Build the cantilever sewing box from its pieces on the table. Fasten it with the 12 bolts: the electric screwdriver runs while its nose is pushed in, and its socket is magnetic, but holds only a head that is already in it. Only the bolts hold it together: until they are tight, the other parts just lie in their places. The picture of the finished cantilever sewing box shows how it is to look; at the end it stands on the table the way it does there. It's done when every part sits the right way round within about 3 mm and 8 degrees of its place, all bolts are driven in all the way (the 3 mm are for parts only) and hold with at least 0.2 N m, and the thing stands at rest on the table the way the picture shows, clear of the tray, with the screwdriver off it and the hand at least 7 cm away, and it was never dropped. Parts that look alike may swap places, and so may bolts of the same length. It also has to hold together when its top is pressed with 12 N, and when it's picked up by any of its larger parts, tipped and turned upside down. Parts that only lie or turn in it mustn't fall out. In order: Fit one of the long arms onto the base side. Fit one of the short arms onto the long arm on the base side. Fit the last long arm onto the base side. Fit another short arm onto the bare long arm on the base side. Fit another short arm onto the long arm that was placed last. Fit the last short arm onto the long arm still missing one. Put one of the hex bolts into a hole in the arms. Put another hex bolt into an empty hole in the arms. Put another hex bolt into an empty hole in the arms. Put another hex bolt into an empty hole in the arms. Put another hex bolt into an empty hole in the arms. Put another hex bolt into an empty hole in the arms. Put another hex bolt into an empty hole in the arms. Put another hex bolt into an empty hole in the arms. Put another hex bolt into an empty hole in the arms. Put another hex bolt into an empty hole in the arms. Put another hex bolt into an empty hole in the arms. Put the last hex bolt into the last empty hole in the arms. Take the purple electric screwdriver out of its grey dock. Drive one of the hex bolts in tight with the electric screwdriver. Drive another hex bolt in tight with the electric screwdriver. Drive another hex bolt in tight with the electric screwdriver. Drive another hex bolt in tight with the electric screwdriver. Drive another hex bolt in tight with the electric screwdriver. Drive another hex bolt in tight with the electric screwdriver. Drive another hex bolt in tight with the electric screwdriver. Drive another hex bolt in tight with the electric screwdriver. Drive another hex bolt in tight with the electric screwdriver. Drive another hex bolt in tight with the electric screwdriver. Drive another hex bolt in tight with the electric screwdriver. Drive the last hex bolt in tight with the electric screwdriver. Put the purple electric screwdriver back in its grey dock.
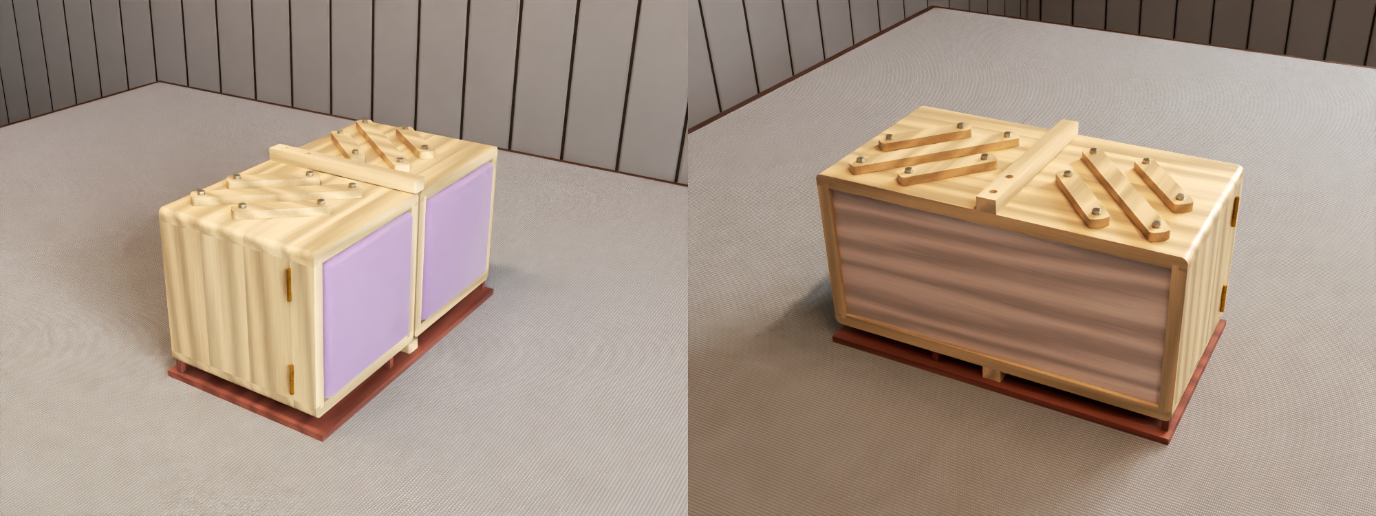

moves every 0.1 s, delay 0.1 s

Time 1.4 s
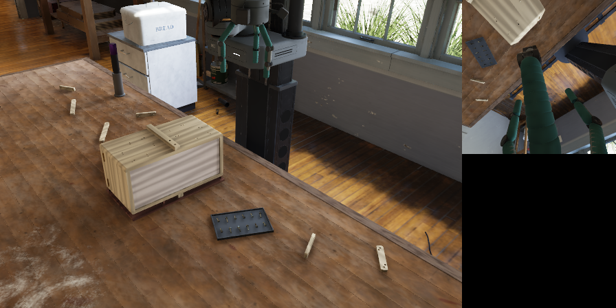C531 R513602532500600500435500576128e498505584

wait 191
R500501500
R500505500e500505500
R500512500e500513500
R500520500e500521500
R500525500e500526501
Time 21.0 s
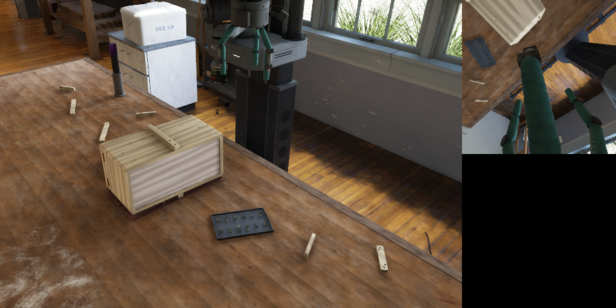C531 R513606532500600500435500576128e498510584

R500529500e500530501
R500531500e500534501
R500531500e500536502
R500529500e501537505
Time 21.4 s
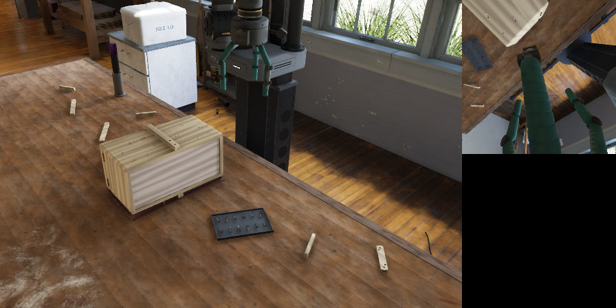C531 R513619532500600500435500576128e498521583

R500525500e502536506
R500519500e502532507
R500511500e502525507
Re501516506
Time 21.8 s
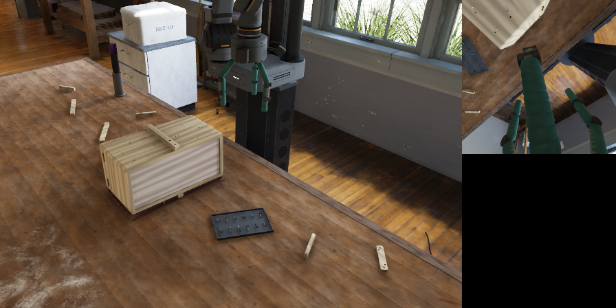C531 R513629532500600499435501576128e498530584

hold
hold
hold
hold
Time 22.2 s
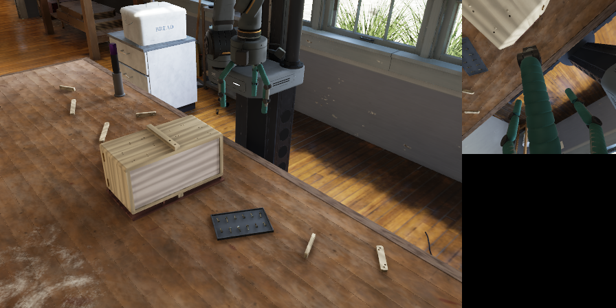C531 R513629532500600499435501576128e498532584

hold
hold
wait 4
R498500501500501500460
R492498503500502500460
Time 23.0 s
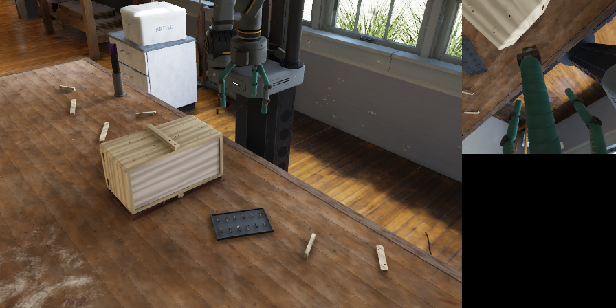C531 R513629532500600500435500576128e498532585

R483495506500504500460
R471494511500507500460
R462494517500509500460
R455496520500511500460
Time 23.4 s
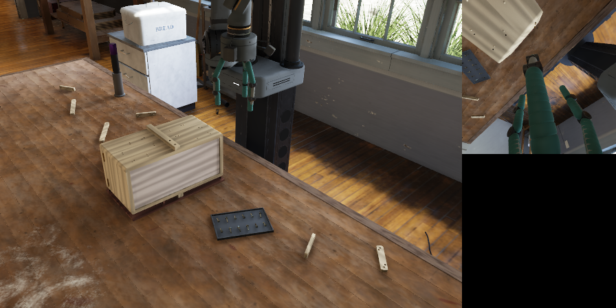C531 R502627537500600499443501582094e492531591

R452497521501512500460
R450499520501512500460
R449502519501512501466
R449505520501512501500
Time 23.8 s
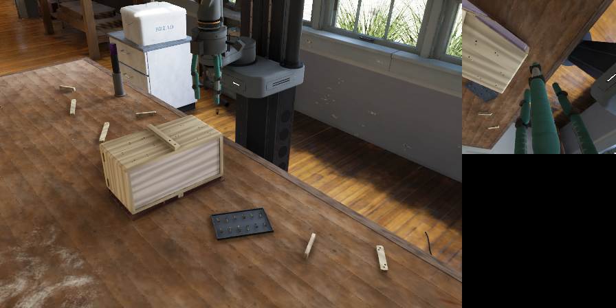C531 R480626546501600499458501591057e484531601

R449507520500512501500
R449509520500513501500
R449510520500513501500
R449512520500512500500
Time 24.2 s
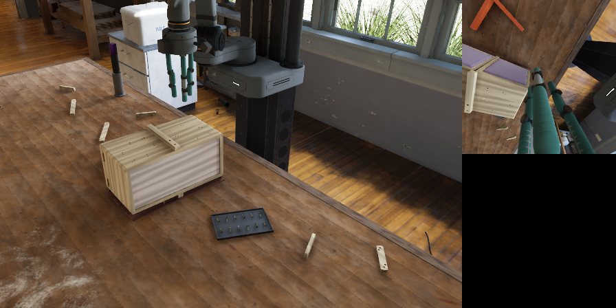C531 R458630555500600499476501597041e477531605

R450513520500512500500
R451513518500512501500
R452514518501512502500
R452516518501512501500
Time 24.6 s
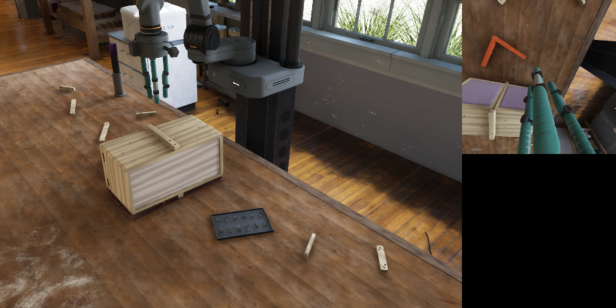C531 R437636564501600500494500600041e467532604

R452518519500512501500
R452519519500512501500
R453520518500512501500
R453521517500512502500
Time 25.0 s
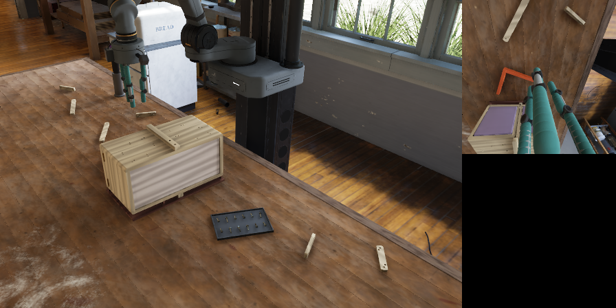C531 R416644572501600500512500599041e452536602

R453523517500512502500
R454525517499512501500
R458527516499512501500
R464527514500510502500
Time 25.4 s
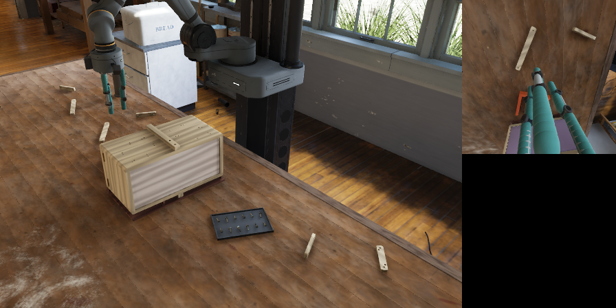C531 R395657581501600500532500595041e435543602

R471524511500509502500
R479520508500507501500
R485517505500505501500
R491513503
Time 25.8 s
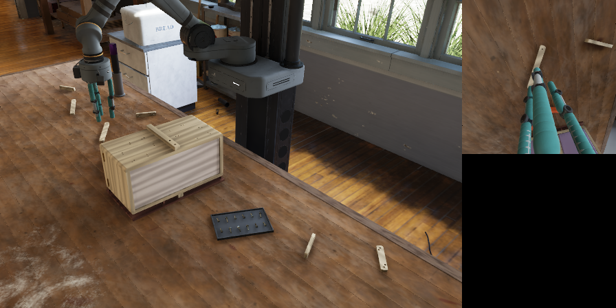C531 R387665584501600500541500591041e426551602

R496508501
hold
hold
hold
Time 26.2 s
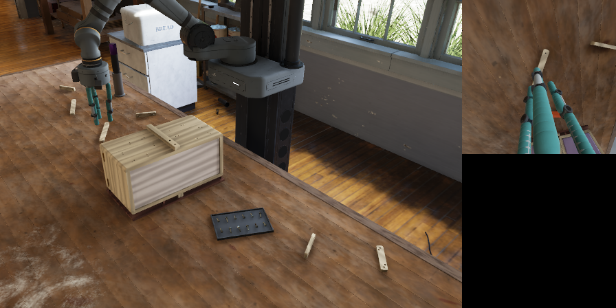C531 R386667585500600500541500591041e424552602

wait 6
R499500500
hold
hold
hold
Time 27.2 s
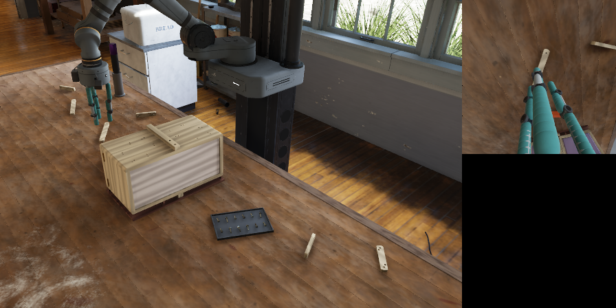C531 R386667585500600500541500591041e424552602

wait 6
R500501500500500500503
R499505499
R499509499500500500497
R498515499
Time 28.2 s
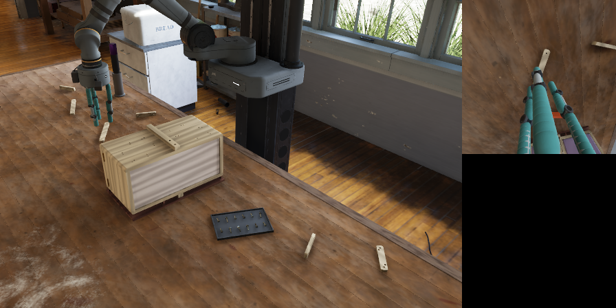C531 R385669584500600500541500591041e423553601

R497519500
R498519500
R499516500
R500510500
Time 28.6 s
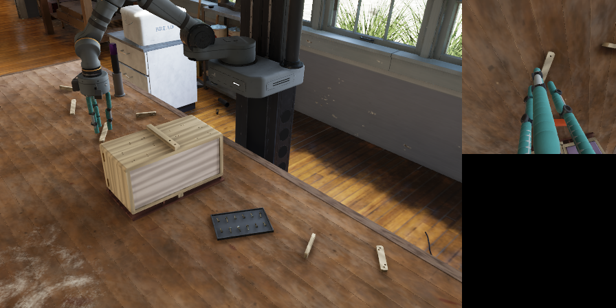C531 R384677584500600500541500591040e419558600

R500506500
hold
hold
hold
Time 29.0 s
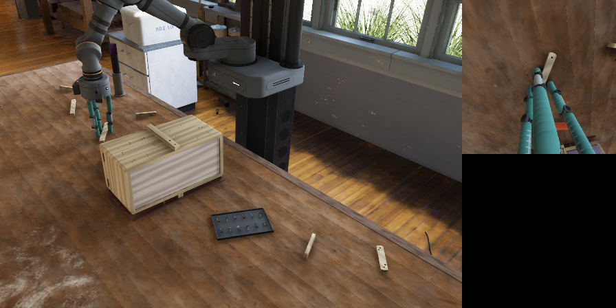C531 R385678584500600500541500591040e419559599

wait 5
R500500500500500500478
hold
hold
hold
hold
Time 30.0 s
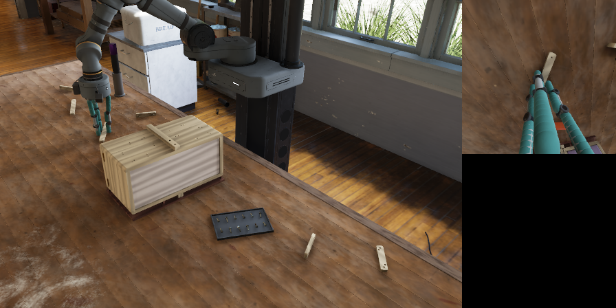C531 R385678584500600500541500591026e419559599

hold
hold
R500500500500500501490
hold
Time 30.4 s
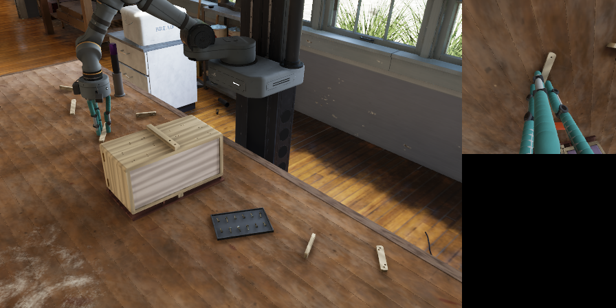C531 R385678584500600500541500591025e419558599

hold
hold
hold
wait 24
R501498499
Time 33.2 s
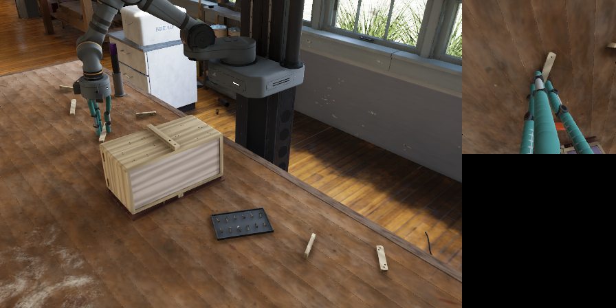C531 R385678584499600500541500591025e419558599

R502492498
R506484496500496500500
R512475493500487499500
R517468490500480499500
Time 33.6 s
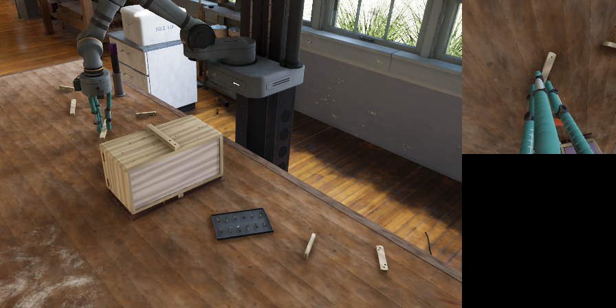C531 R387671582499600500533501595025e424554599

R523464489500475499500
R527463488500473499500
R529463486500472499500
R529465484501471499500
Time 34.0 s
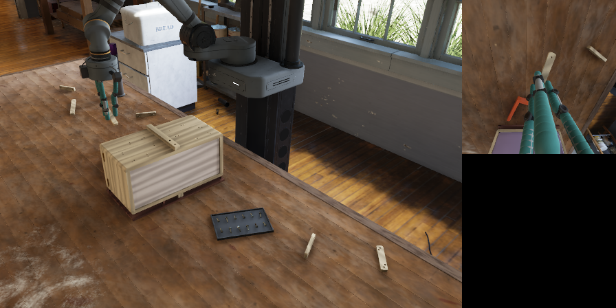C531 R398655577499600499494501600025e437543601

R530467483501471499500
R530468483500472499500
R530467485500472499500
R528468487500474499500
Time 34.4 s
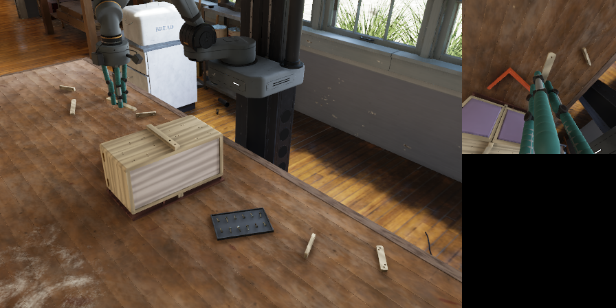C531 R412639570498600499449500586025e450536603

R525471488501476499500
R521475489501479499500
R517479491501484499500
R513484493500488499500
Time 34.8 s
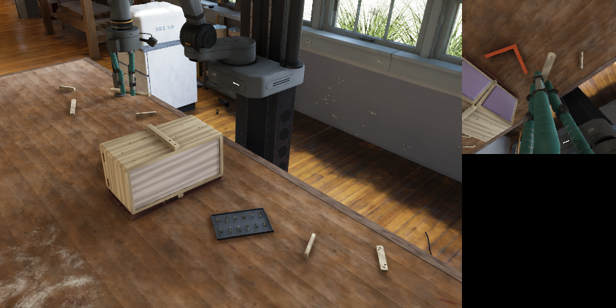C531 R420629566499600500429499570025e458533605

R508490495500492499500
R505495497500495499500
R502498499
hold
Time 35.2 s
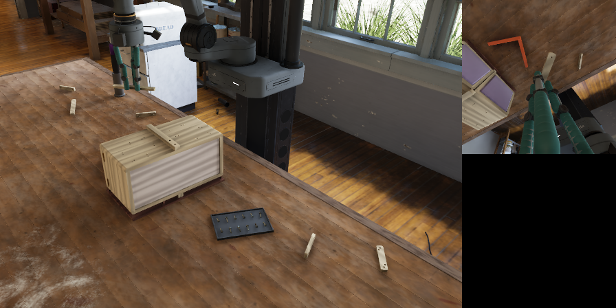C531 R423626564500600500423500563025e460533606

hold
hold
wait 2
B500502500
B500509500
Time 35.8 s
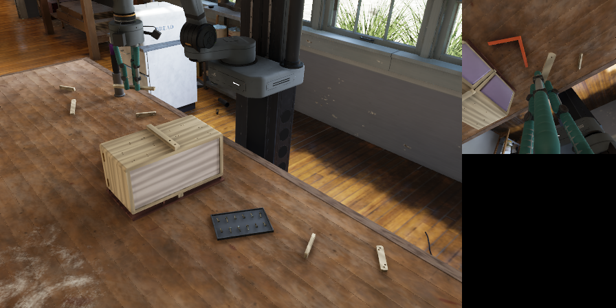C531 R423626564500600500423500564025e460533606

B500520500
B500533500
B500544500
B500552501
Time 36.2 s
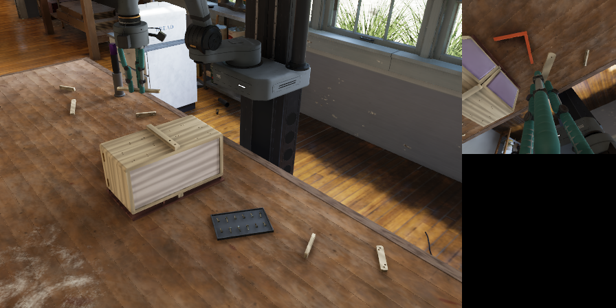C531 R431626555500600499423501564025e468533596

R501500499 B500558501
B500563500
B500565500
B500565500
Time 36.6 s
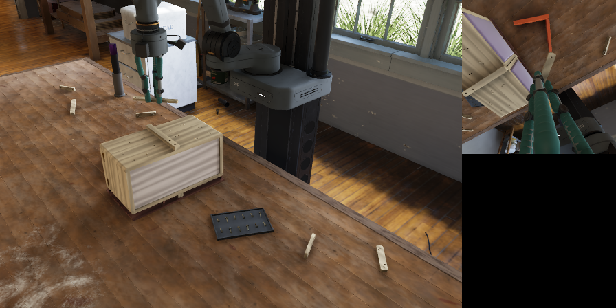C531 R451626531500600500423500564025e485533576

B500562501
B500557501
B500549500
B500540500
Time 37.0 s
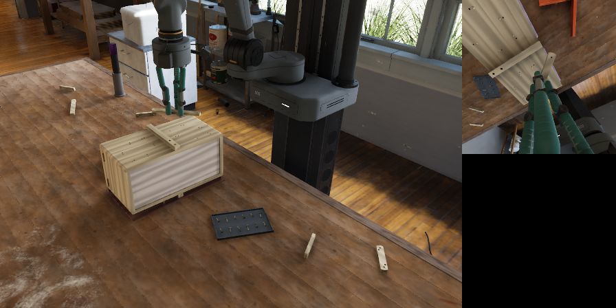C531 R467626513500600500423500563025e502533556

B500530500
B500518500
B500507500
hold
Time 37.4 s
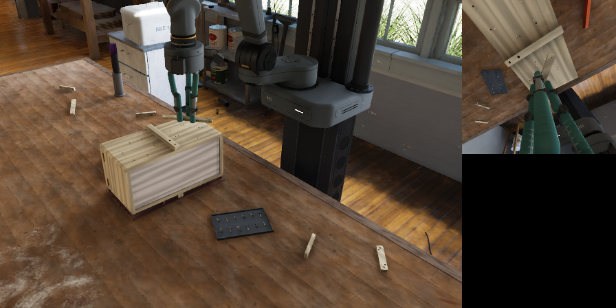C531 R471626508500600500423500563025e508533550

hold
hold
hold
hold
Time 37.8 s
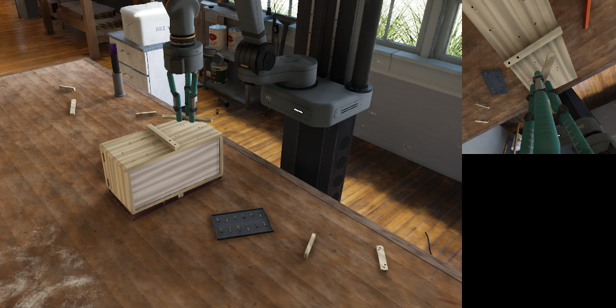C531 R471626508500600500423500563025e507533550

hold
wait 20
R500503501
R500506502
R500511502
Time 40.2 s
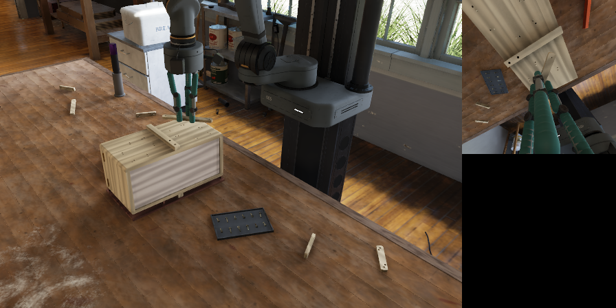C531 R471627509500600500423500563025e507533550

R501514501
R500513499
R500510497
R500507496
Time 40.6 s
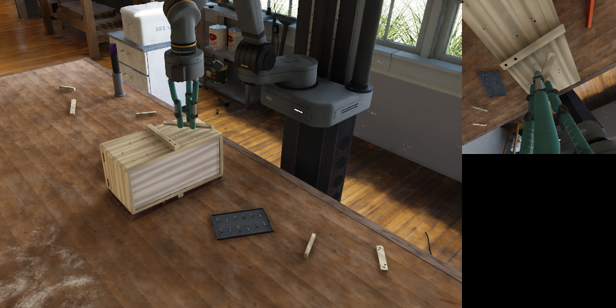C531 R471633508500600500423500563025e506534548

R500504497
R499501498
hold
R500500500
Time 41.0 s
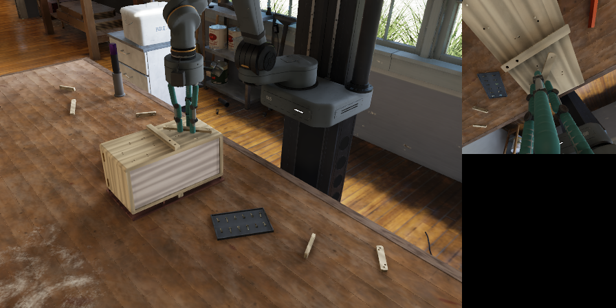C531 R471634507500600500423500563025e505534547

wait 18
R500500502
R501500503
R501500504
R501501505
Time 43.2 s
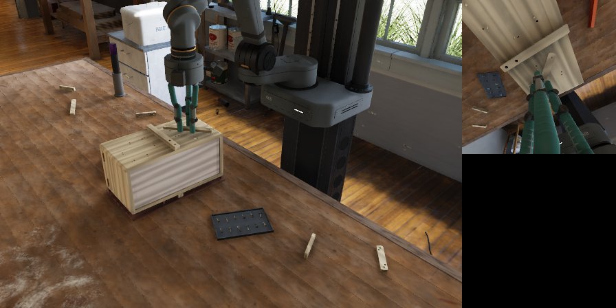C531 R471634508500600500423500563025e506534548

R500501505
R500501505500501501500
R500502504
R501504503
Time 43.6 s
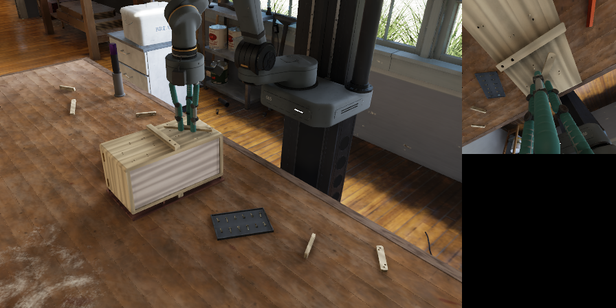C531 R471635510499600499423500564025e507533549

R501505501
R500504500
R499502500
R499502500
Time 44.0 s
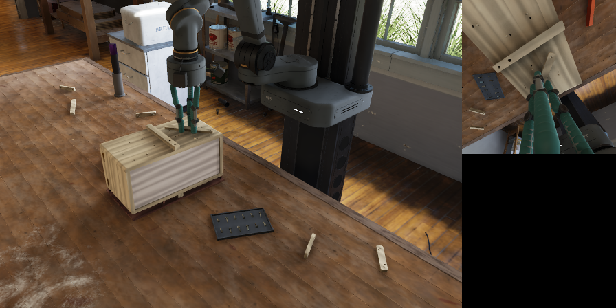C531 R471637511499600500423500564025e506534549

hold
hold
R501501499
hold
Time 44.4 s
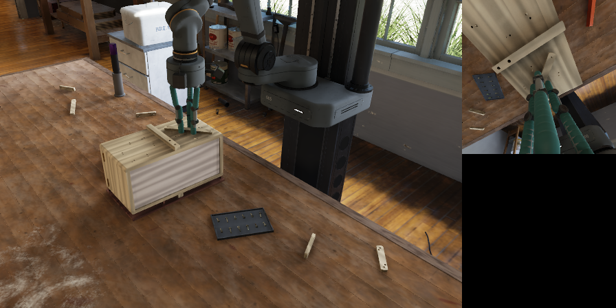C531 R471637511499600500423500564025e506534549

R501501500
R500501500
R499501500
hold
R499501499500500500500
R500501499
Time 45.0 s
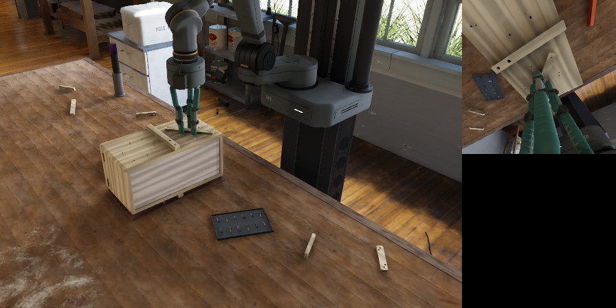C531 R471637511500600500423500564025e505534548

R501501499
R502501499
hold
R502501500
hold
R502502500
hold
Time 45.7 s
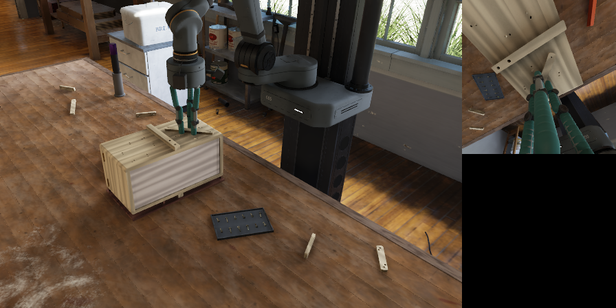C531 R471637511499600500423500564025e506534549

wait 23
R501501500
R500501500500500500515
R500501500500500500511
hold
R500500500
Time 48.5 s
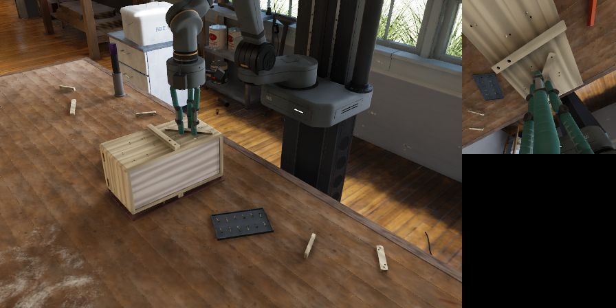C531 R471638511499600500423500564036e506534548

hold
hold
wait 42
R500498500
R500492500
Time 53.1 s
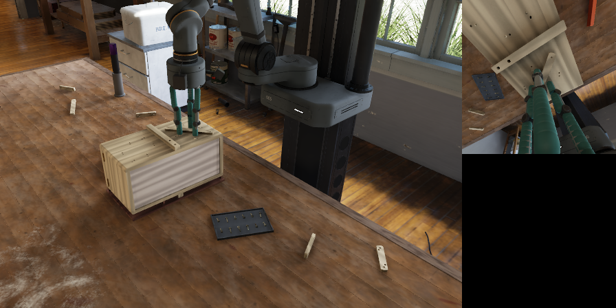C531 R471637511499600500423500564036e506534549

R499484502500500500504
R496475507501502500500
R491472516502503500500
R483478529504505501500
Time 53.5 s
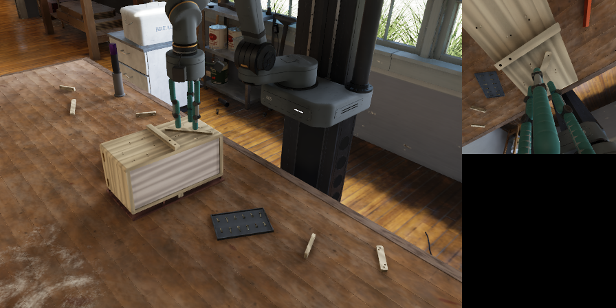C531 R470629513499600500424499565040e508532553

R477487539505506501500
R475495544505507501500
R475501545505507502500
R475505544506507502500
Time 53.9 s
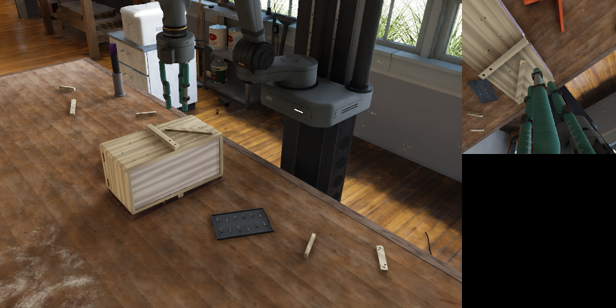C531 R461624530498600506430494572040e506532560

R475508544506507502500
R475510544505507503500
R475512544505507503500
R475514544505507503500
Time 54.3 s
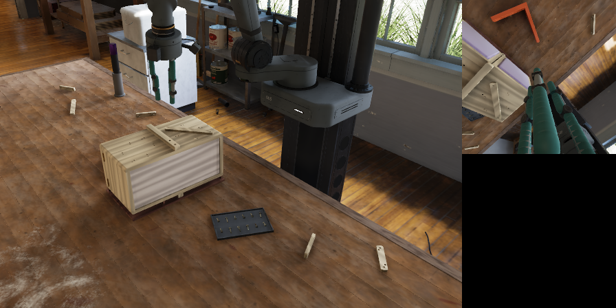C531 R450628549496599514439486578040e500533564

R475516543505507503500
R476516543505507503500
R477516543505507504500
R476517542504507504500
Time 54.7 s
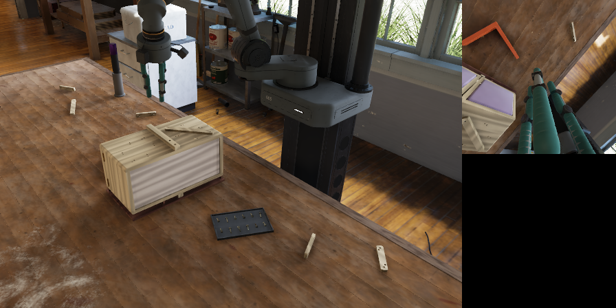C531 R440635568494597522448479583040e492535568

R475518541504506504500
R475519541505506504500
R476520540505507504500
R477521540505507504500
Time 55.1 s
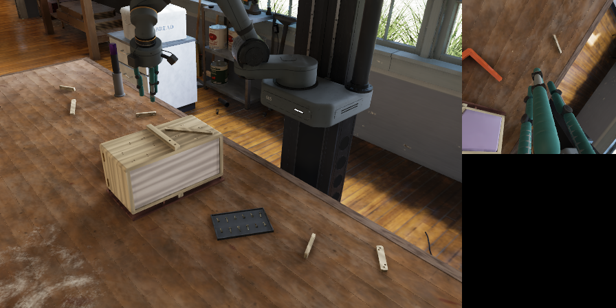C531 R428644588492595530459470586040e481540573

R476521540504506505500
R477521540504506505500
R478521538504506505500
R480520533504505504500
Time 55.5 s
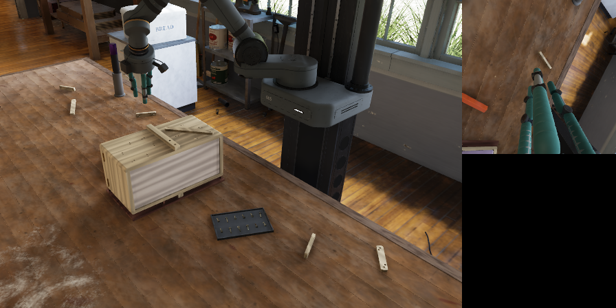C531 R420653604491593535468464588040e471547580

R483518527504504504500
R486516522503503504500
R490514517502503503500
R494510511
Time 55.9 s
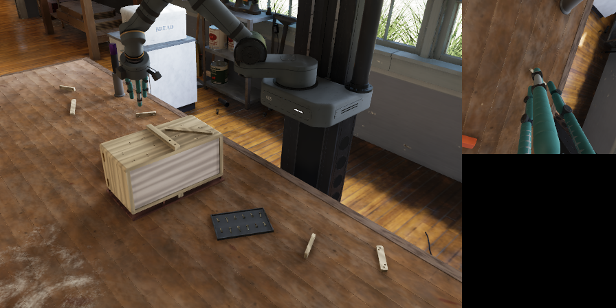C531 R413661616489591540476459588040e464554584

R496507505
hold
hold
hold
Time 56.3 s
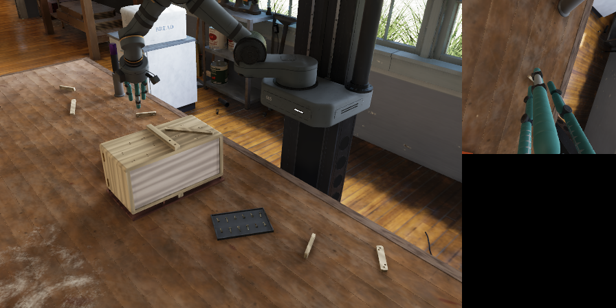C531 R412663618489591541477458588040e463555585

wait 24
R500500501
R501501503
R503502507
R505504512
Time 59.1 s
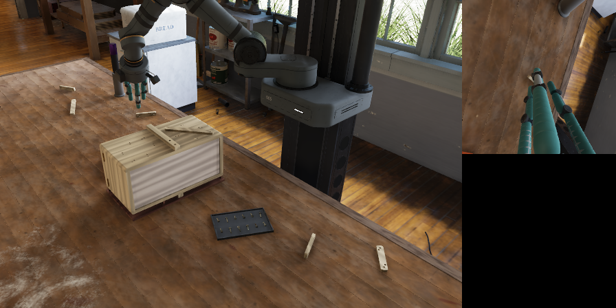C531 R412663618489591541477458588040e463555586

R505506516500501500500
R505509518
R505511517
R505513513
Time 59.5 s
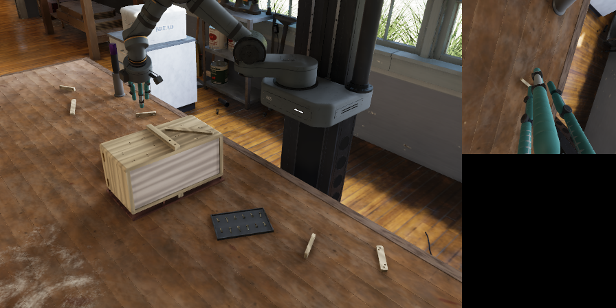C531 R415667626489591541477458588040e462556591

R504514510500501500500
R502512506
R501509502
R501505497
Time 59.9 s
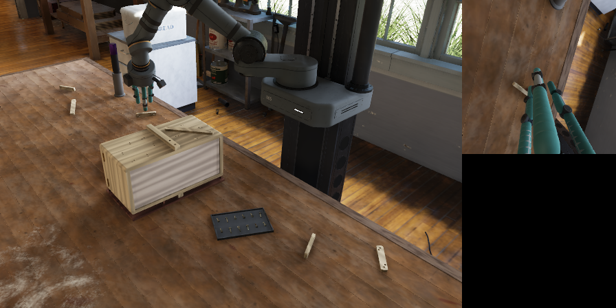C531 R416672629490591541478458588040e460559593

R501502494
R501500494
R502500494
R502500495
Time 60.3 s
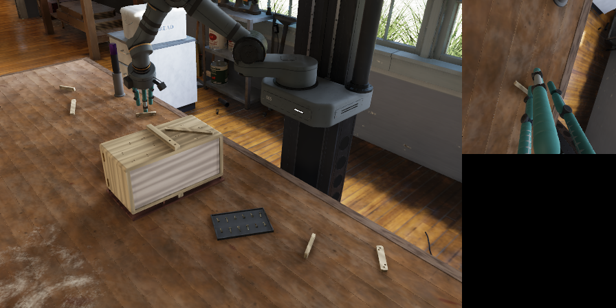C531 R417673627490591541478458588040e460559591

R501500495
R501500495
R501500496
R501499498
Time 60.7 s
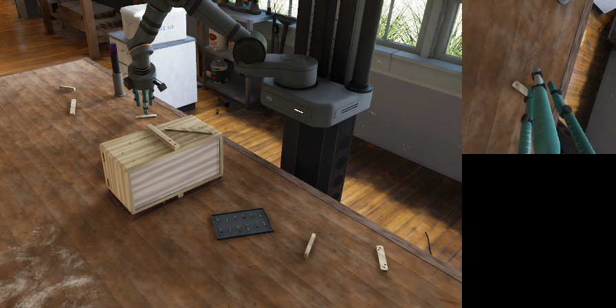C531 R417673625490591541478458588040e460559590

hold
R500500500
hold
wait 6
R500497500
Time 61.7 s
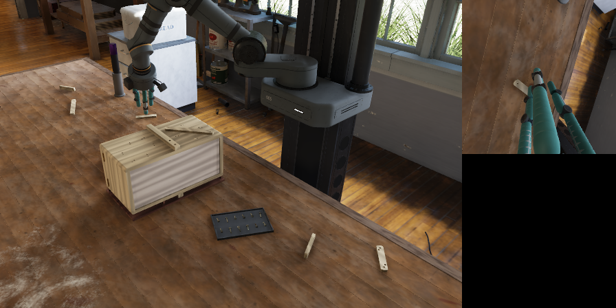C531 R417673624490591541478458588040e460559590

R500492499
R501489499499504502505
R501491498496512505500
R502495498494520507500
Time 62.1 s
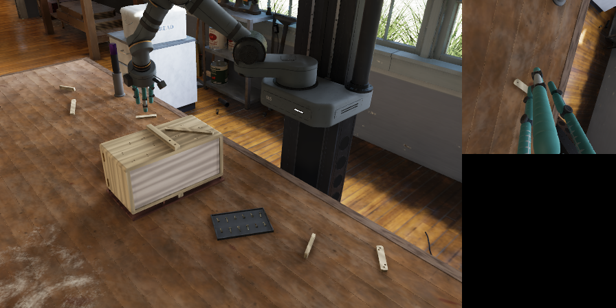C531 R417669624489591539487459590045e462556590

R502497498492525508497
R502498497491527509500
R502498498491528509500
R501499498491529508500
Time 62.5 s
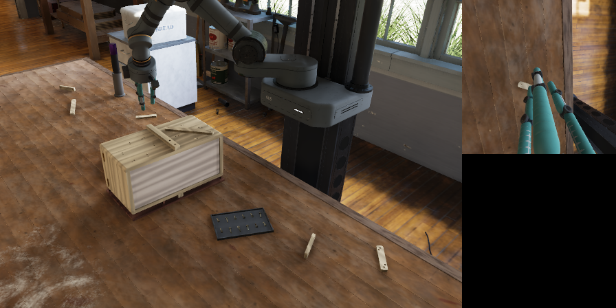C531 R418668623491595532528472592042e464555592

R501499498491529507500
R502499497492529506500
R502498497492529505500
R502499496492529505500
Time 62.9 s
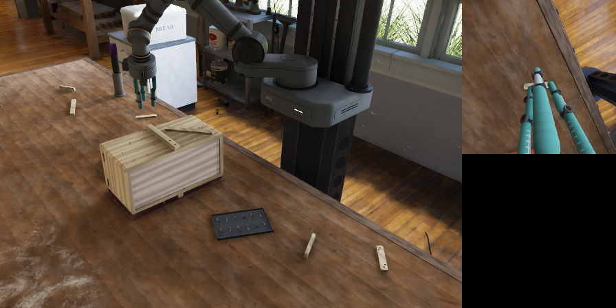C531 R419667622494597523567487573042e464555595

R503499497492530505500
R503499497493530504500e502500510
R502499497493530503500
R503500497493530502500
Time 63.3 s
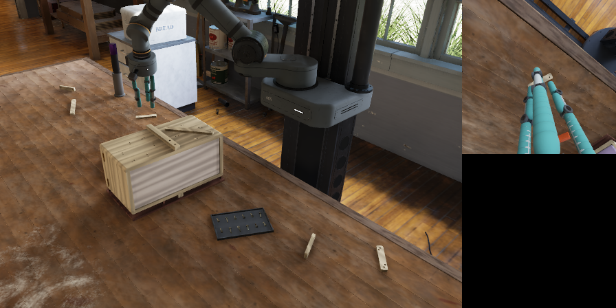C531 R420667620497599513595499531042e465555598

R503500496493529502500
R502500496493528501500
R502499498494525500500
R501499498495521500500
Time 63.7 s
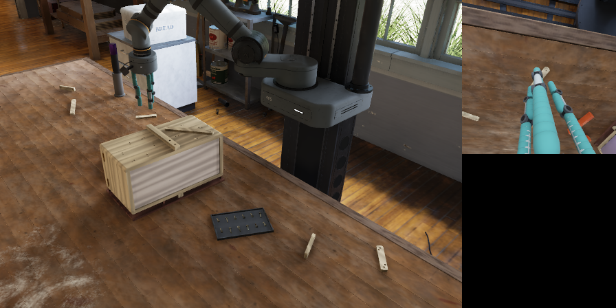C531 R421666619499600505600501495042e465555601

R501500498496517500500
R501500498497513500500
R500499499498509500500
R500499500499505500500
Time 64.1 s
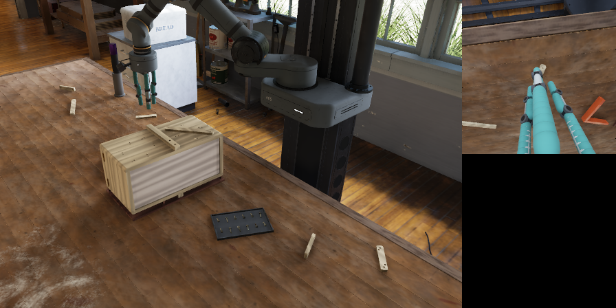C531 R421666618499600500596501473042e465556602

hold
hold
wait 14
R500500500500500500503
R499502499500500500503
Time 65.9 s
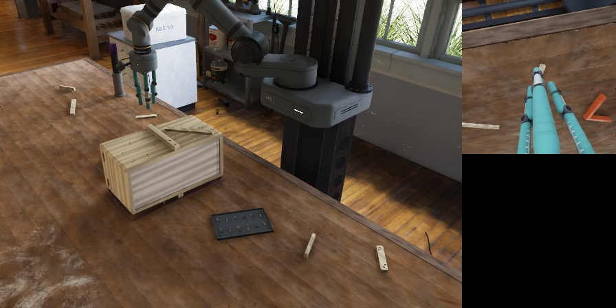C531 R421666618499600500596501473045e465556602

R498505499500500500503
R496510499500500500495
R495514499
R495516499500501500500
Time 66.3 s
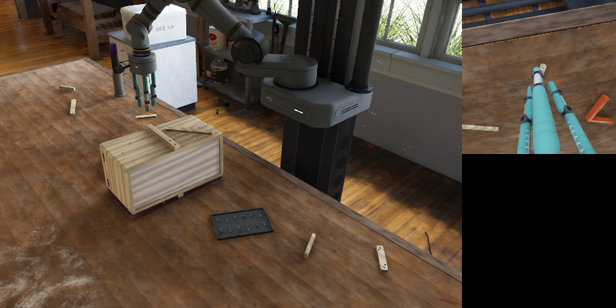C531 R420670618500600500596500473040e463559603

R496516499
R498514499
R499512500
R499508501
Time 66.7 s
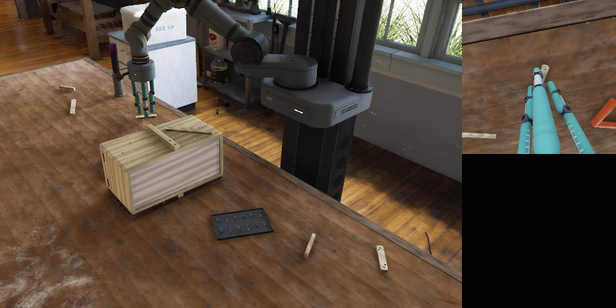C531 R419676618500600500596500472040e460563603

R500506501
hold
hold
hold
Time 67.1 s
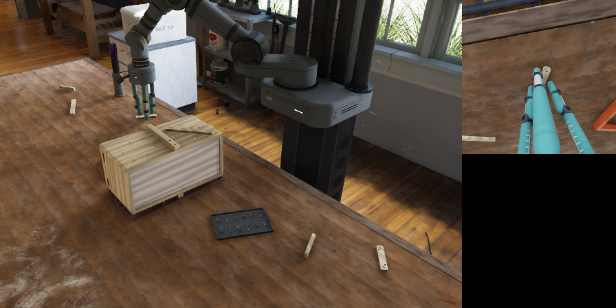C531 R419678618499600500596501472040e460564603

hold
hold
hold
R500500500500500500478
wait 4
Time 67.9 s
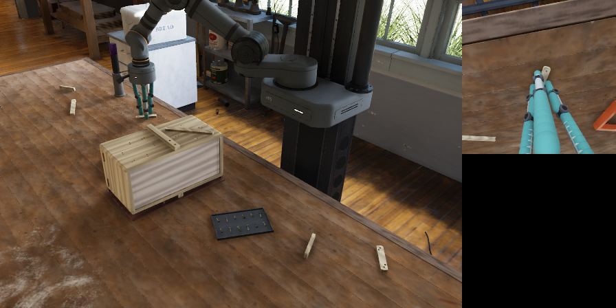C531 R419678618499600500596501472026e460564603

hold
hold
R500500500500500500490
hold
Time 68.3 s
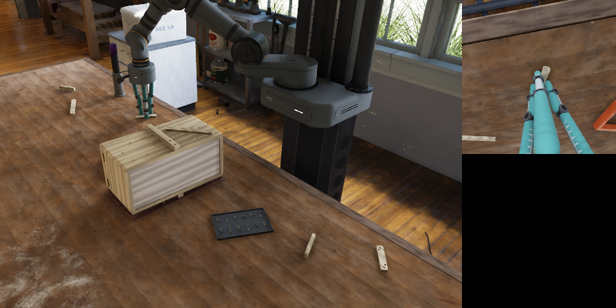C531 R419678618499600500596501472025e460564603

hold
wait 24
R500499499
R501494497
R504487494500498500500
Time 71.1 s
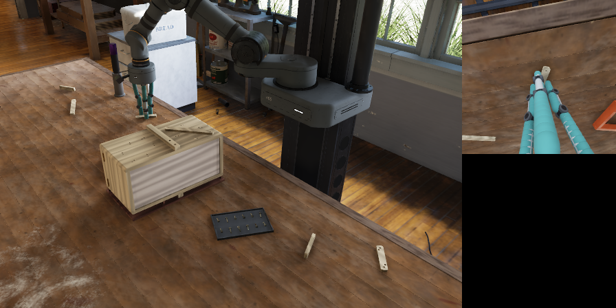C531 R419676617499600500596501472025e460563603

R509477486500488499500
R512470478500478499500
R517466469500471500500
R521465465500468499500
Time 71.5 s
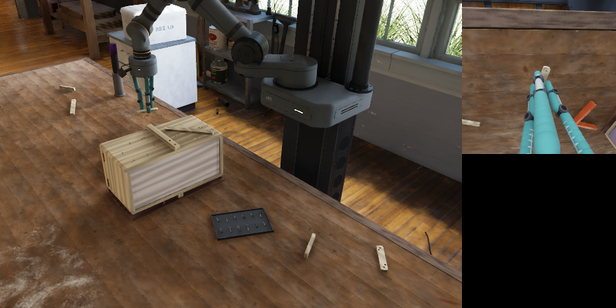C531 R424665609499600500600501500025e467552596

R522466462500467499500
R522469461500467498500
R521472460500467498500
R520474459500467499500
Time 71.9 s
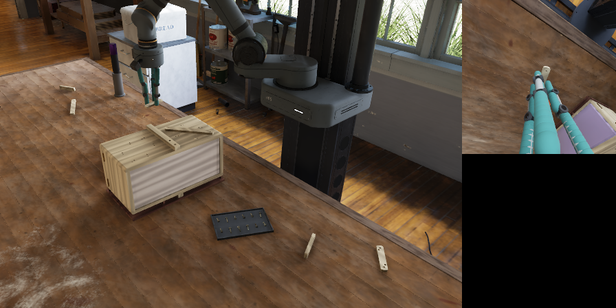C531 R433651592499600501588501548025e480541585

R522475458499467499500
R524476456499467498500
R524476456500467498500
R523477456500467499500
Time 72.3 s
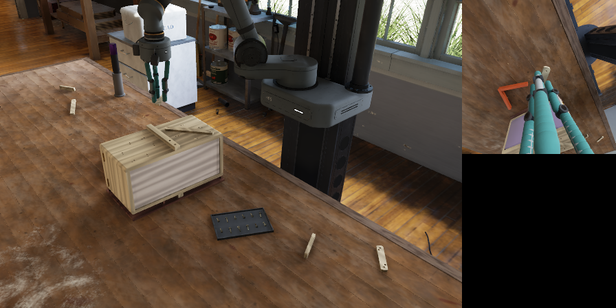C531 R444639571499600501549500587025e493535576

R522478456499466499500
R523479456499466499500
R524481455500467499500e519495491
R524483454500467499500
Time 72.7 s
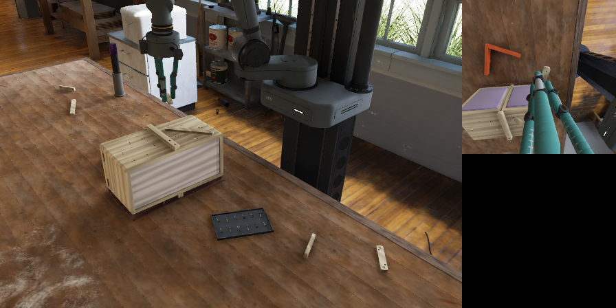C531 R452631554498600501508500600025e504532571

R524485453500467499500
R523488452499467499500
R523493451499467499500
R522499453500468499500
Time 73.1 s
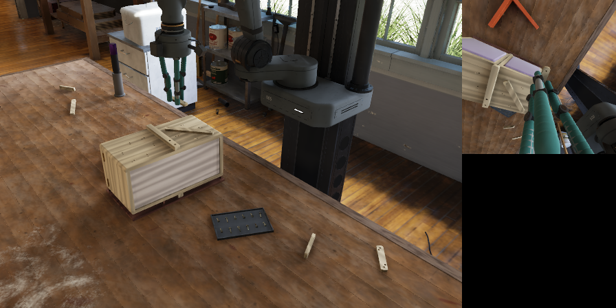C531 R462626533499600500459499591025e508531565

R520505459500472499500
R517510465499475499500
R513514475499480500500
R510516484499485500500
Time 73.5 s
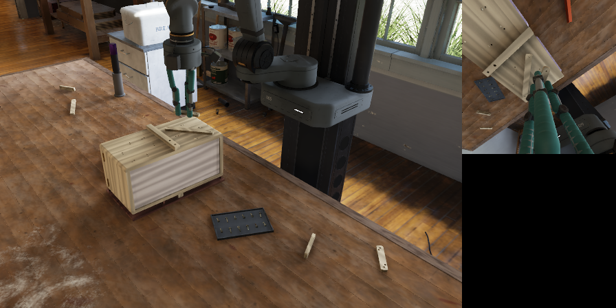C531 R470630518499600501428499569025e508532556

R506514491499492500500
R503510495
hold
hold
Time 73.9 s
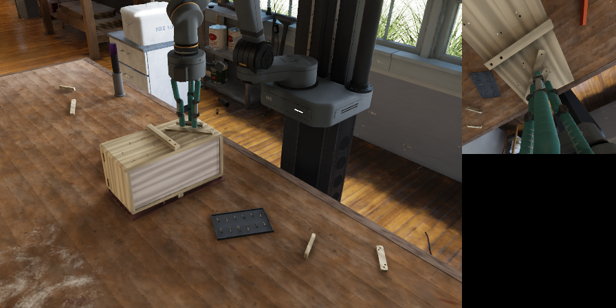C531 R472634515499600500423500564025e507533554

hold
hold
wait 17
R500500501
R501500503
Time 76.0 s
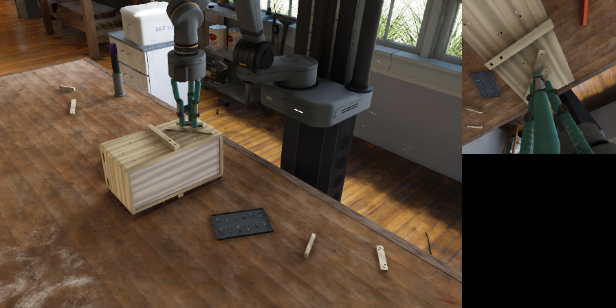C531 R472634516499600500423500564025e507533554

R501501505
R501501506
R501501505
R501501504
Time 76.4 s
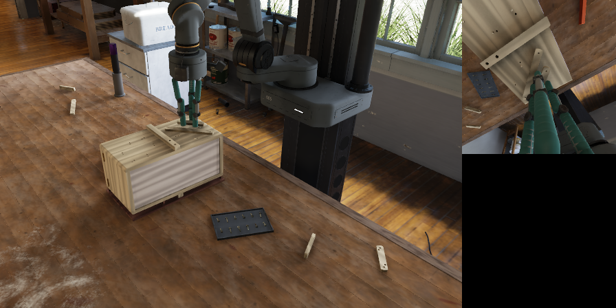C531 R472635518499600500423500564025e508532556

R501502504
R501504503
R500504502
R500504501
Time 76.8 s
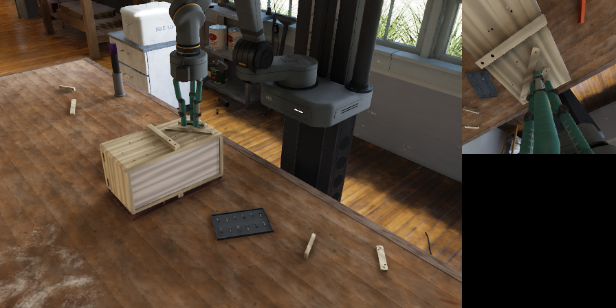C531 R472636519499600500423500564025e508532556

R500503500
R499502500
R499501500
R500501499
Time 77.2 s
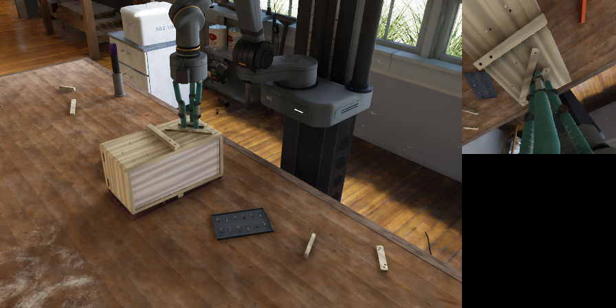C531 R472637519499600500423500564025e507533556

R501501499500499500500
R501501500
R501501501
hold
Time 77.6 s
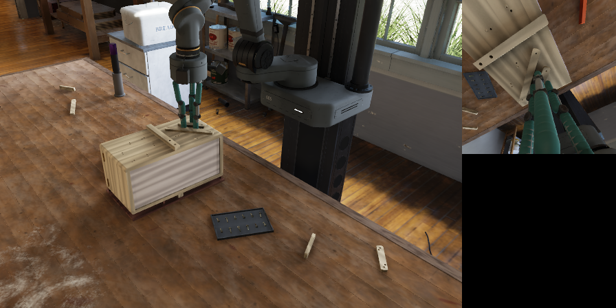C531 R472637519499600500423500563025e507532556

R500502501
hold
R500502500
hold
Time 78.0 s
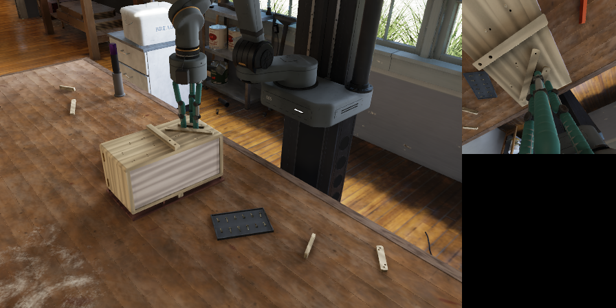C531 R472637519500600500423500564025e507533556

R501502500
R502502500
hold
R502501500
R502502500
hold
R503503500
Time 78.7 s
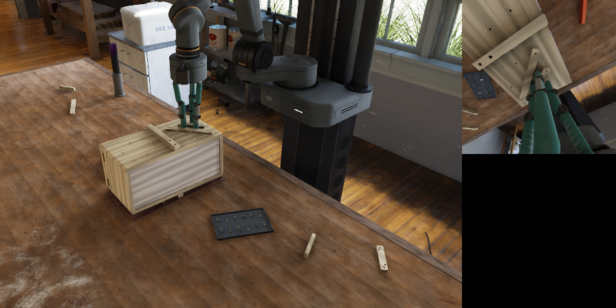C531 R472637519499600500423500563025e507533556

hold
hold
hold
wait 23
R502497501
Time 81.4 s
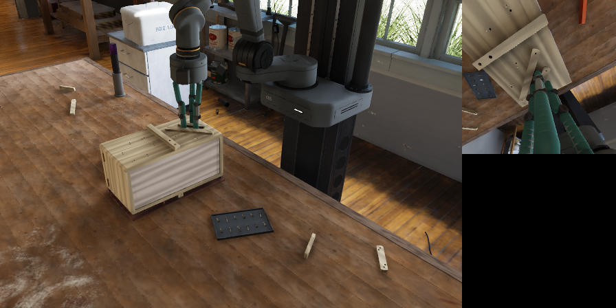C531 R472637519499600500423499563025e507533556

R500490501
R500487502500507499500
R500491502500517500500
R500495501500524500500
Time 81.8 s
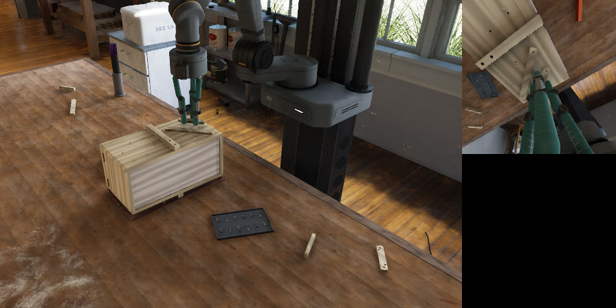C531 R472633520500600499434500575025e509532557

R500497501500529500500
R500498501500531500500
R500499502500532500500
R500499502501532500500
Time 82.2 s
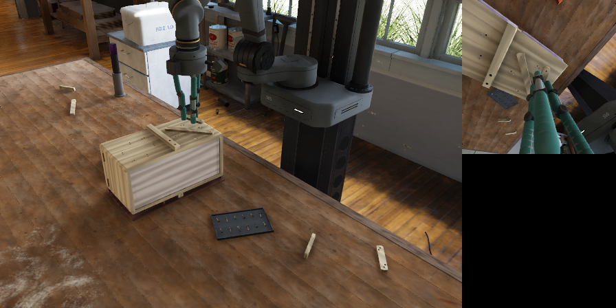C531 R472632521500600499476501597025e510532557

R500499502501532500500
R501499502500531501500
R501499503500531501500
R501499502500532500500
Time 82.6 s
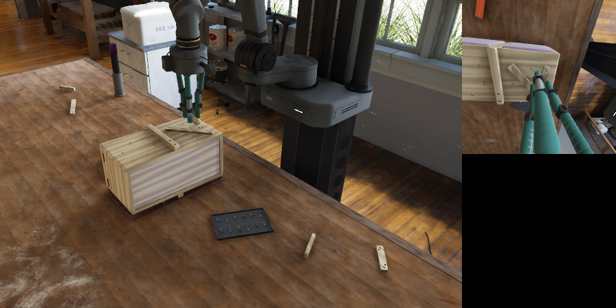C531 R473632521499600500517501599025e513531556

R500499502500532500500
R500500502500532500500
R501500503501532500500
R501500502501532500500
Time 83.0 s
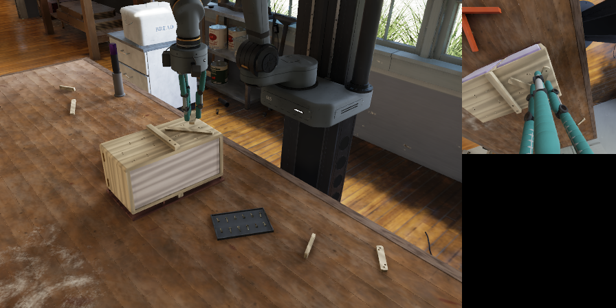C531 R473632522500600500561500579025e514531555

R500500502500532500500
R500501502500531500500
R500501503500531500500
R500501503501532501500
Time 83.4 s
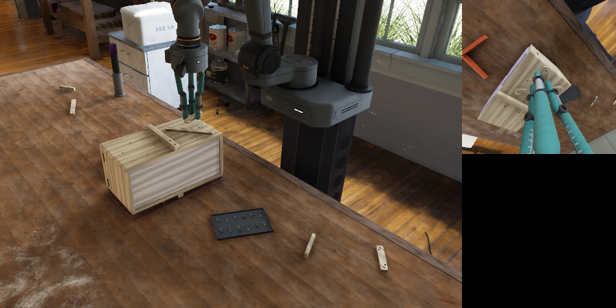C531 R473632524500600500591500542025e516531553

R501501502500532501500e503500499
R501502502500532500500
R500502502500532500500
R500502502500532500500
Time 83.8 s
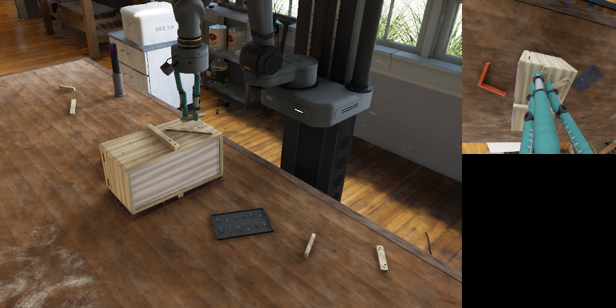C531 R473633525500600499600500495025e517531552

R500501501500531500500
R500501501500528500500
R500501501501526500500
R500501500501521500500
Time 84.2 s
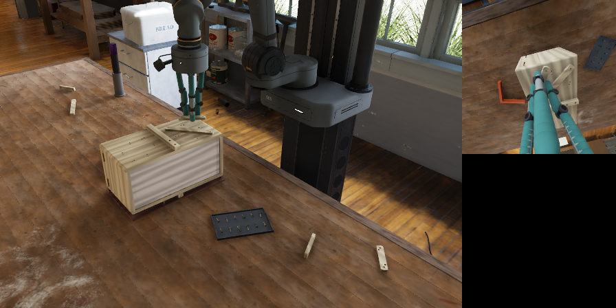C531 R473633525500600500588500453025e518531550

R500501500500517500500
R501502501500512500500
R501504501500507500500
hold
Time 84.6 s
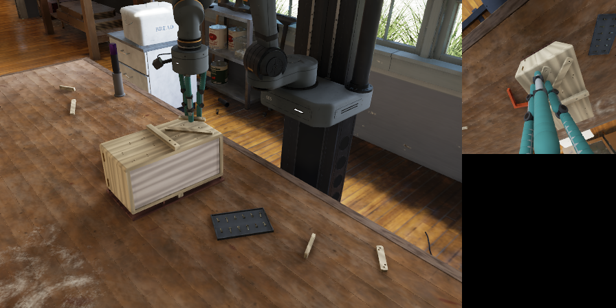C531 R473634525500600500577500437025e518531549

hold
hold
R500500500
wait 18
R500500498
R499500496
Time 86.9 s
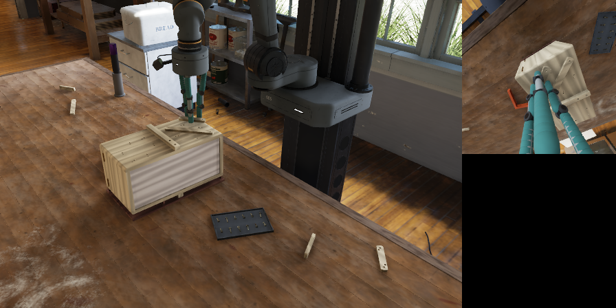C531 R473634525500600500578500437025e518531549

R499500495500501500500
R499500495
R500501496
R500502496
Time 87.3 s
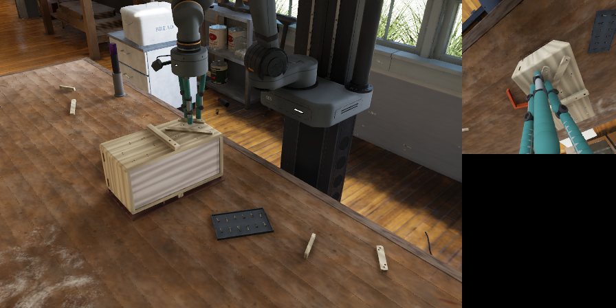C531 R473635523500600500577500436025e518531547

R500503496
R500504497
R500504499
R501504500
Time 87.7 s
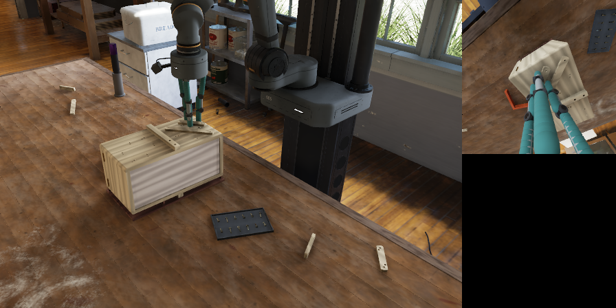C531 R473636522500600500577500436025e517532546

R500503500
R499502500
R499501500
R500501500
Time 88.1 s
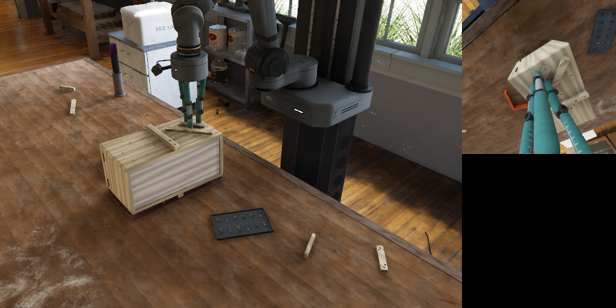C531 R473637522500600500577500436025e516532546

R501501500
R501501501
R500501501
hold
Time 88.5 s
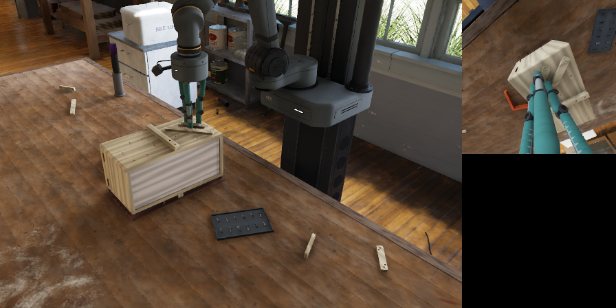C531 R473637522500600499577500436025e516532546

R499502501
hold
R499502500
hold
R500502500
R501501500
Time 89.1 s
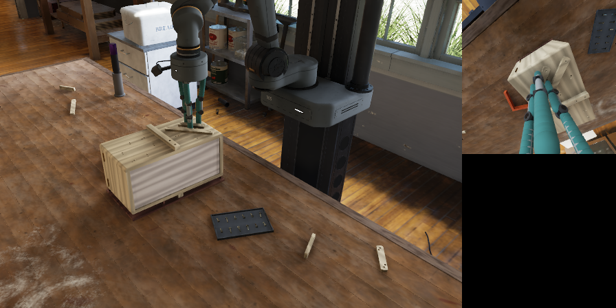C531 R473637522500600499577499436025e516532546

R502501500
hold
R502502500
R501503500
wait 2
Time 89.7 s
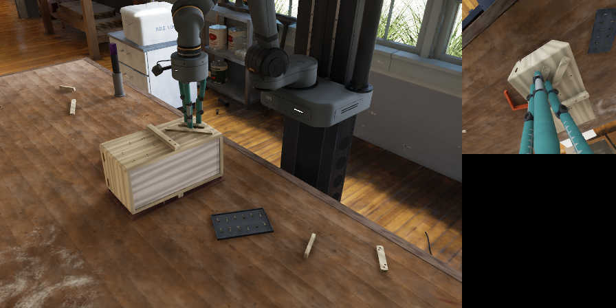C531 R473637522500600499577500436025e516532546

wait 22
R500502500
R500501500500500500515
R500501500500500500503
hold
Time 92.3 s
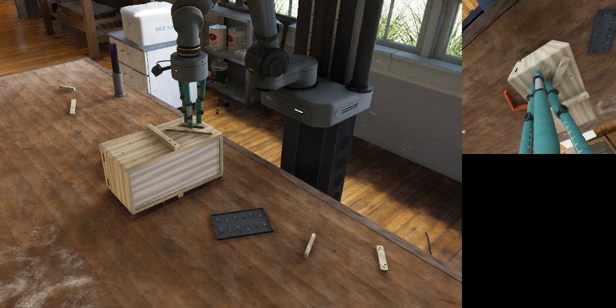C531 R473638522500600499577499436031e516532546

hold
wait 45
R500499500
R500494500
R499487501500499500514
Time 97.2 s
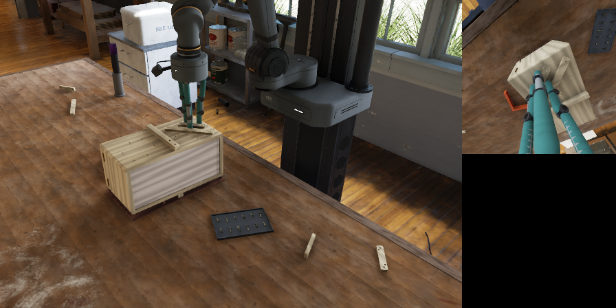C531 R473637522500600499577500436028e516532546

R493478503500494501500
R485472507500487500500
R472476513500478500500
R460486518500470500500
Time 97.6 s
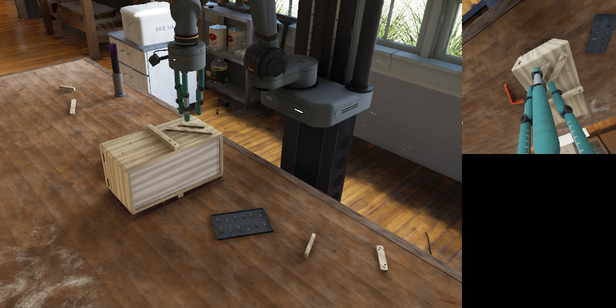C531 R469627524499600499585500447042e516531550

R455497523501467499500
R454505525500466500500
R454512524500465500500
R455516521500465501500
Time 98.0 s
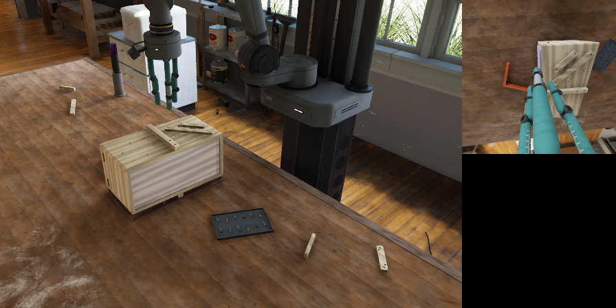C531 R447627535500600500600500501042e499534554

R457522519499466501500
R460526519499466501500
R464530518499466501500
R467534516499466501500
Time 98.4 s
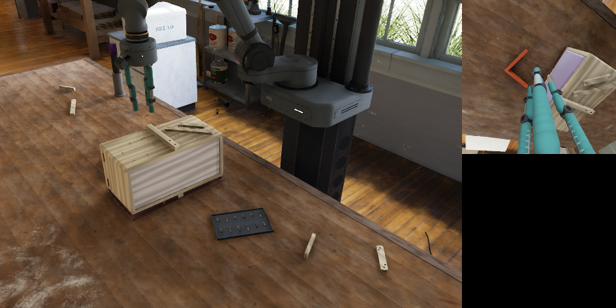C531 R432636542501600500590499544042e482541558

R469537514500466501500
R472539513500466501500
R477538510499469501500
R482535508499473502500
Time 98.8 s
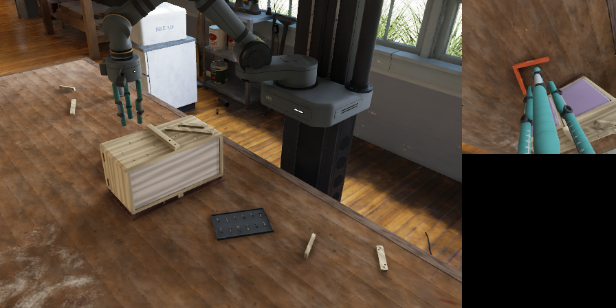C531 R418654549501600500552499585042e468552560

R486529506499478502500
R490523505499483501500
R494517504500488501500
R496511503500492501500
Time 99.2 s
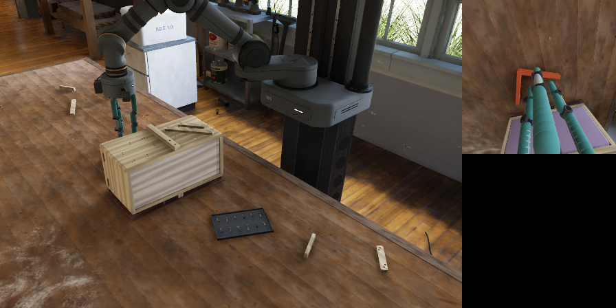C531 R414664551500600500529500596042e462558561

R498505501
hold
hold
hold
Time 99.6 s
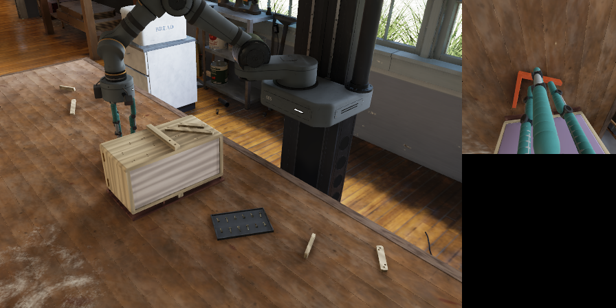C531 R413666552500600500525500597042e461559562

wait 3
B500497500
B500490500
B500481500
B500471500
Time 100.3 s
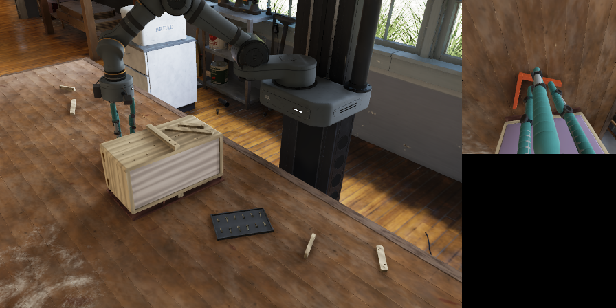C531 R410666555499600500525500597042e459559565

B500462500
B500455500
B500448500
B500443500
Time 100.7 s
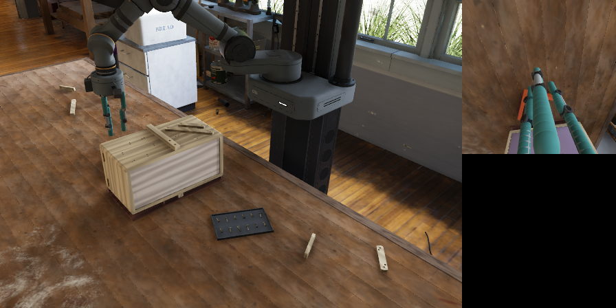C531 R396666571499600500525500597042e446559579

B500438500
B500434500
B500431500
B499430500
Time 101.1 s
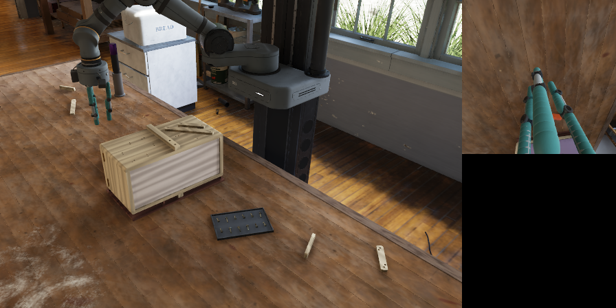C531 R380666590499600500525500597042e428559600

B499431500
B500432500
B501434500
B500438500
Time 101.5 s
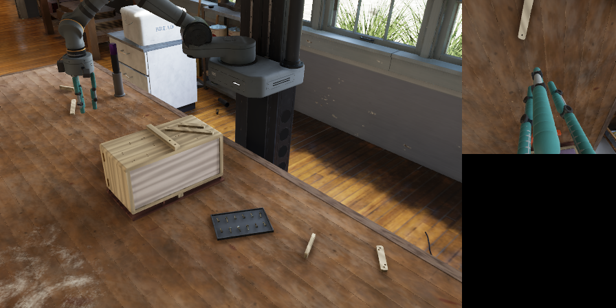C531 R360666613500600500525500597042e408559623

B499443500
B500449500
B500456500
B500463500
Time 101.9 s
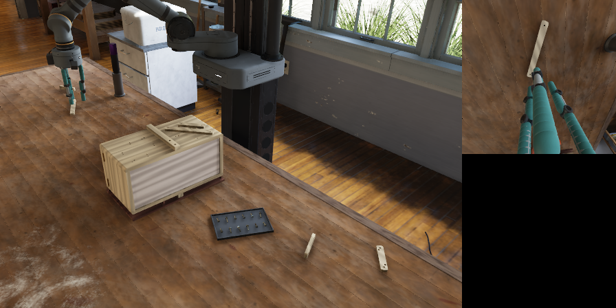C531 R344666632500600500525500597042e394559640

B500471500
B500480500
B500490500
hold
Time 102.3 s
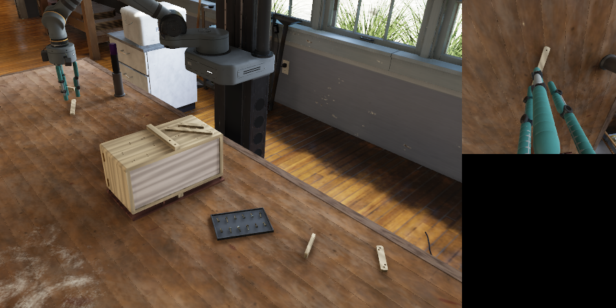C531 R339666637500600500525500597042e388559647

hold
hold
hold
hold
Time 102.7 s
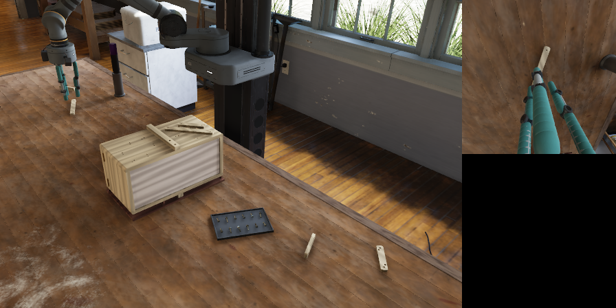C531 R340666637500600500525500597042e388559647

hold
hold
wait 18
R500500500500500500503
R500502500500500500503
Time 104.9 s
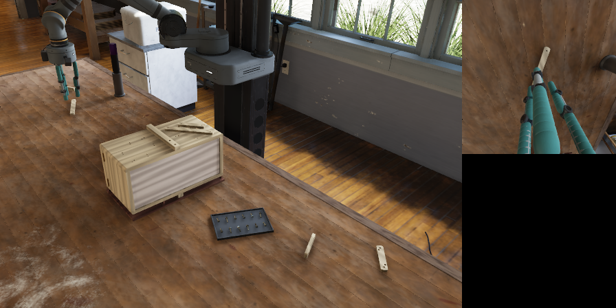C531 R340666637500600500525500597043e388559647

R499504500500500500497
R498508501
R497513501
R498516501
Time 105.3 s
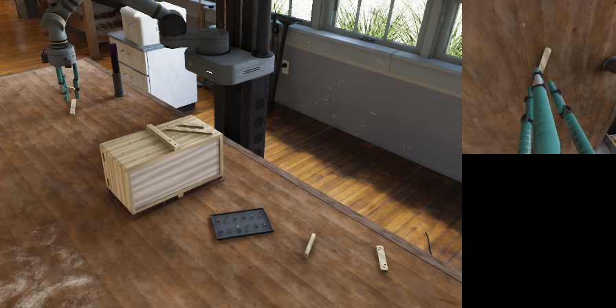C531 R339669637500600500525500597040e386561647

R499517501
R498515501
R499512501
R499509500
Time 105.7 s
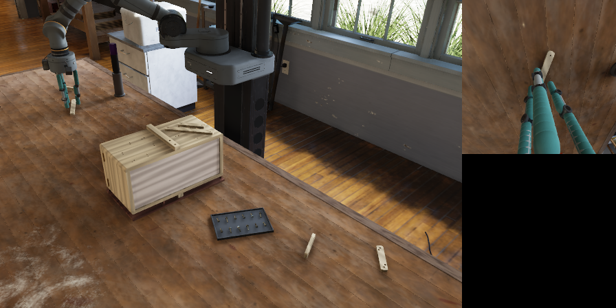C531 R339676638500600500525500597040e383565647

R500506500
R500503500
hold
hold
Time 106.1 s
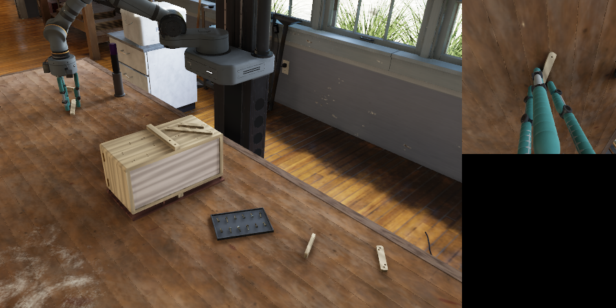C531 R339678638500600500525500597040e383566647

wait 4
R500500500500500500478
hold
hold
hold
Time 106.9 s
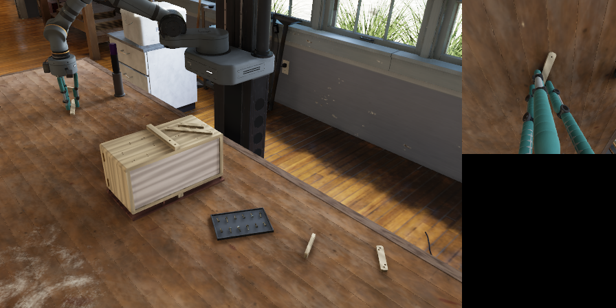C531 R339678638500600500525500597026e383566647

hold
hold
hold
R500500500500500500490
hold
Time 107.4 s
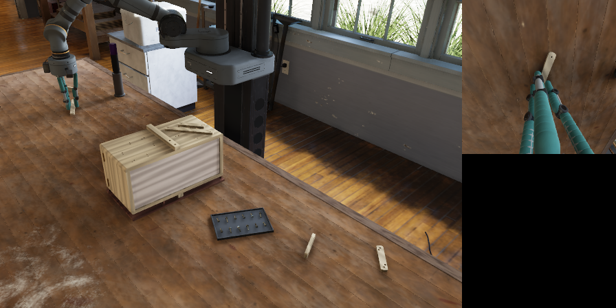C531 R339678638500600500525500597025e383566647

hold
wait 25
R501496499
R502490497
R506480491500502500500
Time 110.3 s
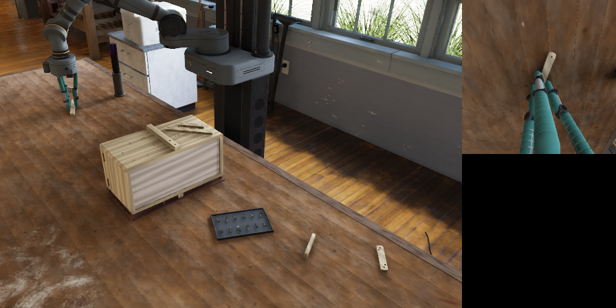C531 R339676637499600500525500597025e384564646

R511472484500504500500
R516467478500505500500
R520465475501507499500
R521464473501507499500
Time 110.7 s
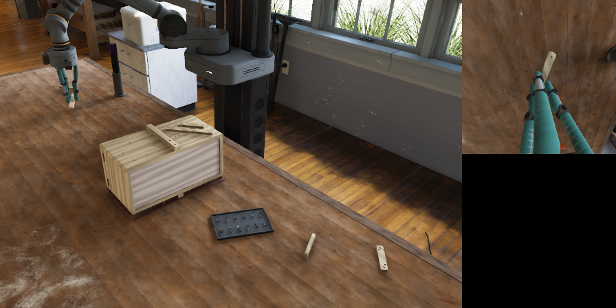C531 R344664630499600499531501595025e393555642

R521465472500507499500
R522465470500507499500
R522465469500507499500
R523465468500507499500
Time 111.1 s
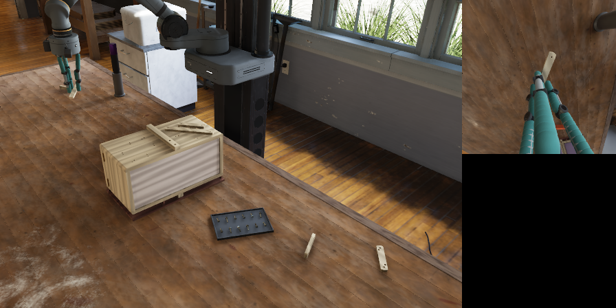C531 R354647616499600500542501591025e404546636

R523465470500507499500
R521468473500507499500
R518473477500506499500
R514478481500505499500
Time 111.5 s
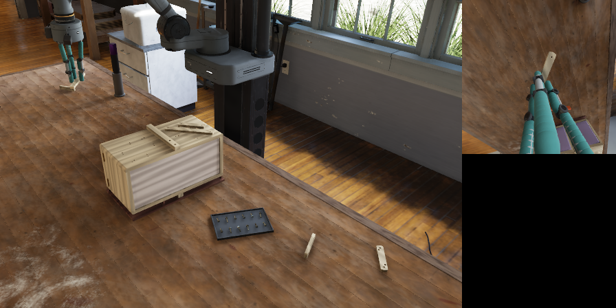C531 R363634605499600499550501586025e413541631

R511482484500504500500
R509487488
R506492493501501500500
R503496496500501499500
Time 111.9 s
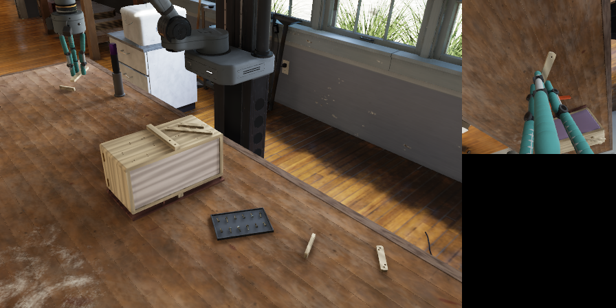C531 R367627599499600500555501584025e417540629

hold
hold
hold
hold
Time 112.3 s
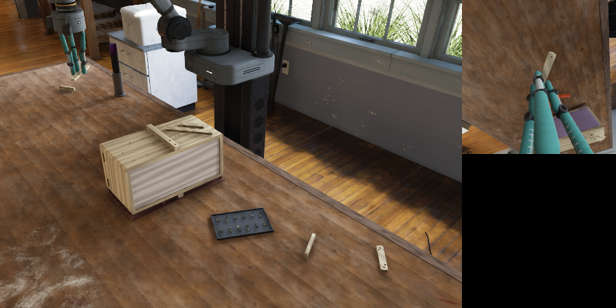C531 R368626598500600499555501583025e416540629

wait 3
B500503500
B500510500
B500519500
B500529500
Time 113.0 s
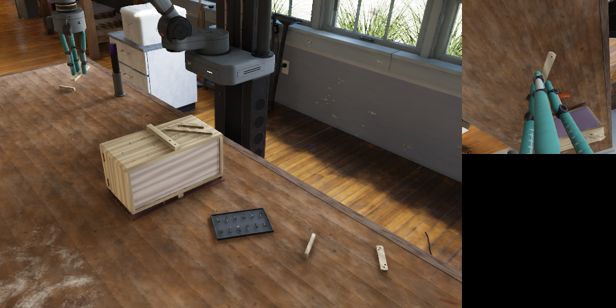C531 R369626597500600499555501583025e419540626

R501500499501500501500 B500538500
B500547500
B500553500
B500559500
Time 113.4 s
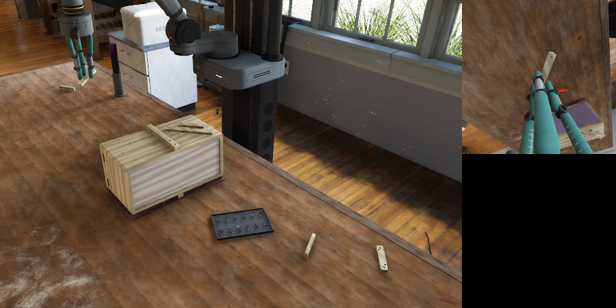C531 R383626581500600500555500583025e432540611

B500563501
B501567501
B501569500
B500569500
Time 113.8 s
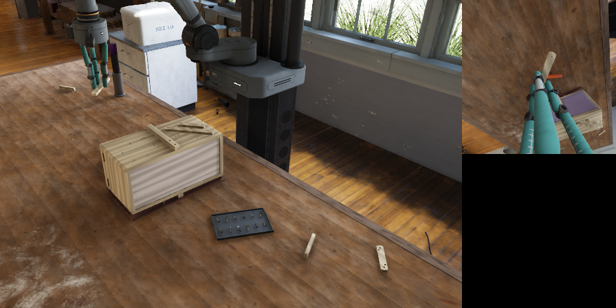C531 R401626559499600500555500583025e451540589

B500568500
B500566500
B500562500
B500557500
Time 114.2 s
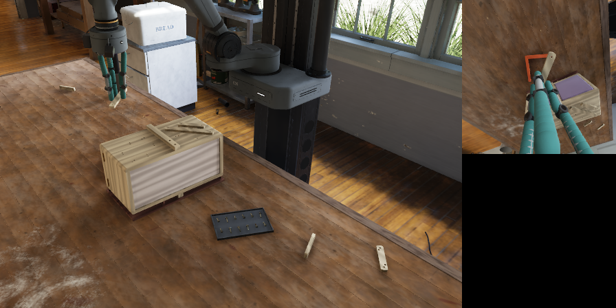C531 R420626537499600500555500583025e469540567

B500550500
B500543500
B500535501
B500526501
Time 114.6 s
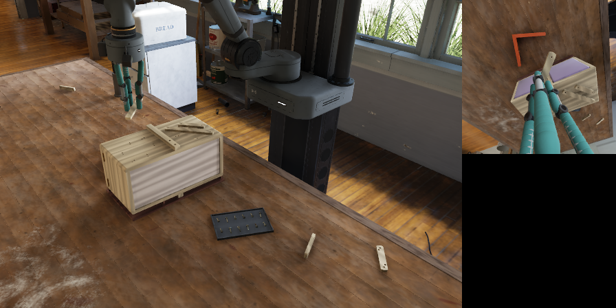C531 R433626522499600500555500584025e482540553

B500517500
hold
R499500501499500499500
hold
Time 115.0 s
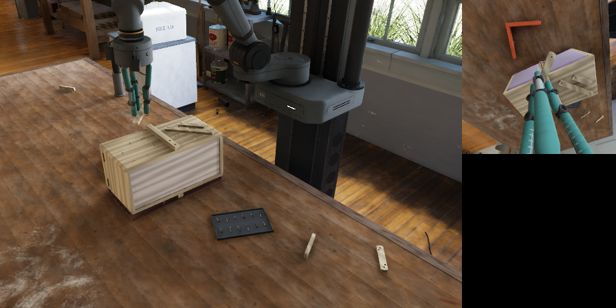C531 R436626519499600500555500584025e485540549

hold
hold
hold
hold
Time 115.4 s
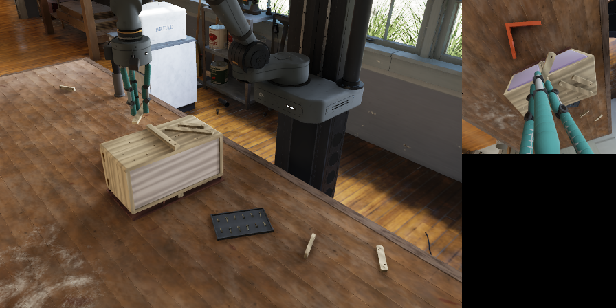C531 R436626519500600499555501584025e485540550

hold
hold
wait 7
R500501496
R500502490
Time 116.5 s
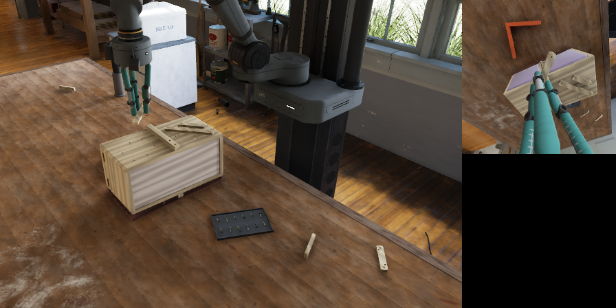C531 R436626519500600499555501584025e484540549

R500502480
R499502470
R499502462
R500503457500500501500
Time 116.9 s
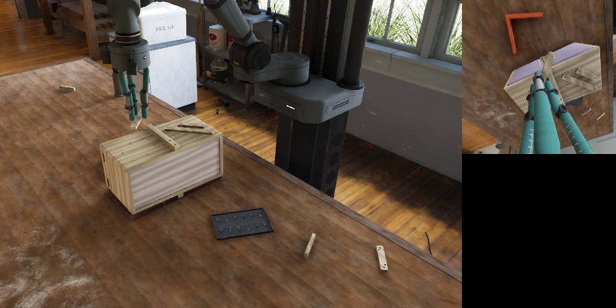C531 R436627507501600500555500584025e482545541

R501505458
R500507464
R499509472
R498512480
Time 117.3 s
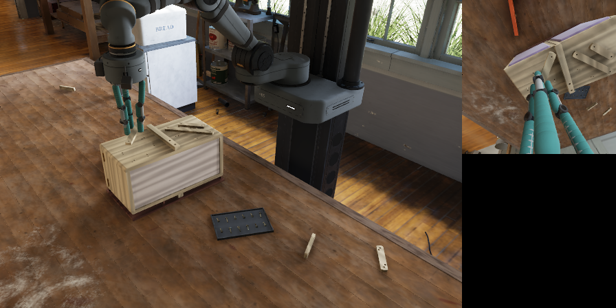C531 R436630491500600500555500583025e480553529

R499511488
R499509494
R500505498
hold
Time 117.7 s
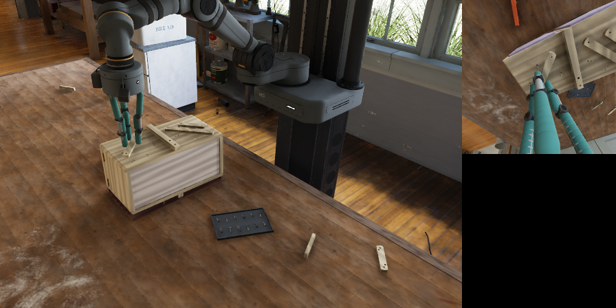C531 R435634487500600500555500583025e479555527

hold
hold
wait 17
R502500500
R504500500
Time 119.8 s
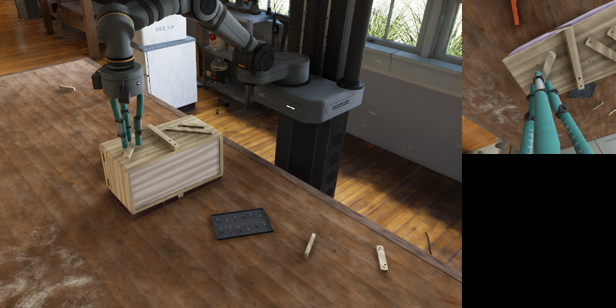C531 R436634487500600499555501583025e479555527

R505500499
R506501499
R505502499
R505503499
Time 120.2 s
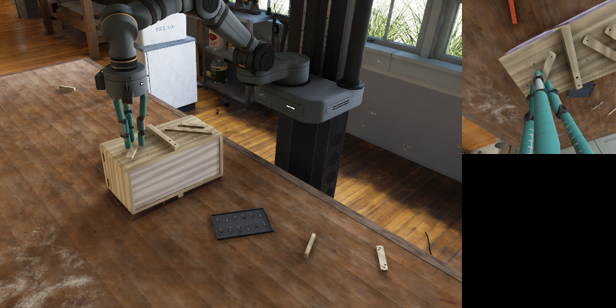C531 R438635487500600499555501583025e481553527

R503504500
R501504500
R500503500
R500502499
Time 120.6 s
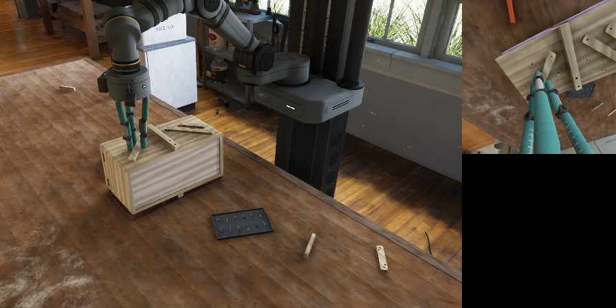C531 R439636487500600500555501583025e481553527

hold
R501501500
R500501501
R499501501
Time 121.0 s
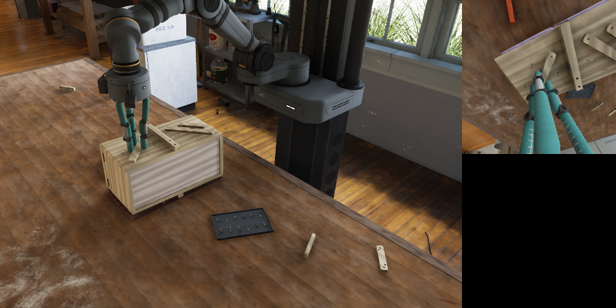C531 R439637487500600499555501583025e481553527

hold
R499502500
R500502499
hold
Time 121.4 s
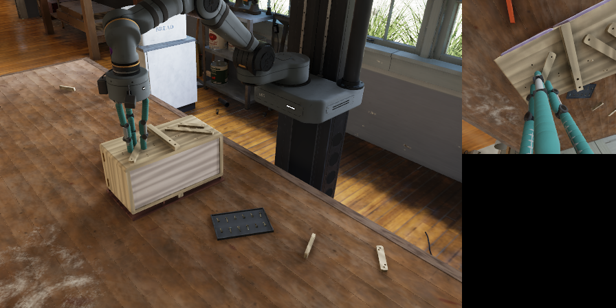C531 R439637487500600500555500583025e481553527

R500501499
hold
R500501501
hold
R500500502
hold
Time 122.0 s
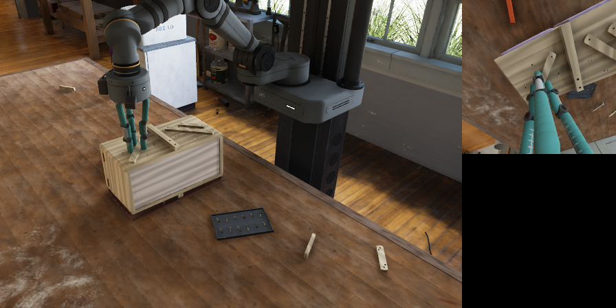C531 R439637487499600500555501583025e481553527

R500501502
R500502502
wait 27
R500498501
R501491501
R501486501500495500500
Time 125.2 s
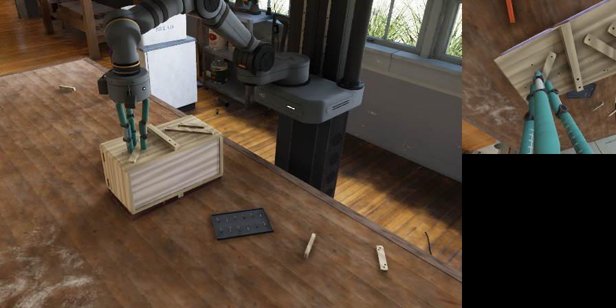C531 R439636487500600500555501583025e481553527

R502488500500486500500
R502494499500477500500
R502498499501472500500
R501498500501469500500
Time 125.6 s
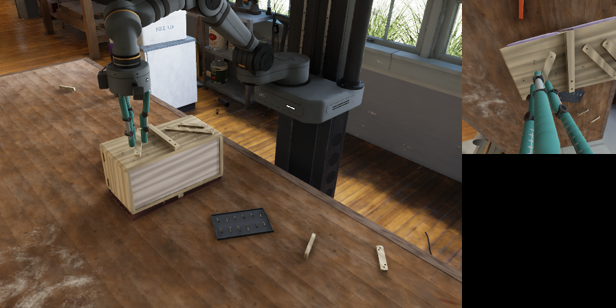C531 R439632487499600500527500596025e482552528

R502498500500468500500
R502499500500468499500
R502499500500468499500
R501499500500469500500
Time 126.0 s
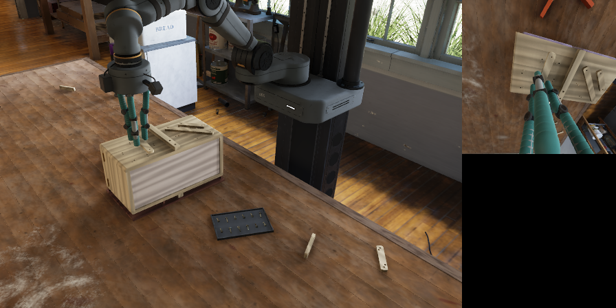C531 R440632487500600500479500598025e481552528

R502498500500469500500
R503498500500468500500
R503499500500468500500
R502500500500468500500
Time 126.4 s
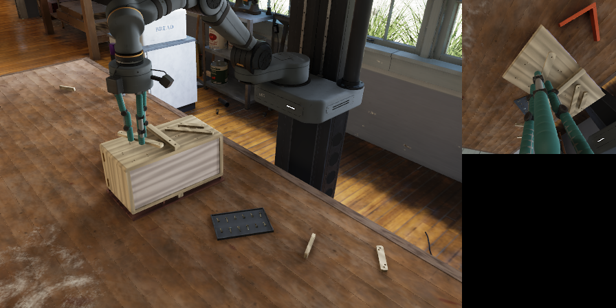C531 R441631487499600500437500577025e482551529

R502500500500468499500
R503500500500468499500
R503501500500468500500
R503501500500468500500
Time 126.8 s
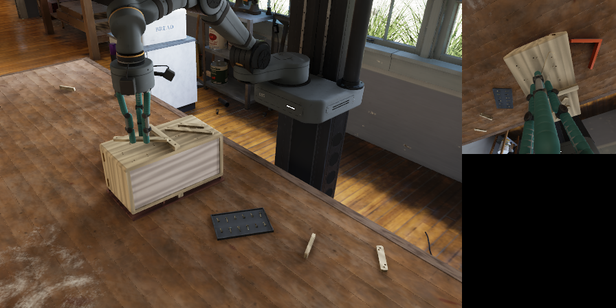C531 R442631487500600500408500539025e482551530

R502501500500468500500
R503501500500468500500
R503501500500468500500
R502501500500468500500
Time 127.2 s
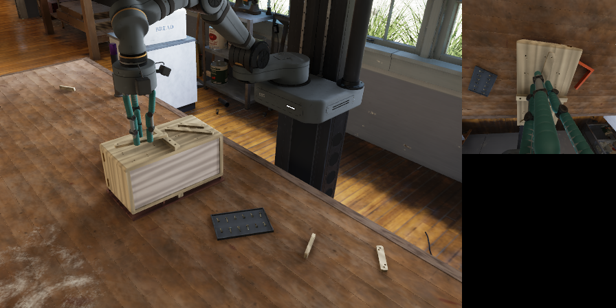C531 R444632487499600500400499491025e482551531

R501502500500468500500
R501502500500469500500
R502502500500469500500
R502502500500470500500
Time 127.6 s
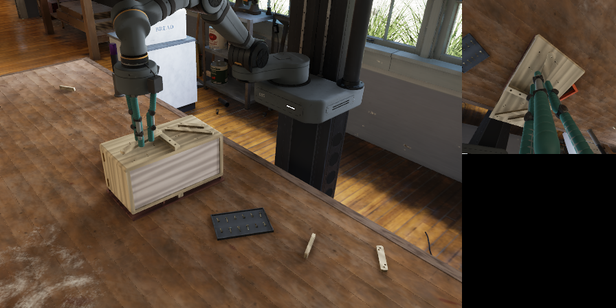C531 R444633487499600499419499442025e482551532

R501502500500473500500
R501502500500478500500
R500501500500483500500
R500501500500487500500
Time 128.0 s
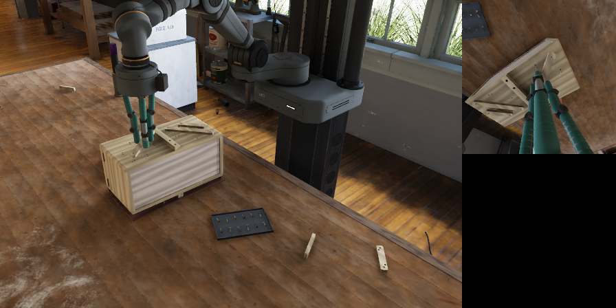C531 R445633487499600499438499421025e482551532

R500503500500492500500
hold
R500501500500499500500
hold
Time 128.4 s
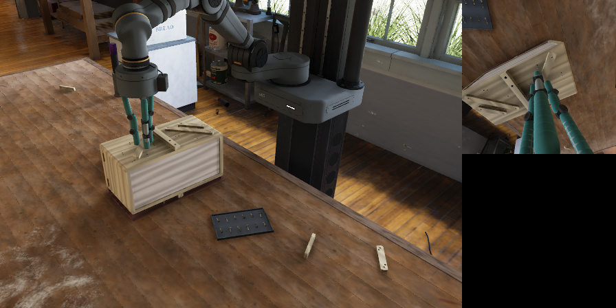C531 R445634487499600499445499417025e482551532

hold
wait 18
R499500500
R497500500
R496501500
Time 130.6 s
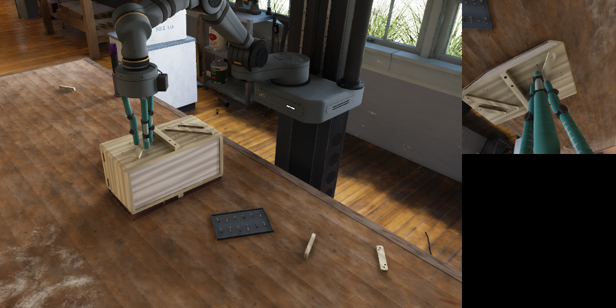C531 R444634487499600499445499417025e482552532

R495501501
R495501501
R495501501
R496502501
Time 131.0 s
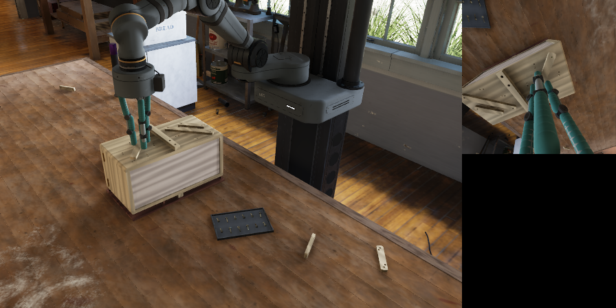C531 R442635487499600499445499417025e480553531

R497503501
R498504501
R499504500
R500503499
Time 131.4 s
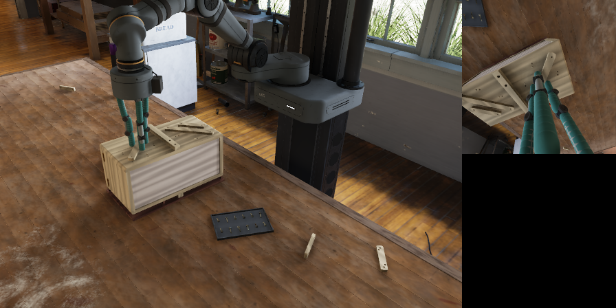C531 R441636487499600499445499417025e480553531

R501502499
hold
R501501500
hold
R500501501
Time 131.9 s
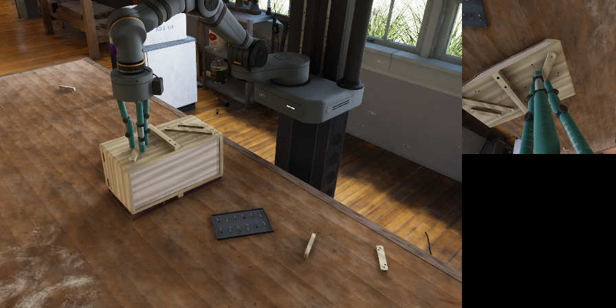C531 R441637487499600499445499417025e480553531

hold
R499501500
hold
R500502499
hold
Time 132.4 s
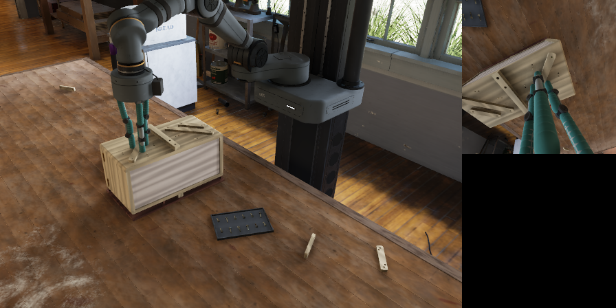C531 R441637487499600500445499417025e480554531

hold
R501501500
R500501502
hold
hold
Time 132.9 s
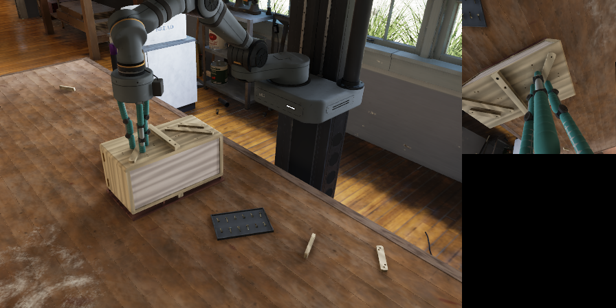C531 R441637487499600499445499417025e480553531

hold
R501502502
hold
hold
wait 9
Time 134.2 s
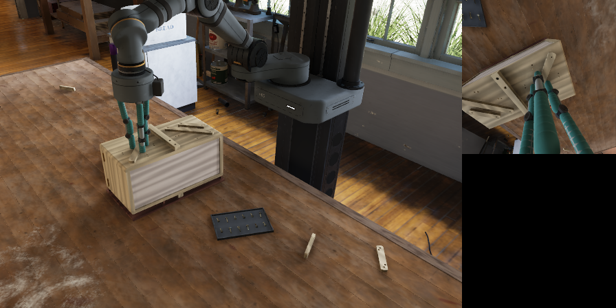C531 R441637487499600499445499417025e480553532

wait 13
R501501501
R501500501500500499515
R501500500500500499511
hold
hold
hold
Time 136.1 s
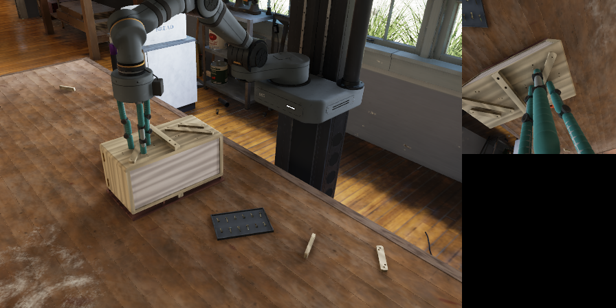C531 R442637487500600499445499417036e480554531

hold
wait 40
R500497500
R500491500
R499486502500502500504
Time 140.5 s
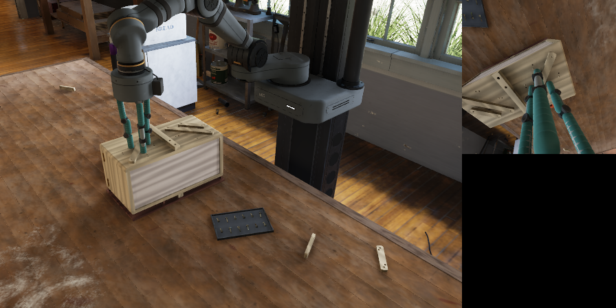C531 R442636487500600499445499417036e480553531

R498483508500508500500
R497483512499516500500
R496488514499525500500
R496493514498531500500
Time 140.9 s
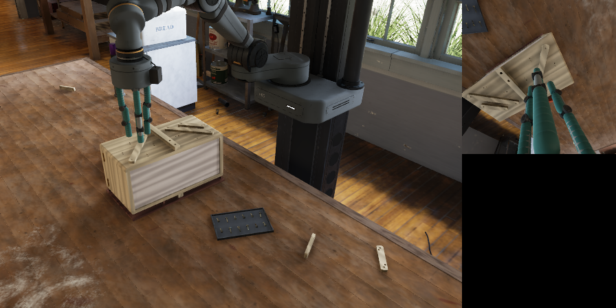C531 R440629492499600498427498431040e481550536

R496495513498533500500
R496495514498533499500
R495496514497533499500e500494516
R495497514497533499500
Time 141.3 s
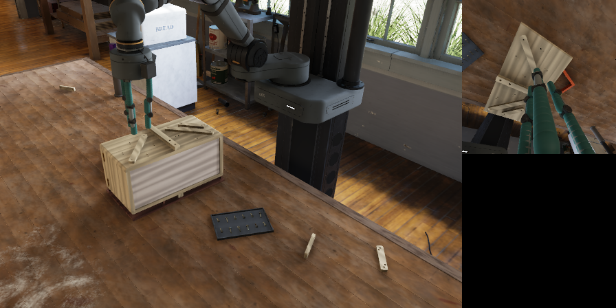C531 R438627497498600495403497475040e482546542

R496497514497533499500
R496497514497533498500
R496498514497533498500
R495498514497533498500
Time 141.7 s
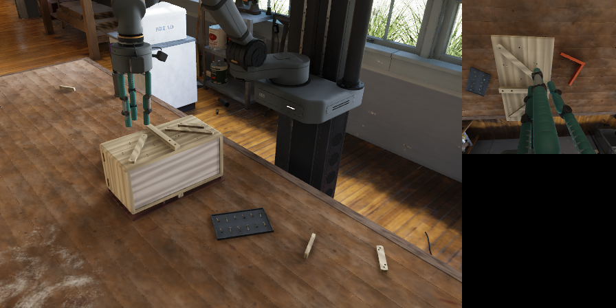C531 R437626504497600491403499524040e483543548

R496499514497534497500
R496500514497533497500
R496500514497533497500
R496500514497533496500
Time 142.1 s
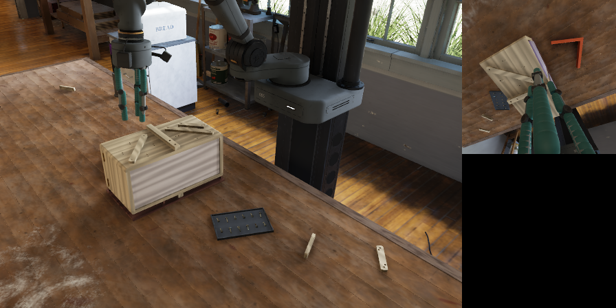C531 R435626511496599487432506573040e484540553

R496500514496533496500
R496501514496533496500
R496502515496533496500
R495502515497533496500
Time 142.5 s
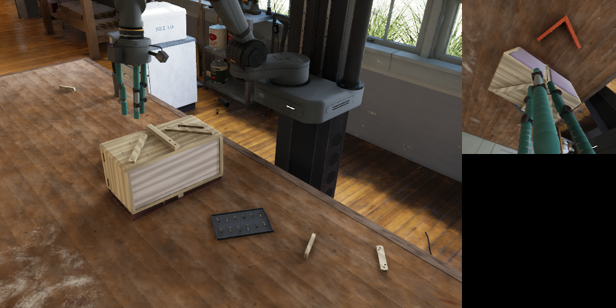C531 R433626517495598483475515596040e486538557

R495503514497532495500
R496503513496532495500
R496503513496533495500
R496504513496533494500
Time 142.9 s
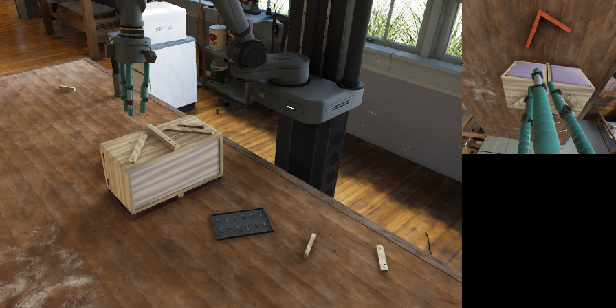C531 R431628523494598480525521595040e486537560

R496505513496532494500
R496505513496532494500
R497505513496532494500
R497506513496532493500
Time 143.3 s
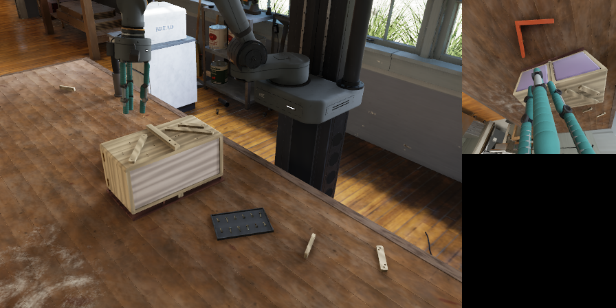C531 R429630528493597477563522574040e487537563

R497507512495532493500e497499508
R496508512495532493500
R496508512496532492500
R496508511496532492500
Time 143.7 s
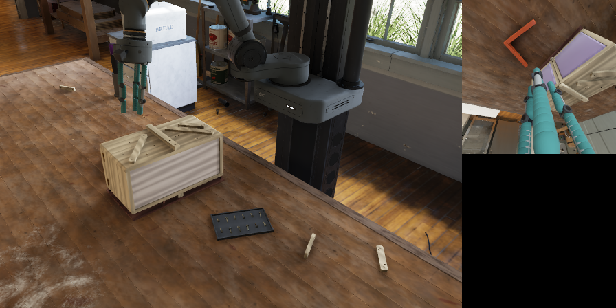C531 R428633533492596474593517534040e485537565

R497509511495532492500
R497510512495532492500
R497510512495532491500
R496510510495532491500
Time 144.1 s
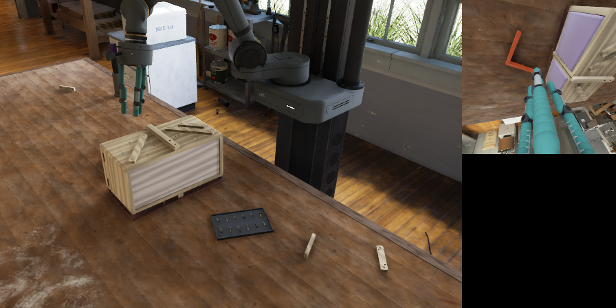C531 R426637538491595470599505485040e484537567

R497511509495531491500
R498511509495531491500
R498511509495531490500
R498511509495531490500
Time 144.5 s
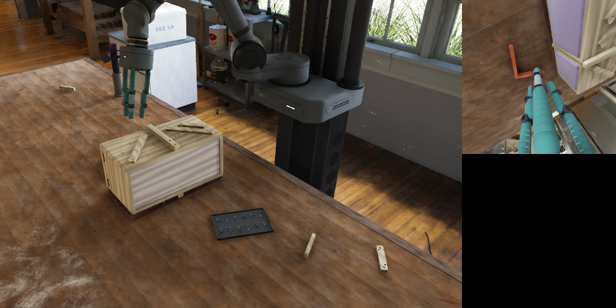C531 R425642542490594467581489442040e481539569

R497512508495531490500
R497512507495531489500
R498513507494531489500
R498513507494531489500
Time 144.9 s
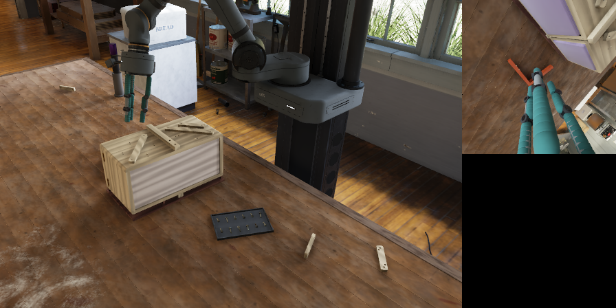C531 R424647545488593464543472414040e478541570

R498513507495530489500
R498512506495528489500
R499511505495526490500
R499510504496522491500
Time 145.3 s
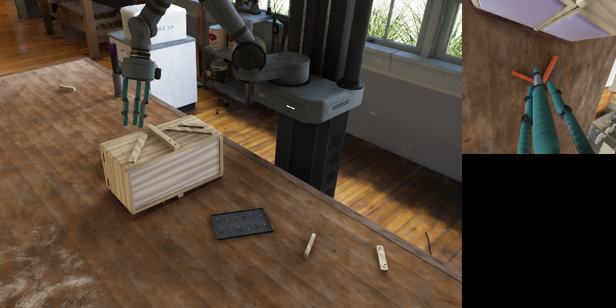C531 R424653548487591461498461408040e474544573

R499508503497517493500
R499506502497513495500
R500504502498509497500
R500502501499506498500
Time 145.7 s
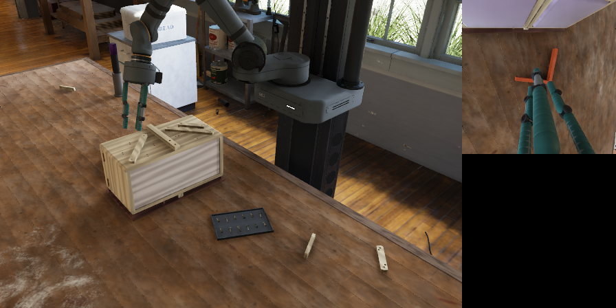C531 R423656549487591460476458413040e472545574

hold
hold
hold
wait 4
B500496500
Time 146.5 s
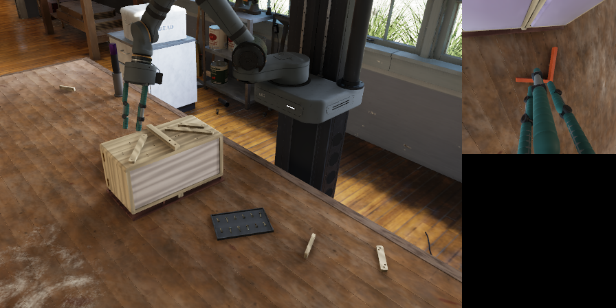C531 R423656549487591460473458413040e472545574

B500489500
B500480500
B500472500
B500465500
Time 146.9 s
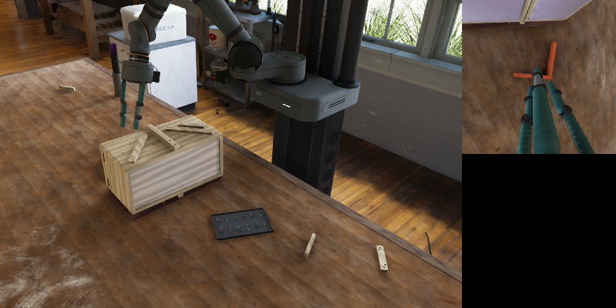C531 R417656556487591460473458413040e467545579

B500458500
B500452500
B500446500
B500441500
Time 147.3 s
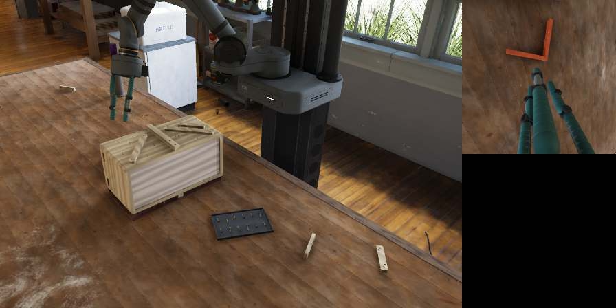C531 R403656573487591460473458413040e454545595

B500437500
B499434500
B499431501
B500429501
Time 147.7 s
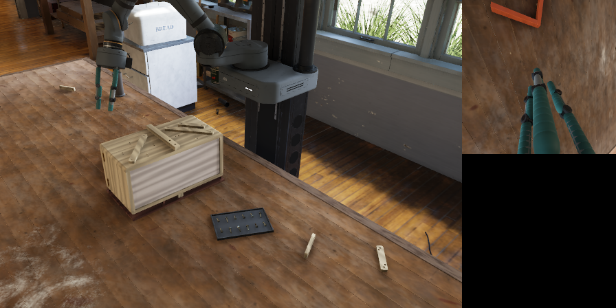C531 R384656595487591460473458413040e436545616

B500429500
B500429500
B500430500
B499432500
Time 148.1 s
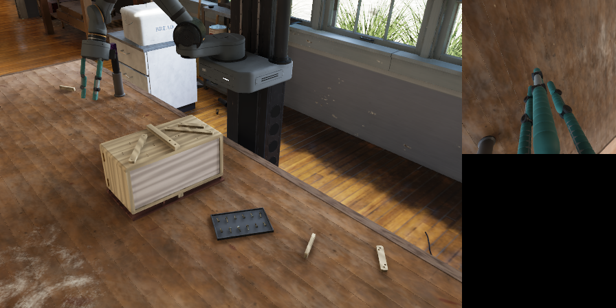C531 R366656615487591460473458413040e415545640

B499436500
B500440500
B500444500
B500449500
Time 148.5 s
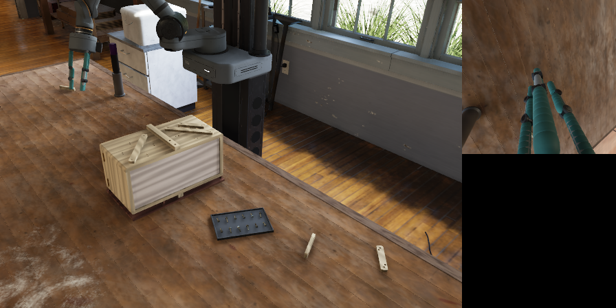C531 R347656637487591460473458413040e398545660

B500455500
B500462500
B500469500
B499477500
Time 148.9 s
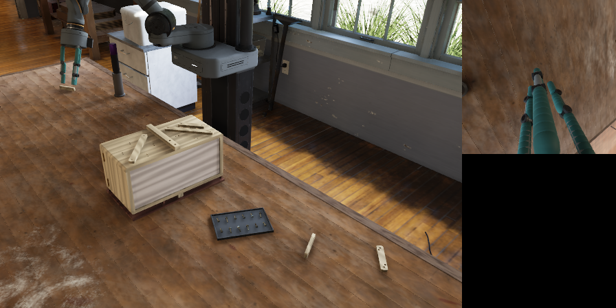C531 R338656648487591460473457414040e387545673

B500485500
B501492500
hold
hold
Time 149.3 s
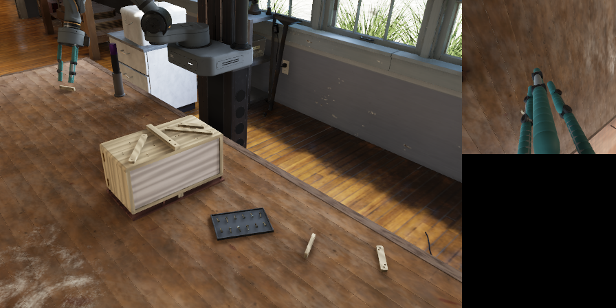C531 R335656651487591460473458413040e384545676

hold
hold
hold
hold
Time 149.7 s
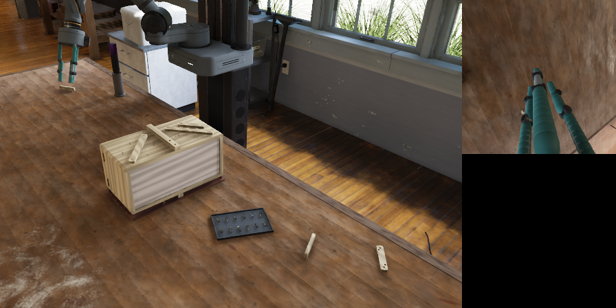C531 R335656651487591460473458413040e384545676

hold
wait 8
R499501504
R497501510
R494501521
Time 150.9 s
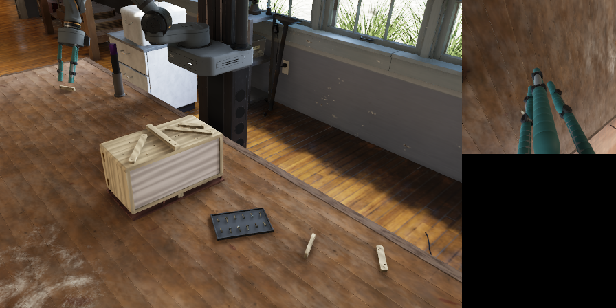C531 R335656652487591460473458413040e383545677

R492501530
R491501537
R490502541
R490504540
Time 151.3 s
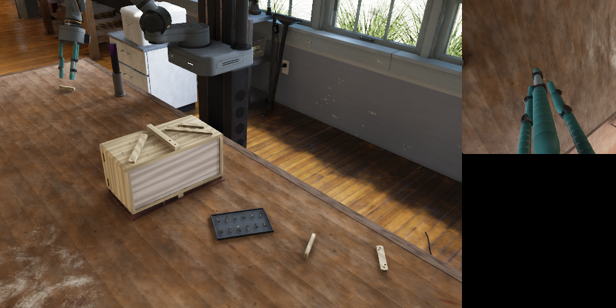C531 R331656666487591460473458413040e380547687

R491506535
R493509527
R495513520
R497513512
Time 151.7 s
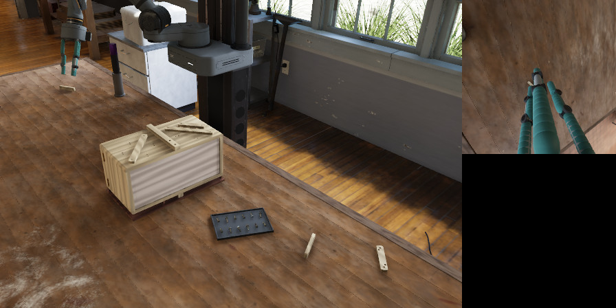C531 R328659680487590459473457414040e376552696

R498510506
R499505502
hold
hold
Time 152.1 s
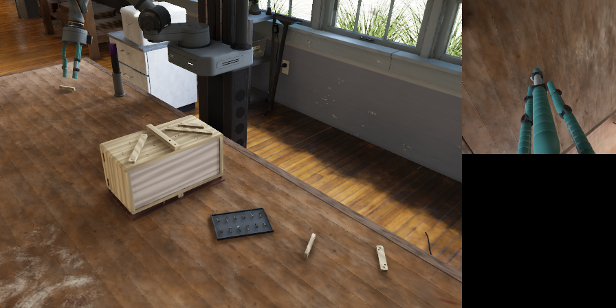C531 R327663683487591460473458413040e375553698

R500500500
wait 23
R499500500
R497501498
R494502496
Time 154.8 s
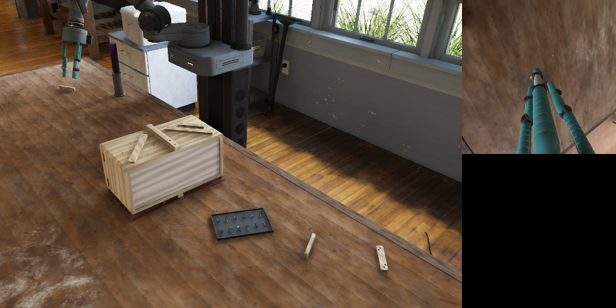C531 R326663682487591460473458413040e374554698

R490503494500501500500
R487504493
R486506492500501500500
R486507492500502500500
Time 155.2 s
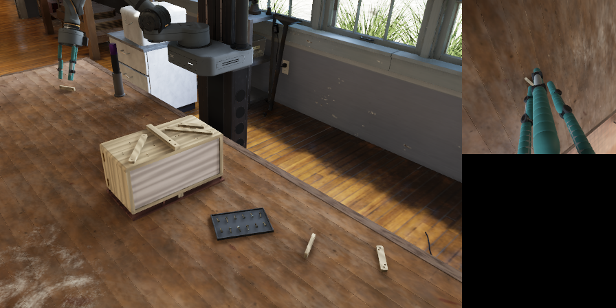C531 R322665679487591460472458414040e371557696

R486508492
R487509492
R490512494500502501500
R494513496
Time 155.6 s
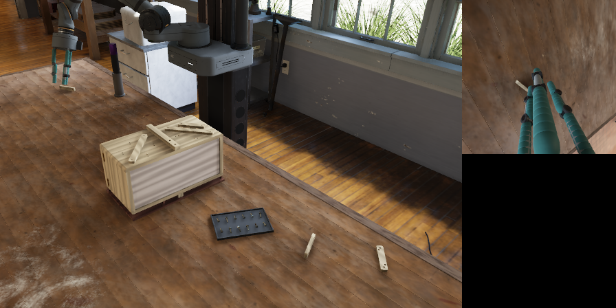C531 R316669676486591460470458414040e367561694

R497511498
R498507500
R500503503
R502501505
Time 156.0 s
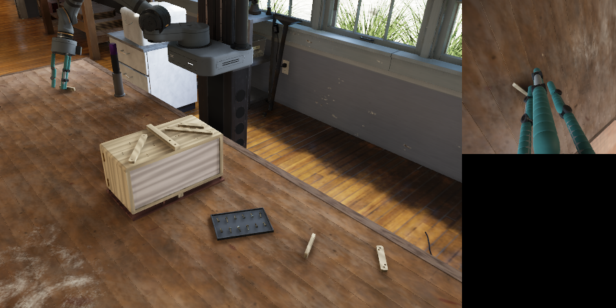C531 R315673676485591460470458415040e366563694

R502500505
R502500505
R502500505
R502500505
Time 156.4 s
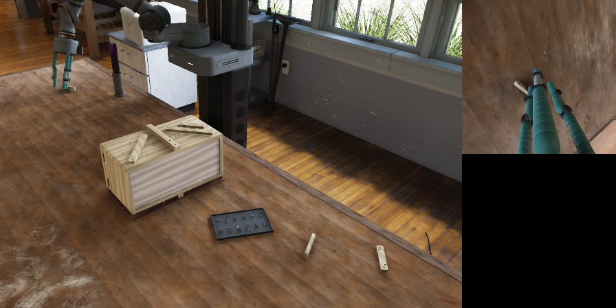C531 R316673678485591460470458415040e366563696

R501500504
R501500504
hold
hold
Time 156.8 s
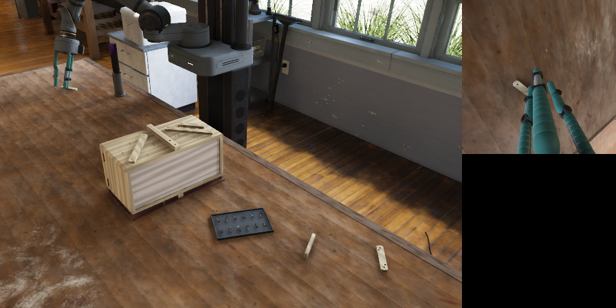C531 R317673680485591460470458415040e366563697

hold
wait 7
R500495500
R500490501501499500505
R502489502504494501500
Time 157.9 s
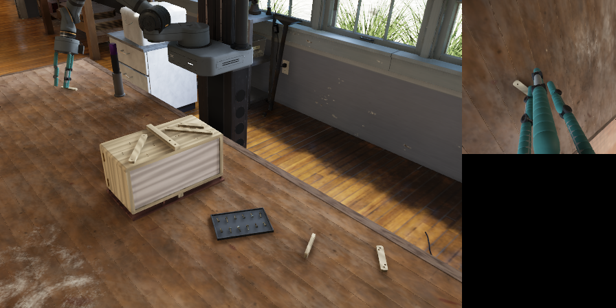C531 R317671680485591461470458414040e367562696

R504491504507487503500
R505494505511480504500
R505496506513476504505
R505497506513474504505
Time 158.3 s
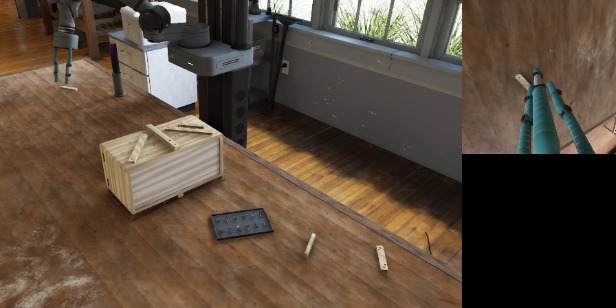C531 R318668682488594469492468405041e369558693

R505498507513473503497
R505499508513473502500
R505499507513474501500
R504499506511476500500
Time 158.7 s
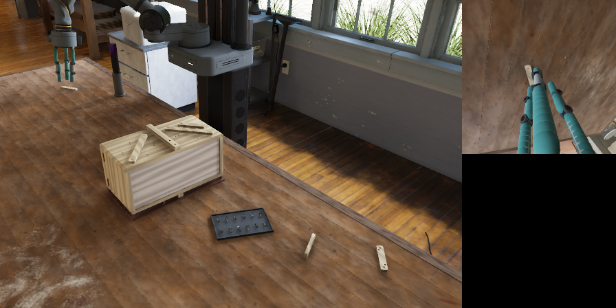C531 R321667685494599484532487406042e370556687

R503499505510478499500
R503499506508482498500
R502498504506486498500
R502499503504491499500
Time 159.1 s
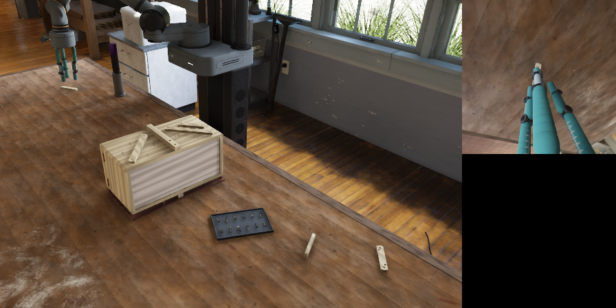C531 R322666687499600498560499420042e369556684

R501499502503494499500
hold
R500500500500499500500
hold
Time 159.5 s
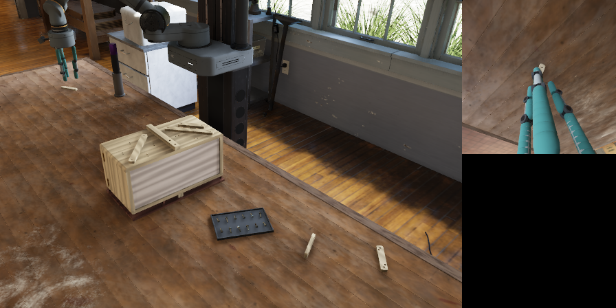C531 R322666688500600500565500424042e369556683

hold
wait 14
R500501500500500500503
R499503501
R497506501
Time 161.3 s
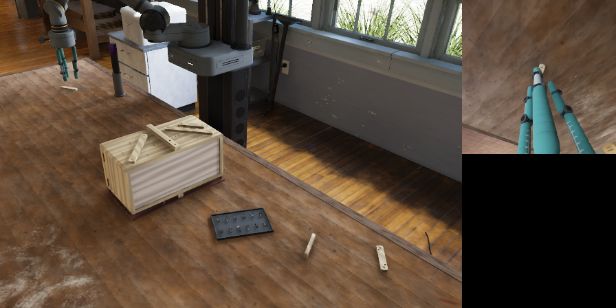C531 R322666688499600500565500424044e369557683

R495511501500500500494
R495514501
R497516501
R498516501
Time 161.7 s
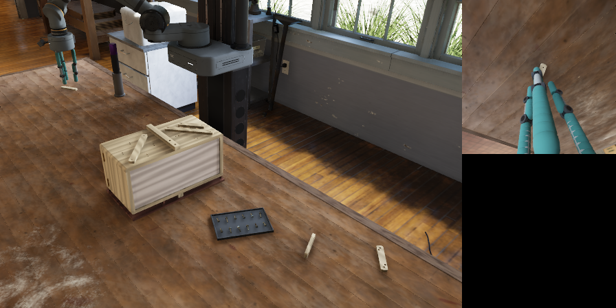C531 R321672688500600500565500424039e366561684

R498514501
R498511500
R499508500
R500504501
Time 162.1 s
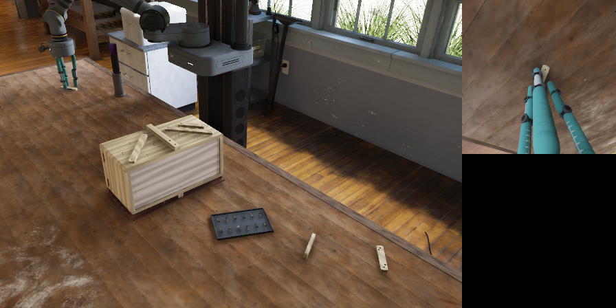C531 R320677689500600500565500424040e364564684

R500502501
hold
hold
hold
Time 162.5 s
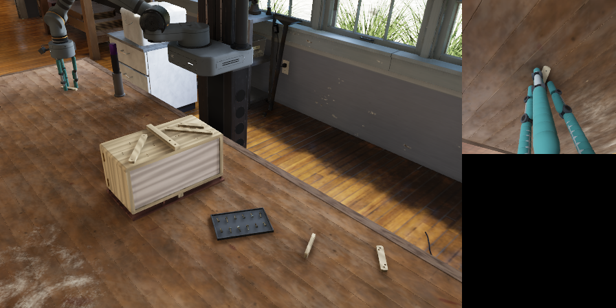C531 R320678689499600500565500424040e363564684

hold
hold
R500500500500499500478
hold
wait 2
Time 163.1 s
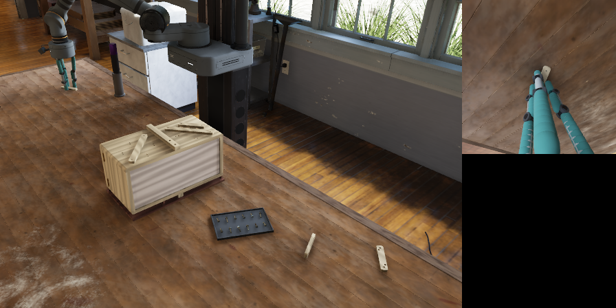C531 R320678689499600500565500424026e363564684

hold
hold
hold
R500500500500500500490
hold
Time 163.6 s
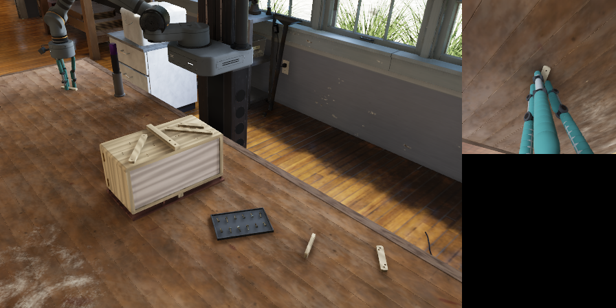C531 R320678689499600500565500424025e363564684

hold
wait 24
R501498499
R502493496
R505486491500497500500
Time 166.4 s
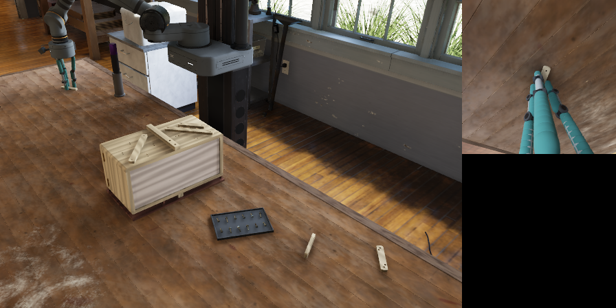C531 R320677689499600500565500424025e364563684

R509478482500488500500
R513473473501479500500
R516470466501473499500
R518470462500470499500
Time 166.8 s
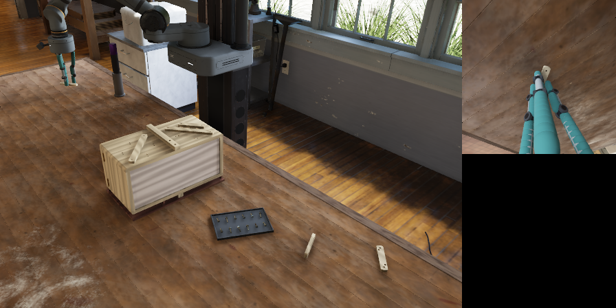C531 R324667680498600500580501440025e371554677

R519472460500470499500
R520473459500470499500
R521474459500470499500
R521474459499470499500
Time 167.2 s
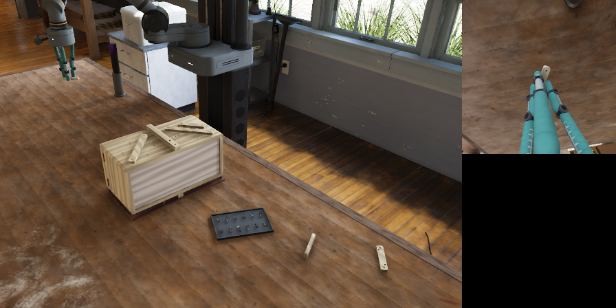C531 R334653660499600500599502488025e382546667

R520475460499470499500
R520476460500470499500
R520476459500470499500
R521476458500471499500
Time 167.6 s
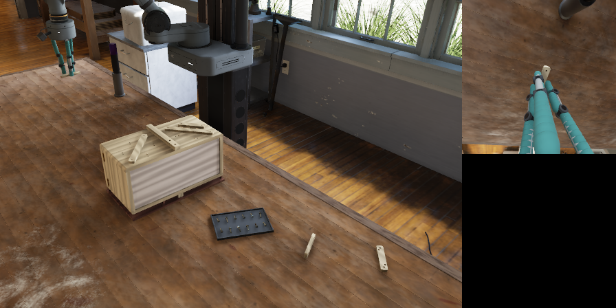C531 R341644644499600500596501527025e392541660

R521477459500471499500
R519477461500472500500
R518479465500474499500
R515482470499478499500e507499493
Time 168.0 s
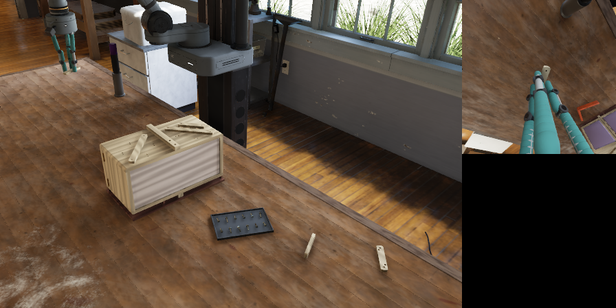C531 R351632625499600500573500569025e399539653

R511486477499483499500
R508489483499487500500
R506492488500491500500
R505495493500495500500
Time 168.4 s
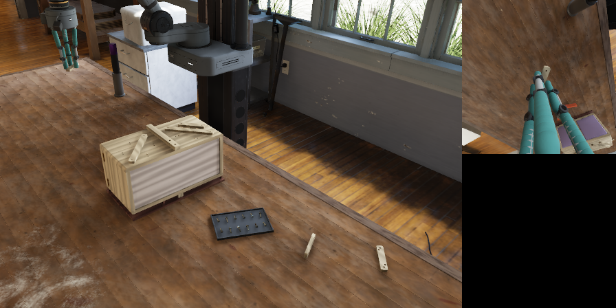C531 R355628618499600499558501582025e401538651

R502498497
hold
hold
hold
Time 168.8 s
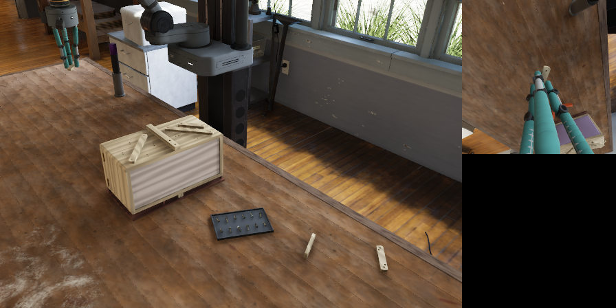C531 R355627616499600499555501583025e401538651

hold
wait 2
B500503500
B500510500
B500520500
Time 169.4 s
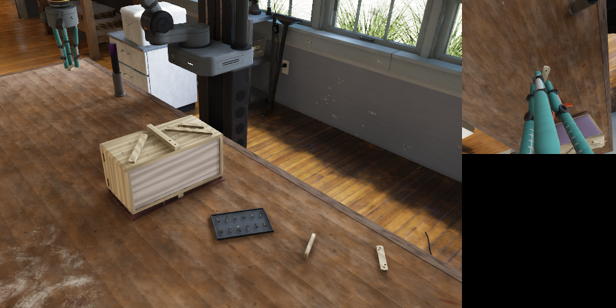C531 R357627615500600499556501583025e402538649

B500530501
B500539501
B500547501
B500554501
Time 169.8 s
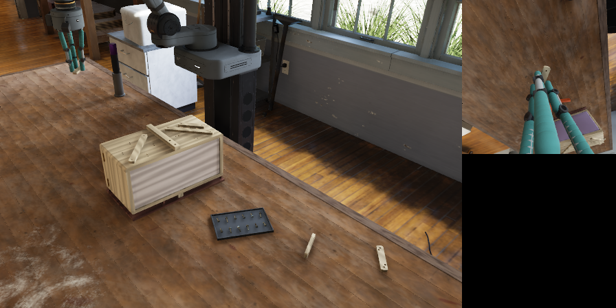C531 R367627603499600499555501583025e413538637

B501559501
B501563501
B500567502
B500569502
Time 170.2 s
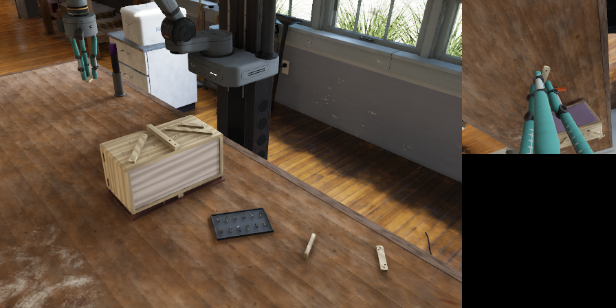C531 R388627579499600499555501584025e431538616

B501569501
B501568501
B501566501
B501563501
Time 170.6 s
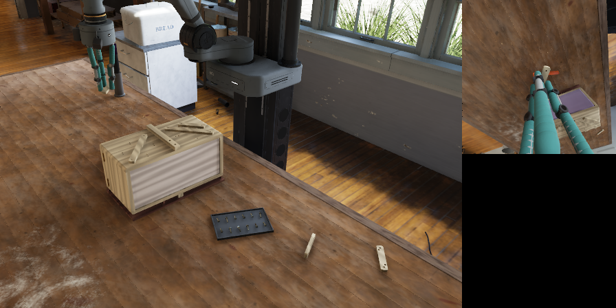C531 R405627559499600500555501584025e451538594

B501558501
B501551502
B501544501
B501536501
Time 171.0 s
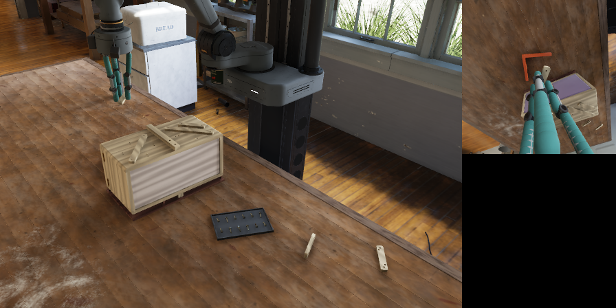C531 R420627541499600500554501584025e466538576

B500528500
B500519500
B500509500
hold
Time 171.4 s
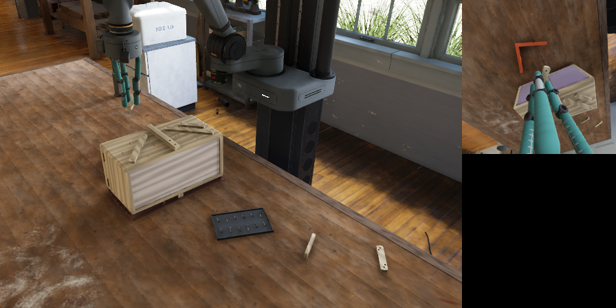C531 R426627534499600500554501584025e472538569

hold
hold
hold
hold
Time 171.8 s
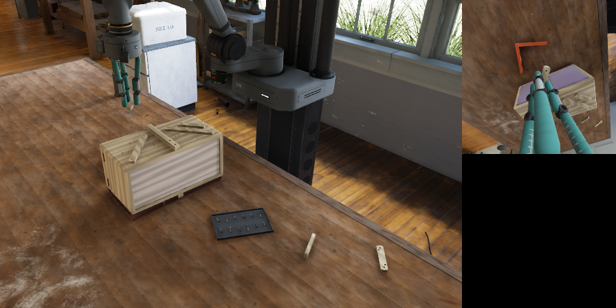C531 R426627535499600499554501584025e471538570

hold
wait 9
R500500499
R500501494
R500502486
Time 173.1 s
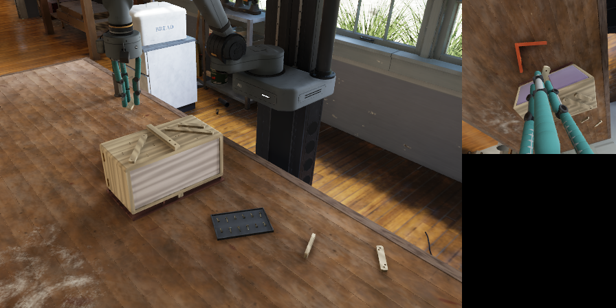C531 R426627534499600499554501584025e471539569

R501502474
R501501463
R502501455
R502502452
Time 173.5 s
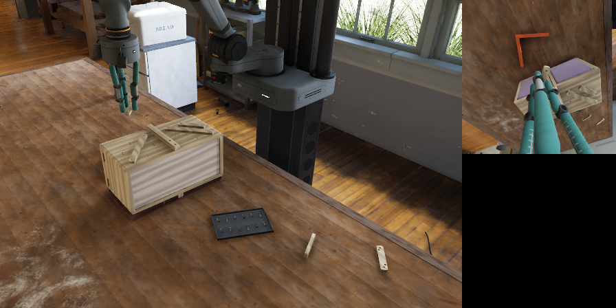C531 R426627519500600500554500584025e469544558

R502502452
R502502454499501500500
R502504458
R501506463
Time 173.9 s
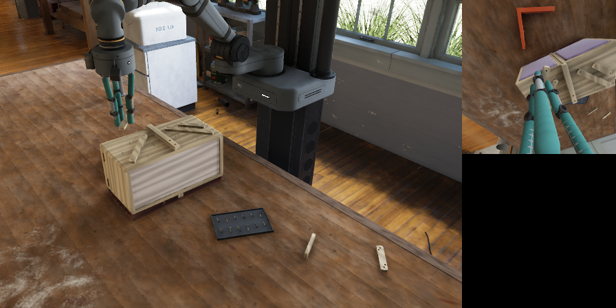C531 R427628501500600500555500583025e466554543

R500509470
R500512478
R499511486
R499508492
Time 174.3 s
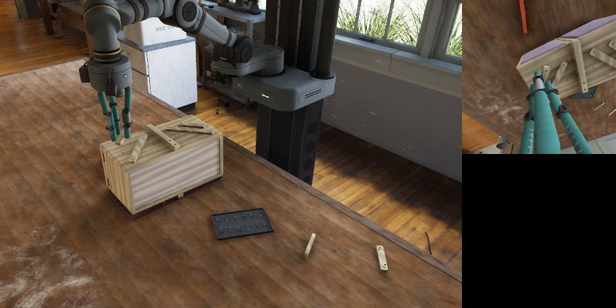C531 R428633490500600500555500584025e465564534

hold
hold
hold
hold
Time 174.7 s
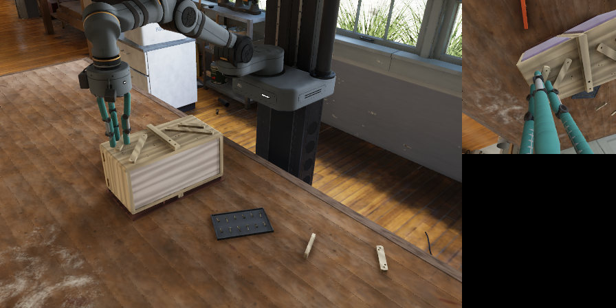C531 R427634488500600499555501583025e465564534

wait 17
R502500500
R503500499
R504500499
R505500499
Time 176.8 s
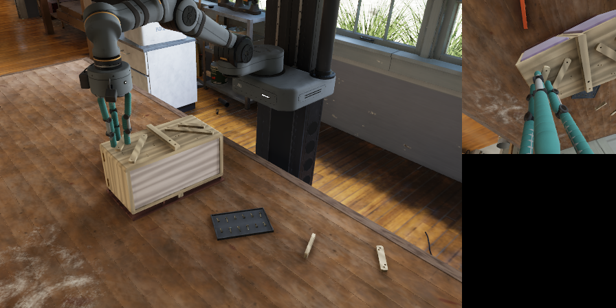C531 R428634488500600499555501583025e465563534

R505501499
R505502499
R504504499
R502504499500501500500
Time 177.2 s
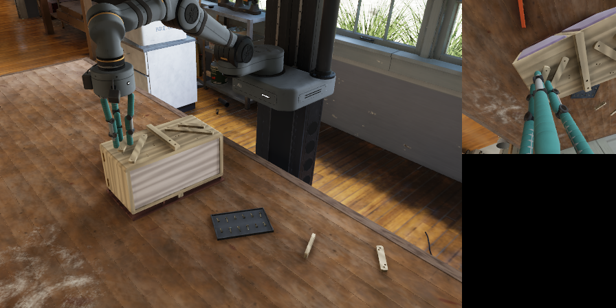C531 R430635488500600499555501584025e467562534

R501504500
R500503500
R499502501
R500502502
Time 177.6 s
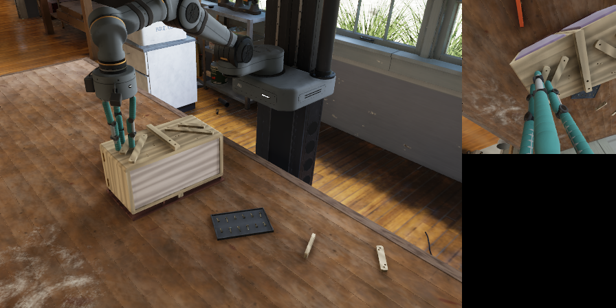C531 R431636488500600499556501583025e467562534

R500501501
R499500499
R499501499
R500502499
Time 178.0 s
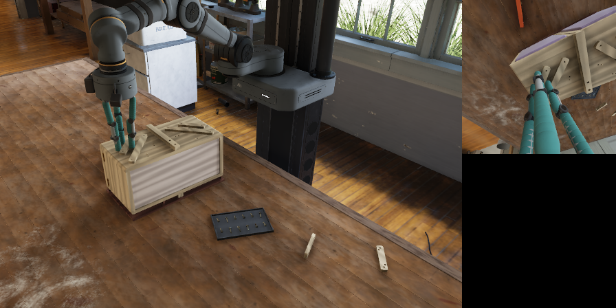C531 R430637488500600499556501583025e467562534

R501501500
R501502500
hold
R500501501
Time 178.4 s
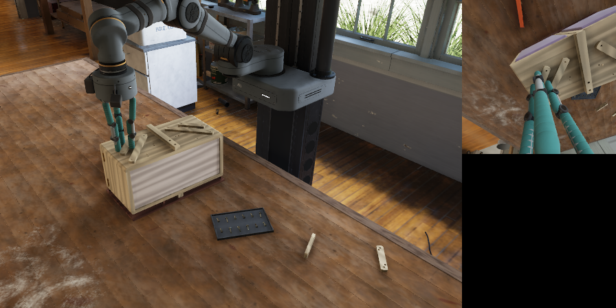C531 R430637488500600499556501583025e467562534

R500501500
hold
R500501498
R500500497
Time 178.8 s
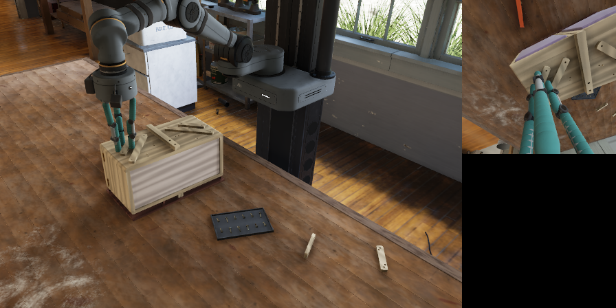C531 R430637488500600499556501583025e467562534

hold
hold
R500501497
R500502497
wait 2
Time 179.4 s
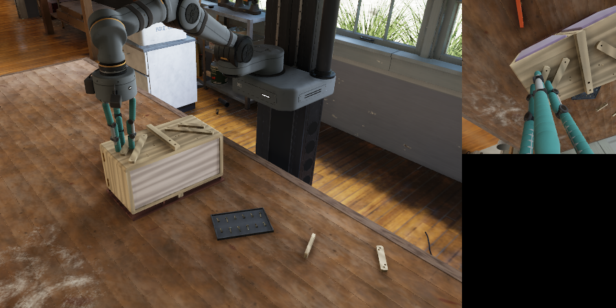C531 R430637488500600500556500583025e467562534

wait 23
R500500498
R500494499
R501488501500497500500
R502487502500489500500
R501492501500481500500
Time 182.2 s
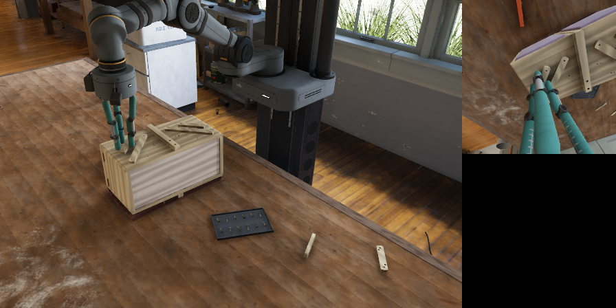C531 R431634488500600499553501585025e467561535

R501496500500474500500
R502498500500470500500
R502498500500468500500
R502499500500468500500
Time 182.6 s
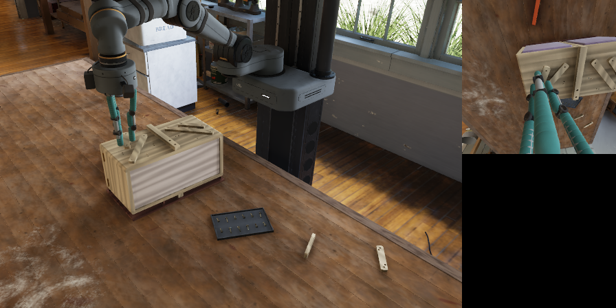C531 R431632488500600499515501599025e467561535

R502499500500468500500
R503499499500468500500
R503499499501468500500
R502499500501468500500
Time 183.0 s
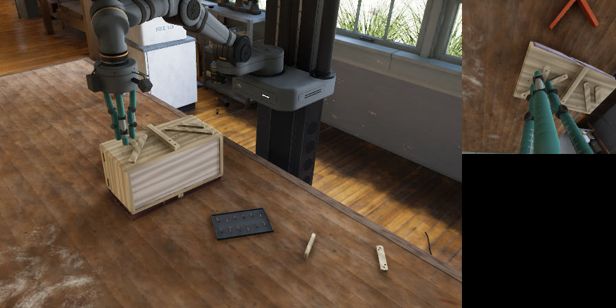C531 R433631488500600500462500592025e467561535

R502499500500468500500
R502499500500468500500
R502499500500468500500
R503500500500468499500
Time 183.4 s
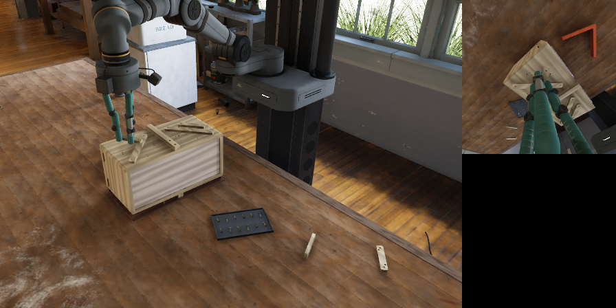C531 R433631488499600500427500568025e468560536

R503501500500468499500
R502501500500468500500
R502501500500468500500
R503501501500468500500
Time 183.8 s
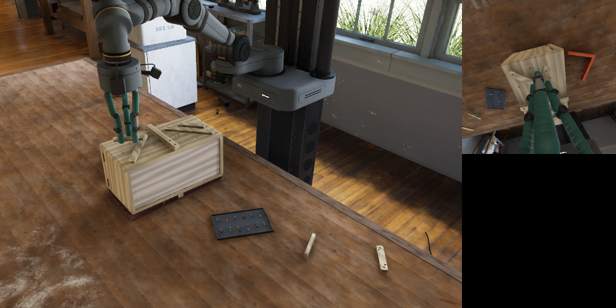C531 R435631488500600500402500520025e468560536

R503501501500468500500
R502501500500468500500
R502501500500468500500
R502502500500469500500
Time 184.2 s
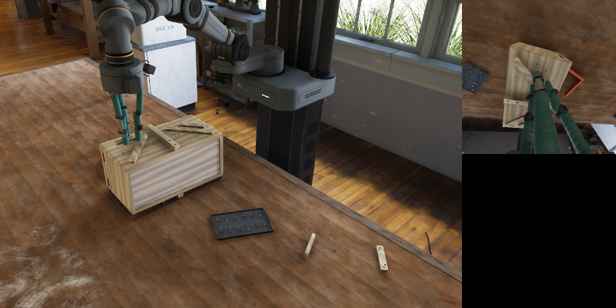C531 R436632488500600500404500472025e468559537

R502502500500469500500
R502502500500469500500
R501502499500472500500
R500502500500476500500
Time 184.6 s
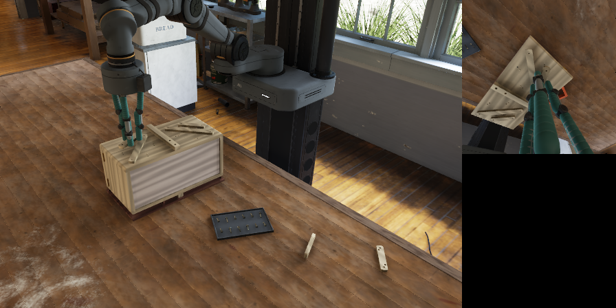C531 R436633488500600500423499437025e468559537

R500502500500480500500
R501502500500485500500
R501502500500491500500
R501503500500495500500
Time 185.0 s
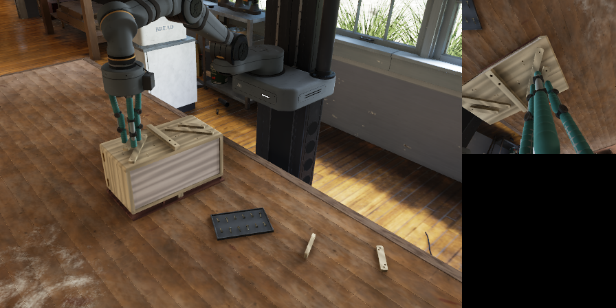C531 R437634488500600500443499418025e468559537

R500502500
hold
hold
hold
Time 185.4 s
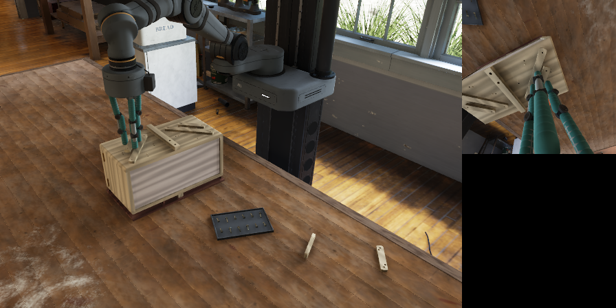C531 R437634488500600499445499417025e468559537

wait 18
R499500500
R497500501
R495500501
R494500501
R495501500
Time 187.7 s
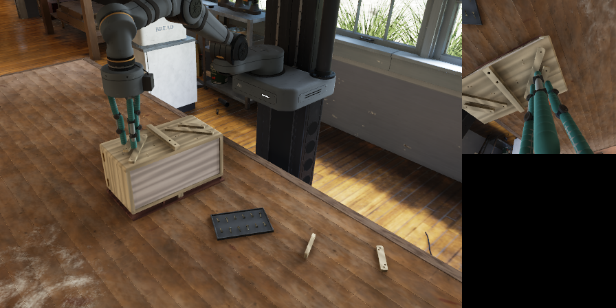C531 R435634488500600499445499417025e467560537

R496502500
R497502501
R497503501
R498504501
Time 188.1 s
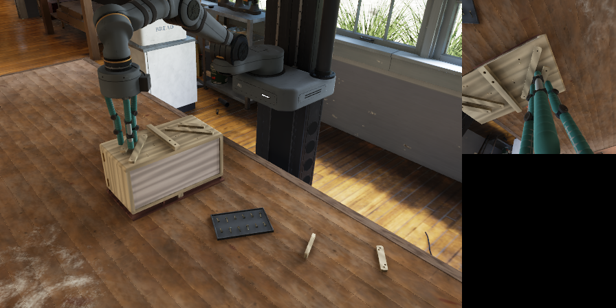C531 R434635488500600500445499417025e466561537

R499504500
R500503500
R500502501
hold
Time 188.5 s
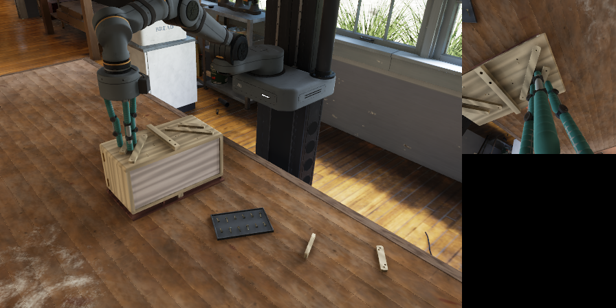C531 R433637489500600500445499417025e466561537

R500500499
R500501498
hold
R500501500
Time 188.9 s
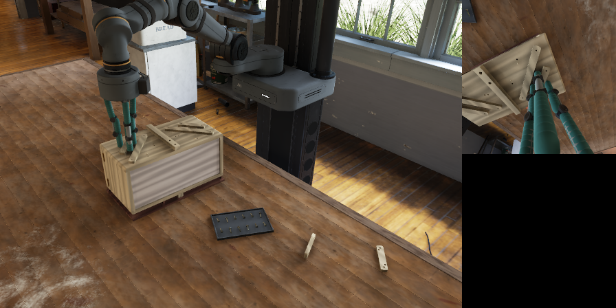C531 R433637488500600500445499417025e466562537

R501501500
R501501501
R500501501
hold
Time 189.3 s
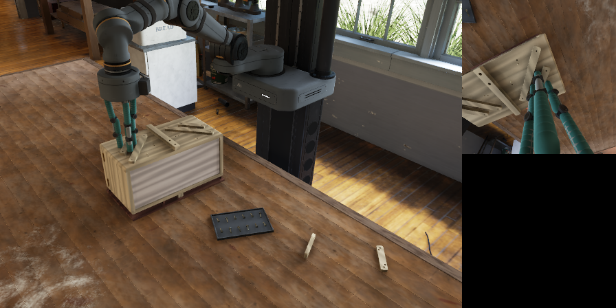C531 R433637488499600499445499417025e466561537

R499502501
R500502500
R500501499
hold
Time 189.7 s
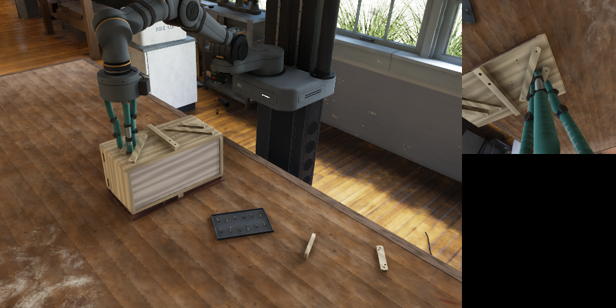C531 R433637488500600500445499417025e466562537

hold
hold
R500501499
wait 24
R500500500500500500515
R500500500500500500504
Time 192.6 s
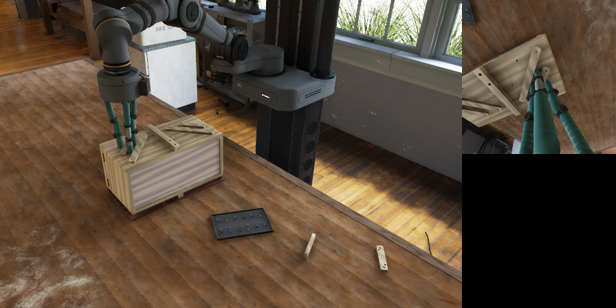C531 R433637488500600500445500417028e466562536

hold
hold
hold
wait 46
R501495500
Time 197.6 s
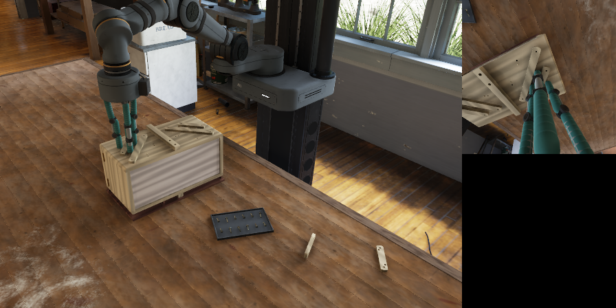C531 R433637488500600500445500417029e466562537

R501488500500501500511
R505481499500505500500
R511477499500511499500
R518479498499519498500
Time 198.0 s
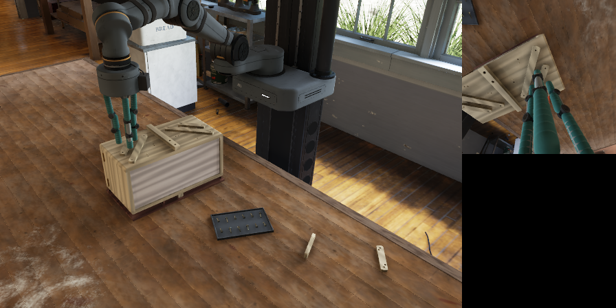C531 R435631488500600499440499420041e468560536

R521485498499528497500
R525491497500533496500e509492503
R527494496501534496500
R528496496501534496500
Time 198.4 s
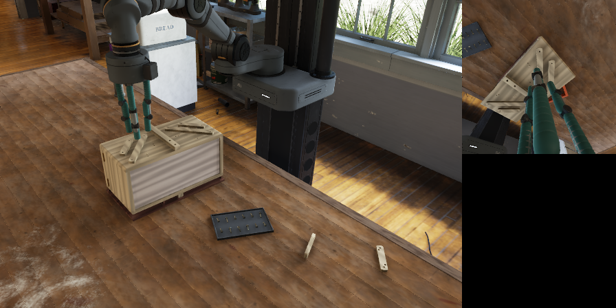C531 R444625486504600498413502452040e473555538

R529497496501534496500
R529498497501534496500
R528499497501534496500
R527500497502534495500
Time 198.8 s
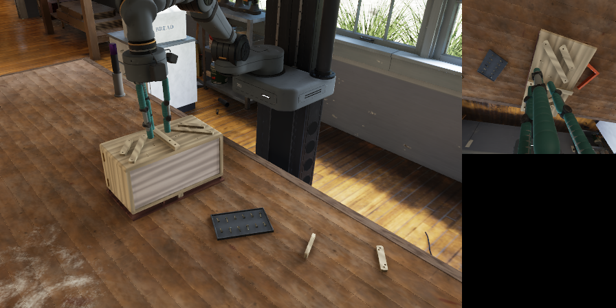C531 R456624485508600496400508501040e478550540

R527501497502533495500
R527502496502533495500
R528502497503534495500
R528503497503534494500
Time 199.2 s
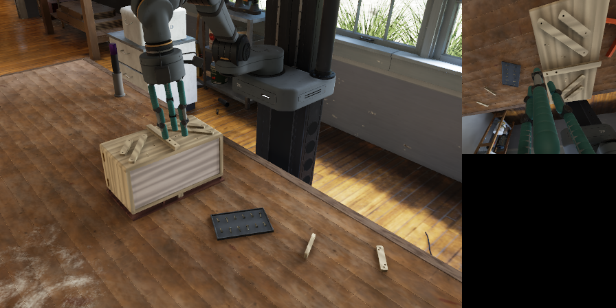C531 R468625483512599494414514549040e484547541

R528506496504533494500e508496503
R528508496504533494500
R527509497504534494500
R527508497505534494500
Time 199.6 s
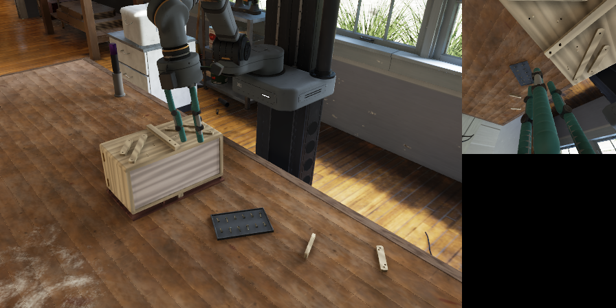C531 R482628481518598491456516588040e488545542

R526508496505533494500
R525509496505533494500
R525510497506533494500
R526511497506533493500
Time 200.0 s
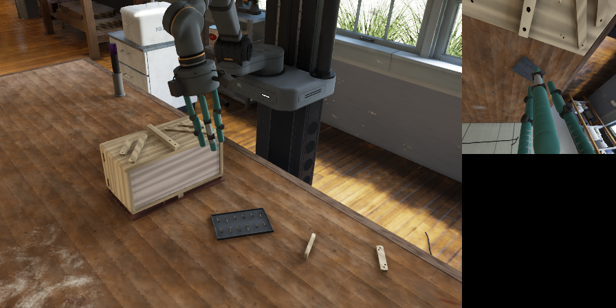C531 R493632480522597489505510599040e492543541

R526512496507533493500
R526513497507533493500
R525515498507532493500
R523515498508532493500
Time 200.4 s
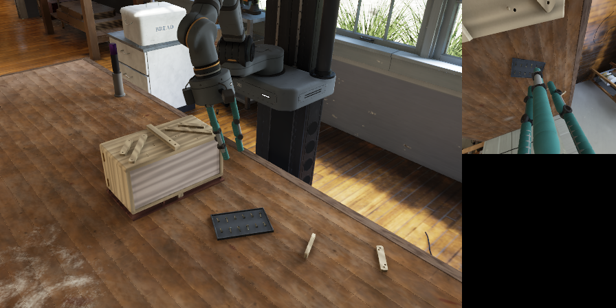C531 R503637478526596488547499588040e497543539

R522516498508532493500
R521517497508532493500
R520518497509532493500
R520519497509532492500
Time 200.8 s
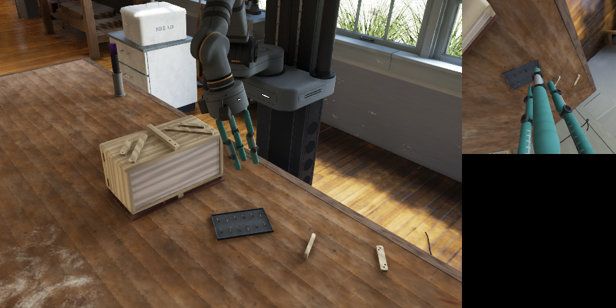C531 R514645477531594485584480550040e500544536

R519520498509532492500
R517520499510531492500
R516520499510531492500
R514519498509528493500
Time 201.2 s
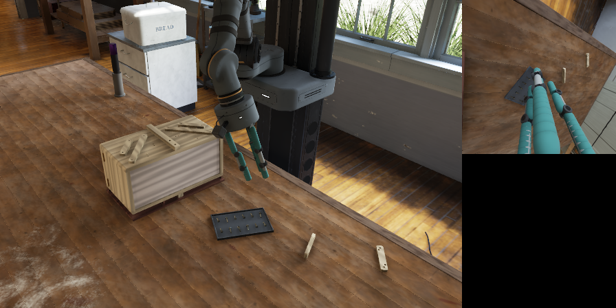C531 R520653476535592484594466509040e503546530

R512518498509525494500
R510515499507521495500
R507513499505517496500
R505509500504511497500
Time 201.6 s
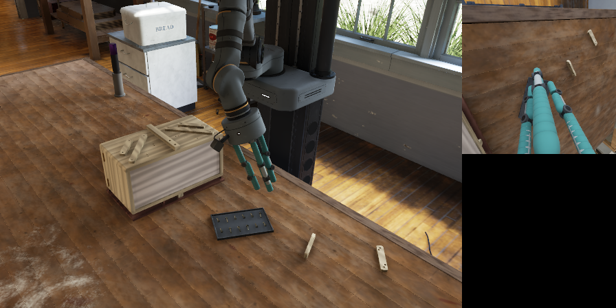C531 R526661475537591482586459469040e505549526

R504506500503507497500
R502503499
R500501500500501500500
hold
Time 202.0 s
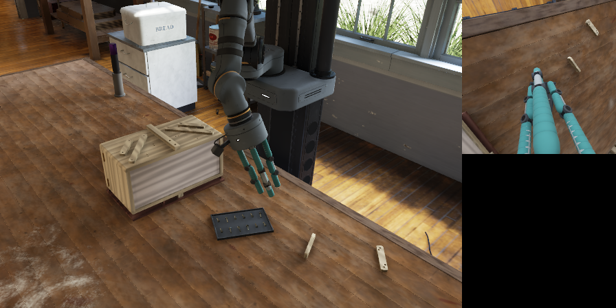C531 R527663475538591482582457462040e505550525

R500500500500500500500
hold
hold
hold
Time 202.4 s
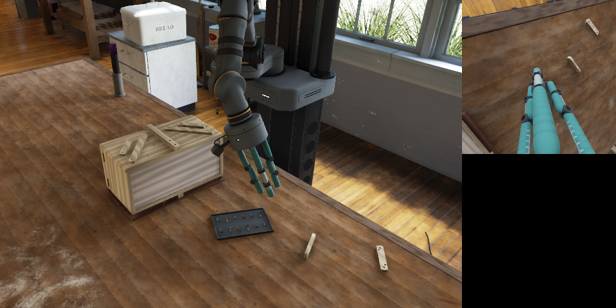C531 R527663475538591481582458462040e505550525

B500502500
B501512500
B501527500
B500542500
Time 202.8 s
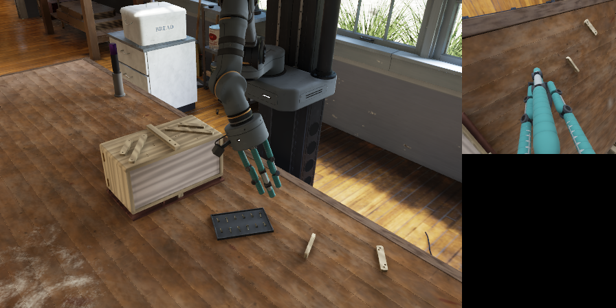C531 R531663470538590481582457462040e508550521

B501551500
B502556500
B501555499
B501550499
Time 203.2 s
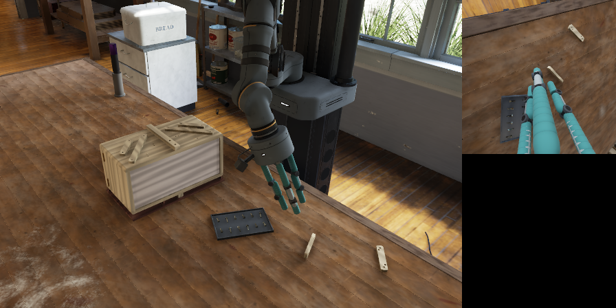C531 R545663453538591481582458462040e523550503

B501539500
B500524500
B500509500
hold
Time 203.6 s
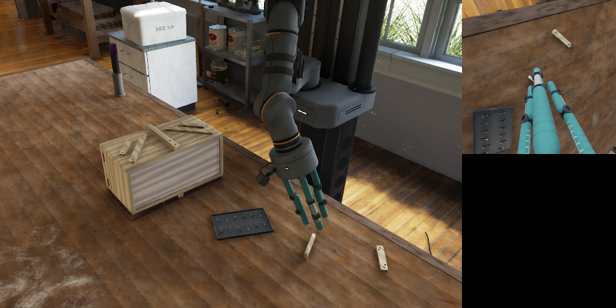C531 R553663444538591482582458462040e531550494

hold
hold
hold
hold
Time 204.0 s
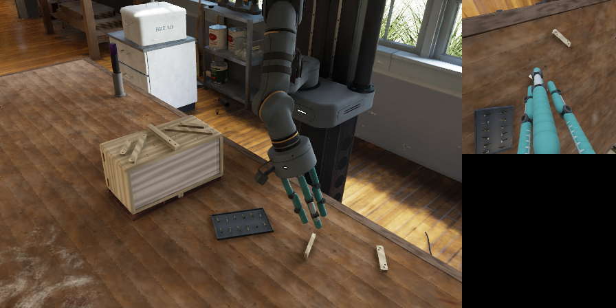C531 R552663445538591481582458462040e530550495

hold
hold
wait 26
R499502497
R499503494
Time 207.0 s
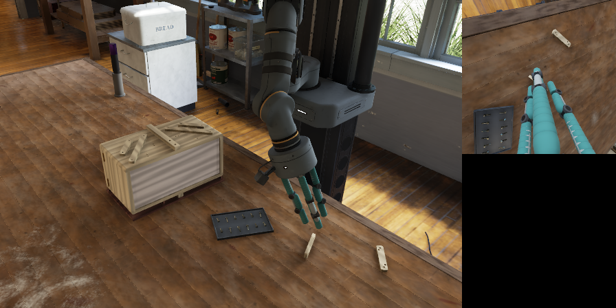C531 R552664444538591481582458462040e530550494

R499505490
R498508488500499500500
R498511488
R498512489
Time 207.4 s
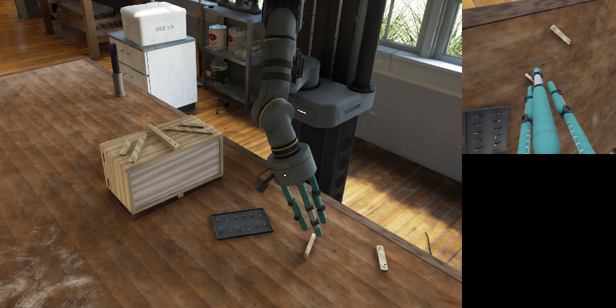C531 R551667439538591482583458463040e530555490

R499513492
R499513495
R499510497
R500506498
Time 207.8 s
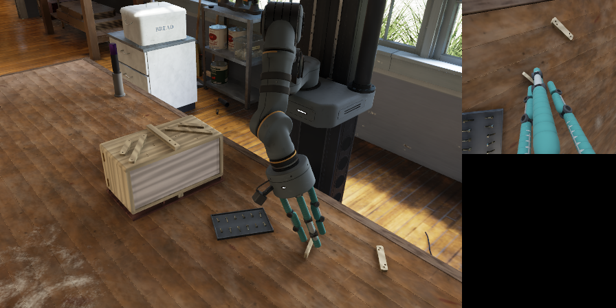C531 R551672437538591482583458463040e529559486

R502503499
R505501498
R505500498500499500500
R505500498
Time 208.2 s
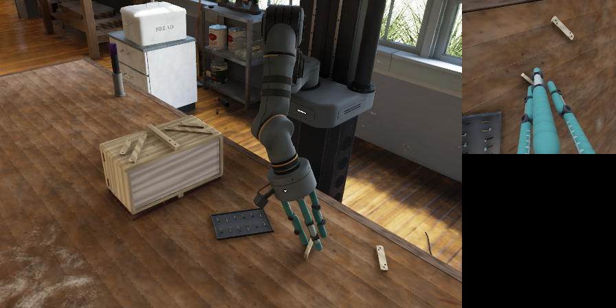C531 R553673437539591482583458463040e530560486

R504500498
R504500498
R504500498
R504500499
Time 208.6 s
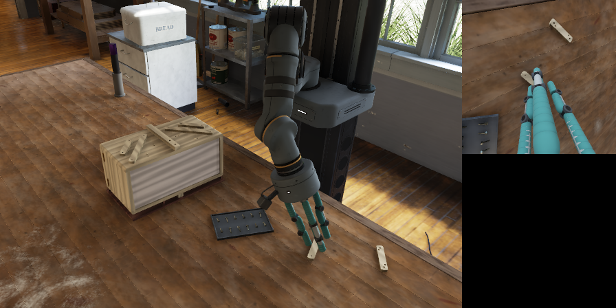C531 R554673436539591482583458463040e531560485

R502500499
hold
hold
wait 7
R500498500
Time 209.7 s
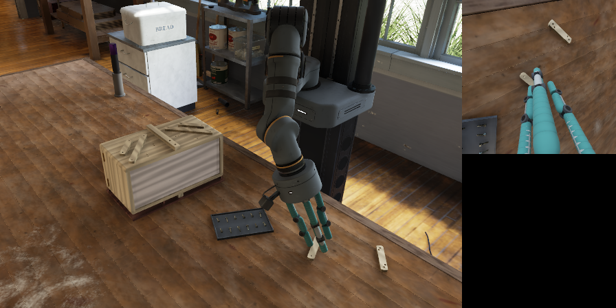C531 R555673435539591482583458463040e532560485

R500493501
R500489501500498502505
R499489501498491505500
R499492501497484509500
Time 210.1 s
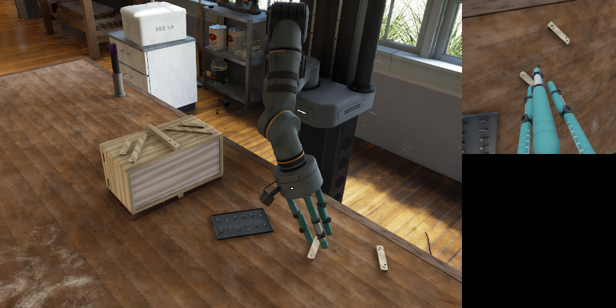C531 R555669436536592483586460469046e533557487

R499495502496478512496
R499497503497475514500
R499498503497474514500
R498498503498474513500
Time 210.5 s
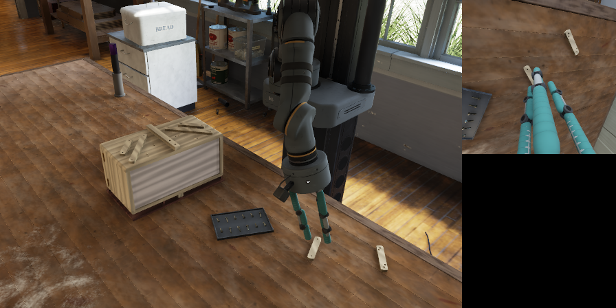C531 R554667437523597489597477503042e540555487

R497499504500473513500
R497499504501474512500
R499499503501477511500
R499499503502480509500
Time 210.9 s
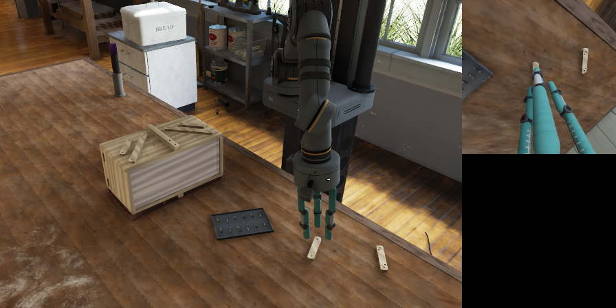C531 R553667439507600496590495543042e546555486

R499499502502484507500
R499499502502488505500
R499499501501492504500
R499499500501495503500
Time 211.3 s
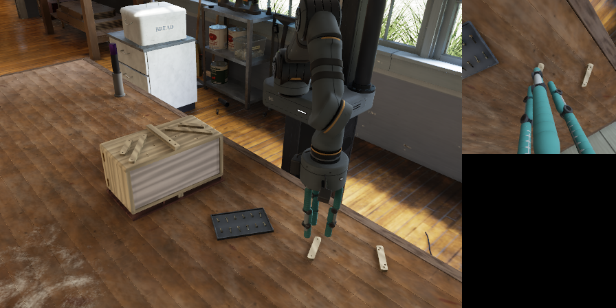C531 R553666439501600499582500557042e549556486

hold
R500500500500499500500
hold
hold
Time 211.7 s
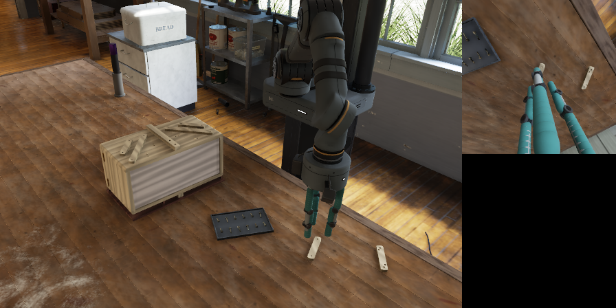C531 R552666439500600499581500559042e550556486

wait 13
R500501500500500500503
R499503499500500500503
R499506498500500500503
R498510497500500500495
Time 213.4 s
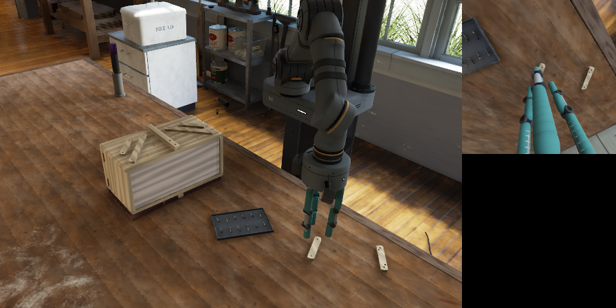C531 R552667439500600499581500559045e550557485

R498514496
R498516496
R498516497
R499514499
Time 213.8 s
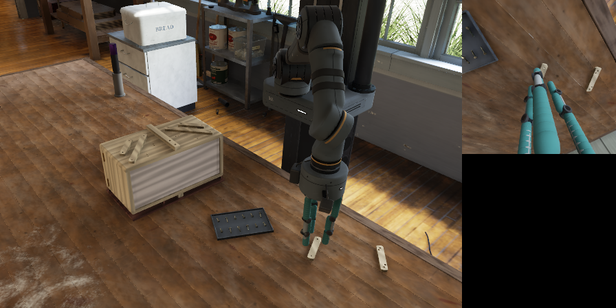C531 R551673437500600500581500559040e549561481

R499511500
R500508500
R500505500
hold
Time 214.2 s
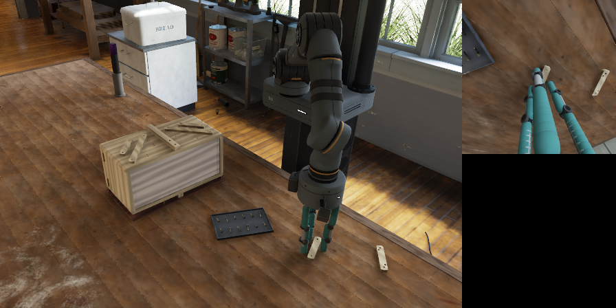C531 R551678437500600500581500559040e549563480

R500501500
hold
R500500500
hold
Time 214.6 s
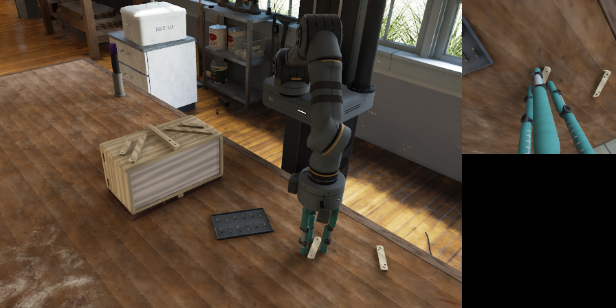C531 R551678437500600499581500559040e549563480

hold
hold
R500500500500500500478
hold
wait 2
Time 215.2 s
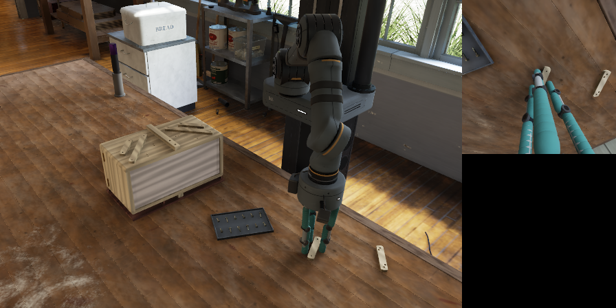C531 R551678437500600499581500559026e549563480

hold
hold
hold
R500500500500500500490
hold
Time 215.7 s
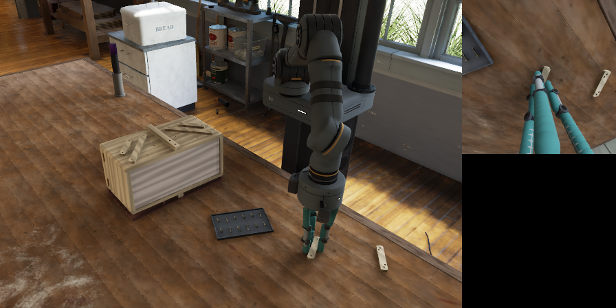C531 R551678437500600499581500559025e549563480

hold
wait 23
R499499500
R496494501
R490488503
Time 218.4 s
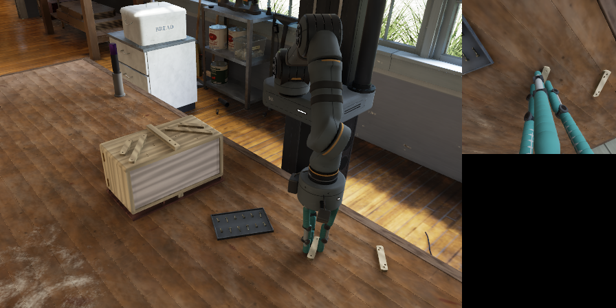C531 R551677437500600499581500559025e549562480

R480480508500499500500
R471474513500497500500
R464471517501496500500
R461471519501496500500
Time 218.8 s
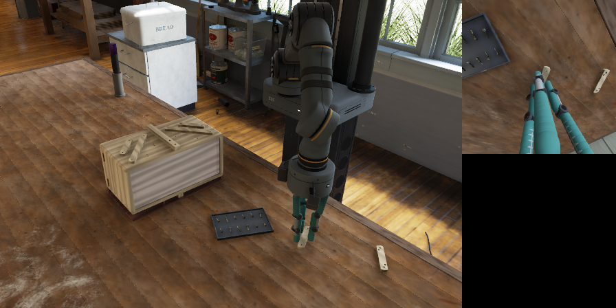C531 R541668441500600499579501561025e541554488

R460471520501496500500
R459471520501496500500
R458472520501496500500
R457473520501496500500
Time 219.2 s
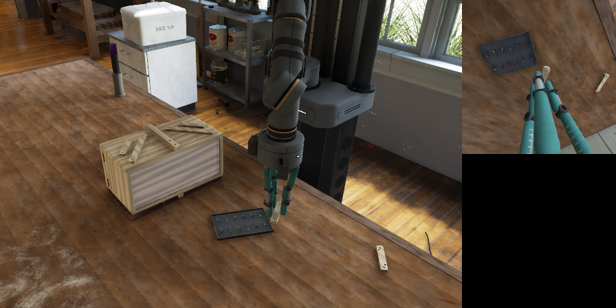C531 R524655450500600499575501566025e531546499

R457474519501496500500
R456476518501496500500
R455478519501496500500
R455478519500496500500
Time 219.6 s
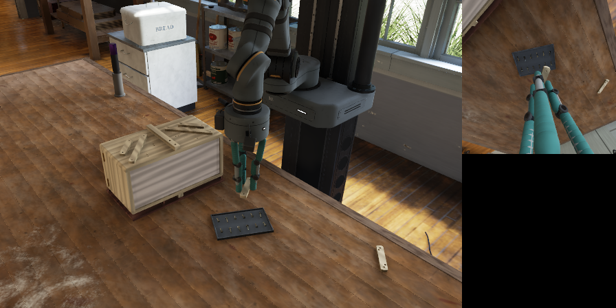C531 R502643460500600499570500571025e521542509

R455478519500495500500
R456479519500495500500
R455480520501496500500
R453481521501496501500
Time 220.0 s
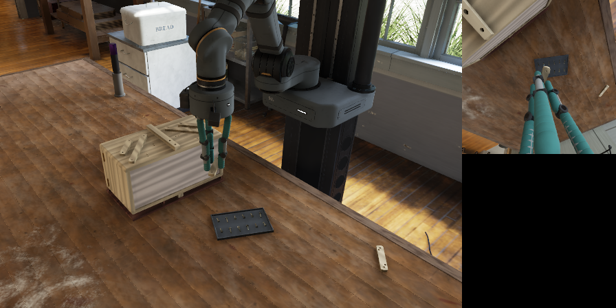C531 R485635467500600499565500576025e511541516

R451483521500496501500
R451486521500496500500
R451490522500496500500
R454494522500496500500
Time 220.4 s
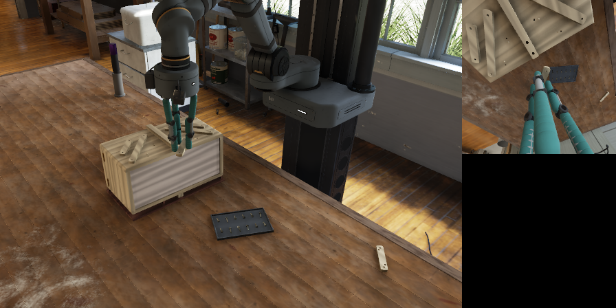C531 R464627477500600500561500579025e500544522

R459501520500496501500
R465508516500497501500
R473513511500498501500
R481515508500498501500
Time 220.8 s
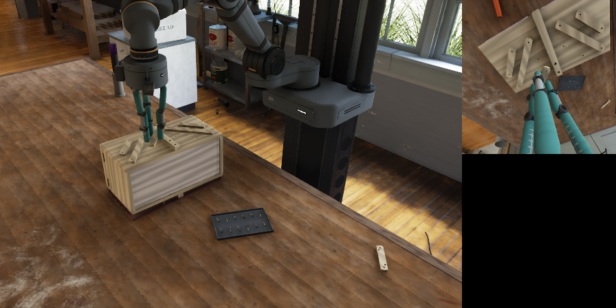C531 R448629485500600500557500582025e490548524

R489513504
R495509502
hold
R500501500
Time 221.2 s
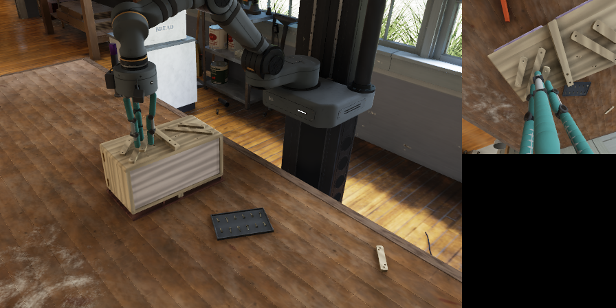C531 R444634487499600500555500583025e488549524

hold
hold
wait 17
R501500500
R503500500
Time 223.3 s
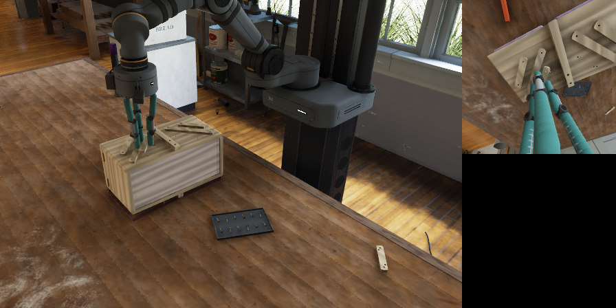C531 R444634487499600500555501583025e488549524

R505501499
R505501499
R505501499
R505502500
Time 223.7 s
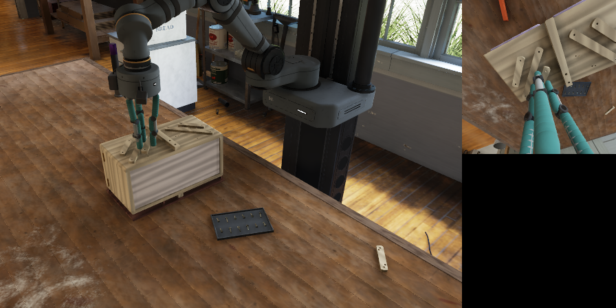C531 R446634486499600500555501583025e490548524

R504503500
R502504499
R501505499
R501505500
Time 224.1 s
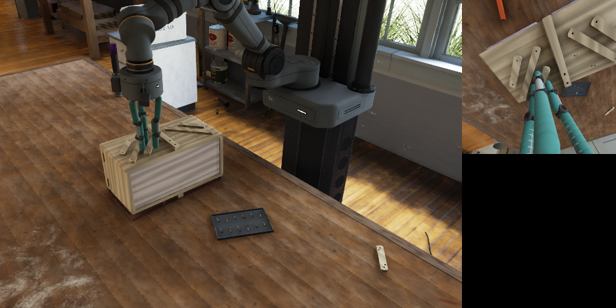C531 R447636486499600500555500583025e490548524

R500503501
hold
R499501501
R499501500
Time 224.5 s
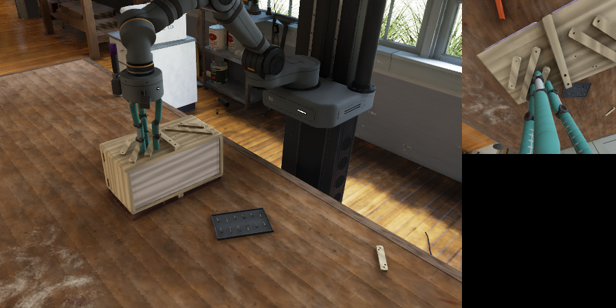C531 R447637486499600500555501583025e490548524

hold
R500501499
hold
R500502500
hold
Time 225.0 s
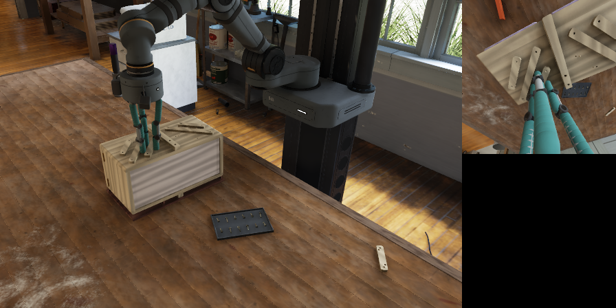C531 R447637486499600500555501583025e490548524

R500501501
hold
R499502500
R499501499
R500501498
hold
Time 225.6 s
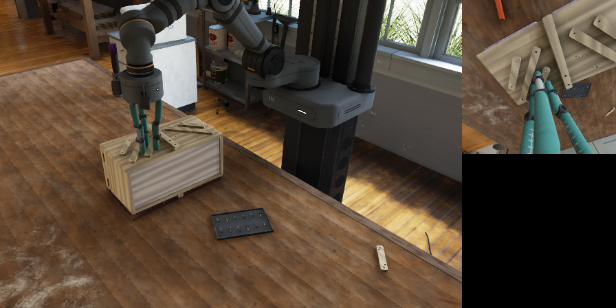C531 R447637486499600500555500583025e490548524

R500501498
R500502498
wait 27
R500500498
R500495499
R498489500
R496484501
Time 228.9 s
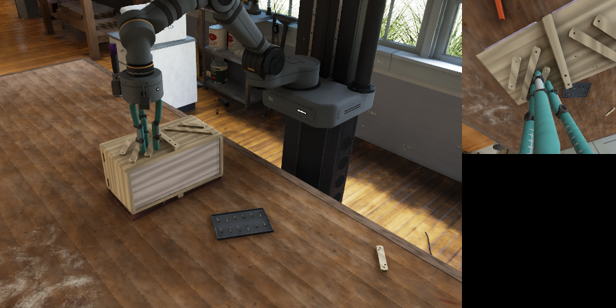C531 R447636486499600500555501583025e490548524

R493489501
R492499500
R493506500
R496506500
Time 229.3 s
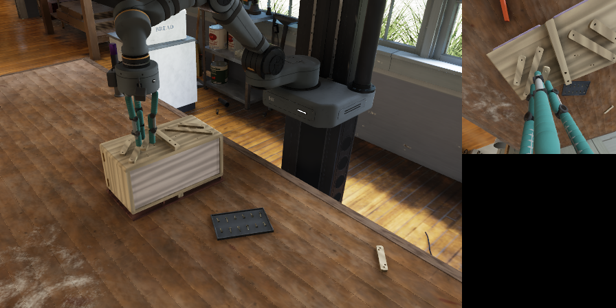C531 R444633486500600500555500583025e488550524

R498503501
R500501501
hold
hold
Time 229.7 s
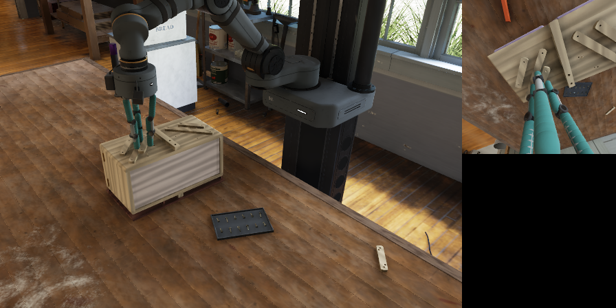C531 R443634487499600500555501583025e488550524

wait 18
R502500500
R504500500
R505500499
R505501499
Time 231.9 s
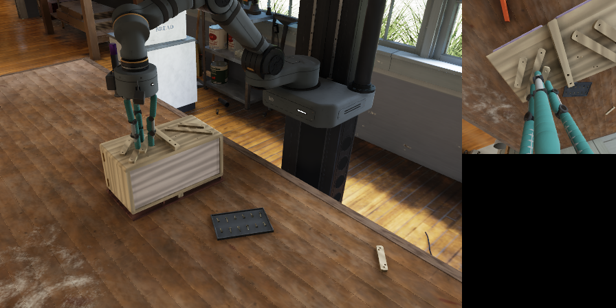C531 R445634487499600500555501583025e489549524

R505501500500500499500
R505502500
R504503500
R503504499
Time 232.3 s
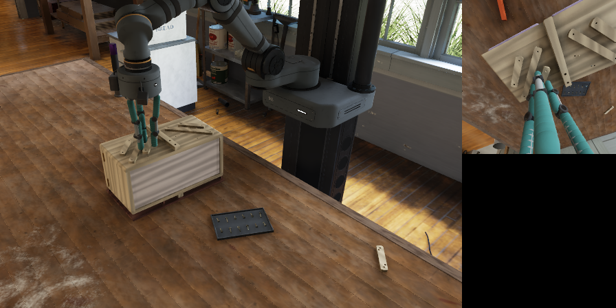C531 R446635487500600500555500583025e490548524

R501504499
R500504500
R500502501
R500501501
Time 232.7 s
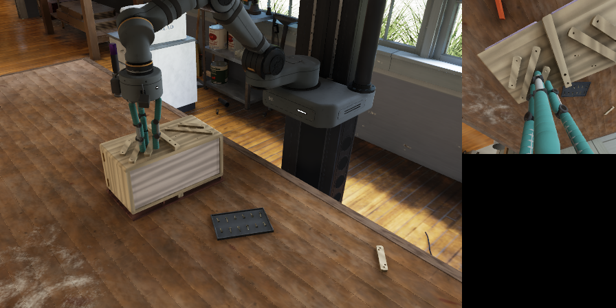C531 R447637486500600500555500583025e490548524

R500501501
R499501500
hold
R500501499
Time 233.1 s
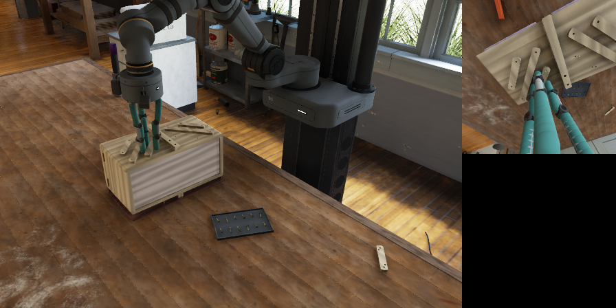C531 R447637486500600500555500583025e490548524

hold
R501501500
R500501500
R500501500
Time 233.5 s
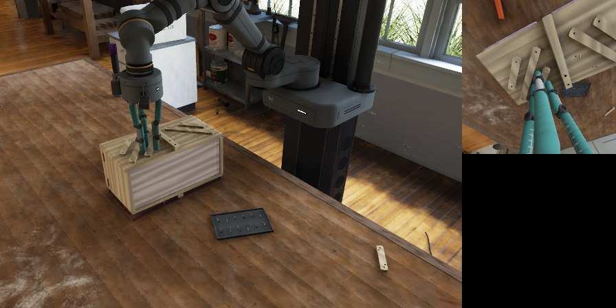C531 R447637486500600500555500583025e490548524

R500501500
R500501499
R500501498
hold
R500500498
hold
R499501498
R499502498
hold
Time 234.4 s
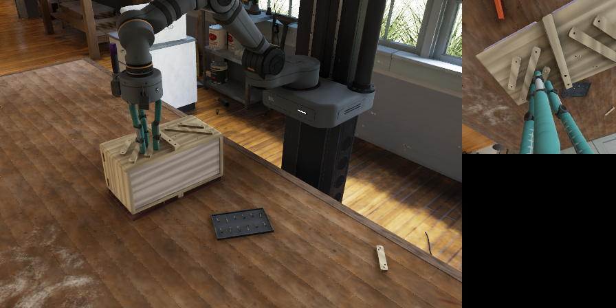C531 R447637486500600500555500583025e489549523

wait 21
R499501499
R499500500500500501515
R499500500500500501504
R500500500
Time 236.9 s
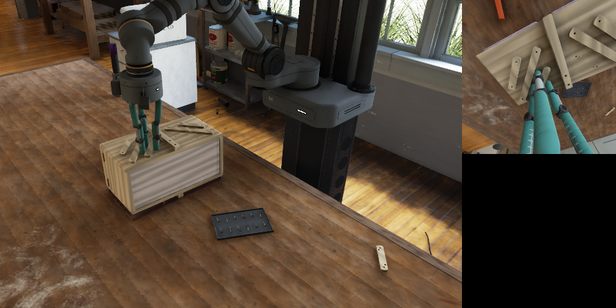C531 R447637486500600500555500583029e490548524

hold
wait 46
R500499500
R500493500
R502486499500499500513
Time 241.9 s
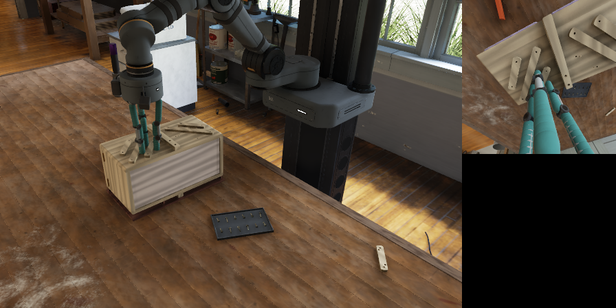C531 R447637486500600500555500583029e490548524

R511479495500494500500
R524477491500488500500
R538483486500479500500
R547492483501472499500
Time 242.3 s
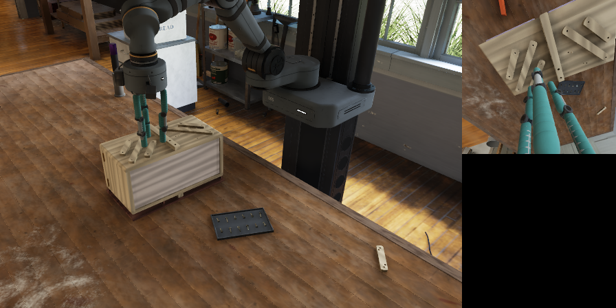C531 R456628483499600499539501592042e497544524

R551498481501469499500e524491498
R551502481500468500500
R550504483500469500500
R551505483500469499500
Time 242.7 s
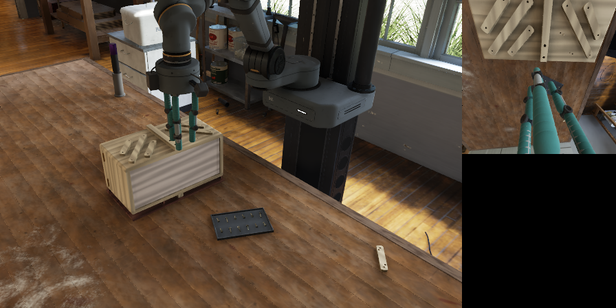C531 R478628475499600500493500600042e508540523

R551506482500469499500
R550508483500469499500
R550510483500469499500
R551511483500469499500
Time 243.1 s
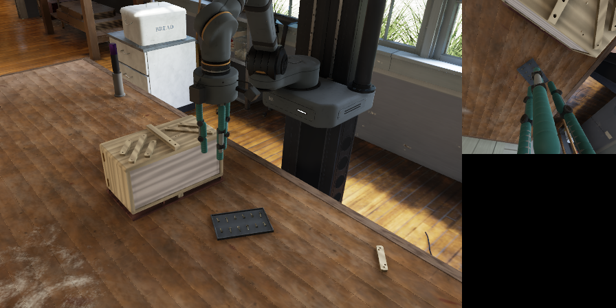C531 R497631468499600499453500589042e518539520

R551512483500469500500
R550512482500468500500
R550513482500468499500
R550514483500469499500
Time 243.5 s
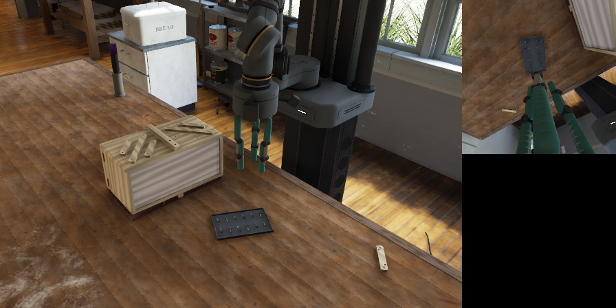C531 R522637459499600500414500552042e528540513

R550514483500469500500
R550515483500469500500
R549517484500469499500
R547518485499469499500
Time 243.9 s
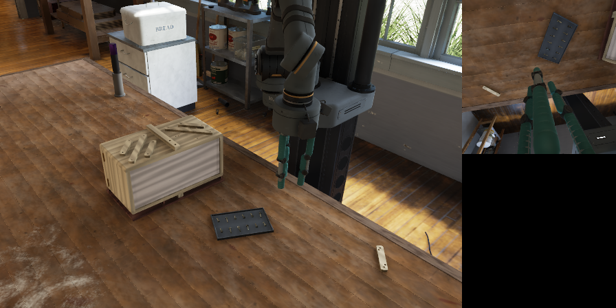C531 R541643452499600500401499513042e539544504

R546519485499469499500
R546521485500469499500
R545524485500469500500
R544526485499470500500
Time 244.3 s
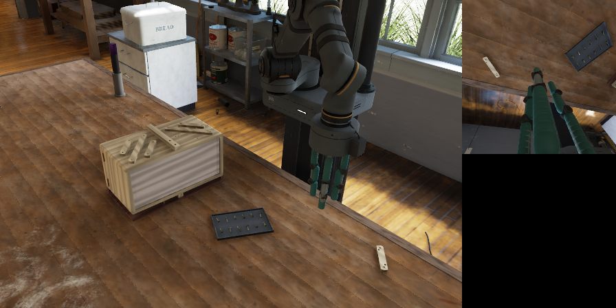C531 R561652446500600501406500467042e551551495

R540524486499473499500
R534522487499476499500
R526519489499480499500
R520516492499485499500
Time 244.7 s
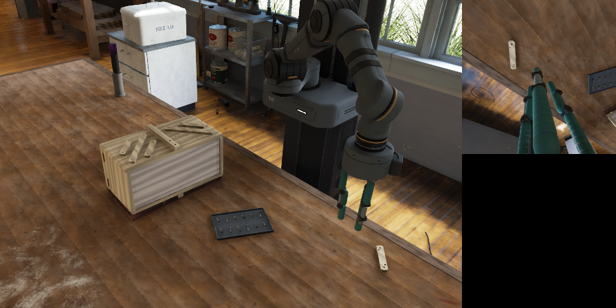C531 R578662440500600500426500432042e562560487

R513511495499490500500
R508506497499494500500
R503502499500497500500
R501501500
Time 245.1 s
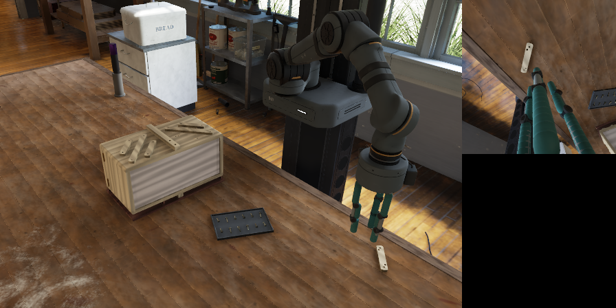C531 R583666438499600500436499423042e565563485

hold
hold
hold
hold
hold
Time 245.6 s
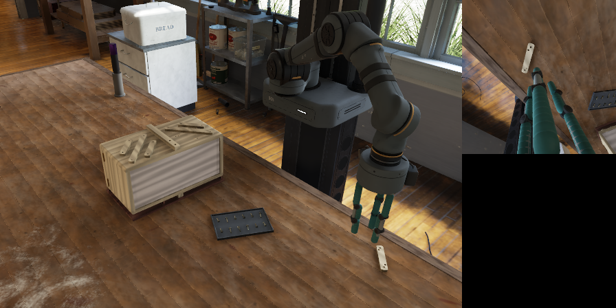C531 R583666438499600500437500423042e565563485

B500504500
B500516500
B501530500
R502502498500500500500 B501537500
B500531500
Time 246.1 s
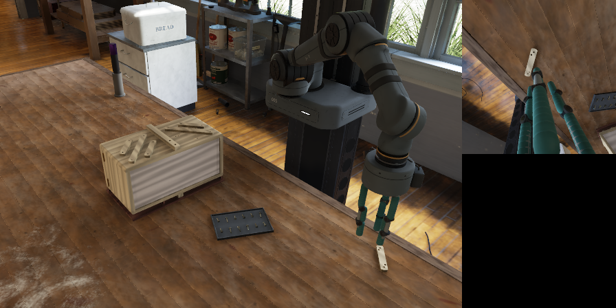C531 R588666432500600499437499423042e572563478

B500516500
hold
hold
hold
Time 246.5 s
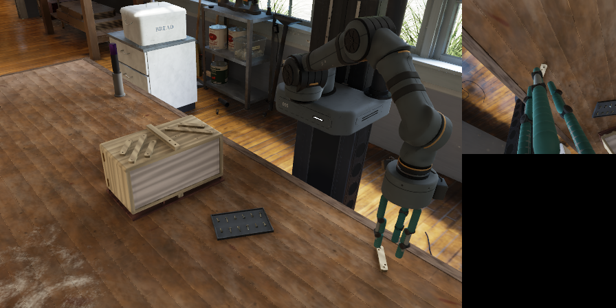C531 R592666427500600500436499423042e574563474

hold
hold
hold
hold
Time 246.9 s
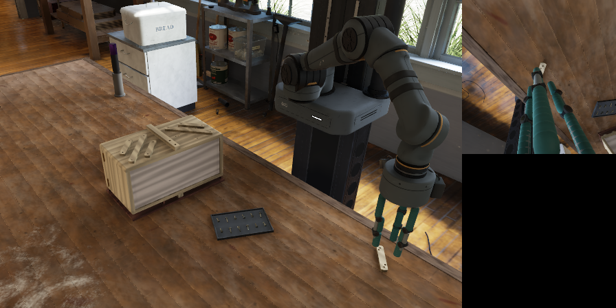C531 R592666427500600499436499423042e574563475

hold
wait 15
R500500500500500500489
R500500502500498500500
R500501504500496500500
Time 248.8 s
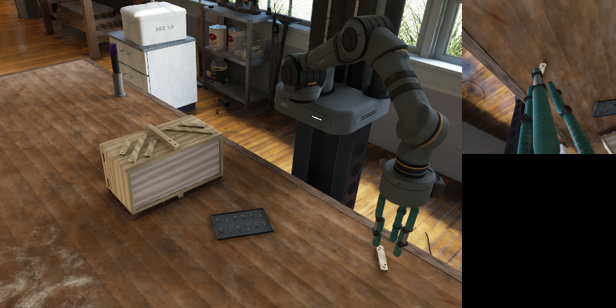C531 R592666427500600499438499422031e574562475

R500503508500492500500
R501504511500488500500
R501505513500486500500
R501506513500486500500
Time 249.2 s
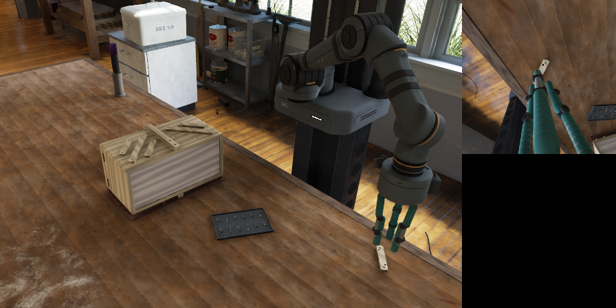C531 R593668432500600499451499413031e574561477

R500507513500485500500
R501509513500485500500
R501511511501486500500
R500512508501486500500
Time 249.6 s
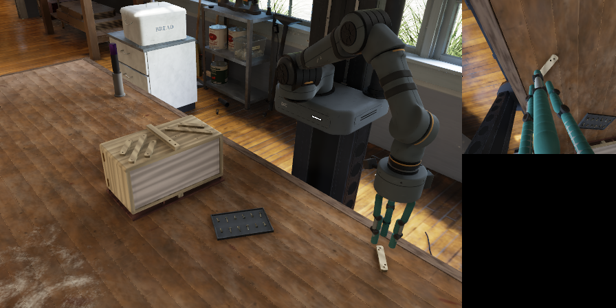C531 R593672437500600499471499404031e574561479

R499513506500488500500
R499512505500492500500
R500510503
R500508501500499500500
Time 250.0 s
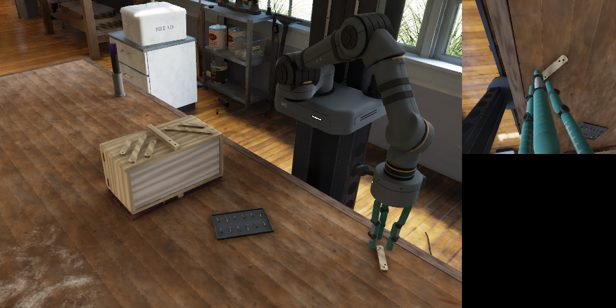C531 R593677439500600499483499401031e575563478

hold
R500501500
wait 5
R500500500500500500485
hold
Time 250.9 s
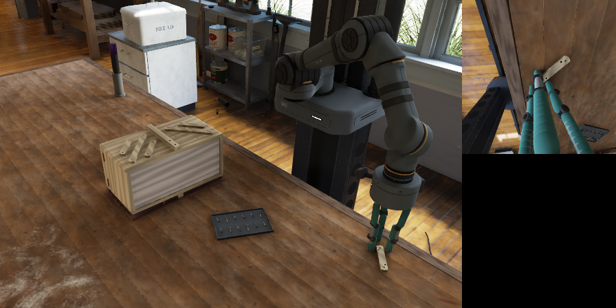C531 R593678439500600499483499401030e575563478

hold
hold
hold
hold
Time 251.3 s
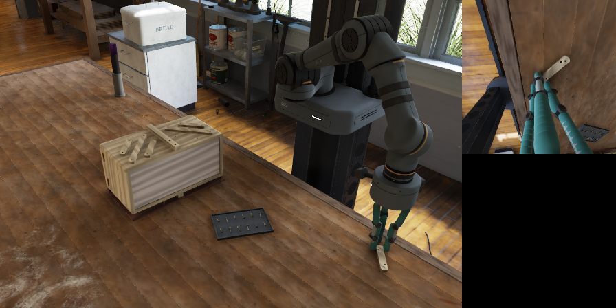C531 R593678439500600499483499401020e575563478

hold
R500500500500500500506
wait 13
R501497500
R501491499
R502487497499503498500
R503487496497512494500
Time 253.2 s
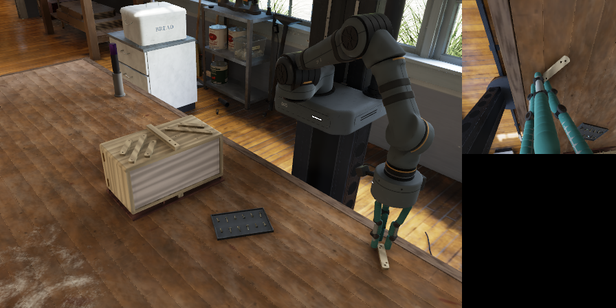C531 R594675438501600499482499402020e574562479

R503488496495520489500
R504488495494525486500
R505489494495528483500
R506490493497529481500
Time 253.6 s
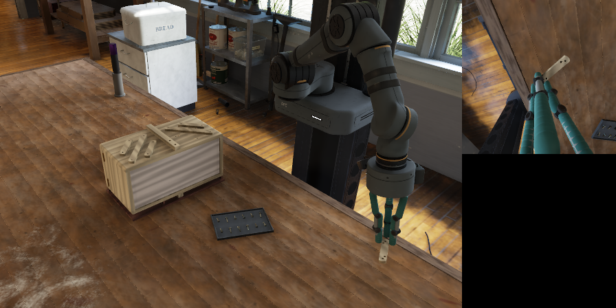C531 R595670436517598487448498414020e566557484

R505490492498528480500
R504490492499528480500
R505490491500527479500
R505490491502526477500
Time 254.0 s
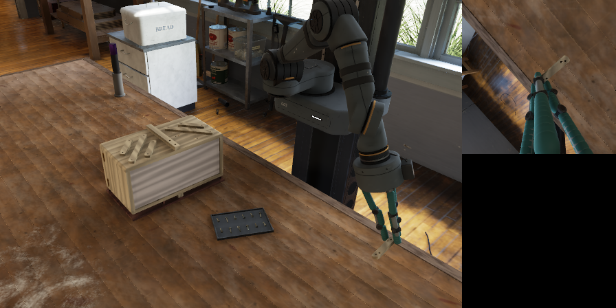C531 R597666433536590474420516443020e556558490

R505491491503525476500
R505491490504524475500
R506492490505523474500
R506492490506522473500
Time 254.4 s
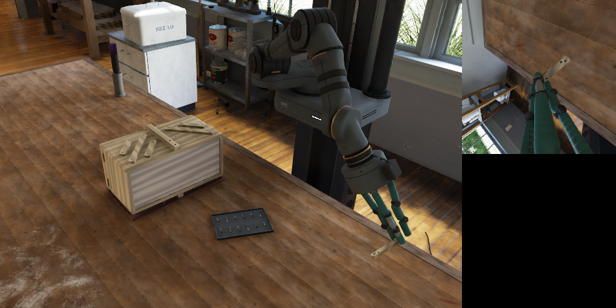C531 R599662429554576463416548476020e547566497

R506492490507521473500
R506492490509519473500
R506494490509517473500
R505496490509514475500
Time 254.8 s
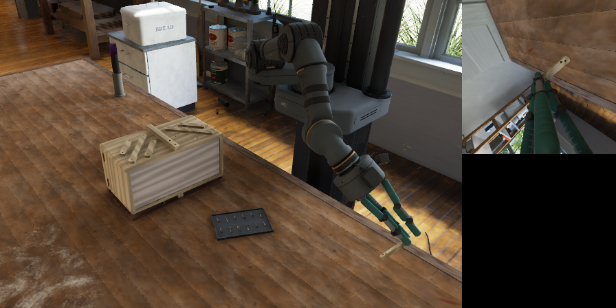C531 R602659424569554453442581509020e543575499

R504497492508512478500
R503498493507509483500
R503500495505506487500
R502503496503503493500
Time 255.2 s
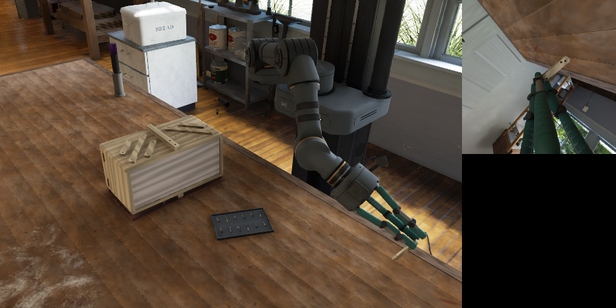C531 R603659422575543449463590522020e541583498

R502504497501501497500
hold
hold
hold
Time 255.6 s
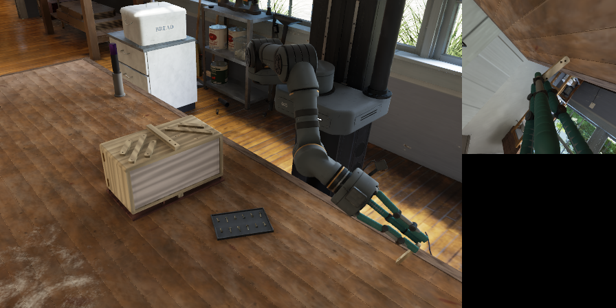C531 R604660421575541449466591523020e541585497

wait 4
R500502500
R500504500
R500505500
R500505499
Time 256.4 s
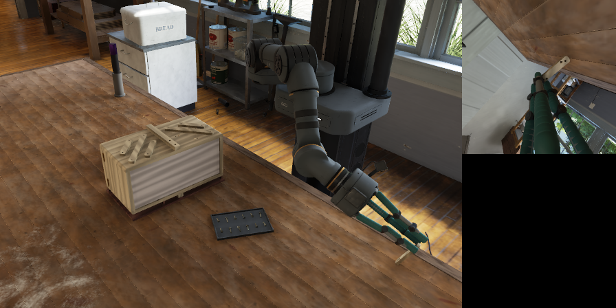C531 R604661421575541449466591523020e541586496

R500504500
R499505500
R499500500
hold
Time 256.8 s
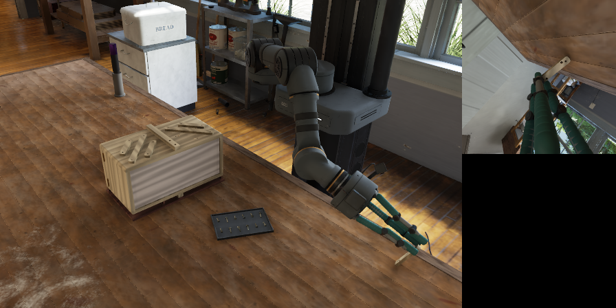C531 R604661421576540448467592522020e541587496

hold
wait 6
R500501500
R499501501
R496501503
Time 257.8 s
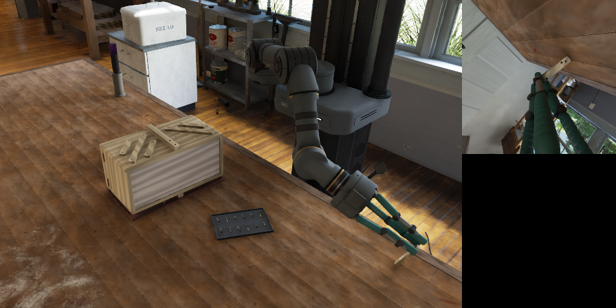C531 R604661421575541448466591523020e541586496

R493501505
R491501506
R491503507
R491503507
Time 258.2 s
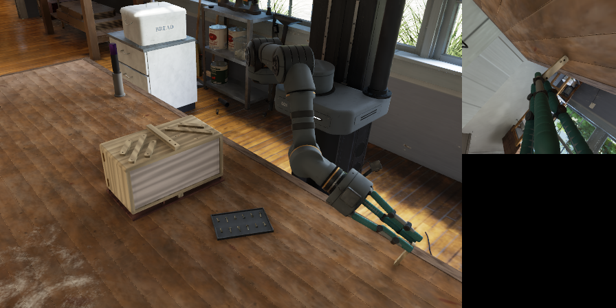C531 R601660423576540448467592522020e539586498

R491504507
R491504507
R492505507
R492506507504500506500
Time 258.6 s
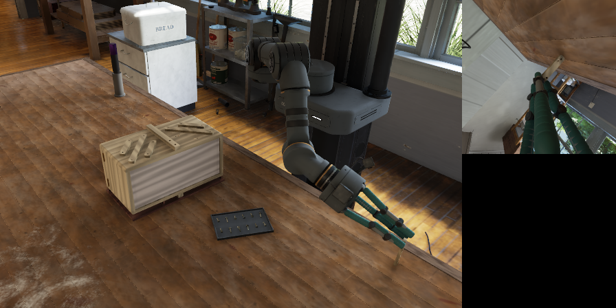C531 R597660425576540448467592522020e537584500

R491507508508500511500
R489509509510500513500
R487511510510500513500
R487512510509500514500
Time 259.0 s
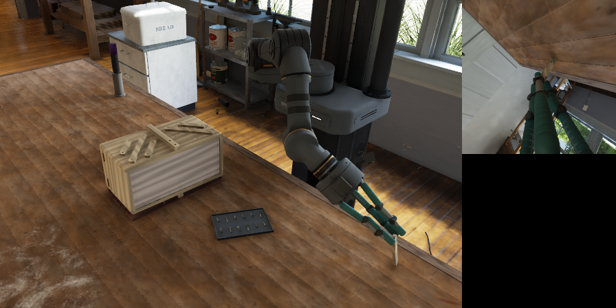C531 R592661429568557453453582532021e537574500

R489513509509499514500
R491515508510499514500
R491516507510500513500
R493517505509500513500
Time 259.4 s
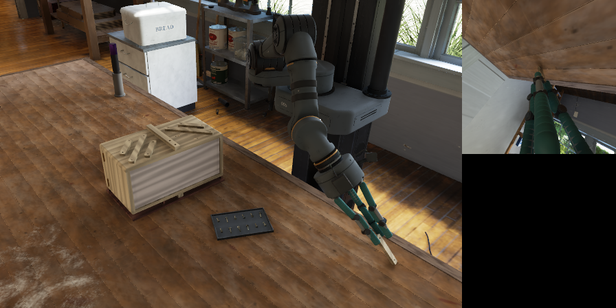C531 R587667433555574462439567542020e540566497

R495517503508500513500
R497516502507500512500
R498514502506500510500
R499511502505500508500
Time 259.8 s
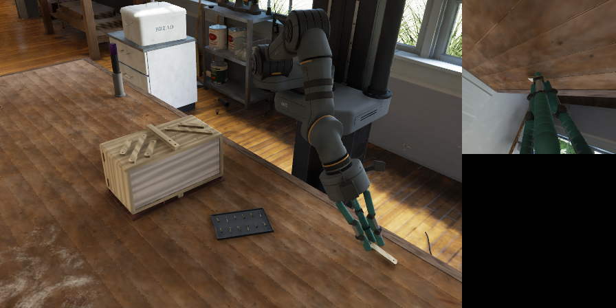C531 R585673434542586471429552548020e546563490

R499509502505500507500
R500507501504500505500
R501505500502500504500
R500503500501500503500
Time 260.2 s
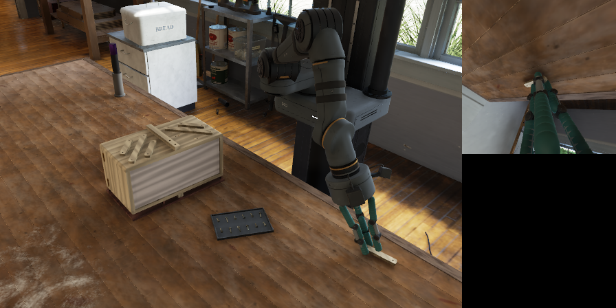C531 R585676434536590475425543551020e551561485

R500502500501500502514
R500501500501500501513
R500501500
hold
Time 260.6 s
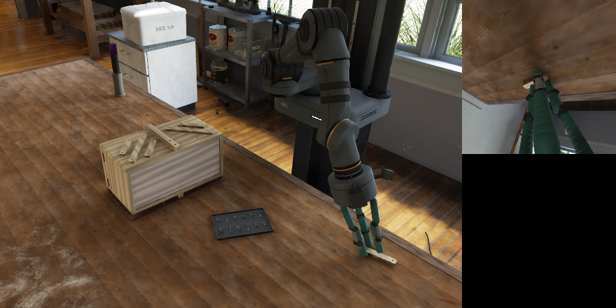C531 R585676434534591476425542551033e552561484

hold
hold
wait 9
R500498500
R500493500
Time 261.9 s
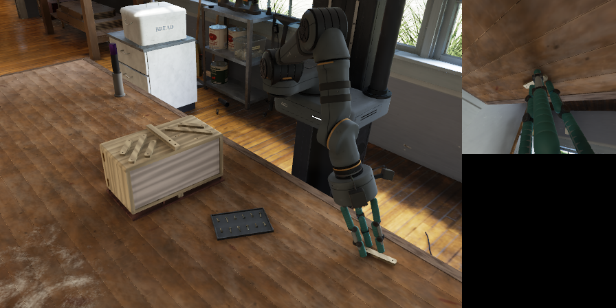C531 R585676434534591477425541551033e552560484

R501488499502503501509
R502487498507509504500
R504488497511514507500e530481487
R506491496513517510500
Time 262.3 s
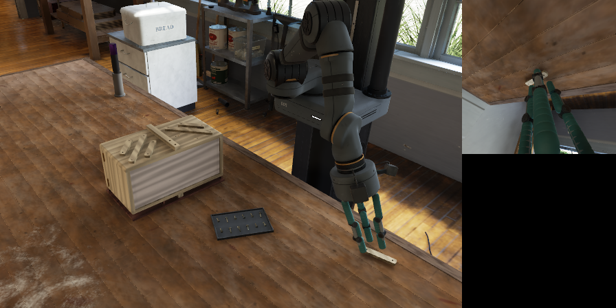C531 R585671434530593480428536560043e558554481

R504492497513518511500
R503492497512518512500
R501493495510518512500
R501495495508515511500
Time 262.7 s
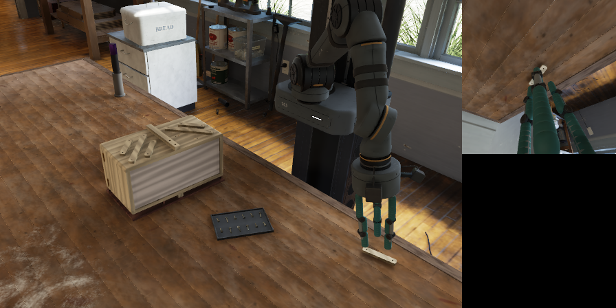C531 R587667432510599494446511583042e572552477

R501496496506511509500
R501497497503508506500
R500498498502505504500
hold
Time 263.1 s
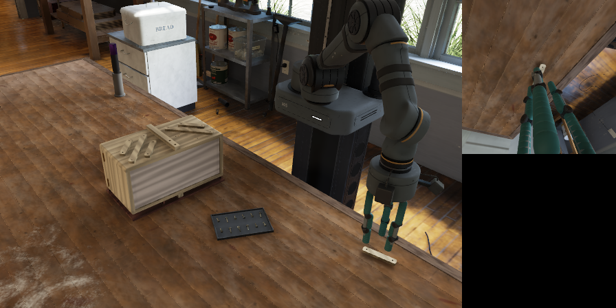C531 R588666431501600499456501590042e577555475

R500500500500501501500
hold
hold
hold
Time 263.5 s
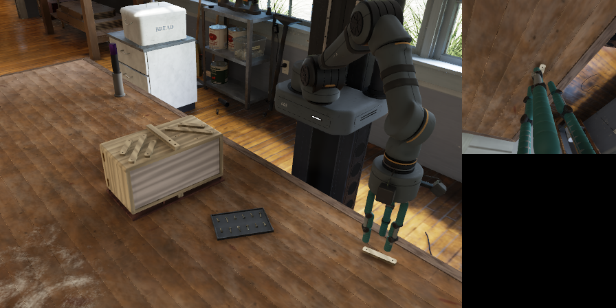C531 R588666431500600500457500590042e578555475

hold
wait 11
R500500500500500500503
R501502499
R502505498500500500497
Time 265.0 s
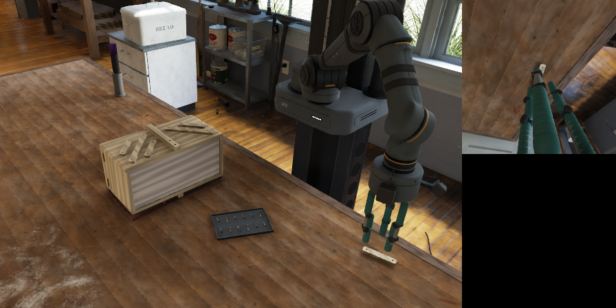C531 R588666430500600500457500590045e578555475

R503510498
R503514498
R503516498500501500500
R502516499
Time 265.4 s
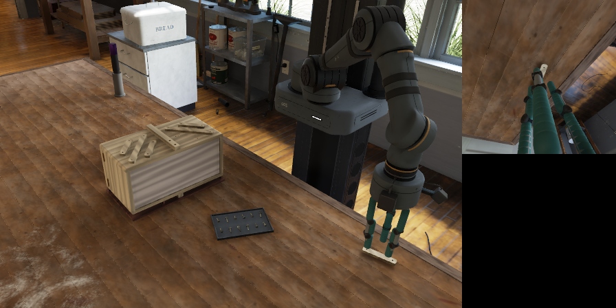C531 R589672430500600500457500590040e579559472

R501514499
R501512499
R501509500
R500506500
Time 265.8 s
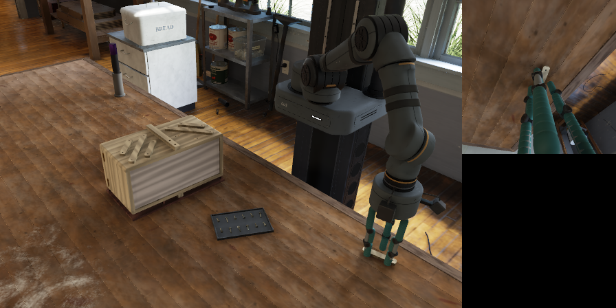C531 R590678429500600500458500591040e580562470

hold
hold
R500500500
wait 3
R500500500500500500478
hold
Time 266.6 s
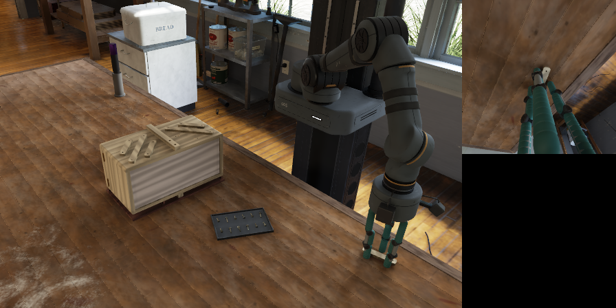C531 R590678429500600500458500591037e580562470

hold
hold
hold
hold
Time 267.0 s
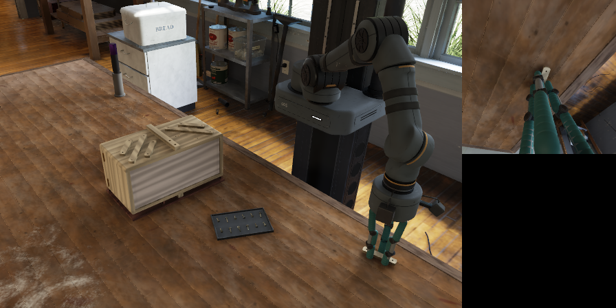C531 R590678429500600500458500591025e580562470

hold
R500500500500500500490
hold
hold
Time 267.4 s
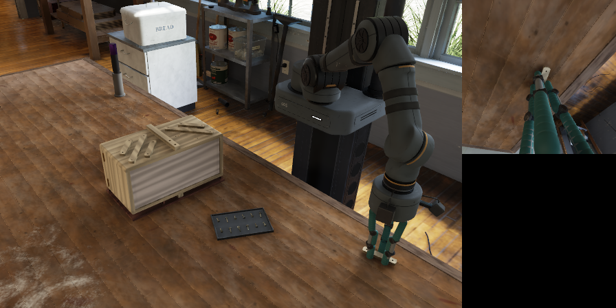C531 R590678429500600500458500591025e580562470

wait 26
R497496502
R493490505500501500500
R484483511500508500500
R475478517500517500500
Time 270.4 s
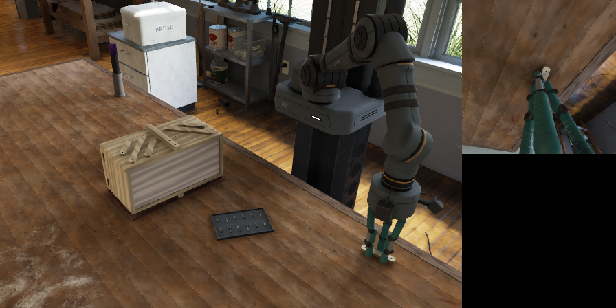C531 R587675431500600499459501591025e578558473

R467475522500523500500
R462474525501526500500
R461474526502527500500
R460474525502528500500
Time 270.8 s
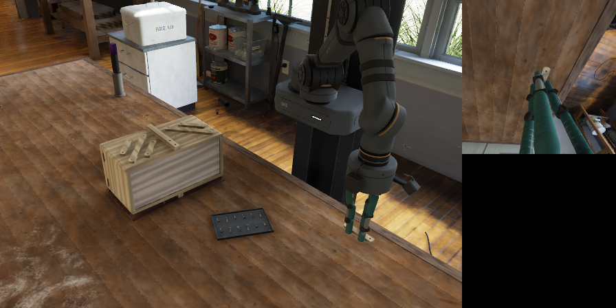C531 R571663442501600498498502600025e567546483

R460475525501528500500
R460477527501528500500
R460478528501528501500
R460478527501528501500
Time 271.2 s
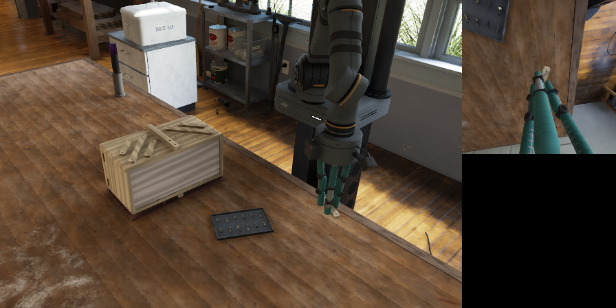C531 R556654452501600498535501594025e557538497

R460478527502528500500
R460479528502527500500
R458480528501527500500
R457480527501528501500
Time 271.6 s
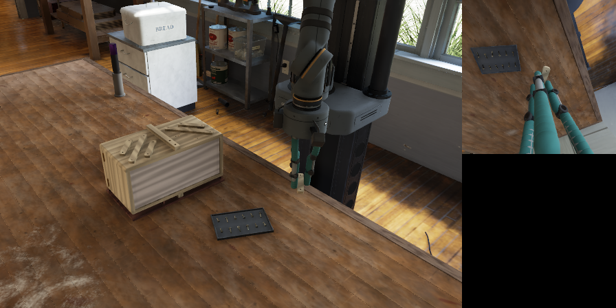C531 R536643465500600498573501569025e550533511

R457480527501528500500
R456481527501528500500
R456482528501528500500
R456484528502528501500
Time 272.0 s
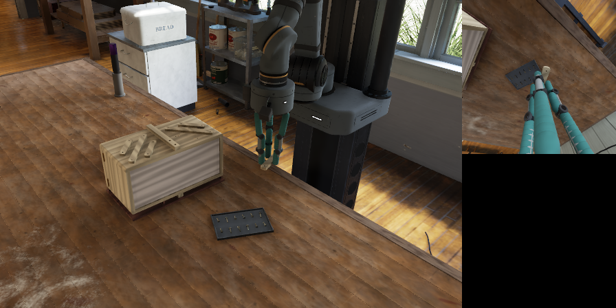C531 R520636476500600498593500538025e545531521

R456486528502527501500
R455488529501527500500
R455489530500528500500
R456489530500528501500
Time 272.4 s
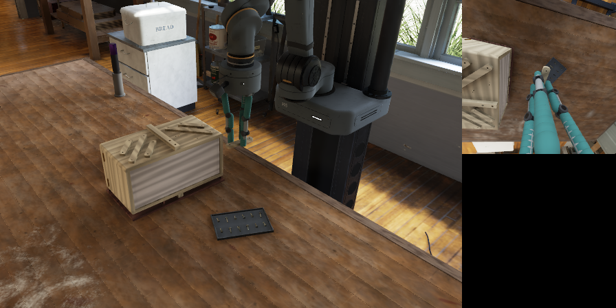C531 R501630489500600499600500497025e539531526

R456493529501527501500
R456498529501526500500
R460503527501524500500
R466506523500521501500
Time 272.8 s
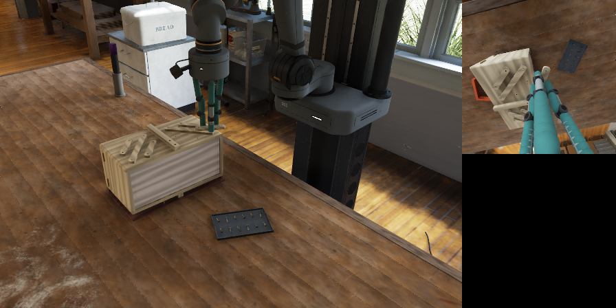C531 R483627502500600499591499458025e528532529

R475510516500517501500
R482513511500514501500
R489513506501508501500
R494510503500503501500
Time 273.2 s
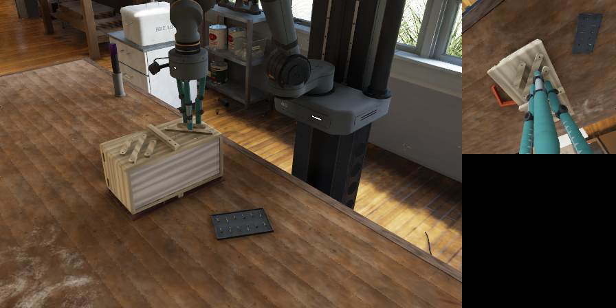C531 R472632508500600500578500437025e521534529

R498505501
hold
hold
R500500500
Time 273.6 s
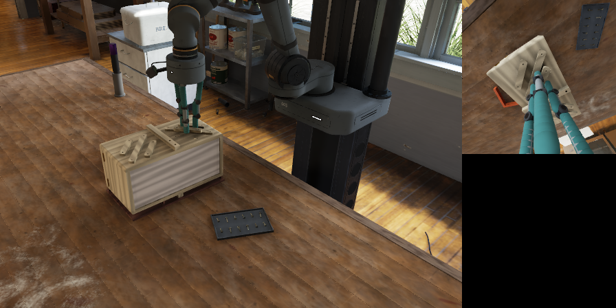C531 R471634509499600499577500436025e521534529

hold
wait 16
R499500498
R499500495
R499500494
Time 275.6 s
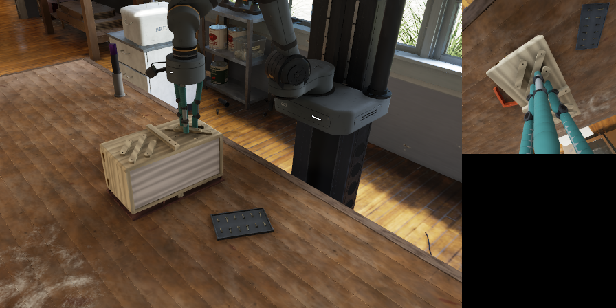C531 R471634508499600499577500436025e520534528

R499501495
R499501495
R499502496
R500503497
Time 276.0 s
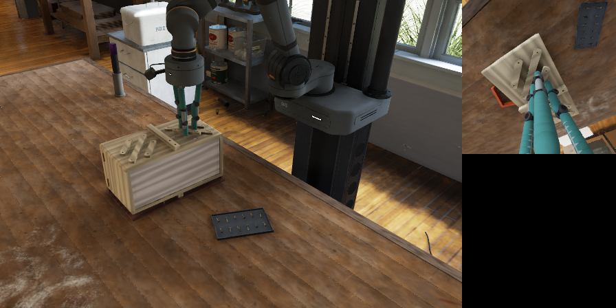C531 R471635506499600499577500436025e520535527

R500504498
R500504499
R500504499
hold
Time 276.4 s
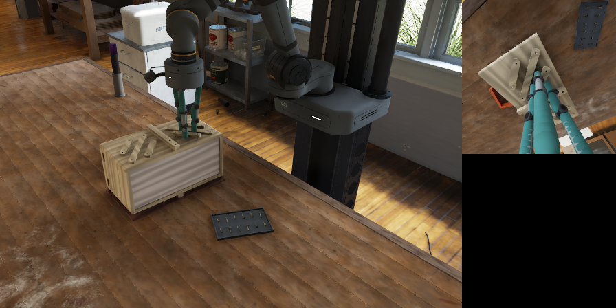C531 R471637505499600499577500436025e519535526

R501501500
R500501501
R499502501
hold
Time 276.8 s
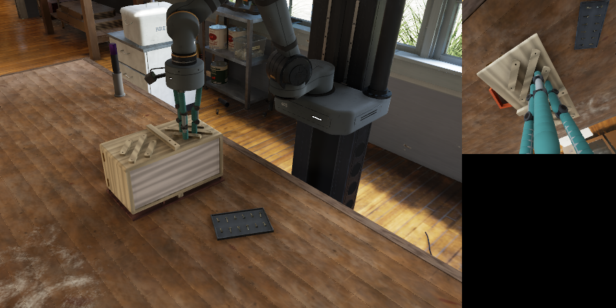C531 R471637505499600499577500436025e519535526

R499501500
R500501499
hold
hold
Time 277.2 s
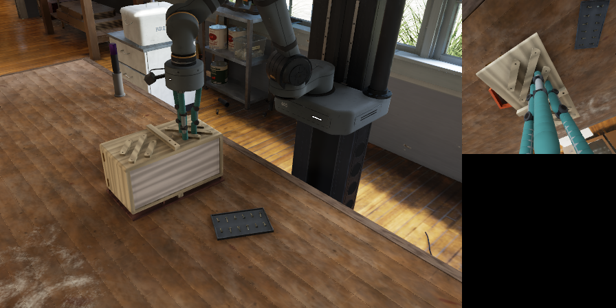C531 R471637505499600499577500436025e518535526

R500500501
R500501501
hold
R499501501
R498500501
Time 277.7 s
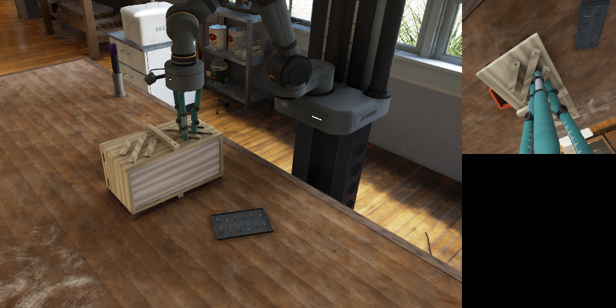C531 R471637505499600499577500436025e518535526

hold
hold
R498501501
R498502501
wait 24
R499501500
R500501500501500500515
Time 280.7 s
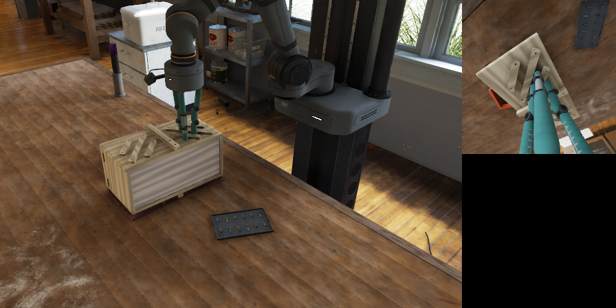C531 R471637505500600499577500436025e518535526

R500500500501500500504
hold
hold
hold
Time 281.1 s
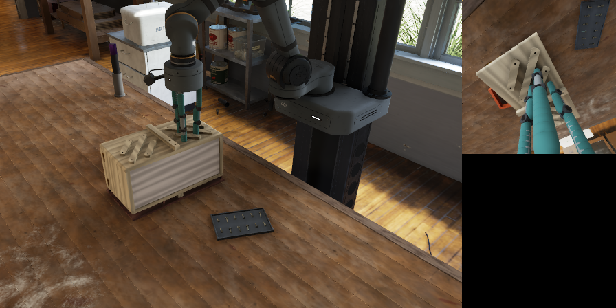C531 R471637505499600500577500436039e518535526

hold
hold
hold
hold
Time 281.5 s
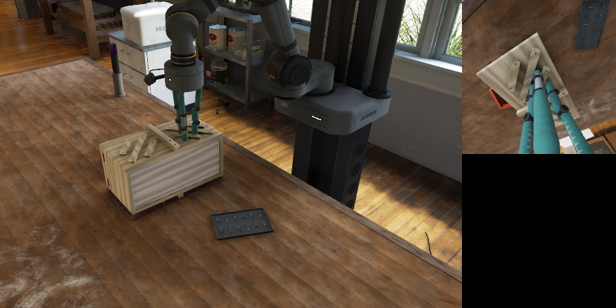C531 R471637505500600500577500436029e518535526

hold
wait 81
R500498500
R500493500
R500487500
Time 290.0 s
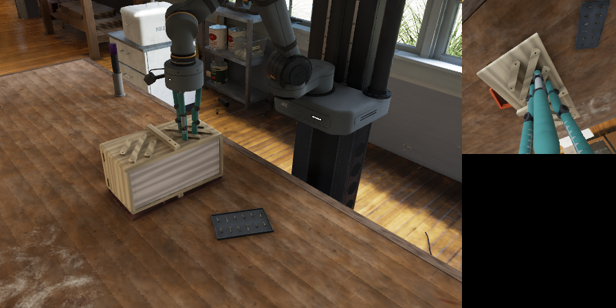C531 R471636505500600500577500436029e519535526

R500482501
R500482501
R500487501
R499492500
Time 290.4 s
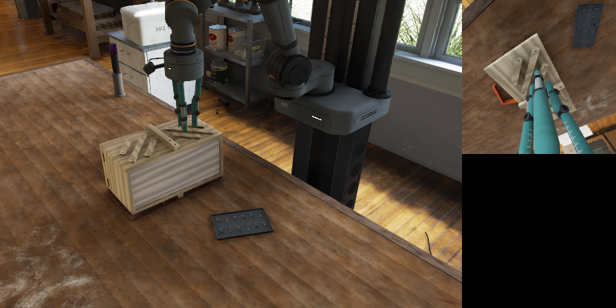C531 R471629506499600500577500436029e521534528

hold
hold
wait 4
R501500500
R501500499
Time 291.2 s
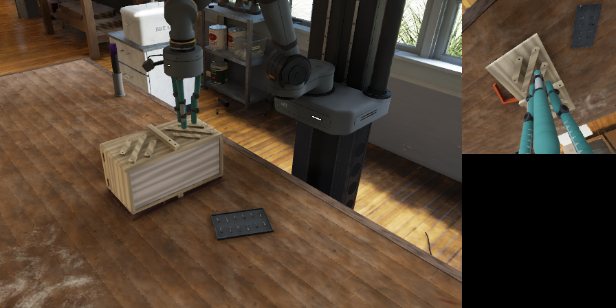C531 R471628506500600500577500436029e521534528

R501500498 B500498500
R502500498 B500497500
R503500497 B500496500
R503500496 B500495500
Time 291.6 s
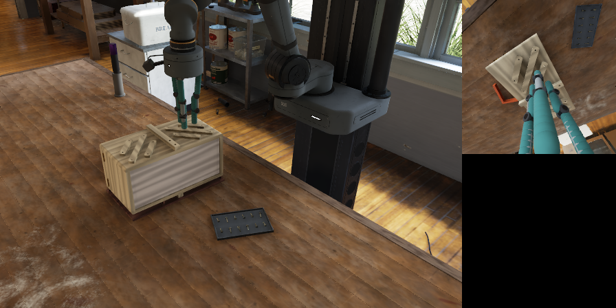C531 R471628506500600500577500436029e521534528

R504500495 B500493500
R505500495 B500492500
R505500495 B500492500
R506500493 B500491500
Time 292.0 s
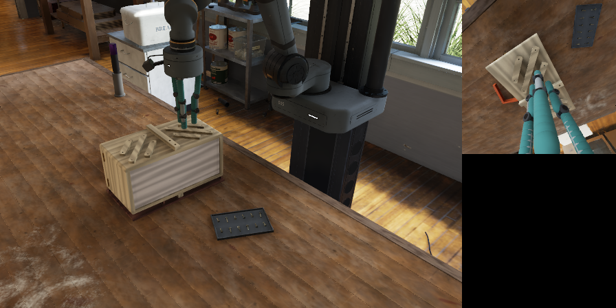C531 R470628506499600500577500436029e520534530

R507500491 B500490500
R508500491 B500489500
R508500492 B499488500
R509500491 B499487499
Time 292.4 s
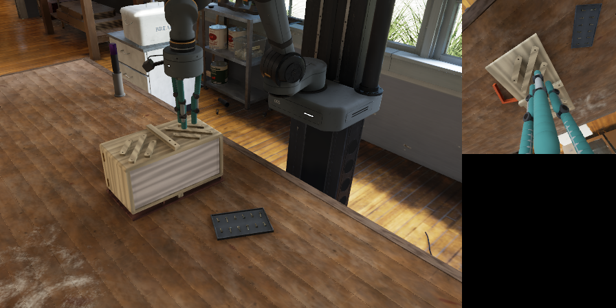C531 R471628505500600500577500436029e519534532

R509500490 B500486499
R508500489 B500486500
R509500489 B500485500
R511499489 B500485500
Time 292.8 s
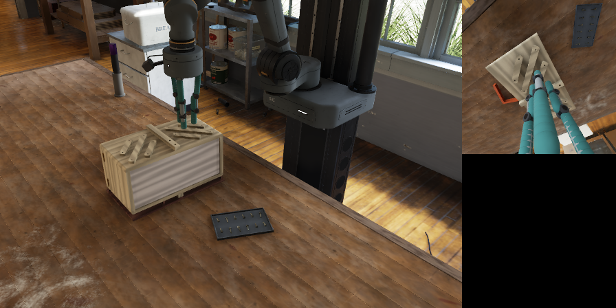C531 R470628506500600500577500436029e517534534

R511500488 B500484500
R511500487 B500484500
R510500487e504499498 B499483500
R511500488 B499483500
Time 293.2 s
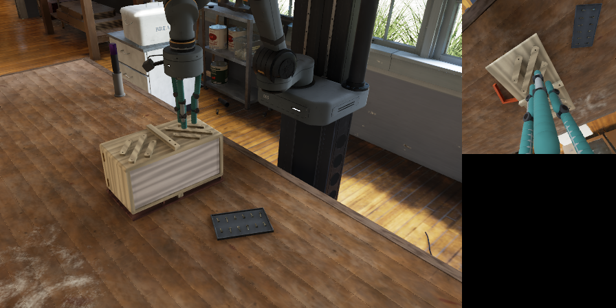C531 R471628506499600500577501436029e515534538

R511500489 B500483500
R511500487 B500483499
R511500486 B500483499
R511500487 B500483500
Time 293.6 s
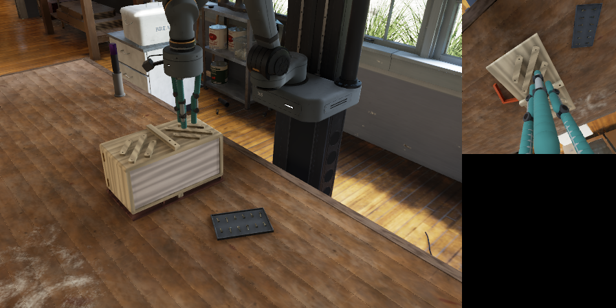C531 R470628506500600500577500436029e512534541

R511500487 B499483500
R511500487 B499483500
R511500488 B500483500
R510501488 B500484500
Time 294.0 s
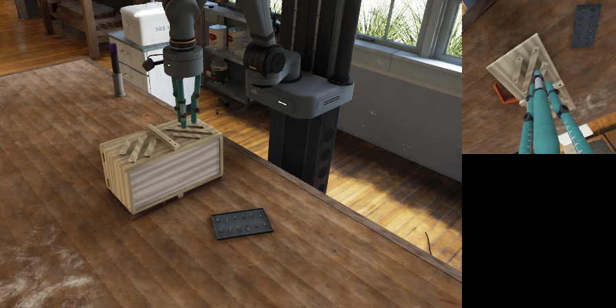C531 R470628506500600500577500436029e510534544

R510500488 B500484500
R510500489 B500485500
R509500489 B500485500
R509500490 B500486499
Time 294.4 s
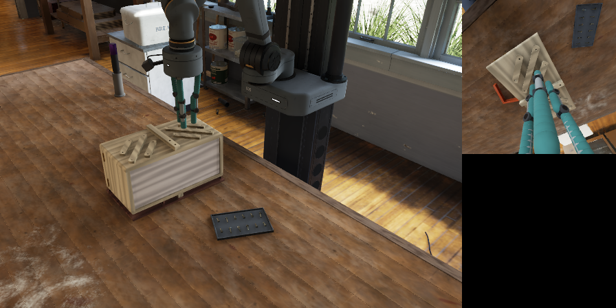C531 R470628506500600500577500436029e507534546

R509500490 B499487499
R508500491 B499488500
R508500491 B500488500
R507500491 B501489500
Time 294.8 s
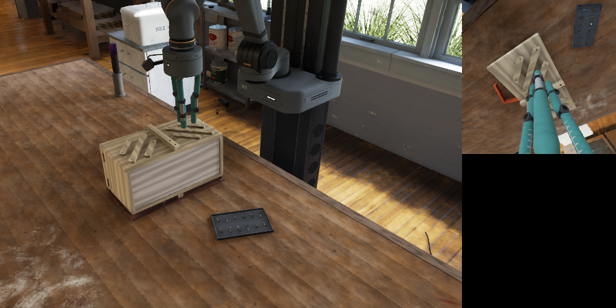C531 R470628506500600500577500436029e505535549

R506500493 B500490500
R506500494 B499491500
R506499494 B500492500
R504500494 B500493500
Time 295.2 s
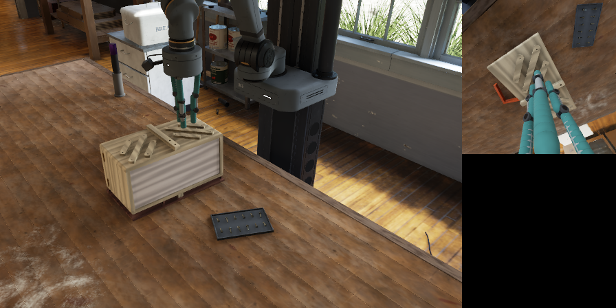C531 R470628506500600500577500436029e504535550

R503501495 B500494500
R504500497 B500495500
R503500498 B500496500
R502500498
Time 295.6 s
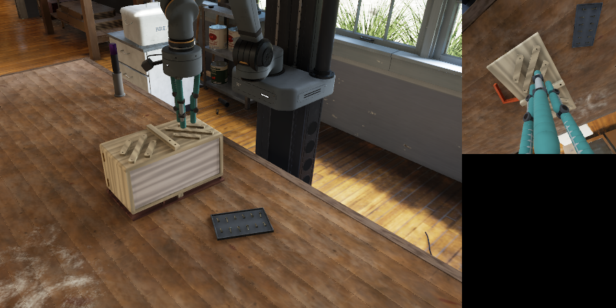C531 R470628506500600500577500436029e503535551

hold
hold
hold
hold
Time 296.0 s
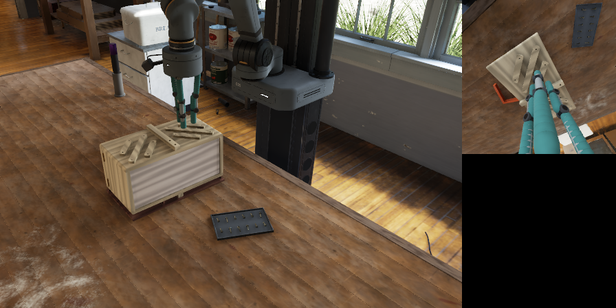C531 R470628506500600500577500436029e503535551

hold
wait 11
R502499498500498500500
R505497495500494500500
R510496489500488500500
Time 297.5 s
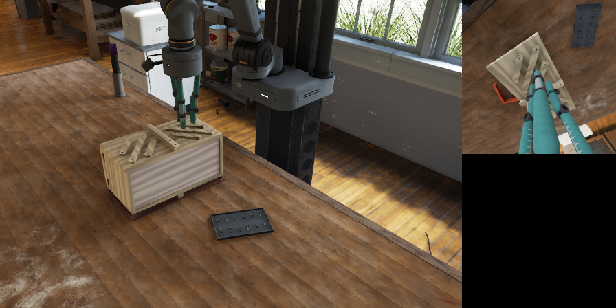C531 R471628505500600500578500438029e503535550

R516497481500480500500
R522499474500473500500
R526502470500469500500
R528505470500467500500
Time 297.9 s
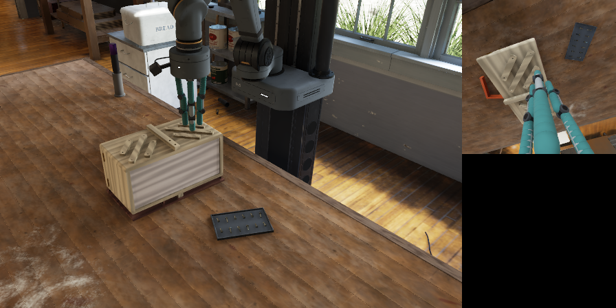C531 R480627495500600500596500472029e506537545

R528509470499466500500
R528512469499466499500
R527514468499467499500
R525515469499467500500
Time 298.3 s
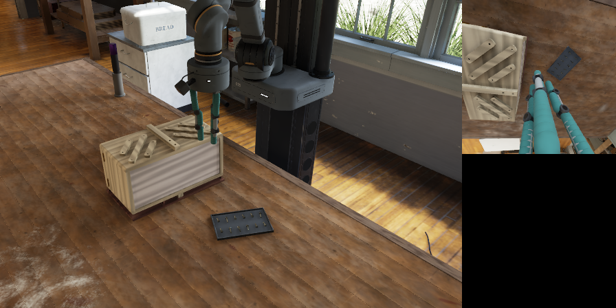C531 R490631483500600500599500517029e509542534

R525514470499467500500
R524513472499469499500
R522512474499472499500
R518510478499476500500
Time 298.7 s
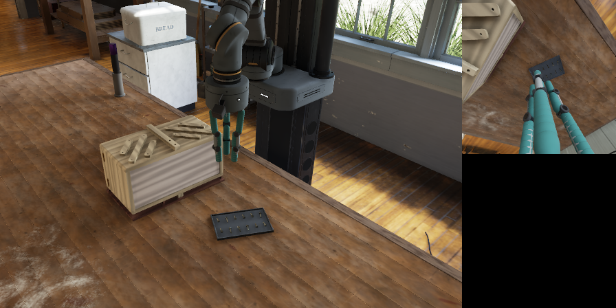C531 R502638469500600501576499564029e512548524

R516507483499481500500
R512504487499486500500
R508502491499490500500
R504502495499494499500
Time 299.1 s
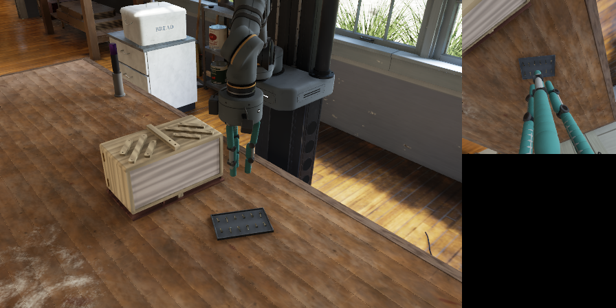C531 R507640463500600500559500581029e515553519

hold
R500500500
hold
hold
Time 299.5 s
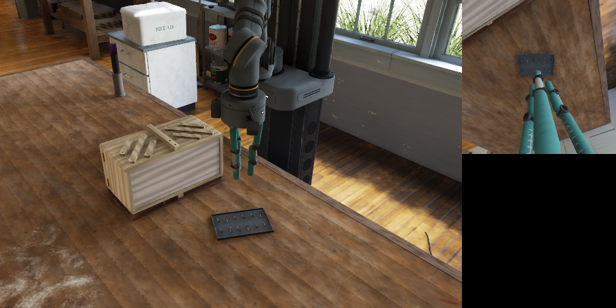C531 R508641463500600500558500582029e515553519

hold
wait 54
R500501499500499500509
R502505498499496500500
R505512497498491500500
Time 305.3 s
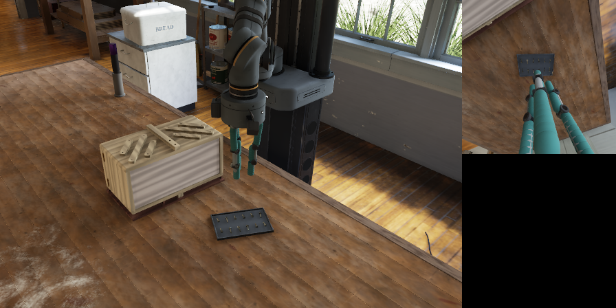C531 R508641462500600499557500582034e515553519

R509521494496484500500
R512530491494477500500
R514536490493473501500
R515538490493471501500
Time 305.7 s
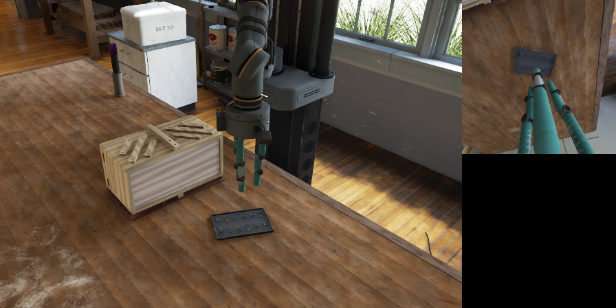C531 R513653459501600492528507596038e516555517

R514536491493473501500
R510533493494476502500
R507527495495481502500
R505521496496485501500
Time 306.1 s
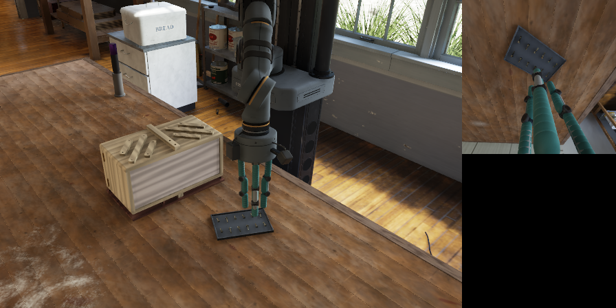C531 R517666456502599485495515599038e517559514

R503514498497492500500
R502509499498497500500
hold
hold
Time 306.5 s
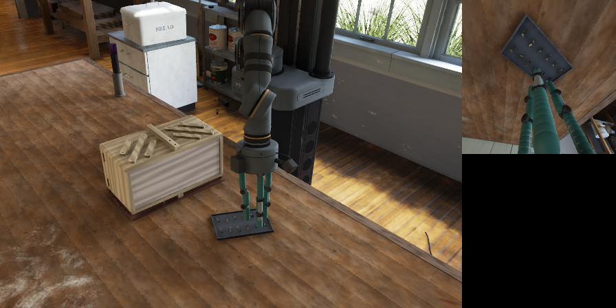C531 R518672455503598482484518597038e517561513

hold
hold
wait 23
R500500500500500500474
R500502499
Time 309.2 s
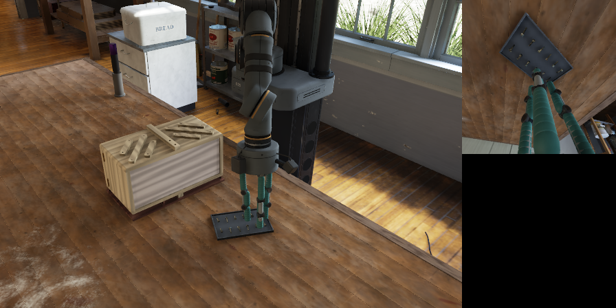C531 R518672455503598482484518597038e517561513

R500504498
R500504498
R500504498
R500505499500499500500
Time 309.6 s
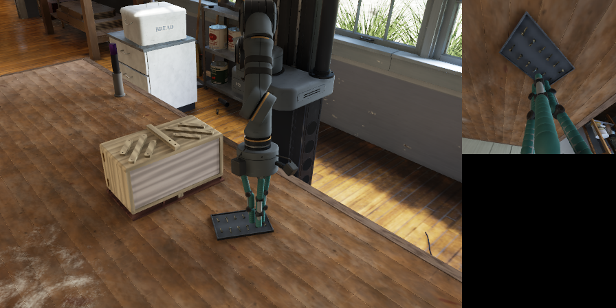C531 R518673454503598482484518597012e517562512

R500505499
R500505499
R501504499
R501505500
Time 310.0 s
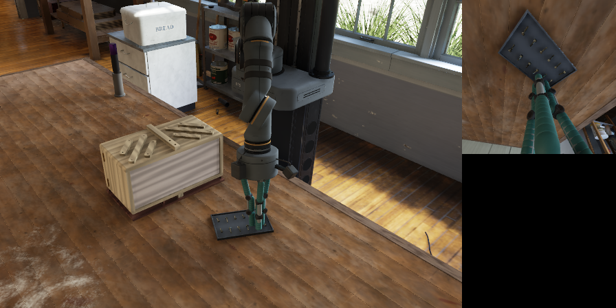C531 R519676454503598482484518597012e517564511

R500505500
R500504501
R500503500
R500502500
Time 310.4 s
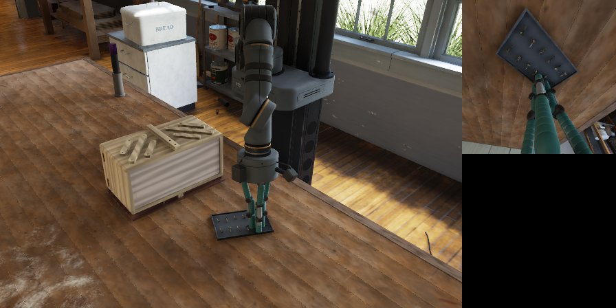C531 R519677454503598482483518597012e517565510

R500500500
hold
hold
hold
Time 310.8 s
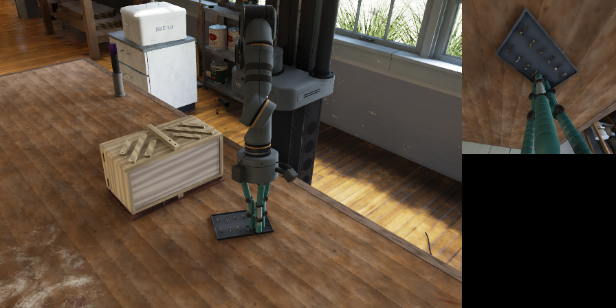C531 R519677454503598482483518597012e517565510

hold
hold
hold
hold
R500500500500500500496
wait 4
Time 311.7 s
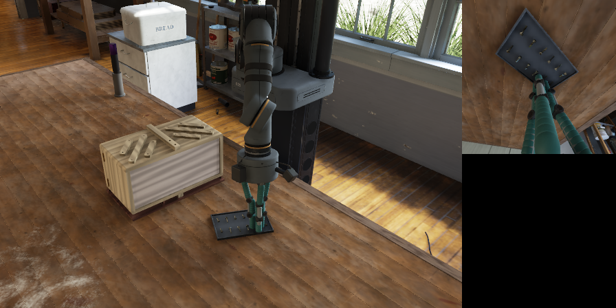C531 R519677454503598482483518597009e517565510

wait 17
R500495500
R499488500
R494478505502499499500
R488471512504498498500
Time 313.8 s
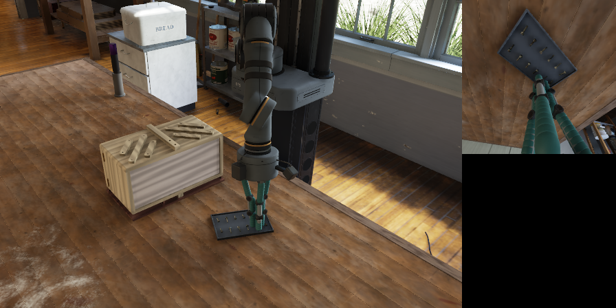C531 R518674454503598483483518597009e516562512

R480468520506497496500
R474469528509496494500
R471473533510494490500
R471477535509493487500
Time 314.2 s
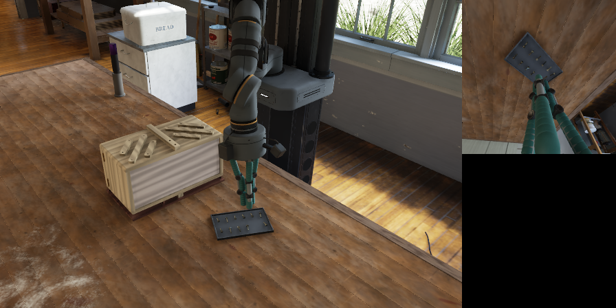C531 R508659466513599494478509597009e506555520

R472477537507492483500
R474474538505491479500
R476470534499491475500
R478467529492492471500
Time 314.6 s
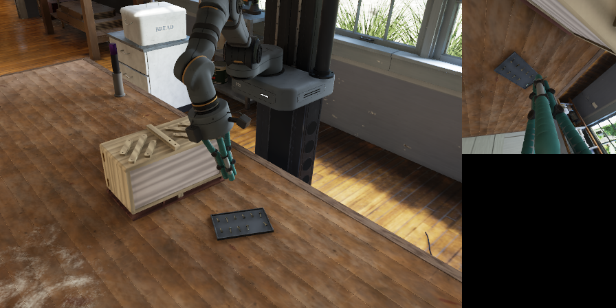C531 R498649479536593502469509595009e487554528

R477466521485494471500
R476466512481496474500
R474468505477498477500
R471471502474501480500
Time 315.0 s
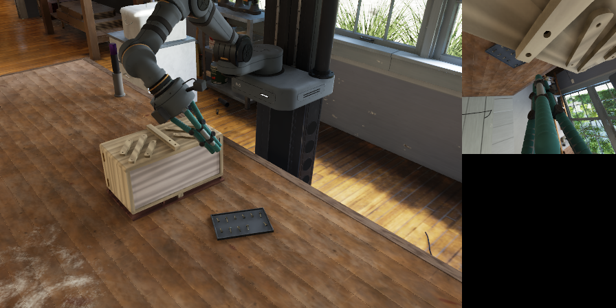C531 R487634487571569484472548583009e467556540

R465472501471503484500
R460473500470505487500
R457476500469508491500
R454480501469510493500
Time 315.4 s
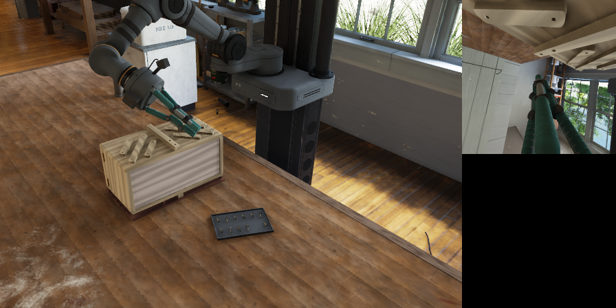C531 R473623488579544458487580559009e451561553

R452487504470511496500
R452495506472512499500
R458507506476511501500
R466517506481509502500
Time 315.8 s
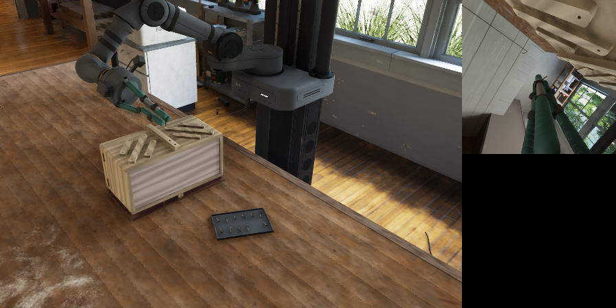C531 R451620490571515431496598518009e438571563

R477522504488507501500
R486522503494505501500
R493517502497503501500
R497512501
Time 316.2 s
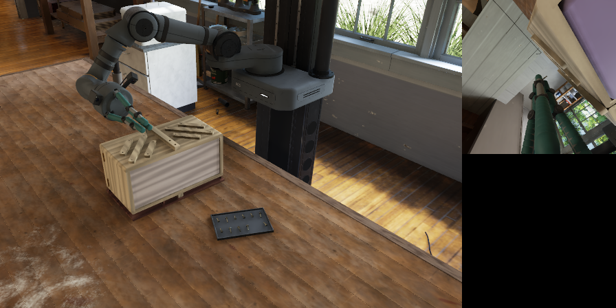C531 R444628492565507425496600505009e432581566

R499507500500500500500
hold
hold
hold
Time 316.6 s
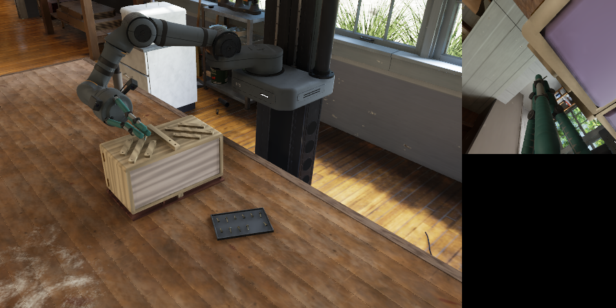C531 R443630492565506424496600505009e431583566

hold
hold
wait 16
R502500502
R503500503
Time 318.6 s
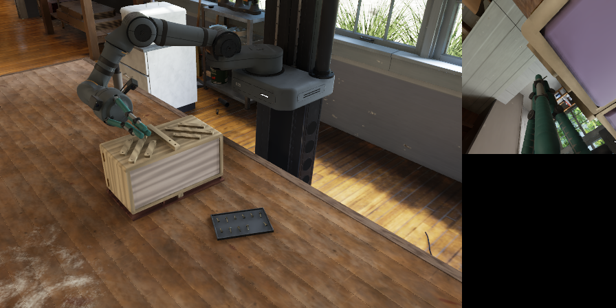C531 R443630492565506424496600505009e431582566

R504500503
R504501503
R504501503
R503501503
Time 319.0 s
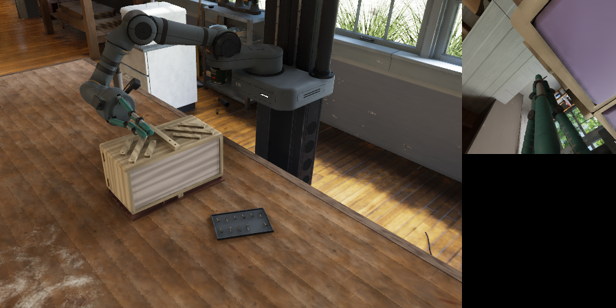C531 R445630494565506424496600505009e432581567

R503502503
R504502503
R504502502
R503503502
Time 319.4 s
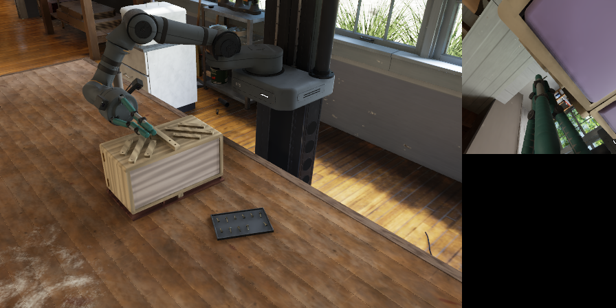C531 R447631495565506424496600505009e432581567

R503503502
R502503502
R501503502
R500503501
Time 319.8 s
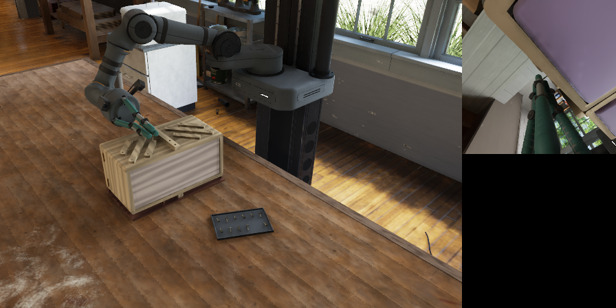C531 R448633496565506424496600505009e431581567

R500503500
R500502500
R500502500
hold
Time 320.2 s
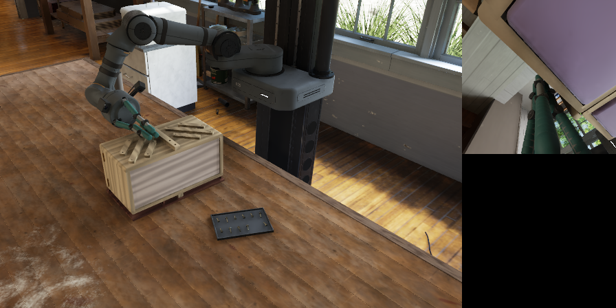C531 R447634496565506424496600505009e431582567

R500502500
hold
R500500500
hold
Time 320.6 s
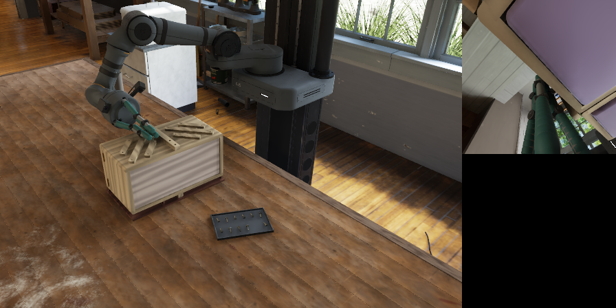C531 R447634496565506424496600505009e431582567

hold
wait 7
R500499501
hold
R499499500
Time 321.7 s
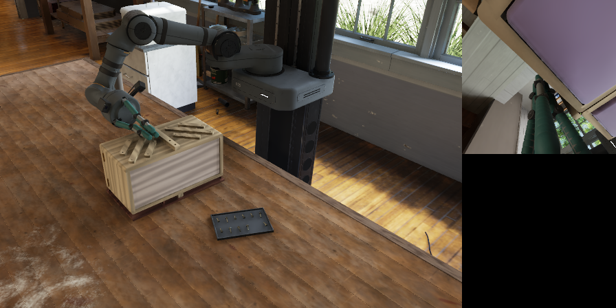C531 R448633496565506424496600505009e431582567

hold
R500501500
hold
R500501500
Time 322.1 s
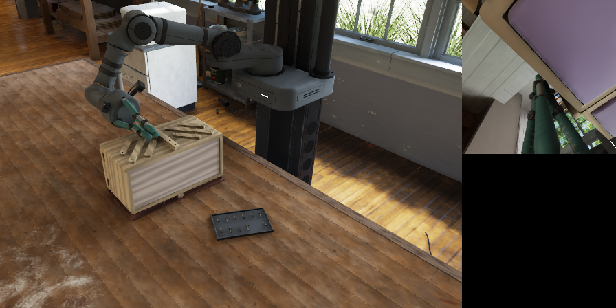C531 R447634496565506424496600505009e431582567

R500502499
R500502499
R500503500
R500504500
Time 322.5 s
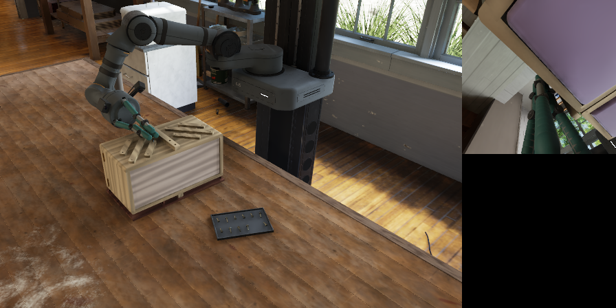C531 R447634496565506424496600504009e431582567

R500500499
hold
hold
hold
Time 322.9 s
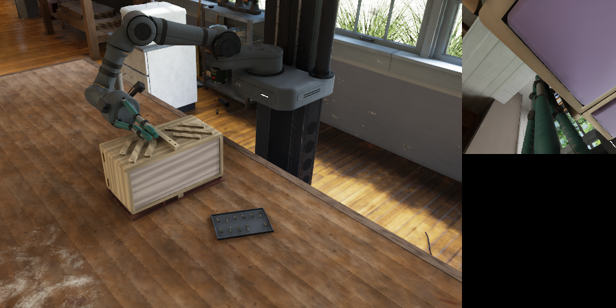C531 R447634495565506424496600505009e431582567

R500500501
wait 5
R500499500
hold
hold
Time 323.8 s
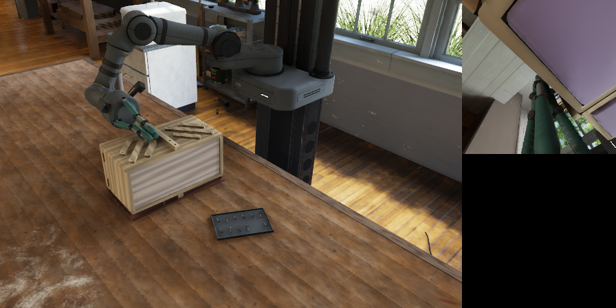C531 R447633496565506424496600505009e431582567

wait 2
R500501500
R500502500
R500502500
R500503501
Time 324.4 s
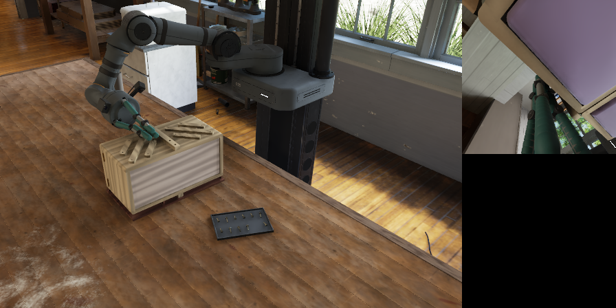C531 R447634496565506424496600505009e431582567

hold
hold
R500501501
hold
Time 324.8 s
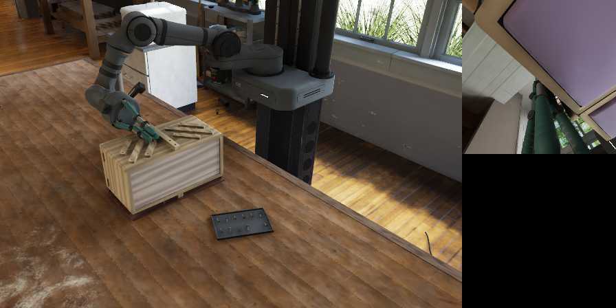C531 R447635496565506424496600505009e431583567

hold
hold
hold
hold
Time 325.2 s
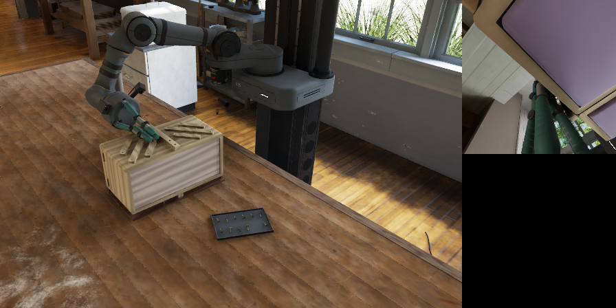C531 R447635496565506424496600505009e431583567

hold
hold
hold
hold
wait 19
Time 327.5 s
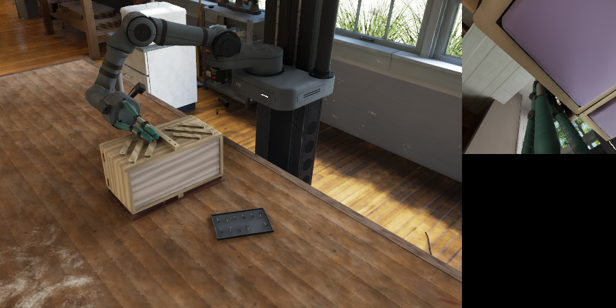C531 R447635496565506424496600505009e431583567

hold
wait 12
R500500500500500500505
hold
hold
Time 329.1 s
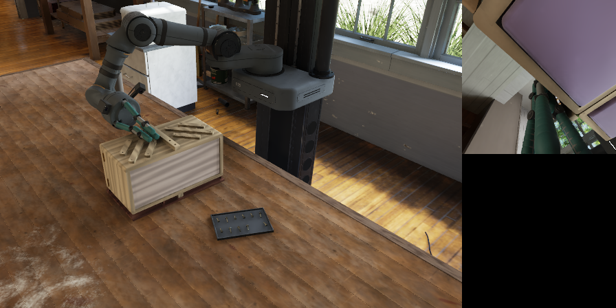C531 R447635496565506424496600505014e431583567

hold
hold
R500495500
R500488500500500500524
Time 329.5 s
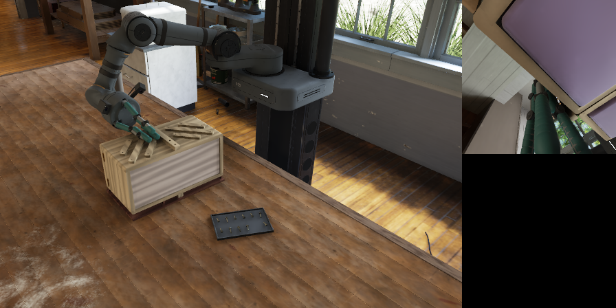C531 R447634496565506424496600505014e431582567

R504477499502499500500
R510466497505497499500
R523464495512493498500
R536470495519489498500
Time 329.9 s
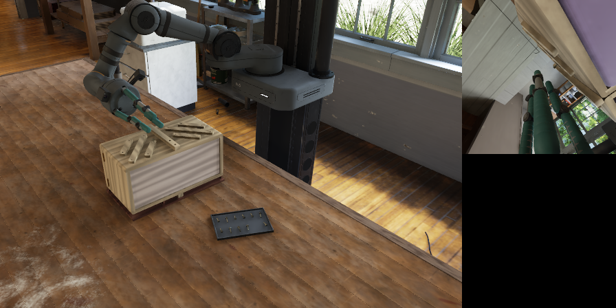C531 R452621495568512428497599514038e437569567

R545479496524487499500
R548487498528487500500
R545496501530488502500
R540504504531490504500
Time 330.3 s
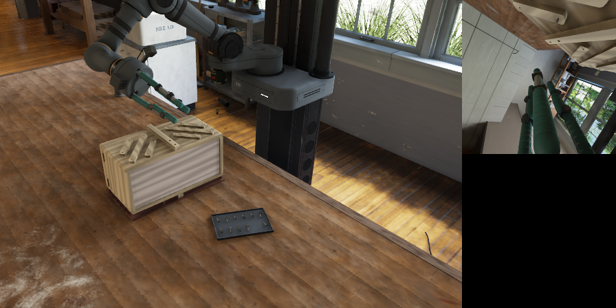C531 R472615494579537452491586551038e452555559

R535509505531492507500
R530511506530494511500
R524513504529497515500
R520514501528499518500
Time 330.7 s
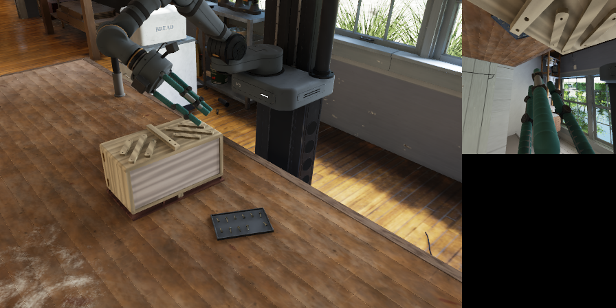C531 R485620496574565481475552582038e466549550

R516516496524502521500
R513519491521505525500
R511521483516508527500
R510523473510510529500
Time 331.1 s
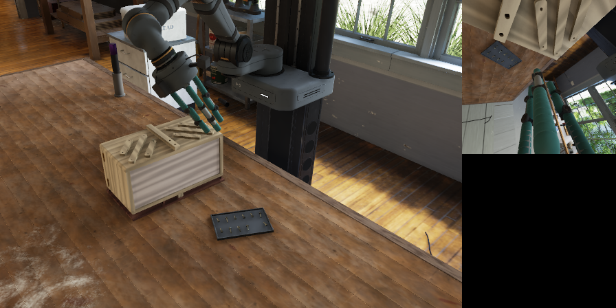C531 R491628492546589502470513595038e483546540

R511526464503511527500
R514528460497512523500
R516532462493511518500
R517535465491509514500
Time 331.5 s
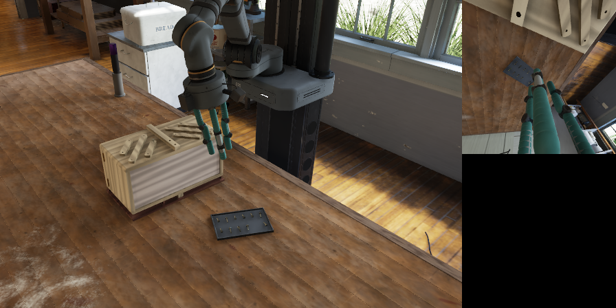C531 R497642474512599495485507599038e500546531

R517540471491507510500
R516543476492506506500
R512543482493504503500
R507540488495502502500
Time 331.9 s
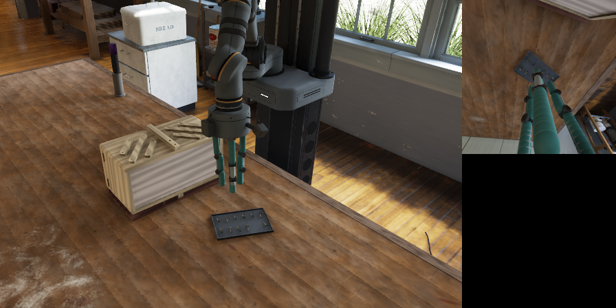C531 R503659464503599485491515598038e508551523

R503535493497502501500
R502529497498501501500
R501521499
R501514500
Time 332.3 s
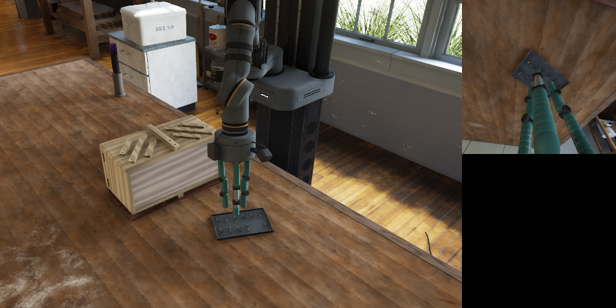C531 R504670462501599483492517598038e509557518

R500507500
R500503500
hold
hold
hold
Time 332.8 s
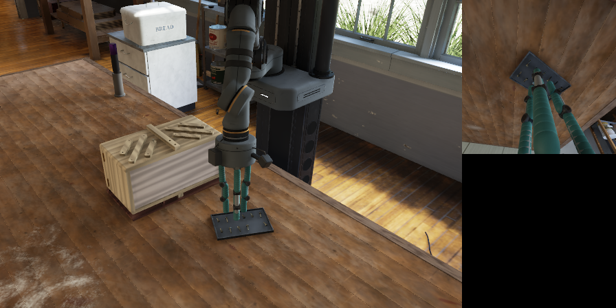C531 R504672462501598483492517598038e509558517

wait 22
R500500500499501500474
R500501500499500500500
R501503499500499500500
R501505499
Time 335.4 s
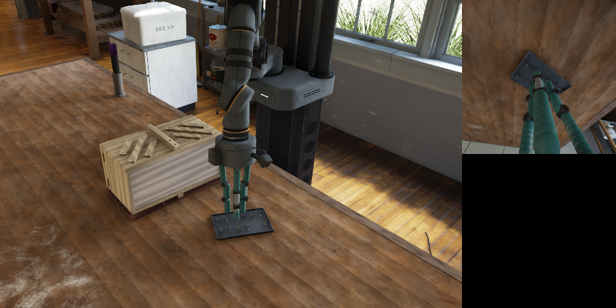C531 R505672462501598482492518598020e509558517

R501506498500498500500
R500505499
R500505500500498499500
R500505500
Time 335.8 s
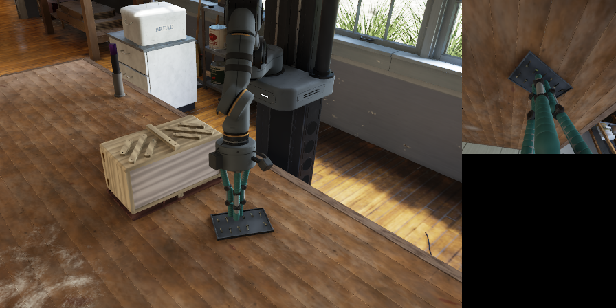C531 R505675462502598482489518598012e508560515

R500506499500499500500
R501506499
R501505500500499500500
R500504500
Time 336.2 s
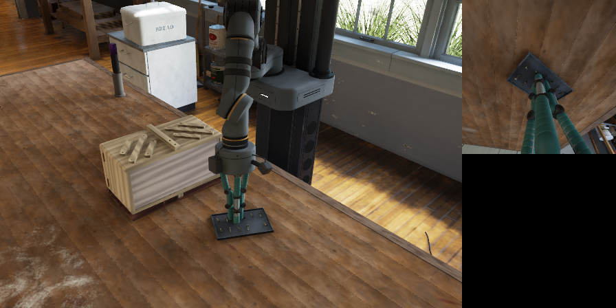C531 R505677462502598482488518598012e508561514

R500503500
R500500500
hold
hold
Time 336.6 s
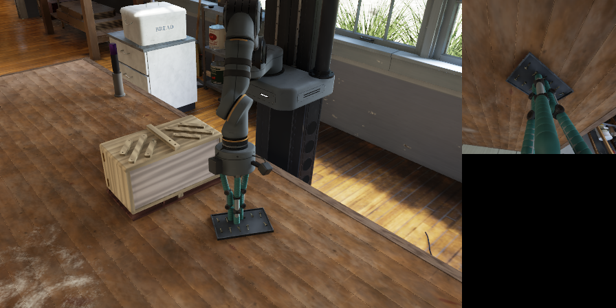C531 R505677462502598482488518598012e508561514

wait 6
R500500500500500500496
hold
hold
hold
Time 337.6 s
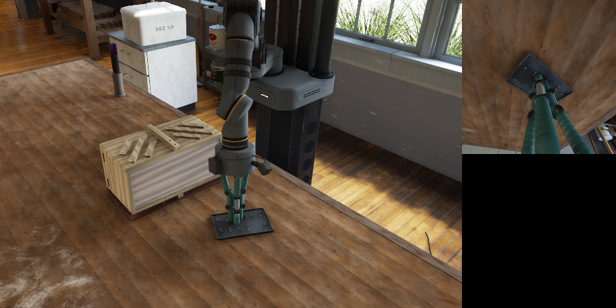C531 R505677462502598482488518598009e508561514

hold
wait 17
R500497500
R500491501
R497485507502499499500
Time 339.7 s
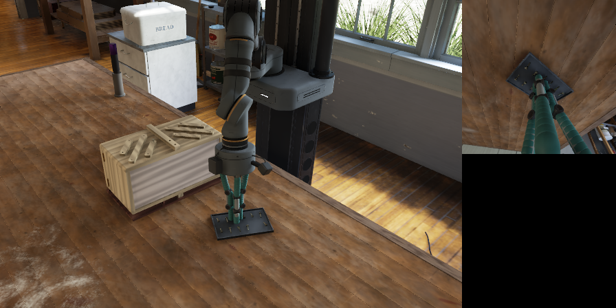C531 R505676462502598482488518598009e508560515

R493479519505497496500
R490477531508494492500
R491477541510491487500
R496476544508489481500
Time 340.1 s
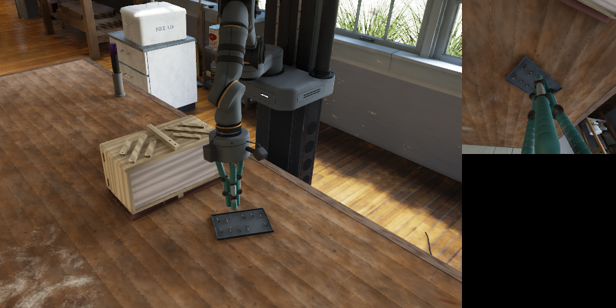C531 R502666474514599493481510598009e501554522

R501473541504488475500
R504469532498488471500
R506465520491489470500
R505463508485491472500
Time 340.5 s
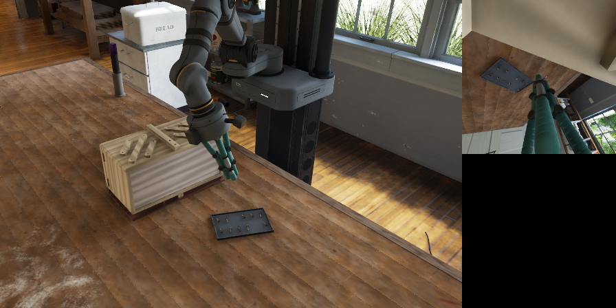C531 R502655487545589497470519594009e484552533

R501462499480494475500
R495463492476497478500
R489463487474500481500
R483463483472502484500
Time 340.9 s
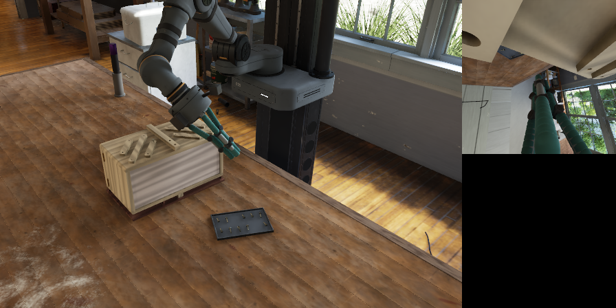C531 R501637485574562474477560577009e471553541

R476463481470504487500
R469466482469507490500
R463469483469509494500
R461473486471510496500
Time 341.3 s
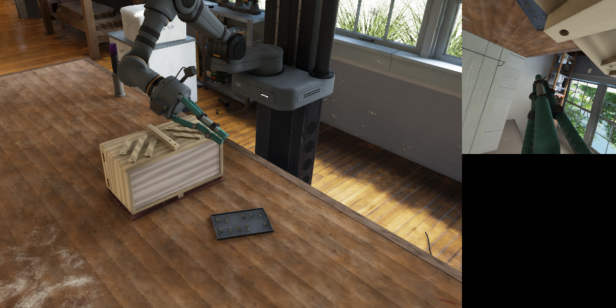C531 R489622478577533446492590543009e460556549

R462479489474511498500
R465485493478511500500
R471491495483509501500
R478495497488507501500
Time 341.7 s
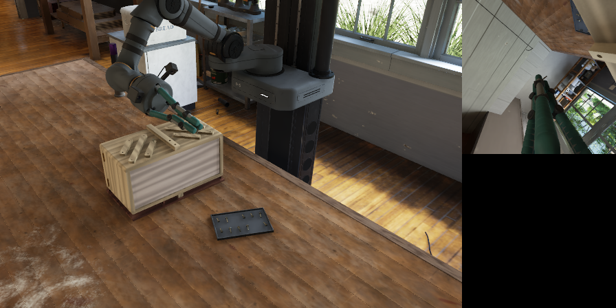C531 R475616475569513429496599515009e451561553

R485498498492505501500
R492499499495503500500
R497499500
R500499500500500500500
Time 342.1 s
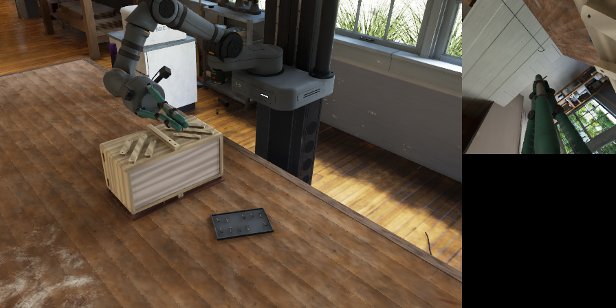C531 R470615474565506424496600504009e449564554

R500500500
hold
hold
hold
hold
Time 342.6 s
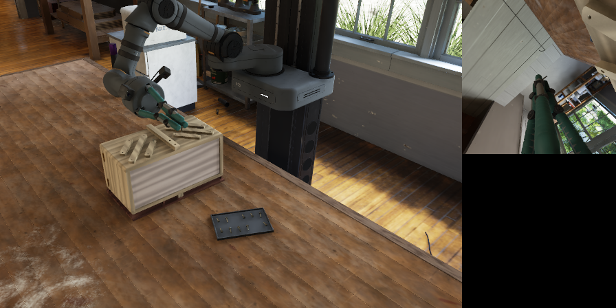C531 R470615474565506424496600505009e449563554

B500492500
B500477500
B499461500
B499452500
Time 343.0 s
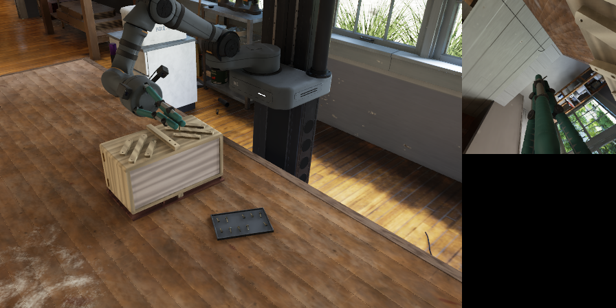C531 R463615483565506424496600505009e443563560

B500453499
B499463499
B499479500
hold
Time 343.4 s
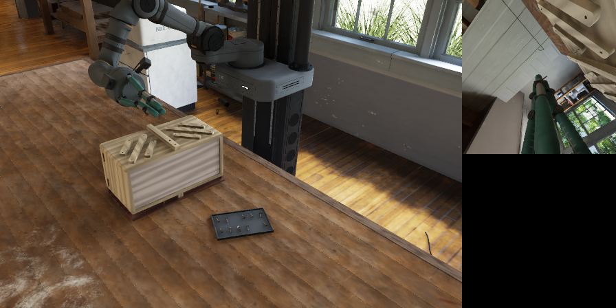C531 R453614494565506424496600504009e433563573

hold
hold
hold
hold
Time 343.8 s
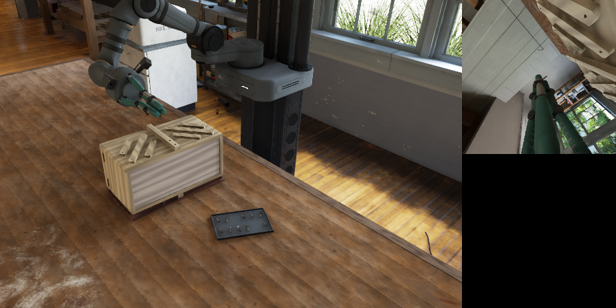C531 R454615493565506424496600505009e433563573

hold
hold
hold
hold
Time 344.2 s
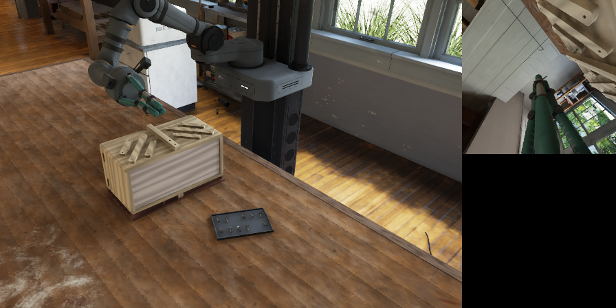C531 R454615493565506424496600505009e433563573

hold
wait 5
R497501501
R492503502
R482506505
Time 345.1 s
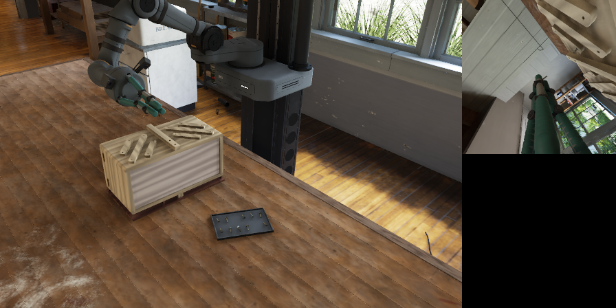C531 R451615494565506424496600505009e432564573

R471509510
R466512513
R468517514
R476521511
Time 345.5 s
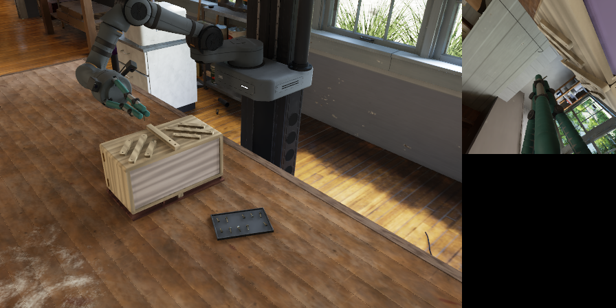C531 R439621499565506424496600505009e424573577

R486523506
R493520503
R497514501
R499508500
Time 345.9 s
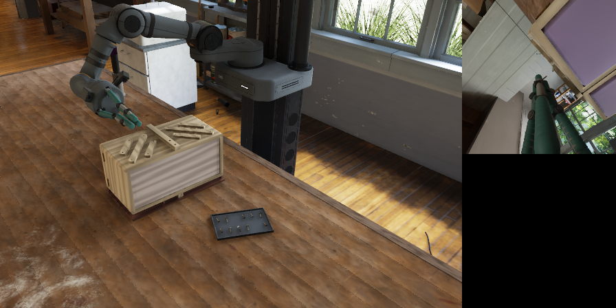C531 R435629501565506424496600504009e420580578

hold
hold
R500500500
hold
hold
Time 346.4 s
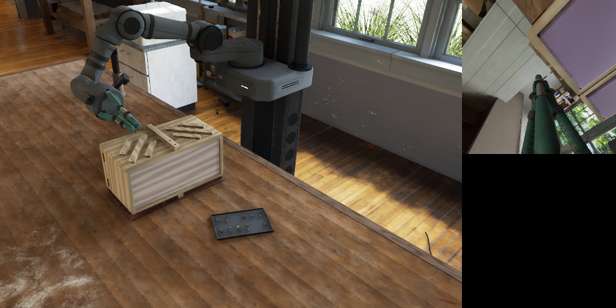C531 R435630500565506424496600505009e420581578

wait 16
R501500501
R502501502
R503501503
R504501503
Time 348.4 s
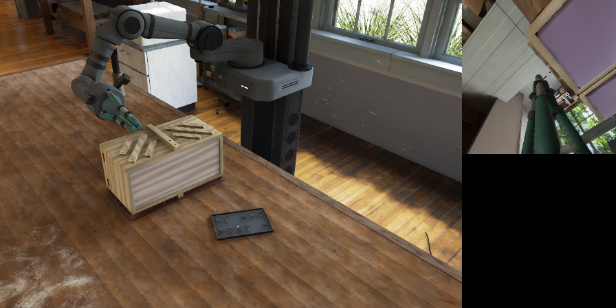C531 R436630501565506424496600505009e420580578

R504501503
R504501503
R503501504
R503502503
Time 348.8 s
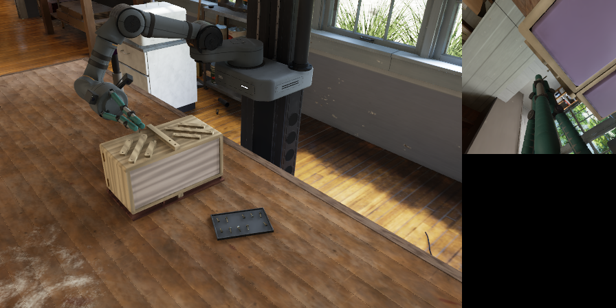C531 R438630503565506424496600505009e420579579

R504502503
R504502503
R503502502
R502504502
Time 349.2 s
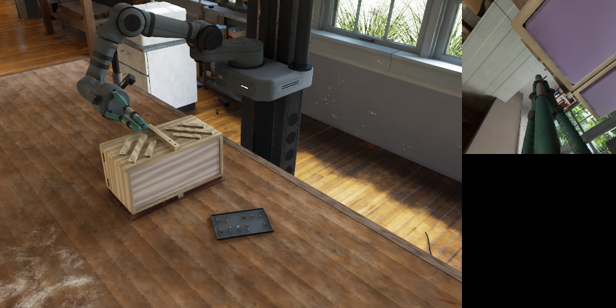C531 R439631504565506424496600505009e420579579

R502505502
R501504501
R500502500
R500502499
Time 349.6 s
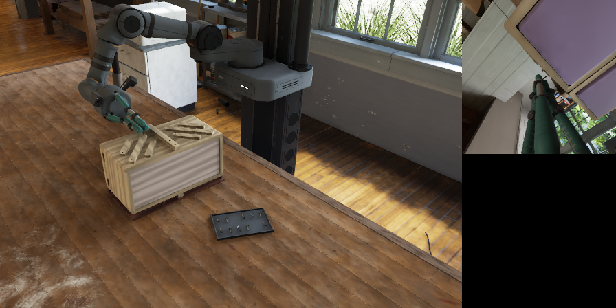C531 R439633504565506424496600505009e420580579

R500502500
R500502500
R500502501
R500502500
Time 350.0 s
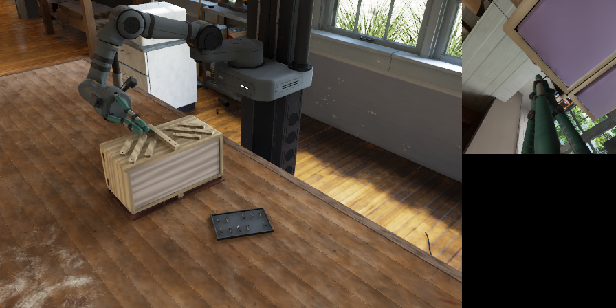C531 R440634504565506424496600505009e420581579

R500502500
R500502500
R500502500
hold
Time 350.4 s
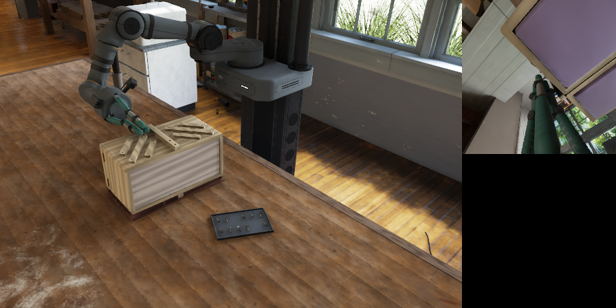C531 R440635504565506424496600505009e419581578

hold
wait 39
R500500500500500500505
hold
hold
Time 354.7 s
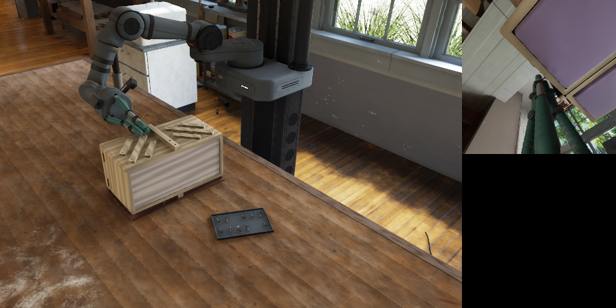C531 R440635504565506424496600505013e420581578

hold
R500499500
R500494500
R501487499500500500524
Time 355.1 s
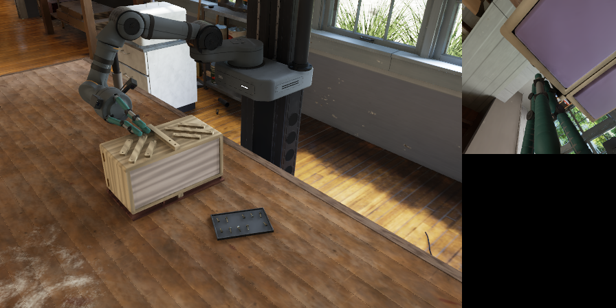C531 R440634504565506424496600505014e420581578

R511480498505496500500
R524475496510492499500
R539477494517488498500
R548482495522485498500
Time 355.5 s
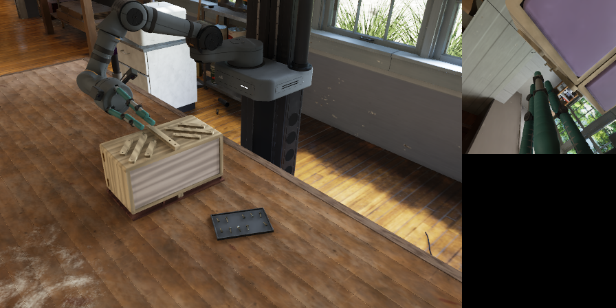C531 R449624503572516433496598519038e427569576

R551488497526484501500
R550493499529485503500
R547497501530487506500
R543499502530489509500
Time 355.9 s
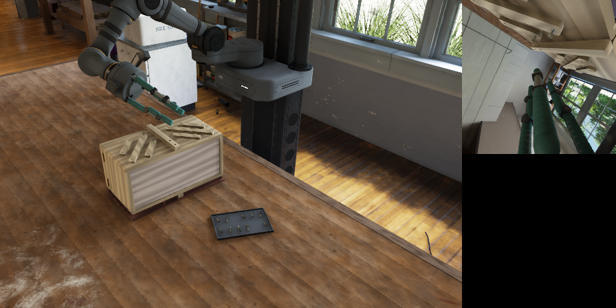C531 R468621502582538458487585551038e442558566

R537502502529492513500
R532504500528494516500
R527507496526497520500
R522509490523500524500
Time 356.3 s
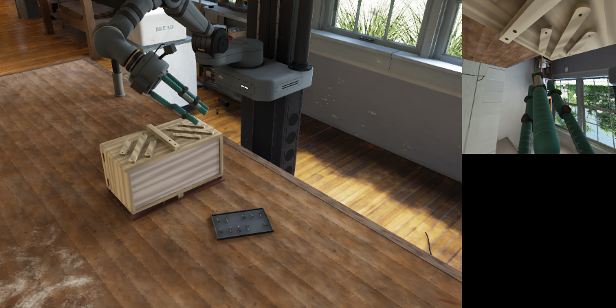C531 R484622502571570492464546581038e459553556

R520511482518503527500
R518513474513506529500
R519515466506508529500
R520518460500509526500
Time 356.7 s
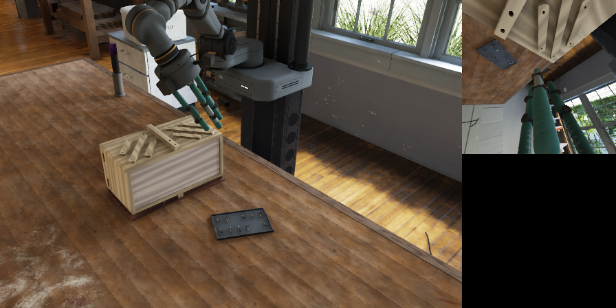C531 R491626493542591505458514590038e480554544

R521522459495510521500
R521528460492509516500
R522534466491507512500
R522540471491506509500
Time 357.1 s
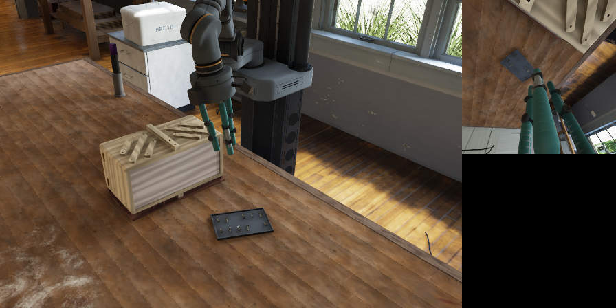C531 R500637476514599496467509594038e496556537

R520544477492505506500
R517547482494503503500
R511546488495502501500
R506543492497502501500
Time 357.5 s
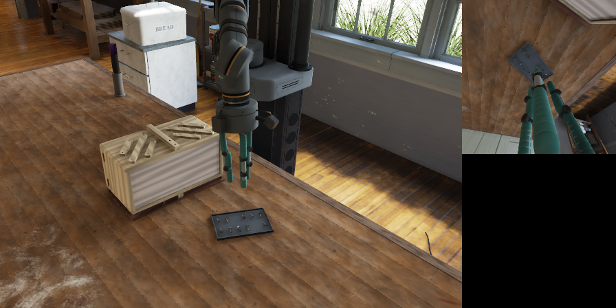C531 R509658466505599485472516595038e503563531

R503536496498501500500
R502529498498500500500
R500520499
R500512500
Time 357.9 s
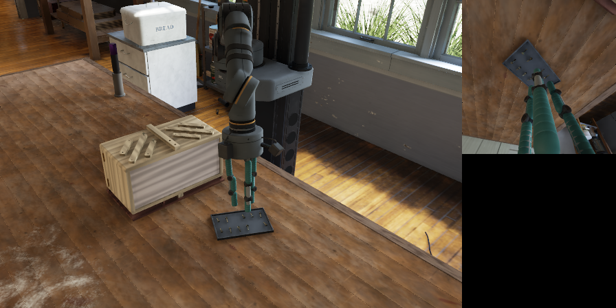C531 R510670464504598483473518595038e504569528

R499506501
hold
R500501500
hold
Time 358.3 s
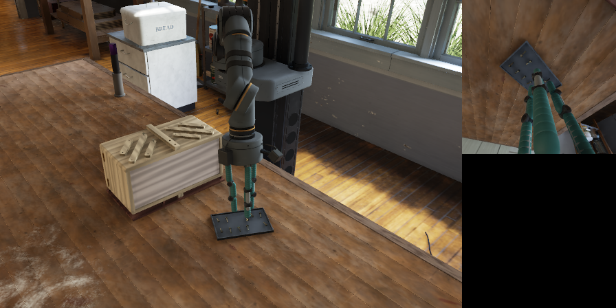C531 R510671464505598483473518595038e504569528

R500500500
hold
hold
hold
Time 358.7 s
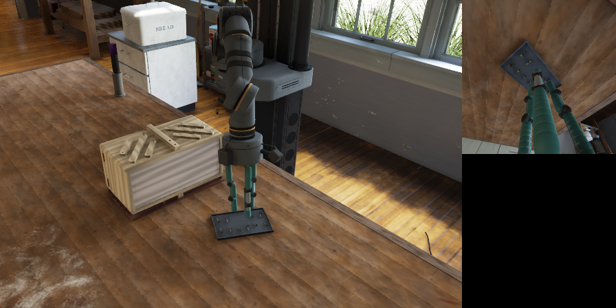C531 R510671464505598483473518595038e503569528

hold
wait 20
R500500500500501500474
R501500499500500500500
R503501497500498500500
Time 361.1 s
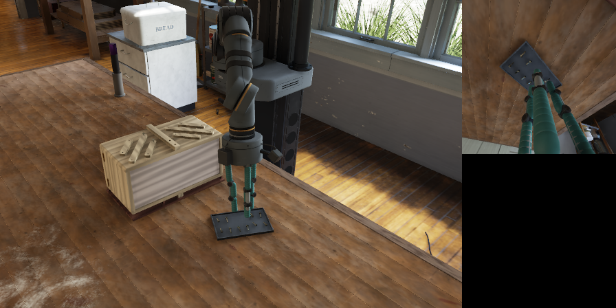C531 R510671464505598483473518595027e504569528

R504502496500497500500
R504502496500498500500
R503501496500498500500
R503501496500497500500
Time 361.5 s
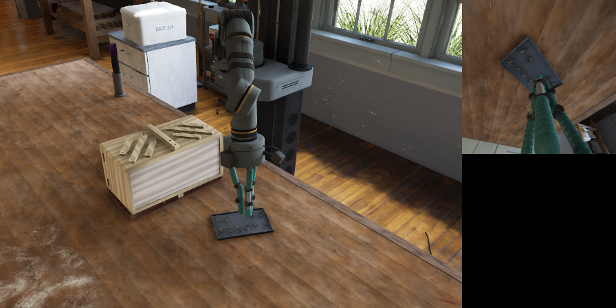C531 R512672463505598483470518594012e505571527

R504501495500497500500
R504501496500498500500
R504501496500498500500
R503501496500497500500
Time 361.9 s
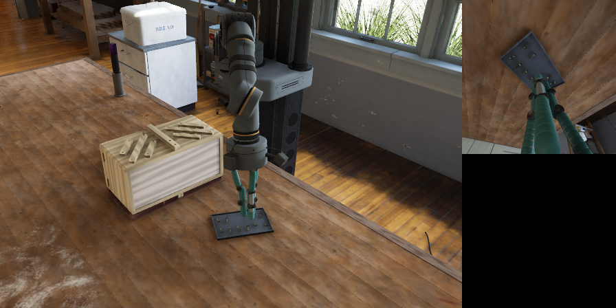C531 R514673460506598484466518592012e506573525

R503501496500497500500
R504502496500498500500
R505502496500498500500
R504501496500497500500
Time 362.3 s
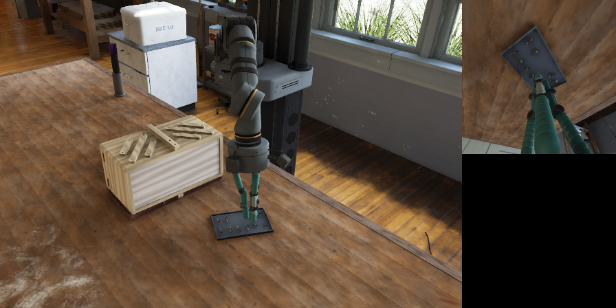C531 R515673459506598484463517591012e507576524

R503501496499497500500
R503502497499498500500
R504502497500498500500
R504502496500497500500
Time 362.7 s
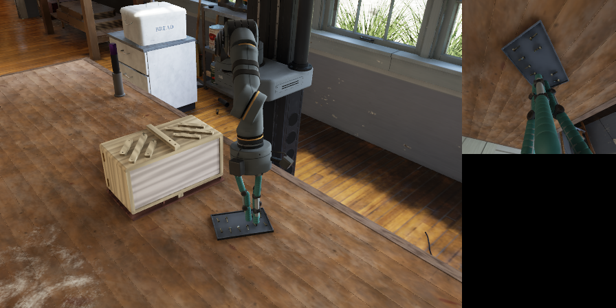C531 R517674458507598484459518590012e508577523

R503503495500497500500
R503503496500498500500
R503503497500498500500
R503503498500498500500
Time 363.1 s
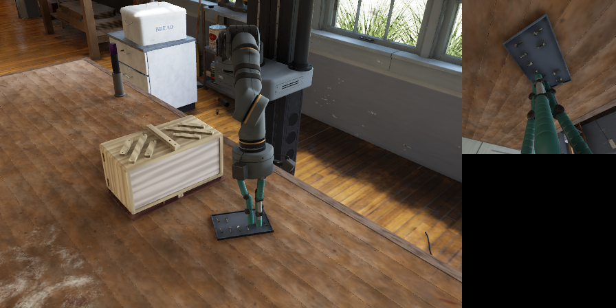C531 R518675456508598484455518588012e508580522

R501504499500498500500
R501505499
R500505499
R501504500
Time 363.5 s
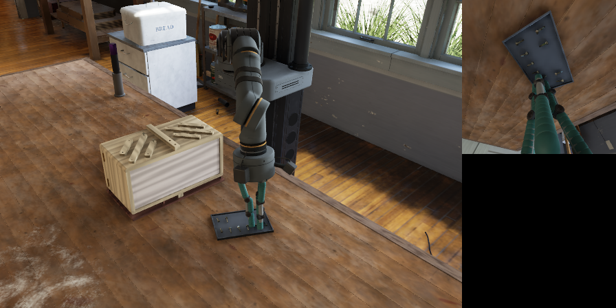C531 R518677455508598484454517587012e509582521

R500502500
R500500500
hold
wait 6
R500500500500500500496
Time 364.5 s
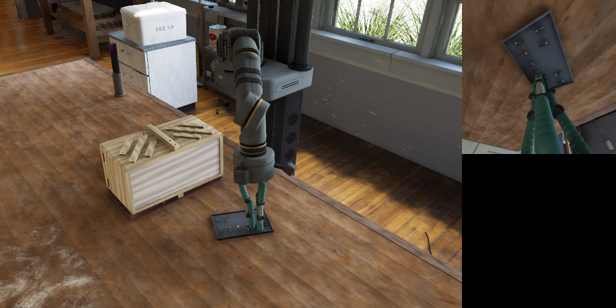C531 R518677455508598484454518587012e509582521

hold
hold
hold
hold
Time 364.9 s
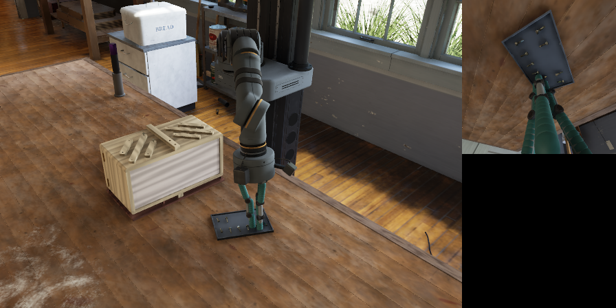C531 R518677455508598484454518587009e509582521

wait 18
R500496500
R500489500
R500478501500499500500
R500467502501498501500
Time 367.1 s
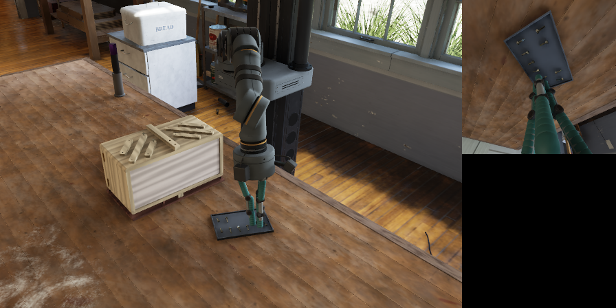C531 R519672455508598484454518587009e509579522

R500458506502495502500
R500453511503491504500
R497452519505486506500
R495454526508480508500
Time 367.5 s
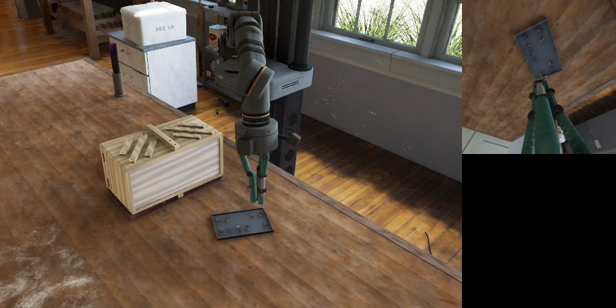C531 R518653460504599489442512581009e510569526

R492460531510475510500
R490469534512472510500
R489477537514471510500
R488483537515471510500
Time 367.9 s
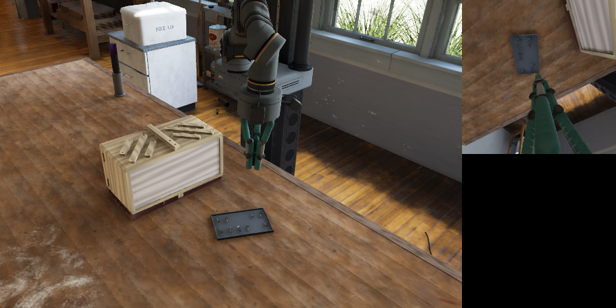C531 R514639474492600503415492552009e514562530

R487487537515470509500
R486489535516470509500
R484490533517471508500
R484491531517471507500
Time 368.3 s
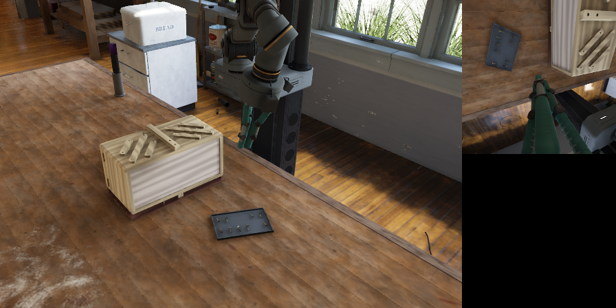C531 R508633490473595518404473502009e517557534

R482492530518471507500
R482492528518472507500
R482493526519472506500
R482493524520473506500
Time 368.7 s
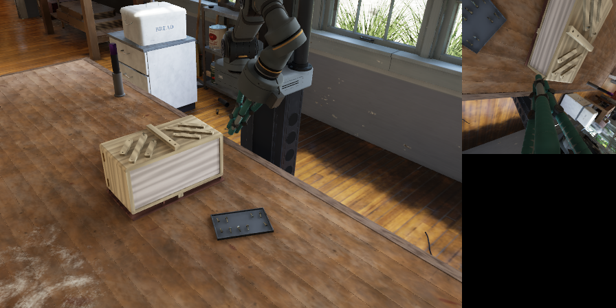C531 R501630501458587526413470461009e520553538

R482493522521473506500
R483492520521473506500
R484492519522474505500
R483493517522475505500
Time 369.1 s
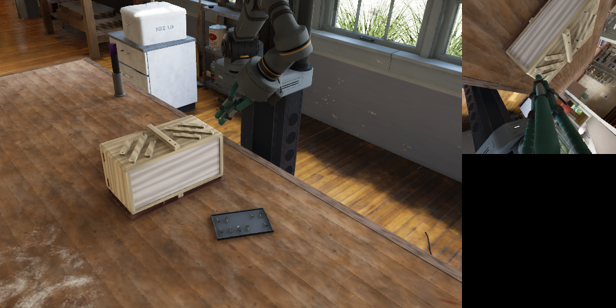C531 R494626510441575530439482423009e523551540

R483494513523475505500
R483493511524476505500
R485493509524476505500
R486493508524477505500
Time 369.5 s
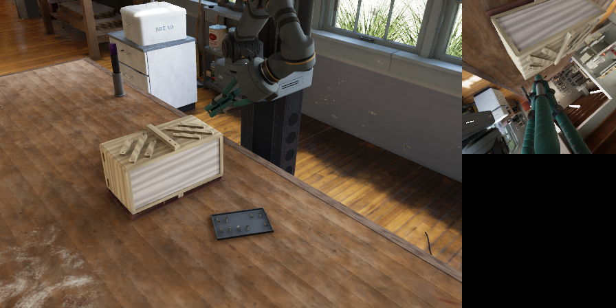C531 R487624515425560528471509405009e525550542

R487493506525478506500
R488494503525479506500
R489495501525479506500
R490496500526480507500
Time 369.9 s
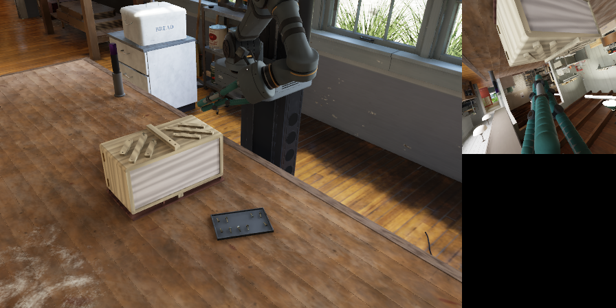C531 R481621517413544521500543410009e529550543

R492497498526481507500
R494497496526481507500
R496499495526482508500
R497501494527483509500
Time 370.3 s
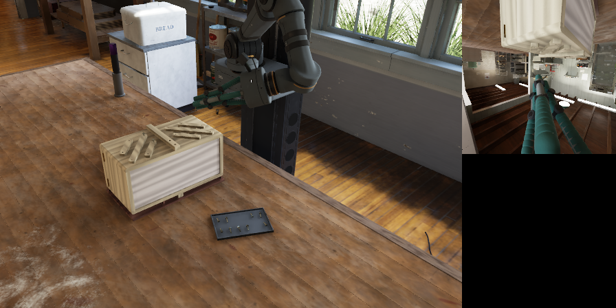C531 R478620515404528509516575436009e534553541

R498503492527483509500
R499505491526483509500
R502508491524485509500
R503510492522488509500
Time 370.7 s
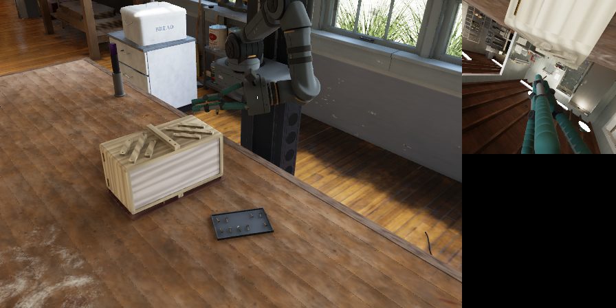C531 R478622512401514493516595475009e539558538

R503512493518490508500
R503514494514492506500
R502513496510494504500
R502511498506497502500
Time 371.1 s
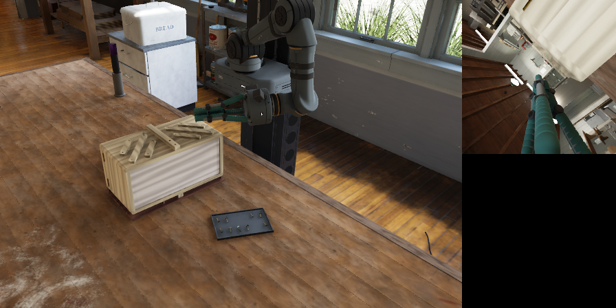C531 R479628509402507483507600498009e544566535

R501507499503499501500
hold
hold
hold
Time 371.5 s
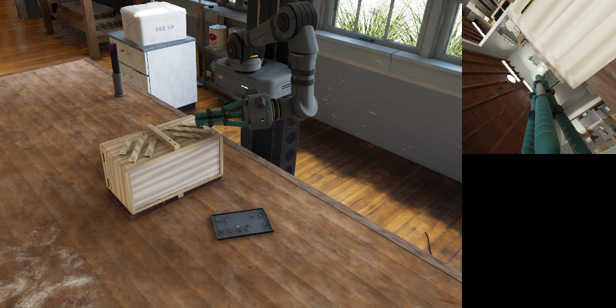C531 R479629509402506482506600501009e545568534

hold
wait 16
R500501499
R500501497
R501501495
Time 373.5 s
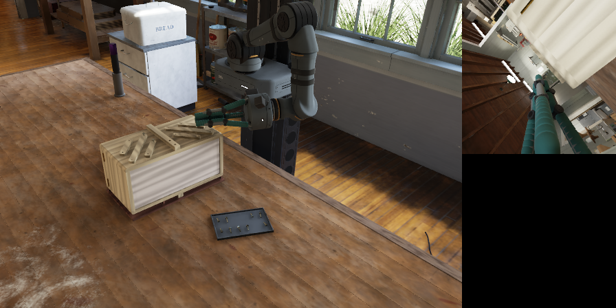C531 R479630508402506482506600501009e545568534

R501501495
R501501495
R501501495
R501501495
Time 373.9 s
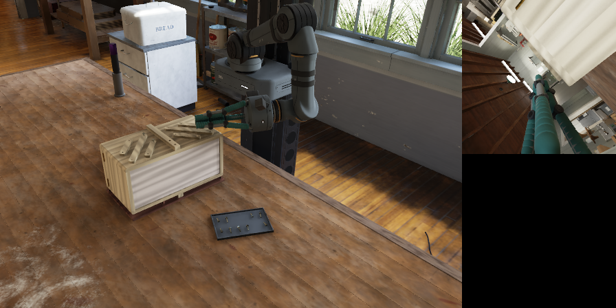C531 R480630506402506482506600501009e545569533

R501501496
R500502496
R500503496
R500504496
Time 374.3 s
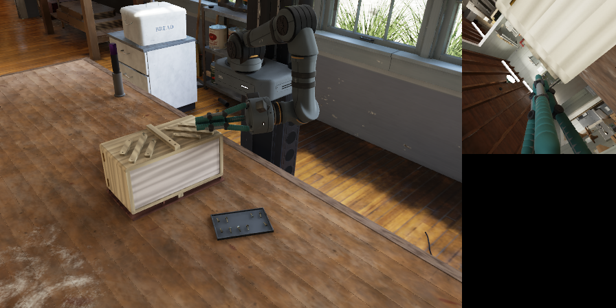C531 R480631504402506482506600501009e544570532

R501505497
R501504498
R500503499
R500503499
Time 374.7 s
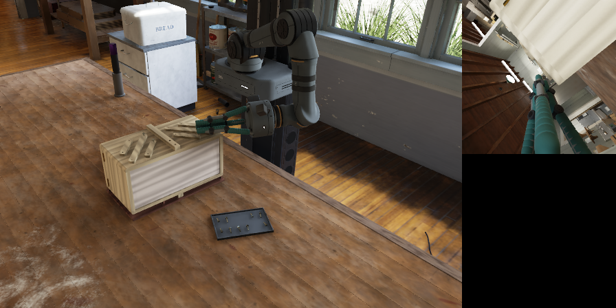C531 R480633503402506482506600501009e545571531

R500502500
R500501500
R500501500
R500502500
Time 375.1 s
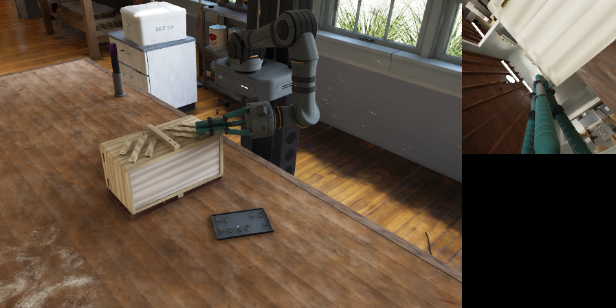C531 R480633503402506482506600501009e545572531

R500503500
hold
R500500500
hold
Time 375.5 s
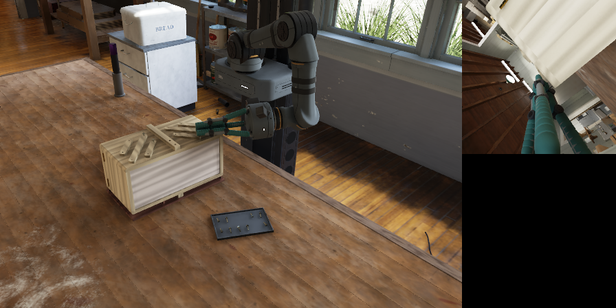C531 R480634503402506482506600501009e545573531

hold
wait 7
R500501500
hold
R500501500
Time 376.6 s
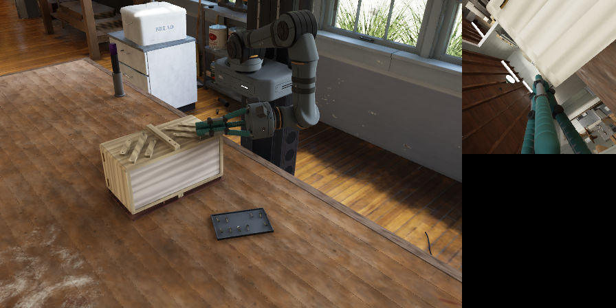C531 R480634503402506482506600501009e545573531

R500501500
R500501500
R500501500
hold
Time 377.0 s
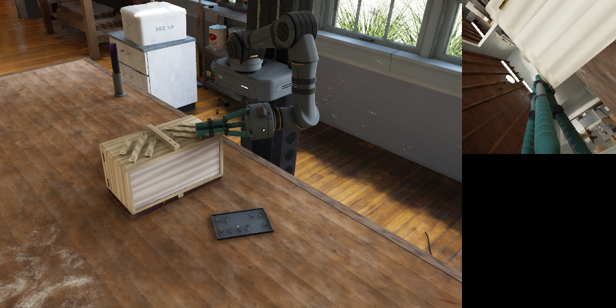C531 R480634503402506482506600501009e545573531

hold
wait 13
R500500500500500500505
hold
hold
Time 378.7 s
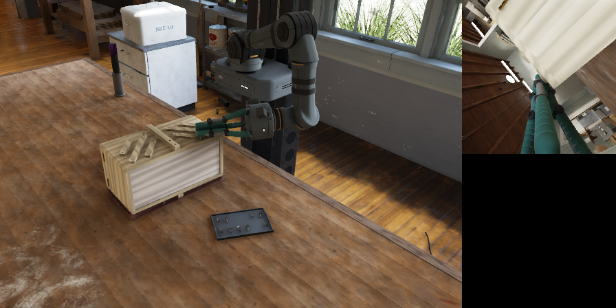C531 R480634503402506482506600501014e545573531

hold
R500497500
R501490500
R500480501498501499524
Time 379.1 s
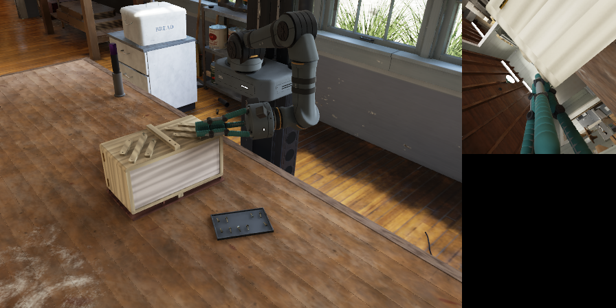C531 R480633503402506482506600501014e545571531

R498468503494503497500
R495463507487506494500
R493465511479510490500
R494473513474513489500
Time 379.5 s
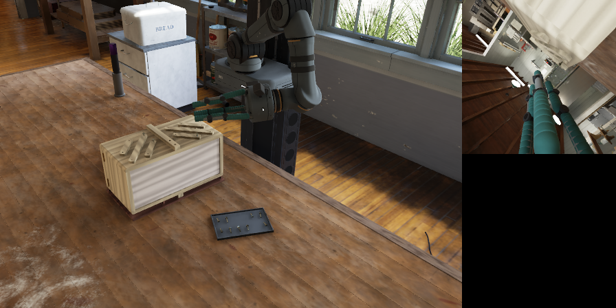C531 R479618506402513489515597482037e538557539

R496483513472515489500
R497491511472516490500
R498496510473517490500
R501499510473517491500
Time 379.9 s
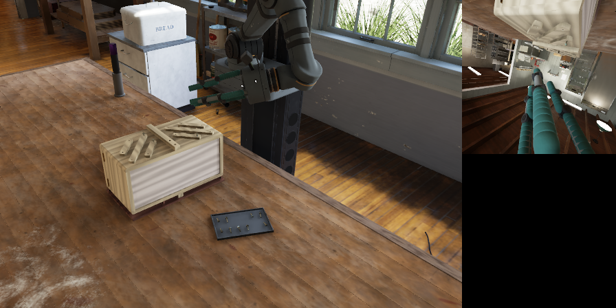C531 R477613511404528503520577440038e532549544

R503502508473518492500
R504504507474518492500
R505505505474519492500
R507506504474519493500
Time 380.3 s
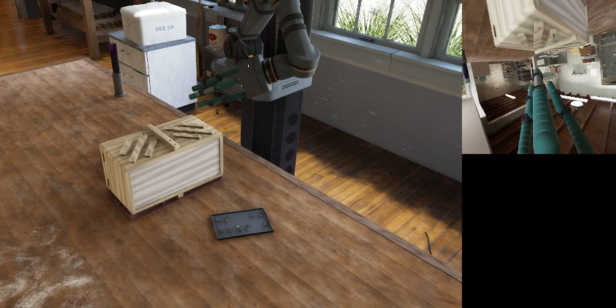C531 R479614514411543515507545411038e528547546

R508508503475520494500
R509509501476521494500
R510510500476522494500
R512510499476522494500
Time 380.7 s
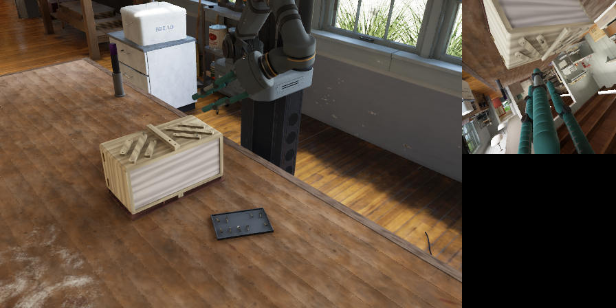C531 R484619515423559523475505403038e524547546

R513511497476522495500
R513511495477523495500
R514511492478524495500
R515511491478524495500
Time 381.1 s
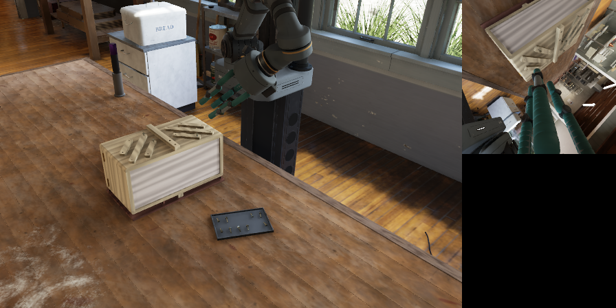C531 R489623512434571526446480418038e522547545

R516511490478525495500
R516511488479525495500
R515511486480526495500
R515511485481527495500
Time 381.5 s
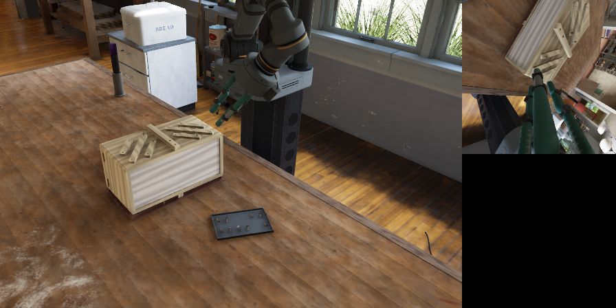C531 R496628507449583524419464453038e519548543

R515511484482527494500
R515511482482527494500
R515511481482528495500
R515511479483528494500
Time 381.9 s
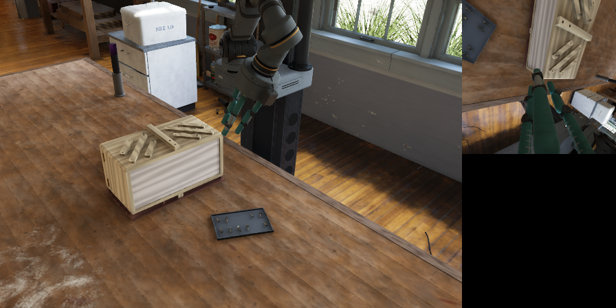C531 R502632500465592519407464501038e517550541

R515512478484528494500
R514512477485529493500
R514513475485529493500
R512514474485529493500
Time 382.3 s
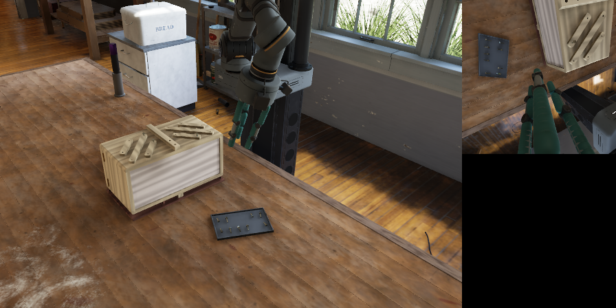C531 R509638489480597510415477547038e514552539

R512515473486529492500
R511517472487529491500
R509521471487530491500
R508527471488529491500
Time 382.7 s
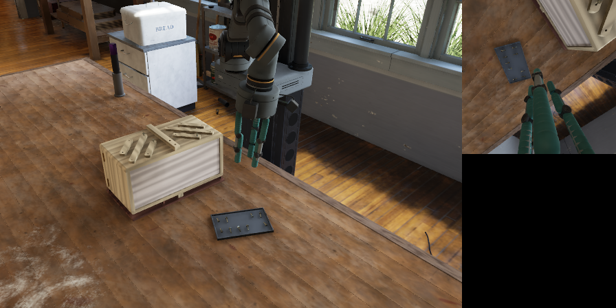C531 R513645477493600497443498582038e512555536

R507534473489527490500
R505538477490523491500
R503539483493517494500
R503536489495510496500
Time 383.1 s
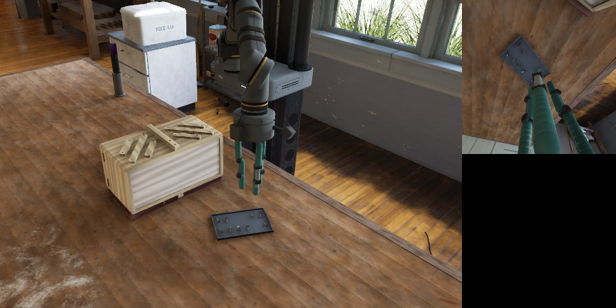C531 R515661468502599486476514596038e509562531

R503530493497505497500
R502522497498502498500
R500514499
R500508500499500500500
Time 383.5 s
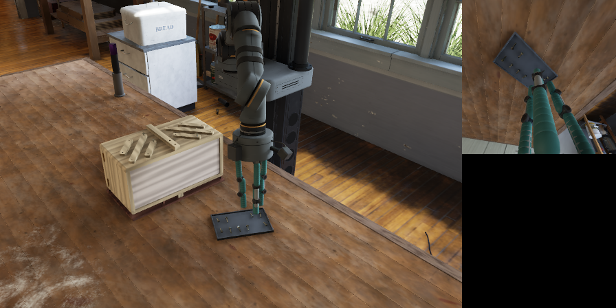C531 R516671465504598483482518597038e509567528

hold
R500501500
hold
hold
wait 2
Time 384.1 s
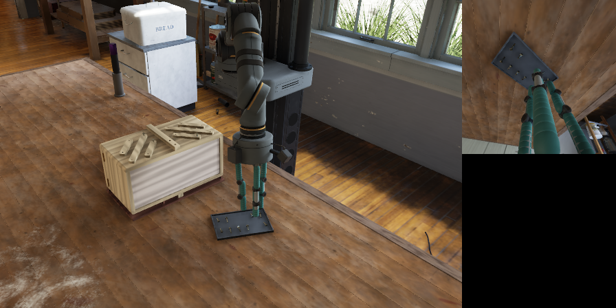C531 R516671465504598482481518597038e509567528

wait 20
R500500500500500500475
R500502499
R500505498
R501506497
R501505497500499500500
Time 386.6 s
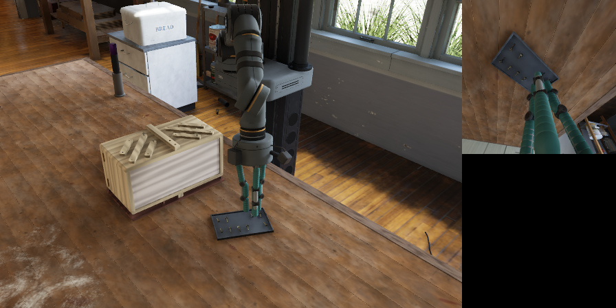C531 R516673464504598482481518597012e509569527

R501504498
R500504499500499500500
R500505499
R500506499
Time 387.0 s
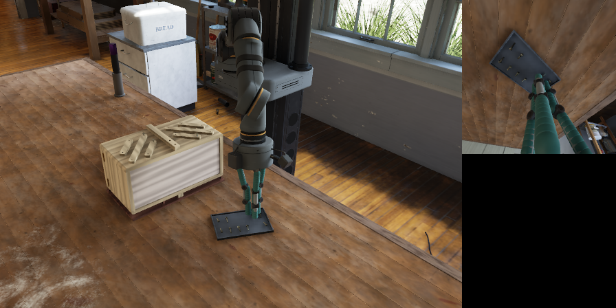C531 R516675464504598483480518596013e509570526

R500506499
R500505500
R500504500
R500504500
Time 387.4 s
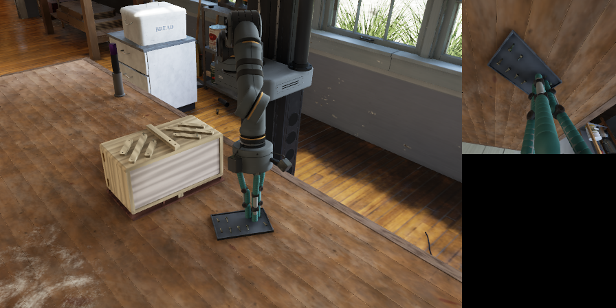C531 R516677464504598483480518596013e509572525

R500503500
R500500500
hold
hold
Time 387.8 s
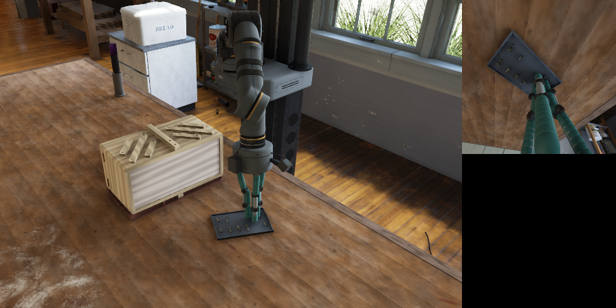C531 R516677464504598483480518596013e509572525

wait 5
R500500500500500500495
hold
hold
hold
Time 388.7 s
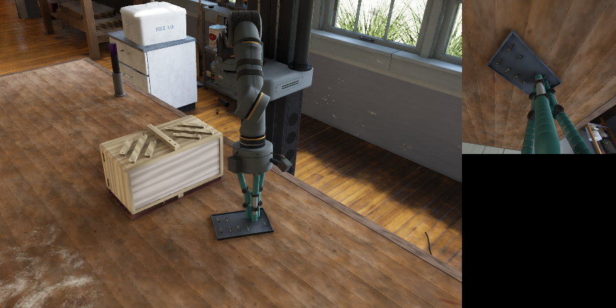C531 R516677464504598483480518596009e509572525

hold
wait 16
R500497500
R500490500
R500479501500499500500
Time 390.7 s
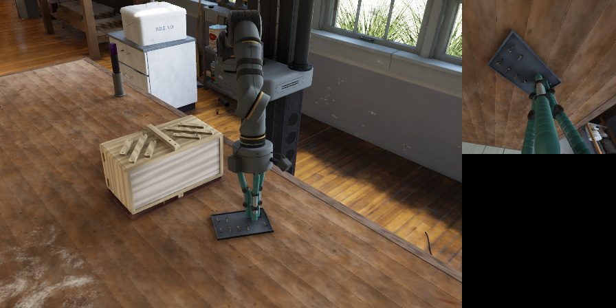C531 R516675464504598482480518596009e509570526

R501468502501497501500
R500458506502494502500
R500452512504491503500
R500452519506486505500
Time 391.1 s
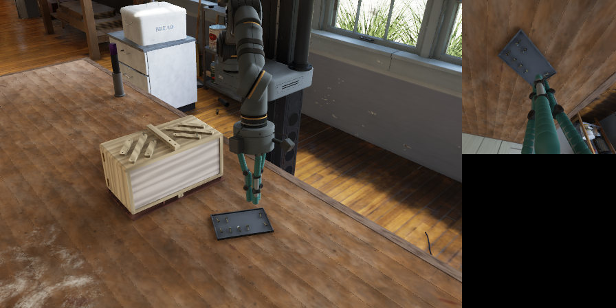C531 R516658467503599485472515595009e509561531

R500456526508479507500
R499464531510474509500
R497472533512471509500
R496479533513470509500
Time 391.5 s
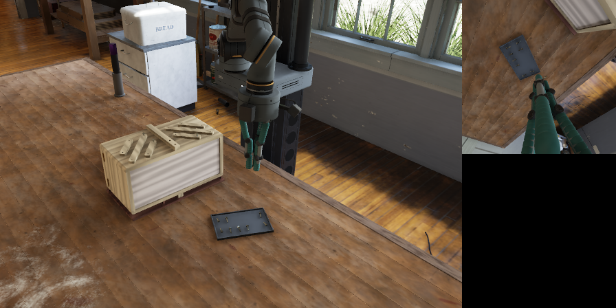C531 R516642479494600497439499579009e512553537

R495484532514470508500
R494488533515470508500
R492491533515470507500
R491492532516471506500
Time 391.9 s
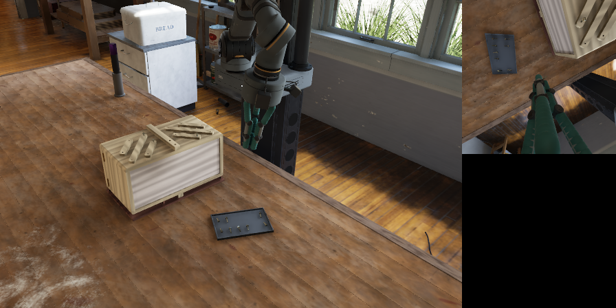C531 R513636493481598510412479543009e516550541

R490492530516471506500
R489493529517471506500
R488495527517471506500
R487496525518471505500
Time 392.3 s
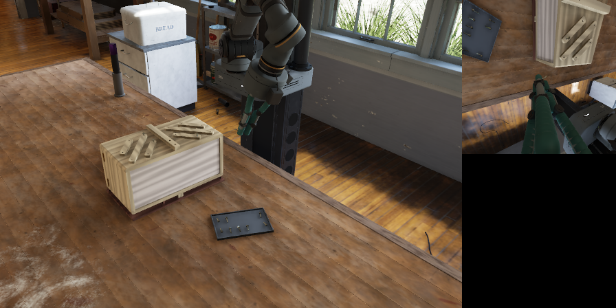C531 R509633505467592521406467497009e519548544

R487495524518472505500
R487495522519472505500
R486495520520472504500
R486495518521473504500
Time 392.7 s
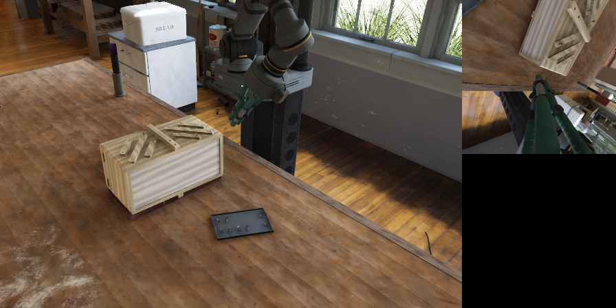C531 R502631515449582528422470445009e522547546

R485495516521474504500
R486495515521474505500
R486495513521475505500
R486495511522476504500
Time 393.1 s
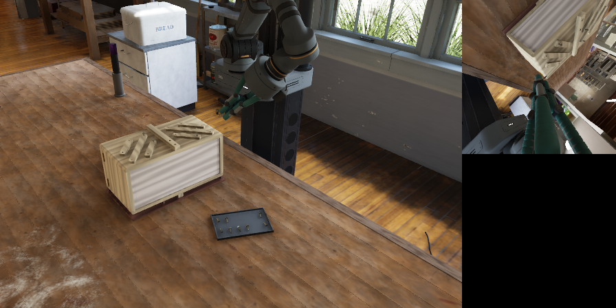C531 R496628521433569528451489413009e526547547

R486495510523476504500
R487495508524477505500
R489494505524477505500
R490495503524478505500
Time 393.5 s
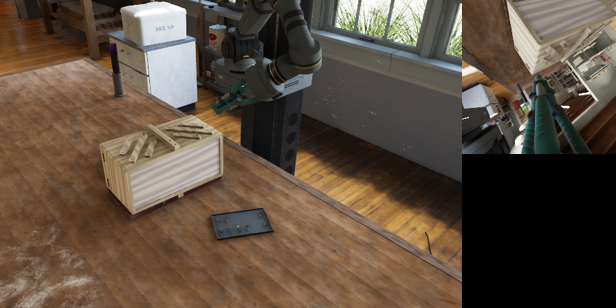C531 R491626524422557525480516403009e529548547

R490495502524479506500
R491496500524480506500
R493496499525480506500
R494497497526480507500
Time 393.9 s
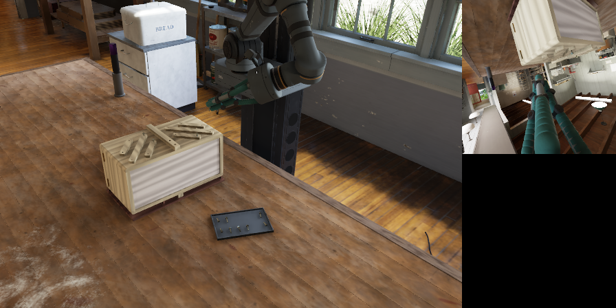C531 R487624525410540516510554417009e534549546

R495498495526481508500
R496499494526482508500
R497499493526483508500
R500500492526483509500
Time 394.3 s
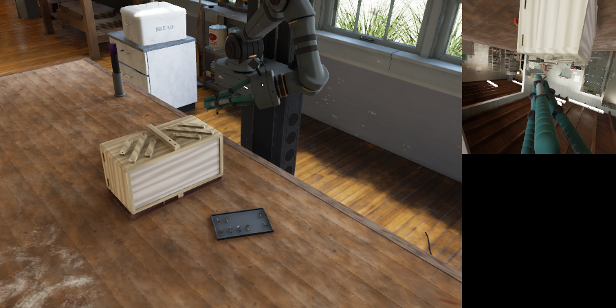C531 R485624522404526504520581444009e541553544

R502502491526484510500
R503504490524485510500
R504506491522487510500
R504507493518490509500
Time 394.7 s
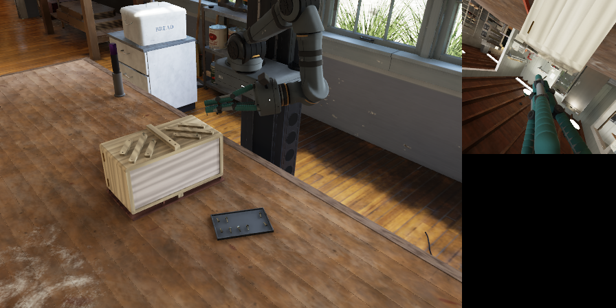C531 R486626518401513489514597482009e548560541

R504508494515492507500
R503508495511494505500
R502507496507496503500
R501505497
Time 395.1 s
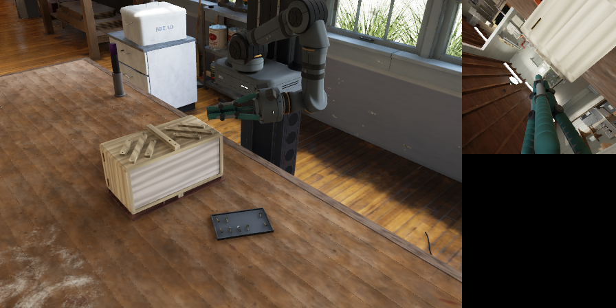C531 R488629516402507482507600500009e553566539

R501503499501500500500
hold
R500500500500500500500
hold
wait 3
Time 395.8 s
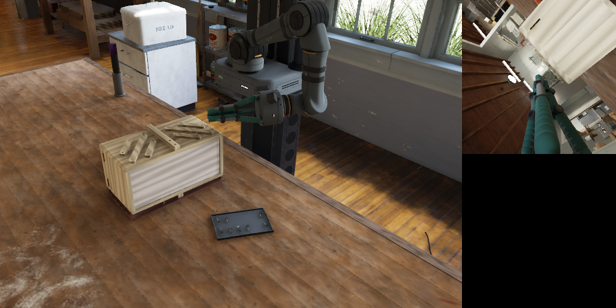C531 R488630516402506482506600501009e553567538

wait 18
R501500498
R501501496
R501501495
R501501494
R501502494
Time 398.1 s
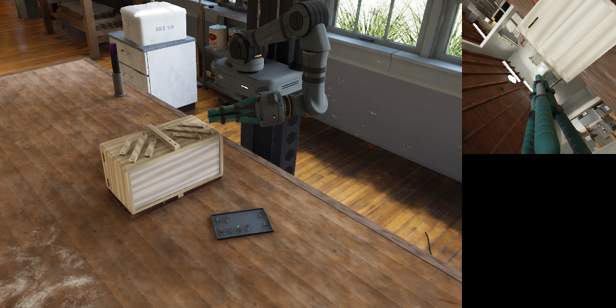C531 R488630514402506482506600501009e553568537

R501502495
R501502495
R501502496
R501502496
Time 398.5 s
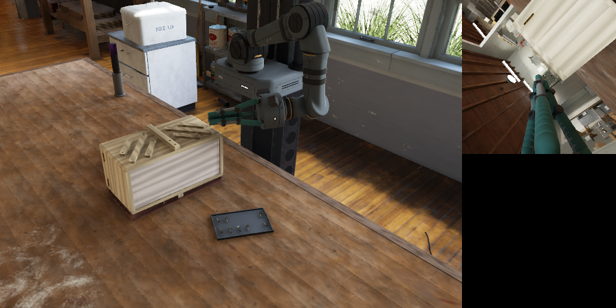C531 R489631512402506482506600501009e553569536

R500503496
R500504497
R500504497
R501503498
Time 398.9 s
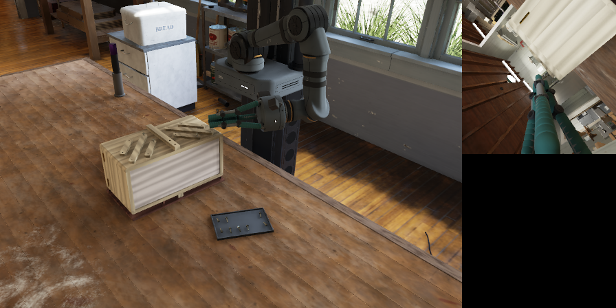C531 R489632510402506482506600501009e553571535

R500503499
R500503500
R500502500
R501502500
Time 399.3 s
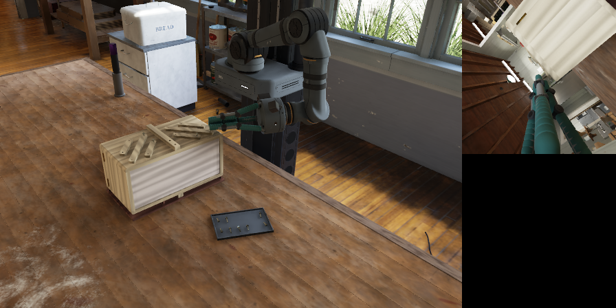C531 R489633510402506482506600501009e553572535

hold
R500502500
R500502500
R500502500
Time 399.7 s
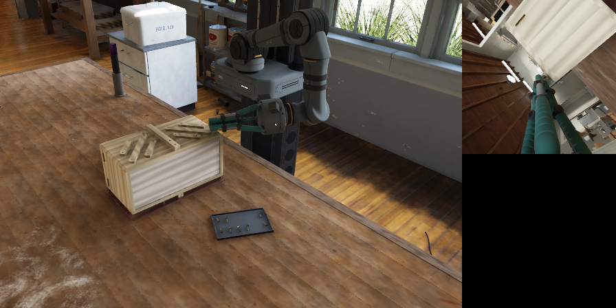C531 R489634510402506482506600501009e553572535

hold
R500501500
hold
hold
hold
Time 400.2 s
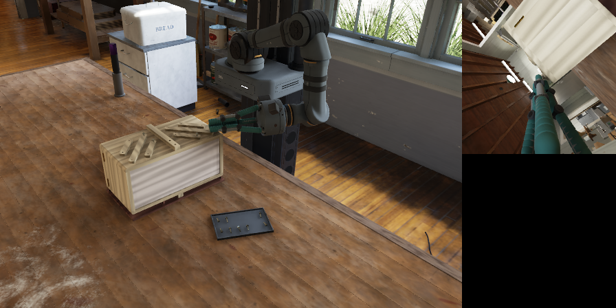C531 R489635510402506482506600501009e553573535

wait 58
R500500500500500500505
hold
hold
hold
R500498500
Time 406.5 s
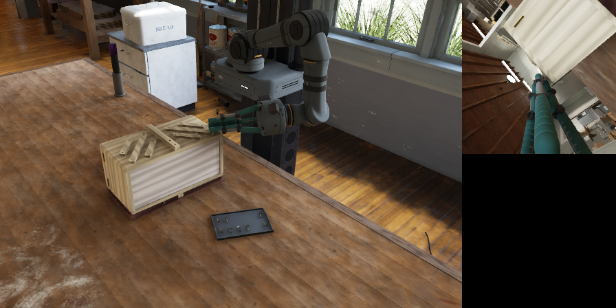C531 R489635510402506482506600501014e553573535

R500491500
R497485503499503498524
R488480512496511495500
R479480520493518491500
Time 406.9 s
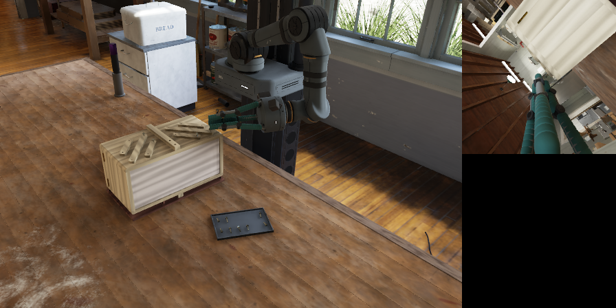C531 R488630511401509485509600499016e549566536

R476486525491524487500
R479492527489526485500
R485496525488527485500
R490498522488526484500
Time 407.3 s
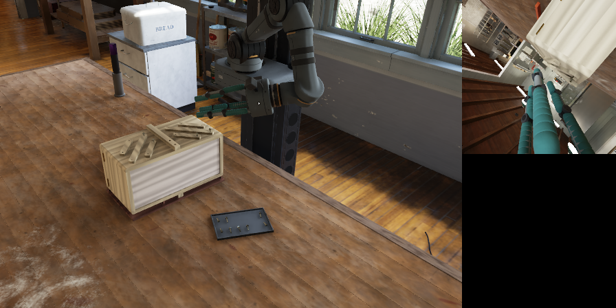C531 R479625522406529517525595479038e533554539

R494500517488525483500
R498501513487524483500
R502502508486524482500
R504503502485523482500
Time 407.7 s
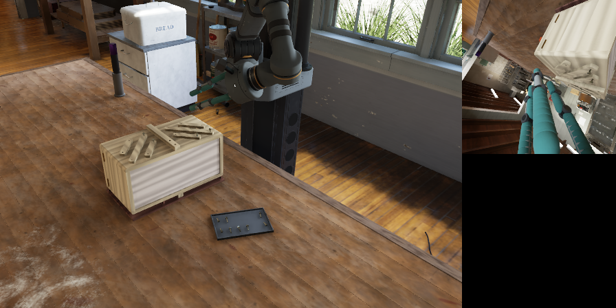C531 R477625529428556541534580450038e519546544

R505503495484522482500
R506502489483521482500
R507501484482520481500
R507500481482518482500
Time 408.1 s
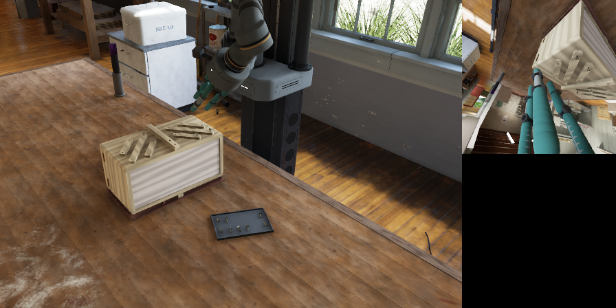C531 R480625524466585540531551419038e506542550

R505500480483516484500
R504501480485513487500
R501502482487510490500
R500503486489507492500
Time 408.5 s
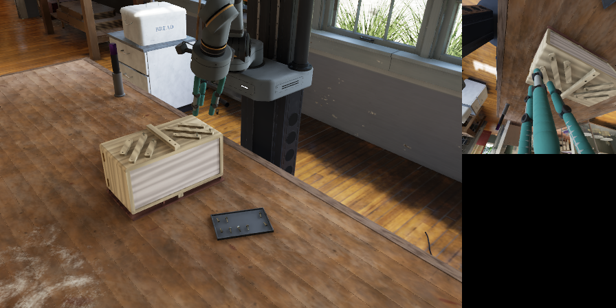C531 R482625517488596526522528407038e497540554

R499504491492505494500
R500503494495503497500
hold
hold
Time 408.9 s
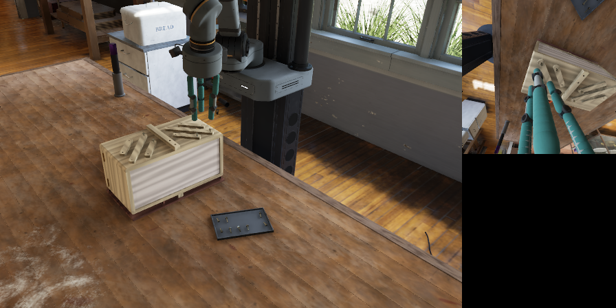C531 R481627513497599516517517403038e495539557

hold
hold
hold
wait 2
B500505500
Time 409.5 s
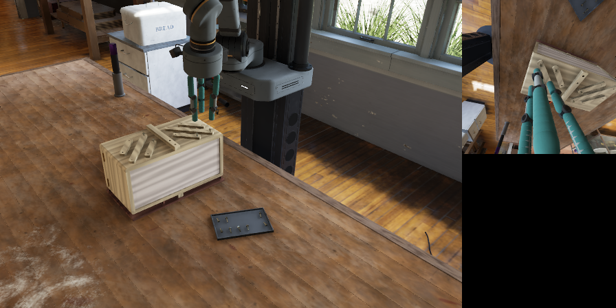C531 R482627513496599516517517403038e495539557

B500515500
B501527500
B501537500
B500546500
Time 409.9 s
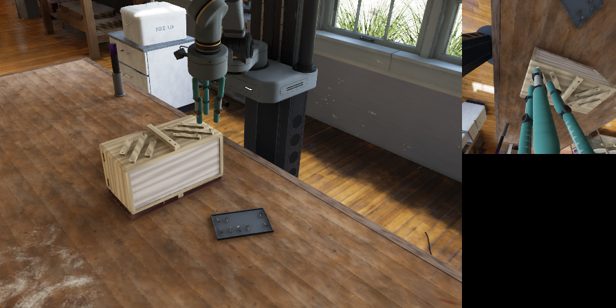C531 R488627505497599516517517403038e501539549

B500554500
B501561499
B501565499
B501566500
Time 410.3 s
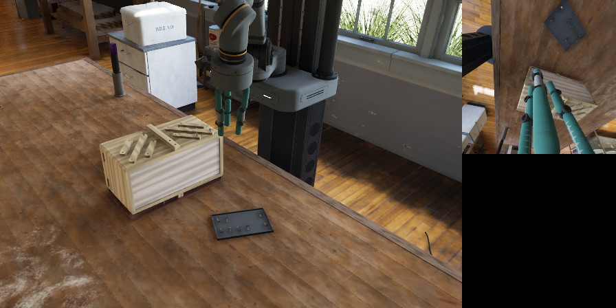C531 R505627486497599516517517403038e518539530

B501566500
B501564500
B501560499
B500553500
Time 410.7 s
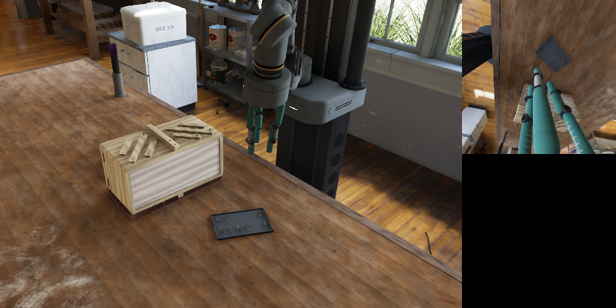C531 R525627462496599517517517403038e536539508

B500545500
B501536500
B500526500
B500515500
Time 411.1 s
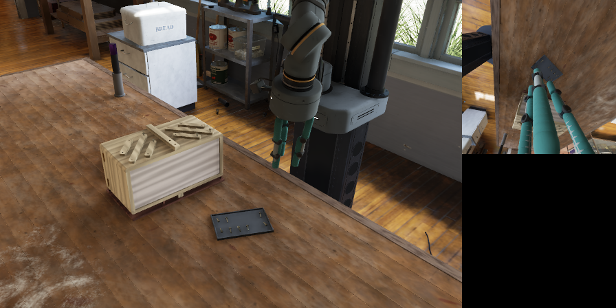C531 R534627452496599517517517403038e547539496

hold
hold
hold
hold
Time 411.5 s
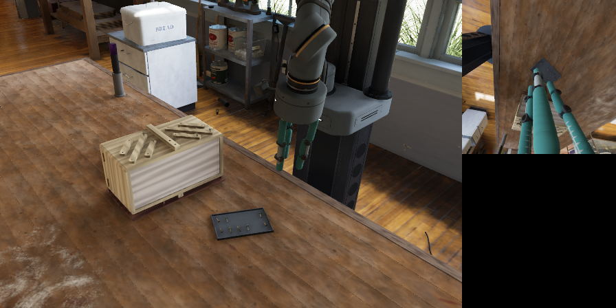C531 R534627452496599516517517403038e547539495

hold
hold
hold
hold
R500500500
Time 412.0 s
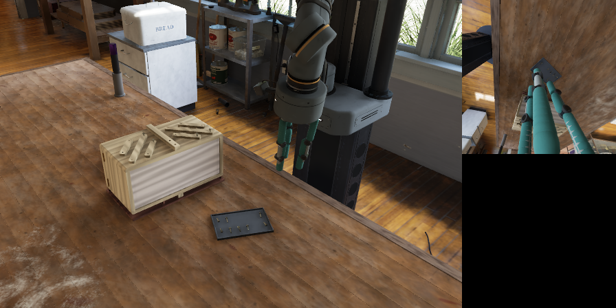C531 R534627452496599516517517403038e548539495

hold
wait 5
R498505500
R495511501
R489522502
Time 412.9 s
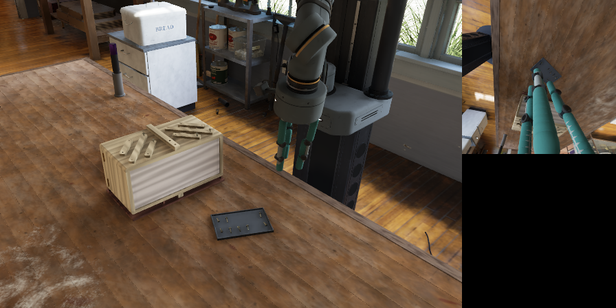C531 R534628452496599517517517403038e547540495

R484531503
R478538503
R474543504
R473545505
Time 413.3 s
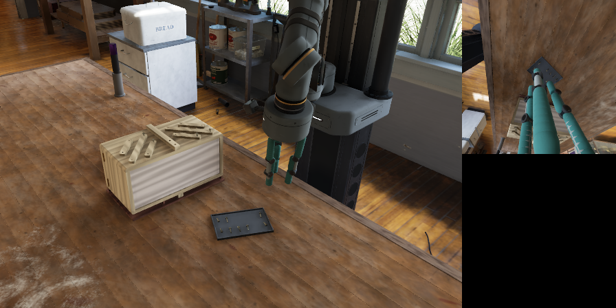C531 R526642453497598517517517403038e541544490

R475544505
R479540504
R483536504
R487531502
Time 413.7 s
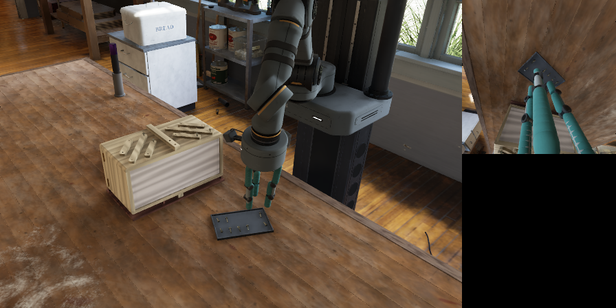C531 R516661455497598517517518403038e533551484

R490525501
R494518500
R497512500
R499506501
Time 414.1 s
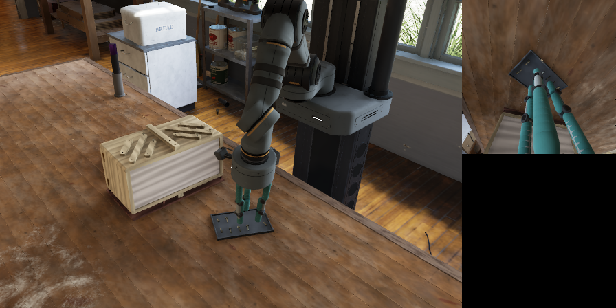C531 R512671456497599517517517403038e529556480

hold
R500499500
hold
hold
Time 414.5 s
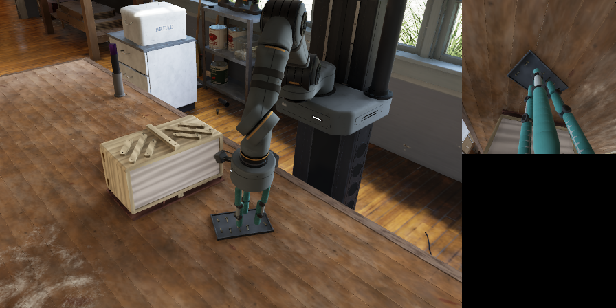C531 R512672456496599516517517403038e529556480

hold
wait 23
R500501501500500500474
R500503502
R500504502500499500500
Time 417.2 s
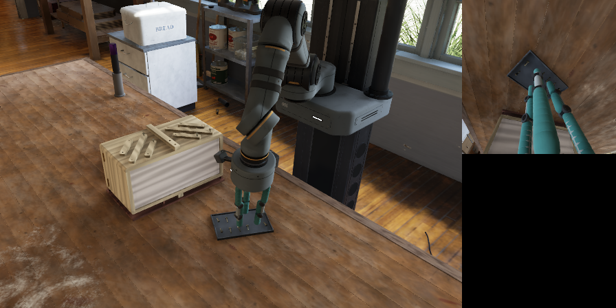C531 R512672456496599516517517403028e529556480

R500505502
R500505502
R500505502
R500505501
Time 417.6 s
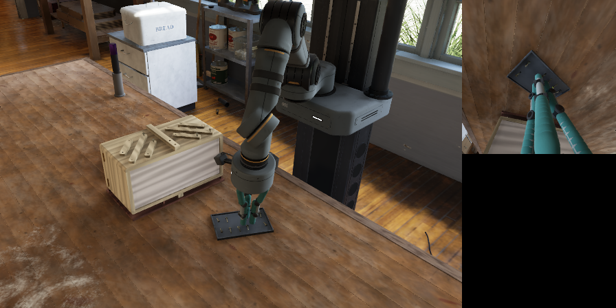C531 R512675457496599516518517403012e529557480

R500505501
R500505500
R500505500
R500505500
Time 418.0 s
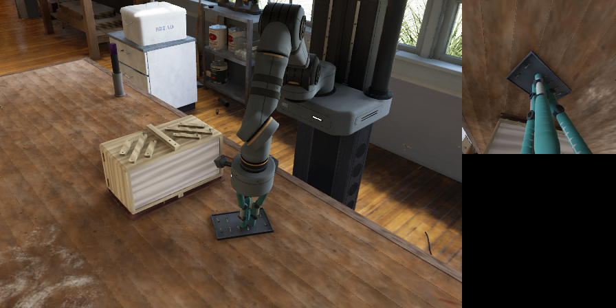C531 R512677457496599516518517403012e528558479

R500504500
R500500500
hold
hold
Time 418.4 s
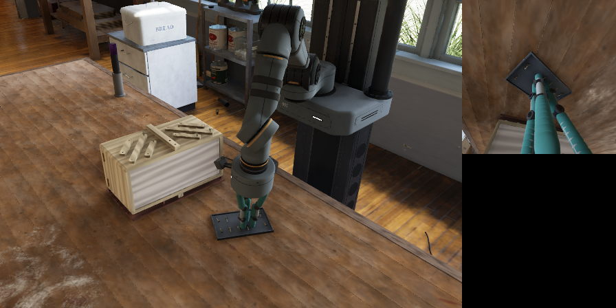C531 R512677457496599516518517403012e528558479

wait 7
R499500500
hold
hold
hold
hold
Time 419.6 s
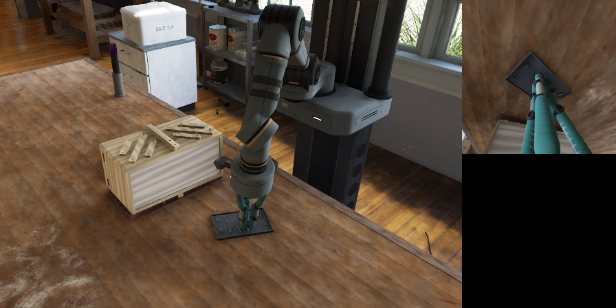C531 R512677457496599516518517403012e528558479

hold
hold
hold
R500500501500499500496
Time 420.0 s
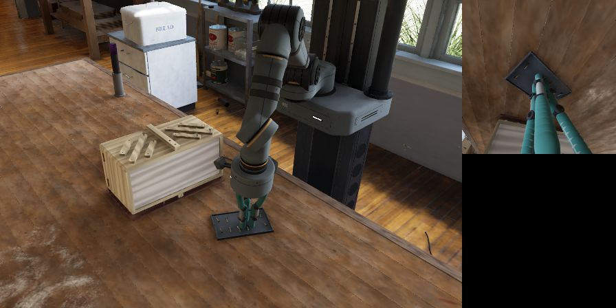C531 R512677457496599516518517403012e528558479

hold
R500500500
hold
hold
hold
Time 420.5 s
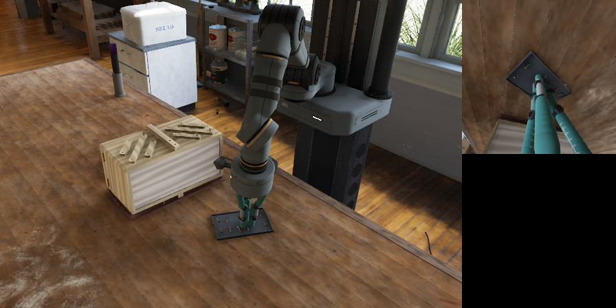C531 R512677457496599516519517403009e528558479

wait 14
R500498500
R500493501
R499486505501503499500
R496478516503509496500
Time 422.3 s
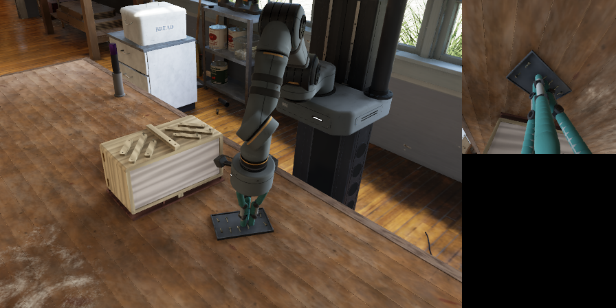C531 R512674458497599517517517403009e528556481

R493474528505516494500
R493475539506522491500
R496477546508527489500
R501480547509529488500
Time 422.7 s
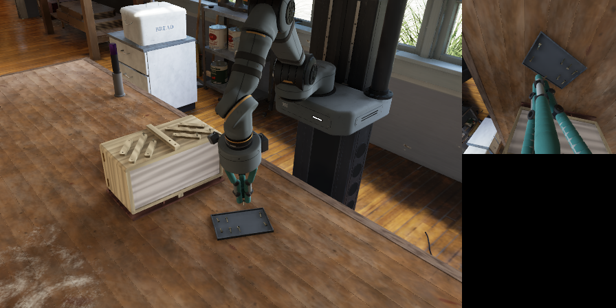C531 R510663473515596523490525404009e520550491

R505481545509530487500
R507481541508530486500
R507480537508530485500
R508480532508530485500
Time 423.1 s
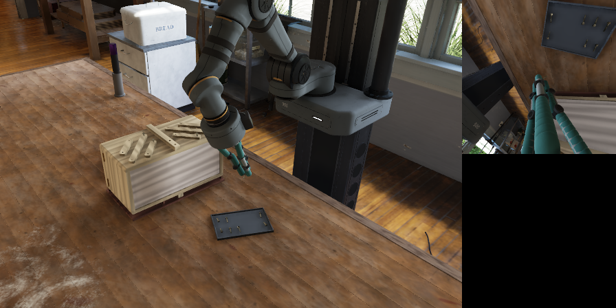C531 R512654493546586519453542423009e509547504

R510479527507530485500
R509477521506530485500
R506475516505530484500
R504475513504529483500
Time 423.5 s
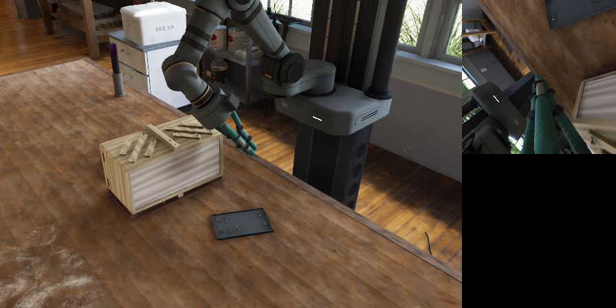C531 R516644501569572498436560452009e499545519

R502476509503529484500
R499476506503529484500
R496476503502529483500
R491477502501529483500
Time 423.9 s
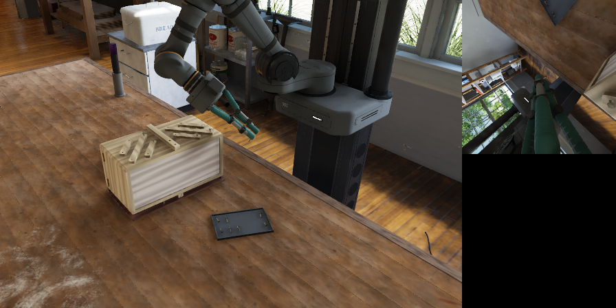C531 R515633504577555468438577483009e492545534

R487478501500529484500
R482478502499529484500
R477478503498529484500
R472480505497529485500
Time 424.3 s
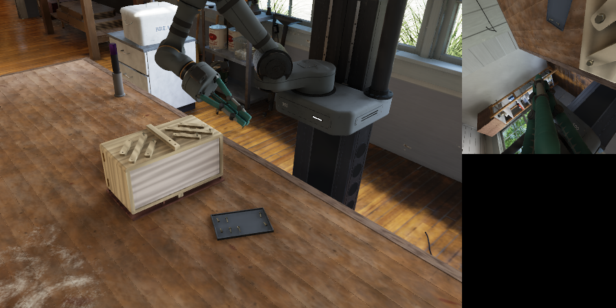C531 R506624505566537434455589505009e487546551

R469484507496529485500
R465487510495530485500
R462491514494530486500
R460496519494529487500
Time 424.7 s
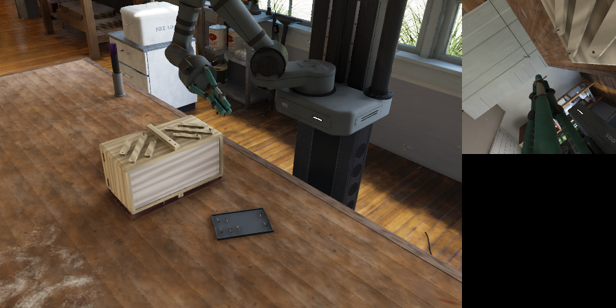C531 R493619509540521411477597512009e483549569

R461502523494527488500
R466510523495524490500
R472517521496519493500
R481520515497513495500
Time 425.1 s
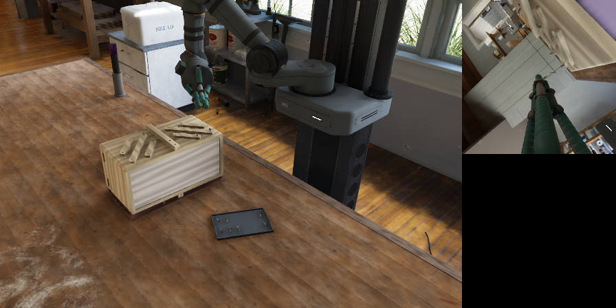C531 R478623519509508401496600508009e479558588

R488519509499507497500
R493514504500504499500
R496510501
hold
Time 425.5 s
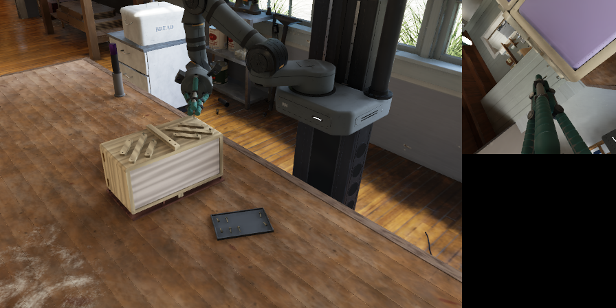C531 R474629522501506400499600506009e476566594

hold
hold
hold
hold
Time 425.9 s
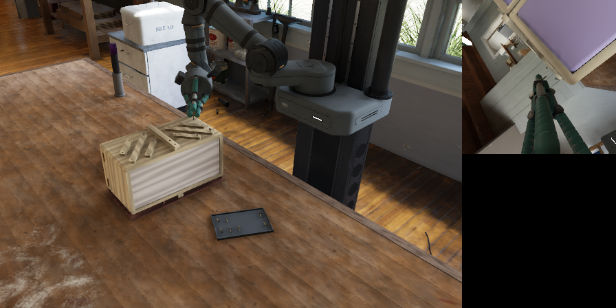C531 R474630522501507400499600507009e476566593

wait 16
R501500500
R502500500
R503501500
R504501499
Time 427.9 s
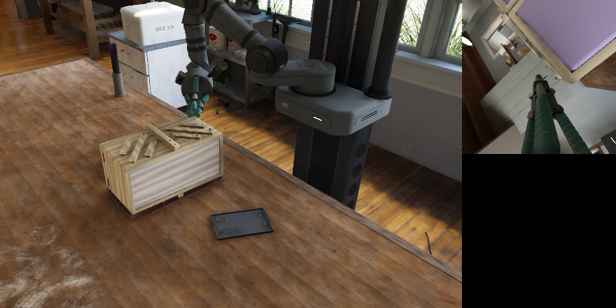C531 R475630522501507400499600507009e476566594

R505501499
R505502499
R505502500
R505502500
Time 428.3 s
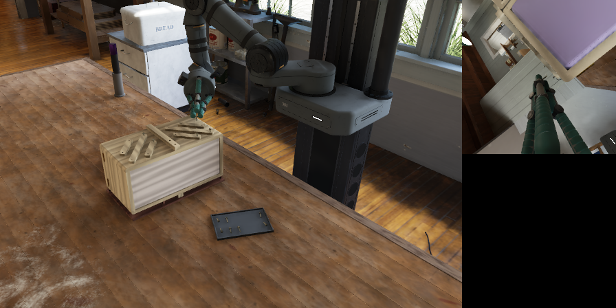C531 R478630521501507400499600507009e477566594

R505502500
R505503499
R504503499
R504503499
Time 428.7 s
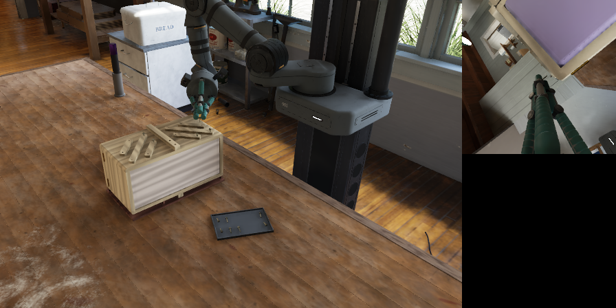C531 R479632521501507400499600507009e476568596

R503503499
R502504500
R501504500
R500503501
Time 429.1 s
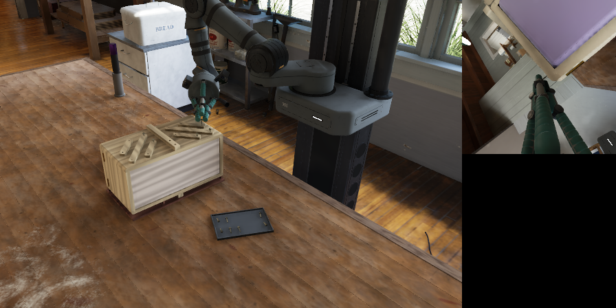C531 R480633521501507400499600507009e476569596

R500502500
R500502500
R500502500
R500502500
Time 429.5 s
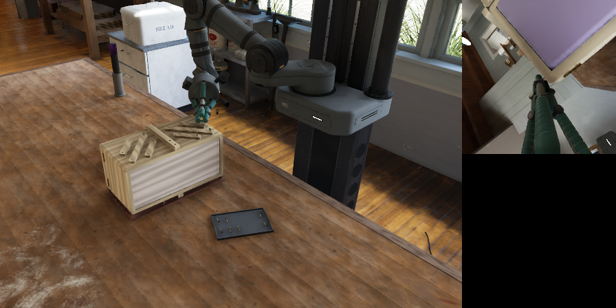C531 R480634521501507400499600507009e476570597

R500502500
R500502500
R500502500
hold
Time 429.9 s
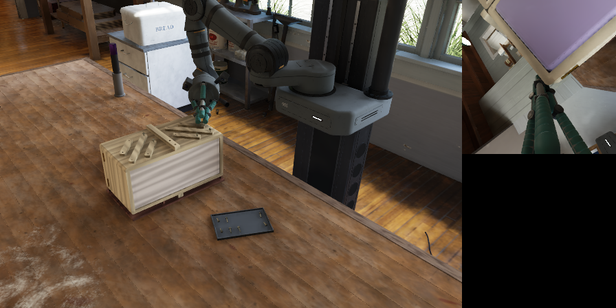C531 R480635521501507400499600507009e475571597

hold
hold
hold
hold
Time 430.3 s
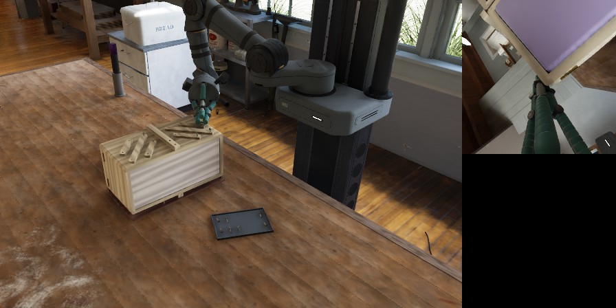C531 R480635521501507400499600507009e475571597

hold
hold
hold
hold
hold
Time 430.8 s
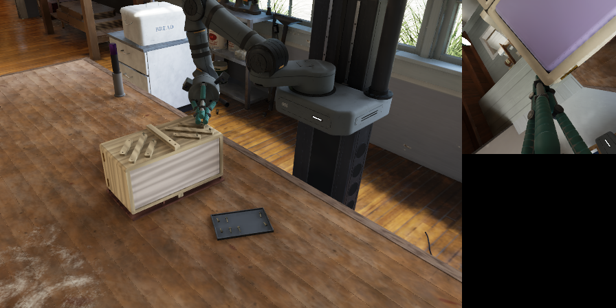C531 R480635521501507400499600507009e475571597

hold
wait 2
R500500500500500499505
hold
hold
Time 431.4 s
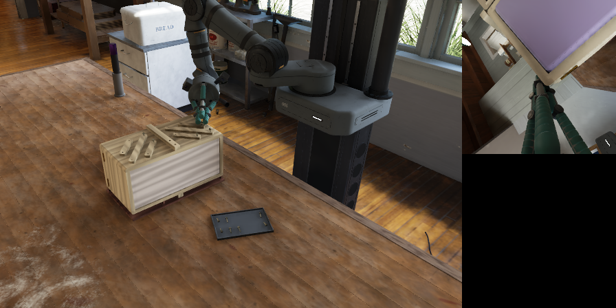C531 R480635521501507400500600507010e475571597

hold
R500498499
R500491499
R503483497500498501524
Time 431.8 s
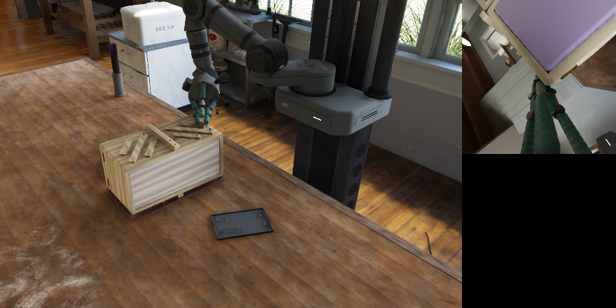C531 R480633521501507400500600507014e476569596

R510473492501494504500
R520468486503487507500
R531470481505479511500
R538477479505474515500
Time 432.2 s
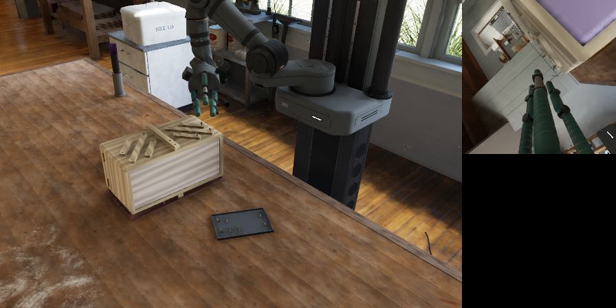C531 R486623517514512402491599511038e483553583

R539485482504471517500
R537492486504470517500
R533498491503470516500
R530502495502470516500
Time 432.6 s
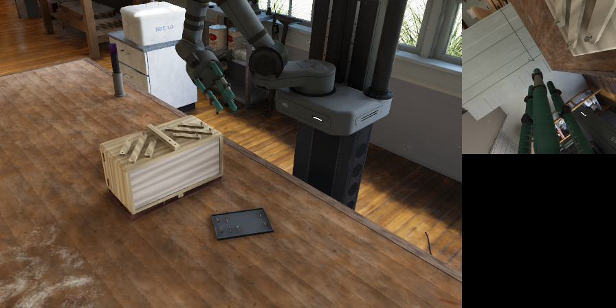C531 R504617509552530420459591507038e491542563

R525505498502470517500
R521507500501471517500
R516508501501471517500
R511509502500471517500
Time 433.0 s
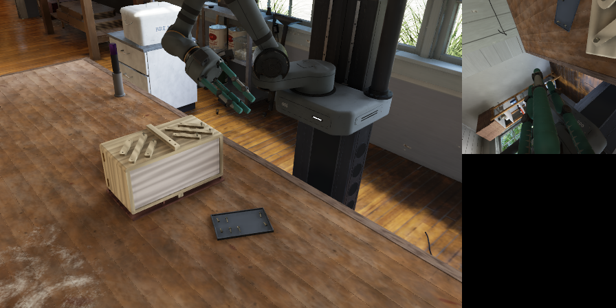C531 R513619509572548450438578487038e498539549

R506511502499470517500
R502513500499470516500
R497513497499471516500
R494513495498471516500
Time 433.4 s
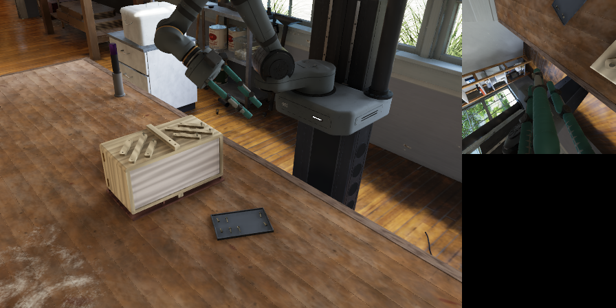C531 R514625509573566482434561456038e503538537

R491513492497471516500
R488513488496470516500
R485514483496470516500
R484515478495471516500
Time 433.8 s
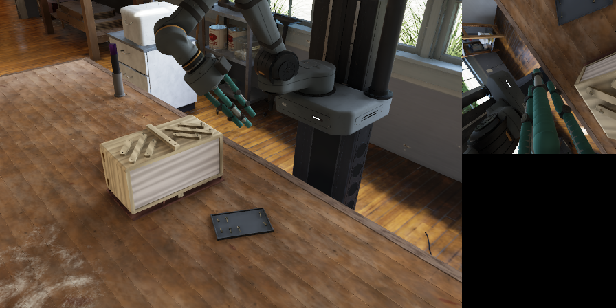C531 R510629505559580506446546430038e508538525

R483516473495471516500
R483517468495470515500
R485519462494470515500
R487523457493471515500
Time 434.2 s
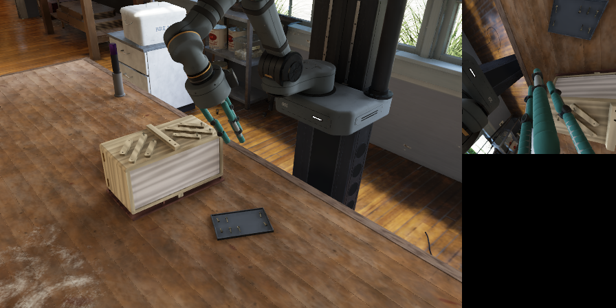C531 R502637492534592521474531408038e514541512

R491527455493473514500
R495532457493476512500
R498538463494480510500
R500541470495484508500
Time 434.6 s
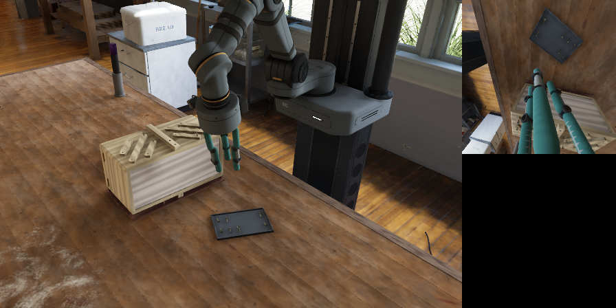C531 R499649473507598521507520402038e519546498

R501540479496489506500
R500536486497493504500
R500531492498496502500
R500525496498498501500
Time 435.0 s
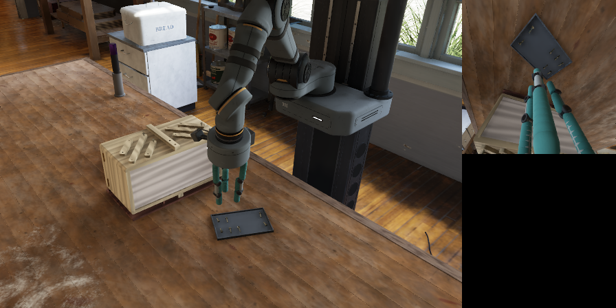C531 R499667464497598518522518404038e520553489

R499517498
R499509499
hold
hold
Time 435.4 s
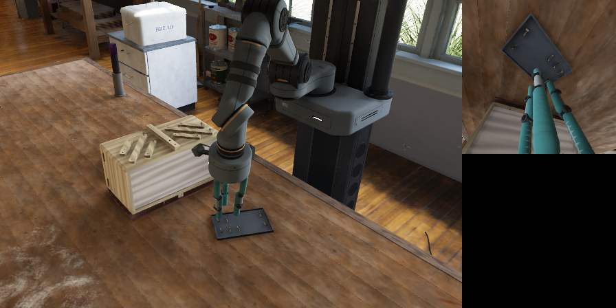C531 R499672463496599516522517404038e519555487

R500500501
hold
hold
hold
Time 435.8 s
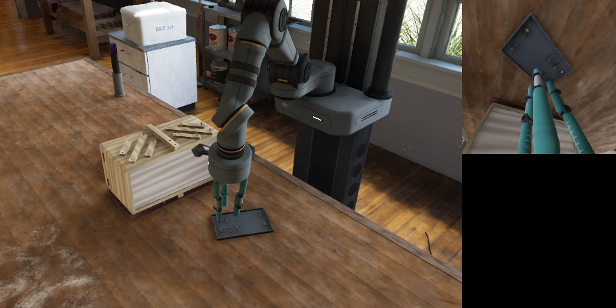C531 R499672464496599516522517404038e519555487

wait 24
R500501500500500500474
R500502501500499500500
R499504502
R499504502
R499505502
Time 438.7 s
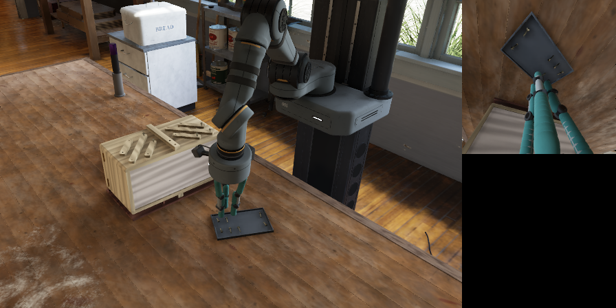C531 R499673464496599516523517404013e518556487

R499505502500499500500
R500505501
R500504500
R500505500
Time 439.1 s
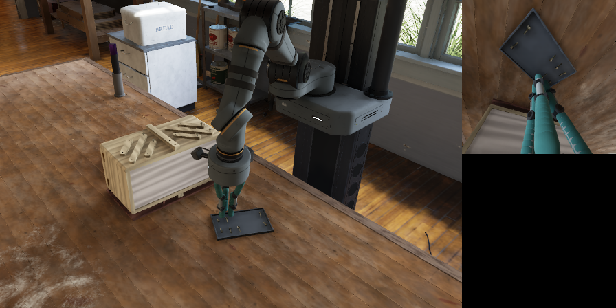C531 R498675465496599516524517404012e518557486

R500505500
R500505500
R500504500
R500503500
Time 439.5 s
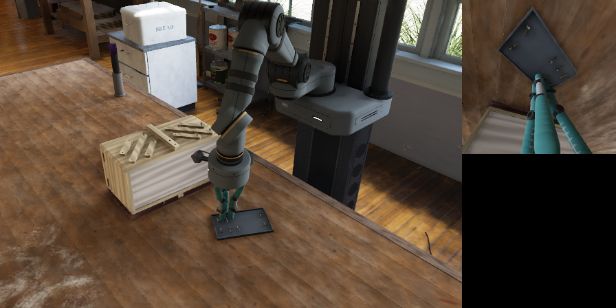C531 R498677465496599516524517404012e517558485

R500500500
hold
hold
hold
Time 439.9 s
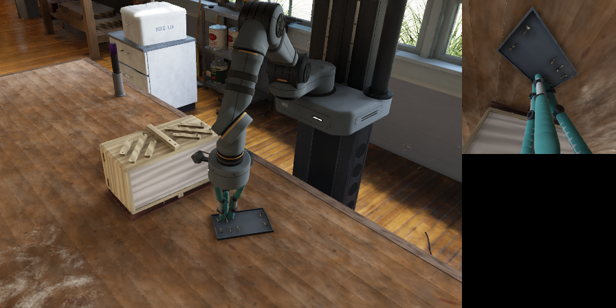C531 R498677465496599516524517404012e517558485

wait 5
R500500500500500500496
hold
hold
hold
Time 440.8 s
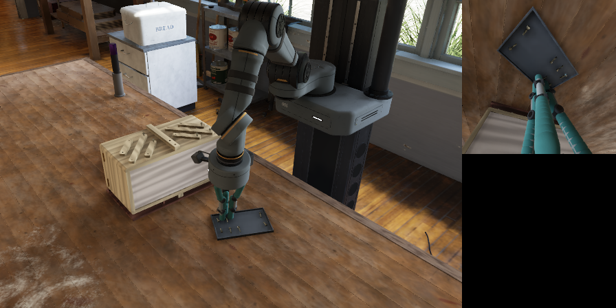C531 R498677465496599516524517404009e517558485

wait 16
R500497500
R500491500
R500482503500502500500
R500472511502506498500
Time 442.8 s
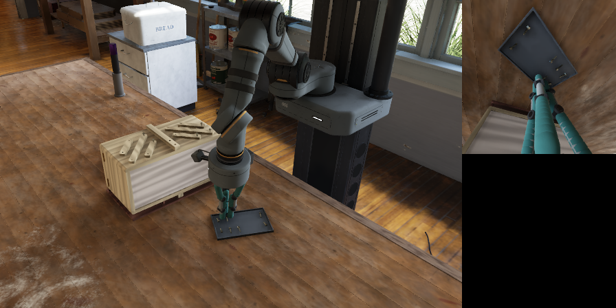C531 R498673465496599516523517404009e518555487

R500466521503511496500
R501465532505519493500
R504467541507525490500
R506472544507528487500
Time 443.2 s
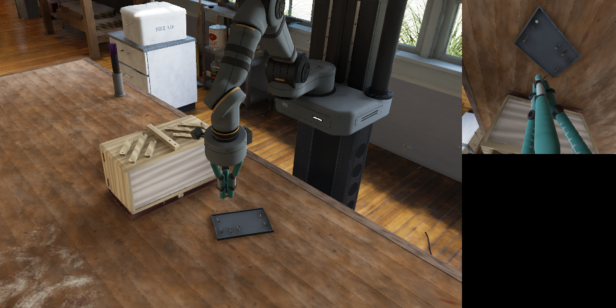C531 R499658478510597521500521402009e516547499

R509477543507530486500
R513480539508531486500
R515481533508531486500
R515482527507531485500
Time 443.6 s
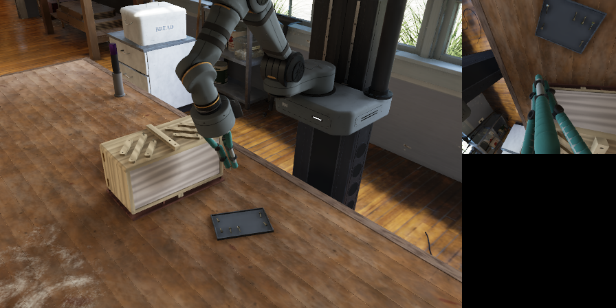C531 R503650493534592520467532411009e508544511

R514482522506531484500
R514482518505531484500
R513482514505530484500
R511481510504530484500
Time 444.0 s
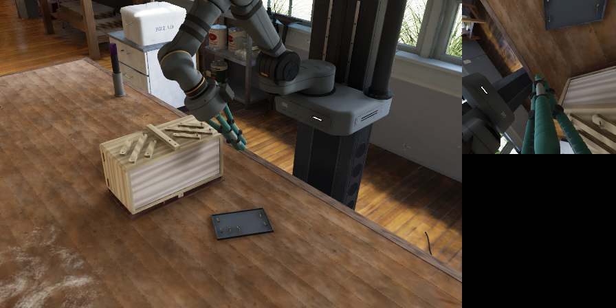C531 R510642502560580504440548436009e500543523

R507481506503530484500
R503481503502529484500
R498481500502529484500
R494481498501530483500
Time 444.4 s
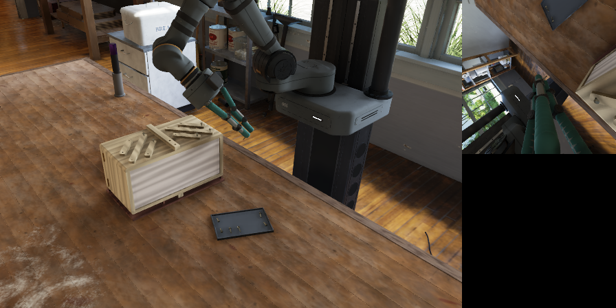C531 R512633504573562473432568471009e494543536

R488482497500530483500
R483484497499529484500
R478485497498529484500
R473485499497530485500
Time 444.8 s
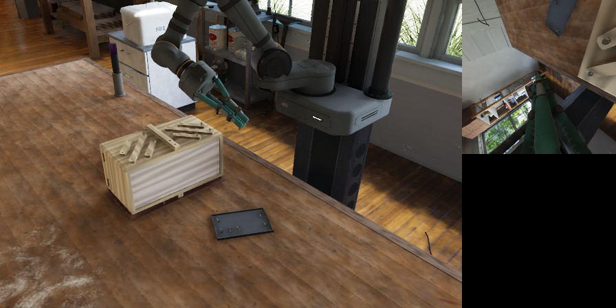C531 R506627503569546444442581496009e488544550

R468486503496530485500
R464489507496529485500
R459492511495530485500
R454495515494530486500
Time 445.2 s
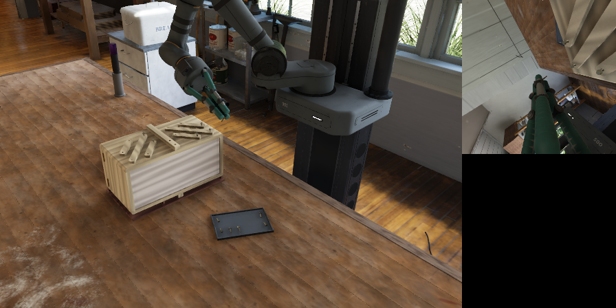C531 R492621505545528415464593512009e483548566

R453499521493529487500
R454503526493528488500
R458507528494526489500
R464511527495522491500
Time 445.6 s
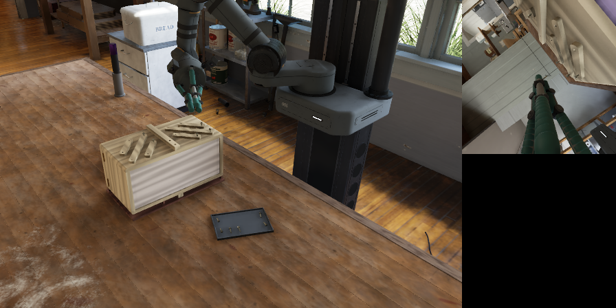C531 R470622516505512401491599511009e478556584

R472514523496517494500
R480516517497512496500
R487515511499508498500
R493512505500504499500
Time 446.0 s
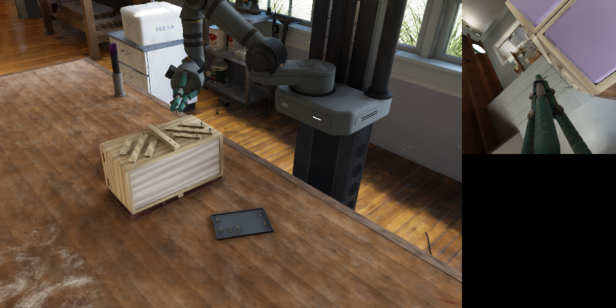C531 R461628524487506401500600506009e475565594

R497508502500502499500
hold
hold
hold
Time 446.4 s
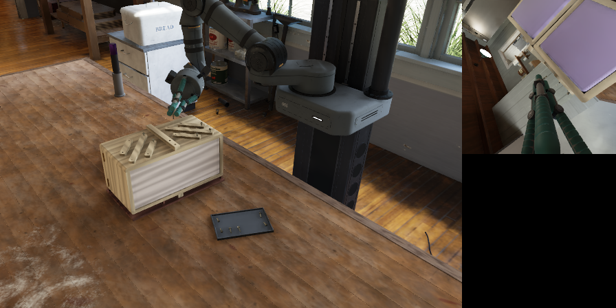C531 R460630525484506401501600506009e475567595

hold
hold
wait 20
R501500500
R503500499
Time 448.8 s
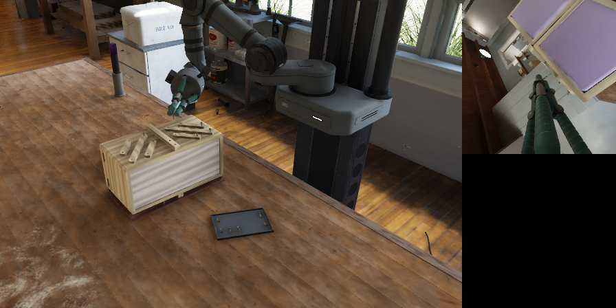C531 R460630525484506401501600506009e475567595

R504500499
R505500499
R505501499
R505501499
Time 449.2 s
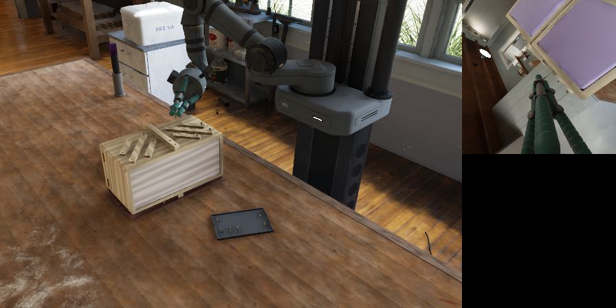C531 R462630524484506401501600506009e475567596

R504502499
R504502499
R503502499
R503502499
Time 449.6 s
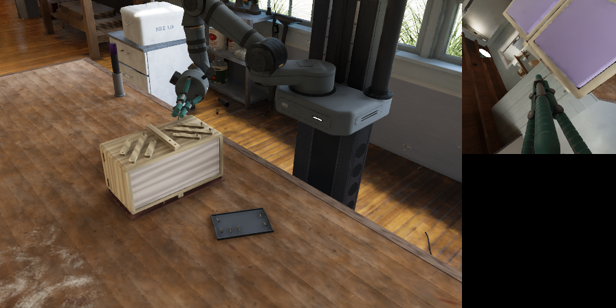C531 R464631524484506401501600506009e475567596

R504503499
R504504499
R503504499
R501503499
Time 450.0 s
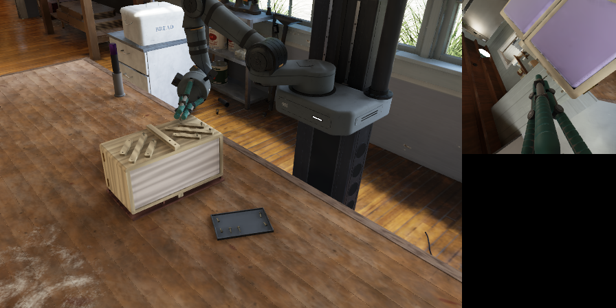C531 R465633523484506401501600506009e475569597

R500503499
R500503500
hold
R500502501
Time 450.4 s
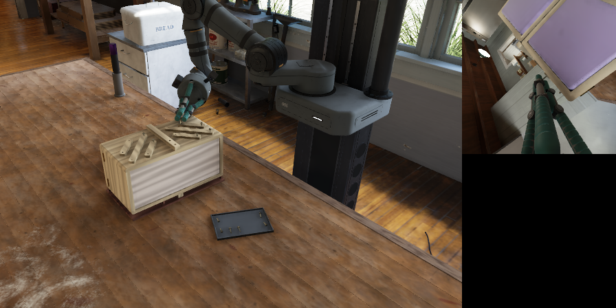C531 R465634523484506401501600506009e474570597

hold
R500500500
hold
hold
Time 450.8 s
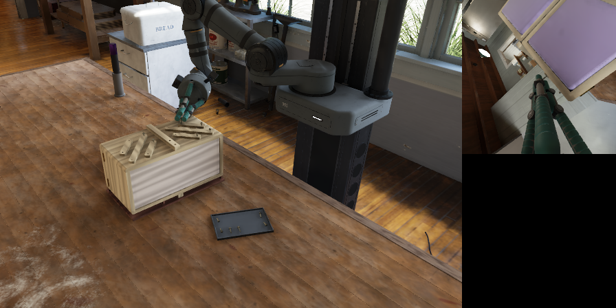C531 R465634523484506401501600506009e474570597

hold
hold
hold
hold
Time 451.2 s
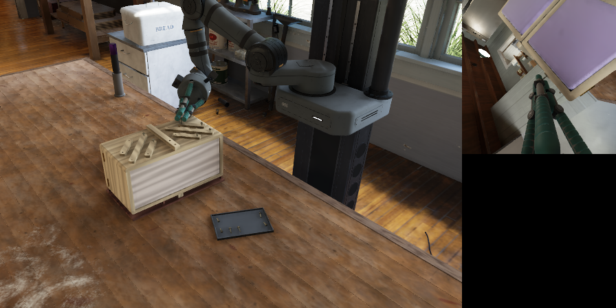C531 R465634523484506401501600506009e474570597

hold
hold
R500499501
R500498501
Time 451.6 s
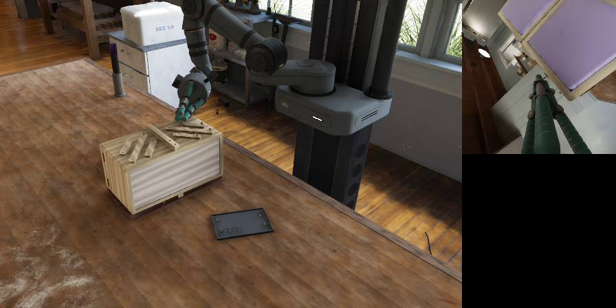C531 R465633523484506401501600506009e474570597

hold
R500499500
R500500500
R500501500
R500502500
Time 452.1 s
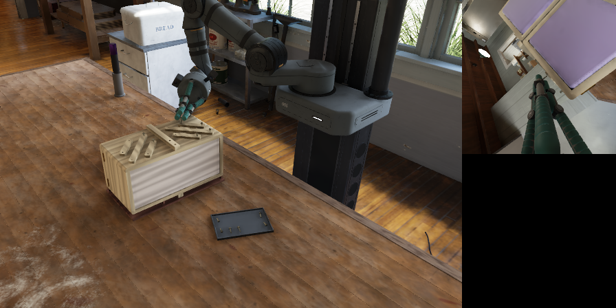C531 R465633523484506401501600506009e474569597

R500502500
R500502500
R500502500
R500503500
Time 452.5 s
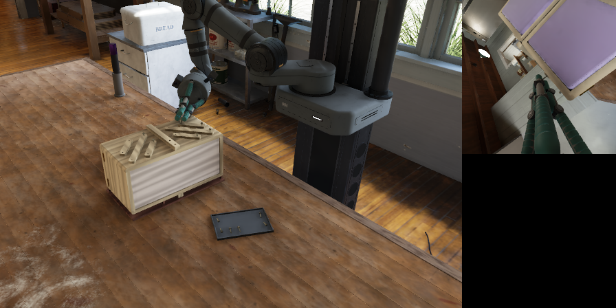C531 R465634523484506401501600506009e474570598

R500500500
hold
hold
hold
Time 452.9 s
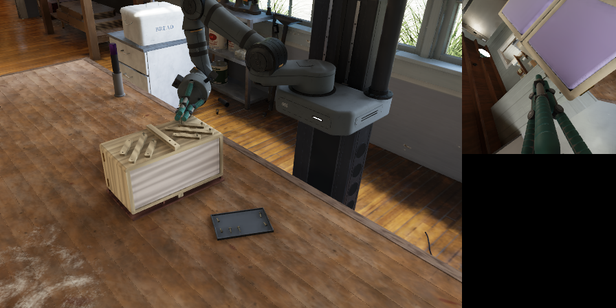C531 R465634523484506401501600506009e474570597

hold
hold
hold
hold
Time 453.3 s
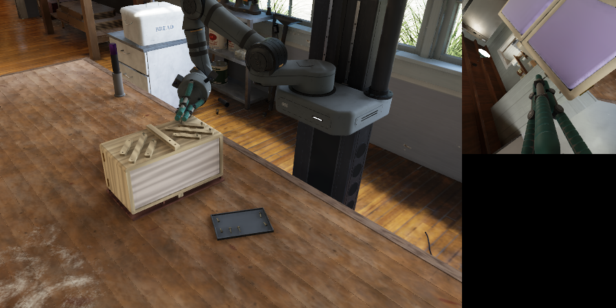C531 R465634523484506401501600506009e474570597

hold
R500501500
hold
R500502500
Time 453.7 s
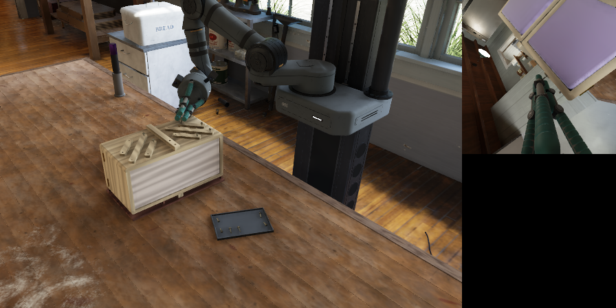C531 R465634523484506401501600506009e474570598

R500503500
R500500500500500500500
hold
hold
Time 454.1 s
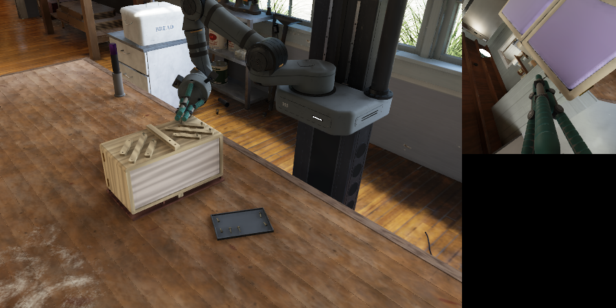C531 R465634523484506401501600506009e474570598

hold
hold
hold
hold
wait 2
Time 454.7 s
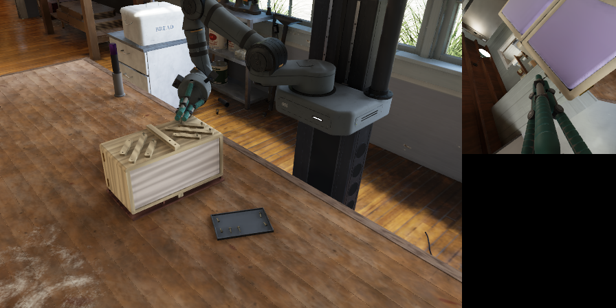C531 R465634523484506401501600506009e474570598

hold
R500499499501500500500
hold
R500499499
R499500499
hold
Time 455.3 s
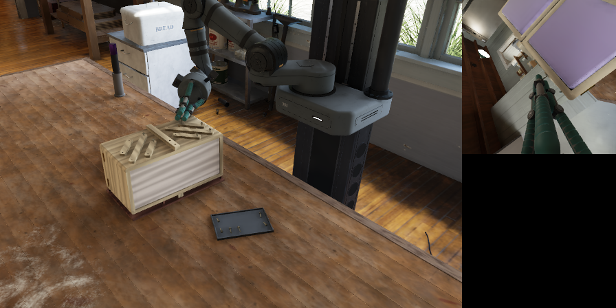C531 R465633523484507402501600507009e474569597

R500501500
R500502500
hold
R500502500
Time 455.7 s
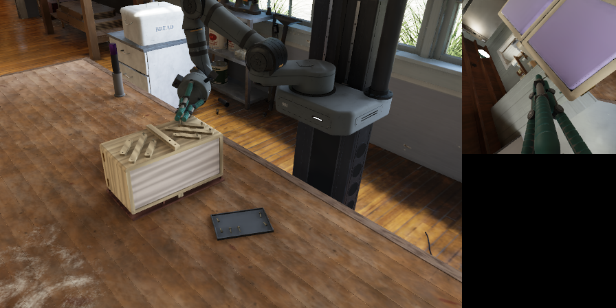C531 R465634523484507401501600507009e474570597

R499503500
R500500500
hold
hold
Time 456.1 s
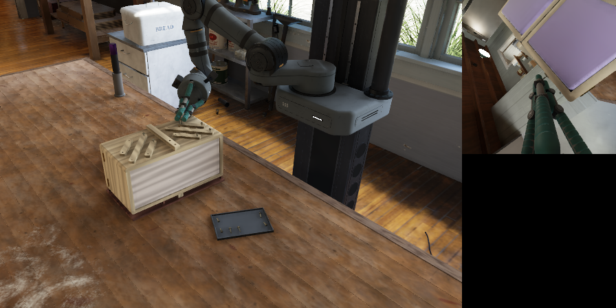C531 R465634523484507401501600507009e474570597

hold
hold
hold
hold
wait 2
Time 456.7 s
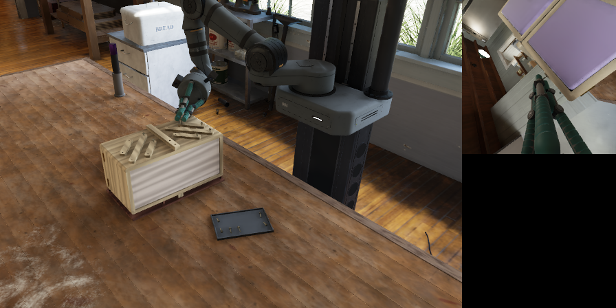C531 R465634523484507402501600507009e474570597

R499499500
R499498501
hold
hold
R500501500
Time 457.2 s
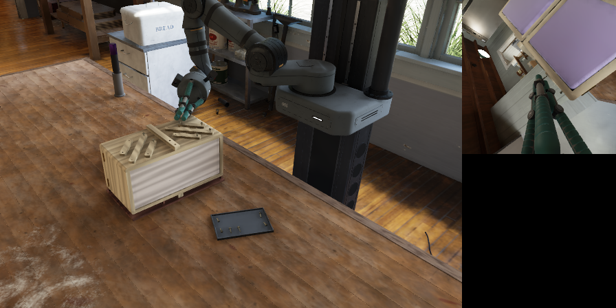C531 R465633523484507402501600507009e475569597

hold
R500502500
R500502500
R500502500
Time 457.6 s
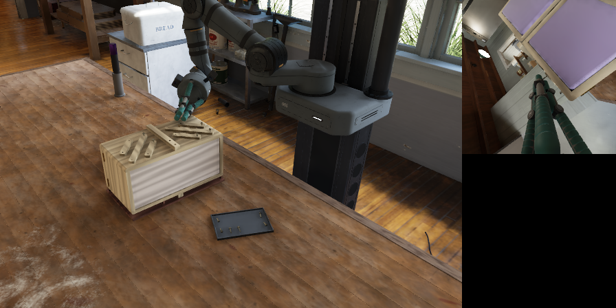C531 R465634523484507402501600507009e474570597

hold
R500500500
hold
hold
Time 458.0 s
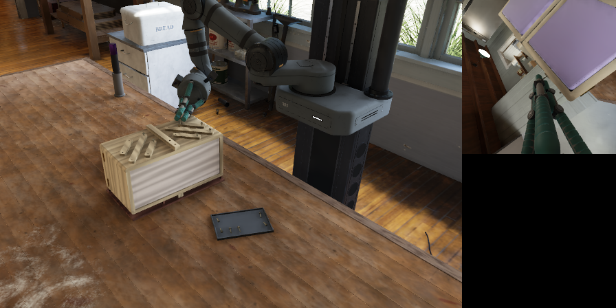C531 R465634523484507402501600507009e474570597

hold
hold
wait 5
R501499500
R502499500
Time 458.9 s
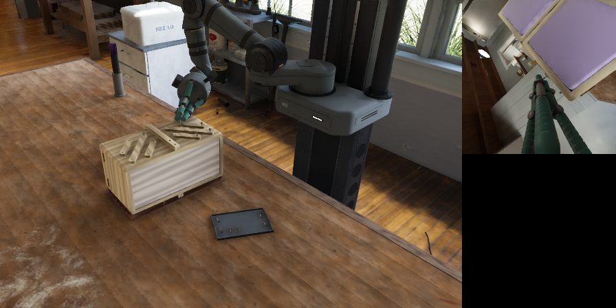C531 R465633523484507402501600507009e474569597

hold
R501500500
R500501500
hold
R500502500
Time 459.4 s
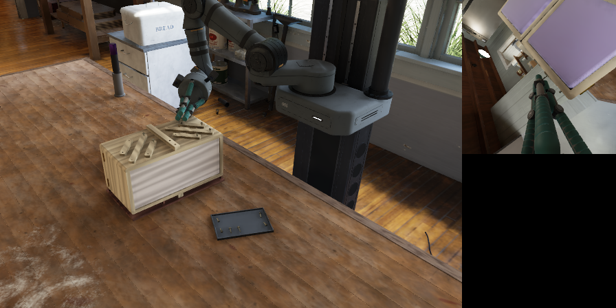C531 R465633523484507402501600507009e475569597

R500502500
R500503500
R500500500
hold
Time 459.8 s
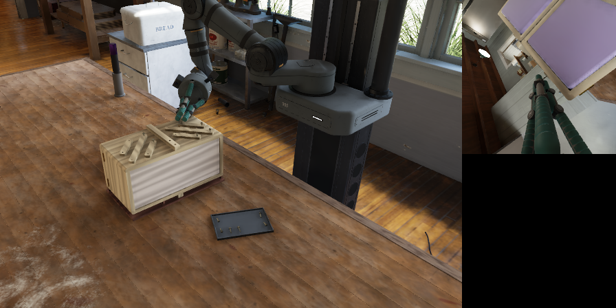C531 R465634523484506401501600506009e474570597

hold
hold
hold
hold
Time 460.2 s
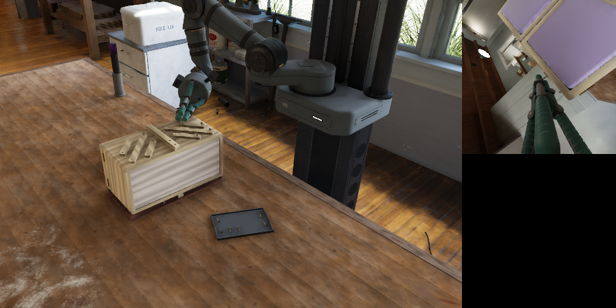C531 R465634523484507402501600507009e475570597

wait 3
R500501500
hold
R500502500
R500503500
R500500500500500500500
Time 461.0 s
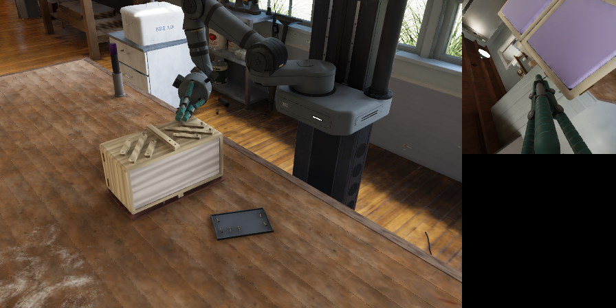C531 R465634523484506402501600506009e474570597

hold
hold
hold
hold
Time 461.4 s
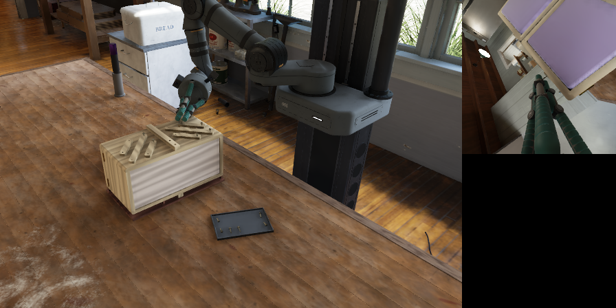C531 R466634523484506402501600506009e474570597

hold
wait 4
R500499500
R499498499
hold
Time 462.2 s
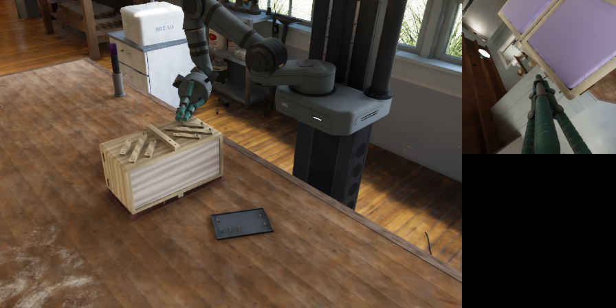C531 R465633523484506402501600506009e475569597

R499500499
hold
R499501500
R499502500
hold
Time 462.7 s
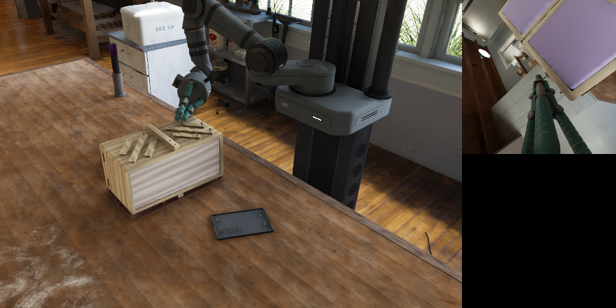C531 R465633523484506402501600506009e474570597

R500502499
hold
R500500500
hold
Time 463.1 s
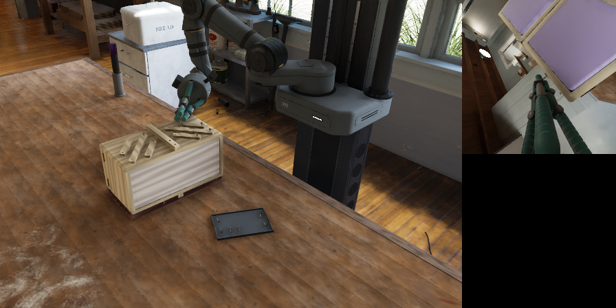C531 R465634523484506402501600506009e474570597

hold
hold
hold
hold
hold
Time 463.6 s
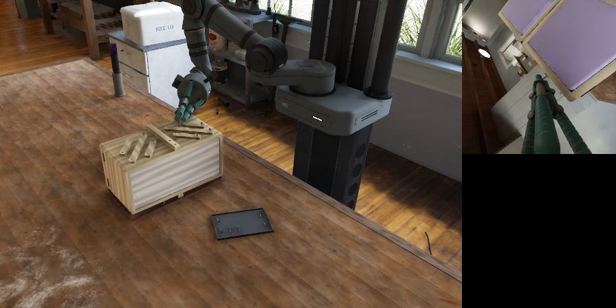C531 R465634523484506402501600506009e474570597

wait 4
R501499500
R501498501
R501499501
hold
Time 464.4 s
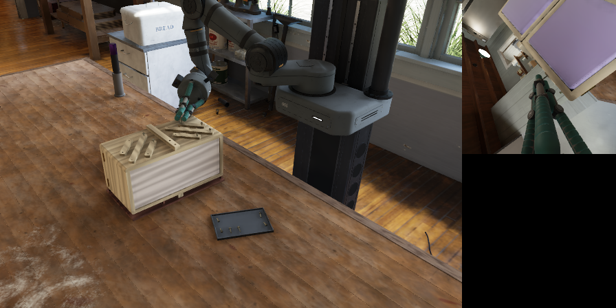C531 R465633523484507402501600506009e475569597

R500501500
R500502500
R500502500
R500502500
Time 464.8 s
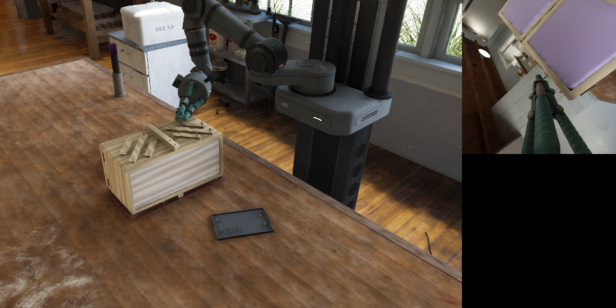C531 R465634523484506401501600506009e474570597

R500503500
R500500500
hold
hold
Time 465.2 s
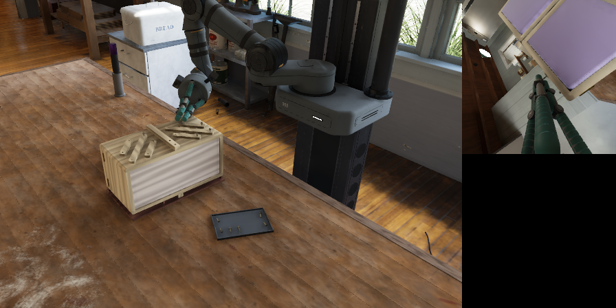C531 R465634523484506401501600506009e474570597

hold
hold
hold
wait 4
R500501500
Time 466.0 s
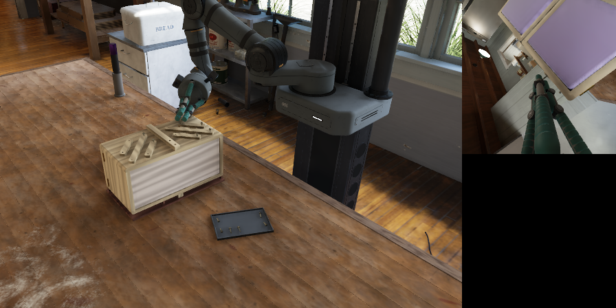C531 R465634523484506402501600506009e474570597

R499502499
hold
R500500500
hold
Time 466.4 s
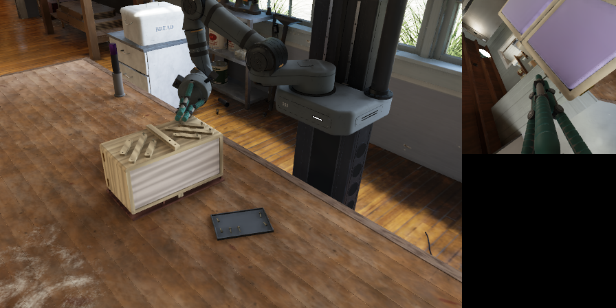C531 R465634523484506401501600506009e474570597

hold
hold
hold
hold
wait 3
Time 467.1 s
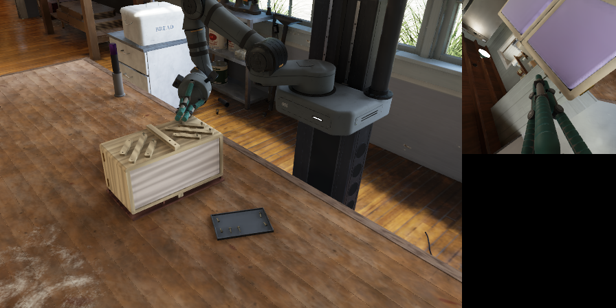C531 R465634523484506402501600506009e474570597

hold
R500499500
hold
R500499501
R500500501
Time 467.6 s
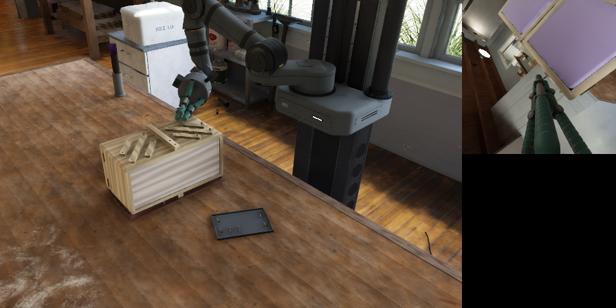C531 R465633523484507402501600506009e475569597

R500501501
hold
R500502500
hold
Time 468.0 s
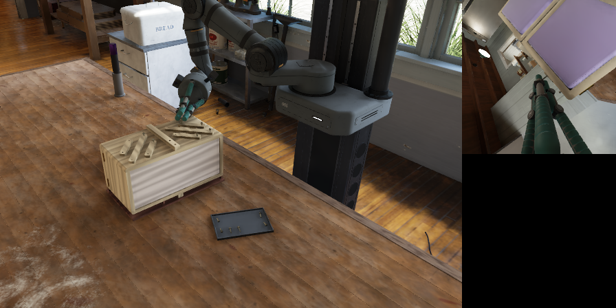C531 R465634523484506402501600506009e475570598

R500500500
hold
hold
hold
hold
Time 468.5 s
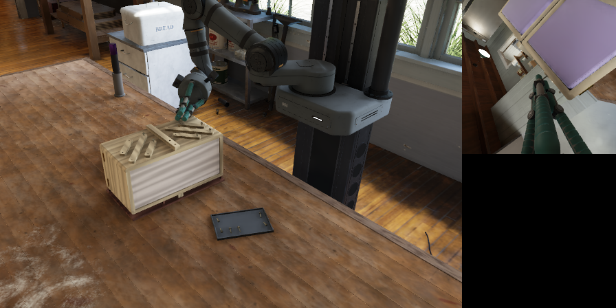C531 R465634523484506402501600506009e475570598

hold
hold
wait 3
R500499499
hold
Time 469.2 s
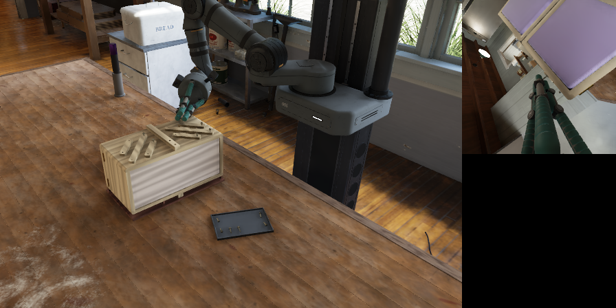C531 R465633523484506401501600506009e475570597

R499499500
hold
hold
R500501500
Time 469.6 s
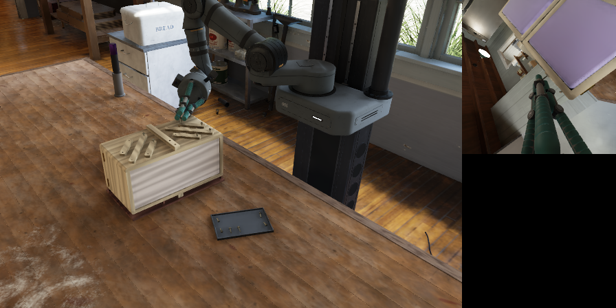C531 R465633523484506401501600506009e475569597

R500502500
R499502500
R499502500
hold
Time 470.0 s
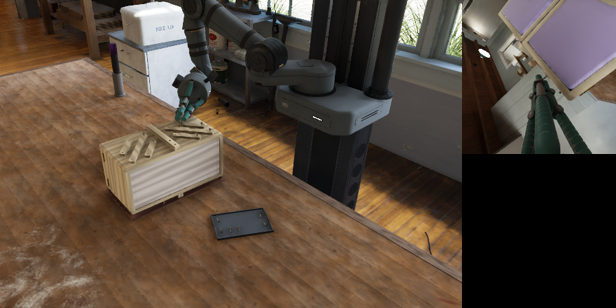C531 R465634523484506401501600506009e474570597

R500500500
hold
hold
hold
hold
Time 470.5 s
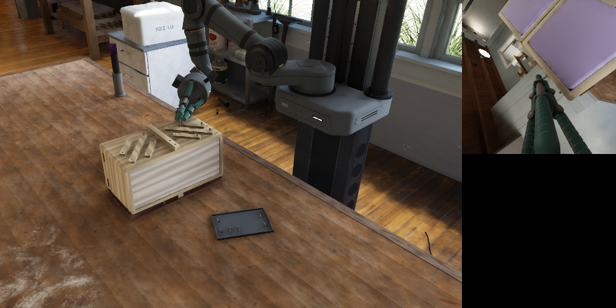C531 R465634523484506402501600506009e474570597

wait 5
R500499499
R500499498
R500499498
R500500498
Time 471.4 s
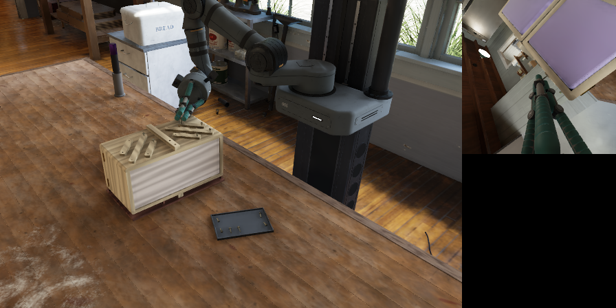C531 R465633523484507401501600506009e474569597

hold
R500501500
R500502500
R500502501
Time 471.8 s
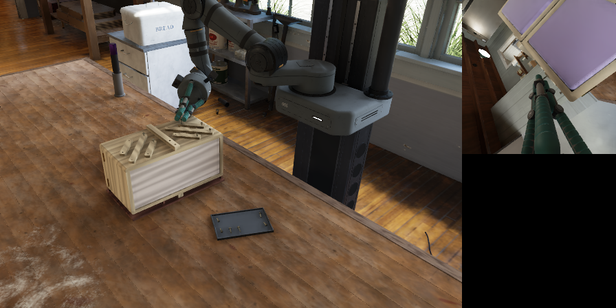C531 R465634522484506401501600506009e474570597

R499502501
R499503501
R500500500
hold
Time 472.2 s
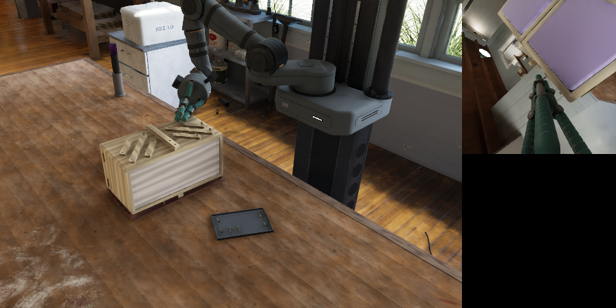C531 R465634523484506401501600506009e474570597

hold
hold
hold
hold
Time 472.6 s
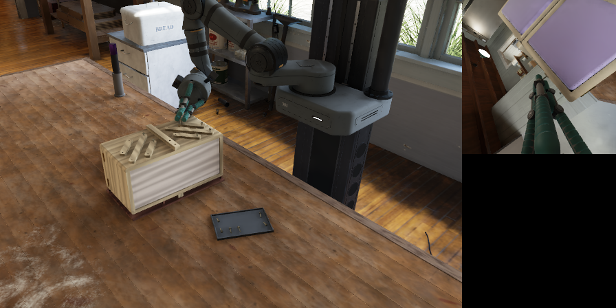C531 R465634523484506401501600506009e474570597

hold
hold
R499500501
R499499502
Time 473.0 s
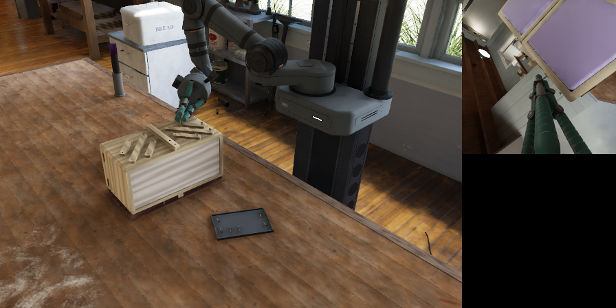C531 R465634523484506401501600506009e474570597

R499498502
R500499502
R500500501
hold
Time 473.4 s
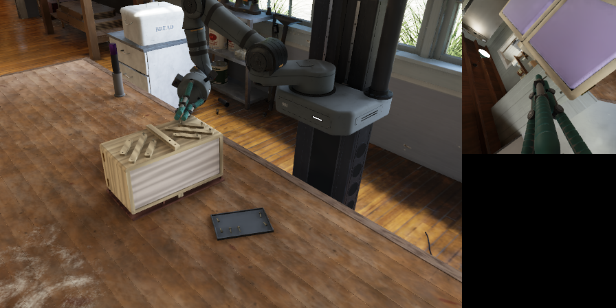C531 R465633523484506402501600506009e475569597

R500501500
R500502500
R500502500
R500502500
R500503500
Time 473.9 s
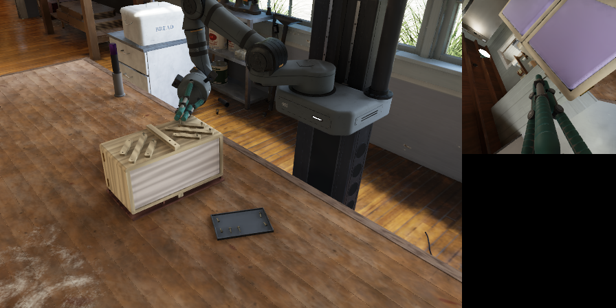C531 R465634523484506402501600506009e474570597

R500500500
hold
hold
hold
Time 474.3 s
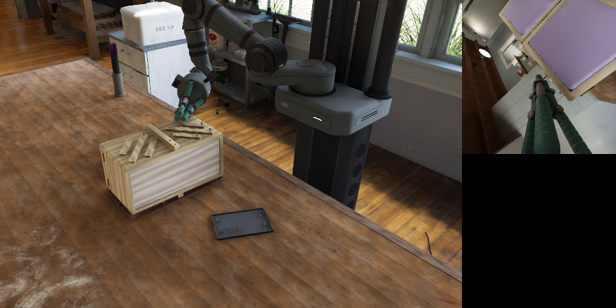C531 R465634523484506401501600506009e474570597

hold
hold
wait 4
R499501500
hold
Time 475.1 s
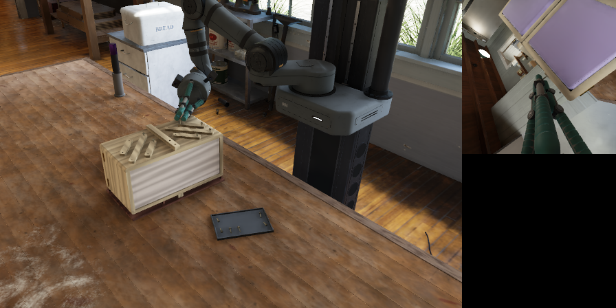C531 R465634523484506401501600506009e474570597

R499502500
hold
R499503500
hold
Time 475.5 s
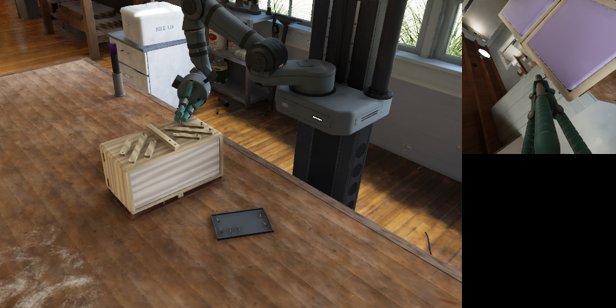C531 R465634524484506401501600506009e474571597

hold
hold
hold
hold
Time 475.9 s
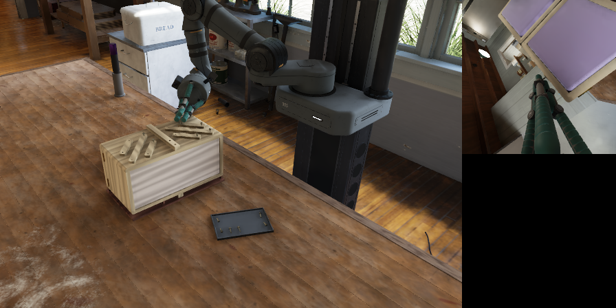C531 R465634524484506401501600506009e474571597

hold
hold
hold
hold
hold
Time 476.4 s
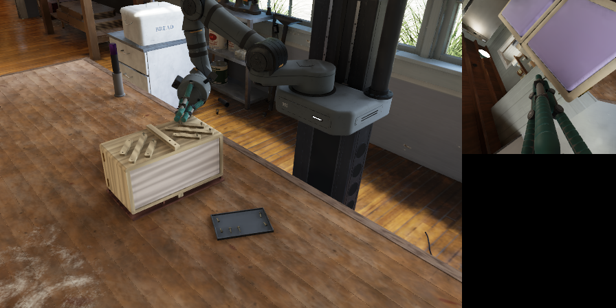C531 R465634524484506401501600506009e474571597

hold
hold
hold
hold
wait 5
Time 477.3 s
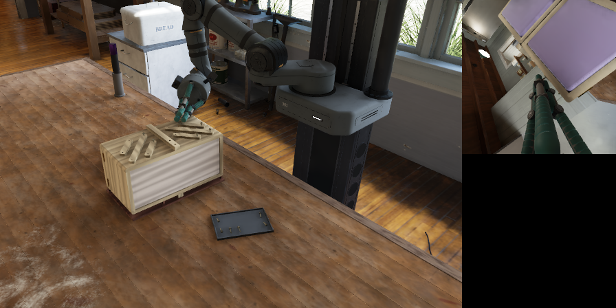C531 R465634524484506401501600506009e474571597

hold
hold
hold
hold
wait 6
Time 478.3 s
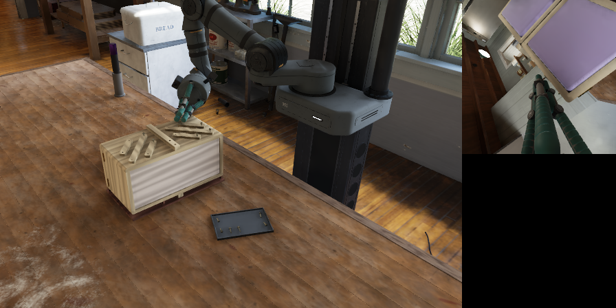C531 R465634524484506401501600506009e474571597

hold
hold
hold
hold
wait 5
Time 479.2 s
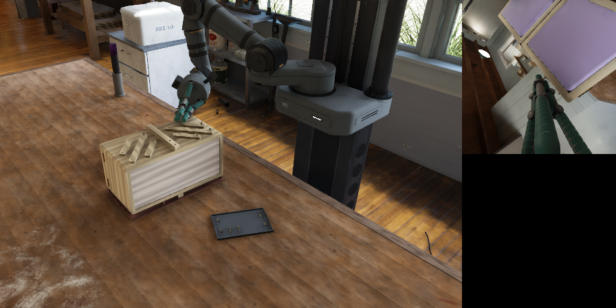C531 R465634524484506401501600506009e474571597

hold
hold
hold
hold
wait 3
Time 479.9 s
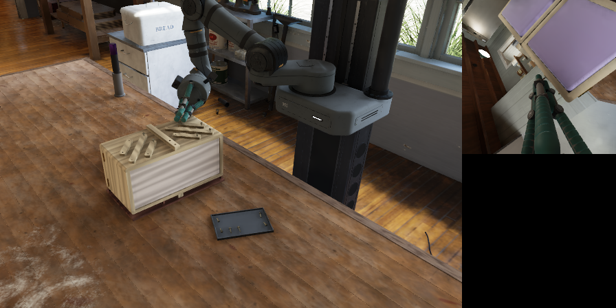C531 R465634524484506401501600506009e474571597

hold
hold
hold
hold
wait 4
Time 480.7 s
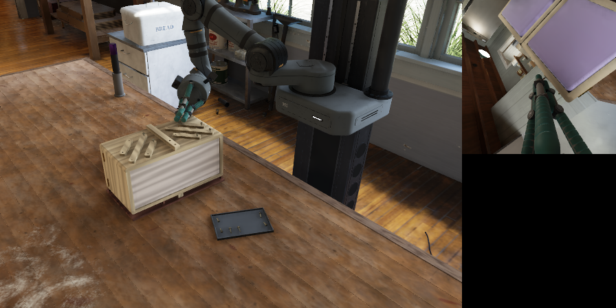C531 R465634524484506401501600506009e474571597

hold
hold
hold
hold
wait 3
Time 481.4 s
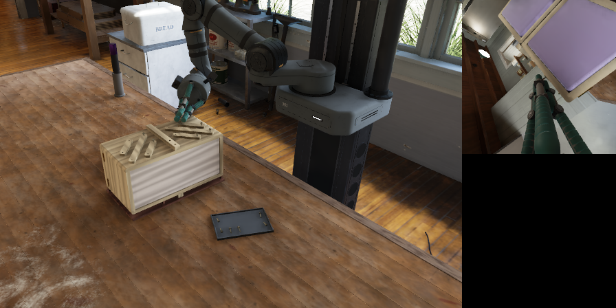C531 R465634524484506401501600506009e474571597

hold
hold
hold
hold
hold
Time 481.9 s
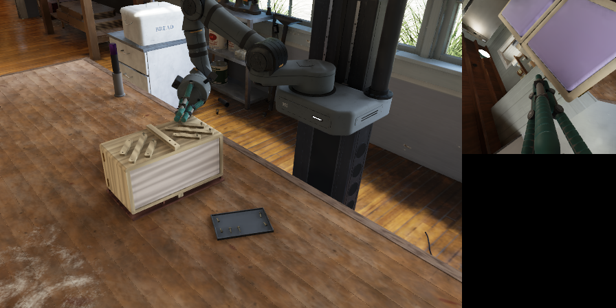C531 R465634524484506401501600506009e474571597

hold
hold
hold
hold
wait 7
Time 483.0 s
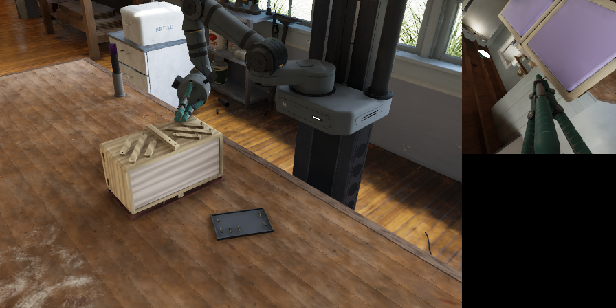C531 R465634524484506401501600506009e474571597

hold
hold
hold
hold
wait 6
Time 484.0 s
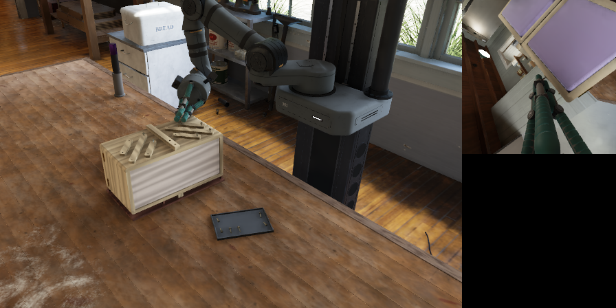C531 R465634524484506401501600506009e474571597

hold
hold
hold
hold
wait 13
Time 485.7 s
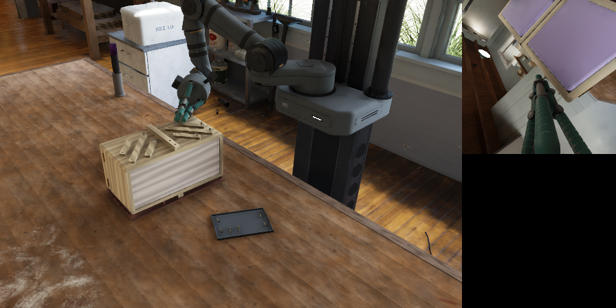C531 R465634524484506401501600506009e474571597

hold
hold
hold
hold
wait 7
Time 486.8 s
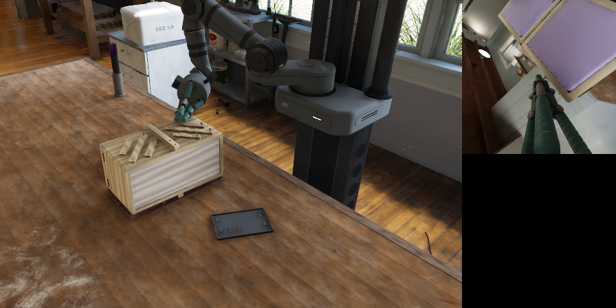C531 R465634524484506401501600506009e474571597

hold
hold
hold
hold
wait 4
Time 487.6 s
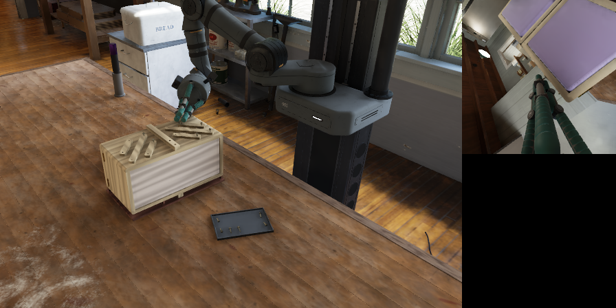C531 R465634524484506401501600506009e474571597

hold
hold
hold
hold
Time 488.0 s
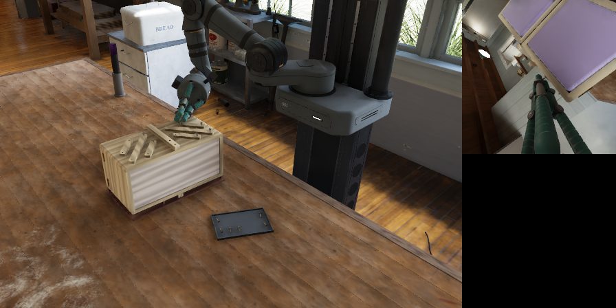C531 R465634524484506401501600506009e474571597

hold
hold
hold
hold
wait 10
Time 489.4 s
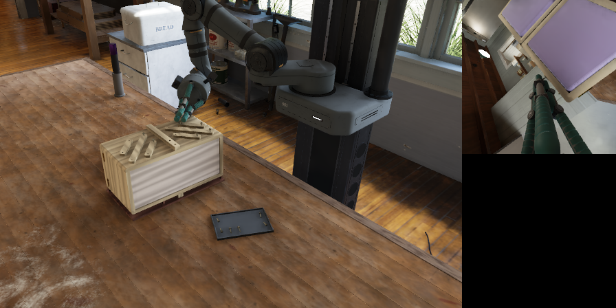C531 R465634524484506401501600506009e474571597

hold
hold
hold
hold
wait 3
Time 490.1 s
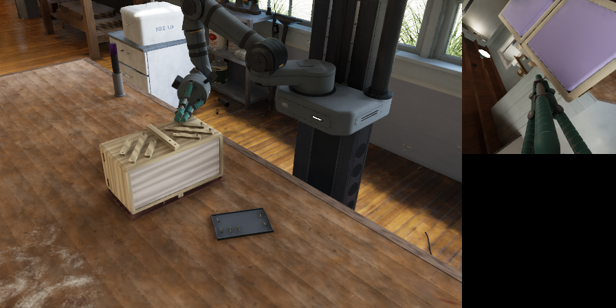C531 R465634524484506401501600506009e474571597

hold
hold
hold
hold
hold
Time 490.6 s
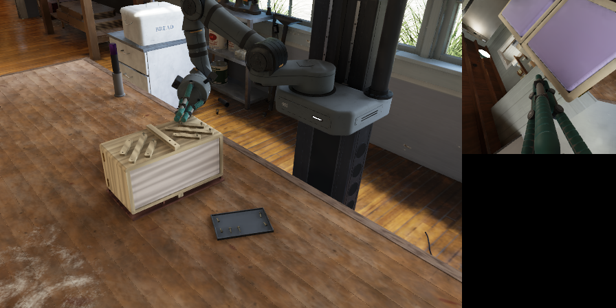C531 R465634524484506401501600506009e474571597

hold
hold
hold
hold
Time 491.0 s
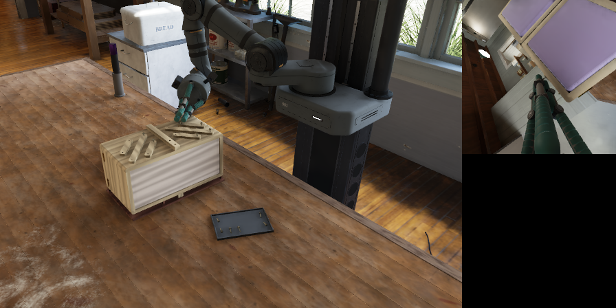C531 R465634524484506401501600506009e474571597

hold
hold
hold
hold
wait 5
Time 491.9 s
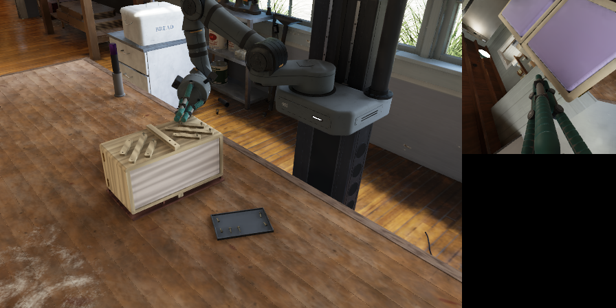C531 R465634524484506401501600506009e474571597

hold
hold
hold
hold
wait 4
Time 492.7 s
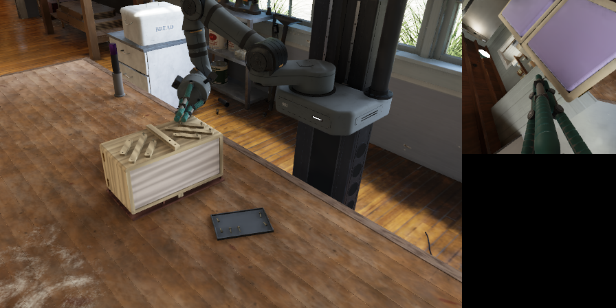C531 R465634524484506401501600506009e474571597

hold
hold
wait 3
R500500500500500500505
hold
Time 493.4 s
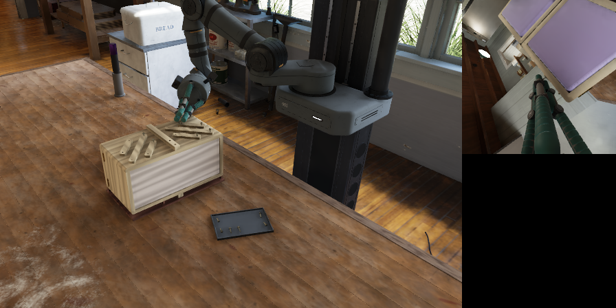C531 R465634524484506401501600506011e474571598

hold
hold
R500498500
R500492500
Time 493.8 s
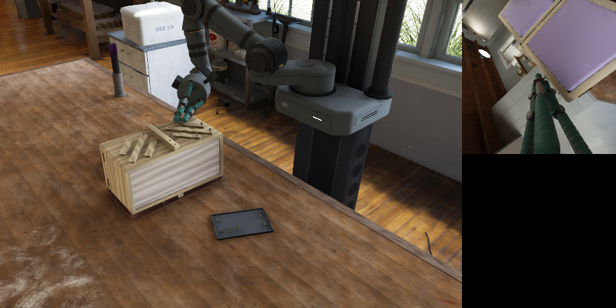C531 R465634524484507402501600506014e474570597

R504485497501498501524
R513478488502492504500
R524475478504485507500
R534480470505478511500
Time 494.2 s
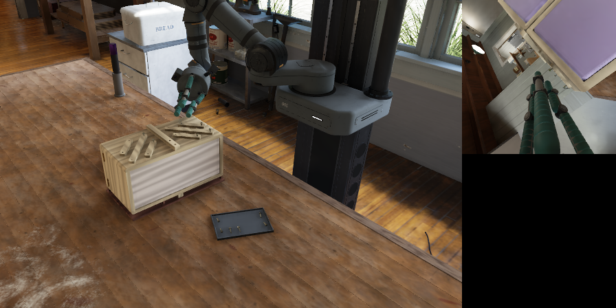C531 R470626519495510401495599510033e478559589

R542486468506473514500
R545492470506471515500
R546497475505470515500
R543502481504469516500
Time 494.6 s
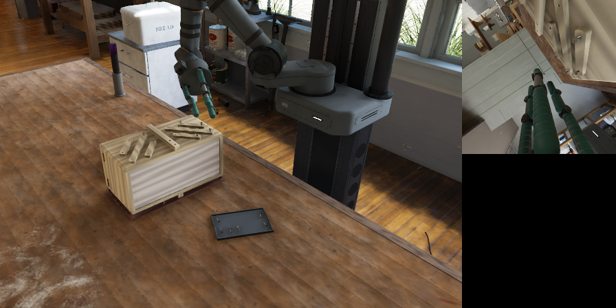C531 R488622506532523408469594512038e483549569

R539506485504469516500
R535508489503470516500
R532509493502470516500
R528511496502470516500
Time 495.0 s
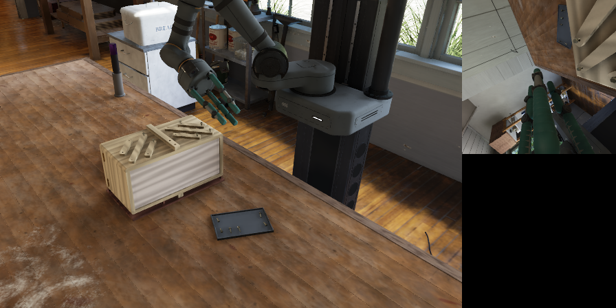C531 R505625501565541436442581493038e487545552

R524513497501470517500
R519515498501470517500
R513515499500470516500
R508514499499470516500
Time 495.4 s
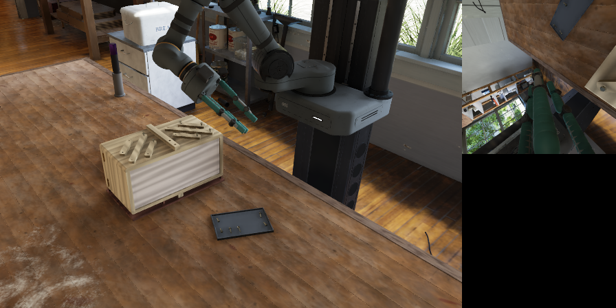C531 R512631500574557465433567469038e493543537

R505515497498470516500
R501515495498470516500
R498515492498470516500
R494515488497470516500
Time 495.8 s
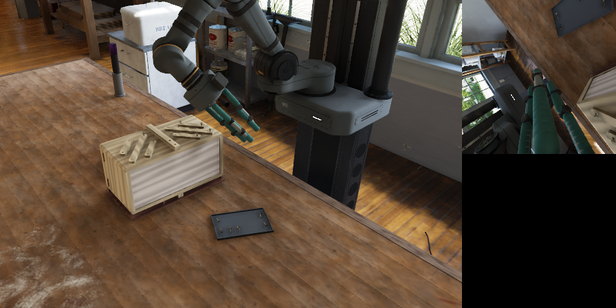C531 R513637498567574496440551438038e500543524

R492515484496470516500
R491514479495470515500
R490513474495469515500
R491514469494469515500
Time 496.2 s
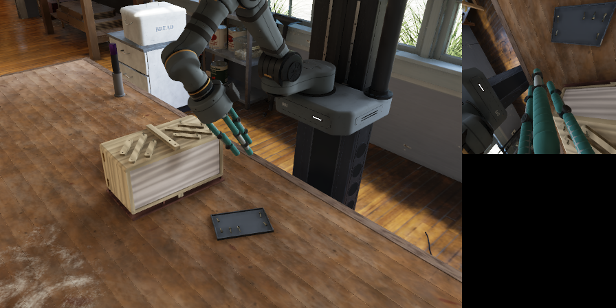C531 R508644487542589519471533410038e508544510

R492516464493470515500
R493518459493470515500
R495521456493470514500
R498525454493472513500
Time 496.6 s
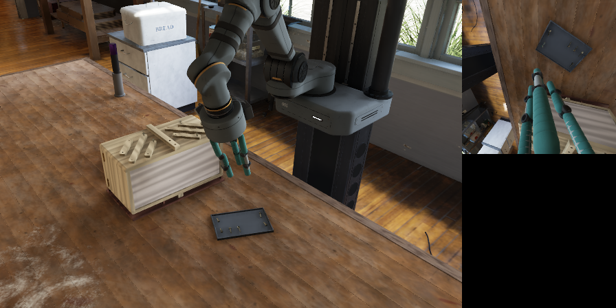C531 R506652469513597523508522403038e518547497

R501528456493476512500
R503531465494482509500
R503532476496488506500
R501530486497493504500
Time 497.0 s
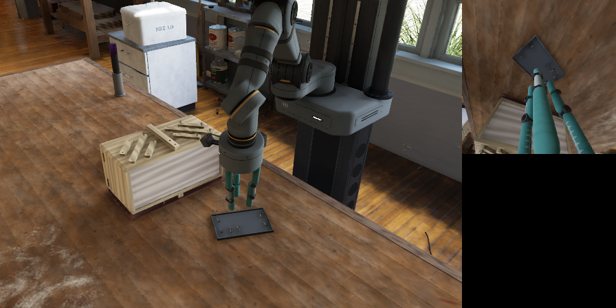C531 R507665455496598518530518406038e525554485

R500524493497496502500
R499516498498498501500
R499510500
R499505500
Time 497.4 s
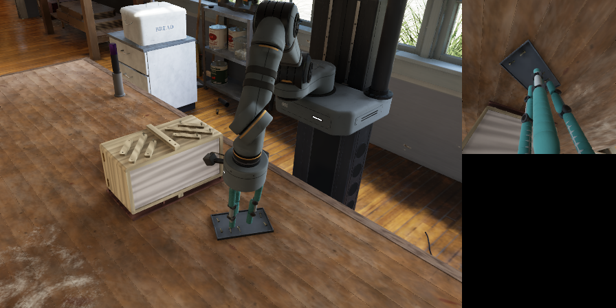C531 R507672454494599516533517407038e525558482

hold
hold
hold
hold
hold
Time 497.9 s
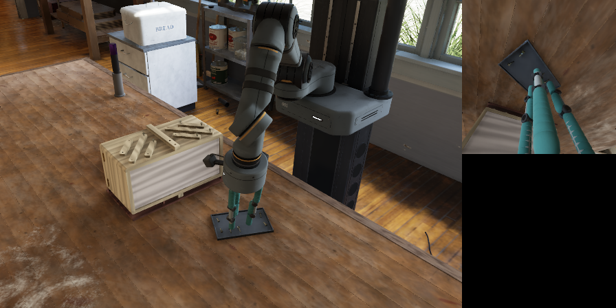C531 R507672454494599516532517407038e525558482

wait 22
R500500500500500500474
R500502501
R499504503
R499504503500501500500
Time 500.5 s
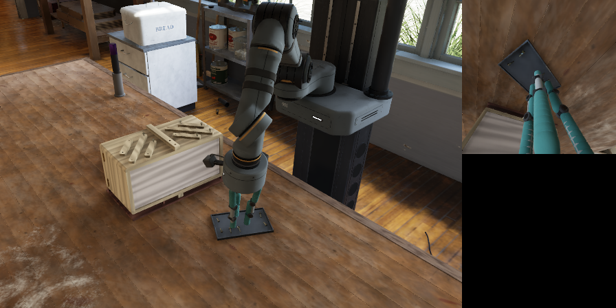C531 R506673455494599516532517407018e525558482

R499504503
R499505502500501500500
R499506502
R500505501500501500500
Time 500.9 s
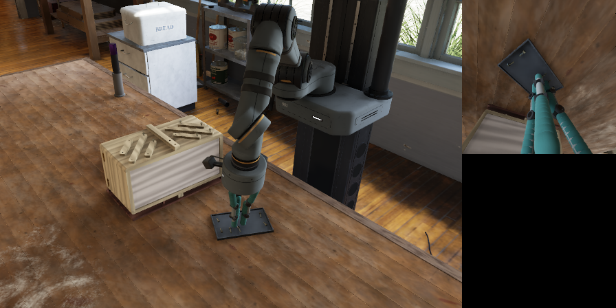C531 R506675456494599516531517406012e524559481

R500505501
R500505500
R500505500
R501504499
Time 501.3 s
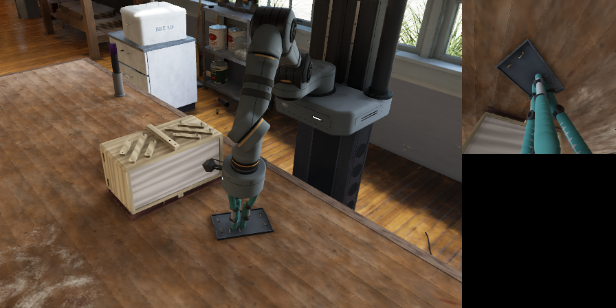C531 R506677456494599516530517406012e524560480

R501503499
R500500500
hold
hold
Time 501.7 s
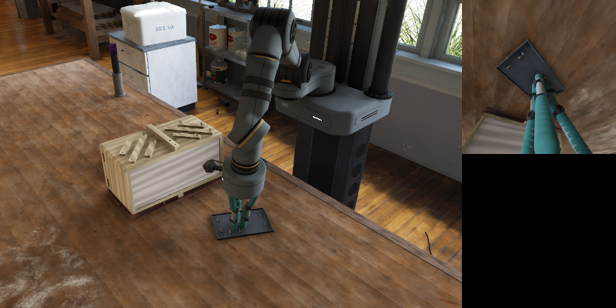C531 R506677456494599516531517406012e524560480

hold
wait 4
R500500500500500500496
hold
hold
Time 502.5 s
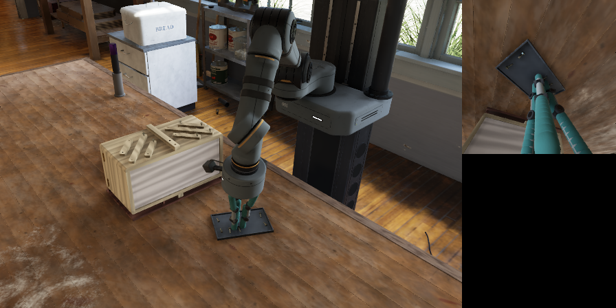C531 R506677456494599516531517406009e524560480

hold
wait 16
R500495500
R500488500
R499477503501499500500
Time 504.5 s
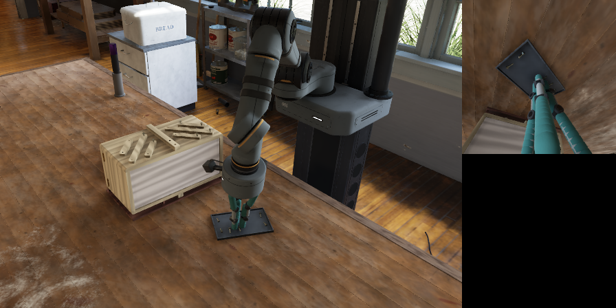C531 R506675456494599516531517406009e524559481

R496466507503498501500
R491459514506496503500
R487456521510494504500
R482458528513492505500
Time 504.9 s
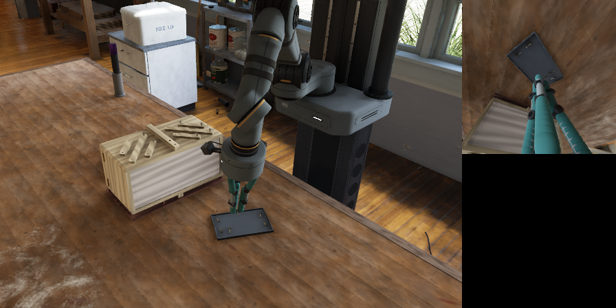C531 R503658462490597523535525410009e526551488

R478461532515490506500
R474464533516489508500
R471466533517489509500
R467467532518488511500
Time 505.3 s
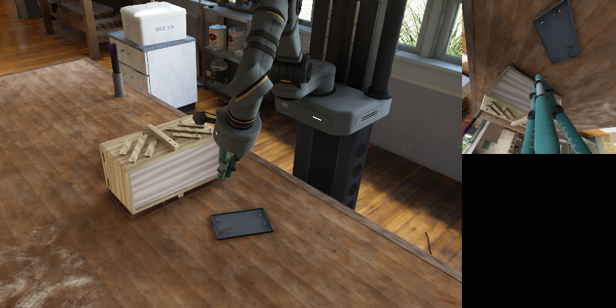C531 R494644474478590538544544421009e528546493

R463468529518487512500
R461468525519487513500
R459468520519487514500
R457468514518486516500
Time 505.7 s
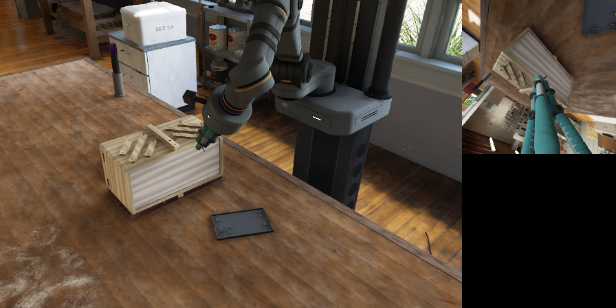C531 R478630486456573552547569444009e528545494

R454467509518485518500
R453468500518484520500
R453471491517482522500
R457483480515480523500
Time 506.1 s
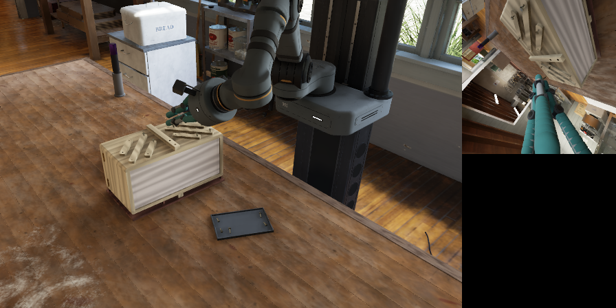C531 R456615488425539553532592477009e527548491

R462499472513480523500
R473516472510483519500
R484529477506487513500
R492531485503492507500
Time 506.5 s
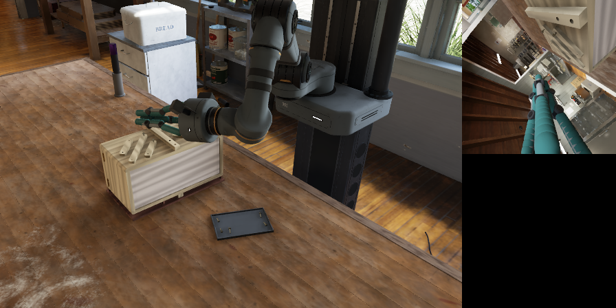C531 R445618478408512538511599496009e523562479

R497528493501496503500
R500521497500498501500
R500514499
R500507499500499500500
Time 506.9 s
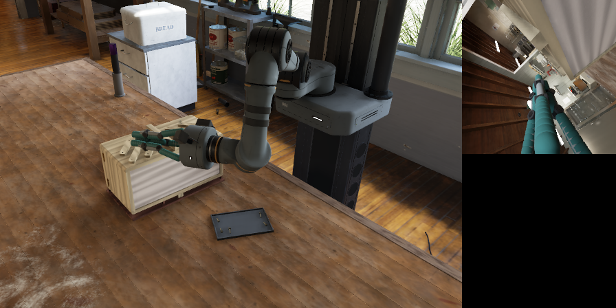C531 R443629475406506534506600498009e521571475

hold
hold
hold
hold
hold
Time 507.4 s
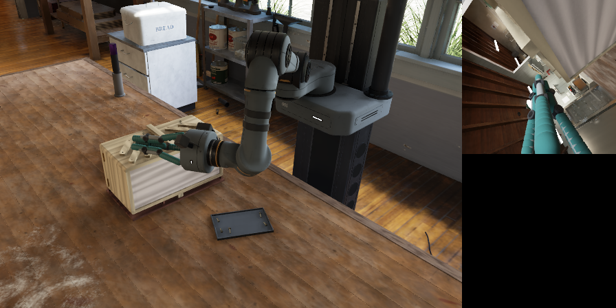C531 R443629475406506533506600498009e521571474

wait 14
R499500499
R498501497
R498501496
R498502495
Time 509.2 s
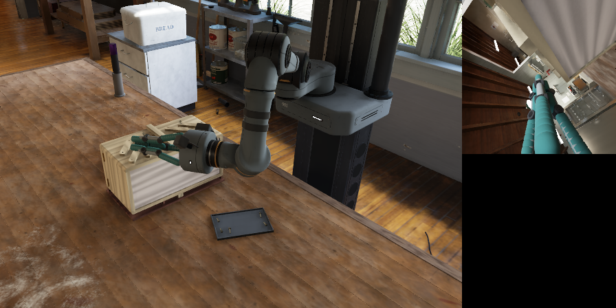C531 R443630474406506533506600498009e521572474

R498502495
R497502496
R497503496
R498503496
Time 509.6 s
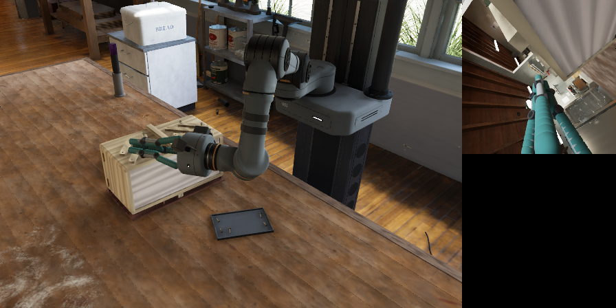C531 R441631472406506533506600498009e520574473

R499503497
R499504498
R499504498
R499504498
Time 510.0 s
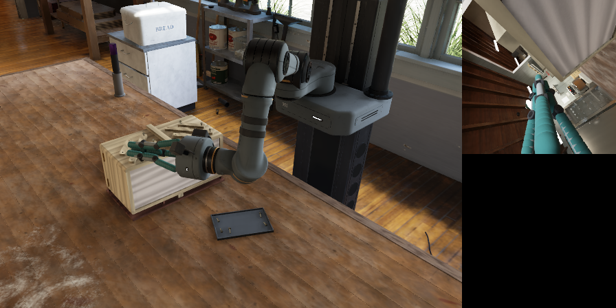C531 R441632471406506533506600498009e520576473

R500503499
R500503500
hold
R500502500
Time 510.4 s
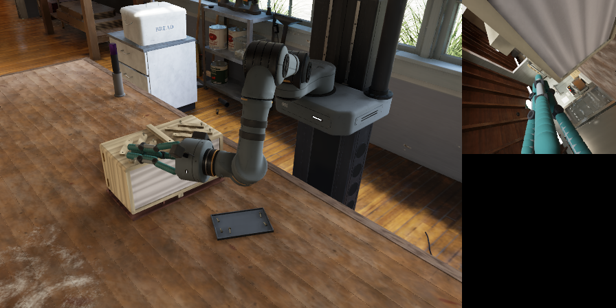C531 R441633471406506533506600498009e520577472

R500502500
R500502500
R500502500
R500502500
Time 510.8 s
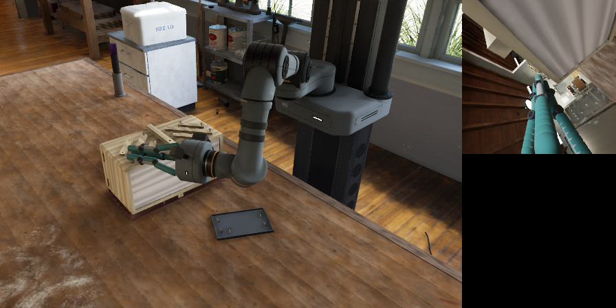C531 R441634471406506533506600498009e520577472

hold
hold
hold
hold
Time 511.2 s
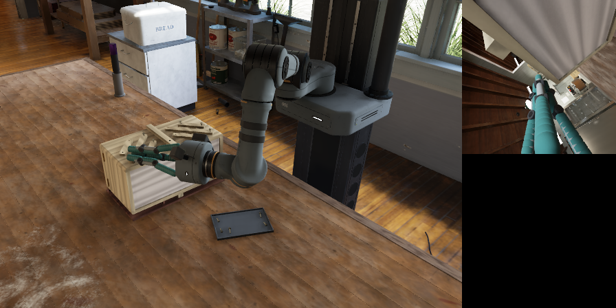C531 R441635471406506533506600498009e520578472

hold
hold
hold
hold
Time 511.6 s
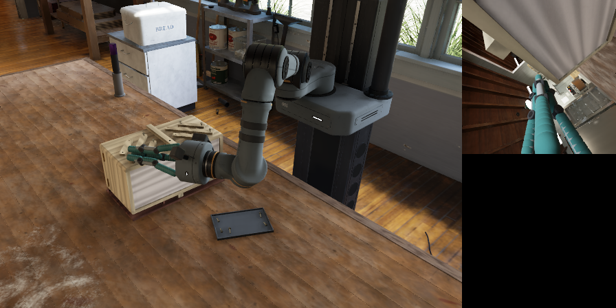C531 R441635471406506533506600498009e520578472

hold
hold
hold
hold
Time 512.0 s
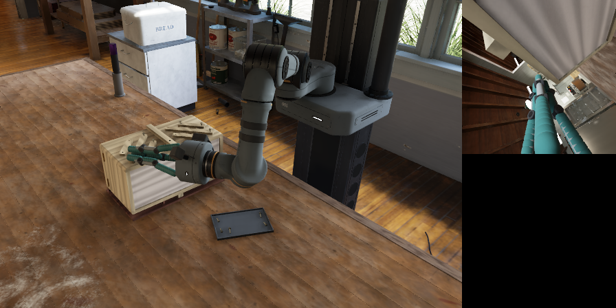C531 R441635471406506533506600498009e520578472

hold
hold
hold
hold
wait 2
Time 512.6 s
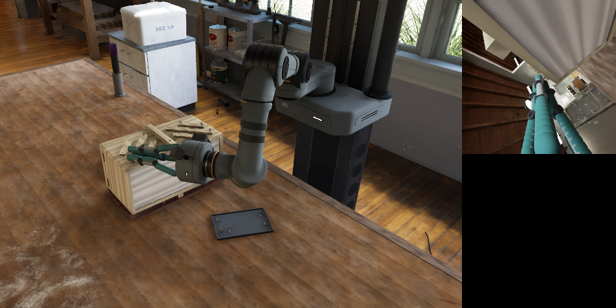C531 R441635471406506533506600498009e520578472

hold
hold
hold
hold
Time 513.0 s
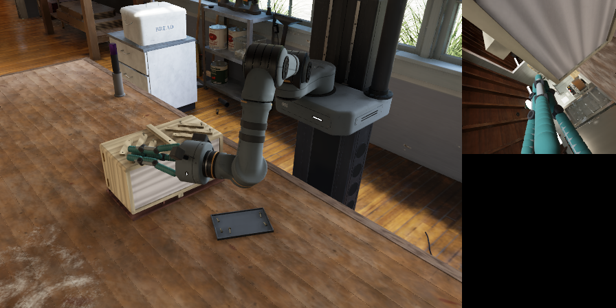C531 R441635471406506533506600498009e520578472

hold
hold
hold
hold
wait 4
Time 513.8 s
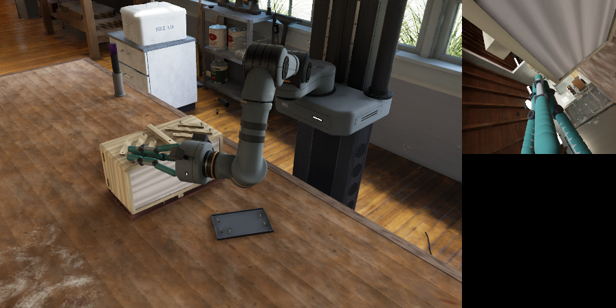C531 R441635471406506533506600498009e520578472

hold
hold
hold
hold
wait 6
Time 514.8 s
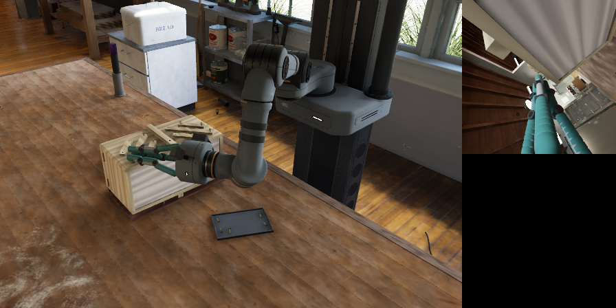C531 R441635471406506533506600498009e520578472

hold
hold
hold
hold
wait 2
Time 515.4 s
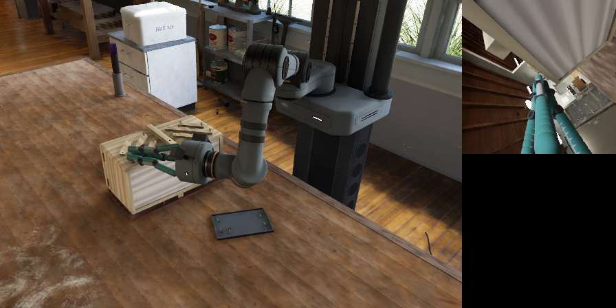C531 R441635471406506533506600498009e520578472

hold
hold
hold
hold
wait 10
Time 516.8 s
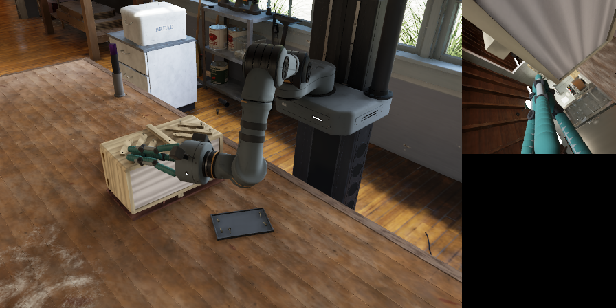C531 R441635471406506533506600498009e520578472

hold
hold
R500500500500500500505
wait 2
R500496500
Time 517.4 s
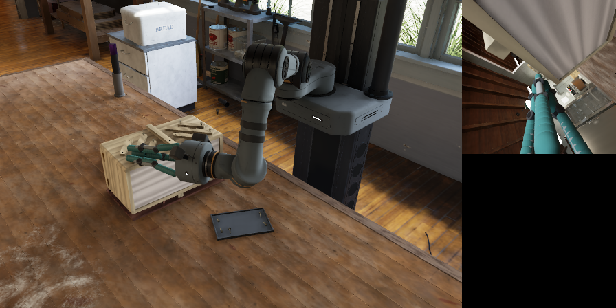C531 R441634471406506533506600498014e520578472

R500490501500500500524
R501479502499501499500
R503469504499502498500
R508463510497506495500
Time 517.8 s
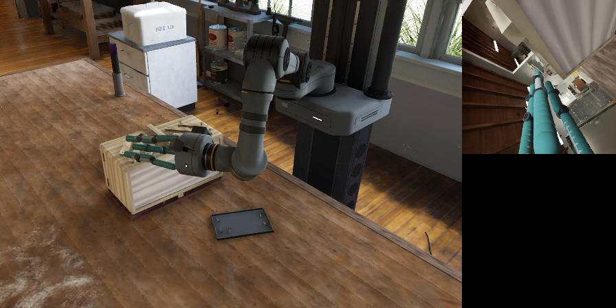C531 R442624473407509535509600496038e521570475

R514462520494512491500
R523474526491517486500
R531492529487520483500
R537509522485521481500
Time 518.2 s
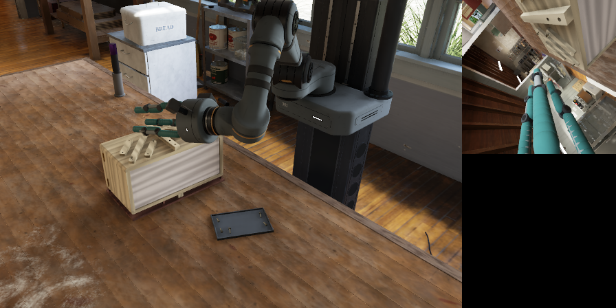C531 R451615482419531550524595480038e526553485

R540521513483520481500
R542529503482519482500
R543533496481518483500
R542533488481517485500
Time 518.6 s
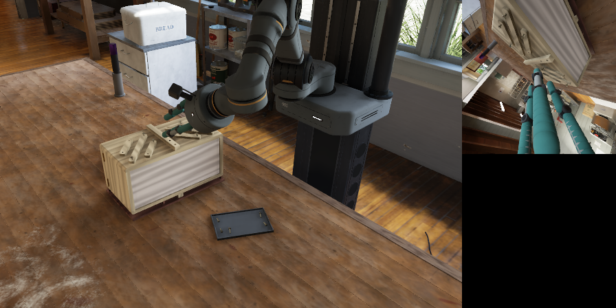C531 R469626484447564556537577448038e527549489

R540532482482516486500
R538531477482515487500
R534531473482514488500
R532532471482514489500
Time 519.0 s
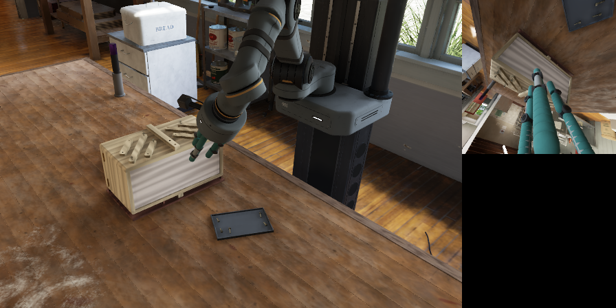C531 R485639474472585545535553423038e526550489

R530534469482513490500
R526536468483512491500
R523537469485511492500
R518538473487509494500
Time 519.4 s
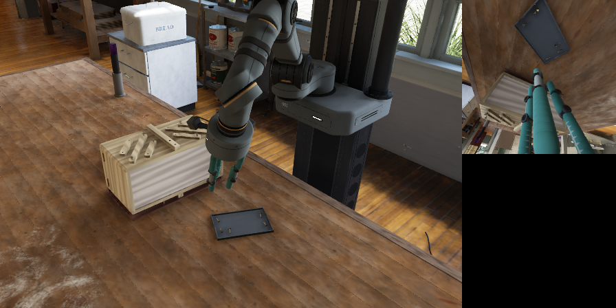C531 R496654461490596528525529408038e524553487

R514537479490507496500
R509532486493505497500
R505527491495503498500
R502521495
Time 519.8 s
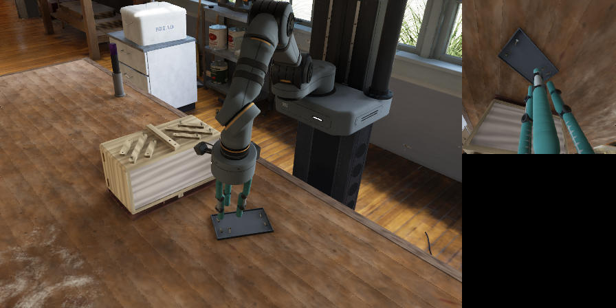C531 R501668454495598518519519404038e522558483

R500514497498501499500
R500508498
hold
hold
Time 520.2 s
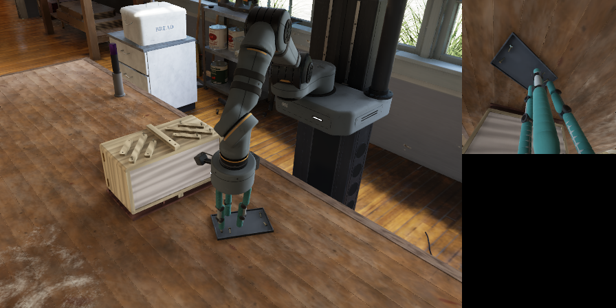C531 R501672453496599516519517403038e521560481

hold
hold
hold
hold
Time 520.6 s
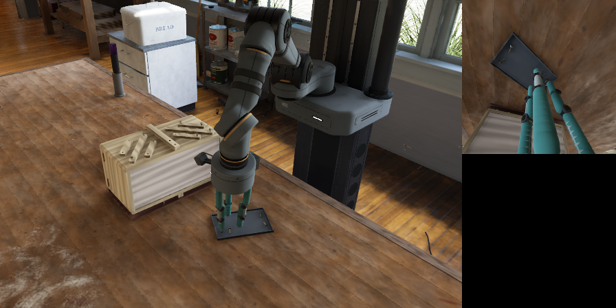C531 R501672453496599516519517403038e521560481

hold
hold
hold
hold
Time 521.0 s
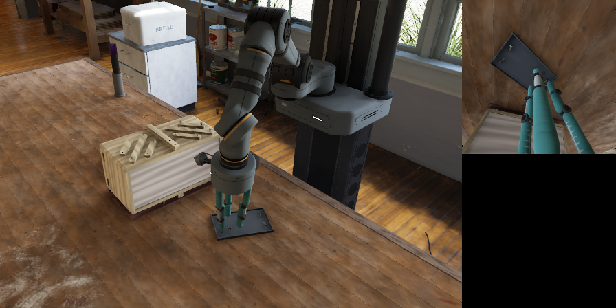C531 R501672453496599516519517403038e521560481

hold
hold
hold
hold
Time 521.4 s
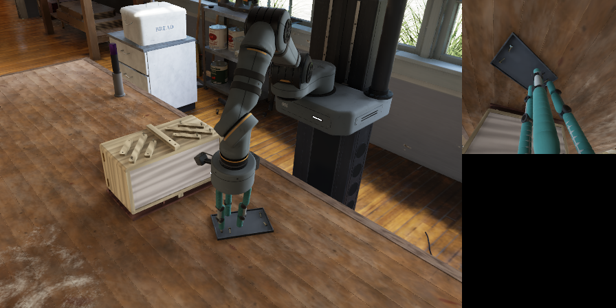C531 R501672453496599516519517403038e521560481

hold
hold
hold
hold
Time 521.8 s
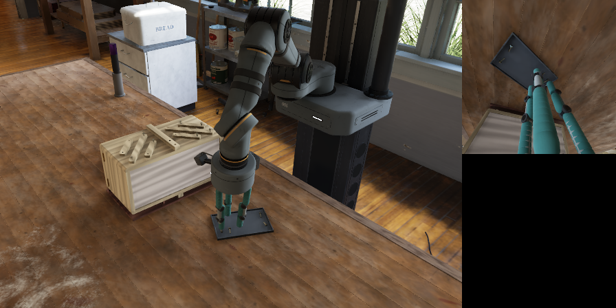C531 R501672453496599516519517403038e521560481

hold
hold
hold
hold
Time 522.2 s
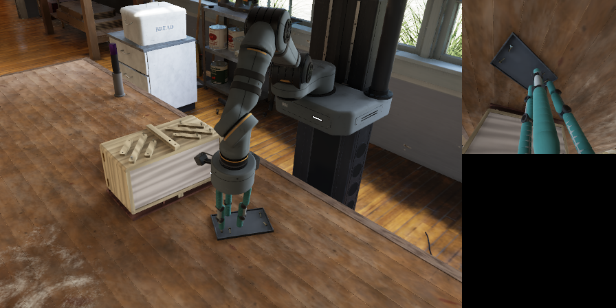C531 R501672453496599516519517403038e521560481

hold
hold
hold
hold
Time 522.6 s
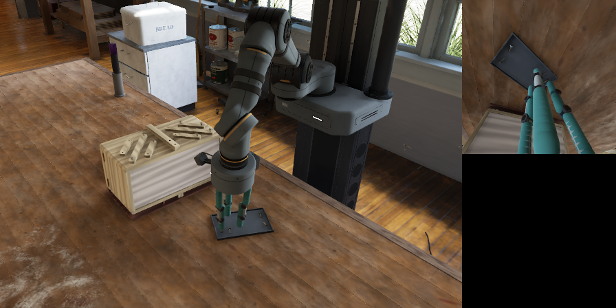C531 R501672453496599516519517403038e521560481

hold
hold
hold
R500501501500500500474
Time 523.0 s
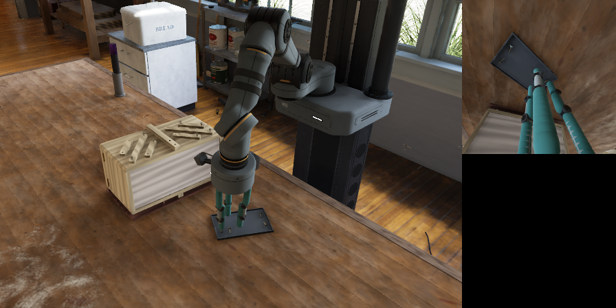C531 R501672453496599516519517403038e521560481

R500503502500501500500
R499504503500502500500
R499505502500503500500
R500505502500503500500
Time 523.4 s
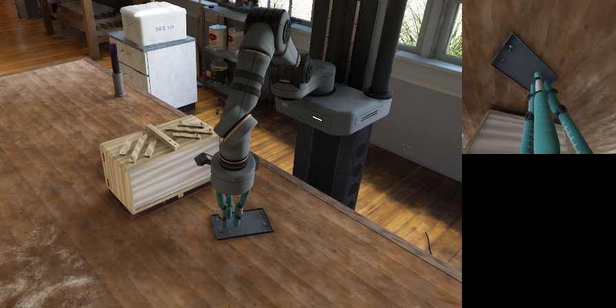C531 R501674454497599516515517403011e520561481

R500505501500503500500
R500505501500503500500
R500506500500502500500
R500506500
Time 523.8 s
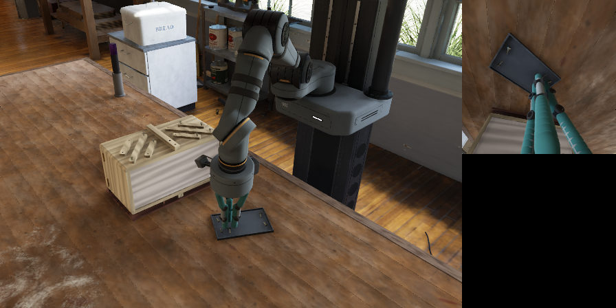C531 R501676454498599517512517402012e520562481

R501505500500501500500
R501504501
R501503501
R500500500
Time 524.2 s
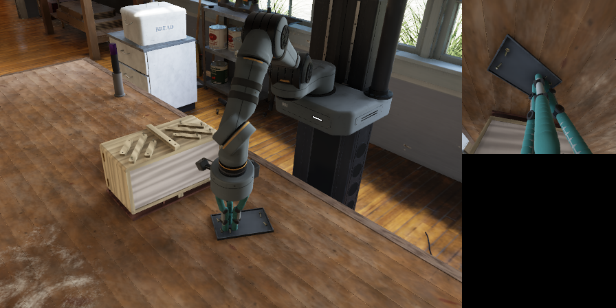C531 R501677454498599517511517402011e519563480

hold
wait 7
R500500500500500500496
hold
hold
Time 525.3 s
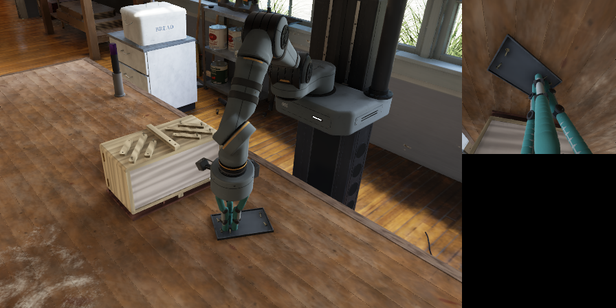C531 R501677454498599517511517402010e519563480

hold
hold
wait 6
R500500500500500500503
hold
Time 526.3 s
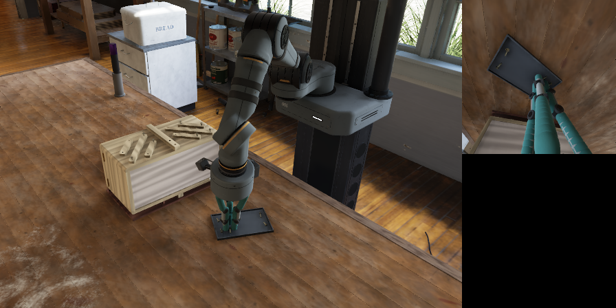C531 R501677454498599517511517402010e519563480

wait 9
R500501501
R500501502
hold
hold
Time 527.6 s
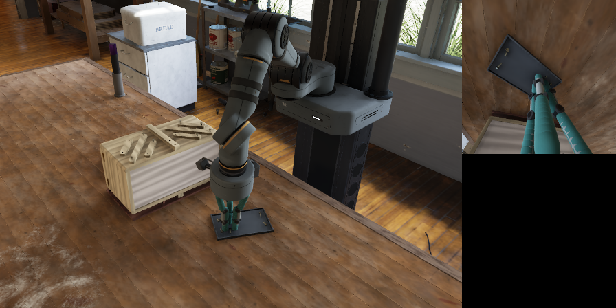C531 R501677455498599516511517402012e519563480

hold
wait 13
R500501501500500500496
hold
hold
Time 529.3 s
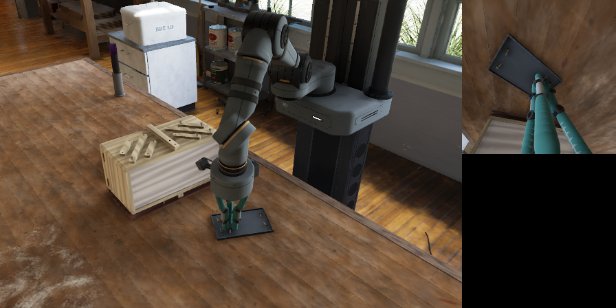C531 R501677455498599516511517402008e519563480

hold
hold
hold
hold
hold
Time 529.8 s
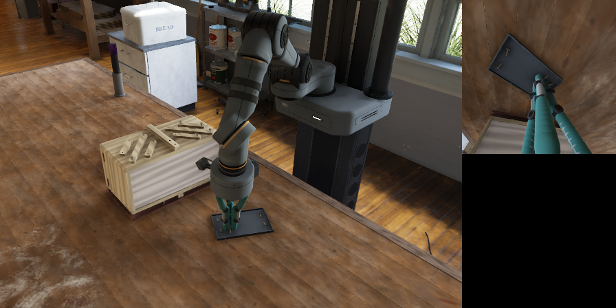C531 R501677455498599517511517402008e519563480

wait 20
R500500500
R500495500
R499488500
R499476503501499500500
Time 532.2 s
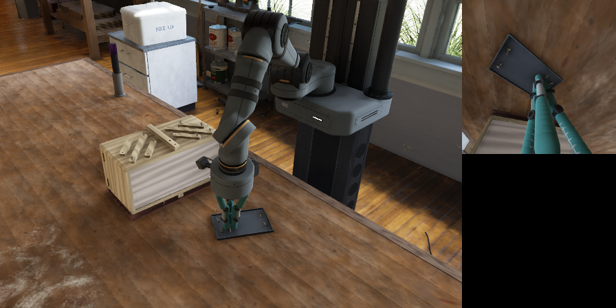C531 R501675455498599517511517402008e520561481

R498466507503498501500
R496459515506495502500
R492455522510493502500
R489456529513491503500
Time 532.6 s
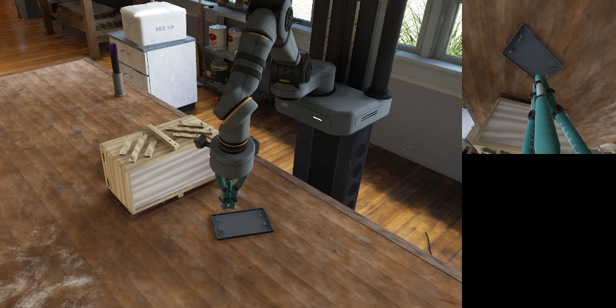C531 R499658461494597524517524405008e522553487

R487460533515490505500
R484464535517489506500
R480467536519488507500
R476469534520487508500
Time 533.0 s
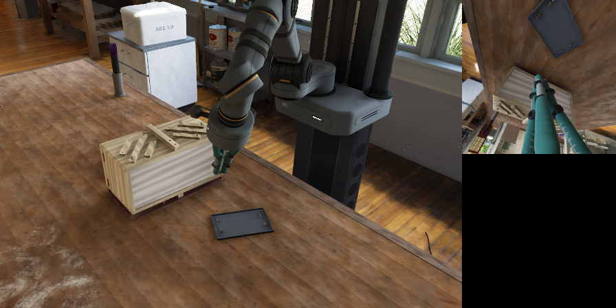C531 R491640478479587545530550419008e525548491

R473469532520487508500
R469467529521487510500
R466466526521486512500
R463465520522484513500
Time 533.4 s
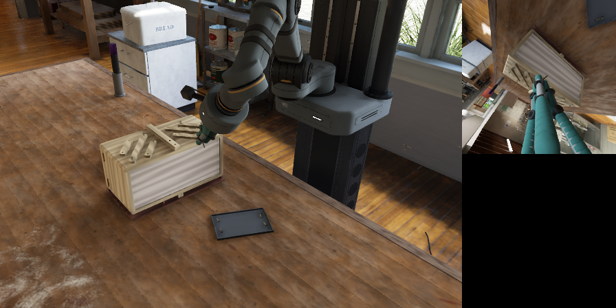C531 R477626490457567561535574443008e527547492

R461464514522484515500
R460467505522483517500
R461472496521482519500
R465486486520481520500
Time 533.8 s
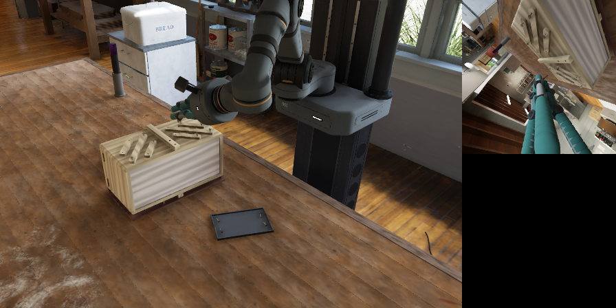C531 R462614492432538563527592473008e528549488

R470503479517481520500
R479520479512485516500
R487531484507490510500
R493531491504494506500
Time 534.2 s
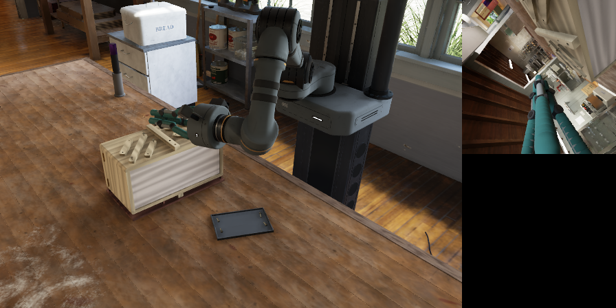C531 R452622484414508551507600496008e526564476

R497526495502496503500
R499519497
R500512498
R500506499
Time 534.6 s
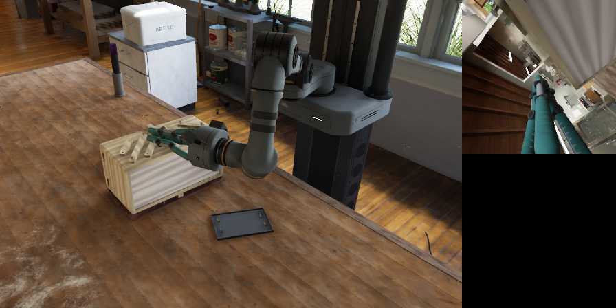C531 R452629483413506549505600497008e525572472

hold
hold
hold
hold
hold
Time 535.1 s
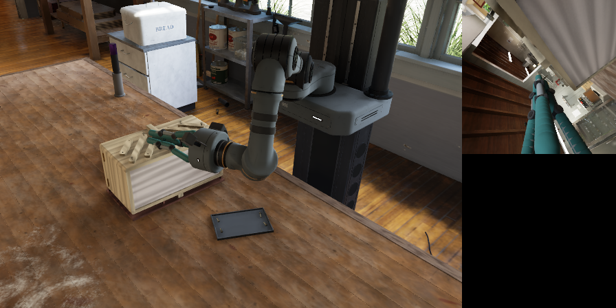C531 R452629483413507549506600497008e525572472

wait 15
R499501498
R498501497
R498501496
R498501496
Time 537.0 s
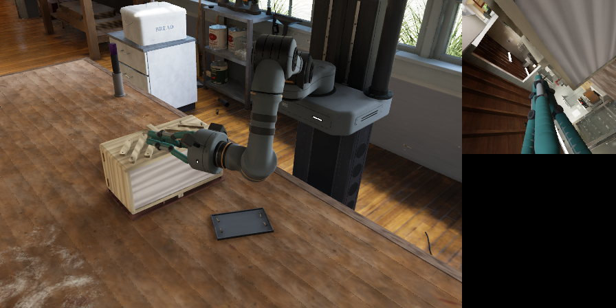C531 R451630481413507549506600497008e524573472

R498501496
R497501495
R497501495
R497502496
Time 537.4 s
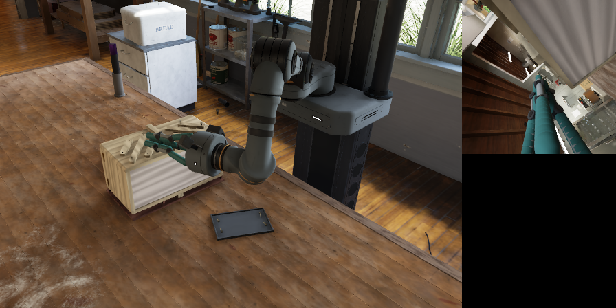C531 R450630480413507549506600497008e524574471

R498502496
R498503496
R499503497
R499504498
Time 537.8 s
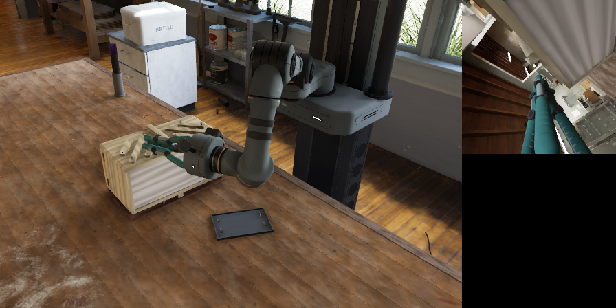C531 R449632478413507549506600497008e524576471

R499504498
R499503499
R500502499
R500502500
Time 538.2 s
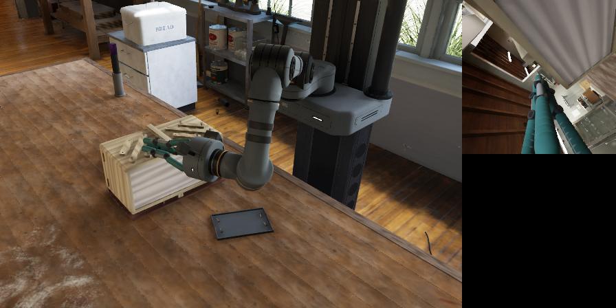C531 R449633478413506549506600497008e523577470

R500502500
R500502500
R500502500
R500502500
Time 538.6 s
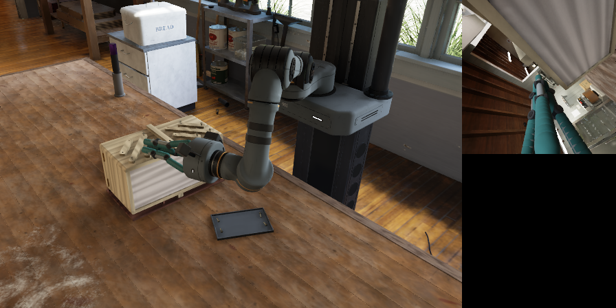C531 R449634478413507549506600497008e523578470

R500502500
R500502501
hold
hold
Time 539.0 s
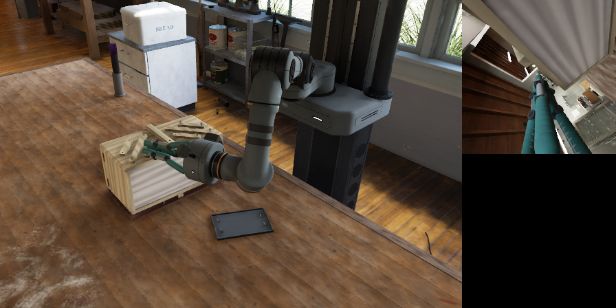C531 R449634478413507549506600497008e523579470

hold
hold
hold
hold
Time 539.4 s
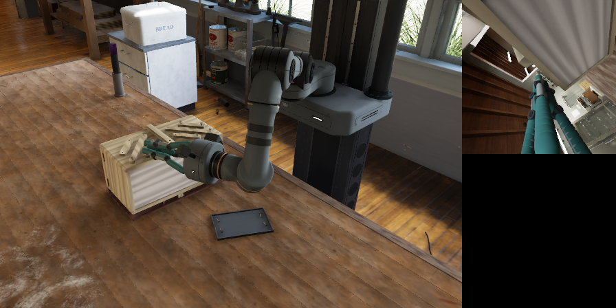C531 R449634478413507549506600497008e523579470

hold
hold
hold
hold
hold
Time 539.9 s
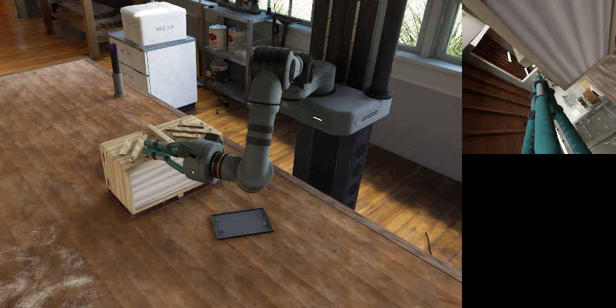C531 R449634478413507549506600497008e523579470

hold
R499500500500500500506
hold
hold
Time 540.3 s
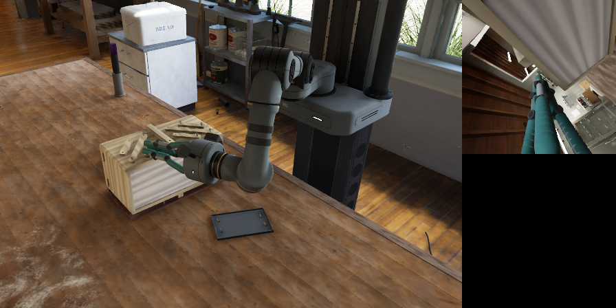C531 R449634478413507549506600497014e523579470

hold
R501499500
R501494499
R501486500500500500520
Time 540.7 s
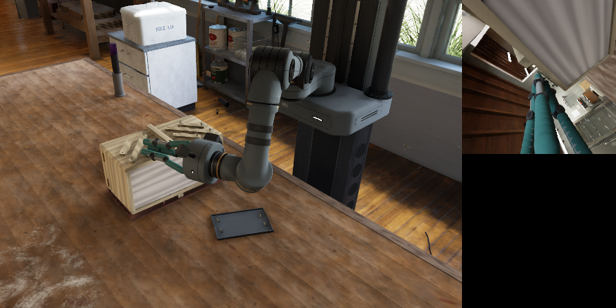C531 R449633478413507549506600497014e523578470

R502473504498502499500
R504464509496505499500
R511464521490511497500
R520470531485517495500
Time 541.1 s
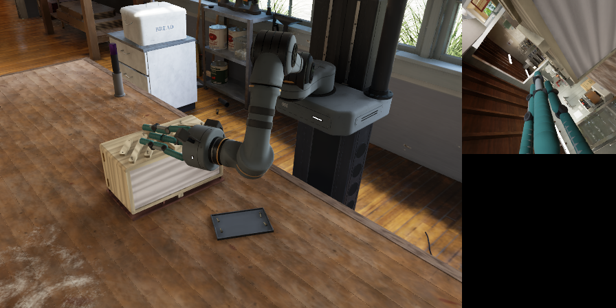C531 R452620482417513555508599488034e525564476

R527481535481522494500
R533493534480525495500
R538504529479527496500
R541510523479528496500
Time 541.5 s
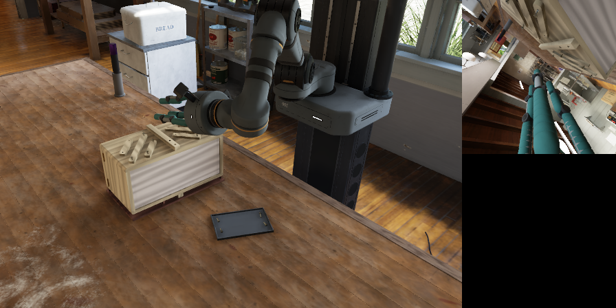C531 R465616496441538572506590457034e526552486

R544514516480528497500
R545516509480528498500
R546518501481529499500
R546520494482530499500
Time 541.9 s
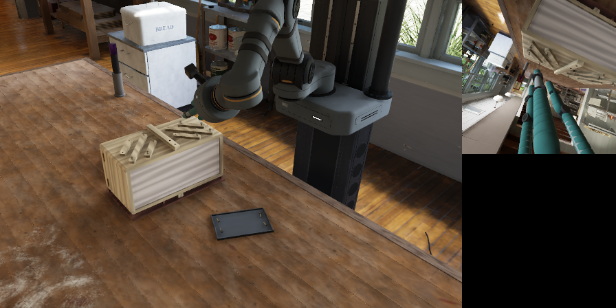C531 R484622500473561574486574434034e526548492

R545521487482531499500
R544521482483531499500
R541521476484531499500
R538522470484532500500
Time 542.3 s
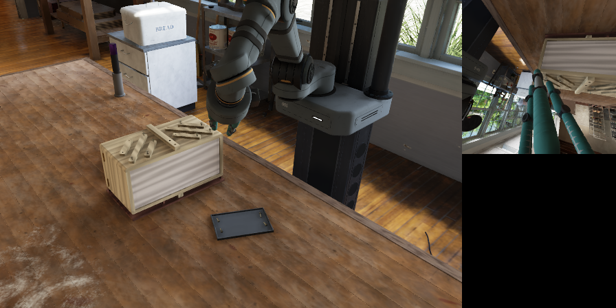C531 R503631493504579562455556431034e524547494

R534524466485532500500
R530526464486532499500
R526529462487532499500
R521532460488532499500
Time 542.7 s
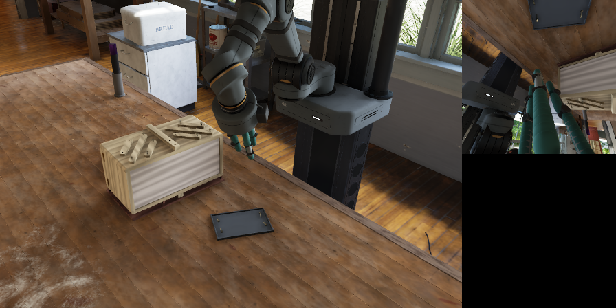C531 R515640479525588541429545446034e522548494

R516536461489529499500
R511539465491525499500
R507540473493519499500
R504538480495513500500
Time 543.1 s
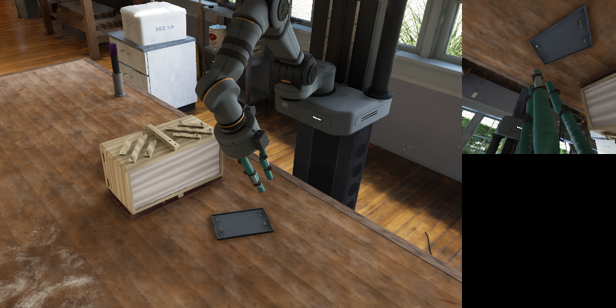C531 R521656464538591517413541471034e518553489

R502532487497508500500
R502526493498505500500
R500519497
R500512500
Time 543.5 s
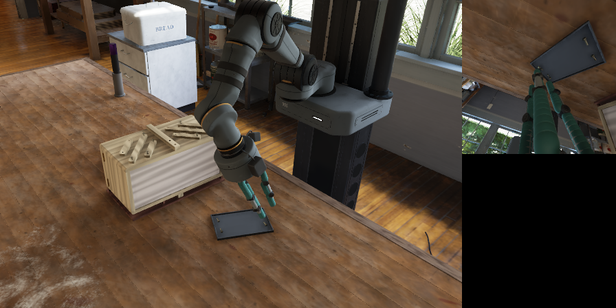C531 R522668459540591510411541479034e515559485

R500506500
hold
hold
hold
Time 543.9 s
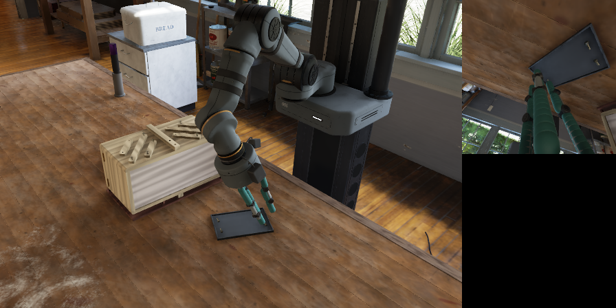C531 R522671459539592509411540479034e515559485

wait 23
R501500501
R503501502
R505501503
R505501504
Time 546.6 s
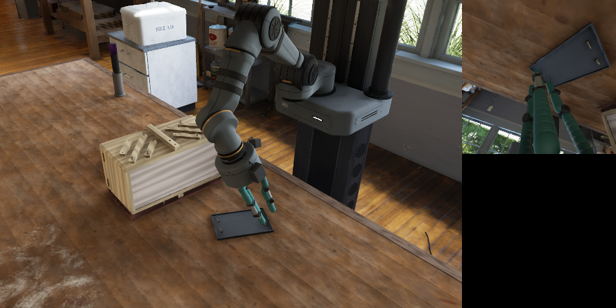C531 R523671460539592509411540479034e515559485

R505501504
R504501504
R504501503
R505501503
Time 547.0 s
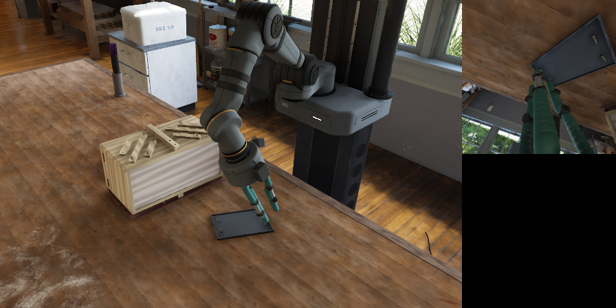C531 R525671461539592509411540479034e516558485

R505502503
R504503503
R503503503
R503503503
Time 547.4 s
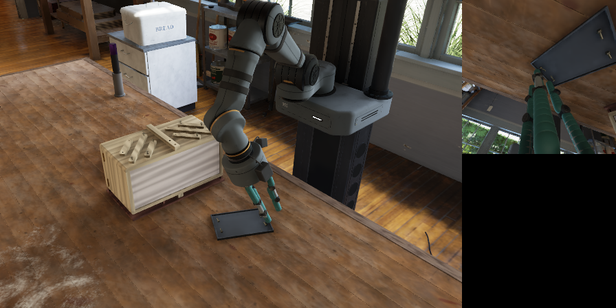C531 R527672462539592509411540479034e517558485

R503503503
R502504503
R501505502
R500505500
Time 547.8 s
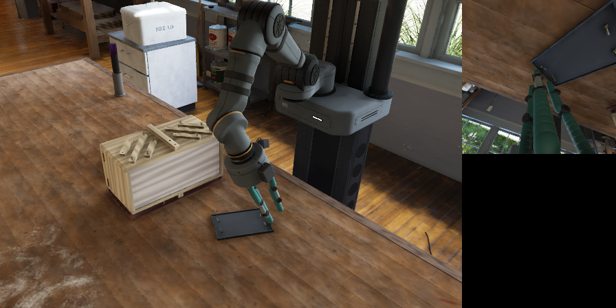C531 R528674464539592509411540479034e517558485

R500505500
R500504500
R500500500
hold
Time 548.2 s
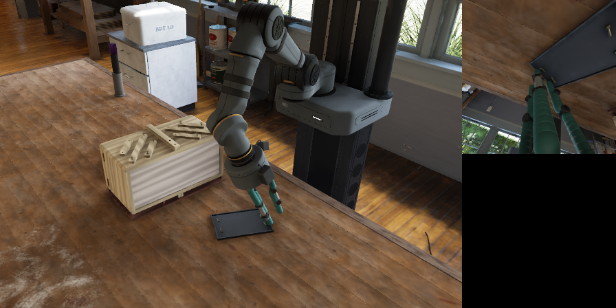C531 R528675464539592509411540479034e517559484

hold
hold
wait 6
R499500500
R498500499
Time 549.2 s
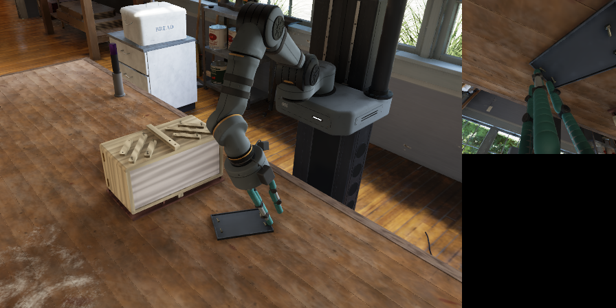C531 R528675463539592509411540479034e517559484

R496500499
R495499499
R495499498
R496500498
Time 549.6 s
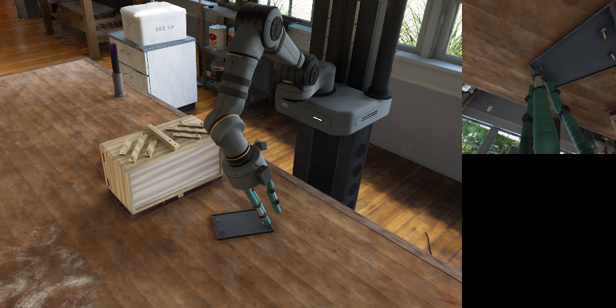C531 R526675463539592509411540479034e516559484

R497500499
R497500500
R498500500
R499500499
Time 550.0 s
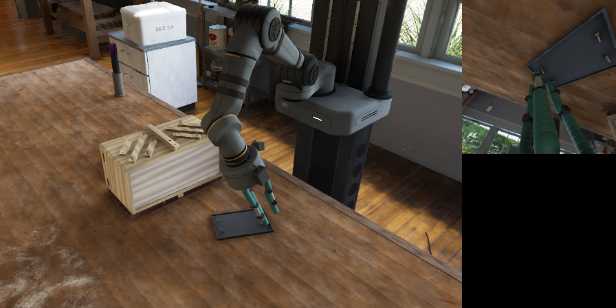C531 R525675463539592509411540479034e515560485

hold
hold
hold
hold
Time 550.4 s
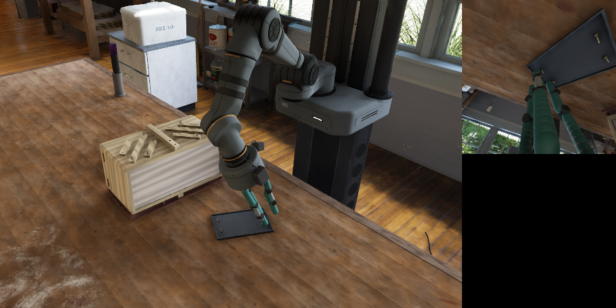C531 R524675462539592509411540479034e515560484

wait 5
R500498500499500500504
R499493501499499500500
R499490501498494501500
R499492502495485503500
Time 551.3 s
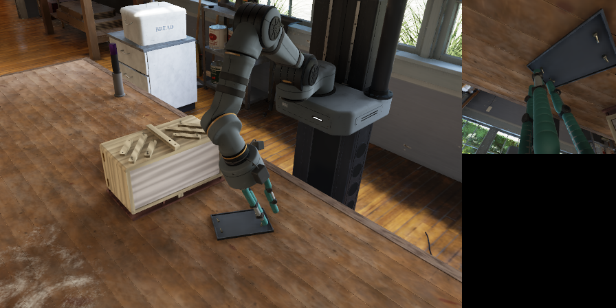C531 R524672463538592509411539475038e516558486

R499494502492477504500
R498494503491472505500
R496494503492469505500
R497494503493468505500
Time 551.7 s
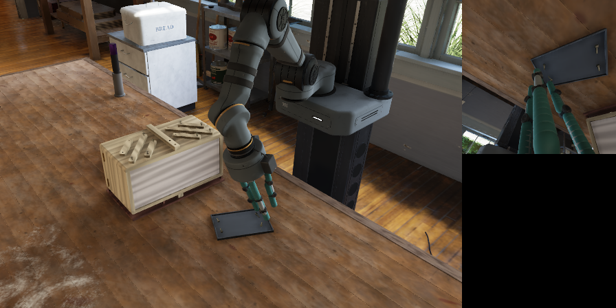C531 R523670464528596510427528438038e521553488

R497494503494468505500
R496495504495468505500
R495497505496468505500
R495501506497468504500
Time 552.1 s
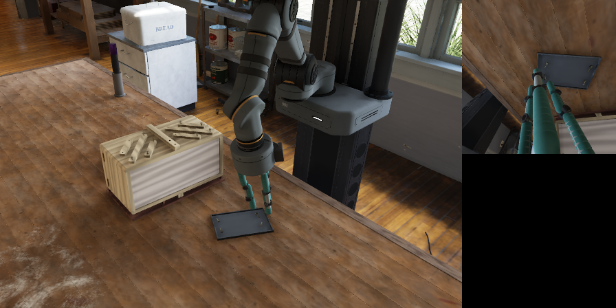C531 R522668466515598513463517409038e526549489

R495503505498469504500
R496505504499469504500
R498506502499470504500
R499506502500473504500
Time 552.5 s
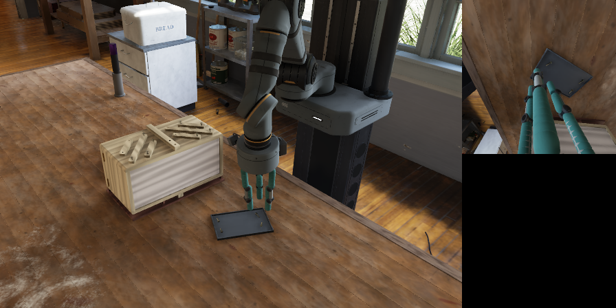C531 R520669467504599514502514401038e530548488

R499505501501477503500
R499504501502482502500
R499503501501486502500
R499502501501491501500
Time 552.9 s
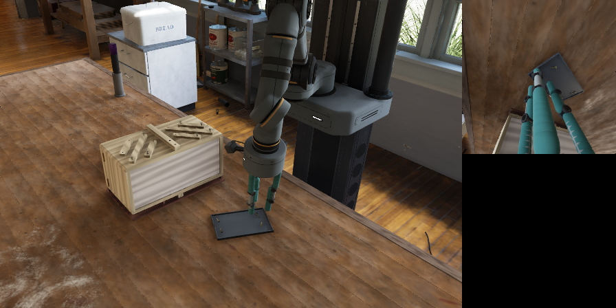C531 R519672468494599515535516408038e533549487

R500501500501495501500
R500500500
hold
hold
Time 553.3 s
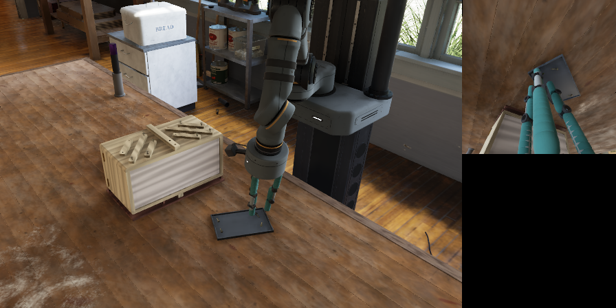C531 R519672468493599516539517410038e534549486

hold
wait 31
R500501500500499500474
R499502501500498500500
R498503502500497500500
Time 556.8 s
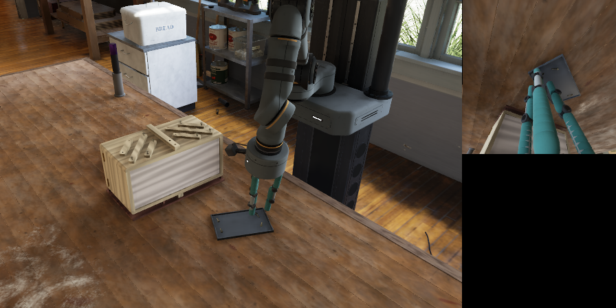C531 R519672468493599516540517410032e533549486

R497504503500497500500
R498505502500497500500
R499505502500496500500
R499505501499496500500
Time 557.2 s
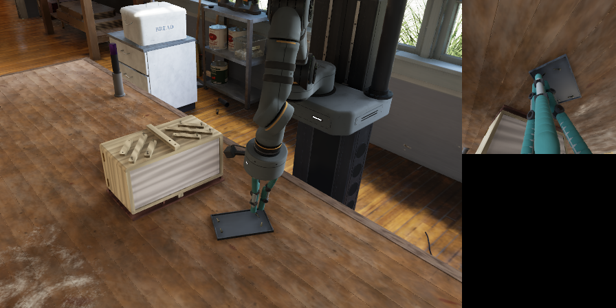C531 R519674469492599515544517412012e533550485

R499505501499496500500
R499505501500497500500
R499505500
R500505499
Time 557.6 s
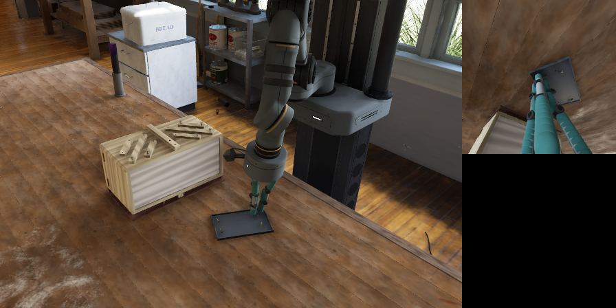C531 R518676469491599515549517414012e532551484

R500505500
R500504501
R500500500
hold
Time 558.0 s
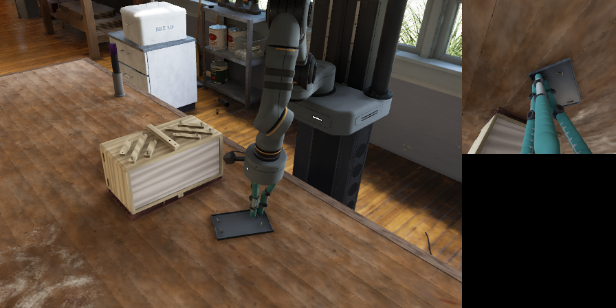C531 R518677469491599514549516414011e532552484

hold
hold
hold
hold
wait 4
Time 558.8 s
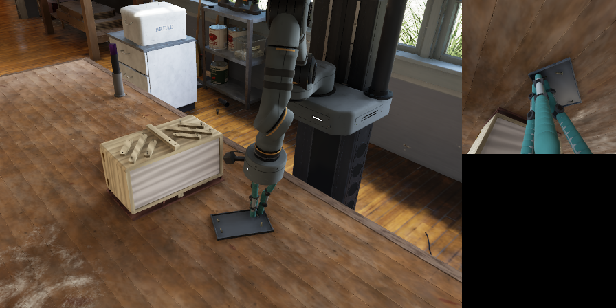C531 R518677469491599514549517414012e532552484

R499501501
hold
hold
R500501500
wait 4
R500501500500500500496
hold
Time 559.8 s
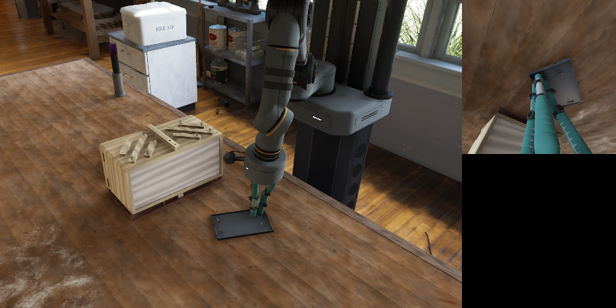C531 R518677469492599514549517414011e532552484

hold
hold
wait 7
R499499500
R499498500
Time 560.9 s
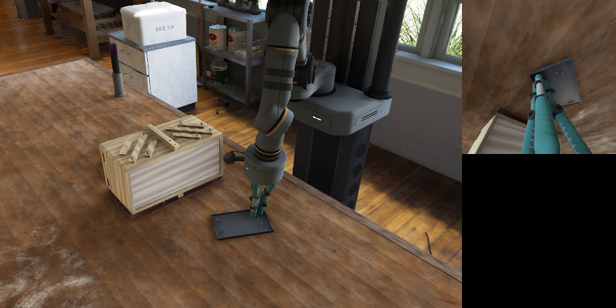C531 R518677469491599514549517414008e532552484

R500497500
hold
R500500500
hold
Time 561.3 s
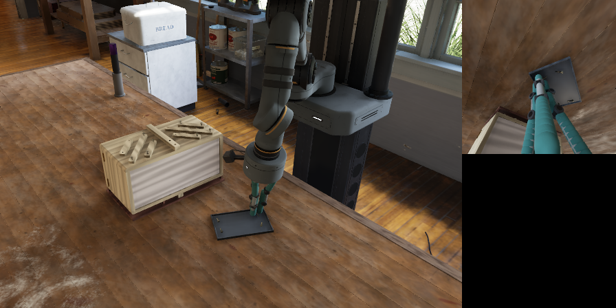C531 R518677469491599514549517414008e532551484

hold
hold
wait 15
R500496501
R499489502501501500500
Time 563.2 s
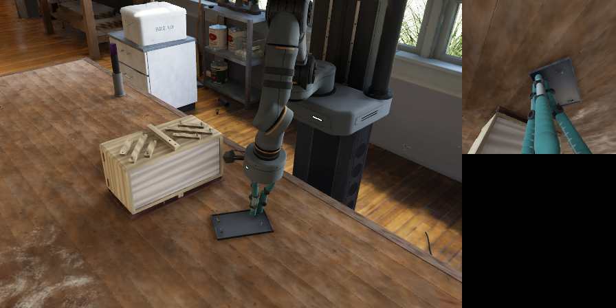C531 R518676469491599514549517414008e532551485

R498486511503508499500
R498487523505518497500
R500490531507525495500
R503491534509530494500
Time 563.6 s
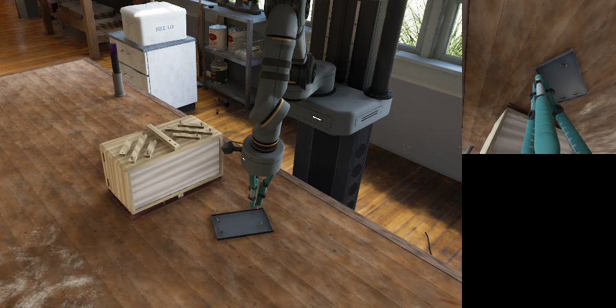C531 R518671476497598520533520408008e529548490

R507491532510531494500
R511490529510531493500
R513489525510532492500
R515488520510532491500
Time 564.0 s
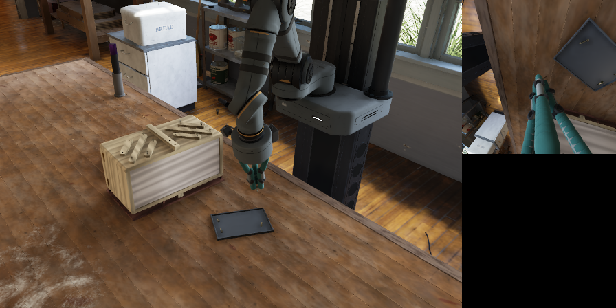C531 R521667489519594530491532406008e521547495

R517487514510531489500
R518486509509530489500
R517484503509530489500
R516483499508531488500
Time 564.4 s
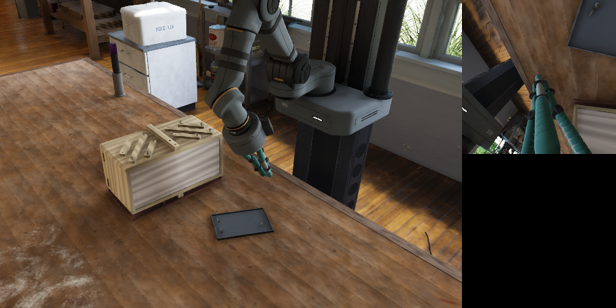C531 R528661495546585527457548423008e512548500

R514481493507531486500
R511480489507530486500
R507478484506529485500
R504476479505530485500
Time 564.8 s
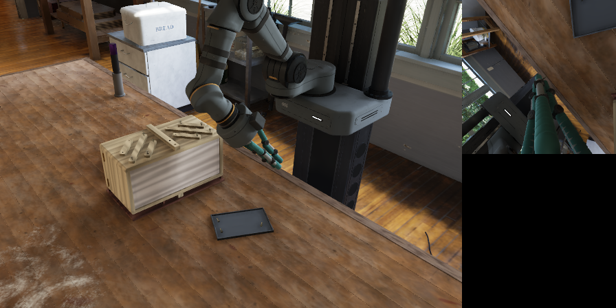C531 R534652491570571509439565454008e503550506

R498475475504530484500
R493473474504529483500
R486472471503529483500
R479471469501529483500
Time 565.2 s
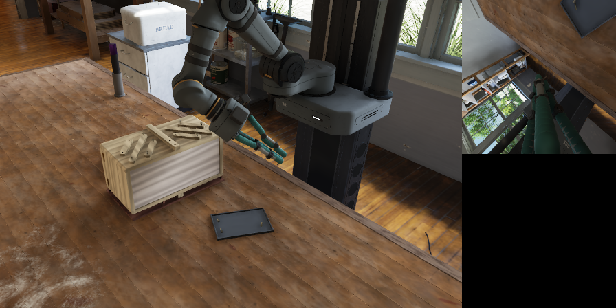C531 R531639479582551474445583489008e495551514

R472471470500529482500
R465471473499528481500
R459472476498527482500
R456473479497526484500
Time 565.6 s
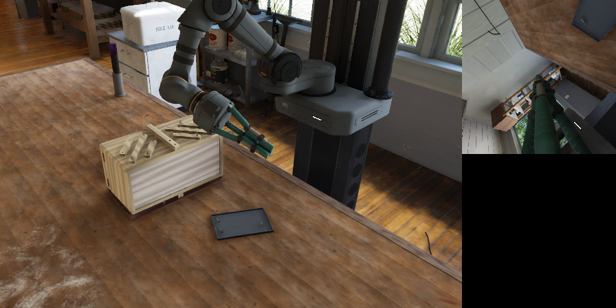C531 R516627467575529440469595506008e487554522

R458476485496522486500
R460479490496519487500
R466483493496516489500
R472488497497512492500
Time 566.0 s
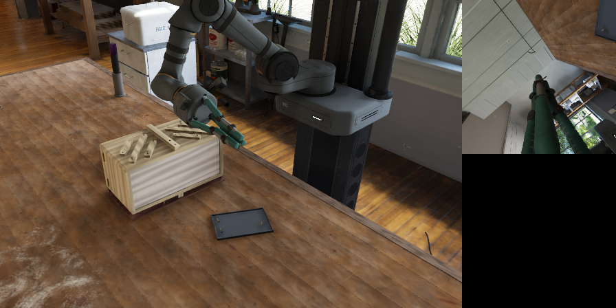C531 R501618462560514421488599508008e482556529

R480492499498508495500
R487494499498506496500
R493497499
hold
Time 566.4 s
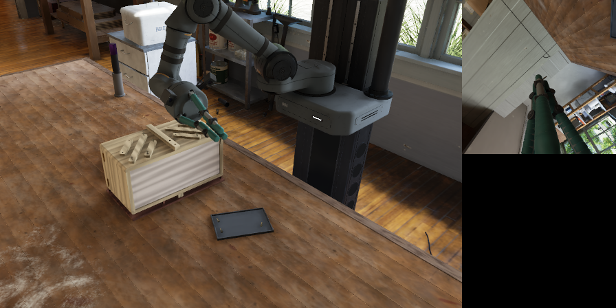C531 R493615462551507414496600505009e480557531

R500500500500501500500
hold
hold
hold
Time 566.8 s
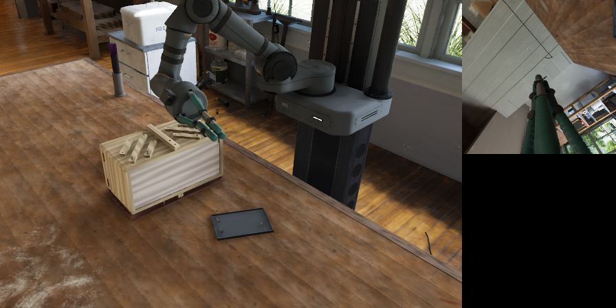C531 R493615462550506414496600505009e480557532

hold
B500499500
B500492500
B500480500
B499465500
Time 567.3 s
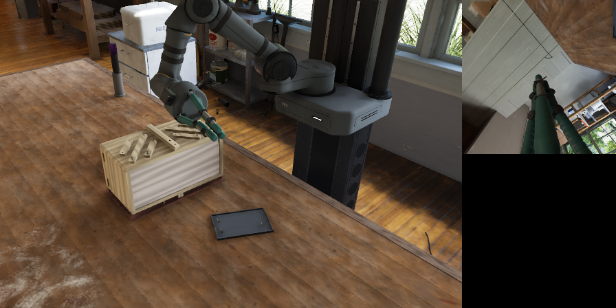C531 R492615463550507414496600506008e478557534

B499453500
B500445499
B500441499
B499439500
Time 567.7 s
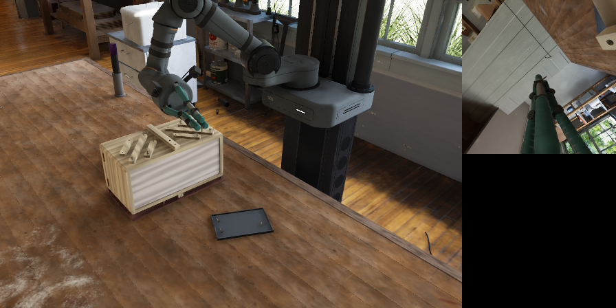C531 R478615479550506414496600505008e463557552

B499440500
B500444500
B500453500
B499464500
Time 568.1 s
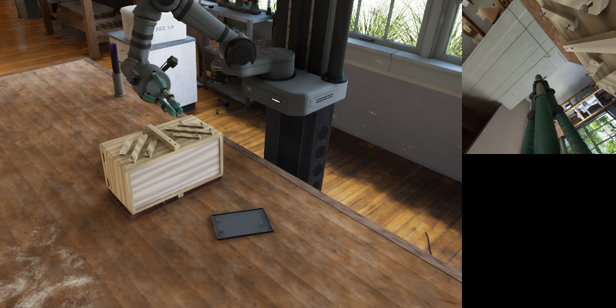C531 R461615499550506414496600505008e447557570

B499477500
B500490500
hold
hold
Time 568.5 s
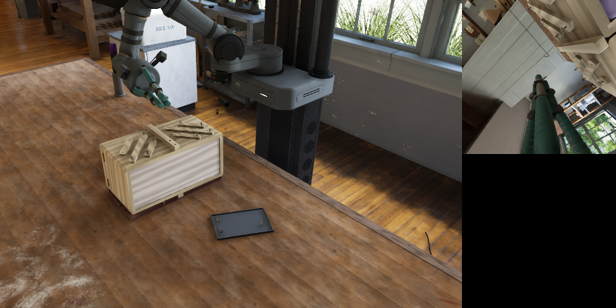C531 R456615505550506414496600505008e443557575

hold
hold
hold
hold
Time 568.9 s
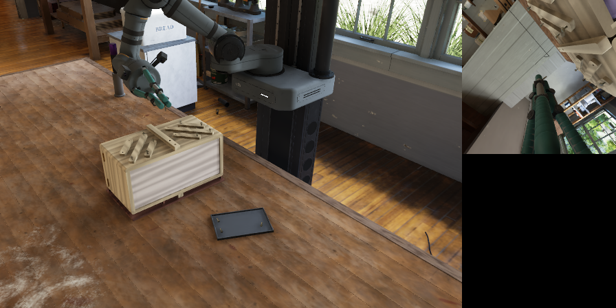C531 R456615505550506414496600505008e443557575

hold
hold
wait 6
R500501500
R500505499
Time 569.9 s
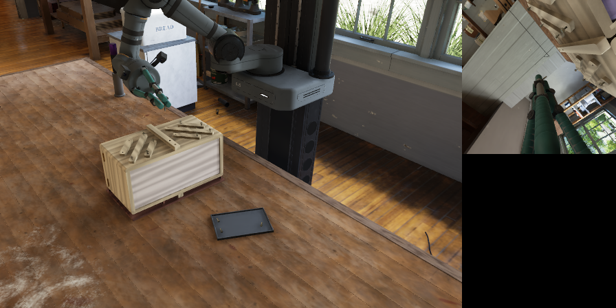C531 R456615505550506414496600505008e443557575

R500511498
R501520498
R502526499500499500500
R501524499
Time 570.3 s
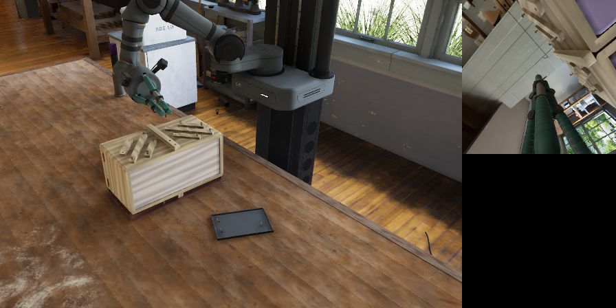C531 R456623504551506414497600505008e439563573

R501520500
R501515501
R500509500
R499504500
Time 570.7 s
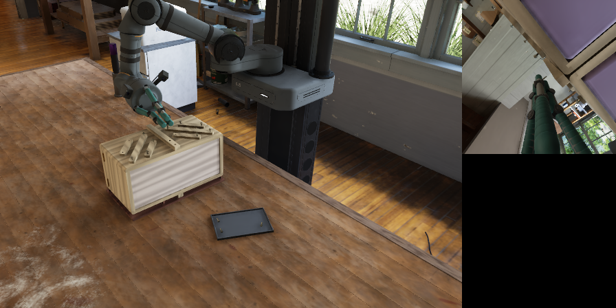C531 R457629504551506414497600505008e436569572

hold
hold
R500500500
hold
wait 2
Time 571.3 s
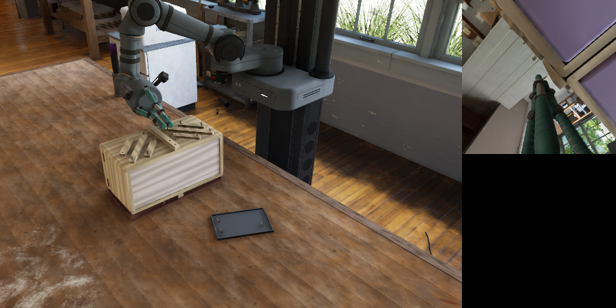C531 R457630504551506414496600505008e436569572

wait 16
R501500501
R503501502
R505501502
R505501502
R505501503
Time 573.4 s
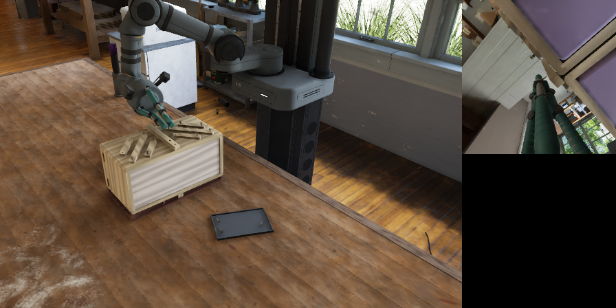C531 R458630505551506414496600505008e436569572

R505502503
R504502503
R504502502
R504502502
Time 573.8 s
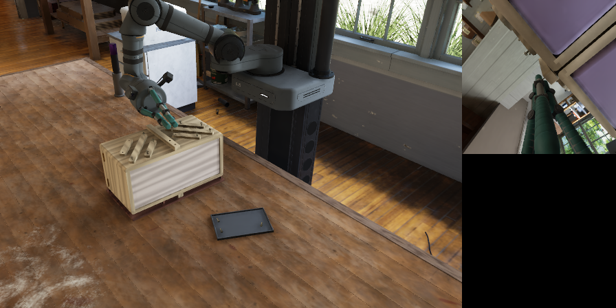C531 R460631506551506414496600505008e436569573

R504503502
R503504502
R502504502
R502503501
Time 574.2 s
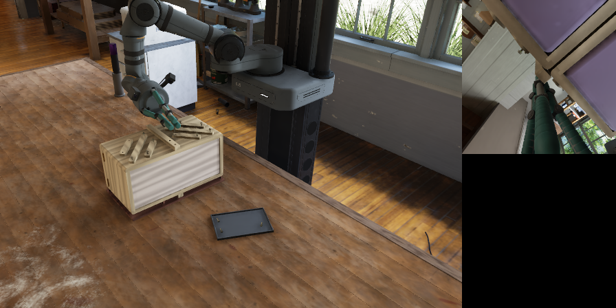C531 R462632507551506414496600505008e435570573

R501503500
R500503499
hold
R500502500
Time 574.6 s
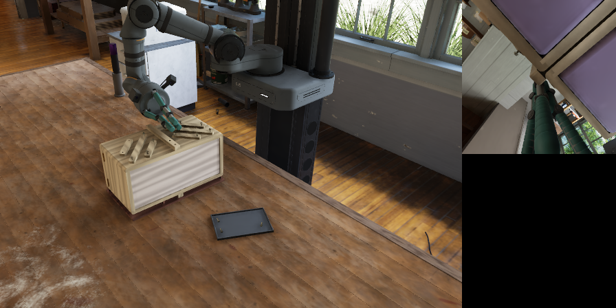C531 R462633507551506414496600505008e435571573

R500502500
R500502500
R499502500
R499502500
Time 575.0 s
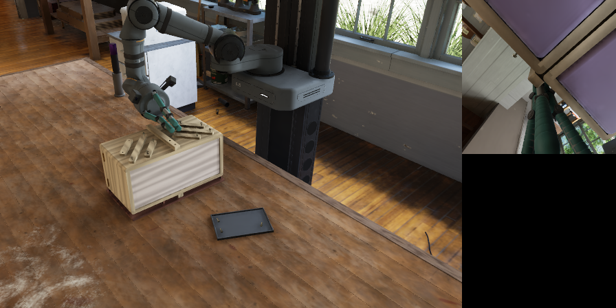C531 R462634507551506414496600505008e434572573

R500502500
hold
hold
hold
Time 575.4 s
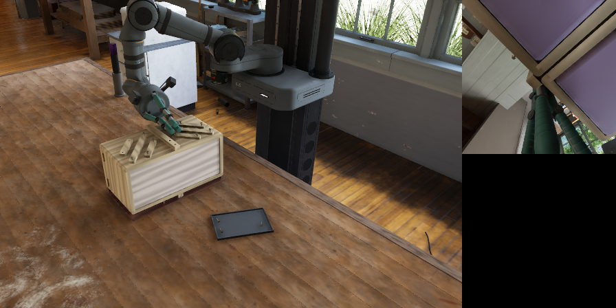C531 R462635507551506414496600505008e434572572

hold
hold
hold
hold
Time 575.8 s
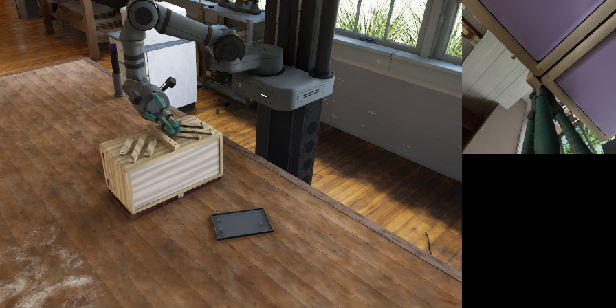C531 R462635507551506414496600505008e434572572

hold
hold
hold
hold
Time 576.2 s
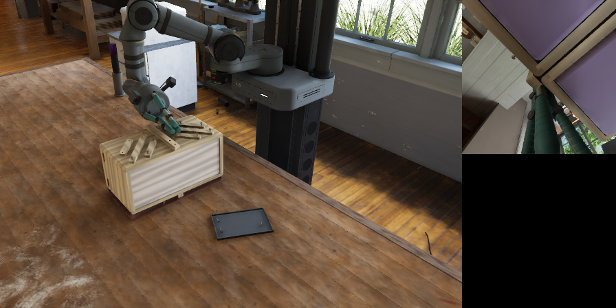C531 R462635507551506414496600505008e434572572

hold
hold
hold
hold
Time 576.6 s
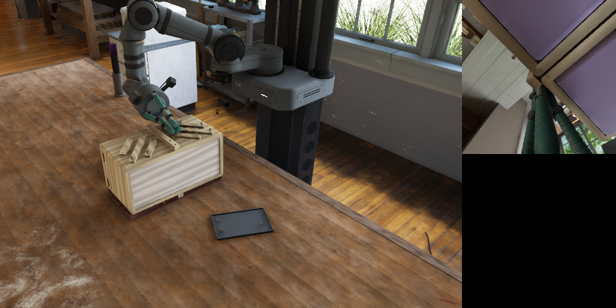C531 R462635507551506414496600505008e434572572

hold
hold
hold
hold
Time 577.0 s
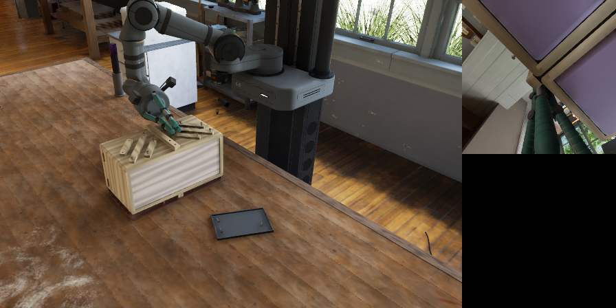C531 R462635507551506414496600505008e434572572

hold
hold
hold
hold
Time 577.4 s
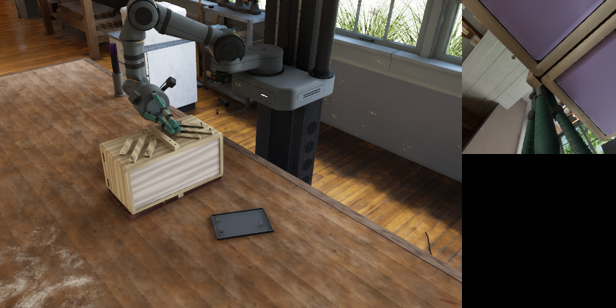C531 R462635507551506414496600505008e434572572

hold
hold
hold
hold
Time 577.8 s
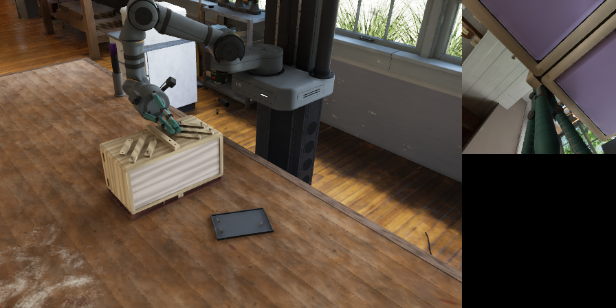C531 R462635507551506414496600505008e434572572

hold
hold
hold
hold
hold
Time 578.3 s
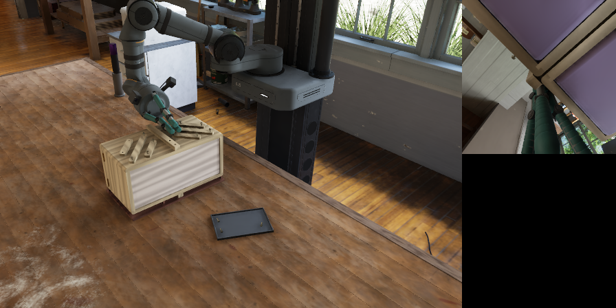C531 R462635507551506414496600505008e434572572

hold
hold
hold
hold
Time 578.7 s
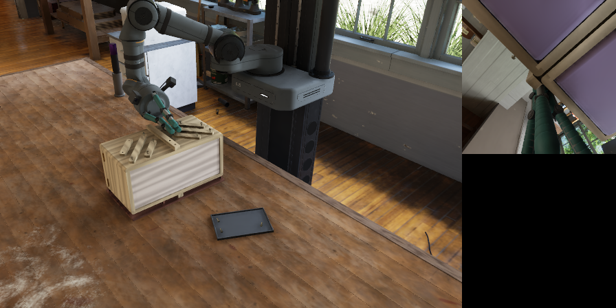C531 R462635507551506414496600505008e434572572

hold
hold
hold
hold
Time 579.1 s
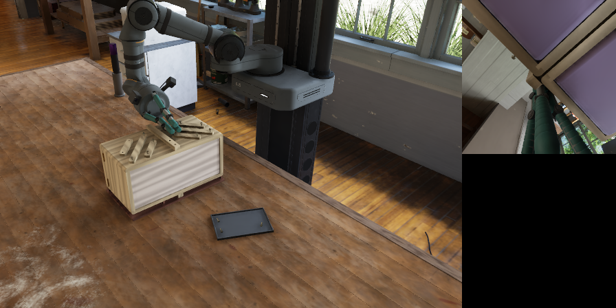C531 R462635507551506414496600505008e434572572

hold
hold
hold
hold
hold
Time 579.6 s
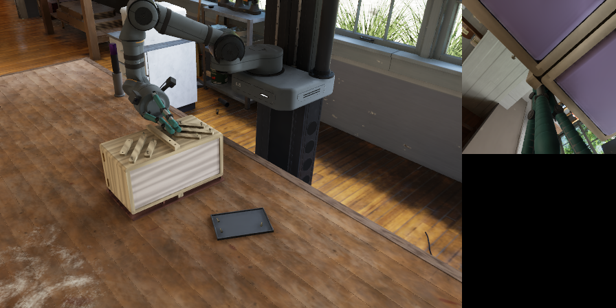C531 R462635507551506414496600505008e434572572

hold
hold
hold
hold
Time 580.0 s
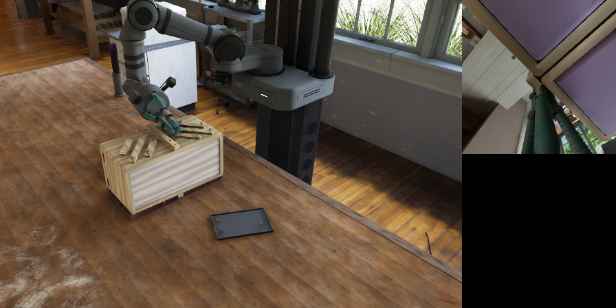C531 R462635507551506414496600505008e434572572

hold
hold
hold
hold
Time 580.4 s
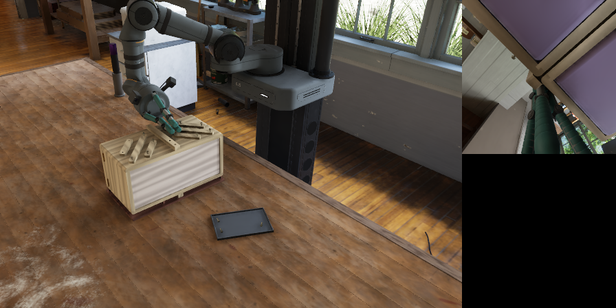C531 R462635507551506414496600505008e434572572

hold
hold
hold
hold
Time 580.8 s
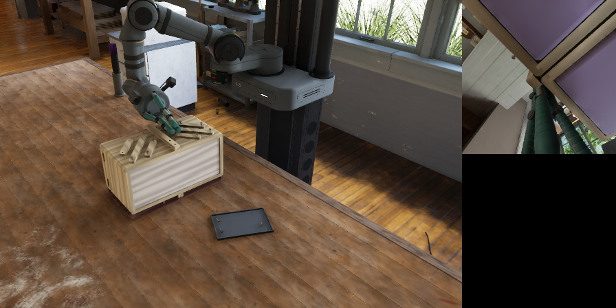C531 R462635507551506414496600505008e434572572

hold
hold
hold
hold
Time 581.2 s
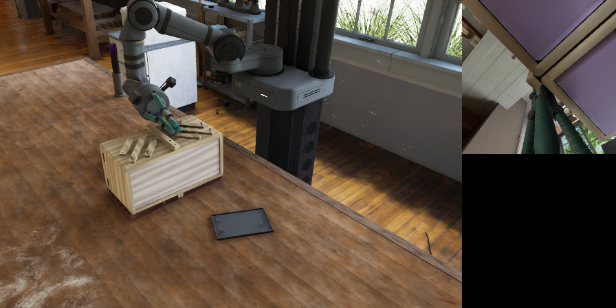C531 R462635507551506414496600505008e434572572

hold
hold
hold
R500500500500500500505
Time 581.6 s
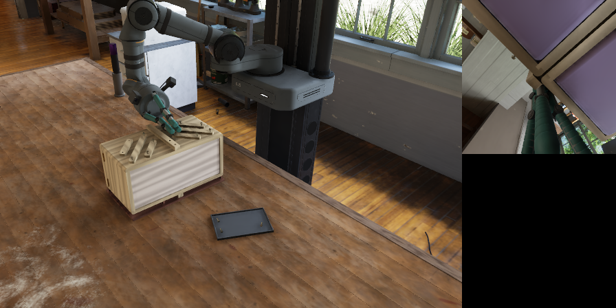C531 R462635507551506414496600505008e434572572

hold
hold
hold
R500499500
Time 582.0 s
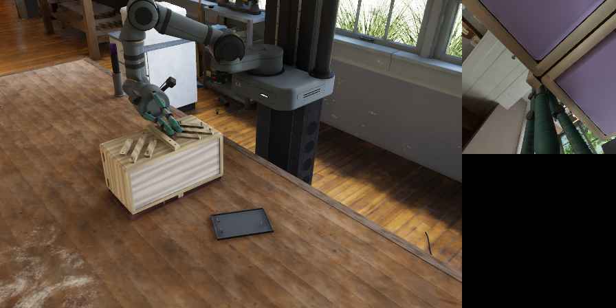C531 R462635507551506414496600505014e434572572

R500494500
R501487500500500500524
R505476500502498499500
R512467499505495497500
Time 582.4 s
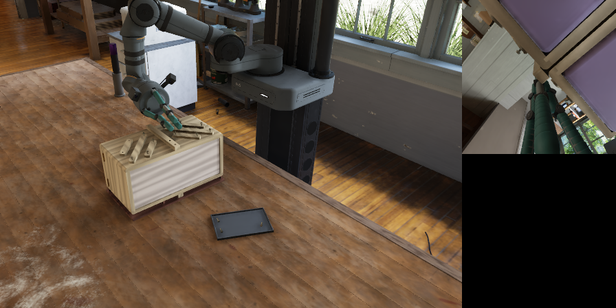C531 R462629507552507415497600506021e437566573

R525465497510490495500
R537468496515485493500
R544476497520483492500
R546483499523482493500
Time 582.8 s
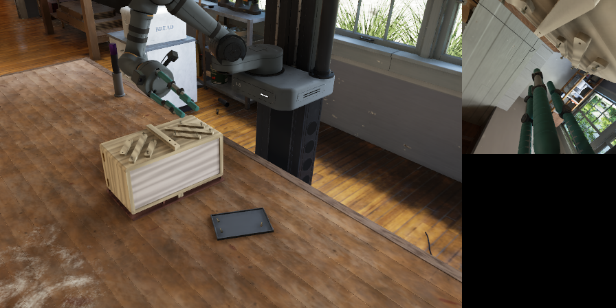C531 R476616505568519429502596528038e453550568

R545491501525482496500
R542498503527483498500
R536505504529486501500
R531508505529488504500
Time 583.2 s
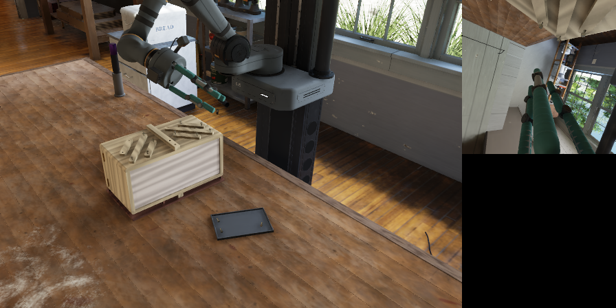C531 R494614506582540460494577564037e468543560

R526511504529490508500
R521514503529492512500
R515517499527495516500
R510519495525497519500
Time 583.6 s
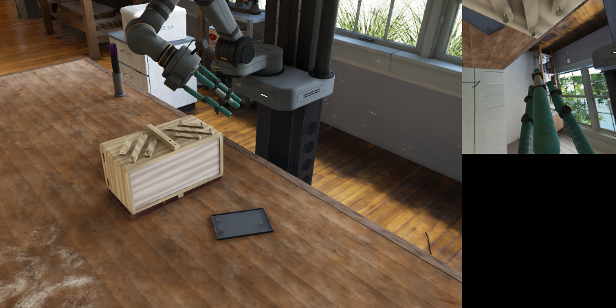C531 R503620507576564492475540588037e480541550

R506521489522500523500
R504523481518504526500
R504523471513507528500
R504523463508509529500
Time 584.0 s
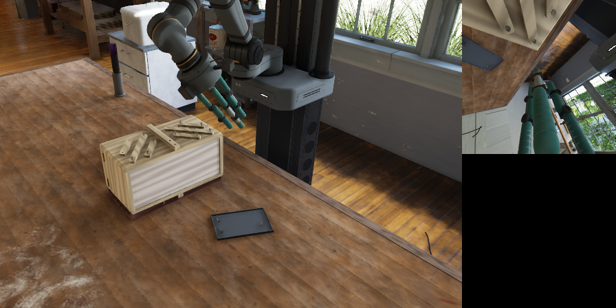C531 R505630499548587511472504596038e495542539

R506522456502510526500
R508521453497511523500
R511522453493511519500
R515523454491510515500
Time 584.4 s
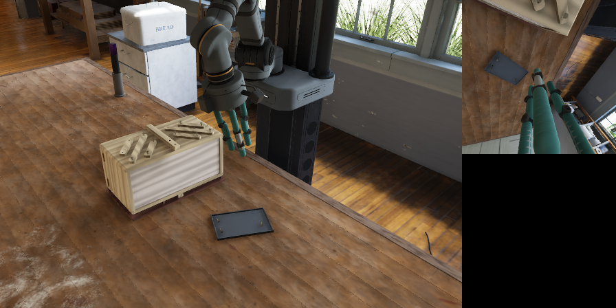C531 R509640477515599504489498599038e510545528

R518526456490510512500
R518530460489509510500
R519535467489507507500
R518538474490506504500
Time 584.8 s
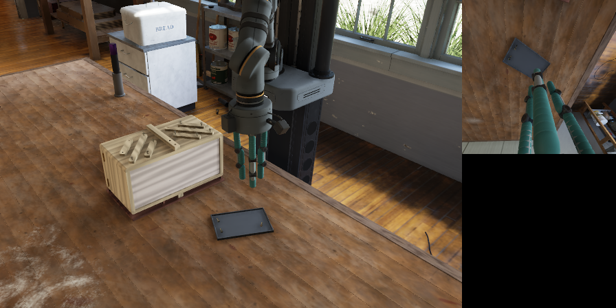C531 R517652463503600491499509600038e521550521

R514537482493505503500
R510535488495503502500
R506531493496502501500
R502526498
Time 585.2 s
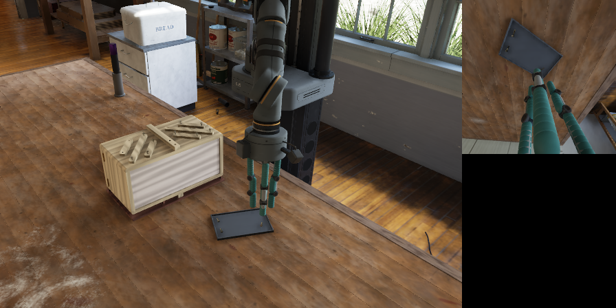C531 R522666456499599483504517599038e526557514

R500518499
R500511499
R500505500
R500501500499500500500
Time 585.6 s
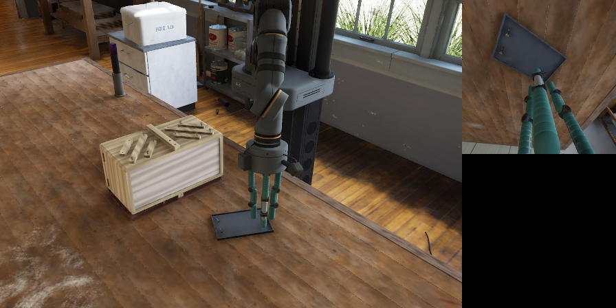C531 R522672456499598483504517598038e526560512

R499500500
hold
hold
hold
hold
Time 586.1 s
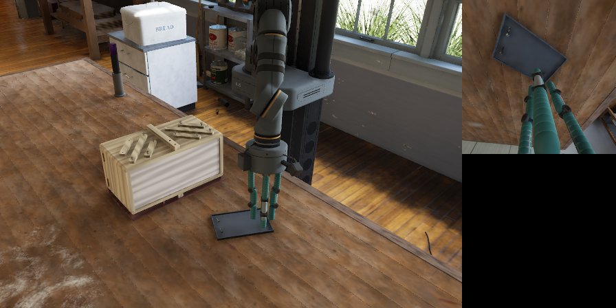C531 R522672456499598482504518598038e526560512

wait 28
R500500500500500500474
R500501500500502500500
R499503499500504500500
R499505499500504500500
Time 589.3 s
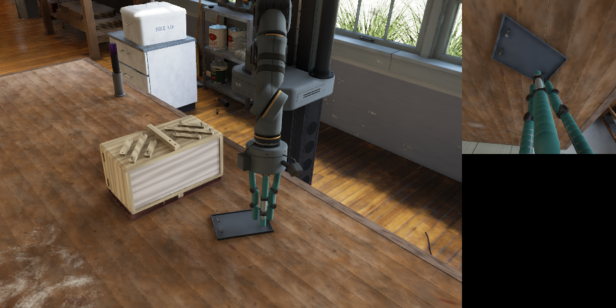C531 R522673455498598482508518598014e526560512

R498505499500505500500
R499505499500505500500
R500505499500505500500
R500505499500504500500
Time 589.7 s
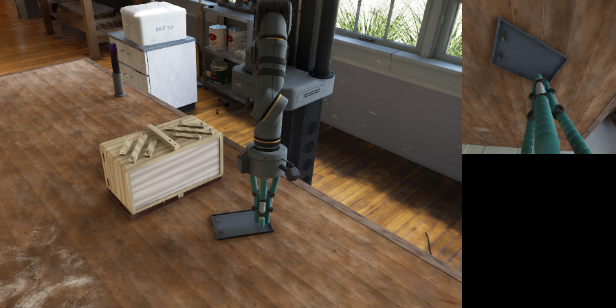C531 R521675455498598482514518597012e527562511

R499505500500504500500
R499505500
R500505500500501500500
R501504500
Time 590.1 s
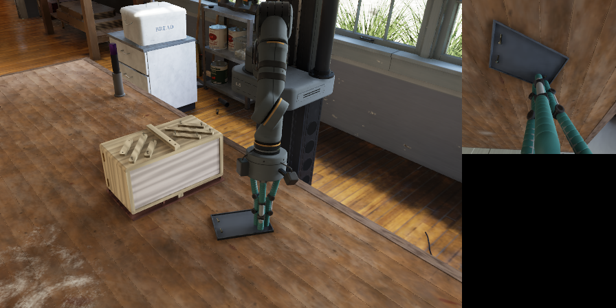C531 R521677455497598483518518597011e527563510

R501503500
R500500500
hold
hold
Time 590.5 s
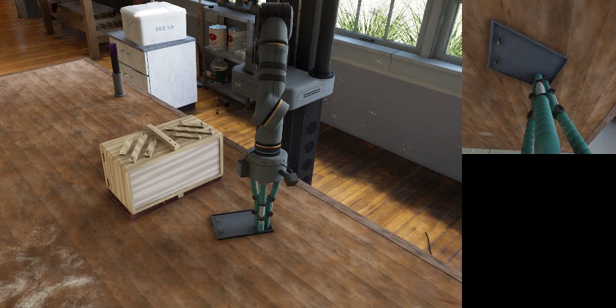C531 R521677455497598483518518597012e527563510

hold
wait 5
R500500500500500500496
hold
hold
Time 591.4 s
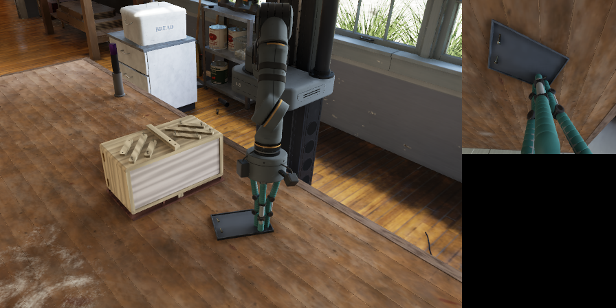C531 R521677455497598483518518597009e527563510

hold
hold
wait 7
R500498500
R500496500
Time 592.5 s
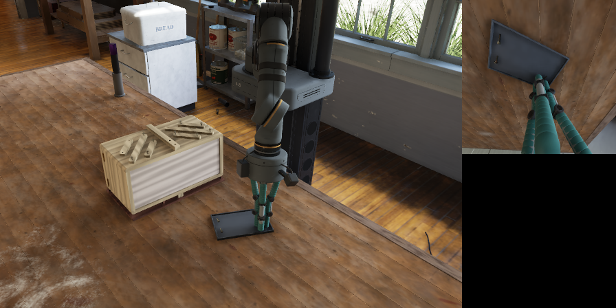C531 R521677455497598483518518597009e527563510

hold
hold
hold
hold
hold
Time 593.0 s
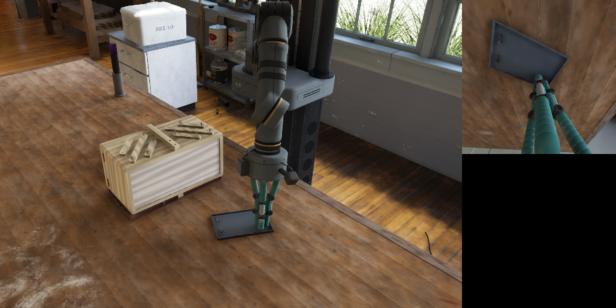C531 R521676455497598483518518597009e527563510

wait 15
R500498500
R500492500
R500484501
R498472502
R496462505502499500500
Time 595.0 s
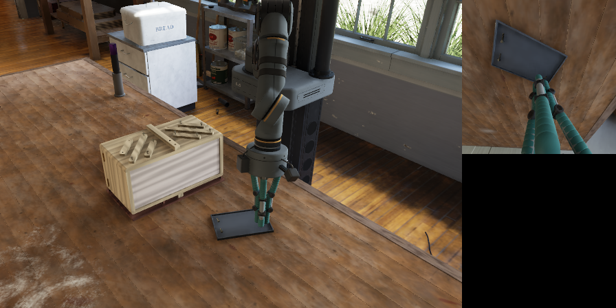C531 R521671455497598483518518597009e527558513

R493456509503498499500
R490454514505498498500
R485456521507497497500
R482460528508495496500
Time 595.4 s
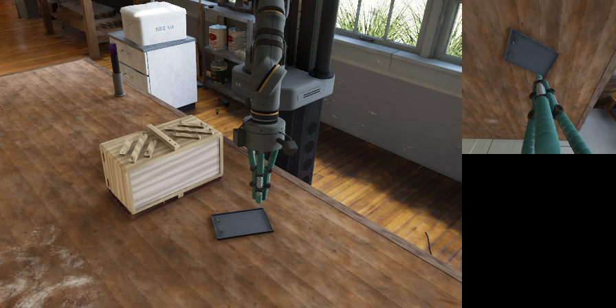C531 R518652460499599487515513598009e523549522

R479466534509494495500
R479471538510493493500
R480476542511493490500
R481480545510492487500
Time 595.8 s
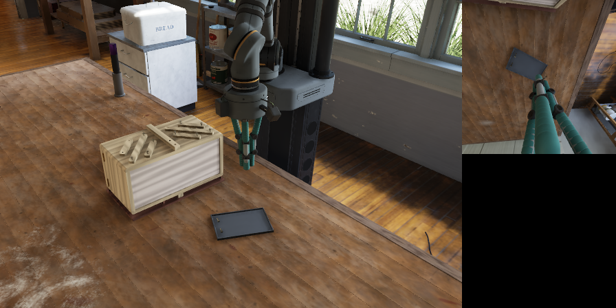C531 R509638475508600499506500600009e514544530

R483483548509491484500
R486485550507490481500
R491486550503490476500
R495487547498490472500
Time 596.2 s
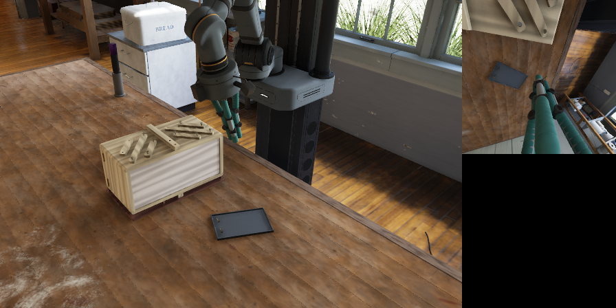C531 R503631496531594511491491599008e500541539

R498487539492492471500
R499487530486495472500
R498488520481498474500
R494488511477500477500
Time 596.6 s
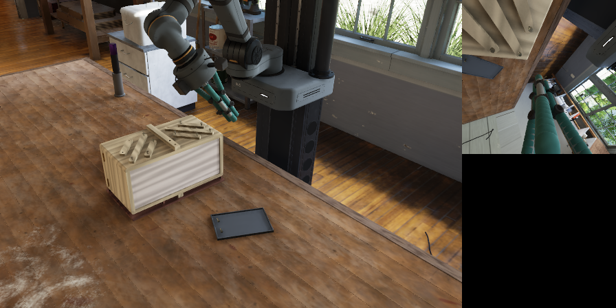C531 R502625511565576502481513597008e484540550

R489489504474503481500
R485490499473506484500
R480492496471508489500
R474494494470510493500
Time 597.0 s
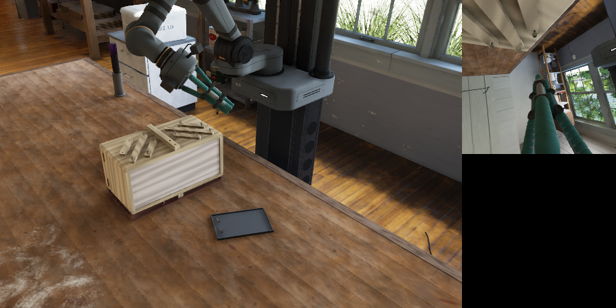C531 R497621512581552473494553584008e469542559

R468495494471512497500
R463497495472514500500
R458500497472516504500
R453503499473518507500
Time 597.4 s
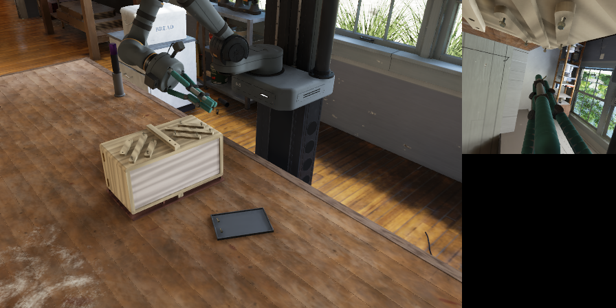C531 R482619510574530440509584553008e455548569

R451507502476519509500
R452511505479518510500
R457512506483517511500
R464513507488515510500
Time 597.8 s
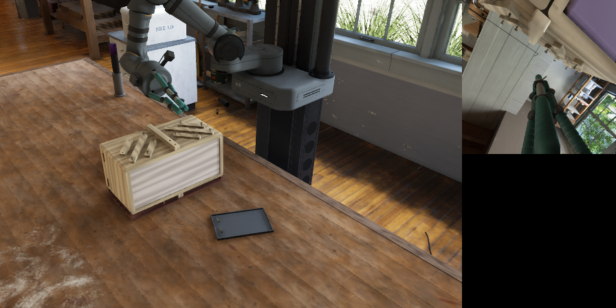C531 R459623512548511413505599516009e440558579

R473513506492511508500
R481513505495507506500
R489511503497505503500
R495508502499503502500
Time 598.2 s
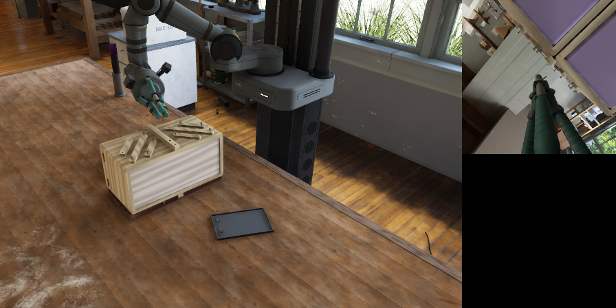C531 R450629514536506407498600506008e434566584

R498503501500501501500
hold
R500500500
hold
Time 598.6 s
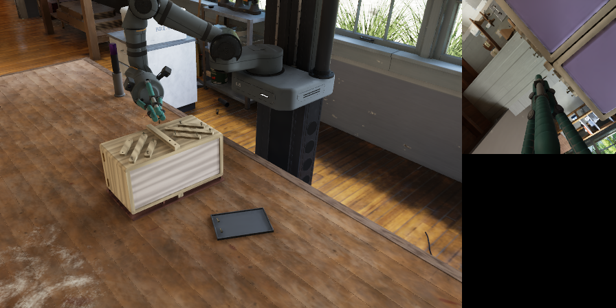C531 R450629515535507407497600506008e434567584

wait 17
R501500500
R502501501
R503501501
R504501502
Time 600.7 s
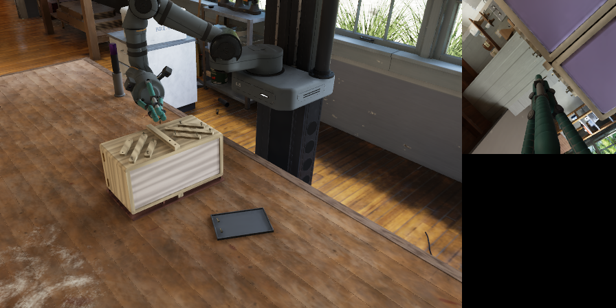C531 R451630515535507407497600506008e434567585

R505501502
R505502501
R505502501
R504502501
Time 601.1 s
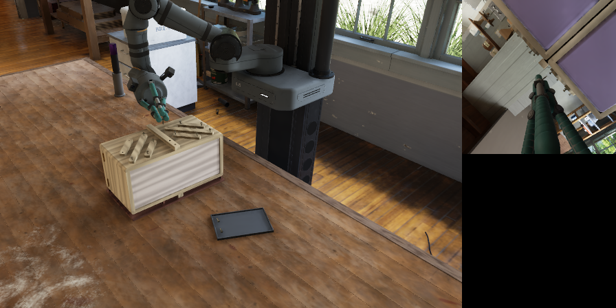C531 R453630515535506407497600506008e433567585

R504502502
R504502502
R504503502
R503504501
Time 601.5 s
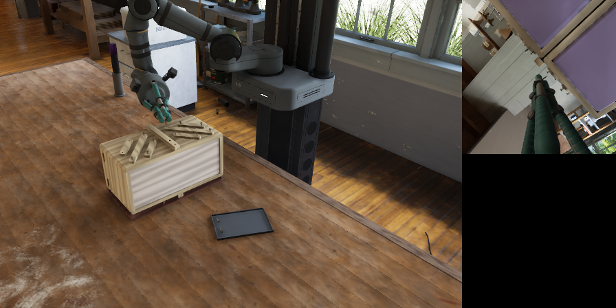C531 R455631516535506407497600506008e433568585

R503504501
R502503501
R501502501
R500502500
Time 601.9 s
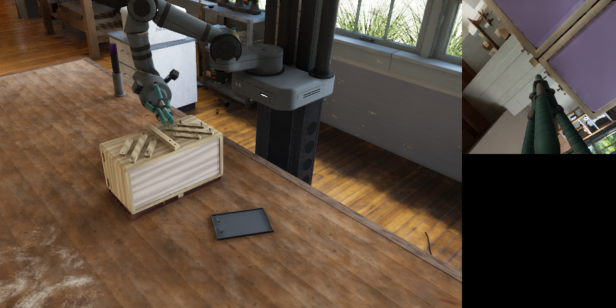C531 R456633517535506407497600506008e432569586

R500503500
hold
R499502500
R500502500
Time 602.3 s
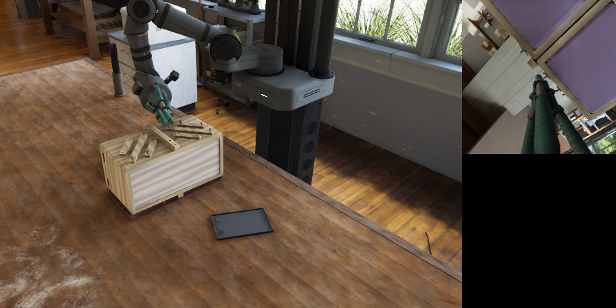C531 R455634517535506407497600506008e432570585

R500502500
R500500500
hold
hold
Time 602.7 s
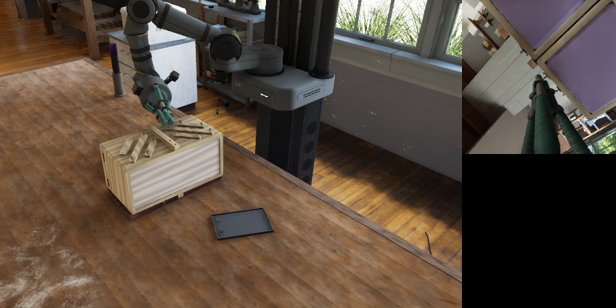C531 R455634517535506407497600506008e432570586

hold
hold
hold
hold
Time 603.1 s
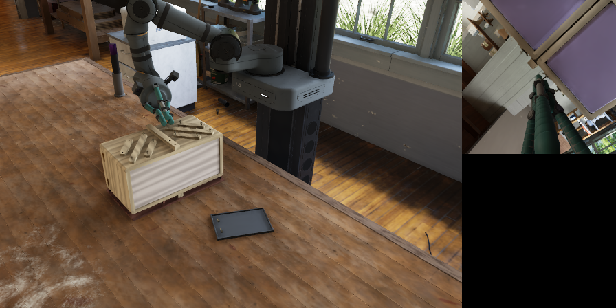C531 R455634517535507407497600506008e432570586

hold
hold
R500501501
R500502501
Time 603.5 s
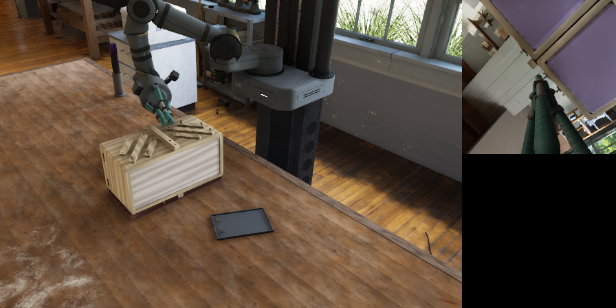C531 R455634517535506407497600506008e432570586

R501502500
R500500500500500500500
hold
hold
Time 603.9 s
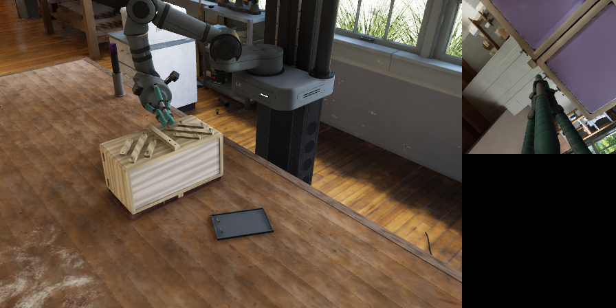C531 R455634517535506407497600505008e432570586

hold
hold
hold
hold
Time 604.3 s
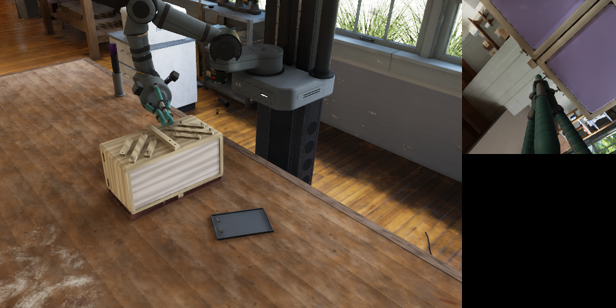C531 R455634517535506407497600506008e432570586

hold
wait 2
R500499500
R500499499
hold
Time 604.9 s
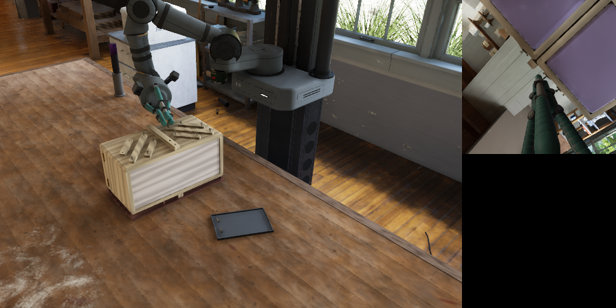C531 R455634517535506407497600506008e432570586

hold
R500501500
hold
R500502499
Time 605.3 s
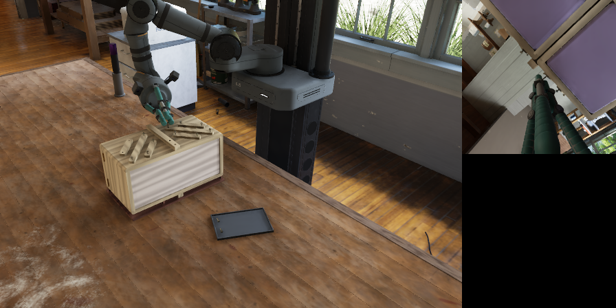C531 R455634516535506407497600506008e432570585

R500502499
R500502500
R500502500
R500502500
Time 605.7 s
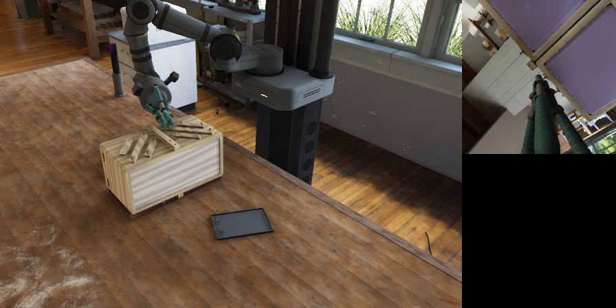C531 R455635516535506407497600506008e431571585

hold
hold
hold
hold
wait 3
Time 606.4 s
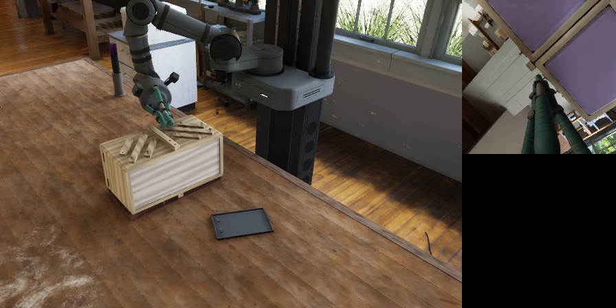C531 R455635516535506407497600506008e431571585

hold
hold
hold
hold
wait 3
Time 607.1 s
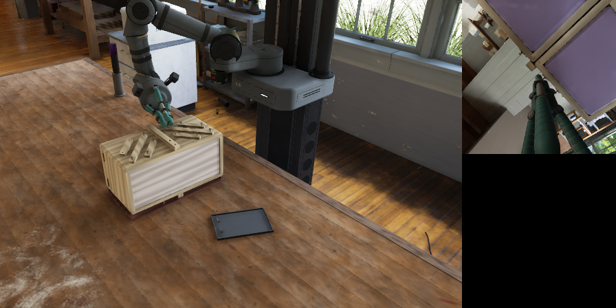C531 R455635516535506407497600506008e431571585

hold
hold
hold
hold
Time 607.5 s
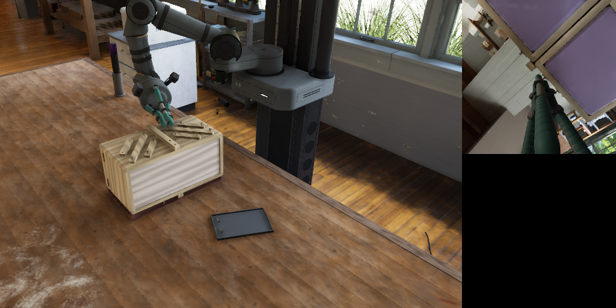C531 R455635516535506407497600506008e431571585

hold
hold
hold
hold
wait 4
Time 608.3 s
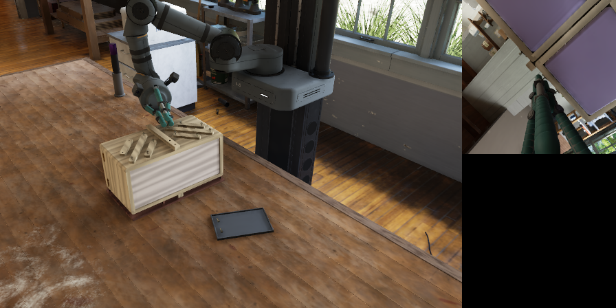C531 R455635516535506407497600506008e431571585

hold
hold
hold
hold
hold
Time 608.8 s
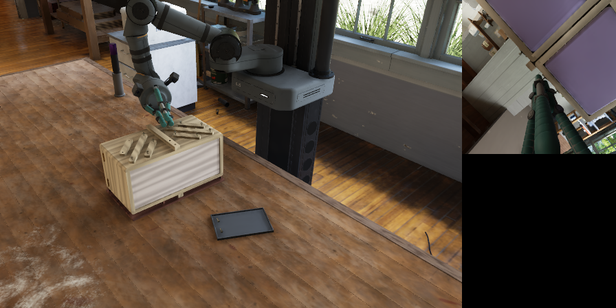C531 R455635516535506407497600506008e431571585

hold
hold
hold
hold
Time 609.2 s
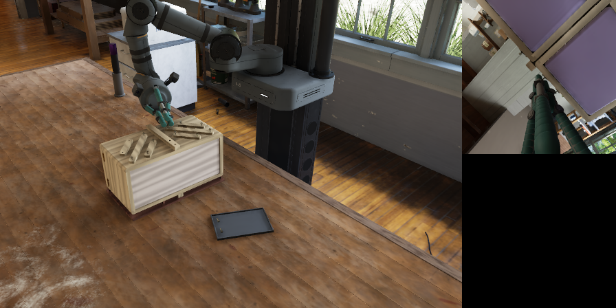C531 R455635516535506407497600506008e431571585

hold
hold
hold
hold
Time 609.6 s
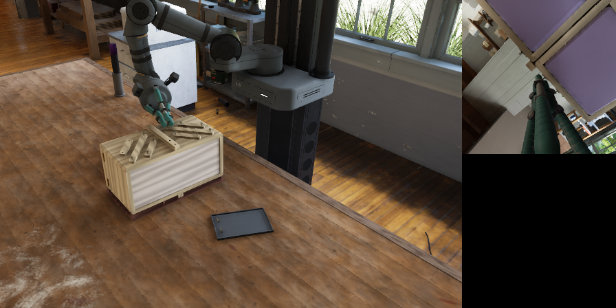C531 R455635516535506407497600506008e431571585

hold
hold
hold
hold
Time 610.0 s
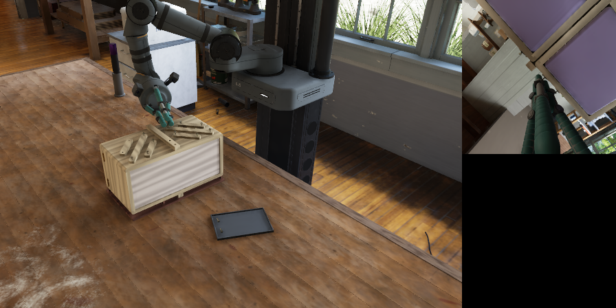C531 R455635516535506407497600506008e431571585

hold
hold
hold
hold
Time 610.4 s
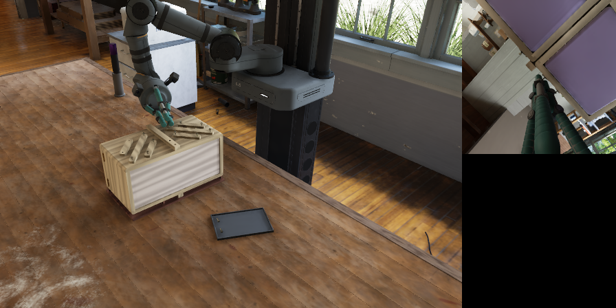C531 R455635516535506407497600506008e431571585

hold
hold
hold
hold
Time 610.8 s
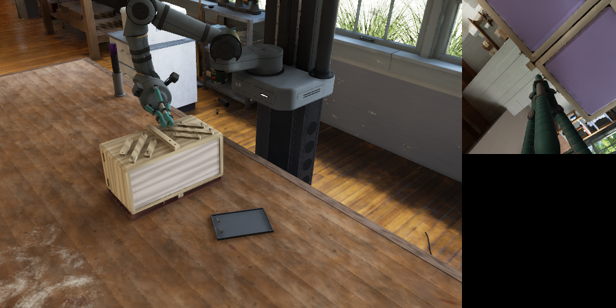C531 R455635516535506407497600506008e431571585

hold
hold
hold
hold
hold
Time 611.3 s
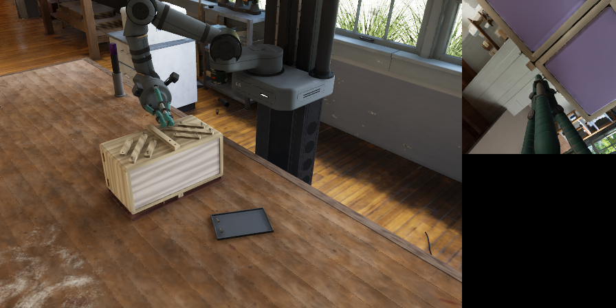C531 R455635516535506407497600506008e431571585

hold
hold
hold
hold
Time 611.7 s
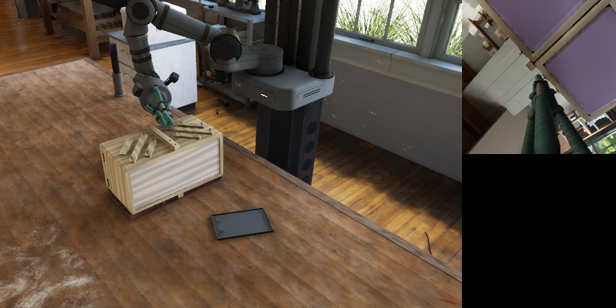C531 R455635516535506407497600506008e431571585

hold
hold
hold
hold
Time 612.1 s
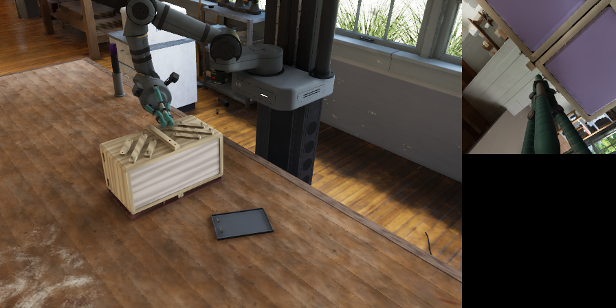C531 R455635516535506407497600506008e431571585

hold
hold
hold
hold
R500501500500500500505
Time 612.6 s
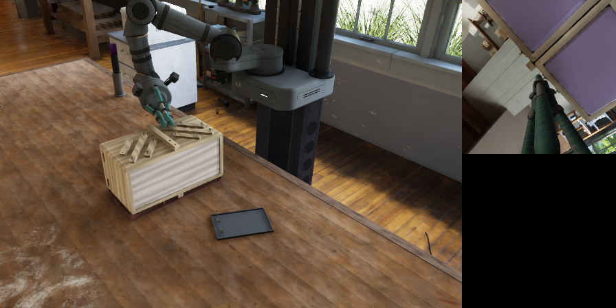C531 R455635516535506407497600506008e431571585

hold
hold
hold
R500497500
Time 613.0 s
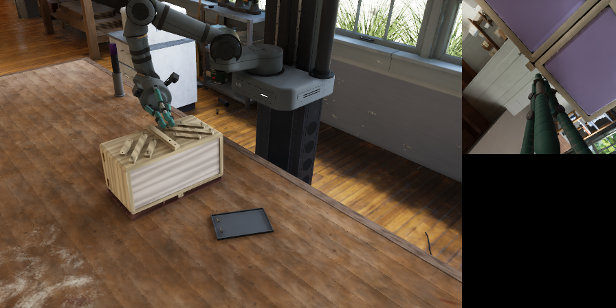C531 R455635516535506407497600506014e431572585

R500491500
R506485499502498498518
R519481498507492492500
R532480498512486487500
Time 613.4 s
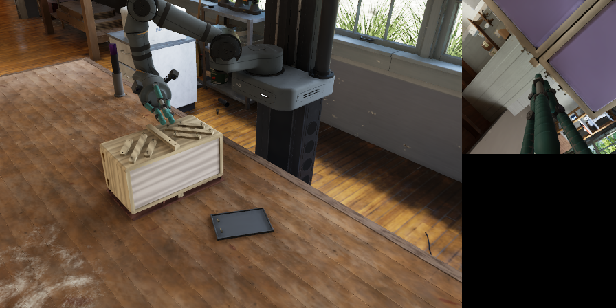C531 R457630516537508408500600508017e435564584

R540482500517483484500
R543486504520483483500
R542489508523484484500
R538492512525485487500
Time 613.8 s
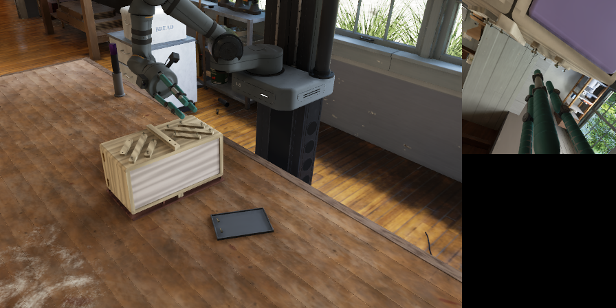C531 R474623517561519423518591537032e447551577

R534494514527487489500
R530496516528488491500
R525499518530490494500
R520501519531492497500
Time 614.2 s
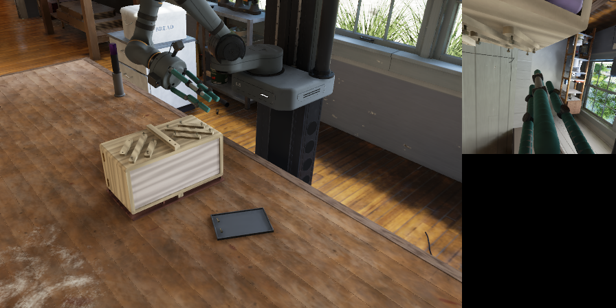C531 R489621524578538451519561577032e460543572

R515502519531494500500
R510504519531496503500
R506505519532498506500
R501505518531501509500
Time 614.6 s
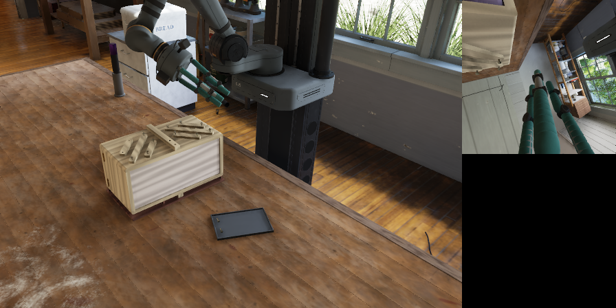C531 R494623533578558478513519597032e472538569

R496505516530503512500
R491506514528505515500
R486505510526507517500
R483504507523509520500
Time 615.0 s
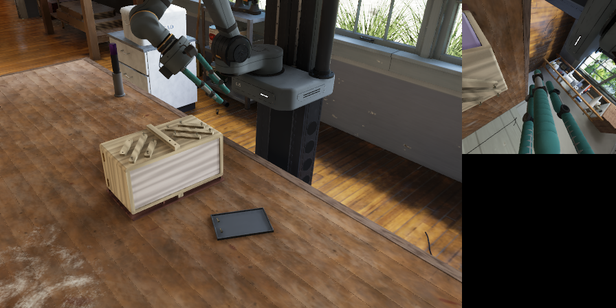C531 R492624538566576499519485597032e483535567

R480503503521511522500
R477502499517514524500
R474500494514515525500
R473499490510516525500
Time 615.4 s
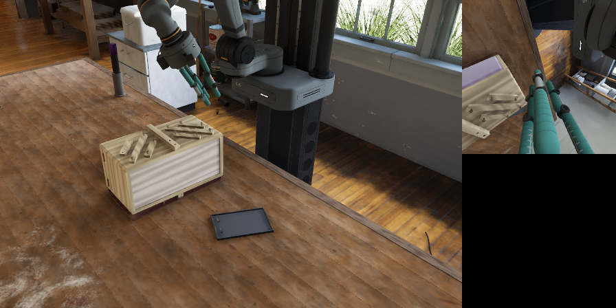C531 R482625539539591514544469584032e493533565

R473498486506518526500
R473498482502519527500
R474497477498519526500
R477498473494519525500
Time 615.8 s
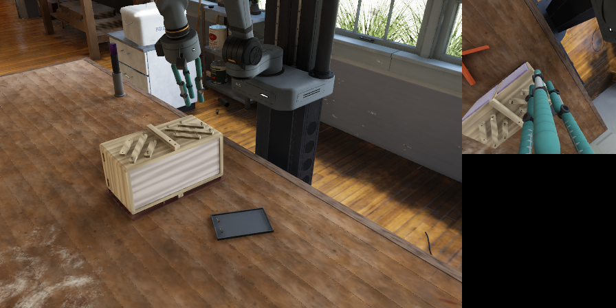C531 R470624532506599515574486566032e503532563

R479498469491520524500
R482499468488519522500
R486501469486516518500
R490503472486513514500
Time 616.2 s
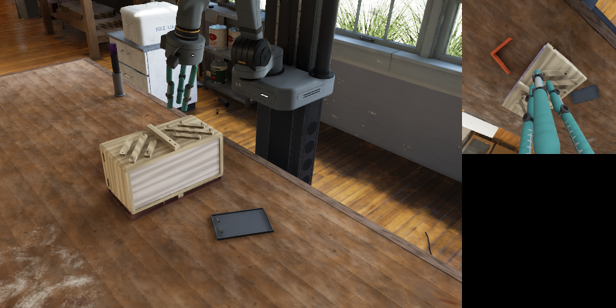C531 R462624519476597503589520541032e512531561

R494505477488511511500
R497506481490508508500
R499505487492505505500
R500504493495503503500
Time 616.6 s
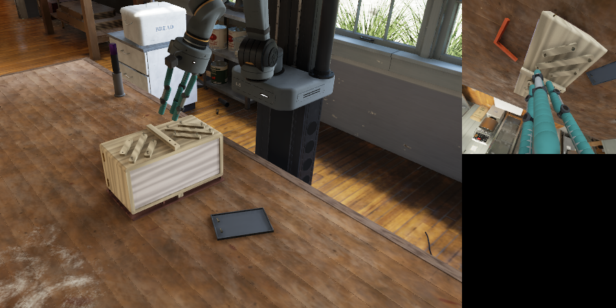C531 R459625509461592491589540522032e516532560

hold
hold
hold
hold
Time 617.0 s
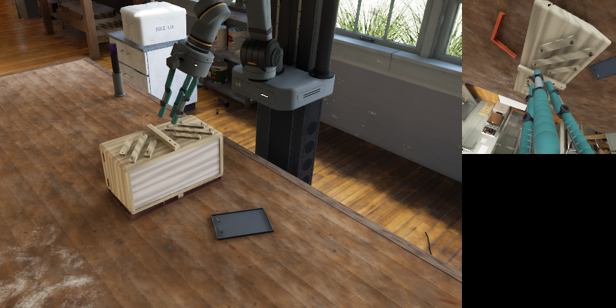C531 R459626509460591490589541520032e517532559

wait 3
B500508500
B500522500
B501537500
B501548501
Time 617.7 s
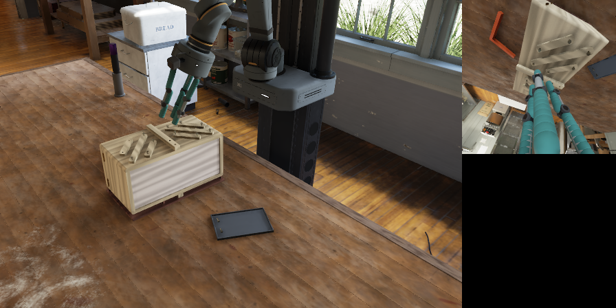C531 R463626505460591490589541520032e522531553

B500554501
B500554500
B501547500
B501534500
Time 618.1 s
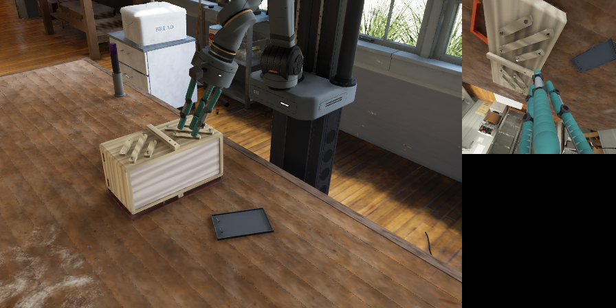C531 R480626485460591490589541521032e537532536

B500518500
hold
hold
hold
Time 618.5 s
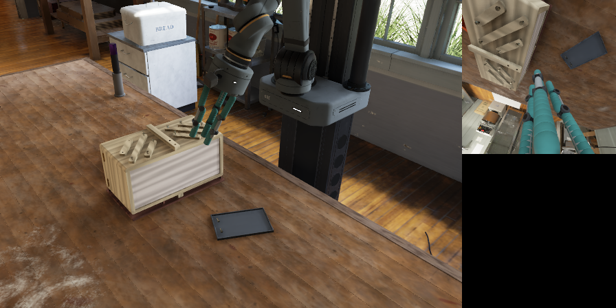C531 R483626481460591490589541520032e540532532

hold
R501500499
hold
hold
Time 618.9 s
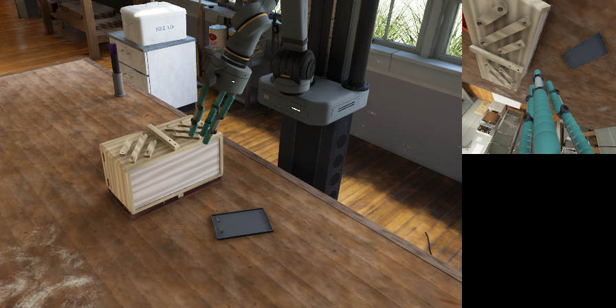C531 R482626482460591490589541520032e540532533

hold
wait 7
R500500500500499500500
R500501499502496500500
R501503499504491501500
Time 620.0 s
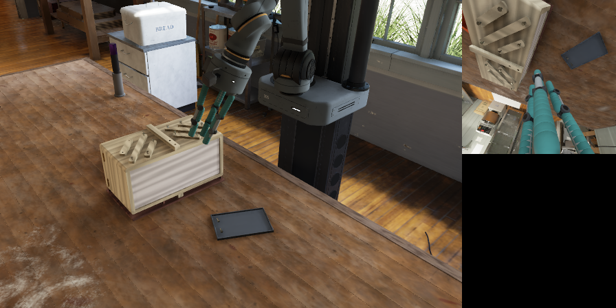C531 R482626482460591490589541522032e540532532

R501505497507484502500
R502506497510477503500
R502507496512472503500
R502508496513470503500
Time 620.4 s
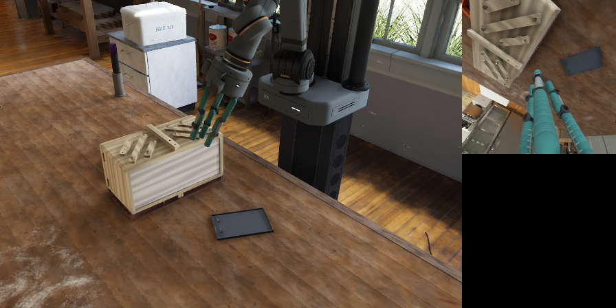C531 R483629480460591490574538555032e538532531

R502508496513469503500
R503508496513469503500
R504508496513469503500
R503508496514469503500
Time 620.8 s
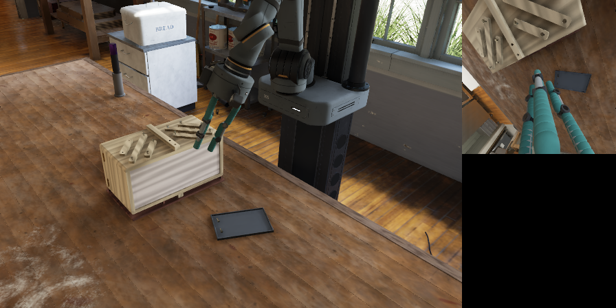C531 R484632478460591490543528586032e536532529

R502508495514469503500
R502508495513469503500
R503508496513469503500
R503508496513469503500
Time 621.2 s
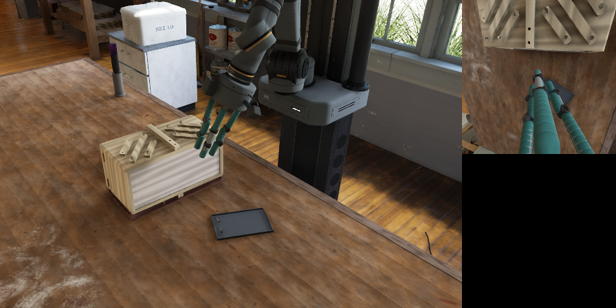C531 R485635476460591490498510600032e534533526

R502508496513469503500
R502508496513469503500
R503507496514469503500
R503507496514469503500
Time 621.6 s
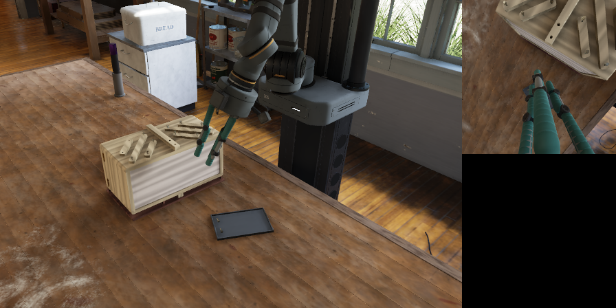C531 R486639475460591490453489588032e532534524

R503507495513469503500
R502508496513469503500
R502508496514469503500
R503508495514469503500
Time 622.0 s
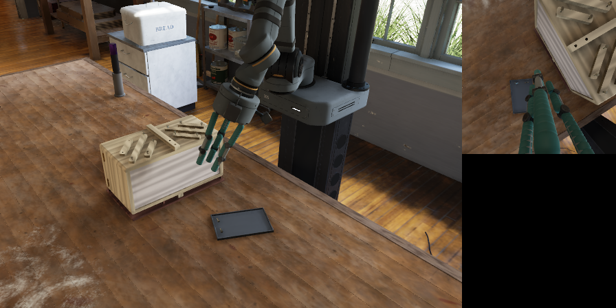C531 R488642473460591491417469547032e530535521

R503508495513469503500
R503508496513469503500
R503508496513469503500
R502508496513469503500
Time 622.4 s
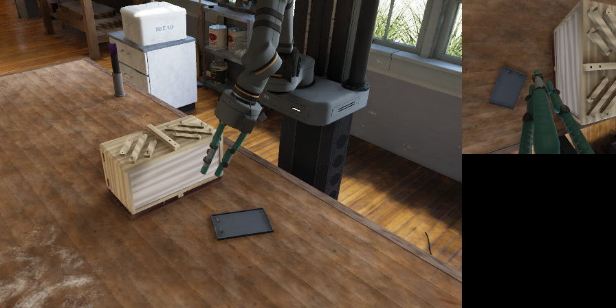C531 R489646471460591490408460504032e529537518

R502508496514469503500
R503508496514469503500
R504507495513469503500
R503507496513469503500
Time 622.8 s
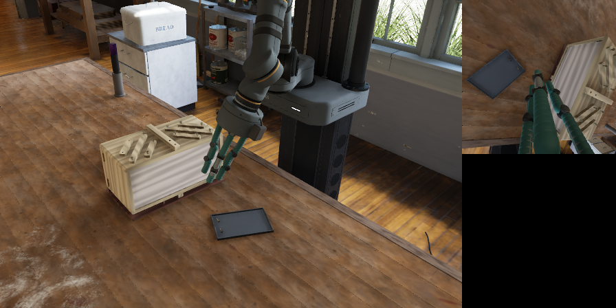C531 R490649469460591491420461454032e529539515

R502508496514469503500
R501508496514469503500
R502508496513469503500
R502508496513469503500
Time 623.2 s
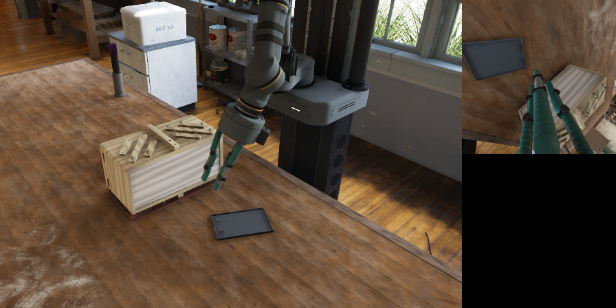C531 R491653467460591491453471417032e528541511

R503508496513469503500
R502508495513468503500
R502508496514469503500
R502508497514469503500
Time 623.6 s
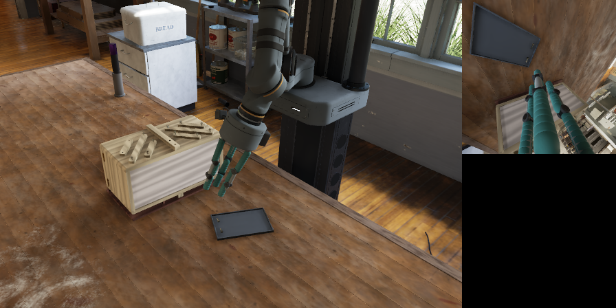C531 R492656465461591490498489401032e528543508

R503508496513469503500
R503508496513469503500
R503508496513469504500
R503509496513469504500
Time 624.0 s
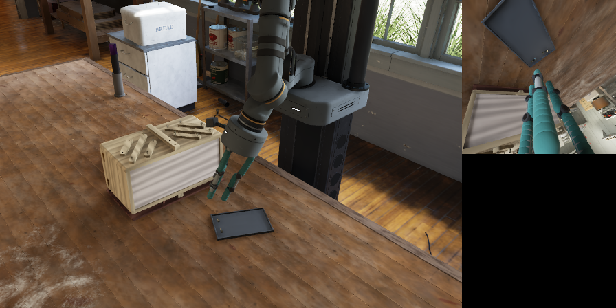C531 R493660464461591491543510410032e528545505

R502509496513468503500
R501509496514469503500
R501508497514469503500
R503509498513469503500
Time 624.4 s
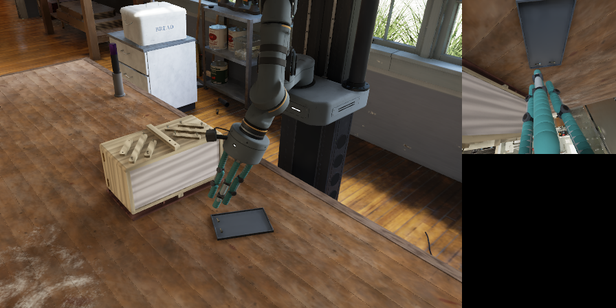C531 R494664462460591491578528444032e528548501

R502508498513469503500
R502508497513470503500
R502507497511473503500
R501506497509476503500
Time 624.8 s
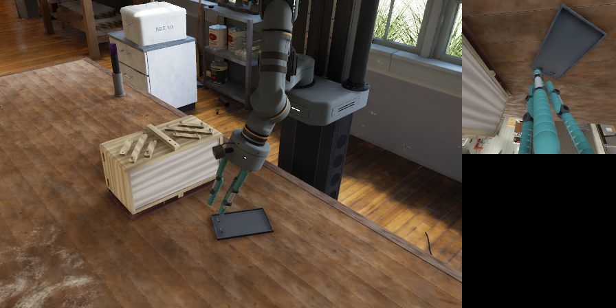C531 R495667461460591491592539490032e529550498

R501505498508481502500
R501505499507486501500
R501506498504492501500
R501506499501497500500
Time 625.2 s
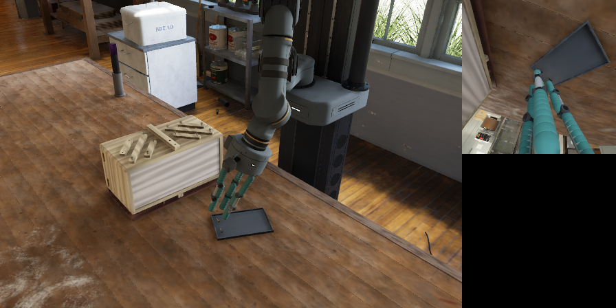C531 R495670460460591491589541519032e529552496

R500503500500499500500
hold
R500500500
hold
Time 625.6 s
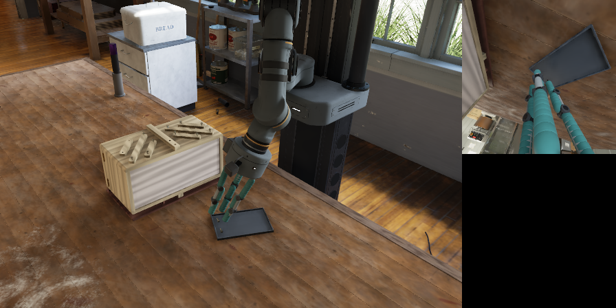C531 R495671460460591490589541520032e529552496

hold
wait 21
R500500500500500500504
R499500499
R497500498
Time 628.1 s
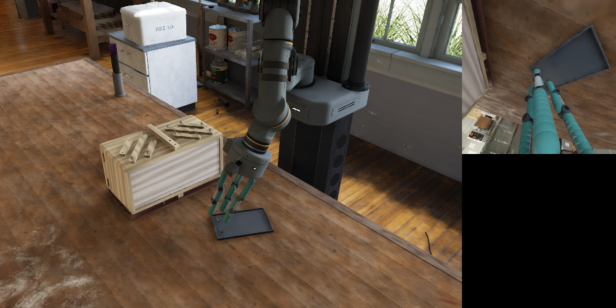C531 R495671460460591490589541520035e529552496

R496501497
R496501496
R496500496
R496500496500500500503
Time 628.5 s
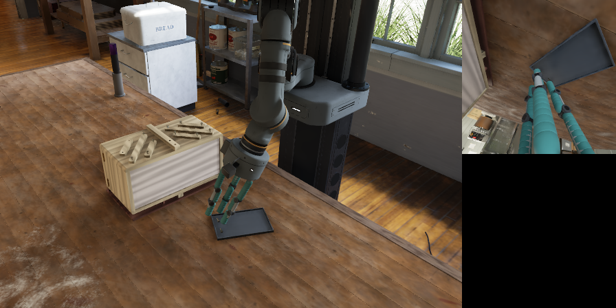C531 R493671458460591491589541520036e528553495

R496501497
R496501496500500500496
R496502496
R496502496
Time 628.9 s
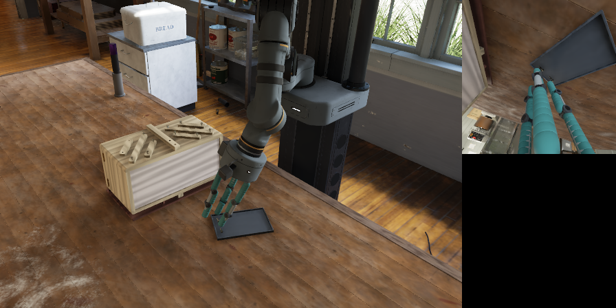C531 R492672457460591491589541520033e526554494

R496502496
R496503497
R497504498
R498505498
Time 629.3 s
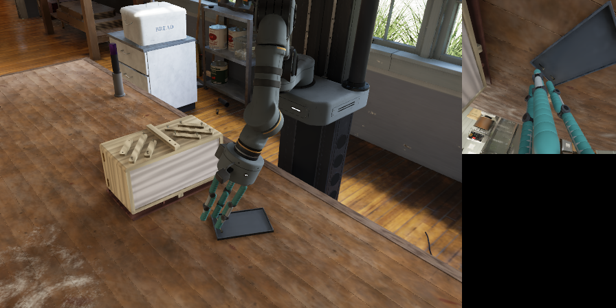C531 R490673455460591491589541520033e525556493

R499505498
R500505499
R500504500
R500504500
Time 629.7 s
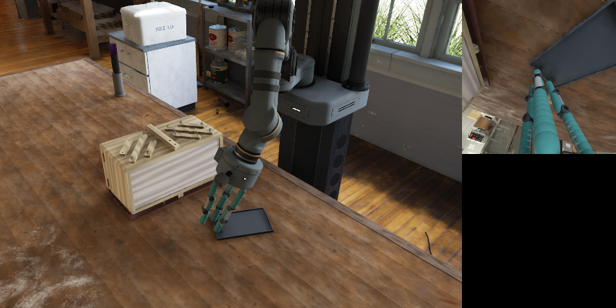C531 R490675455460591491589541520033e525558492

hold
R500500500
hold
hold
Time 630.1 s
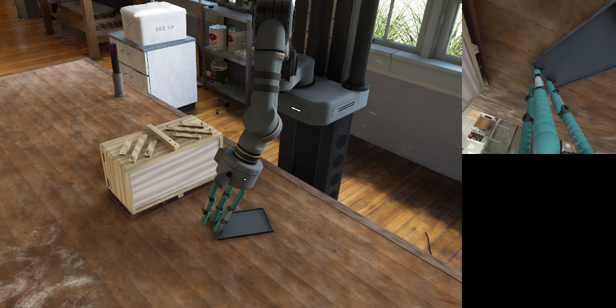C531 R490675455460591491589541520033e525558492

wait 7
R501499500
R503499501
R504500501
R504500500
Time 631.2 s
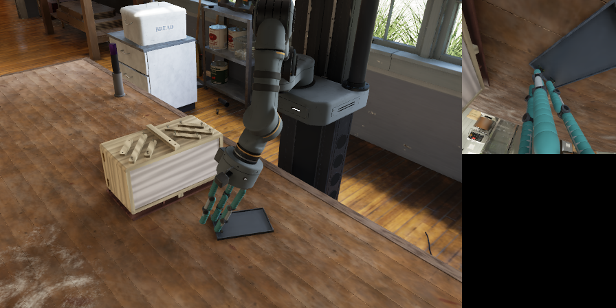C531 R491675456460591491589541520033e525557492

R504500500
R504500501
R504500501
R503500501
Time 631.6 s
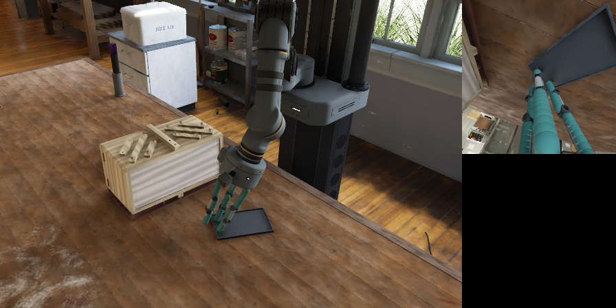C531 R492675456460591491589541520033e527557492

R503500501
hold
hold
R500500500
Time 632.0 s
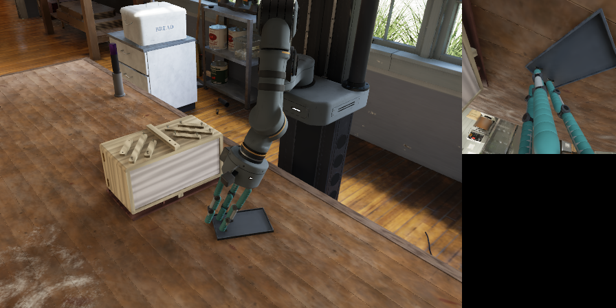C531 R493675456460591491589541520033e527557492

hold
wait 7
R500499500
R500495500499501500500
R501491500498504499505
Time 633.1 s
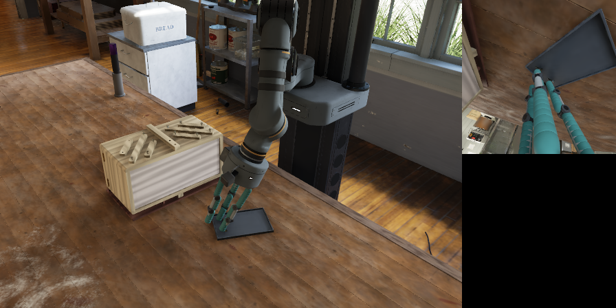C531 R493675456460591491589541520033e527556493

R501492500495512497500
R500495500492520495500
R499497500490526494500
R500497500488529493500
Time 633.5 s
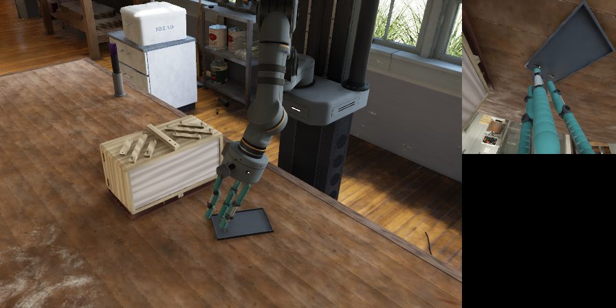C531 R493672456463592490593537496038e526554495

R501498500488530493500
R500498501489530493500
R500498500489531493500
R501497501490531492500
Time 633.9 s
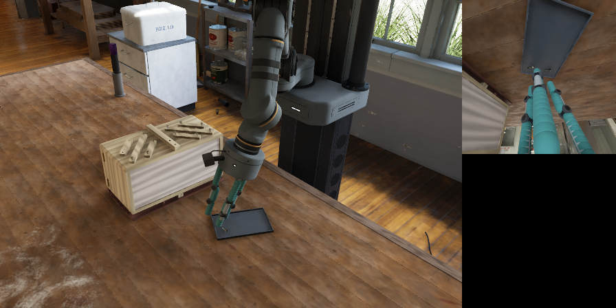C531 R493670456468594490584523450038e524553497

R501497501490531492500
R501497501491530493500
R501498501492531493500
R501498500492531492500
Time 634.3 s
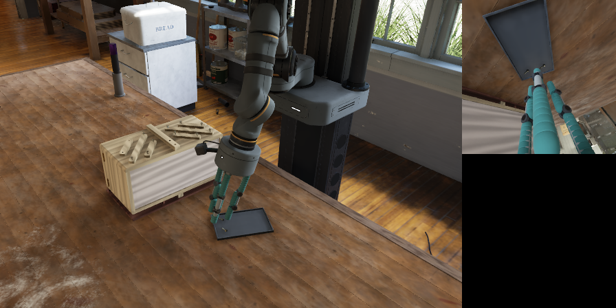C531 R494669456474596489547503412038e522551499

R501497501492531492500
R500497502492531492500
R501498502493531493500
R501499502494531493500
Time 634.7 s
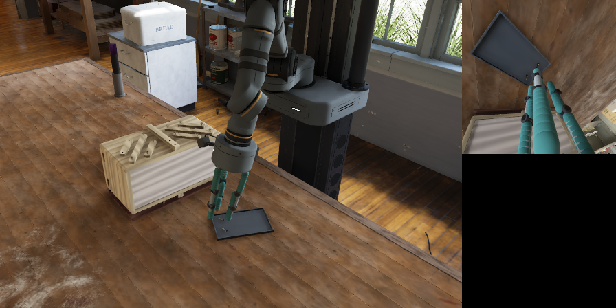C531 R494668457480597488507490401038e520550500

R501499502494532492500
R500500503494532492500
R500501503495532492500
R501502502496531492500
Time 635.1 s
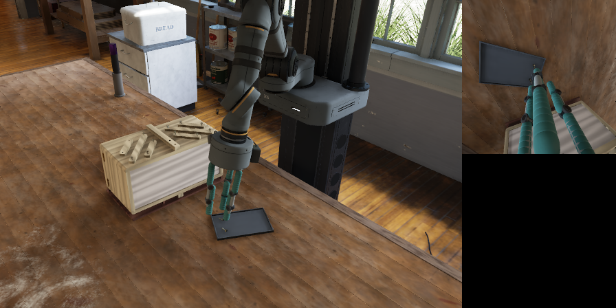C531 R494668458485598488459483410038e518550502

R501502502496531492500
R501502502496532492500
R501502502497532492500
R501503502497532492500
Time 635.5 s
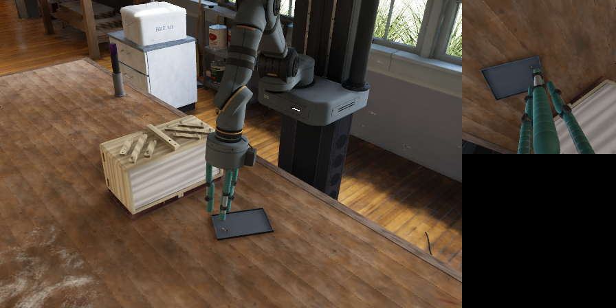C531 R495669459491599487420486441038e516550502

R501503502498532492500
R501503502498532492500
R501502502499532492500
R501502502499531492500
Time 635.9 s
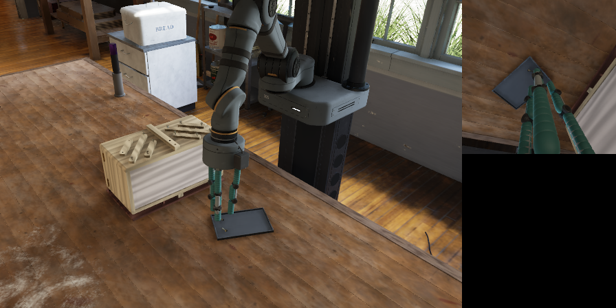C531 R495670460498599487400497493038e514551502

R501502501500531492500
R501502502500532492500
R501503501500532492500
R501503502501531492500
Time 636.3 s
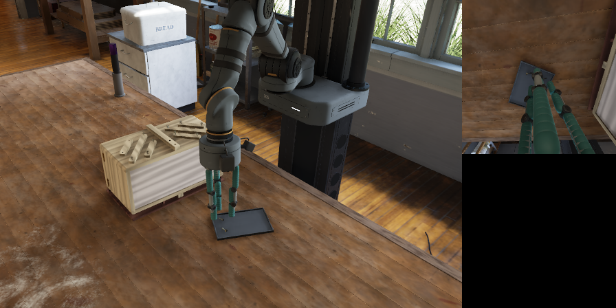C531 R495671460503599486406508534038e511552502

R500502501501528492500
R500501501501524493500
R500501502502520495500
R501501502502516496500
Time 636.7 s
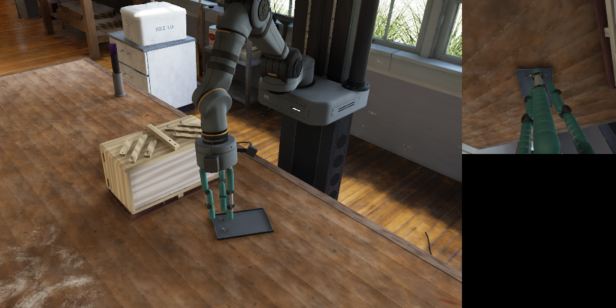C531 R495672461509599486431516571038e509553502

R501500501501510497500
R500500500500506498500
R500500500500503499500
R500500500500501500500
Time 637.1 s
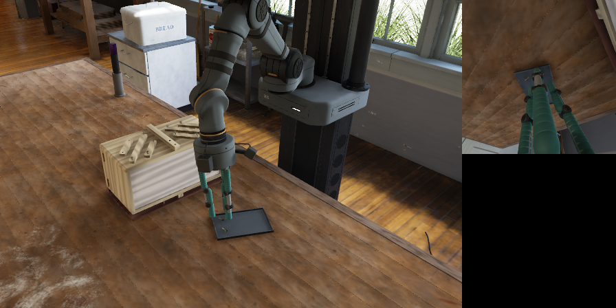C531 R496672461511598486440518578038e509553503

hold
hold
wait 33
R501501500500499500476
R502503500500496500500
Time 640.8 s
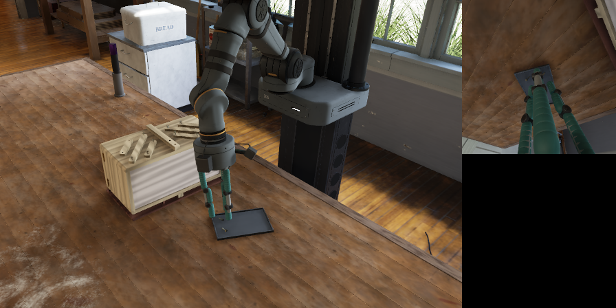C531 R496672461510598486440518578038e509553502

R503504499500494500500
R503505499500494500500
R502505499500494500500
R501505499500493500500
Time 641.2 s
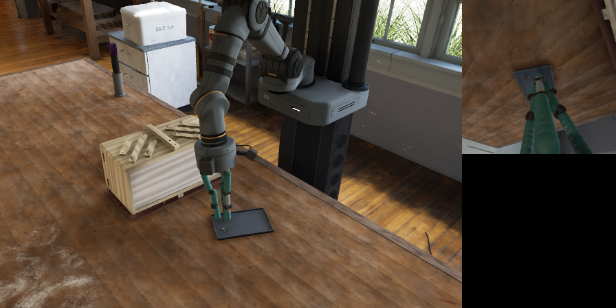C531 R497674461512598487433518572014e508555501

R501505500500493500500
R501505501500494500500
R500505500500495500500
R500505500
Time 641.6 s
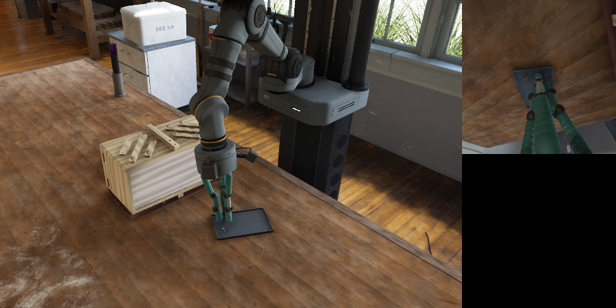C531 R497676461513598488427517566014e507557500

R500505500
R500504501
R500500500
hold
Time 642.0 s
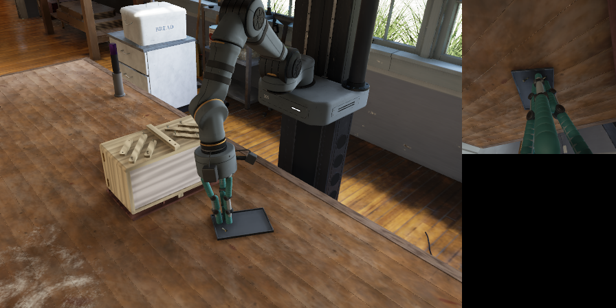C531 R497677461513598488426517565014e507557499

hold
hold
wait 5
R500500500500500500494
hold
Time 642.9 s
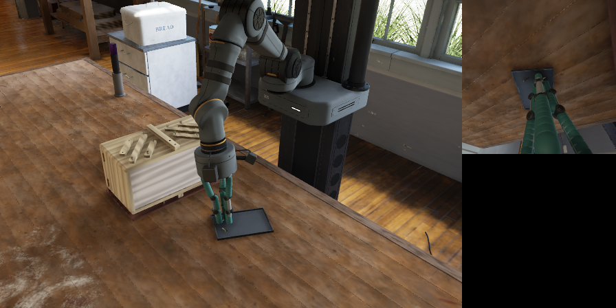C531 R497677461513598488426517565014e507557499

hold
hold
hold
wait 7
R500498500
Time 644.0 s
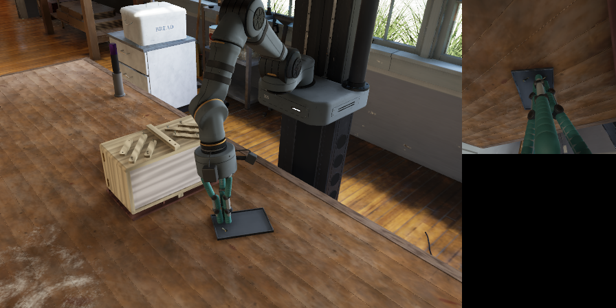C531 R497677461513598488426517565009e507557499

R500497500
R500497500
hold
hold
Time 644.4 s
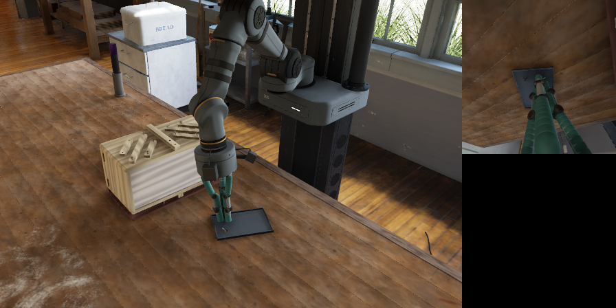C531 R497676461513598488426517565009e507557500

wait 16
R499497501
R499491501
R496482505500502497500
R493473512500505491500
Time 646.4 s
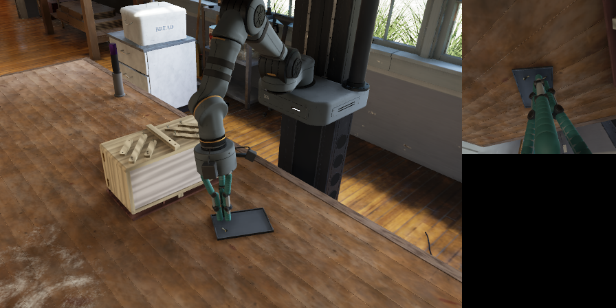C531 R497673461513598488426518565009e507554502

R488467518499508484500
R485463518496511476500
R481460513492513473500
R475460505486514473500
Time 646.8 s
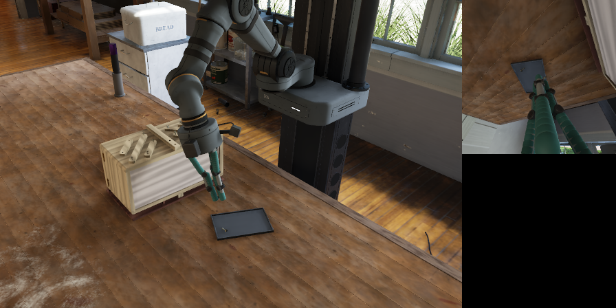C531 R492659468536591481443538573009e493552515

R470460499481514477500
R465460496479514481500
R462462495478514485500
R458465495478514488500
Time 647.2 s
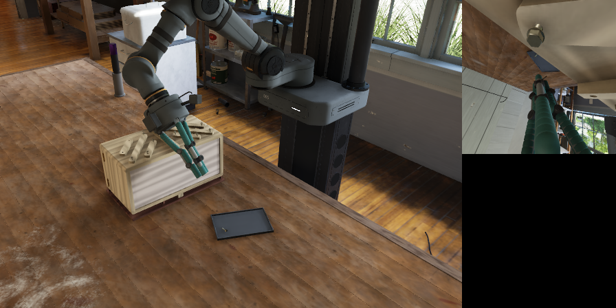C531 R479642468554568450474570567009e476555530

R455469498479513491500
R452472502479513494500
R451475505480514497500
R450478507481514498500
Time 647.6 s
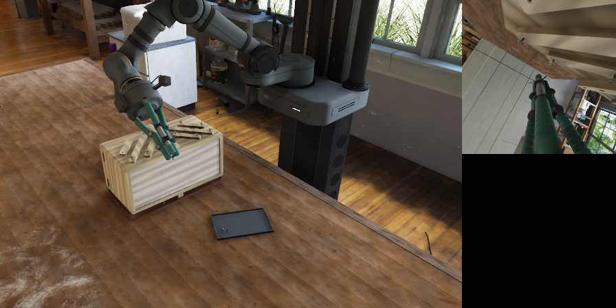C531 R457628469546540421494590542009e465560542

R450482511481514499500
R451488516482514500500
R454494519484513502500
R461502518487511502500
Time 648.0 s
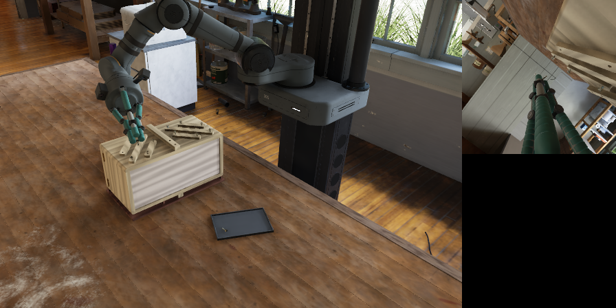C531 R438622474531520407500598521009e456568553

R470509515490509502500
R480515510493507501500
R487515507496505501500
R494512503498502501500
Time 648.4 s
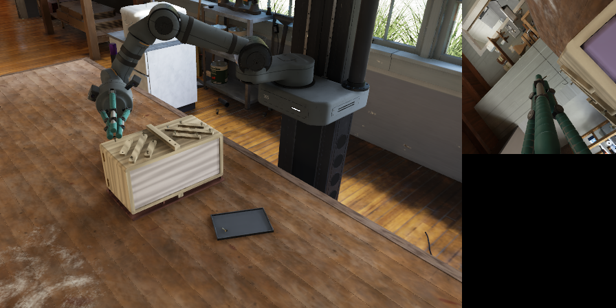C531 R426627480519507402499600507009e451578558

R497508502499501500500
hold
hold
hold
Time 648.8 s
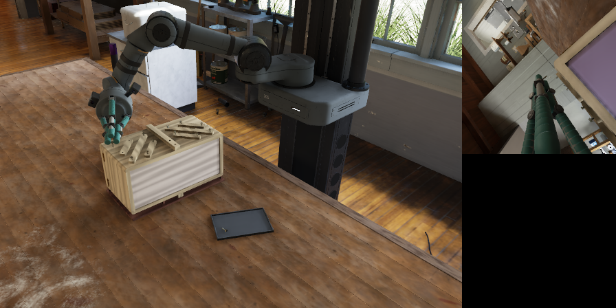C531 R425629481518506402499600506009e450580558

hold
hold
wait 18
R502500500
R504501500
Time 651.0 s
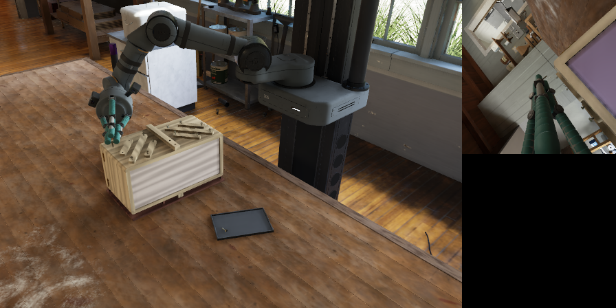C531 R426629481518506402499600506009e450580558

R504501500
R504501501
R504502501
R504502501
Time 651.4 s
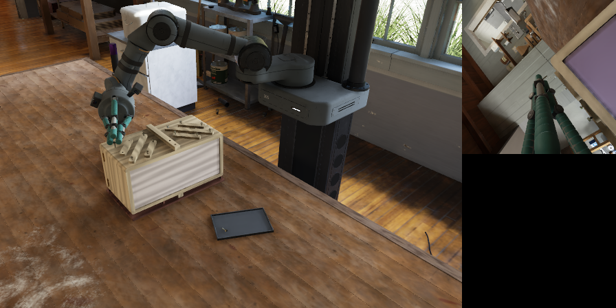C531 R427630481518506402499600506009e450579558

R505502501
R505502501
R504503501
R504503500
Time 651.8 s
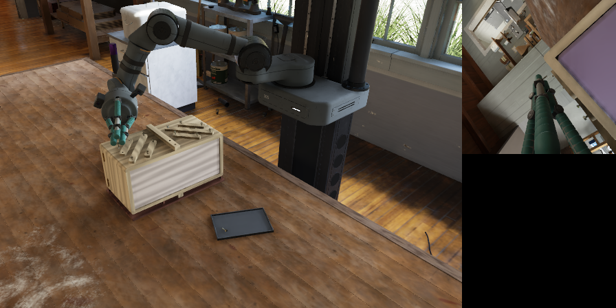C531 R429631482518506402499600506009e450579558

R504504500
R503504500
R502504500
R501503500
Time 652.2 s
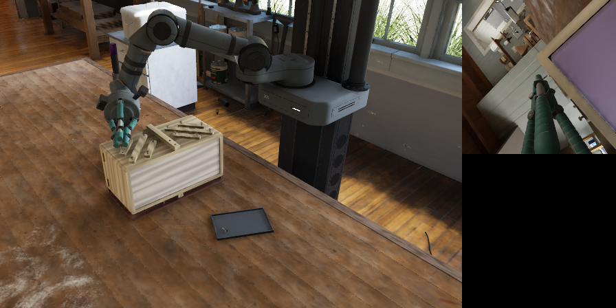C531 R431632482518506402499600506009e450579558

R501503500
R501502500
R500502500
R500503499
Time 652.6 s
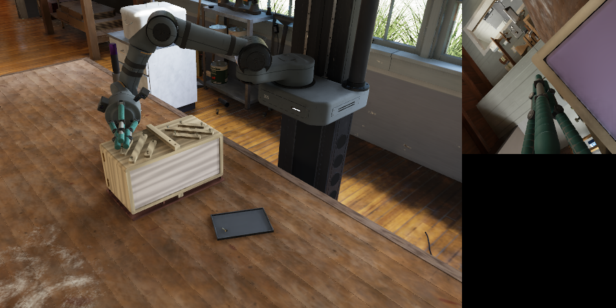C531 R431633482518506402499600506009e450580558

R500503499
R500500500
hold
hold
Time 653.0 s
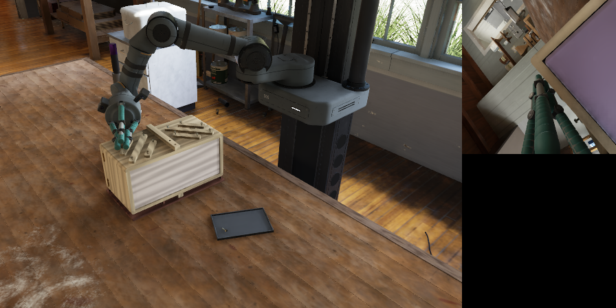C531 R431634482518506402499600506009e450580558

hold
hold
hold
hold
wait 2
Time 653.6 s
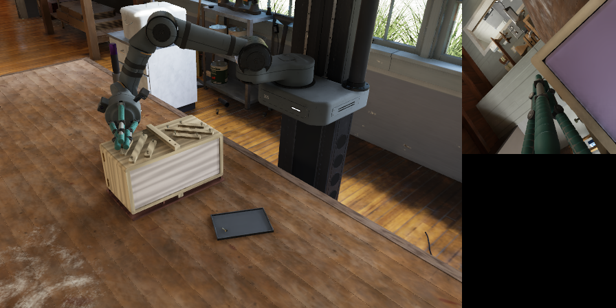C531 R431634482518506402499600506009e450580558

hold
R500499500
hold
R501499501
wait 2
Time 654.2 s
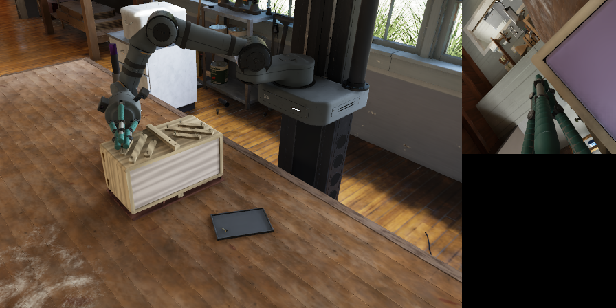C531 R431633482518506402499600506009e450580558

R499501500
R500502500
R500502500
R500502500
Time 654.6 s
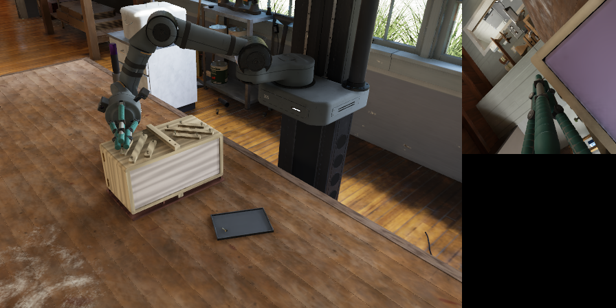C531 R431634482518506402499600506009e450580558

hold
R500503500
hold
R500500500
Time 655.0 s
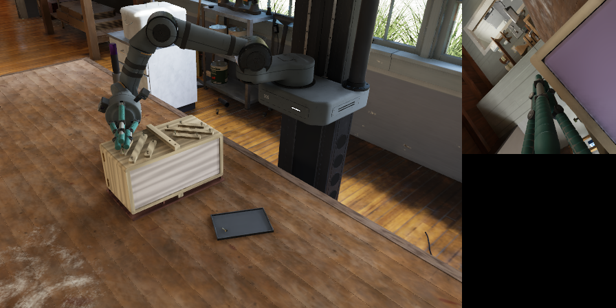C531 R431634482518505402499600505009e450581558

hold
hold
hold
hold
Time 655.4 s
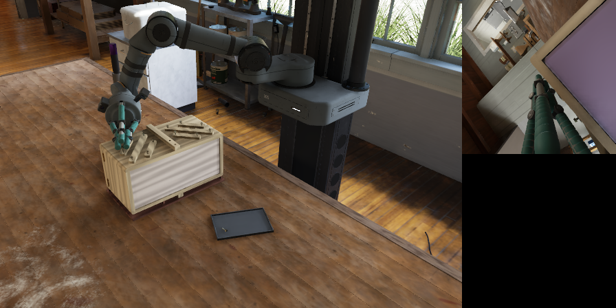C531 R431634482518506402499600506009e450580558

hold
hold
hold
hold
hold
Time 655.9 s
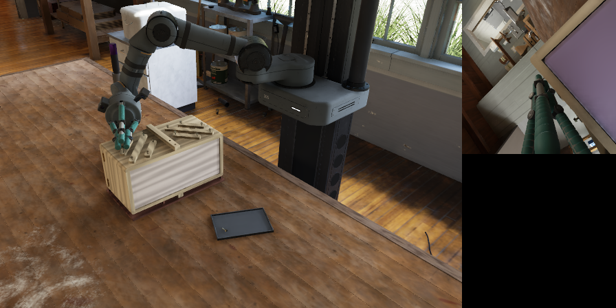C531 R431634482518506402499600506009e450580558

R500499500
R500498500
hold
R500500500
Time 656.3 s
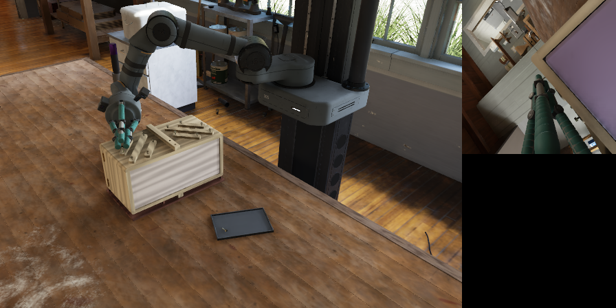C531 R431633482518506402499600506009e450580558

R500502500
hold
R500502500
hold
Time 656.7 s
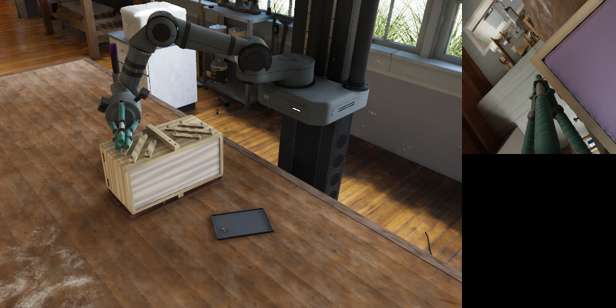C531 R431634482518506402499600506009e450580558

R500503500
hold
R500500500
hold
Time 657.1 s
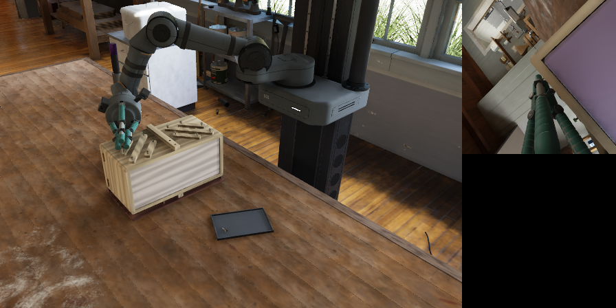C531 R431634482518506402499600506009e450580558

hold
hold
hold
hold
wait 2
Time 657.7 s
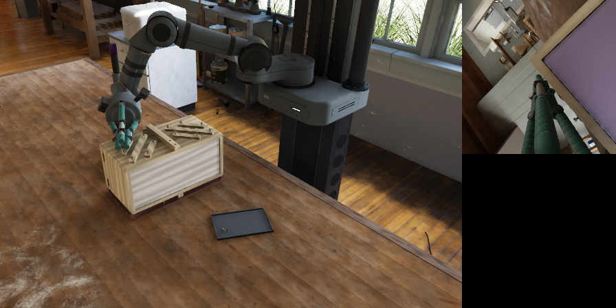C531 R431634482518506402499600506009e450580558

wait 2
R499499500
hold
R500499500
hold
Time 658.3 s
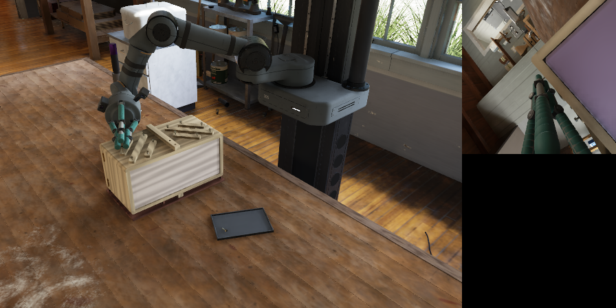C531 R431633482518506402499600506009e450580558

R500501500
hold
R499502500
R499502500
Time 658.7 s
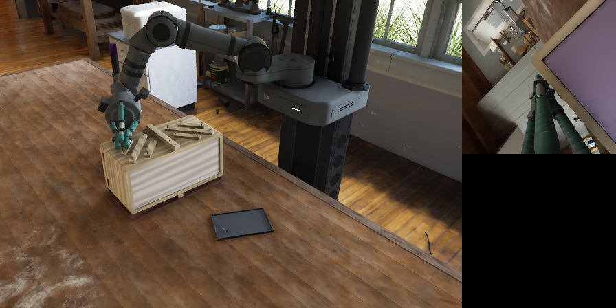C531 R431634482518506402499600506009e450580558

R500502499
R500502499
R500502500
hold
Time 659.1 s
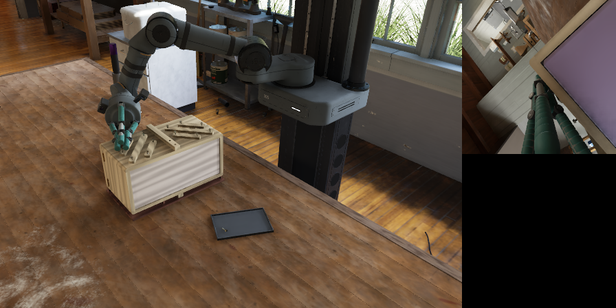C531 R431635482518506402499600506009e450581558

hold
hold
hold
hold
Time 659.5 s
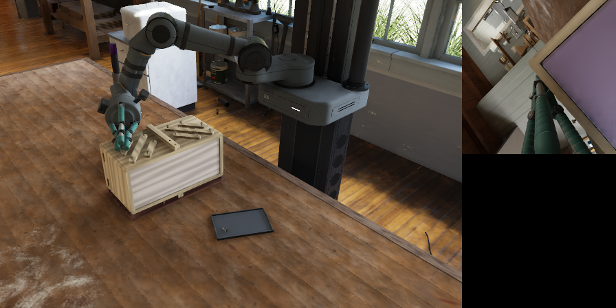C531 R431635482518506402499600506009e450581558

hold
hold
hold
hold
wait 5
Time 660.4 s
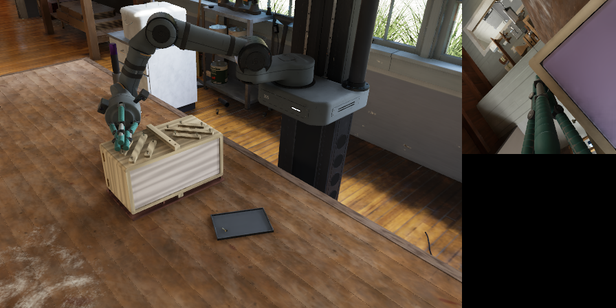C531 R431635482518506402499600506009e450581558

hold
hold
hold
hold
hold
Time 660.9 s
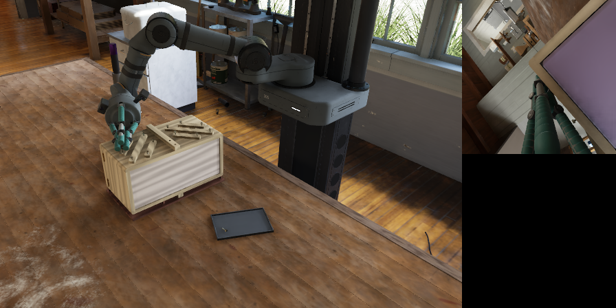C531 R431635482518506402499600506009e450581558

hold
hold
hold
hold
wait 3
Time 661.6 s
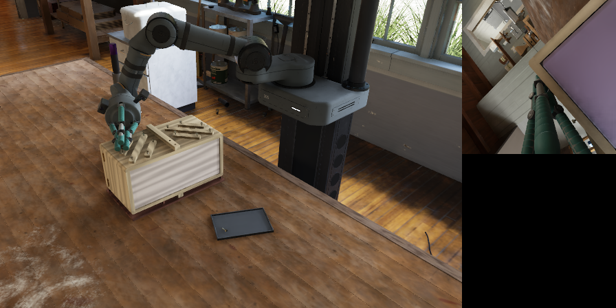C531 R431635482518506402499600506009e450581558

hold
hold
hold
hold
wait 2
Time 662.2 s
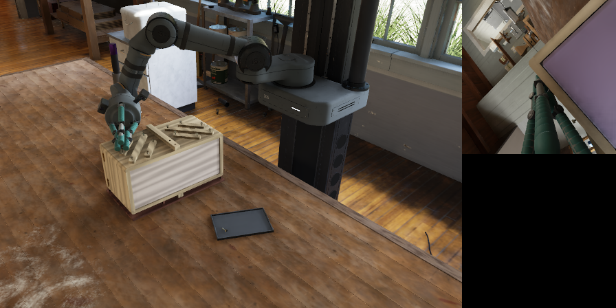C531 R431635482518506402499600506009e450581558

hold
hold
hold
hold
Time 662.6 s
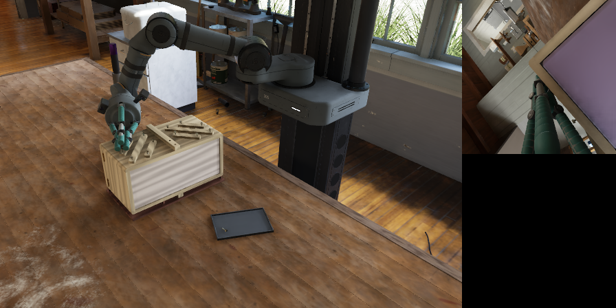C531 R431635482518506402499600506009e450581558

hold
hold
hold
hold
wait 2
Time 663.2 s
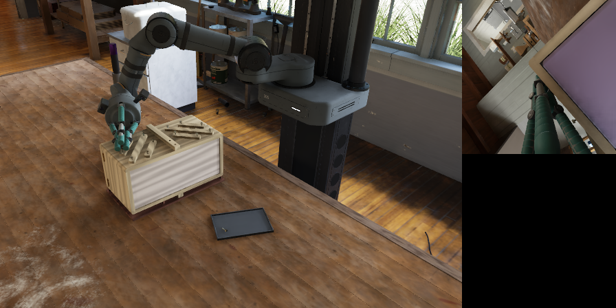C531 R431635482518506402499600506009e450581558

hold
hold
hold
hold
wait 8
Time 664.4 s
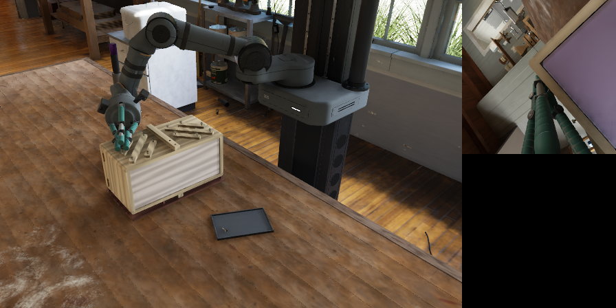C531 R431635482518506402499600506009e450581558

hold
hold
hold
hold
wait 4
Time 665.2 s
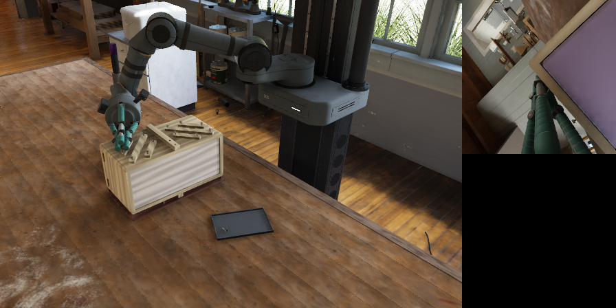C531 R431635482518506402499600506009e450581558

hold
hold
R501500500500500500505
hold
hold
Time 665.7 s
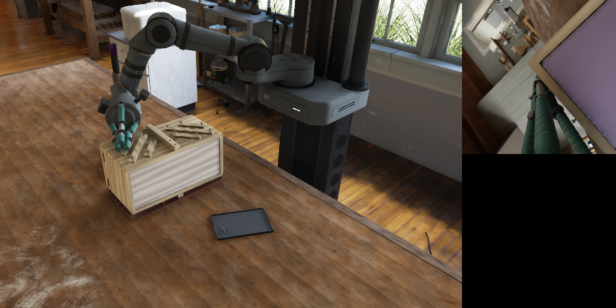C531 R431635482518506402499600506014e450581558

hold
hold
R500495500
R500488500500500500524
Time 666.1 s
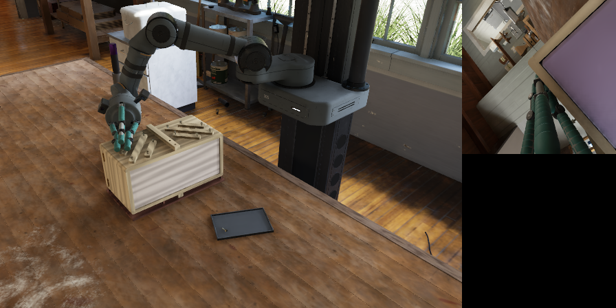C531 R431634482518506402499600506014e450580558

R505477497502498500500
R513468493504496499500
R527471486508492497500
R540482480512488495500
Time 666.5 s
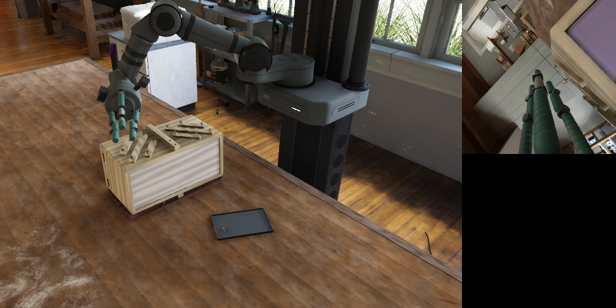C531 R437623479524512404500599513038e456568555

R547494477516485495500
R550503479518485496500
R550512483519485497500
R550519487520485499500
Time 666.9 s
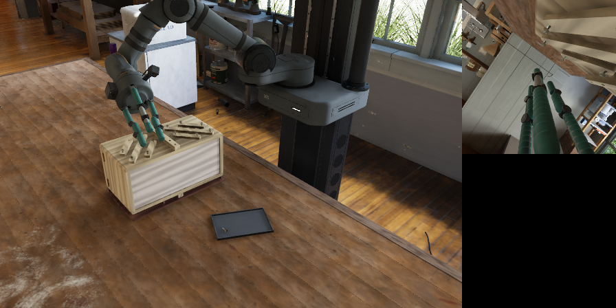C531 R458623470545534417501592538038e466559544

R548524490521486501500
R547527494522487502500
R546532497524488505500
R543537499525488509500
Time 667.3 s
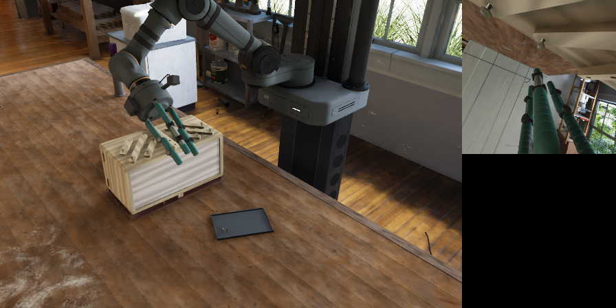C531 R480637467557562447486571569038e476555531

R538541499525489514500
R532543498525490518500
R526543491521492523500
R519543483516493527500
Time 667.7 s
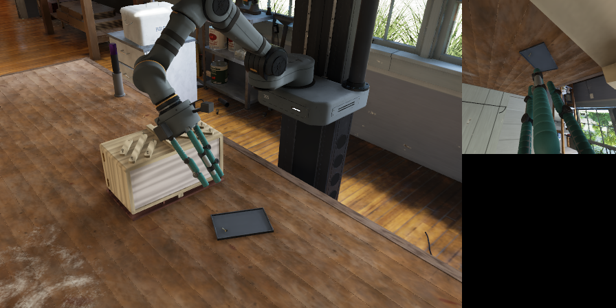C531 R492654465545586476463542583038e492553515

R514536477510495526500
R511529474504497523500
R508523476500498517500
R506518481498498512500
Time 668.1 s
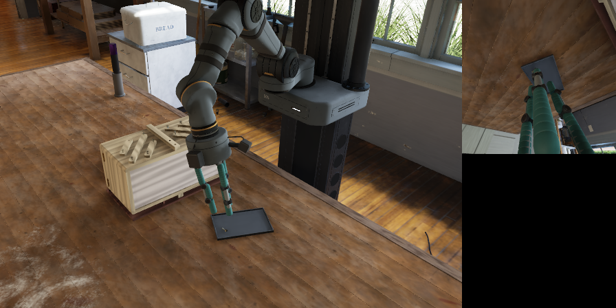C531 R498667454516598487448520583038e509555501

R503514488498499507500
R502511495499500504500
R500507498
hold
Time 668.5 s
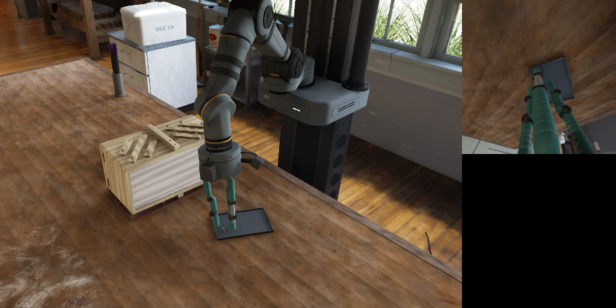C531 R499672451509599485446517583038e512557497

hold
hold
hold
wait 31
R501501500500499500475
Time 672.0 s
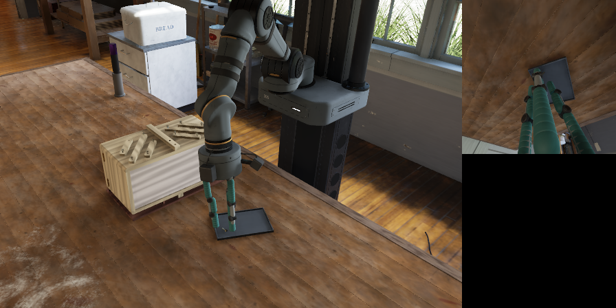C531 R499672451509599485446517583038e512557497

R501503500500497500500
R502504499500495500500
R501505499500495500500
R501505499500495500500
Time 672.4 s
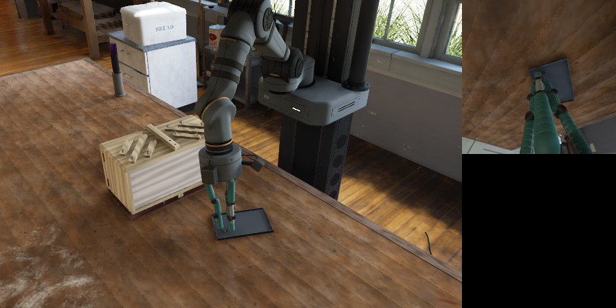C531 R499673451510599486442517579012e511558496

R501505499500494500500
R501505499500494500500
R501505499500495500500
R500505500500496500500
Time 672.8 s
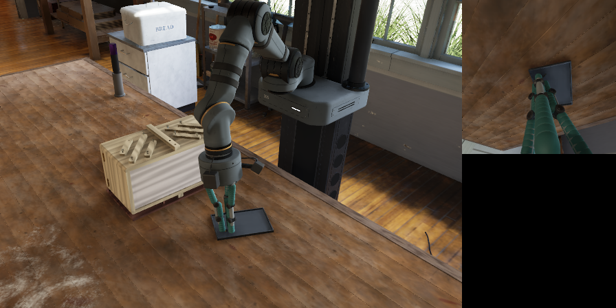C531 R500676450511599487435517574013e511560495

R500505500
R500505500
R500504500
R500500500
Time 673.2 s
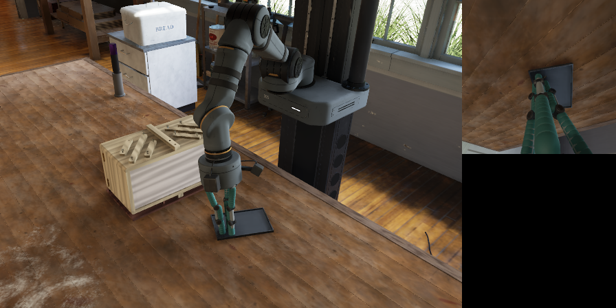C531 R500677450511599487434517573012e510561495

hold
hold
hold
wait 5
R500500500500500500495
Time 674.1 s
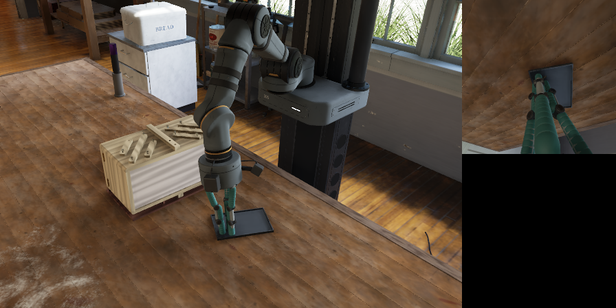C531 R500677450511599487434517573013e510561495

hold
hold
hold
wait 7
R500500500500500500503
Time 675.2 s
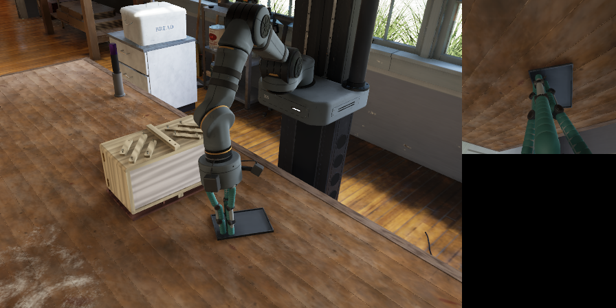C531 R500677450511599487434517573009e510561495

hold
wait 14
R501501499
hold
hold
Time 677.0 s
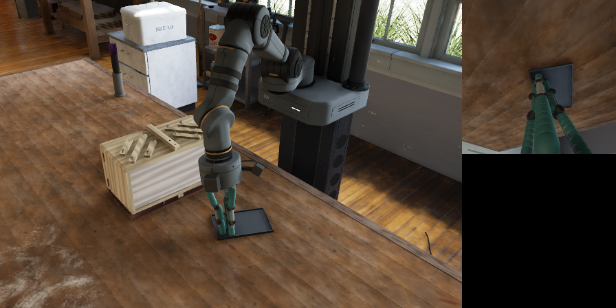C531 R500677450511599487434517573012e510561495

hold
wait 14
R500501499499500500496
hold
hold
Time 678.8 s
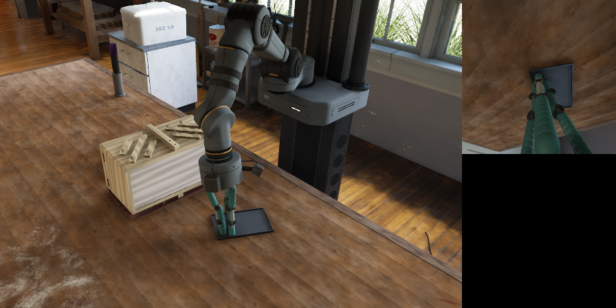C531 R500677450511598486434517573008e510561495

hold
hold
hold
hold
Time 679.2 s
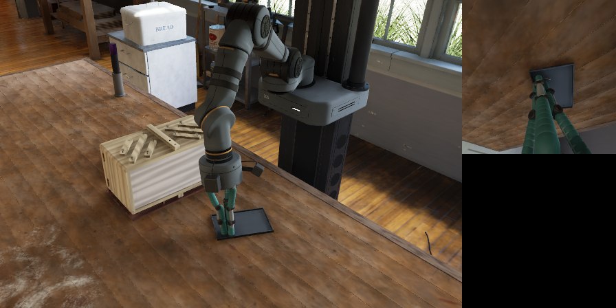C531 R500677450511598486434517573006e510561495

hold
hold
hold
hold
R500500500500500500509
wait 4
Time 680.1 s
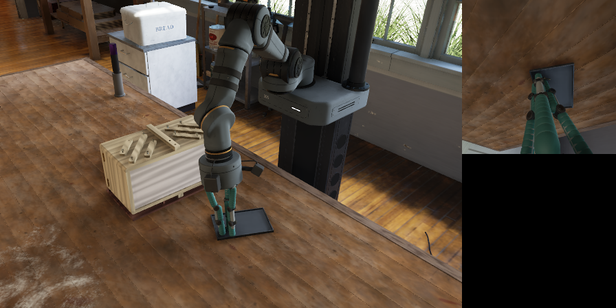C531 R500677450511598486434517573014e510561495

R501497500
R501492500501500500523
R500488500
R500488500500500500500
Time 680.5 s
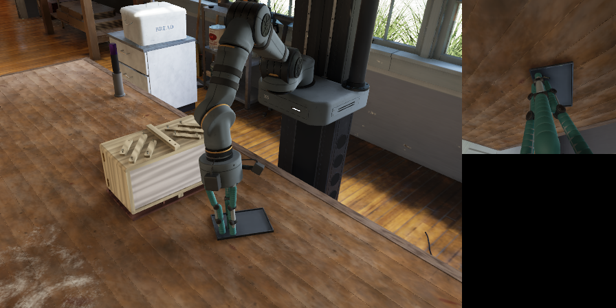C531 R500675450511599487434517573025e511559496

R500492500
hold
hold
hold
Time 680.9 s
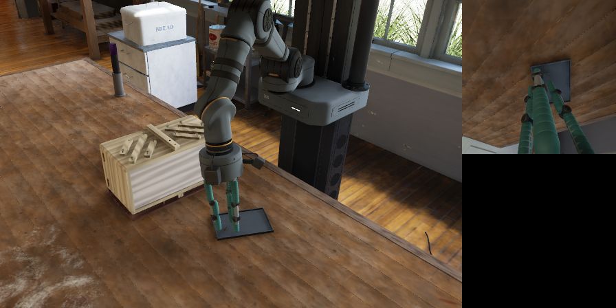C531 R500672450511599487434517573038e511558496

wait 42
R499498500500501500500
R499495501500503500500
R499494501500509500500
R499497501501518500500
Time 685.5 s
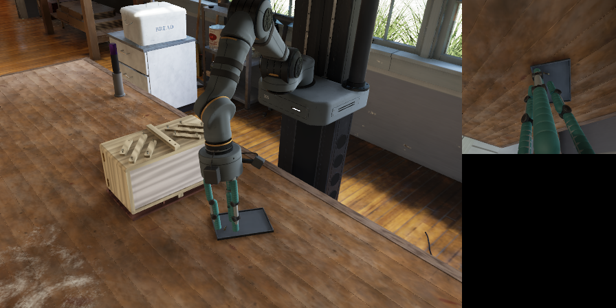C531 R500671450510599486439517577038e512556497

R498500501502525500500
R497501501501529501500
R498501501501531501500
R498501501500532501500
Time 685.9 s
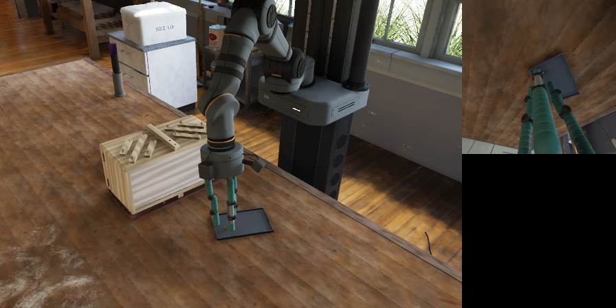C531 R499671451504599485475516596038e515555497

R498502501500530501500
R498502501499527500500
R498502501499522500500
R498501501499518500500
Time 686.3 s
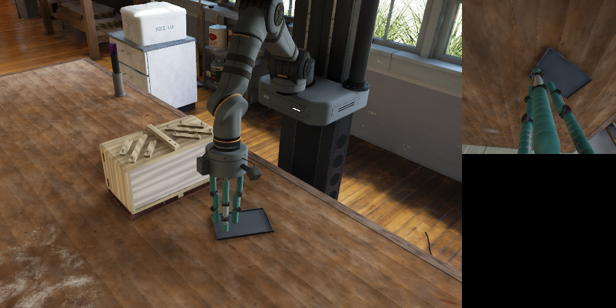C531 R498671451498599483511517598038e519554497

R499501501499513500500
R499501501500509501500
R500500501500505501500
R500500500
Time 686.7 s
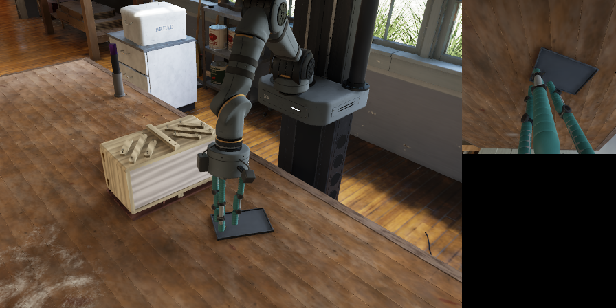C531 R497672451495598483529518594038e521554497

hold
hold
hold
hold
hold
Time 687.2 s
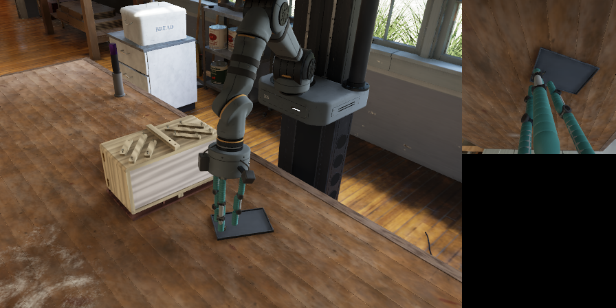C531 R497672452494598483529518594038e521554497

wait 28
R500500500500500500476
R500501500
R500502500
R499504499
R500505499500499500500
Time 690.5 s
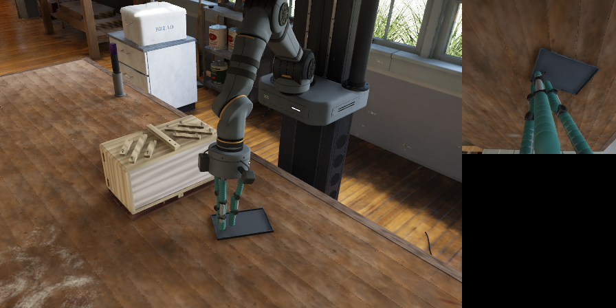C531 R497672452494598483529518594014e520555497

R500506499
R500506500500499500500
R499505500500499500500
R500505500
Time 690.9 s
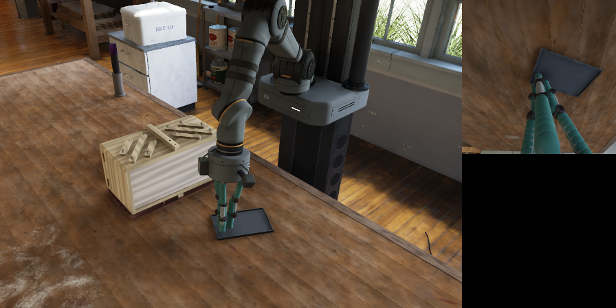C531 R497675451494598483528518594014e519556496

R500505500
R500505500
R500504500
R500503500
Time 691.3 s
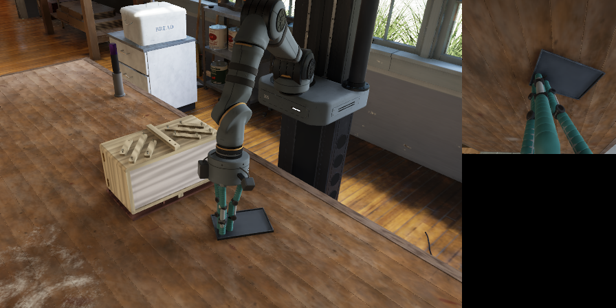C531 R497677451495598483527518595014e519558495

R500500500
hold
hold
hold
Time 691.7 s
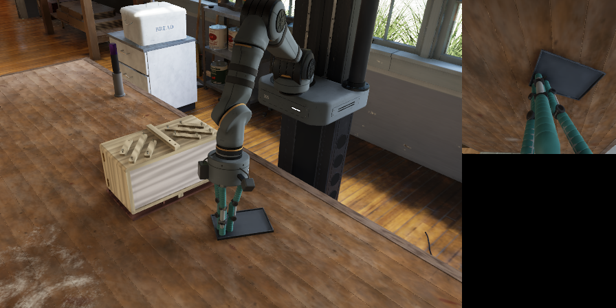C531 R497677451495598483527518594014e519558495

hold
hold
hold
hold
R500500500500500500494
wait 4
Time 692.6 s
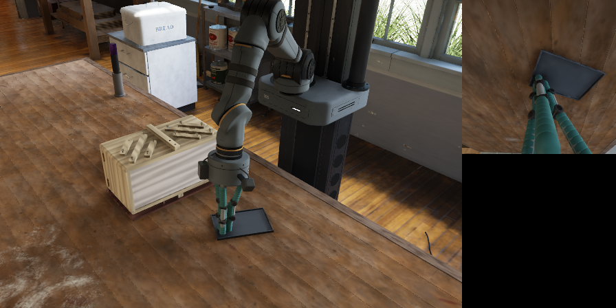C531 R497677451495598483527518594008e519558495

hold
hold
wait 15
R499498500
R499496499
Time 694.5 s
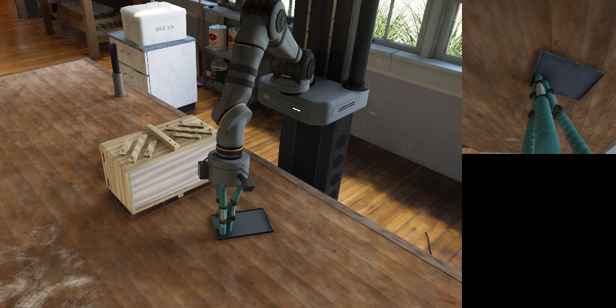C531 R497677451495598483527518594008e519557495

hold
R501499500
hold
hold
hold
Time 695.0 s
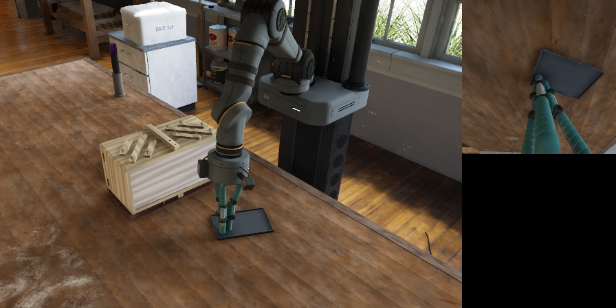C531 R497676451495598483527518594008e519557495

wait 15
R500498500
R500492501
R499483503501499499500
R494473509502498497500
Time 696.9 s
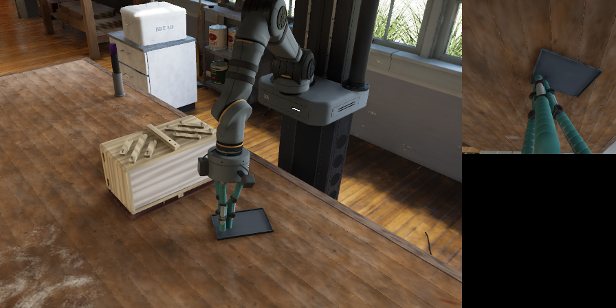C531 R497672452495598483527517595008e520555497

R489468517504497495500
R485469528506496491500
R484471536506494486500
R484473540503492481500
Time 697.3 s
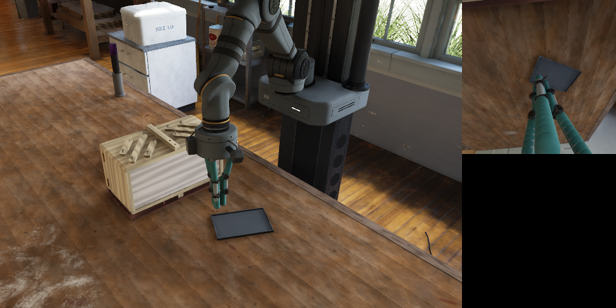C531 R492659463508599490522508597008e512549507

R486473539498491477500
R488471533490491475500
R487468525483492475500
R483466516477494478500
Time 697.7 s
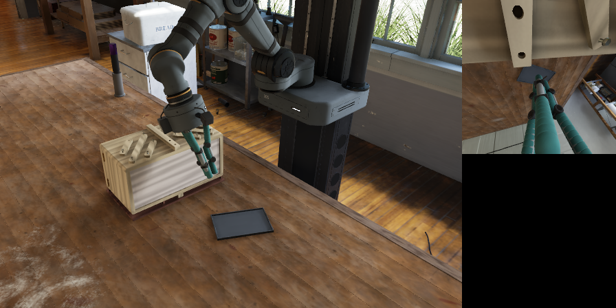C531 R486647477541589482513514598008e493548521

R477466508472496483500
R471467503469498488500
R465468502468501493500
R459470503468504497500
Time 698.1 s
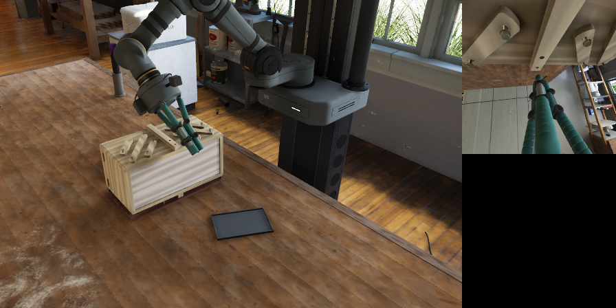C531 R472631480556562446515557581008e477551537

R454472504468505501500
R451474506469507504500
R450478509471509507500
R451484513473510509500
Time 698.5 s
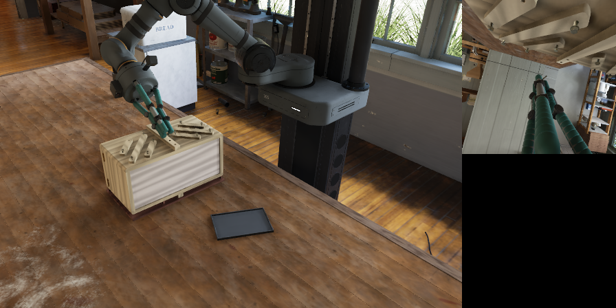C531 R454621483547539421516584552008e465557551

R451490517475511510500
R451497521477512511500
R455504522480512511500
R464512520485511510500
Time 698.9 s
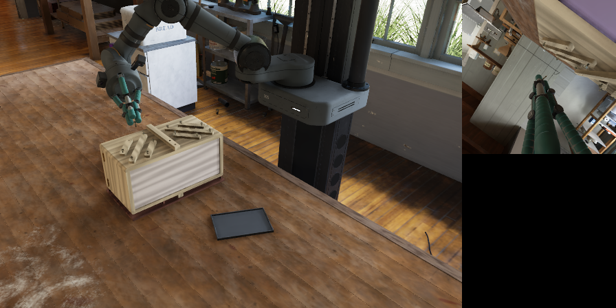C531 R434619491529516406507598518008e455567564

R474518515490509508500
R484521509494506505500
R492520504496503503500
R497515502
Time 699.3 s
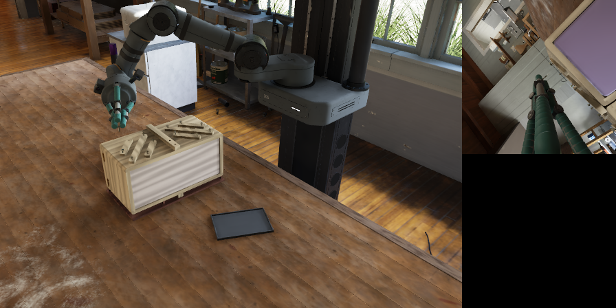C531 R426628496519506402499600506008e449577569

R499509502500501501500
R500504501
hold
hold
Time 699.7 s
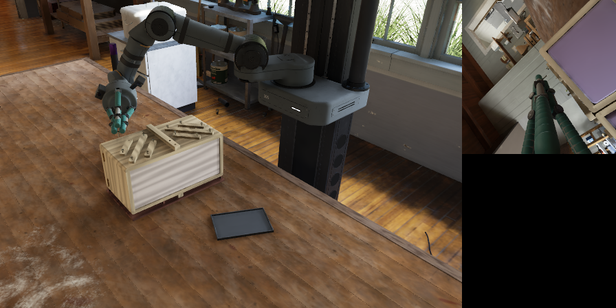C531 R426630496519506402498600506008e448579569

R500500500
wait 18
R501500500
R503500501
R504501501
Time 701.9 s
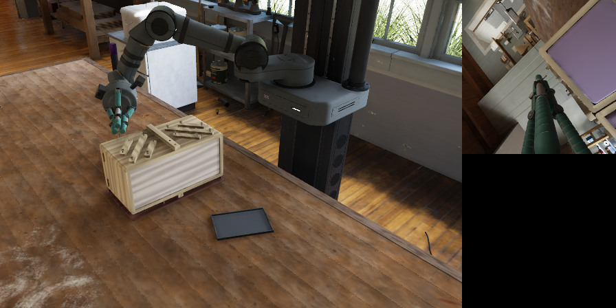C531 R426630496519507402498600506008e449578569

R505501501
R505501501
R505501501
R505502501
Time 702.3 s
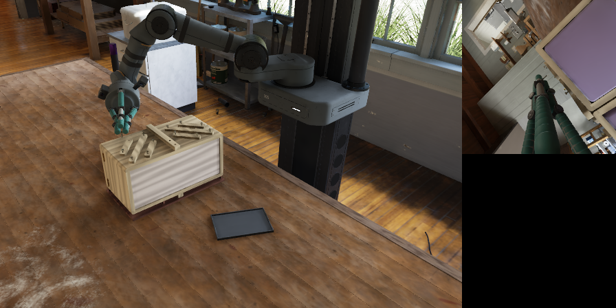C531 R428631497518507402498600506008e449578569

R505502502
R504502502
R504502502
R504503501
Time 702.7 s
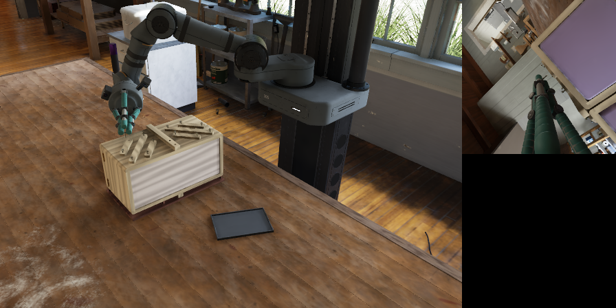C531 R430632498518507402498600506008e449577570

R503503500
R503503500
R501503500
R500503500
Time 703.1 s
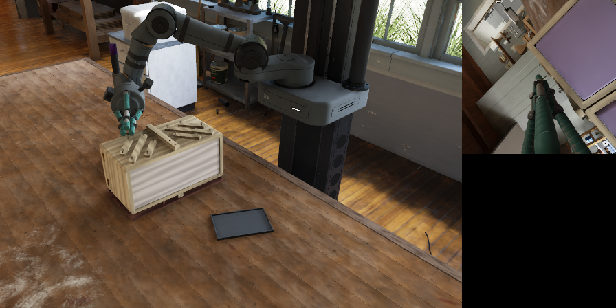C531 R431633498518507402498600506008e449578570

R500503500
R501503500
hold
R501503500
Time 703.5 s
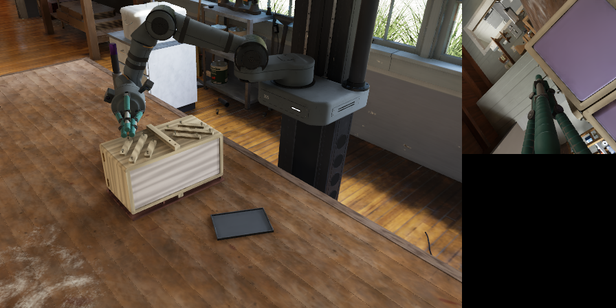C531 R431633498518506402498600506008e449579570

hold
R500500500
hold
hold
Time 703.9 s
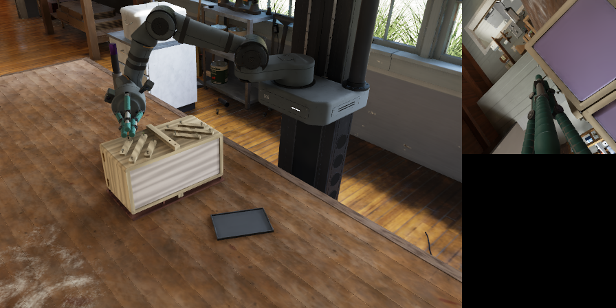C531 R431633498519506402498600506008e449579570

hold
hold
hold
hold
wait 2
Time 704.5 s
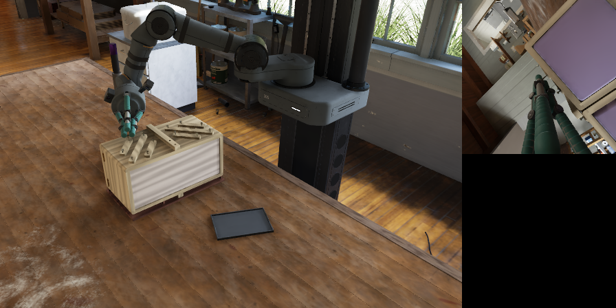C531 R431633498519507402498600506008e449578570

R501500500
R501499501
hold
R500499501
hold
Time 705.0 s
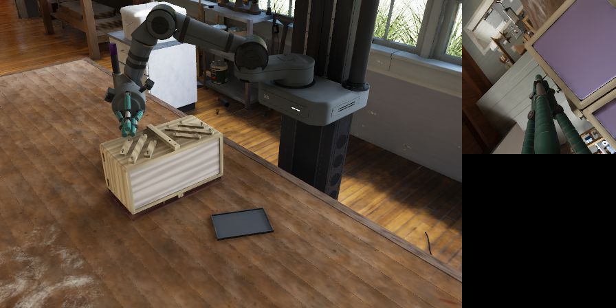C531 R432633498519507402498600506008e449578570

R500501500
R500502500
R500502500
R500502500
R500503500
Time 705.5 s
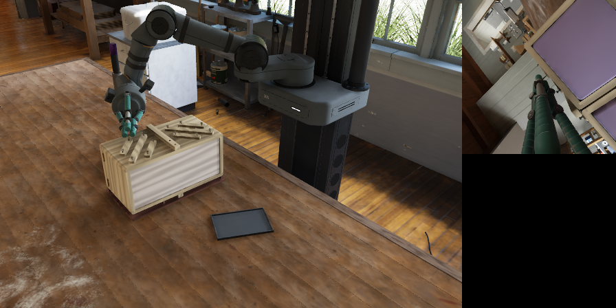C531 R432633498519506402498600506008e449579570

R500500500
hold
hold
hold
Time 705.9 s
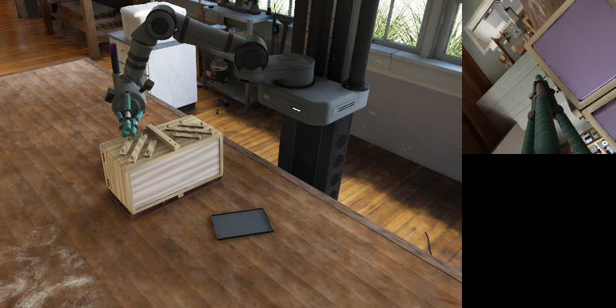C531 R432633498519506402498600506008e449578570

hold
hold
hold
hold
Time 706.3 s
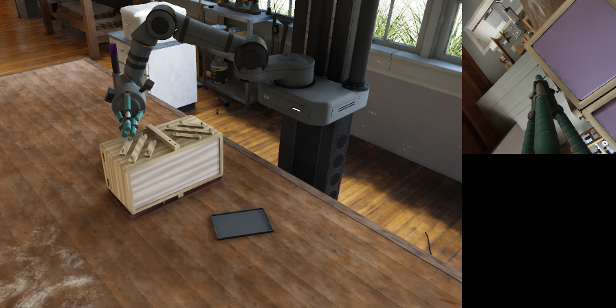C531 R432633498519507402498600506008e449578570

hold
hold
R500499499
R499498499
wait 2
R500501501
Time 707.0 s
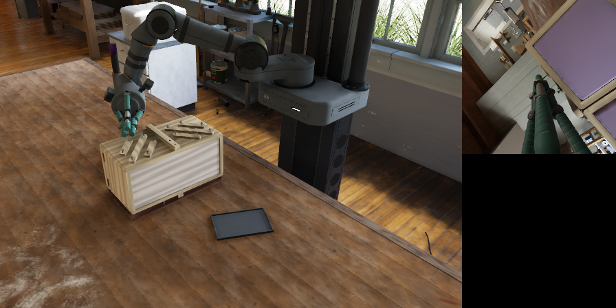C531 R431633498519507402498600506008e449578570

hold
R500502500
R500502500
R500502500
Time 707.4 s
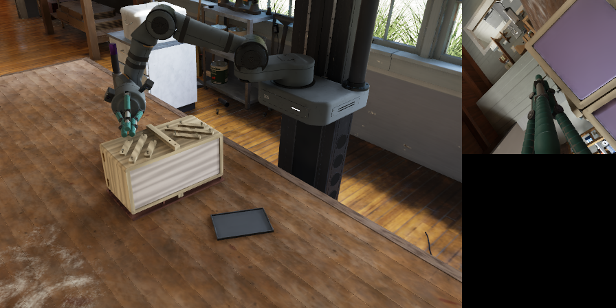C531 R431633498519507402498600506008e449578570

R500503500
hold
R500500500
hold
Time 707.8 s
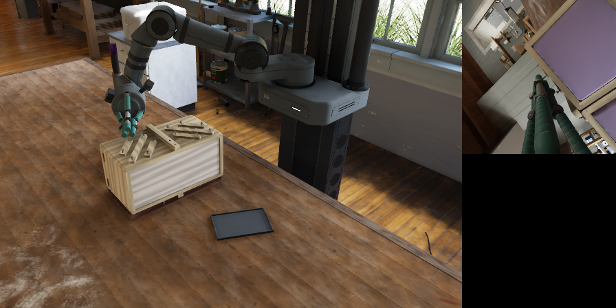C531 R432633498518506402498600506008e449579570

hold
hold
hold
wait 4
R500499500
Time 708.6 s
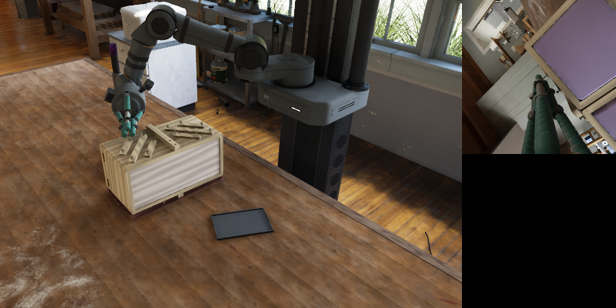C531 R432633498519507402498600506008e449578570

hold
hold
R500500499
hold
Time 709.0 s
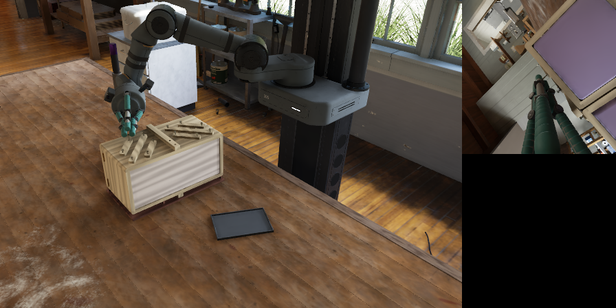C531 R431633498519507402498600506008e449578570

R500501499
R500502500
R500502500
R500503500
hold
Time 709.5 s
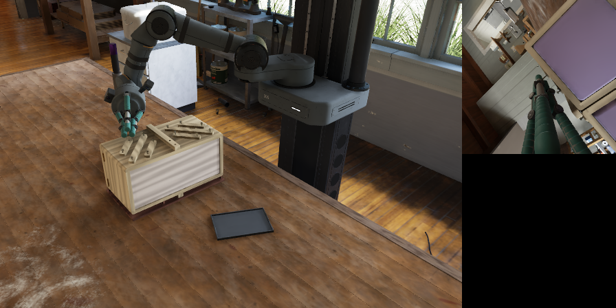C531 R431633498518506402498600506008e449579570

R500500500
hold
hold
hold
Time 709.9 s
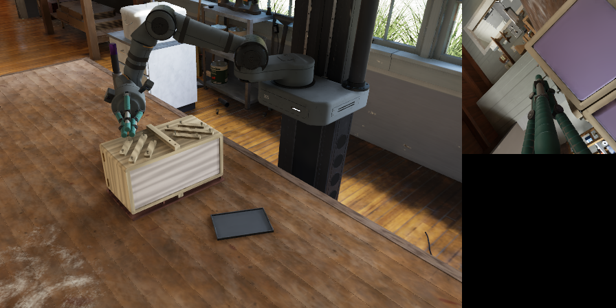C531 R431633498519506402498600506008e449578570

hold
hold
hold
hold
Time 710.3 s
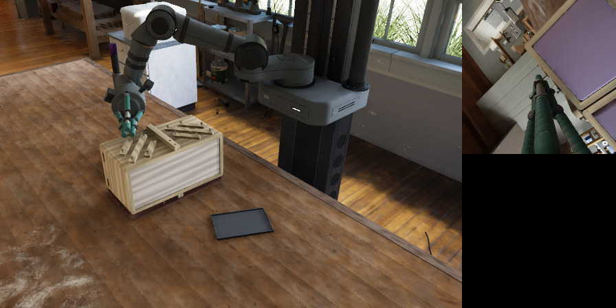C531 R432633498519507402498600506008e449578570

hold
hold
R500499501
hold
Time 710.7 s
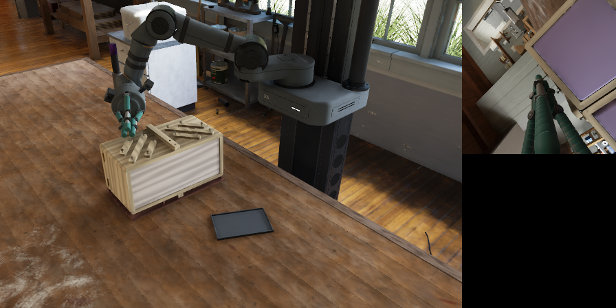C531 R432633498519507402498600506008e449578570

R500499501
hold
R500500501
R500501501
R500502500
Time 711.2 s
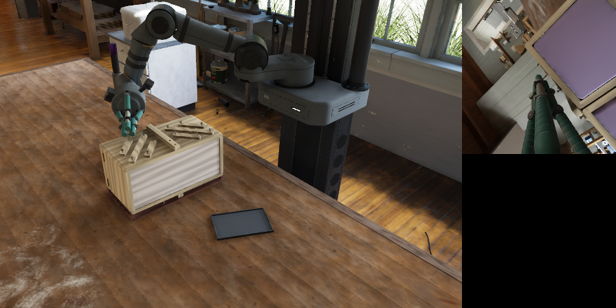C531 R432633499519507402498600506008e449578570

R500502499
R500503499
hold
R500500500
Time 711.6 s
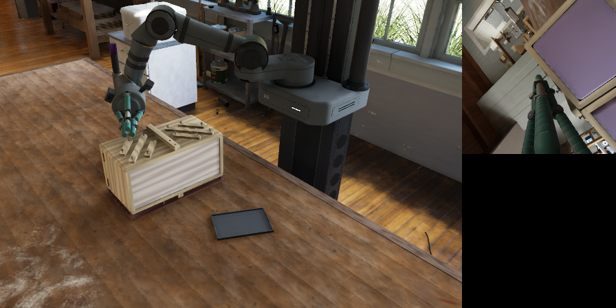C531 R431633499518506402498600506008e448579570

hold
hold
hold
hold
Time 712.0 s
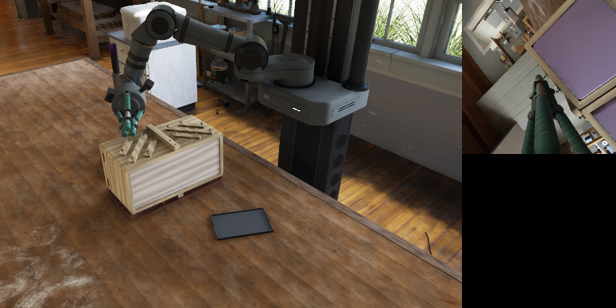C531 R432633499519507402498600506008e449578570

hold
hold
hold
R500500499
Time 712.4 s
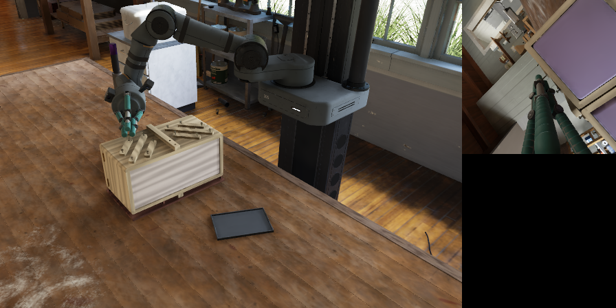C531 R432633499519507402498600506008e449578570

hold
R501499499
R501499499
R501499499
R500500499
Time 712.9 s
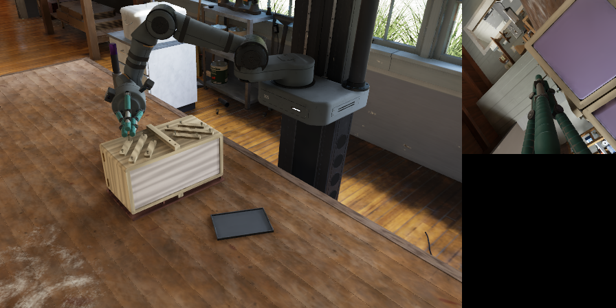C531 R432633498519507402498600506008e449578570

R500501499
R500502500
R500502500
R500502500
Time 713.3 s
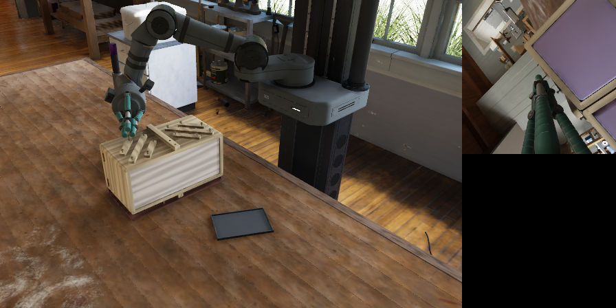C531 R432634498519507402498600506008e449578570

R500502500
R500502500
hold
R499501500
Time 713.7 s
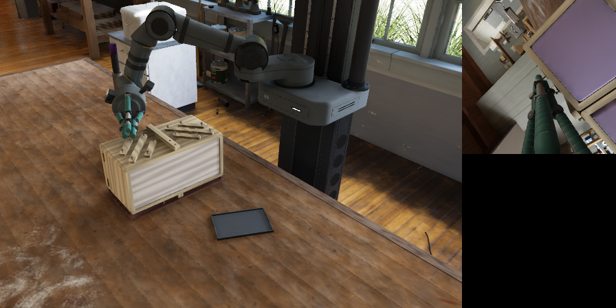C531 R432634498519507402498600506008e448579570

hold
hold
R500500500
hold
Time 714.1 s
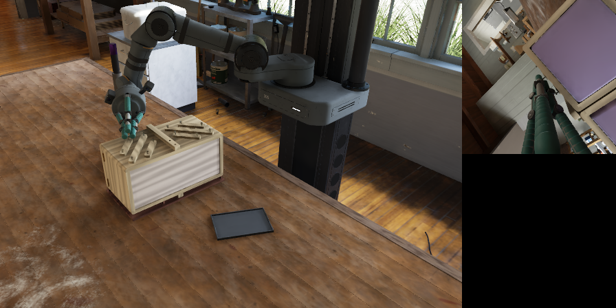C531 R432635498519507402498600506008e448579570

hold
hold
hold
hold
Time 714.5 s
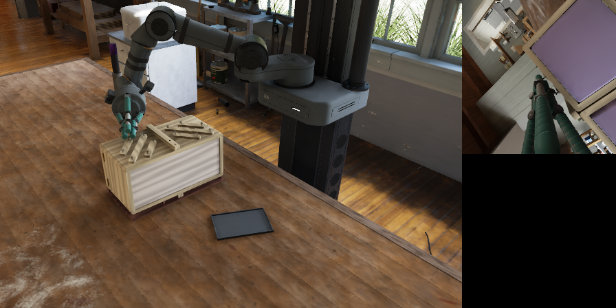C531 R432635498519507402498600506008e448579570

hold
hold
hold
hold
hold
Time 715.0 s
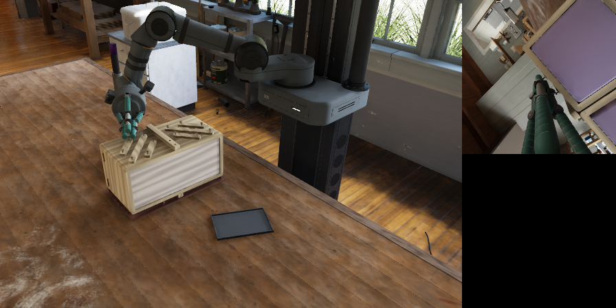C531 R432635498519507402498600506008e448579570

hold
hold
hold
hold
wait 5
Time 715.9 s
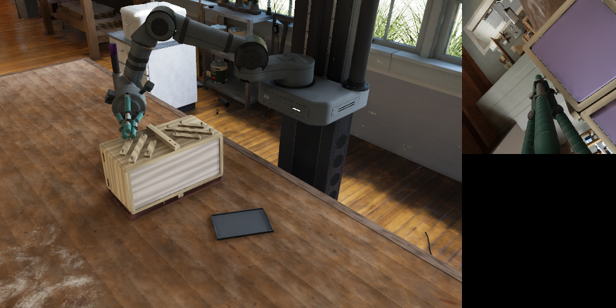C531 R432635498519507402498600506008e448579570

hold
hold
hold
hold
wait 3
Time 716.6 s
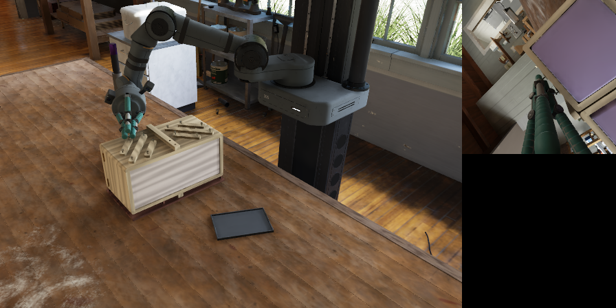C531 R432635498519507402498600506008e448579570

hold
hold
hold
hold
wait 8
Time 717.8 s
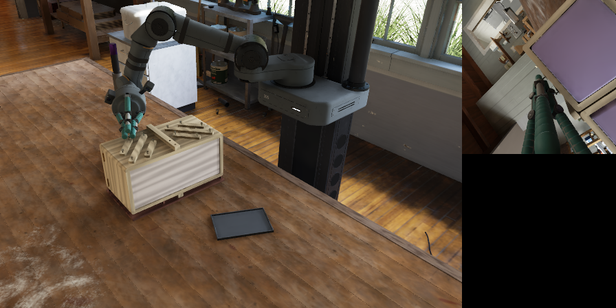C531 R432635498519507402498600506008e448579570

hold
hold
hold
hold
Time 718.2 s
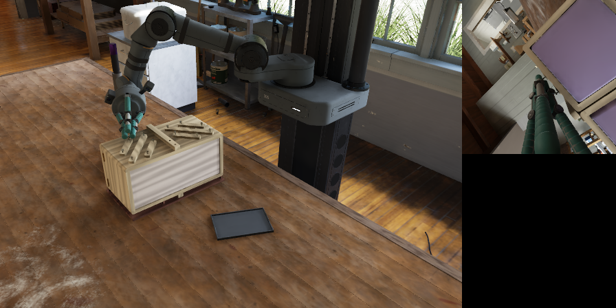C531 R432635498519507402498600506008e448579570

hold
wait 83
R500500500500500500506
hold
hold
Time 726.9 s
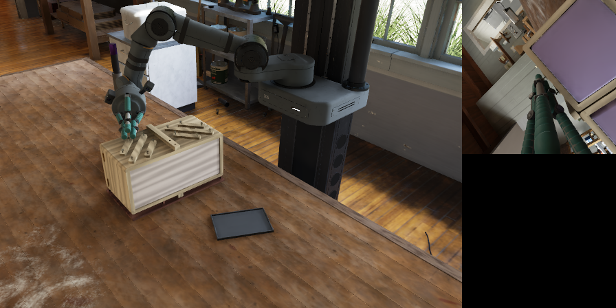C531 R432635498519507402498600506014e448579570

hold
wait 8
R500499500
R500496500
R500490500
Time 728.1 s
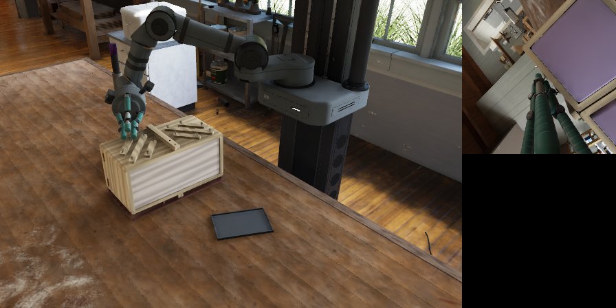C531 R432634498519507402498600506014e449579570

R500483500e499483500
R501478500e497476500
R500474501e497472500
R500471501e498470499
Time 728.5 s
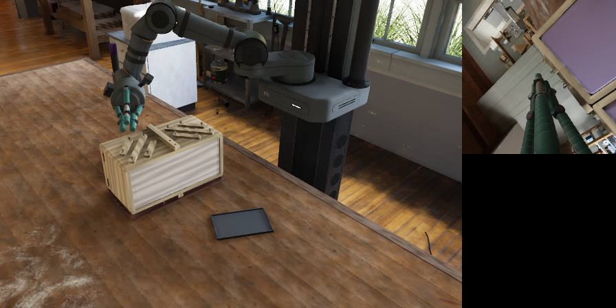C531 R432624498518507402498600506014e449569570

R500467500e498467498
R500466500e497465497
R500466500e496464497
R500466501e494464496
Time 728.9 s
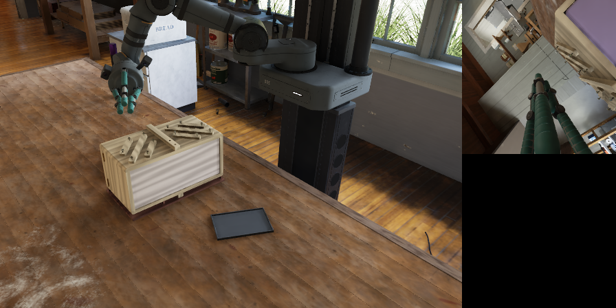C531 R432612498518507402498600507014e450555571

R500469500e493466495
R500473500e491469495
R500477500e490473494
R499482501e490477494
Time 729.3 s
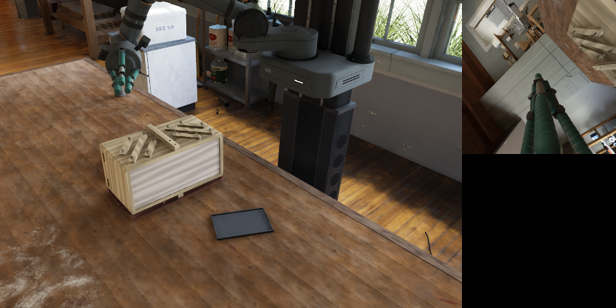C531 R432598498519507402498600507014e451544571

R500489500e490484494
R500496500e491490495
Re493495495
R500500500
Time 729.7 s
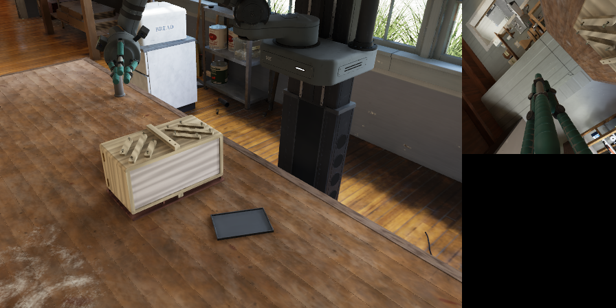C531 R432595498519506402498600506014e449540571

hold
hold
hold
hold
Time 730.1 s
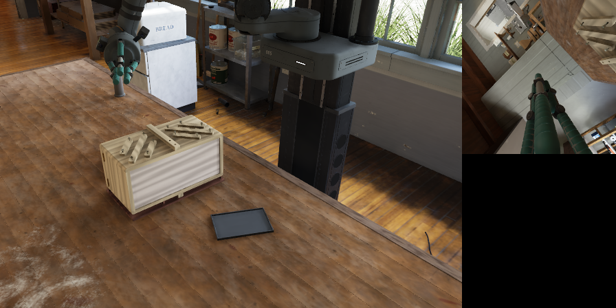C531 R432595498519507402498600506014e449540570

hold
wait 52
B500498500
B500489500
B500477500
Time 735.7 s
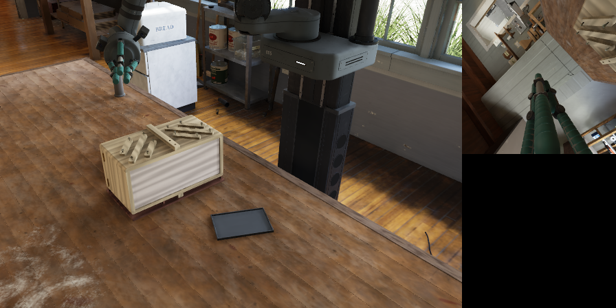C531 R432595498519507402498600506014e448540571

B499464500
B499453500
B500445500
B500440500
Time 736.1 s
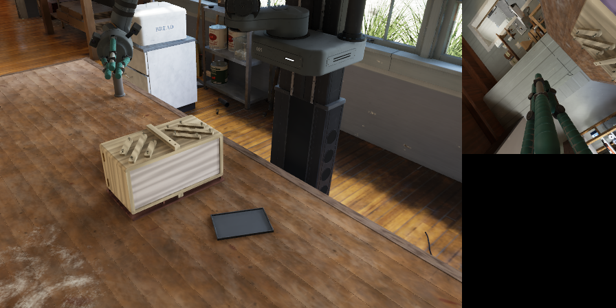C531 R419595514518507402498600506014e435539586

B499437500
B499437500
B499439500
B499445500
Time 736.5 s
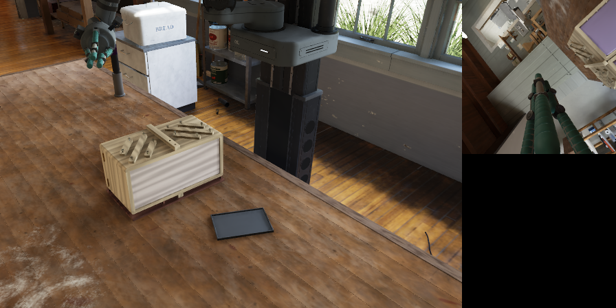C531 R403595532519507402498600506014e418540607

B500453500
B500464500
B500476500
B500489500
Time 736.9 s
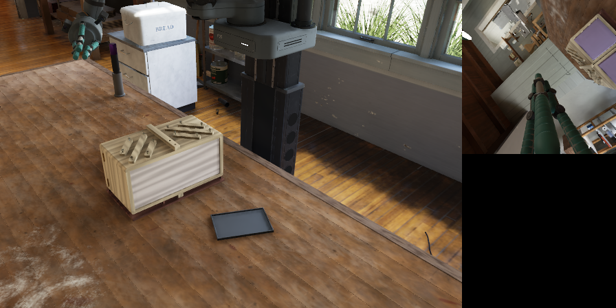C531 R390595546519506402498600506014e407540619

hold
hold
hold
hold
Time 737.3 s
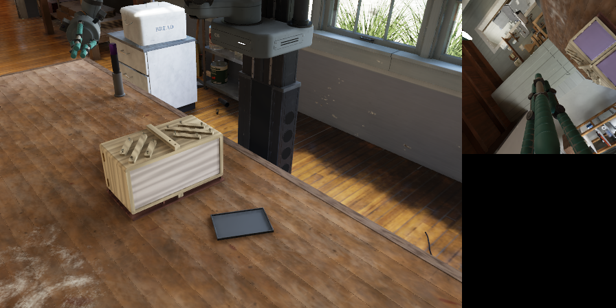C531 R390595547519507402498600506014e407540619

hold
hold
hold
hold
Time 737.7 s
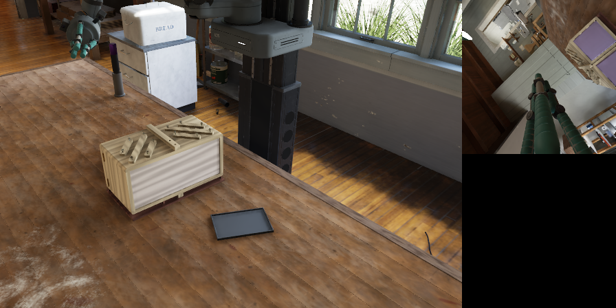C531 R390595547519507402498600506014e406540619

hold
hold
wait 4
R500500501501500500540
R502501505503499498540
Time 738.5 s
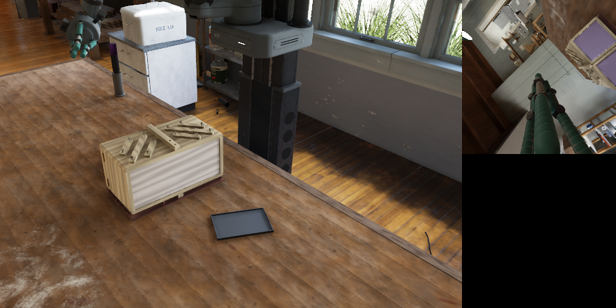C531 R389595547519507402498600507014e407539620

R505503512507498495540
R508506522513496491540
R511508532518495488537
R510512541522497487500
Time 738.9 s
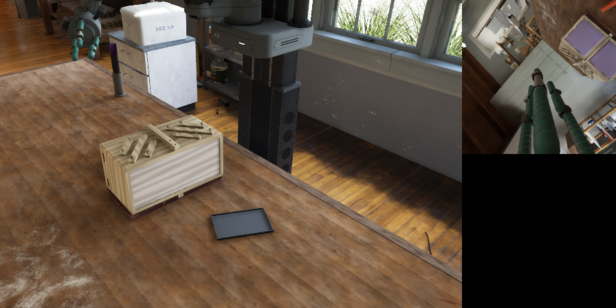C531 R392597554524519405507598521047e409533624

R509515546525498487500
R506516549526500488500
R503515550525502489500
R501514551524505491500
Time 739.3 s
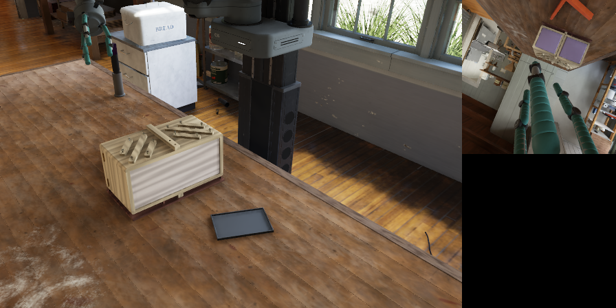C531 R395603577530549418527578557070e413525632

R500513552524506493500
R498512552523507494500
R495510551522508495500
R493509550521509496500
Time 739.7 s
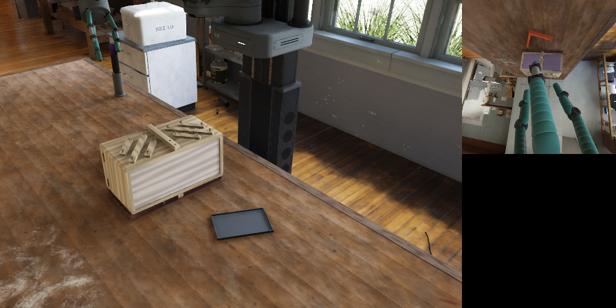C531 R395608599528571435541552575070e419519637

R491507550521510497500
R491505551520510498500
R491503551519511499500
R491502552519512500500
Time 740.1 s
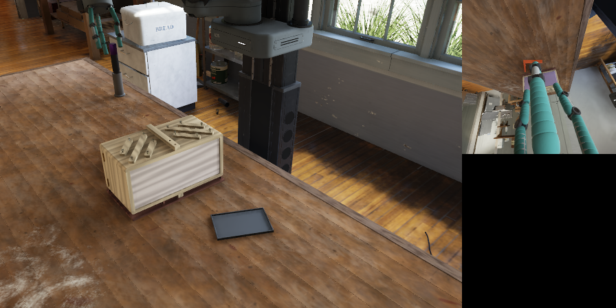C531 R392611618523585452554531579070e423515641

R491502553518512500500
R490501552517512501500
R489500551517513503500
R490499549517513504500
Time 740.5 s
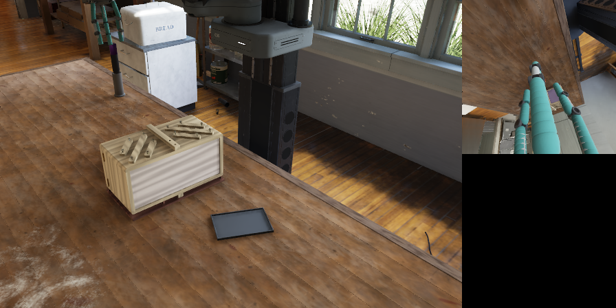C531 R387611644513596474570510571070e426513644

R491500548516513504500
R491499544514512505500
R490499540512511505500
R492501532510509504500
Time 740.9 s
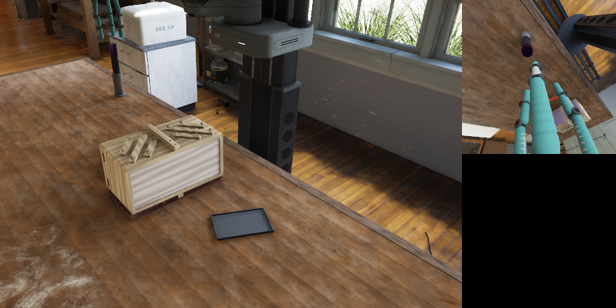C531 R384610661504599490581502559070e429511646

R494504524508507503500
R496506515505504502500
R497506508503502502500
R498504503
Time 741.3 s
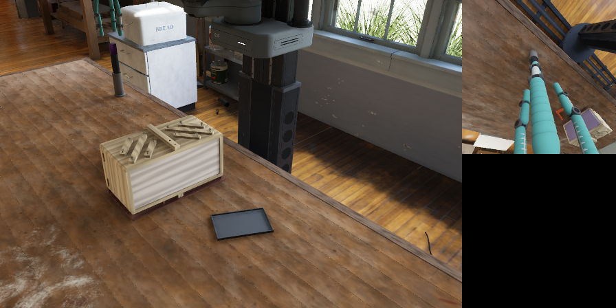C531 R381613671500600500586500551070e429512647

hold
hold
hold
hold
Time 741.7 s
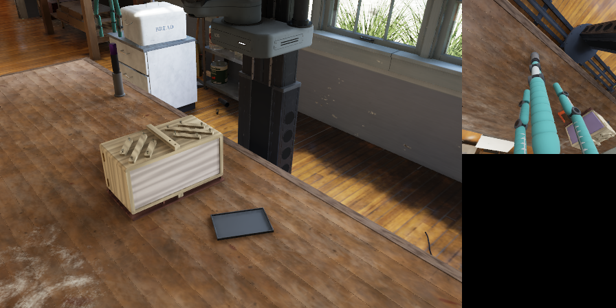C531 R381613671499600500586500551070e429512647

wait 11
R500500500500500500482
R499504500
R498510500
R498521499
R498531498
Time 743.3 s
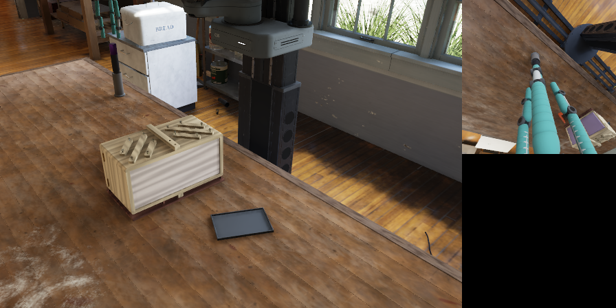C531 R381616671499600500586500551052e427514648

R498537498
R499539500
R501539501
R501537501
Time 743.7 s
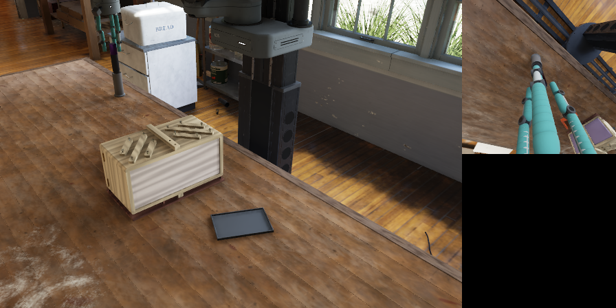C531 R380634671500600500586500551052e421523650

R500531500
R499526500
R499519500
R500513500
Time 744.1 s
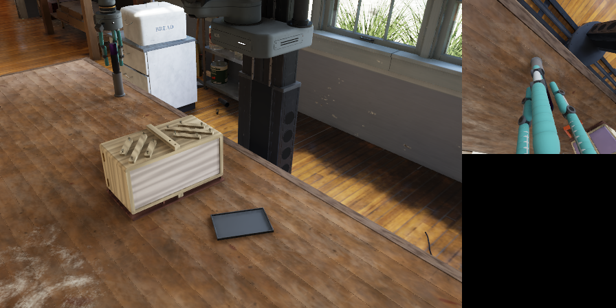C531 R380645671500600500586500551052e417530652

R500507499
hold
R500500500
hold
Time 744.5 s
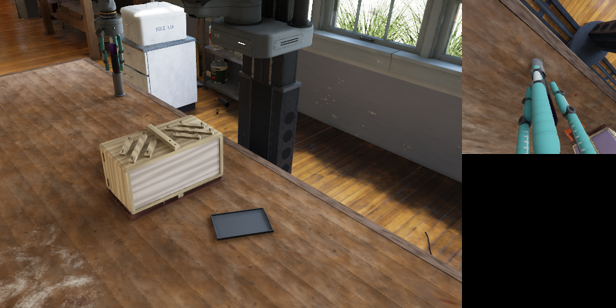C531 R380648671499600500586500551052e416531652

hold
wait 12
R500500500500500500468
hold
hold
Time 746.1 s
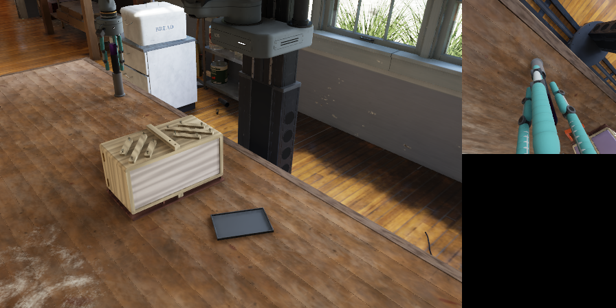C531 R380648671499600500586500551047e416531652

hold
hold
hold
hold
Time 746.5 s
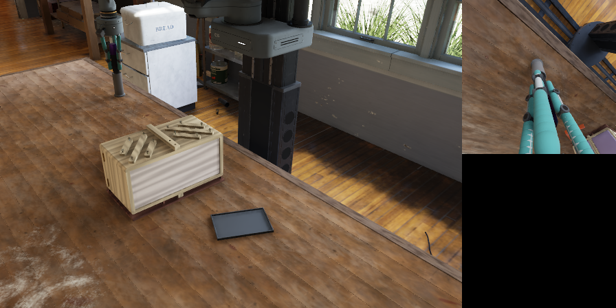C531 R380648671499600501586500551029e417531652

hold
hold
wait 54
R500498498
R499492498
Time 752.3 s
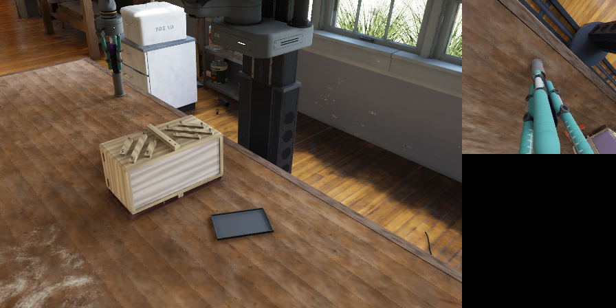C531 R380648671499600501586500551029e417531652

R499482498
R500469499
R501459501
R501453501
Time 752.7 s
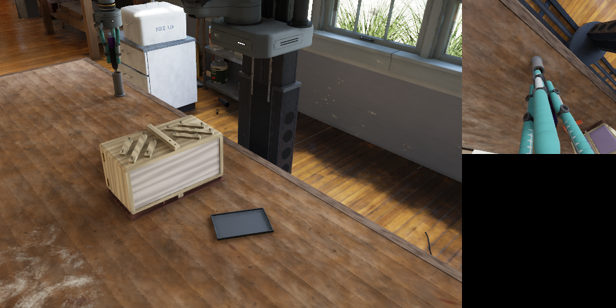C531 R380636670499600500586501551029e421523650

R503453496
R507459484
R511468471
R515477461500499499500
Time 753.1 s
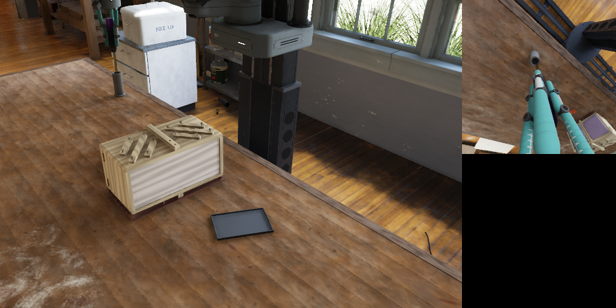C531 R383619664499600500586501551029e428512643

R518484455
R519488454
R519489454
R520488454
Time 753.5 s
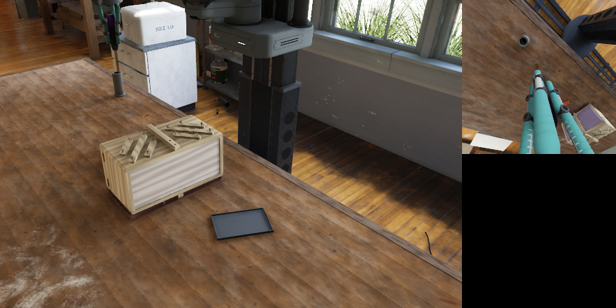C531 R390613644499600500586501552029e437505629

R520488454500499499500
R520490455
R520491454
R520490453
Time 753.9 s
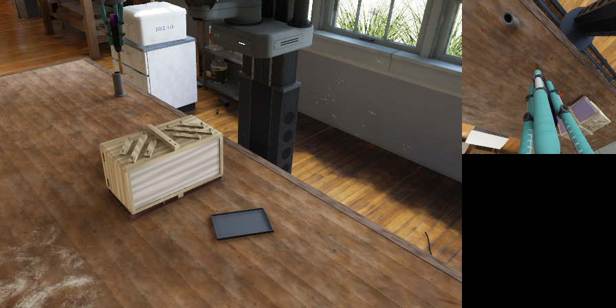C531 R400608622499600501585500552029e447500616

R520490453
R520491453499499500500
R519492453
R518492454
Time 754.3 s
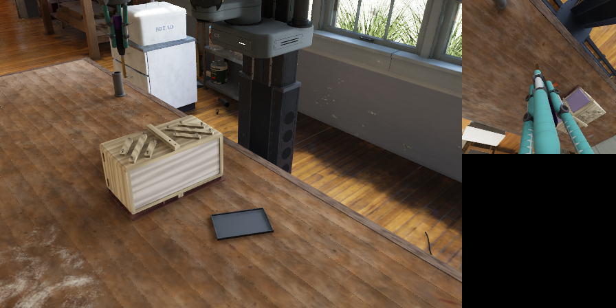C531 R408604601499600500585501553029e456498605

R519491454500499499500
R520489453
R521490452
R521491451
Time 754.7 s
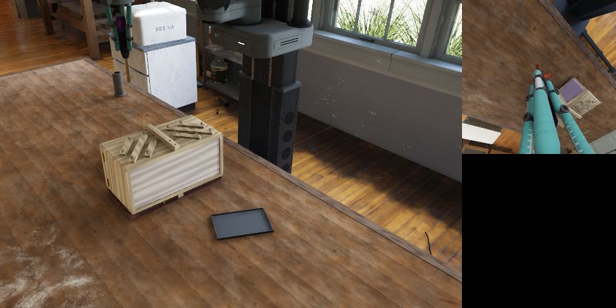C531 R417600581500600500584500554029e465497595

R520490452
R518491453499499500500
R516492456
R515492461
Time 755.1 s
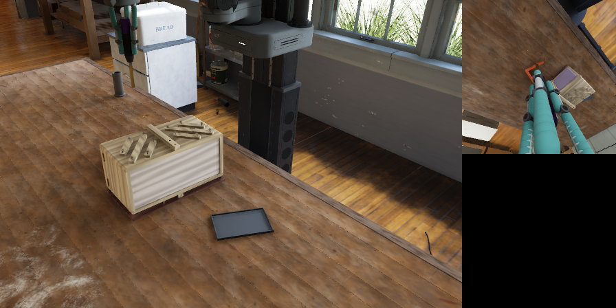C531 R423597563499600500584500554029e470497587

R513493466
R511494473
R508496479
R505496486500499500500
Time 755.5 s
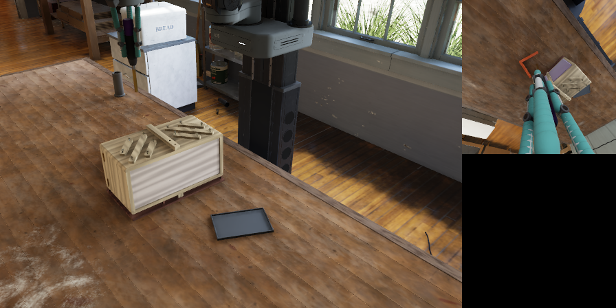C531 R428595550500600500584500555029e473498581

R503496493
R502498497
R501499499499500500500
hold
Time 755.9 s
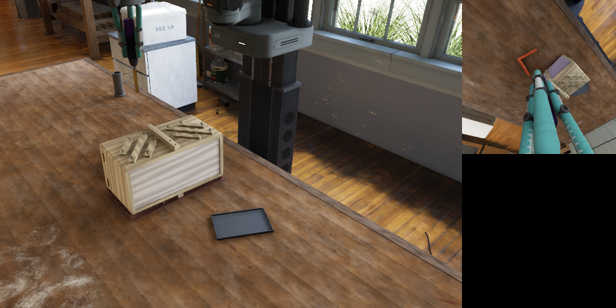C531 R429594548500600500583501555029e473498580

hold
hold
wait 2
B500506500
B500519500
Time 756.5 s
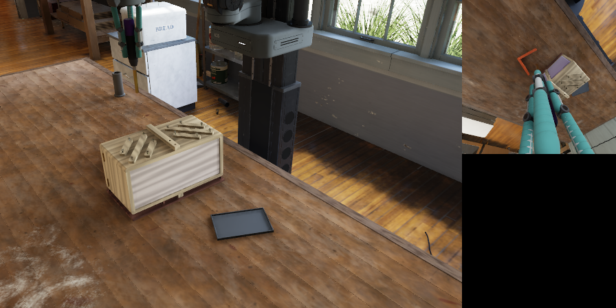C531 R429594548500600499583501555029e474498580

R501499499 B500534500
B501546500
B501554500
B500558500
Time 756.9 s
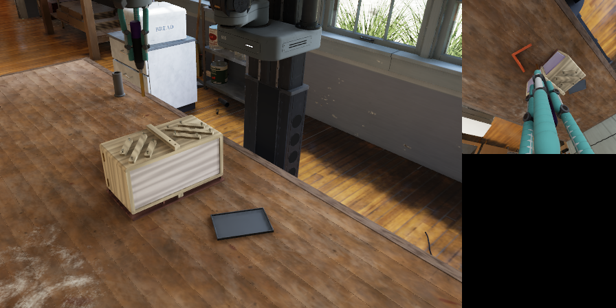C531 R439594536500600499583501555029e485498566

B500557500
B501552500
B501542500
B500529500
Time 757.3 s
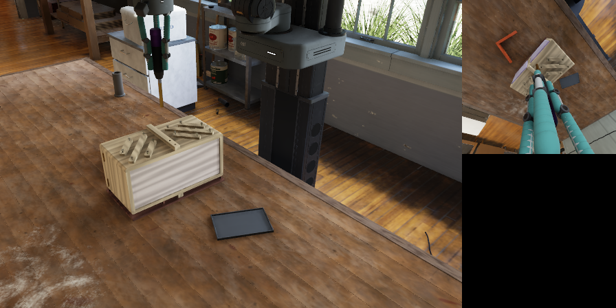C531 R456594516499600500583501555029e500498549

B500514500
hold
hold
hold
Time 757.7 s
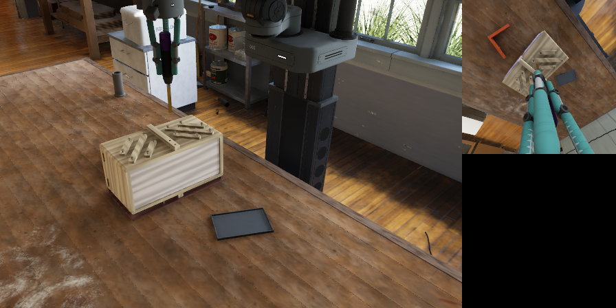C531 R458594514499600500583501555029e502498546

hold
hold
hold
hold
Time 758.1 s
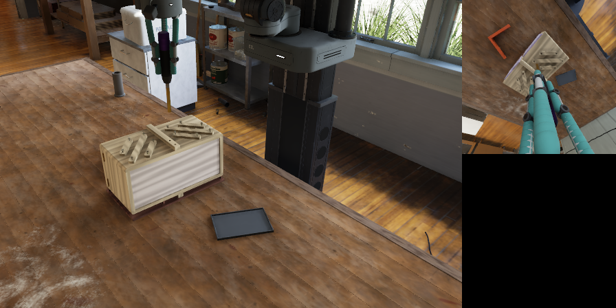C531 R458594514499600499583501555029e502498546

hold
hold
hold
hold
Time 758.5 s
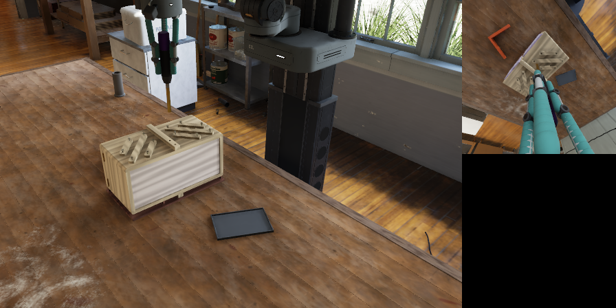C531 R458594514500600499583501555029e502498546

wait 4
R500500500
R501502500
R501506500
R501510500
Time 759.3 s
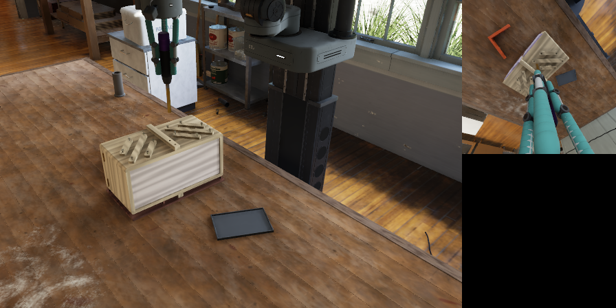C531 R458595514499600499583501555029e502498546

R501512500
R500510500
R500508500
R500506500
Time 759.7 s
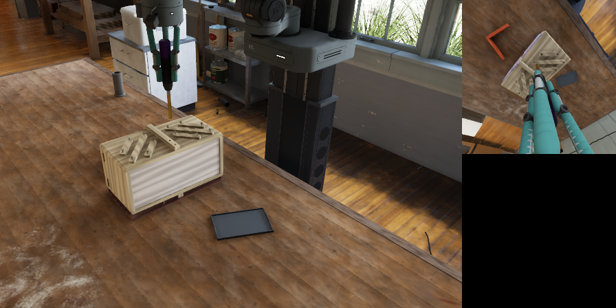C531 R458600514500600499583501555029e501499545

R500503500
R500501500
hold
hold
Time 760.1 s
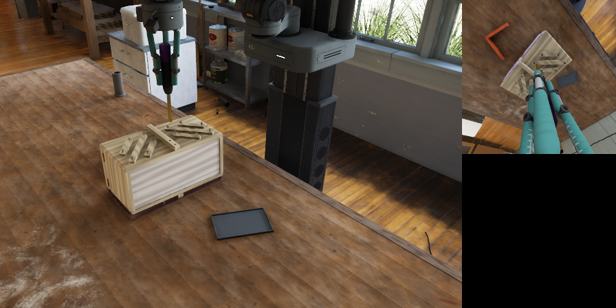C531 R458602514500600499583501555029e500499544

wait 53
R499499501
R497500501
R496501501
R495502501500500501500
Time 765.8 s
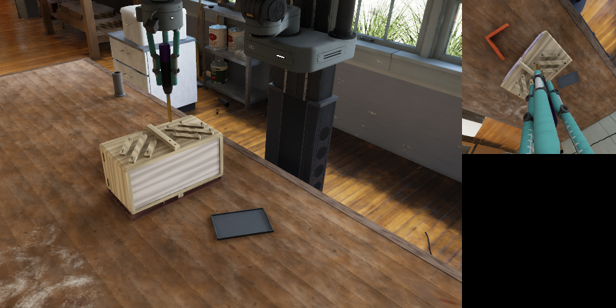C531 R457602514500600499583501555029e500500544

R496502501
R498502502
hold
hold
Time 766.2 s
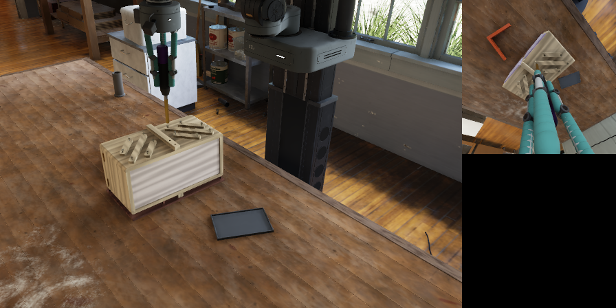C531 R456603515499600499583501555029e499500544

hold
hold
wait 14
R500501500
R500503500
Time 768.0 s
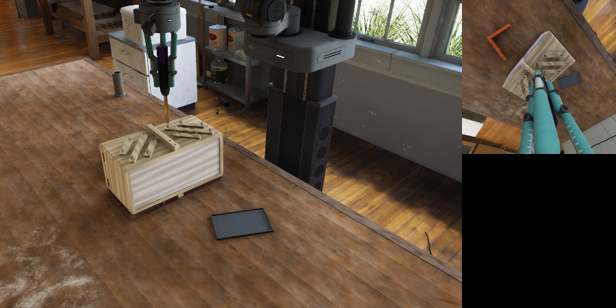C531 R456604515499600499583501555029e499500544

R501504500
R501504500
R500504500
R500504500
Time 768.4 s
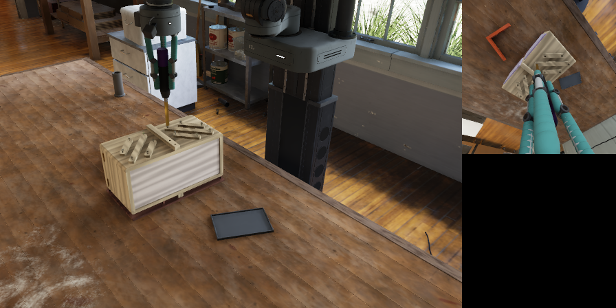C531 R456605515498600499583502555029e498500543

hold
hold
R500503500
hold
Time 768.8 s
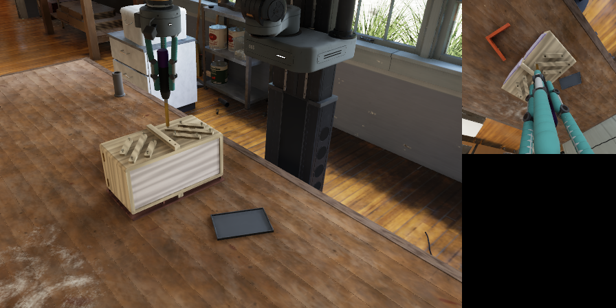C531 R456606515499600499583502555029e498500543

R500503500
hold
hold
R500503500
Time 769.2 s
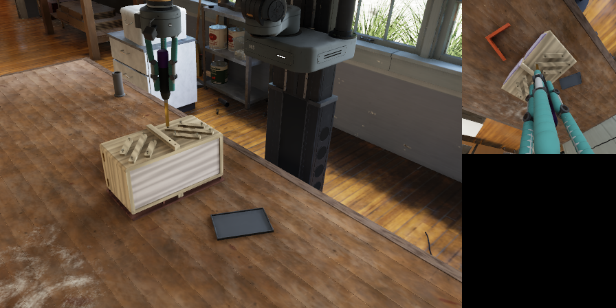C531 R456606515499600499583502555029e498501543

hold
R500503500
R500503500
R500504500
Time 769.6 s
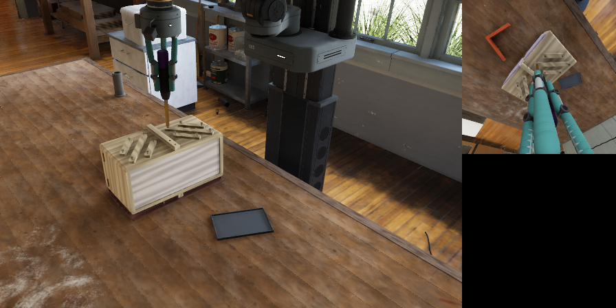C531 R456606515498600499583502555029e498501543

hold
hold
hold
hold
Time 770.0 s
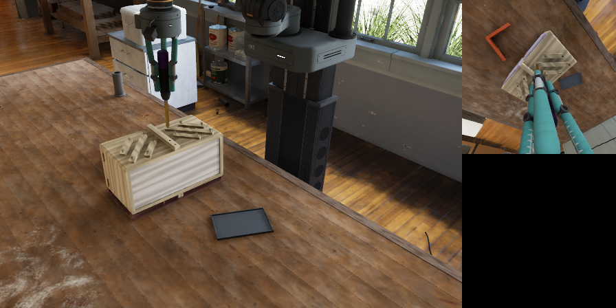C531 R456606515498600499583502555029e498501543

hold
hold
hold
hold
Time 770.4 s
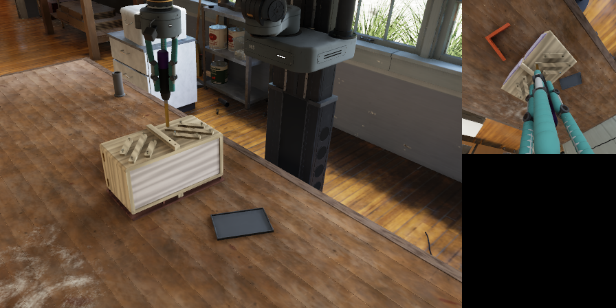C531 R456607515498600499583502555029e498501543

hold
hold
hold
hold
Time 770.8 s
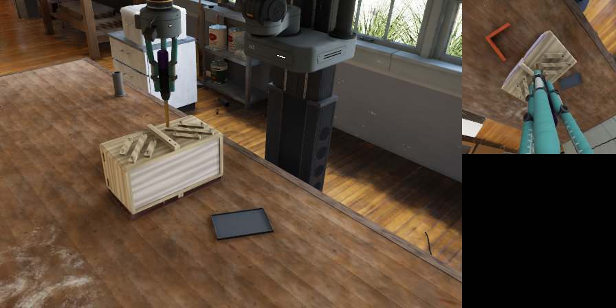C531 R456607515498600499583502555029e498501543

hold
hold
hold
R500503500
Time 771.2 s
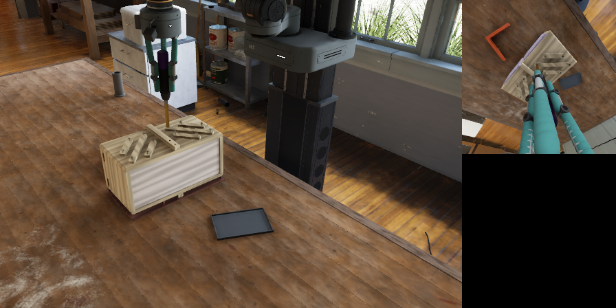C531 R456607515499600499583502555029e498501543

hold
R500504500
hold
hold
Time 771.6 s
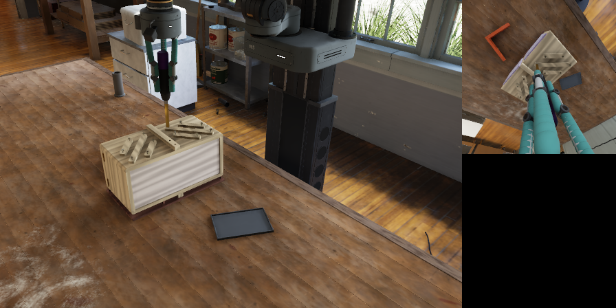C531 R456607515499600499583502555029e498501543

hold
R500504500
hold
hold
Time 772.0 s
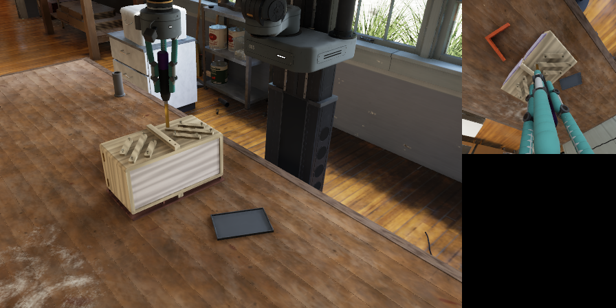C531 R456607515499600499583502555029e497501543

hold
R500504500
hold
hold
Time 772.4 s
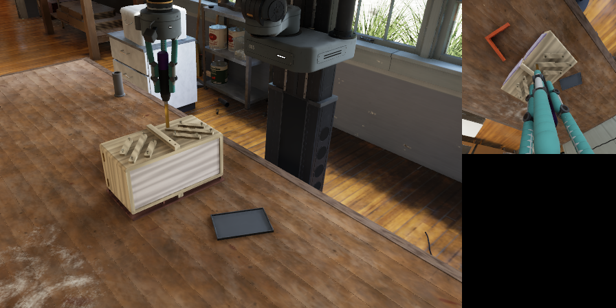C531 R456607515499600499583502555029e497501543

hold
hold
R500504500
hold
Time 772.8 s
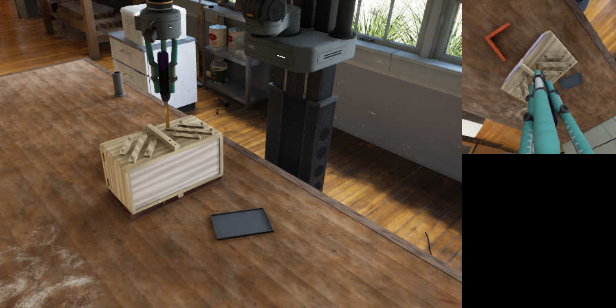C531 R456607515499600499583502555029e497501543

hold
hold
R500504500
hold
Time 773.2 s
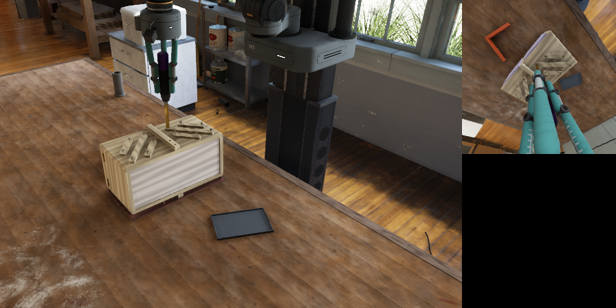C531 R456608515499600499583502555029e497501543

hold
hold
hold
R500504500
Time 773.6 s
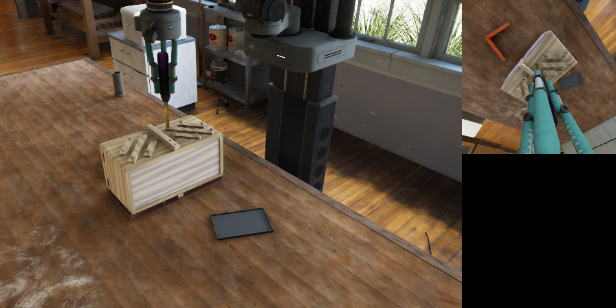C531 R456608515499600499583502555029e497501543

hold
hold
hold
hold
R500504500
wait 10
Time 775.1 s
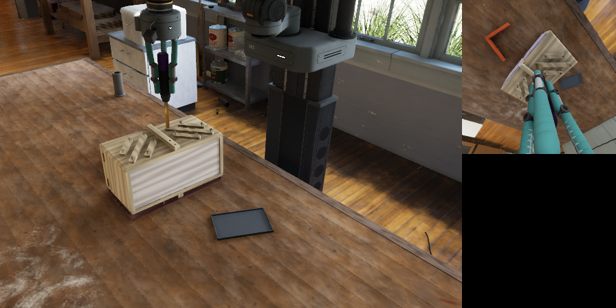C531 R456608515499600499583502555029e497501543

hold
hold
hold
hold
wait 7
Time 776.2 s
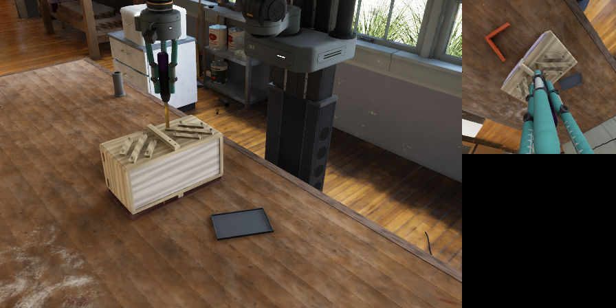C531 R456608515499600499583502555029e497501543

hold
hold
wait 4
R500503500
R500498500
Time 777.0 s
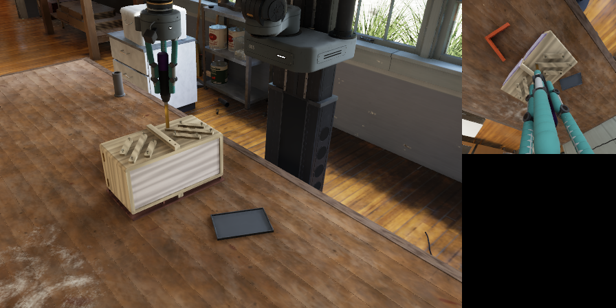C531 R456608515499600499583502555029e497501543

R502493502
R508488507
R514483513
R518488516
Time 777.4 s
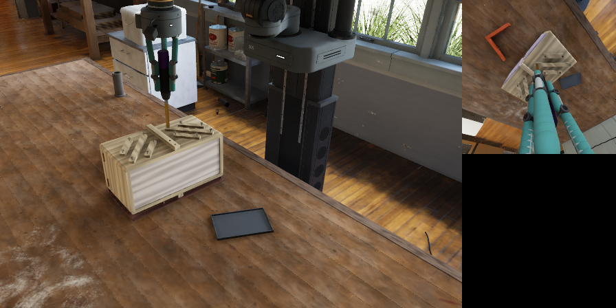C531 R458604516498600499583502555029e502498546

R517496514500501500500
R512502509
R507503505
R503501502501500499500
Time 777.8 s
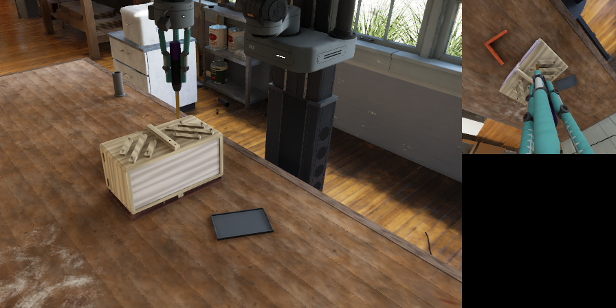C531 R465603522498600499584502554029e507496549

hold
R500499500
hold
hold
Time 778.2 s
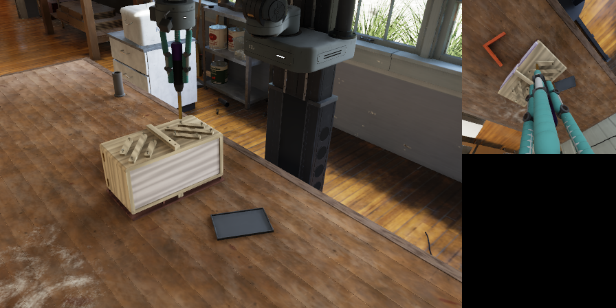C531 R465603522499600499584501554029e507496549

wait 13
R501501500
R501503500
R501504500
R500503500
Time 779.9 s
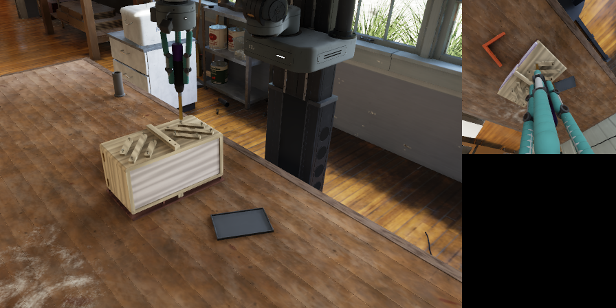C531 R465605522499600500584501554029e506497548

R500503500
R500504500
hold
hold
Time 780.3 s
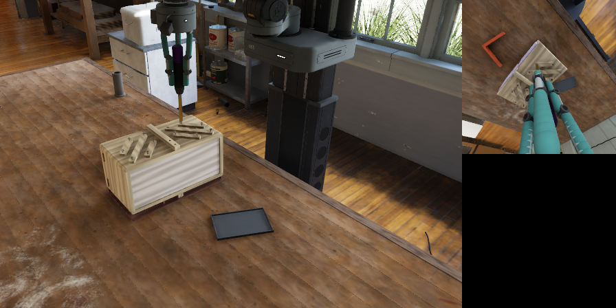C531 R465605522498600499584502554029e506497548

R501503500
hold
R501502501
R501503501
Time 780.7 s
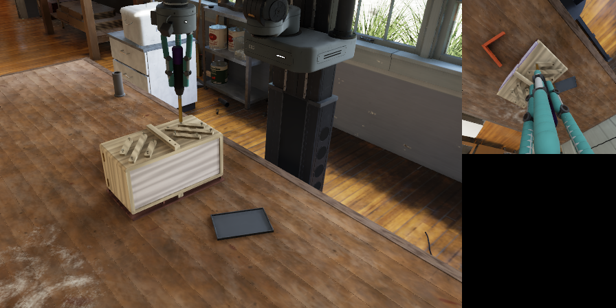C531 R465606522498600499584502554029e506497548

hold
hold
R501503500
hold
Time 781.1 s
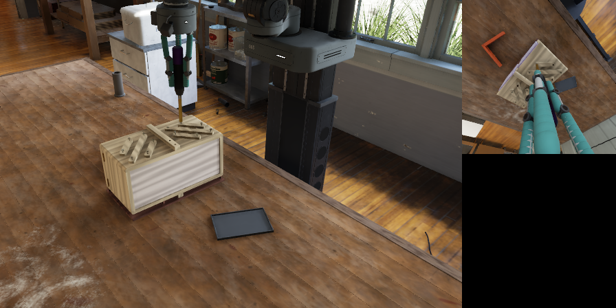C531 R465606522498600499584502554029e506497548

R501504500
hold
hold
hold
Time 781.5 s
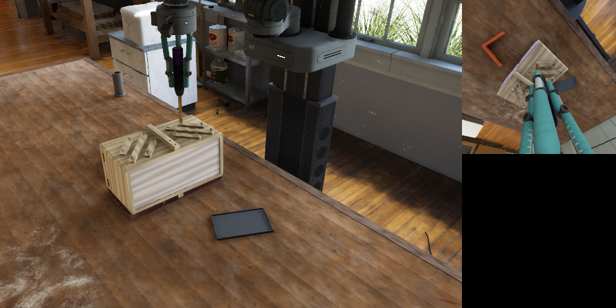C531 R465606522498600499584502554029e506497548

hold
hold
hold
hold
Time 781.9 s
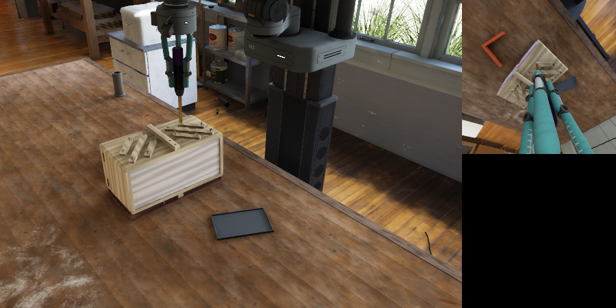C531 R465606522498600499584502554029e506497548

hold
hold
hold
hold
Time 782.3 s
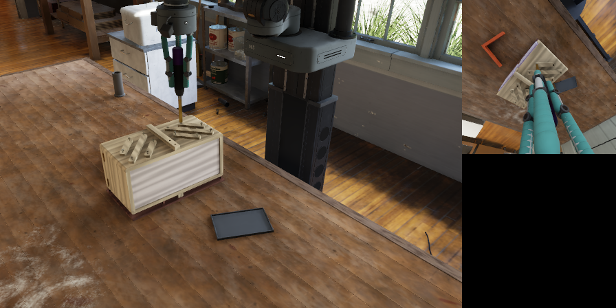C531 R465606522498600499584502554029e506497548

hold
hold
hold
hold
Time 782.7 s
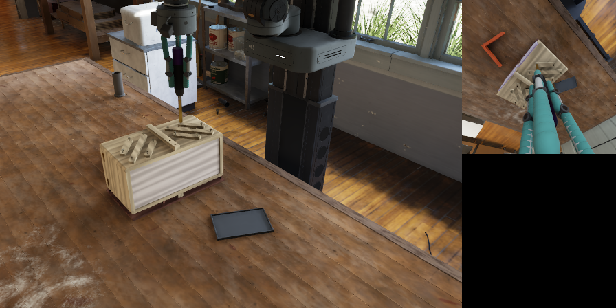C531 R465606522498600499584502554029e506497548

hold
R501503501
hold
hold
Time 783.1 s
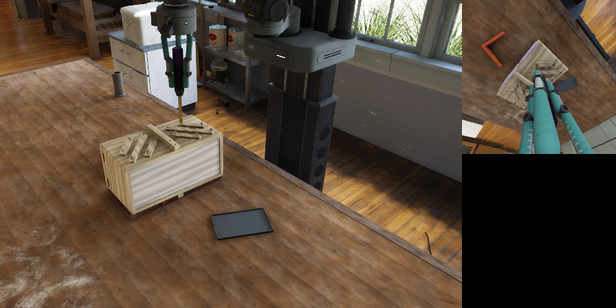C531 R465607522498600499584502554029e506497548

R501504500
hold
hold
hold
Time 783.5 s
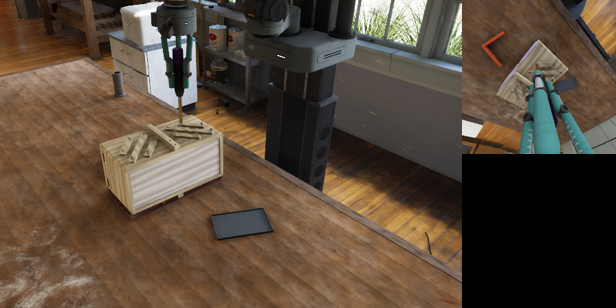C531 R465607522498600499584502554029e505497548

hold
R501504501
hold
hold
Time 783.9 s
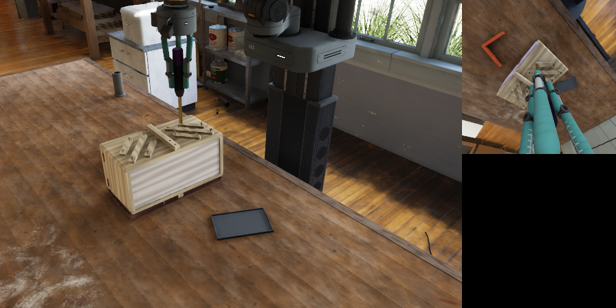C531 R465607522498600499584502554029e505497548

hold
R501504500
hold
hold
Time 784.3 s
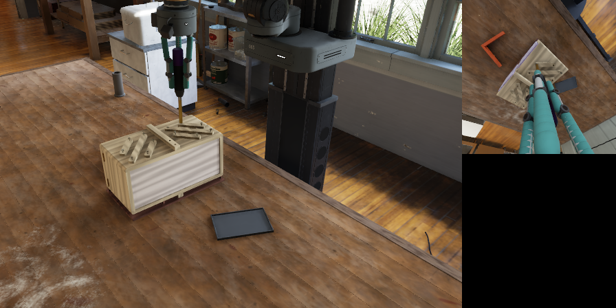C531 R465607522498600499584502554029e505497548

hold
hold
hold
R501504500
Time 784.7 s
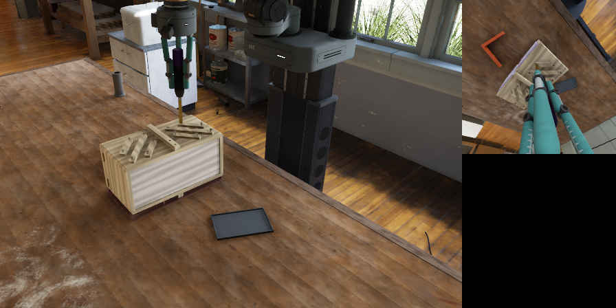C531 R465607522498600499584502554029e505497548

hold
hold
hold
R501504501
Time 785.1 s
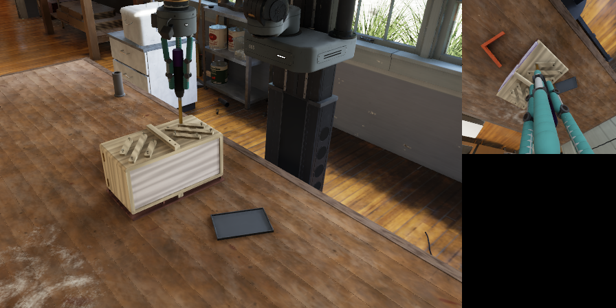C531 R465608522498600499584502554029e505497547

hold
hold
hold
hold
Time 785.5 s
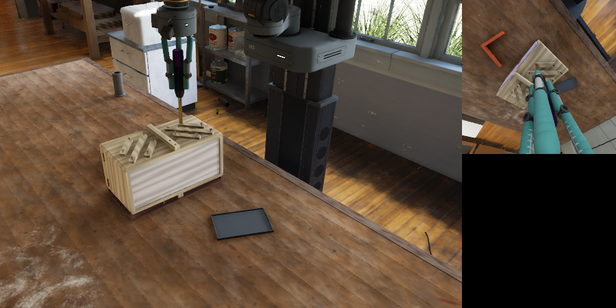C531 R465608522498600499584503554029e505497548

R501504500
R500505500
R501503501
hold
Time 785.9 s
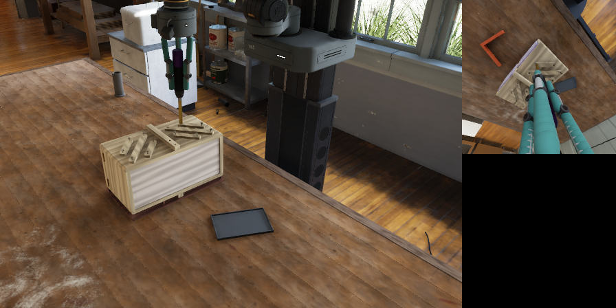C531 R465608522497600499583503555029e505497547

hold
R501504501
hold
hold
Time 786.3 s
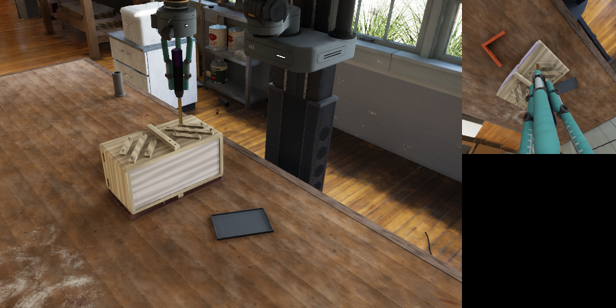C531 R465608522498600499584502555029e505497547

hold
hold
hold
hold
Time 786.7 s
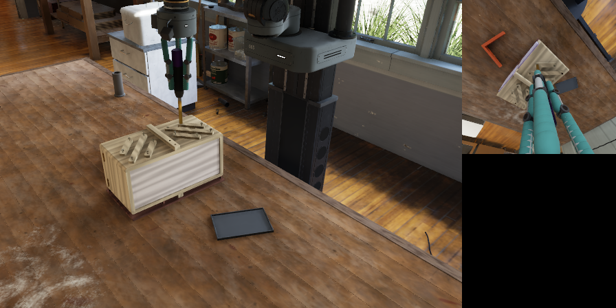C531 R465608522498600499584503554029e505497547

hold
hold
hold
hold
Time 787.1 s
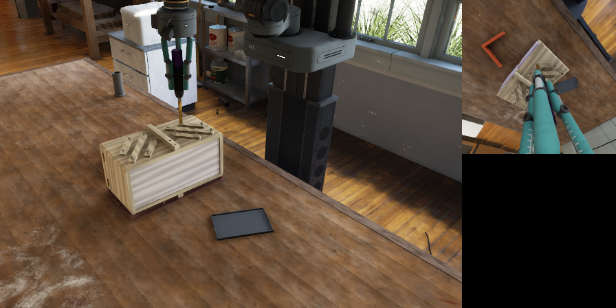C531 R465608522498600499584503554029e505497547

hold
hold
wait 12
R502502500
R502497500
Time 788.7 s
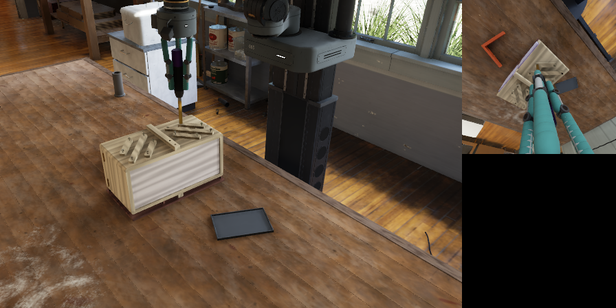C531 R465608522498600499584503554029e505497547

R503491500
R513487499
R524484497500500500500
R531489496e525493508
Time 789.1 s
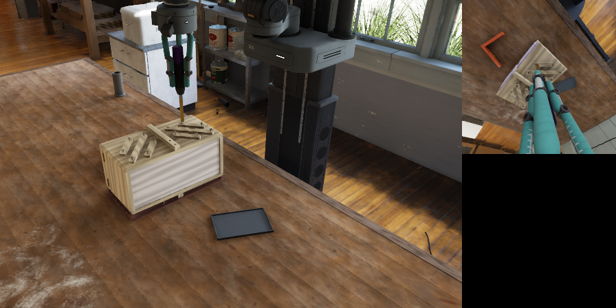C531 R468604521499600499584501554029e511496549

R530495495
R522501496500500500500
R513504498
R506502499
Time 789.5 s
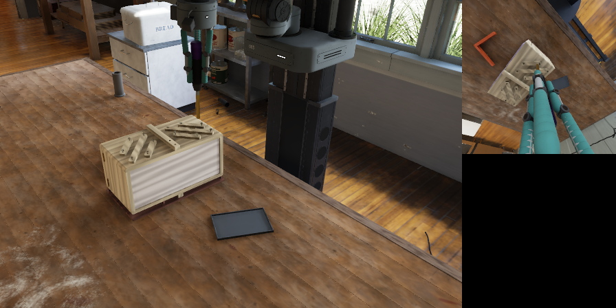C531 R479603519497600499584503554029e518494551

R502500500
hold
hold
hold
hold
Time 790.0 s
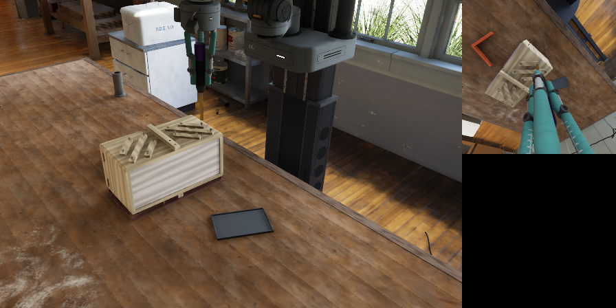C531 R480603519498600499584502554029e518494551

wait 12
R500501500
R501503500
R501504500
R500503501
R500503501
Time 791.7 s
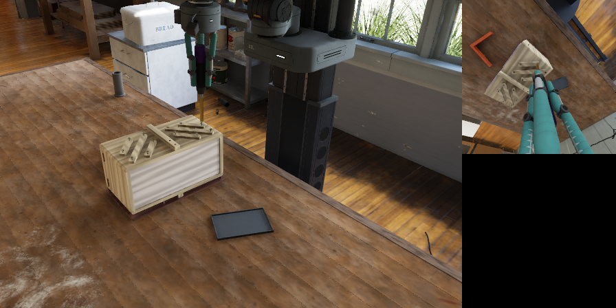C531 R481605519498600499584502554029e517494550

R500503500
R500504500
R500504500
hold
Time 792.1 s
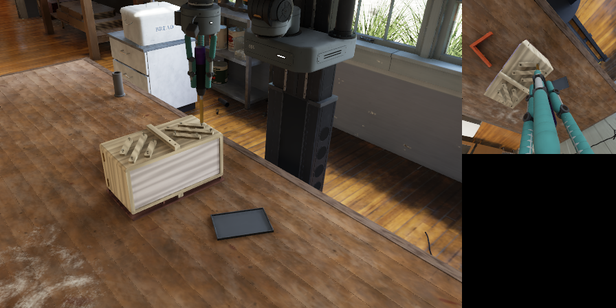C531 R480606519497600499584503554029e517495549

R500503500
hold
R501502501
R501503501
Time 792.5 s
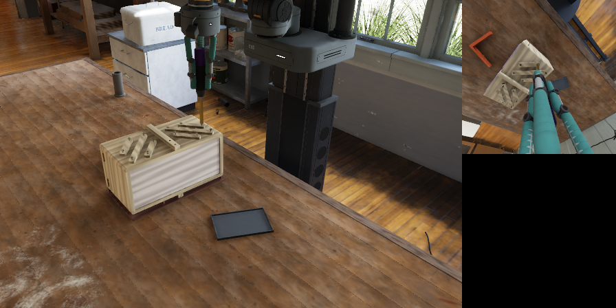C531 R480606519497600499584503554029e517495549

hold
R500503500
hold
hold
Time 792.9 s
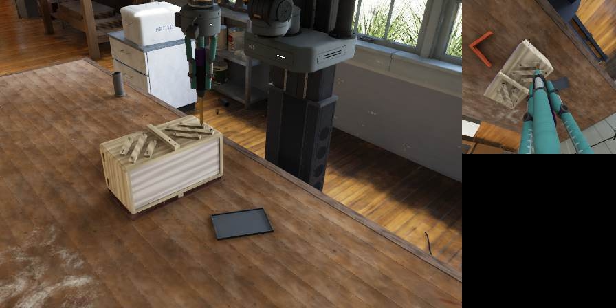C531 R480607519497600499584503554029e516495549

hold
R500503500
hold
hold
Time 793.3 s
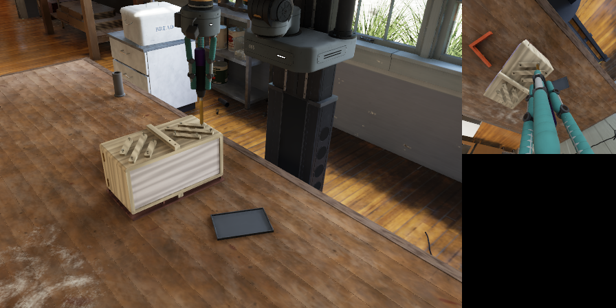C531 R480607519498600499584503554029e516495549

R501503501
hold
hold
R500502500
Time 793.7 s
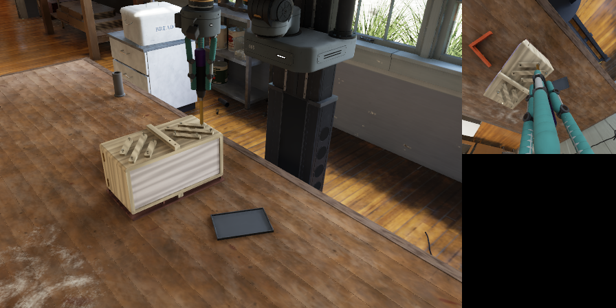C531 R480607519497600499584503554029e516495549

hold
hold
hold
R501503500
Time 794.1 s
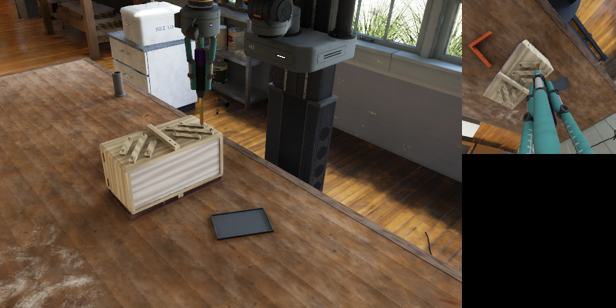C531 R480607519498600499584503554029e516495549

hold
R500503500
hold
R500503500
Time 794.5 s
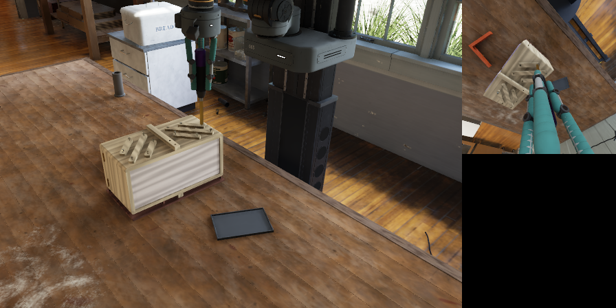C531 R480607519497600499584503554029e516495549

hold
hold
hold
R500503500
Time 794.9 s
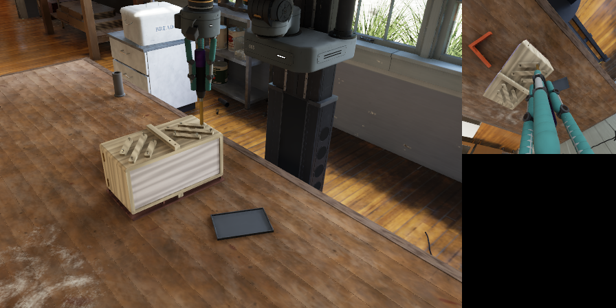C531 R480607519497600499584503554029e516495549

R500504500
hold
hold
hold
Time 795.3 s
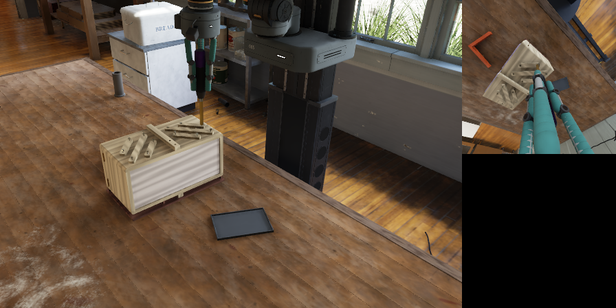C531 R480608519498600499584502554029e516495548

hold
hold
hold
R500504500
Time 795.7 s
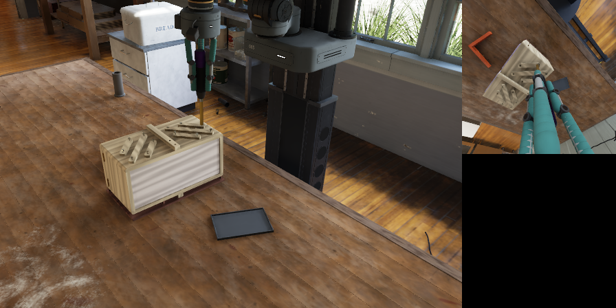C531 R480608519498600499584503554029e516495548

hold
hold
hold
hold
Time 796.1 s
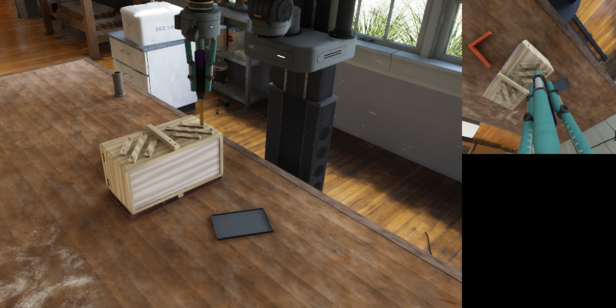C531 R480608519498600499584503554029e515495548

hold
hold
hold
hold
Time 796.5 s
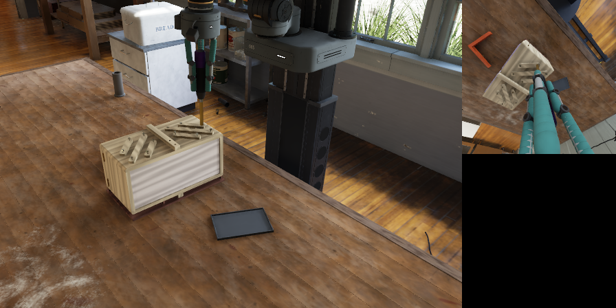C531 R480608519498600499584502554029e515495548

R501504501
hold
hold
R500503500
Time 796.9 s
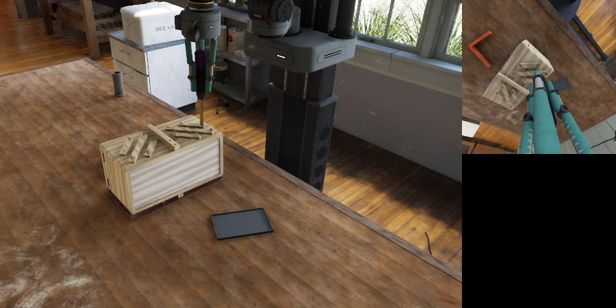C531 R480608519497600499584503554029e516495548

hold
hold
hold
hold
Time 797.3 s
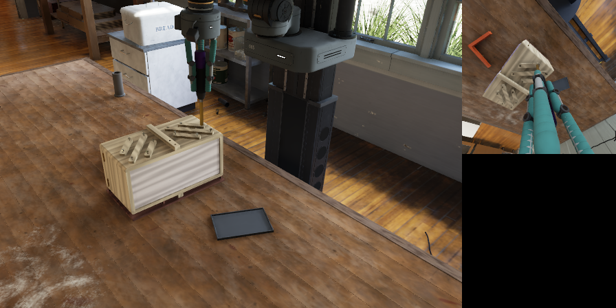C531 R480608519498600499584503554029e515495548

hold
R500504500
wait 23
R500502500
R500497500
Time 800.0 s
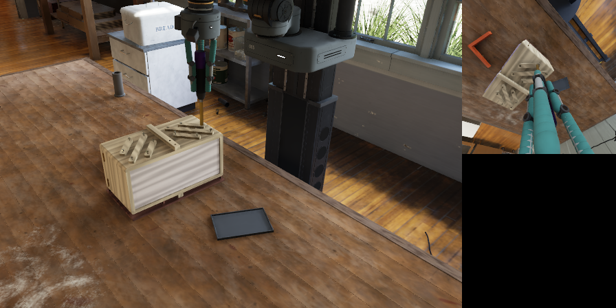C531 R480608519498600499584503554029e515495548

R502492498
R506487493
R511484486
R513489482
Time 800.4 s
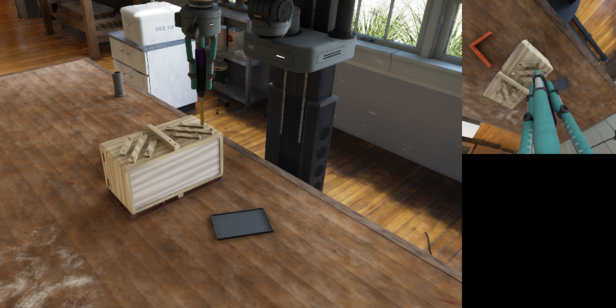C531 R482604517497600499584503554029e519494549

R513496481
R509501486
R505502492
R503501497
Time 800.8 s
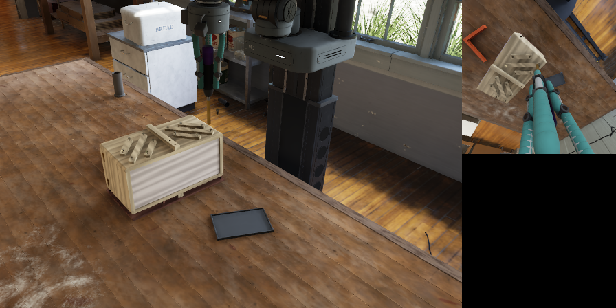C531 R487603510498600500584502554029e520495546

hold
hold
hold
hold
hold
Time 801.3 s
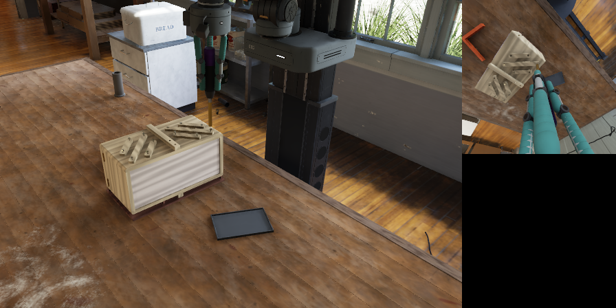C531 R487603510498600499584502554029e521495546

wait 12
R500501501
R500503501
R500504500501500500500
R500504500
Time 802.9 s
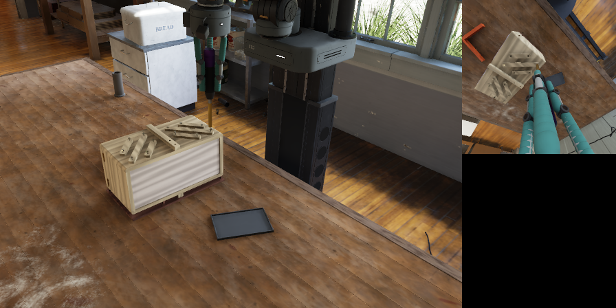C531 R487605510498600500584502554029e520495545

R500504500
R500503500
R500504501
hold
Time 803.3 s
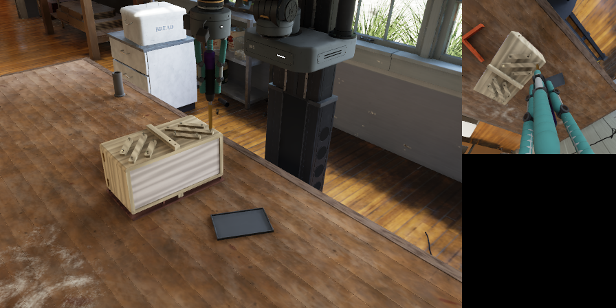C531 R487606510498600500584502554029e519495544

hold
hold
R499503500
hold
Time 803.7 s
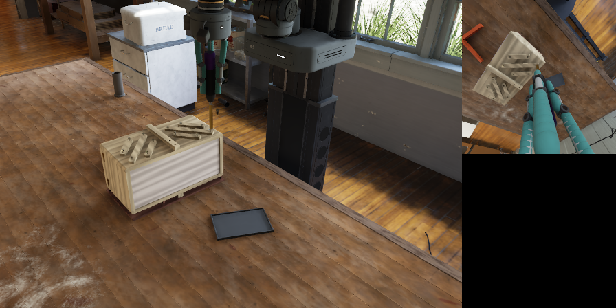C531 R487606510498600499584502554029e519495544

hold
hold
R500503501
R500503501
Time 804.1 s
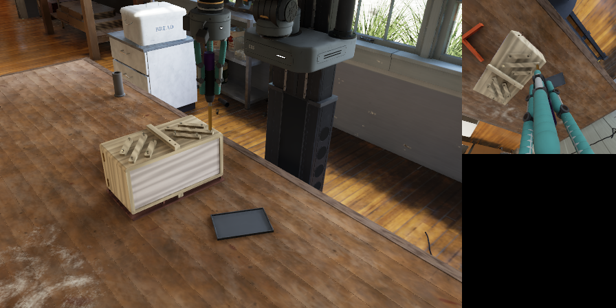C531 R487606510498600499584502554029e519496544

R500503501
R500503501
hold
R500503501
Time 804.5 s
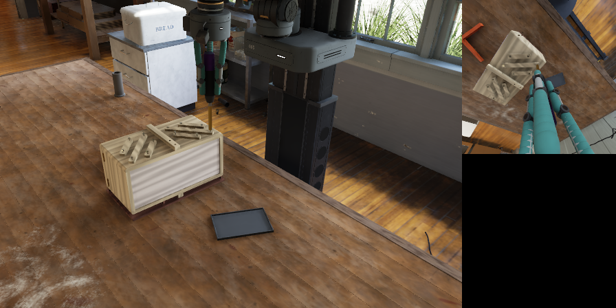C531 R487607510498600499584502554029e519496544

hold
R500503501
hold
hold
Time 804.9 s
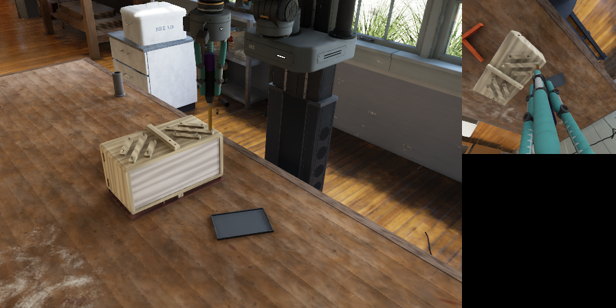C531 R487607510498600499584502554029e519496544

hold
hold
hold
R500503501
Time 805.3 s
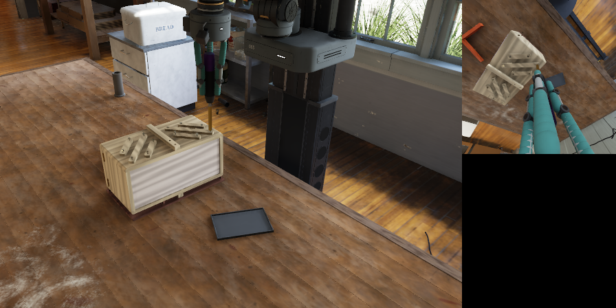C531 R487607510498600499584502554029e519496544

hold
R500503501
hold
R500504501
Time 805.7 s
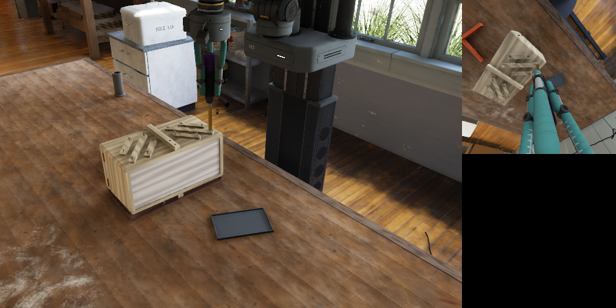C531 R487607510498600499584502554029e519496544

hold
hold
hold
R500503501
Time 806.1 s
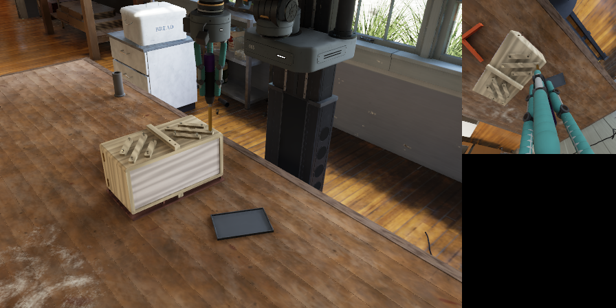C531 R487607510498600499584502554029e519496544

hold
R500504501
hold
hold
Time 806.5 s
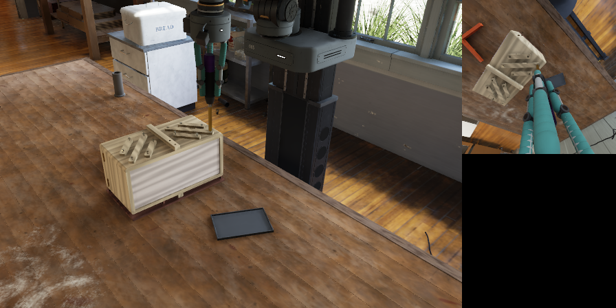C531 R487608510498600499584502554029e519496543

hold
hold
hold
R500504501
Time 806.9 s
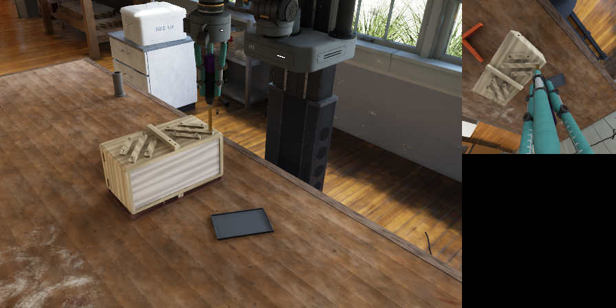C531 R487608510498600499584502554029e519496543

hold
hold
hold
hold
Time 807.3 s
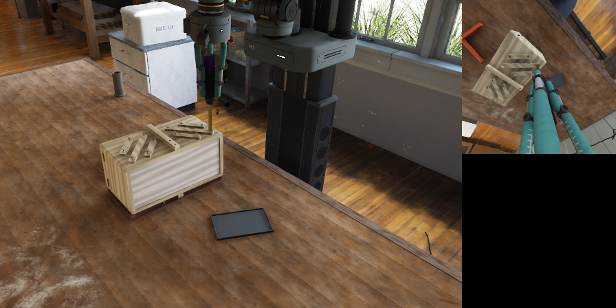C531 R487608510498600499584502554029e519496543

hold
R500504501
hold
hold
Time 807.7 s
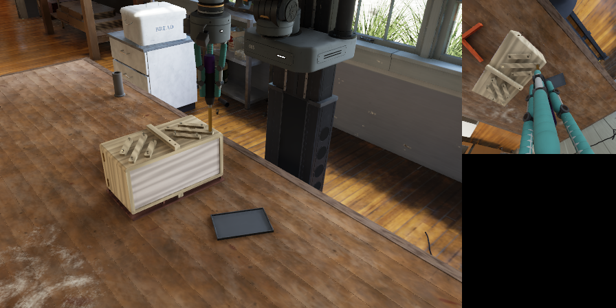C531 R487608510498600499584502554029e519496543

hold
hold
hold
hold
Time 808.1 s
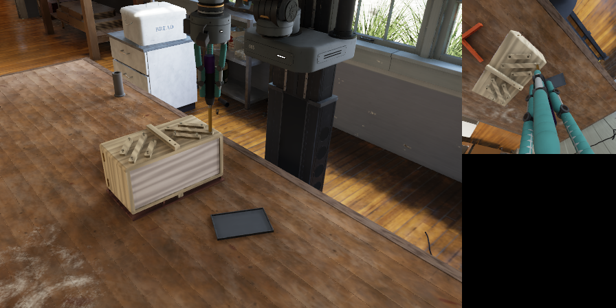C531 R487608510497600499584502555029e519496543

R500504501
hold
R500503501
hold
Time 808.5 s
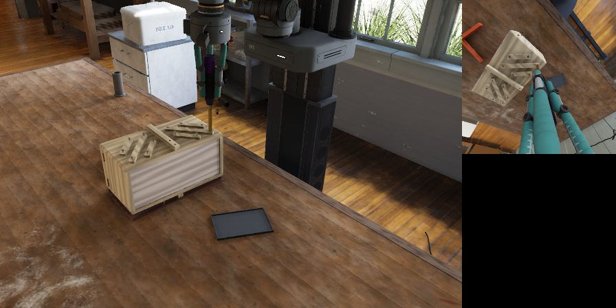C531 R487608510498600499584502554029e518496543

hold
hold
R500504501
hold
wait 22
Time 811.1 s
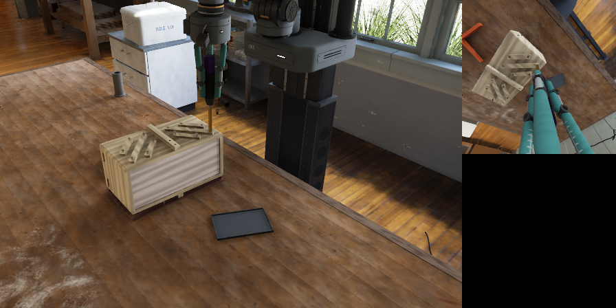C531 R487608510498600499584502554029e518496543

R500503501
R500498501
R499493501
R494488497
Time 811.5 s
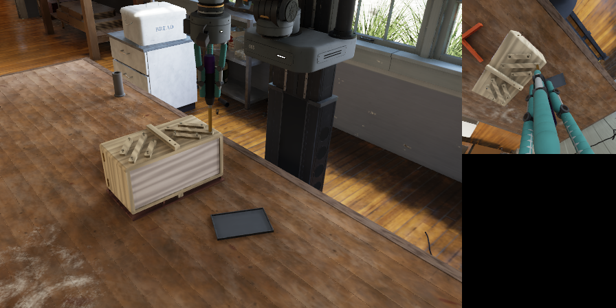C531 R487607510498600500584502554029e519496544

R488483492
R484488487
R482496485
R485501488
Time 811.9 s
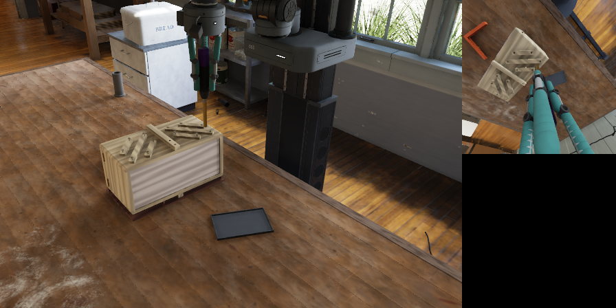C531 R481603505498600501584501554029e515497541

R491503493
R497502497
hold
hold
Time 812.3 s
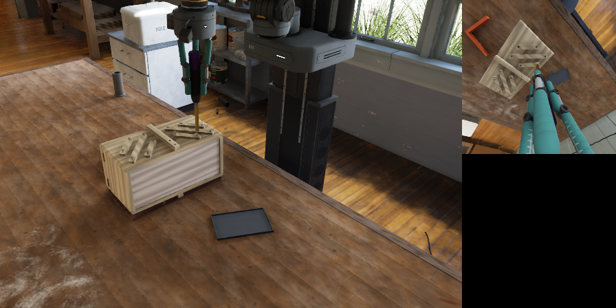C531 R478604503498600500584502554029e513498540

hold
hold
hold
hold
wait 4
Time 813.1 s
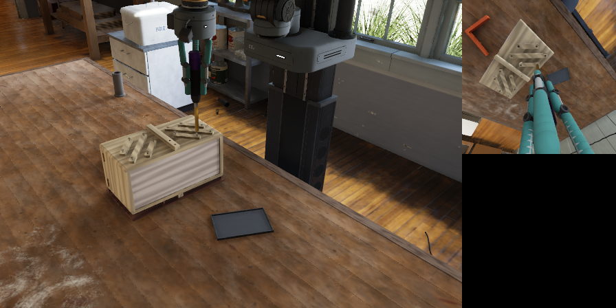C531 R478604503498600500584502554029e513498540

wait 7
R500501501
R499503501
R499503500
R500503500
R500504500
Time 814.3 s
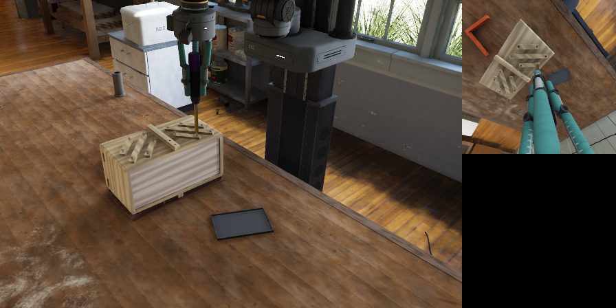C531 R478605503498600500584502554029e512498539

R501504500
R500504501
hold
hold
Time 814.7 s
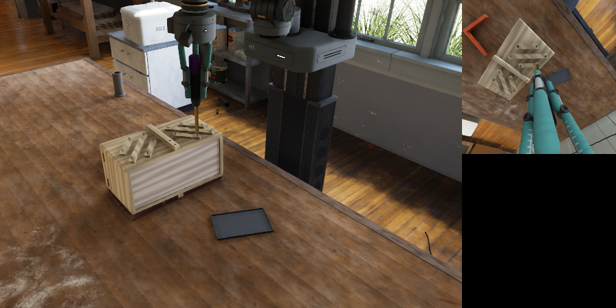C531 R478606503498600499584502554029e512498539

R499503501
hold
hold
R500503501
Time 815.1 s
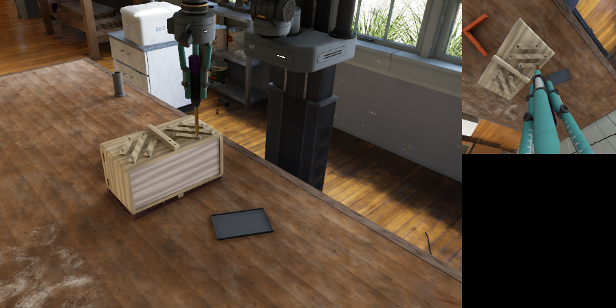C531 R478606503498600499584502554029e512498539

hold
R499503501
R499503501
hold
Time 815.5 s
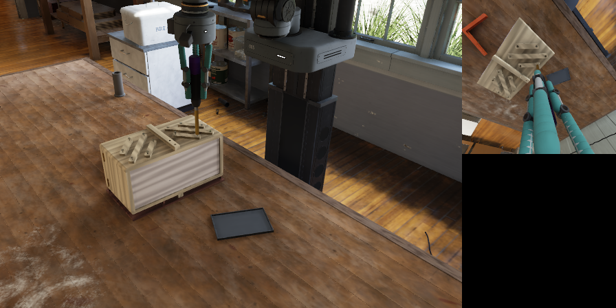C531 R478607503498600499584502554029e512498539

R499503501
hold
R499504501
hold
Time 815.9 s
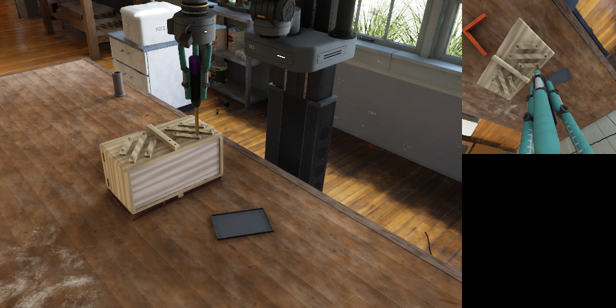C531 R478607503498600499584502554029e512499539

hold
hold
hold
hold
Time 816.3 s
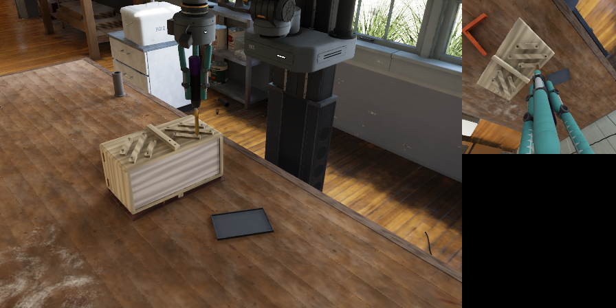C531 R478607503498600499584502554029e511499538

hold
hold
hold
hold
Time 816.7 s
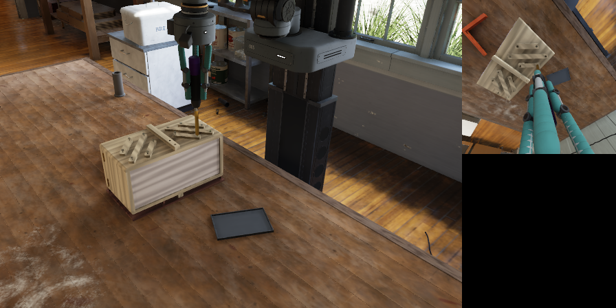C531 R478607503498600499584502554029e511499538

hold
hold
hold
hold
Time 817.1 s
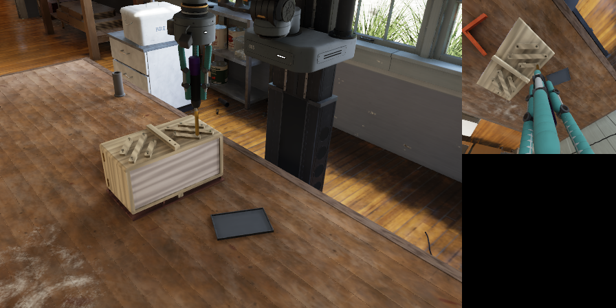C531 R478607503498600499584502554029e511499538

hold
hold
R499503501
hold
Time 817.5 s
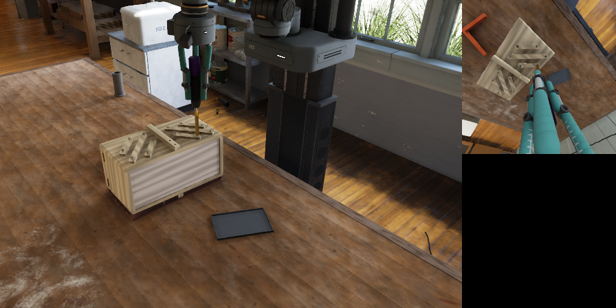C531 R478607503498600499584502554029e511499538

R499504501
hold
hold
hold
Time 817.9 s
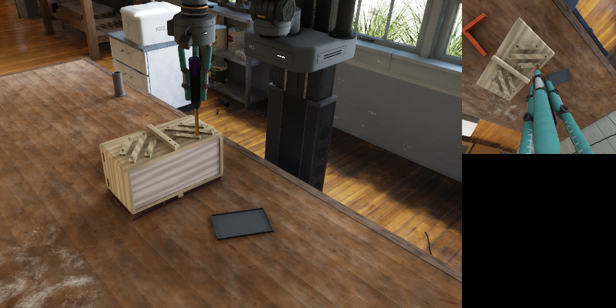C531 R478608503498600499584502554029e511499538

hold
R499503501
R499504501
hold
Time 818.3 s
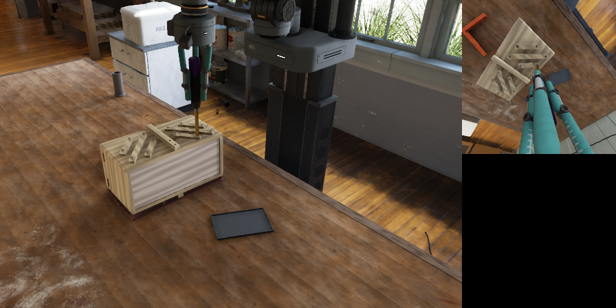C531 R478608503498600499584502554029e511499538

hold
hold
hold
R499504501
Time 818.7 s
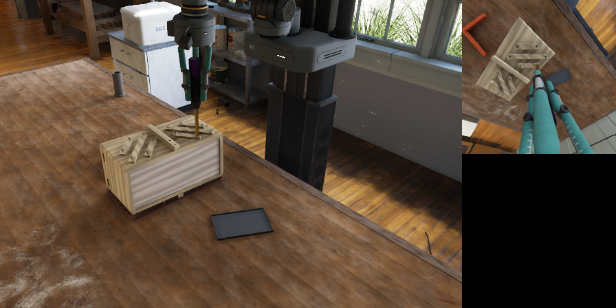C531 R478608503498600499584502554029e511499538

hold
hold
hold
hold
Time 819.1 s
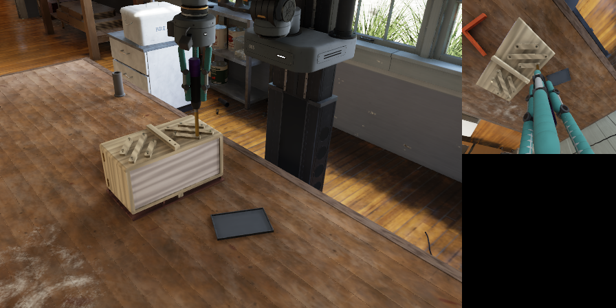C531 R478608503498600499584502554029e511499538

hold
R499504501
hold
hold
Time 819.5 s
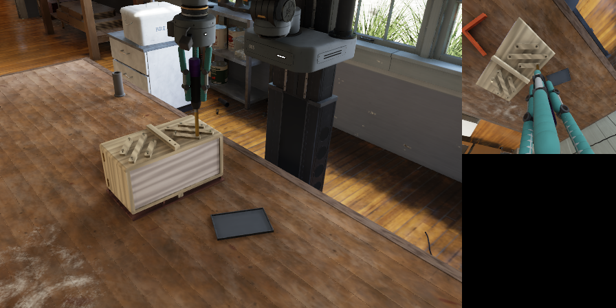C531 R478608503498600499584502554029e511499538

hold
hold
hold
hold
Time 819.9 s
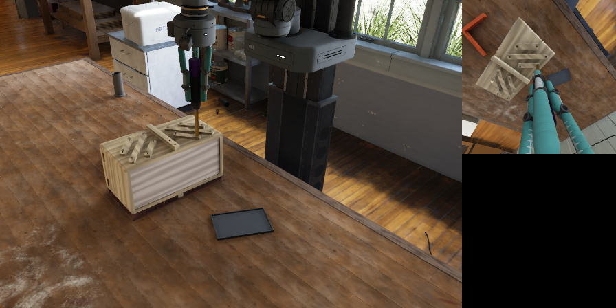C531 R478608503498600499584502554029e511499538

R499504501
hold
hold
hold
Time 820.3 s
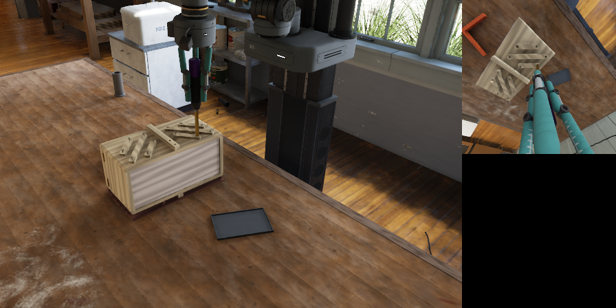C531 R478608503498600499584502554029e511499538

hold
hold
hold
hold
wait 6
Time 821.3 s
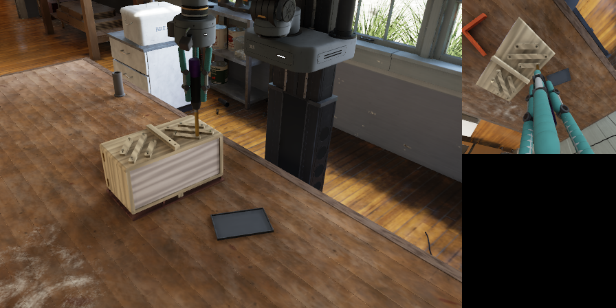C531 R478608503498600499584502554029e511499538

hold
hold
hold
hold
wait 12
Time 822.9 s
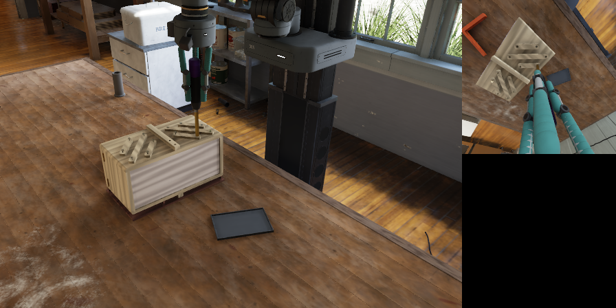C531 R478608503498600499584502554029e511499538

R499500501
R499493501
R491488502
R479484504
R471487505500499500500
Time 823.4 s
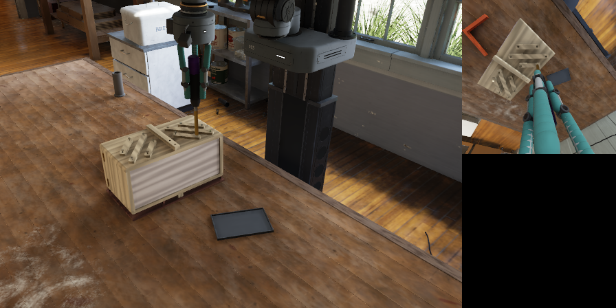C531 R476605503498600500584502554029e510499539

R468494506
R473500505500500500500
R483503503
R492502502
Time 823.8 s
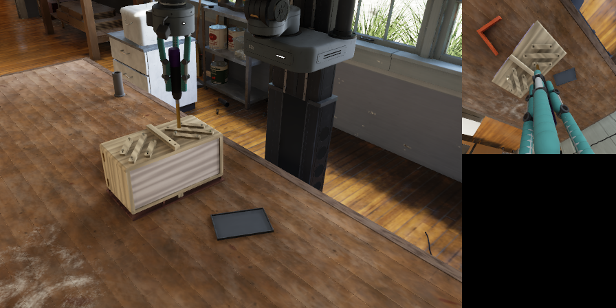C531 R463603506498600500584501555029e502500540

hold
R500499500
hold
hold
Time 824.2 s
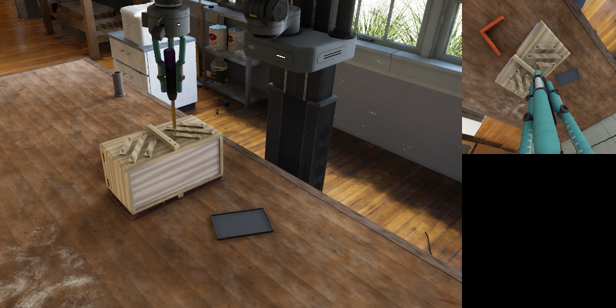C531 R462603506498600500584502555029e502500540

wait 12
R500500500
R501502498501500501500
R502503497
R502504498
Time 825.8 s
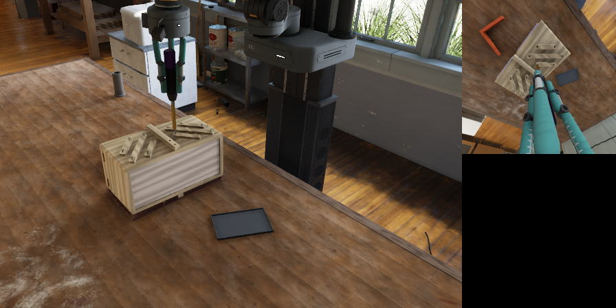C531 R462604506497600501584502555029e502501539

R501504500
R500504501
R499504501
R500504500
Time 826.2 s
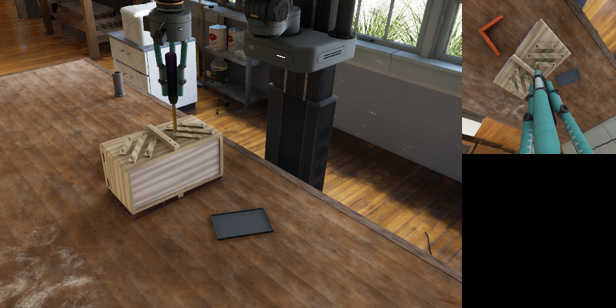C531 R463606505497600501584502555029e502501538

hold
R500503500
R499503500
hold
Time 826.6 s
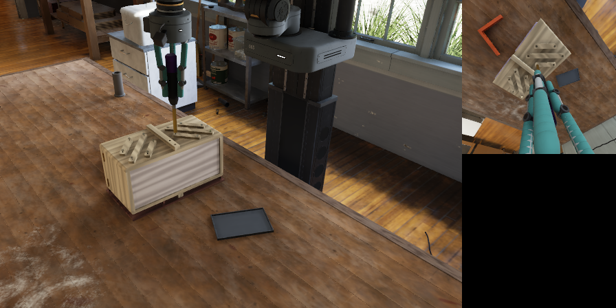C531 R463606505497600501584502555029e502501538

R499503500
hold
R499503501
hold
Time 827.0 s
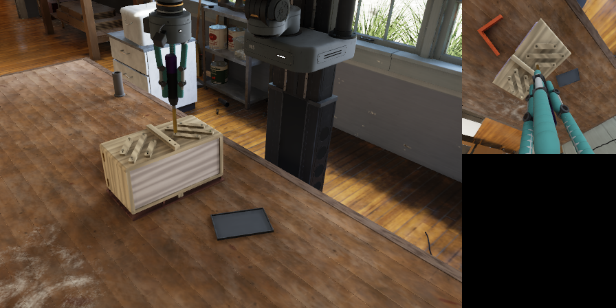C531 R463607505497600501584502555029e502501538

R499503501
R499504500
hold
hold
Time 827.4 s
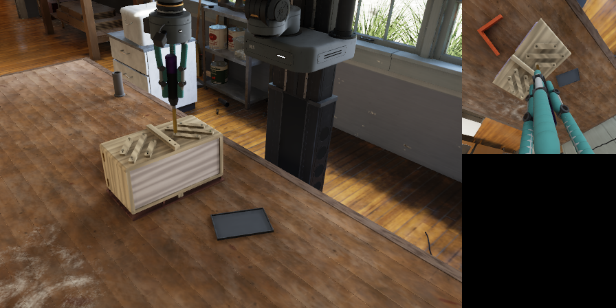C531 R463607505497600501584502555029e501501538

hold
hold
hold
hold
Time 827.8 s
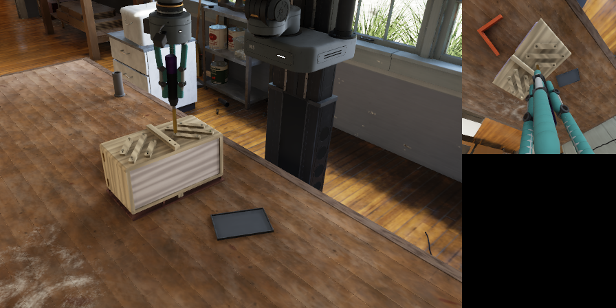C531 R463607505497600501584502555029e501501538

hold
hold
hold
hold
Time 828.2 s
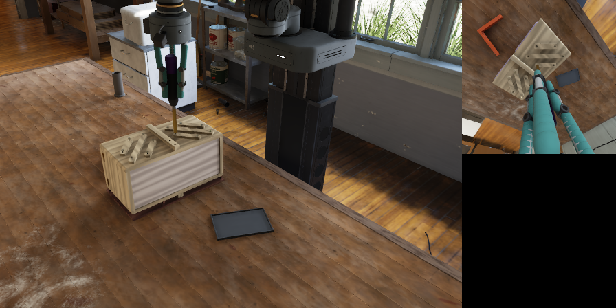C531 R463607505497600501584502555029e501501538

hold
R499503500
R499504500
hold
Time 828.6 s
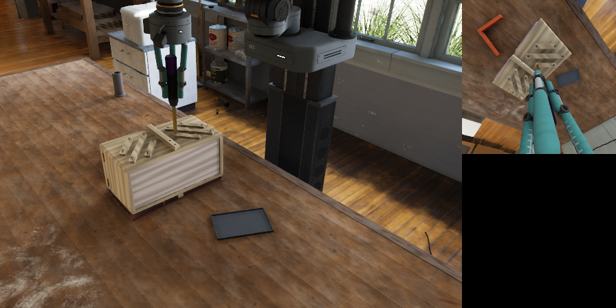C531 R463607505497600501584502555029e501502537

hold
hold
hold
R500504501
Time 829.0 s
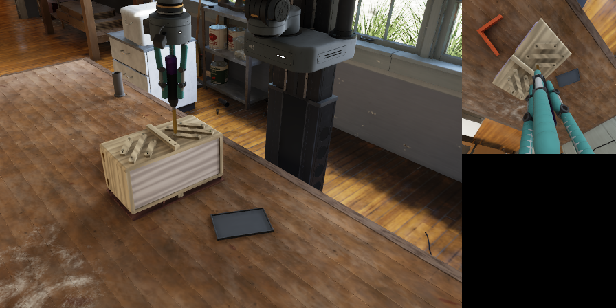C531 R463607505497600501584502555029e501502537

hold
R499503500
R499503500
hold
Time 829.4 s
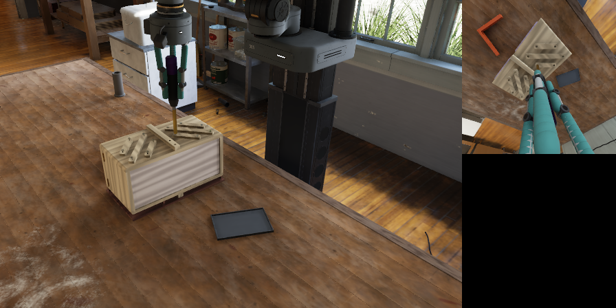C531 R463608505497600501584502555029e501502537

hold
R499504500
hold
hold
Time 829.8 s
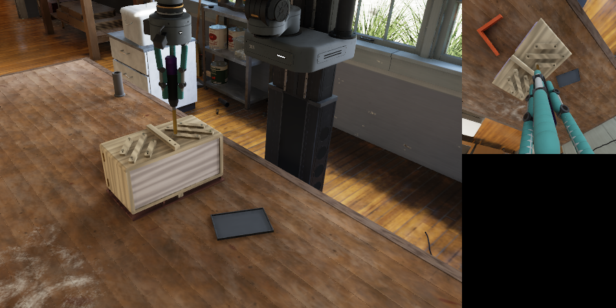C531 R463608505497600501584502555029e501502537

hold
hold
R500504501
hold
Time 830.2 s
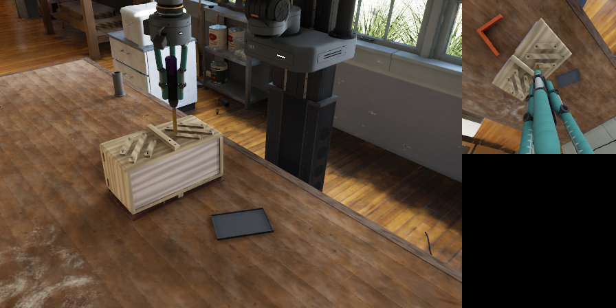C531 R463608505497600501584502555029e501502537

hold
hold
R499504500
hold
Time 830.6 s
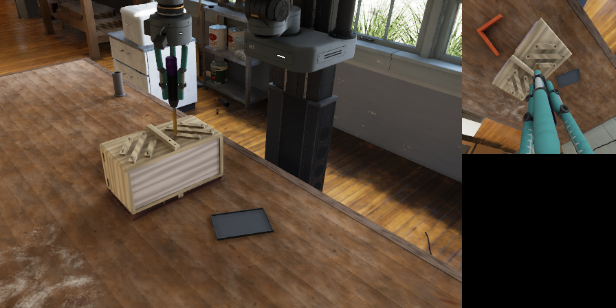C531 R463608505497600501584502555029e501502537

hold
hold
hold
R500505500
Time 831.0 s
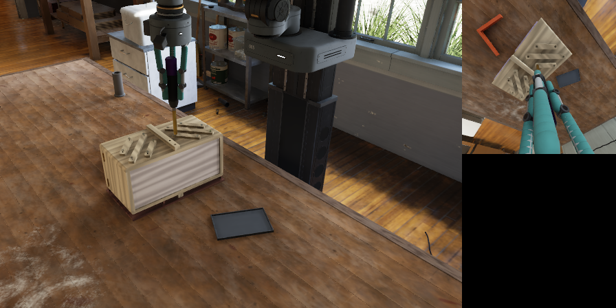C531 R463608505497600501583502556029e501502537

R500504500
hold
hold
R500504500
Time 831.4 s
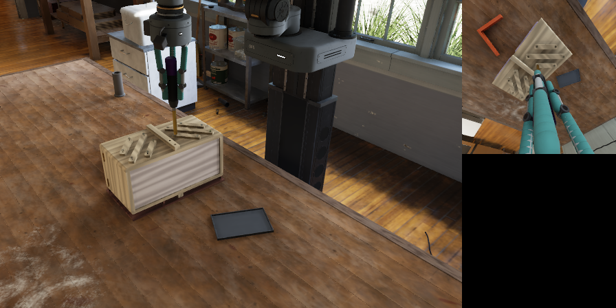C531 R463608505497600501584502555029e501502537

hold
hold
R500504500
hold
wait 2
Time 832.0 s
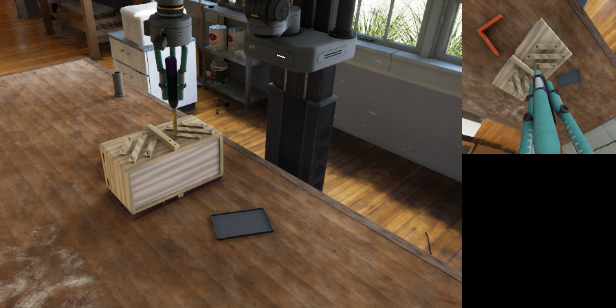C531 R463608505497600501584502555029e501502537

hold
hold
hold
hold
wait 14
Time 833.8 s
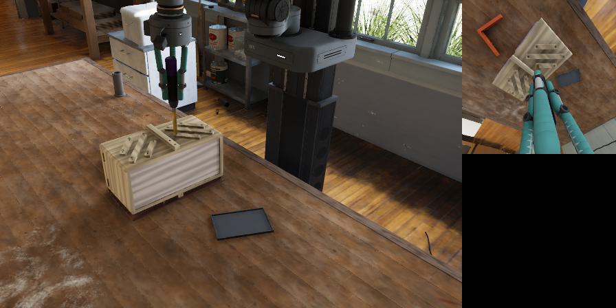C531 R463608505497600501584502555029e501502537

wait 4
R500503500
R499498499
R498492498500498500500
R496491497500489500500
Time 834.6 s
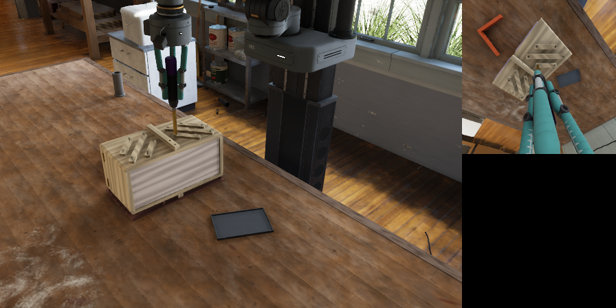C531 R463607505497600501583502555029e501502537

R493490495499479500500
R493492495499473500500
R492494494500470500500
R492496493500469499500
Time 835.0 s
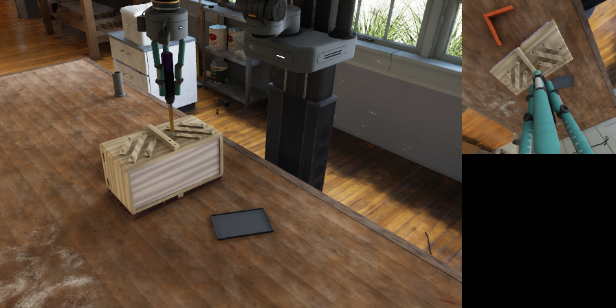C531 R459604503497600500557502582029e499502538

R491496493500469499500
R491496493499469500500
R492497493499469500500
R492497492499468500500
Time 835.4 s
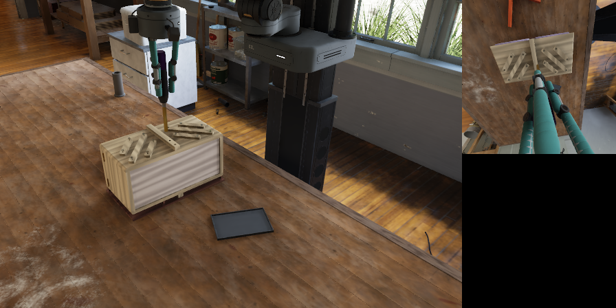C531 R456602500498600499513502599029e495503538

R491498492500468500500
R491499493500469500500
R492499493499470500500
R492499494499473500500
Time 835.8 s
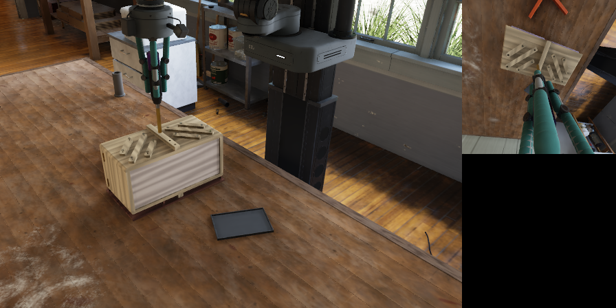C531 R452602497498600498472501596029e490505537

R493500496499477500500
R494501496499481501500
R496502497500485501500
R497502497500490500500
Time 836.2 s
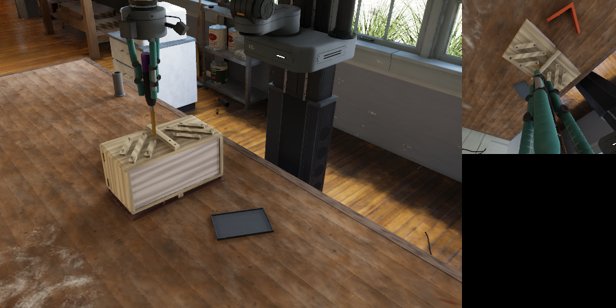C531 R450603495498600497442502582029e488506536

R498502498500495500500
hold
hold
hold
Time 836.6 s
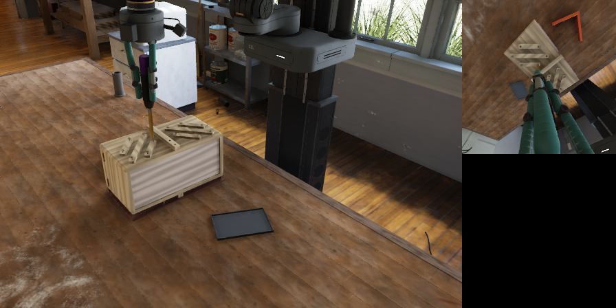C531 R449604494499600497437502577029e487507536

hold
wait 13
R500500500
R500502500
R501503501
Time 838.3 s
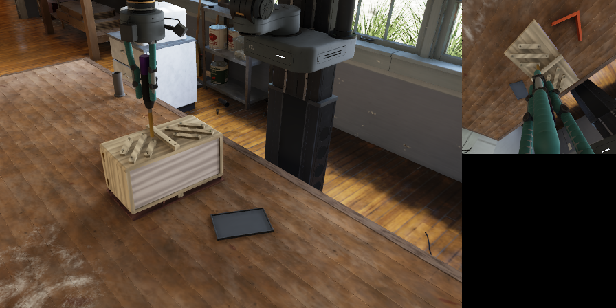C531 R449604494499600497437502578029e487507536

R501502501
R500502500
R500503500
R500503500
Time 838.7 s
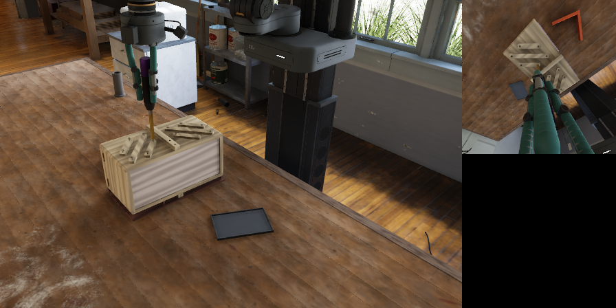C531 R449605494499600497437502578029e486507535

R500503500
R500504500
hold
R500503500
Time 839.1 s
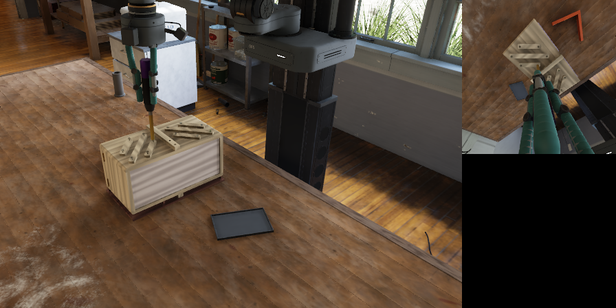C531 R449606494498600497437502578029e486507535

R500503500
hold
R501504499
R500504498499500500500
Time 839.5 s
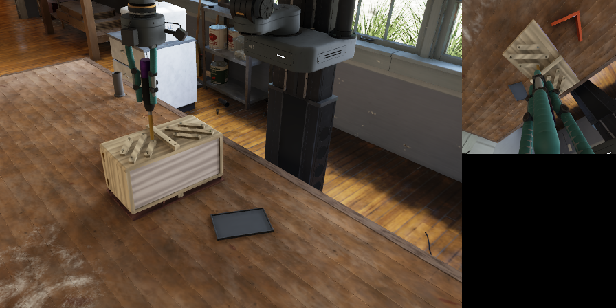C531 R449606494498600497437501578029e486508535

hold
hold
hold
hold
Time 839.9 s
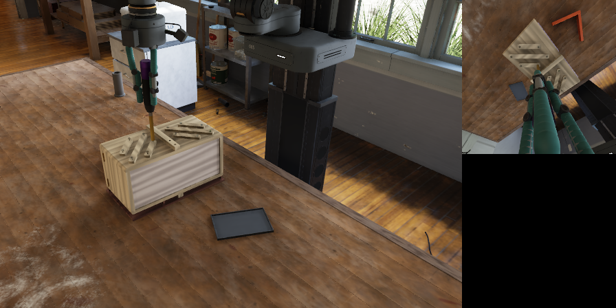C531 R449607494498600497437501578029e486507535

R500503500
hold
hold
hold
hold
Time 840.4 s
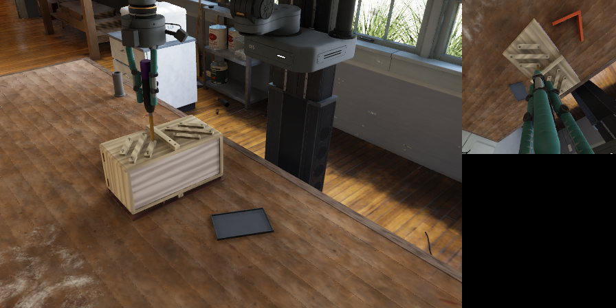C531 R449607494498600497437501577029e486507535

hold
Re496501503
hold
hold
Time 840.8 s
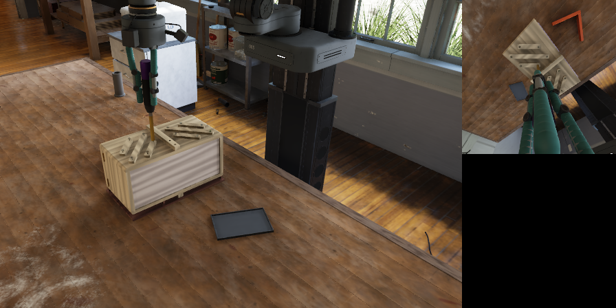C531 R449607494498600497437501578029e486508536

hold
hold
hold
hold
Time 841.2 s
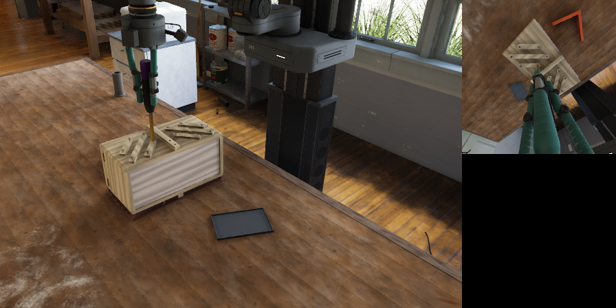C531 R449607494498600497437501578029e486508536

hold
R500503500
R500504500
hold
hold
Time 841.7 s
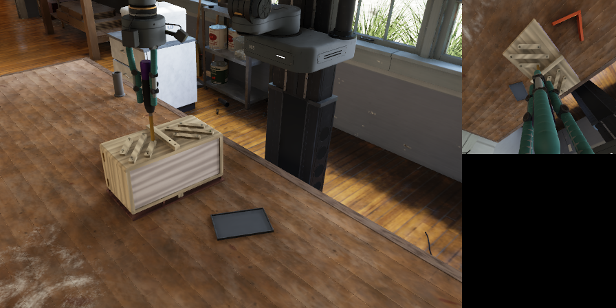C531 R449607494498600497437501577029e486508536

hold
hold
R500504500
hold
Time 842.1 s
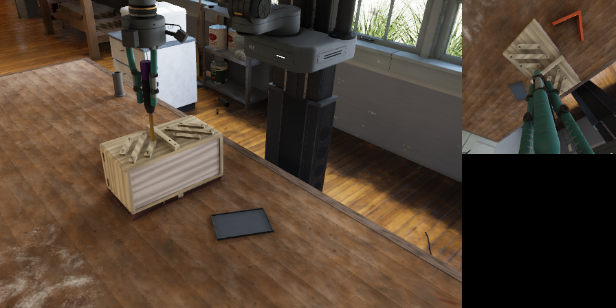C531 R449607494498600497437501577029e485508536

hold
hold
hold
hold
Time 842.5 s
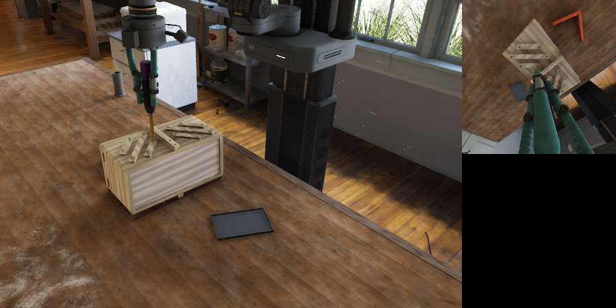C531 R449607494498600497437501577029e485508536

R500504500
hold
hold
hold
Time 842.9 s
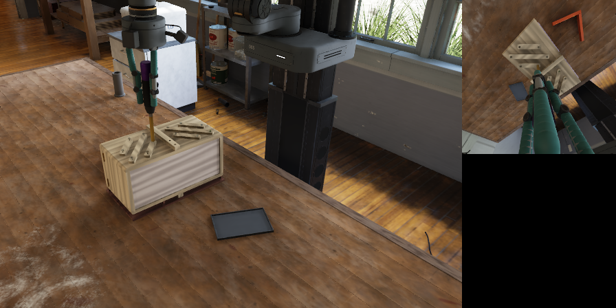C531 R449607494498600497437501577029e485508536

hold
R500504499
hold
hold
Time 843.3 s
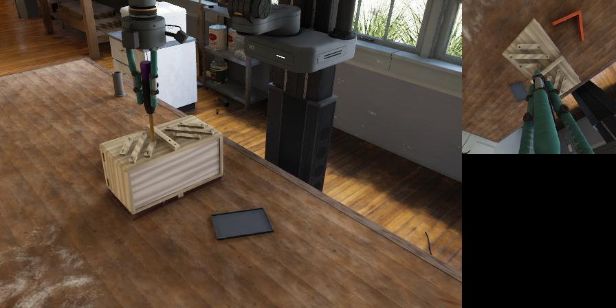C531 R449608494498600497437501578029e485508536

hold
hold
R500504500
hold
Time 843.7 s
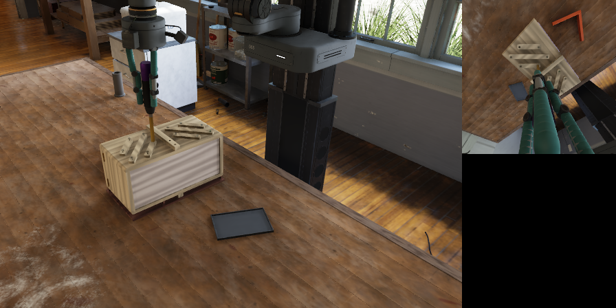C531 R449608494498600497437501577029e485508536

hold
hold
hold
hold
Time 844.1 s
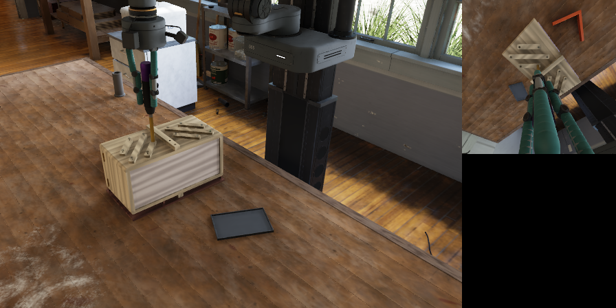C531 R449608494498600497437501577029e485508536

hold
R500504500
hold
hold
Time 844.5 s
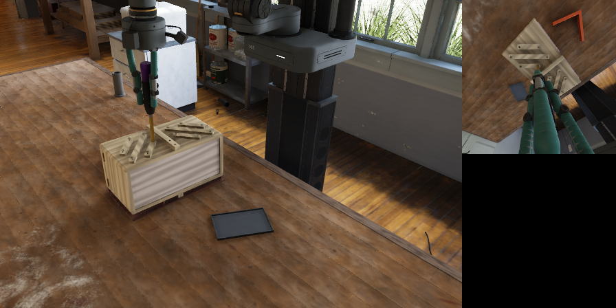C531 R449608494498600496437501577029e485508536

hold
hold
R500504499
hold
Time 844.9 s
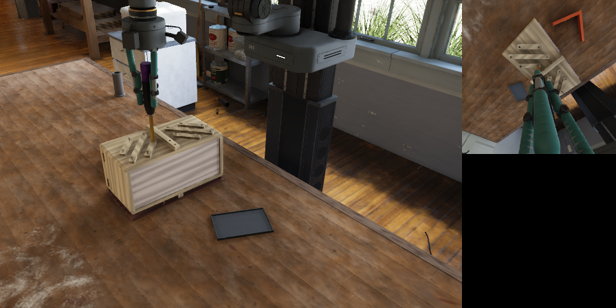C531 R449608494498600497437501577029e485508536

hold
hold
hold
hold
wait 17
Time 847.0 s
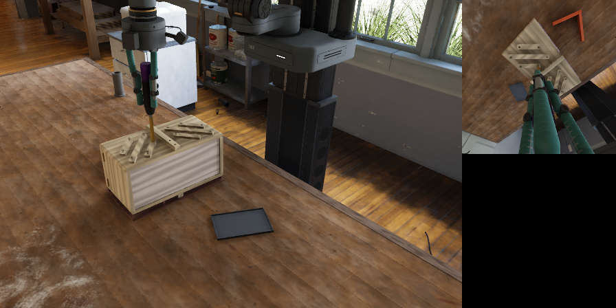C531 R449608494498600497437501577029e485508535

R500502500
R500497500
R500491498
R500487487
R499483475
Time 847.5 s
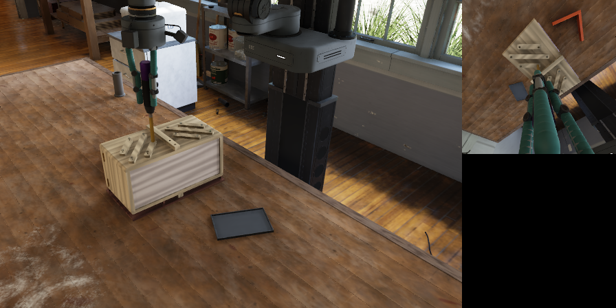C531 R449605492498600497437502578029e486508535

R499489469
R498497469
R499502477
R499503487
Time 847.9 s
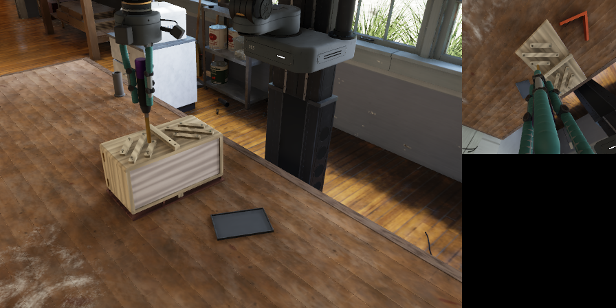C531 R448602481499600497437501578029e484514527

R500501495
hold
hold
hold
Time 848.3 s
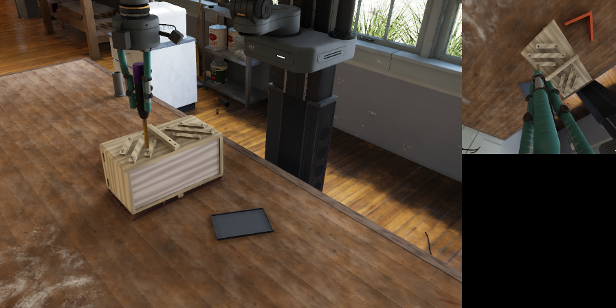C531 R448603478498600497437502578029e484515526

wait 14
R500500500
R500502500
R500503500
R500503500
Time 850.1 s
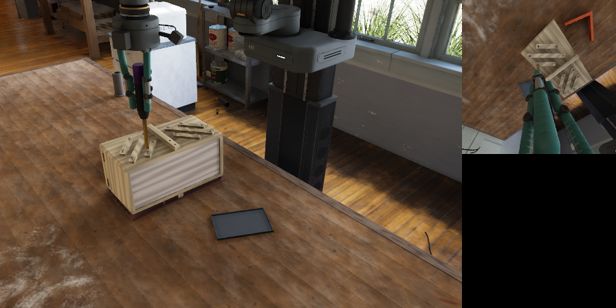C531 R448604479498600497437502578029e484515526

R500502500
R500502500
R500503500
R501503501
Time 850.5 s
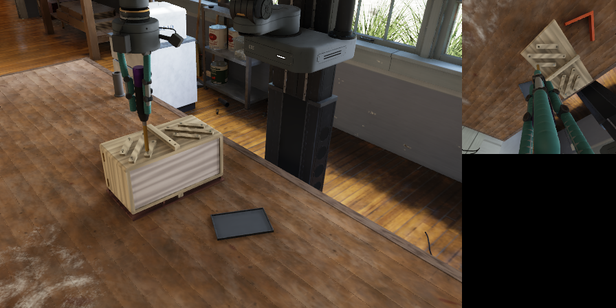C531 R448605478498600497437502578029e484516526

R501504501
hold
R500503500
R500504500
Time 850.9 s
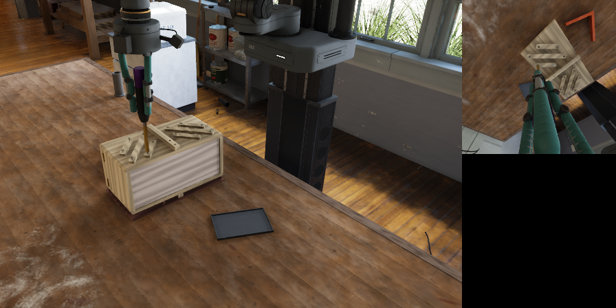C531 R448606479498600496437502578029e484515526

hold
hold
R500503500
R500503500
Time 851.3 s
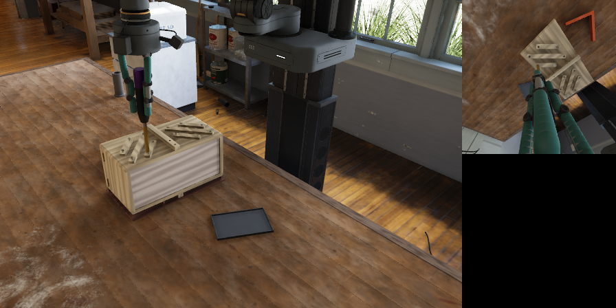C531 R448606479498600496437502578029e484516526

hold
R500504500
hold
hold
hold
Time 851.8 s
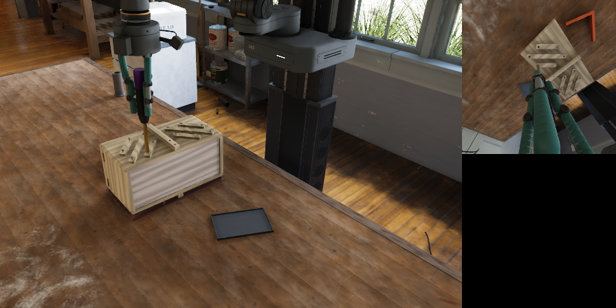C531 R448606479498600496437502577029e484516526

hold
hold
hold
hold
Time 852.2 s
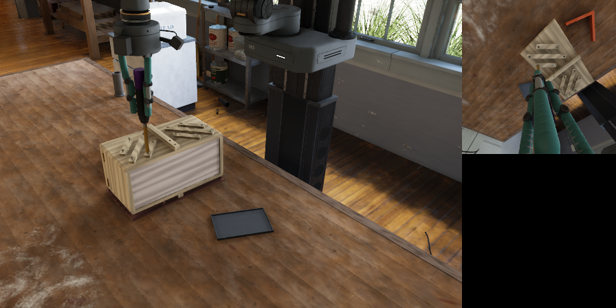C531 R448607479498600496437502578029e484516526

hold
hold
hold
R500504500
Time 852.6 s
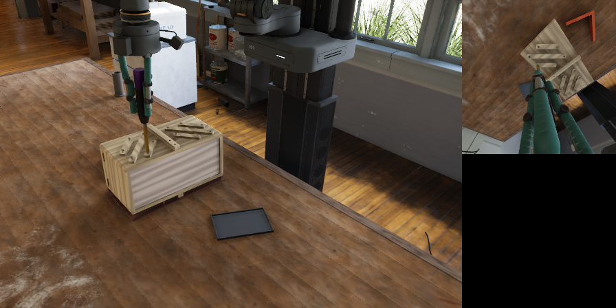C531 R448607479498600496437502578029e484516526

hold
R500504500
hold
R500504500
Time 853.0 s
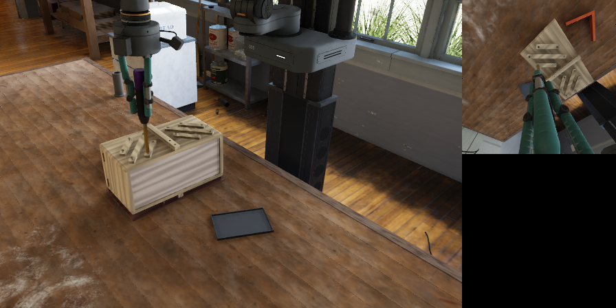C531 R448607479498600496437502577029e484516526

hold
R500504500500500500500
hold
R500504500
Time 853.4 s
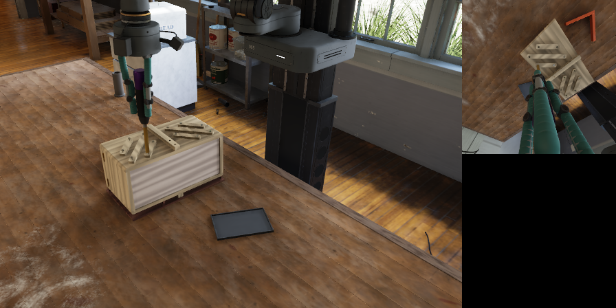C531 R448607479498600496437502577029e484516526

hold
R500504499
hold
hold
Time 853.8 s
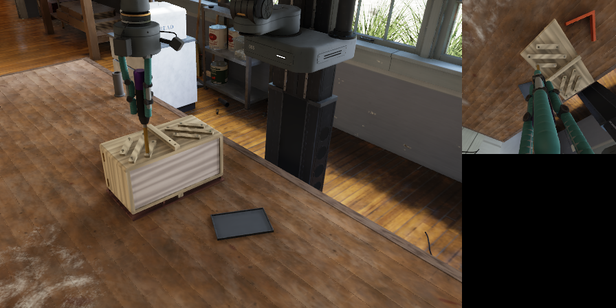C531 R448607479498600496437502577029e484516525

R500504500
R500504500
hold
hold
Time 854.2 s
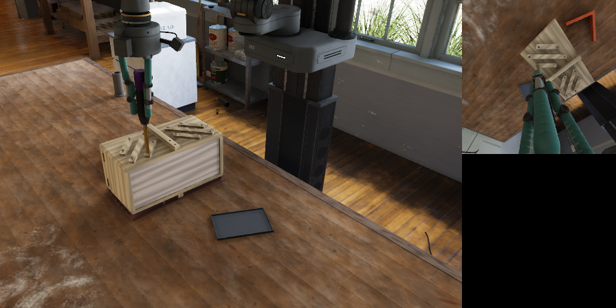C531 R448607479498600496437502577029e484516526

R500505499
hold
hold
hold
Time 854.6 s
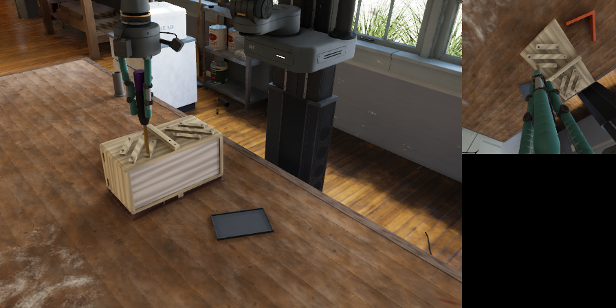C531 R448608479498600496437502578029e484516525

hold
hold
R500504500
R500504500
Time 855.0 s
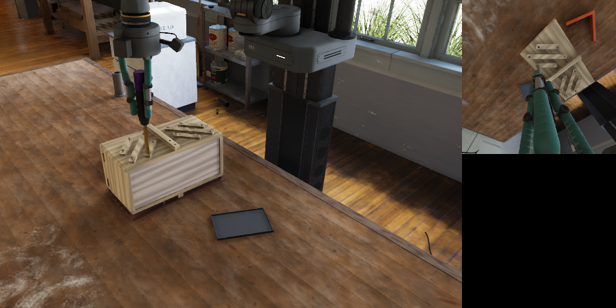C531 R448608479498600496437502577029e484516525

hold
hold
hold
R500505500
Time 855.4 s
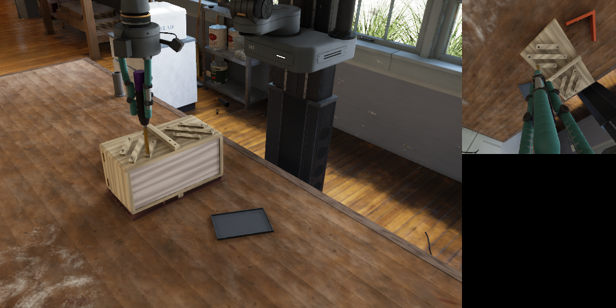C531 R448608479498600496437502577029e484516525

hold
R500504500
hold
hold
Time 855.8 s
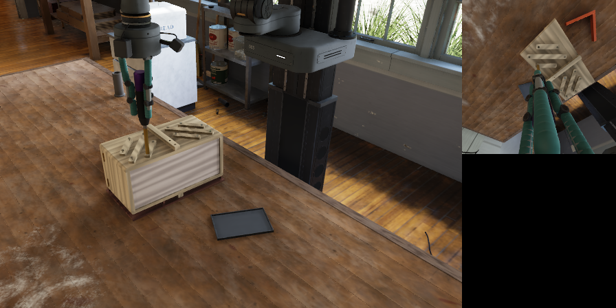C531 R448608479498600496437502577029e484516525

R500504499
hold
hold
hold
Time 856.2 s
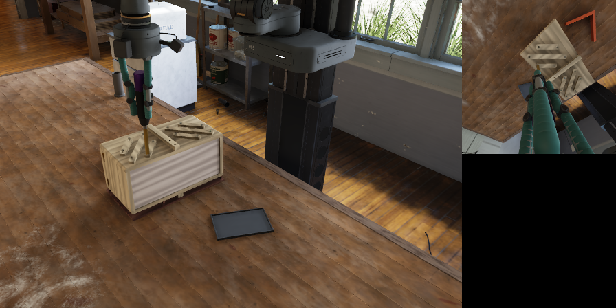C531 R448608479498600497436501577029e483516525

hold
hold
hold
hold
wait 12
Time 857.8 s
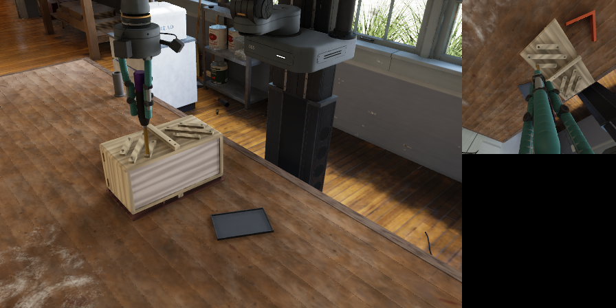C531 R448608479498600496437502577029e484516525

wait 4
R500503500
R500499499
R499493498
R494488495
R487482490
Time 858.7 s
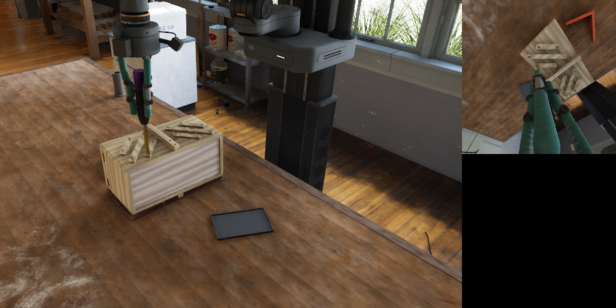C531 R447605477498600497437501577029e483517525

R482487488
R481496486
R485502488
R491503493
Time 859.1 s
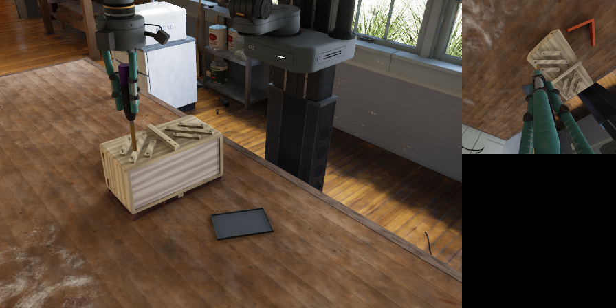C531 R440603472499600497437502577029e478526521

hold
hold
R500499500
hold
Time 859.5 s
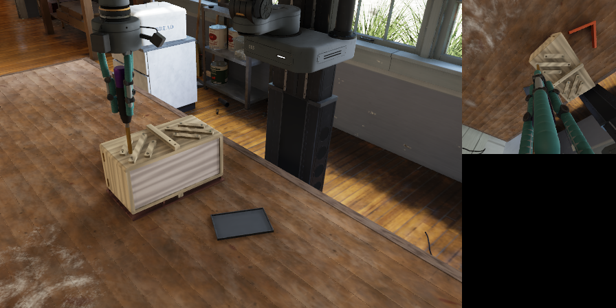C531 R439603472498600496437502577029e477527520

hold
hold
hold
hold
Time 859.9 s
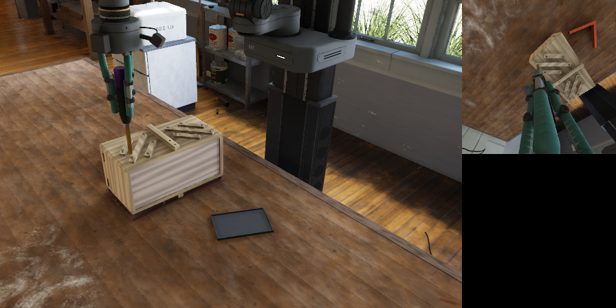C531 R439603472498600496437502577029e477527520

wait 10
R501501500
R501503500
R500503500
R500503500
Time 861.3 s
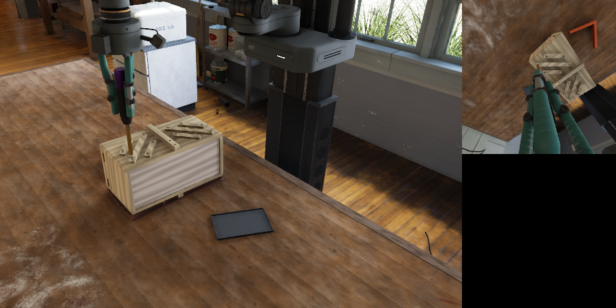C531 R439604472498600496437502577029e477527520

R500503500
R500503500
R500502500
R500503501
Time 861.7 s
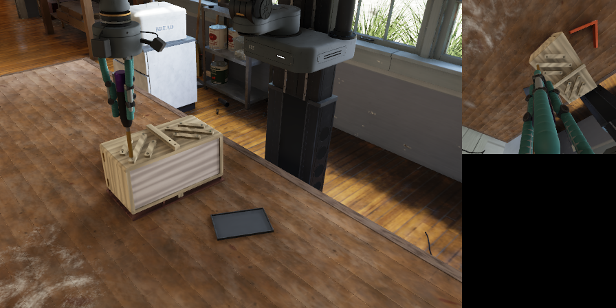C531 R439606472498600496437502577029e477527520

hold
R500504500
hold
hold
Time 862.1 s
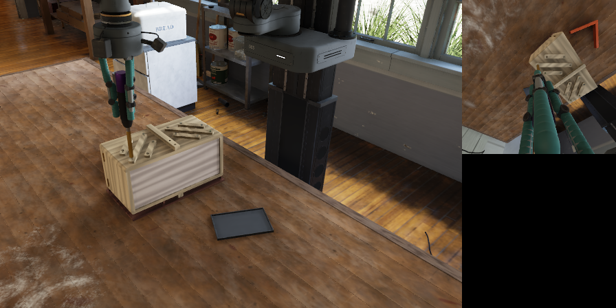C531 R439606472498600496437502577029e477527520

R500503500
R499503500
R499504500
hold
hold
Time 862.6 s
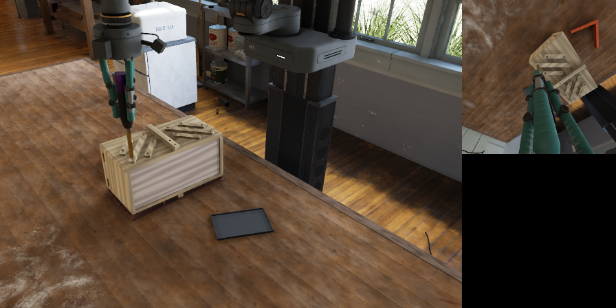C531 R439607472498600496437502577029e477527520

R500504500
hold
hold
hold
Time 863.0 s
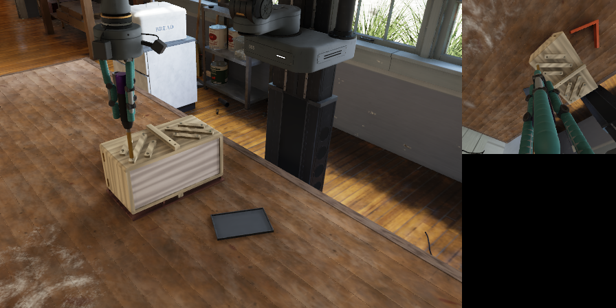C531 R439607472498600496437502577029e477527520

hold
hold
hold
hold
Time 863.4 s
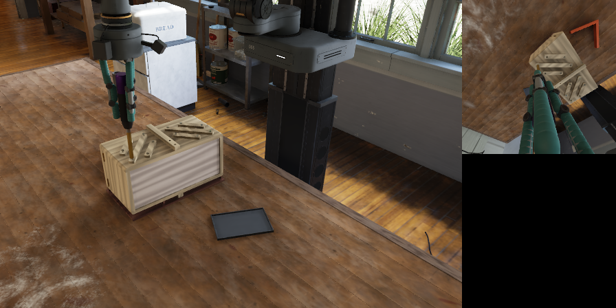C531 R439607472498600496437502577029e477527520

hold
hold
hold
hold
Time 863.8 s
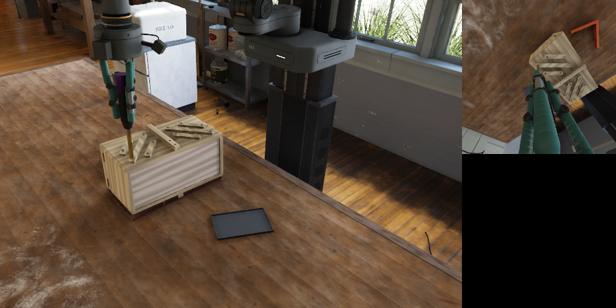C531 R439607472498600496437502577029e477527520

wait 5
R499504500
hold
hold
R499504500
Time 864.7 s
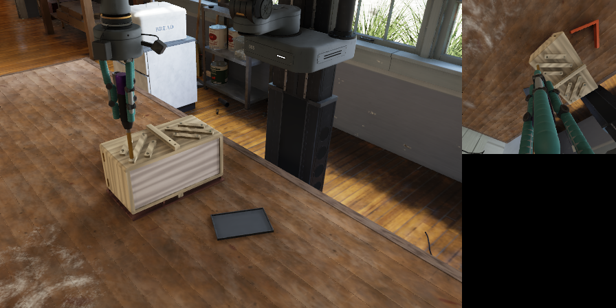C531 R439607472498600496437502577029e477527520

hold
hold
R500504500
hold
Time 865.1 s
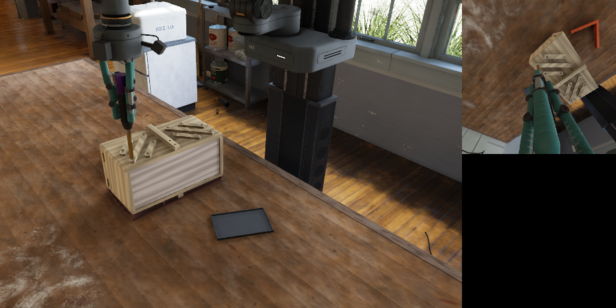C531 R439607472498600496437502577029e477527520

R499504500
hold
R499505500
hold
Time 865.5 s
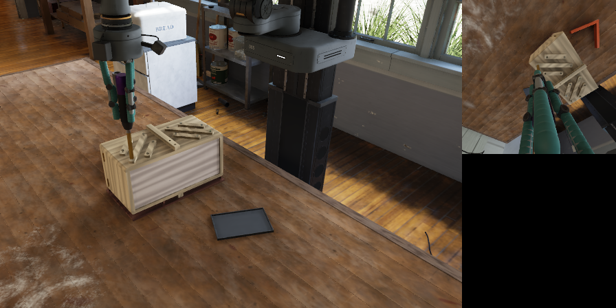C531 R439607472498600496437502577029e477527520

hold
hold
hold
hold
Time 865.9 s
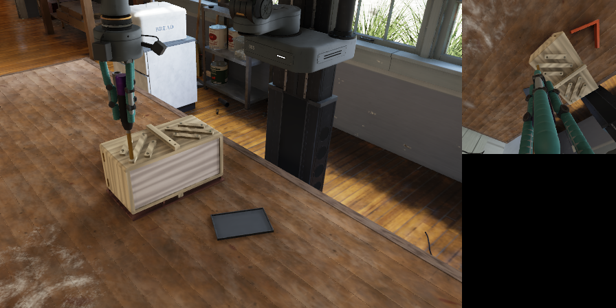C531 R439608472498600496437502577029e477527520

hold
R500505500
hold
hold
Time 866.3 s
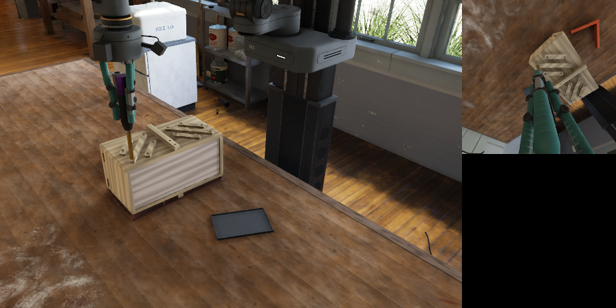C531 R439608472498600496437502577029e477527520

hold
R499504500
hold
hold
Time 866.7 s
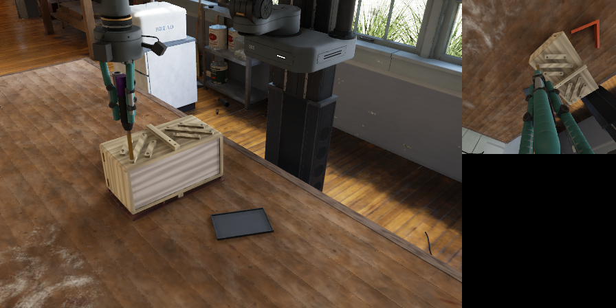C531 R439608472498600496437502577029e477527520

hold
R499505500
hold
hold
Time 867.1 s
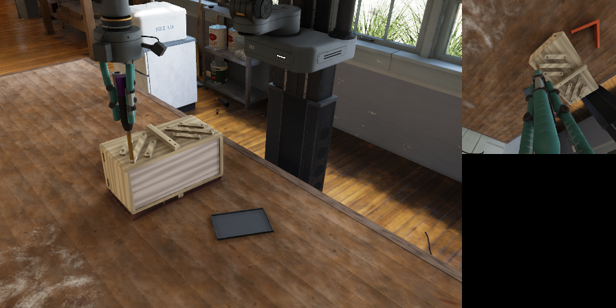C531 R439608472498600496437502577029e477527520

hold
hold
R500504500
hold
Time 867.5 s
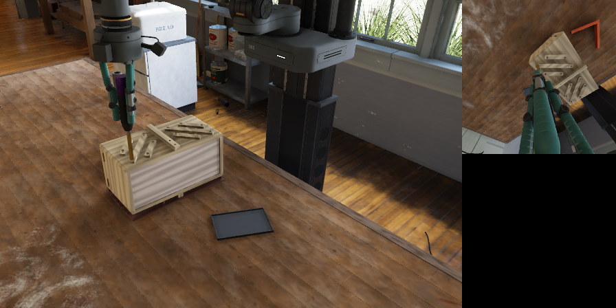C531 R439608472498600496437502577029e477527520

hold
hold
R499505500
hold
hold
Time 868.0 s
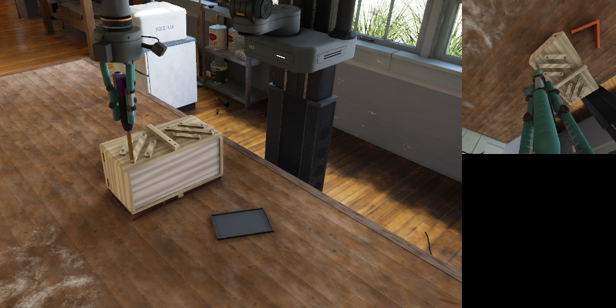C531 R439608472498600496437502577029e477527520

hold
hold
hold
hold
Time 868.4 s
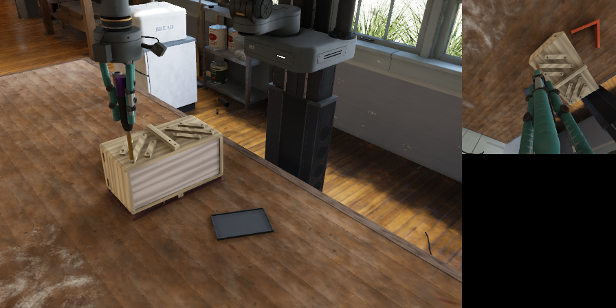C531 R439608472498600496437502577029e477527520

hold
hold
hold
hold
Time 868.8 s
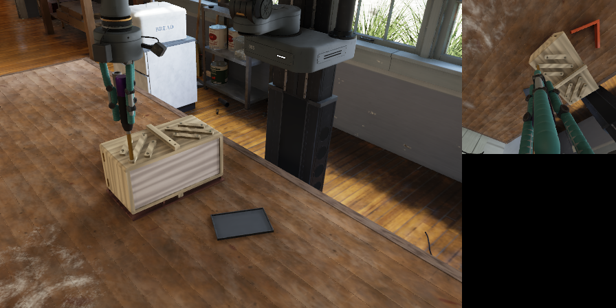C531 R439608472498600496437502577029e477527520

hold
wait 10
R500502500
R500498500
R498493502
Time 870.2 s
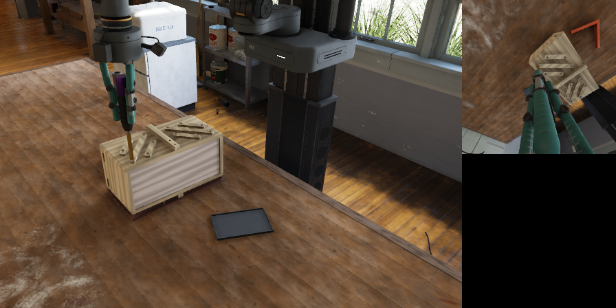C531 R439608472498600496437502577029e477527520

R493487508
R487483515
R485488519
R485496517
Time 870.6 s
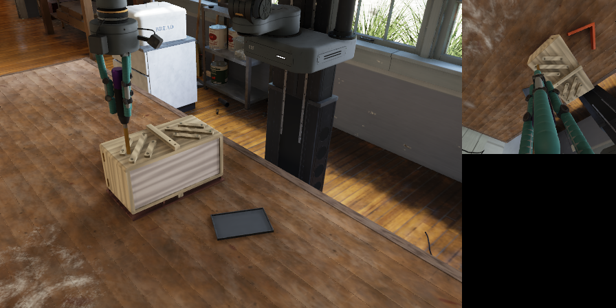C531 R436603476498600496437502577029e475525524

R489502511
R494503506
hold
R500500501
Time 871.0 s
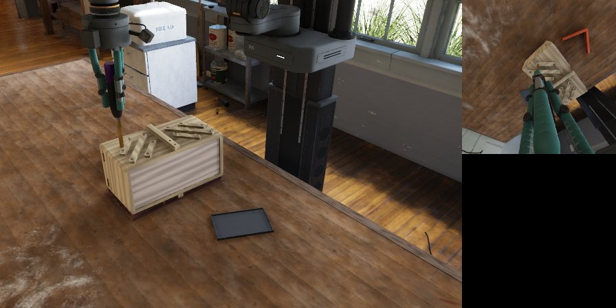C531 R431604480498600496437502577029e473525526

hold
hold
hold
hold
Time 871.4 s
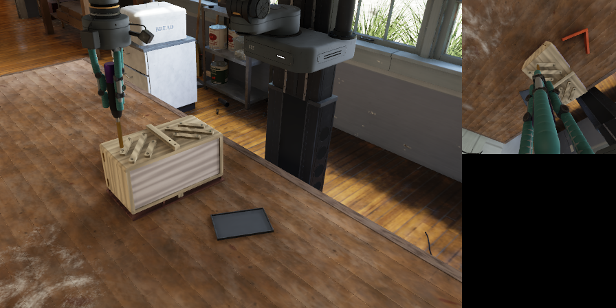C531 R431604480498600496437502577029e473525526

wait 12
R500500501
R500502501
R500503501
R500503500
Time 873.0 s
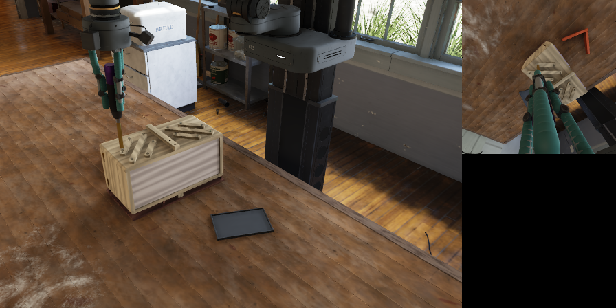C531 R431605480498600496437502577029e473525526

R500503500
R500503500
R500503501
R500504500
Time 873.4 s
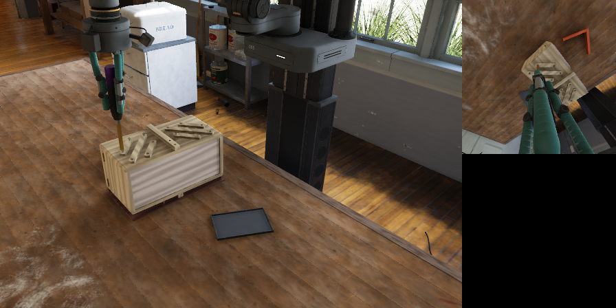C531 R431606481498600496437502577029e473525526

R500504500
hold
R500504500
hold
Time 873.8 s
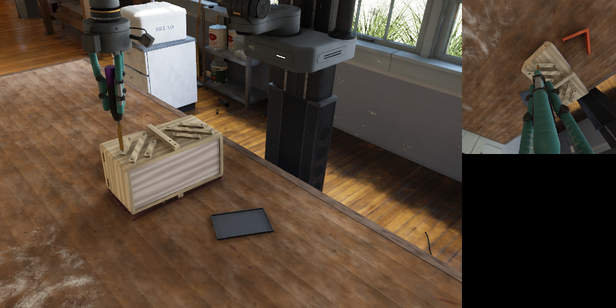C531 R431606481498600496437502578029e473525525

hold
hold
R499504501
R500504500
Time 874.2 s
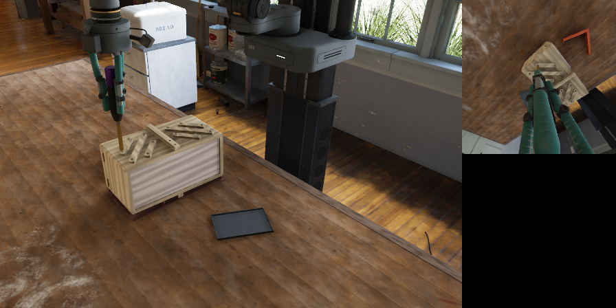C531 R431606480498600496437502577029e473525526

hold
hold
R500504500
hold
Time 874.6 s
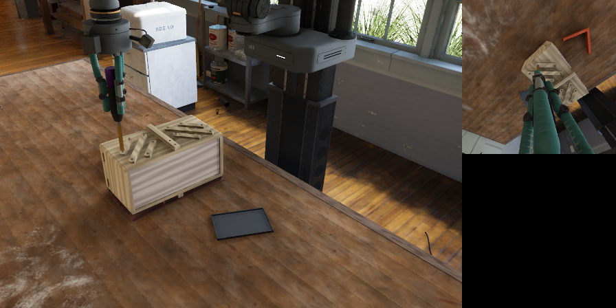C531 R431607480498600496437502578029e473525525

hold
hold
hold
hold
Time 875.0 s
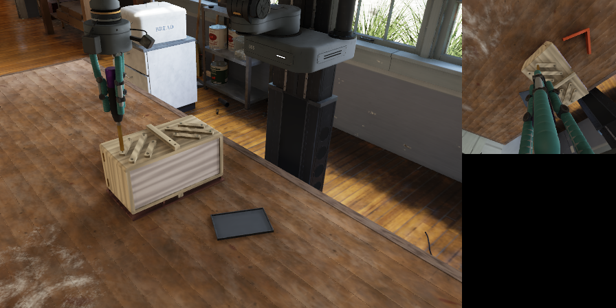C531 R431607480498600496437502578029e473525525

hold
hold
hold
hold
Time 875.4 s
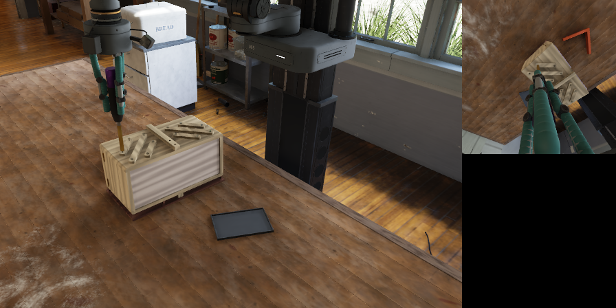C531 R431607480498600496437502577029e473525525

hold
hold
hold
hold
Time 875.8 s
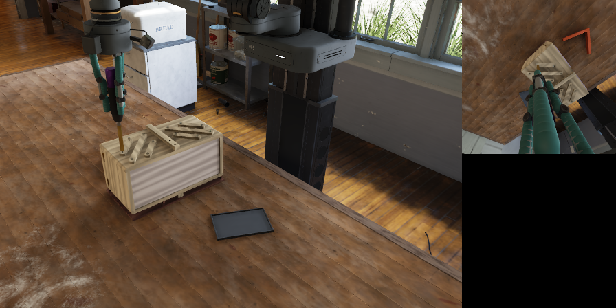C531 R431607480498600496437502577029e473525525

hold
hold
R499504500
hold
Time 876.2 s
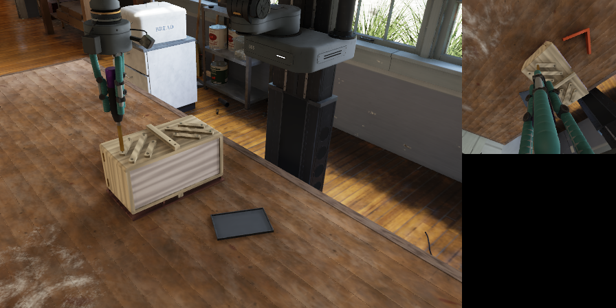C531 R431607480498600496437502577029e473525525

hold
hold
R500504500
hold
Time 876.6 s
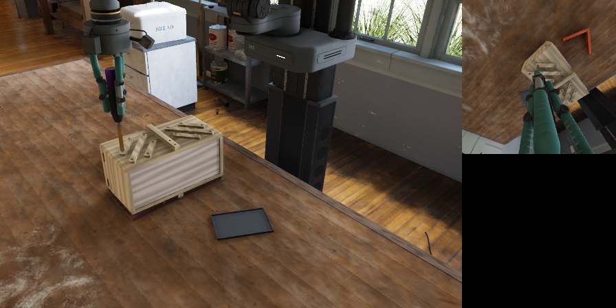C531 R431607480498600496437502577029e473525525

R499504500
hold
hold
R500504500
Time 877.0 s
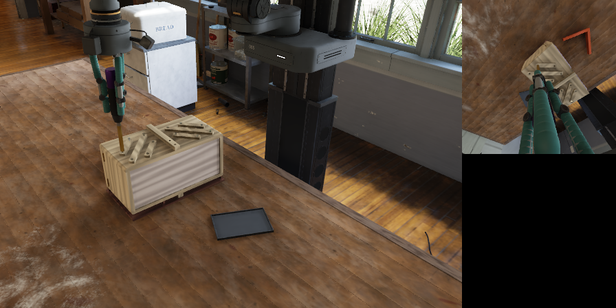C531 R431607480498600496437502577029e472525525

hold
R499504500
hold
R499505500
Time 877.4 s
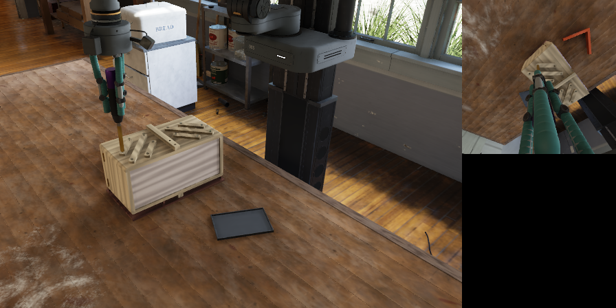C531 R431607480498600496437502577029e472525525

hold
hold
hold
hold
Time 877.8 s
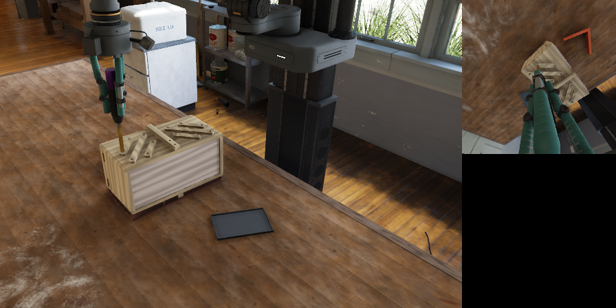C531 R431607480498600496437502577029e472525525

hold
hold
R500504500
hold
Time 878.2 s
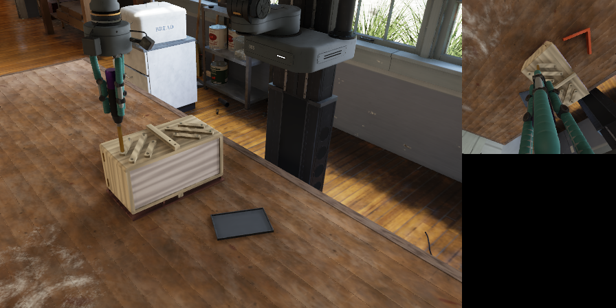C531 R431608480498600496437502577029e472525525

hold
R499505500
hold
hold
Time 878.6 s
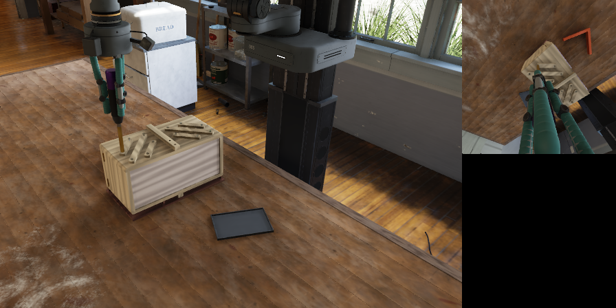C531 R431608480498600496437502577029e472525525

hold
hold
hold
hold
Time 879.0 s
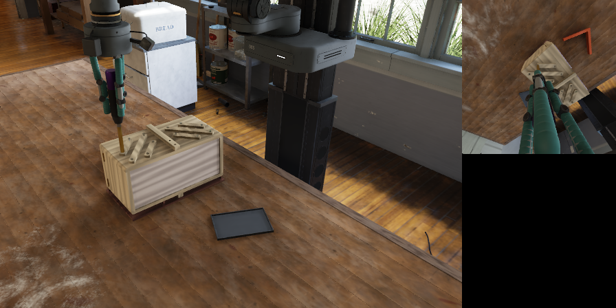C531 R431608480498600496437502577029e472525525

hold
R500504500
hold
hold
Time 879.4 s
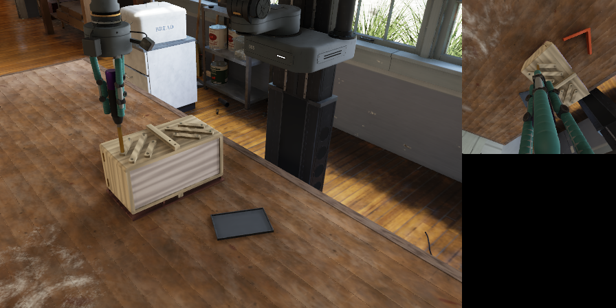C531 R431608480498600496437502577029e473525525

R499505500
R499505500500500500500
hold
hold
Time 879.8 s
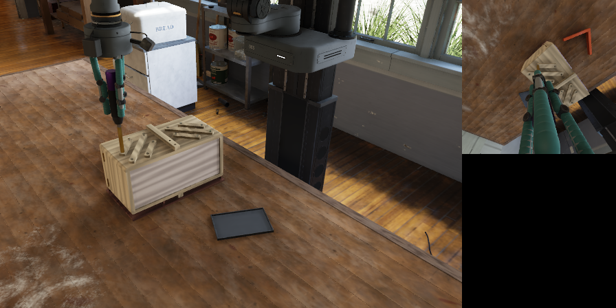C531 R431608480498600496436502577029e472525525

hold
hold
hold
hold
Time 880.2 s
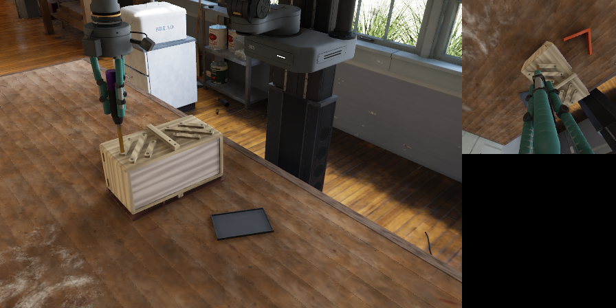C531 R431608480498600496437502577029e472525525

hold
hold
hold
hold
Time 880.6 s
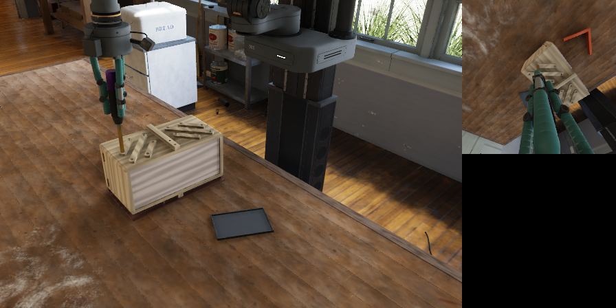C531 R431608480498600496437502577029e472525525

hold
hold
hold
hold
hold
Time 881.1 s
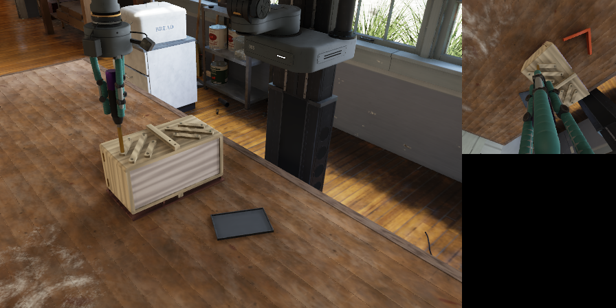C531 R431608480498600496437502577029e472525525

hold
hold
hold
hold
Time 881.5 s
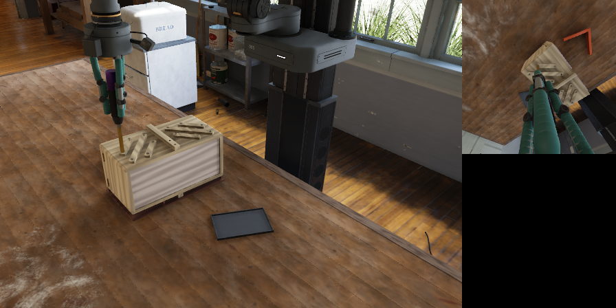C531 R431608480498600496437502577029e472525525

hold
hold
R500502500
R500496500
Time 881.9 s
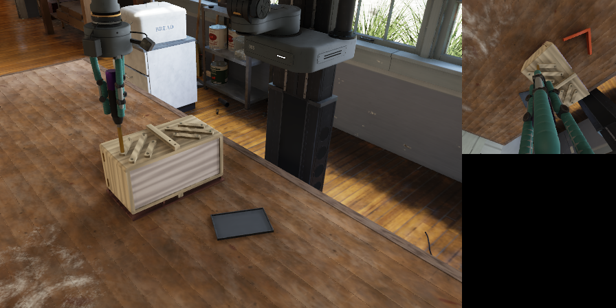C531 R431608480498600496437502577029e473525525

R501490504
R501486516
R502483528
R502488532
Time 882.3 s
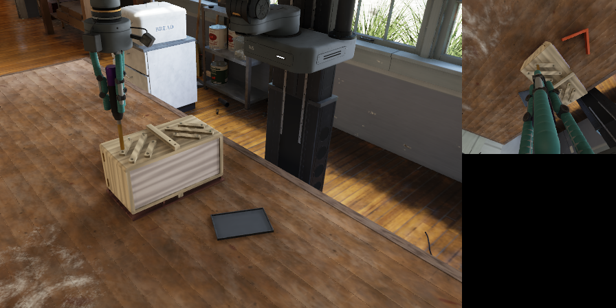C531 R432604485498600496437502577029e474519531

R501496529
R501502520
R502503512e498495509
hold
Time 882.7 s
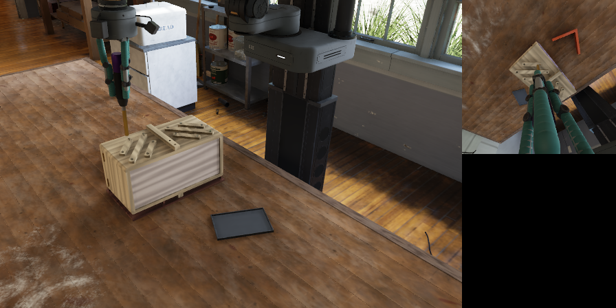C531 R432603496498600496437502577029e475513537

hold
hold
hold
hold
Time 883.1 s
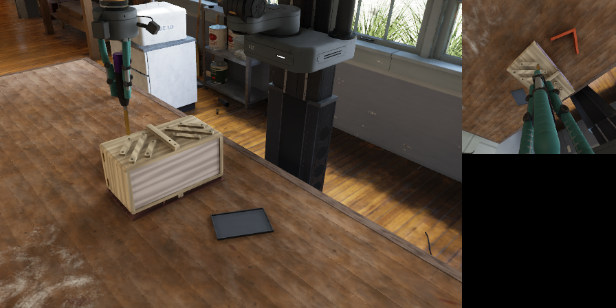C531 R433603496498600496437502577029e475513537

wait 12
R500500501
R500501501
R499502500
R499503500
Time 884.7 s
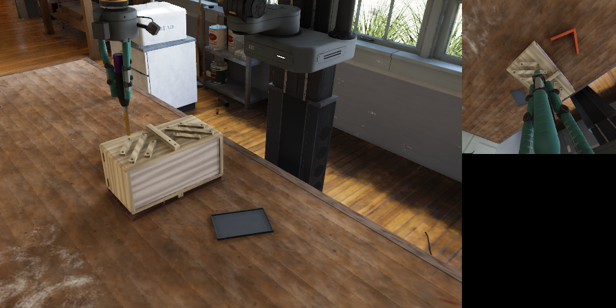C531 R432604496498600496437502577029e475513537

R500503500
R501503500
R501502500
R500502500
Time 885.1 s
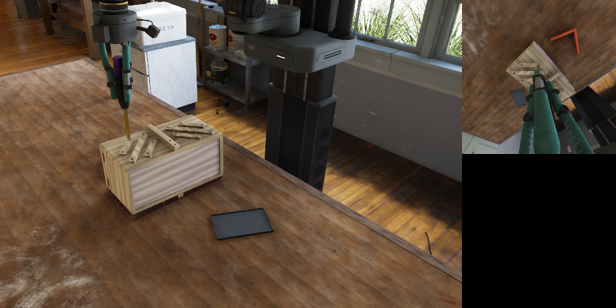C531 R433605496498600496437502577029e475514537

R500503500
hold
R500503500
R500504500
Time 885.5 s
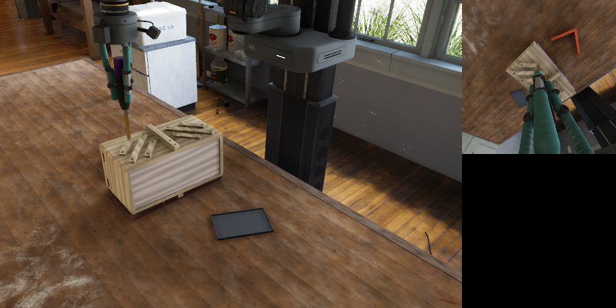C531 R433606496498600496437502577029e475514537

hold
hold
hold
R500504500
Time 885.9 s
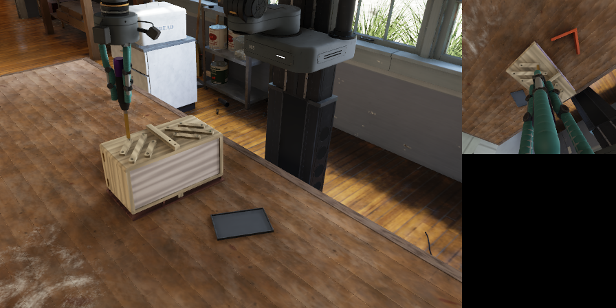C531 R432606496497600496437501577029e475514537

hold
hold
hold
R501504500
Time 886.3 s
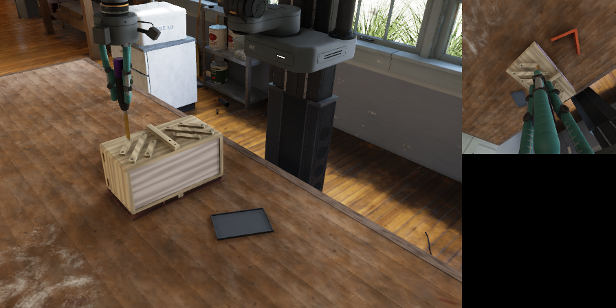C531 R432606496497600497437501577029e475514537

hold
hold
hold
hold
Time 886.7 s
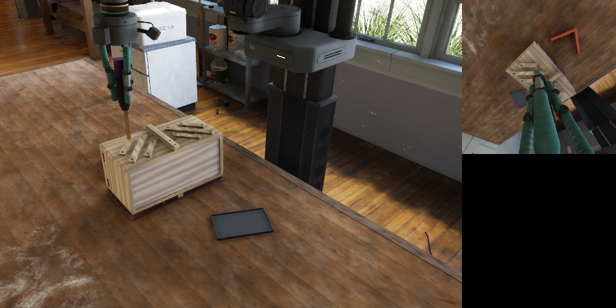C531 R432606496498600496437502577029e474514537

hold
hold
hold
hold
R500503500
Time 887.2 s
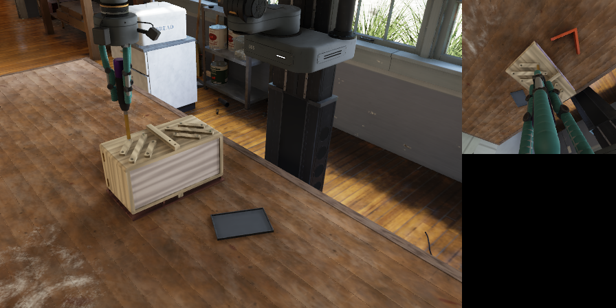C531 R432606496498600496437502577029e474514537

R500504500
hold
hold
hold
R500504500
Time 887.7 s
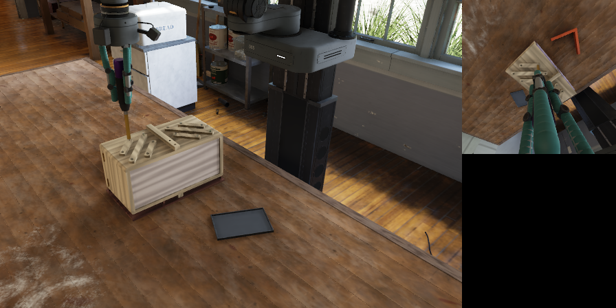C531 R432607496498600496437502577029e474514537

hold
hold
hold
R500504500
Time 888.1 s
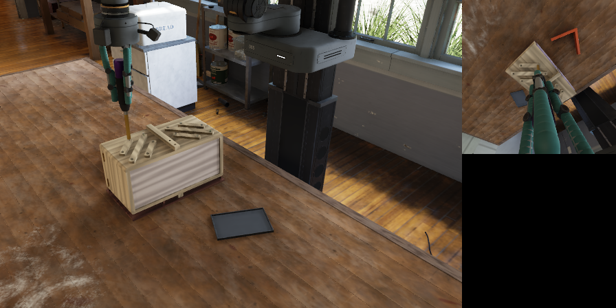C531 R433607496498600496437502577029e474514537

hold
hold
hold
R500504500
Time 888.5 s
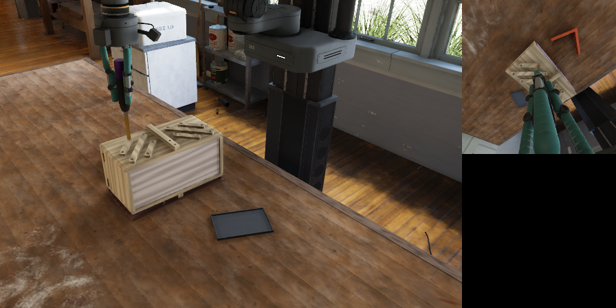C531 R433607496498600496437502577029e474514537

hold
hold
hold
R500504500
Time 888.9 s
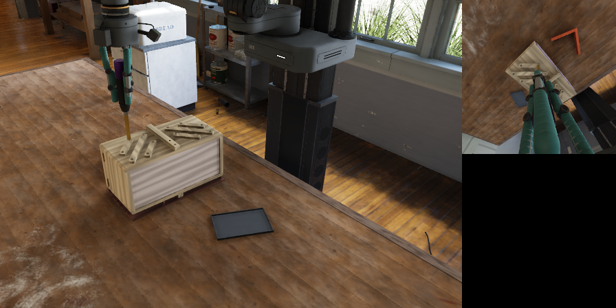C531 R433607496498600496437502577029e474514537

hold
hold
hold
R500504500
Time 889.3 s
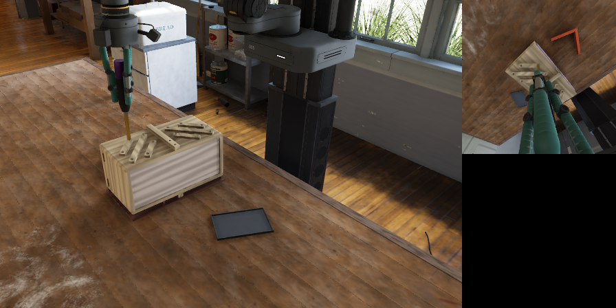C531 R433607496498600496437502577029e474514537

hold
hold
hold
R500504500
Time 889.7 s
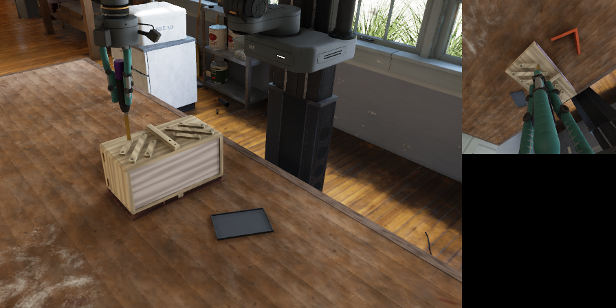C531 R433607496498600496437502577029e474514537

hold
hold
hold
R500504500
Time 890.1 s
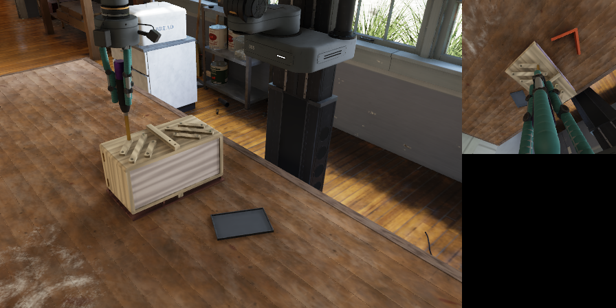C531 R433608496498600496437502577029e474514537

hold
hold
hold
R500504500
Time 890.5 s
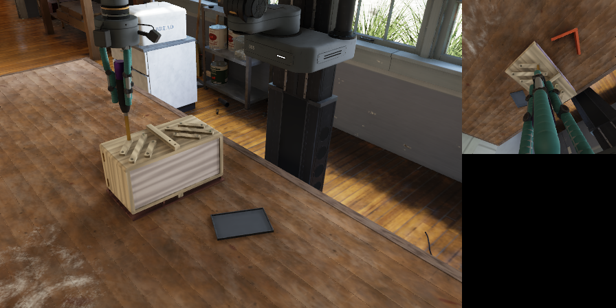C531 R433608496498600496437502577029e474514537

hold
hold
hold
hold
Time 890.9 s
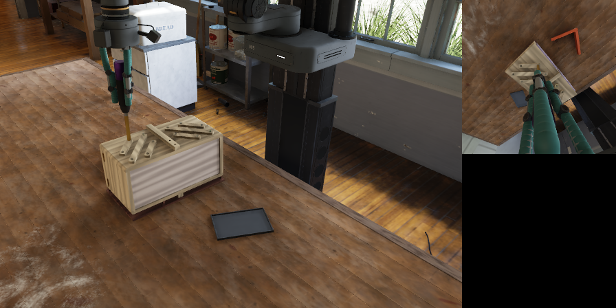C531 R433608496498600496437502577029e474514537

hold
R500504500
hold
hold
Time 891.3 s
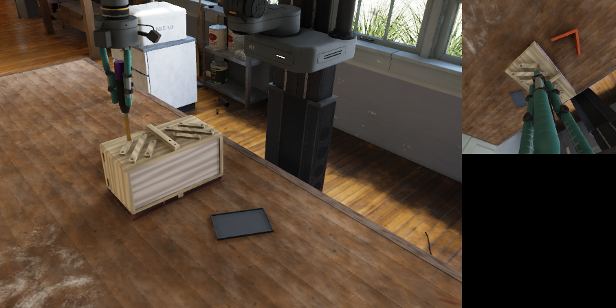C531 R432608496498600496436502577029e474514537

hold
hold
hold
hold
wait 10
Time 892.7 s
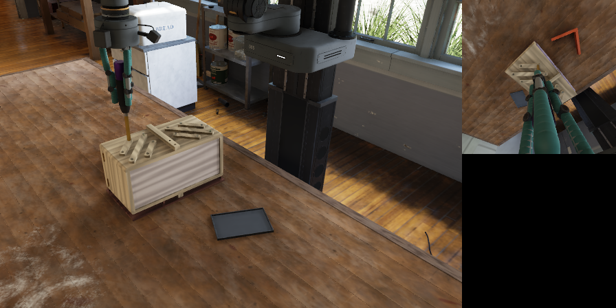C531 R432608496498600496437502577029e474514537

hold
R500501500
R500496500
R503491502
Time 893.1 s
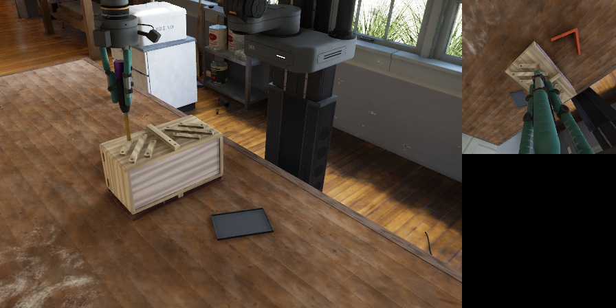C531 R432607496498600496437502577029e474514537

R509484507
R516482513
R519490516
R517499513501500499500
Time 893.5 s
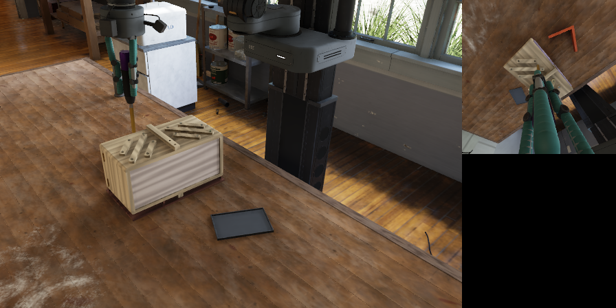C531 R438602501497600495437502577029e480508542

R511503508
R506502505
hold
R501499501
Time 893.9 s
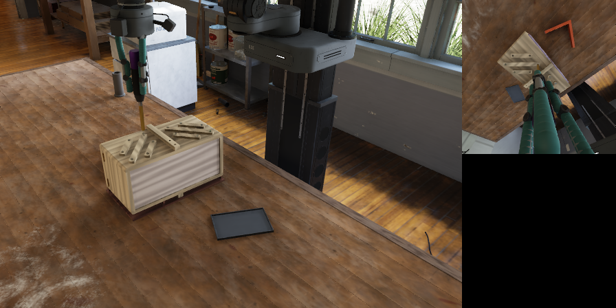C531 R441603503498600496437502577029e482506543

hold
hold
hold
hold
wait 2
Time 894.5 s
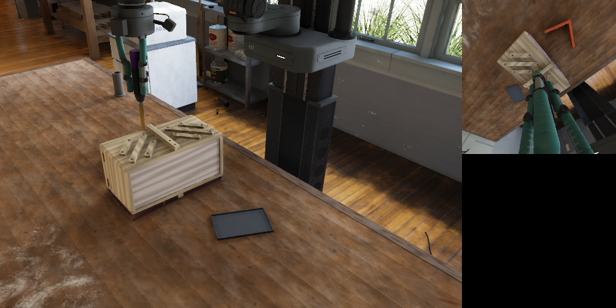C531 R441603503498600497437502577029e481506543

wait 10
R500500500
R500502500
R500503500
R500502500
R500502500
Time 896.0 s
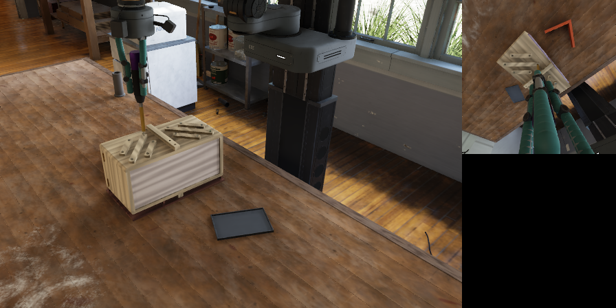C531 R441604503499600497437502577029e481506543

R500503500
R500503500
R500503500
R500503500
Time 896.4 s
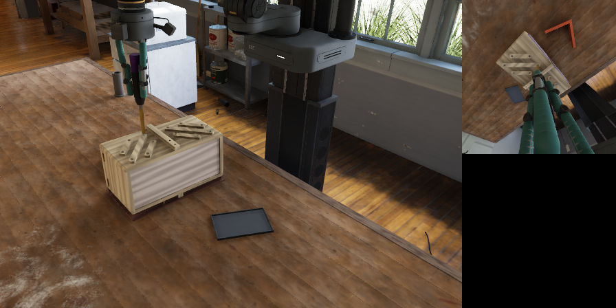C531 R441606503498600497437502577029e481507542

R500502500
R500502500
R500503500
hold
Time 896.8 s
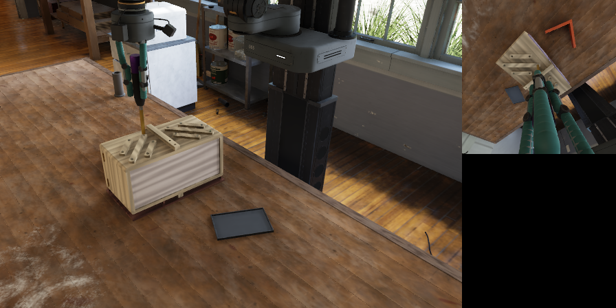C531 R441606503498600496437502577029e481507542

R500503500
hold
R500503500
R500503500
R500504500
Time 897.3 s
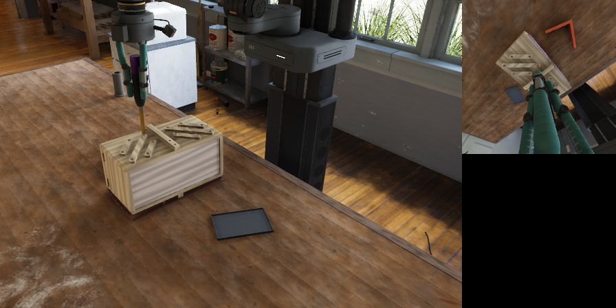C531 R441606503498600496437502577029e480507542

hold
hold
hold
hold
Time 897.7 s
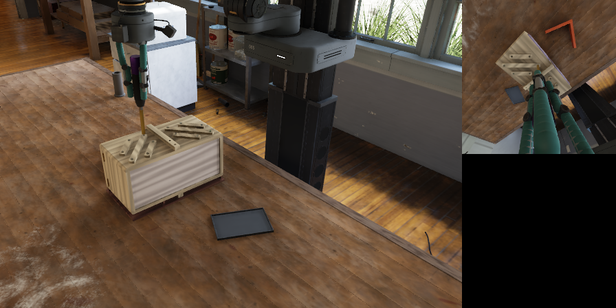C531 R441607503498600496437502577029e480507542

hold
hold
hold
hold
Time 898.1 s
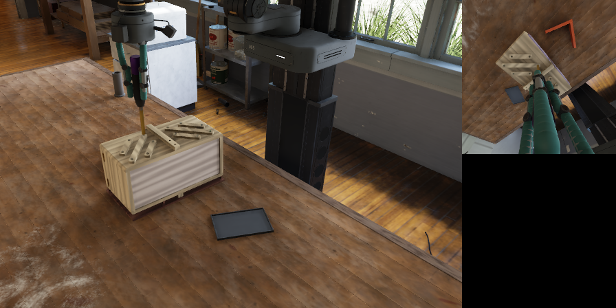C531 R441607503498600496437502577029e480507542

hold
hold
hold
R500503500
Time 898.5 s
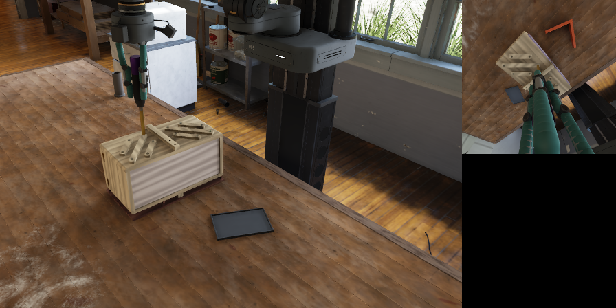C531 R441607503498600496437502577029e480507542

hold
R500504500
hold
hold
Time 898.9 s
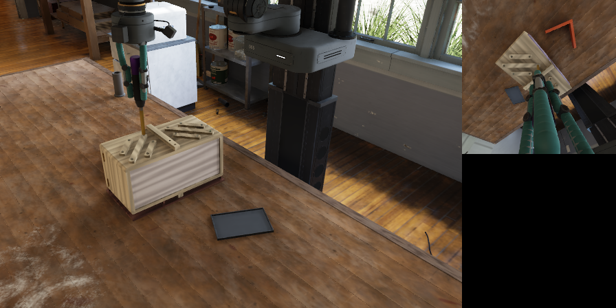C531 R441607503498600496437502577029e480507542

hold
hold
hold
R500504500
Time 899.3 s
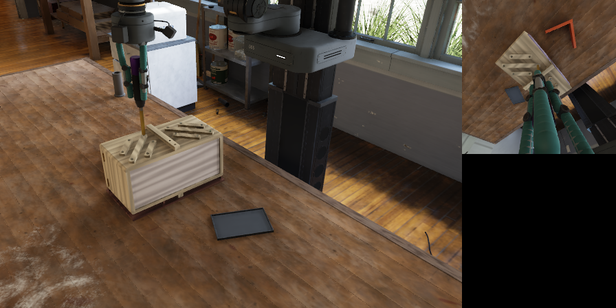C531 R441607503498600496437502577029e480507542

hold
hold
hold
hold
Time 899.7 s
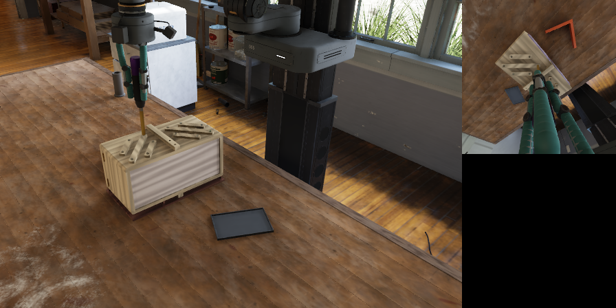C531 R441607503498600496437502577029e480507542

hold
R500504500
hold
hold
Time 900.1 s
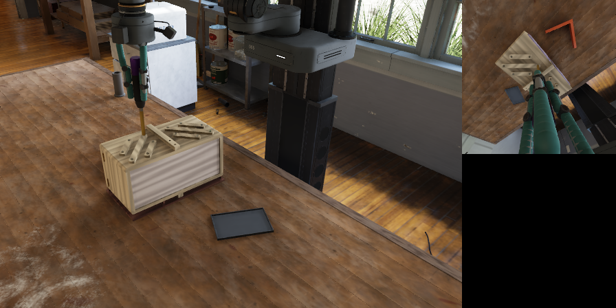C531 R441608503498600496437502577029e480507542

hold
hold
R500504500
hold
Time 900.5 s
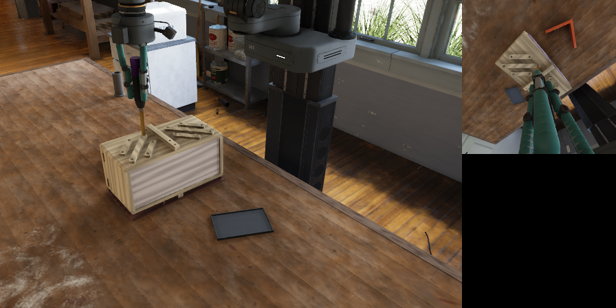C531 R441608503498600496437502577029e480507542

hold
hold
hold
hold
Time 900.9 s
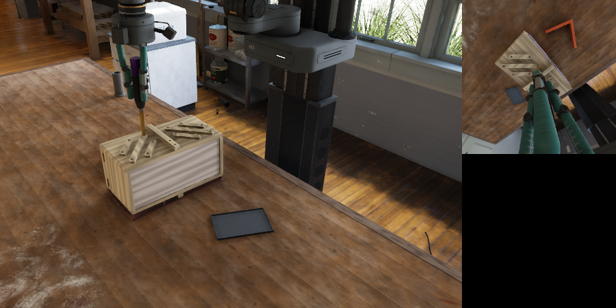C531 R441608503498600496437502577029e480507542

R500504500
hold
hold
hold
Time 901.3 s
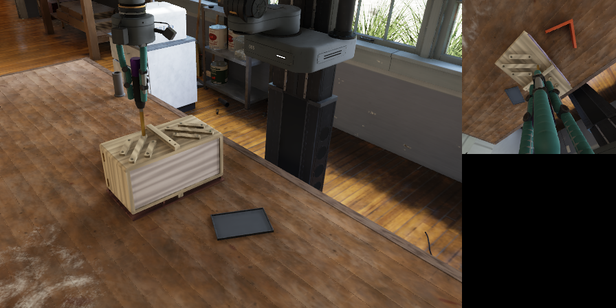C531 R441608503498600496437502577029e480508541

hold
hold
R500504500
R500504500500501500500
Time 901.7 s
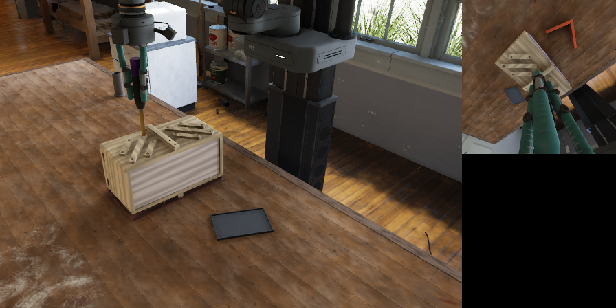C531 R441608503498600496437502577029e480508541

hold
hold
hold
hold
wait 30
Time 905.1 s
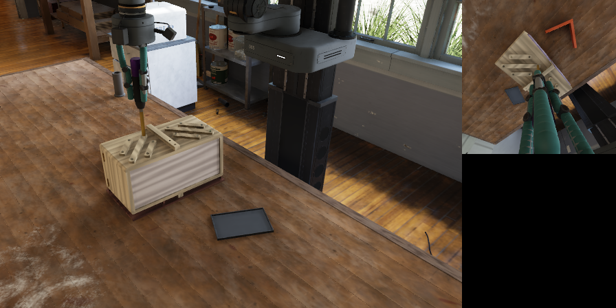C531 R441608503498600496437502578029e480508541

hold
hold
hold
hold
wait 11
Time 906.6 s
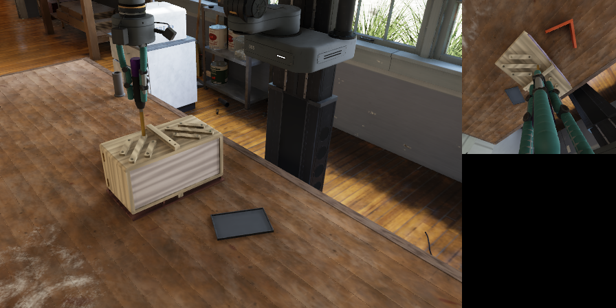C531 R441608503498600496437502578029e480508541

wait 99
R500501500
R500496500
R497490498
R491485493
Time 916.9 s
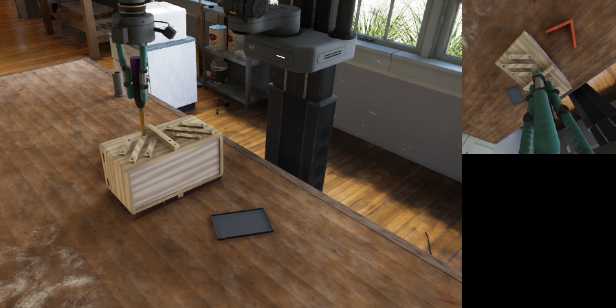C531 R441606503499600497437502577029e480507542

R485484488
R483492486
R484499487
R489502491
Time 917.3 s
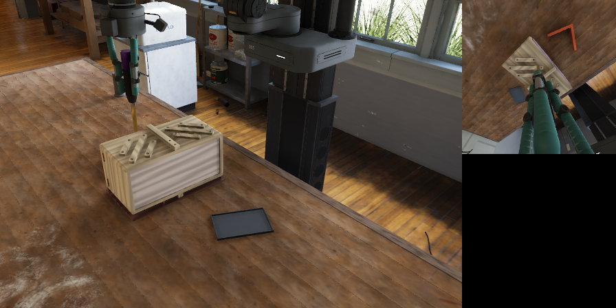C531 R435602498499600497437502577029e476512538

R495502496
hold
R500499500
hold
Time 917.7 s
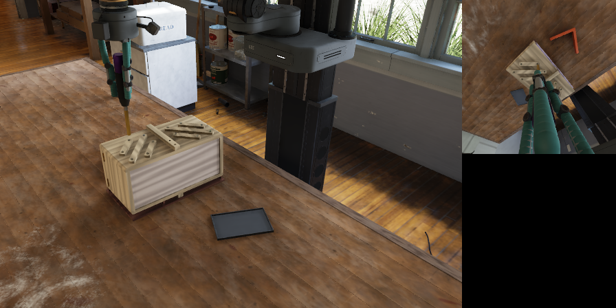C531 R433603496498600496437502577029e475513538

hold
hold
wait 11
R500500500
R500502500
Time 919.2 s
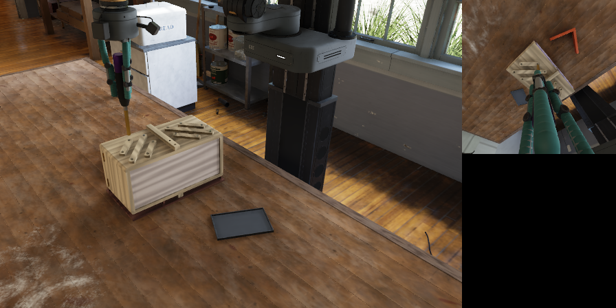C531 R433603496498600496437502577029e475513537

R500503500
R500503500
R500502500
R500503500
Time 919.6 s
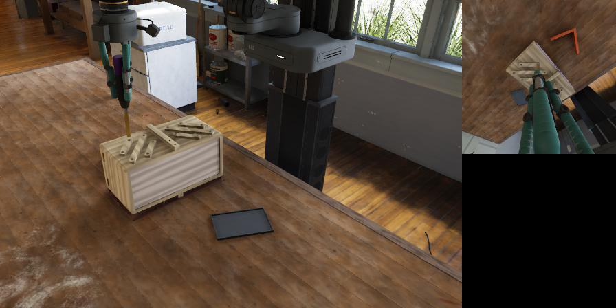C531 R433605496498600496437502577029e475514537

R500503500
R500503500
R500502500
R500502500
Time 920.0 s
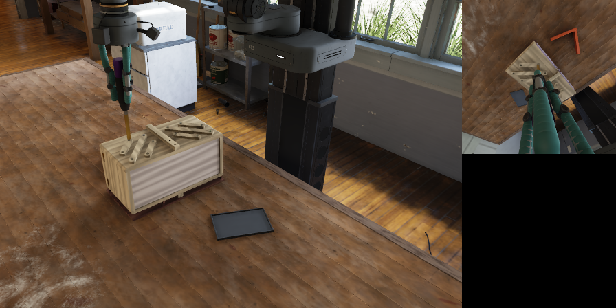C531 R432607496498600496437502577029e474514537

R501503501
R501503501
R500504500
R500504500
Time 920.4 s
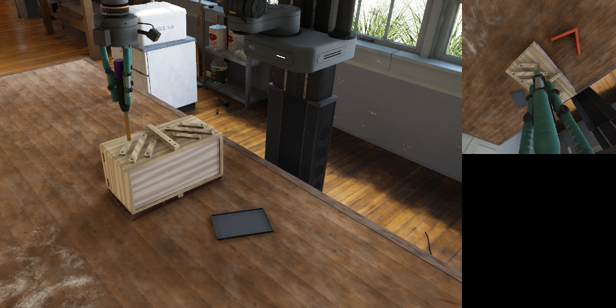C531 R432607496498600496437502577029e474514537

hold
hold
hold
R500503500
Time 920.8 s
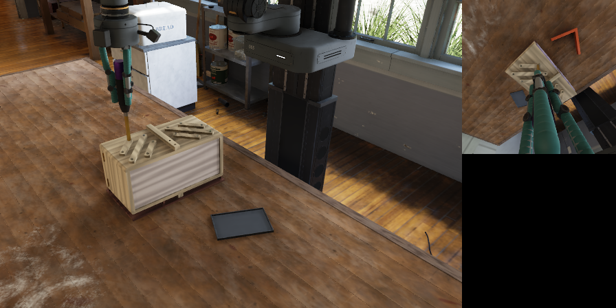C531 R432608496498600496437502577029e474514537

R501504500
hold
hold
R500503500
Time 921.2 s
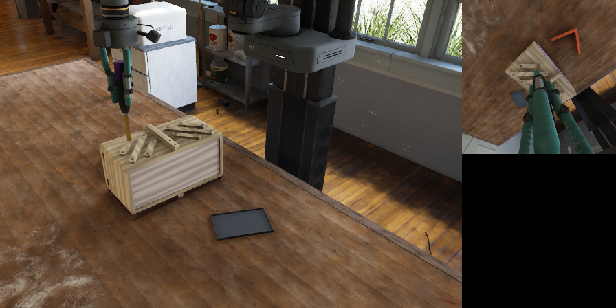C531 R433608496498600496436502577029e474514537

R500504500
hold
hold
hold
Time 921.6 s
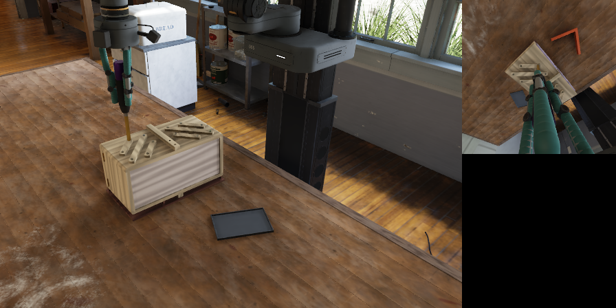C531 R432608496498600496437502577029e474514536

R501504500
hold
R500504500
R500504500
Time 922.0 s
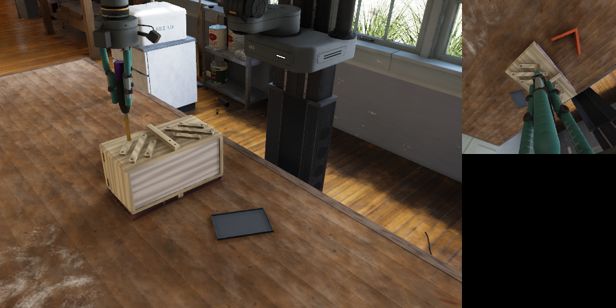C531 R432608496498600496437502577029e474514536

hold
hold
hold
hold
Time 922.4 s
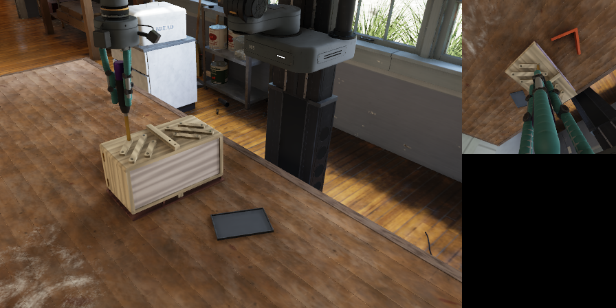C531 R432608496498600496437502577029e474514536

hold
hold
hold
hold
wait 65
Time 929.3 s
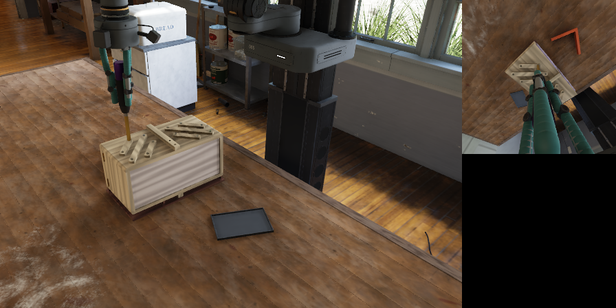C531 R432608496498600496437502577029e474514536

hold
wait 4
R500500501
R500494503
R498489514500502500500
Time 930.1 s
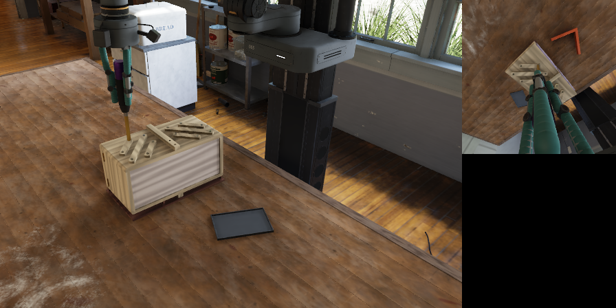C531 R432607496498600496437502577029e474514537

R495483529501506500500
R493484543501509500500
R491490551500510499500
R491496554500511499500
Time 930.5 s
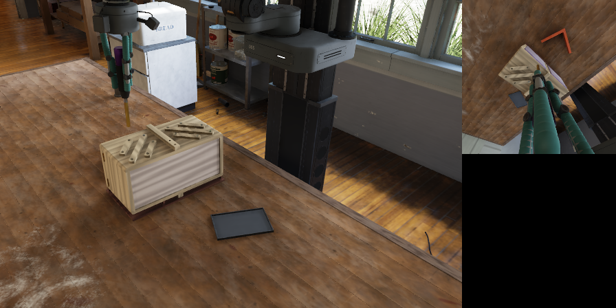C531 R430602513497600496446502584029e475507548

R491498555501511499500
R492499555501511500500
R492500554501511500500
R491501553501511499500
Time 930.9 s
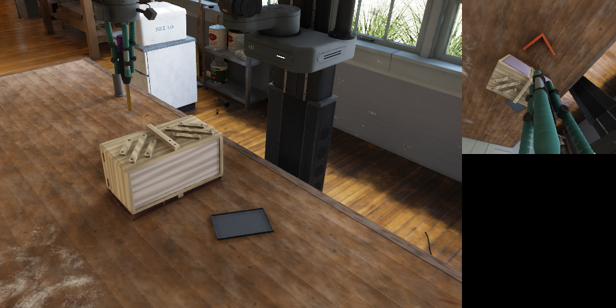C531 R426602536497600496461502592029e476502562

R491502552501511499500
R491503552501512500500
R492503551501512500500
R491503551500511500500
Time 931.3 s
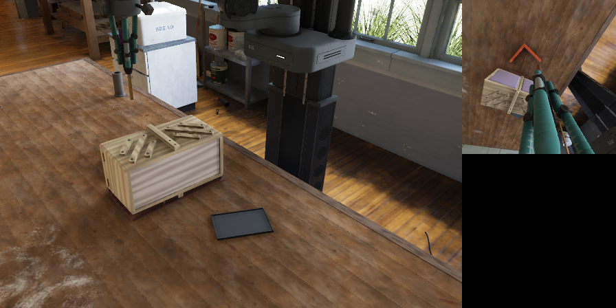C531 R422603559497600498477502597029e474500573

R490504552500511500500
R489504553501511500500
R491504554501511500500
R491503552500511500500
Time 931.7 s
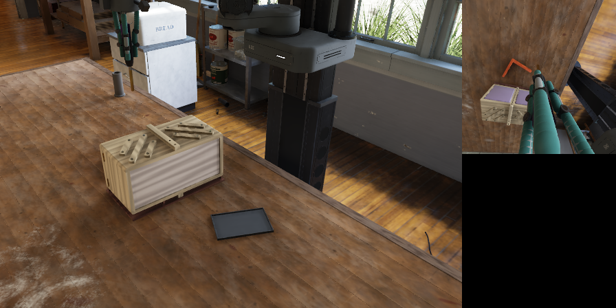C531 R418605582497600498494502600029e471501585

R490503551500511500500
R490503552501511500500
R491504552501511501500
R492504552500511501500
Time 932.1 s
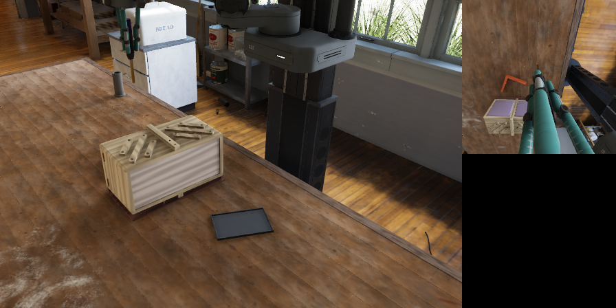C531 R414607604497600499510502599029e466503597

R493504553500511500500
R493503550500510500500
R493502543501509501500
R494501535501508501500
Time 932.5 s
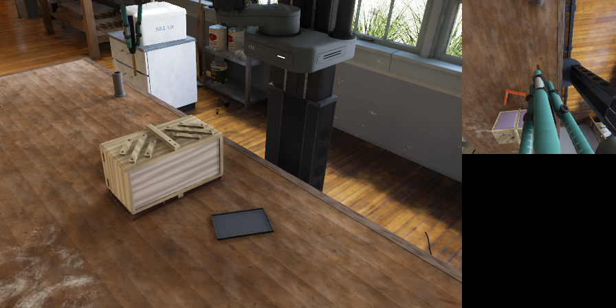C531 R411609626496600499525502597029e462506609

R496500528501507501500
R496500520500505501500
R497500513500503500500
R498499507
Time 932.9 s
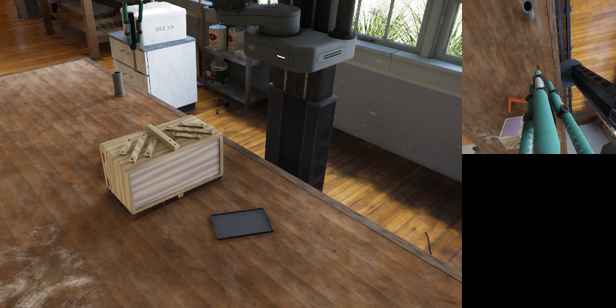C531 R410609635496600499533502594029e461508615

hold
hold
R500499500
hold
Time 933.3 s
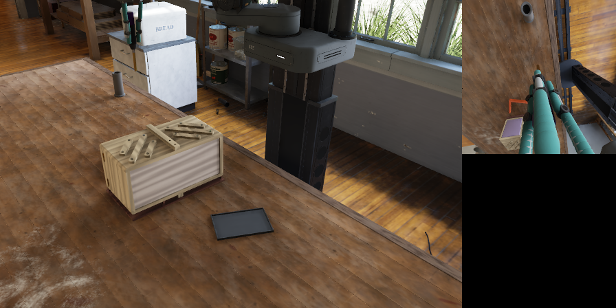C531 R409609636496600500533502594029e461508616

hold
hold
B500498500
B500488500
B500474500
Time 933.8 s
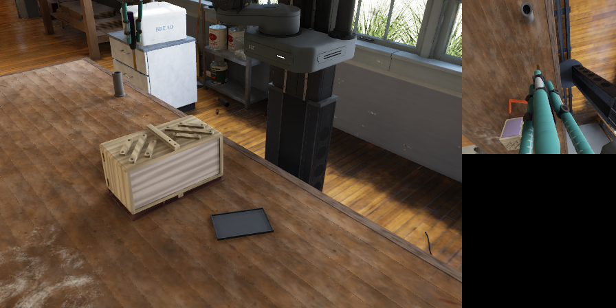C531 R409609637496600500533501594029e459508617

B499460500
B499449500
B500443500
B499441500
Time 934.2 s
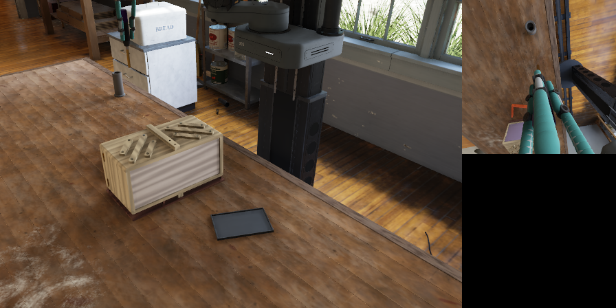C531 R397609651496600500533502594029e446508632

B499445500
B500452500
B500463500
B500477500
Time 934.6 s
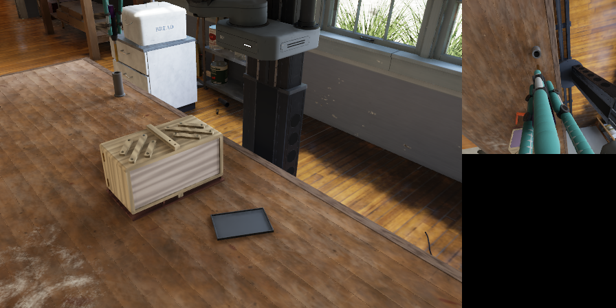C531 R382609668496600499533502594029e432508649

B500491500
hold
hold
hold
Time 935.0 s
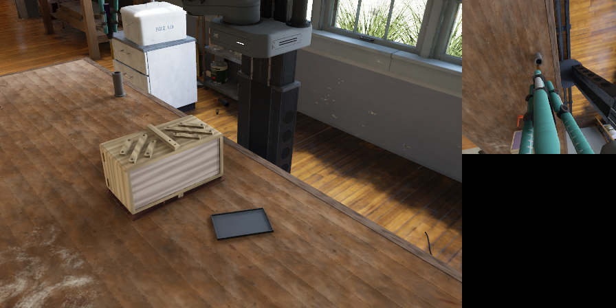C531 R380609670496600500533502594029e431508650

hold
hold
hold
hold
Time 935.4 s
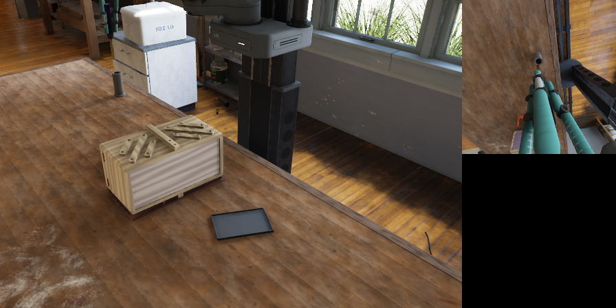C531 R379609671496600500533502594029e431508650

hold
hold
hold
hold
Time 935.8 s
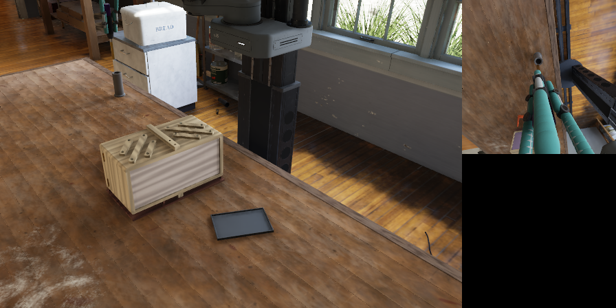C531 R379609671496600500533502594029e431508650

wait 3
R500500500
R501502500
R501506500
R500511500
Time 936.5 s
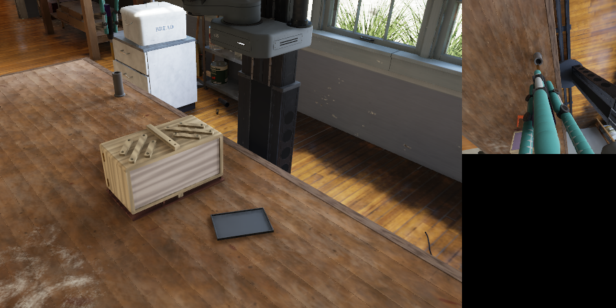C531 R380611671496600500533502594029e430509650

R500512500
R501511500
R501508500
R501505500
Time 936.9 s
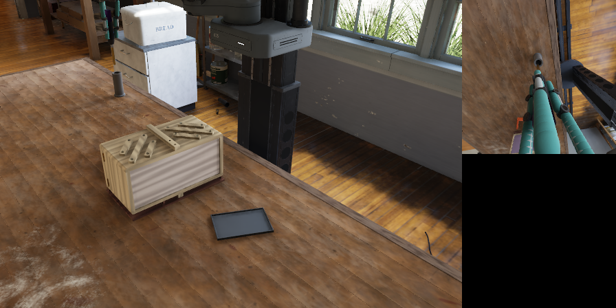C531 R380616671496600500533502594029e428511651

R501502499
hold
hold
hold
hold
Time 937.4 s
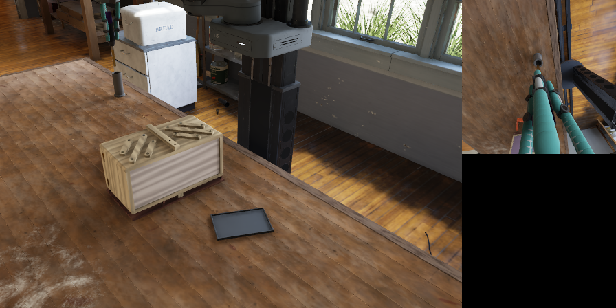C531 R380617671496600500533502594029e428511651

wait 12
R500501500
R501504500
R501507500
R501511500
R501515500
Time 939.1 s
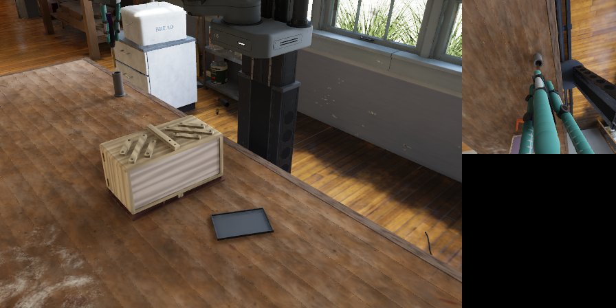C531 R380620671496600500533502594029e427512651

R501517499
R500518499
R500518499
R500518500
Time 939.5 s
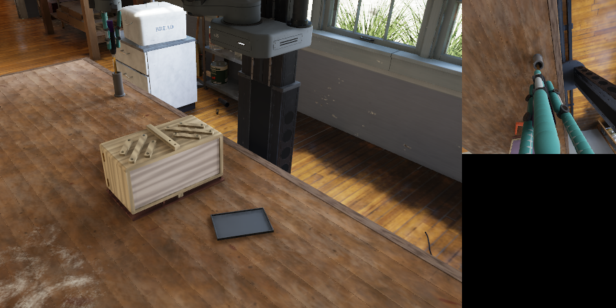C531 R380628670496600499533502594029e424516652

R500518500
R501518500
R500517499
R500516499
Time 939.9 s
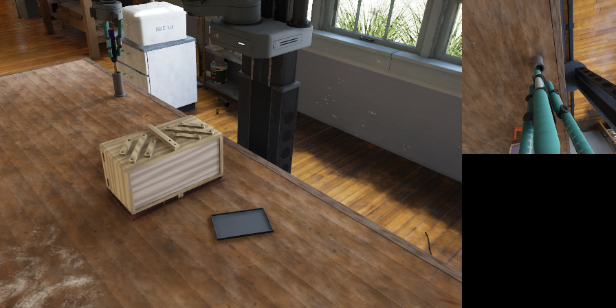C531 R380636670496600500533502594029e420520654

R500517500
R500516500
R500514500
R500511500
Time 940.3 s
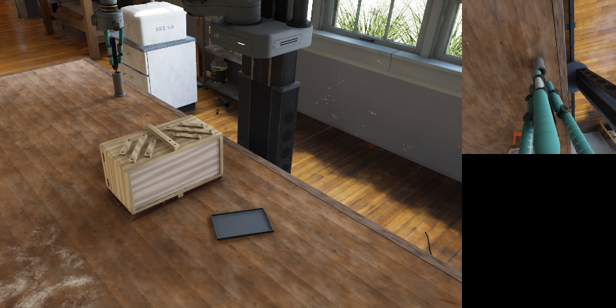C531 R380643670496600499533502594029e417524655

R500507501
R500503501
R500500501
hold
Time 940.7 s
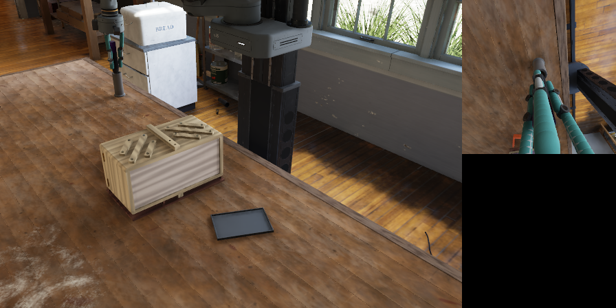C531 R380646670496600499533502594029e416526655

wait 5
R500502500
R501504500
R500499500
hold
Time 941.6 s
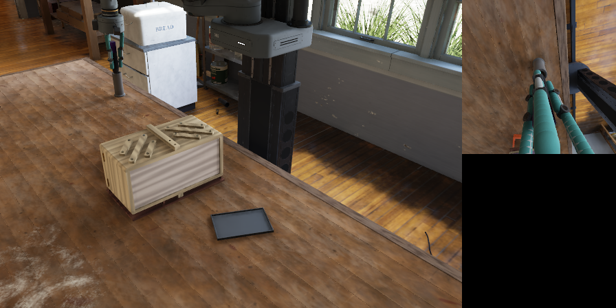C531 R380646670495600499533502594029e417526655

hold
hold
hold
hold
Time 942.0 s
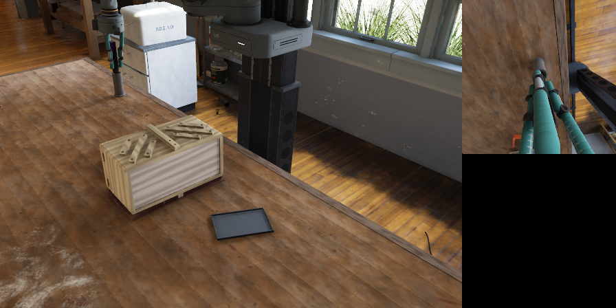C531 R380646670496600500533502594029e416526655

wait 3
R501500500
R501501500
R501502500
hold
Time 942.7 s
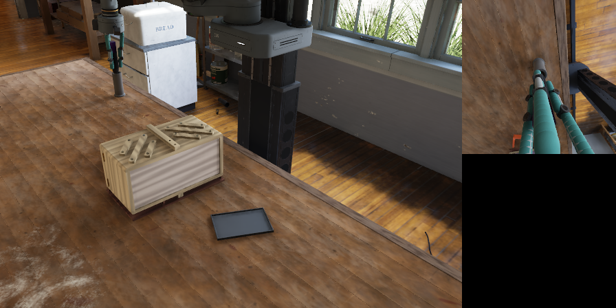C531 R380646670496600499533502594029e416526655

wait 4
R500502499
R500502500
R500502501
hold
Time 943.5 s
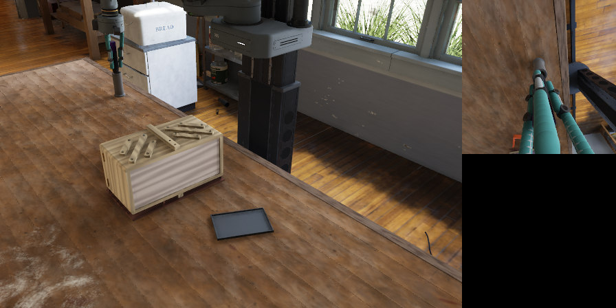C531 R380646670496600499533502594029e416526655

R501502501
R502502501
hold
R502502500
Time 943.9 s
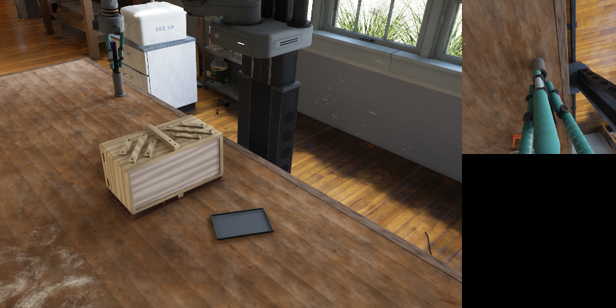C531 R380646670495600499533502594029e417526656

hold
R503502499
R502502498
hold
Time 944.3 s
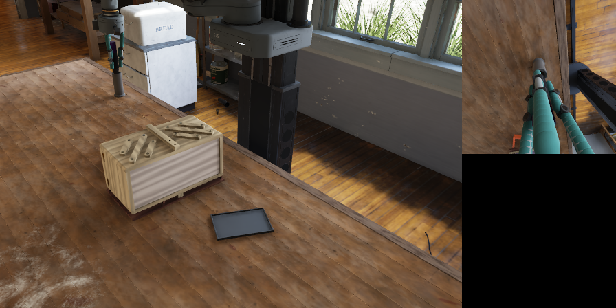C531 R380646670495600500533502594029e417525655

R500502498
hold
R500503497
R499502498
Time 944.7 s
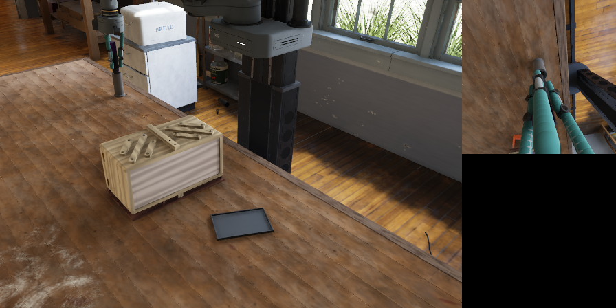C531 R380646670496600500533501594029e416526655

R498502498
R497502498
R498502499
R499502501
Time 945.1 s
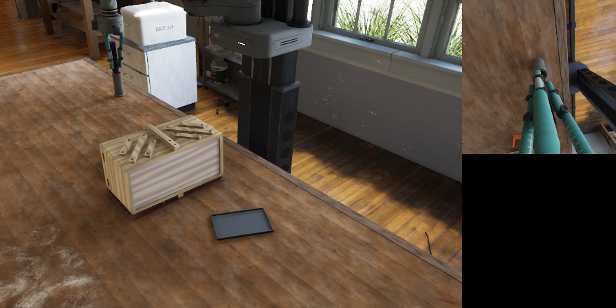C531 R380646670496600500533501594029e416526655

R500502503
R501502504
hold
R502502503
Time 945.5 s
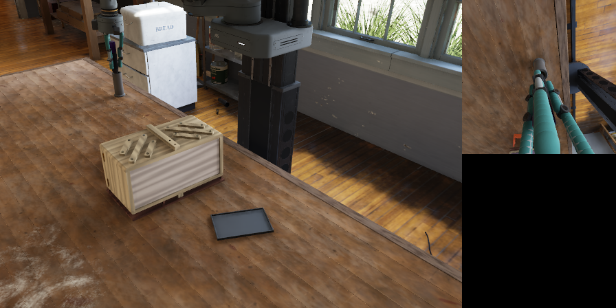C531 R380646670496600499533502594029e416526656

R503502502
R504502501
R499500499
hold
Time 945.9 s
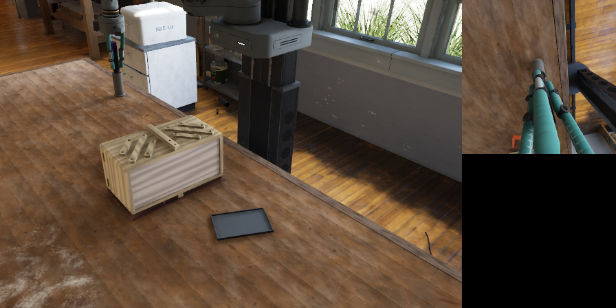C531 R381647671496600500533502594029e416526656

R499501500
R500502501
R500502500
R500502500
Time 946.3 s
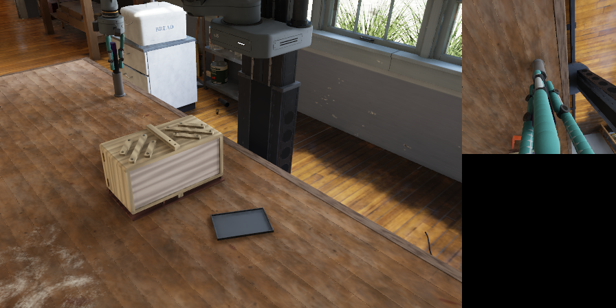C531 R380648671496600500533502594029e416527656

R500502500
R500502500
R499502499
R499502499
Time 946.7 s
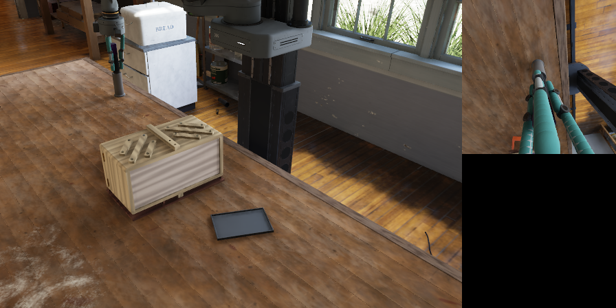C531 R380648671496600500533502594029e416528656

R500503499
hold
R500503500500500499500
R500502500
hold
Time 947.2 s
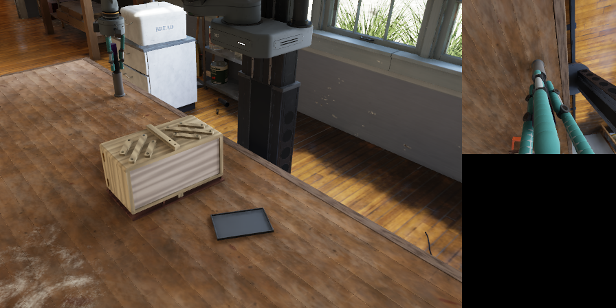C531 R380648671497600500533501594029e415528656

hold
R500499500
hold
hold
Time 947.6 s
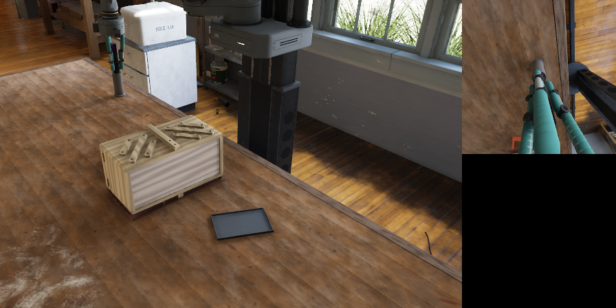C531 R380648671497600500533501594029e415528656

hold
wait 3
R500500500500500500520
hold
hold
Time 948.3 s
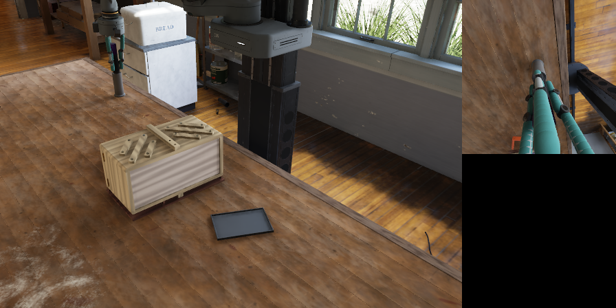C531 R380648671497600500533501594037e415528656

hold
hold
hold
R500500500
R500495500
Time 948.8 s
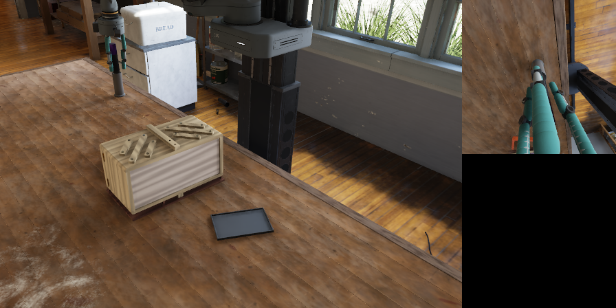C531 R380648671497600500533501594049e415528656

R500489500
R500480501
R500471501
R499465501
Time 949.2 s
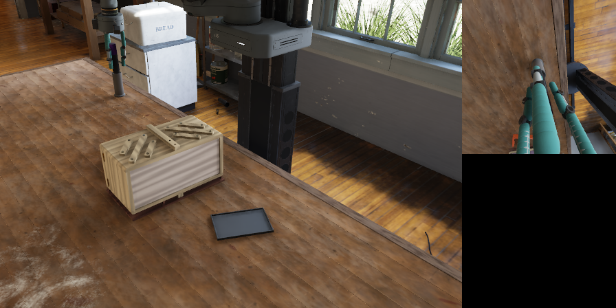C531 R380640672497600500533501594050e419522655

R499464500
R499464500
R500464500
R500467500
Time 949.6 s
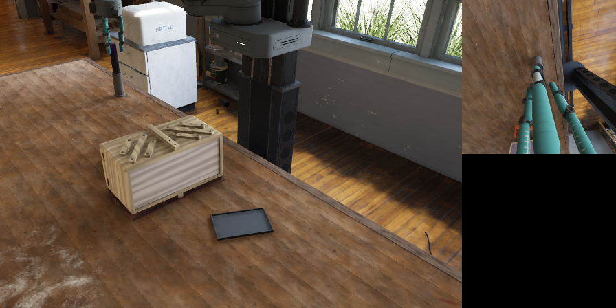C531 R380626672496600500533501594050e425514652

R500473500
R500481499
R500489499
R500495500
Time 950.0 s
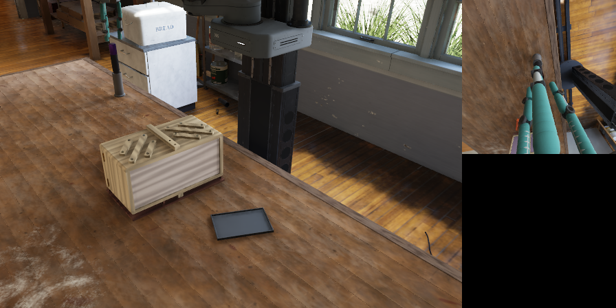C531 R380615671497600500533501594050e429510651

hold
hold
R500500500
hold
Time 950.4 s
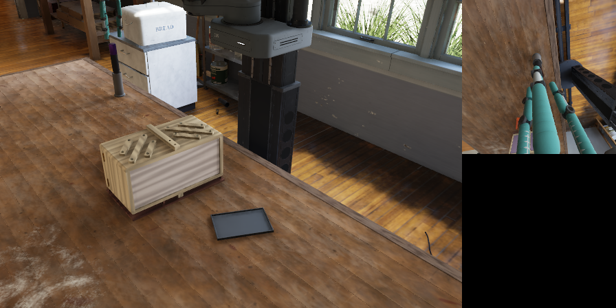C531 R380615671497600500533501594050e429510651

hold
hold
hold
hold
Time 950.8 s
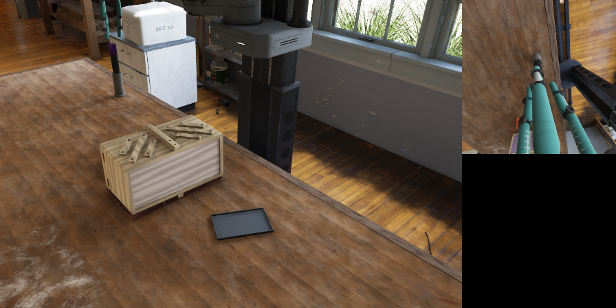C531 R380614671497600500533501594050e429510651

hold
hold
hold
hold
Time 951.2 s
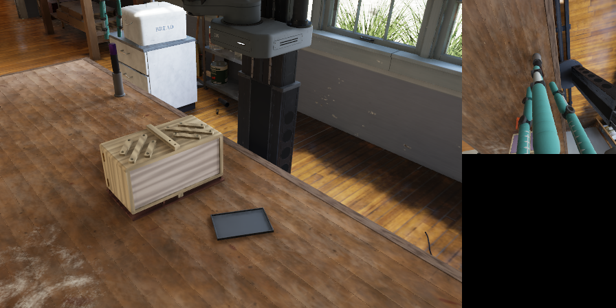C531 R380614671497600500533501594050e429510651

done
